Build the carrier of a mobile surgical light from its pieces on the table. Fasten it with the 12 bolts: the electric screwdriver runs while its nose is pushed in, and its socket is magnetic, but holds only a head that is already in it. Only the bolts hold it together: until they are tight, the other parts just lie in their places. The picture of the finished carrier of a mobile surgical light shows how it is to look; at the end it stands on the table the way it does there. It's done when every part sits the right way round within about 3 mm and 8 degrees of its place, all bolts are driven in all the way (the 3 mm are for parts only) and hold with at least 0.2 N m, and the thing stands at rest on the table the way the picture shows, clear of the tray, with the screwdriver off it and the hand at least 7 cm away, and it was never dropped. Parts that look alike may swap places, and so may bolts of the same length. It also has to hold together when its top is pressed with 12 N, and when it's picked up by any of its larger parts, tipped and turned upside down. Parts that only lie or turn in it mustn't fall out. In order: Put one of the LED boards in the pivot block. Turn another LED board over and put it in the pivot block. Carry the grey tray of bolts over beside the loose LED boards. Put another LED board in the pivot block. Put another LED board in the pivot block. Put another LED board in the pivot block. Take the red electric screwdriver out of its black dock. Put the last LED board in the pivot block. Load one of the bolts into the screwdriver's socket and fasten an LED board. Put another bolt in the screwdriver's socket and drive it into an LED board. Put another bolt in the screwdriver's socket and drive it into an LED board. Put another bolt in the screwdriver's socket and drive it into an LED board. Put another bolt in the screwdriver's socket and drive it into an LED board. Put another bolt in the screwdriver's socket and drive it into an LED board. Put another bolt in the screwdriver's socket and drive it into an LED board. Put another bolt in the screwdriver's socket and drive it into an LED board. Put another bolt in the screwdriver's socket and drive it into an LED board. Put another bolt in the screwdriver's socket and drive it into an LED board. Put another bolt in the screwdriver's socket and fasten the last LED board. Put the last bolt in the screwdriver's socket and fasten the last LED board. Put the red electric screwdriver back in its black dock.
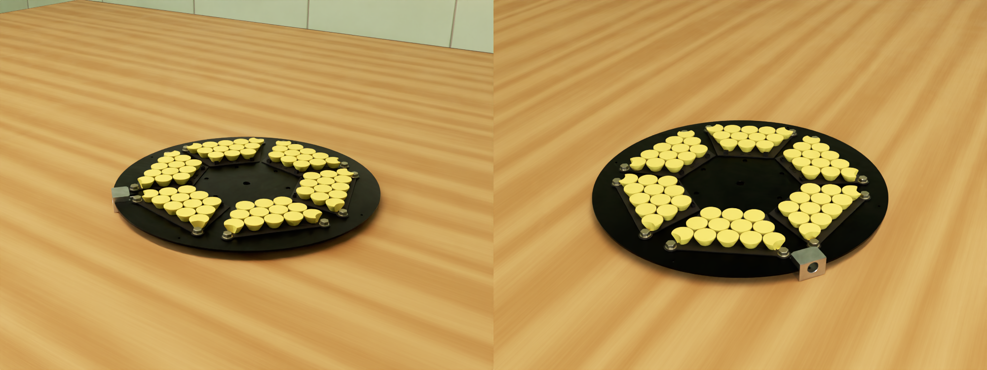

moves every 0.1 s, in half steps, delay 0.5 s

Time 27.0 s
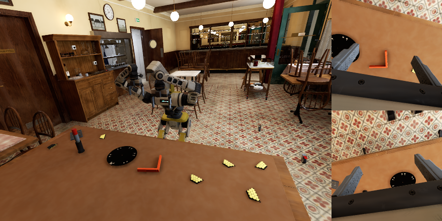C523 R432594558500600500594500465110e388573605 L485600493499600500594501465110e546578517

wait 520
R500492500 L500492500
R500478500e500478500 L500478500e500478500
R500464500e497460501 L500464500e503460499
R502454501e497450501 L500454500e504450497
R500446500e498444499 L500446500e501444498
R500440500e498436499 L500438500e501438498
R500438500e496432500 L500436500e503434495
R500440500e492430498 L500440500e505434489
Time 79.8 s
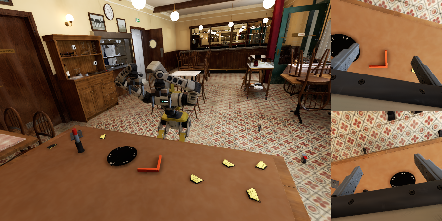C523 R432591558500600500594500465110e388571605 L485598493499600500594501465110e546576517

R500446500e487434495 L498446499e507438486
R500456500e481442493 L498456499e509444482
R500468500e480454492 L498468499e512456481
R498482499e481470493 L500482500e512470481
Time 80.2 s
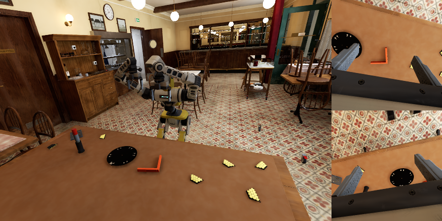C523 R432580558500600500594500465110e389560605 L486586493499600500594501465110e545564518

hold
R500500500
hold
hold
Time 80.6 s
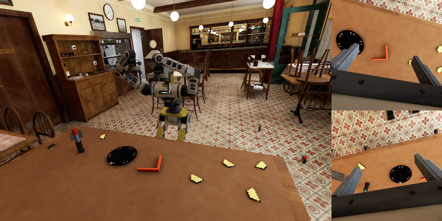C523 R432568558500600500594500465110e390548606 L486574493499600500594501465110e545553519

hold
hold
hold
hold
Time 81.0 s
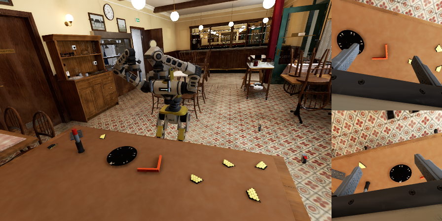C523 R432566558500600500594500465110e388545605 L485572493499600500594501465110e546550517

B500500499
R499500502 L496500500 B500500495
R496500507500502500500 L488500501500502500500 B500500487
R491500513500506500500e494496515 L480500503500506500500 B500500479
R487500516500506500500 L475500505500508500500 B500500471
R489500517500506500500e496498525 L472500506500506500500 B500500463
R489500517500508500500 L472502506500506500500 B500500456
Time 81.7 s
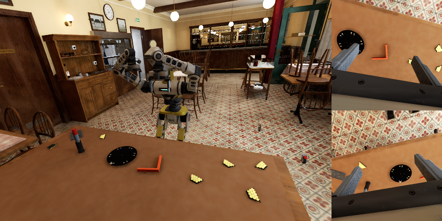C523 R432565558500600500593500464110e389545605 L485572493499600500594501465110e546550517

R491498518500508500500e501500525 L473500509500506500500 B500500450
R493500519500506500500 L477498510500506500500 B500500444
R494498517500504500500e502500521 L479498510500506500500 B500500438
R494498515500504500500 L479500510500506500500 B500500433
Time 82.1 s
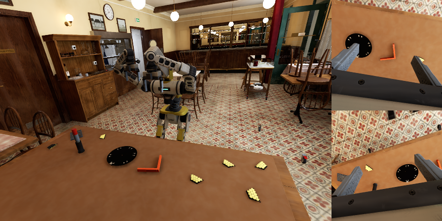C523 R426566566500600500589500455110e387545614 L472572496499600500589501454110e537549515

R497500514500506500500e504498518 L481500511500506500500 B500500429
R498500513 L486500509499504502500 B500500425
R499500511500504500500e506498514 L489500508499504502500 B500500422
R500500509 L491500509 B500500420
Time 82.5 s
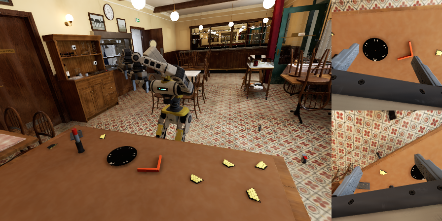C523 R419566583500600500577500436110e390545637 L449571504499600501578501437110e517549513

R501500507500502500500 L492500507500502500500 B500500419
R502498505 L495500504 B500500419
R501498503 B500500419
B500500420
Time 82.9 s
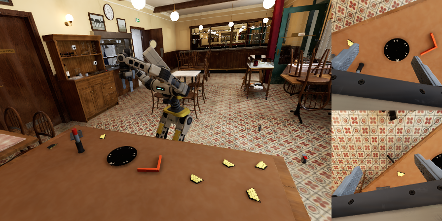C523 R415565605500600500558500419110e400545663 L424572521499600501559501419110e492549514

R498500499 L501500498 B500500422
R497500496 L503500495 B500500426
R499500493500498500500 L505500491500498500500 B500500429
R498500490 L504500488500496500500 B500500433
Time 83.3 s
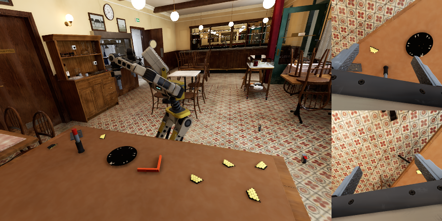C523 R417565627500600500535500406110e418545688 L403572544500600501535501406110e467549521

R496500491500496500500 L504498488 B500500438
R494500490500496500500e487500491 L506498485500496500500 B500500444
R493500487500496500500 L506500480500494500500 B500500450
R491500486502494501500e482500491 L505500478500494500500 B500500457
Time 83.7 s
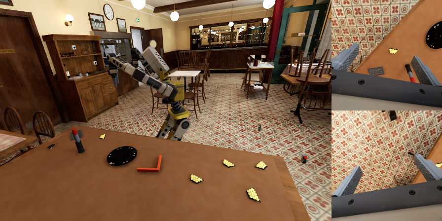C523 R423565646500600500512499401110e439545706 L391572568500600501513501401110e447549531

R489500486502494501500 L505500478500496500500 B500500464
R489500486500494500500e479500489 L504500475500494500500 B500500471
R489500486500494500500 L505500473500494500500 B500500479
R488500485500494500500 L505500473500494500500 B500500487
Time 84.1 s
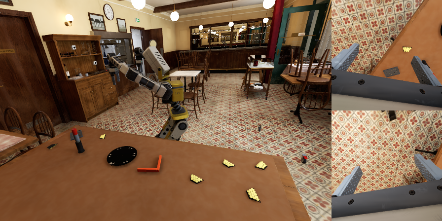C523 R430565658500600499496499400110e457545714 L386571586500600501497501400110e434549540

R487500482500492500500e477500488 L504500471500492500500
R487500482500492500500 L503500472500492500500 B506500499
R489500487 L502500479 B517500501
R492500494500498500500 L499502488501498498500 B530500500
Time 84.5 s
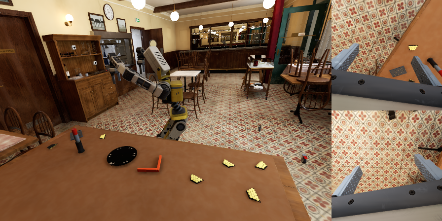C523 R433565662500600500491500400110e465544717 L385572593500600500491500400110e427549543

R492502498e489504499 L496504495501498498500 B541500500
L496502498 B550500500
B557500501
R500500500 B561500501
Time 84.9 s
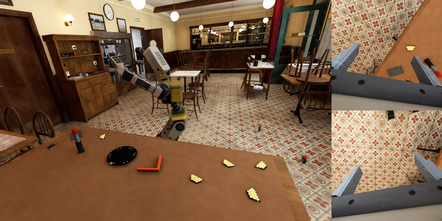C523 R430565659499600500494500400110e462544715 L384571589499600500495500400110e426549539

B563500500
R500500500 B562500500
B559500500
L502500501 B554500501
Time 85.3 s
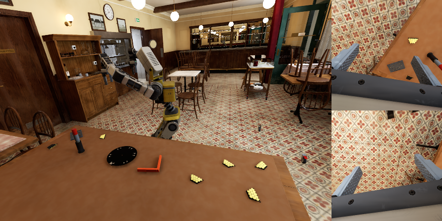C523 R410565659499600500495500400110e444544715 L365571588500600501496501400110e409549538

B546500501
B536500500
B525500500
B513500500
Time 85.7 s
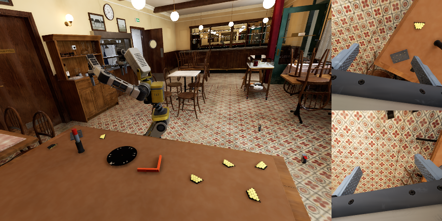C523 R382565661500600500495500400110e416544716 L337572589500600501496501400110e382549539

B504500502
R502498496500498500500 L505498496 B501500507
R496500491500496500500 L505498487499496502500 B504500515
R489502486500494500500 L503500477500494500500 B508500524
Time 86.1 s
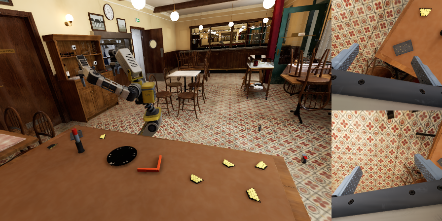C523 R363565661500600500495500400110e395544717 L318572590500600501496501400110e361550540

R486500484500494500500 L503502472500494500500 B510500532
R489500483500494500500 L506502471500494500500 B512501539
R491500482500492500500 L508500475500494500500 B514501545
R491500482500492500500 L507500477500492500500e515496480 B516501552
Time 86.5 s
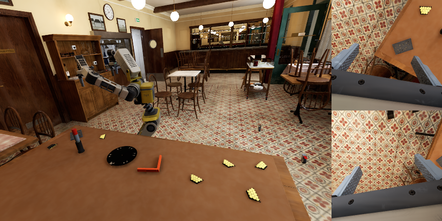C523 R360565660500600500498500400110e390544717 L317571588500600501498501400110e358550539

R492500485500494500500 L508500480500494500500 B518501558
R495500484500494500500 L511498479500494500500 B519501564
R495500484 L512500481501494498500 B520501569
R496500487500496500500 L511500483 B522501573
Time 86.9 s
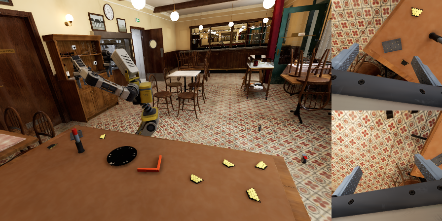C523 R349565648500600500513500401110e375543710 L317572570499600500513501401110e363550528

R498500490500496500500 L509500487500496500500 B523501575
R498500490500496500500 L507500490e513496493 B523502578
R500500491 L508500493500498500500 B524502580
R502500492500498500500 L508500493500498500500 B524502581
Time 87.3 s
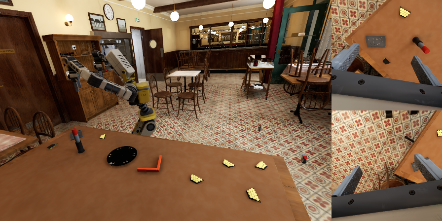C523 R335565628500600500536500407110e349543695 L322572545499600500536501407110e375550513

L505500496 B524502581
R501500498 B524502581
B524502580
R499500502 L497500501 B523501577
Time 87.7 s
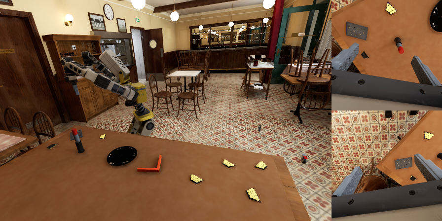C523 R323565602500600500559500419110e322542670 L333572519499600501559501419110e392550500

R497500505 L495500502 B522501573
R498500508500502500500 L491500504500502500500 B521501570
R498500508500504500500 L489500503500504500500 B519502566
R495500509500504500500 L487500503500504500500 B518501560
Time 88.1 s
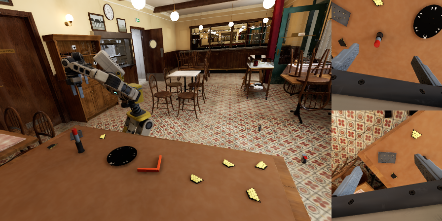C523 R319565574500600500578500437110e300542639 L349572496499600500578501437110e412550492

R495500511500504500500e501498516 L485500503500504500500 B516501554
R491500513500504500500 L479500505500504500500 B514501548
R493500514500506500500 L479500505500506500500 B512500541
R493500514500506500500 L478498504500506500500 B510500534
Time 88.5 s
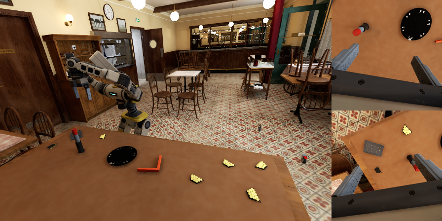C523 R320565550500600500589500455110e287542609 L366572480499600500589501455110e428550490

R487500516500506500500 L473500504500506500500 B508500527
R487500516500506500500 L476500503500506500500 B506500519
R489500517498508499500 L474500502500506500500 B503500510
R486500518498508499500 L471500503498508499500
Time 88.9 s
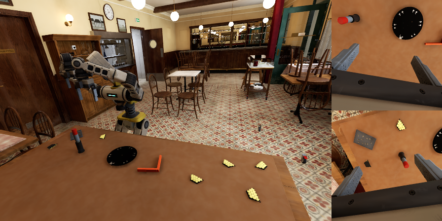C523 R323565535500600500594500467110e282542587 L378572471499600500594501467110e439550491

R487498516500506500500 L473498504498506499500
R493498510 L483498503500504500500
R497500505502502501500 L491502500
hold
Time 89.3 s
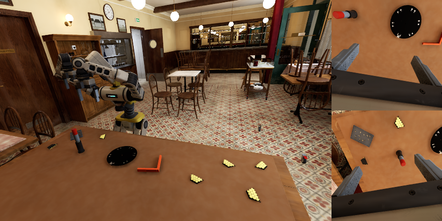C523 R323565530500600500595500469110e279543577 L380572468499600501595501470110e440549492

hold
hold
L500500500
hold
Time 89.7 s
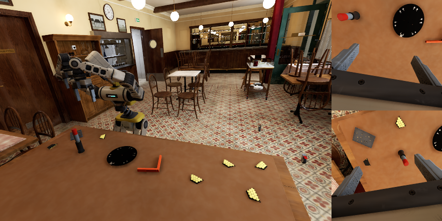C523 R321565533500600500594500466110e277545579 L375571469500600500594501466110e435549492

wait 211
L497502501501500503500
L491504504502500505500
L482506509504500509500
L474508516507500513500e501502498
L467510521510500516500
L461510527512500520500e506506496
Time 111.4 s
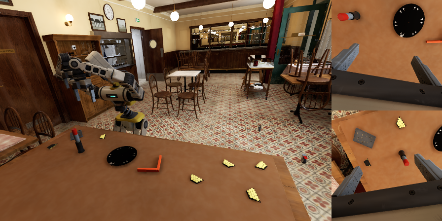C523 R321565533500600500594500465110e277545579 L374572469499600500594501466110e435549492

L456510534515498523500
L449506542520496526500e510508494
L445504550526494529500
L442498556529492531500e513512493
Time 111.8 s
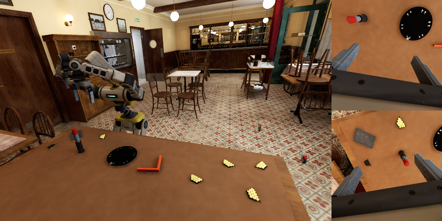C523 R321565533500600500594500465110e277545579 L370573471491600504594510466110e436550492

L441490562535490533500
L441480566540488532500e514514491
L444472570547486531500e515514492
L447462572554482530500e518516491
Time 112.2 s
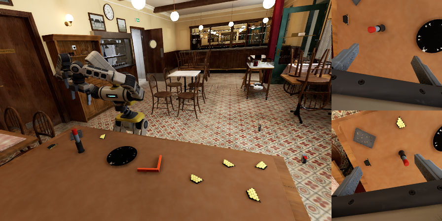C523 R321565533500600500594500465110e277545579 L359575479473595517591531471110e437552491

L452452567561478529500
L457444561568476526500e519522489
L464438553573476520500
L469432538578472515500e519520494
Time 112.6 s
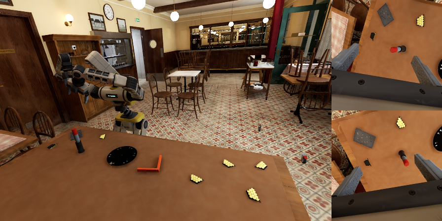C523 R321565533500600500594500465110e277544579 L346572493450578537582557491110e440555489

L475434523582470511500
L479440505588470504500e522522493
L483452489590470499500
L482468473591470493500
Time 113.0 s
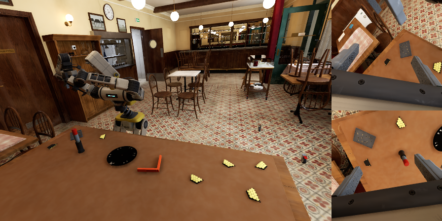C523 R321565533500600500594500465110e277544579 L336561507429543556567566534110e443559487

L474484462591470488500e507520495
L460502455590468483500
L443526453586468477500
L437552456584468469500e455508491
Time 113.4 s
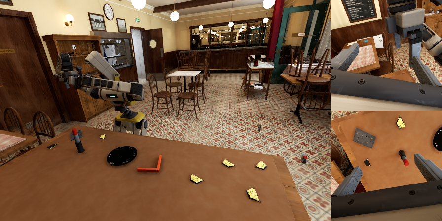C523 R321565533500600500594500465110e277545579 L331547511415502552550532581110e447563485

L442580464578468461500
L453606478573468454500e454508494
L468624493569468448500e453510496
L485636508563472443500e455508500
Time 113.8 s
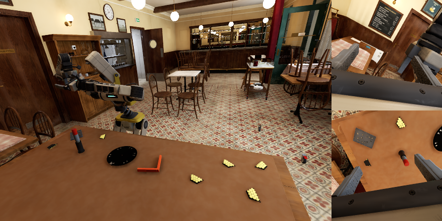C523 R321565533500600500594500465110e277545579 L324546502404484524528465590110e448567484

L503640524556474439500e457506500
L520636540551478436500
L536622557544482437500e459498506
L547596567534484439500
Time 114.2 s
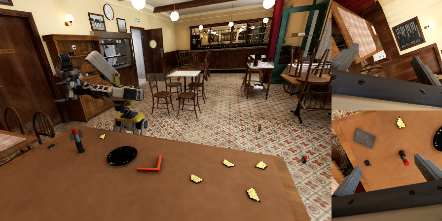C523 R321565533500600500594500465110e277544579 L312565496400509496490417555110e438569482

L552564569525488443500
L556540567517490446500
L560528562512492450500
L561520556508492454500e470462523
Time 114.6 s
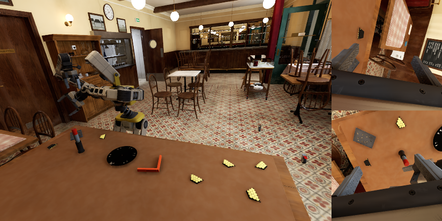C523 R321565533500600500594500465110e277544579 L314596502417555493444418512110e429571482

L561516552507494456500
L558512545505494460500e476470524
L553506536502496465500
L550502530500496469500
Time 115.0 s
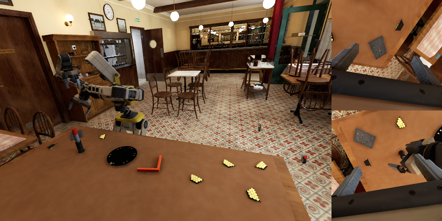C523 R321565533500600500594500465110e277544579 L326609518448585499415448493110e420567485

L543500526498498472500
L535500520498498477500
L526500515499498484500e492486512
L520498510499498488500
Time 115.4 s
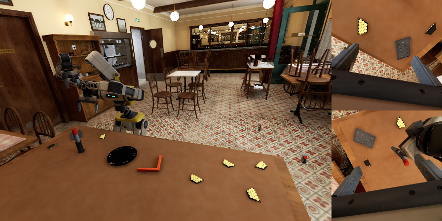C523 R321565533500600500594500465110e277544579 L340612529477597501404477486110e414559490

L511498505
L504500502
hold
hold
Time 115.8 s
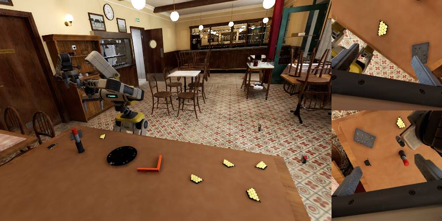C523 R321565533500600500594500465110e277545579 L349612534496600500401496485110e411556493

hold
hold
hold
hold
hold
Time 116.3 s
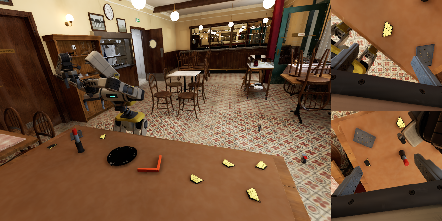C523 R321565533500600500594500465110e277544579 L351612535500600500401500484110e410555495

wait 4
L500506500
L500518500
L500536500
L500558500
L500574500e487526491
L500582500
L498586499500500500460
L496590498500500500460e479538494
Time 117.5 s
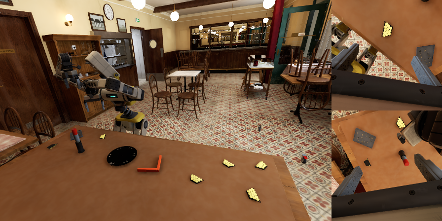C523 R321565533500600500594500465110e277544579 L351615535500600499401500484110e410555494

L498590499500500500462
L501586498
L502580501
L502570501e482532500
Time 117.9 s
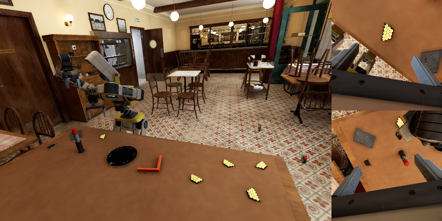C523 R321565533500600500594500465110e277544579 L351631535500600500401500484109e407561492

L501556503
L502536501
L502520501
hold
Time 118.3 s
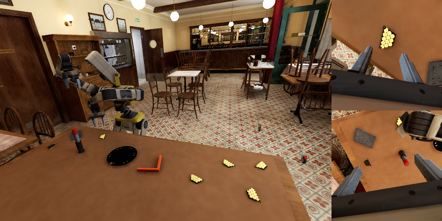C523 R321565533500600500594500465110e277544579 L350651535501600500401501484058e402571491

hold
hold
hold
hold
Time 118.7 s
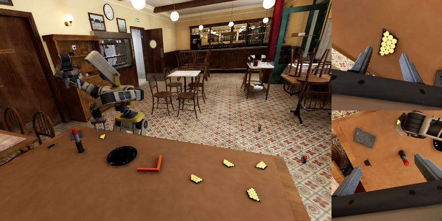C523 R321565533500600500594500465110e277544579 L351662535500600499401500484058e399577491

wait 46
L498504499
L497514501
L497524501
L496534500
L496538500
L497534501
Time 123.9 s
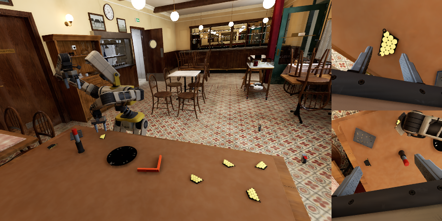C523 R321565533500600500594500465110e277544579 L351662535500600499401500484058e399577491

L499528502e491512504
L500522500
L500516500
L500512500
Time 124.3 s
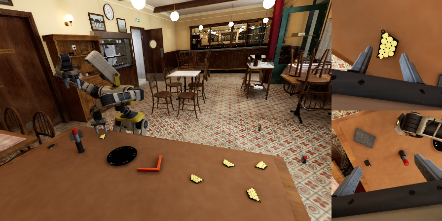C523 R321565533500600500594500465110e277544579 L350667535501600500401500484058e397581491

L500508500
L500504500
hold
L500500500500502500496
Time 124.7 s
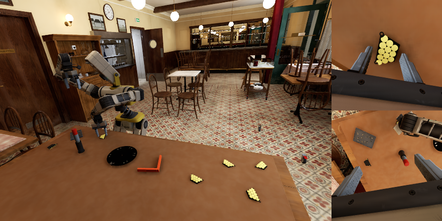C523 R321565533500600500594500465110e277544579 L350674535501600499401500484058e395584492

hold
L500500500500500500496
hold
L500500500500500500496
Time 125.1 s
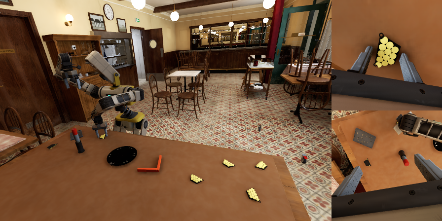C523 R321565533500600500594500465110e277544579 L350676535500600499401500484058e395585492

hold
L500500500500500500496
hold
L500500500500500500496
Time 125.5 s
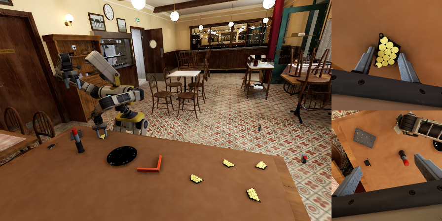C523 R321565533500600500594500465110e277544579 L350676535500600499401500485050e395585492

hold
L500500500500500500496
hold
hold
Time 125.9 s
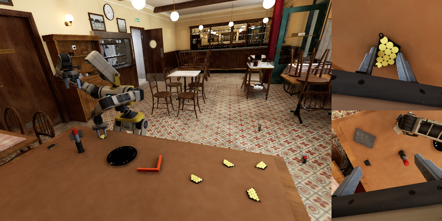C523 R321565533500600500594500465110e277544579 L350676535500600500401500485042e395585492

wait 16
L500496500
L500490500
L500478500
L500468500500498500500
L505458491500488500500
L513456480500474500500
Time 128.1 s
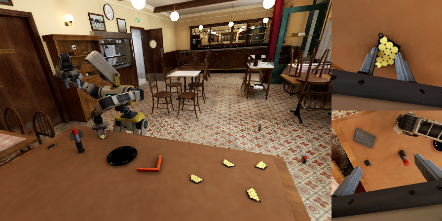C523 R321565533500600500594500465110e277544579 L350676535500600500401500485037e395585492

L523462464500452500500e542468483
L533472449500434500500
L539482437501418498500
L544492428501406498500e570480473
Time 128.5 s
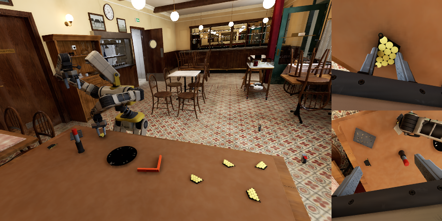C523 R321565533500600500594500465110e277544579 L350670535500600499401500483037e396583492

L549496426500400500500
L550496424500400500500
L550496424500400500500e576488487
L547496425500400500500
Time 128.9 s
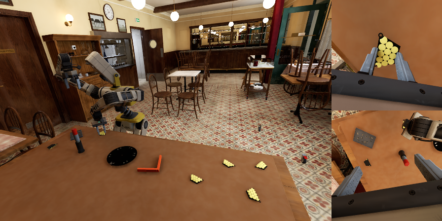C523 R321565533500600500594500465110e277545579 L355662526500600499417500445037e405576488

L547498425498400499500
L548498424499400497500e564492499
L547496425501400498500
L545494426500400500500e558494505
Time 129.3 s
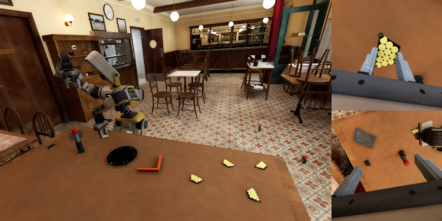C523 R321565533500600500594500465110e277544579 L366661510500600500478500403037e422573482

L547496425500400500500
L547496425500400500500e556512504
L547496425498400499500
L548500428498402499500
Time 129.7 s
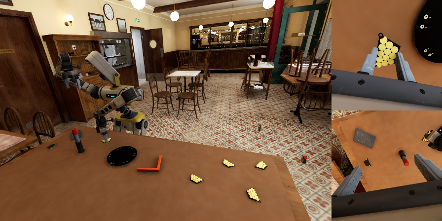C523 R321565533500600500594500465110e277544579 L377661493501600500552500414037e437571481

L544504437500410500500e543528504
L537510445500422500500
L528518458498444499500
L516522472498464499500
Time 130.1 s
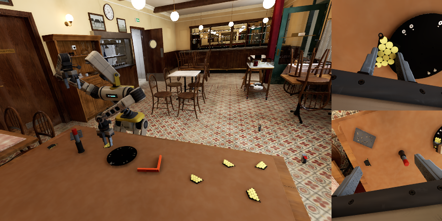C523 R321565533500600500594500465110e277544579 L387660477500600501597500475037e450572483

L507522486500482500500
L503518495500494500500
L500512500
hold
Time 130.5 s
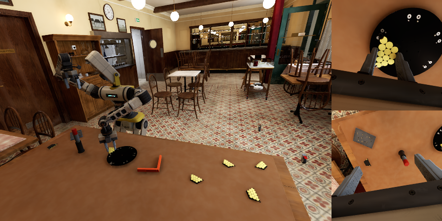C523 R321565533500600500594500465110e277544579 L397661464501600501592499538037e459577483

L500500500
hold
hold
hold
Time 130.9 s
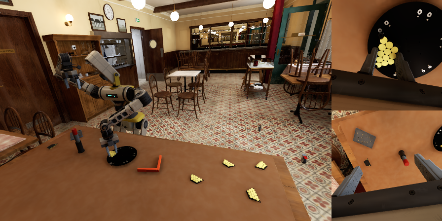C523 R321565533500600500594500465110e277544579 L398665461501600500587499549037e459579483

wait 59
L500502500
L497506501
L496514500
L496520498501500503500
L497522496
L496522498499502502500
L496520498
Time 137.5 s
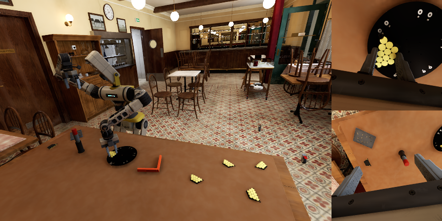C523 R321565533500600500594500465110e277544579 L398666461501600500587499549037e459580483

L498516499
L500510500
L500506500
L501504498
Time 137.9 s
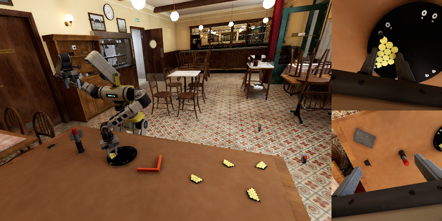C523 R321565533500600500594500465110e277544579 L398670461500600501587500549037e458582482

hold
L500504500
hold
L502504501
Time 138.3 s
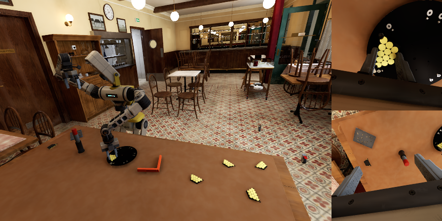C523 R321565533500600500594500465110e277544579 L397673460500600500588500548037e457584482

L502506501
hold
L497502501
L498504499
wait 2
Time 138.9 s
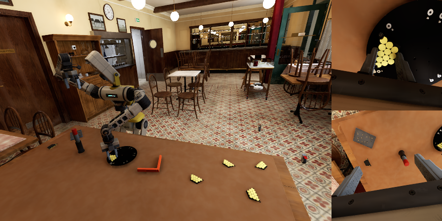C523 R321565533500600500594500465110e277544579 L397674460499600500588500548037e457584482

hold
hold
L500506500
hold
hold
hold
L498506499
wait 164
L500506500502500501514
L500506500502500501511
hold
hold
L501500498
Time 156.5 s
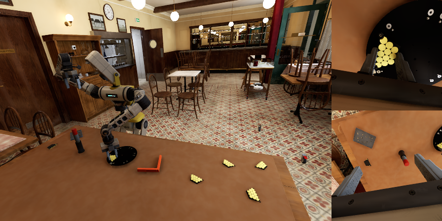C523 R321565533500600500594500465110e277544579 L397674460500600500588500548037e457584482

L500496500
L500488500
L500484500
L500486500
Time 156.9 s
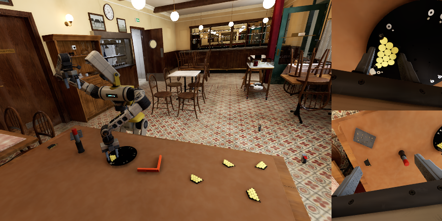C523 R321565533500600500594500465110e277544579 L397674460499600501588500548048e457585482

hold
hold
hold
hold
hold
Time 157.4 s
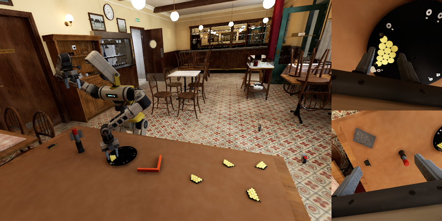C523 R321565533500600500594500465110e277544579 L397672460499600501588500548048e458584482

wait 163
L498498504500500500522
L491492518
L484484532e491480500
L476476546
L473474553
L475478548
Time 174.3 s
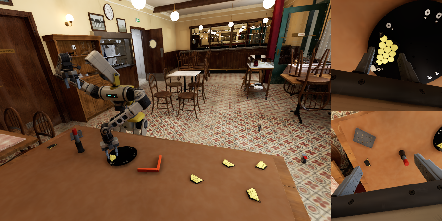C523 R321565533500600500594500465110e277544579 L397671460499600501588500548048e458583482

L482482536
L490490520
L497496505500500500500
L500500500
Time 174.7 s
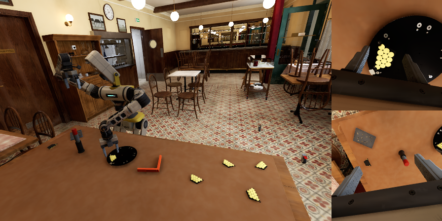C523 R321565533500600500594500465110e277544579 L394668467499600501588500548070e457580482

hold
hold
hold
hold
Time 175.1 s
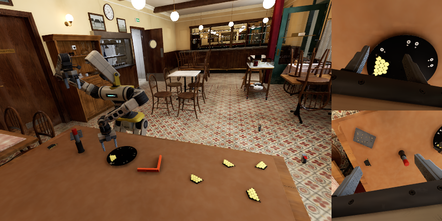C523 R321565533500600500594500465110e277544579 L390664475500600501588500548070e455578482

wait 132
R504502502500500496500
R508504502501500489500
R512506504502502483500
R518508505503502477500e490514511
R524506506506502471500
R529502506505504464500e486518515
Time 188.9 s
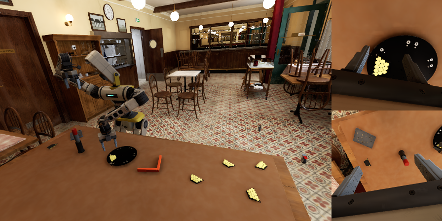C523 R321565533500600500594500465110e277544579 L390664475499600501588500548070e455578482

R530500507506508458500
R534494508506508454500e479528523
R538484506509510446500
R538472506510514440500e477534527
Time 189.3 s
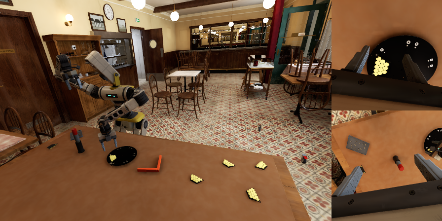C523 R324567534515599502592487464110e275547580 L390664475500600501588500548070e455578482

R533462501511518434500
R526446498513520430500e475542535
R514434491518524426500
R499422484520528421500e480550539
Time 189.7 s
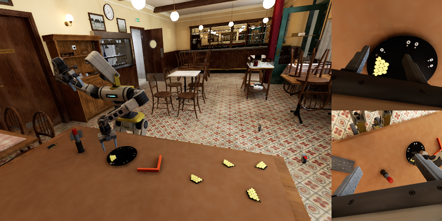C523 R331566536547588505581459458110e271552584 L390664475499600501588500548070e455578482

R477414475526530414500
R450408465530532412500e486556545
R419412456533536409500
R390426451539536406500
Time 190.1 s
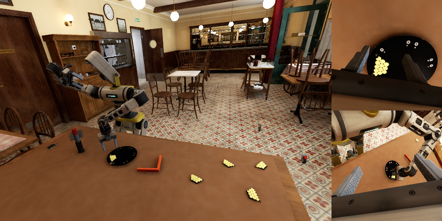C523 R338556536584553503545432443110e265560590 L390664475499600501588500548070e455578482

R361448442543536403500
R336476438548534401500
R317512440554532399500
R319548436560526400500
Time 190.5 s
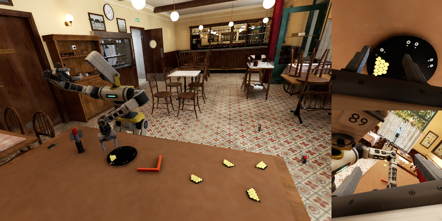C523 R331537529599492485483436425110e261572599 L390664475499600501588500548070e455578482

R348562424567516409500
R390554408569504418500
R421544401564500423500
R436546406562502424500e491458461
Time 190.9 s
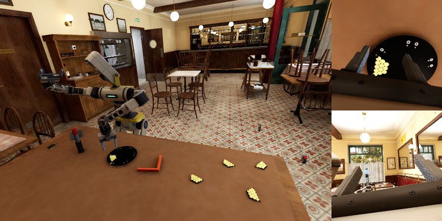C523 R298528516563442449435498424110e261586610 L390664475499600501588500548070e455578482

R444550420559504425500
R453554433554508425500e496454460
R460556441551516423500
R471544451546520427500
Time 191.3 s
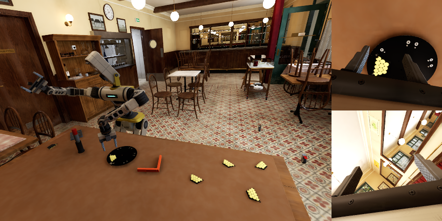C523 R268540498518451415453572449110e262592614 L390664475499600501588500548070e455578482

R484544460545524431500
R495542470541528433500
R504540479536532438500
R507542490535536441500
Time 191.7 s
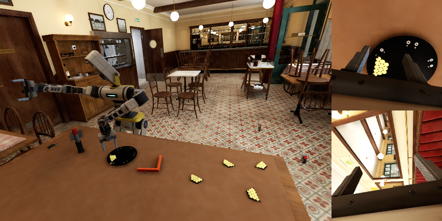C523 R257552481495489401505599489110e260583606 L390665475500600501588500548070e454578482

R504550502535538444500
R494572515540540449500
R484598532545542451500
R480612548549540453500
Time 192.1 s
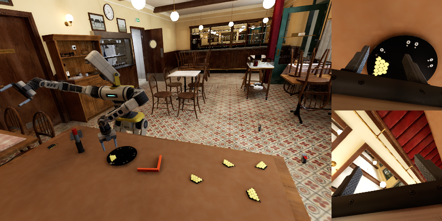C523 R254562474481528406555582513110e261573594 L390664475500600501588500548070e455578482

R484608557549538458500e506498480
R493594562546536463500
R498574560541534467500
R502562557539530473500
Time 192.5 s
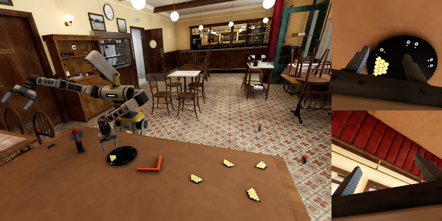C523 R254576475474563426587549511110e263566585 L390664475499600501588500548070e455578482

R507550553535526475500
R509540548531522480500
R509530540526518484500
R508522533522516487500
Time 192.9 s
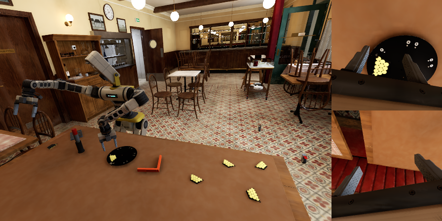C523 R251598488482590461598518495110e264566580 L390664475499600501588500548070e455578482

R505516525519512489500
R504510518513508493500
R503506513506504496500
R501502507503502499500
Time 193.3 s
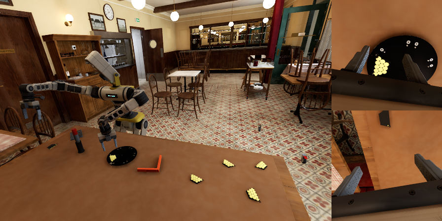C523 R252608499493599487598504479110e264567577 L390664475499600501588500548070e455578482

hold
hold
hold
hold
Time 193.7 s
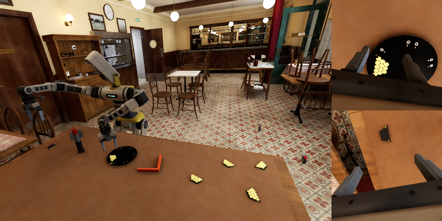C523 R253612504500600499596500471110e264568575 L390664475499600501588500548070e455578482

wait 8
R500502500
R500512500
R498526499e499502502
R498546499
R500566500
R500582500
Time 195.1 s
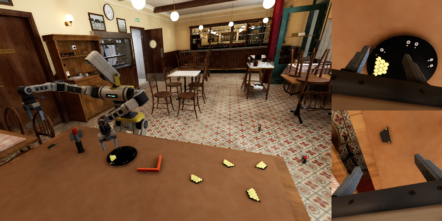C523 R253612505500600500596500471110e264568575 L390664475499600501588500548070e455578482

R500586500500500500460
R500588500500500500460e495524497
R498590499500500500460
R499588497498500499481
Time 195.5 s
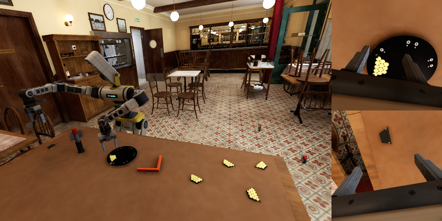C523 R253619504500600500596500471110e264569576 L390664475499600501588500548070e455578482

R498586499
R500576500
R500564500
R500546500
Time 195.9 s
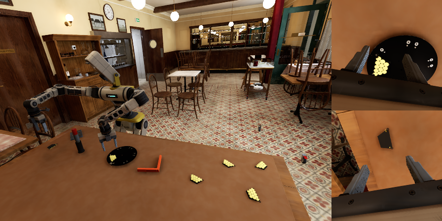C523 R253639505500600501596500471068e262575576 L390664475499600501588500548070e455578482

R500528500
R500512500
R500504500
hold
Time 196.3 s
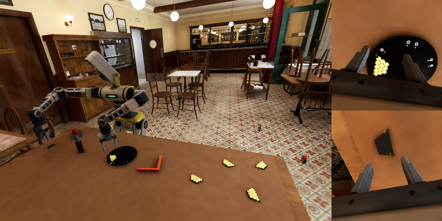C523 R253657504500600500596500470058e261582574 L390664475499600501588500548070e455578482

hold
hold
hold
hold
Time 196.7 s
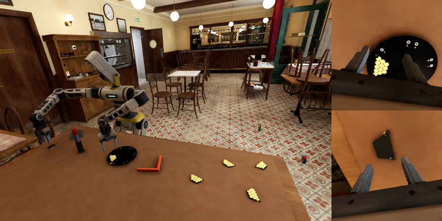C523 R253662504500600500596500471058e261585573 L390664475499600501588500548070e455578482

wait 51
R500502500
R499510502
R499520502502498501500
R497532501
R496540500500498500500
R496536500
R499528497500498500500
R501522498
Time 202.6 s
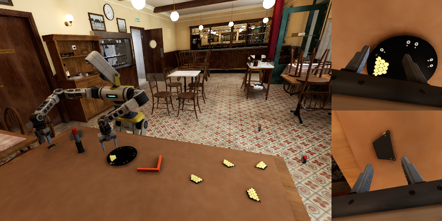C523 R253664504500600500596500471058e261585573 L390664475499600501588500548070e455578482

R501518498
R500512500
R500508500
hold
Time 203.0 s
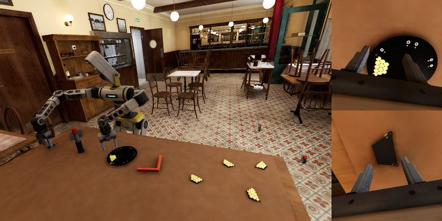C523 R252672504500600501596500472058e261588571 L390664475500600501588500548070e455578482

hold
R500500500500500500496
hold
R500500500500500500496
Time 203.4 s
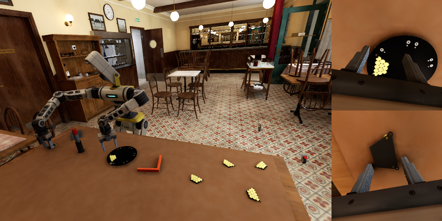C523 R252675504500600501596500473058e262590569 L390664475499600501588500548070e455578482

hold
R500500500500500500496
hold
R500500500500500500496
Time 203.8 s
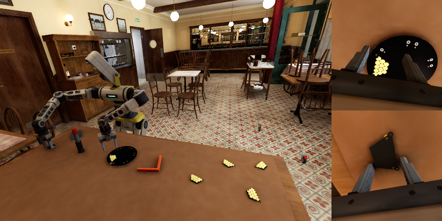C523 R252675504500600501596500473054e262590569 L390664475499600501588500548070e455578482

hold
R500500500500500500496
hold
hold
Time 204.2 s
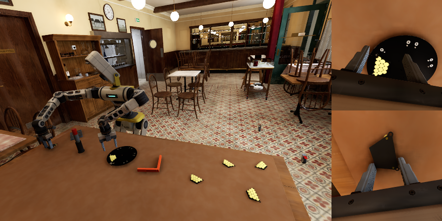C523 R252675504500600501596500473047e262590569 L390664475499600501588500548070e455578482

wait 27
R500498500 L497500501501498503500
R500494500 L494498504504496506500
R500486500 L488494510507494513500
R500476500 L483490516510490521500
R504464500499502497500e496480512 L478488520512486529500e537508510
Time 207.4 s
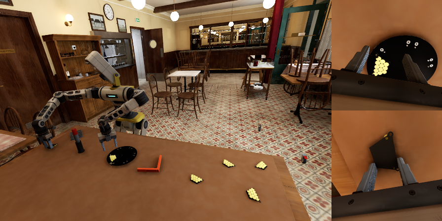C523 R252675504500600501596500473043e262590569 L390664475499600501588500548070e455578482

R514456503497508492500 L474486525515484532500
R532458503496518482500 L472486528518482534496
R555466503494528472500 L471484530522482536500
R572472503494538463500 L472484528522484536496
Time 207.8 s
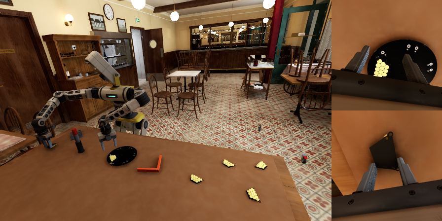C523 R252673504500600500596500473043e262590570 L388663476492600504586505552070e457579482

R589478505497546453500 L472484528522484536500
R597484507499550445500e494510538 L472482528523484534496
R599488508501550445500 L474480529526486533500e530532516
R601486509507548443500 L475480527527488534500
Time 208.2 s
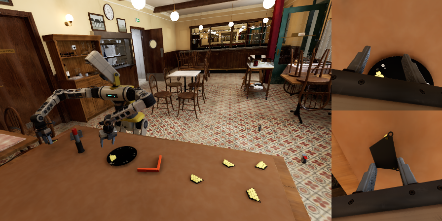C523 R258664505509600497593490463043e261587573 L382660482467593513575518564066e466582485

R603484510510544440500 L474480525527488534500
R601486509516542438500 L474482525528488532500
R599484508519538438500 L476478526528490532500
R598482510521534437500 L476478526528490532503
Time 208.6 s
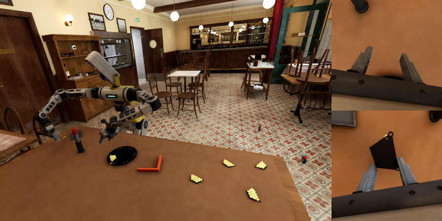C523 R277660506541590486565461435043e259588581 L376657488441578523561524576058e474590489

R596482511524530436500e502544514 L478476525530492533500
R585482510524522440500e503550513 L482478522527494530496
R566484507520514452500e505544507 L485484517522496523500
R556488504517510462500e507542504 L486486515518498518500e499544520
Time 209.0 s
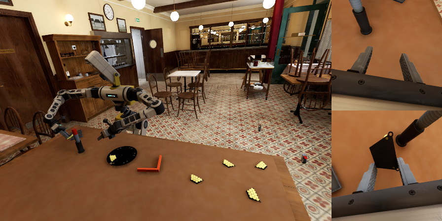C523 R300657508570567476519449416043e258592588 L370652494422555530548521585058e479598492

R554492505516510463500 L488488514516498517500
R554490505516508463500 L488488514518498518500e498552521
R554488508517506462500 L488486514519498519500
R550490508516504463500 L488490514518498518503e494546524
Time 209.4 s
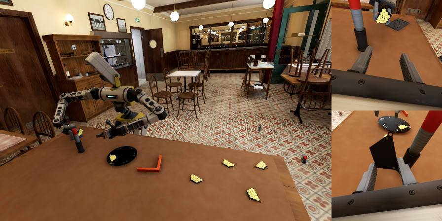C523 R319652510588535469481466408043e259600591 L365647499410528534539512591057e482611496

R536492505515504472500e522556514 L491492509513498514500
R521494502509502482500 L491494509507500508496e493528514
R511498501 L484496510503500504500
L475498514
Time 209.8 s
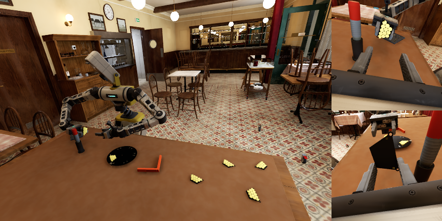C523 R331650512593514467468485406043e261611593 L362644502407511536536505593057e482620500

L465500516e475524496
L460500516e469530500
L460500516e467528499
L464502513
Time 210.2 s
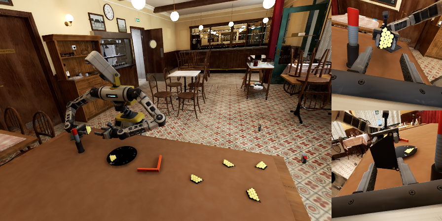C523 R338648512594500465465500406043e265622596 L360643504406500535535500594056e480629504

L469502511e474518498
L478502507
L491502504
hold
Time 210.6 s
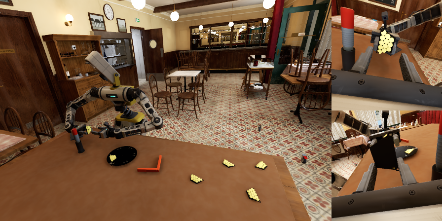C523 R338648513594500465465500406043e265623595 L352642507406500535535500594056e475634504

hold
hold
hold
hold
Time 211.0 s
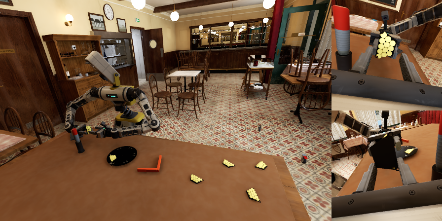C523 R338648513594500465465500406043e265622595 L346643510406500535535500594056e469638504

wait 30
L497500501
L492500503500502500500
L485498503500504500500
L479498505499504502500
L476500508499504502500
L477502506499504502500
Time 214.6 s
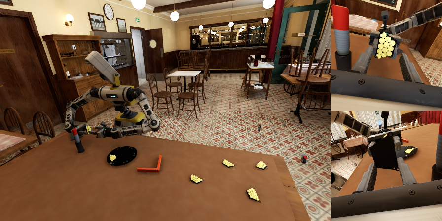C523 R338648513594500465465500406043e265622595 L347643510406500535535500594056e469638503

L481500506
L486500506
L488498505
L494500504
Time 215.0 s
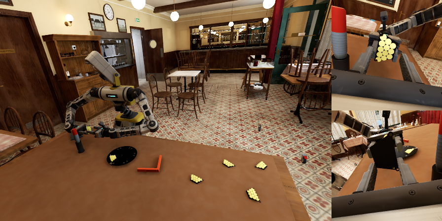C523 R338648513594500465465500406043e265622595 L343643511407499538538501593056e466638502

L496500503
hold
hold
L500498500500500500496
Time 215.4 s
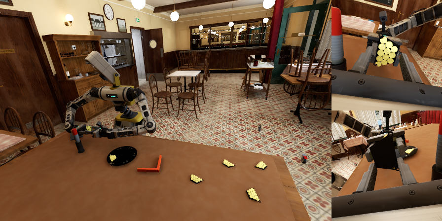C523 R338648513594500465465500406043e265622595 L339643512408499539539501592056e461640501

hold
hold
L501502498500500500496
hold
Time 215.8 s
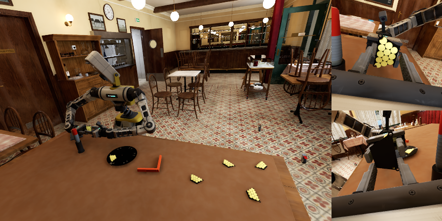C523 R338648513594500465465500406043e265622595 L338643513408499539539501592056e460640501

L500500500500500500496
hold
L500500500500500500496
L500500500
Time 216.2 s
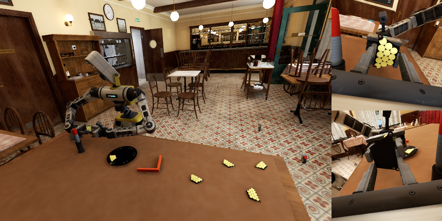C523 R338648513594500465465500406043e265622595 L338643513408499539539501592048e460640501

L500500500500500500496
hold
L500500500500500500496
hold
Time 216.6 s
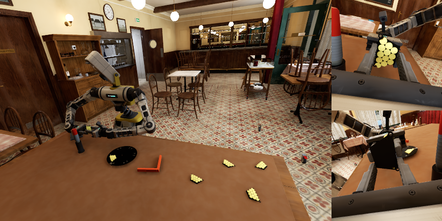C523 R338648513594500465465500406043e265622595 L338643512408499539539501592040e460640501

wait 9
R500500500500500500515
hold
hold
hold
hold
R491500504
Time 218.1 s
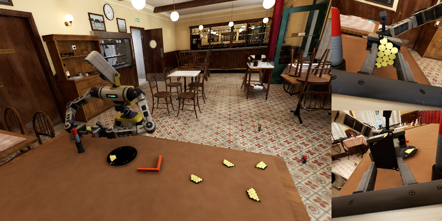C523 R338648513594500465465500406043e265622595 L338643512408499539539501592037e460640501

R478500509
R467498512
R463498515e502498523
R464498513
R470500510e501498516
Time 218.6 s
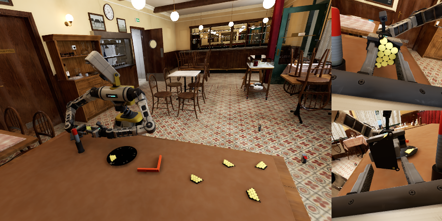C523 R338648513594500465465500406058e265622595 L338643512408499539539501592037e460640501

R481500506
R494500504
hold
hold
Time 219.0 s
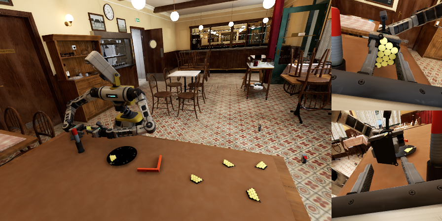C523 R332648515594500465465500406058e265621599 L338643512408499539539501592037e460640501

hold
hold
hold
hold
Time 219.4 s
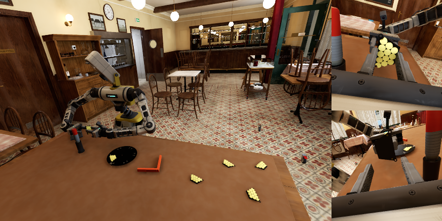C523 R327648517594500465465500406058e265621602 L338643512408499539539501592037e460640501

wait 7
L504500497
L510500494496502500500
L522504489487502495500
L532510481476502490500
L542516474462504487500
L549520471448508482500
L553522467439512478500
L557524464437516474500
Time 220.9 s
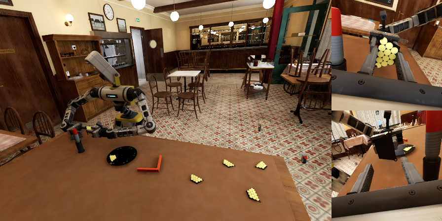C523 R328648517594500465465500406058e265621602 L339643512408500539539502592037e461640501

L558524462435520473500
L558524462438526473500
L559524463440530472500
L563524460443534471500
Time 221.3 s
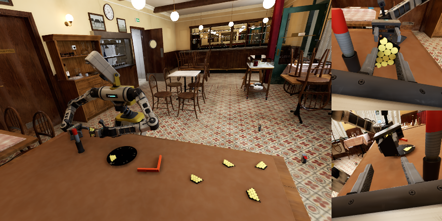C523 R328648517594500465465500406058e265621602 L348646507410520539543524587037e469629496

L565524461447538468500
L563524460449542467500e495462488
L562524462452546466500
L562522462457548465500
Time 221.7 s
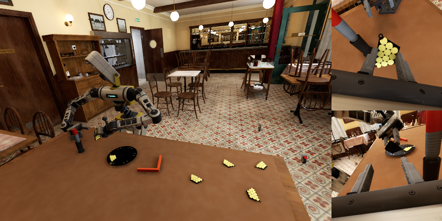C523 R328648517594500465465500406058e265621602 L361651498424555534562550560037e474614492

L564518463463548463500
L562516462466550462500
L556518466471546465500
L547524470480538469500
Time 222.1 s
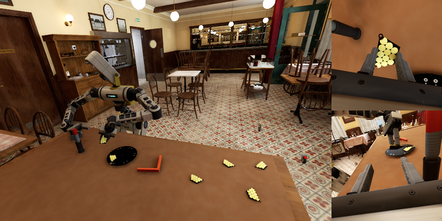C523 R328648517594500465465500406058e265620602 L375656490448582524586549517037e475605490

L533528479487528478500
L519528485492518485500
L510524494496508491500e489500495
L503518499
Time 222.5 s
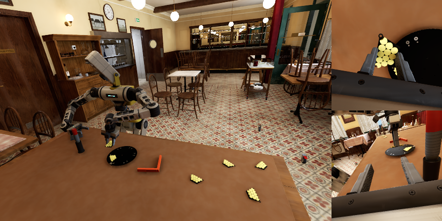C523 R328648517594500465465500406058e265620601 L389661481480597510593522471037e471600488

L499510502
L499504502
hold
hold
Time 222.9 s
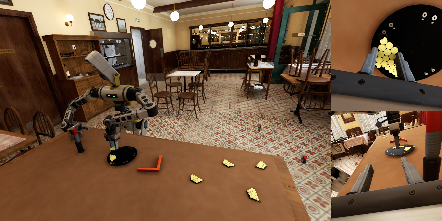C523 R328648517594500465465500406058e265620601 L397666476499600501586501450037e468600486

hold
hold
hold
hold
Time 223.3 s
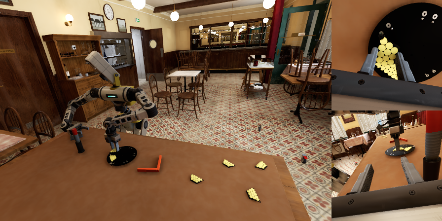C523 R328648517594500465465500406058e264621602 L397669476501600500586500449037e468600486

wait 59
L500502500
L500506500
L500512500
L501514498
L501514498
L500512500
L500510500
L500508500
L500506500
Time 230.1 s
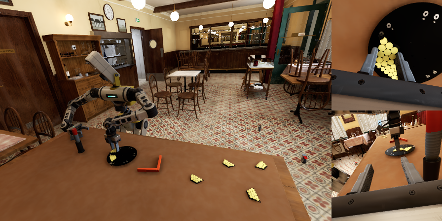C523 R328648517594500465465500406058e264621602 L397670476500600500586500449037e467601486

L500504500
hold
L502504501
hold
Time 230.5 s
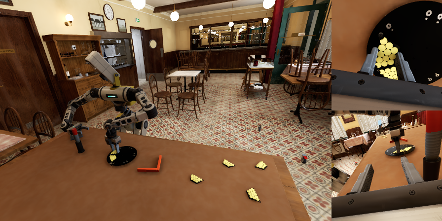C523 R328648517594500465465500406058e264621602 L398673476500600500586500449037e467602486

L500504500
hold
hold
hold
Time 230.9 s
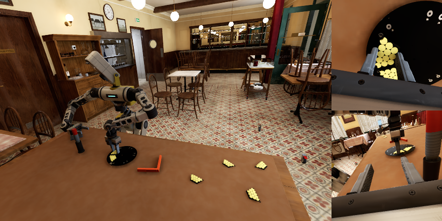C523 R328648517594500465465500406058e264621602 L398673476500600500586500449037e467602486

hold
hold
hold
hold
L500504500
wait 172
L500504500500500500515
L500504500500500500511
hold
hold
hold
L500494500
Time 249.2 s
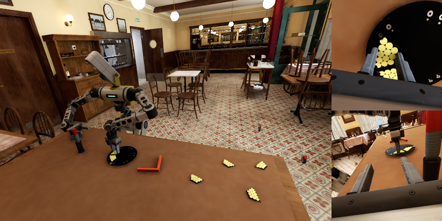C523 R328648517594500465465500406058e264621602 L398674476500600500586500449037e467602486

L499484502
L499472502
L500462500
L500460500
L498464499
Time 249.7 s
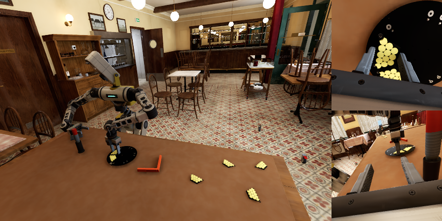C523 R328648517594500465465500406058e264621602 L398674476500600500586500449048e467603486

L498476499
hold
hold
hold
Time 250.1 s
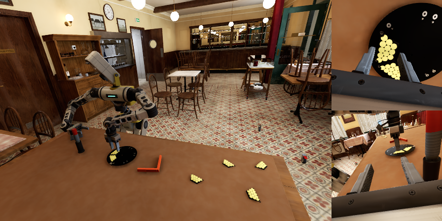C523 R328648517594500465465500406058e264621602 L397667476500600500586500449048e468600486

hold
hold
hold
hold
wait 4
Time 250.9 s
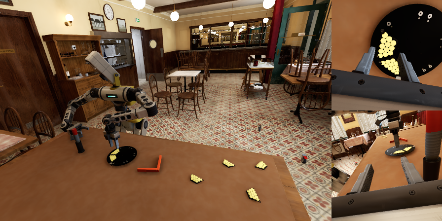C523 R328648517594500465465500406058e264621602 L397663476500600500586500449048e468598486

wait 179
R499502502496500503540
R495504506492500512540e502500510
R487506511484498523537e502496519
R479508519473494535500
R472510528462490548500
R462514534456486560500
R456518538454480564500
R456518538454474564500
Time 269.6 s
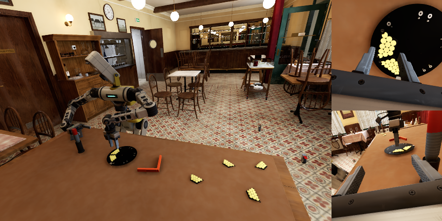C523 R327648517594504465466494406109e265621603 L397663476500600500586500449048e468598486

R457516536454468564500
R456514538458462564500
R455512540462458561500
R453510539465452559500
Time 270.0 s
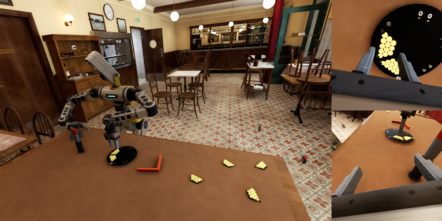C523 R320651524590531468484455412110e263612608 L397663476500600500586500449048e468598486

R453510539470448559500
R453510539475444557500
R452512541479440554500
R451512542484438553500
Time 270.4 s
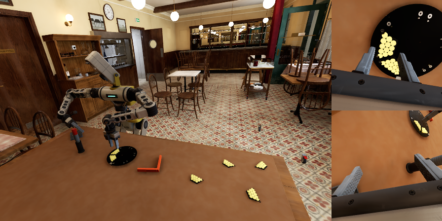C523 R310655532574561474533432435110e261596613 L397663476500600500586500449048e468598486

R449512543490436551500e509456505
R448510541493432548500
R451508538500434545500
R459504533502442539500
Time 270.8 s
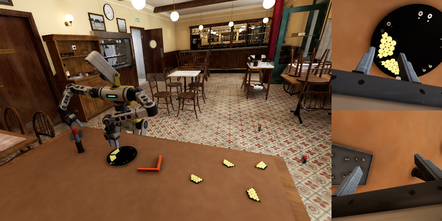C523 R299657541550585483580447474110e263584616 L397663476500600500586500449048e468598486

R468502527504454531500
R477502518505468521500
R486502511503482511500
R493500505500492504500
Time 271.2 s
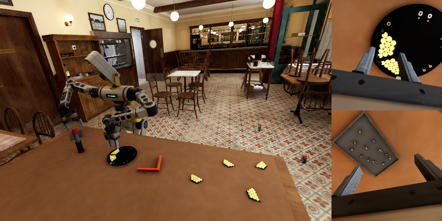C523 R288659550521598494595481523110e265575617 L397663476500600500586500449048e468598486

R499500502
hold
hold
hold
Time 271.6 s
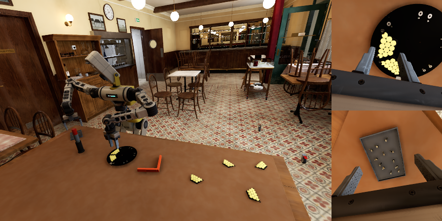C523 R281660555501600500585499552110e266572617 L397663476500600500586500449048e468598486

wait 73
R501502498
R502508496
R504518493
R506530488
R508538484
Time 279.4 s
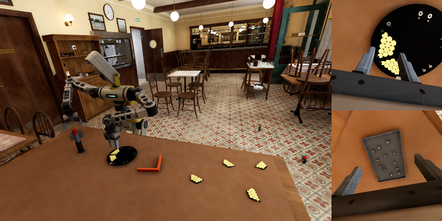C523 R281660555500600500584500553110e266571617 L397663476500600500586500449048e468598486

R507542481
R506540485
R503532490
R501524494
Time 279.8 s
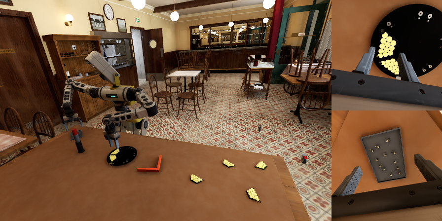C523 R282663554500600500584500554110e265574616 L397663476500600500586500449048e468598486

R501520498
R500516500
R500512500
R500506500
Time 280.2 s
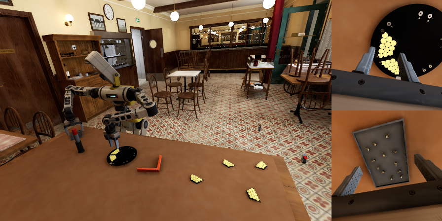C523 R283671550500600500585500553110e262588614 L397663476500600500586500449048e468598486

R500502500
R500500500500500500470
hold
hold
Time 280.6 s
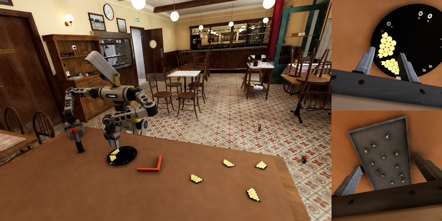C523 R283676550500600500585500553110e262593614 L397663476500600500586500449048e468598486

hold
hold
hold
hold
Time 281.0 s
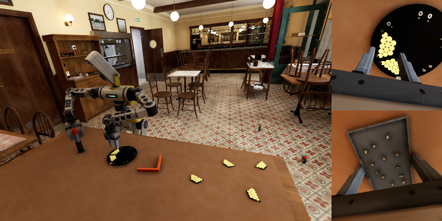C523 R283676550500600500585500553095e262594614 L397663476500600500586500449048e468598486

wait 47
R500496500
R500492500
R500484500
R500476500
R498462499
R498456499
R497454501
R500460500
R501470498
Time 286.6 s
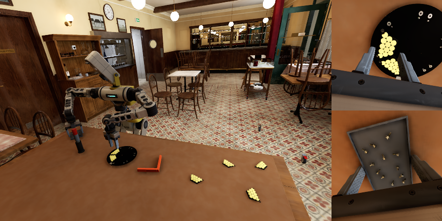C523 R283675550500600500585500553096e262593614 L397663476500600500586500449048e468598486

R502480501
R502488501
hold
hold
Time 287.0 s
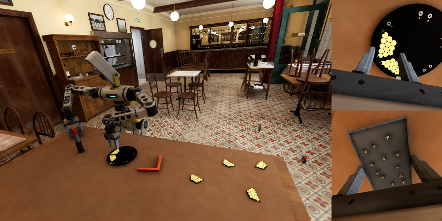C523 R283667550500600500585500553096e262586614 L397663476500600500586500449048e468598486

hold
hold
hold
hold
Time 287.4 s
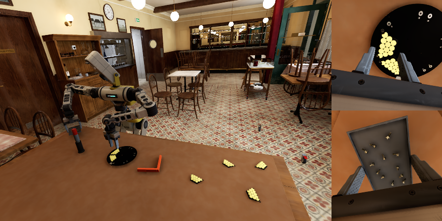C523 R283664550500600500585500553096e262583615 L397663476500600500586500449048e468598486

B499500500
R500494500 B491500500
B479500500
B465500500
B453500500
B445500500
B441500499
B440500499
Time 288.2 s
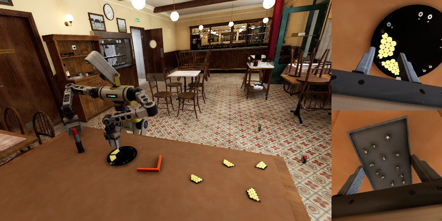C523 R283664551500600500585500553096e263583616 L398664477500600501586500449048e469598487

B444500500
B451500500
B461500500
B474500500
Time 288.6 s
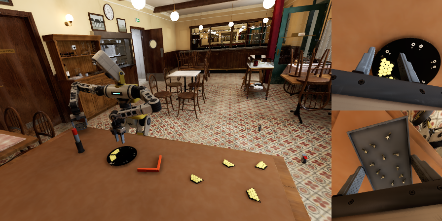C523 R290664569500600500585500553096e270583634 L404663495500600500586500449048e475598505

B488500500
B498500502
R501496494502498501500 L505502498502498501500 B501500508
R505494487 L513500500 B501500515
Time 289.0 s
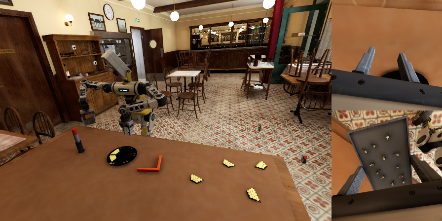C523 R299664593500600500585500553096e278583658 L413663519500600500586500449048e484598528

R509494482500496500500 L519500503500496500500 B500500522
R508494480498494499500 L521500502500494500500 B499500528
R509494478498494499500 L523500503500494500500 B499500535
R511494479500494500500 L524500506500494500500 B499500541
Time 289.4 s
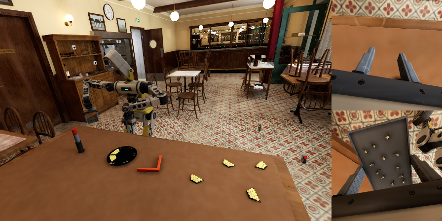C523 R301664600500600500584500553096e281583664 L416663526500600500586500449048e487598535

R511494479500494500500 L522500505500494500500 B500500547
R510494480500494500500e503542481 L521500506500494500500 B500500553
R511494483500496500500 L519500507500494500500 B500500558
R513494484499496502500e505526482 L519500507 B500500562
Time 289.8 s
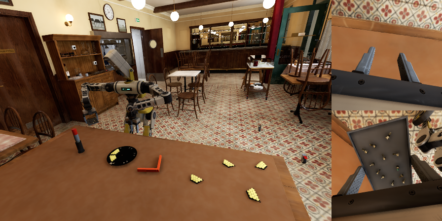C523 R305664589500600500579500561096e278592654 L426663526500600501590500457048e496598542

R512496486498496499500 L517500506500496500500 B500500567
R513496489498496499500 L514502507500496500500 B500500571
R512494490500496500500e506516485 L513502509500496500500 B500500574
R511492492500496500500 L512500508500496500500 B500500577
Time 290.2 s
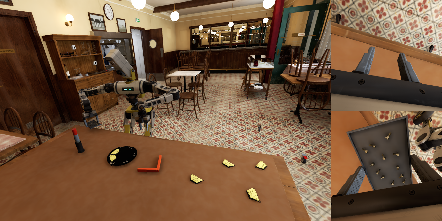C523 R315664571500600501566499575096e277605632 L446663532500600500597500475048e512598559

R510494494500496500500 L508498506 B500500580
R509494496 L506498505500498500500 B500500581
R506494496e504502493 L506500505500498500500 B500500582
R505494498 L504500506500498500500 B500500583
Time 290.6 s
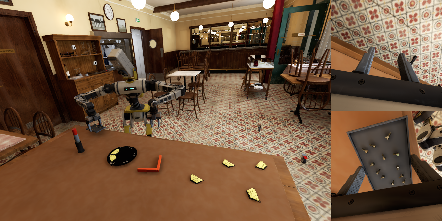C523 R332664551500600500547500588096e282610603 L469663544500600500600500499048e527597585

R503494499498498499500 B500500583
R502494501 B500500582
R499494502500500500500 B500500580
R497494501 L499500497 B500500579
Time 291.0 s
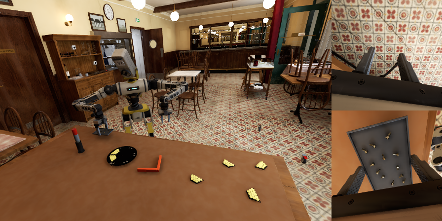C523 R357664534500600500521500598096e295613571 L490663563500600500597500525048e536597618

R495494502500502500500 L498500495 B500500577
R493494501 L498500495500502500500 B500500574
R491492500500502500500 L496500494500504500500 B500500570
R488492501500504500500 L497500489 B500500566
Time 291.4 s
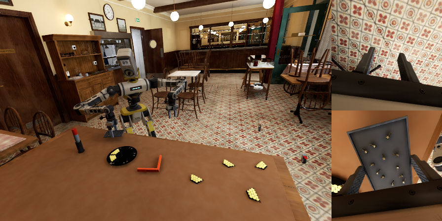C523 R385664524500600500495500600096e315613544 L505663587500600500587500550048e536597652

R487494500 L497500487500504500500 B500500561
R485494499500504500500 L497500487500504500500 B500500556
R485494499500504500500 L498500486500504500500 B500500551
R483494498500504500500 L499500484500504500500 B500500546
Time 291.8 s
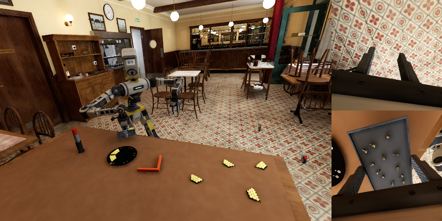C523 R410664522500600500472500596096e338612525 L513663611500600500573500568048e528598681

R481494497500504500500 L499500484500504500500e507494481 B500500540
R480494494498506499500 L500498482500504500500 B500500533
R479494494500506500500 L501498480500506500500 B500500527
R478494495500506500500 L500500478500506500500 B500500520
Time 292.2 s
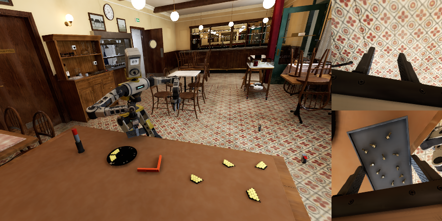C523 R429664524500600500457500590096e357608514 L515663629500600500561500579048e518598700

R478494495500506500500 L500500478500506500500 B500500513
R476494494500506500500 L500500478500506500500 B500500506
R477494493500506500500 L500500478500506500500 B502500502
R480494494 L500500482500506500500 B506500500
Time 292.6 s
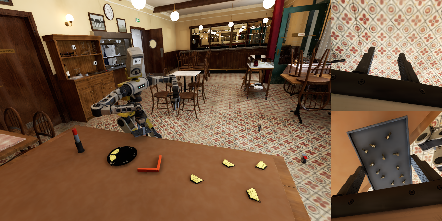C523 R438664526500600500449500586096e369601509 L516663638499600500553500585048e510597710

R488494496499502502500e498470504 L501500489 B511500500
R496494498499502502500 L501500494 B516500500
L501500498 B521500500
R500494500 B526500500
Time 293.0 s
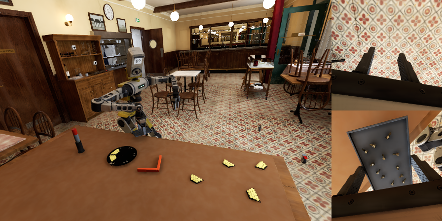C523 R438664526500600500449500586096e371591508 L516663638499600500554500584048e509598709

B531500500
B536500500
B541500500
B545500500
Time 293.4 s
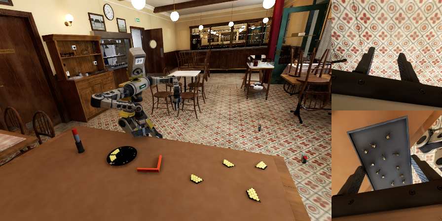C523 R439664523499600500451500587096e374585507 L520663633499600500556500583048e514598705

B548500500
B552500499
B555500499
B559500500
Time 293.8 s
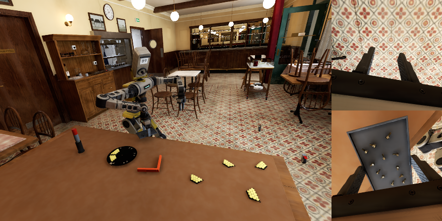C523 R451664518499600500451500587096e386584501 L532663628499600500556500583048e527598699

B562500500
B565500500
B567500500
B569500500
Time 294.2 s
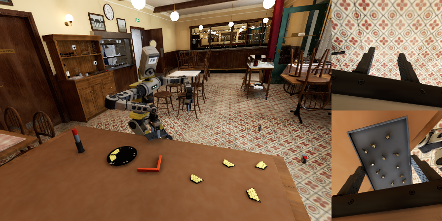C523 R471664509499600500451500587096e405584493 L551663619499600500556500583048e546598691

B570500500
B571500500
L500500500 B572500500
B573500500
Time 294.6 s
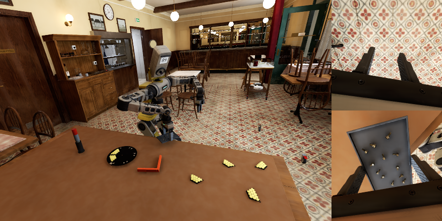C523 R496664498499600500451500587096e430584482 L576663608499600500556500583048e571598680

B574500499
B574500499
B573500500
B571500500
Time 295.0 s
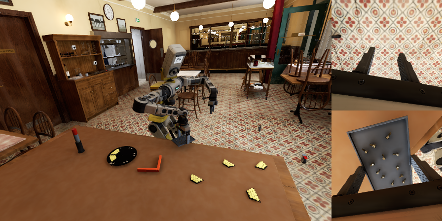C523 R524664486499600500451500587096e459584469 L605663596499600500556500583048e600598667

B570500500
B569500500
B567500500
B564500500
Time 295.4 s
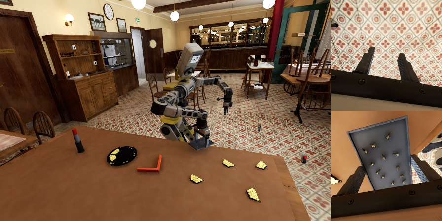C523 R554664473499600500452500588096e488584456 L635663582499600500556500583048e630598654

B561500500
B559500500
B556500500
B552500500
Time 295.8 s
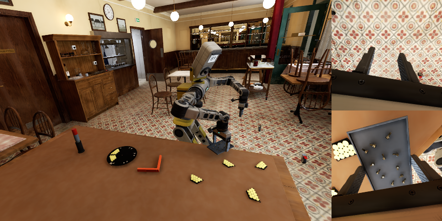C523 R583664460499600500452500587096e517584443 L663663570499600500556500583048e658598641

B548500499
B544500499
B540500500
B535500500
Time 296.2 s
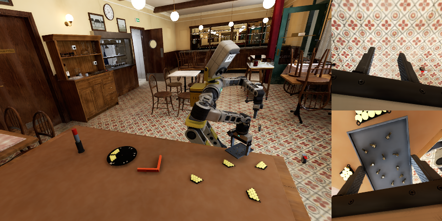C523 R608664449499600500452500587096e542584432 L689663558499600500556500583048e684598630

B530500500
B526500500
B521500500
B516500500
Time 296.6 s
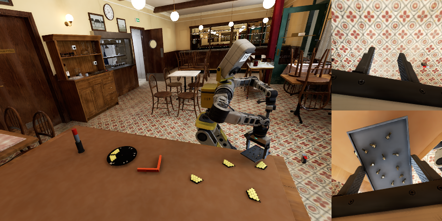C523 R627664440499600500452500588096e562584423 L709663549499600500556500583048e704598621

B511500500
B506500500
B502500498
R494494499501502498500 L498500495500502500500 B503500490
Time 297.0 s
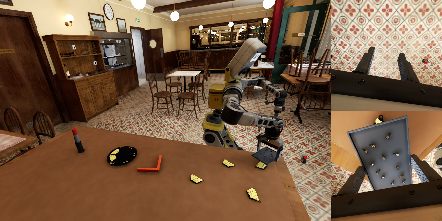C523 R640664434499600500452500588096e574584418 L721663544499600500556500583048e716598615

R484494496501504498500 L499500484500504500500 B506500479
R472494493500508500500 L500500473500508500500 B510500468
R467494494499510502500 L499500468500510500500 B513499458
R466494496499508502500 L497500467500510500500 B516499449
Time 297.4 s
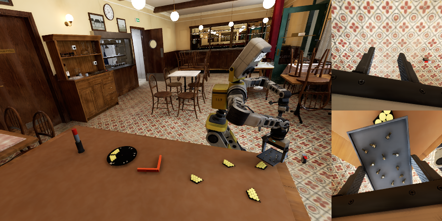C523 R645664432499600500452500588096e579584416 L726663542499600500556500583048e721598613

R467494499500508500500 L496500469500508500500 B518499442
R470494501500508500500 L494500472498506499500e503494472 B520499435
R474494502499506502500 L493500478498506499500 B522499429
R478496504499506502500 L494500481500506500500 B523498425
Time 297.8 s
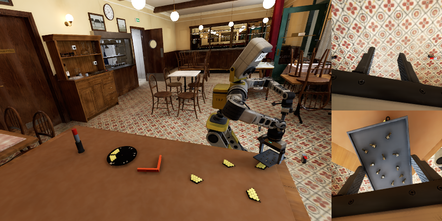C523 R637664429500600501460500592096e573577419 L728663531499600500563500577048e728599603

R482494504 L494500486500504500500 B523498423
R489494503500502500500 L494498490500504500500 B523498423
R495494502 B523499424
B522499426
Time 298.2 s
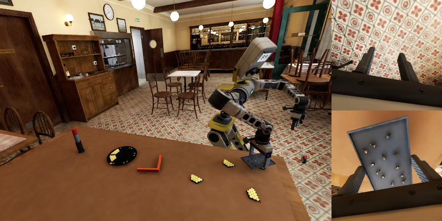C523 R617664424500600500483500599096e558567429 L729664502499600500580500560048e744599571

R504494500 L503500504498498499500 B521499430
R509494496500498500500 L505500507 B520498436
R514496491500496500500 L510500512500496500500 B518499443
R517496489500494500500 L515500514500494500500 B515499450
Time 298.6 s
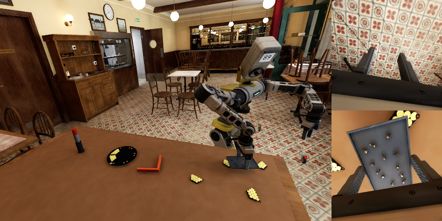C523 R595664423500600500510500600096e543563443 L724663468499600501593500536048e756598532

R522494489500494500500 L519500516500492500500 B512500459
R522492484500494500500 L519500519500492500500 B509500470
R526494480500492500500 L525500522500492500500 B506500481
R529494479500490500500 L527500523500492500500 B502500491
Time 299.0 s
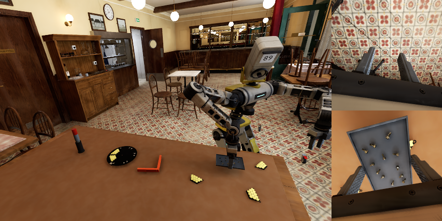C523 R579664426500600500530500595096e532563456 L715663443500600500599500516048e760598498

R528494481498490499500 L525500522500492500500 B500500497
R523494485498494499500 L519498519500492500500 B500500499
R514494491500496500500 L512498511 B501500497
B502500495
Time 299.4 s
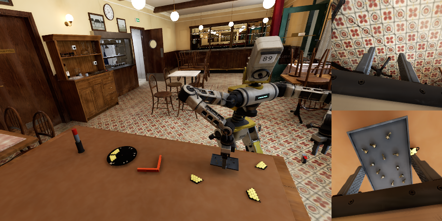C523 R574664426500600501538499592096e525569462 L710663431500600501600500508048e761598482

R499496502 L498500499 B503500493
R498496504500502500500 L496500498 B503500492
R498494504 L496500498500502500500 B503500491
R498494504 L496500498 B503500490
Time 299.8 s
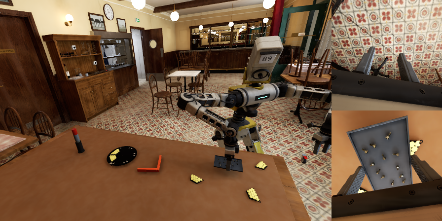C523 R578664422500600500534500594096e523580460 L714663434500600501599500513048e764598485

R496494503 L497500496 B503500489
R496494503500502500500 L497500496 B504500487
R496494503 B504500486
R496494503 L496500498500502500500 B504500485
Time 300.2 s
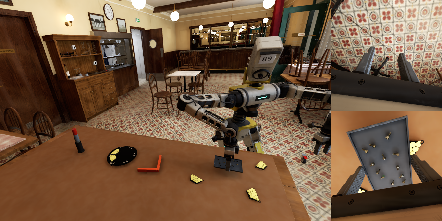C523 R577664422500600500535500593096e522581461 L713663432500600501599500511048e764598482

R498494504 B505500485
R499494502 L498500499 B505500484
R499494502 B505500484
R499494502499502502500 L498500499 B505499483
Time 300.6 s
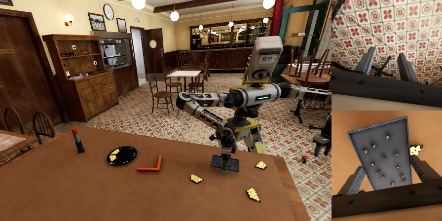C523 R573664424500600500539500592096e521579464 L710663427500600501600500507048e762598476

R499494502 B505499483
L498500499 B505500483
B505500483
L502500501 B506500482
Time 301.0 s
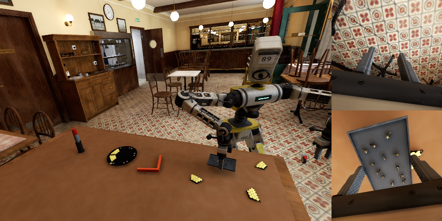C523 R569664426500600501544499590096e520578468 L706663422500600501600500501048e761598467

B506500483
B505500483
R503494499 L502500501 B504500484
B504500485
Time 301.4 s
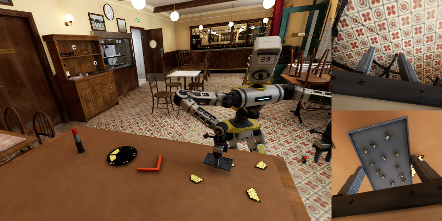C523 R565664428500600500549500587096e518577473 L701663416500600501600500496048e758598459

R503494499 L504500502 B505500486
B505500486
R503494499500498500500 B504500487
R501494498 L502500501 B503500488
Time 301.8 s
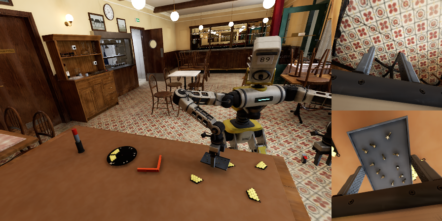C523 R561664429500600500554500584096e517577477 L696664411500600501600500491048e756598450

R502494496 L504500502 B503500489
R504494497 L505500503 B503500491
R504494497500498500500 L505500503499498502500 B502500492
R505494496 L505498503 B502500493
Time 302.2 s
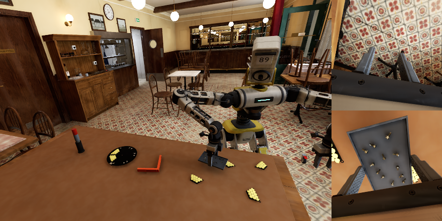C523 R558664431500600500558500582096e516578480 L693664407500600501599500486048e754598444

L505498503500498500500 B502500495
R504496497 L504500502 B501500497
R505494496500498500500 L505500503
R505494496 L505500503500498500500
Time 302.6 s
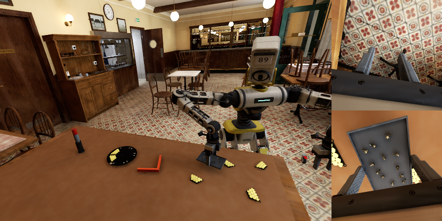C523 R556664432500600500560500580096e515579483 L690664404500600501599500483048e752598439

R504494497 L504500502
L502500501
hold
hold
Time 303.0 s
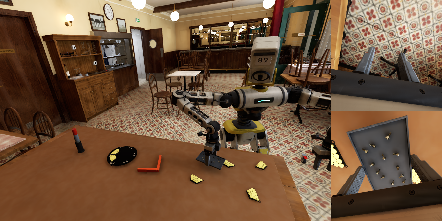C523 R556664432500600500560500580096e514581484 L689663403500600501598500483048e752598438

hold
hold
hold
hold
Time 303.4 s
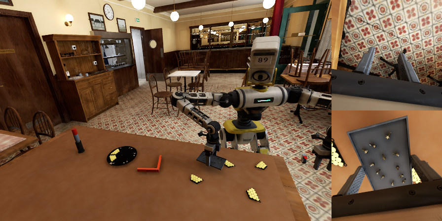C523 R556664431500600500560500580096e514583484 L690663404500600501599500483048e753598438

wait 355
R497494501500502500500
R490494502500506500500
R480494503500512500500
R466496505500522500500
R452496507499530502500
R437496508499536502500
R430496509500542500500
R428496508500544500500
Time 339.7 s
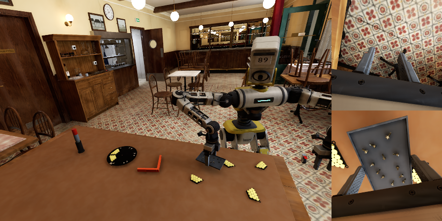C523 R555664432500600500562500578096e514581484 L690663404500600501599500483048e753598438

R427494506500542500500
R427494506501542503500
R428496508501542503500
R430494509500542500500
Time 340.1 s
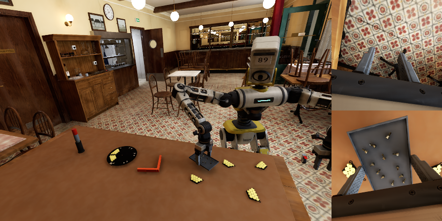C523 R543664433500600500580500561096e516571487 L690663404500600501599500483048e753598438

R431494507500540500500
R437500508499538502500
R448506509499532502500
R461512505500524500500
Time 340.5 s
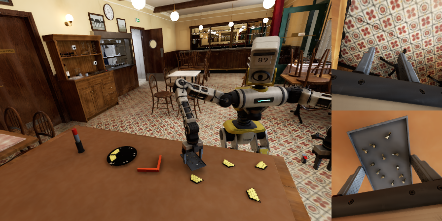C523 R527665434500600500595500531096e518565490 L690663404500600501599500483048e753598438

R474518502502514501500
R487522503502506501500
R496520503500502500500
R500518500
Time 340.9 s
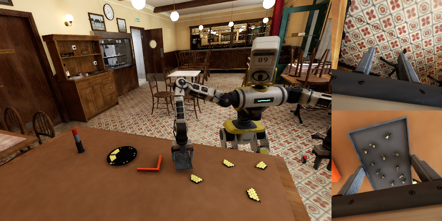C523 R513666436500600500600500501096e519564491 L690663404500600501599500483048e753598438

R501514498
R501506498
R500502500
R500500500
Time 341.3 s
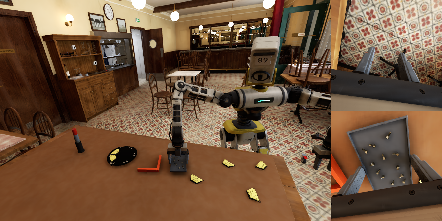C523 R508671437500600501600500492096e517568490 L690663404500600501599500483048e753598438

R500500500
R500498500
hold
hold
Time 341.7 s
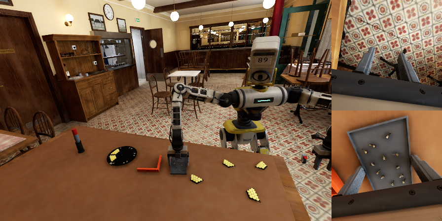C523 R508675437500600500600500491096e516571489 L690663404500600501599500483048e753598438

hold
hold
hold
hold
hold
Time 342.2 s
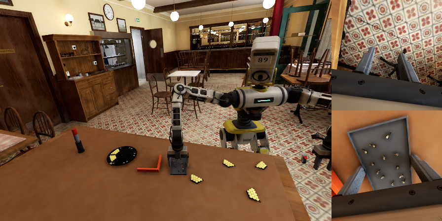C523 R508676437500600500600500492096e516572489 L690663404500600501599500483048e753598438

hold
R502502501500500500514
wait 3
R500500500
R500494500
R500486500
R500474504
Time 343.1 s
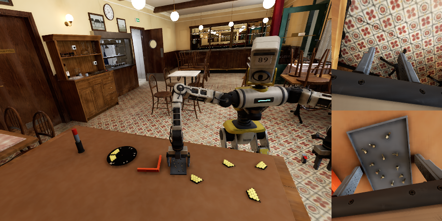C523 R508676437500600500600500492110e516572489 L690663404500600501599500483048e753598438

R501462512
R503450520
R503444524
R502452521
R501466516
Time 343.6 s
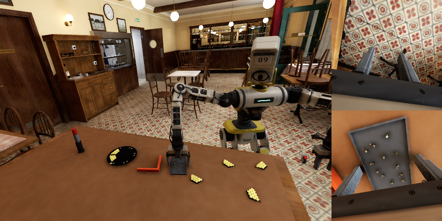C523 R508674437500600500600500491110e516571489 L690663404500600501599500483048e753598438

R500484509
hold
R500500500
R500500500
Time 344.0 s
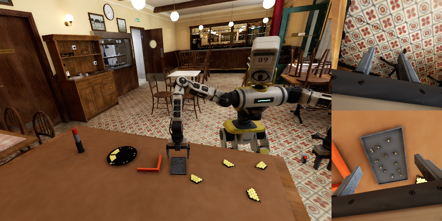C523 R508663441500600500600500492110e520562493 L690663404500600501599500483048e753598438

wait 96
R505500496
R514500491
R528500481
R545498469
R559498459e496506473
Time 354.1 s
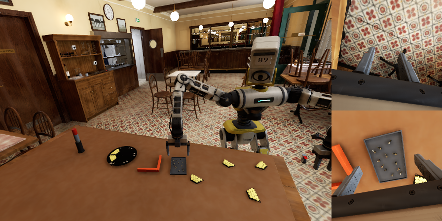C523 R508660443500600500600500492110e522558496 L690663404500600501599500483048e753598438

R569498452
R558500462e487526482
R528500481e485534503
Re486536518
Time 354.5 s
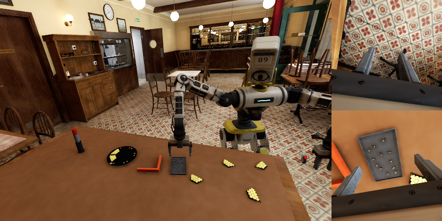C523 R513660440500600500600500492110e521558495 L690663404500600501599500483048e753598438

Re489534521
Re490532520
Re492532516
Re493530514
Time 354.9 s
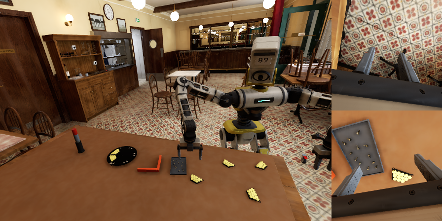C523 R525660431500600500600500492110e520562489 L690663404500600501599500483048e753598438

Re495528513
Re496526512
Re495526511
Re495524509
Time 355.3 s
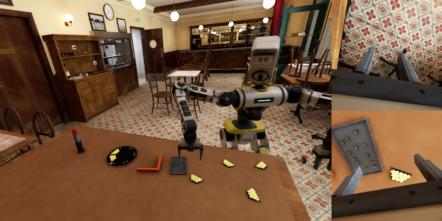C523 R525660431500600500600500492110e517569493 L690663404500600501599500483048e753598438

Re498524508
R502502501500500500460e498524508
R523498482500500500460
R551496458500500500460
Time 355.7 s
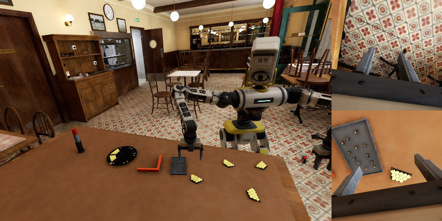C523 R525660431500600500600500492110e516576496 L690663404500600501599500483048e753599438

R569498448500500500484
R575496446500500500500
R575494446
R574496444
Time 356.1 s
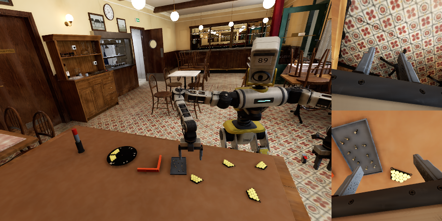C523 R526659431500600500600500491089e515581498 L690663404500600501599500483048e753599438

R575498442
R577498443
R577496443e528534415
R577496445
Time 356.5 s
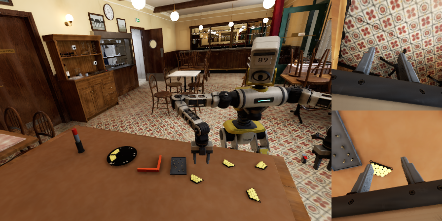C523 R541659419500600500600500492058e514589487 L690663404500600501599500483048e753598438

R577496447
R576496449500498500500
R574494448
R575496446
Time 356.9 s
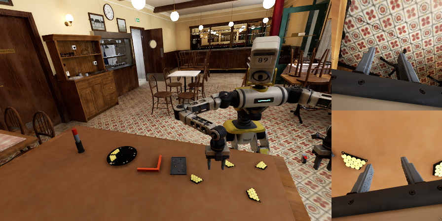C523 R558658407500600500600500491058e517600469 L690663404500600501599500483048e753598438

R569500448
R562508453
R548516464e541506460
R535522475
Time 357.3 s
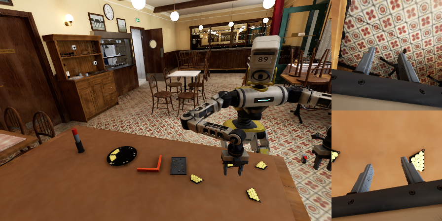C523 R575657395500600501600500492058e526606451 L690663404500600501599500483048e753598438

R519522485
R507520495
R501512498
R500504500
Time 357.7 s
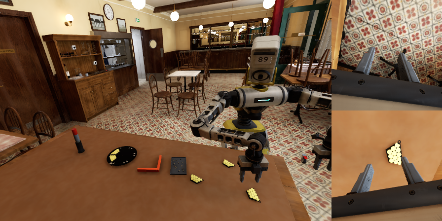C523 R590658384500600501600500492058e538610436 L690663404500600501599500483048e753598438

hold
hold
hold
hold
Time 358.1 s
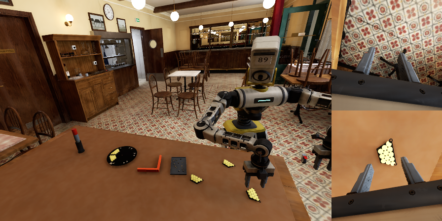C523 R593662382500600500600500492058e543611433 L690663404500600501599500483048e753598438

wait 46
R500502500
R500510500
R498520499
R498534499
R498542499
R500538500
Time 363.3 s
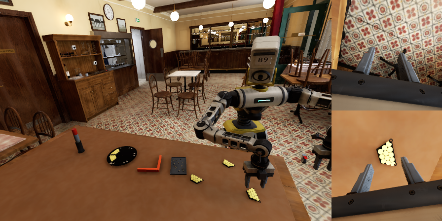C523 R593662382500600500600500492058e543612433 L690663404500600501599500483048e753598438

R502530501
R500522500
R500518500
R502514501
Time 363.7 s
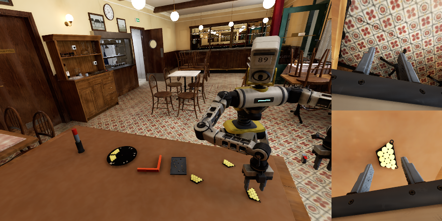C523 R593668382500600500600500492058e543613433 L690663404500600501599500483048e753598438

R502508501
R500504500
hold
hold
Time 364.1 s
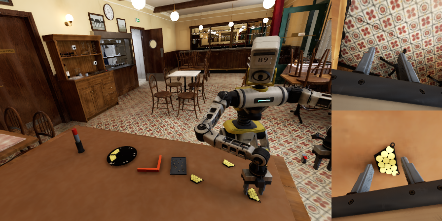C523 R593674381500600500600500492058e544616434 L690663404500600501599500483048e753598438

R500500500500500500496
hold
R500500500500500500496
hold
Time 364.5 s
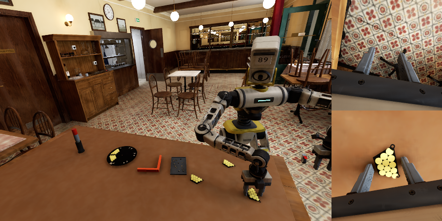C523 R593676382500600500600500492058e544617434 L690663404500600501599500483048e753598438

R500498500500500500496
hold
R500500500500500500496
hold
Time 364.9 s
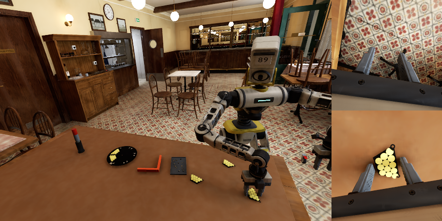C523 R593676382500600500600500492050e544617434 L690663404500600501599500483048e753598438

R500500500500500500496
hold
R500500500500500500496
hold
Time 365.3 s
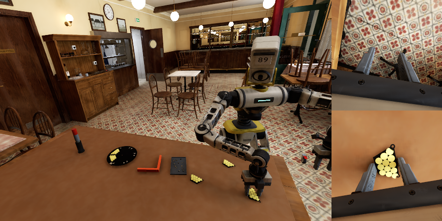C523 R593676382500600500600500492042e544617434 L690663404500600501599500483048e753598438

R500500500500500500496
hold
hold
hold
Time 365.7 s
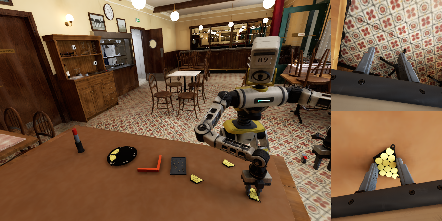C523 R593676382500600500600500492037e544617434 L690663404500600501599500483048e753598438

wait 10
L497500501500502500510
R500498500 L488498505500504500500
R500494500 L474498511500510500500
R500492500 L454496519500516500500
R501488498 L439494527500522500500
R501482498 L425492533500526500500
R500476500 L415490539500530500500
R499470502 L410488539500532500500
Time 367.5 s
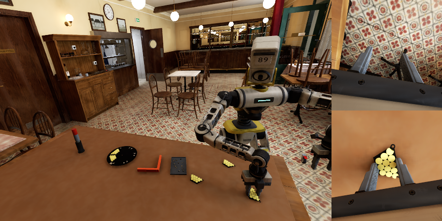C523 R593676382500600500600500492037e544617434 L688663404500600501598500481058e752598438

R500468500 L409486537500532500500e424494456
R500470500 L411488533500532500500
R500474500 L413492534500532500500
R500482500 L413494534500532500500
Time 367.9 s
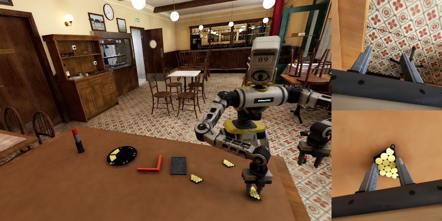C523 R593672381500600500600500492037e544616434 L674662411500600501593500464058e745599431

R500488500 L414494532500530500500
R500494500 L421500531500528500500
L434508529499524502500
L451514520499518502500
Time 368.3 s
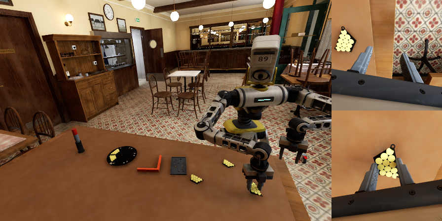C523 R593666382500600500600500492037e543613433 L654659418501600500581500442058e728599421

L469518511500512500500e467504499
L484518505
L495514502
hold
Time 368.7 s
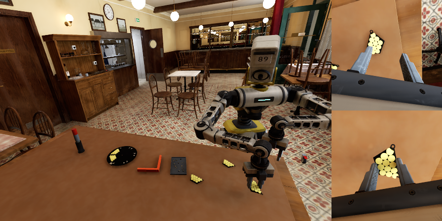C523 R593663382500600500600500492037e543612433 L636659425501600500566499425058e709600416

hold
hold
hold
hold
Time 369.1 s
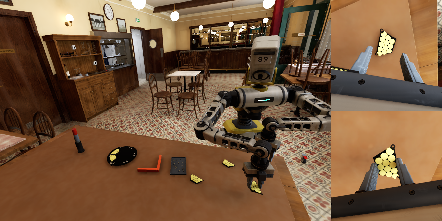C523 R593663382500600500600500492037e543612433 L630662428501600500561499421058e700601416

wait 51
L500502500
L500510500
L500520500500502500500
L497532501
L496540500500502500500
L496536498
L499528497500502500500
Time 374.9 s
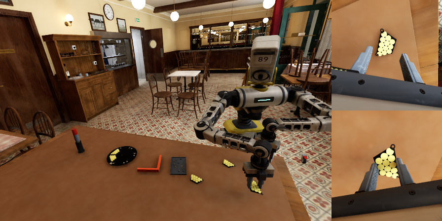C523 R593663382500600500600500492037e543612433 L630663428501600500561499421058e700602416

L501522498
L500518500
L500514500
L500508500
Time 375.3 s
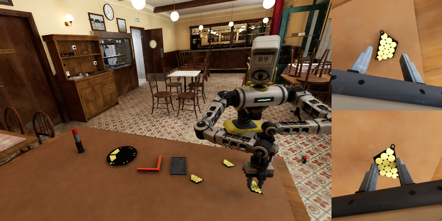C523 R593663382500600500600500492037e543612433 L629669428501600500560499420058e700605417

L500504500
hold
hold
L500500500500500500496
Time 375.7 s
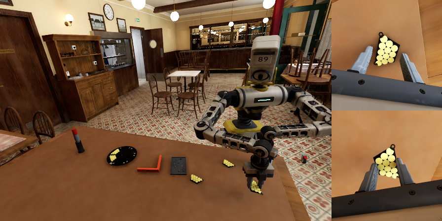C523 R593663382500600500600500492037e543612433 L629675427501600500559499419058e699608417

hold
L500500500500500500496
hold
L500500500500500500496
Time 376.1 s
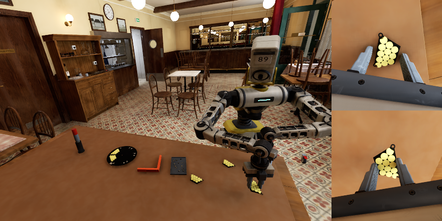C523 R593663382500600500600500492037e543612433 L629676427501600500559499419058e699609417

hold
L502500501500500500496
hold
L500500500500500500496
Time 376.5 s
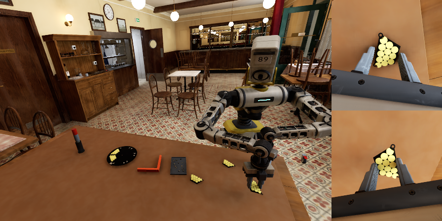C523 R593663382500600500600500492037e543612433 L629676427501600500559499419050e699609417

hold
L500500500500500500496
hold
L500500500500500500496
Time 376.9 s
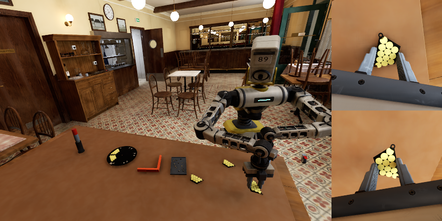C523 R593663382500600500600500492037e543612433 L629676427501600500559499419042e699609417

hold
hold
hold
hold
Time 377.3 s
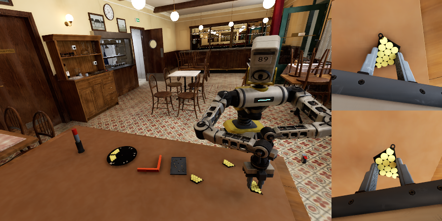C523 R593663382500600500600500492037e543612433 L629676427501600500559499419037e699609417

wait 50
R496498507 L500494500
R494496517 L500488500
R486492531 L503476499
R480488544 L506462496
R475488553 L520454488
R474490554 L539452477
R474488554 L556454466e562464498
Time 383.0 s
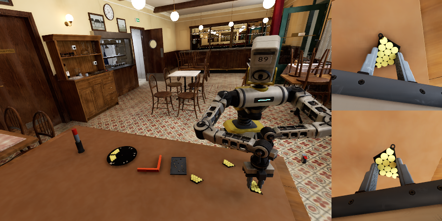C523 R593663382500600500600500492037e542612433 L629676427501600500559499419037e699609417

R474486554e462482539 L566462460
R479488545 L559470465
R487490529 L542478474
R492496516 L522488484
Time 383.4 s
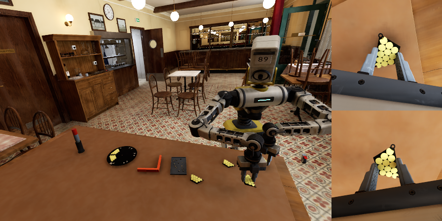C523 R589661391500600500600500492037e536611440 L631668426501600500559499419037e702605417

L507496495
hold
L500500500
hold
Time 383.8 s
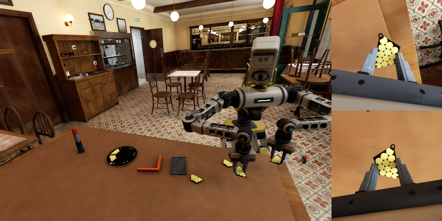C523 R583658402500600500600500492037e528608448 L644659419501600500559500419037e716598417

R500500500
hold
hold
B496500500
B487500500
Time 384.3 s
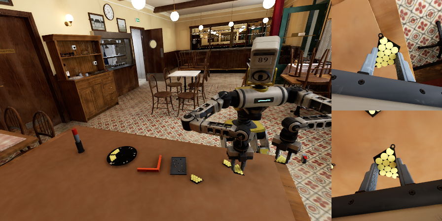C523 R582658404500600500600500492037e527608450 L647658417501600500559499419037e719597418

B475500500
B463500500
B453500500
B445500500
B440500500
B438500500
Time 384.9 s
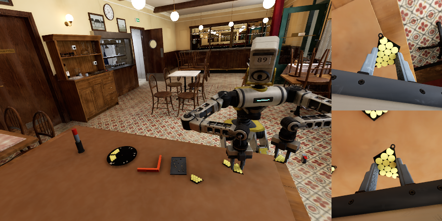C523 R582658408500600501600500492037e527608452 L647658420501600500559500419037e719597420

B438500500
B441500500
B447500499
B455500499
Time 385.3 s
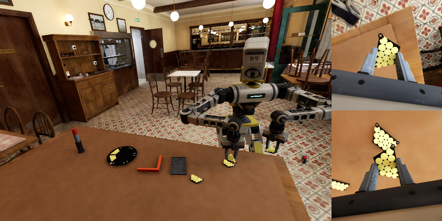C523 R582658429500600500600500492037e526608471 L647658442501600500559500419037e718597440

B465500500
B477500501
B489500500
B498500498
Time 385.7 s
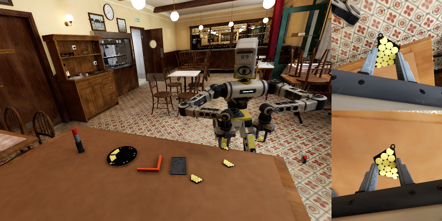C523 R582658457500600500600500492037e526608499 L646658469501600500559499419037e718597467

R497502501500502500500 L496500498 B501500494
R493500505500504500500 L492500498500502500500 B501500488
R486500511500504500500 L487500500500504500500 B500500482
R483500511500504500500 L486500502500506500500 B499500476
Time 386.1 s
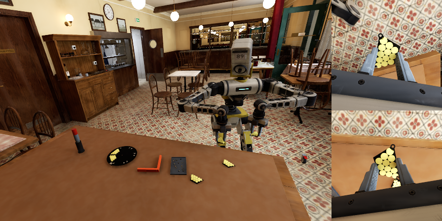C523 R581657471500600500600500492037e525608515 L646658483501600500559499419037e718597483

R483500511500504500500 L486500502 B499500471
R485500512500506500500 L486500502499504502500 B499500465
R485500512500506500500 L484500501500506500500 B500500460
R486500513500504500500 L486500502500506500500 B500500455
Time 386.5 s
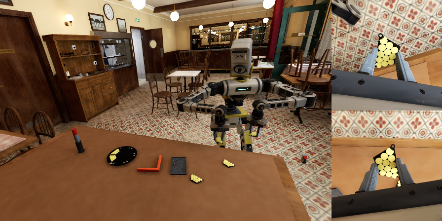C523 R578658473500600500599500488037e524607519 L643658482501600500556499417037e715597482

R486500513500504500500 L487500503500504500500 B500500451
R489500512500504500500 L487500503500504500500 B500500446
R489500512500504500500 L487500503500504500500 B500500442
R491500513500504500500 L489500503500504500500 B500500437
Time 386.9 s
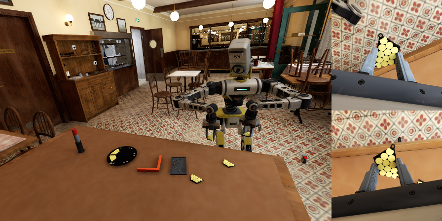C523 R565658483500600500597500474037e518606534 L631658484501600500544500410037e704598476

R491500513500504500500 L490500506500504500500 B500500434
R491500513500504500500 L490500506500504500500 B500500430
R495500511 L491500504 B500500427
R496500512500504500500 L491500504499502502500 B500500425
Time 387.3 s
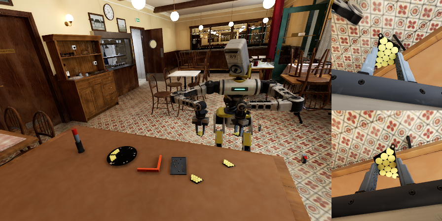C523 R551658499500600500590500457037e513605557 L615658487501600500526500403037e687598468

R497500510 L494500504499504502500 B500500423
R497500510500502500500 L495500504 B500500420
R498500508500502500500 L495500504500502500500 B500500418
R498500508 L497500505 B500500417
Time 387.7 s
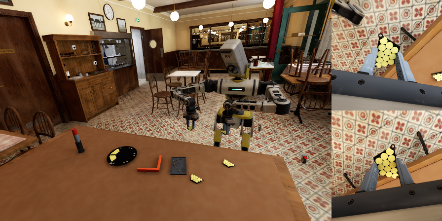C523 R537658523500600500577500437037e514603587 L597658496501600500503500400037e663598462

R499500506500502500500 L498500504 B500500416
L499500502500502500500 B500500416
B500500416
B500500416
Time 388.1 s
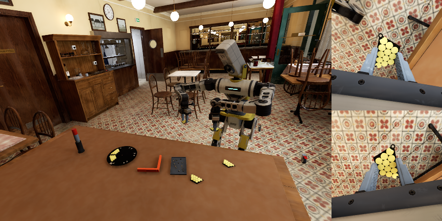C523 R529658552500600500558500419037e523602619 L580658510500600499477500403037e636598461

B500500417
B500500418
L501498498500498500500 B500500419
R499500497500498500500 B500500421
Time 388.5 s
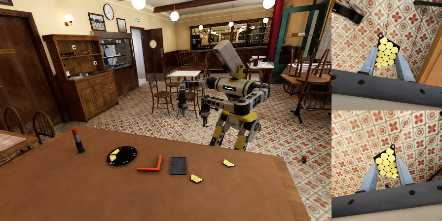C523 R529658582500600500534500406037e541601650 L567658529500600499451500413037e609598467

R496500494 L500500496 B500500424
R496500491 L499500493500498500500 B500500427
R496498491500498500500 L499500493 B500500429
R495500493 L501500494500498500500 B500500432
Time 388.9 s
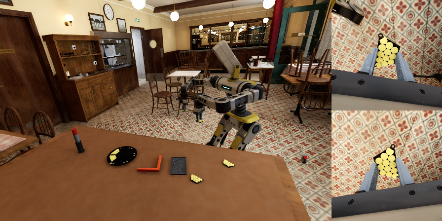C523 R536658611500600500509500400037e565601673 L560658549500600499431500428037e584598479

R493500492500496500500 L502500492500498500500 B500500436
R492500489 L500500491500496500500 B500500440
R492500489500496500500 L498500490500496500500 B500500445
R491500491 L497500489500496500500 B500500449
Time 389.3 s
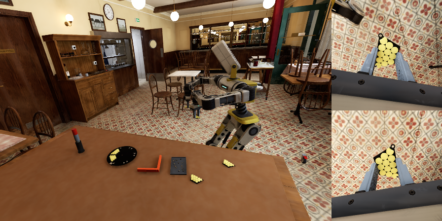C523 R548658633500600500487500401037e591602687 L558658568500600499417500444037e565598494

R489500490500496500500 L497500487500496500500 B500500453
R488500489500496500500 L499500488500496500500 B500500458
R486500488500496500500 L497500487500496500500 B500500464
R486500488500496500500 L496500487500496500500 B500500469
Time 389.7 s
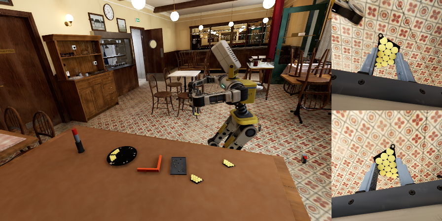C523 R561658648500600500471500404037e614603694 L559658582500600499409500460037e552598510

R486500488500496500500 L496500487500496500500 B500500474
R486500488500494500500 L496500487500494500500 B500500480
R484500487500494500500 L496500487500494500500e498492486 B500500486
R482500486500496500500 L496500487500496500500 B500500492
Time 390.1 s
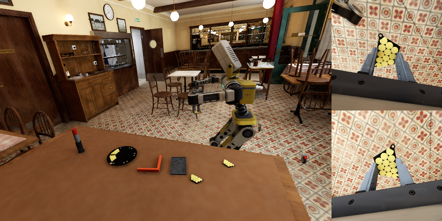C523 R570658657500600500460500408037e629605696 L562658591500600499405500470037e544598521

R484500487500496500500 L494500486500496500500
R486500488500494500500 L496502487501494498500 B505500500
R488500492 L498500490 B514500500
R493502496 L496500495 B524500500
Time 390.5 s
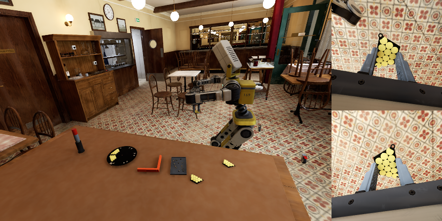C523 R574658659500600500457500410037e636606696 L562658594500600499404499473037e540598526

R495502497 L496500498 B533500500
L498500499 B541500500
B548500500
R499500502 B554500500
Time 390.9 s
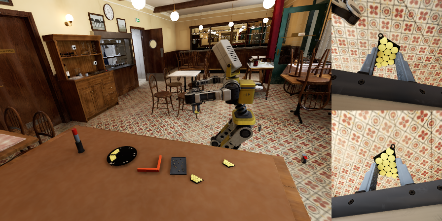C523 R570657657499600500460500408037e632607695 L561658592500600500404500470037e539597524

B559500500
B563500500
B566500501
B567500501
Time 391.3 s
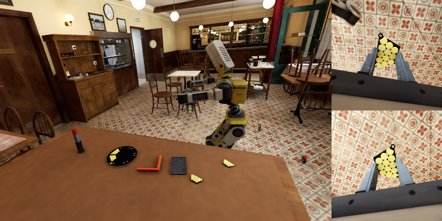C523 R554658662500600500460500408037e618608699 L545658597500600500404500470037e526597527

B568500500
B567500500
B565500500
B561500501
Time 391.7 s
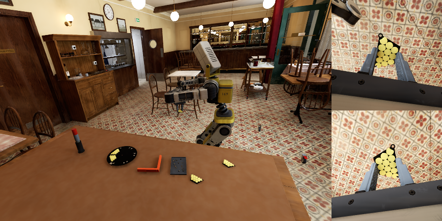C523 R529658670500600500460500408037e594607707 L520658605500600500405500470037e501597535

B556500501
B551500500
B544500500
B536500500
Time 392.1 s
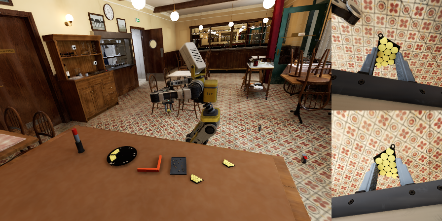C523 R500658679500600500460500408037e565607716 L491658614500600499405500470037e473597544

B528500500
B519500500
B510500500
B504500502
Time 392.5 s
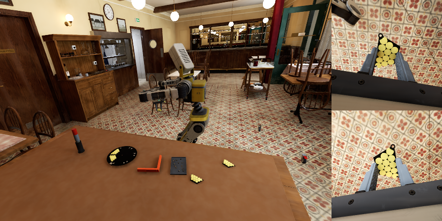C523 R477658687500600500460500408037e540607724 L468658622500600499405500470037e449597552

R499500497500498500500 L502500496499498502500 B503500506
R492500494500496500500 L497500492499496502500 B505500513
R486500488500496500500 L495500488500496500500 B509500520
R483500485501494498500 L495500484501494498500 B513500527
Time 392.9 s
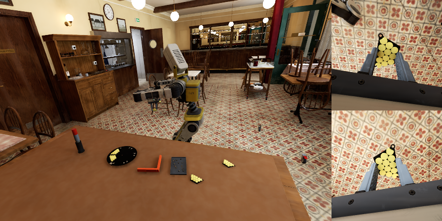C523 R466658690500600500460500408037e528607728 L457658625501600499405500470037e436597556

R481500484501494498500 L496500482501494498500 B517501533
R481500484500494500500 L497500485500494500500 B519501539
R483500485502494501500 L497500485500494500500 B521501545
R487500486501494503500 L499500484500494500500 B524501551
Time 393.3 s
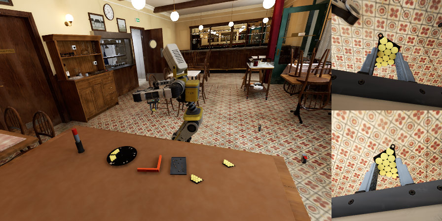C523 R461658687500600500464499407037e523608728 L455658622499600499406499466037e435597554

R488500485499496502500 L498500486500496500500 B526501556
R488500485500496500500 L498502486500496500500 B528501561
R490500484500496500500 L502500487500496500500 B530502565
R492500485500496500500 L502500487500496500500 B533502569
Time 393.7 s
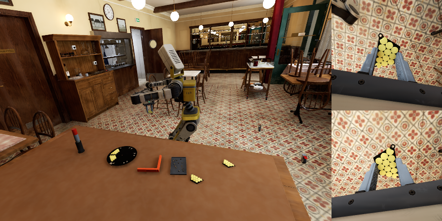C523 R442658676500600500479500402037e499609725 L446658611500600499412500452037e434597542

R494500486500496500500 L499500488500496500500 B534502573
R493500487500496500500 L501500489498496499500 B535503576
R495500488500496500500 L505500491500496500500 B537503579
R498500490 L504500493 B538503581
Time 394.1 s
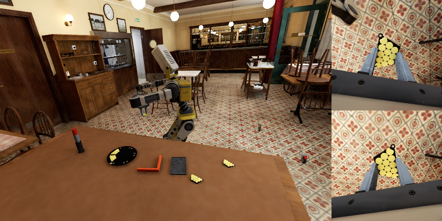C523 R416658657500600500501500400037e464610717 L434658594500600500425500434037e436597524

R499500493500498500500 L500500496500498500500 B538503582
R501500494 L502500496 B538503582
R500500496 B538503583
B538503583
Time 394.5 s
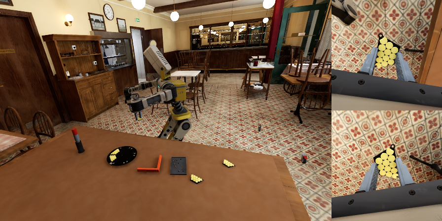C523 R390658628500600500526500403037e423611697 L424658571500600499444499417037e442597504

B538503582
B538502580
R500500504 L499500502 B537502578
R499500506 L496500503 B535502576
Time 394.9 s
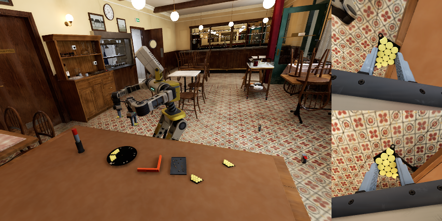C523 R372658591500600500551500414037e386611666 L419658545500600499468500405037e454597485

R499498506500502500500 L496500503500502500500 B534503573
R499498506 L496500503 B532502569
R497500510500502500500 L494500504500502500500 B530502565
R495500513500504500500 L493498505500504500500 B528502561
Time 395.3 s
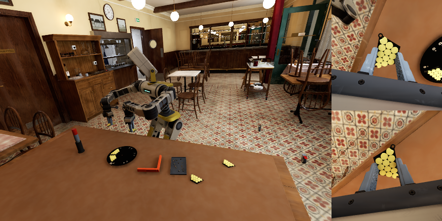C523 R363658553500600500571500429037e358611629 L420658521500600500493500400037e469597471

R494500512500504500500 L491498504500504500500 B526501556
R491500513500504500500 L489500503500504500500 B524501551
R490500515500504500500 L487500507500504500500 B521501545
R490498515500506500500 L488500505500506500500 B518501539
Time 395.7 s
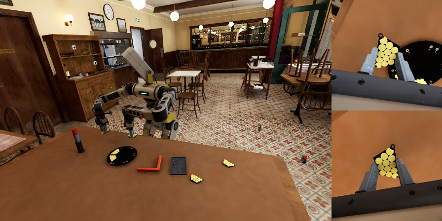C523 R363658520500600500584500446037e341611592 L425658500501600500514500401037e484597462

R489498517500506500500 L487500504500506500500 B515500532
R486500518498506499500 L486500506500506500500 B512500526
R486500518500506500500 L484500505500506500500 B509500520
R488500519500504500500 L484500505500504500500 B506500513
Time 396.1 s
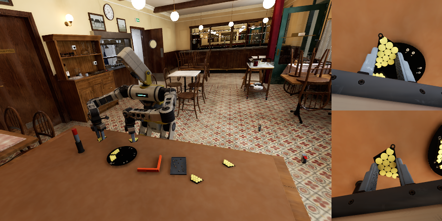C523 R366658497500600500591500458037e333610563 L431658486501600500527500404037e496597457

R485500520500506500500 L484500505500506500500 B503500506
R484500519500506500500 L484498505500506500500
R488500514500504500500 L487498504499504502500
R493500510 L492500503
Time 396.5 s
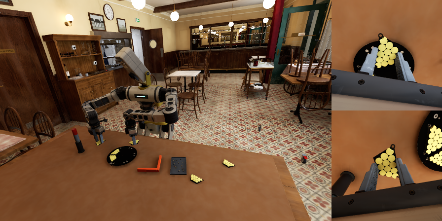C523 R367658486500600500592500462037e330610548 L433658478501600500532500405037e501598455

R497500505500502500500 L497502501500502500500
R499500502 L499500502
hold
L500500500
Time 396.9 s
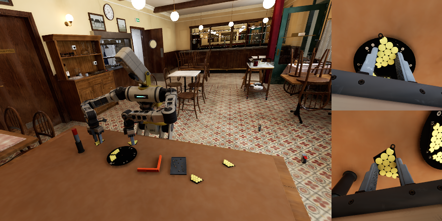C523 R365658487500600500592500460037e328609548 L430658478501600500530500404037e499598455

hold
hold
L500500500
hold
hold
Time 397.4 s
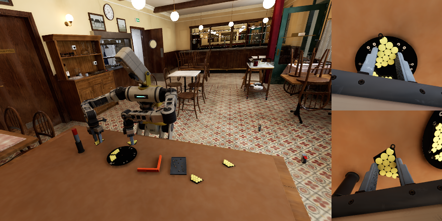C523 R365658488500600500591500459037e327608550 L429658478500600500528500404037e498598455

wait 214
L487502504500506500500
L468502510500516500500
L445504515500526500500
L429506520499534502500
L434516520499532502500
L449526516499524502500
L469530509499514502500
L487528503
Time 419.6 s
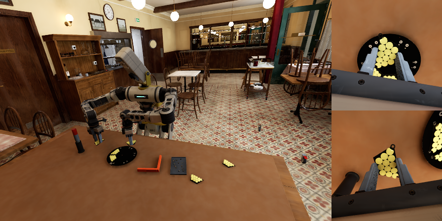C523 R365658488500600500591500459037e327608550 L426658479501600500523500403037e494598456

L497518501
hold
hold
hold
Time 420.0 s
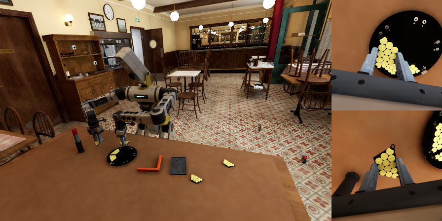C523 R364658488500600500591500459037e327608550 L413662483500600500501500400037e480600459

hold
hold
hold
hold
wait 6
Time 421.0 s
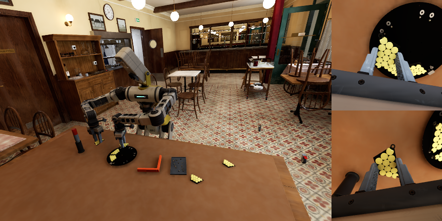C523 R365658488500600500591500459037e327608550 L411665484500600500499500400037e479603460

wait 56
L500502500
L500506500
L500510500
L500514500
L500520500
L499524502498502499500
L499524502497502501500
L500520500
L503516499
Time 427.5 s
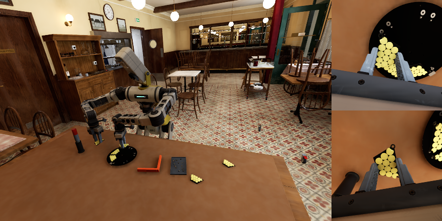C523 R365658488500600500591500459037e327608550 L411667484500600500499500400037e479603460

L501512498
L500508500
L500504500
hold
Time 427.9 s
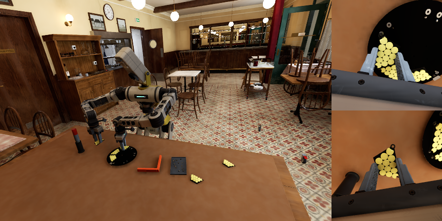C523 R364658488500600500591500459037e327608550 L411672484500600498498498400037e478606461

L500504500
hold
hold
hold
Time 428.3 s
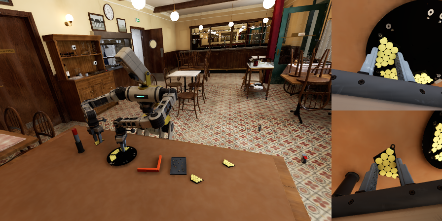C523 R365658488500600500591500459037e327608550 L411674484499600499498499400037e479607461

hold
hold
L500506500
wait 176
L500506500500500500514
L500506500500500500511
hold
hold
hold
L500500500e496492498
L500492500
L499478497
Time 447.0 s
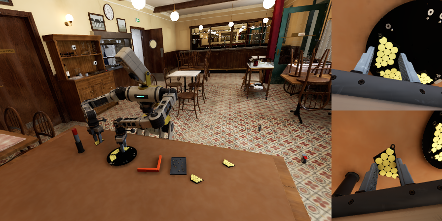C523 R365658488500600500591500459037e327608550 L411674483499600499498499400051e479607461

L498464499
L500462500
L500462500
L500472500
hold
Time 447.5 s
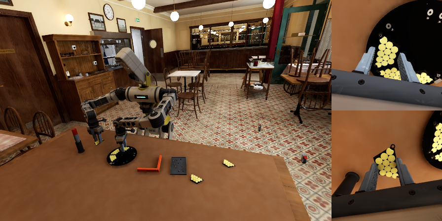C523 R364658488500600500591500459037e327609550 L411673483500600499498499400048e478606461

hold
hold
hold
hold
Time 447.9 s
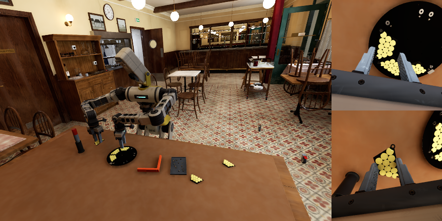C523 R365658488500600500591500459037e327608550 L411665483499600498498498400048e479602460

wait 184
L500500500500500500510
L509500496500496500500
L522498493500492500500
L539498489500486500500
L557498482500480500500
L574498479500474500500
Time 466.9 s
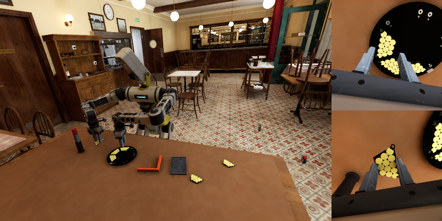C523 R365658488500600500591500459037e327608550 L411664483499600498498498400048e479601460

L585496479503468499500e586492486
L591496477503466499500
L591496475500468500500
L591496475500468500500
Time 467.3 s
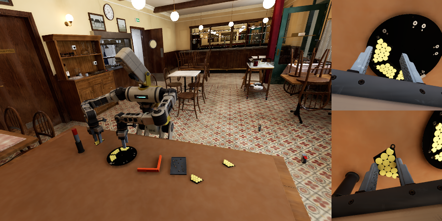C523 R364658488500600500591500459037e327608550 L417664481499600498506498400058e483601458

L591494475501466498500
L591494475501466498500
L589496476501468498500e596486527
L589496476500468500500
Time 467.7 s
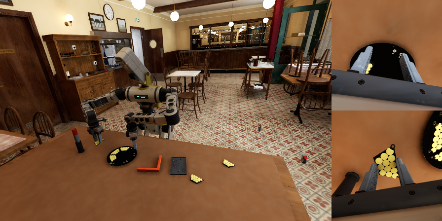C523 R365658488500600500591500459037e327608550 L436663477499600499530499404058e502600455

L588496473500466500500
L589498471501466498500
L591498472501468498500
L592498473500468500500
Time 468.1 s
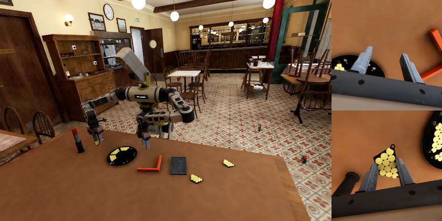C523 R365658488500600500591500459037e327608550 L456662471500600499553499415058e525599458

L592496473500468500500
L591496472501468498500
L589496471501466498500
L591496472500466500500
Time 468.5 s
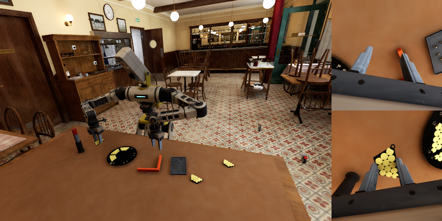C523 R365658488500600500591500459037e327608550 L476661465500600499573499431058e545597468

L592498473500468500500
L591498475501468498500
L590496474501466498500
L591494472500466500500
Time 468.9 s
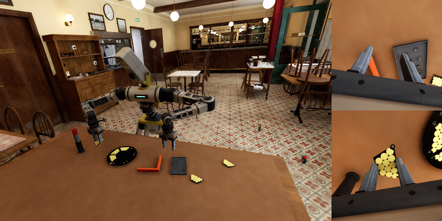C523 R365658488500600500591500459037e327608550 L496660460500600500587500451058e562594483

L590496474500468500500
L588496473500468500500
L588494473500466500500
L591494472501466498500e507504522
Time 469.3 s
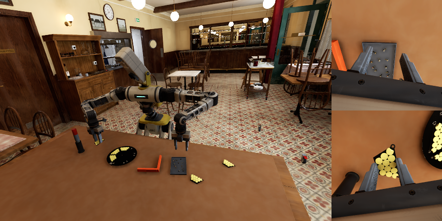C523 R365658488500600500591500459037e327608550 L517660454500600500597500475058e571592498

L592498473501468498500
L591498472500468500500
L592498473498466499500
L591498472499466497500
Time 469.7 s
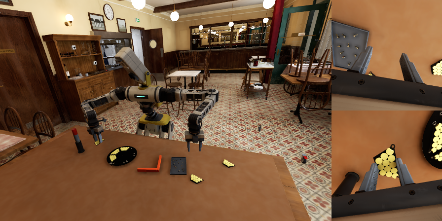C523 R365658488500600500591500459037e327608550 L536658448499600500600501501058e575590507

L590496474501468498500
L583500478500470500500
L574508482500472500500
L556516486499480497500
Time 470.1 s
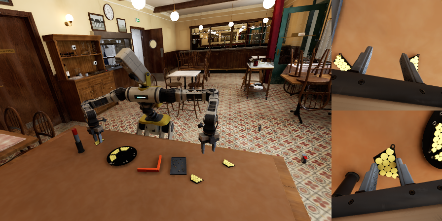C523 R365658488500600500591500459037e327609550 L557658443499600501597501526058e576590510

L539520491499486497500
L522520493
L509518496500498500500
L501512498
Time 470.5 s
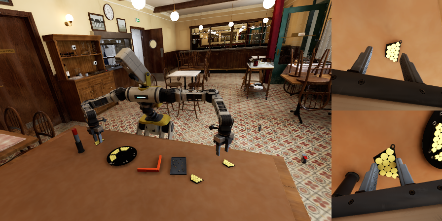C523 R365658488500600500591500459037e327609550 L576658437499600501587500548058e575590508

hold
hold
hold
hold
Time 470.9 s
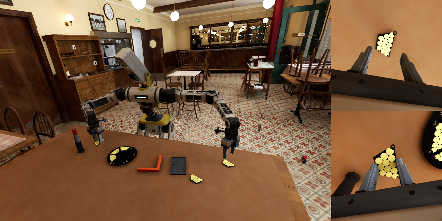C523 R365658488500600500591500459037e327609550 L583662436500600501583500556058e574591505

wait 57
L500502500
L501508498
L499518497
L496532498
L496540498
L497536496
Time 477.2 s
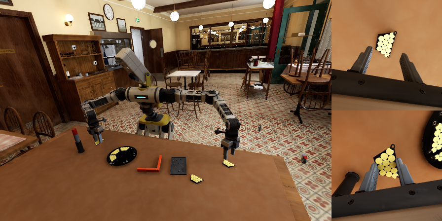C523 R365658488500600500591500459037e327609550 L583663435500600500583500556058e574591504

L498530499
L500524500
L500518500
L499514497
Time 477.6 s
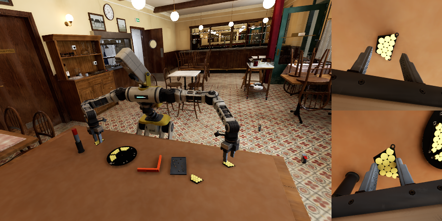C523 R365658488500600500591500459037e327609550 L583668435500600501583500556058e573592503

L500510500
hold
hold
L500500500500500500496
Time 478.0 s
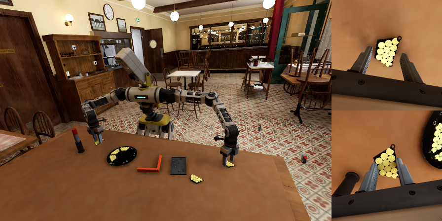C523 R365658488500600500591500459037e327609550 L583674435500600501583500556058e572593501

hold
L500500500500500500496
hold
L500500500500500500496
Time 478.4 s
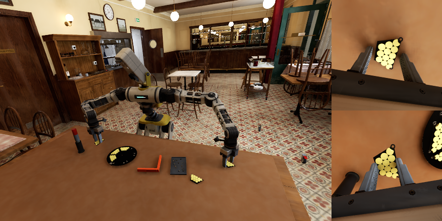C523 R365658488500600500591500459037e327609550 L583676435500600501583500556058e572594500

hold
L500500500500500500496
hold
L500500500500500500496
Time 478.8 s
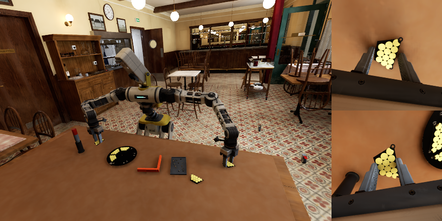C523 R365658488500600500591500459037e327609550 L583676435500600501583500556050e572594500

hold
L500500500500500500496
hold
L500500500500500500496
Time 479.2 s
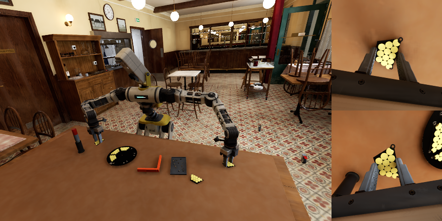C523 R365658488500600500591500459037e327609550 L583676435500600501583500556042e572594500

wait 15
R507500495500506500500 L500498500
R516502486500512500500 L500496500
R529504474500522500500 L500494500
R541504467500534500500 L500490500
R556506457500542500500 L500484500
R568506450500548500500 L500478500
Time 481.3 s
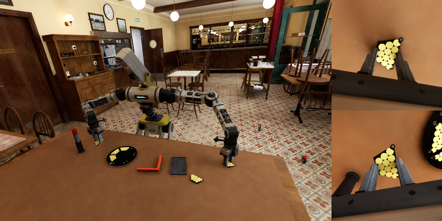C523 R365658488500600500591500459037e327609550 L583676435500600500583500556037e572594500

R573506445499550502500 L500472500
R573504445499550502500 L500468500
R570506446500552500500 L502468501
R568506447498552499500 L502472501
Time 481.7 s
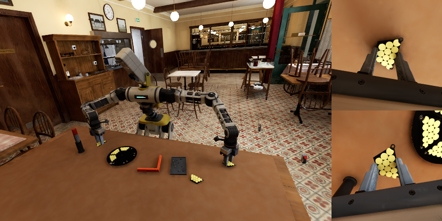C523 R371658483500600500583500444037e330612543 L583675435500600500583500556037e572593501

R568508447497550501500e557508442 L500478500
R568510447497550501500 L499484497
R559512451500546500500
R548516459500538500500 L498498499
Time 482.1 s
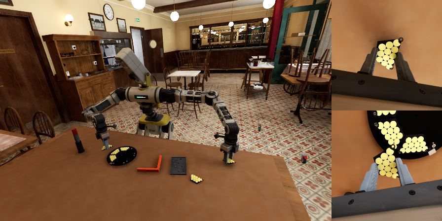C523 R386660472499600500557501418037e341617526 L583669435500600500583500556037e573592502

R535522471498526499500
R522526484498516499500
R511522492
R504516497
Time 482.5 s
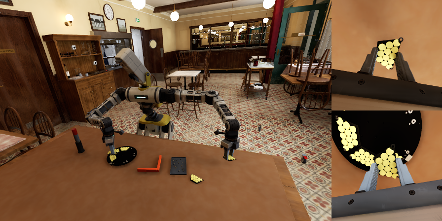C523 R401661460499600500521500402037e354620512 L583664435500600500583500556037e573592504

R500510500500500500500
hold
hold
hold
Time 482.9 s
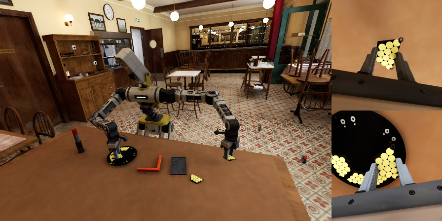C523 R410666454499600500499500400037e363622507 L583663435500600501583500556037e573592504

hold
hold
hold
hold
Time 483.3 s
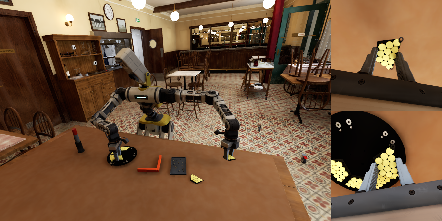C523 R410668453499600500498500400037e364623507 L583663435500600501583500556037e573592504

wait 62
R500502500
R503504499
R503510499
R503514499
R503516499500498500500
R503516499
R501514498
R500510500
R500508500
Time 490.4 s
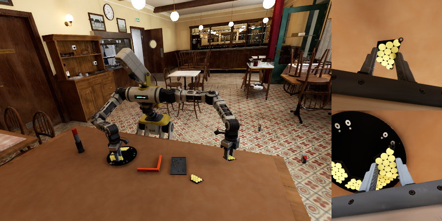C523 R410670453499600500498500400037e364623507 L583663435500600501583500556037e573592504

R500506500
R500504500
hold
R500504500501500498500
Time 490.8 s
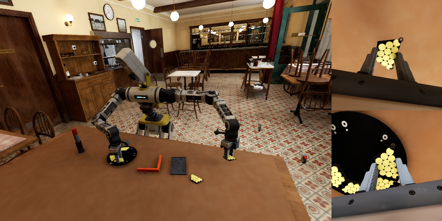C523 R411673453499600500499500400037e365625507 L583663435500600501583500556037e573592504

hold
hold
hold
R498504499
hold
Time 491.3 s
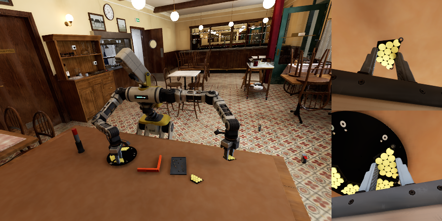C523 R411674453499600500499500400037e365625508 L583663435500600500583500556037e573592504

hold
R501506498
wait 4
R500506500
hold
hold
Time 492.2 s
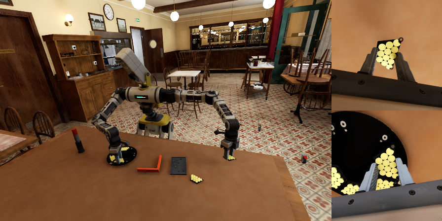C523 R411674453500600501499501400037e365625508 L583663435500600500583500556037e573592504

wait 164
R500506500500500500514
R500506500500500500511
hold
hold
hold
R500498500
R500490500
R500476500
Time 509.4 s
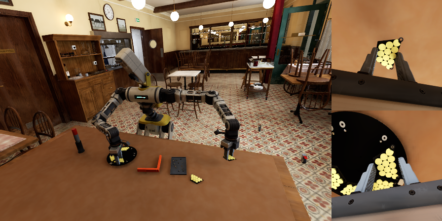C523 R411674453500600500499500400048e365625508 L583663435500600501583500556037e573592504

R500466500
R500462500e495478493
R498460499
R497472501
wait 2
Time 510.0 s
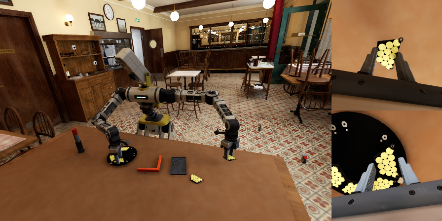C523 R411672453500600500499500400048e365624507 L583663435500600501583500556037e573592504

hold
hold
hold
hold
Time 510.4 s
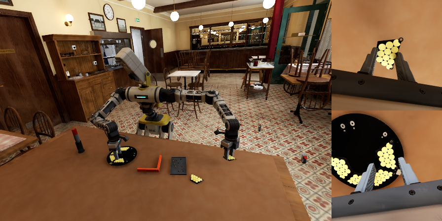C523 R411664453500600500499500400048e364621506 L583663435500600501583500556037e573591503

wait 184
R500500500500500500514
R495496502
R486492506500502500500
R470486514500506500500
R455478522500510500500
R439470527500512500500e445478528
R427464532500514500500e434466536
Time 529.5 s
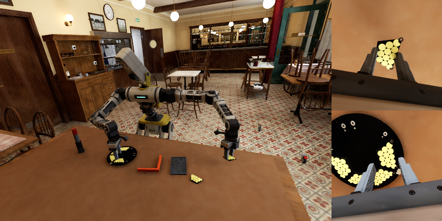C523 R411664453500600501499501400056e364621506 L583663435500600501583500556037e573591503

R423462537500516500500e435466543
R423460537500516500500e437460549
R421460536502516501500
R423460537502516501500
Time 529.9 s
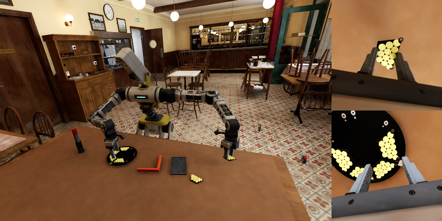C523 R404661456500600500495500400062e358620509 L583663435500600501583500556037e573591503

R424462535500516500500e455470553
R422462534500516500500e455456558
R421462536503514499500
R419462535503514499500
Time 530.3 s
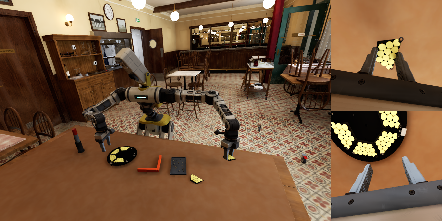C523 R388653463500600500483500401062e344612519 L583663435500600500583500556037e573591504

R419462535500516500500
R423460537499516502500
R424462538500516500500
R421462536500516500500e484474553
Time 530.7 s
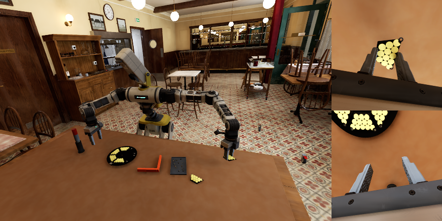C523 R370644471500600500471499404062e333605531 L583663435500600501583500556037e573592504

R419462535500516500500
R420460533502514501500
R426464530502514501500
R436470528500512500500
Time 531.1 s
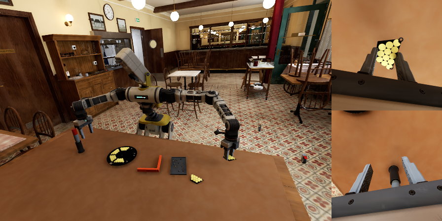C523 R353635479500600500460500408062e327600543 L583663435500600501583500556037e573592504

R451476525500510500500
R467482517
R483490507499504502500
R494496504
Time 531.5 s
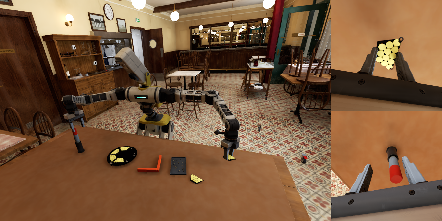C523 R335627487500600500450500414062e325595554 L583663435500600500583500556037e573591503

hold
hold
hold
hold
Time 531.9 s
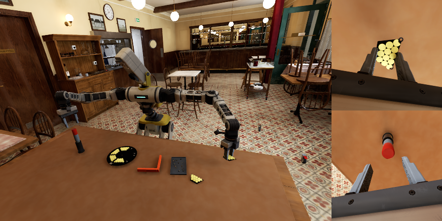C523 R324621492501600500444500417062e324593558 L583663435500600501583500556037e573591503

hold
hold
hold
hold
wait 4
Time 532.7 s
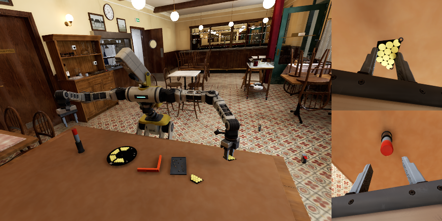C523 R323621492500600500443500418062e324593559 L583663435500600501583500556037e573591503

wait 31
R504504497
R506508492
R508516488
R512524486
R514534487
R510542489
R505548494
R501554498
R500554500
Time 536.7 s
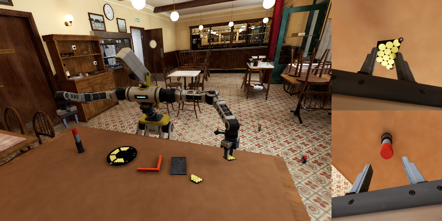C523 R324623491500600500443500418062e324594558 L583663435500600501583500556037e573591503

R500552500
R500548500
R501542503
R501532503
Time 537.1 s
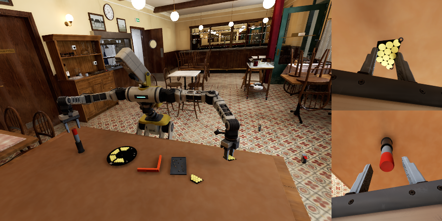C523 R327631488500600500443500418062e324596558 L583663435500600501583500556037e573591503

R500522500
R499514497
R501508498
R500504500
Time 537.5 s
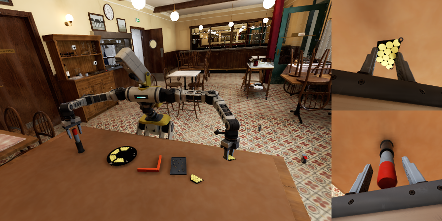C523 R327643488500600500443500418062e324599560 L583663435500600501583500556037e573591503

hold
hold
R500500500500500500460
R500500500500500500460
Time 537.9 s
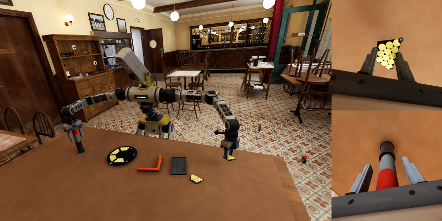C523 R327648488500600500443500418062e324601560 L583663435500600501583500556037e573591503

R500500500500500500460
R502500501503500499490
R502500501503500499490
R502500501500500500490
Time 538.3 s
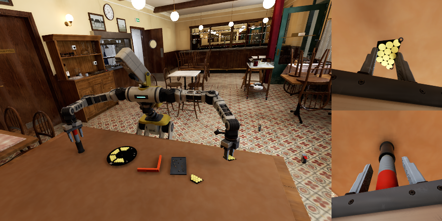C523 R327649488500600500443500418062e324601560 L583663435500600501583500556037e573591503

hold
hold
hold
hold
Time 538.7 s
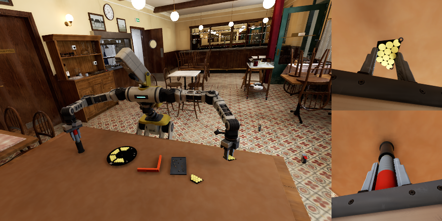C523 R327649488500600500443500418030e325601560 L583663435500600501583500556037e573591503

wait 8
R499496502
R499490502
R501476503
R502464501
R501450498e498482495
R501442498
R500440500
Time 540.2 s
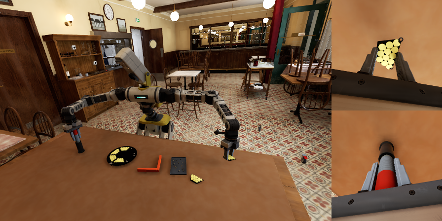C523 R327649488500600500443500418030e324601560 L583663434500600501583500556037e573591503

R500440500
R498438499
R500440500
R500454500
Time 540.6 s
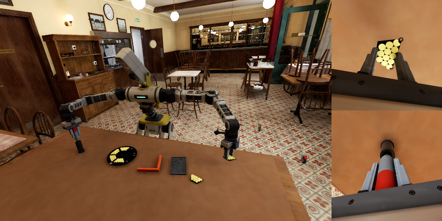C523 R327642489500600500443500418030e324598560 L582663435500600501583500556037e573591503

R498468499
R500484500
hold
R500498500
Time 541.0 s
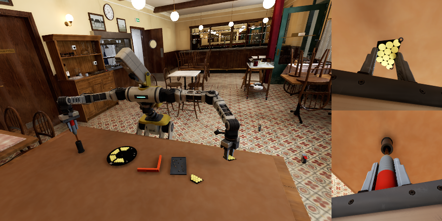C523 R327629488500600500443500418030e324595557 L583663435500600501583500556037e573591503

hold
hold
hold
hold
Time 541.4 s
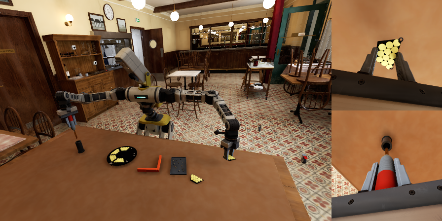C523 R326621488500600500443500418030e324594555 L583663435500600501583500556037e573591503

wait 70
L496500503
L485500503500502500500
L468500506500506500500
L448500509500512500500
L431502512500516500500
L416502515500518500500
L406502517500518500500
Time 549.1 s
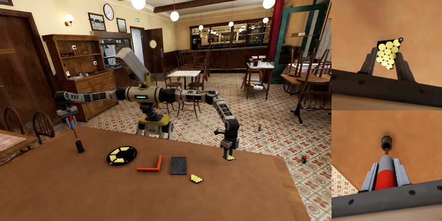C523 R326621488500600500443500418030e324594555 L582663435500600501583500556037e573591504

L404500516502518501500
L406498517502520501500
L406496517500520500500
L407496515499520502500
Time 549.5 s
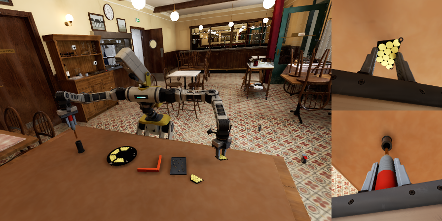C523 R326621488500600500443500418030e324594555 L569664437500600500588500548037e574590506

L406500517501520503500
L406500517502518501500
L405500514500518500500
L405502514500520500500
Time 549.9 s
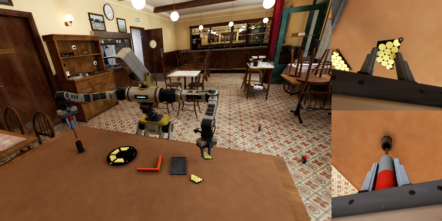C523 R326621488500600500443500418030e324594555 L548663440501600501594499534037e574590505

L404502516500520500500e472514450
L401500517502520501500
L402498515500520500500e460512441
L404498516499520502500
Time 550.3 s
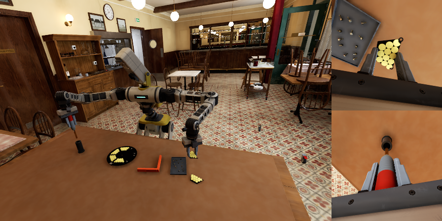C523 R326621488500600500443500418030e324594555 L527663444501600501598499520037e572592499

L403498518499520502500
L402500520502520501500
L401500519502518501500e432514440
L403500518500518500500
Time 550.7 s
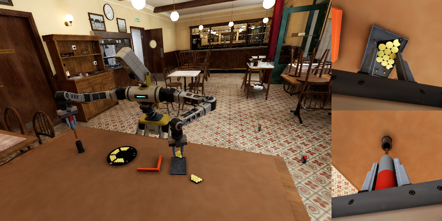C523 R326621488500600500443500418030e324593555 L506663447501600501600499505037e565596488

L406500517499520502500
L406500517499520502500
L407500515500520500500
L406498512500520500500e411504463
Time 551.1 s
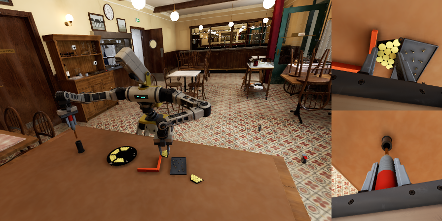C523 R326621488500600500443500418030e324593555 L484663451501600501599499490037e554600475

Re500498500 L406498512499520502500
L409500516499520502500
L409500519500518500500
L412502518500518500500
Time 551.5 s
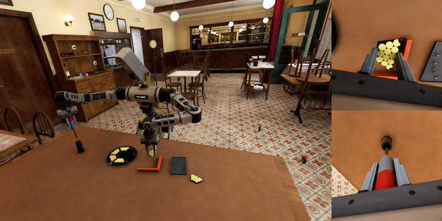C523 R326621488500600500443500418030e324593555 L463663454501600500597499475037e537603464

L421506514499516502500
L438516511499512502500
L458522508499510502500
L473522504
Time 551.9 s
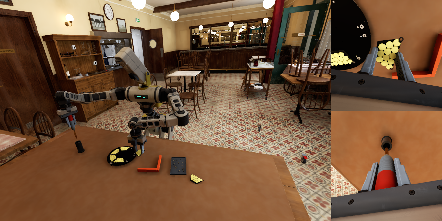C523 R326621488500600500443500418030e324593555 L442663457501600500592499460037e517604457

L490520502500502500500
L498514499
hold
hold
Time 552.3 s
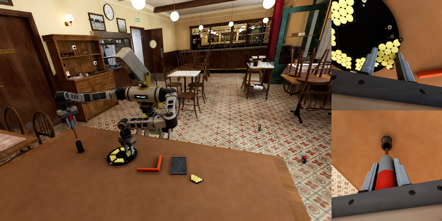C523 R326621488500600500443500418030e324593555 L426665460501600500587499451037e499606456

L502500501
hold
hold
hold
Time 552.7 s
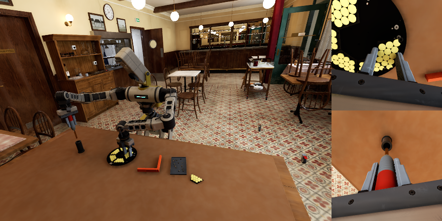C523 R326621488500600500443500418030e324593555 L424669460501600500586499449037e496608457

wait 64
L498504499
L499508497
L499512497502502501500
L498512499
L500512500
L500512500
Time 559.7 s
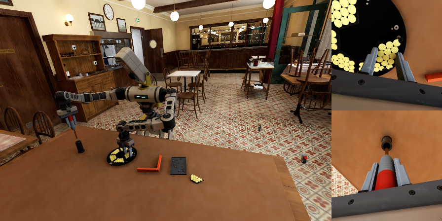C523 R326621488500600500443500418030e324593555 L424669460501600500586499449037e496608457

L501510498
L498508499
L500506500
hold
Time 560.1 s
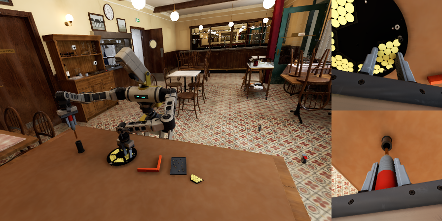C523 R326621488500600500443500418030e324593555 L424672460500600501586500448037e496609457

hold
hold
L502504501
L499504502
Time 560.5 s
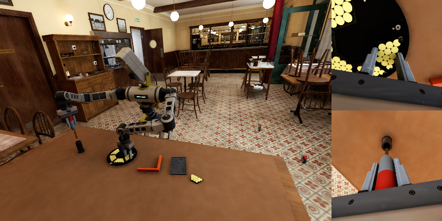C523 R326621488500600500443500418030e324593555 L424674460500600501586500448037e496610458

hold
L500504500
hold
L501504498
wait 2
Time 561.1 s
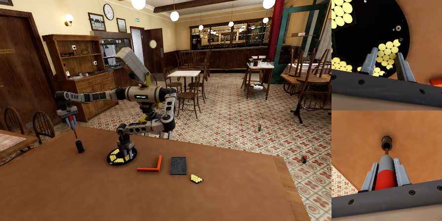C523 R326621488500600500443500418030e324593555 L424674460500600501586500448037e495611458

hold
hold
hold
hold
hold
hold
hold
hold
hold
hold
hold
hold
hold
hold
hold
hold
hold
hold
hold
hold
hold
hold
hold
hold
hold
hold
hold
hold
hold
hold
hold
hold
hold
hold
hold
hold
hold
hold
hold
L500504500
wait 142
L500504500500500500514
L500504500500500500511
hold
L500502500
L500500500
L500494500
L500484500
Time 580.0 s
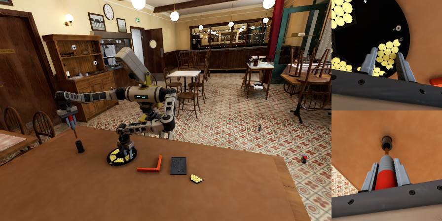C523 R326621488500600500443500418030e324593555 L424674460500600501586500448051e495611458

L503470499
L502462501
L500458500
L498464499e499476493
hold
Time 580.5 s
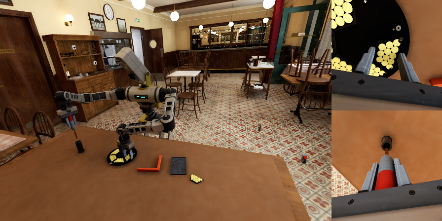C523 R326621488500600500443500418030e324593555 L424673460501600501586500448048e495611458

L500496500
hold
hold
hold
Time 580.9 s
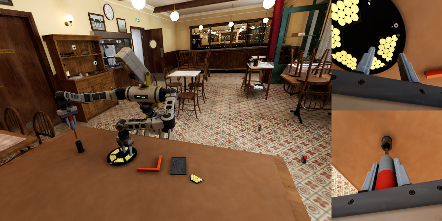C523 R326621488500600500443500418030e324593555 L424665460500600501586500448048e496607457

hold
hold
hold
hold
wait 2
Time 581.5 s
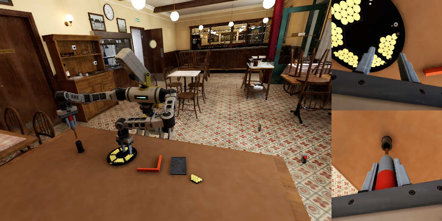C523 R326621488500600500443500418030e324594555 L424664460500600501586500448048e496605456

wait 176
L500498500500500500510
L506500496500498500500
L516500490500494500500
L534500482500486500500
L552498473500480500500
L570496469500474500500
L581494465500468500500
L585494461500466500500
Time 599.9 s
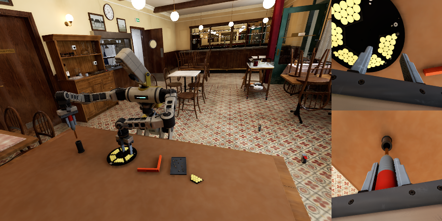C523 R326621488500600500443500418030e324594555 L424664460500600501586500449058e496605456

L587496457500468500500e579488513
L585498456500468500500
L586500454501466498500
L585498456501466498500
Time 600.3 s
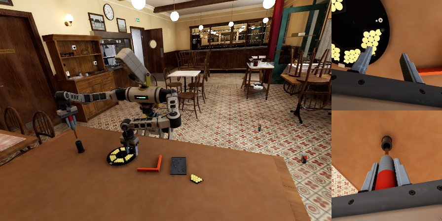C523 R326621488500600500443500418030e324594555 L435663454500600501592500462058e507605456

L584496460500468500500
L584494460500468500500
L587496457499466497500
L588496460499466497500e549484527
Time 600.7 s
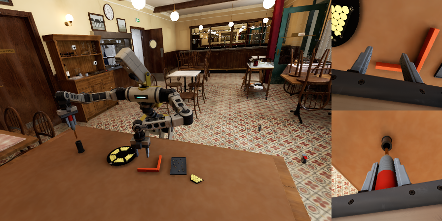C523 R326621488500600500443500418030e324594555 L454662445500600500599500486058e525603459

L589496462500468500500
L588496460500468500500
L589500458500468500500
L587500457500466500500
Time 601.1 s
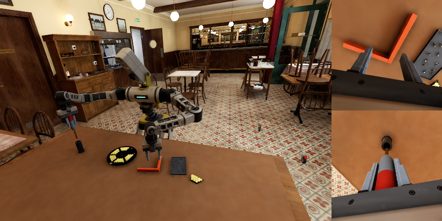C523 R326621488500600500443500418030e324594555 L473662436500600501599500512058e539602465

L585496458498466499500
L584494460498468499500
L585496458501468498500
L578502461501470498500
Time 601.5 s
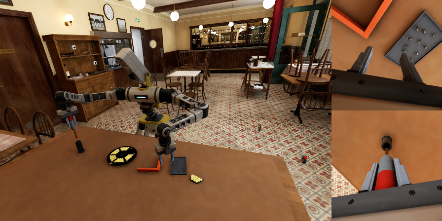C523 R326621488500600500443500418030e324594555 L493661427500600501593500537058e549600471

L569508466498472499500e504494502
L556516475498478499500
L539520482500486500500
L522522489500492500500
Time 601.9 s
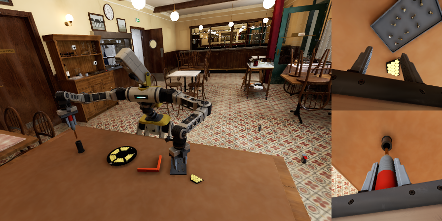C523 R326621488500600500443500418030e324594555 L512660418500600500581500559058e555599476

L507518495
L501512498
L500506500
hold
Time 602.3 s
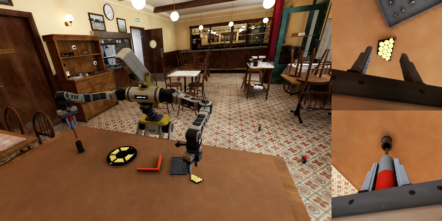C523 R326621488500600500443500418030e324594555 L527662411500600501567499575058e556598476

hold
hold
hold
hold
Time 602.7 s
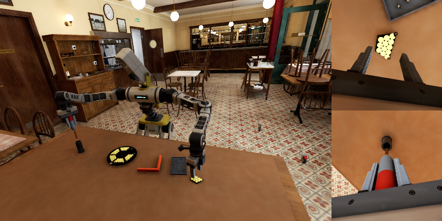C523 R326621488500600500443500418030e324594555 L530666409500600501564499577058e555600476

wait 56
L500508500
L499518497
L497528496
L497534496
L496530498
L498522499500498500500
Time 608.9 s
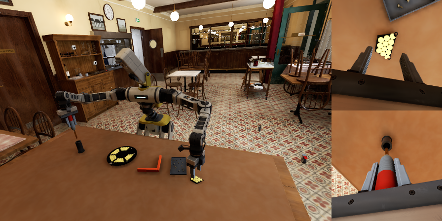C523 R326621488500600500443500418030e324594555 L530666409500600501564499577058e555600476

L500516500
L500512500
hold
hold
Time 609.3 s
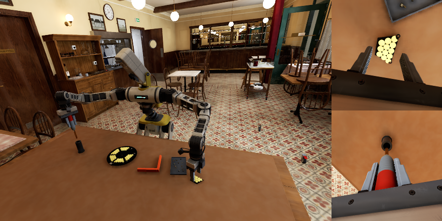C523 R326621488500600500443500418030e324594555 L529672409500600501564499577058e553602475

L500500500500500500496
hold
L500500500500500500496
hold
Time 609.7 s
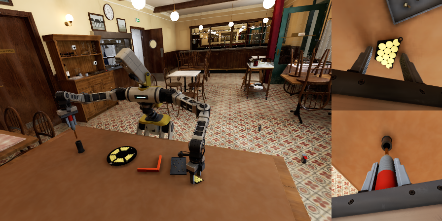C523 R326621488500600500443500418030e324594555 L529675409500600501563499577058e552603474

L499500502500500500496
hold
L502500501500500500496
hold
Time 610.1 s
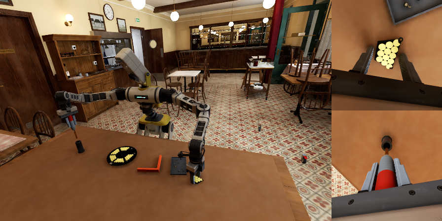C523 R326621488500600500443500418030e324594555 L529676409500600501563499577054e552603474

L500500500500500500496
hold
L500500500500500500496
hold
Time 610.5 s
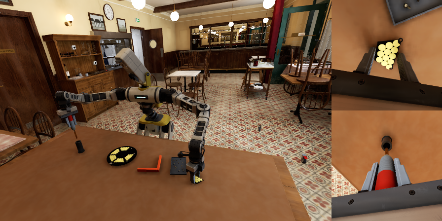C523 R326621488500600500443500418030e324594555 L529676409500600501563499577046e552603474

L500500500500500500496
hold
hold
hold
hold
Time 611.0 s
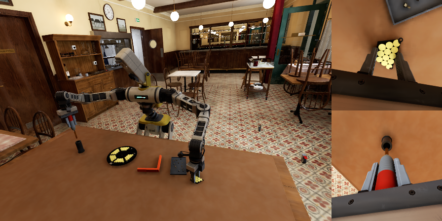C523 R326621488500600500443500418030e324594555 L529676409500600501563499577037e553603474

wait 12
L500496500
L501486498
L501472498
L495460502500502500500
L486454506
L472460515500502500500
L455470526500504500500
L441482537500506500500
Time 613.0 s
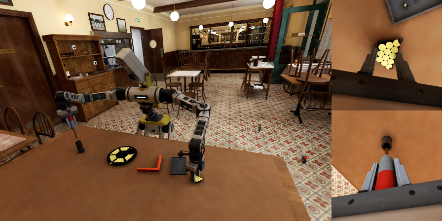C523 R326621488500600500443500418030e324594555 L529674409500600501563499577037e553603474

L430492545500508500500e502492501
L424498551502508501500
L420500551502508501500
L419500553502508501500
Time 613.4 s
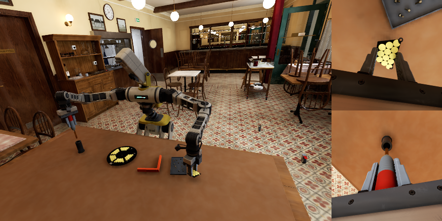C523 R326621488500600500443500418030e324594555 L524665411500600500565499576037e554600475

L419500553502508501500
L421500554499508502500
L423502555499508502500e476502481
L423502555502508501500
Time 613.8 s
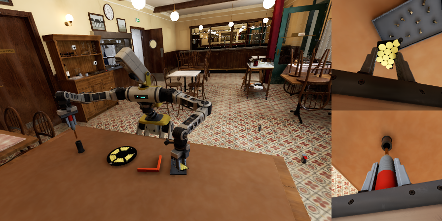C523 R326621488500600500443500418030e324593555 L509663421501600500569499572037e555599476

L423500550502508501500
L425500549500508500500
L425500549500508500500
L423500550500508500500
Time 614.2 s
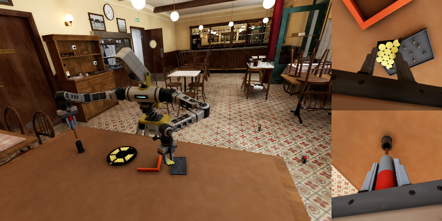C523 R326621488500600500443500418030e324593555 L491663432500600500573500568037e551601473

L420500551500510500500e441506470
L420500551502510501500
L420498551501508503500
L421498549499508502500
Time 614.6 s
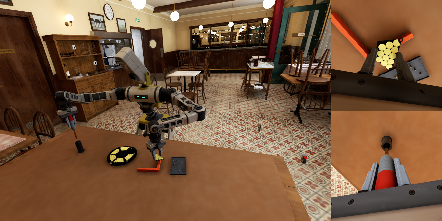C523 R326621488500600500443500418030e324593555 L474663444501600500577499563037e543602467

L423498550500508500500
L423498553500508500500
L423498553499508502500e417504491
L428504548499508502500
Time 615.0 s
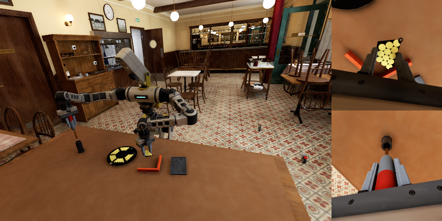C523 R326621488500600500443500418030e324594555 L456663455501600500581499558037e530604461

L434510540502506501500
L449518530502504501500
L467522521499504502500
L482520513
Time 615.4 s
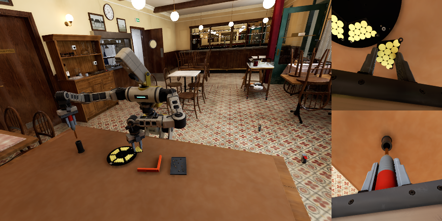C523 R326621488500600500443500418030e324594555 L439663466500600500585500553037e513607457

L492518507
L499514502
hold
hold
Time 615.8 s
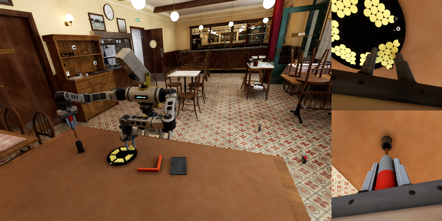C523 R326621488500600500443500418030e324594555 L426666474500600500587500549037e497609457

hold
hold
hold
hold
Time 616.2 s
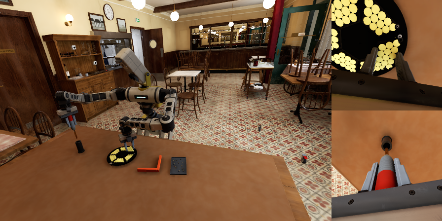C523 R326621488500600500443500418030e324594555 L424669475500600500587500549037e495612458

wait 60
L500504500501500498500
L500508500
L499512502
L499512502
L499512502
L499512502
L499510502
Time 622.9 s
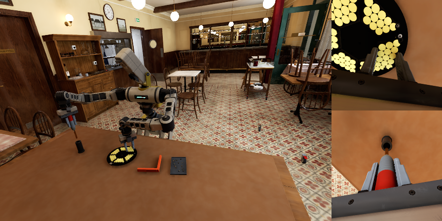C523 R326621488500600500443500418030e324594555 L424670475500600500587500549037e495612458

L502506501
hold
L503502499
hold
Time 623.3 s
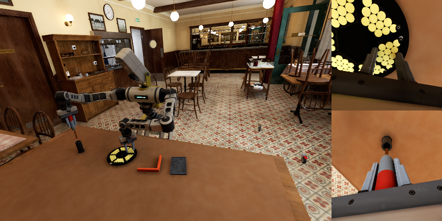C523 R326621488500600500443500418030e324594555 L424672475501600500587500549037e494613459

L502502501
L500504500
hold
hold
hold
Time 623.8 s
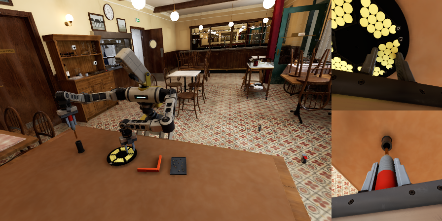C523 R326621488500600500443500418030e324594555 L424673475500600500587500549037e494614459

L500504500
hold
hold
hold
L503504499
hold
L502506501
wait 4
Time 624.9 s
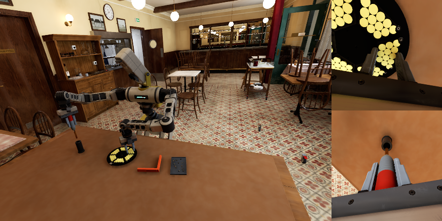C523 R326621488500600500443500418030e324594555 L424674476500600500587500549037e494614459

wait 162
L500506500501500498514
L500506500501500498511
hold
L502500501
L502500501
L500494500
L500486500e500486496
L500474500
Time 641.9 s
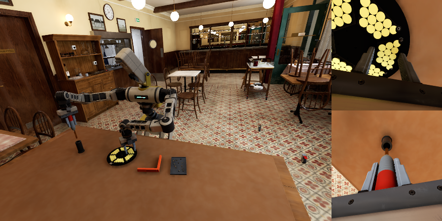C523 R326621488500600500443500418030e324594555 L424674475501600500587499549048e494615459

L500466500
L500462500
L500462500
L500474500
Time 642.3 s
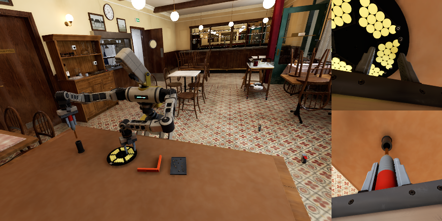C523 R326621488500600500443500418030e324594555 L424673476501600500587499549048e494614459

hold
hold
hold
hold
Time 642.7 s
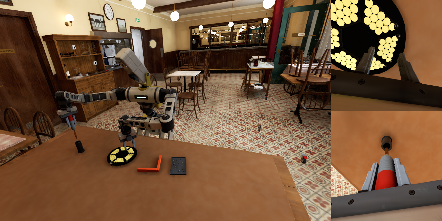C523 R326621488500600500443500418030e324594555 L424666476501600500587499549048e494610458

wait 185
L500500500500500500540
L508500497500498500540
L518500491500494500540
L536498482500486500500
L552498473500480500500
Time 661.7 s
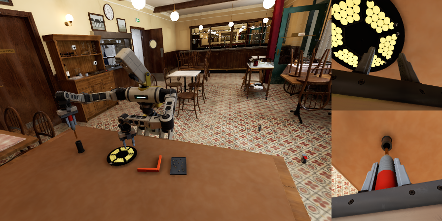C523 R326621488500600500443500418030e324594555 L424664476501600500587499549048e494609457

L570500464500476500500
L584498460500470500500e593490503
L589496458500468500500
L586496459500468500500
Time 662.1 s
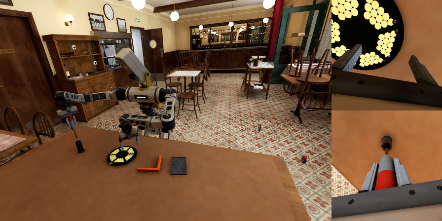C523 R326621488500600500443500418030e324594555 L427664474501600500586499552099e496609457

L585496458500468500500
L585496456501470498500
L588498455501470498500
L587500457500468500500e577480535
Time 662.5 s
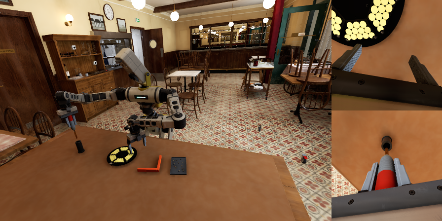C523 R326621488500600500443500418030e324594555 L443663466500600500573500568099e512608457

L588500460500468500500
L589498458499468497500
L589500458499468497500
L589500458500468500500
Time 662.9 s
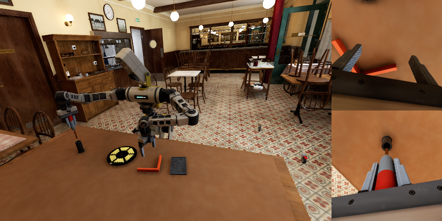C523 R326621488500600500443500418030e324594555 L463662457500600501555499583099e532606462

L583498461500472500500
L570496464500476500500
L552496473500480500500
L536500482498488499500
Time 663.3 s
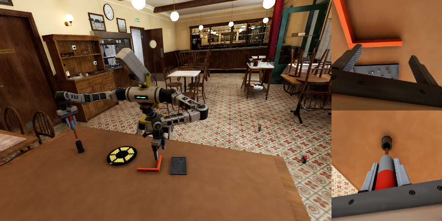C523 R326621488500600500443500418030e324594555 L482662448501600500533499594099e548602471

L519500489498494499500
hold
L501500498
hold
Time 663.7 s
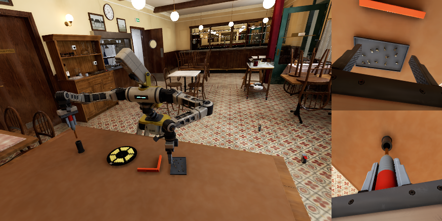C523 R326621488500600500443500418030e324594555 L499662440500600501513499599099e558600479

hold
hold
hold
hold
hold
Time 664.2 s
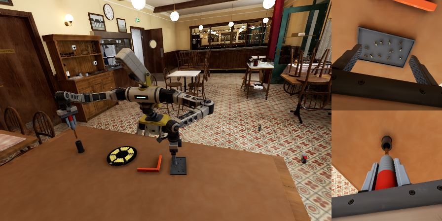C523 R326621488500600500443500418030e324594555 L503662438500600500508500600099e560599481

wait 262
L500500500500502500500
L499502497500512500500
L498504495500524500500
L497506492500544500500
L497508487500564500500e491496491
L495510484500580500500
L495510484500588500460
L495512484500592500460
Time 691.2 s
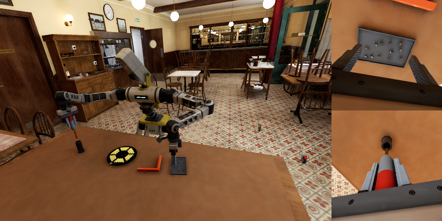C523 R326621488500600500443500418030e324594555 L503662438500600500512500599099e560599481

L495510484500592500460
L495510484500592500460
L497512483500592500466
L497512483500592500500e490498488
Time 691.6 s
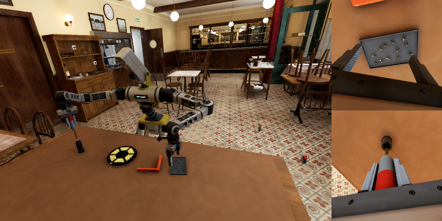C523 R326621488500600500443500418030e324593555 L502663435500600500555500584099e558599479

Re501500498 L497512485500590500500
L497508485498584499500e491500491
Re499494502 L498508486498572499500
L499508488500554500500
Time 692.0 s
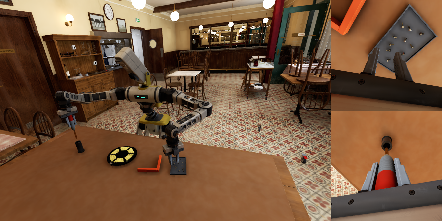C523 R326621488500600500443500418030e324593555 L501666431500600501596499529019e556601477

L499502493500534500500
L498504499500516500500
hold
hold
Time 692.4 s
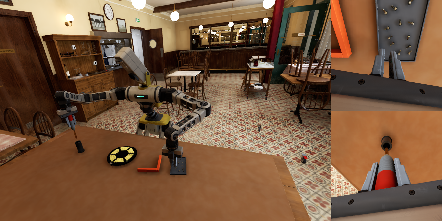C523 R326621488500600500443500418030e324594555 L500668428500600500593500463011e553600474

L500500500500500500500
hold
hold
hold
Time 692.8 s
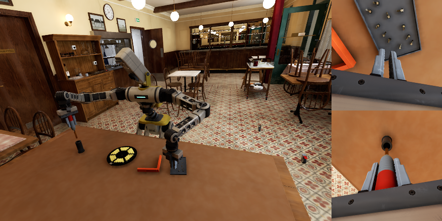C523 R326621488500600500443500418030e324593555 L500670426501600501578500438011e552601473

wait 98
L504502502500502500500
L504506505500504500500
L506512510500506500500
L507516513500506500500
L508516511500506500500
L505514507500504500500
L503512504
L503512499
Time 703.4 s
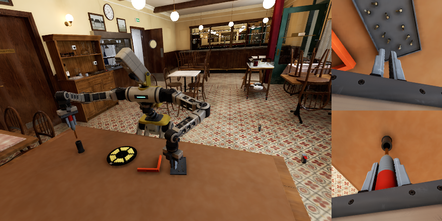C523 R326621488500600500443500418030e324593555 L500670427500600500577500436011e552601474

L501510498
L500506500
L500504500
hold
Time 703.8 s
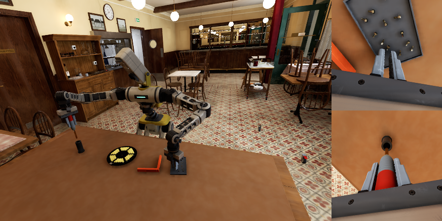C523 R326621488500600500443500418030e324593555 L501673429500600500574500433011e554601475

L500502500500500500497
L500502500500500500507
L500502500500500500497
hold
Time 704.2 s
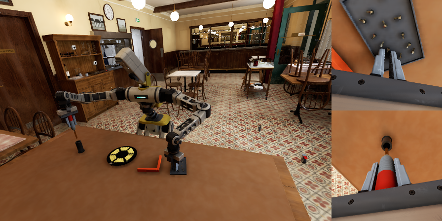C523 R326621488500600500443500418030e324593555 L502676429501600500574500433011e553602475

hold
hold
hold
hold
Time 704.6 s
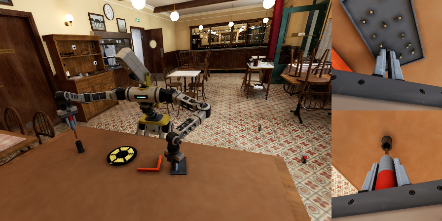C523 R326621488500600500443500418030e324593555 L501676429500600500574500433007e553602475

hold
hold
hold
hold
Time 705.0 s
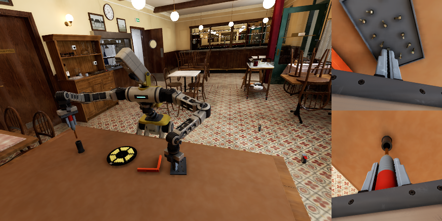C523 R326621488500600500443500418030e324593555 L502676429500600500574500433002e553602475

hold
hold
hold
hold
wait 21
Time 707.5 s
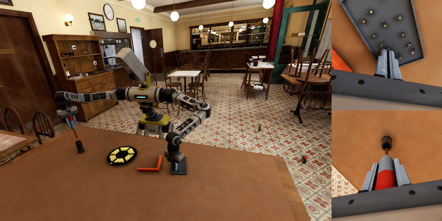C523 R326621488500600500443500418030e324593555 L502676429500600500574500433002e553602475

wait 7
R504498500500498500500
R514498498500492500500 L500500500
R527496496500484500500e500492496 L500494500
R547496492500474500500 L500482500
R565494491500464500500e501490485 L498472504502498501500
R580496489500456500500e504484479 L494466508507494504500
R590492488500450500500e505476473 L484464514512488508500e500498500
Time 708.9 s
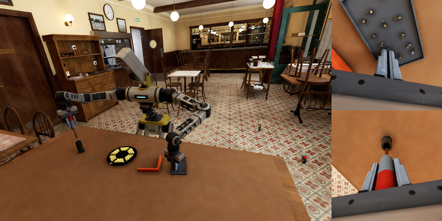C523 R327621488500600500443500418030e324593555 L502676429500600500574500433002e553602475

R595494490501448498500 L471470521520480515500
R592496491501448498500e509486460 L464482531529470517500
R593494489501448498500e514474455 L455486535536464518500e491506491
R594496488500450500500 L453496543542462519500
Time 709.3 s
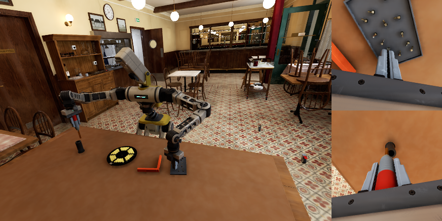C523 R337621487500600500460500408030e325592553 L501672429500600501575500434002e554601475

R592496487500450500500e523478447 L451496542545462518500
R592494487501448498500 L449490542546462515500e487514491
R589494489501448498500 L449492542550464512500
R590494488500448500500 L450492537551464510500
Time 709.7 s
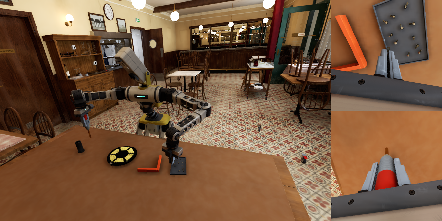C523 R357620485500600500498500400030e326588546 L496665434489598515583517447002e553600475

R590496490500450500500 L452494541552468509500
R592494491501450498500e545486438 L452490541553470507500
R593494489501448498500e552470443 L453490539556474504500
R592494487498448499500e557466446 L454490537557478502500
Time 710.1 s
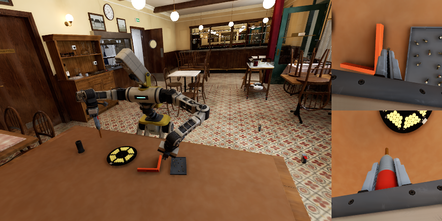C523 R377619482500600501537501407030e331583534 L485664443469586540590540483002e551604473

R591494488498450499500 L456488538558480501500
R592494491501450498500 L456486538558482501500
R591496488501448498500 L456488538561486500500
R590494486500448500500 L457488536557490498500e472546506
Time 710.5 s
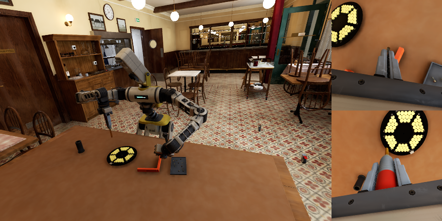C523 R397618480500600501570501428030e340580519 L474662451451564560587545523002e547609471

R590494488498450499500 L458488534548494498500e477552515
R586498490498452499500 L462490534538496500500e484550519
R573504493501458498500 L466492536527498500500e490540520
R559510494501468498500 L469494534514498498500e495530518
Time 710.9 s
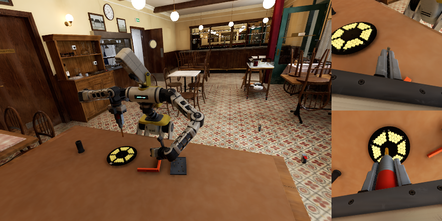C523 R418617477500600501592501461030e354576507 L463659460440533573580528553002e542616470

R539516495498480499500 L474498529e498526517
R522518496498488499500 L478502525502500501500
R510514498 L485502517e496518512
R503510499 L492500512
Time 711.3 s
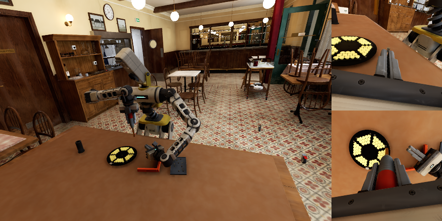C523 R438617475500600501600501499030e371575498 L454657467436505577577504564002e536627473

hold
hold
hold
hold
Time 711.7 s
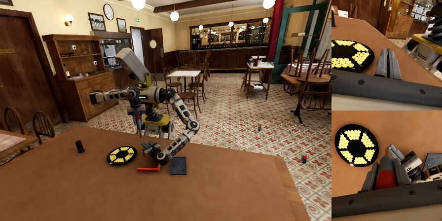C523 R447620474500600501599500517030e379577494 L448656474436500577577500564002e535633476

hold
hold
hold
hold
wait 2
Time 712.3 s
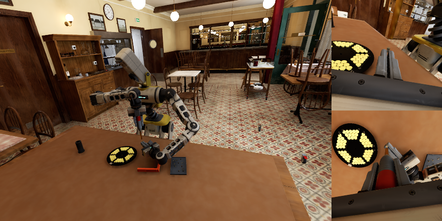C523 R448621474500600501598500517030e380578494 L447656475436500577577500564002e535634477

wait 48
R501502503
R502506501
R502510501
R502512501
R502514501
R502514501
R502512501
R500510500
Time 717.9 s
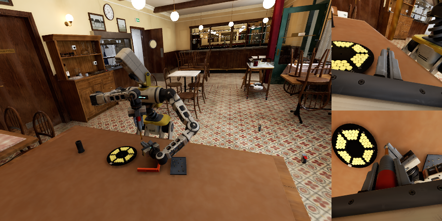C523 R448623474500600501598500517030e380578494 L447656475436500577577500564002e535634477

R500508500
R499508502
R499508502
R500508500
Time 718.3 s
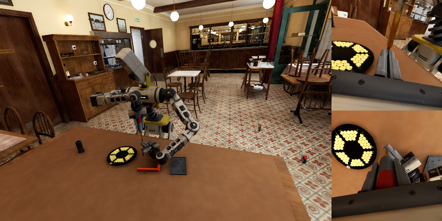C523 R448626474500600501598500518030e380580494 L447656475436500577577500564002e535634477

R500508500
R500508500
R499508502
R499508502
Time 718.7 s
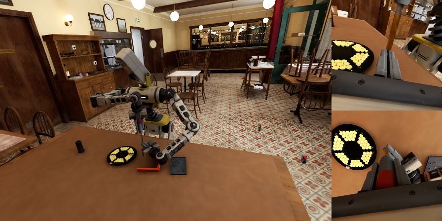C523 R448627474500600501598500518030e380581494 L447657475436500577577500564003e535634477

R498508504
R498508504
R498508504
R499508502
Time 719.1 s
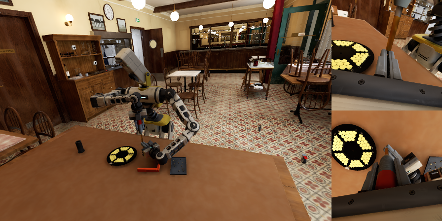C523 R448628474500600501598500518030e379581494 L447657475436500577577500564002e535634477

R497508501
R497508501
hold
hold
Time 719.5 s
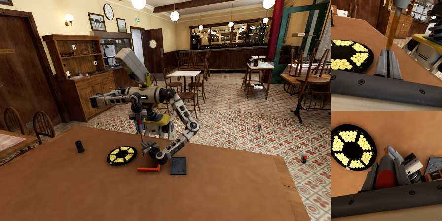C523 R448629475500600501598500518030e379581494 L447657475436500577577500564003e535634477

hold
R503506499
R503504499
R501502498
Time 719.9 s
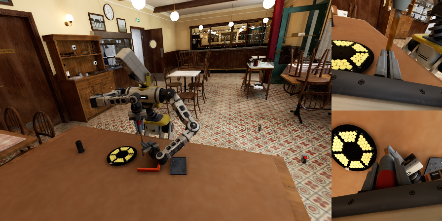C523 R448629475501600501598499518030e378582494 L447657475436501577577500564003e535634477

R500500500
R500500500
R500500500
R500500500
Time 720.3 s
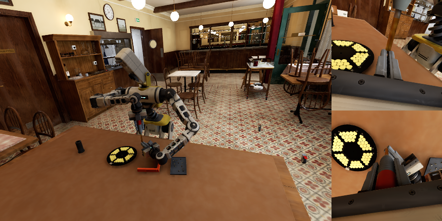C523 R448629475500600501598500518030e379582494 L447657475436501577577500564003e535634477

hold
hold
hold
hold
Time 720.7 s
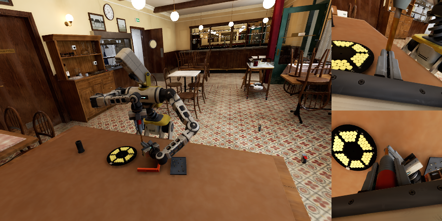C523 R448628475500600501598500517030e379581494 L447657475436500577577500564002e535634477

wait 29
L500498500500500500509
hold
hold
R500492500
R500486500
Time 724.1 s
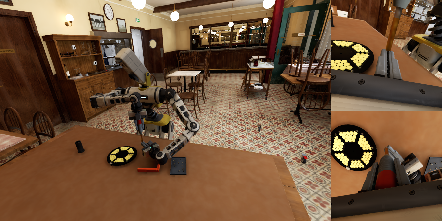C523 R448628475500600501598500517030e379581494 L447657475436500577577500564002e535634477

R501482498
R501482498e504484502
R502482501
R502484501
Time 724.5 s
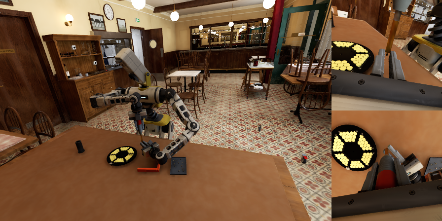C523 R448629475500600501598500517030e379581494 L447656475436500577577500564011e535634477

R500490500
hold
hold
hold
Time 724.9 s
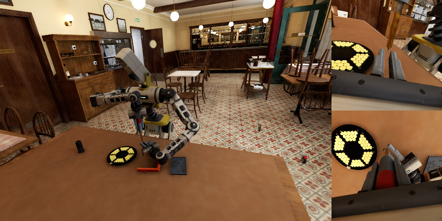C523 R448626474500600501598500517030e379579494 L447656475436500577577500564011e535634477

hold
hold
hold
hold
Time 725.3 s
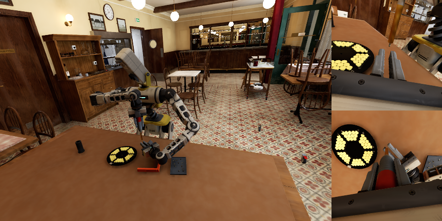C523 R448624474500600501598500517030e379578494 L447656475436500577577500564011e535634477

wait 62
R496502503 L502500496
R488506505 L507500490
R474514511 L509500482498500499500
R461520518 L509500478493502496500
R453526521 L489502486485506490500
R448528523 L462508496475510483500
R447530525 L441512506466514478500
R446530526 L431512512462518474500
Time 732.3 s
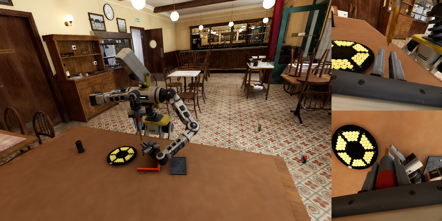C523 R446625475500600501598500518030e378579495 L448657474436500577577500564011e535634477

R450530524 L430512514464516475500
R459530519 L436514510466514478500
R470530514 L453522508473512482500
R482528509e484510510 L471530503483506489500
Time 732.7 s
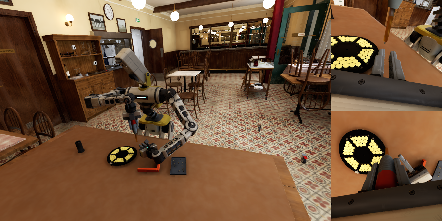C523 R436631480500600501598500517030e368582498 L444658471441517579580501560011e532632473

R492522503 L487530500491502495500e480502499
R499516502e500504500 L497526501
R502510501 L500514500e498510499
L500502500
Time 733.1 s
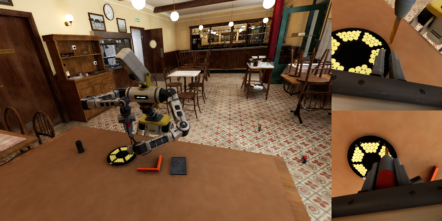C523 R426638485500600501598500518030e357587503 L429661474457547577587500549011e518627465

hold
hold
hold
hold
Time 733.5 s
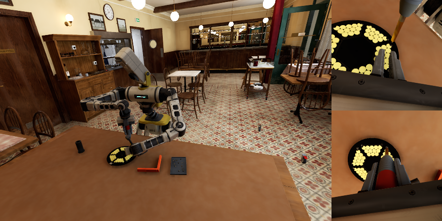C523 R424643485500600501598500518030e354590505 L427667474460553575588500547011e513626464

hold
R500498500
hold
hold
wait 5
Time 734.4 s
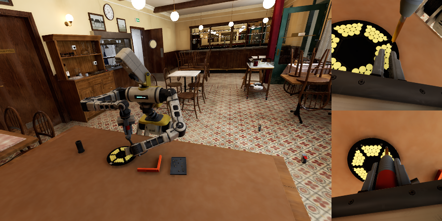C523 R424643485500600501598500517030e355590505 L427667474460553575588500547011e513627464

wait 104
R500500500 L500502500
R502504501 L500506500
R502508501 L499508502
R500508500 L499510502
R498508499 L500510500
R498508499 L501510498
R500506500 L501510498
R502504501e503496499 L500508500
R502504501
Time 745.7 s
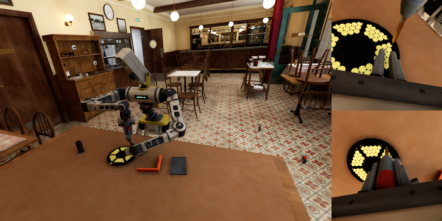C523 R424644485500600501598500517030e355591505 L426668474460553575588500547011e513627464

R500504500 L500504500
L500506500
R501500498 L500506500
L502508501
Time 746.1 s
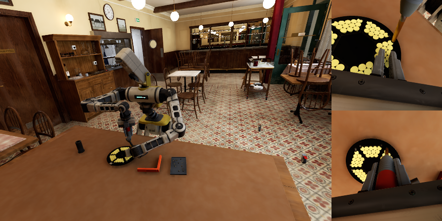C523 R424646485500600501598500517030e355592505 L427671474460553575588500547011e512628465

R500500500 L502510501
hold
R499502502
R498502499 L503510499
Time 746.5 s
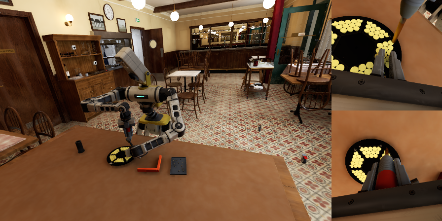C523 R424647485500600501598500517030e355592505 L426671474460553575588500547011e511628465

hold
hold
hold
hold
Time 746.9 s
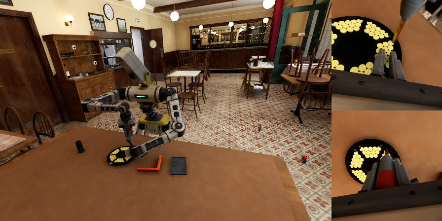C523 R424647485500600501598500517030e355592505 L426671474460552575588500547011e511628465

R501500498
hold
hold
hold
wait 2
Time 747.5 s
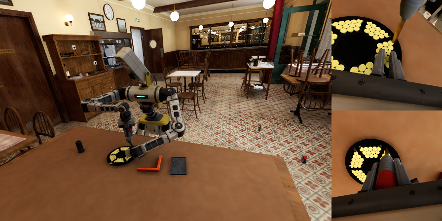C523 R424647485500600501598500517030e355592505 L426671474460552575588500547011e511628465

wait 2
R498502499
R499504497
R499506497
R501508498
hold
R500506500
hold
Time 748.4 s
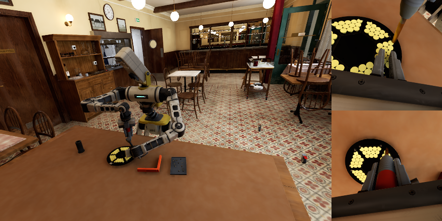C523 R424647485500600501598500518030e355592505 L426671474460552575588500547011e511628465

R498506499
R498508499
hold
R501506498
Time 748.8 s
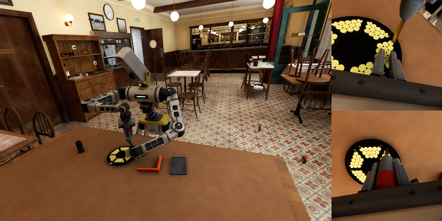C523 R424648485500600501598500517030e355592504 L426671474460552575588500547011e511628465

R501506498
hold
R500508500
hold
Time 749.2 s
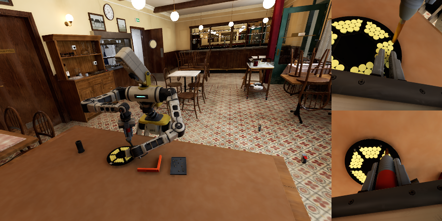C523 R424648485500600501598500518030e355592505 L426671474460552575588500547011e511628465

R498506499
hold
hold
R500508500
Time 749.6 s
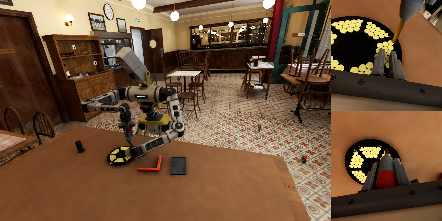C523 R424648485500600501598500518030e355592504 L426671474460552575588500547011e511628465

hold
hold
hold
hold
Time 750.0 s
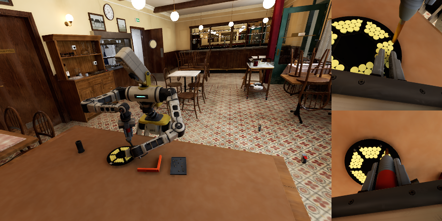C523 R424648485500600501598500518030e355592505 L426671474460552575588500547011e511628465

R501508498
hold
hold
hold
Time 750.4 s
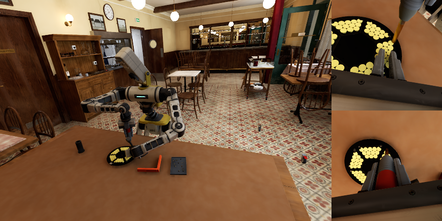C523 R424648485500600501598500518030e355593505 L426671474460552575588500547011e511628465

hold
hold
R498508499
hold
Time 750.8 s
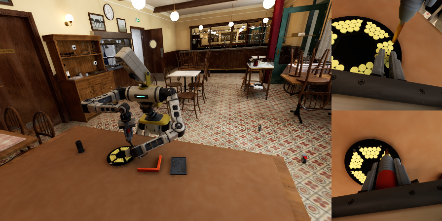C523 R424649485500600501598500518030e355593504 L426671474460552575588500547011e511628465

hold
hold
hold
hold
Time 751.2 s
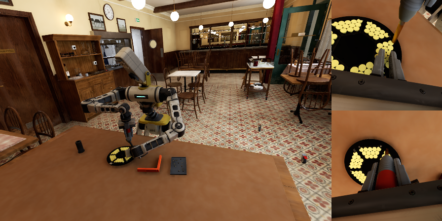C523 R424649485500600501598500518030e355593504 L426671474460552575588500547011e511628465

hold
L503510499499500497500
hold
hold
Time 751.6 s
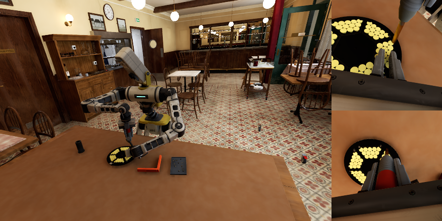C523 R424649485500600501598500519030e355593505 L426671474460552575588500547011e511628465

R500508500
hold
hold
hold
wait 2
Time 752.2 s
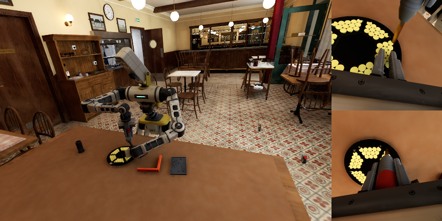C523 R424649485500600501598500518030e355593505 L426671474460552575588500547011e511628465

Re513620509
hold
L501510498
R499508497
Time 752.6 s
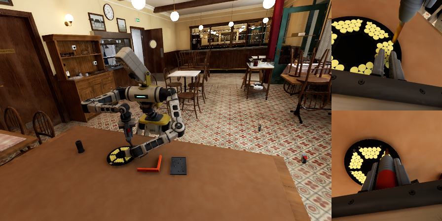C523 R424649485500600501598500518030e355593505 L426671474460552575588500547011e511628465

R499506497
R499504497e496486498
R500498500
R499494502e496478498
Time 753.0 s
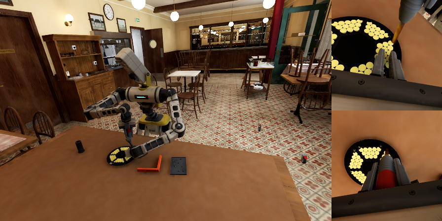C523 R424649485500600501598500518030e357607505 L426671474460552575588500547011e511629465

R500490500
R500484500
R500478500 L503504499
R498478499 L503498499
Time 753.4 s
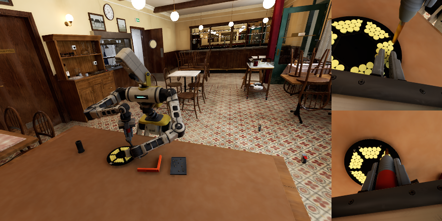C523 R424649485500600501598500517030e356606505 L426671474460552575588500547011e511629465

R501472498e499470497 L502486501
R500468500e498454495 L502472501
R500474500 L500474500e507490495
R500482500 L500482500
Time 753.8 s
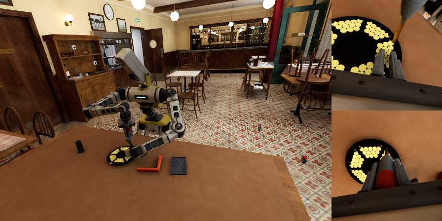C523 R424647485500600501598500517030e356603505 L426671474460552575588500547011e511629465

R500488500
hold
R500498500
L500500500
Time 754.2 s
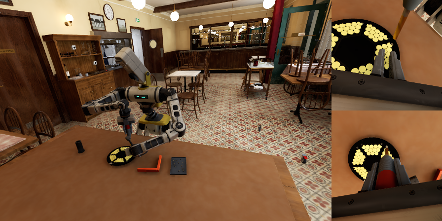C523 R424641485500600501598500518030e355596504 L426668474460553575588500547011e513627464

hold
hold
hold
hold
hold
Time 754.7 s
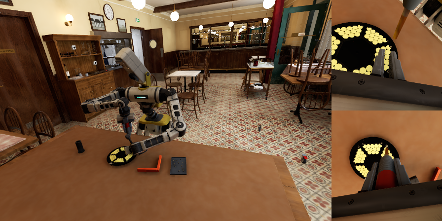C523 R424638485500600501598500517030e355594504 L426665474460553575588499547011e513626464

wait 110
L501498498
L502492496
L505484491499502502500
L514478487491508509500
L527478482483516516500
L541482481471526526500
L553488480462538534500
L562498480454548542500
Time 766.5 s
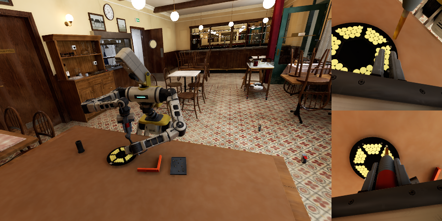C523 R424638485500600501598500517030e355594504 L427664474460553575588500547011e513626464

L566506480449556546500
L569508479449562546500
L570506477449564542500
L570504477450568540500e550478512
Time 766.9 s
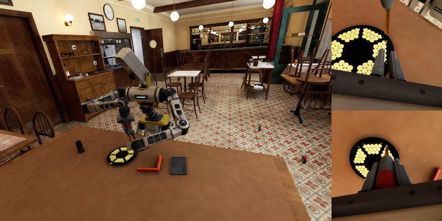C523 R424638485500600501598500517030e355594504 L434660470463560571593521531011e517623463

L570504482452572536500
L567506483454574533500
L566506480458576530500
L567504478459578526500
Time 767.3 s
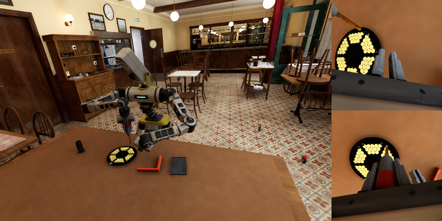C523 R424638485500600501598500517030e355594504 L449661465469573560582553477011e528620465

L568504477460580525500
L568504477462582521500
L570506477463584515500
L570504477465584511500
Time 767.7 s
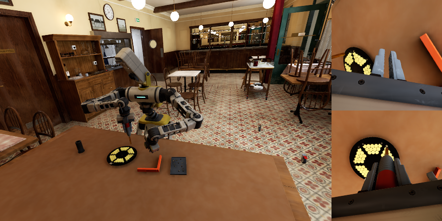C523 R424638485500600501598500517030e355594504 L464662461477586546538552423011e539616469

L571502476468586510500
L574502475470588505500
L573504477472586502500
L565508479476580499500
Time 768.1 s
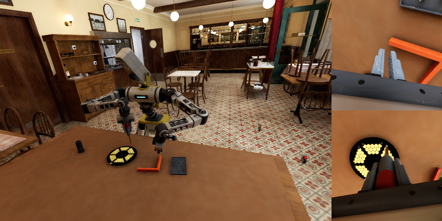C523 R424638485500600501598500517030e355594504 L479663456485594531476527407011e549612474

L554514483479570496500
L538520488484552496500
L524522492490534497500
L513520496496516498500
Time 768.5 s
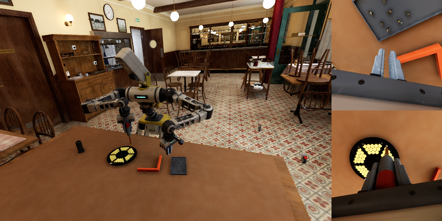C523 R424638485500600501598500517030e355594504 L495663451494599514422505438011e558607481

L504518500498504499500
L500510500
L500502500500500500500
hold
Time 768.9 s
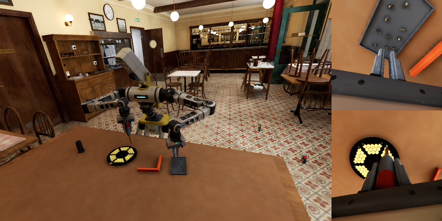C523 R424638485500600501598500517030e355594504 L506667447500600502402501479011e564603487

hold
hold
hold
hold
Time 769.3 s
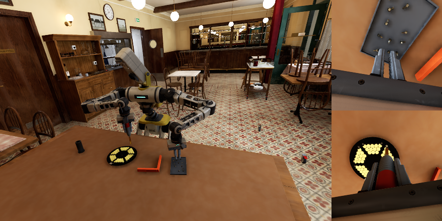C523 R424638485500600501598500517030e355594504 L507670447501600501401501484011e564603488

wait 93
L500502500
L500504496
L500508491
L502514487
L502516487
L500514491
L500512496
L501512498
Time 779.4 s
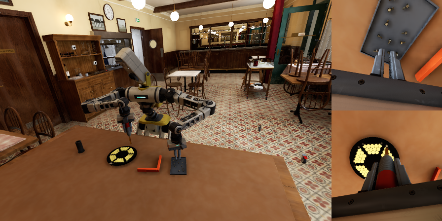C523 R424638485500600501598500517030e355594504 L507670447501600501401501484011e564604488

L500510500
L500508500e499494497
L500506500
hold
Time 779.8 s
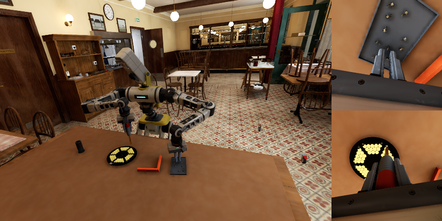C523 R424638485500600501598500517030e355594504 L507673444501600501401501484011e563605487

hold
L500504500500498500497
hold
L502504501500500500497
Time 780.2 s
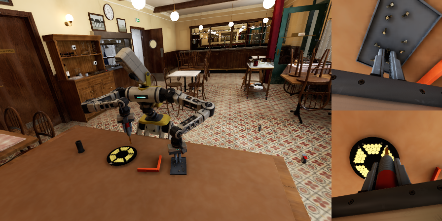C523 R424638485500600501598500517030e355594504 L507676444501600501401501484011e563605486

hold
hold
hold
hold
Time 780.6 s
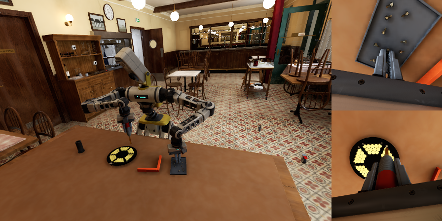C523 R424638485500600501598500517030e355594504 L507676444501600500401501483006e563605486

L502504501501500498507
hold
hold
hold
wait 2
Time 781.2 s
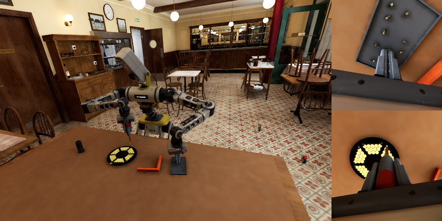C523 R424638485500600501598500517030e355594504 L507676444500600500401500483002e563605487

hold
hold
hold
hold
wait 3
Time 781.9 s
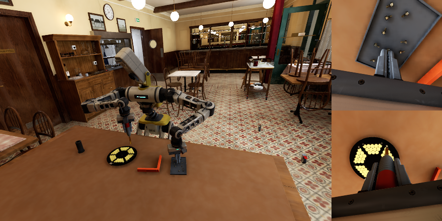C523 R424638485500600501598500517030e355594504 L507676444501600500401501483002e563605486

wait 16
R505496498 L502500501
R509492496 L502494501
R515484492 L500482500502498501500
R522476489 L498468499501496503500
R530472486 L492464503505484503500
R535468484e535472480 L486464511512470506500
R536466482e536456482 L476470512520452510500e494500490
R534466482 L467482517526438511500
R536466482 L460490520534428508500
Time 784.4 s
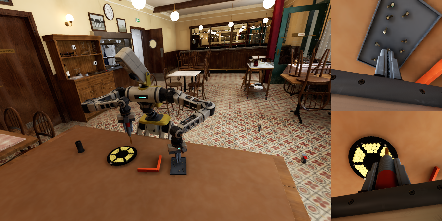C523 R426637484500600501598500517030e357593503 L507674444501600501402501483002e563604487

R536464482 L457490518537422508500
R536468482 L458496521541422503500
R534466482 L458496521546422499500
R531470484e534466495 L456496520547424495500
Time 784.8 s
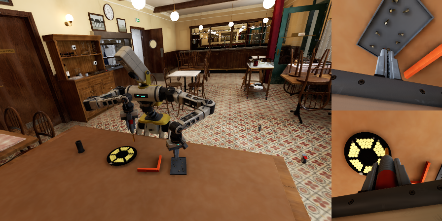C523 R433630481500600501598500517030e364586499 L504666446495599508408498461002e563602486

R527480487e527458500 L456496520549428492500e483512485
R520492492 L459496519554430487500
R512502495 L460494517557432484500
R505512496 L459494519561436482500
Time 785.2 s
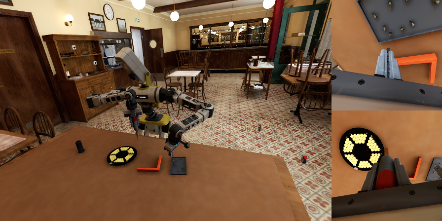C523 R441623477500600501598500517030e373582496 L495664450479594528444512418002e560606483

R503514499 L457492518563440478500
R501512503 L457492518566446473500
R500508500 L460492517568450472500
L461492518569454470500
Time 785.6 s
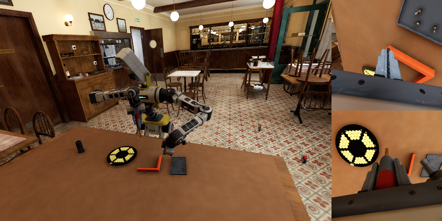C523 R447619474500600501598500517030e379575495 L485663454464581546496548412002e556610480

L462492517571458467500e477512488
L462490517573464463500
L460488516573468463500
L461490518576472462500
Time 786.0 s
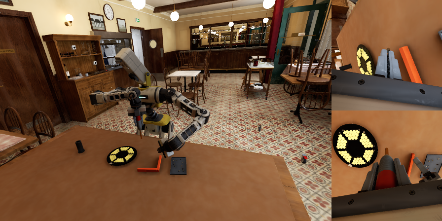C523 R448621474500600501598500518030e379577494 L476662458451562561540578452002e551614477

L461492518576478461500
L460492517574484461500
L460492520567490465500e473540504
L462492526552494473500e481544515
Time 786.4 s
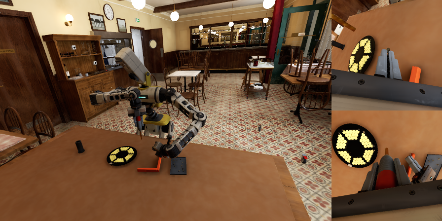C523 R448622474500600501598500517030e379577494 L467659462442539572566574513002e545618474

L465494529537496481500e488536519
L468494531521498490500e495528518
L472498533509498496500e498526517
L478500525
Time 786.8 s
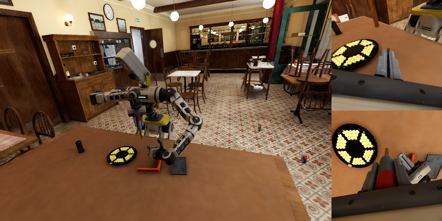C523 R448622474500600501598500517030e379577494 L458657466437514577576531557002e539623472

L486502515
R500500500 L494502508
hold
hold
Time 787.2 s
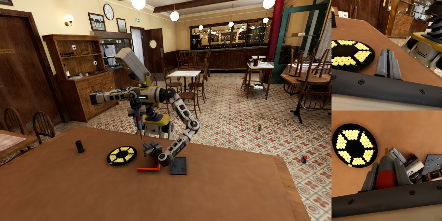C523 R448622474500600501598500517030e379577494 L450656472436500577577501564002e536632476

hold
hold
hold
hold
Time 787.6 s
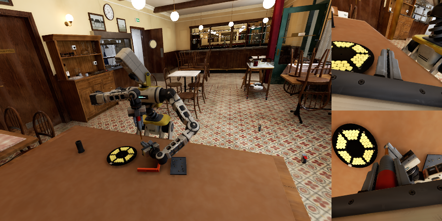C523 R448622474500600501598500517030e379577494 L447656476435500576576500565002e535634477

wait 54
R500500500
R502502501
R502508501
R502512501
R502512501
R501512503
R501510503
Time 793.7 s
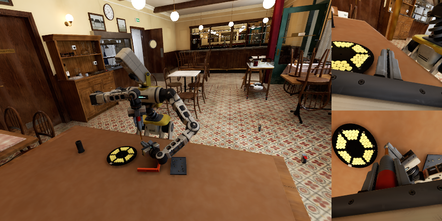C523 R448622474500600501598500517030e379577494 L447656476435500576576500565002e536634477

R502508501
R502506501
R500504500
R498506499
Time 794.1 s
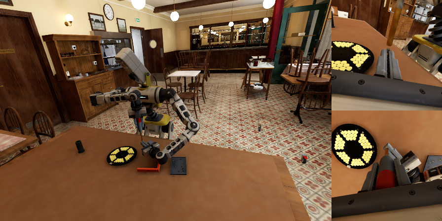C523 R448625474500600501598500518030e379579494 L447656476435500576576500565002e536634477

R498508499
R498508499
R497508501 L500496500502500501507
R497508501
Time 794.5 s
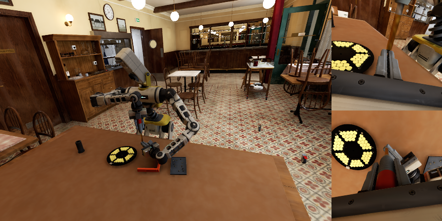C523 R448627474500600501598500517030e379580494 L447657476436500576576500564002e536634477

R496510503
hold
hold
R499508502
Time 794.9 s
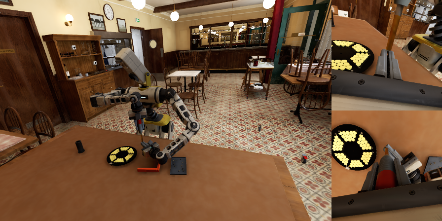C523 R448628474500600501598499517030e379580494 L447657476435501576576500565002e536634477

R498508504
R498508504
R498508504
hold
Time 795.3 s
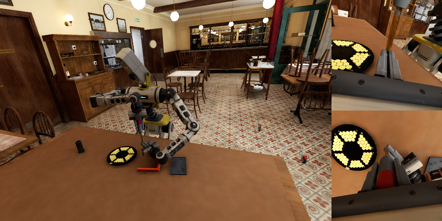C523 R448628474500600501598499518030e379581494 L447657476435500576576499565002e536634477

hold
hold
L500496500501500503500
hold
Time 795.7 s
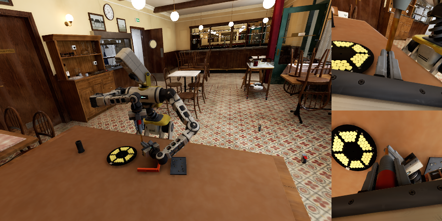C523 R448629475500600501598500518030e378581494 L447657476436499576576500564002e536634477

R498504499
R500500500
R500500500 L500500500500500500500
hold
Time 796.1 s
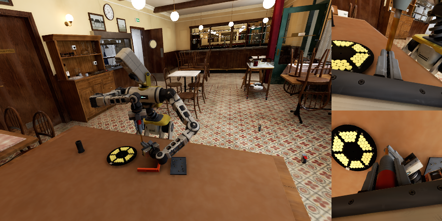C523 R448629475501600501598499518030e378581494 L447657476436500576576500564003e536634477

hold
hold
R500502500500500500500
hold
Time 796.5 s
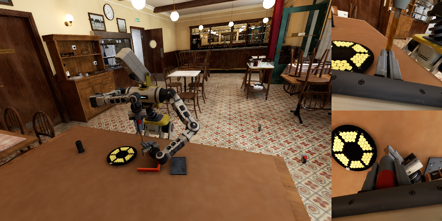C523 R448628475500600501598500518030e378581494 L447657476436500577577500564002e536634477

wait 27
L500498500500500500515
L500498500500500500509
hold
R500494500
R500488500
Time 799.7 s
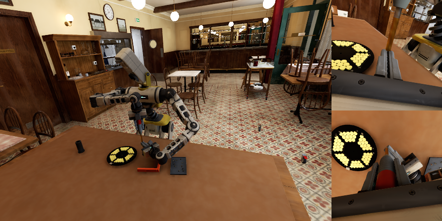C523 R448628475500600501598500518030e378581494 L447657476436501577577500564002e535634477

R500482500
R500480500
R502482501
R502484501
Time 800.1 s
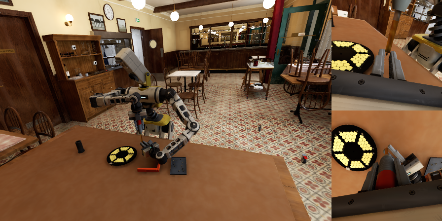C523 R448629475500600501598500518030e378581494 L447656476436501577577500564011e535634477

R500488500
hold
hold
hold
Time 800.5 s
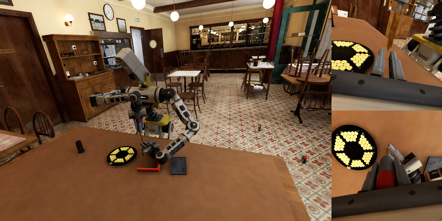C523 R448626475500600501598500518030e379580494 L447657476436501577577500564011e535634477

hold
hold
hold
hold
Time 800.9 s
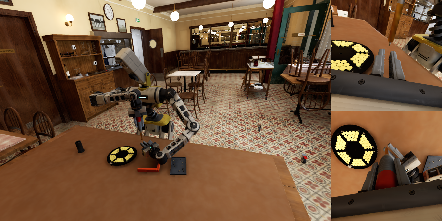C523 R448624475500600501598500518030e379578494 L447657476436501577577500564011e535634477

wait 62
R500494500 L504500497
R498488499 L508500493
R492480498 L508500484
R484474496 L502502479496502498500
R477480493 L486502479489504495500
R471492492 L466506483485506490500
R466512492 L444510491482508486500
R463530490 L426512496477510484500
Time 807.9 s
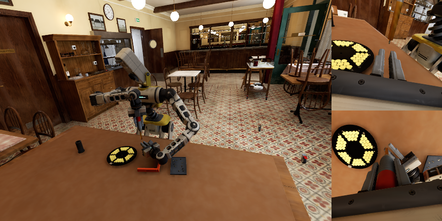C523 R448623475500600501598500518030e379578494 L448657475436501577577500564011e536634477

R466542492 L418512498475510483500
R473546495 L416512497473510482500
R480548494 L418512498472512484500
R484552496 L419512501474512485500e414470474
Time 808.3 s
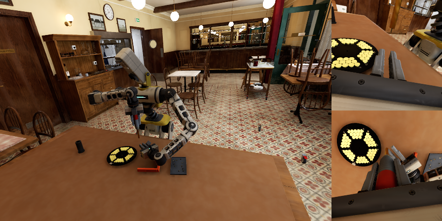C523 R443619474500600501598500518030e375577496 L445657471438508578578501562011e531633474

R487550498 L428518501477508484500
R490544497e492518503 L441522497480506487500
R495534497 L457526496487506491500
R497526501 L474528498492504494500
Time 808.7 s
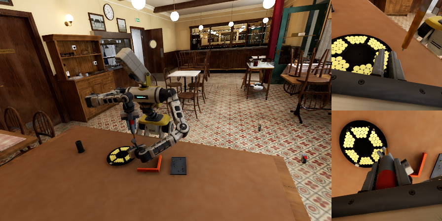C523 R436628472500600501598500518030e369582497 L428660470447530579583501555011e515630467

R500518500 L488524501
R503510499 L497518501
R502504501 L499510502
R500500500
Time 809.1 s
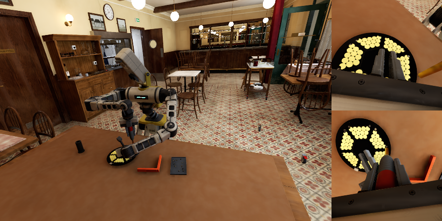C523 R433639471500600501598500518030e366588498 L412664469458549576588500548011e497625463

L500500500
R500498500
hold
hold
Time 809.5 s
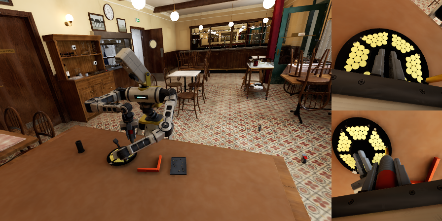C523 R433643471500600501598500518030e366590498 L408669469461553575588499547011e491625464

hold
hold
hold
hold
hold
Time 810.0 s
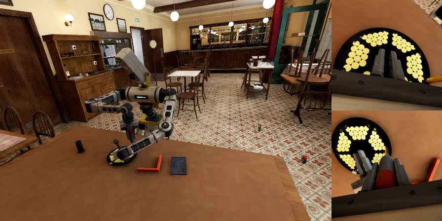C523 R432644471500600501598500518030e366590498 L408670469460553575588499547011e491625464

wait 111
R500500500
hold
R501504498 L500502500
R501506498 L500506500
R501506498 L499508502
R500506500 L499508502
R500508500 L500508500
R500506500 L500508500
R500504500 L500506500
R501504498 L500506500
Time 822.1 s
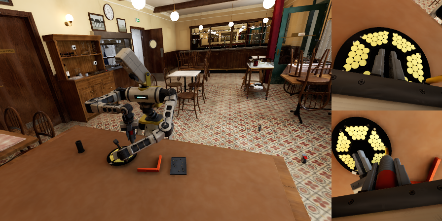C523 R433645470500600501598500518030e366591498 L408670469460553575588499547011e491625464

L501506498498500499500
R500502500
L502508501
L502510501
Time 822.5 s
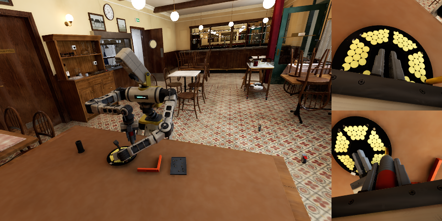C523 R433647470500600501598500518030e366592498 L408672469461553575588499547011e490626465

hold
R500502500 L503512499
hold
hold
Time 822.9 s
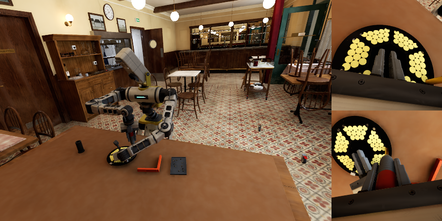C523 R433647470500600501598500518030e366592498 L408672469460553575588500547011e490626465

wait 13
R501506498
hold
R501506498
R500506500
R500508500
hold
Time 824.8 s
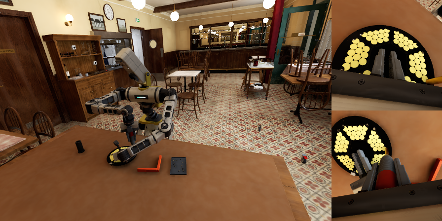C523 R433647470500600500598500518030e366592498 L408672469460552575588500547011e490626465

R500506500
R498506499
R498508499
R501508498
hold
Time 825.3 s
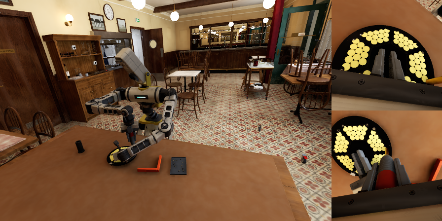C523 R433648470500600500598500518030e366592498 L408672469460552575588500547011e490626465

hold
R500508500
hold
hold
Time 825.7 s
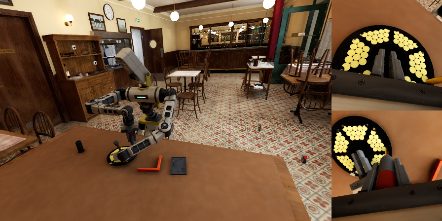C523 R433648470500600500598500518030e366593498 L408672469460552575588500547011e490626465

hold
R500508500
hold
hold
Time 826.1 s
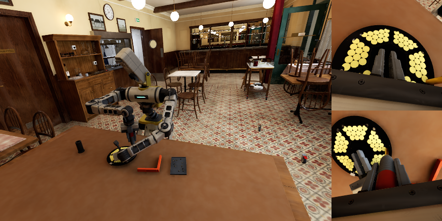C523 R433648470500600501598500518030e366593498 L408672469460552575588500547011e490626465

R500508500
hold
hold
R500508500
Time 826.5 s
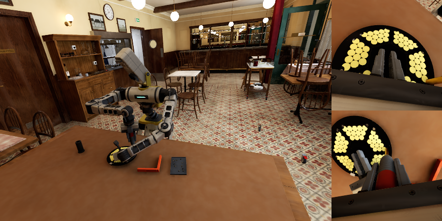C523 R433648470500600500598500518030e366593498 L408672469460552575588500547011e490626465

hold
hold
R500510500
hold
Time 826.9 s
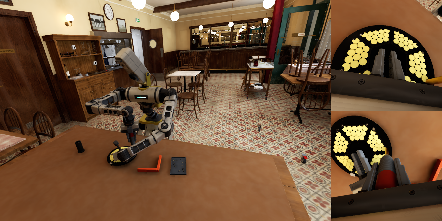C523 R433648470500600500598500518030e366593498 L408672469460552575588500547011e490626465

R500508500
hold
hold
hold
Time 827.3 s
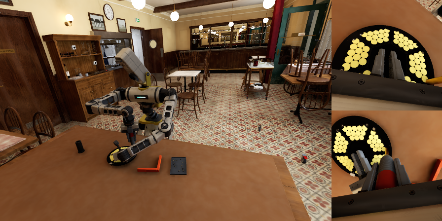C523 R433649470500600500598500518030e366593498 L408672469460552575588500547011e490626465

hold
hold
R500508500
hold
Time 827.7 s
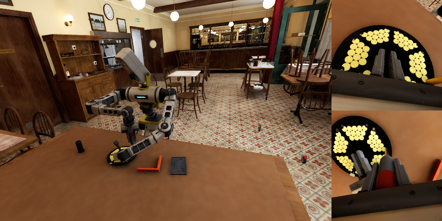C523 R433649470500600500598500518030e366593498 L408672469460552575588500547011e490626465

hold
hold
hold
hold
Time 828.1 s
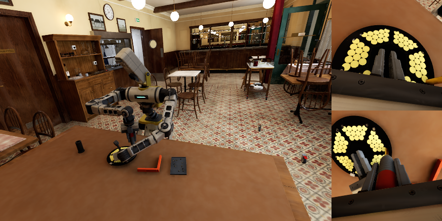C523 R433649470500600500598500518030e366593498 L408672469460552575588500547011e490626465

hold
hold
R500508500
hold
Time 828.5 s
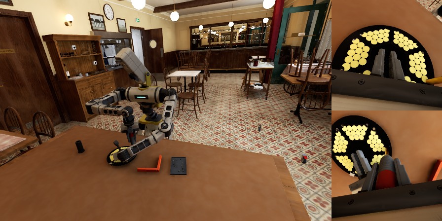C523 R433649470500600500598500518030e366593498 L408672469460552575588500547011e490626465

hold
Re520640513
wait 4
R500504500e496490500
R500500500
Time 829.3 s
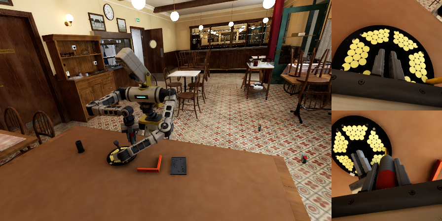C523 R433649470499600500598501519030e368602498 L408672469460552575588500547011e490626465

R499496502e494482499
R499492502e493476496
R500486500 L502512501
R500478500e498474495 L502508501
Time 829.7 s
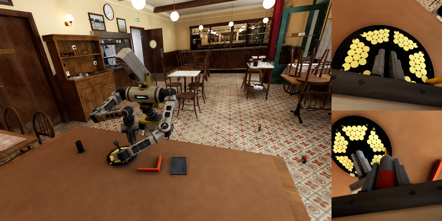C523 R433649470500600500598500518030e369610499 L408672469460552575588500547011e490626465

R500476500 L500504500
R499474497e499474497 L501492498
R499468497e499464497 L502478501
R501470498e499462497 L502474501
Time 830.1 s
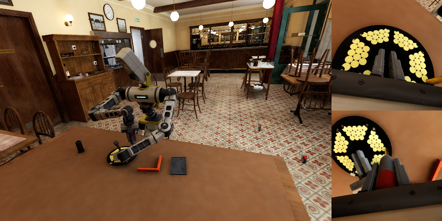C523 R433648470500600500598500518030e367606499 L408672469460552575588500547011e490626465

R500480500e498470499 L500480500
R500488500 Le505498496
Re498494499 L500496500
Le503504499
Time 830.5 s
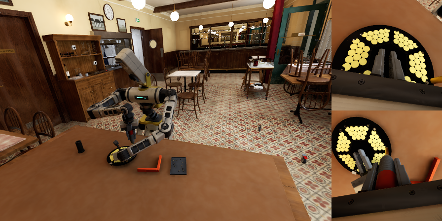C523 R433643470500600501598500518030e367601498 L408672469461553575588499547011e490626464

hold
hold
hold
hold
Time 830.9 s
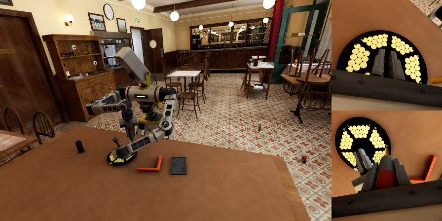C523 R433639470500600501598500518030e367595498 L408667469461553575588500547011e491624463

hold
hold
hold
hold
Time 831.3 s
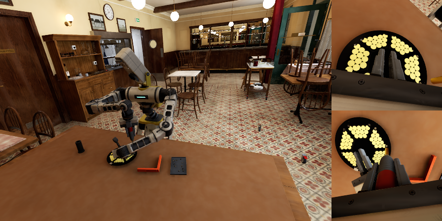C523 R433639470500600501598500518030e367593498 L408667469461553575588499547011e491624463

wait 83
L500498500
L502490496
L509482491496502503500
L522478487492506507500
L538478483485514512500
L557484480472522519500
L574490479463530524500
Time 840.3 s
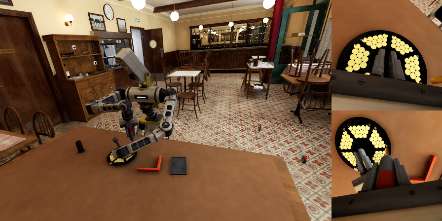C523 R433639470500600501598500518030e367594498 L408667469461553575588499547011e491624463

L586494477457540527500e578476493
L593500476453546530500
L595506477454548528500
L594508479455550526500
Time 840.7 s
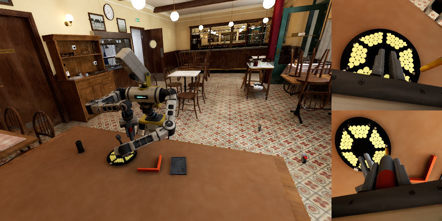C523 R433639470500600501598500518030e367594498 L415662466462558573591510539011e496622462

L594506479457554523500
L597504478458556521500
L597502478460558517500e572472521
L598502476461560514500
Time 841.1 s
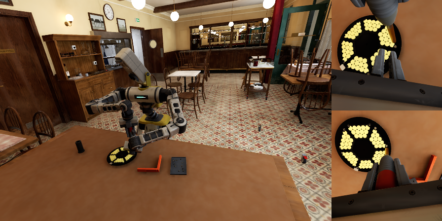C523 R433639470500600501598500518030e367593498 L434662461469573561593538503011e513618460

L599502474462562512500
L599504474463564510500
L596502475465566507500
L594500479467566503500
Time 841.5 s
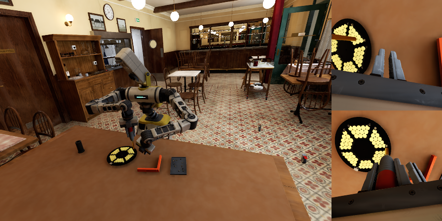C523 R433639470500600501598500518030e367594498 L455663456476586545576546453011e531614464

L594500479469566500500
L592502478471564496500
L585508479476560494500
L572516483480550494500
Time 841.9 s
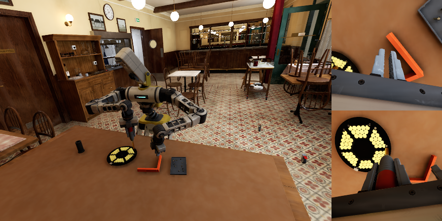C523 R433639470500600501598500518030e367593498 L477663451486595528539531413011e546608470

L549522487485536494500
L530522490491524495500
L514520494496512498500
L505516498
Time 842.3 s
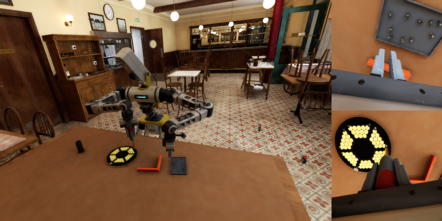C523 R433639470500600501598500518030e367593498 L498664446496599510492509401011e558603480

hold
hold
hold
hold
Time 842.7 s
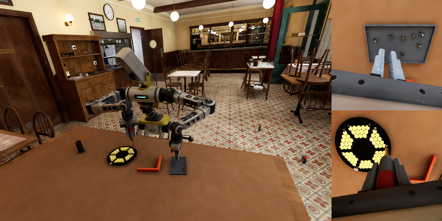C523 R433639470500600501598500518030e367593498 L508668444500600501468501405011e564601486

hold
hold
hold
hold
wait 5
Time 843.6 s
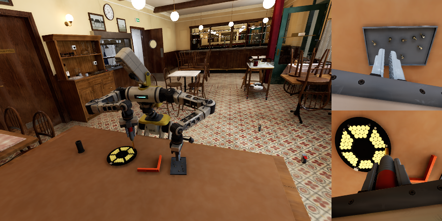C523 R433639470500600501598500518030e367593498 L508670444500600501468501405011e564601487

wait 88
L504504497
L506508496
R500498500 L512512495
L514516494
L511516497
L507514499
L504512500
L502512501
L499510502
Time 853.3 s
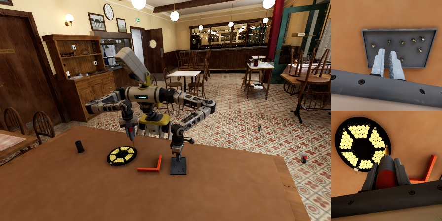C523 R433639470500600501598500518030e367593498 L509671443500600501468501405011e564601487

L498506499
L501504498
hold
hold
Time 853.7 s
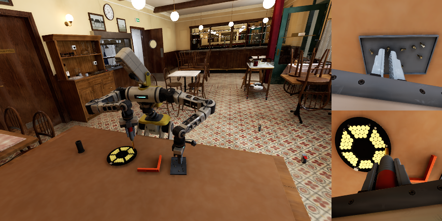C523 R433639470500600501598500518030e367593498 L511674442500600501468501405011e564602487

L501504498500500500497
hold
L500504500500500500497
hold
hold
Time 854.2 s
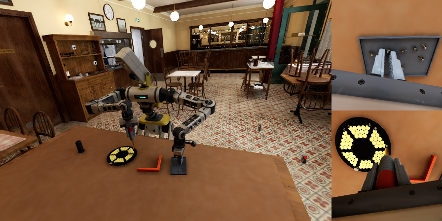C523 R433638470500600501598500518030e367593498 L511676442500600501468501405010e564602487

hold
hold
L501504503500500500507
hold
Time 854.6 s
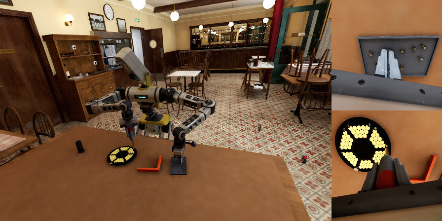C523 R433639470500600501598500518030e367593498 L511676442500600500468500405002e564602487

hold
hold
hold
hold
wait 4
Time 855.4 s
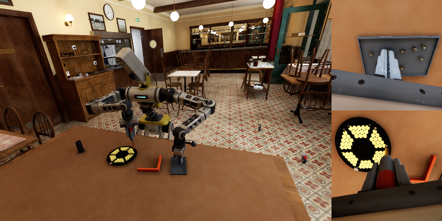C523 R433639470500600501598500518030e367593498 L511676442500600500468500405002e564602487

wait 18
R502496501 L500502500
R506490501 L502498501
R511482501 L500488500
R516476504 L497472501500498500500
R521470506 L493464505505490503500
R526462507e520466492 L484462510512480506500
R528458507e522456493 L473468513520464510500
R528460507 L460480517527450514500
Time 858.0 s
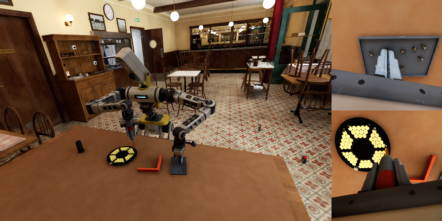C523 R434637470500600501598500518030e367593497 L511675442500600501468501405002e564602487

R529460506 L452488523536440514500
R529454506e527466496 L447490525543434513500
R526462507e522460500 L443494527546434510500e481510477
R521472502e518464500 L443494527549436505500
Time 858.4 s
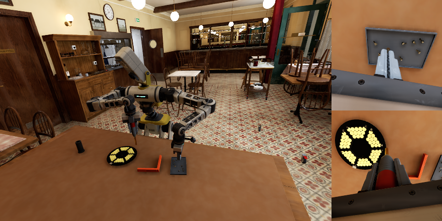C523 R438630472500600501598500518030e371588496 L508667443496600506479505402002e564600487

R515486501 L443492527554438501500
R510500503 L443494527557440498500
R506510501 L446492526560444493500
R504512502 L447490525562448489500
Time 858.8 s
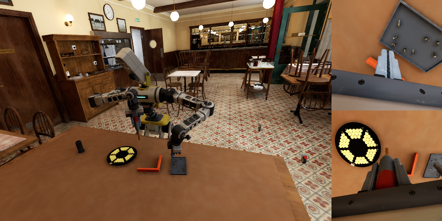C523 R445621473500600501598500518030e376581495 L498665449479593528523533408002e561603483

R502512501 L447492525565452486500
R500508500 L447492525567456483500
R498504499 L449490525568460481500
R498502499 L448490523571464480500
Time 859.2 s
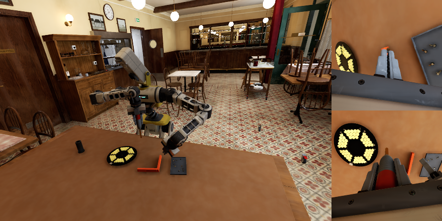C523 R448619474500600501598500517030e380576494 L485663454460577550558563449002e556605479

R500500500 L449490521574470478500
L451488522575478476500
L451488522572484474500
L451490522566488476500e467544499
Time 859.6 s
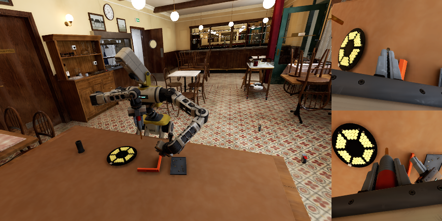C523 R448622474500600501598500518030e380578494 L473661460447553567574566507002e550611475

Re499494502 L453492525555492481500e477550510
L458492530539494486500e485544517
L463494533522496491500
L468500531511498497500e494526517
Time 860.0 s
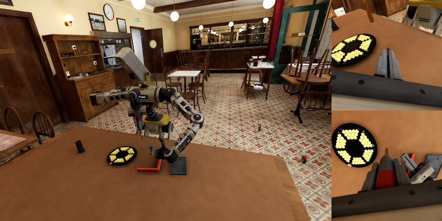C523 R448622474500600501598500518030e380578494 L462658464439522576578535553002e542619472

L476502526
L485500520e498518513
L493498510
hold
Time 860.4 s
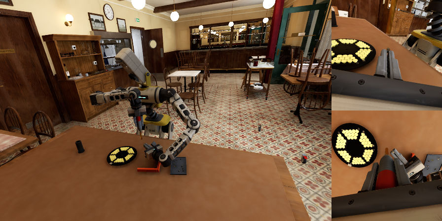C523 R448622474500600501598500518030e380577494 L452657470436502577577503564002e536628473

L500500500
hold
hold
L500500500
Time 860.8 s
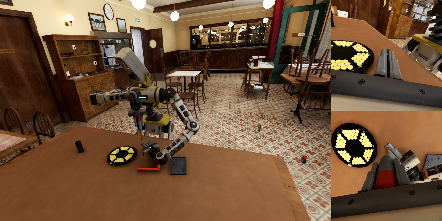C523 R448622474500600501598500518030e380577494 L447657475436500577577500564002e535633476

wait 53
R500500500
R499504502
R501508503
R502512501
R502514501
R499514502
R499512502
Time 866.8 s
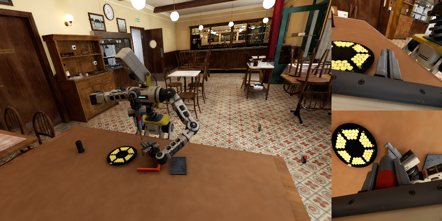C523 R448622474500600501598500518030e380577494 L447657475436500577577500564002e535633477

R500508500
R502506501
R502506501
R500508500
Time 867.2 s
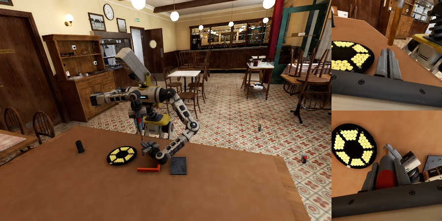C523 R448625474500600501598500518030e379579494 L447657475436500577577500564002e535633477

R500508500
R499508502 L498496499502500501507
R499508502
R498508504
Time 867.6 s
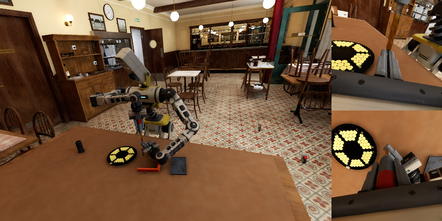C523 R448627474500600501598500518030e379580494 L447657475436500577577500564002e535633477

R498508504 L500494500
R498508504
R498508504 L500496500
hold
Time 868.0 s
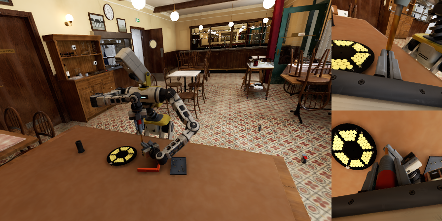C523 R448628474500600500598500518030e379580494 L447657475436501577577500564002e535633477

R497510501
hold
R497506501 L500496500
R497506501
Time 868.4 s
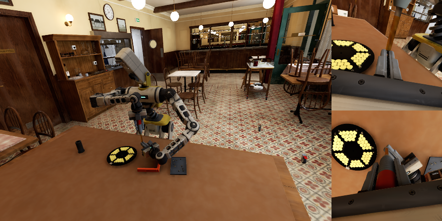C523 R448629474500600500598500518030e379581494 L447657475436501577577500564002e535633477

hold
hold
R500506500
hold
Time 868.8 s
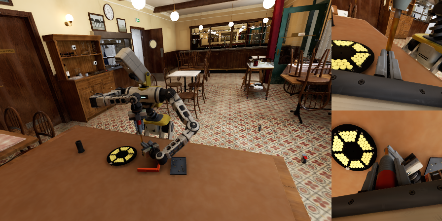C523 R448629475500600501598500518030e378581494 L447657475436501577577500564003e535633477

R500504500
R498500499
R499500497
R500500500
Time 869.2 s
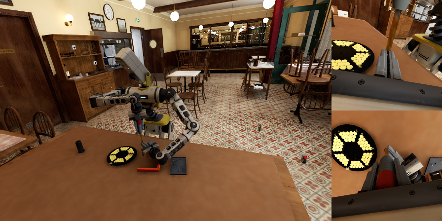C523 R447629475501600501598499518030e378581494 L447657475436500577577500564003e535633477

R502500501
hold
R500502500
hold
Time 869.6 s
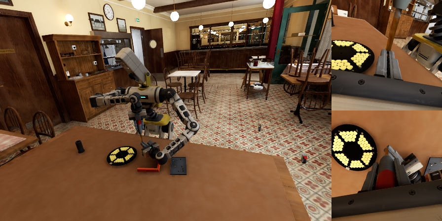C523 R447629475500600501598500518030e378581494 L447657475436501577577500564002e535633476

hold
hold
hold
hold
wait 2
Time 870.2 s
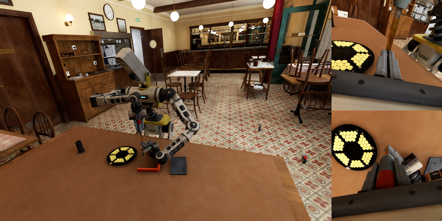C523 R448628475500600501598500518030e379581494 L447657475436500577577500564002e535633477

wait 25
L500498500500500500515
L500498500500500500509
hold
L500502500
R500494500
R500488500
R500484500
R500482500
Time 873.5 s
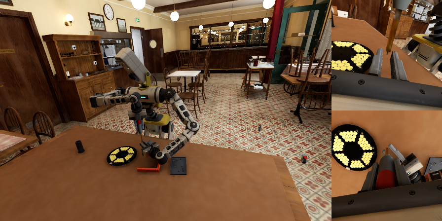C523 R448629475500600501598500518030e379581494 L447656475436500577577500564012e535633476

R502482501
R503484499
R501486498
hold
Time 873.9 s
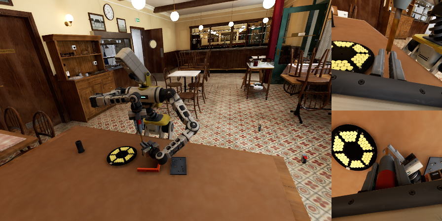C523 R448628475500600501598500518030e378581494 L447657475436500577577500564011e535633476

hold
hold
hold
hold
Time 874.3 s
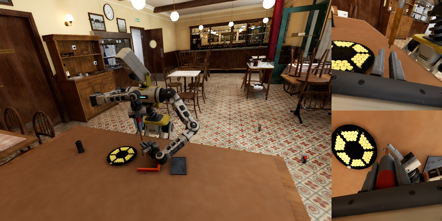C523 R448624475500600501598500518030e379579494 L447657475436500577577500564011e535633477

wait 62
R495500502 L504500497
R484504505 L508500493
R469510509 L508500488498500499500
R452514514 L503502486495500497500
R437518517 L486504493490500493500
R426522522 L466504505484500487500
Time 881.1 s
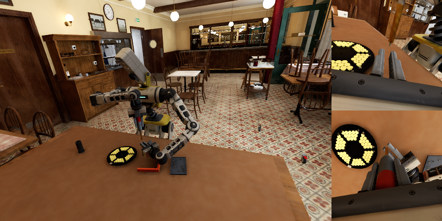C523 R448624474500600501598500518030e379579494 L447657475436500577577500564011e535633477

R419524526 L443506518478500482500
R420522524e426512543 L425510527475500478500
R422524525 L416510533472500476500
R421526527 L412510536472500476500
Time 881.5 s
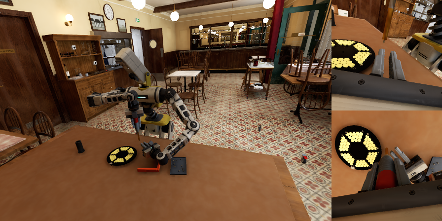C523 R441626476500600501598500518030e372580496 L448657473436502577577500564011e535632476

R424530526 L420512533473500477500
R434530520 L433518531476498481500
R450528515 L450524524482498486500
R465526511 L468528515489500490500
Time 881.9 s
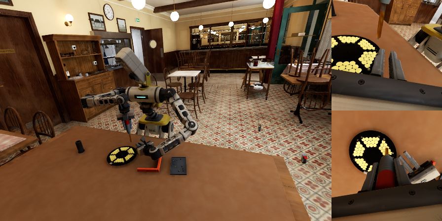C523 R424631481501600500598499518030e356584504 L437658476438522575577500564011e531630472

R478522507 L483526507494500495500
R490514502 L492518503
R498508499 L499512502
hold
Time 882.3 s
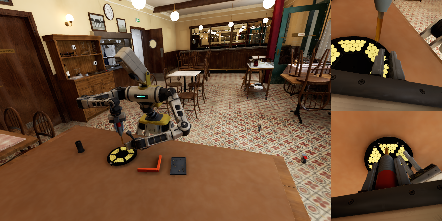C523 R408638487501600501598499518030e342589516 L419662483444547568577500564011e519627466

hold
hold
L501500498
hold
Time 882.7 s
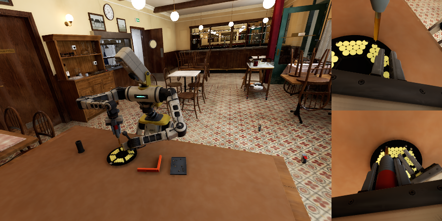C523 R402643488500600501598500518030e338592521 L414667486446553565577500564011e514628466

L500500500
hold
hold
hold
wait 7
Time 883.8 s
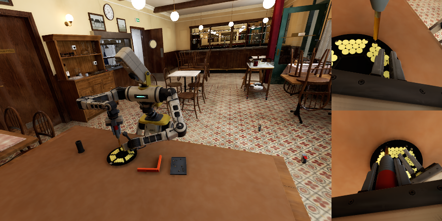C523 R402643488500600501598500518030e338592521 L414668486446553565577500564011e514628466

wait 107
R499500502 L500502500
R499502502 L500504500
R500506500 L497506501
R502506501 L497508501
R502506501 L499510502
R500506500 L499508502
R498506499 L499508502
R498506499 L500506500
R500504500 L500506500
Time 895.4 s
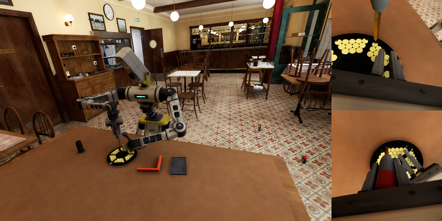C523 R402645488500600501598500518030e338592521 L414669486446553565577500564011e514629466

R500504500 L500504500
L500506500
R501500498 L500508500
R502500501
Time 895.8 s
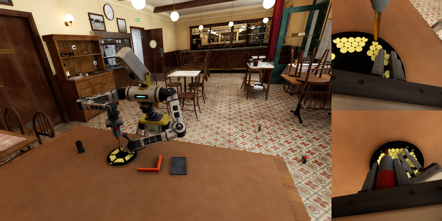C523 R402646488500600501598500518030e338593521 L414671486446553565577500564011e513629467

L503510499
hold
hold
L502510501497500496500
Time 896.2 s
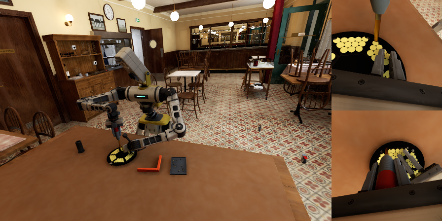C523 R402647488500600501598500518030e338594521 L414671486446552565577500564011e513630467

R500500500
hold
hold
hold
hold
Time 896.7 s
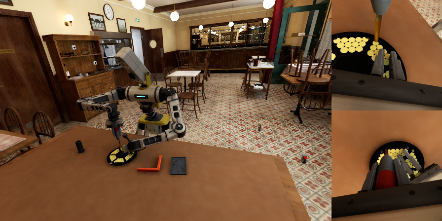C523 R402647488500600500598500518030e338594521 L414671486445552566577500564011e513630467

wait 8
R500504500
hold
R500506500
hold
R500506500
R500506500
R499508502
L503510499
R498506499
R499506497
R501508498
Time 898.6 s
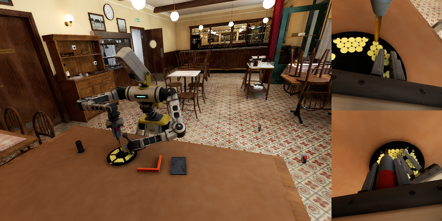C523 R402648488500600500598500518030e338594521 L413671486446553565577500564011e513630467

R502508501
hold
R499506502
hold
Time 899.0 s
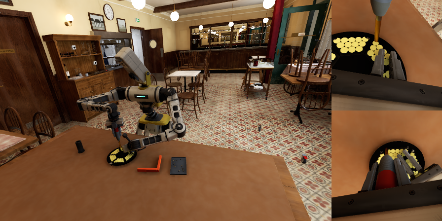C523 R402648488500600500598500518030e338594521 L413671486446553565577500564011e513630467

R497508501
R500508500
hold
hold
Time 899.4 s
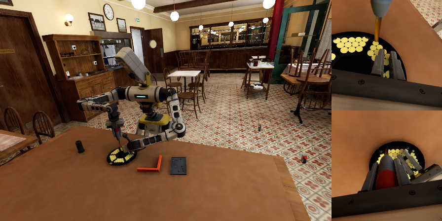C523 R403648488500600500598500518030e338594521 L413671486446553565577500564011e513630467

R500508500
hold
hold
hold
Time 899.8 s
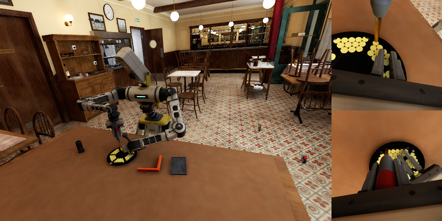C523 R402648488500600500598500518030e338595521 L413671486446553565577500564011e513630467

hold
R500508500
hold
hold
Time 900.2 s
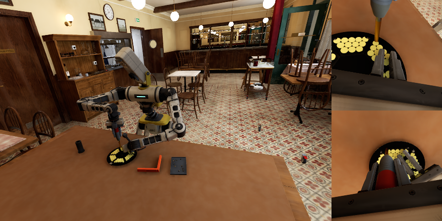C523 R402648488500600500598500518030e338595521 L413671486446553565577500564011e513630467

R500508500
hold
hold
R500508500
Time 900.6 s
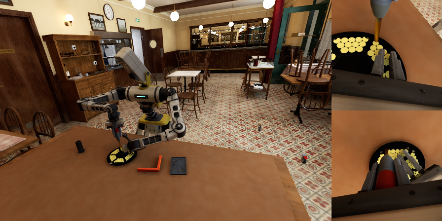C523 R402649488500600500598500518030e338595521 L413671486446553565577500564011e513630467

hold
hold
R500508500
hold
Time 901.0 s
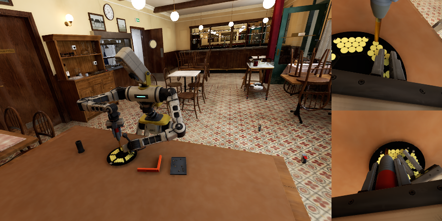C523 R402649488500600500598500518030e338595521 L413671486446553565577500564011e513630467

hold
R500510500
hold
R500508500
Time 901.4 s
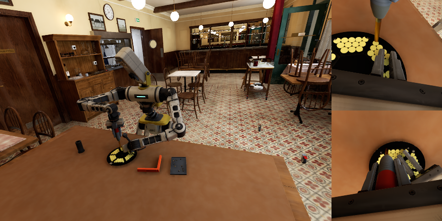C523 R402649488500600500598500518030e338595521 L413671486446553565577500564011e513630467

hold
hold
hold
hold
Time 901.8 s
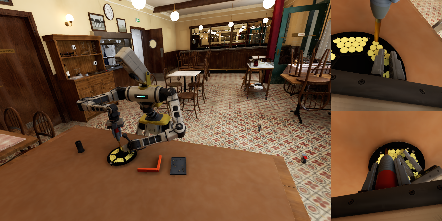C523 R402649488500600500598500518030e338595521 L413671486446553565577500564011e513630467

hold
Re517622511
hold
hold
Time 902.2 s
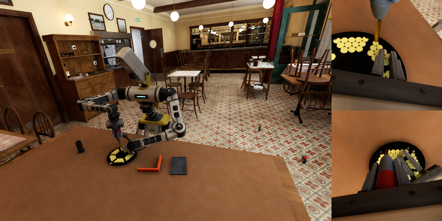C523 R402649488500600500598500518030e338595521 L413671486446553565577500564011e513630467

hold
R500506500
R500504500e496492503
R499500502
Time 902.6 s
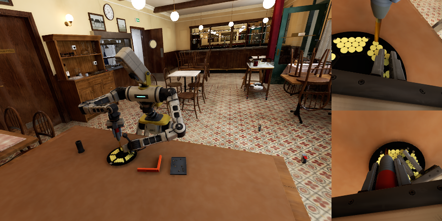C523 R403649488499600500598501518030e340602521 L413671486445553565577500564011e513630467

R500496500e494482499
R500492500
R500488500
R499480502 L502508501
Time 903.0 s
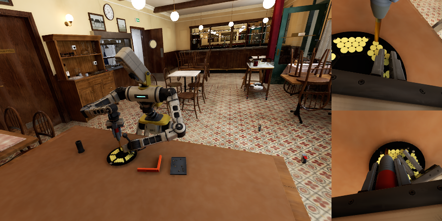C523 R402649488500600500598500518030e341610522 L414671486446553565577500564011e513630467

R500478500e497476496 L502504501
R499476497e496464495 L502494501
R500468500 L503480499
R499468502 L501472498
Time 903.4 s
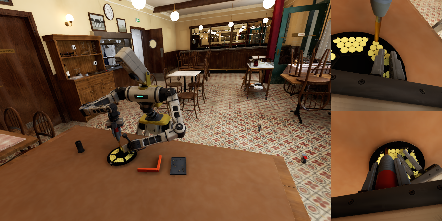C523 R402648488500600500598500518030e340606522 L413671486446552565577500564011e513630467

R500476500 L500476500
R498486499 L500486500
hold
L500500500
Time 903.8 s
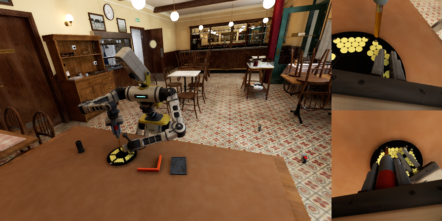C523 R402643488500600501598500518030e339602521 L414670486446553565577500564011e513629467

hold
hold
hold
hold
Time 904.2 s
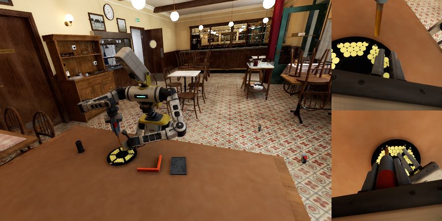C523 R402638488500600501598500518030e339599520 L414665486446554565577500564011e514627465

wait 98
L501494498
L505486496
L515480488500498496500
L529478479500494491500
L546480472498490481500
L560484466498486472500
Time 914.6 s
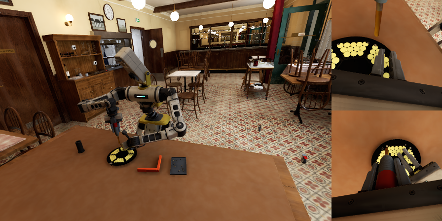C523 R402638488500600501598500518030e339599520 L414665486446554565577500564011e514627465

L576494461497480467500
L589502458497478462497
L592506457497476462507e559452503
Re498492499 L590506456495474461500
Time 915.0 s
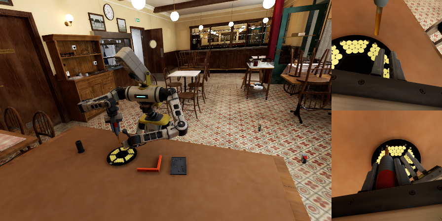C523 R402638488500600501598500518030e339599520 L417662483447555564575497566011e517624464

L591508454492472462500
L592510453493470465500
L592510453492470467500
L591508454491470466500e543466522
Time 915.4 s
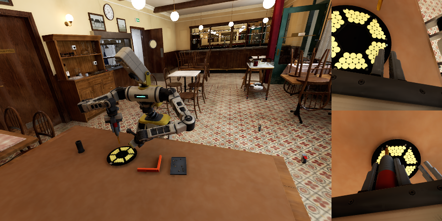C523 R402638488500600501598500518030e339599520 L434660475453569555563482576011e529615464

L591504454490468468500
L591504454489466469500
L589504454486466470500
L587502453485466472500
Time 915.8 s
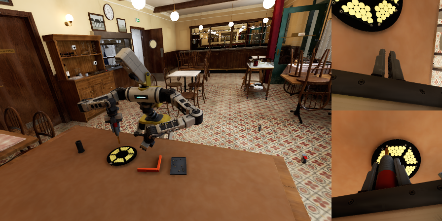C523 R402638488500600501598500518030e339598520 L454661465464583543538471588008e541607467

L588502455484464474500
L588504455483464476500
L581508456484466478500
L574514461485470481500
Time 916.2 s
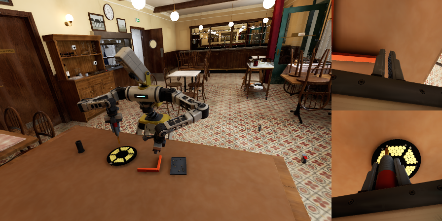C523 R402638488500600501598500518030e339597520 L474663455476593528507472596008e550600472

L558518471487478486500
L538522479489484490500
L520522488
L506518496
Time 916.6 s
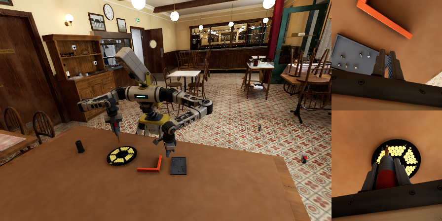C523 R402638488500600501598500518030e339597520 L494663445490599512476486596008e558597479

L500510500500500500500
hold
L500500500
hold
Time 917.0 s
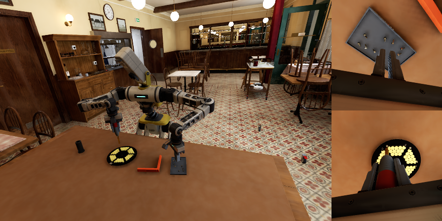C523 R402638488500600501598500518030e339597520 L507667438500600502458498591008e561597482

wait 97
L498500499498498499503
L496502498
L489504495500496500500
L484508492500492500500e488528492
L477508488e485556494
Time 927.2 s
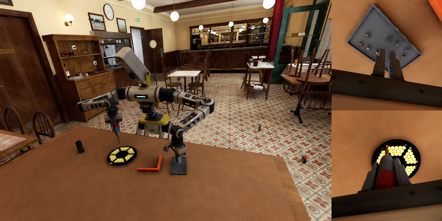C523 R402638488500600501598500518030e339597520 L508670437500600501457499590008e561598482

L472506488498498499500e479576498
L478504491498496499500e474588507
L496510495502490501500e478588520
L504514497502488501500e484562519
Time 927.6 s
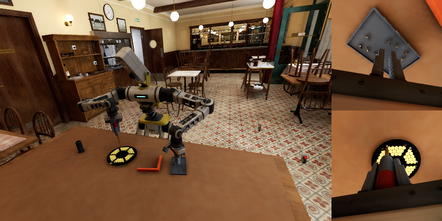C523 R402638488500600501598500518030e339597520 L506670436501600501455500589011e560598481

L499514497500492500500
R500498500 L496510495
L496510498
L498508499
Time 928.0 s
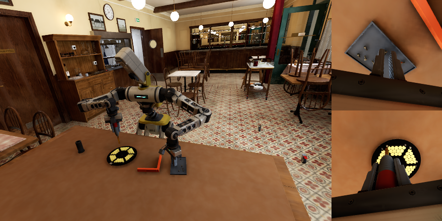C523 R402638488500600501598500518030e339597520 L501672434501600500451500587011e556613481

L499508502
hold
L499504502500500500497
L499504502500500500507
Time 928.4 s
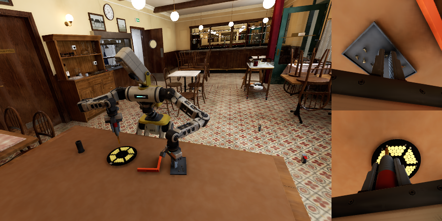C523 R402638488500600501598500518030e339597520 L501675434501600501447500585011e553622483

hold
L501504503502500501497
hold
hold
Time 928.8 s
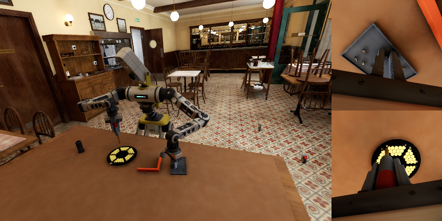C523 R402638488500600501598500518030e339597520 L501676434501600501447500585011e553622483

hold
hold
hold
hold
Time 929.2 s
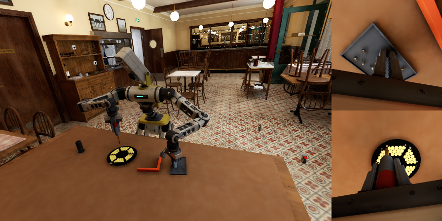C523 R402638488500600501598500518030e339597520 L501676434500600501447500585006e553622484

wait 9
L500500500
L499494502501502498500
L500490500500516500500
L501486498500536500500
L502490496500552500500
L501498498500564500500
L501506498500554500500
L501510498500530500500
L501510498500512500500
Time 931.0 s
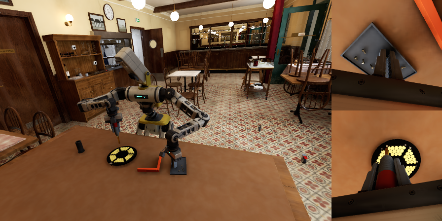C523 R402638488500600501598500518030e339597520 L501675434501600501452500587006e553622483

L500508500500504500505
L500506500
hold
L504502502
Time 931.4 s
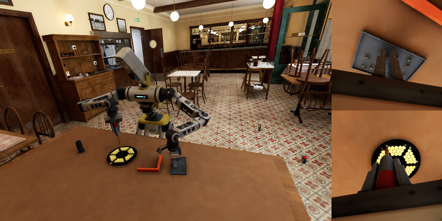C523 R402638488500600501598500518030e339597520 L501674434501600501491499600006e553621483

L511500501
L520498501
L524494501
L521492502
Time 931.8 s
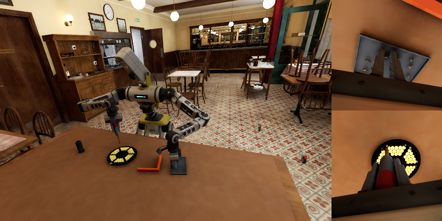C523 R402638488500600501598500518030e339597520 L501676433501600501497499600011e553621483

L515490501
L510492498
hold
hold
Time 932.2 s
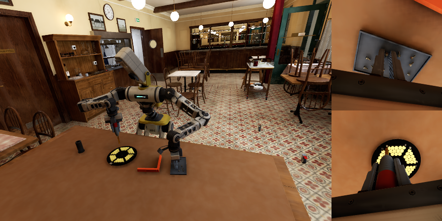C523 R402638488500600501598500518030e339597520 L503675434501600501497499600011e555620484

hold
hold
hold
hold
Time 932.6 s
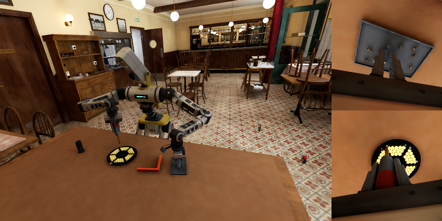C523 R402638488500600501598500518030e339597520 L507674434501600501497499600011e557618485

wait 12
L497502501
L492506503
L492510503
L495510502
L498508499
L500506500
hold
L500504500500500500497
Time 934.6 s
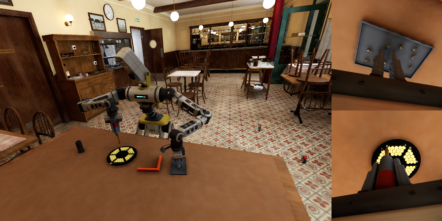C523 R402638488500600501598500518030e339597520 L506674434501600501497499600011e556618485

hold
L499504502500500500497
hold
hold
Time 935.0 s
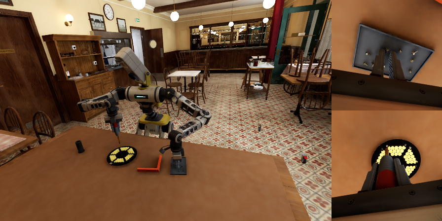C523 R402638488500600501598500518030e339597520 L506676434501600501496499600011e556619485

hold
hold
hold
hold
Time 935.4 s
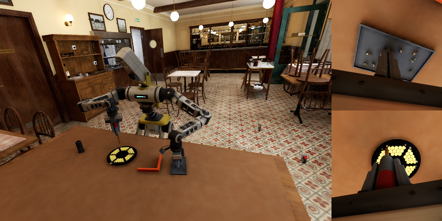C523 R402638488500600501598500518030e339597520 L506676434501600500496500600002e556619485

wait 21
R505496498 L499500502
R511494497 L500496500
R519490494e511478483 L500484500502500501500
R530484490 L497472501504500502500
R540478487 L487464507508506506500
R546476485e535480462 L476462517515512514500
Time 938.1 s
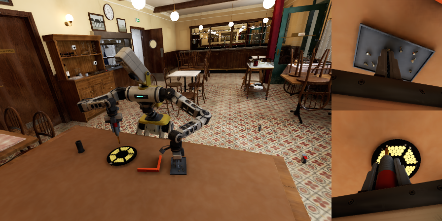C523 R402638488500600501598500518030e339597520 L505676434501600500496500600002e556619485

R550474485 L459468526523520525500e488500492
R550474485e538462466 L446478535530526533500
R550474485e538454470 L435486543535530541500e477526488
R549474483 L430488549536532548500
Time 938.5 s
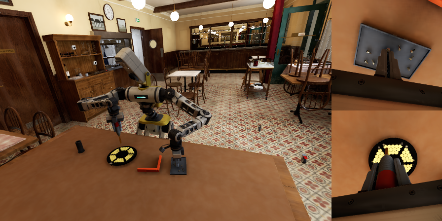C523 R406636487500600501598500518030e342594516 L505672434500600502496498600002e556619484

R550478485 L428492553538532553500
R551472484 L428486548534528556500
R552476486 L429488547532526557500
R550476485 L432488546530524560500
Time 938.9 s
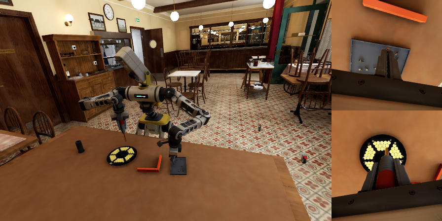C523 R417631484500600501598500518030e350589508 L497666439484597519512482598002e553618483

R548476484 L432484544529520562500
R548476484 L432484544528516564500
R547478483 L436484541524512562500
R544482484 L442484542523508557500
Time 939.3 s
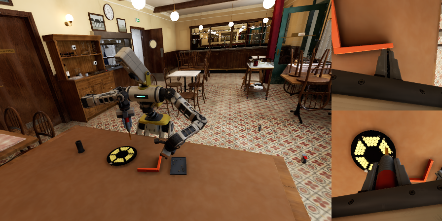C523 R428626480500600501598500518030e360583501 L481663450457575550544469584002e547626481

R536492487 L447486542517504547500
R525502490 L449492542512502533500
R512510495 L456496538508502520500
R505516498 L467498535504502509500
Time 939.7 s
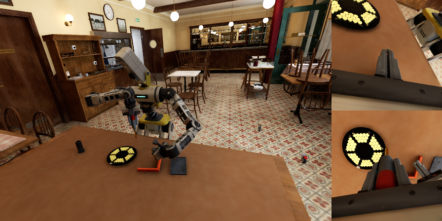C523 R439621477500600501598500518030e371580496 L465659460440537571570480569002e537637482

R502514501 L477500527501500503500
R500510500 L484502519
L490500511
hold
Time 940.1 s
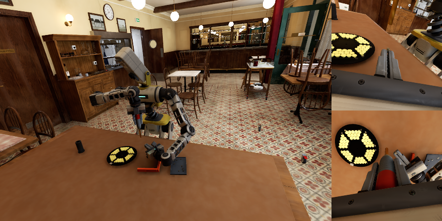C523 R447619474500600501598500518030e379578494 L453657469436504576576498565002e528646487

hold
hold
hold
hold
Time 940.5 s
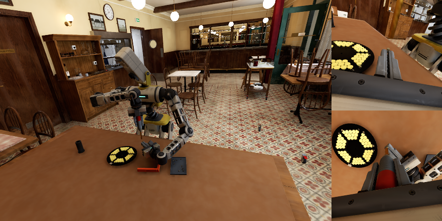C523 R448622474500600501598500518030e380580494 L447657475436500577577500564002e526649490

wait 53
R500500500
R500502500
R499504502
R501508503
R502510501
R502512501
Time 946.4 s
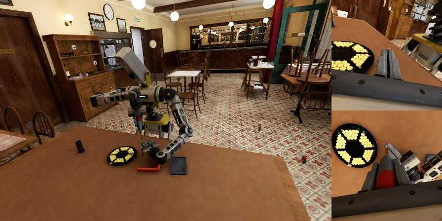C523 R448622474500600501598500518030e380580494 L447656475436500577577500564002e526649490

R502512501
R502510501e497498501
R500508500
R500506500
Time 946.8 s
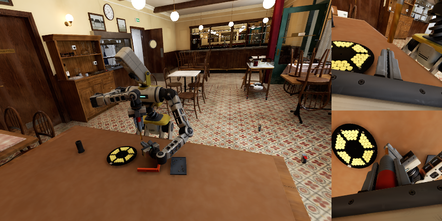C523 R448624474500600501598500518030e379581494 L447656475436500577577500564002e526649490

R500506500
R500506500
R499508502
R499510502
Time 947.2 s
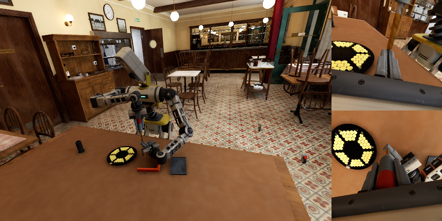C523 R448627474500600501598500518030e379582493 L447656475436500577577500564002e526649490

R499510502
R499508502
R499508502 L500494500501500503507
R498508504 L500496500
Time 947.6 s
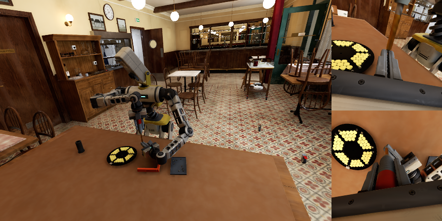C523 R448627474500600501598500518030e379582493 L447657475436501577577500564002e526649490

hold
R498508504
R498508504
hold
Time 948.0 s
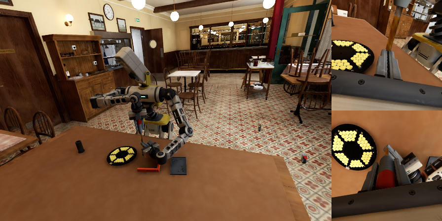C523 R448628474500600501598500518030e379582493 L447657475436501577577500564002e526649490

R498508504
hold
hold
R500506500
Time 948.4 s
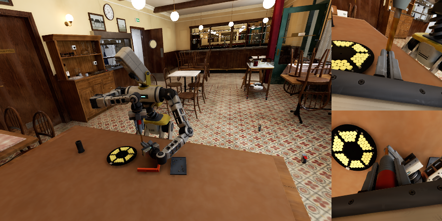C523 R448629475500600500598500518030e379583494 L447657475436501577577500564003e526649490

hold
R500504500
R500500500
R500498500
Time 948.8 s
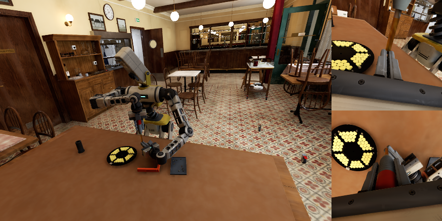C523 R448629475500600500598500518030e378583494 L447657476436501577577500564003e526649490

R500498500
hold
R500500500
hold
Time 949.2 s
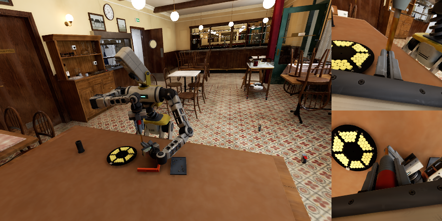C523 R448629475500600501598500518030e378583494 L447657475436501577577500564003e526649490

hold
hold
hold
hold
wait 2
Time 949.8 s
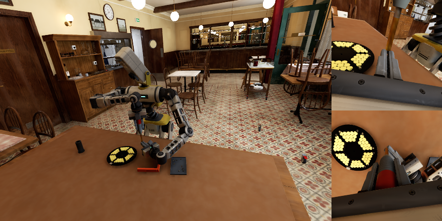C523 R447628475500600501598500518030e379582494 L447657475436500577577500564002e526649490

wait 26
L500500500500500500514
L500500500500500500509
hold
hold
hold
R501492498
R501488498
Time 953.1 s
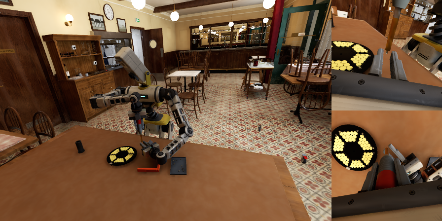C523 R447628475500600501598500518030e378582494 L447657475436500577577500564016e526649490

R502484501
R502482501
R500482500
R500484500
hold
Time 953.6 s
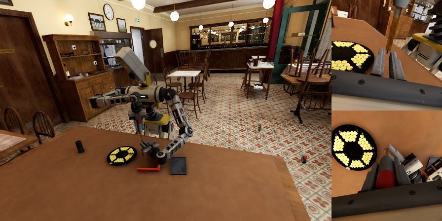C523 R448628475500600501598500518030e379582494 L447657475436500577577500564011e526649490

R500496500
hold
hold
hold
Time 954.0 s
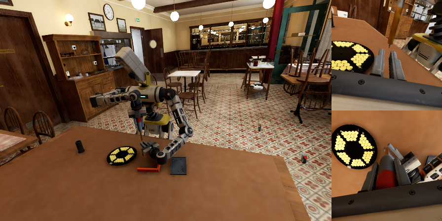C523 R448624475500600501598500518030e379581494 L447657475436500577577500564011e526649490

hold
hold
hold
hold
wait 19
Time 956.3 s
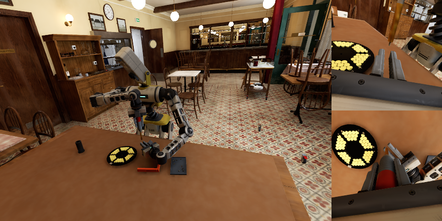C523 R448624475500600501598500518030e379580494 L447657475436500577577500564011e526649490

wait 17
R497500501 L502498496
R491504504 L506498492
R482508509 L507500486498500499500
R470514514 L501504480496500495500
R459518519 L483506480491500491500
R451524525 L459508483484500487500
R448526527 L438510486480500483500
R446526526 L418512489475500478500
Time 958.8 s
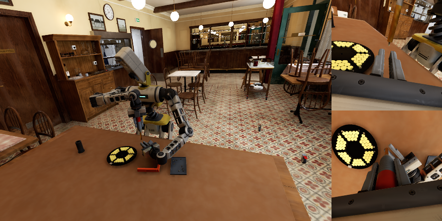C523 R447624475500600501598500518030e378580494 L448656475436500577577500564011e526649490

R447526525 L405514492472500476500
R448526527 L402512495472500476500
R453528525 L411514495472498479500
R460528520e461510527 L424520495476498481500
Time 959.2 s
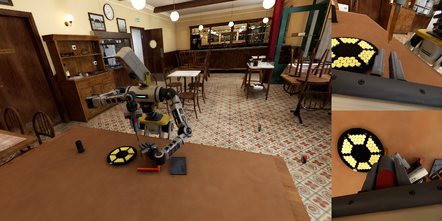C523 R438628479500600500598500518030e369584497 L444658471436510576577500564011e523647486

R472528515 L440526494481498484500
R483524507 L459528497488500489500
R492518503 L478526500491500495500
R498512499 L491522500
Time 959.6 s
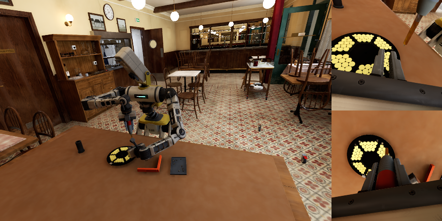C523 R427635485500600501598499518030e357588503 L424661469441535573577499563011e510644478

R501508498 L497514501
hold
L502502501
hold
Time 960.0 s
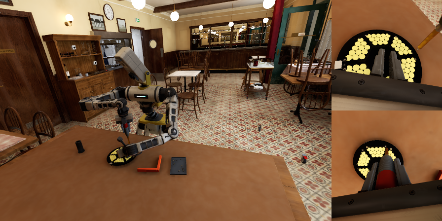C523 R420641488500600501598500518030e351591508 L411666467446552566577499564011e498640474

hold
hold
hold
hold
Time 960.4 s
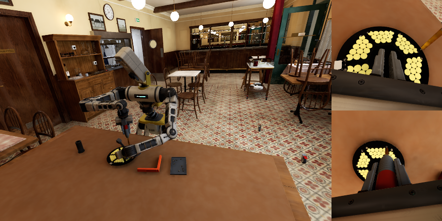C523 R420643488500600501598500518030e351592508 L409669468446553565577500564011e497640475

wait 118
R500500500
R500502500 L498502499
R499504502 L498506499
R499506502 L498508499
R500508500 L497508501
R498510499 L499510502
R500508500 L500508500
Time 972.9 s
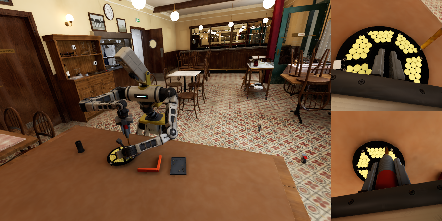C523 R420643488500600501598500518030e351592508 L410669468446553565577500564011e497641475

R500506500 L498506499
R502504501 L498504499
R500504500 L500504500
R501502498 L500504500
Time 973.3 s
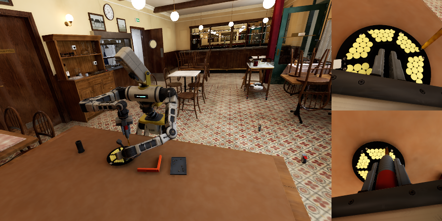C523 R420645488500600501598500518030e350593508 L409671467446553565577500564011e497641475

R501502498 L500506500
L501508498
hold
R500500500 L502510501
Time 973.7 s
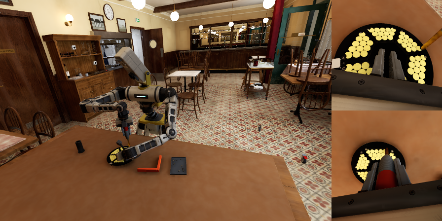C523 R420647488500600501598500518030e350594508 L409672467446553565577500564011e496641476

R499500502 L502510501
hold
R498502499
hold
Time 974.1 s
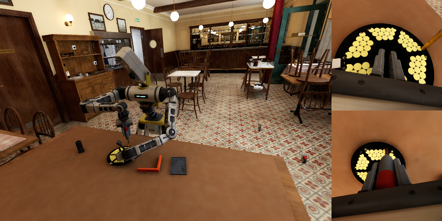C523 R420647488500600501598500518030e351594508 L409672467446553565577501564011e496641476

hold
hold
hold
hold
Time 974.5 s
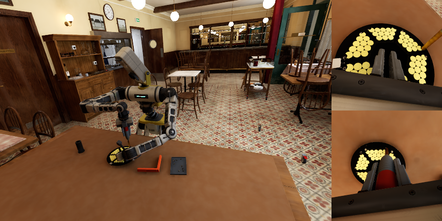C523 R420647488500600500598500518030e350594508 L409672467445552565577501564011e496641476

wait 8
R499506497
hold
R500506500
hold
R502506501
R500506500
R498506499
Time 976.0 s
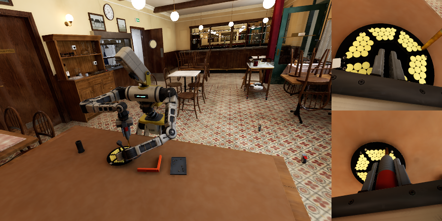C523 R420647488500600501598499518030e350595508 L409672467445552565577501564011e496641476

R498508499
hold
R501506498
hold
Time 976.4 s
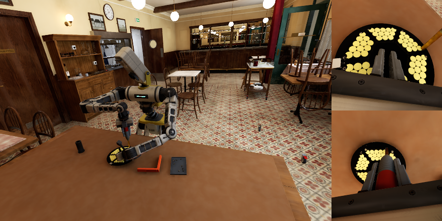C523 R420648488500600500598500518030e351595508 L409672467445552565577501564011e496641476

R502506501
hold
R499508502
hold
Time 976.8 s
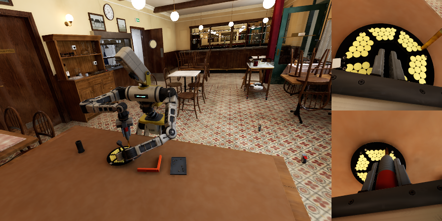C523 R420648488500600501598500518030e350595508 L409672467445552565577501564011e496641476

R498506499
R500506500
hold
R500508500
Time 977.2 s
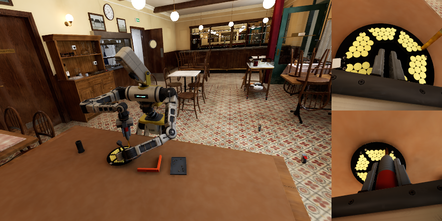C523 R420648488500600500598500518030e351595508 L409672467445552565577501564011e496641476

hold
hold
hold
hold
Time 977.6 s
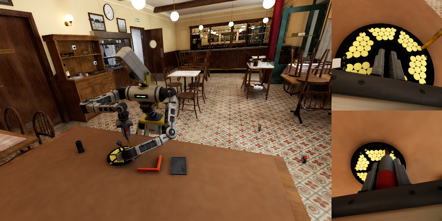C523 R420648488500600501598500518030e350595508 L409672467445552565577501564011e496641476

R500508500
hold
hold
hold
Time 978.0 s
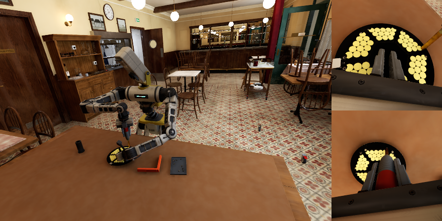C523 R420648488500600501598500518030e350595508 L409672467445552565577501564011e496641476

hold
R500508500
hold
hold
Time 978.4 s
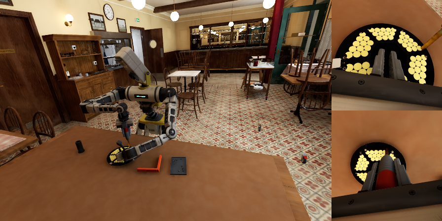C523 R420649488500600501598500518030e350595508 L409672467445552565577501564011e496641476

hold
hold
R500508500
hold
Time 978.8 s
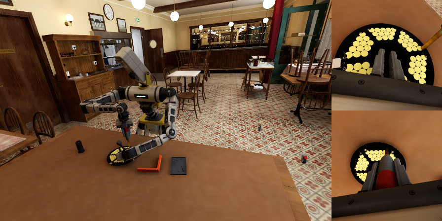C523 R420649488500600501598500518030e350595508 L409672467445552565577501564011e496641476

hold
hold
hold
hold
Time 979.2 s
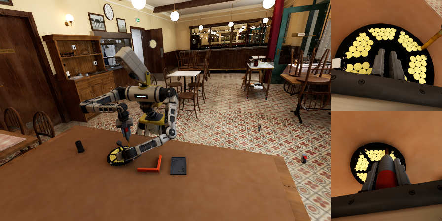C523 R420649488500600501598500518030e350595508 L409672467445552565577501564011e496641476

R500508500
hold
hold
hold
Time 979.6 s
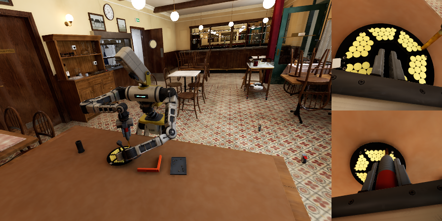C523 R420649488500600500598500518030e350595508 L409672467445552565577501564011e496641476

Re514610512
hold
hold
hold
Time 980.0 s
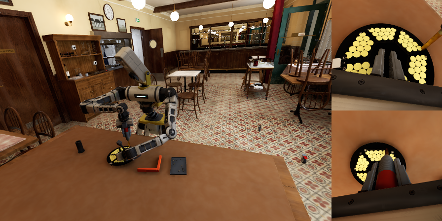C523 R420649488500600500598500518030e350595508 L409672467445552565577501564011e496641476

hold
R500504500e497494501
R501500498e496484498
R500496500e495480497
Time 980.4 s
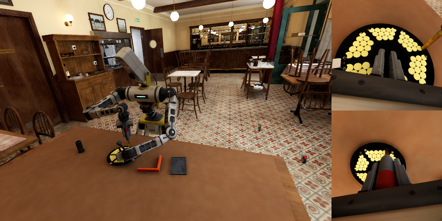C523 R420649488500600500598500518030e353608509 L409672467445552565577501564011e496641476

R500494500
R500490500
R501482498e499482497 L502508501
R501478498 L502504501
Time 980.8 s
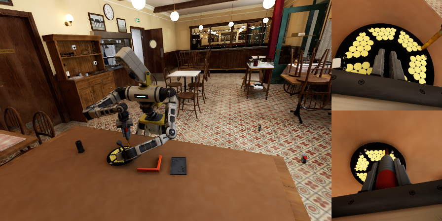C523 R420649488500600500598500518030e352608509 L409672467445553565577501564011e496641476

R500478500e497470496 L502496501
R500472500e496460495 L500482500
R500468500 L500472500
R500474500 L500476500
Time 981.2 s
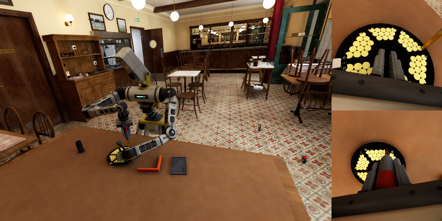C523 R420647488500600501598500518030e352605509 L409672467445552565577501564011e496641476

R498482499 L500484500
R498490499
hold
hold
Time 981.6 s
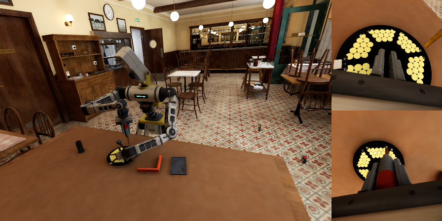C523 R420641488500600501598500518030e351598508 L409670467446553565577500564011e496640475

hold
hold
L500500500
hold
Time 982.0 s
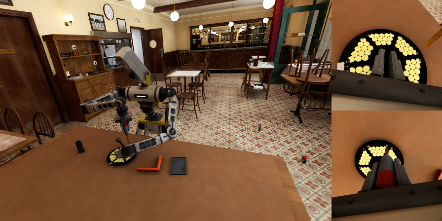C523 R419638488500600501598500518030e351596508 L409667467446553565577500564011e497640475

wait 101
L501496498
L505488496
L514482491498500499500
L527480487494502499500
L546480481487506498500
L566486473479510496500
L580492467472512497500
L590498465471514496500
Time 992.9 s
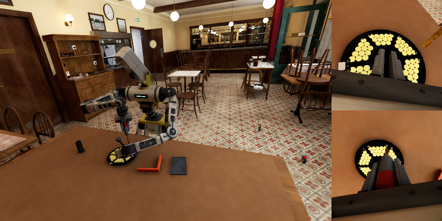C523 R419638488500600501598500518030e351596508 L410665467446553565577500564011e497639474

L594502465469516495500
L596504466469518495500
L598504467470518493500e570474495
L599504465471518492500
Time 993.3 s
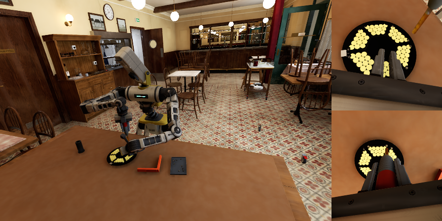C523 R419638488500600501598500518030e351596508 L421662462450562560580506559011e504637472

L600502463471520492500
R500498500 L600502463471520490500
L600504463471520490500
L599506465472522488500
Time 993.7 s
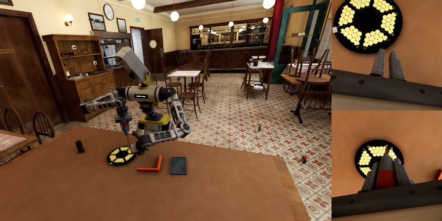C523 R419638488500600501598500518030e351596508 L442662454459577549587516546011e519633471

L599504465472522488500
L597502464473522486500
L598502463473522486500
L600502463476522485500
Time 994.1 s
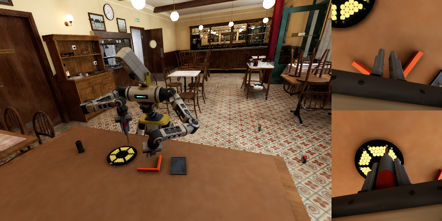C523 R419638488500600501598500518030e351596508 L465662446471589535594519529011e534627472

L594504465479520485500
L584510467480520485500
L567516474484516487500
L550520481487512491500
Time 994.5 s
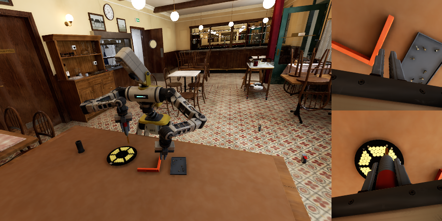C523 R419638488500600501598500518030e351596508 L486663438485597520599514509011e546620476

L531522489492508494500
L513520496
L503514499
L500506500
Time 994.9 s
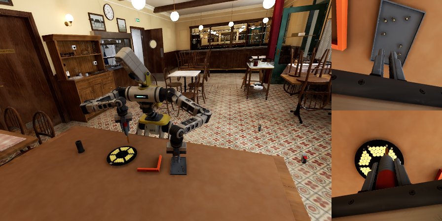C523 R419638488500600501598500518030e351596508 L506665431497600505600503492011e555614481

hold
hold
hold
hold
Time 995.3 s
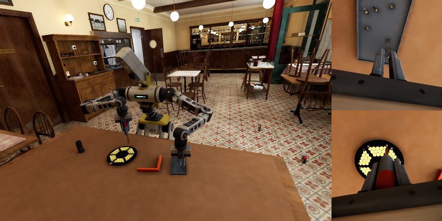C523 R419638488500600501598500518030e351596508 L512669429501600501599499487011e558613484

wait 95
L501502503
L501504507
L503508513
L502512519
L502514521
L503514517
L502512510
L501512503500502500500
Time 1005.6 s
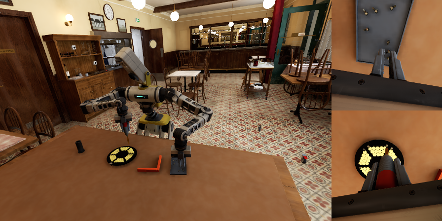C523 R419638488500600501598500518030e351596508 L512670430501600501599499487011e558613484

L500512500
L500510500
L499508502
hold
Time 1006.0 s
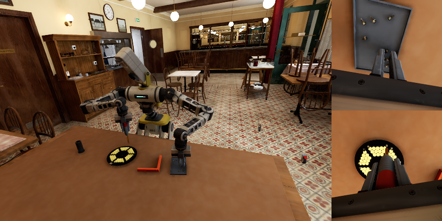C523 R419638488500600501598500518030e351596508 L512673434501600501599499488011e560613487

hold
L500502500500500500497
hold
L502502501500500500497
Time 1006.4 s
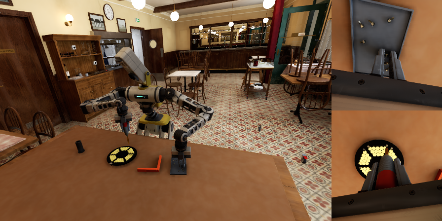C523 R419638488500600501598500518030e351596508 L513675434501600500599499487011e560613487

hold
hold
hold
hold
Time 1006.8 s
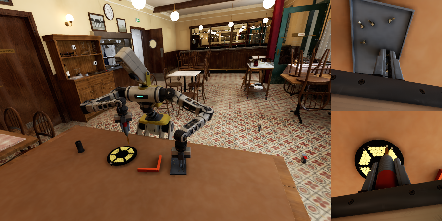C523 R419638488500600501598500518030e351596508 L512676434501600500599499487007e560613487

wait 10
L500500500
L500494500
L501488503
L502488510
L501496512
L500504509
L501508503
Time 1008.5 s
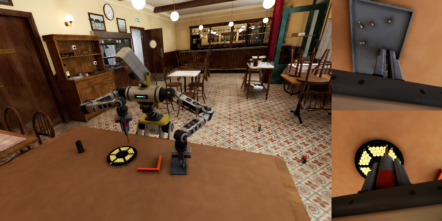C523 R419638488500600501598500518030e351596508 L512676434501600500599499487006e561613487

L500510500
L500508500500500500505
hold
hold
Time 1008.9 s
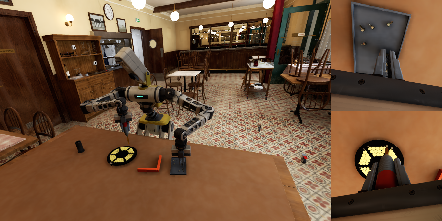C523 R419638488500600501598500518030e351596508 L513674436501600500599499487006e562612488

hold
L499500497
L499498493
L497496487
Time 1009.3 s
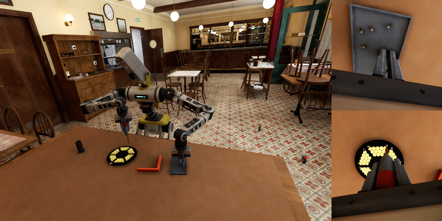C523 R419638488500600501598500518030e351596508 L513676436501600500599499487006e562613488

L497492485
L497492483
L498492486
L498492490
hold
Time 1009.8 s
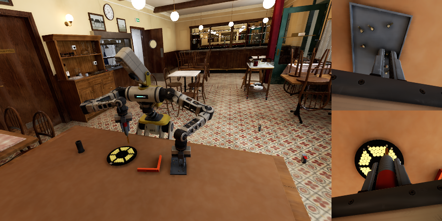C523 R419638488500600501598500518030e351596508 L513675436501600500599499487011e561613488

hold
hold
hold
hold
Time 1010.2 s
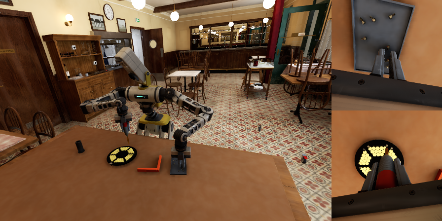C523 R419638488500600501598500518030e351596508 L512674432501600500599499487011e559614486

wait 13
L501502503
L501504507500498500500
L502506510
L501508507
L500508504
L499508502
L500506500
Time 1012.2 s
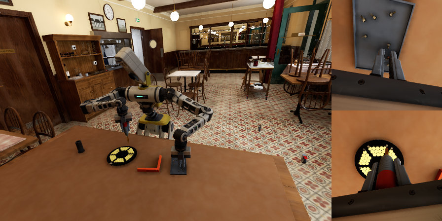C523 R419638488500600501598500518030e351596508 L512673432501600500599499487011e559614486

hold
L502502501500500500497
hold
L502502501500500500497
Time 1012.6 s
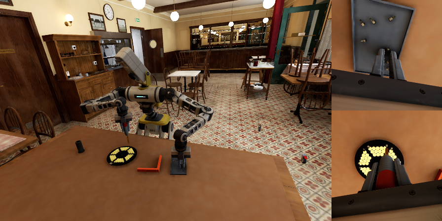C523 R419638488500600501598500518030e351596508 L512675434501600500599499488011e560614487

hold
hold
hold
hold
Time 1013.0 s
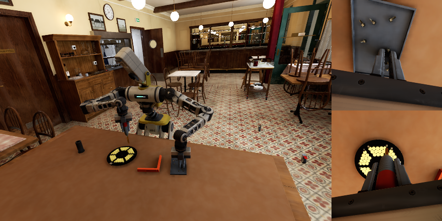C523 R419638488500600501598500518030e351596508 L512676434501600500599499488006e560614487

hold
hold
hold
hold
hold
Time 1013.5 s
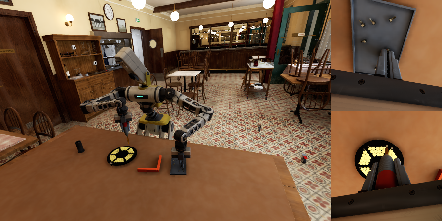C523 R419638488500600501598500518030e351596508 L512676434500600500599500488002e560614487

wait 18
R503496499
R506492496 L500498500
R513488493 L500490500
R522482489e520480483 L497476501502498501500
R531476484e524460479 L493464505507496504500e501486494
R538470483e532454478 L478462511513492509500
R541468481 L461466523523484516500e487502486
R542468479e541476476 L441478535535478525500
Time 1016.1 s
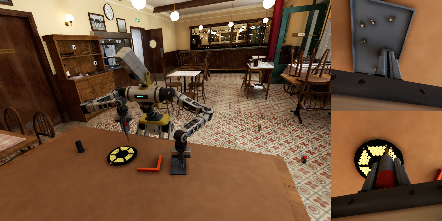C523 R420637487500600501598500518030e352596507 L512675434501600500599499488002e560614487

R540466478 L431486543546474528500
R540462478 L423486546552472529500
R541466481e540470483 L417488547555472528500
R542468479e540454487 L417490547559472526500
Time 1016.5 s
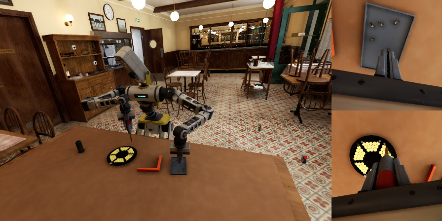C523 R427632484500600501598500518030e358589503 L509667436495600507600505493002e560611486

R540470478 L419488548561474525500
R537476481 L423488550563478521500
R532484485 L422482547564482519500
R522496491 L422482547565484518500
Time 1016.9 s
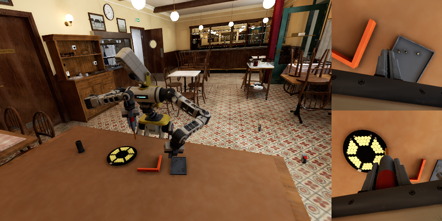C523 R437625479500600501598500518030e367584498 L493664445470588538595524518002e554617482

R514506494 L424482547563486517500
R506512496 L428484544560490515500
R503514499 L435486543552494513500
R500510500 L445490541538498508500e476534512
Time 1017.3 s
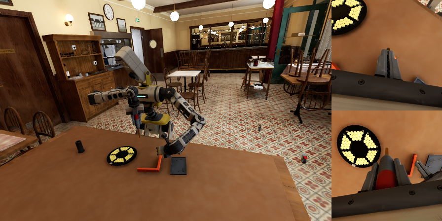C523 R445619475500600501598500518030e376577495 L475661455448556565585524547002e546626480

R500506500e499498502 L453494539525498504500
L463496533513498502500
L475498527
L483500520
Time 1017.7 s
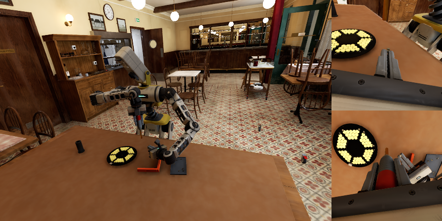C523 R448621474500600501598500518030e380577494 L459657465437515576578508563002e536636481

L489500512
hold
hold
hold
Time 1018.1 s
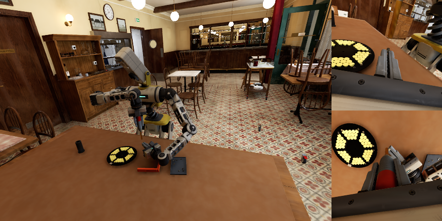C523 R448622474500600501598500518030e380577494 L449656473436500577577500564002e532642484

hold
hold
hold
hold
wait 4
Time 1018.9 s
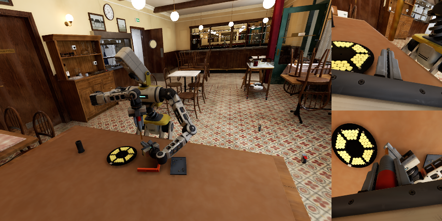C523 R448622474500600501598500518030e380578494 L447656475436500577577500564002e531643485

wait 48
R499502502
R499506502
R500510500
R502510501
R501510503
R501510503
R499510502
R500508500
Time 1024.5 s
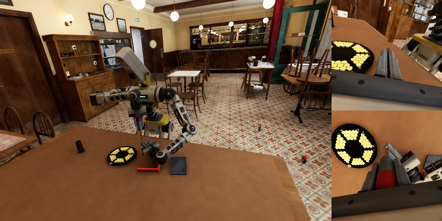C523 R448623474500600501598500518030e379578494 L447656475436500577577500564002e531643485

R500506500
R500506500
R500508500
R498510499 L499496502
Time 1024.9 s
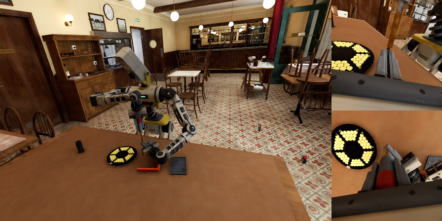C523 R448626474500600501598500518030e379579494 L447656475436500577577500564002e531643485

hold
R498508499
R499508502
R499508502
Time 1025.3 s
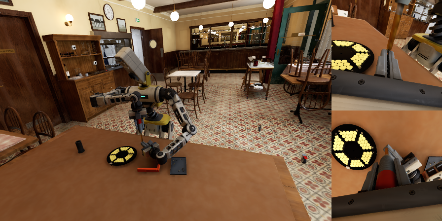C523 R448627474500600501598500518030e379580494 L447657475436501577577500564002e531643485

R497508501
R497508501
R496508503
hold
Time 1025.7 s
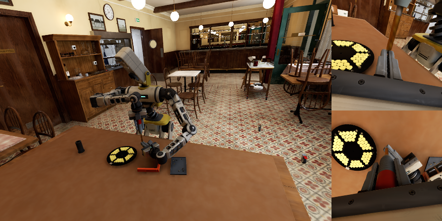C523 R448628474500600501598499518030e379581494 L447657476436501577577500564002e532643485

R499508502
R499508502
hold
R497508501 L500496500501500503507
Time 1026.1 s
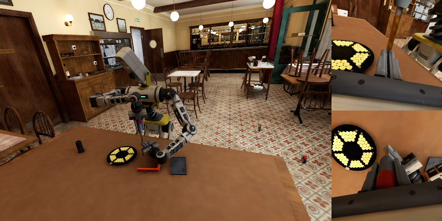C523 R448628475501600501598499518030e379581494 L447657476436501577577500564002e532643485

hold
R500506500
R500502500
R500502500
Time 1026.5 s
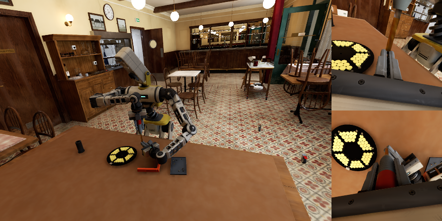C523 R448629475500600500598500518030e378581494 L447657476436501577577500564002e532643485

R500502500 L500498500
R500500500
R500498500
hold
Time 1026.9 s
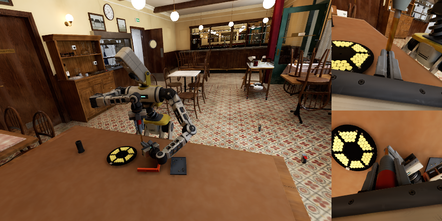C523 R448629475500600500598500518030e378581494 L447657476436501577577500564003e531643485

hold
hold
hold
hold
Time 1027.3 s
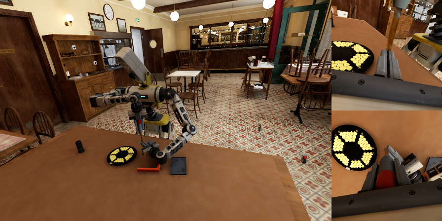C523 R448628475500600501598500518030e378581494 L447656476436500577577500564002e531643485

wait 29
L500498500500500500514
L500498500500500500509
hold
L500502500
hold
R500492500
R500488500
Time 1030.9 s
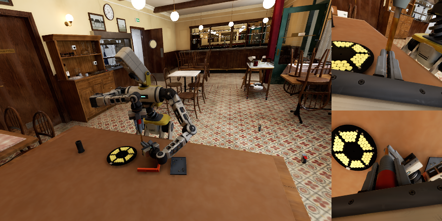C523 R448628475500600501598500518030e378581494 L447656476436500577577500564016e531643485

R501484498
R501482498
R500482500
R500484500
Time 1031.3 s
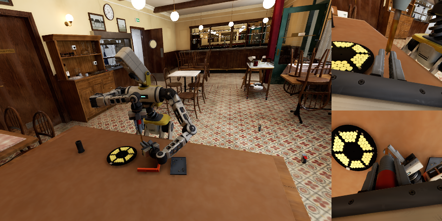C523 R448628475500600501598500518030e378581494 L447656476436500577577500564011e531643485

R500488500
hold
hold
hold
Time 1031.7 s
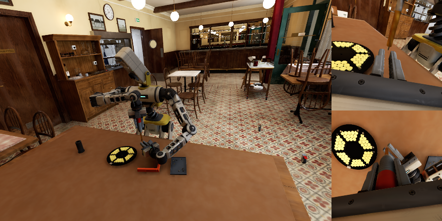C523 R448625475500600501598500518030e379580494 L447656476436500577577500564011e531643485

hold
hold
hold
hold
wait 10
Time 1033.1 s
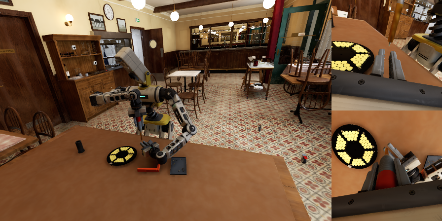C523 R448623475500600501598500518030e379579494 L447656476436500577577500564011e531643485

hold
hold
hold
hold
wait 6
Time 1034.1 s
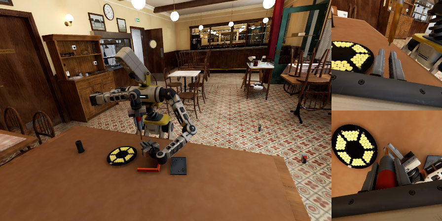C523 R448623475500600501598500518030e379579494 L447656476436500577577500564011e531643485

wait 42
R496500500 L504500497
R488502501 L508500493
R475506505 L507502486
R461512509 L501502480496502498500
R451516513 L486504484494504495500
R441518515 L467506490488504492500
R434518515e438508529 L445506497485506490500
R432520515 L423504505481508488500
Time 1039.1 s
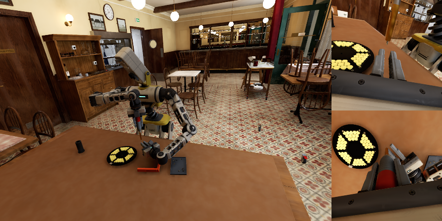C523 R446624475500600501598500518030e378579494 L448656474436500577577500564011e532643485

R432520515 L410504508480508487500
R432518515 L409504507479508485500
R432516515 L411506506479508485500
R432516515 L410506508478508486500
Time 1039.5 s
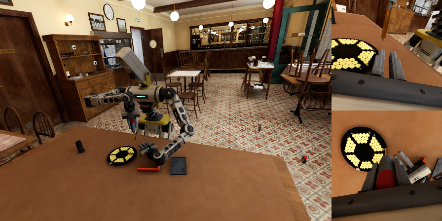C523 R434628478500600501598499518030e367582498 L443657471438508578578501562011e527642481

R434518515 L409506507480508487500
R435518516 L410506505480508485500
R443520516 L419510505480508487500e412458488
R453524512 L430516505483506489500
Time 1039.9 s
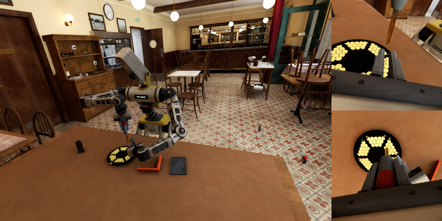C523 R419632481500600501598499518030e354585506 L424658473446526580583501556011e513640474

R467524508 L450522501487504491500
R479524505 L468528501491504495500
R490518502 L482526500495502497500
R497512501 L493520501
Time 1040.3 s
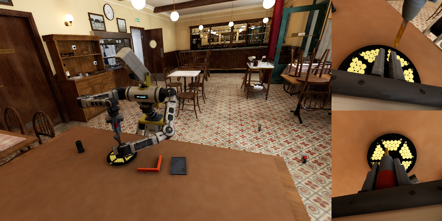C523 R404637484500600501598499518030e342588516 L404660474455544578587500550011e493634470

R500506500 L500512500
hold
hold
hold
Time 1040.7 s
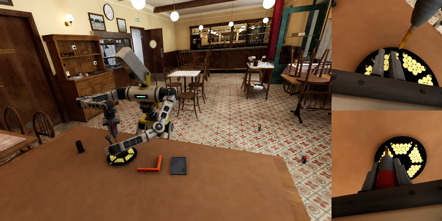C523 R398642486500600501598500518030e337591523 L394665474461552576589500546011e478628470

hold
hold
hold
hold
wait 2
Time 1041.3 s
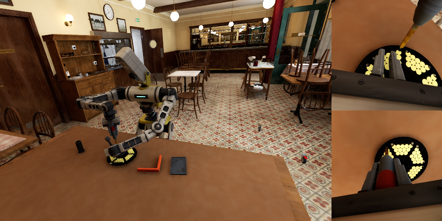C523 R398644486500600501598500518030e336592523 L394667474461553575588499547011e476628471

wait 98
R500500500
R500502500 L500502500
R500504500 L499506502
R500504500 L499508502
R500506500 L499508502
R500508500 L499508502
R500508500 L499510502
R500506500 L500508500
R500506500 L500506500
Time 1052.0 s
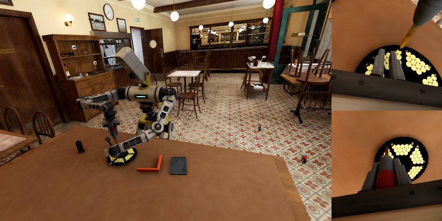C523 R398644486500600501598500518030e336592523 L394668475461553575588499547011e476628471

R498504499 L500506500
R498502499 L500506500
R500500500 L501506498
L501508498
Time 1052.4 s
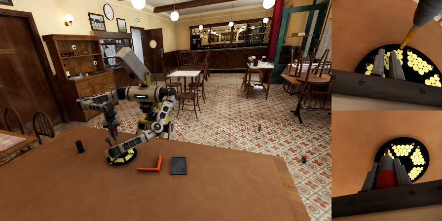C523 R398646486500600501598500518030e337593523 L394670475461553575588499547011e476629472

R502500501
R502502501 L502510501
hold
hold
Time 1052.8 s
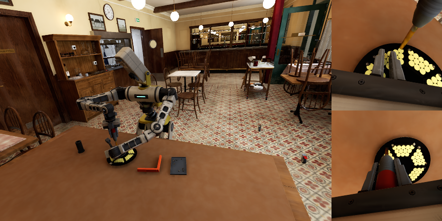C523 R398647486500600501598500518030e336594524 L394671475461553575588500547011e475629472

hold
R498502499
hold
R500502500
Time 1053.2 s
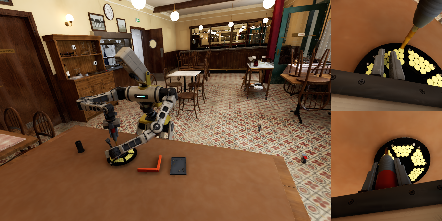C523 R398647486500600501598500518030e336594524 L393671475460552575589500547011e475629472

hold
hold
hold
hold
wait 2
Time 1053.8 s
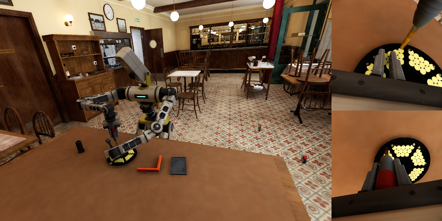C523 R398647486500600501598500518030e336594524 L394671475460552575588500547011e475629472

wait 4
R501506498
hold
R501506498
R502506501
hold
R499508502
hold
R498506499
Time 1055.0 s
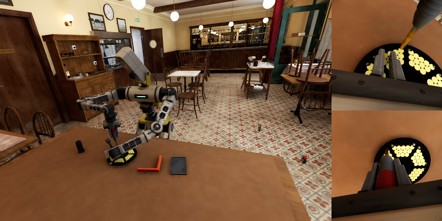C523 R398648486500600501598500518030e337594523 L394671475460552575588500547011e475629472

hold
R501508498
hold
R502506501
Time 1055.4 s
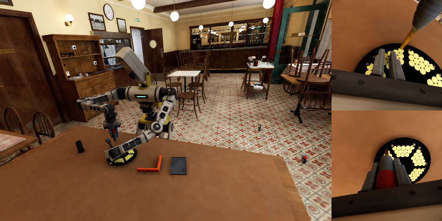C523 R398648486500600500598500518030e337594523 L394671475460552575588500547011e475629472

hold
R499508502
hold
hold
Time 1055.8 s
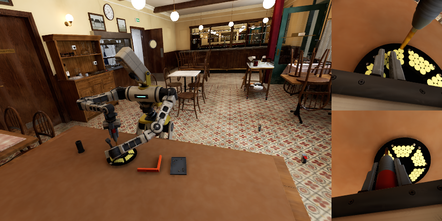C523 R398648486500600501598500518030e337594523 L394671475460552575588500547011e475629472

R500506500
R500508500
hold
hold
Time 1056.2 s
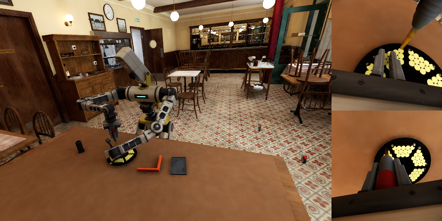C523 R398648486500600500598500518030e337595523 L394671475460552575588500547011e475629472

hold
hold
R500508500
hold
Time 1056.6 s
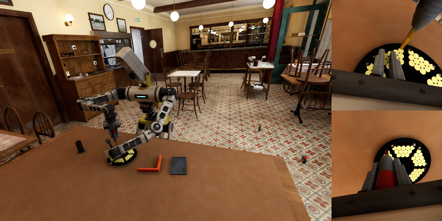C523 R398648486500600500598500518030e337595524 L394671475460552575588500547011e475629472

hold
hold
hold
hold
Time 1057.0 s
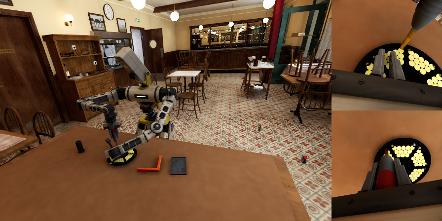C523 R398649486500600500598500518030e337595524 L394671475460552575588500547011e475629472

R500508500
hold
hold
hold
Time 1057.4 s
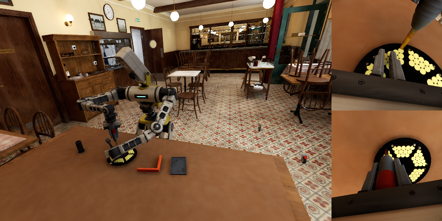C523 R398649486500600500598500518030e337595523 L394671475460552575588500547011e475629472

hold
hold
hold
R500508500
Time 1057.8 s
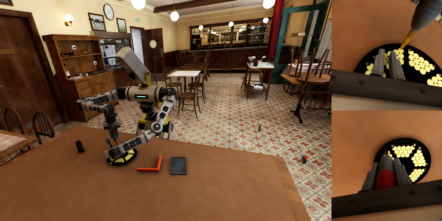C523 R398649486500600500598500518030e337595523 L394671475460552575588500547011e475629472

L501510498
hold
hold
hold
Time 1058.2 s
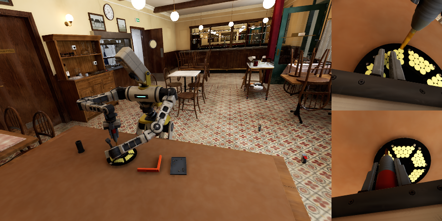C523 R398649486500600500598500519030e337595523 L394671475460552575588500547011e475629472

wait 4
Re519622507
hold
hold
hold
R500506500
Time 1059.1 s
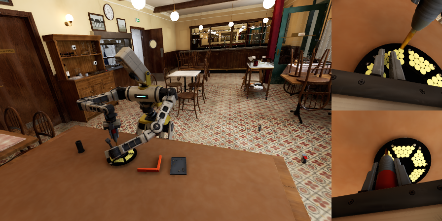C523 R398649486500600500598500518030e337595523 L393671475460552575588500547011e474629472

R500502500e497488501
R502498501
R502496501e496482500
R502492501
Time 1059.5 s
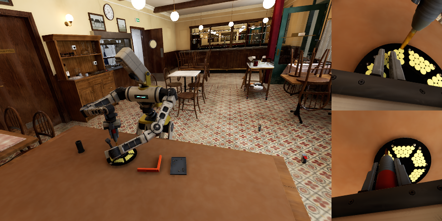C523 R398649486500600500598500518030e339610524 L393671475460552575589500547011e475629472

R500484500
R502478501e497484496 L502506501
R500476500e496476495 L502500501
R498472499e496468495 L501486503
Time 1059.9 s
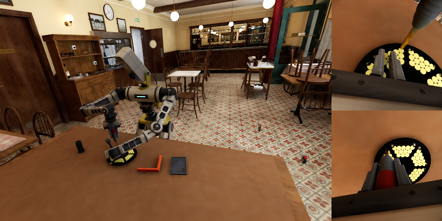C523 R398648486500600500598500517030e339608524 L393671475460552575588500547011e474629472

R499466497 L501474503
R501470498 L502474501
R503480499 L503484499
R500488500 L500492500
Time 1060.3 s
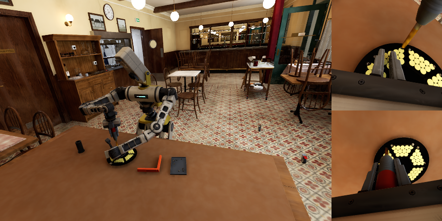C523 R398646486500600501598500518030e338605524 L393671475460553575588500547011e475629472

hold
hold
hold
hold
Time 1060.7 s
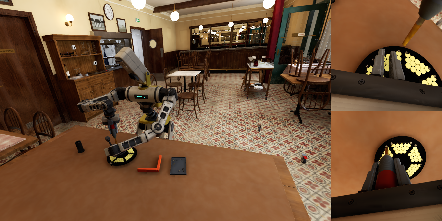C523 R398639486500600501598500518030e338599522 L394667475461553575588499547011e477629471

hold
hold
hold
hold
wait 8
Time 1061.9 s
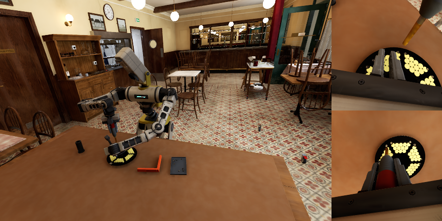C523 R398638486500600501598500518030e338599522 L394666475461553575588499547011e477629471

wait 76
L500498500
L502492496
L505484491499500502500
L515480488495502504500
L530480482491506504500
L549480475482512509500
L564484472474518511500e560488475
L577496472468524515500
L584504471465528516500
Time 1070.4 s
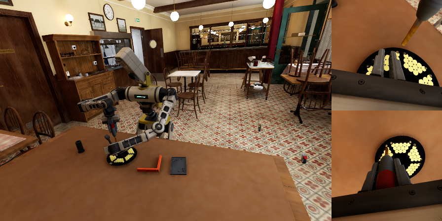C523 R398638486500600501598500518030e338599522 L395663474460553575589501546011e478628470

L591508472463530515500
L592506471463532515500
L590506470464532513500
L588506469465534511500
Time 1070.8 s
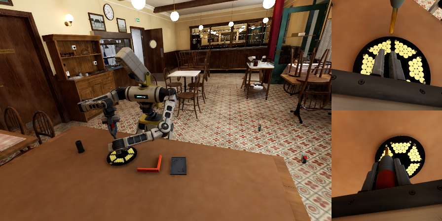C523 R398638486500600501598500518030e338599522 L406660468464562569592514536011e488627466

L589504467466536509500e568478499
L591502468467536508500
L591502468468538506500
L589504467469540504500
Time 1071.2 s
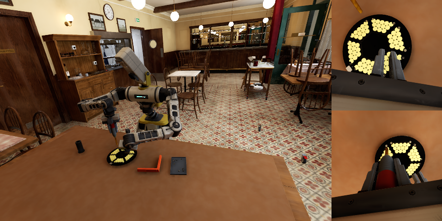C523 R398638486500600501598500518030e338599522 L426661462470577557595531507011e505625463

L589502467470540502500
L592502469470540501500
L592504469471540499500
L591504468472542497500
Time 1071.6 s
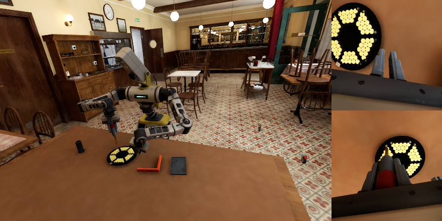C523 R398638486500600501598500518030e338599522 L446662455478588542589536473011e521621464

L590504470473542495500
L587504470476542494500
L579508473479540494500
L567512478481534493500
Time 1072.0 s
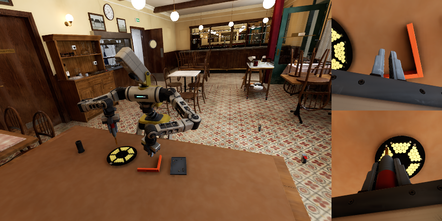C523 R398638486500600501598500518030e338599522 L467663448487596526575527440011e535617467

L551518484485524494500e529482522
L533522488491516495500
L517522493495508497500
L505518498
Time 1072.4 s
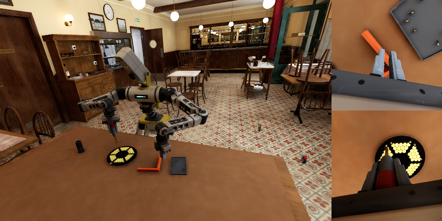C523 R398638486500600501598500518030e338599522 L486663441495599510552511415011e548612474

L500508500
L498502499
hold
hold
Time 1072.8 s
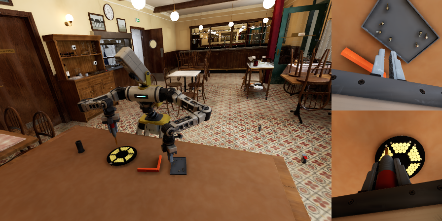C523 R398638486500600501598500518030e338598522 L496668438500600501537501407011e555608479

hold
hold
hold
hold
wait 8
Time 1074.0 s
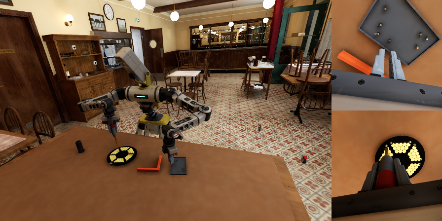C523 R398638486500600501598500518030e338598522 L496669438500600500537500407011e555609479

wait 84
L502502501
L506504501
L513508505
L519512507
L519514507
L515514506
L511514505
L507514504
L503512499
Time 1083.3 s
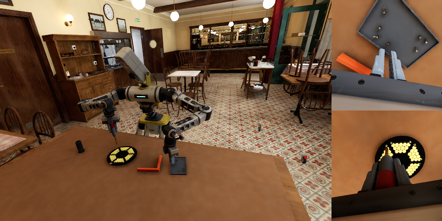C523 R398638486500600501598500518030e338598522 L498671439500600500537500407011e556609480

L503510499
L502508501
L499504502
hold
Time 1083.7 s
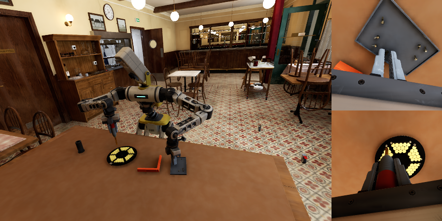C523 R398638486500600501598500518030e338598522 L501674440500600500537500407011e558608482

L497502501500500500497
hold
L500502500500500500497
hold
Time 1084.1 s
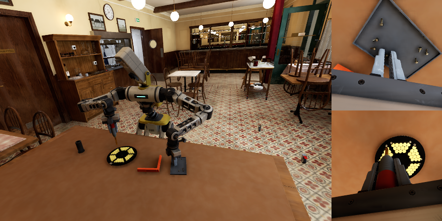C523 R398638486500600501598500518030e338598522 L501676440500600500537500407011e558609482

hold
hold
hold
hold
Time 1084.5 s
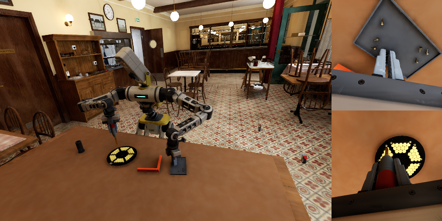C523 R398638486500600501598500518030e338598522 L501676440501600500537500407006e558609482

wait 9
L500498500
L501492498
L508488497
L520490497
L520498497
L513508497
L505510498
L502510501500500500505
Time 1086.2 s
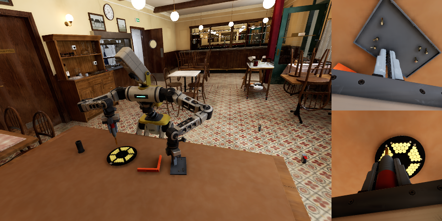C523 R398638486500600501598500518030e338598522 L501675440500600500537500407006e558609482

L499506502
hold
L496500498
L490498497
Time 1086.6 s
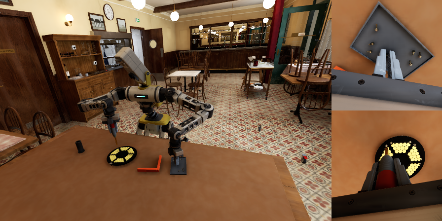C523 R398638486500600501598500518030e338598522 L505675439500600500537500407006e560607484

L485496494
L483494494
L485492494
L489490495
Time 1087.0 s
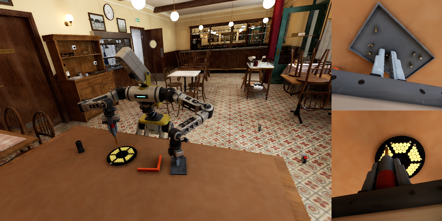C523 R398638486500600501598500518030e338598522 L505676439500600500537500407011e560608484

L493492496
hold
hold
hold
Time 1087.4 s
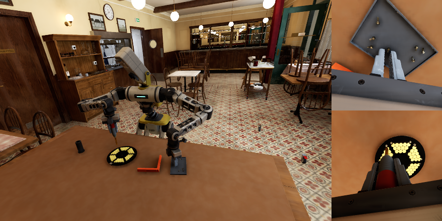C523 R398638486500600501598500518030e338598522 L502675438500600500537500407011e558609482

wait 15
L502500501
L507502504
L509506505500498500500
L505508503
L503510499
L503510499
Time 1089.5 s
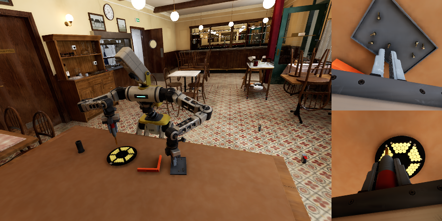C523 R398638486500600501598500518030e338598522 L500673438500600500537500407011e557609481

hold
L500504500
L500504500500500500497
hold
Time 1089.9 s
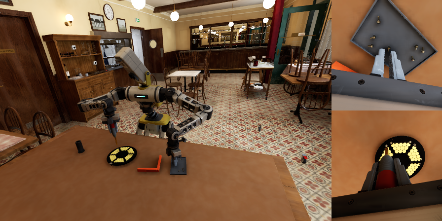C523 R398638486500600501598500518030e338598522 L502675438500600500538500408011e558609482

hold
L503504499500500500497
hold
hold
hold
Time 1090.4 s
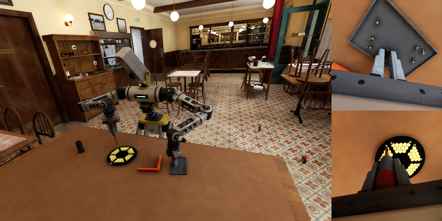C523 R398638486500600501598500518030e338598522 L502676438500600500538500408011e558609482

hold
hold
hold
hold
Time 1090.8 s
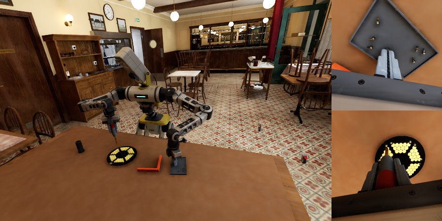C523 R398638486500600501598500518030e338598522 L502676438500600500538500407002e558609482

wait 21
R505498498 L501500498
R510496498e504486493 L501496498
R520490497e507474486 L500484500502498501500
R528486494 L496470503502496501500
R539484491 L489462508507490504500
R547480488e531484462 L478460513515478510500
R551476488e534472459 L465468520527464514500
R553478489e535462462 L456478529538454517500e487510486
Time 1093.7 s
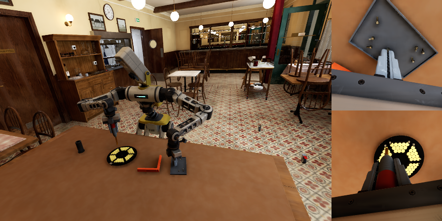C523 R400638485500600501598500518030e338597521 L502675438500600500538500408002e558609482

R551478488 L448486536546446519500
R549476487 L443488536552442518500
R548478489 L441492537556442513500
R547476488e541478472 L443490536561446509500
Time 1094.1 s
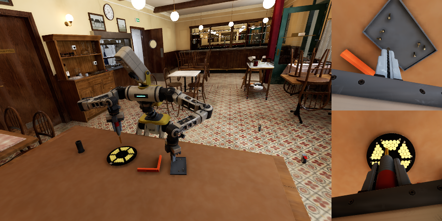C523 R409634483500600501598500518030e344593515 L498667440494600508549510414002e558607481

R548476489 L445490537563450503500
R549476487 L444490534567454501500
R550476485 L445488533569458497500
R549476487 L445488533573462494500
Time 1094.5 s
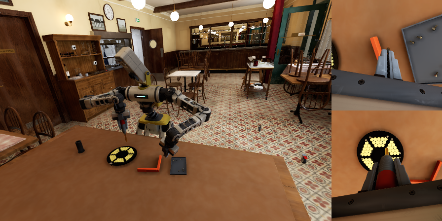C523 R420629481500600501598500518030e352587506 L487664448472589536575544450002e554610478

R551478488 L447488533574468491500e468530493
R551478488 L448490532576474487500
R547480488 L449490530574480486500
R541486490 L450488533571486489500
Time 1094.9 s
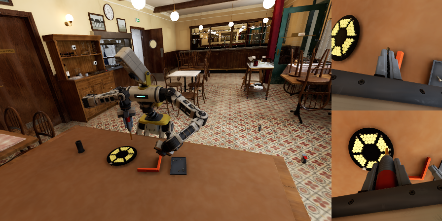C523 R431624478500600501598500518030e362583500 L474661455452564560583556507002e549616476

R530494493 L453488534558490492500
R521504495 L457494536542494492500
R511510497 L461496536525498495500
R504514500 L467498535513500497500
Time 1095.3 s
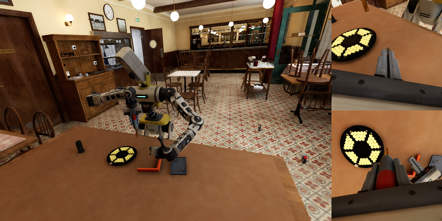C523 R442619475500600501598500518030e373580496 L462659462440529575579531552002e541623474

R499512502 L477500527e502502501
R499510502 L484500519
L491500509
L498500504
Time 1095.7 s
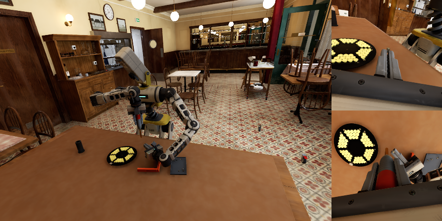C523 R448619474500600501598500518030e380579494 L452657470436502577577503564002e535631476

hold
hold
hold
hold
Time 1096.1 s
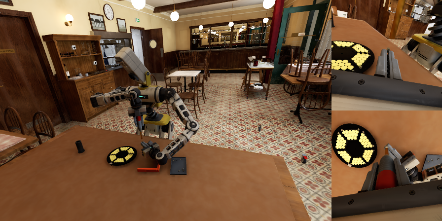C523 R448622474500600501598500518030e380580494 L447656475436500577577500564002e535633476

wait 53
R500500500
R500502500
R500506500
R500510500
R500512500
R502512501
R502514501
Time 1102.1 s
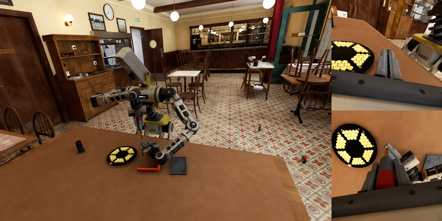C523 R448622474500600501598500518030e380580494 L447656475436500577577500564002e535633476

R502512501
R502508501
R500506500
R500508500
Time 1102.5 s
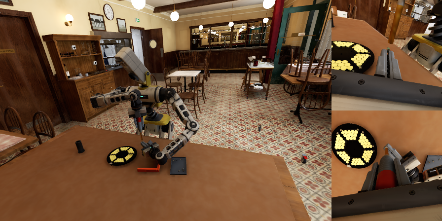C523 R448624474500600501598500518030e380582493 L447656475436500577577500564002e535633476

R498510499
R498510499
R498510499
R497510501
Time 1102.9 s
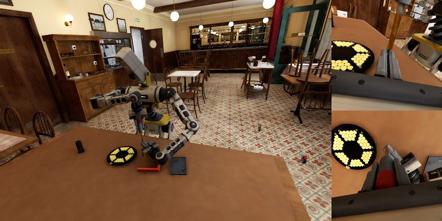C523 R448627474500600501598500518030e380583493 L447657475436500577577500564002e535633476

hold
R499508502e497496501
R498508504
R498508504
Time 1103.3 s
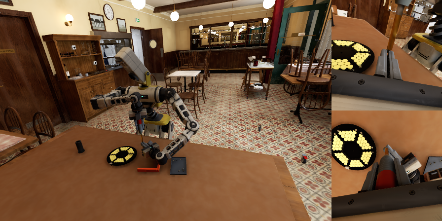C523 R448628474500600501598499518030e380584493 L447657475436501577577500564002e535633476

R498508504
R499508502
R499508502
R498508504 L500496500502498501507
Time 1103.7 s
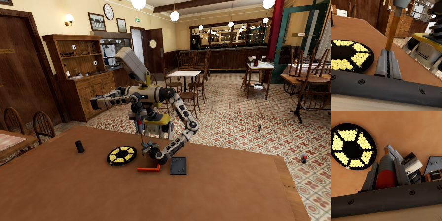C523 R448629474500600501598500518030e379583493 L447657475436501577577500564002e535632476

hold
hold
R499508502 L500496500501500503500
hold
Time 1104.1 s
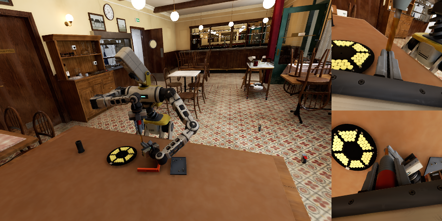C523 R448629474500600500598500518030e379583493 L447657475436501577577500564003e535632476

R500506500
R500502500
R500502500
R500500500
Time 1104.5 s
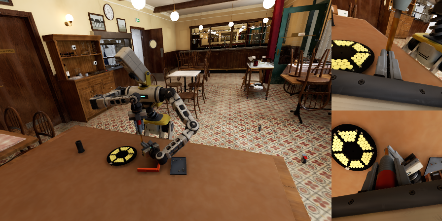C523 R448629475501600500598499518030e378584494 L447657475436501577577500564003e535632477

R500500500 L498496499
hold
L500498500
R501502503
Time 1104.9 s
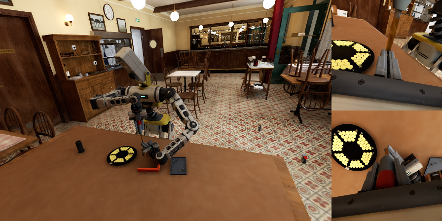C523 R448629475500600501598500518030e379583493 L447657475436501577577500564003e535632476

hold
hold
hold
hold
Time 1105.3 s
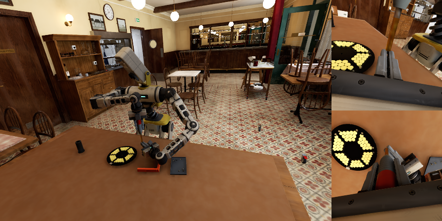C523 R448628474500600500598500518030e379583493 L447657475436501577577500564002e535632476

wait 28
L500498500502500501514
L500498500502500501509
R500502500
hold
R500494500
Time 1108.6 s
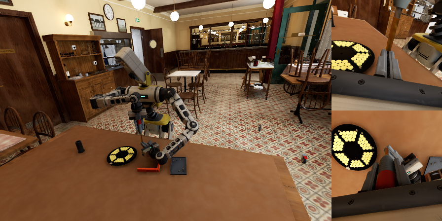C523 R448628475500600500598500517030e379583494 L447657475436501577577500564002e535632477

R501488498
R501484498
R503482499
R502482501
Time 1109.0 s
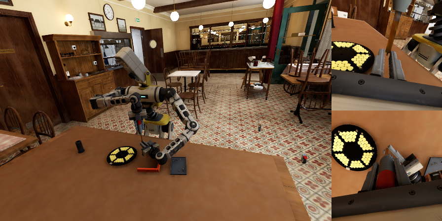C523 R448629475500600501598500518030e379583493 L447656475436500577577500564011e535632477

R500484500
R500490500
hold
R500498500
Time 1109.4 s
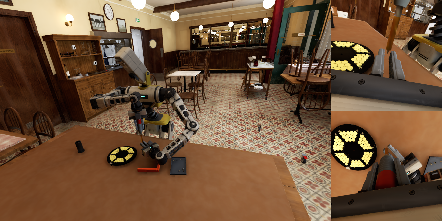C523 R448627474500600501598500518030e379583493 L447656475436500577577500564011e535632477

hold
hold
hold
hold
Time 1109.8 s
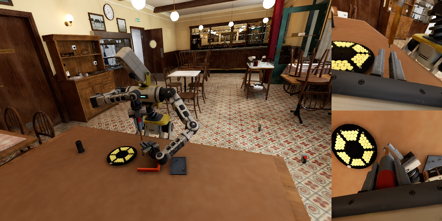C523 R448624474500600501598500518030e379581494 L447657475436500577577500564011e535633477

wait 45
R494500499 L501500498
R484502501 L505498494
R467506499 L507498486498500499500
R450510497 L506500480496502498500
R435516496 L494504481492504494500
R423518497 L477506484487504491500
R415518495 L456508489481506488500
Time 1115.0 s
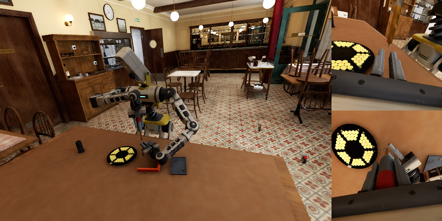C523 R447624474500600501598500518030e379581494 L447657475436500577577500564011e535632477

R412518496 L437510495479510485500
R412518496 L427512498475512483500
R412518496e439508545 L422512498473512482500
R414518496 L422512498473510482500
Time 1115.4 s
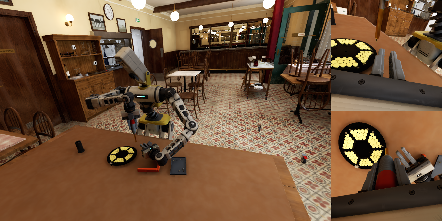C523 R435627473500600501598499518030e370584497 L447657471437505578578501563011e533631475

R413520498 L422512498473510482500
R418522498 L428516499474510485500
R428526497 L442520499480508487500
R444528496 L462524500485506490500
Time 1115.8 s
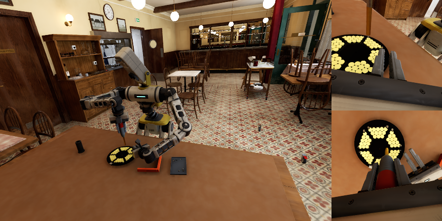C523 R416632472501600501598499518030e354588505 L433659470445526580583501556011e522629469

R461528498 L478528500492504494500
R477522497 L489526499495502497500
R492516498 L497520501
R498508499 L502510501
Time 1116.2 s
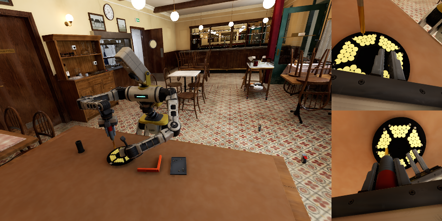C523 R397637472501600501598499518030e343590516 L417663469457547577587501549011e504625463

L502504501
hold
hold
hold
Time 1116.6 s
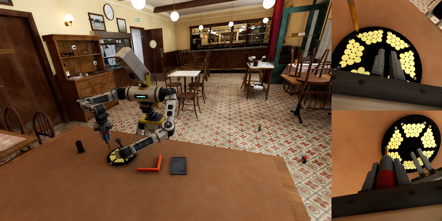C523 R389643471500600501598499518030e338593521 L412668469461553575589500546011e495624463

hold
hold
hold
hold
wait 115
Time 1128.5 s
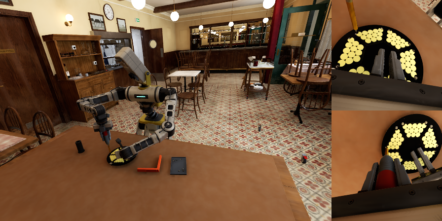C523 R389644471500600501598500518030e338594521 L412669469461553575588500547011e495625464

R500500500 L500502500
R498502499
R498504499 L498504499
R498506499 L498508499
R498508499 L498510499
R500508500 L500508500e496498498
R500506500 L500508500
R500504500 L500508500
R500504500 L499506502
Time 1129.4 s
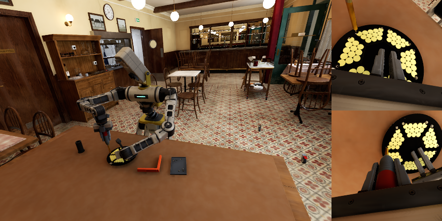C523 R389644471500600501598500518030e338594521 L412670469461553575588500547011e495625464

R500504500 L500504500
L500504500
R500500500 L500506500
R500500500
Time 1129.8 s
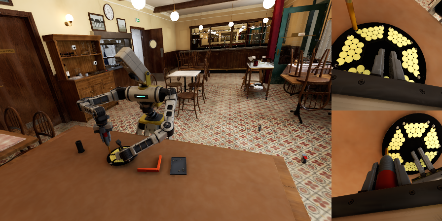C523 R389646471500600501598500518030e338595521 L412672469461553575589500547011e494625464

L500508500
hold
R499502502 L502510501
hold
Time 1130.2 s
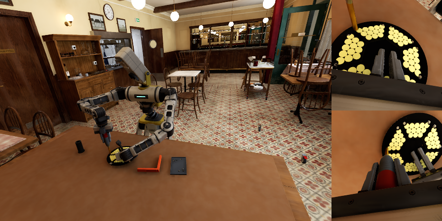C523 R389647471500600501598500518030e338596521 L412672469461553575588500547011e494625464

hold
hold
hold
hold
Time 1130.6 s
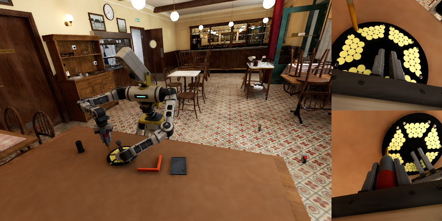C523 R389647471500600501598500518030e338596521 L412672469460553575589500547011e493625464

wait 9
R500502500
R498506499
R499508497
R501508498
hold
R499506502
R499508502
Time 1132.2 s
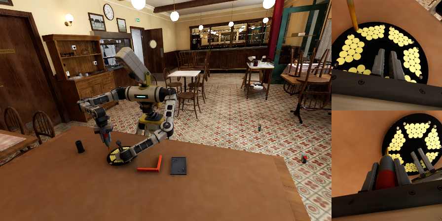C523 R389647471500600501598500518030e338596522 L412672469460552575589500547011e493625464

hold
R498508499
hold
R499508497
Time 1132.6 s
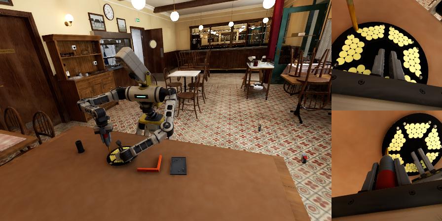C523 R389648471500600501598500518030e338596521 L412672469460553575589500547011e493625464

R501510498
hold
R499508502
hold
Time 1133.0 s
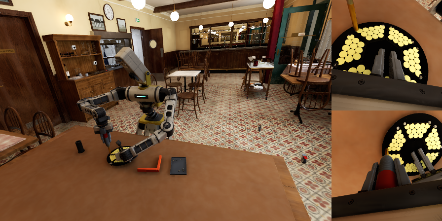C523 R389648471500600500598500518030e338596522 L412672469460552575589500547011e493626464

hold
R498508499
hold
R500510500
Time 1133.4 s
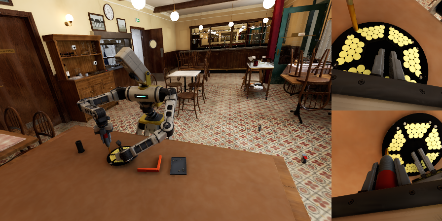C523 R389648471500600501598500518030e338596521 L412672469460553575589500547011e493626464

hold
hold
hold
hold
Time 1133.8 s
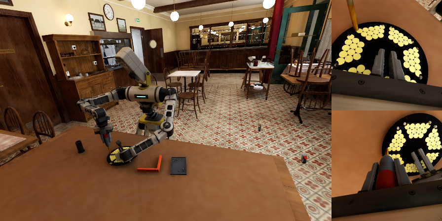C523 R389648471500600500598500518030e338596522 L412672469460553575589500547011e493626464

hold
hold
R500510500
hold
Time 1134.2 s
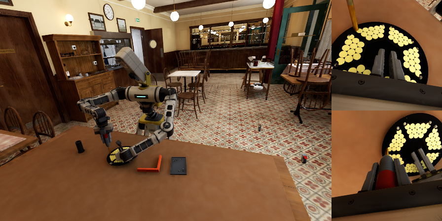C523 R389648471500600501598500518030e338597522 L412672469460553575589500547011e493626464

hold
hold
hold
hold
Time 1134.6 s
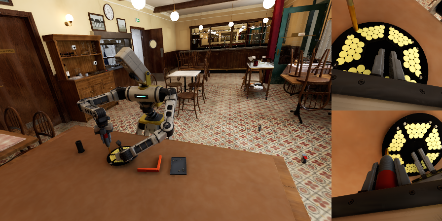C523 R389648471500600500598500518030e338597522 L412672469460553575589500547011e493626464

hold
R498510499
hold
hold
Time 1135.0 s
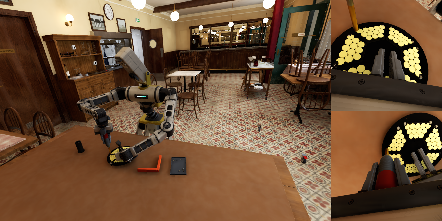C523 R389649471500600501598500518030e338597522 L412672469460553575589500547011e493626464

hold
hold
R500510500
hold
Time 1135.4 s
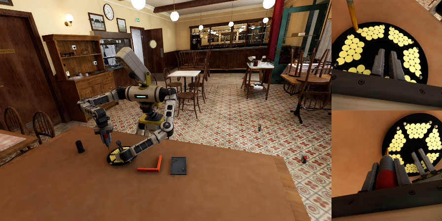C523 R389649471500600501598500518030e338597522 L412672469460553575589500547011e493626464

hold
R500508500
hold
hold
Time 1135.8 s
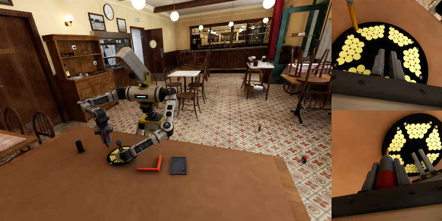C523 R389649471500600501598500519030e338597522 L412672469460553575589500547011e493626464

hold
hold
Re527624505
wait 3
R500506500
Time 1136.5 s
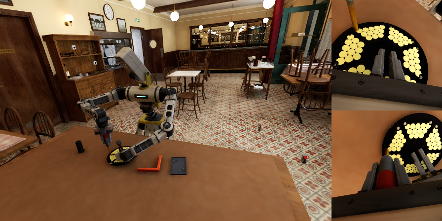C523 R389649471500600501598500518030e338597522 L412672469460553575589500547011e493626464

R500504500e497492501
R500500500
R500496500e494482499
R500492500
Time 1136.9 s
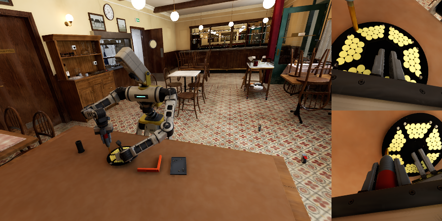C523 R389649471500600500598500518030e342612522 L412672469460553575589500547011e493626464

R498486499e494480499
R500478500 L503506499
R500478500e495474497 L502498501
R498474499e495466497 L502488501
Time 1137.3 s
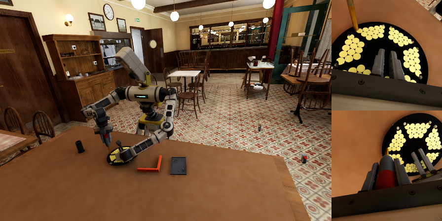C523 R389648471500600500598500518030e341610522 L412672469460553575589500547011e493625464

R498466499e494460499 L500474500
R500470500 L499472497
R500480500 L500480500
R500488500 L500490500
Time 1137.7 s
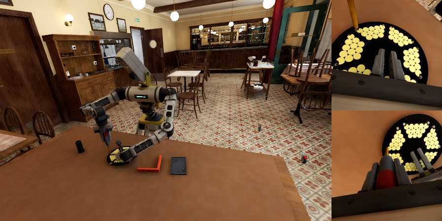C523 R389645471500600501598500518030e340606522 L412672469460553575588500547011e493626464

hold
hold
hold
hold
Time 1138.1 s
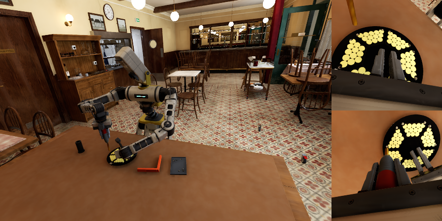C523 R389639471500600501598500518030e339599521 L412667469461553575588500547011e495623463

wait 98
L501496498
L505488496
L514482489495504504500
L527480487488510510500
L547482483476520517500
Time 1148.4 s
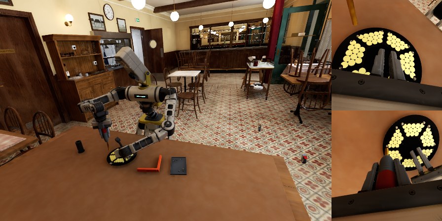C523 R389638471500600501598500518030e339599521 L412667469461553575588500547011e495623463

L565486482464532526500
L580492480456542534500
L589500480450552537500e582478497
L594504483447558538500
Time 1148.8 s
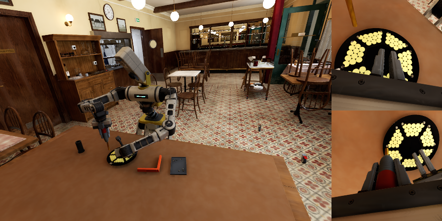C523 R389638471500600501598500518030e339599521 L414664467461554574589503545011e496622462

L598502485446562535500
L597502482448566532500
L595504481451570526500
L595506481455572522500
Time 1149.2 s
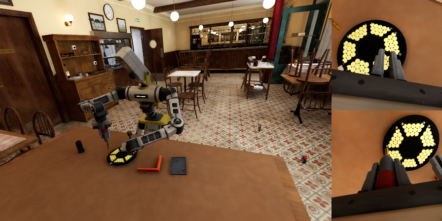C523 R389639471500600501598500518030e339599521 L429661463467567566594532515011e509619461

L595506481456574520500e568472526
L594504483456578516500
L596502484459580510500
L597502482463580506500
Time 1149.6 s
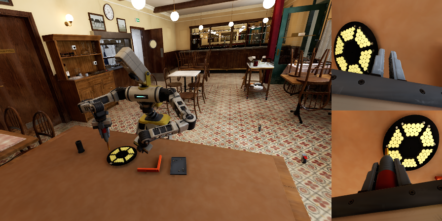C523 R389638471500600501598500518030e339599521 L451662460475584549575549455011e528614463

L596500480465582502500
L591504481467578499500
L584512485472570497500
L566518489479556494500
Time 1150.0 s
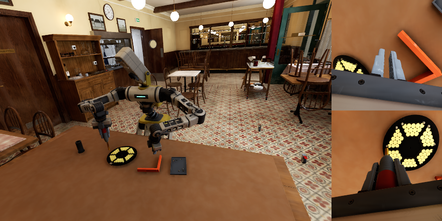C523 R389638471500600501598500518030e339599521 L472663456485594529528532410011e544609469

L548522491485540494500
L528522494492524498500
L513520497496510498500
L503514499
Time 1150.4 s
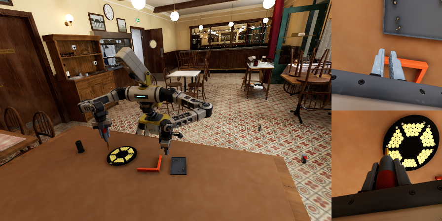C523 R389638471500600501598500518030e339599521 L492664452496599510471508405011e557603479

L499504502500500500500
L499500502
hold
hold
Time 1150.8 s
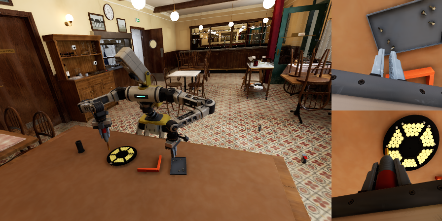C523 R389638471500600501598500518030e339599521 L502669450500600501447500415011e563601486

hold
hold
hold
hold
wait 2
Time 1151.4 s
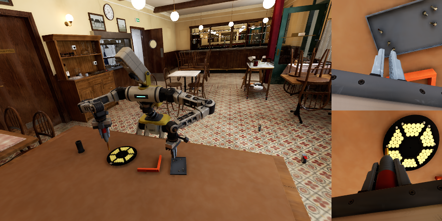C523 R389638471500600501598500518030e339599521 L502670451500600500446500416011e563601486

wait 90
L504502497
L507504495
L511508492
L517512489
L519514489
L514514494
L507514495
L502514496
L500512500
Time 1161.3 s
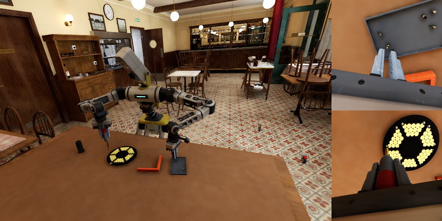C523 R389638471500600501598500518030e339599521 L503671449500600500446500416011e563601486

L500508500
L500506500
hold
L500504500500500500497
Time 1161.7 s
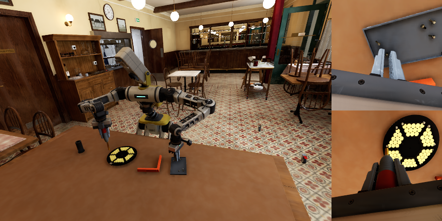C523 R389638471500600501598500518030e339599521 L506674448500600500446500416011e564601487

hold
hold
L502504501500500500497
hold
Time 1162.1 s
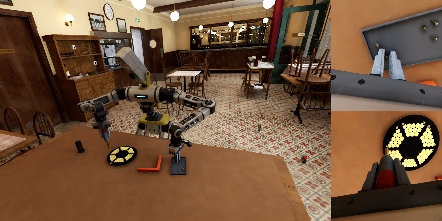C523 R389638471500600501598500518030e339599521 L506676448500600500446500416011e564602487

hold
hold
hold
hold
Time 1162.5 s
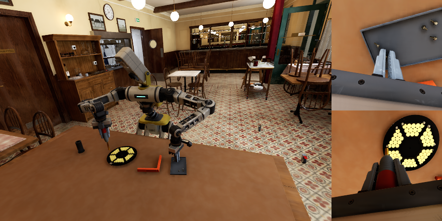C523 R389638471500600501598500518030e339599521 L506676447500600500446500416006e564602487

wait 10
L502502501
L502498501
L504492497
L509488487
L515492479
L514502482
L508508488
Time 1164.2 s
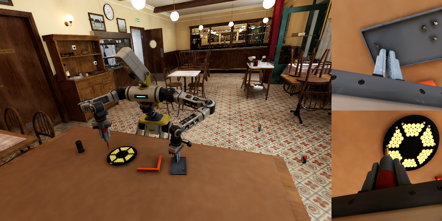C523 R389638471500600501598500518030e339599521 L506676447500600500446500416006e564602487

L502510496
L500508500500500500505
hold
hold
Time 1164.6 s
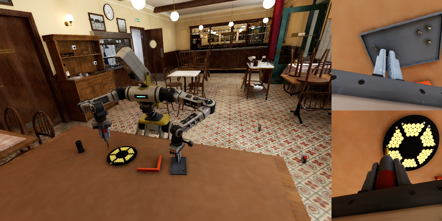C523 R389638471500600501598500518030e339599521 L508674445500600500446500416006e564601487

L495500504
L489498508
L483494511
L481492511
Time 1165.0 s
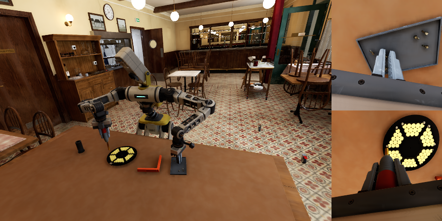C523 R389638471500600501598500518030e339599521 L509676444500600500446500416011e564602487

L484490510
L489490508
hold
hold
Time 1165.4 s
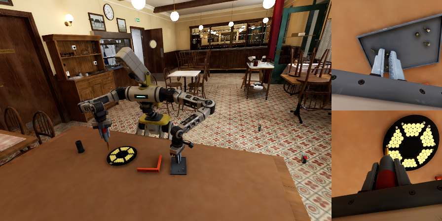C523 R389638471500600501598500518030e339599521 L508675445500600500446500416011e563602486

hold
hold
hold
hold
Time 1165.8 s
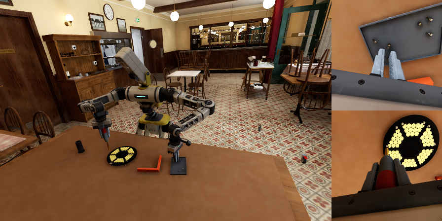C523 R389638471500600501598500518030e339599521 L505673447500600500446500416011e563602486

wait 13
L504502497
L509506496
L509508496
L504508497500502500500
L500508500
L500508500
hold
L500504500
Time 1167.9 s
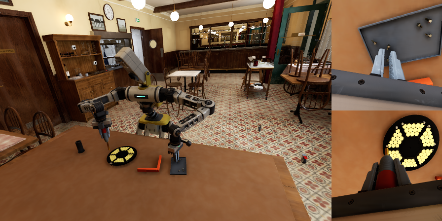C523 R389638471500600501598500518030e339599521 L505674446500600500446500416011e563602486

L500504500500500500497
hold
L500504500500500500497
hold
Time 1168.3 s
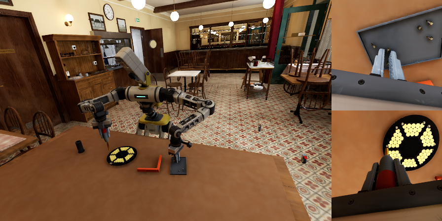C523 R389638471500600501598500518030e339599521 L506676446500600500445500416011e563602486

hold
hold
hold
hold
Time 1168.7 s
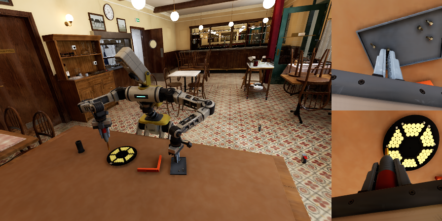C523 R389638471500600501598500518030e339599521 L506676446500600500445500416006e563602486

hold
hold
hold
hold
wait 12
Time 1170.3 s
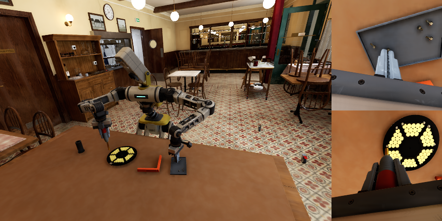C523 R389638471500600501598500518030e339599521 L506676446500600500445500416002e563602486

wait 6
R503498499 L500502500
R507496499 L500498500
R515494501e504488493 L500490500
R524488501e506476488 L497476501502496501500
R532484503e511472483 L494466504504492502500
R541482503 L487462507511480505500
R548480502 L478466511518464509500
R551480501e526484471 L467478517528448512500
R550482503e525472473 L459484519534438513500
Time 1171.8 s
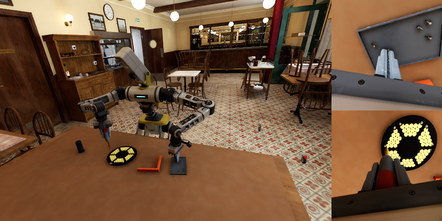C523 R391638471500600501598500518030e340598520 L506674446500600500446500416002e563602486

R548482502e524468474 L453490521539432511500
R546482501 L450492524546428508500
R547480500 L450492524550428503500
R549480501 L451492522554432501500
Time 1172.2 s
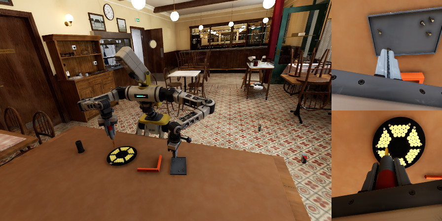C523 R401634472500600501598500518030e343594515 L502667448494599510464507407002e563600485

R549480501 L451492520558434496500
R548480502 L451494520561438491500
R548480502e535478480 L451494522563442487500e479520480
R550482503e536464482 L452492523566446485500
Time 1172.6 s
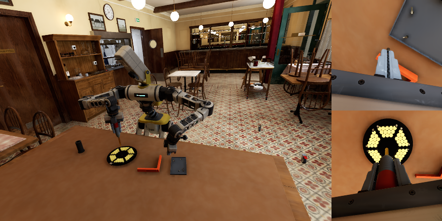C523 R411630472500600501598500518030e349588509 L491664453475591532514536408002e559602482

R551480501e538462483 L454490519568452481500
R549478501 L454490519572456478500
R549480501 L453490521574460475500
R550482503 L454490519575466473500
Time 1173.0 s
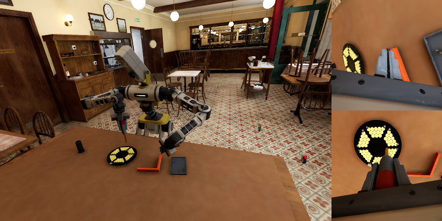C523 R422626472500600501598500518030e357586503 L480662457458573553553568449002e554607478

R550480503 L454488519577474472500
R546480503 L454488519578480470500
R539488502 L454490519574484470500e465546502
R530496502 L455490522563488474500e471554512
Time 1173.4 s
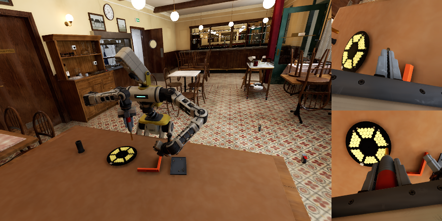C523 R433622473500600501598500518030e366579499 L470660461445548568572568511002e548612474

R521504502 L459494528548494482500e480546517
R513510502 L464496531531496487500e487536516
R506516501 L468496531517498493500
R504516502 L474498529e499522515
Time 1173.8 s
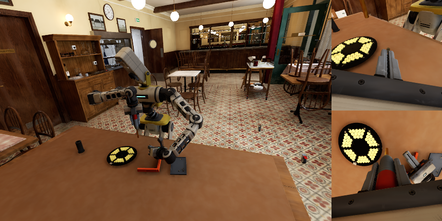C523 R444618474500600501598500518030e375576496 L459658465438517577577531555002e540619471

R500510500 L482498522
R498504499 L489500512e499514511
L495500504
R500500500
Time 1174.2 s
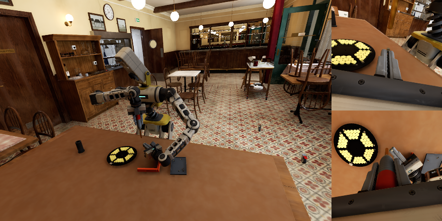C523 R448620474500600501598500517030e380576494 L451657471436501577577501564002e536629474

hold
hold
hold
hold
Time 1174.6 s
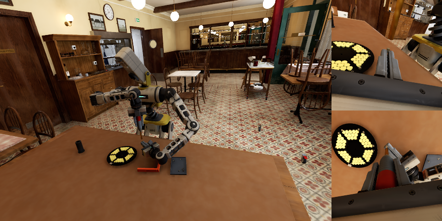C523 R448622474500600501598500518030e380578494 L447656475436500577577500564002e535633477

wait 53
R500500500
R502502501
R502508501
R501512503
R501512503
R501512503
R501512503e497500501
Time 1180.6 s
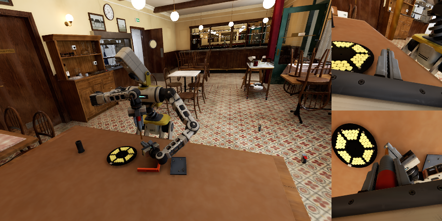C523 R448622474500600501598500518030e380578494 L447656476436500577577500564002e535633477

R500510500
R498506499
R500506500
R499508502
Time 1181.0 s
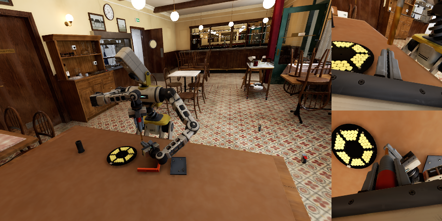C523 R448625474500600501598500518030e380579494 L447656476436500577577500564002e535633477

R499508502
R499508502
R500508500
R497508501
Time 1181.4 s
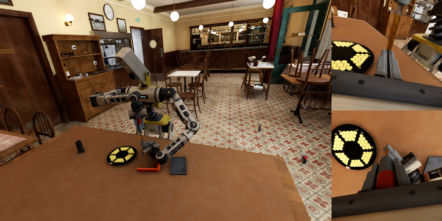C523 R448627474500600501598500518030e379580494 L447657476436500577577500564002e535633477

R497510501
R496510503 L500494500502500501507
hold
R499506502
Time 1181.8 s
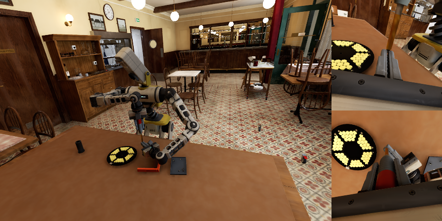C523 R448628474500600501598499518030e379580494 L447657476436501577577500564002e535633477

R497506501
R496508503
hold
hold
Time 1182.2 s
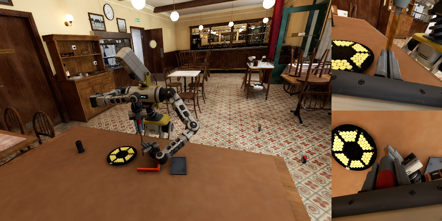C523 R448628475500600501598500518030e379581494 L447657476436501577577500564002e535633477

hold
L498496499499500502507
R498506499
R501506498
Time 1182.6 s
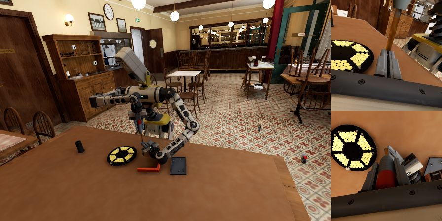C523 R448629475501600501598499518030e378581494 L447657476436501577577500564003e535633477

R503504499
R502500501
R502500501
R500500500
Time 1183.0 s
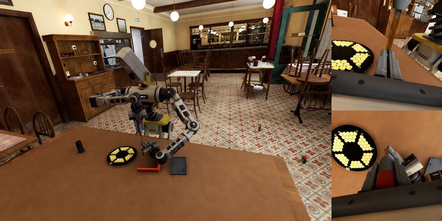C523 R447629475500600501598499518030e378581494 L447657476436501577577500564003e535633477

R500500500
hold
R502502501
hold
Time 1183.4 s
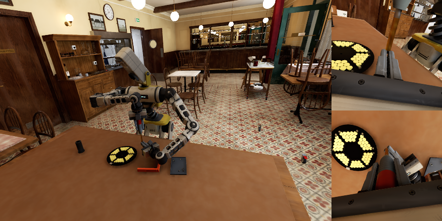C523 R448628475500600501598500518030e379581494 L447657475436501577577500564003e535633477

hold
hold
hold
hold
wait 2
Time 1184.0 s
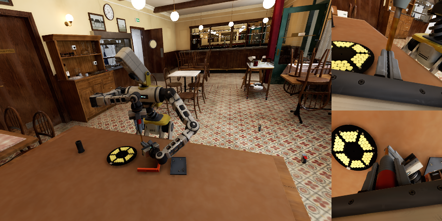C523 R448628475500600501598500518030e379580494 L447656475436501577577500564002e535633477

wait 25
L500498500502500501514
L500498500502500501509
hold
hold
hold
hold
L500502500500500500507
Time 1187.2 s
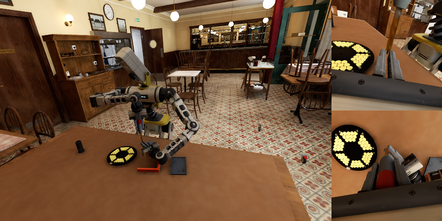C523 R448628475500600501598500518030e379580494 L447656475436500577577500564016e535633477

hold
R500496500
R498490499
R499486497
R501482498
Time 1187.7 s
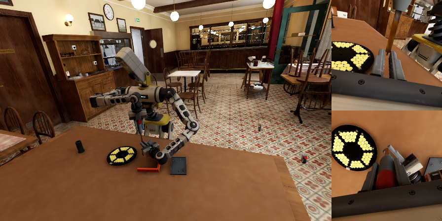C523 R448628475500600501598500518030e379581494 L447656475436500577577500564011e535633477

R502480501 L502500501500500500503
R501482503
R500488500 L500500500500500500497
hold
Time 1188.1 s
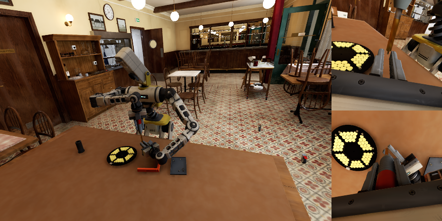C523 R448628475500600501598500518030e378580494 L447656475436500577577500564013e535633477

hold
hold
hold
hold
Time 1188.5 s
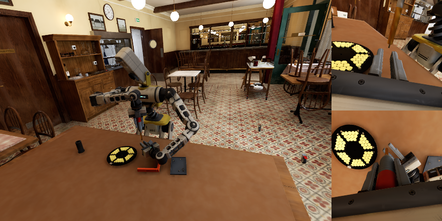C523 R448624475500600501598500518030e379579494 L447656475436500577577500564016e535633477

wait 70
R491500500 L505500496
R479504496 L508500488
R463508492 L506500480497500496500
R448512491 L497502476496500495500
R433514490 L479504471492500494500
R425516488 L458506472489500490500
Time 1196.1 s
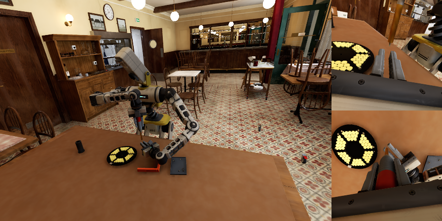C523 R448624475500600501598500518030e379578494 L447656475436500577577500564011e535633477

R422518489e440510530 L437506474484500487500
R423518492 L421506480480500485500
R424518490 L414506483480500483500
R425518488 L413508485480498483500e429478472
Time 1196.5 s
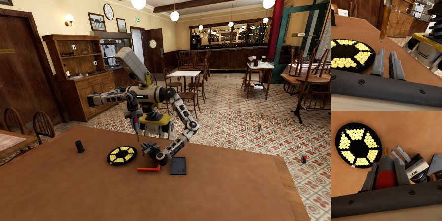C523 R440625473500600501598500518030e372580496 L448657471436502577577500564011e534632476

R423518488 L414506483479498485500
R424516490 L414506483479500485500
R426518491 L414508483481500484500
R427518489 L418508485481498484500
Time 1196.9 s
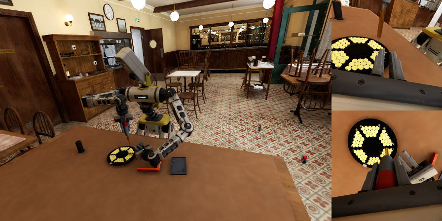C523 R423630471500600501598499518030e359583502 L435658466437516576577500564011e523631470

R435522491 L430514487482498486500
R446524492 L443518489486500488500
R462524494 L463524492490500493500
R479522496 L478524495495498497500
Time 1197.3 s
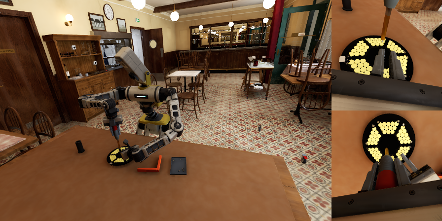C523 R407634469501600501598499518030e348586510 L416660462440536572577500564011e506626464

R490516497 L491522495496498498500
R498510499 L499516497
R500504500 L500510500
hold
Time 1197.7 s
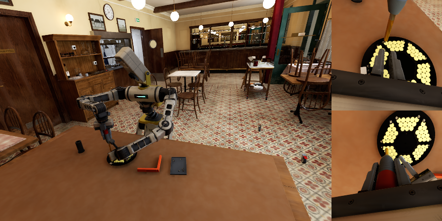C523 R392639466500600501598499518030e341589517 L400663459445550567577499564011e488621463

L500500500
hold
hold
hold
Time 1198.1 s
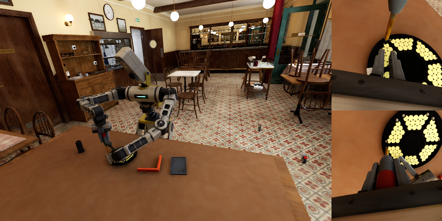C523 R389643466500600501598500518030e340591518 L397667458446553565577500564011e484622465

hold
hold
hold
hold
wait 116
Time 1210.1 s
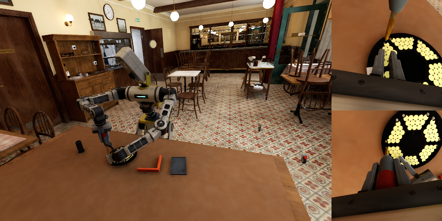C523 R389643466500600501598500518030e340591518 L397668458446553565577500564011e484622465

R500502500 L500502500
R500504500 L500504500
R498506499 L498508499
R499508497 L498508499
R498508499 L498510499
R500506500 L499510497
R500506500 L500508500
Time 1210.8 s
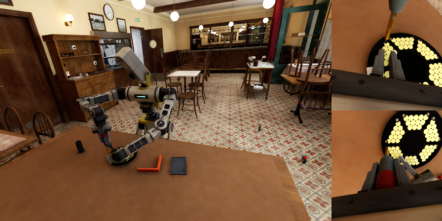C523 R389644466500600501598500518030e340592518 L397668458446553565577500564011e483622465

R500506500 L500506500
R500504500 L500504500
R500502500 L500506500
R502502501 L500508500
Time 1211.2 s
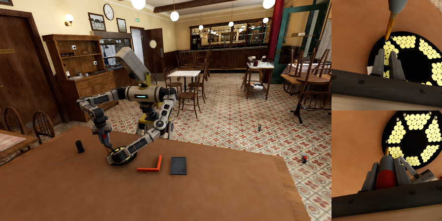C523 R389646466500600501598500518030e340593518 L397670458446553565577500564011e482622466

hold
L501510498
R500500500
hold
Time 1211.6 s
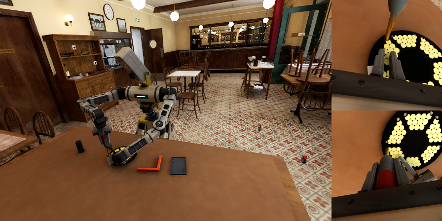C523 R389647465500600501598500518030e340593519 L397671458445553565577500564011e481623466

hold
hold
hold
R500502500
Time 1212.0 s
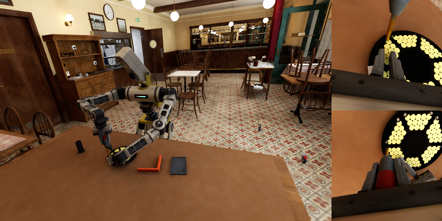C523 R389647466500600501598500518030e340593518 L397671457445552565577500564011e480623466

L503510499499500497500
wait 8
R501502498
hold
R499504497
R501506498
R501508498
hold
R500506500
hold
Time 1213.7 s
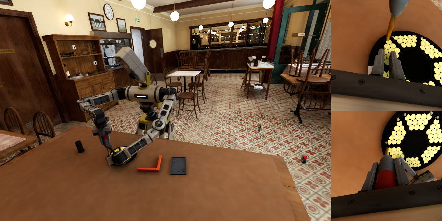C523 R389647466500600501598500518030e340593518 L397671457445552565577500564011e480623466

R500508500
R498508499
hold
R501506498
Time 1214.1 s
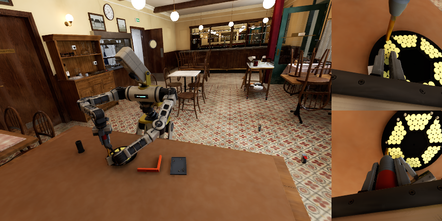C523 R389648466500600501598500518030e340594518 L397671457445552565577500564011e480623466

R501508498
hold
R500506500
hold
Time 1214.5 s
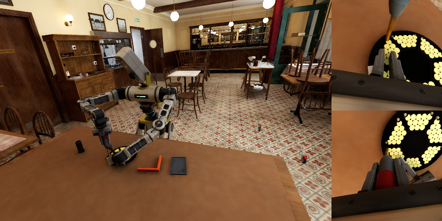C523 R389648466500600501598500518030e340594518 L397671457445552565577500564011e480623466

R500508500
hold
hold
hold
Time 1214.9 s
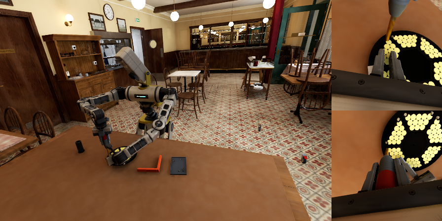C523 R389648466500600501598500518030e340594518 L397671458445552565577500564011e480623466

hold
hold
hold
hold
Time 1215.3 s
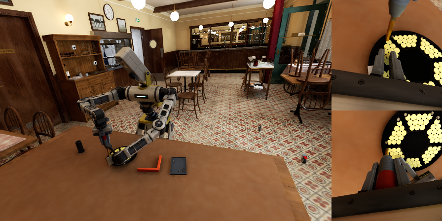C523 R389648466500600501598500518030e340594518 L397671458445552565577500564011e480623466

R500508500
hold
hold
hold
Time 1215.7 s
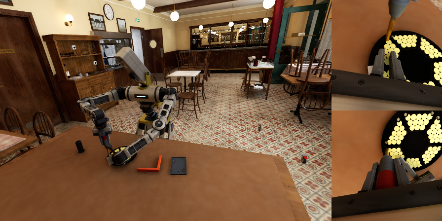C523 R389648466500600501598500518030e340594518 L397671458445552565577500564011e480623466

hold
R501508498
hold
hold
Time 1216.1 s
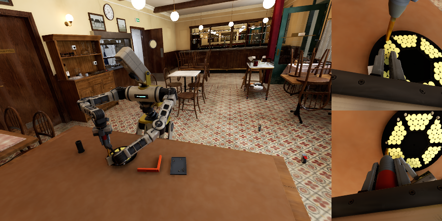C523 R389648466500600501598500518030e340594519 L397671458445552565577500564011e480623466

hold
hold
hold
hold
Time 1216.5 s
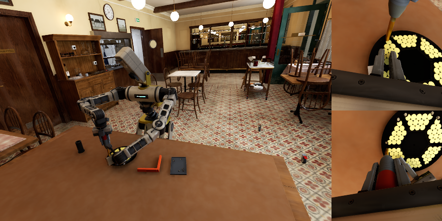C523 R389649466500600501598500518030e340594518 L397671458445552565577500564011e480623466

R500508500
hold
hold
hold
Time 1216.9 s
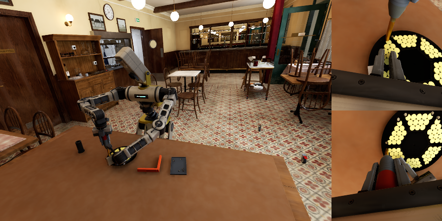C523 R389649466500600501598500518030e340594518 L397671458445552565577500564011e480623466

hold
hold
hold
hold
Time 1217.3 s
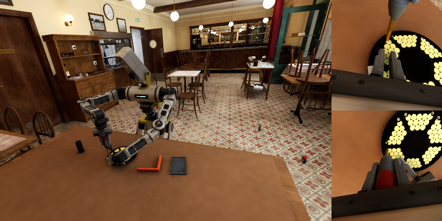C523 R389649466500600501598500518030e340594518 L397671458445552565577500564011e480623466

hold
hold
Re528636503
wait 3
R500506500
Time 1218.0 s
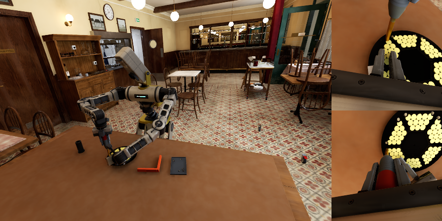C523 R389649466500600501598500518030e340594518 L397671458445552565577500564011e480623466

R500504500e497492501
R500498500
R500494500e494482499
R501492498
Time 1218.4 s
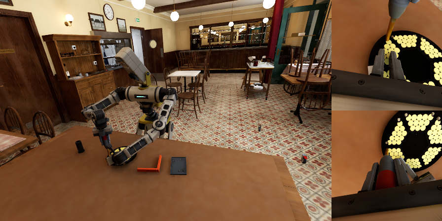C523 R389649466500600501598500519030e344611519 L397671457445552565577500564011e480623466

R501484498e497478496
R501476498 L503506499
R500476500e495474497 L503502499
R500476500e495468497 L501490498e510492489
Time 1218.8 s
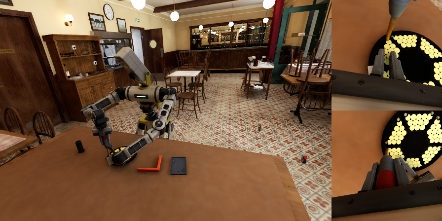C523 R389648466500600500598500518030e343609519 L397671457445552565577500564011e480623466

R500468500e495462497 L503476499
R501470503 L503472499
R499480502 L500480500
R498490499 L500490500
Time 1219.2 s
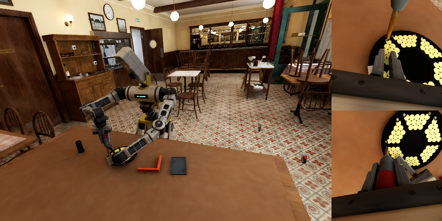C523 R389645466500600501598500518030e342605518 L397671458445553565577500564011e480623466

L500496500
R502498501
hold
hold
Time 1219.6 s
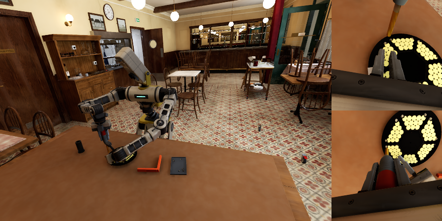C523 R389639466500600501598500518030e341599518 L397666457446553565577500564011e483621464

hold
hold
hold
hold
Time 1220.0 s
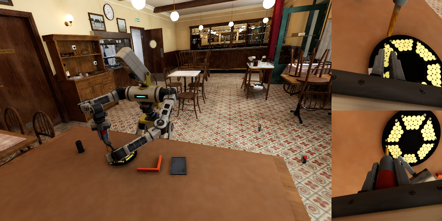C523 R389638466500600501598500518030e341598518 L397665457446553565577500564011e484620464

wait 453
L500498500
L504492497
L508484493497502501500
L521478490490508506500
L537478490481514511500
L557482489467526517500
L573488488454538524500
L585496492446548531500
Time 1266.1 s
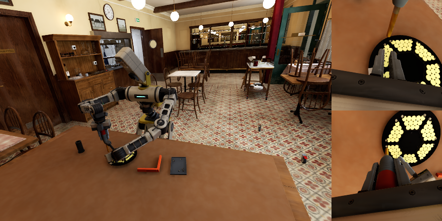C523 R389639466500600501598500518030e341598518 L398664457446553565577500564011e484620464

L594502496442556531500e590486492
L596506497441562528500
L594506496442566526500
L596506497445568524500
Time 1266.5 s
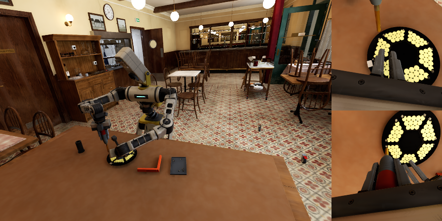C523 R389639466500600501598500518030e341598518 L408660455450561562585520549011e493618461

L600506497449570521500
L599508495450574519500e574478518
L598508494452576516500
L598506494454578510500
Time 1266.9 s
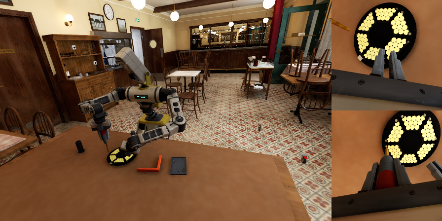C523 R389639466500600501598500518030e341599518 L428661454459576551586550494011e512615459

L598504492458580508500
L598502492461582505500
L598500494463584501500
L596502493466586496500
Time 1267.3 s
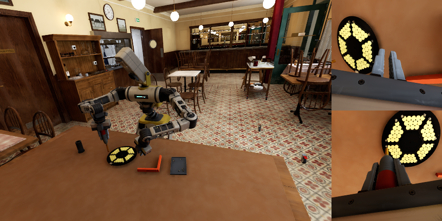C523 R389638466500600501598500518030e341598518 L450662453470588537557547433011e530611463

L591506493470584493500
L584510494475578492500e546474537
L574514495480568492500
L556520495484550492500
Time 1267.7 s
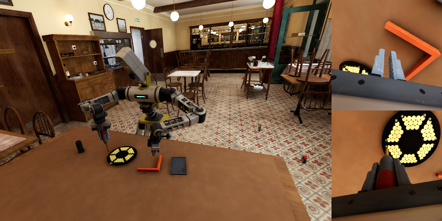C523 R389639466500600501598500518030e341598518 L472663451483596522503522403011e545607469

L535524498489532495500
L518522500495516497500
L507516499498506499500
L502508501
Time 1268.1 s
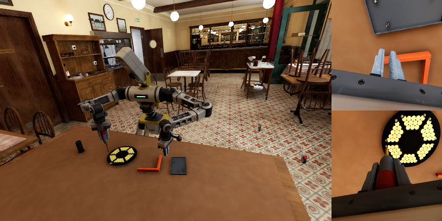C523 R389638466500600501598500518030e341598518 L491664450496600506446503416011e556602478

hold
hold
hold
hold
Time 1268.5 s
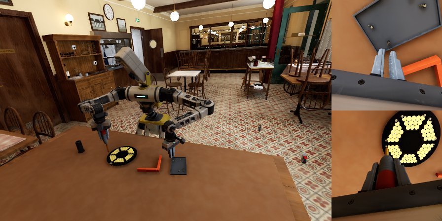C523 R389639466500600501598500518030e341598518 L498669450500600500429500430011e561600483

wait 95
L501502498500498500500
L504504497500494500500
L507506495500486500500
L512508490500478500500
L514510487500472500500
L514512487500472500500
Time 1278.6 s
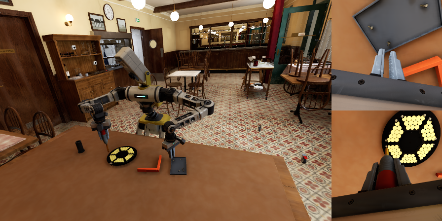C523 R389639466500600501598500518030e341598518 L498670450500600500429500430011e561601483

L512512490500476500500
L507512495500486500500
L504512497500494500500
L501510498
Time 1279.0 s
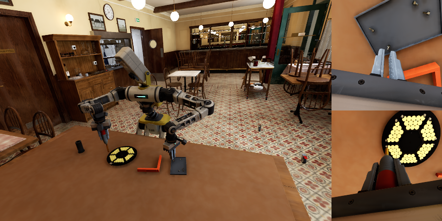C523 R389639466500600501598500518030e341598518 L500671449500600500436500423011e561601483

L500508500500498500500
L499508502
L500506500
hold
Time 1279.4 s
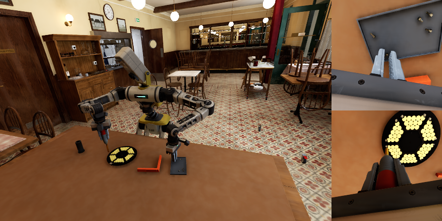C523 R389639466500600501598500518030e341598518 L502674446500600500450500413011e561601484

L498504499500500500497
hold
L500504500500502500497
hold
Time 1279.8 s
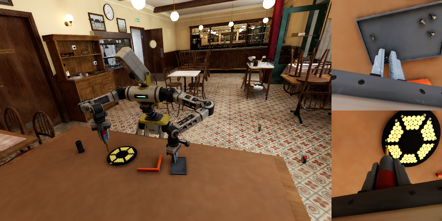C523 R389639466500600501598500518030e341598518 L502676446500600500452501412011e561602483

hold
hold
hold
hold
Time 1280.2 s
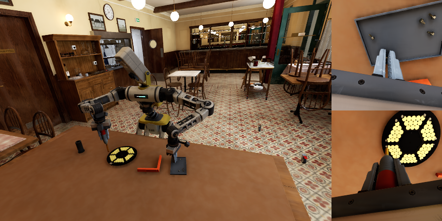C523 R389639466500600501598500518030e341598518 L502676446500600500452500412006e561602483

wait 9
L502502501
L502496501
L507490499
L519488498
L526492498
L521502498
L513510497
L504510500
L502508501500498500505
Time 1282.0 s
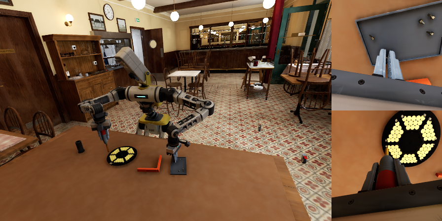C523 R389639466500600501598500518030e341598518 L503675446500600500451500413006e561602484

L500504500
hold
hold
L498500499500504500500
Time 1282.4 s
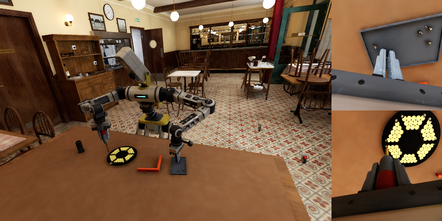C523 R389639466500600501598500518030e341598518 L507675446500600500451500413006e563600486

L495500504500512500500
L492498507500520500500
L488496510500528500500
L487494511500532500500
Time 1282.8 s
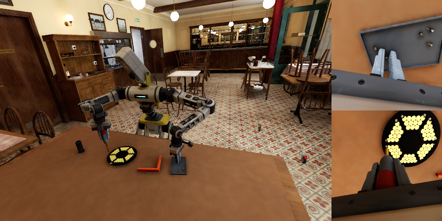C523 R389638466500600501598500518030e341598518 L507676446500600500452500412011e563601486

L486494513500530500500
L487494511500522500500
L488494510500512500500
L492494507
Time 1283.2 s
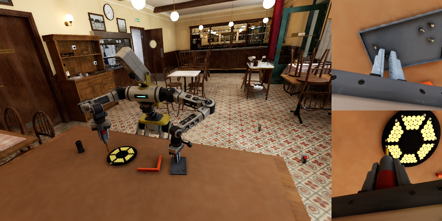C523 R389639466500600501598500518030e341598518 L506675446500600500445500417011e563601486

hold
hold
hold
hold
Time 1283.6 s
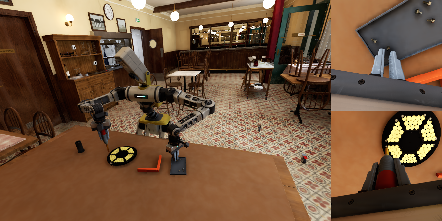C523 R389639466500600501598500518030e341598518 L503674449500600500428500430011e563601485

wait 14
L503500499
L507502495
L510506494
L507508495
L504508497
L501508498
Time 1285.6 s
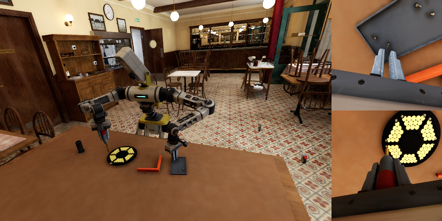C523 R389639466500600501598500518030e341598518 L502673450500600500427501432011e562601485

L501506498
L500504500
hold
L500502500500500500497
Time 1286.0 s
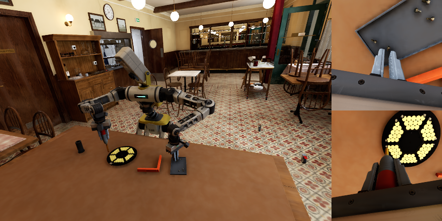C523 R389639466500600501598500518030e341598518 L504675449500600501427501431011e563601486

hold
L500502500500500500497
hold
hold
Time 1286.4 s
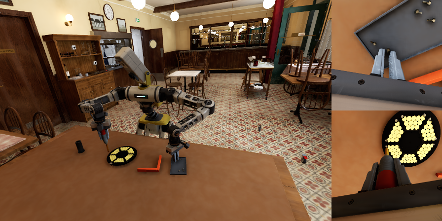C523 R389638466500600501598500518030e341598518 L504676448500600500427500432011e563601485

hold
hold
L500502500500500500507
hold
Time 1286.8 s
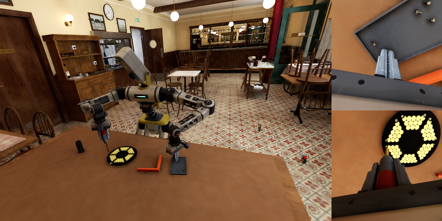C523 R389639466500600501598500518030e341598518 L504676448500600500427500432002e563601485

hold
hold
hold
hold
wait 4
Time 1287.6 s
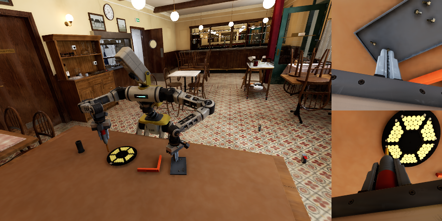C523 R389639466500600501598500518030e341598518 L504676448500600500427500432002e563601485

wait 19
R504496500 L500500500
R511494501 L500494500
R521490502 L499482502502498501500
R530486502e510480485 L496470503502494501500
R537484503e511468483 L491464504507484504500e501488498
R540480505 L484462510512472506500
R543480504 L476472512520456510500
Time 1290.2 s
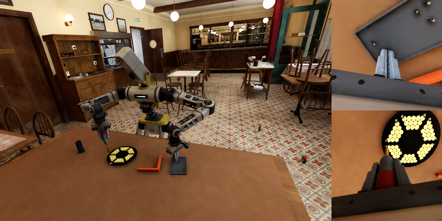C523 R389638466500600501598500518030e342598517 L504676448500600500427500432002e563601485

R544482502 L468484515529442513500
R546482503 L462490517537434512500
R546482508e523476478 L456494520540430509500
R546482508e523464481 L454494519545428505500
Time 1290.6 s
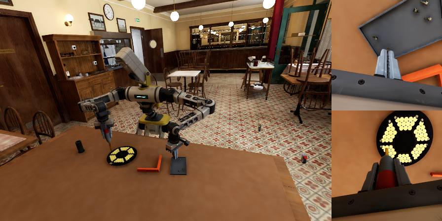C523 R396636466500600501598500518030e344595515 L503670449499600503431501427002e563600486

R546482506 L455494517549428501500e482512482
R548484507e529482479 L455498517551432497500
R546484508 L457498518553436493500
R546478508 L455492517556438491500
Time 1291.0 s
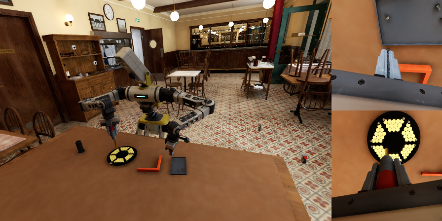C523 R405632467500600501598500517030e349592509 L496665452486597520466514407002e561600483

R546482508 L455492517561442486500
R546482506 L459490515563446483500
R546482506 L460490516565450479500
R546482506 L460490517568454477500e475516483
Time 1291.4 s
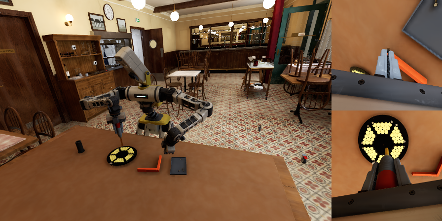C523 R416629469500600501598500518030e355587505 L486665456468586541516548414002e557603480

R545482505e533472488 L458490517569458475500
R544482507e531458491 L459490515570464473500
R545480505 L460490516574468470500
R545482505 L460488513575474469500
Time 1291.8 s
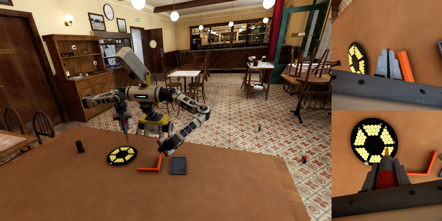C523 R426625471500600501598500518030e362584500 L476662460453567558553574458002e552608476

R541484508 L461488511575480469500e466546496
R535488507 L461488514570484469500e470558507
R529494504 L461490518562490471500e474558516
R520502501 L460492525549494480500
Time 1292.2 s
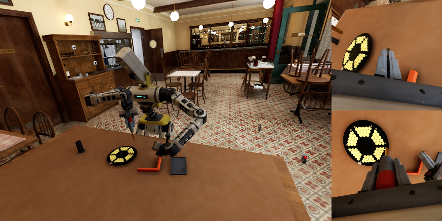C523 R436621472500600501598500518030e370578497 L467660463443542571572568518002e546612472

R511512501 L460498529534496486500e484536514
R504516500 L467498530518498491500e493532519
R503514499 L476498530506498496500
R500510500 L481498524e500518513
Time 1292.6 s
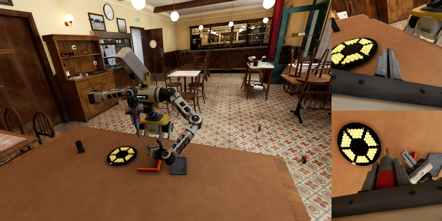C523 R445618473500600501598500518030e377576495 L458658466437514577577527558002e539621471

R500508500 L487500516
L494500508
R500500500
hold
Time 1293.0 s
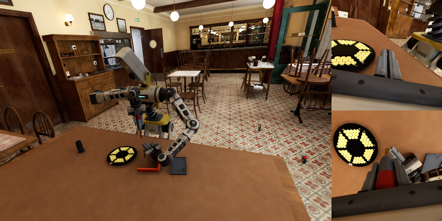C523 R448620473500600501598500517030e380576494 L450656472436500577577501564002e535630475

hold
hold
hold
hold
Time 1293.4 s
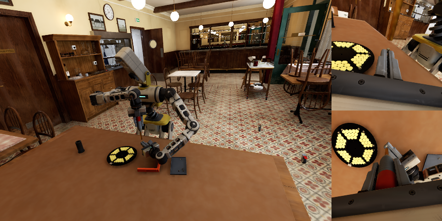C523 R448622473500600501598500518030e380578494 L447656475436500576576500564002e535632477

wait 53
R499502502
R501504503
R501508503
R501510503
R501512503
R501512503
R501510503
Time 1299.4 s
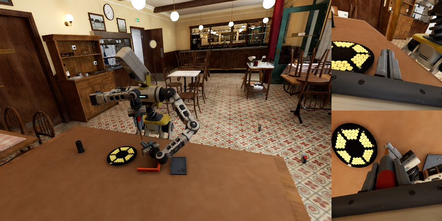C523 R448623474500600501598500518030e379578494 L447656475436500576576500564002e535632477

R500508500
R500506500
R500504500
R500506500
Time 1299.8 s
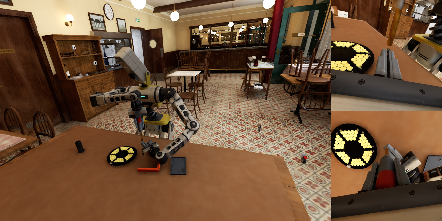C523 R448625474500600501598500518030e379579494 L447656475436500576576500564002e535632477

R498508499
R498508499e497498501
R499508502
hold
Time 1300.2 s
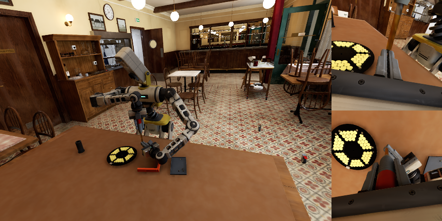C523 R448627474500600501598500518030e379580494 L447657475436500576576500564002e535632477

R499508502
R496508503
hold
R498508504 L500496500502500501507
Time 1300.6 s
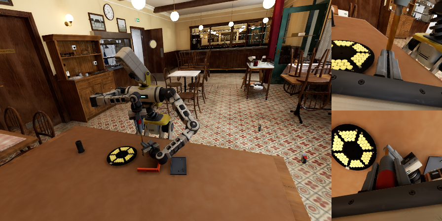C523 R448628474501600501598499518030e379580494 L447657475435501576576500565002e535632477

R498508504 L500496500
hold
R499506502
R499506502
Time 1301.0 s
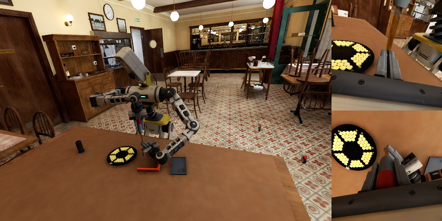C523 R448628475500600500598500518030e379580494 L447657475436501577577500564002e535632477

hold
hold
R500504500
hold
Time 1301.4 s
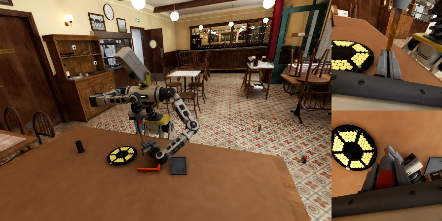C523 R448629475500600500598500518030e378580494 L447657475436501577577500564003e535632477

R500502500
R500500500
R500498500
hold
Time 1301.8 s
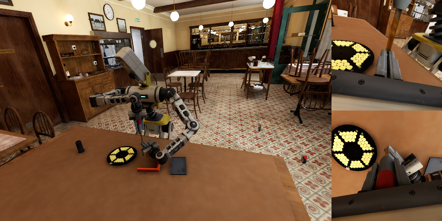C523 R448629475500600500598500518030e378580494 L447657475436501577577500564003e535632477

R500500500
hold
hold
hold
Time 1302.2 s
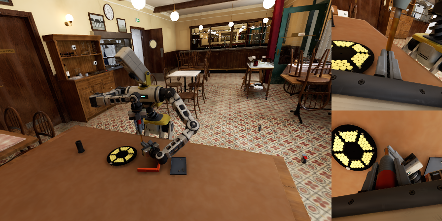C523 R448628475500600501598500518030e378580494 L447657475436501577577500564002e535632477

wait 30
L500498500500500500514
L500498500500500500509
L500500500
R500494500
R500488500
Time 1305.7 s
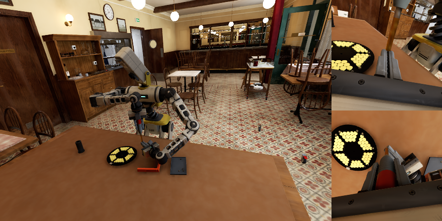C523 R448628475500600501598500518030e378580494 L447657475436500576576500564002e535632477

R500482500
R502480501
R502482501
R501484498
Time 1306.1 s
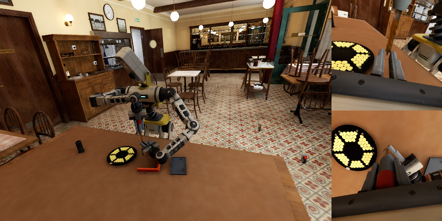C523 R448628475500600501598500518030e378580494 L447656475436500576576500564011e535632477

R501488498
R500494500
hold
hold
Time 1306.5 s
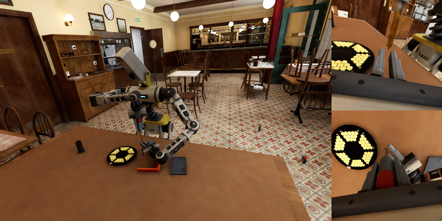C523 R448625475500600501598500518030e379579494 L447656475436500576577500564011e535632477

hold
hold
hold
hold
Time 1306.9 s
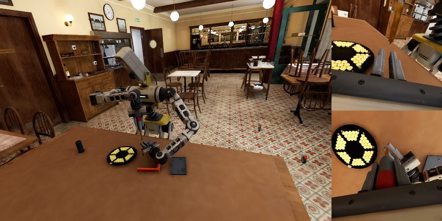C523 R448623475500600501598500518030e379578494 L447656475436500576576500564011e535632477

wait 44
R493502496500502500500 L502500496
R482504491500504500500 L506500492
R467508485500510500500 L508500484
R452514480500514500500 L506500480496498498500
R440518472500518500500 L489502481493496492500
R431520467500522500500 L472506484489494487500
R426522464500524500500 L448508491484492483500
R424522463500522500500e455508522 L431510498480490478500
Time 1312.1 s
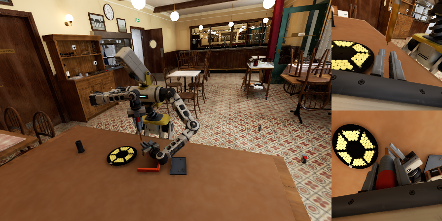C523 R446624474500600501599500516030e378578494 L448656475436500577577500564011e535632476

R423522461500522500500 L421512500478490477500
R423522461500522500500 L419512501476488476500
R423522465500522500500 L419512501478488477500
R423520467499522502500 L421510500478488477500
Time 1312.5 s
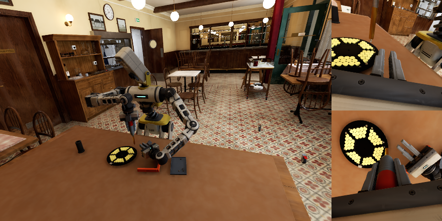C523 R433628468500600501600500503030e368581497 L446657470434508575575499566011e534631475

R431522469499522502500 L432514501481488481500
R439524473500518500500 L446520504483490485500
R456522480500512500500 L465528502489494490500
R471522487500508500500 L479530501494496495500
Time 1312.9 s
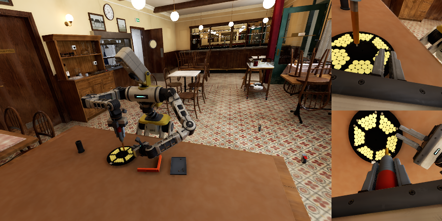C523 R417633459501600501599499485030e359584502 L429660470432531566569498572011e528628470

R486520493 L493526501
R496514498 L498516499
R502506501499500502500 L501508498
hold
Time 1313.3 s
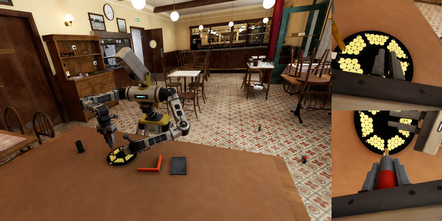C523 R401639452501600501595499470030e353587506 L414663471433550555563499578011e518625465

L502500501
hold
hold
hold
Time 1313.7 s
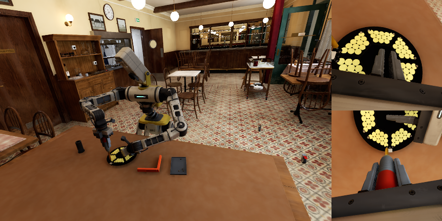C523 R397643451501600501594499466030e352590507 L411669471433553552562500579011e515627465

hold
hold
hold
hold
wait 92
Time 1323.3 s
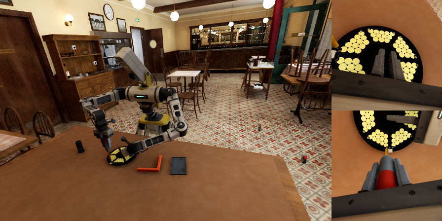C523 R397643451500600501594500466030e352590507 L411669471433553553562500579011e515627466

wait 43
R500500500 L497502501
R500504500 L497506501
R500508500 L500508500
R500508500 L500508500
R500508500 L498508499
R500506500 L498510499
R500506500 L500508500
R500504500e500496500 L500506500
R500504500 L500506500
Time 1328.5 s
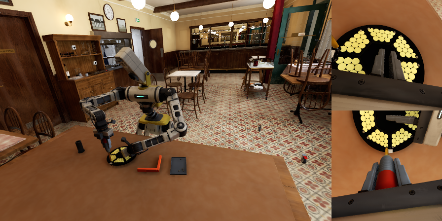C523 R397645451500600501594500466030e352590507 L411670471433553553562500579011e515628466

hold
R502502501 L500508500
hold
L502510501499500497500
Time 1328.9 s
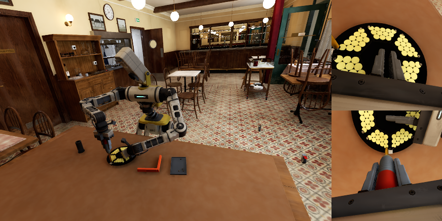C523 R397647451500600501594500466030e352591507 L411672470433553553562500579011e514629466

R500500500
L502512501
hold
R497502501 L504512502
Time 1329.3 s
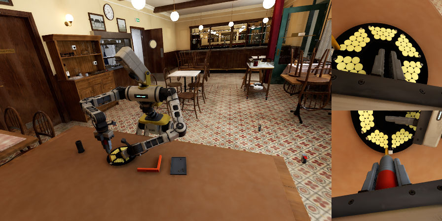C523 R397647451500600501594500466030e352591507 L411672470433552553562500579011e514629467

hold
R500502500
hold
hold
R501500498501500498500
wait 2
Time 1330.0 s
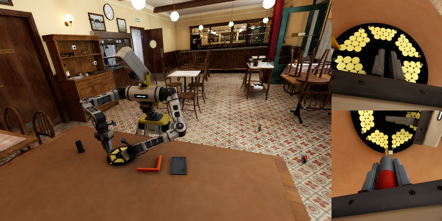C523 R397647451500600500594500466030e352591507 L411672470433552553562500579011e514629467

hold
hold
hold
hold
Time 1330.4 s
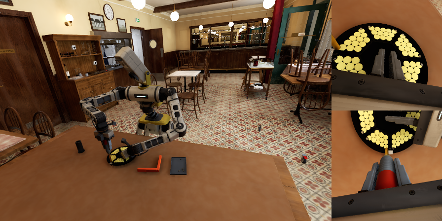C523 R397647451500600500594500466030e352591507 L411672470433552553562500579011e514629467

hold
R500502500
R501506498
R501508498
hold
R502508501
R502510501
hold
R500510500
hold
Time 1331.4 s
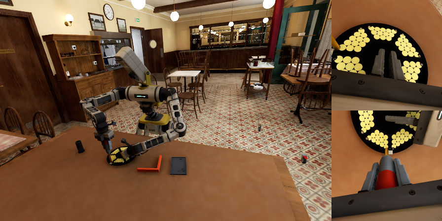C523 R397648451500600501594500466030e352591506 L411672471433552553562500579011e514629467

hold
R501510498
hold
hold
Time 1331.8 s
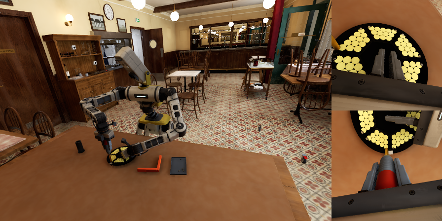C523 R398648451500600500594501466030e352591506 L411672471433552553562500579011e514629467

R502510501
hold
R500510500
hold
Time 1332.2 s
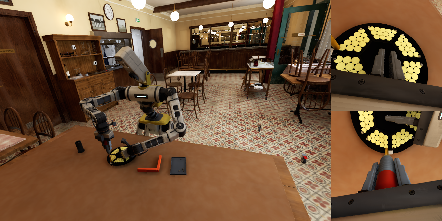C523 R397648451500600501594500466030e352592506 L411672471433552553562500579011e514629467

hold
hold
hold
R500512500
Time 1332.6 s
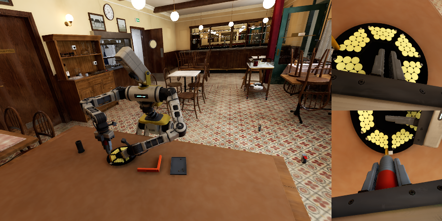C523 R398648451499600500594501466030e352592506 L411672471433552553562500579011e514629467

hold
hold
hold
hold
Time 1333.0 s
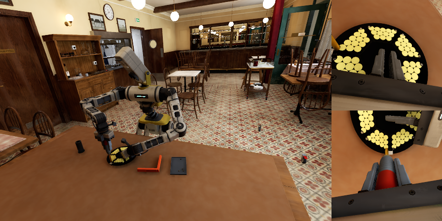C523 R397648451500600500594500466030e352592507 L411672471433552553562500579011e514629467

hold
hold
hold
hold
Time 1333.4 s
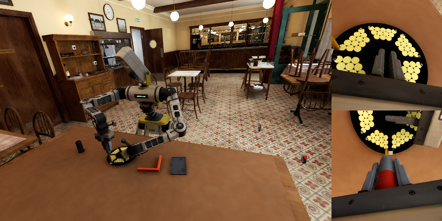C523 R397649451500600500594500466030e352592507 L411672471433552553562500579011e514629467

R501510498
hold
R500512500
hold
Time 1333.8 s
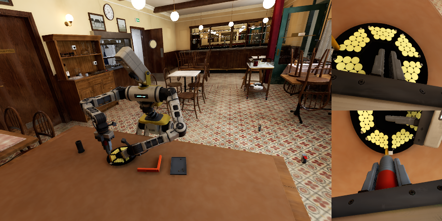C523 R397649451500600500594500466030e352592507 L411672471433552553562500579011e514629467

R500510500
hold
hold
hold
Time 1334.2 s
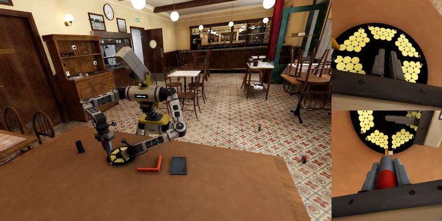C523 R397649451500600501594500466030e352592506 L411672471433552553562500579011e514629467

hold
R501512498
hold
hold
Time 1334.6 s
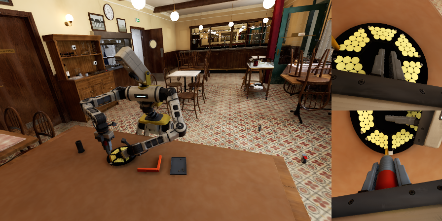C523 R397649451500600500594500466030e352592507 L411672471433552553562500579011e514629467

R500510500
hold
hold
hold
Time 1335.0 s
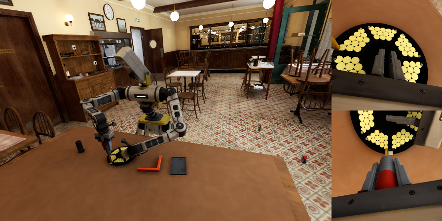C523 R397649451500600500594500467030e352592507 L411672471433552553562500579011e514629467

Re535662507
hold
hold
R496512500
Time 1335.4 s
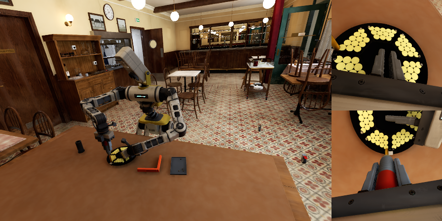C523 R397649451500600500594500466030e352592507 L411672471433552553562500579011e514629467

R500508500
R503506499e497494501
R501502498
R501496498e494486499
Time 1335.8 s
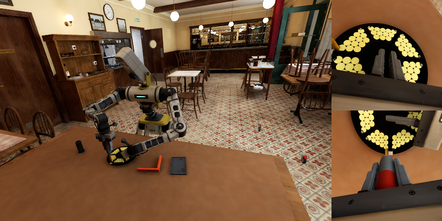C523 R398649451497600501595503468030e356608506 L411672471433552553562500579011e514629466

R501494498
R501488498e494482499
R502480501e492474498 L503508499
R502474501 L502502501
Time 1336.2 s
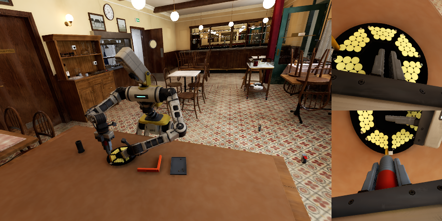C523 R397649451500600500594500466030e356611507 L411672471433552553562500579011e514629466

R500474500e495472497 L502490501
R498468499e493460496 L500476500
R498470499 L501472498e505480491
R500478500 L501480498
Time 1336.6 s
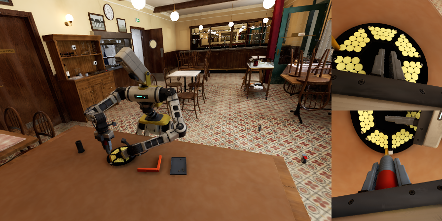C523 R397648451500600501594500466030e355608507 L411672470433552553562500579011e514629466

R501488498 L500490500
hold
hold
hold
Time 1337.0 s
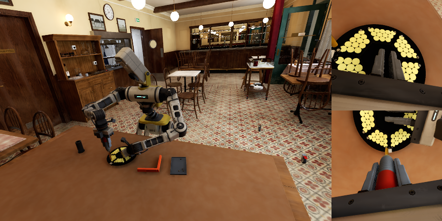C523 R398642451501600500594500466030e354601506 L411670471434553552562500579011e514628466

hold
hold
hold
hold
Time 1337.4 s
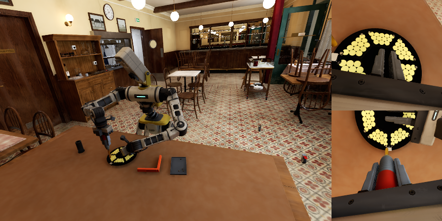C523 R398639450501600501594500466030e354599506 L411667470434553552562500579011e515625465

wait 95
L503496499
L504488497
L514482491498500499505
L531478484496500495500
L549478474494500490500
L565482466491500486500
L578490461487500482500
L588498460484498478500
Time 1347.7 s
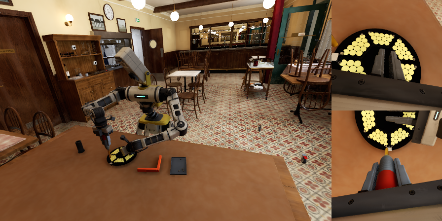C523 R398639450501600501594500466030e354599506 L411666470434553552562500579011e515625464

L592506457484498478500e552458504
L594508454485500477500
L592506453483500476500
L594506454483500476500
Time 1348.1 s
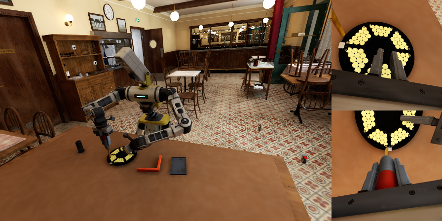C523 R398639450501600501594500466030e354599506 L421662465437560549562499579016e523619463

L594504454482500477500
L594504452482500477500
L594504454483498476500
L593504455483498476500
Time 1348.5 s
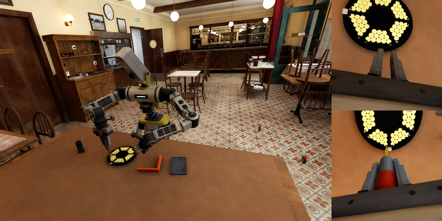C523 R398639450501600501594500466030e354599506 L442662455448575541561499580016e534611465

L593502455482500477500e528474515
L595502454482500477500
L595500454483498476500
L594500456483498476500
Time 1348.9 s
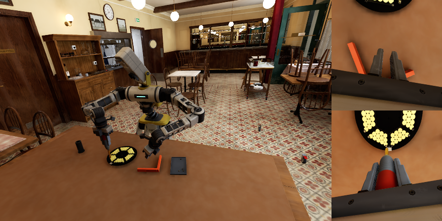C523 R398639450501600501594500466030e354599506 L462663445462588530560499580016e543605468

L589504458484498478500
L581512461485498481500
L567518467488500485500
L549522475490500488500
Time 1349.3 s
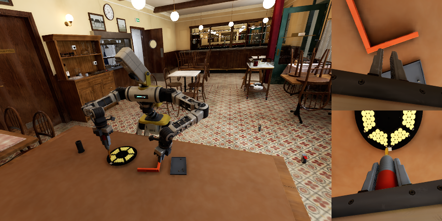C523 R398639450501600501594500466030e354599506 L483663435478596517559499581016e550600472

L531522487493500492500
L513520496
L503514499
L500506500
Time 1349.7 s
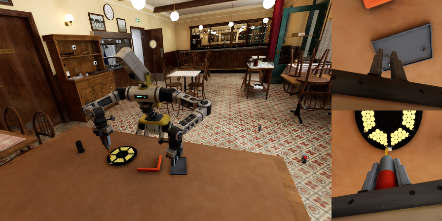C523 R398639450501600501594500466030e354599506 L503665426494600505557499582016e554598475

hold
hold
hold
hold
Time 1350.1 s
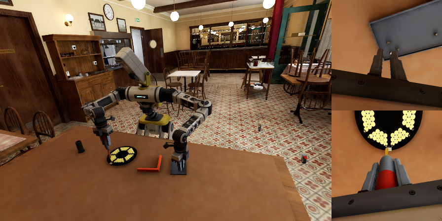C523 R398639450501600501594500466030e354599506 L511669422500600501557499582016e555599477

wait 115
L499500502
L495502504
L492506507
L487510511
L485512512
L486514511e494498495
L490514506
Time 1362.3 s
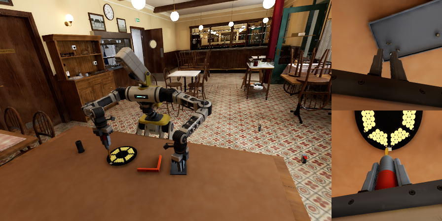C523 R398639450501600501594500466030e354599506 L510670423500600500558499582016e555599476

L496512503500498500500
L501514503
L500510500
L500506500
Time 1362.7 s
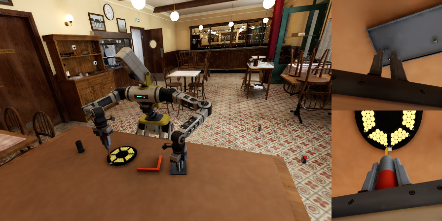C523 R398639450501600501594500466030e354599506 L508672425500600500557499582016e555600476

L500504500
L500502500500500500497
hold
L502502501500500500497
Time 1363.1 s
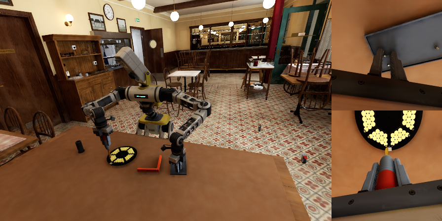C523 R398639450501600501594500466030e354599506 L507675426501600501557499582016e554600476

hold
L502502501500500500497
hold
hold
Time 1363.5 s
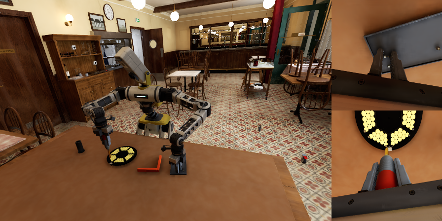C523 R398639450501600501594500466030e354599506 L507676425501600500557499582013e554600476

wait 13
L500500500501502498500
L500496500501504498500
L499490502500516500500
L497486501500532500500
L498490499500552500500
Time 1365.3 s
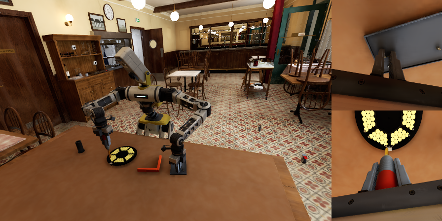C523 R398639450501600501594500466030e354599506 L507676425500600500557500582011e554600476

L496496498500572500500
L496498500500584500500
L495500502500586500500
L497502501500574500500
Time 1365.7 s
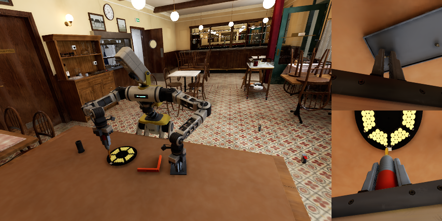C523 R398639450501600501594500466030e354599506 L507674426501600501564499577011e554600476

L497504501500560500500e499494497
L497508501500538500500
L497510501500518500500
L500510500
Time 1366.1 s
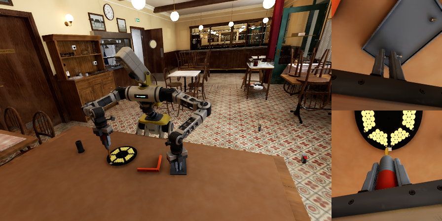C523 R398639450501600501594500466030e354599506 L506673426501600500595499531011e554600475

L500506500500502500505
hold
L500502500
hold
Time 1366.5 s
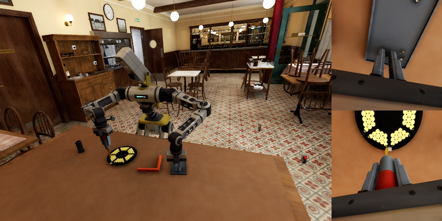C523 R398639450501600501594500466030e354599506 L505675426501600500600499493011e554600475

hold
hold
hold
hold
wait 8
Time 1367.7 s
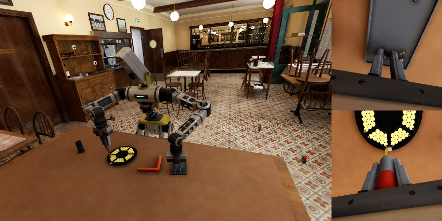C523 R398639450501600501594500466030e354599506 L505676426501600500600499491015e554600475

L500498500
L500492500500498500500
L503486499500486500500
L505482498500470500500
L508484497500448500500
L508490497500428500500
L511494497500414500500
L513494497500408500497
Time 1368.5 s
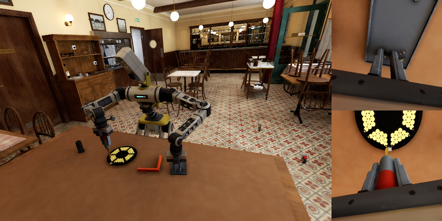C523 R398639450501600501594500466030e354599506 L505675426501600500600499492016e554600475

L514494498500408500500e506494505
L513496497500408500500
L510496498500412500500
L510496498500420500500
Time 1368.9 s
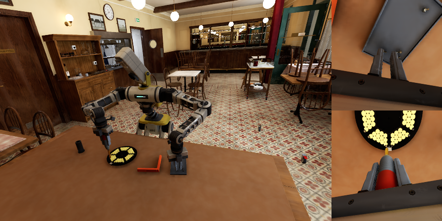C523 R398639450501600501594500466030e354599506 L507672425501600500596499529016e555599476

L507496499500440500500
L504498500500462500500
L501498498500482500503
hold
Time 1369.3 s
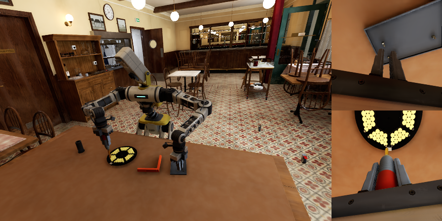C523 R398639450501600501594500466030e354599506 L509671425501600501554499584013e556599477

L500500500500500500497
hold
hold
hold
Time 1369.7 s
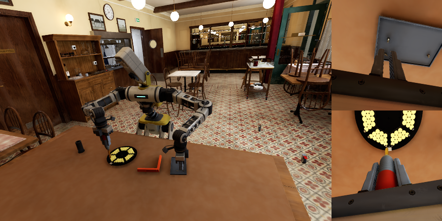C523 R398639450501600501594500466030e354599506 L511670425501600501511499599013e556599477

hold
hold
L500500500500500500503
hold
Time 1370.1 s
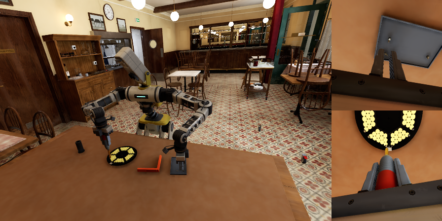C523 R398639450501600501594500466030e354599506 L511670424501600501508499600013e556599477

L500500500500500500497
hold
hold
hold
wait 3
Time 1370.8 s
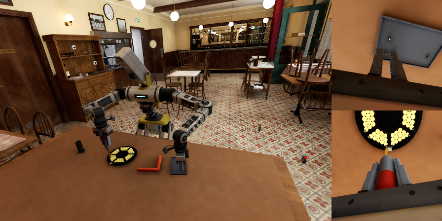C523 R398639450501600501594500466030e354599506 L511670424501600501508499600011e556599477

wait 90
L496502500
L491506500
L487512503
L486516502
L488516501
L494514499
L497512501e497496496
L499512502
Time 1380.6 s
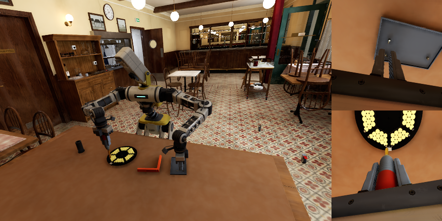C523 R398639450501600501594500466030e354599506 L510670424501600501508499600011e556599477

L500508500
L500506500
L500504500
L500504500500500500497
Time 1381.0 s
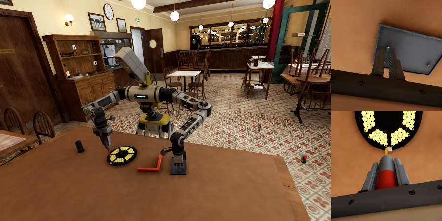C523 R398639450501600501594500466030e354599506 L508674424501600501508499600011e554601476

hold
L500504500500500500497
hold
hold
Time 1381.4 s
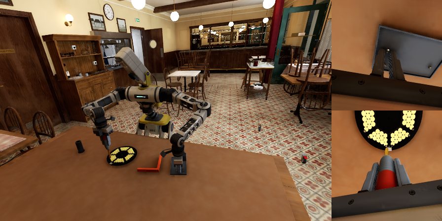C523 R398639450501600501594500466030e354599506 L508676425501600501508499600011e554600475

hold
hold
L501504503500500500507
hold
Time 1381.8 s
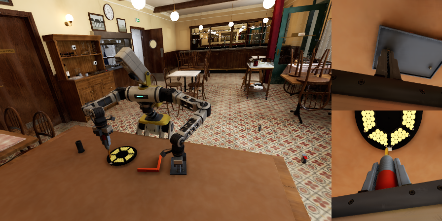C523 R398639450501600501594500466030e354599506 L508676424501600501508499600001e554600475

hold
hold
hold
hold
hold
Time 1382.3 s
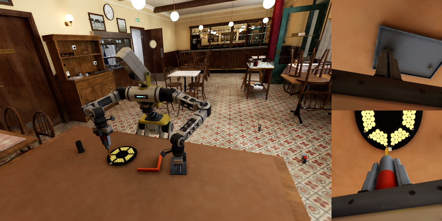C523 R398639450501600501594500466030e354599506 L508676424501600500508500600002e554600475

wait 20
R504498502 L500502500
R509494505500498500500 L500498500
R516490508500494500500e502490496 L499490502
R528486515500492500500e503478495 L498474504502502501500
R540482518500490500500e506474492 L494464508506504505500
R550478521500486500500 L480462517511508513500e502488501
R552474522500484500500e517470489 L464466531521514520500
R554474526500482500500e518468487 L446474544529520531500e490498493
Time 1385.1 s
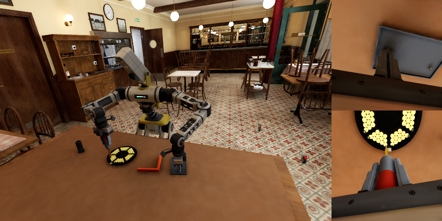C523 R398639451501600501594500467030e354599506 L508676424501600501508499600002e554600475

R554478526500484500500 L434486554536526539500
R554474521500484500500 L428490557540528545500
R554470521500484500500e528466485 L425488558537526550500
R554474526500484500500e527460487 L424490560535526554500e480530487
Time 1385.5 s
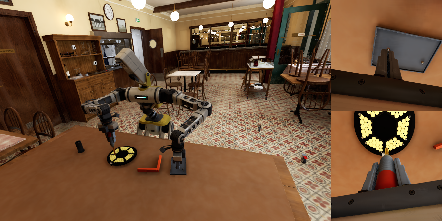C523 R407635455500600501597500475030e356594504 L505669427496600505512495599002e555599476

R554472526501484498500 L426486561534524556500
R555472524501484498500 L427484559533520558500
R555474524500484500500 L430486558532518559500
R554474526500484500500 L432484557532516561500
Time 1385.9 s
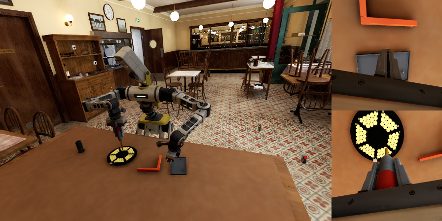C523 R419630460500600500599500487030e361589501 L492664437473590533534477591002e552601474

R553474527500484500500e536464491 L432482557528512559500
R550478526500484500500e534456495 L436484555525508556500
R544486523500486500500 L442488551523506548500e468560515
R535496516501490498500 L449492548516502535500e473562522
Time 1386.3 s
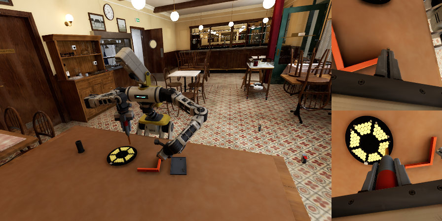C523 R431624466501600501600499500030e368583498 L475662451448561560560475576002e547609472

R522506509501494498500 L453494543510500523500
R511514505 L463498537505500512500e488530514
R504516502500498500500 L472500528
R500510500 L481500519
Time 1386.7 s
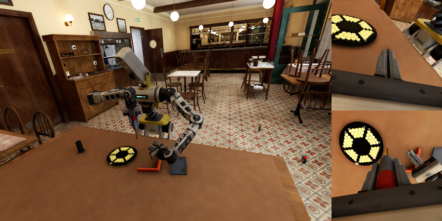C523 R442619471500600501599500512030e376576495 L460658463437519575575491566002e540621472

R500506500 L489500512
hold
hold
hold
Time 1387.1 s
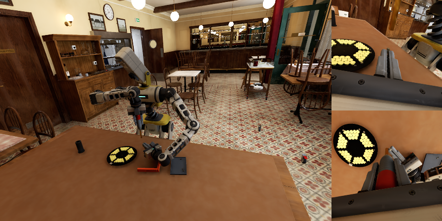C523 R448620474501600501599499517030e380576494 L450657472436500577577500564002e535632476

hold
hold
hold
hold
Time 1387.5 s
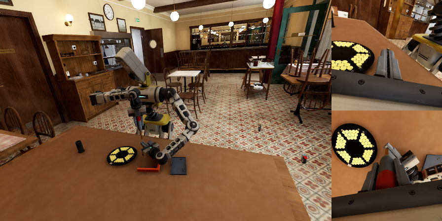C523 R448622474501600501598499518030e379577494 L447657475436500577577500564002e535633477

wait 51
R500500500
R500502500
R500506500
R501510503
R501512503
R500512500
R498512499
R500510500
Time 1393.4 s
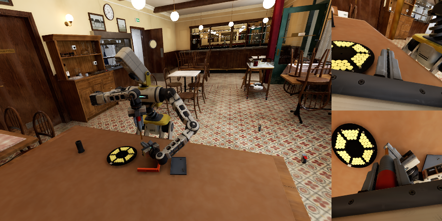C523 R448622474501600501598499518030e379578494 L447657475436500577577500564002e535633477

R502508501
R502508501
R499508502
R500508500
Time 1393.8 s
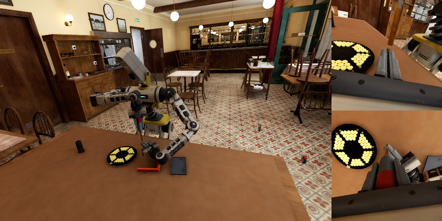C523 R448625474501600501598499518030e379579494 L447657475436500577577500564002e535633477

R500510500
R500508500 L500496500501500503507
R499508502
hold
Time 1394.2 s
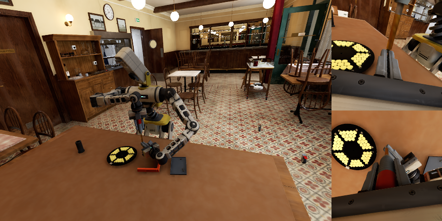C523 R448627474501600501598499518030e379580494 L447657475436500577577500564002e535633477

R497508501
R497508501
R496508503
L500494500502500501500
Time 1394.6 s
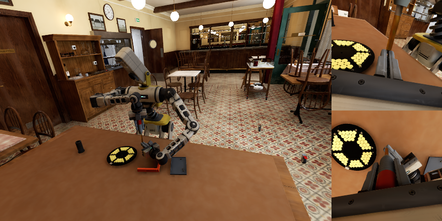C523 R448628474501600501598499518030e379581494 L447657475436501576576500564002e535633477

R498506504
hold
R497506501
hold
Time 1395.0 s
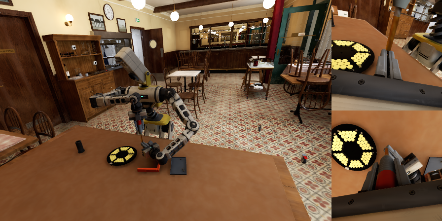C523 R448629474501600501598499518030e379581494 L447657475436500577577500564002e535633477

hold
hold
R500506500
R500504500
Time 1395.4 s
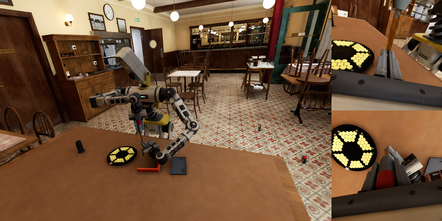C523 R448629475501600501598499518030e378581494 L447657475436500577577500564003e535633477

R501502498
R500500500
R500498500
hold
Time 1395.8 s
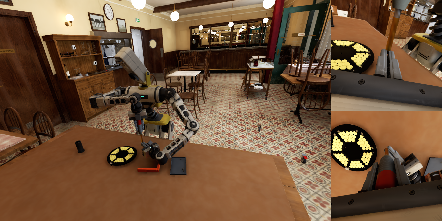C523 R447629475501600501598499518030e378581494 L447657475436501577577500564003e535632477

R500500500
hold
hold
hold
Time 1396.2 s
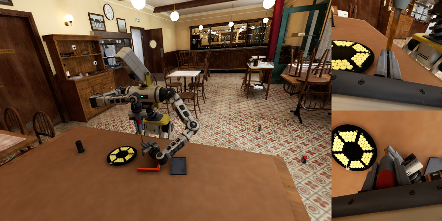C523 R448629475500600501598499518030e378581494 L447657475436500577577500564002e535632477

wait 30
L500500500500500500514
L500500500500500500509
hold
hold
R500496500
R500490500
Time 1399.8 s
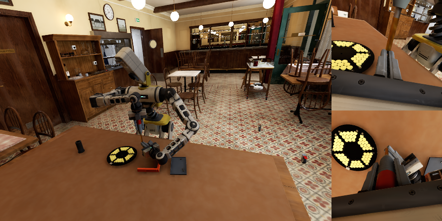C523 R448628475500600501598499518030e378581494 L447657475436500577577500564002e535633477

R500484500
R502482501
R502482501
R500484500
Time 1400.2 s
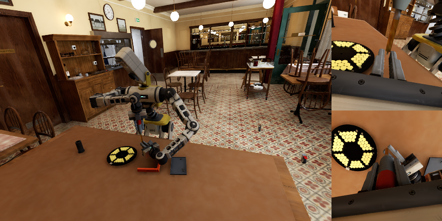C523 R448629475501600501598499518030e378581494 L447657475436500577577500564011e535632477

R500488500
hold
hold
R500498500
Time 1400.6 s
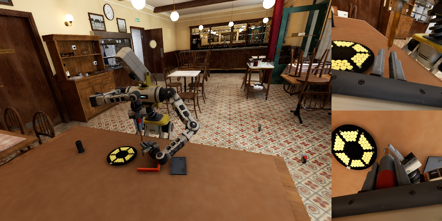C523 R448626475501600501598499518030e379580494 L447657475436500577577500564011e535633477

hold
hold
hold
hold
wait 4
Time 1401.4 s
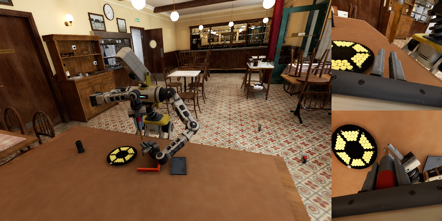C523 R448624475501600501598499518030e379579494 L447657475436500577577500564011e535633477

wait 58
R495500497 L501500498
R486504493 L506500492
R472508485 L506500483498500499500
R455512474 L502500474496500495500
R440516464e459506515 L488502467490500493500
R427522458 L466504462484500487500
R420524454 L442506459480500483500
R419526452 L424508459475500478500
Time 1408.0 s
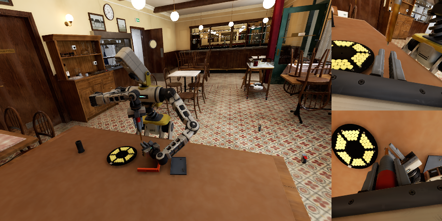C523 R446624474500600501598499518030e378579494 L448657475436500577577500564011e535632477

R419526452 L416510462472500476500
R421526453 L415508461472500476500e420464463
R426524455 L420512463473500477500
R432526461 L429518468476498481500
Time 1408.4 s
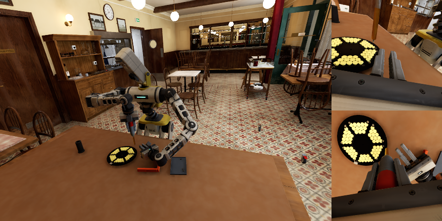C523 R434628467501600501598499518030e369582497 L445657467436509576577500564011e531631473

R444528469499500502500 L444524473480498485500
R460528477 L463526484488500489500
R478524486 L480526492492500494500
R489516495 L492522498
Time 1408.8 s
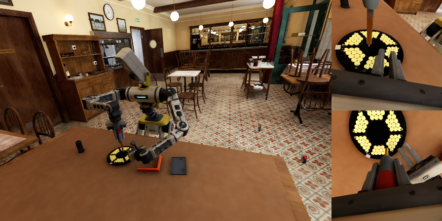C523 R416634456501600501598499518030e360586501 L427659458440535572577500564011e514625464

R497508501 L498516499
hold
hold
hold
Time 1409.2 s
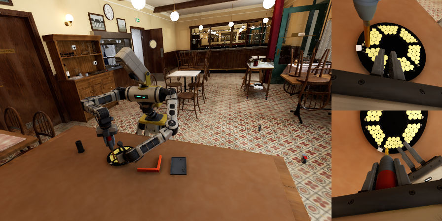C523 R404641449500600501598499518030e357589503 L415664453446551566577499564011e499621461

hold
hold
hold
hold
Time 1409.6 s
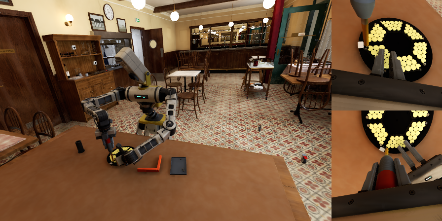C523 R402643448500600501598500518030e356591503 L414668452446553565577500564011e497622462

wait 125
R500500500
R500502500 L500502500
R498504499 L500504500
R498506499 L499506502
R498508499 L499508502
R498508499 L498510499
R500506500 L498510499
R500506500 L500508500
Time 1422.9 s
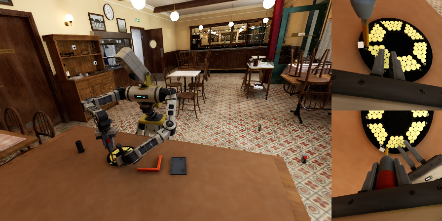C523 R402644448500600501598500518030e356591503 L414668452446553565577500564011e497622462

R500504500 L500506500
R500504500 L500504500
L500504500
R500502500 L502506501
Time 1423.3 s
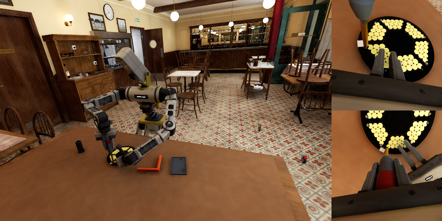C523 R402646448500600501598500518030e356592503 L414669452446553565577500564011e496623462

hold
R500500500 L502508501
hold
R500500500 L502510501
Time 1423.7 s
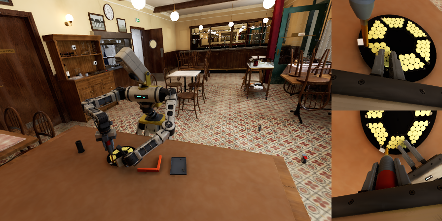C523 R402647448500600501598500518030e357592503 L413671452446553565577500564011e496623463

hold
hold
hold
hold
R500502500
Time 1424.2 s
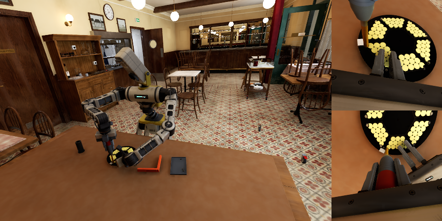C523 R402647448500600501598500518030e357593503 L413671452446552565577500564011e495624463

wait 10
R500504500
R500506500
R500508500
R500508500
hold
R500508500
hold
R498508499
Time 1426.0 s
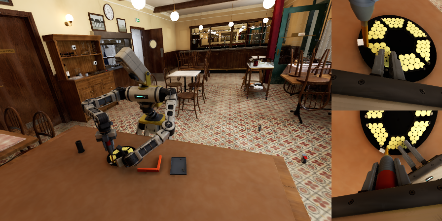C523 R402648448500600501598500518030e356593503 L413671452445552565577500564011e495624463

hold
R500508500
hold
hold
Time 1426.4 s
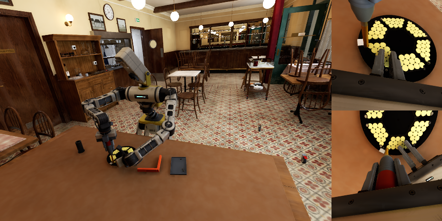C523 R402648448500600501598500518030e356593503 L413671452445552565577500564011e495624463

R500510500
hold
hold
hold
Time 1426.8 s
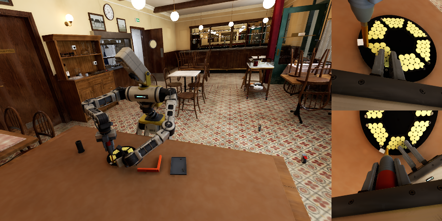C523 R402648448500600501598500518030e356593504 L413671452445552565577500564011e495624463

hold
hold
hold
R500510500
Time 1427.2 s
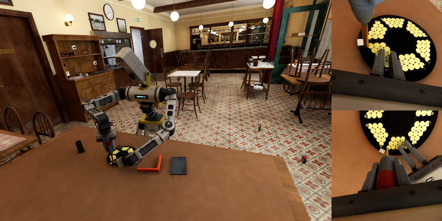C523 R402648448500600501598500518030e356593503 L413671452445552565577500564011e495624463

hold
R500508500
hold
R500508500
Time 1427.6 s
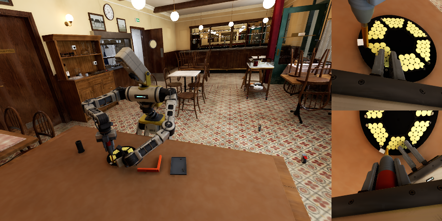C523 R402648448500600501598500518030e356593503 L413671452445552565577500564011e495624463

hold
R500510500
hold
hold
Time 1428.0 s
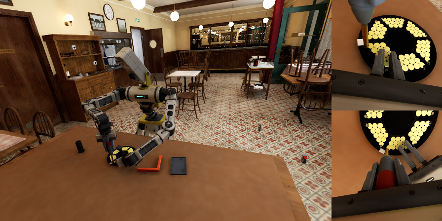C523 R402649448500600501598500518030e356593504 L413671452445552565577500564011e495624463

hold
hold
hold
hold
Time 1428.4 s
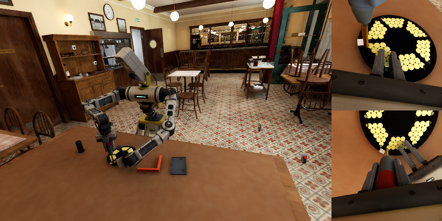C523 R402649448500600501598500518030e356593504 L413671452445552565577500564011e495624463

R500510500
hold
hold
hold
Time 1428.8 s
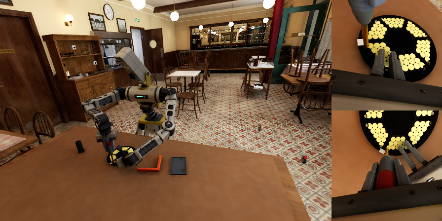C523 R402649448500600501598500518030e356594504 L413671452445552565577500564011e495624463

hold
hold
hold
hold
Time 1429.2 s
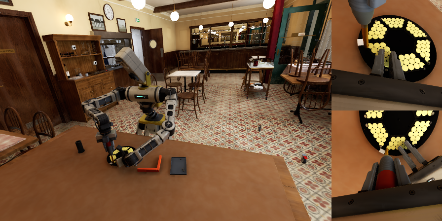C523 R402649448500600500598500518030e356594504 L413671452445552565577500564011e495624463

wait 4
Re537648508
hold
hold
R496512500
R498506499
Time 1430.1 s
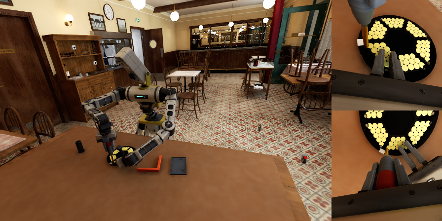C523 R402649448500600500598500518030e356594503 L413671452445552565577500564011e495624463

R500504500e493492501
R500498500
R500494500e494484499
R500492500
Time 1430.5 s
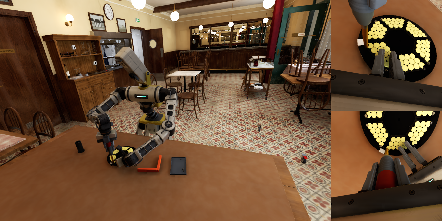C523 R402649448499600500598501519030e361612504 L413671452445552565577500564011e495623463

R500486500e495478497 L502510501
R500478500 L502506501
R500472500e496472495 L501498503
R499470497e495464497 L501484503
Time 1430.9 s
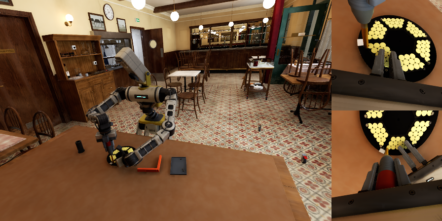C523 R402648448500600501598500518030e360610504 L413671452445552566577500564011e495624463

R498466499e495462497 L502472501
R500472500 L501476498
R500484500 L500486500
L500492500
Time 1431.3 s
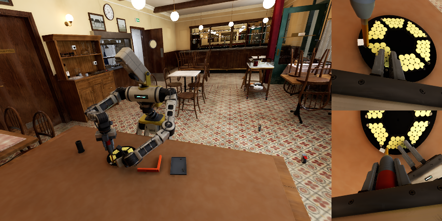C523 R402646448500600501598500518030e359606504 L413671452446552566577500564011e495624463

hold
hold
hold
hold
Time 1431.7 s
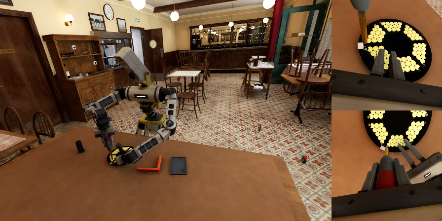C523 R402640448500600501598500518030e358599503 L414666453446553565577500564011e497622462

hold
hold
hold
hold
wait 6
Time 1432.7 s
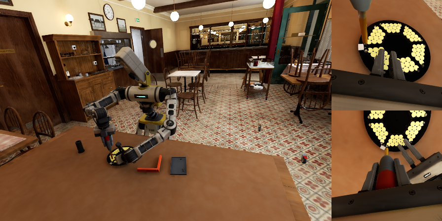C523 R402639448500600501598500518030e358599503 L414665453446553565577500564011e498621462

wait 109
L501496498
L502488496
L513482493498500499504
L527478487496500495500
L546478481493498492500
L566484477488498489500e562472489
L583494478483498485500
L593500476482500482500
L596504475481500481500
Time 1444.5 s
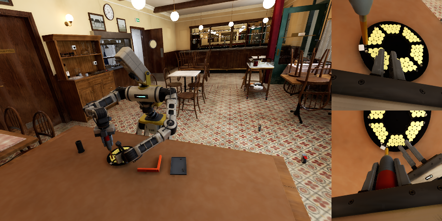C523 R402639448500600501598500518030e358599503 L415663452446554565577500564014e499620461

L596504475479498480500
L597504478480498478500
L596504475481498479500e561468513
L596504475481498481500
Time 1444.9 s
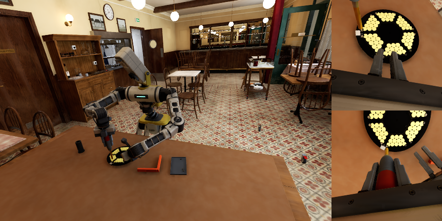C523 R402639448500600501598500518030e358599503 L428660447450564559576499565015e512615459

L597504473479498480500
L599504474479498480500
L598504476479498480500
L600506477479498480500
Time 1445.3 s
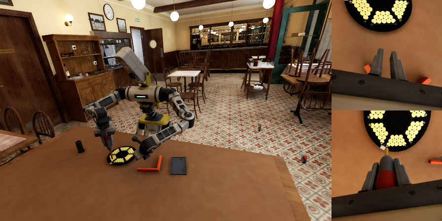C523 R402639448500600501598500518030e358599503 L450661442461579547575498566015e527609461

L600506477479498480500
L599506474481498481500e544478529
L598504471481498481500
L592504473480498483500
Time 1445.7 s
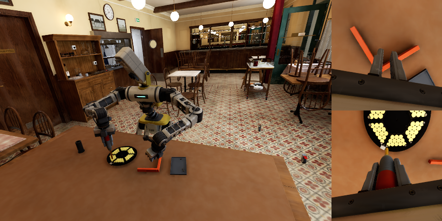C523 R402639448500600501598500518030e358599503 L472662436472590533573497568015e540603466

R502496501 L584512476481498484500
L568520481485498486500
R500498500 L549522487488498489500
L530522495492500494500
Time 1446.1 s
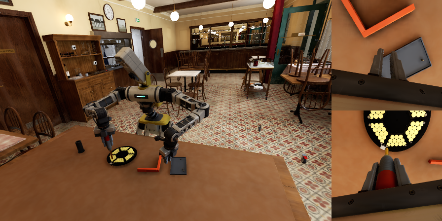C523 R402639448500600501598500518030e358599503 L494663431486597518572498570015e551599473

L512518499
L502512501
L500506500
hold
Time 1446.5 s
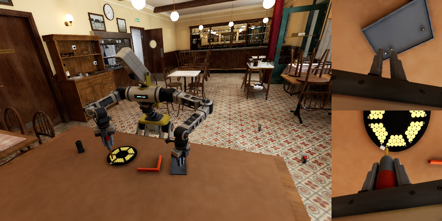C523 R402639448500600501598500518030e358599503 L512666426498600504570499571015e558598479

hold
hold
hold
hold
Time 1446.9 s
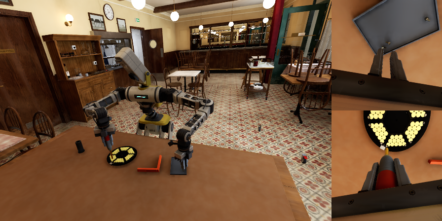C523 R402639448500600501598500518030e358599503 L516669425501600500570499571015e559598480

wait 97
L496502503
L493504505500502500500
L488510510500506500500
L486514513500506500500
L489514512500506500500
L492514507
L495514504500502500500
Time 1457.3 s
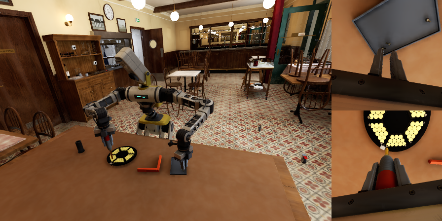C523 R402639448500600501598500518030e358599503 L515670426501600500570499571015e559598480

L498512504
L499510502
L500508500
hold
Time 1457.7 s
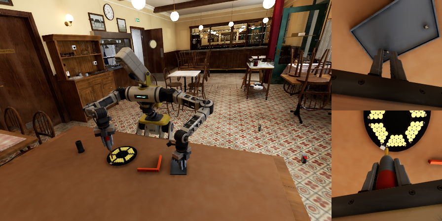C523 R402639448500600501598500518030e358599503 L513673428501600500573499568015e559599480

L500502500
L500502500500500500497
hold
hold
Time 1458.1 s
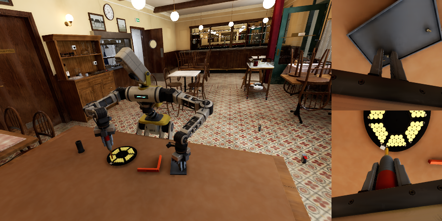C523 R402639448500600501598500518030e358599503 L512675429501600500574499568015e558600480

L502502501500500500497
hold
hold
hold
hold
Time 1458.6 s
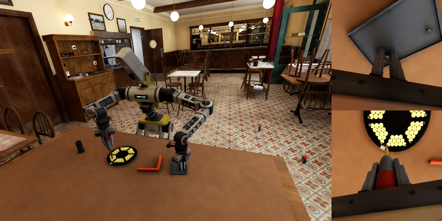C523 R402639448500600501598500518030e358599503 L512676428501600500574499568011e558600480

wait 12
L500496500
L500490500
L494488504
L487492507
L488500505
L494508504
L497510501
L498508499500500500505
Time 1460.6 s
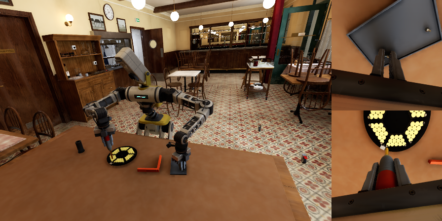C523 R402639448500600501598500518030e358599503 L512675429501600500574499568011e559600480

hold
hold
hold
hold
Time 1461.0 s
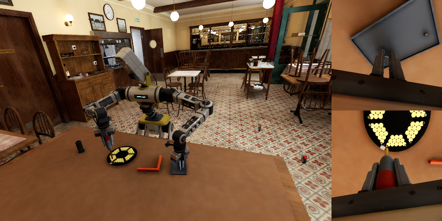C523 R402639448500600501598500518030e358599503 L510675430501600500574499568011e558600480

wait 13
L500496500
L500492500500502500500
L498486499500512500500
L498482499500526500500
L496484495500550500500e496490494
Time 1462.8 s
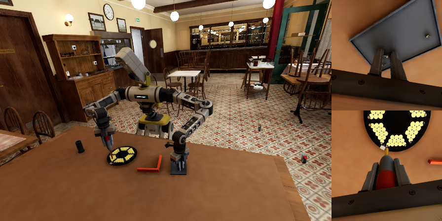C523 R402639448500600501598500518030e358599503 L510676430501600500574499568016e558600479

Re497494501 L493490492500572500500
L491492491500584500500
L493494492500590500497
L493494492500592500500
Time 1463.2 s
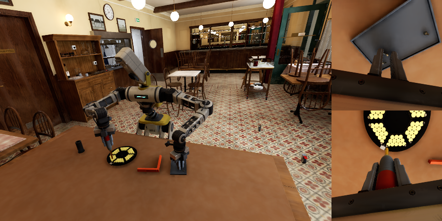C523 R402639448500600501598500518030e358599503 L510673429501600500578499563016e558600479

L491496491500592500500
L493496492500590500500
L495496493500582500500
L494496495500562500500e492494494
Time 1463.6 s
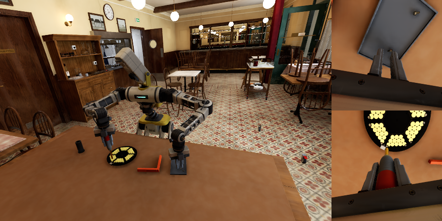C523 R402639448500600501598500518030e358599503 L508671428500600500599500512016e557599478

L496498495498540499503
L499500497498520499500
L500502500500506500497
hold
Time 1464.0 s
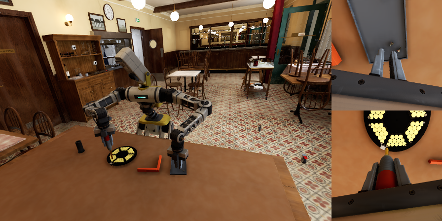C523 R402639448500600501598500518030e358599503 L507670426500600500584500446013e556599477

L500498500500500500497
hold
hold
hold
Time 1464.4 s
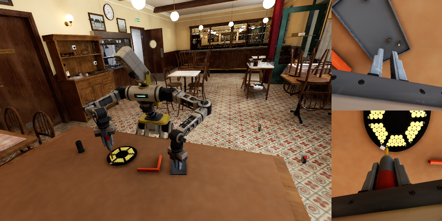C523 R402639448500600501598500518030e358598503 L506670425500600500567500426016e555598476

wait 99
L502502501
L504504502
L506508505
L509514509500498500500
L511516510
L508514506
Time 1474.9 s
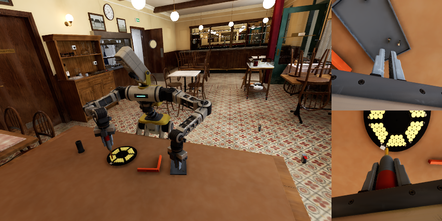C523 R402639448500600501598500518030e358598503 L506670425500600500567500426011e555598476

L504512505
L502512501
L500512500
L500510500
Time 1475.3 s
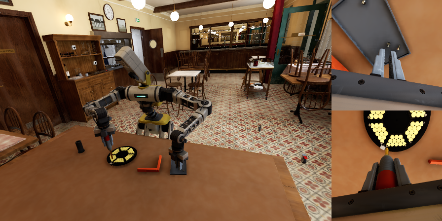C523 R402639448500600501598500518030e358598503 L508672427500600500568500427011e556599477

L500506500
hold
L500502500500500500497
hold
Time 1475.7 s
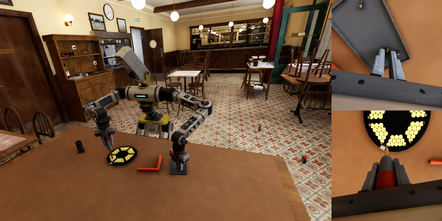C523 R402639448500600501598500518030e358598503 L509675427500600500568500427011e556599478

L500502500500500500497
hold
hold
hold
hold
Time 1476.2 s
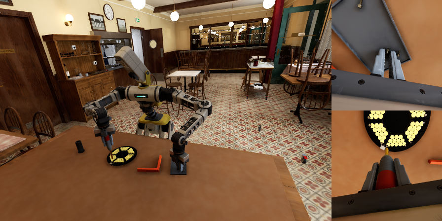C523 R402639448500600501598500518030e358598503 L509676427500600500568500427005e556600477

L500502500500500500507
hold
hold
hold
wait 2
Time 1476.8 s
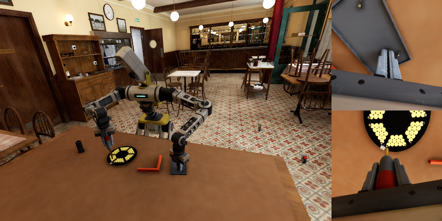C523 R402639448500600501598500518030e358598503 L509676427500600500568500427002e556600477

hold
hold
hold
hold
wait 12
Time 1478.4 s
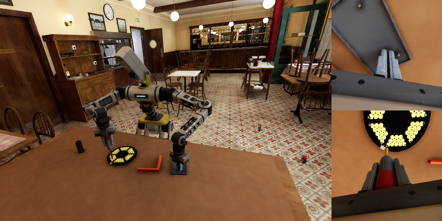C523 R402639448500600501598500518030e358598503 L509676427500600500568500427002e556600477

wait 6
R502498501
R507496504 L500498500
R516490508 L497490501
R527484514e502482496 L496474503502498501500
R533480519e503474495 L495464506505494503500
R538478522 L484462514512486506500e499488497
R544476525 L469466525522476514500
R544474527e511470492 L455476535533466519500
R545476526 L444484543541458521500
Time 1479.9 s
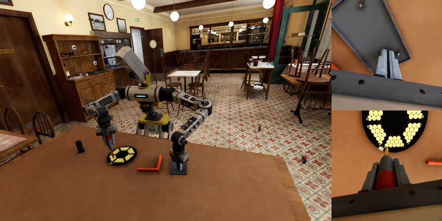C523 R404638449500600501598500518030e358598503 L508674427500600500568500427002e556600477

R546476524 L437488549548454520500
R548478525e519478489 L434490549553452518500
R546478524e518462491 L432490550557454516500e479520485
R545478526 L432490550560456510500
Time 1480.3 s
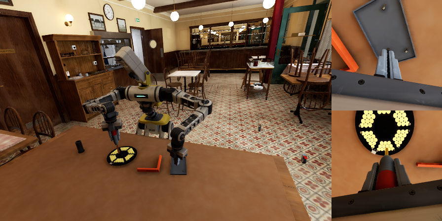C523 R413633454500600501598500518030e360593501 L503666431492599512577514438002e556598477

R545478526 L434490549563460508500
R545472526 L435484548564464506500
R545476526 L437488549568468503500
R546476524 L435488548570472500500
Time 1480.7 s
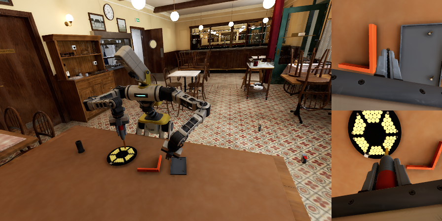C523 R423628460500600501598500518030e364588499 L489663442468586540588542479002e552600474

R546476524e529476492 L435486548571478498500
R544480525e527464496 L440486548569482497500
R539484525e523464498 L443488545564486497500e469560511
R533490519 L449490543555492497500e475570523
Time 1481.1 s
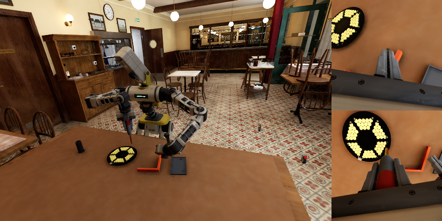C523 R433623466500600501598500518030e369583497 L474661453449558564585545528002e547607471

R525500513 L453492543542496497500e483560525
R514508507 L459494540528498498500e488546523
R504514505 L467496535513498500500e494534521
R501514503 L475500527
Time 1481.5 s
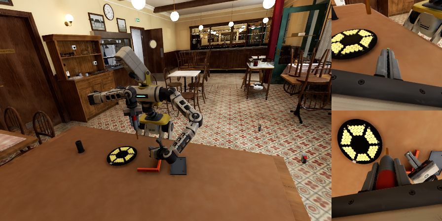C523 R443619471500600501598500518030e376577495 L461658463438521576579519559002e540615470

R500510500 L481502519
R500506500 L489500512
hold
hold
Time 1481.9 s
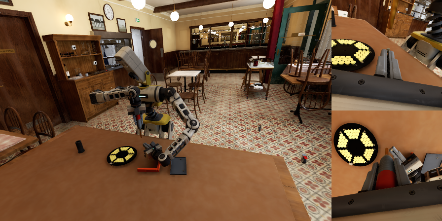C523 R448619474500600501598500518030e380575494 L451656472436500577577500564002e535629474

hold
hold
hold
hold
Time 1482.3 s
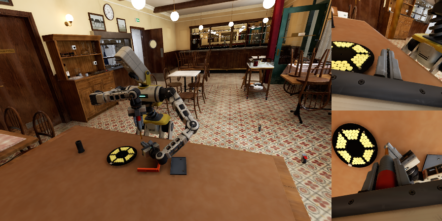C523 R448622474500600501598500518030e380577494 L447656476436500577577500564002e535631476

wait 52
R500500500
R500504500
R501508503
R501510503
R501512503
R502514501
R502512501
R502510501
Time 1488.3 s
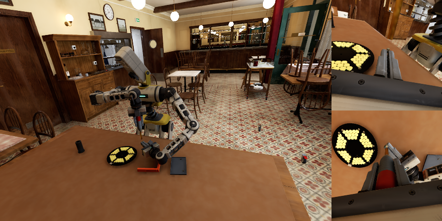C523 R448622474500600501598500518030e379577494 L447656475436500577577500564002e535631476

R502508501
R502504501
R502504501
R500508500
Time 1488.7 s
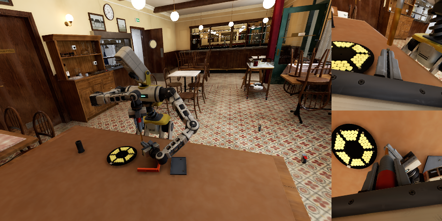C523 R448625474500600501598500518030e379579494 L447656475436500577577500564002e535631476

R500510500
R499508502 L498496499502500501507
R499508502
R497508501
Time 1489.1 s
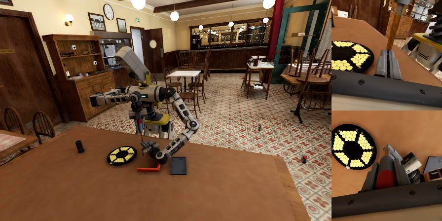C523 R448627474500600501598500518030e380580494 L447657475436500577577500564002e535631476

R496508503
R498508504
R498508504
R498508504
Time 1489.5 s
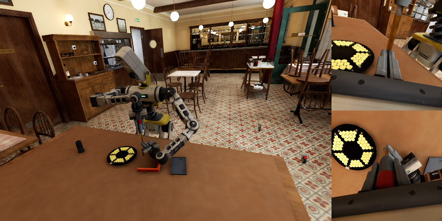C523 R448628474500600501598500518030e379580494 L447657475436501577577500564002e535631476

R498508504
R498508504 L500498500500500500500
hold
hold
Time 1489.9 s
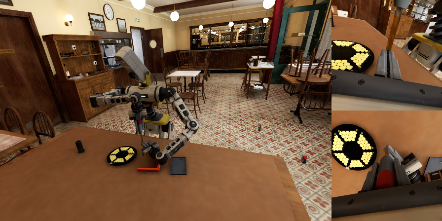C523 R448628475500600500598500518030e379580494 L447657475436501577577500564002e535631476

hold
hold
hold
R499504502
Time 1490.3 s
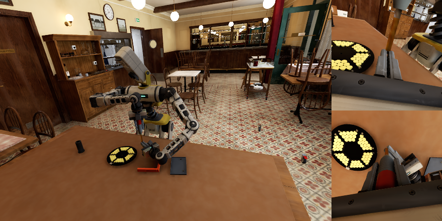C523 R448629475500600500598500518030e378581494 L447657475436501577577500564003e535631476

R499500502
R500500500
R500500500
R501498503
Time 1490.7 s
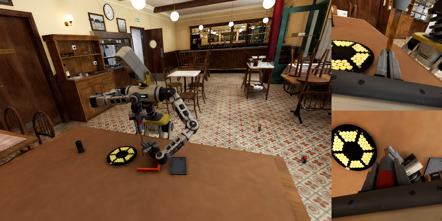C523 R448629475500600500598500518030e378581494 L447657475436501577577500564003e535631476

hold
hold
hold
hold
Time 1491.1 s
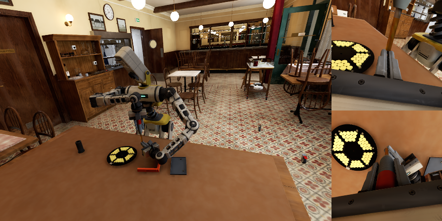C523 R448628475500600500598500518030e378580494 L447657475436501577577500564002e535631476

hold
hold
hold
hold
hold
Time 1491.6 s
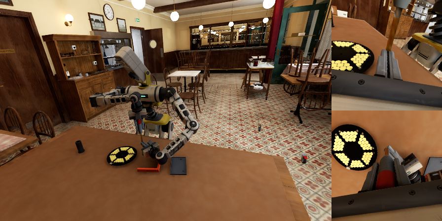C523 R448628475500600500598500518030e379580494 L447657475436500577577500564002e535631476

R500500500
hold
hold
hold
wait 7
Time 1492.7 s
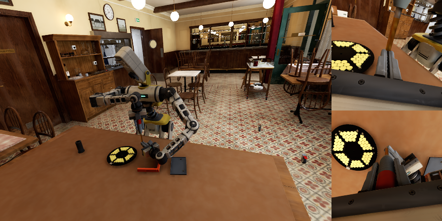C523 R448628475500600500598500518030e378580494 L447657475436500577577500564002e535631476

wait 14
L500500500500500500515
L500500500500500500509
L500500500500500500497
hold
R500496500 L500500500500500500497
R500492500
R500486500
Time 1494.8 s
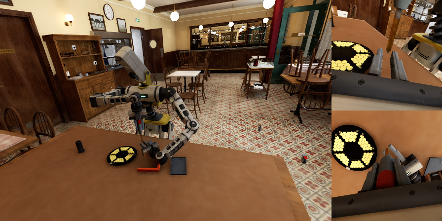C523 R448628475500600501598500518030e379580494 L447656475436500577577500564015e535631476

R502482501e501484503
R501480498
R501482498
R501486498
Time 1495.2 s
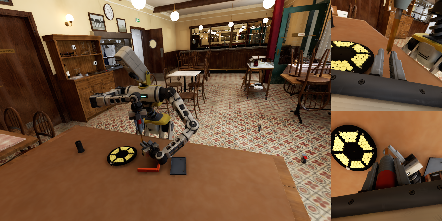C523 R448628475500600501598500518030e379580494 L447656475436500577577500564011e535631476

hold
hold
R499498502
hold
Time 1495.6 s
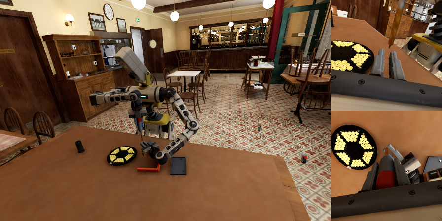C523 R448624475500600501598500518030e379578494 L447656475436500577577500564011e535632476

R500498500
hold
hold
hold
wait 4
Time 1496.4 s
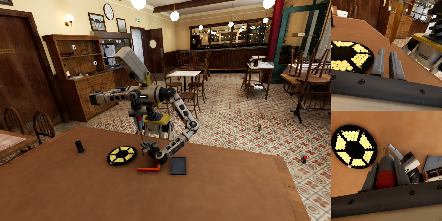C523 R448623475500600501598500518030e379577494 L447656475436500577577500564011e535631476

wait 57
R496500498500502500500 L501500498
R490504493500506500500 L505500494
R481508484500510500500 L509500487497498501500
R468512470500516500500 L508502480492496503500
R457518460500520500500 L499502479483494503500
R450524457500524500500 L480502490468492506500
R449526456498526499500 L459504501455488508500
R448526453498528499500 L441506510444486509500
R448524453500528500500 L432508515436486507500
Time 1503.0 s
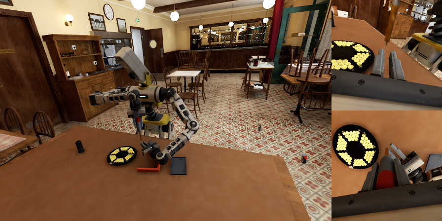C523 R446624473500600501599500514030e378578494 L448656474436501576576501564011e535631476

R450524452500526500500 L429506515432490506500
R452524453499524502500e488506505 L434506515434492502500
R457524460499522502500 L442512513443494502500
R466524469500518500500 L454518510454498501500
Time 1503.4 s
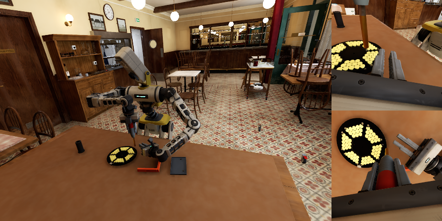C523 R436630464501600501600499496030e371581496 L444657472430515570572519567011e537630476

R477528479500512500500 L470524505471500499500
R487526486500506500500 L486526502485500499500
R496518494 L495522502
R500510500 L499516502
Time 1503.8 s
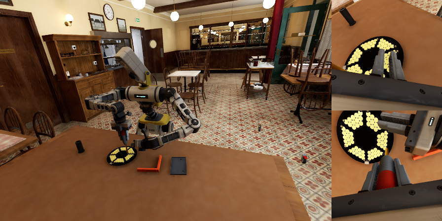C523 R424636453501600501597500476030e368584497 L429659475425543550566553554011e537627474

R502504501 L502508501
R500500500
hold
hold
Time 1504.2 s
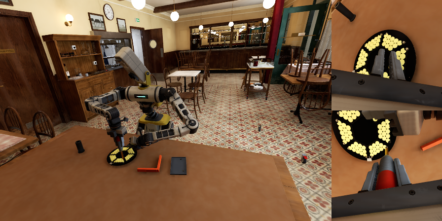C523 R419642448501600501594500466030e367587498 L422664476424553538565564540011e533628472

hold
hold
hold
hold
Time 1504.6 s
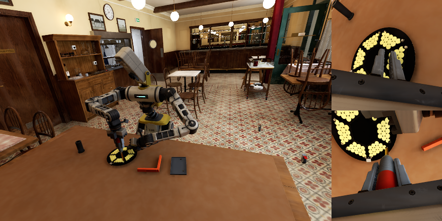C523 R419643448501600501594500466030e367588498 L422666476424554538565564540011e533629473

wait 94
R500502500
R501504498 L500502500
R501506498 L500506500
R500506500 L500510500
R502508501 L498510499
R502508501 L498508499
R500508500 L500506500
R500506500 L499504502
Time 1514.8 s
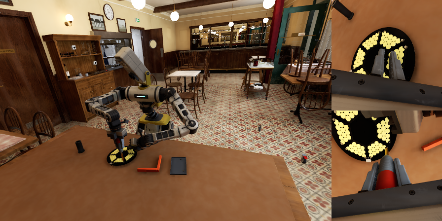C523 R419644448501600501594500466030e367589497 L422666476424554538565564540011e533629473

L499504502
R500502500 L500504500
L500504500
R500502500 L500506500
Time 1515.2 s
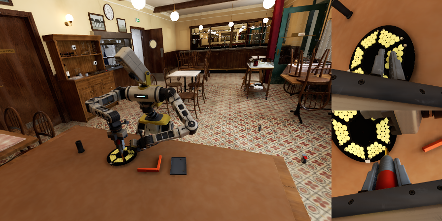C523 R419646448501600501594500466030e367590497 L422668476424554538565564540011e533630473

hold
R502500501 L500506500
hold
R499502502 L500508500
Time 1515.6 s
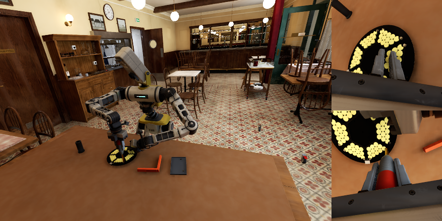C523 R419647448501600501594500466030e367590497 L422669476424553538565564540011e533630474

hold
hold
hold
R500502500
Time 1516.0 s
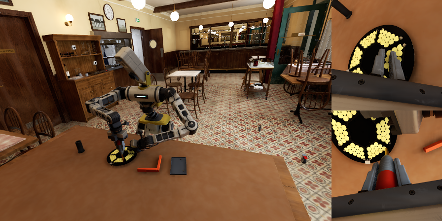C523 R419647448500600501594500466030e367591497 L422669476424553538565565540011e533630474

hold
R501502498
hold
hold
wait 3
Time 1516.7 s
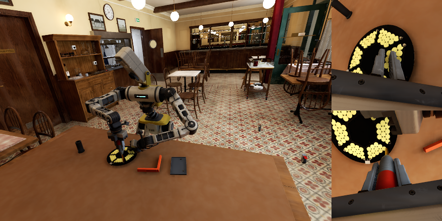C523 R419647448500600500594500466030e367591498 L422669476424553538565565540010e533630474

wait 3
R501506498
R499508497
R501508498
hold
R502508501
hold
R500508500
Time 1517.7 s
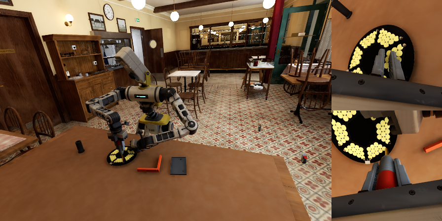C523 R419648448500600501594500466030e367591497 L422669476424553538565565540010e533630474

R498508499
R498510499
hold
R501508498
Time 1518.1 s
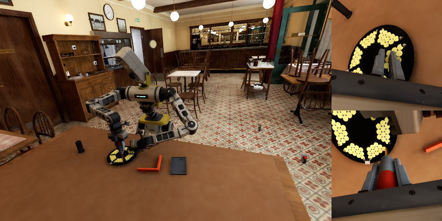C523 R419648448500600501594500466030e367591497 L422669476424553538565565540010e533630474

hold
R502508501
hold
R500510500
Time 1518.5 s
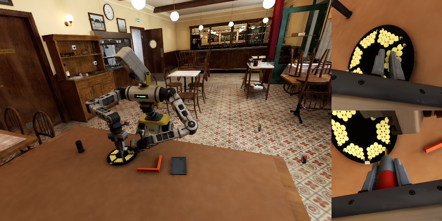C523 R419648448500600501594500467030e367591497 L422669476424553538565565540010e533630474

R498508499
R498508499
hold
R500510500
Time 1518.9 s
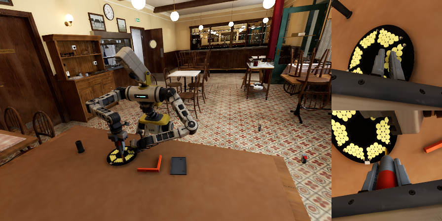C523 R419648448500600501594500466030e367591497 L422669476424553538565565540010e533630474

hold
hold
hold
R500510500
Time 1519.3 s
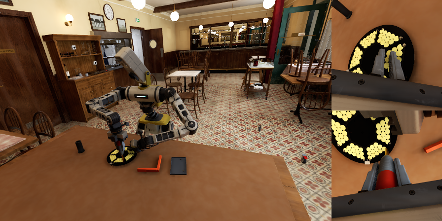C523 R419648448500600501594500467030e367591497 L422669476424553538565565540010e533630474

hold
hold
R500510500
hold
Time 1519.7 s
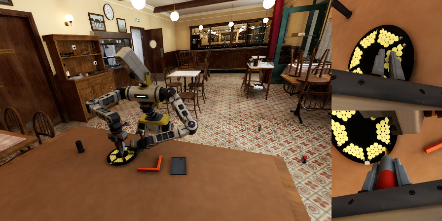C523 R419649448500600501594500467030e367591497 L422669476424553538565565540010e533630474

hold
R500510500
hold
hold
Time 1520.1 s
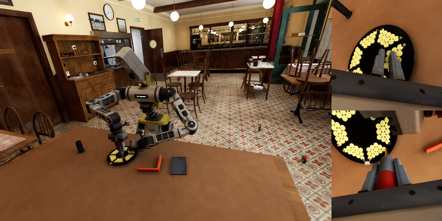C523 R419649448500600501594500467030e367591497 L422669476424553538565565540010e533630474

R500510500
hold
hold
hold
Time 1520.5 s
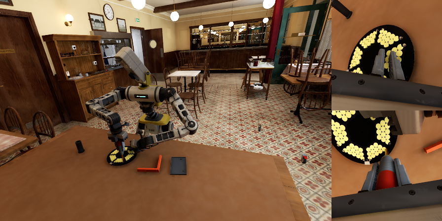C523 R419649448500600501594500467030e367592497 L422669476424553538565565540010e533630474

hold
R500510500
hold
hold
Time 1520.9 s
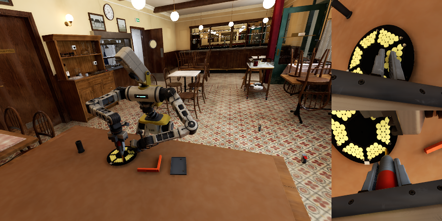C523 R419649448500600501595500467030e367592497 L422669476424553538565565540010e533630474

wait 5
Re537664516
hold
hold
R494514499
R498510499
R498506499e493494501
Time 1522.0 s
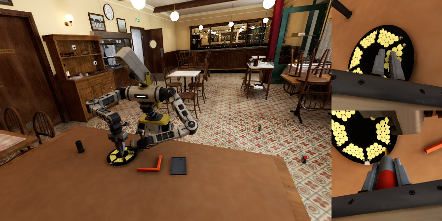C523 R419649448500600500595501468030e367592497 L422669476424553538565565540010e533630474

R498502499500502500500
R498496499e492486498
R498494499
R498492499e494482499 L500506500
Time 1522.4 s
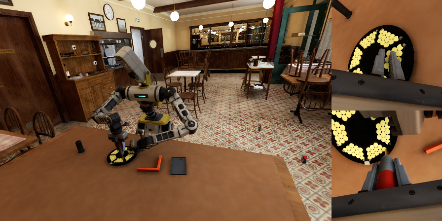C523 R419649448500600500595500467030e372611499 L422669476424553538565565540010e532630474

R500482500 L502502501
R500474500e493474496 L502498501
R502470501e491466495 L503488499
R499464502e490460497 L501476498
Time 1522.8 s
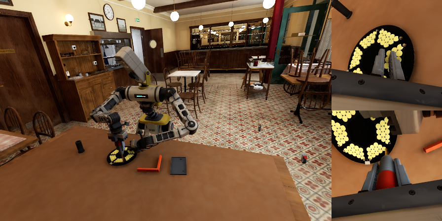C523 R419648448500600501594500466030e371609499 L422669476424553538565565540010e532630474

R499466502 L501476498
R500476500 L500482500
R500488500 L500490500
R502494501
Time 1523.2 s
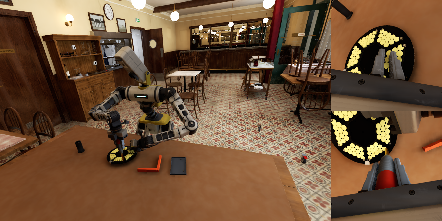C523 R419645448500600501594500466030e370605498 L422668476424553538565565540011e533630474

hold
hold
hold
hold
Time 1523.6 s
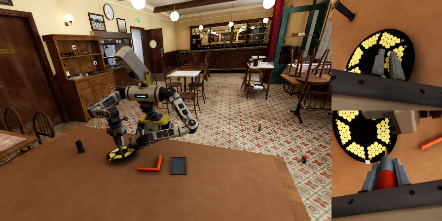C523 R419639448501600500594500466030e369599498 L422664476424554538565564540011e533627473

hold
hold
hold
hold
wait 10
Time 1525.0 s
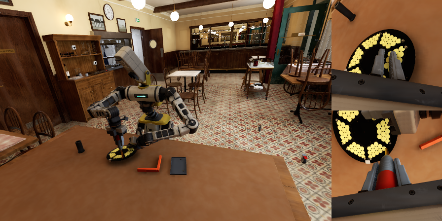C523 R419639448501600500594500466030e369599497 L422664476424554538565564540011e533627473

hold
hold
hold
hold
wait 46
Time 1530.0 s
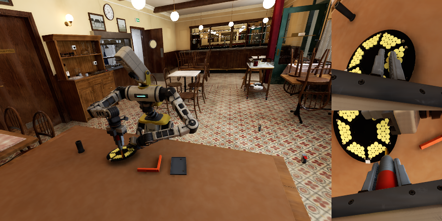C523 R419639448501600500594500466030e369599497 L422664476424554538565564540011e533627473

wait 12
L502498501
L505490498
L512484495501498498500
L524480488504494493500
L538478479507490486500
L557482468512486477500
L574490461516480470500
L583498457516474463500
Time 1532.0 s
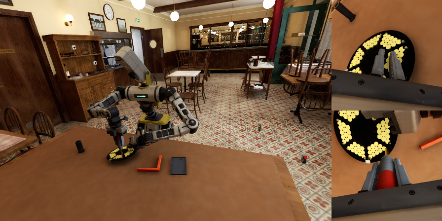C523 R419639448501600500594500466030e369599497 L422663476424554538565564540011e534627473

L586506454517470462500
L589510454518466460500
L590512452516464461500e533458510
L590510452513464462500
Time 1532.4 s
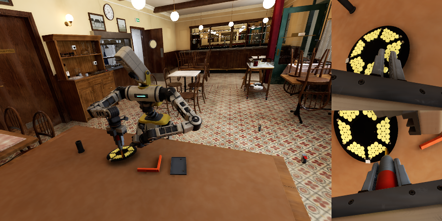C523 R419639448501600500594499466030e369599497 L431659471428560535569555548011e540621472

L590508452513462462500
R500496500 L587506453512460463500
L587504453509460464500
L592506453505458464500
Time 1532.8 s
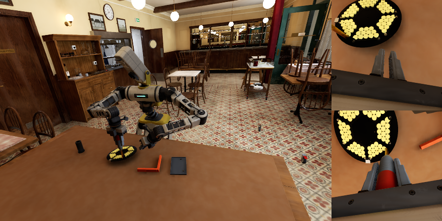C523 R419639448501600500594500466030e369599498 L450659462440574529567527570011e549612475

L594508452504456466500
L593506451501456467500
L592504448499456468500
L591504450498454470500
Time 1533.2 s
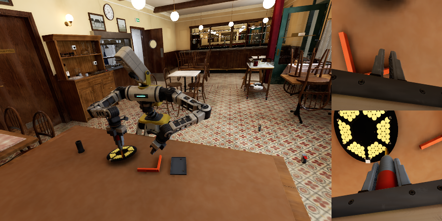C523 R419639448501600500594500466030e369599497 L470661451456587522547502588011e555604477

L587506453497454471500
L578510457493458474500
L568516463493466478500e502492501
L551522475495474484500
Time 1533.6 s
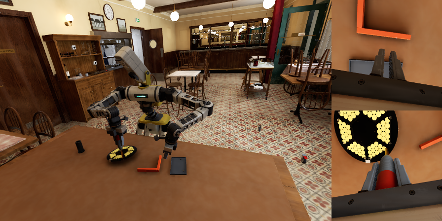C523 R419639448501600500594500466030e369599497 L490662440474596513514491599011e559601481

L533522483497484489500
L517522493498492495500
L505516498
hold
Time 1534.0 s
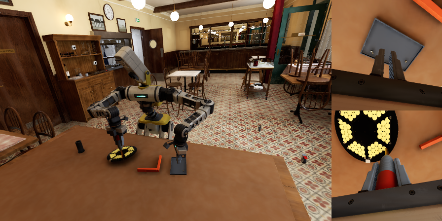C523 R419639448500600500594500466030e369599497 L509664430492600504478494597011e560599482

hold
L500500500
hold
hold
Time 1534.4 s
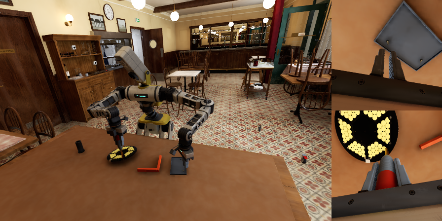C523 R419639448500600500594500466030e369599497 L518668426500600502464499593011e560599482

hold
hold
hold
hold
hold
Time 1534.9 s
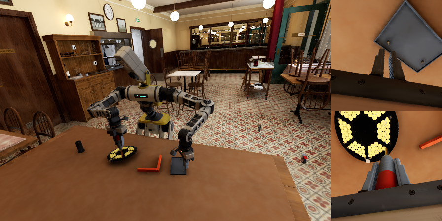C523 R419639448500600500594500466030e369599497 L518669426501600501464499593011e560599482

hold
hold
hold
hold
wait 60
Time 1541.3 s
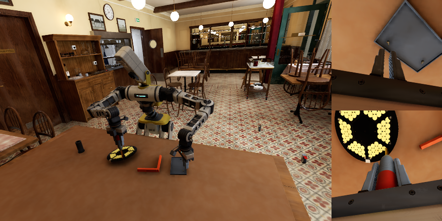C523 R419639448500600500594500466030e369599497 L518669426501600501464499593011e560599482

hold
hold
hold
hold
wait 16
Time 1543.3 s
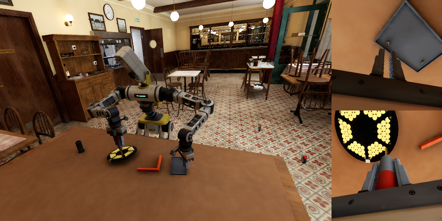C523 R419639448500600500594500466030e369599497 L518669426501600501464499593011e560599482

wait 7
L496502498
L493506496500498500500
L488510496500494500500
L483512494500494500500
L483514494500494500500
L487516495
L492514498500498500500
L496512498
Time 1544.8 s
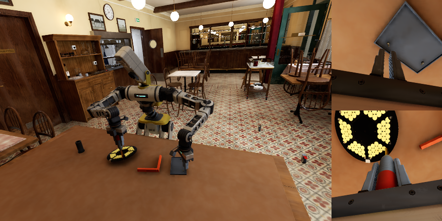C523 R419639448500600500594500466030e369599497 L517670425501600501464499593011e559600481

L500512500
L499510502
L499506502
hold
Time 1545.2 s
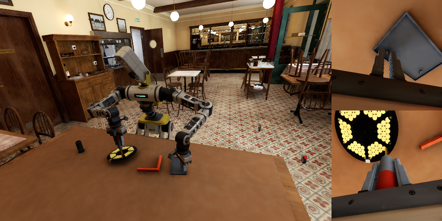C523 R419639448500600500594500466030e369599497 L514673424501600501460499592011e557602479

hold
L499502502500500500497
hold
L499502502500500500497
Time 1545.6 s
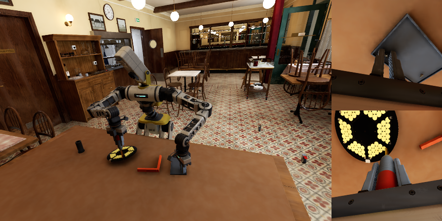C523 R419639448500600500594500466030e369599497 L513676424501600501460499591011e556603478

hold
hold
hold
hold
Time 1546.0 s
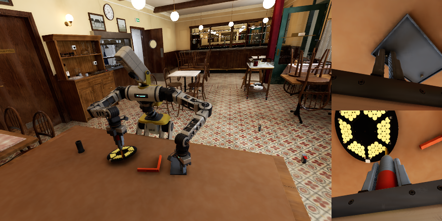C523 R419639448500600500594500466030e369599497 L513676424501600501460499591007e556603478

hold
hold
hold
hold
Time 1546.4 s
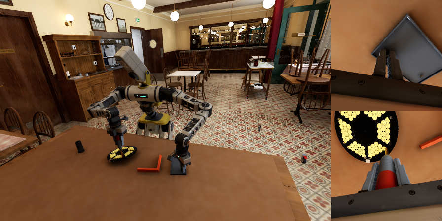C523 R419639448500600500594500466030e369599497 L513676424501600501460500591006e556603479

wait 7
L500498500
L500494500500502500500
L496488500500518500500
L492486503500540500500
L487492503500556500500
L486500502500564500500
L488506501500550500500
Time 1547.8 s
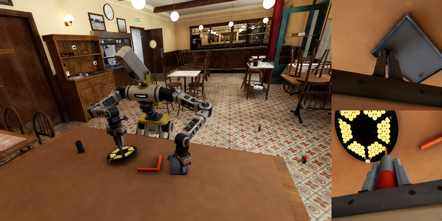C523 R419639448500600500594500466030e369599497 L513675424501600501460499592006e556603479

L495510502500526500500
L499510502500510500500
L500508500500504500505
hold
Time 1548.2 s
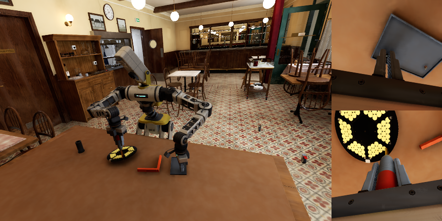C523 R419639448500600500594500466030e369599497 L511673424501600501491499600006e556602478

L500502500500498500500
L506500501500488500500
L513498500500474500500
L519494503500464500500e510488507
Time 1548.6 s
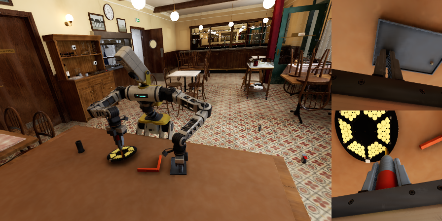C523 R419639448500600500594500466030e369599497 L510675425501600501511499599009e555603478

L521492504500458500500
L517492502500470500500
L514494503500486500500
L508494502
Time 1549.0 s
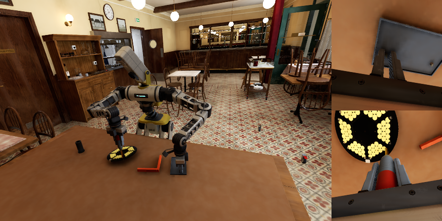C523 R419639448500600500594500466030e369599497 L511676425501600501505499600011e555603478

hold
hold
hold
hold
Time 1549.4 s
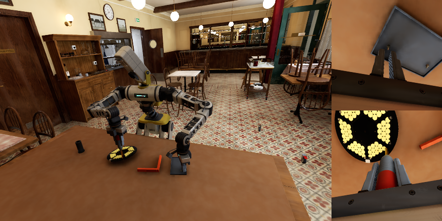C523 R419639448500600500594500466030e369599497 L515674425501600501480499598011e557601479

hold
hold
hold
hold
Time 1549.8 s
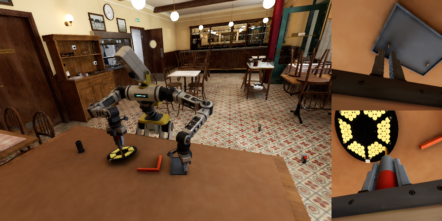C523 R419639448500600500594500466030e369599497 L516674425501600501479499598011e558601480

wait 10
L499500502
L494502499500496500500
L489506499
L489506499500496500500
L494506499
L497508501
L500508500
hold
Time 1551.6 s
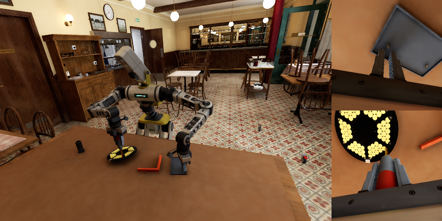C523 R419639448500600500594500466030e369599497 L515674425501600501478499597011e558601480

L500502500500500500497
hold
hold
L500502500500500500497
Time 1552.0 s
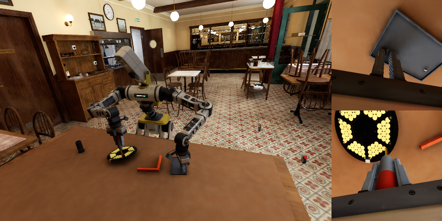C523 R419639448500600500594500466030e369599497 L513676425501600501476499597011e557602479

hold
hold
hold
hold
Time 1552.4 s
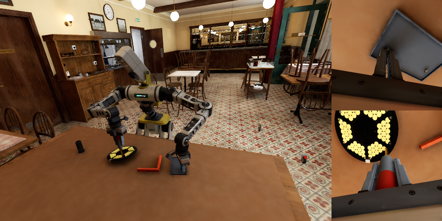C523 R419639448500600500594500466030e369599497 L513676425501600501476500597005e557602479

L500502500500500500507
hold
hold
hold
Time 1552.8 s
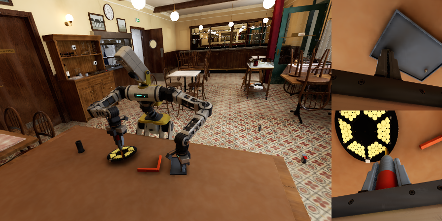C523 R419639448500600500594500466030e369599497 L513676425501600501476500597002e557602479

hold
hold
hold
hold
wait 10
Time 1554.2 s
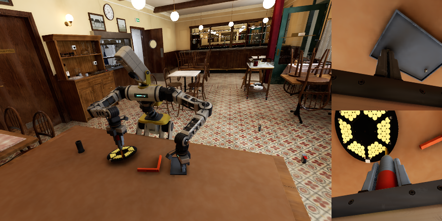C523 R419639448500600500594500466030e369599497 L513676425501600501476500597002e557602479

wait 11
R502496501 L500500500
R504494505500498500500 L500496500
R511490510500494500500 L500488500502500501500
R516484517500490500500e496478498 L496474503501502503500
R522478523502488501500e497468496 L489464508504506505500
R527474525502486501500 L477460518513512514500e501488498
R531472527501484498500e506470496 L460464529522520523500
R532470530500482500500e506466496 L442476542528530532500e488498489
R532476530502482501500 L428488553534536540500
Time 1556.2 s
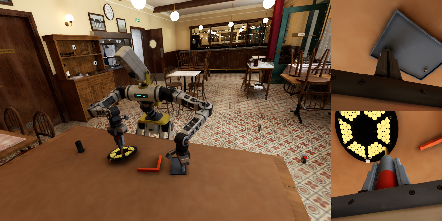C523 R420638449500600500595500468030e369599497 L513675425501600501476499597002e557602479

R535472529502484501500e514480494 L424490556536538548500
R535468529500484500500e512466495 L421488558533538553500
R532472530500482500500e513464497 L420490560531536558500e476534485
R533474528501482498500 L418490559529532562500
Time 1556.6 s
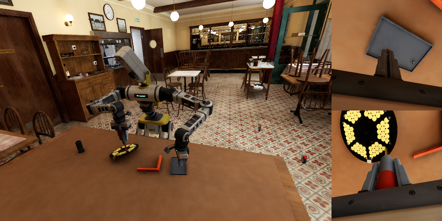C523 R426633454501600500598499479030e369592497 L508666429491599511486488598002e557599479

R535474529501482498500e518480496 L421488558526530563500
R535468529500484500500e519464498 L422482556523526566500
R533472528500484500500e521462499 L422486556523522568500
R532476525500484500500 L425486554522516567500
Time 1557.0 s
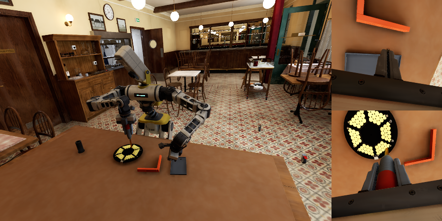C523 R433627461500600500600500492030e372586495 L491664441465584541523465591002e552603476

R528482524500486500500 L429486551519512564500e459552506
R521492520500488500500 L433488551516508556500
R513502514500492500500 L440490550512504542500
R510510507 L449492548506502528500
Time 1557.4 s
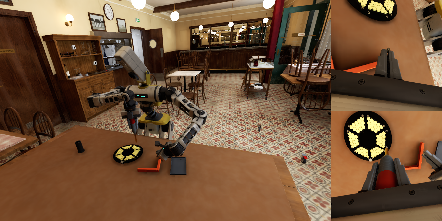C523 R441621467500600501600500505030e375580495 L473661454444551565559469575002e546614474

R503514504 L461496541503500513500
R499514502 L472498533503500504500
R498510499 L480500521
R500506500 L489500512
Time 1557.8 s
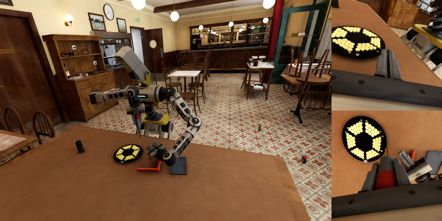C523 R447618473500600500599500516030e379576494 L457658465436511576576492565002e537627475

hold
hold
hold
hold
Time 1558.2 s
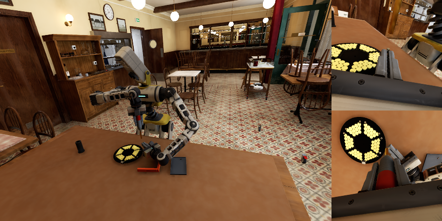C523 R448621474500600501598500517030e380577494 L448656474436500577577500564002e534632477

hold
hold
hold
hold
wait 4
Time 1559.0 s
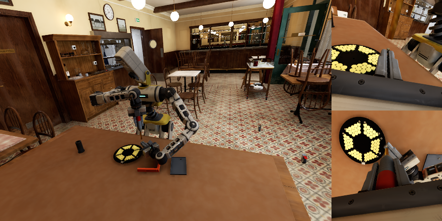C523 R448622474500600501598500517030e379578494 L447657475436500577577500564002e534633477

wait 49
R500500500
R502502501
R501508503
R501512503
R501514503
R501514503
R500512500
R500508500
R500506500
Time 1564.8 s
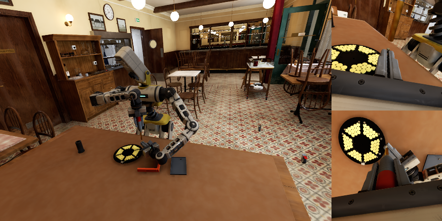C523 R448623474500600501598500517030e380578494 L447657475436500577577500564002e534633477

R500506500
R500506500
R497508501
R497510501 L498496499499500502500
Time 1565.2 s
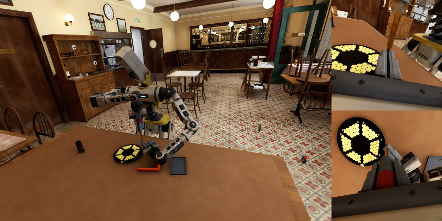C523 R448626474500600501598500517030e379580494 L447657475436500577577500564002e534633477

L498496499499500502507
R500508500
R499508502
R499508502
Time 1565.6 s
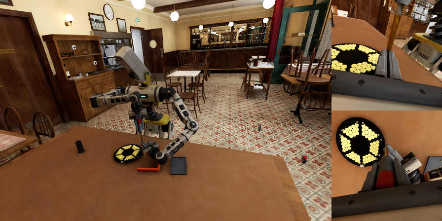C523 R448627474500600501598500517030e379581493 L447657475436500577577500564002e534633477

R499508502
R498508504
R496508503
hold
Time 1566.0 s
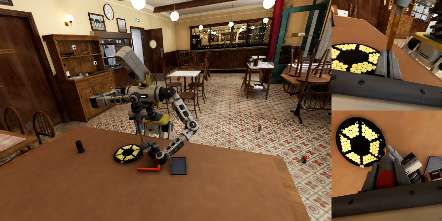C523 R448628474500600501598500517030e379581494 L447657475436501577577500564003e534633477

R498508504
R499508502
R499508502
hold
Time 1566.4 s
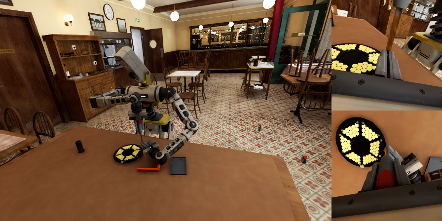C523 R448629475500600500598500517030e378582494 L447657475436501577577500564002e534633477

hold
R500504500
hold
R500502500
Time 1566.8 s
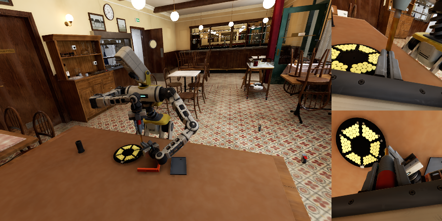C523 R447629475500600500598500517030e378582494 L447657475436501577577500564003e534633477

R500500500
R503500499
R502500501
R500500500
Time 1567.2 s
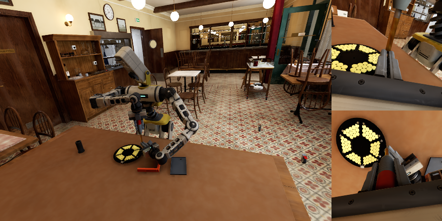C523 R447629475500600500598500517030e378582494 L447657475436501577577500564003e534633477

L499498502
hold
hold
hold
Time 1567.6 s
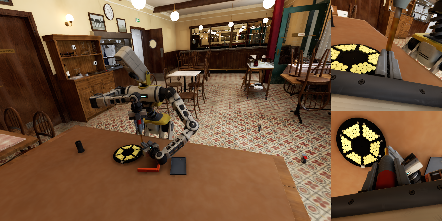C523 R448628475500600501598500517030e379582494 L447657475436501577577500564002e534633477

hold
hold
hold
hold
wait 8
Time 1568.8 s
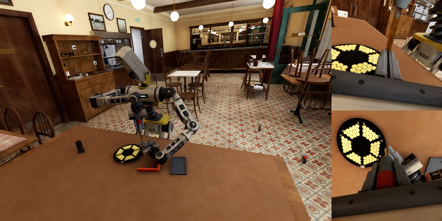C523 R447628475500600501598500517030e378582494 L447657475436501577577500564002e534633477

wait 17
L500498500502500501514
L500498500502500501509
hold
hold
hold
R500492500
R500488500
R500484500
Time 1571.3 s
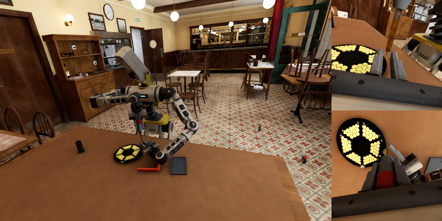C523 R447628475500600501598500517030e378582494 L447656475436500577577500564011e534633477

R503482499
R503482499
R501484498
R500490500
hold
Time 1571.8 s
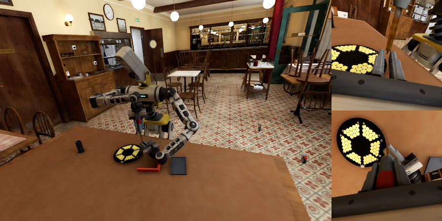C523 R447627475500600501598500517030e378581494 L447656475436500577577500564011e534633477

R500498500
hold
R500498500
hold
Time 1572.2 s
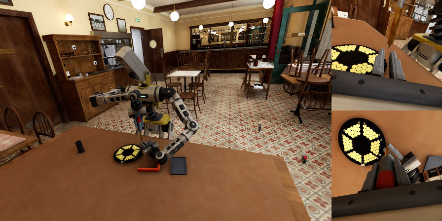C523 R448624474500600501598500517030e379580494 L447656475436500577577500564011e534633477

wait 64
L504500497
L506500492
L510502485498500499500
L512502477496502498500
L500502473491504495500
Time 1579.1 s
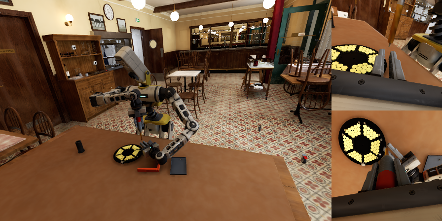C523 R448624475500600501598500517030e379579494 L447656475436500577577500564011e534633477

L485504472487506491500
L469506473482508486500
R498500499 L455508474477510484500
R491506495 L444508473473510482500
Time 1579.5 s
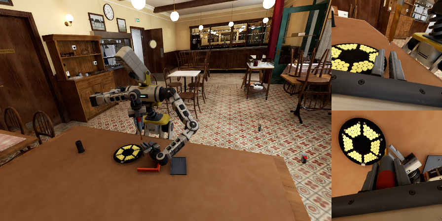C523 R448624475500600501598500517030e379579494 L449657473436501577577500564011e534632477

R480516490 L438508473470512480500e432468461
R469528482 L437508474470512480500
R457540474 L439510475472512481500
R455548470e468522510 L447516480476510485500
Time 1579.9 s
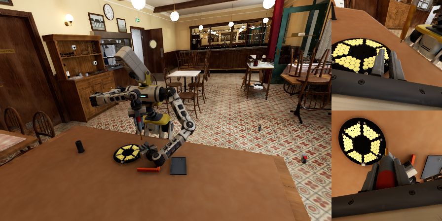C523 R448624475500600501598500517030e379579494 L444658467441514579580501560011e528630472

R458550472 L460520486481508488500e442480490
R469546477 L476524490488504492500
R476540485 L488524494493502496500
R486530493 L496526500
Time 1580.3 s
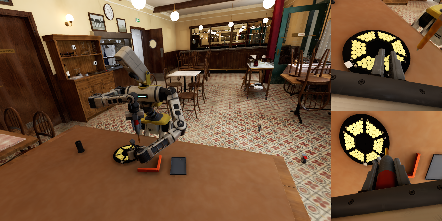C523 R443629471500600501598500517030e376582494 L431660461452539578586501552011e513624464

R493516496 L498516499
R498508499 L500508500
hold
hold
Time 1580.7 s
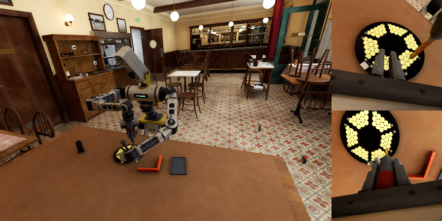C523 R434640466500600501598500517030e370586496 L423664458460552575588500547011e500620461

hold
hold
hold
hold
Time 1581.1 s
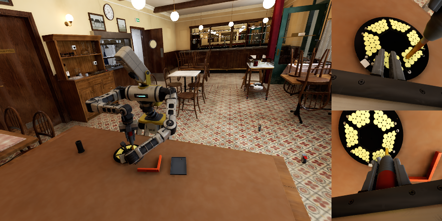C523 R433643465500600501598500517030e368589497 L423667458460553575588500547011e498621462

hold
hold
hold
hold
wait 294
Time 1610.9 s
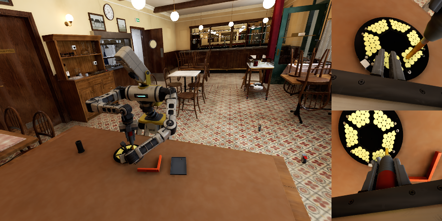C523 R433643465500600501598500517030e368589497 L423667458460553575588500547011e498621462

hold
hold
hold
hold
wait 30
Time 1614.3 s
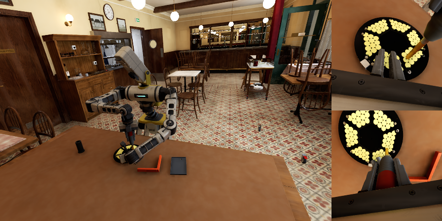C523 R433643465500600501598500517030e368589497 L423667458460553575588500547011e498621462

hold
hold
hold
hold
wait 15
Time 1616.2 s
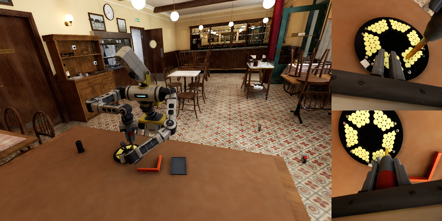C523 R433643465500600501598500517030e368589497 L423667458460553575588500547011e498621462

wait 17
R500494500 L501496498
R500490500 L501490498
R497480501 L500480496
R494472504 L503472495498500499540
R481470511 L505468498492504498540
R469470518 L510470503484506501540
R450476524 L514478512470512501512
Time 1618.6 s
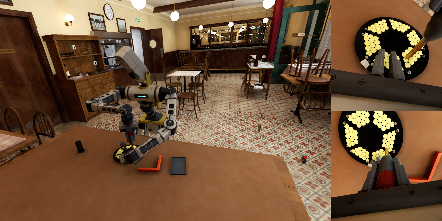C523 R433643465500600501598500517030e368589497 L423667458460553575588500547011e498621462

R435484530 L519488519458518499500
R425488536 L521496524445524497500
R419488539 L523500530440530494500e533456488
R418488541 L525502531437534490500
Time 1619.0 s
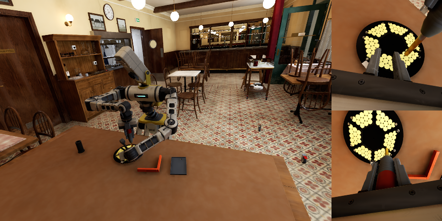C523 R431638466500600501598500517030e366587498 L423662457461555574589501546040e500618461

R419488539 L526502529438536489500
R421488540 L527502527445536485500
R419488544 L525504526450534483500
R424490539e453494575 L518510523460528486500
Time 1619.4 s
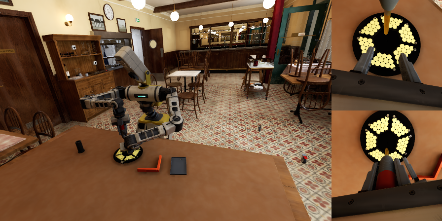C523 R417634472500600500598500517030e354586506 L427659461471576558594512532052e509613459

R433492533 L512514515472520488500
R452492523 L507516508486512493500
R469494513 L501514503495504497500
R483496507 L500512500
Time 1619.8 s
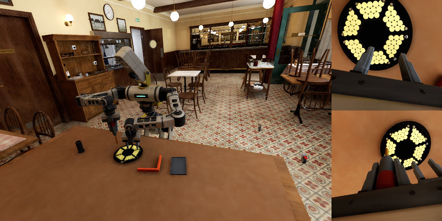C523 R399632481500600500598500517030e339586520 L433659467490597522599510500052e511603456

hold
hold
hold
hold
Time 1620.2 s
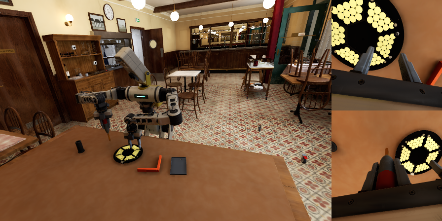C523 R385630489500600500598500517030e330586535 L436662470500600501598500483052e506601455

hold
hold
hold
hold
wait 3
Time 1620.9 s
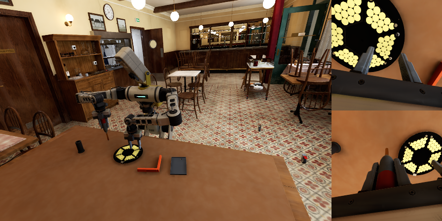C523 R383630489500600501598500517030e329586537 L436663470501600500598499483052e506602456

hold
hold
hold
hold
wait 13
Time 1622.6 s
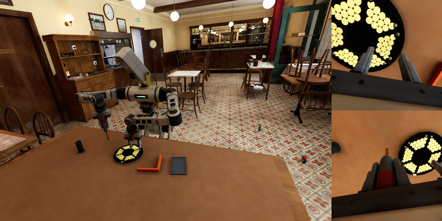C523 R383630489500600501598500517030e329586537 L436663470501600500598499483052e506602456

hold
hold
hold
hold
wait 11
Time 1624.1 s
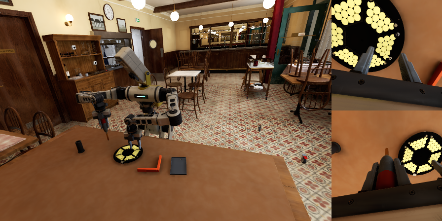C523 R383630489500600501598500517030e329586537 L436663470501600500598499483052e506602456

hold
hold
hold
hold
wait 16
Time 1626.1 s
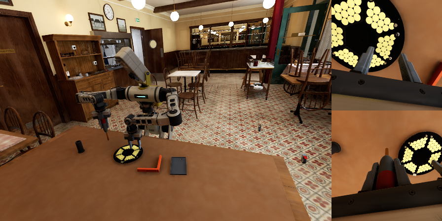C523 R383630489500600501598500517030e329586537 L436663470501600500598499483052e506602456

hold
hold
hold
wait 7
L500502500
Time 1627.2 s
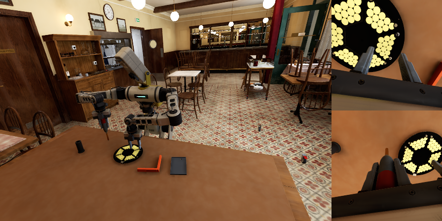C523 R383630489500600501598500517030e329586537 L436663470501600500598499483052e506602456

L498508499498502499500e494496499
L496516500499506497500
L495522502499508497500
L495528502500508496496
L496526500
L497522501499502497500
L500520500500502500500
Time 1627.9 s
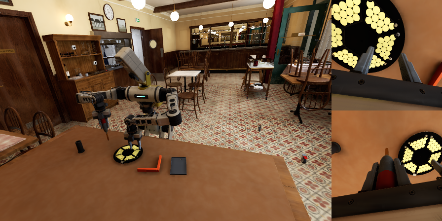C523 R383630489500600501598500517030e329586537 L435665470501600500598499481052e506601456

L500516500
L501510498
L500506500
hold
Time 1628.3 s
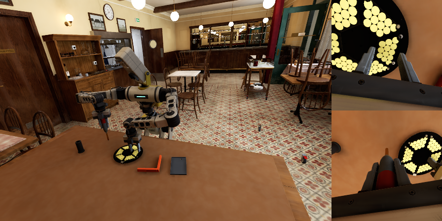C523 R383630489500600501598500517030e330586537 L434670470504600500597496477048e503604456

hold
L500500500500500500496
hold
L500500500500500500496
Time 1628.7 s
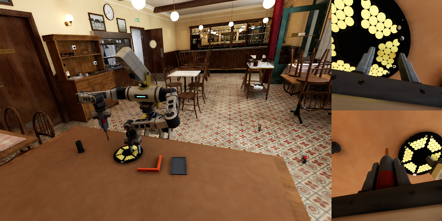C523 R383630489500600501598500517030e329586537 L434673470504600500597496476048e502606456

hold
L500500500500500500496
hold
L500500500500500500496
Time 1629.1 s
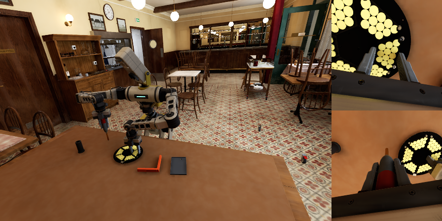C523 R383630489500600501598500517030e330586537 L434673470504600500597496476044e502606456

hold
hold
hold
hold
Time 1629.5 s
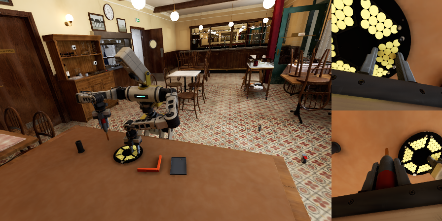C523 R383630489500600501598500517030e329586537 L434673470504600500597496476037e502606456

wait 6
L500498500
hold
L499496502
L499496502
L500496500
L500494500
L500494500
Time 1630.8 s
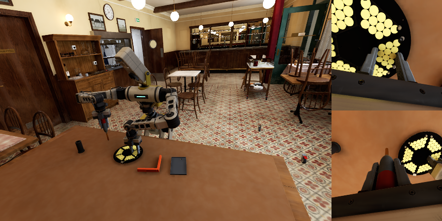C523 R383630489500600501598500517030e329586537 L434673470504600500597496476037e502606456

L500496500
hold
hold
hold
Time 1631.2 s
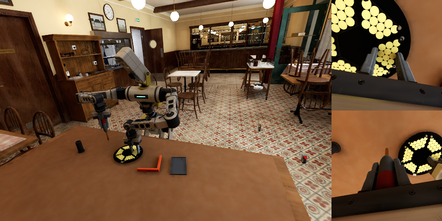C523 R383630489500600501598500517030e329586537 L434673470504600500597496476037e502605456

hold
hold
hold
hold
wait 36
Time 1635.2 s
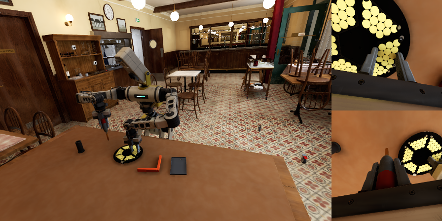C523 R383630489500600501598500517030e329586537 L434672470504600500597496476037e502605456

hold
hold
hold
hold
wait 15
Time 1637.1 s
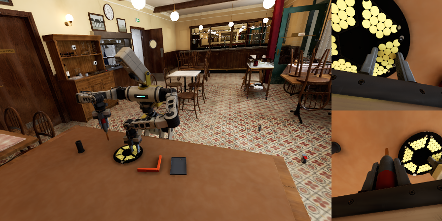C523 R383630489500600501598500517030e329586537 L434672470504600500597496476037e502605456

hold
hold
hold
hold
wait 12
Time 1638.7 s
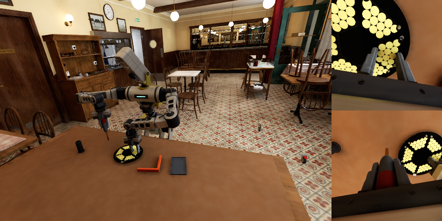C523 R383630489500600501598500517030e329586537 L434672470504600500597496476037e502605456

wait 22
L503500499499498502500
L504502500501496503500
L504506500501496503500
L504506500500494504500
L505508498500494504500
L504508497
L501506498502500501500
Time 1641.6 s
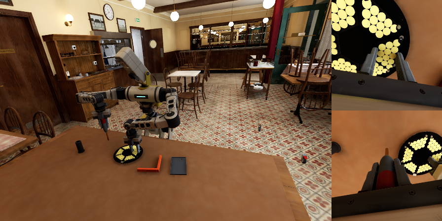C523 R383630489500600501598500517030e329586537 L435672470503600499597497477037e503605456

hold
hold
L500502500
hold
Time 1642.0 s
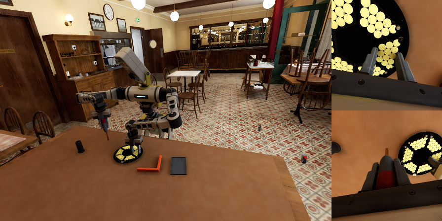C523 R383630489500600501598500517030e329586537 L436673470500600500598500481037e505606456

hold
L499504502
hold
L500502500
hold
L501504498
hold
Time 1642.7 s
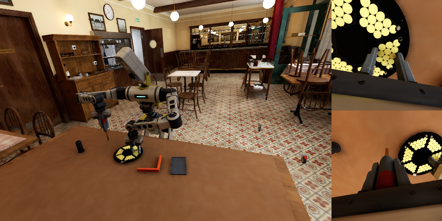C523 R383630489500600501598500517030e329586537 L436674470500600501598500481037e506607457

hold
hold
L500504500
hold
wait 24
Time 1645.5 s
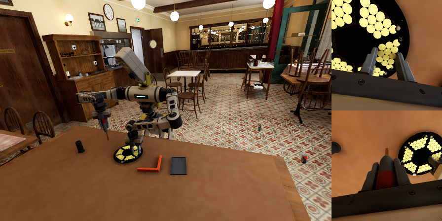C523 R383630489500600501598500517030e329586537 L436674470500600501598500481037e506607457

hold
hold
hold
hold
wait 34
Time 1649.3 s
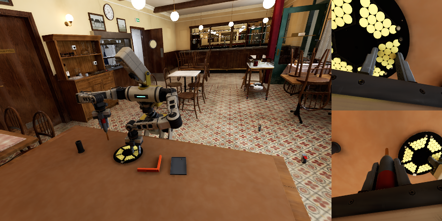C523 R383630489500600501598500517030e329586537 L436674470500600501598500481037e506607457

hold
hold
hold
hold
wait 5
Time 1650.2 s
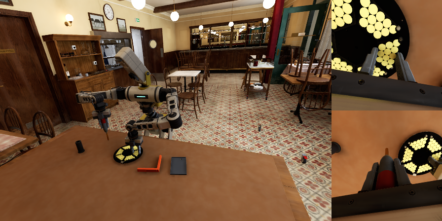C523 R383630489500600501598500517030e329586537 L436674470500600501598500481037e506607457

hold
hold
hold
hold
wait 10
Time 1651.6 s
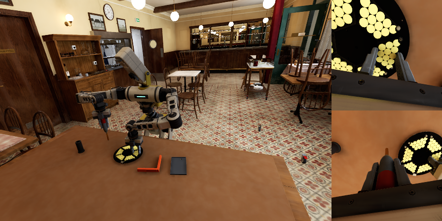C523 R383630489500600501598500517030e329586537 L436674470500600501598500481037e506607457

hold
hold
hold
hold
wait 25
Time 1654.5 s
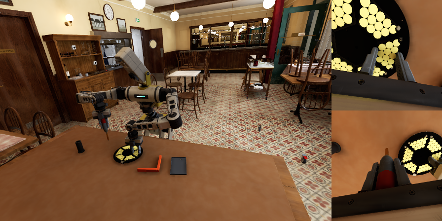C523 R383630489500600501598500517030e329586537 L436674470500600501598500481037e506607457

hold
hold
hold
hold
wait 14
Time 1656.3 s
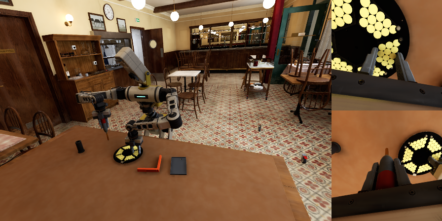C523 R383630489500600501598500517030e329586537 L436674470500600501598500481037e506607457

hold
hold
hold
hold
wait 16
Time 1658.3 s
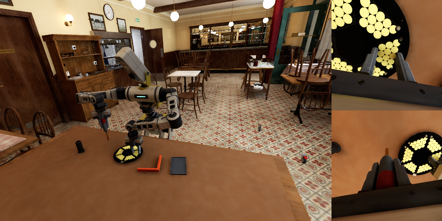C523 R383630489500600501598500517030e329586537 L436674470500600501598500481037e506607457

hold
hold
hold
hold
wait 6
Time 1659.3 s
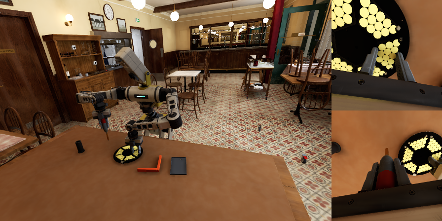C523 R383630489500600501598500517030e329586537 L436674470500600501598500481037e506607457

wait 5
L500504500500500500514
L500504500500500500511
hold
hold
hold
L500494500
L498486499
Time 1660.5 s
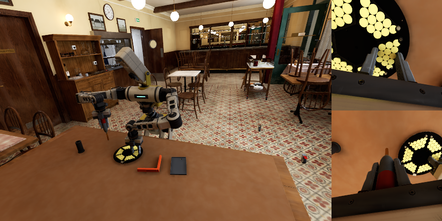C523 R383630489500600501598500517030e329586537 L436674470500600501598500481045e506607457

L498474499
L499464502
L501462503
L502464501
L500476500
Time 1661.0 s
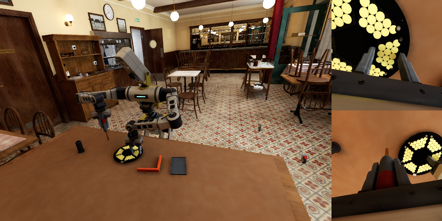C523 R383630489500600501598500517030e329586537 L436674470500600501598500481048e506607457

hold
hold
hold
hold
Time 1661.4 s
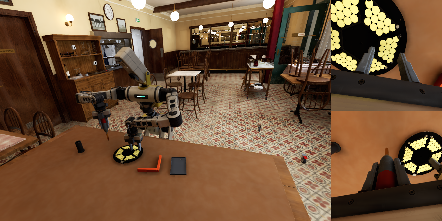C523 R383630489500600501598500517030e329586537 L435667470500600501598500481048e506604456

hold
hold
hold
hold
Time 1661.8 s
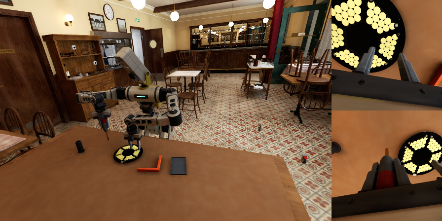C523 R383630489500600501598500517030e329586537 L435664470500600501598500481048e506602456

hold
hold
hold
hold
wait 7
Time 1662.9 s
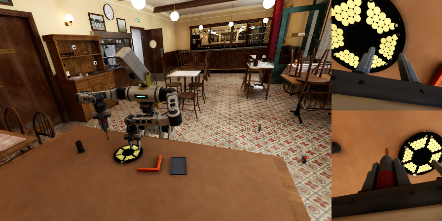C523 R383630489500600501598500517030e329586537 L435664470500600501598500481048e506602456

hold
hold
hold
hold
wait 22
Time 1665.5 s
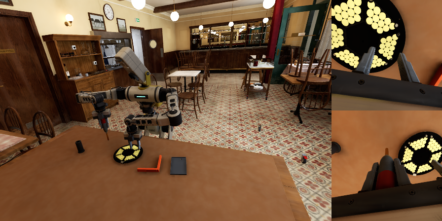C523 R383630489500600501598500517030e329586537 L435664470500600501598500481048e506602456

hold
hold
hold
hold
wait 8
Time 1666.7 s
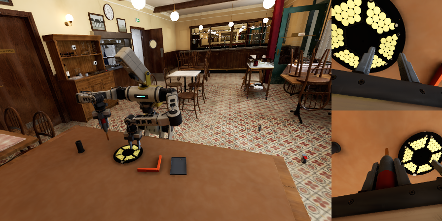C523 R383630489500600501598500517030e329586537 L435664470500600501598500481048e506602456

hold
hold
hold
hold
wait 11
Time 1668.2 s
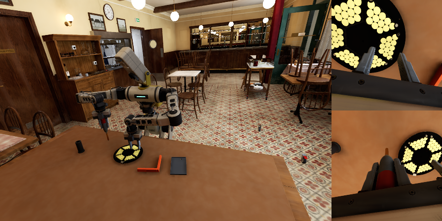C523 R383630489500600501598500517030e329586537 L435664470500600501598500481048e506602456

hold
hold
hold
hold
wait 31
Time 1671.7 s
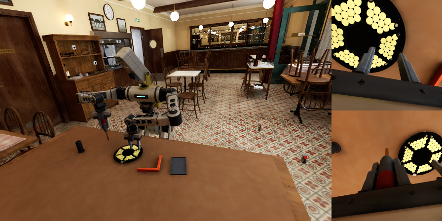C523 R383630489500600501598500517030e329586537 L435664470500600501598500481048e506602456

hold
hold
hold
hold
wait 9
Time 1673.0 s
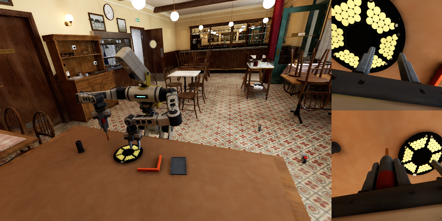C523 R383630489500600501598500517030e329586537 L435664470500600501598500481048e506602456

hold
hold
hold
hold
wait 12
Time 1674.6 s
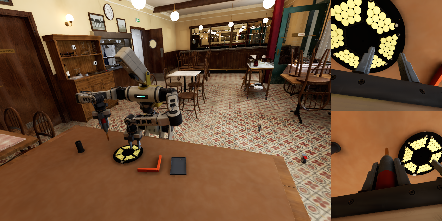C523 R383630489500600501598500517030e329586537 L435664470500600501598500481048e506602456

hold
hold
hold
hold
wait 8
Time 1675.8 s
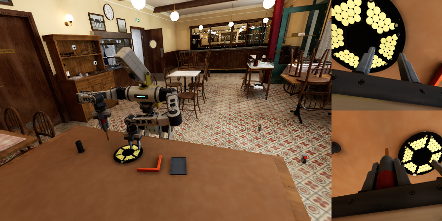C523 R383630489500600501598500517030e329586537 L435664470500600501598500481048e506602456

hold
hold
hold
hold
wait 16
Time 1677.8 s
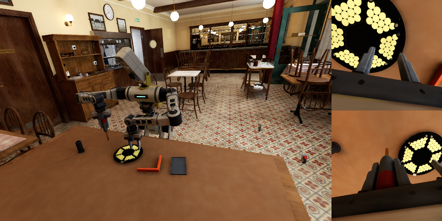C523 R383630489500600501598500517030e329586537 L435664470500600501598500481048e506602456

hold
hold
hold
hold
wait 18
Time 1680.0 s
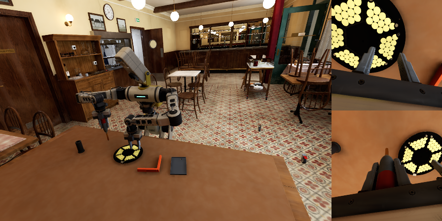C523 R383630489500600501598500517030e329586537 L435664470500600501598500481048e506602456

hold
hold
hold
hold
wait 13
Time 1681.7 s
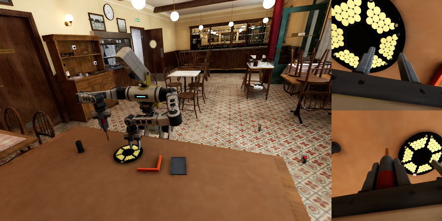C523 R383630489500600501598500517030e329586537 L435664470500600501598500481048e506602456

hold
hold
hold
hold
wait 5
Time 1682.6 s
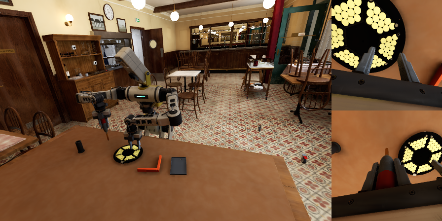C523 R383630489500600501598500517030e329586537 L435664470500600501598500481048e506602456

hold
hold
hold
hold
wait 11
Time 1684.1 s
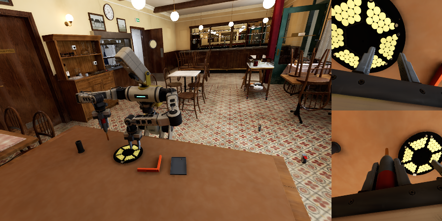C523 R383630489500600501598500517030e329586537 L435664470500600501598500481048e506602456

hold
R504500500 L500500500502498501500
R513502497 L501500498505496503500
R528502494 L501498498513494502500
R547504488 L501498498522488505500
R564506485 L501498498530484507500
R578510484 L504498497538482506500
R587512484 L501496498542480506496
R590512483 L499496497543478504500
R590510483e562496433 L499496497544480502496e506518505
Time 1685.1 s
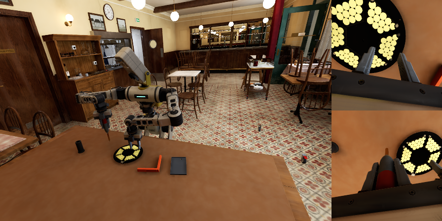C523 R386630489500600501598500517030e331586534 L435664470499600505599502484048e507603456

R588510482 L500496496545480500500
R588510482 L501494494543482500496
R588512482 L502496496542484497500
R585514483 L500498496539486498496
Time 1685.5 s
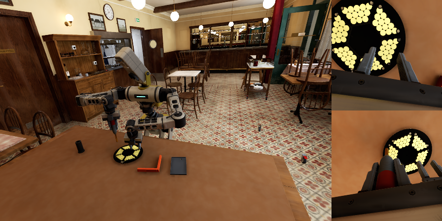C523 R402633485500600501598500517030e339586519 L436663470491595531600509499044e513607457

R575516485 L500508496530490498500
R561518486 L501516498521492498496
R541522490 L500522500
R523522494 L500522500503500499496
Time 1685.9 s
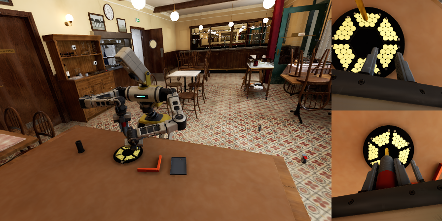C523 R422635482500600501598500517030e354586505 L436662469484579559598507517036e513612459

R510516498 L500516500
R502510501e500498500 L500510500500500500496
L500506500
L500502500500500500496
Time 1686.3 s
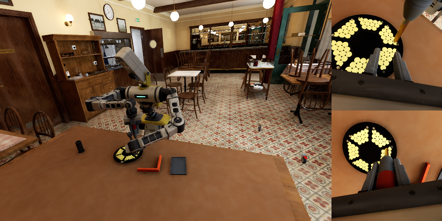C523 R439639478500600501599500517030e369588497 L436663468479563575596500527028e510617460

hold
L500500500500500500496
hold
hold
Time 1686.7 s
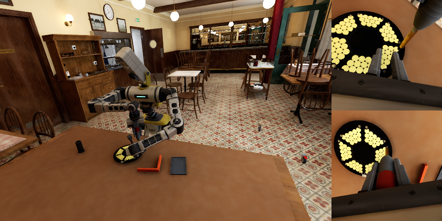C523 R442643478500600501598500517030e372590495 L436667468479562576596500527020e509619461

hold
hold
hold
L500498500500500500503
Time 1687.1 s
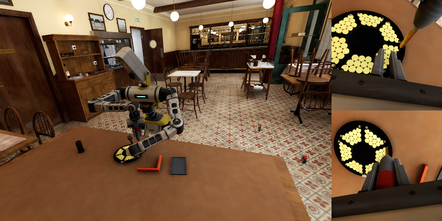C523 R442643478500600501598500517030e372589495 L436667468479561576596500527012e509619461

hold
L500500500500500500496
hold
hold
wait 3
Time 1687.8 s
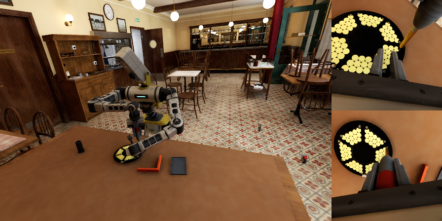C523 R442643478500600501598500517030e372589495 L436667468479562576596500527015e509619461

hold
hold
hold
hold
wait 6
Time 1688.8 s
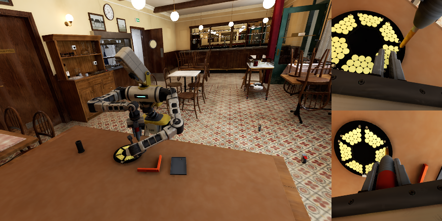C523 R442643478500600501598500517030e372589495 L436667468479561576596500527011e509619461

hold
hold
hold
hold
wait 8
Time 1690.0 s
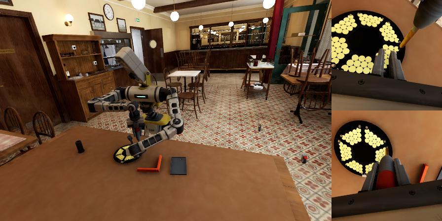C523 R442643478500600501598500517030e372589495 L436667468479561576596500527011e509619461

hold
hold
hold
hold
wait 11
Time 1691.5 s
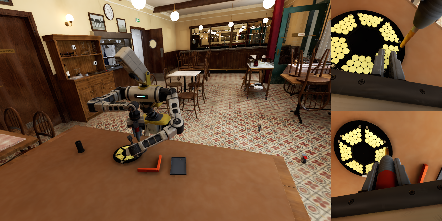C523 R442643478500600501598500517030e372589495 L436667468479561576596500527011e509619461

hold
hold
hold
hold
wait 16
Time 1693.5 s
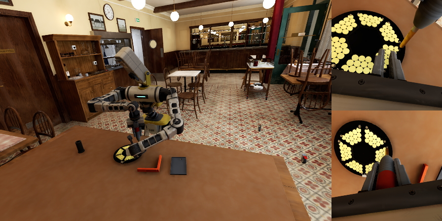C523 R442643478500600501598500517030e372589495 L436667468479561576596500527011e509619461

hold
hold
hold
hold
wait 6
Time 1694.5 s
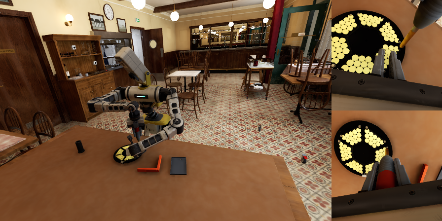C523 R442643478500600501598500517030e372589495 L436667468479561576596500527011e509619461

hold
hold
hold
hold
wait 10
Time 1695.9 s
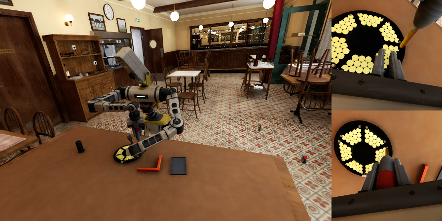C523 R442643478500600501598500517030e372589495 L436667468479561576596500527011e509619461

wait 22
R500500500 L500502500
R502504501 L500504500
R502506501 L499506502
R502508501 L500508500
R504508502 L502510501
R504508502 L502510501
R501508498 L501510498
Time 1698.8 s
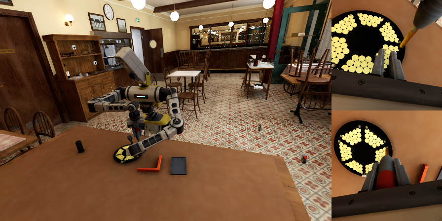C523 R442643478500600501598500517030e372589495 L436667468479562576596500527011e509619461

R499506497 L500508500
R499506497 L500506500
R499508497 L500504500
L500504500
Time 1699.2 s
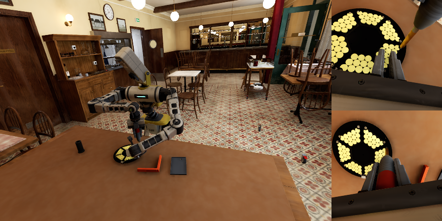C523 R442645478500600501598500517030e372590495 L436669468479561576596500527011e509620461

R498506499 L500506500
hold
R497508501
L501508498
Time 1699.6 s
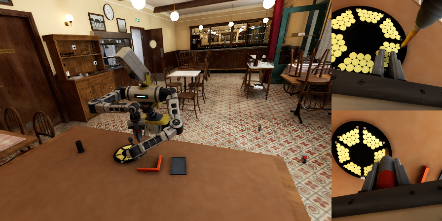C523 R442646478500600501598500517030e372591495 L436671468479562576596500527011e508620461

hold
R496506500 L500508500
hold
hold
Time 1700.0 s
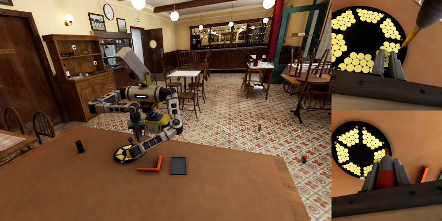C523 R443647478501600501598499517030e372591495 L436671468479561576596500527011e508621461

R496508500502500501500
R496508500
hold
hold
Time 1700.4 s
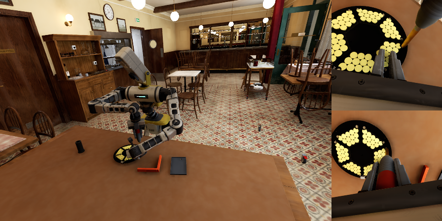C523 R442647478500600500598500517030e372591495 L436671468479561576596500527011e508621461

hold
hold
hold
hold
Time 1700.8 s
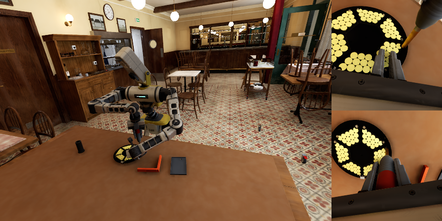C523 R442647477501600500598499517030e372591495 L436671468479561576596500527011e508621461

hold
hold
hold
R499506502
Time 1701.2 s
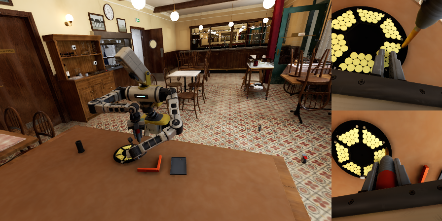C523 R442647478501600500598499517030e372591495 L436671468479561576596500527011e508621461

hold
R496504503
hold
hold
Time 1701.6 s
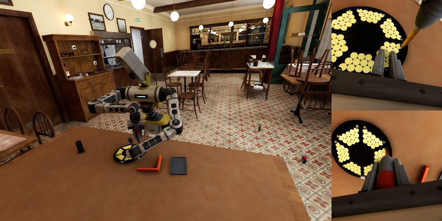C523 R442647478501600500598499517030e372591495 L436671468479561576596500527011e508621461

R497506501
hold
R499506502
R498508504
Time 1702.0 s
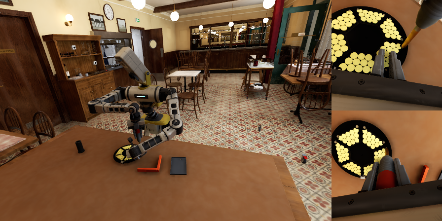C523 R442647478501600500598499517030e372591495 L436671468479561576596500527011e508621461

R496508503
hold
hold
R497508501
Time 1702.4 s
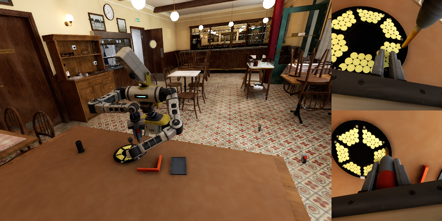C523 R442646478501600500598499517030e372591495 L436671468479561576596500527011e508621461

hold
hold
R499508502
hold
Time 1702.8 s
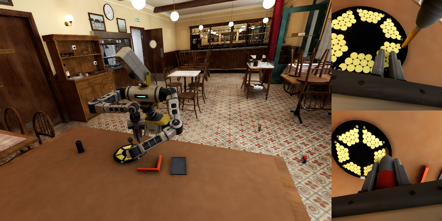C523 R442647478501600500598499517030e372591495 L436671468479561576596500527011e508621461

hold
hold
hold
hold
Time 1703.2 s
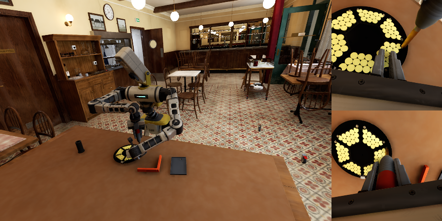C523 R442647478501600500598499517030e372591495 L436671468479561576596500527011e508621461

hold
hold
hold
R499504502
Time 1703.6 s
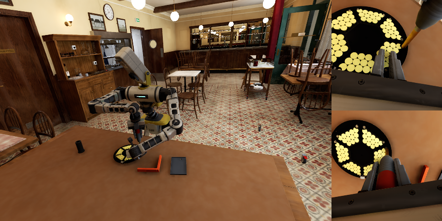C523 R442647477501600500598499517030e372591495 L436671468479561576596500527011e508621461

R496498503
R498494504
R499492502
R501486498
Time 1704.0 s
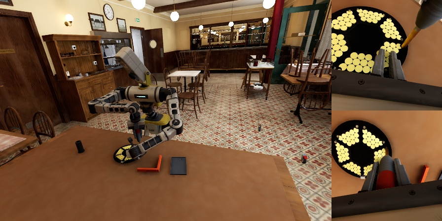C523 R442647478501600500598499517030e372591495 L436671468479561576596500527011e508621461

R500486500
hold
hold
hold
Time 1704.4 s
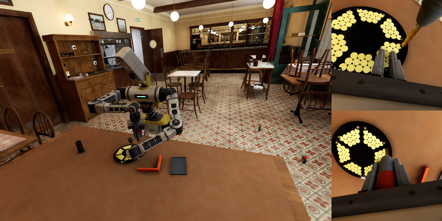C523 R442646478500600501598500517030e372591495 L436671468479561576596500527011e508621461

hold
hold
hold
hold
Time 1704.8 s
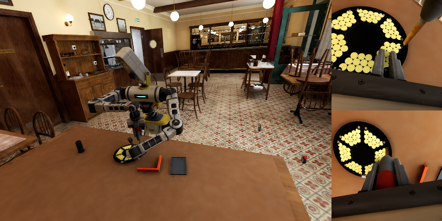C523 R442644478500600501598500517030e372590495 L436671468479561576596500527011e508621461

hold
hold
hold
hold
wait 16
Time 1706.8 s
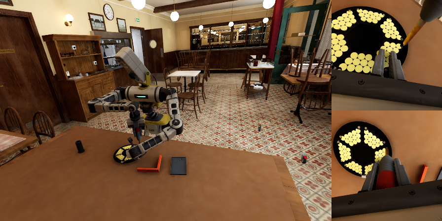C523 R442644478500600501598500517030e372590495 L436671468479561576596500527011e508621461

hold
hold
hold
hold
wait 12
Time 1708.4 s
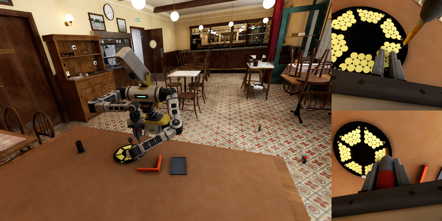C523 R442644478500600501598500517030e372590495 L436671468479561576596500527011e508621461

hold
hold
hold
hold
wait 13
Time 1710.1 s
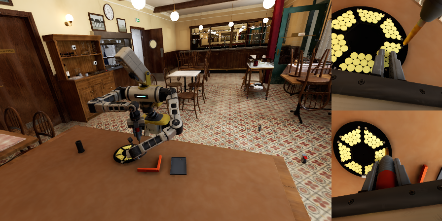C523 R442644478500600501598500517030e372590495 L436671468479561576596500527011e508621461

hold
hold
hold
hold
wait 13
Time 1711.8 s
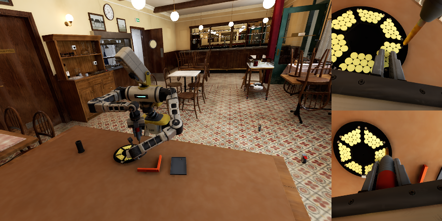C523 R442644478500600501598500517030e372590495 L436671468479561576596500527011e508621461

hold
hold
hold
hold
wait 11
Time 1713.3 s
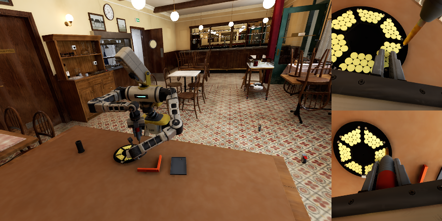C523 R442644478500600501598500517030e372590495 L436671468479561576596500527011e508621461

hold
hold
hold
hold
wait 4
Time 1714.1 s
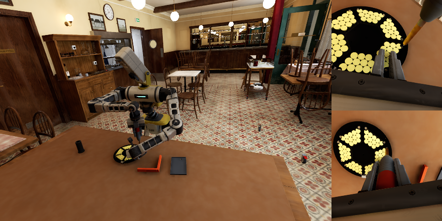C523 R442644478500600501598500517030e372590495 L436671468479561576596500527011e508621461

hold
hold
hold
hold
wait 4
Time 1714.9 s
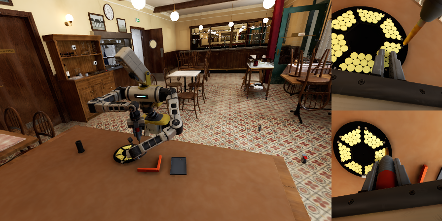C523 R442644478500600501598500517030e372590495 L436671468479561576596500527011e508621461

hold
hold
hold
hold
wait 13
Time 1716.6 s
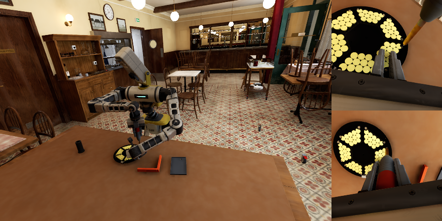C523 R442644478500600501598500517030e372590495 L436671468479561576596500527011e508621461

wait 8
R501500498
R501502498
R498506499
R498508499
R500508500
R500508500
R499506497
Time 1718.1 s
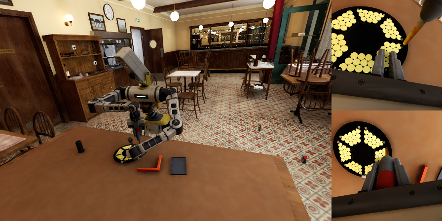C523 R442644478500600501598500517030e372590495 L436671468479561576596500527011e508621461

R499504497
hold
R500502500
hold
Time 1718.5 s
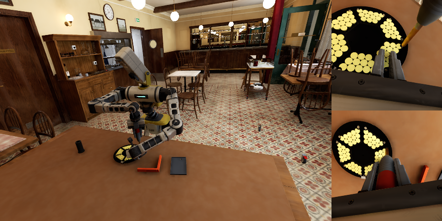C523 R442646478500600501598500517030e372591495 L436671468479561576596500527011e508621461

hold
hold
R500500500
hold
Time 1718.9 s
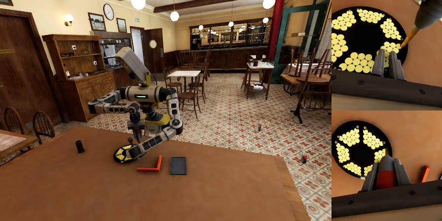C523 R442647478500600501598500517030e372592495 L436671468479561576596500527011e508621461

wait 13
R501504498
R499506497
R501508498
R500508500
R500508500
R500508500
hold
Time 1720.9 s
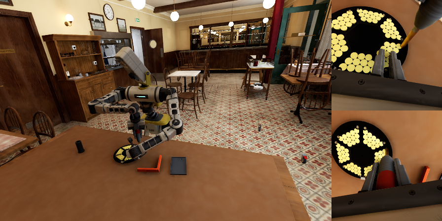C523 R442647478500600501598500517030e372592495 L436671468479561576596500527011e508621461

R498508499
hold
hold
R501508498
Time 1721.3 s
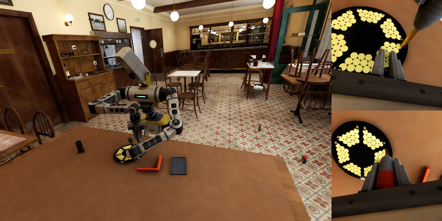C523 R442648478500600501598500517030e372592495 L436671468479561576596500527011e508621461

hold
R500508500
hold
hold
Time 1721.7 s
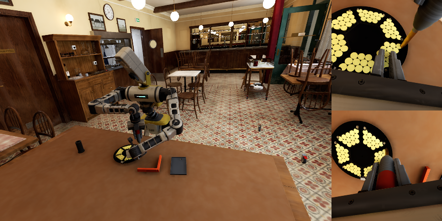C523 R442648478500600501598500517030e372592495 L436671468479561576596500527011e508621461

hold
hold
R500508500
hold
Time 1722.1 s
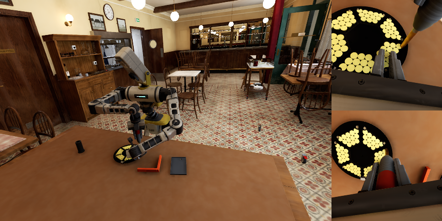C523 R442648478500600501598500517030e372592495 L436671468479561576596500527011e508621461

hold
R500508500
hold
hold
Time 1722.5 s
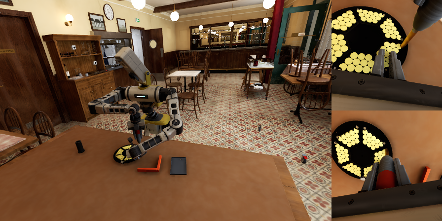C523 R442648478500600501598500517030e372592495 L436671468479561576596500527011e508621461

hold
R500508500
hold
hold
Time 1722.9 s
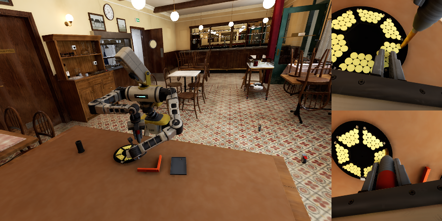C523 R442648478500600501598500517030e372592495 L436671468479561576596500527011e508621461

hold
R500508500
hold
hold
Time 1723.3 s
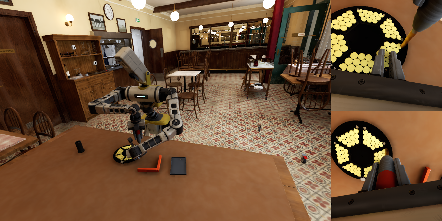C523 R442649478500600501598500517030e372593495 L436671468479561576596500527011e508621461

hold
R500508500
hold
hold
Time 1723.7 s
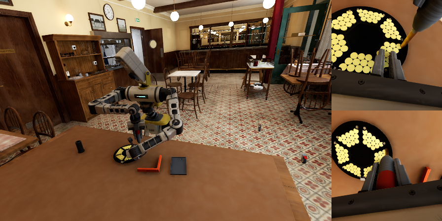C523 R442649478500600501598500517030e372593495 L436671468479561576596500527011e508621461

hold
hold
R499508497
hold
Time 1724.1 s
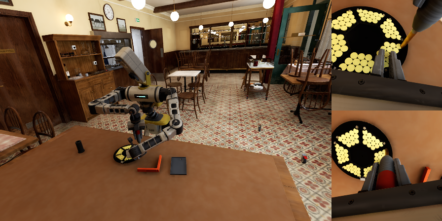C523 R442649478500600501598500517030e372593495 L436671468479561576596500527011e508621461

hold
R500508500
hold
hold
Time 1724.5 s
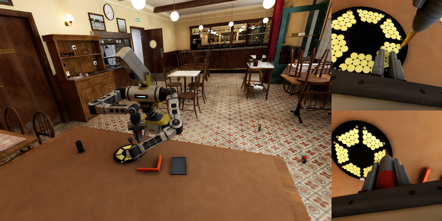C523 R442649478500600501598500518030e372593495 L436671468478561576596500527011e508621461

hold
Re514628516
hold
hold
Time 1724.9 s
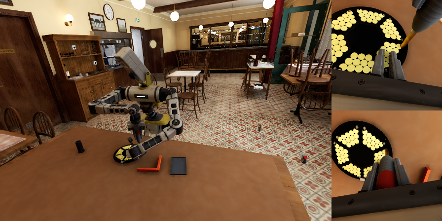C523 R442649478500600501598500517030e372593495 L436671468478561576596500527011e508621461

hold
hold
R499504497e495492497
R499500497e493482496 Le504500497
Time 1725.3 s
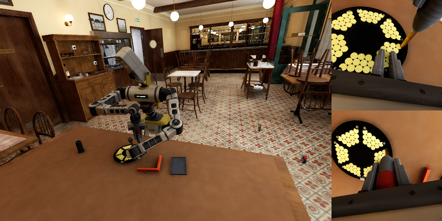C523 R442649478499600500598501518030e373601496 L436671468478561576596500527011e508620461

R500496500
R500492500e496482498
R500488500
R498480499 L502506501
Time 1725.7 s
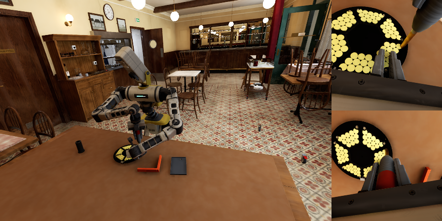C523 R442649478500600501598500518030e374608497 L436671468478561576596500527011e508620461

R498478499e497478496 L502500501
R499474497e497464496 L503490499
R501468498 L503476499
R500470500e500472496 L500472500
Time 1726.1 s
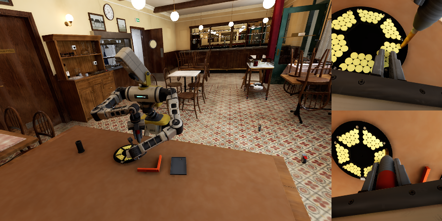C523 R442648478500600501598500517030e373605496 L436671468478561576596500527011e508620461

R500478500 L500480500
R500484500 L500488500
L500492500
R500498500
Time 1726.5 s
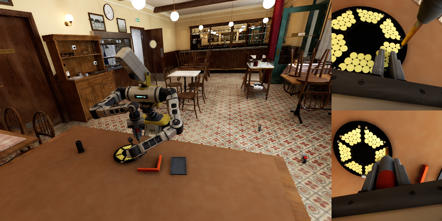C523 R442643477500600501598500517030e373600496 L436670468479561576596499527011e509619461

L500502500
hold
hold
hold
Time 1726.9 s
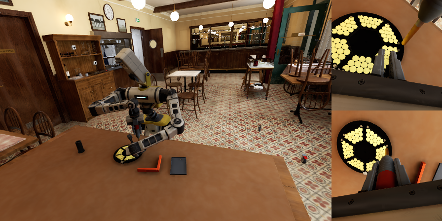C523 R442638477500600501598500517030e373595495 L436665468479562576596500527011e510618460

hold
hold
hold
hold
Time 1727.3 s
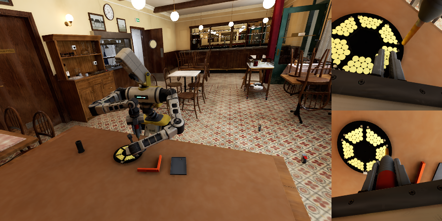C523 R442638477500600501598500517030e373595495 L436665468479562576596500527011e510618460

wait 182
L501496498
L502488496
L508482493496502503500
L518478487493506505500
L535480480485512508500
L554486478476518512500
L570494477469524516500
L582504477465530520500
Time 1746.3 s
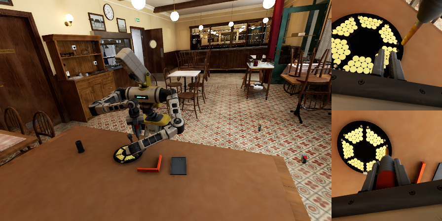C523 R442638477500600501598500517030e373595495 L436664467479562576596500527011e510618460

L587508475461536518500
L589510476460538516500e574474522
L587508475461540514500
L587504475462542512500
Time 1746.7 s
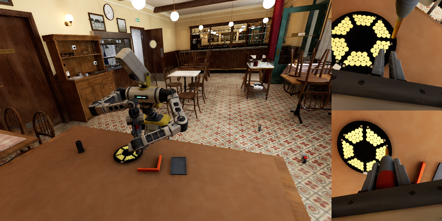C523 R442638477500600501598500517030e373595495 L444660464481569570598509518011e517614460

L588502473464542509500
L591502472465542507500
L591504472465544502500
L590504474466546501500
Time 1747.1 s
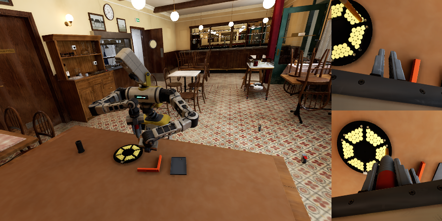C523 R442638477500600501598500517030e373595495 L463661458486584552597523488011e534609464

L584508476469542500500
L575512480472538497500
L559518485479530496500
L539524489486520497500
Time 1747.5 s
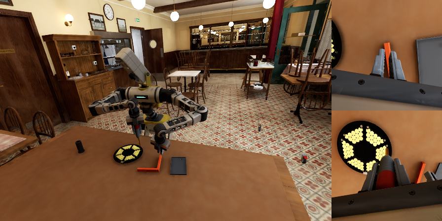C523 R442638477500600501598500517030e373595495 L482662453492595530585522452011e549605472

L523526494492512498500
L510520498
L503512499498500499500
L500506500
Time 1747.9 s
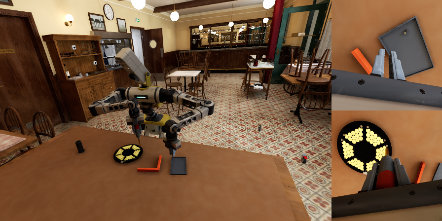C523 R442638477500600501598500517030e373595495 L501664448499600508565507424011e561600483

hold
hold
hold
hold
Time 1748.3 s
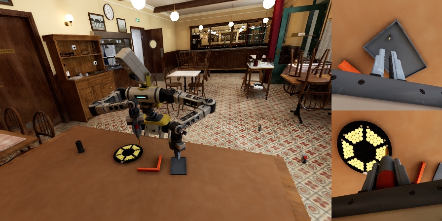C523 R442638477500600501598500517030e373595495 L507669446500600501556500417011e564600487

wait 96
L504502502
L510506507
L516512513
L516514513
L513516509
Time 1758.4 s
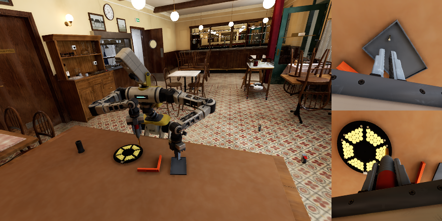C523 R442638477500600501598500517030e373595495 L507670446501600500557500418011e564600487

L509516505
L504514502
L502512501
L500508500
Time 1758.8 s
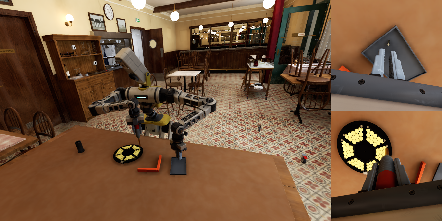C523 R442638477500600501598500517030e373595495 L509671448501600500557500418011e565599489

L500506500
hold
L499502502
L499502502500498500497
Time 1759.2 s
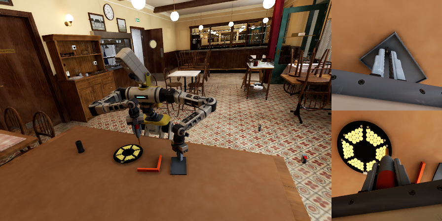C523 R442638477500600501598500517030e373595495 L511675449501600500556500417011e566599490

hold
hold
L500502500500500500497
hold
hold
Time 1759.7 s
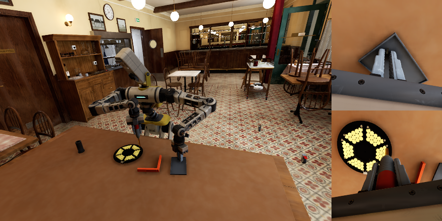C523 R442638477500600501598500517030e373595495 L511676449501600500557500418011e566600490

hold
hold
hold
hold
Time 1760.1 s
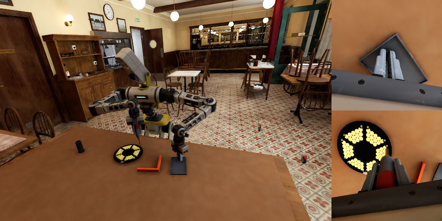C523 R442638477500600501598500517030e373595495 L511676449500600500557500418006e566600490

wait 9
L501500498500502500500
L501496498
L501492498500510500500
L498488499500530500500
L498490499500550500500
L501496498500564500500
L501502498500558500500
L500508500500536500500
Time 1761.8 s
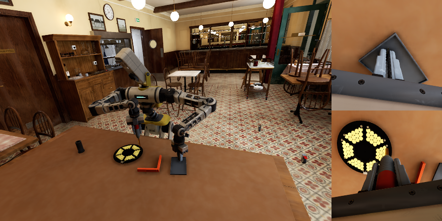C523 R442638477500600501598500517030e373595495 L511675449500600500556500417006e566600490

L500510500500516500500
L500510500
L500506500500500500505
L500504500500500500500
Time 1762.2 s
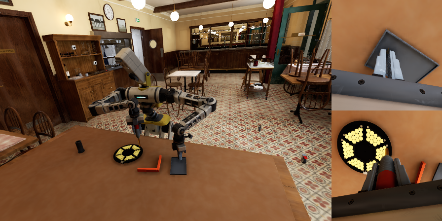C523 R442638477500600501598500517030e373595495 L511674449500600500520500402006e566599490

hold
hold
hold
hold
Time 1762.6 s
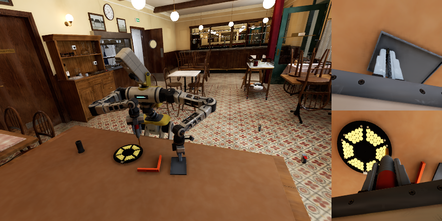C523 R442638477500600501598500517030e373595495 L511676449500600500508500400006e566600490

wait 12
L500498500
L500494500
L502490501500490500500
L502486501500476500500
L503484499500458500500
L504486500500438500500
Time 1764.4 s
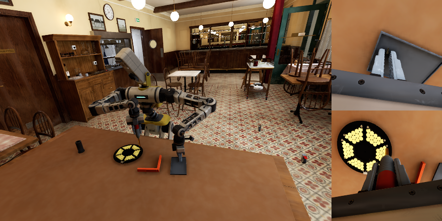C523 R442638477500600501598500517030e373595495 L511676449500600500508500400011e566600490

L506492501500420500500
L508496502500406500500
L510498503500400500500
L511498501500398500500e503490504
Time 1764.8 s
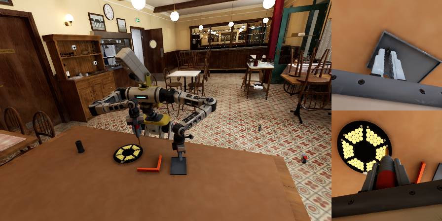C523 R442638477500600501598500517030e373595495 L511673449500600500521500402011e566599490

L509498500500398500500
L509496500500398500500
L511498501502398501500
L509498500500398500500
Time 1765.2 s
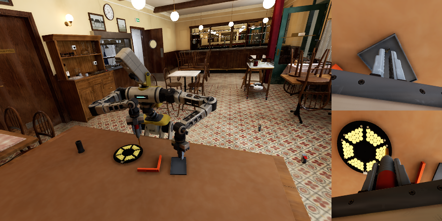C523 R442638477500600501598500517030e373595495 L513671449500600500575500434011e567598492

L509498500500398500500
L508496502500400500500
L509496500500400500500
L509498500500398500500
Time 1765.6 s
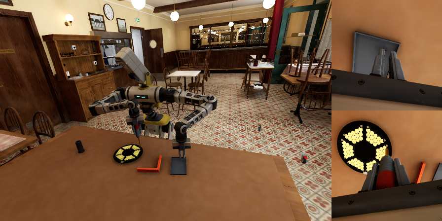C523 R442638477500600501598500517030e373595495 L515671449501600500600499505011e568597493

L509498500500404500500
L506498501500418500500
L504498500500438500500
L504498500500458500500
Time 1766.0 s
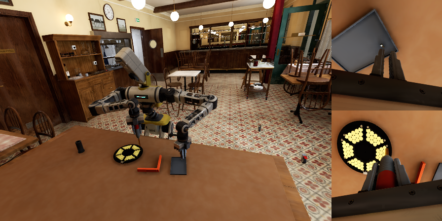C523 R442638477500600501598500517030e373595495 L517670449501600501568499573011e569596494

L503498499500476500500
L500500500500490500500
hold
hold
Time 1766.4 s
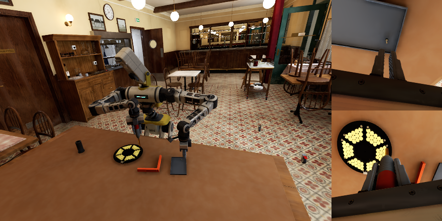C523 R442638477500600501598500517030e373595495 L518670449501600501507499600011e570596495

hold
hold
hold
hold
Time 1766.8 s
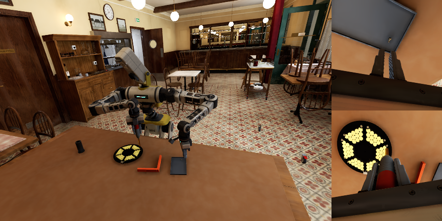C523 R442638477500600501598500517030e373595495 L519670449501600501491499600011e570596496

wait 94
L496504500500502500500
L491508500
L487514500500502500500
L487516500500504500500
L489516499
L494514499
L498512499
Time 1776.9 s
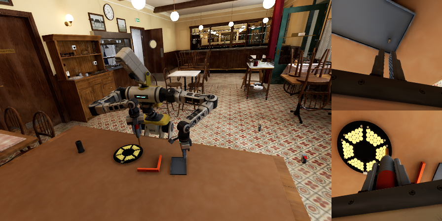C523 R442638477500600501598500517030e373595495 L518670449501600501493499600011e570596495

L500510500
L500508500
L500506500
L500504500
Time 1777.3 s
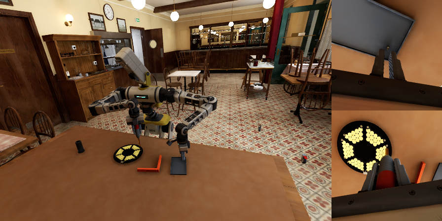C523 R442638477500600501598500517030e373595495 L516674449501600501494499600011e568598493

L499504502500500500497
hold
hold
L499504502500500500497
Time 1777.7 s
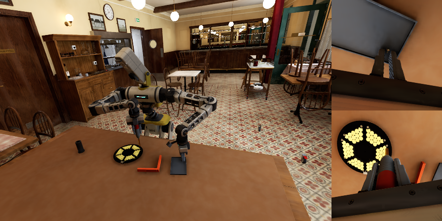C523 R442638477500600501598500517030e373595495 L516676449501600501494499600011e568599493

hold
hold
hold
hold
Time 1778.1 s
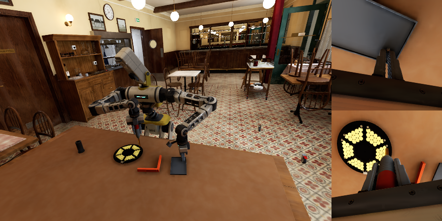C523 R442638477500600501598500517030e373595495 L515676449501600501494500600006e568599493

hold
hold
hold
hold
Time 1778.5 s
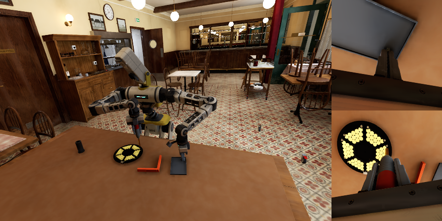C523 R442638477500600501598500517030e373595495 L515676448501600500494500600002e568599493

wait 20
R503496504 L501502503
R503492508 L501496503
R504482513e501482498 L501484503502502501500
R508472520e501462498 L497470501502502501500e503492504
R511466526 L487464507507506504500
R515462532 L476464517514512507500
R515462532e510462498 L461470527524522515500
R515456532e508444502 L445476537534530522500
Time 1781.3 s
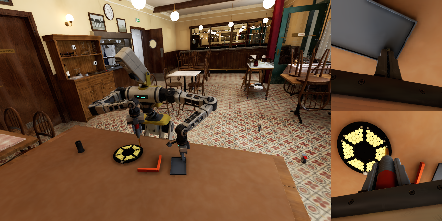C523 R442638478500600501598500517030e373595495 L516675449501600501494499600002e568599493

R514456534 L432484546541536530500
R514458534 L427490550543538534500
R511464531 L425492549542536537500
R510472528 L425492549541536543500e463532463
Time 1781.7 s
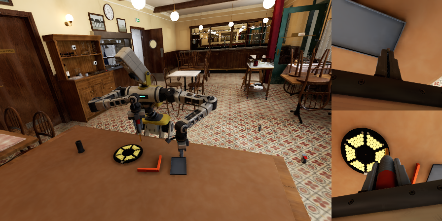C523 R444631484500600501598500517030e374588495 L513668451498600506500494600002e568598493

R508486520e506484501 L424490551539534547500
R504498513 L423488550538530549500
R504508506 L424488551537526550500
R501516503 L425486549535522554500
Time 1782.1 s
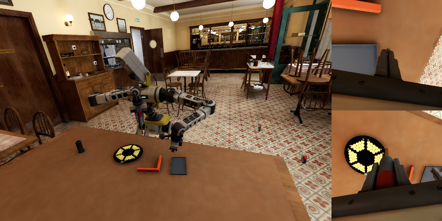C523 R448621491500600501598500517030e377579495 L499664460483591537529469591002e563603486

R500514500 L427486546533520558500
R500508500 L426488543533516558500
R500504500 L431486543531512554500
L437486544526508549500
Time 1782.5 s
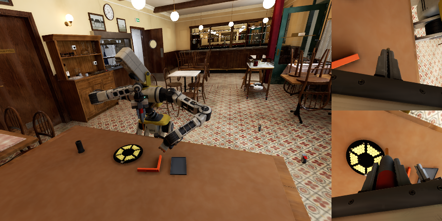C523 R449618496500600501598500517030e378576495 L482662471468566568563461568002e554611478

L448490545520504540500
L458492546515502528500
L469496543509500514500
L478500538504500505500
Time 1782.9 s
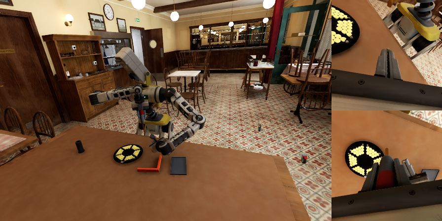C523 R449621496500600501598500517030e378577495 L465659481459530586585479548002e543624476

L487502529
L490502520
L495500509
L498500504
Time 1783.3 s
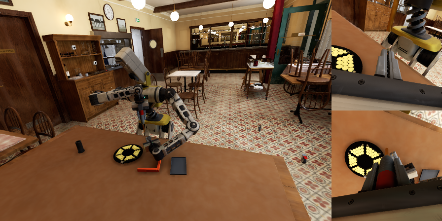C523 R449621496500600501598500517030e378577495 L453656491458502591591499542002e535634478

hold
hold
hold
hold
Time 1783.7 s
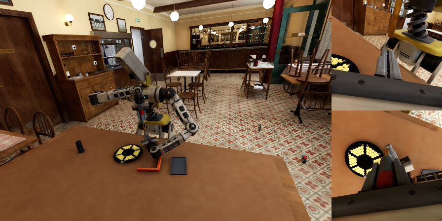C523 R449621496500600501598500517030e378577495 L449656498458499591591500542002e534637479

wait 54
R500500500
R500502500
R500506500
R502510501
R502512501
R502514501
R502514501
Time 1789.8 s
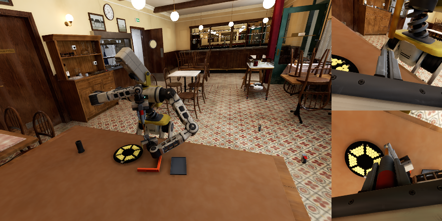C523 R449621496500600501598500517030e378577495 L449656498458500591591500542002e534637479

R499512502
R497508501
R497506501
R500506500
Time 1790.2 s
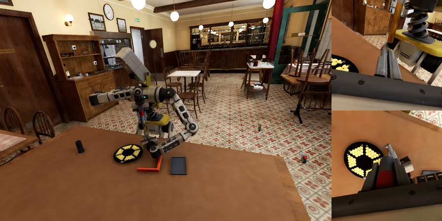C523 R450624496500600501598500517030e378579494 L449656498458500591591500542002e534637479

R502506501
R502508501 L500496500
R499510502
R499510502
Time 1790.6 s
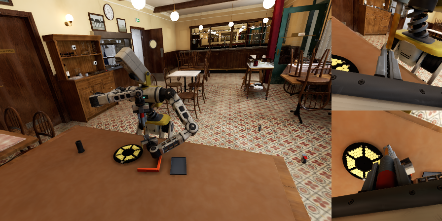C523 R450627496500600501598500517030e378580494 L449656498458500591591500542002e534637479

R499508502 L500496500499500502507
R501508503 L500496500
hold
R499508502
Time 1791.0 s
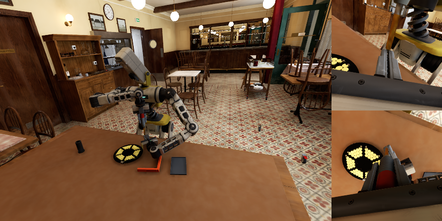C523 R450628497500600501598500517030e378581494 L449657498458500591591500542002e534637479

hold
R499506502
R498506504
R498508504
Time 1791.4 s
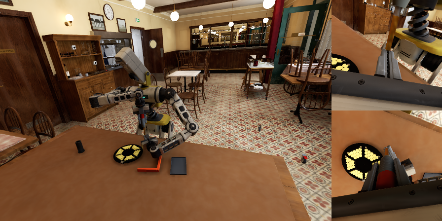C523 R450628497500600501598500518030e378581494 L449657498458501591591500542002e534636479

hold
hold
R500506500
hold
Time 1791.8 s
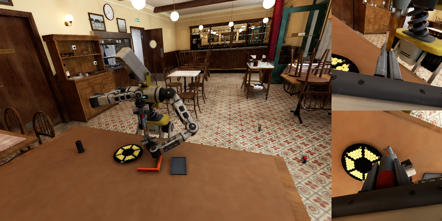C523 R450629497500600501598499518030e378581494 L449657498458501591591500542003e534636479

R500502500
R500500500
R500500500
R500500500
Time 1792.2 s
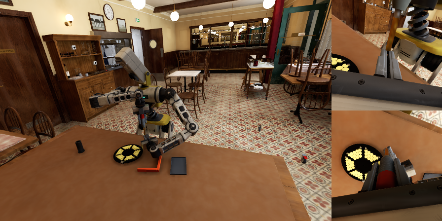C523 R449629497501600501598499518030e378582494 L449657498459502591591500541003e534636479

R500500500
R500500500
hold
hold
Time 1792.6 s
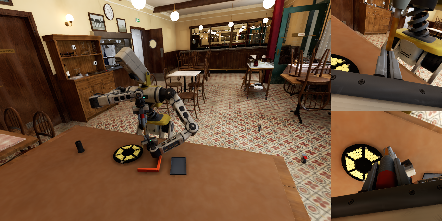C523 R450629497501600501598499518030e378581494 L449657498458501591591500542003e534636479

hold
hold
hold
hold
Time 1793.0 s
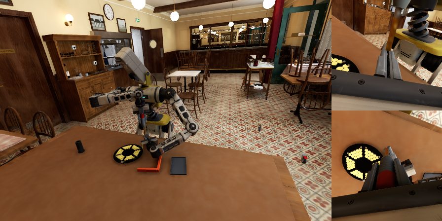C523 R450628497500600501598500517030e378581494 L449657498458501591591501542002e534636479

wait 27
L500498500502500501515
L500498500502500501509
hold
hold
hold
R501492498
R501488498
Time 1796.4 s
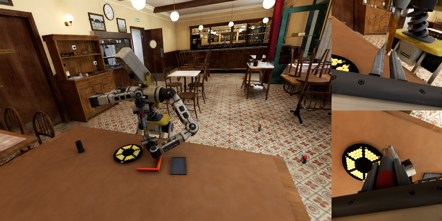C523 R449628497500600501598500517030e378581494 L449656498458500591591501542017e534637479

R500484500
R500482500
R501482498
R501484498
R500490500
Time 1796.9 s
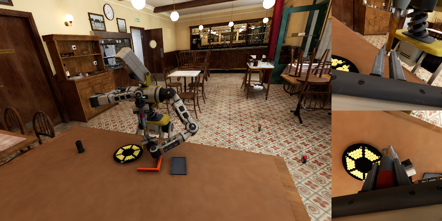C523 R450628497500600501598500517030e378581494 L449656498458500591591501542011e534637479

hold
R500498500
hold
hold
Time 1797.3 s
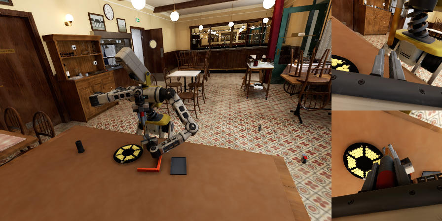C523 R450624497500600501598500517030e378579494 L449656498458500591591501542011e534637479

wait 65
R500494496500502500500 L503500495
R497488489500504500500 L505500487
R493478478500508500500 L505500478497496496500
R488472467500514500500 L503500472495490493500
R485476454500518500500 L499504468492480489500
R482486443500522500500 L491506466489468483500
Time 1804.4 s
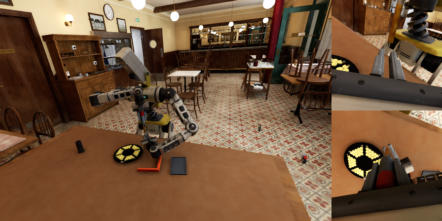C523 R450624497500600501598500517030e378579494 L449656498458500591591501542011e534637479

R481502436500524500500 L480508465483458476500
R481518432500524500500 L472508468481450472500
R480530434500522500500 L467510467481444472500e553460511
R483536437498522499500 L467510467480442474500
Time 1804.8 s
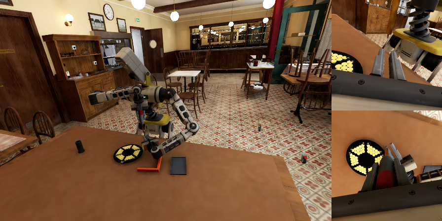C523 R448620492500600501599500511030e377577495 L450656493455503589589499545011e535635479

R484544444497522501500 L470510467481442475500
R484552452499522502500 L474508467482442477500
R488550462500520500500e499520497 L480508469484450483500
R492544476500514500500 L485510477490462488500
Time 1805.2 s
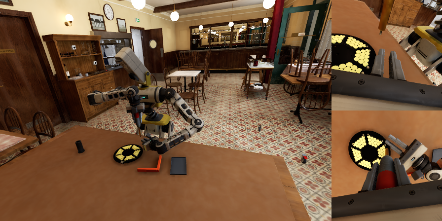C523 R444620479500600502600500493030e375578495 L446658486433522571571492570011e545629481

R495540484498510499500 L489514483493468492500
R497538487498508499500 L491518486494476495500e497496489
R497534489500506500500 L495522488496482495500
R500524496500504500500 L496522494497490496500
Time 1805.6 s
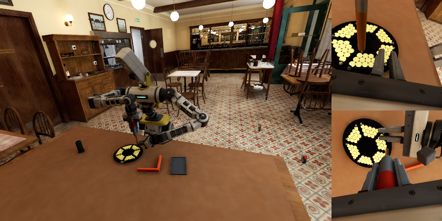C523 R440630466500600501597500477030e375583495 L440661479417545532533493594011e553621482

R500514500 L501520498
hold
R500502500 L500504500
hold
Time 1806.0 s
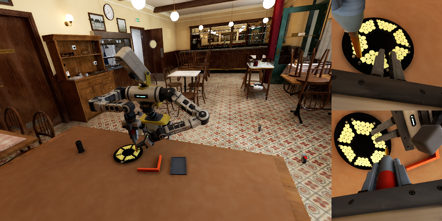C523 R439640461501600501595499468030e375588494 L437664474415552508508499600011e553617480

R500498500
hold
hold
hold
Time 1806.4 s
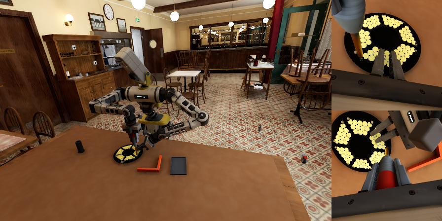C523 R439644461501600501594499466030e375590494 L437668473416554503504500600011e552619481

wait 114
R500500500 L500502500
L500504500
R500504500 L499506502
R500506500 L499506502
R500508500 L500506500e499512506
R499508502e500498500 L500508500
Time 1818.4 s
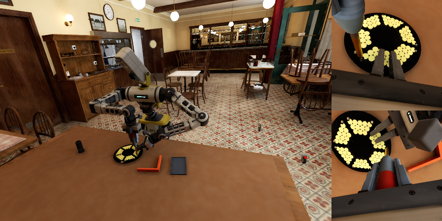C523 R439644461501600501594499466030e375590494 L437668473416554503504500600011e552619481

R499506502 L500506500
R500504500 L498504499
R500506500 L500506500
L500504500
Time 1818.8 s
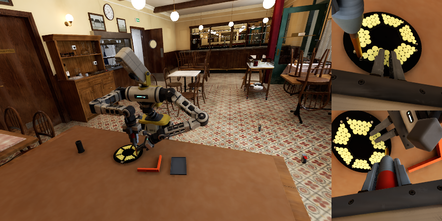C523 R439645461501600501594500466030e375591494 L436669474416554503504500600011e552620481

R501500498 L500504500
R501502498 L500506500
L500508500
R502502501 L502508501
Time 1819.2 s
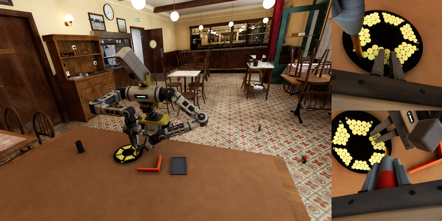C523 R439647461501600501594499466030e375591494 L436670474416554503504500600011e551621481

hold
R499502502
hold
hold
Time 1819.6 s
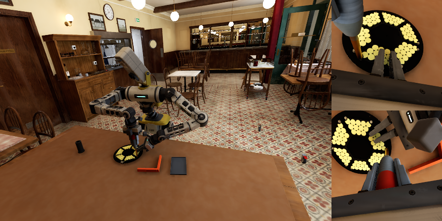C523 R439647461501600501594499466030e375592494 L436671474415553503504500600011e551621481

hold
hold
hold
R500504500
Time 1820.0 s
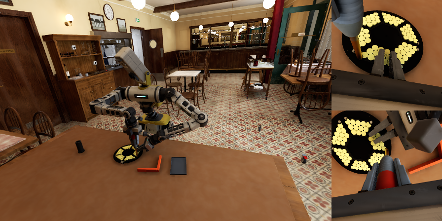C523 R439647461501600500594500466030e375592494 L436671474415553503504500600011e551621482

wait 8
R498504499
R498506499
R498508499
R500508500
R500508500
R499508502
hold
R498508499
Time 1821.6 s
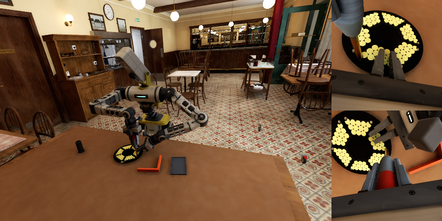C523 R439647461501600500594499466030e375592494 L436671474415553503504500600011e551621482

hold
R499508497
R501510498
hold
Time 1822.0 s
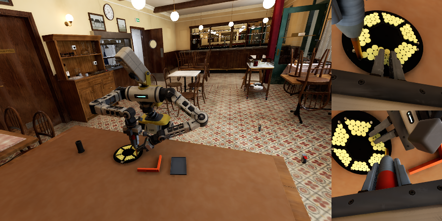C523 R439648461501600500594499466030e375592494 L436671474415553503504500600011e551621482

R502508501
hold
R499508502
hold
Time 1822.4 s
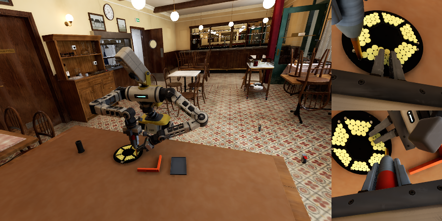C523 R439648461501600501594499466030e375592494 L436671474415553503504500600011e551621482

R498508499
hold
R500510500
hold
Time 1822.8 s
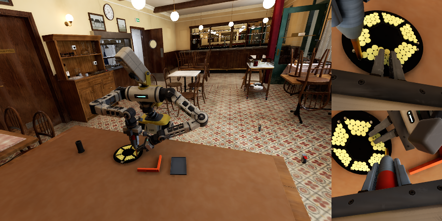C523 R439648461500600500594500466030e375592494 L436671474415553503504500600011e551621482

hold
hold
hold
R500510500
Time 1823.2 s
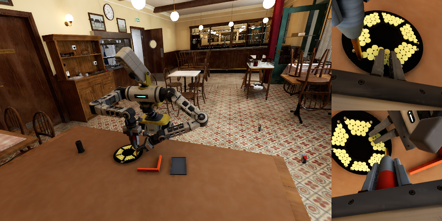C523 R439648461501600500594499466030e374592495 L436671474415553503504500600011e551621482

hold
hold
hold
hold
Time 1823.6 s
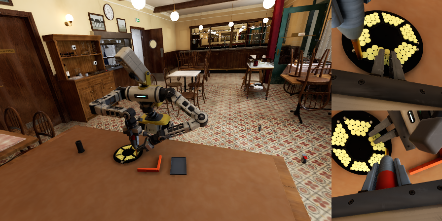C523 R439649461501600500594499466030e375592494 L436671474415553503504500600011e551621482

hold
hold
R500510500
hold
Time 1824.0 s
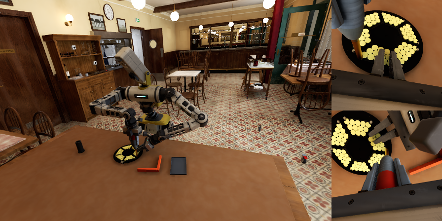C523 R439649461501600500594499466030e375593494 L436671474415553503504500600011e551621482

hold
hold
hold
hold
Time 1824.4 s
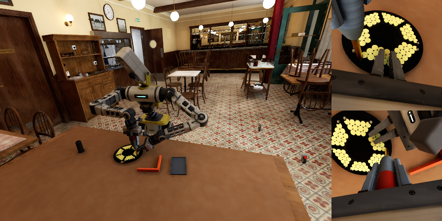C523 R439649461501600500594499466030e375593494 L436671474415553503504500600011e551621482

hold
hold
hold
hold
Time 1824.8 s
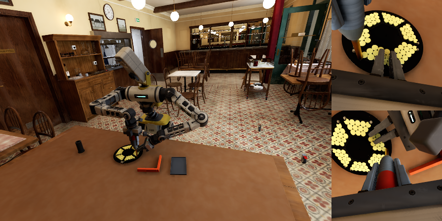C523 R439649461501600500594499466030e375593494 L436671474415553503504500600011e551621482

hold
hold
hold
hold
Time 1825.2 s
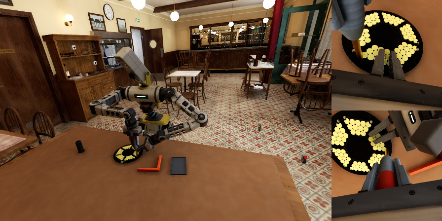C523 R439649461501600500594499467030e375593494 L436671474415553503504500600011e551621482

Re531660518
hold
hold
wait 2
R500506500e496496498
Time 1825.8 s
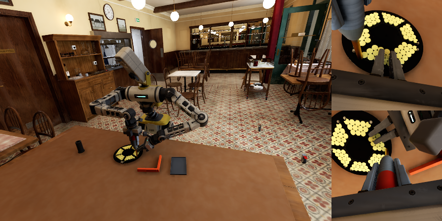C523 R439649461501600500594499466030e375593494 L436671474415553503504500600011e551621482

R500502500
R500498500e495484497
R498494499
R498490499e495478497 L502508501
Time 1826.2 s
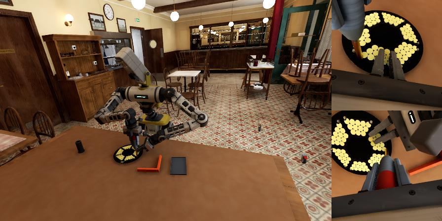C523 R439649461501600500594499467030e379612497 L436671474415553503504500600011e552622482

R499482502 L502506501
R499474502e496470494 L502502501
R502474501e496466494 L502494501
R502470496e496460494 L502480501
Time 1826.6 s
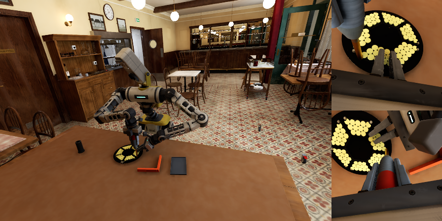C523 R439648461500600500594500466030e378610496 L436671474415553503504500600011e552622482

R501468498e498460495 L500472500
R500474500 L498476499
R500482500 L498484499
L500494500
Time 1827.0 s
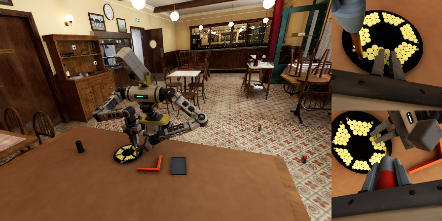C523 R439645461501600501594499466030e377605495 L436671474415553503504500600011e552622482

hold
hold
hold
hold
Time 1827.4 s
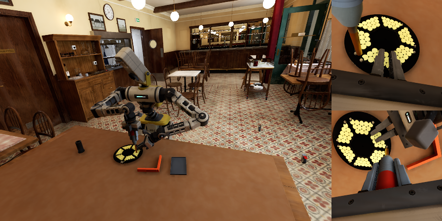C523 R439639461501600501594499466030e376598494 L436666474416554503504500600011e552620481

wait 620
R498498499
R490498502500502500500e490492502 L502496501
R479496505500506500500e477484506 L504490500
R460492509500510500500e460478513 L509480500
R440488512500514500500 L512472499
R425486515500518500500 L517470497495502497500
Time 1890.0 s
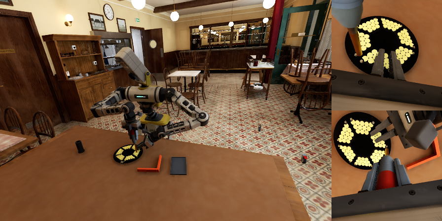C523 R439639461501600501594499466030e376598494 L436665474416554503504500600011e553619481

R417486518502522501500 L525468495489506495529
R411484520502524501500 L533472492483514489500
R410482521500522500500e430488549 L538478492475520483500
R410484521500522500500e431470555 L543484491468524479500
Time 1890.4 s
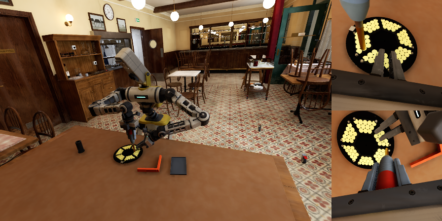C523 R434638462501600501593500462030e371595496 L437663474416554503504500600011e554618482

R410488521500522500500 L548488486464530477500e516470508
R409488521502522501500e442486560 L550492485464534477500
R408482518502522501500 L549490487465534475500e512480506
R409478519500522500500e455488562 L550488485466536474500
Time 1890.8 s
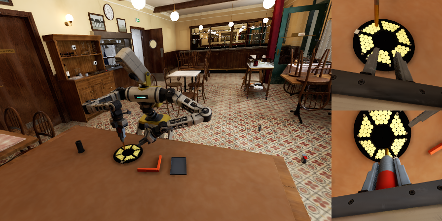C523 R416635466501600501585500448030e356595504 L443656473419558503509507599040e558612483

R410482521500522500500 L550488485471538474500e507488504
R411480520499524502500e464488562 L549486483470540476500
R411484520502524501500 L548488484473542475500e504492500
R411480520500522500500e474490559 L549484483474542476500
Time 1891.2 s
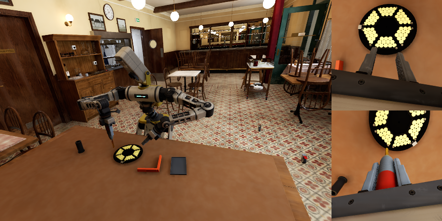C523 R396632470501600501575500434030e342591517 L453653470430571503533528590040e561603485

R410486521500522500500 L550488485477542475500e503494499
R409484519499522502500e482492553 L550484485480544474500
R409488519502522501500 L552486486482546473500e499496497
R412482518500524500500 L551484484484546474500
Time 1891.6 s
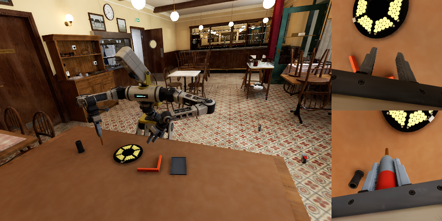C523 R376628475501600500563499422030e332590530 L464650467446584503563538568040e563599486

R413482521500524500500 L551488484486546475500
R410480521499522502500 L549484483489548474500
R412484522501522503500 L550486485491548473500
R420486520500520500500 L545486487494542477500
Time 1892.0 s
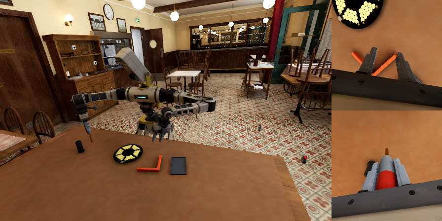C523 R356625479501600500548499412030e327589543 L476647464464593502587533536040e564596486

R432488515500516500500 L539488489497536480500
R450490510500512500500 L529492492497526485500
R468494506500508500500 L519494494498518490500
R485496503501504503500
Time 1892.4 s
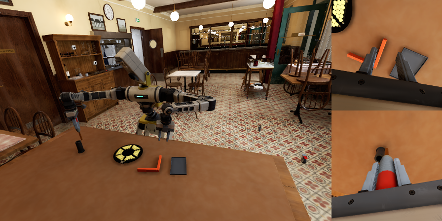C523 R336621483502600500532499405030e325588551 L487643460484599501599517499040e563595485

R495498502 L503500499
R500498500500500500500
hold
hold
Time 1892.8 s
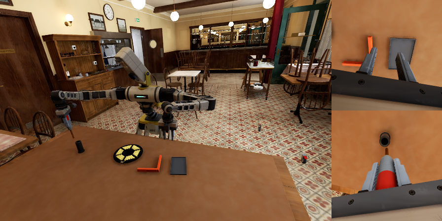C523 R321619487502600500520499402030e324588555 L495641458499600501596501471040e563595485

hold
hold
hold
hold
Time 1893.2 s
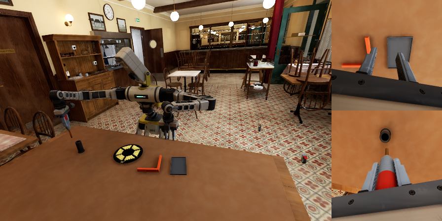C523 R319619487501600500518500402030e324587555 L497641458501600501595500468040e563594484

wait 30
R502500501
R506502501
R511506501
R519512503e499498511
R526518507
R529524506
R525530504 L502500501
R517536502
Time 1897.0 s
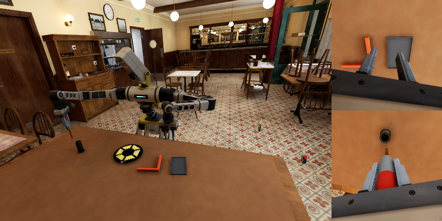C523 R319619487501600500518500402030e324588555 L497641458501600501595500468040e563594484

R510540503
R504542502
R501540498
R499540497
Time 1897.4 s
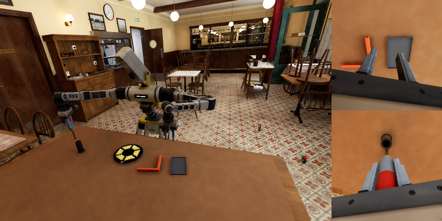C523 R324623488501600500518500402030e324588558 L497641458500600500595500468040e563594484

R498540499
R498538499
R501532498
R503526499
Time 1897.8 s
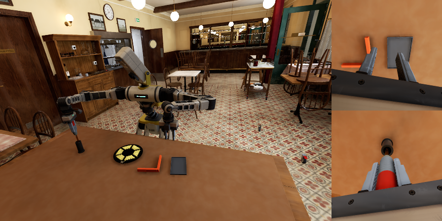C523 R327633489501600500518500402030e324591559 L497641458501600501595500468040e563594485

R502522501
R501518503
R499514502
R500510500
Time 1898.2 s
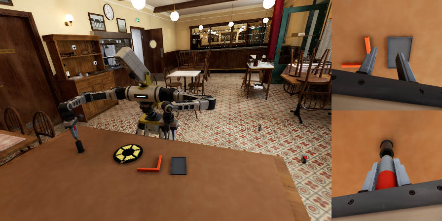C523 R326642488501600500518500402030e324593560 L497640458501600500595500468040e563594485

R500506500
R500504500
R500502500
R500502500
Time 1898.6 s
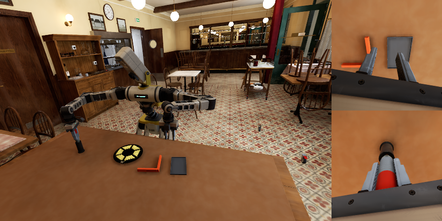C523 R327647488502600500518500402030e324594560 L497641458501600500595500468040e563594485

hold
hold
hold
hold
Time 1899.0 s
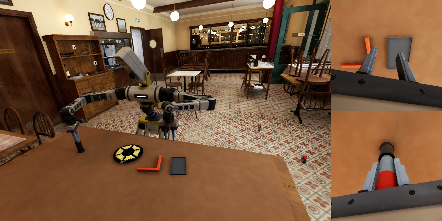C523 R327649488501600500518500402030e324595560 L497641458500600500595500468040e563594485

hold
hold
R500504500500500500532
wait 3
R500502500
R500494500
R498480499
R498458499
R501442498
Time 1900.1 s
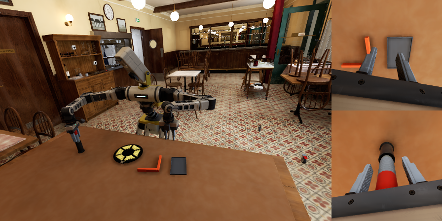C523 R327649488501600500518500402062e324595560 L497641458500600500595500468040e563594485

R501436498
R502434501e500478496
R500434500 Le499502497
R498436499e501482489
R498448499 Le498506499
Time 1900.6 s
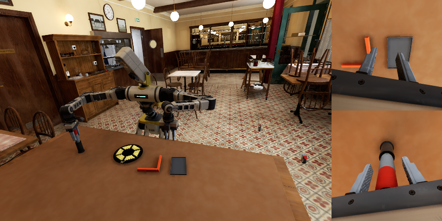C523 R327644488501600500518500402062e324594560 L497641458501600501595500468040e563594485

R500460500e501482494
R500482500 Le499506497
Re501492498
Le498506499
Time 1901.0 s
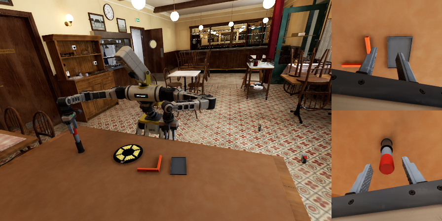C523 R327630488501600499518499402062e324591559 L497641458500600500595500468040e563593485

hold
hold
hold
hold
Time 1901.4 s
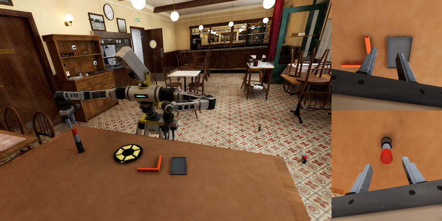C523 R327621488501600500518499402062e324588557 L497641458500600500595500468040e563593485

hold
hold
hold
hold
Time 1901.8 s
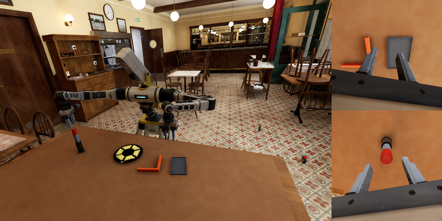C523 R327621488501600500518500402062e324588557 L497640458501600501595500468040e563594485

hold
hold
hold
hold
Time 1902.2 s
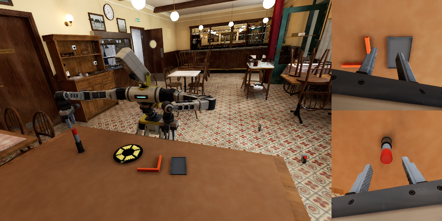C523 R327621488501600500518500402062e324588557 L497640458501600500595500468040e563594484

hold
hold
hold
hold
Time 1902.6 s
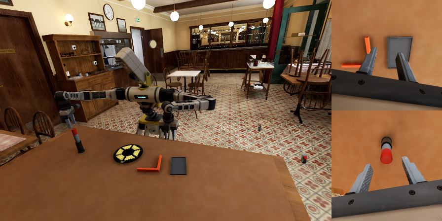C523 R327621488501600500518500402062e324588557 L497640458501600501595500468040e563594484

done
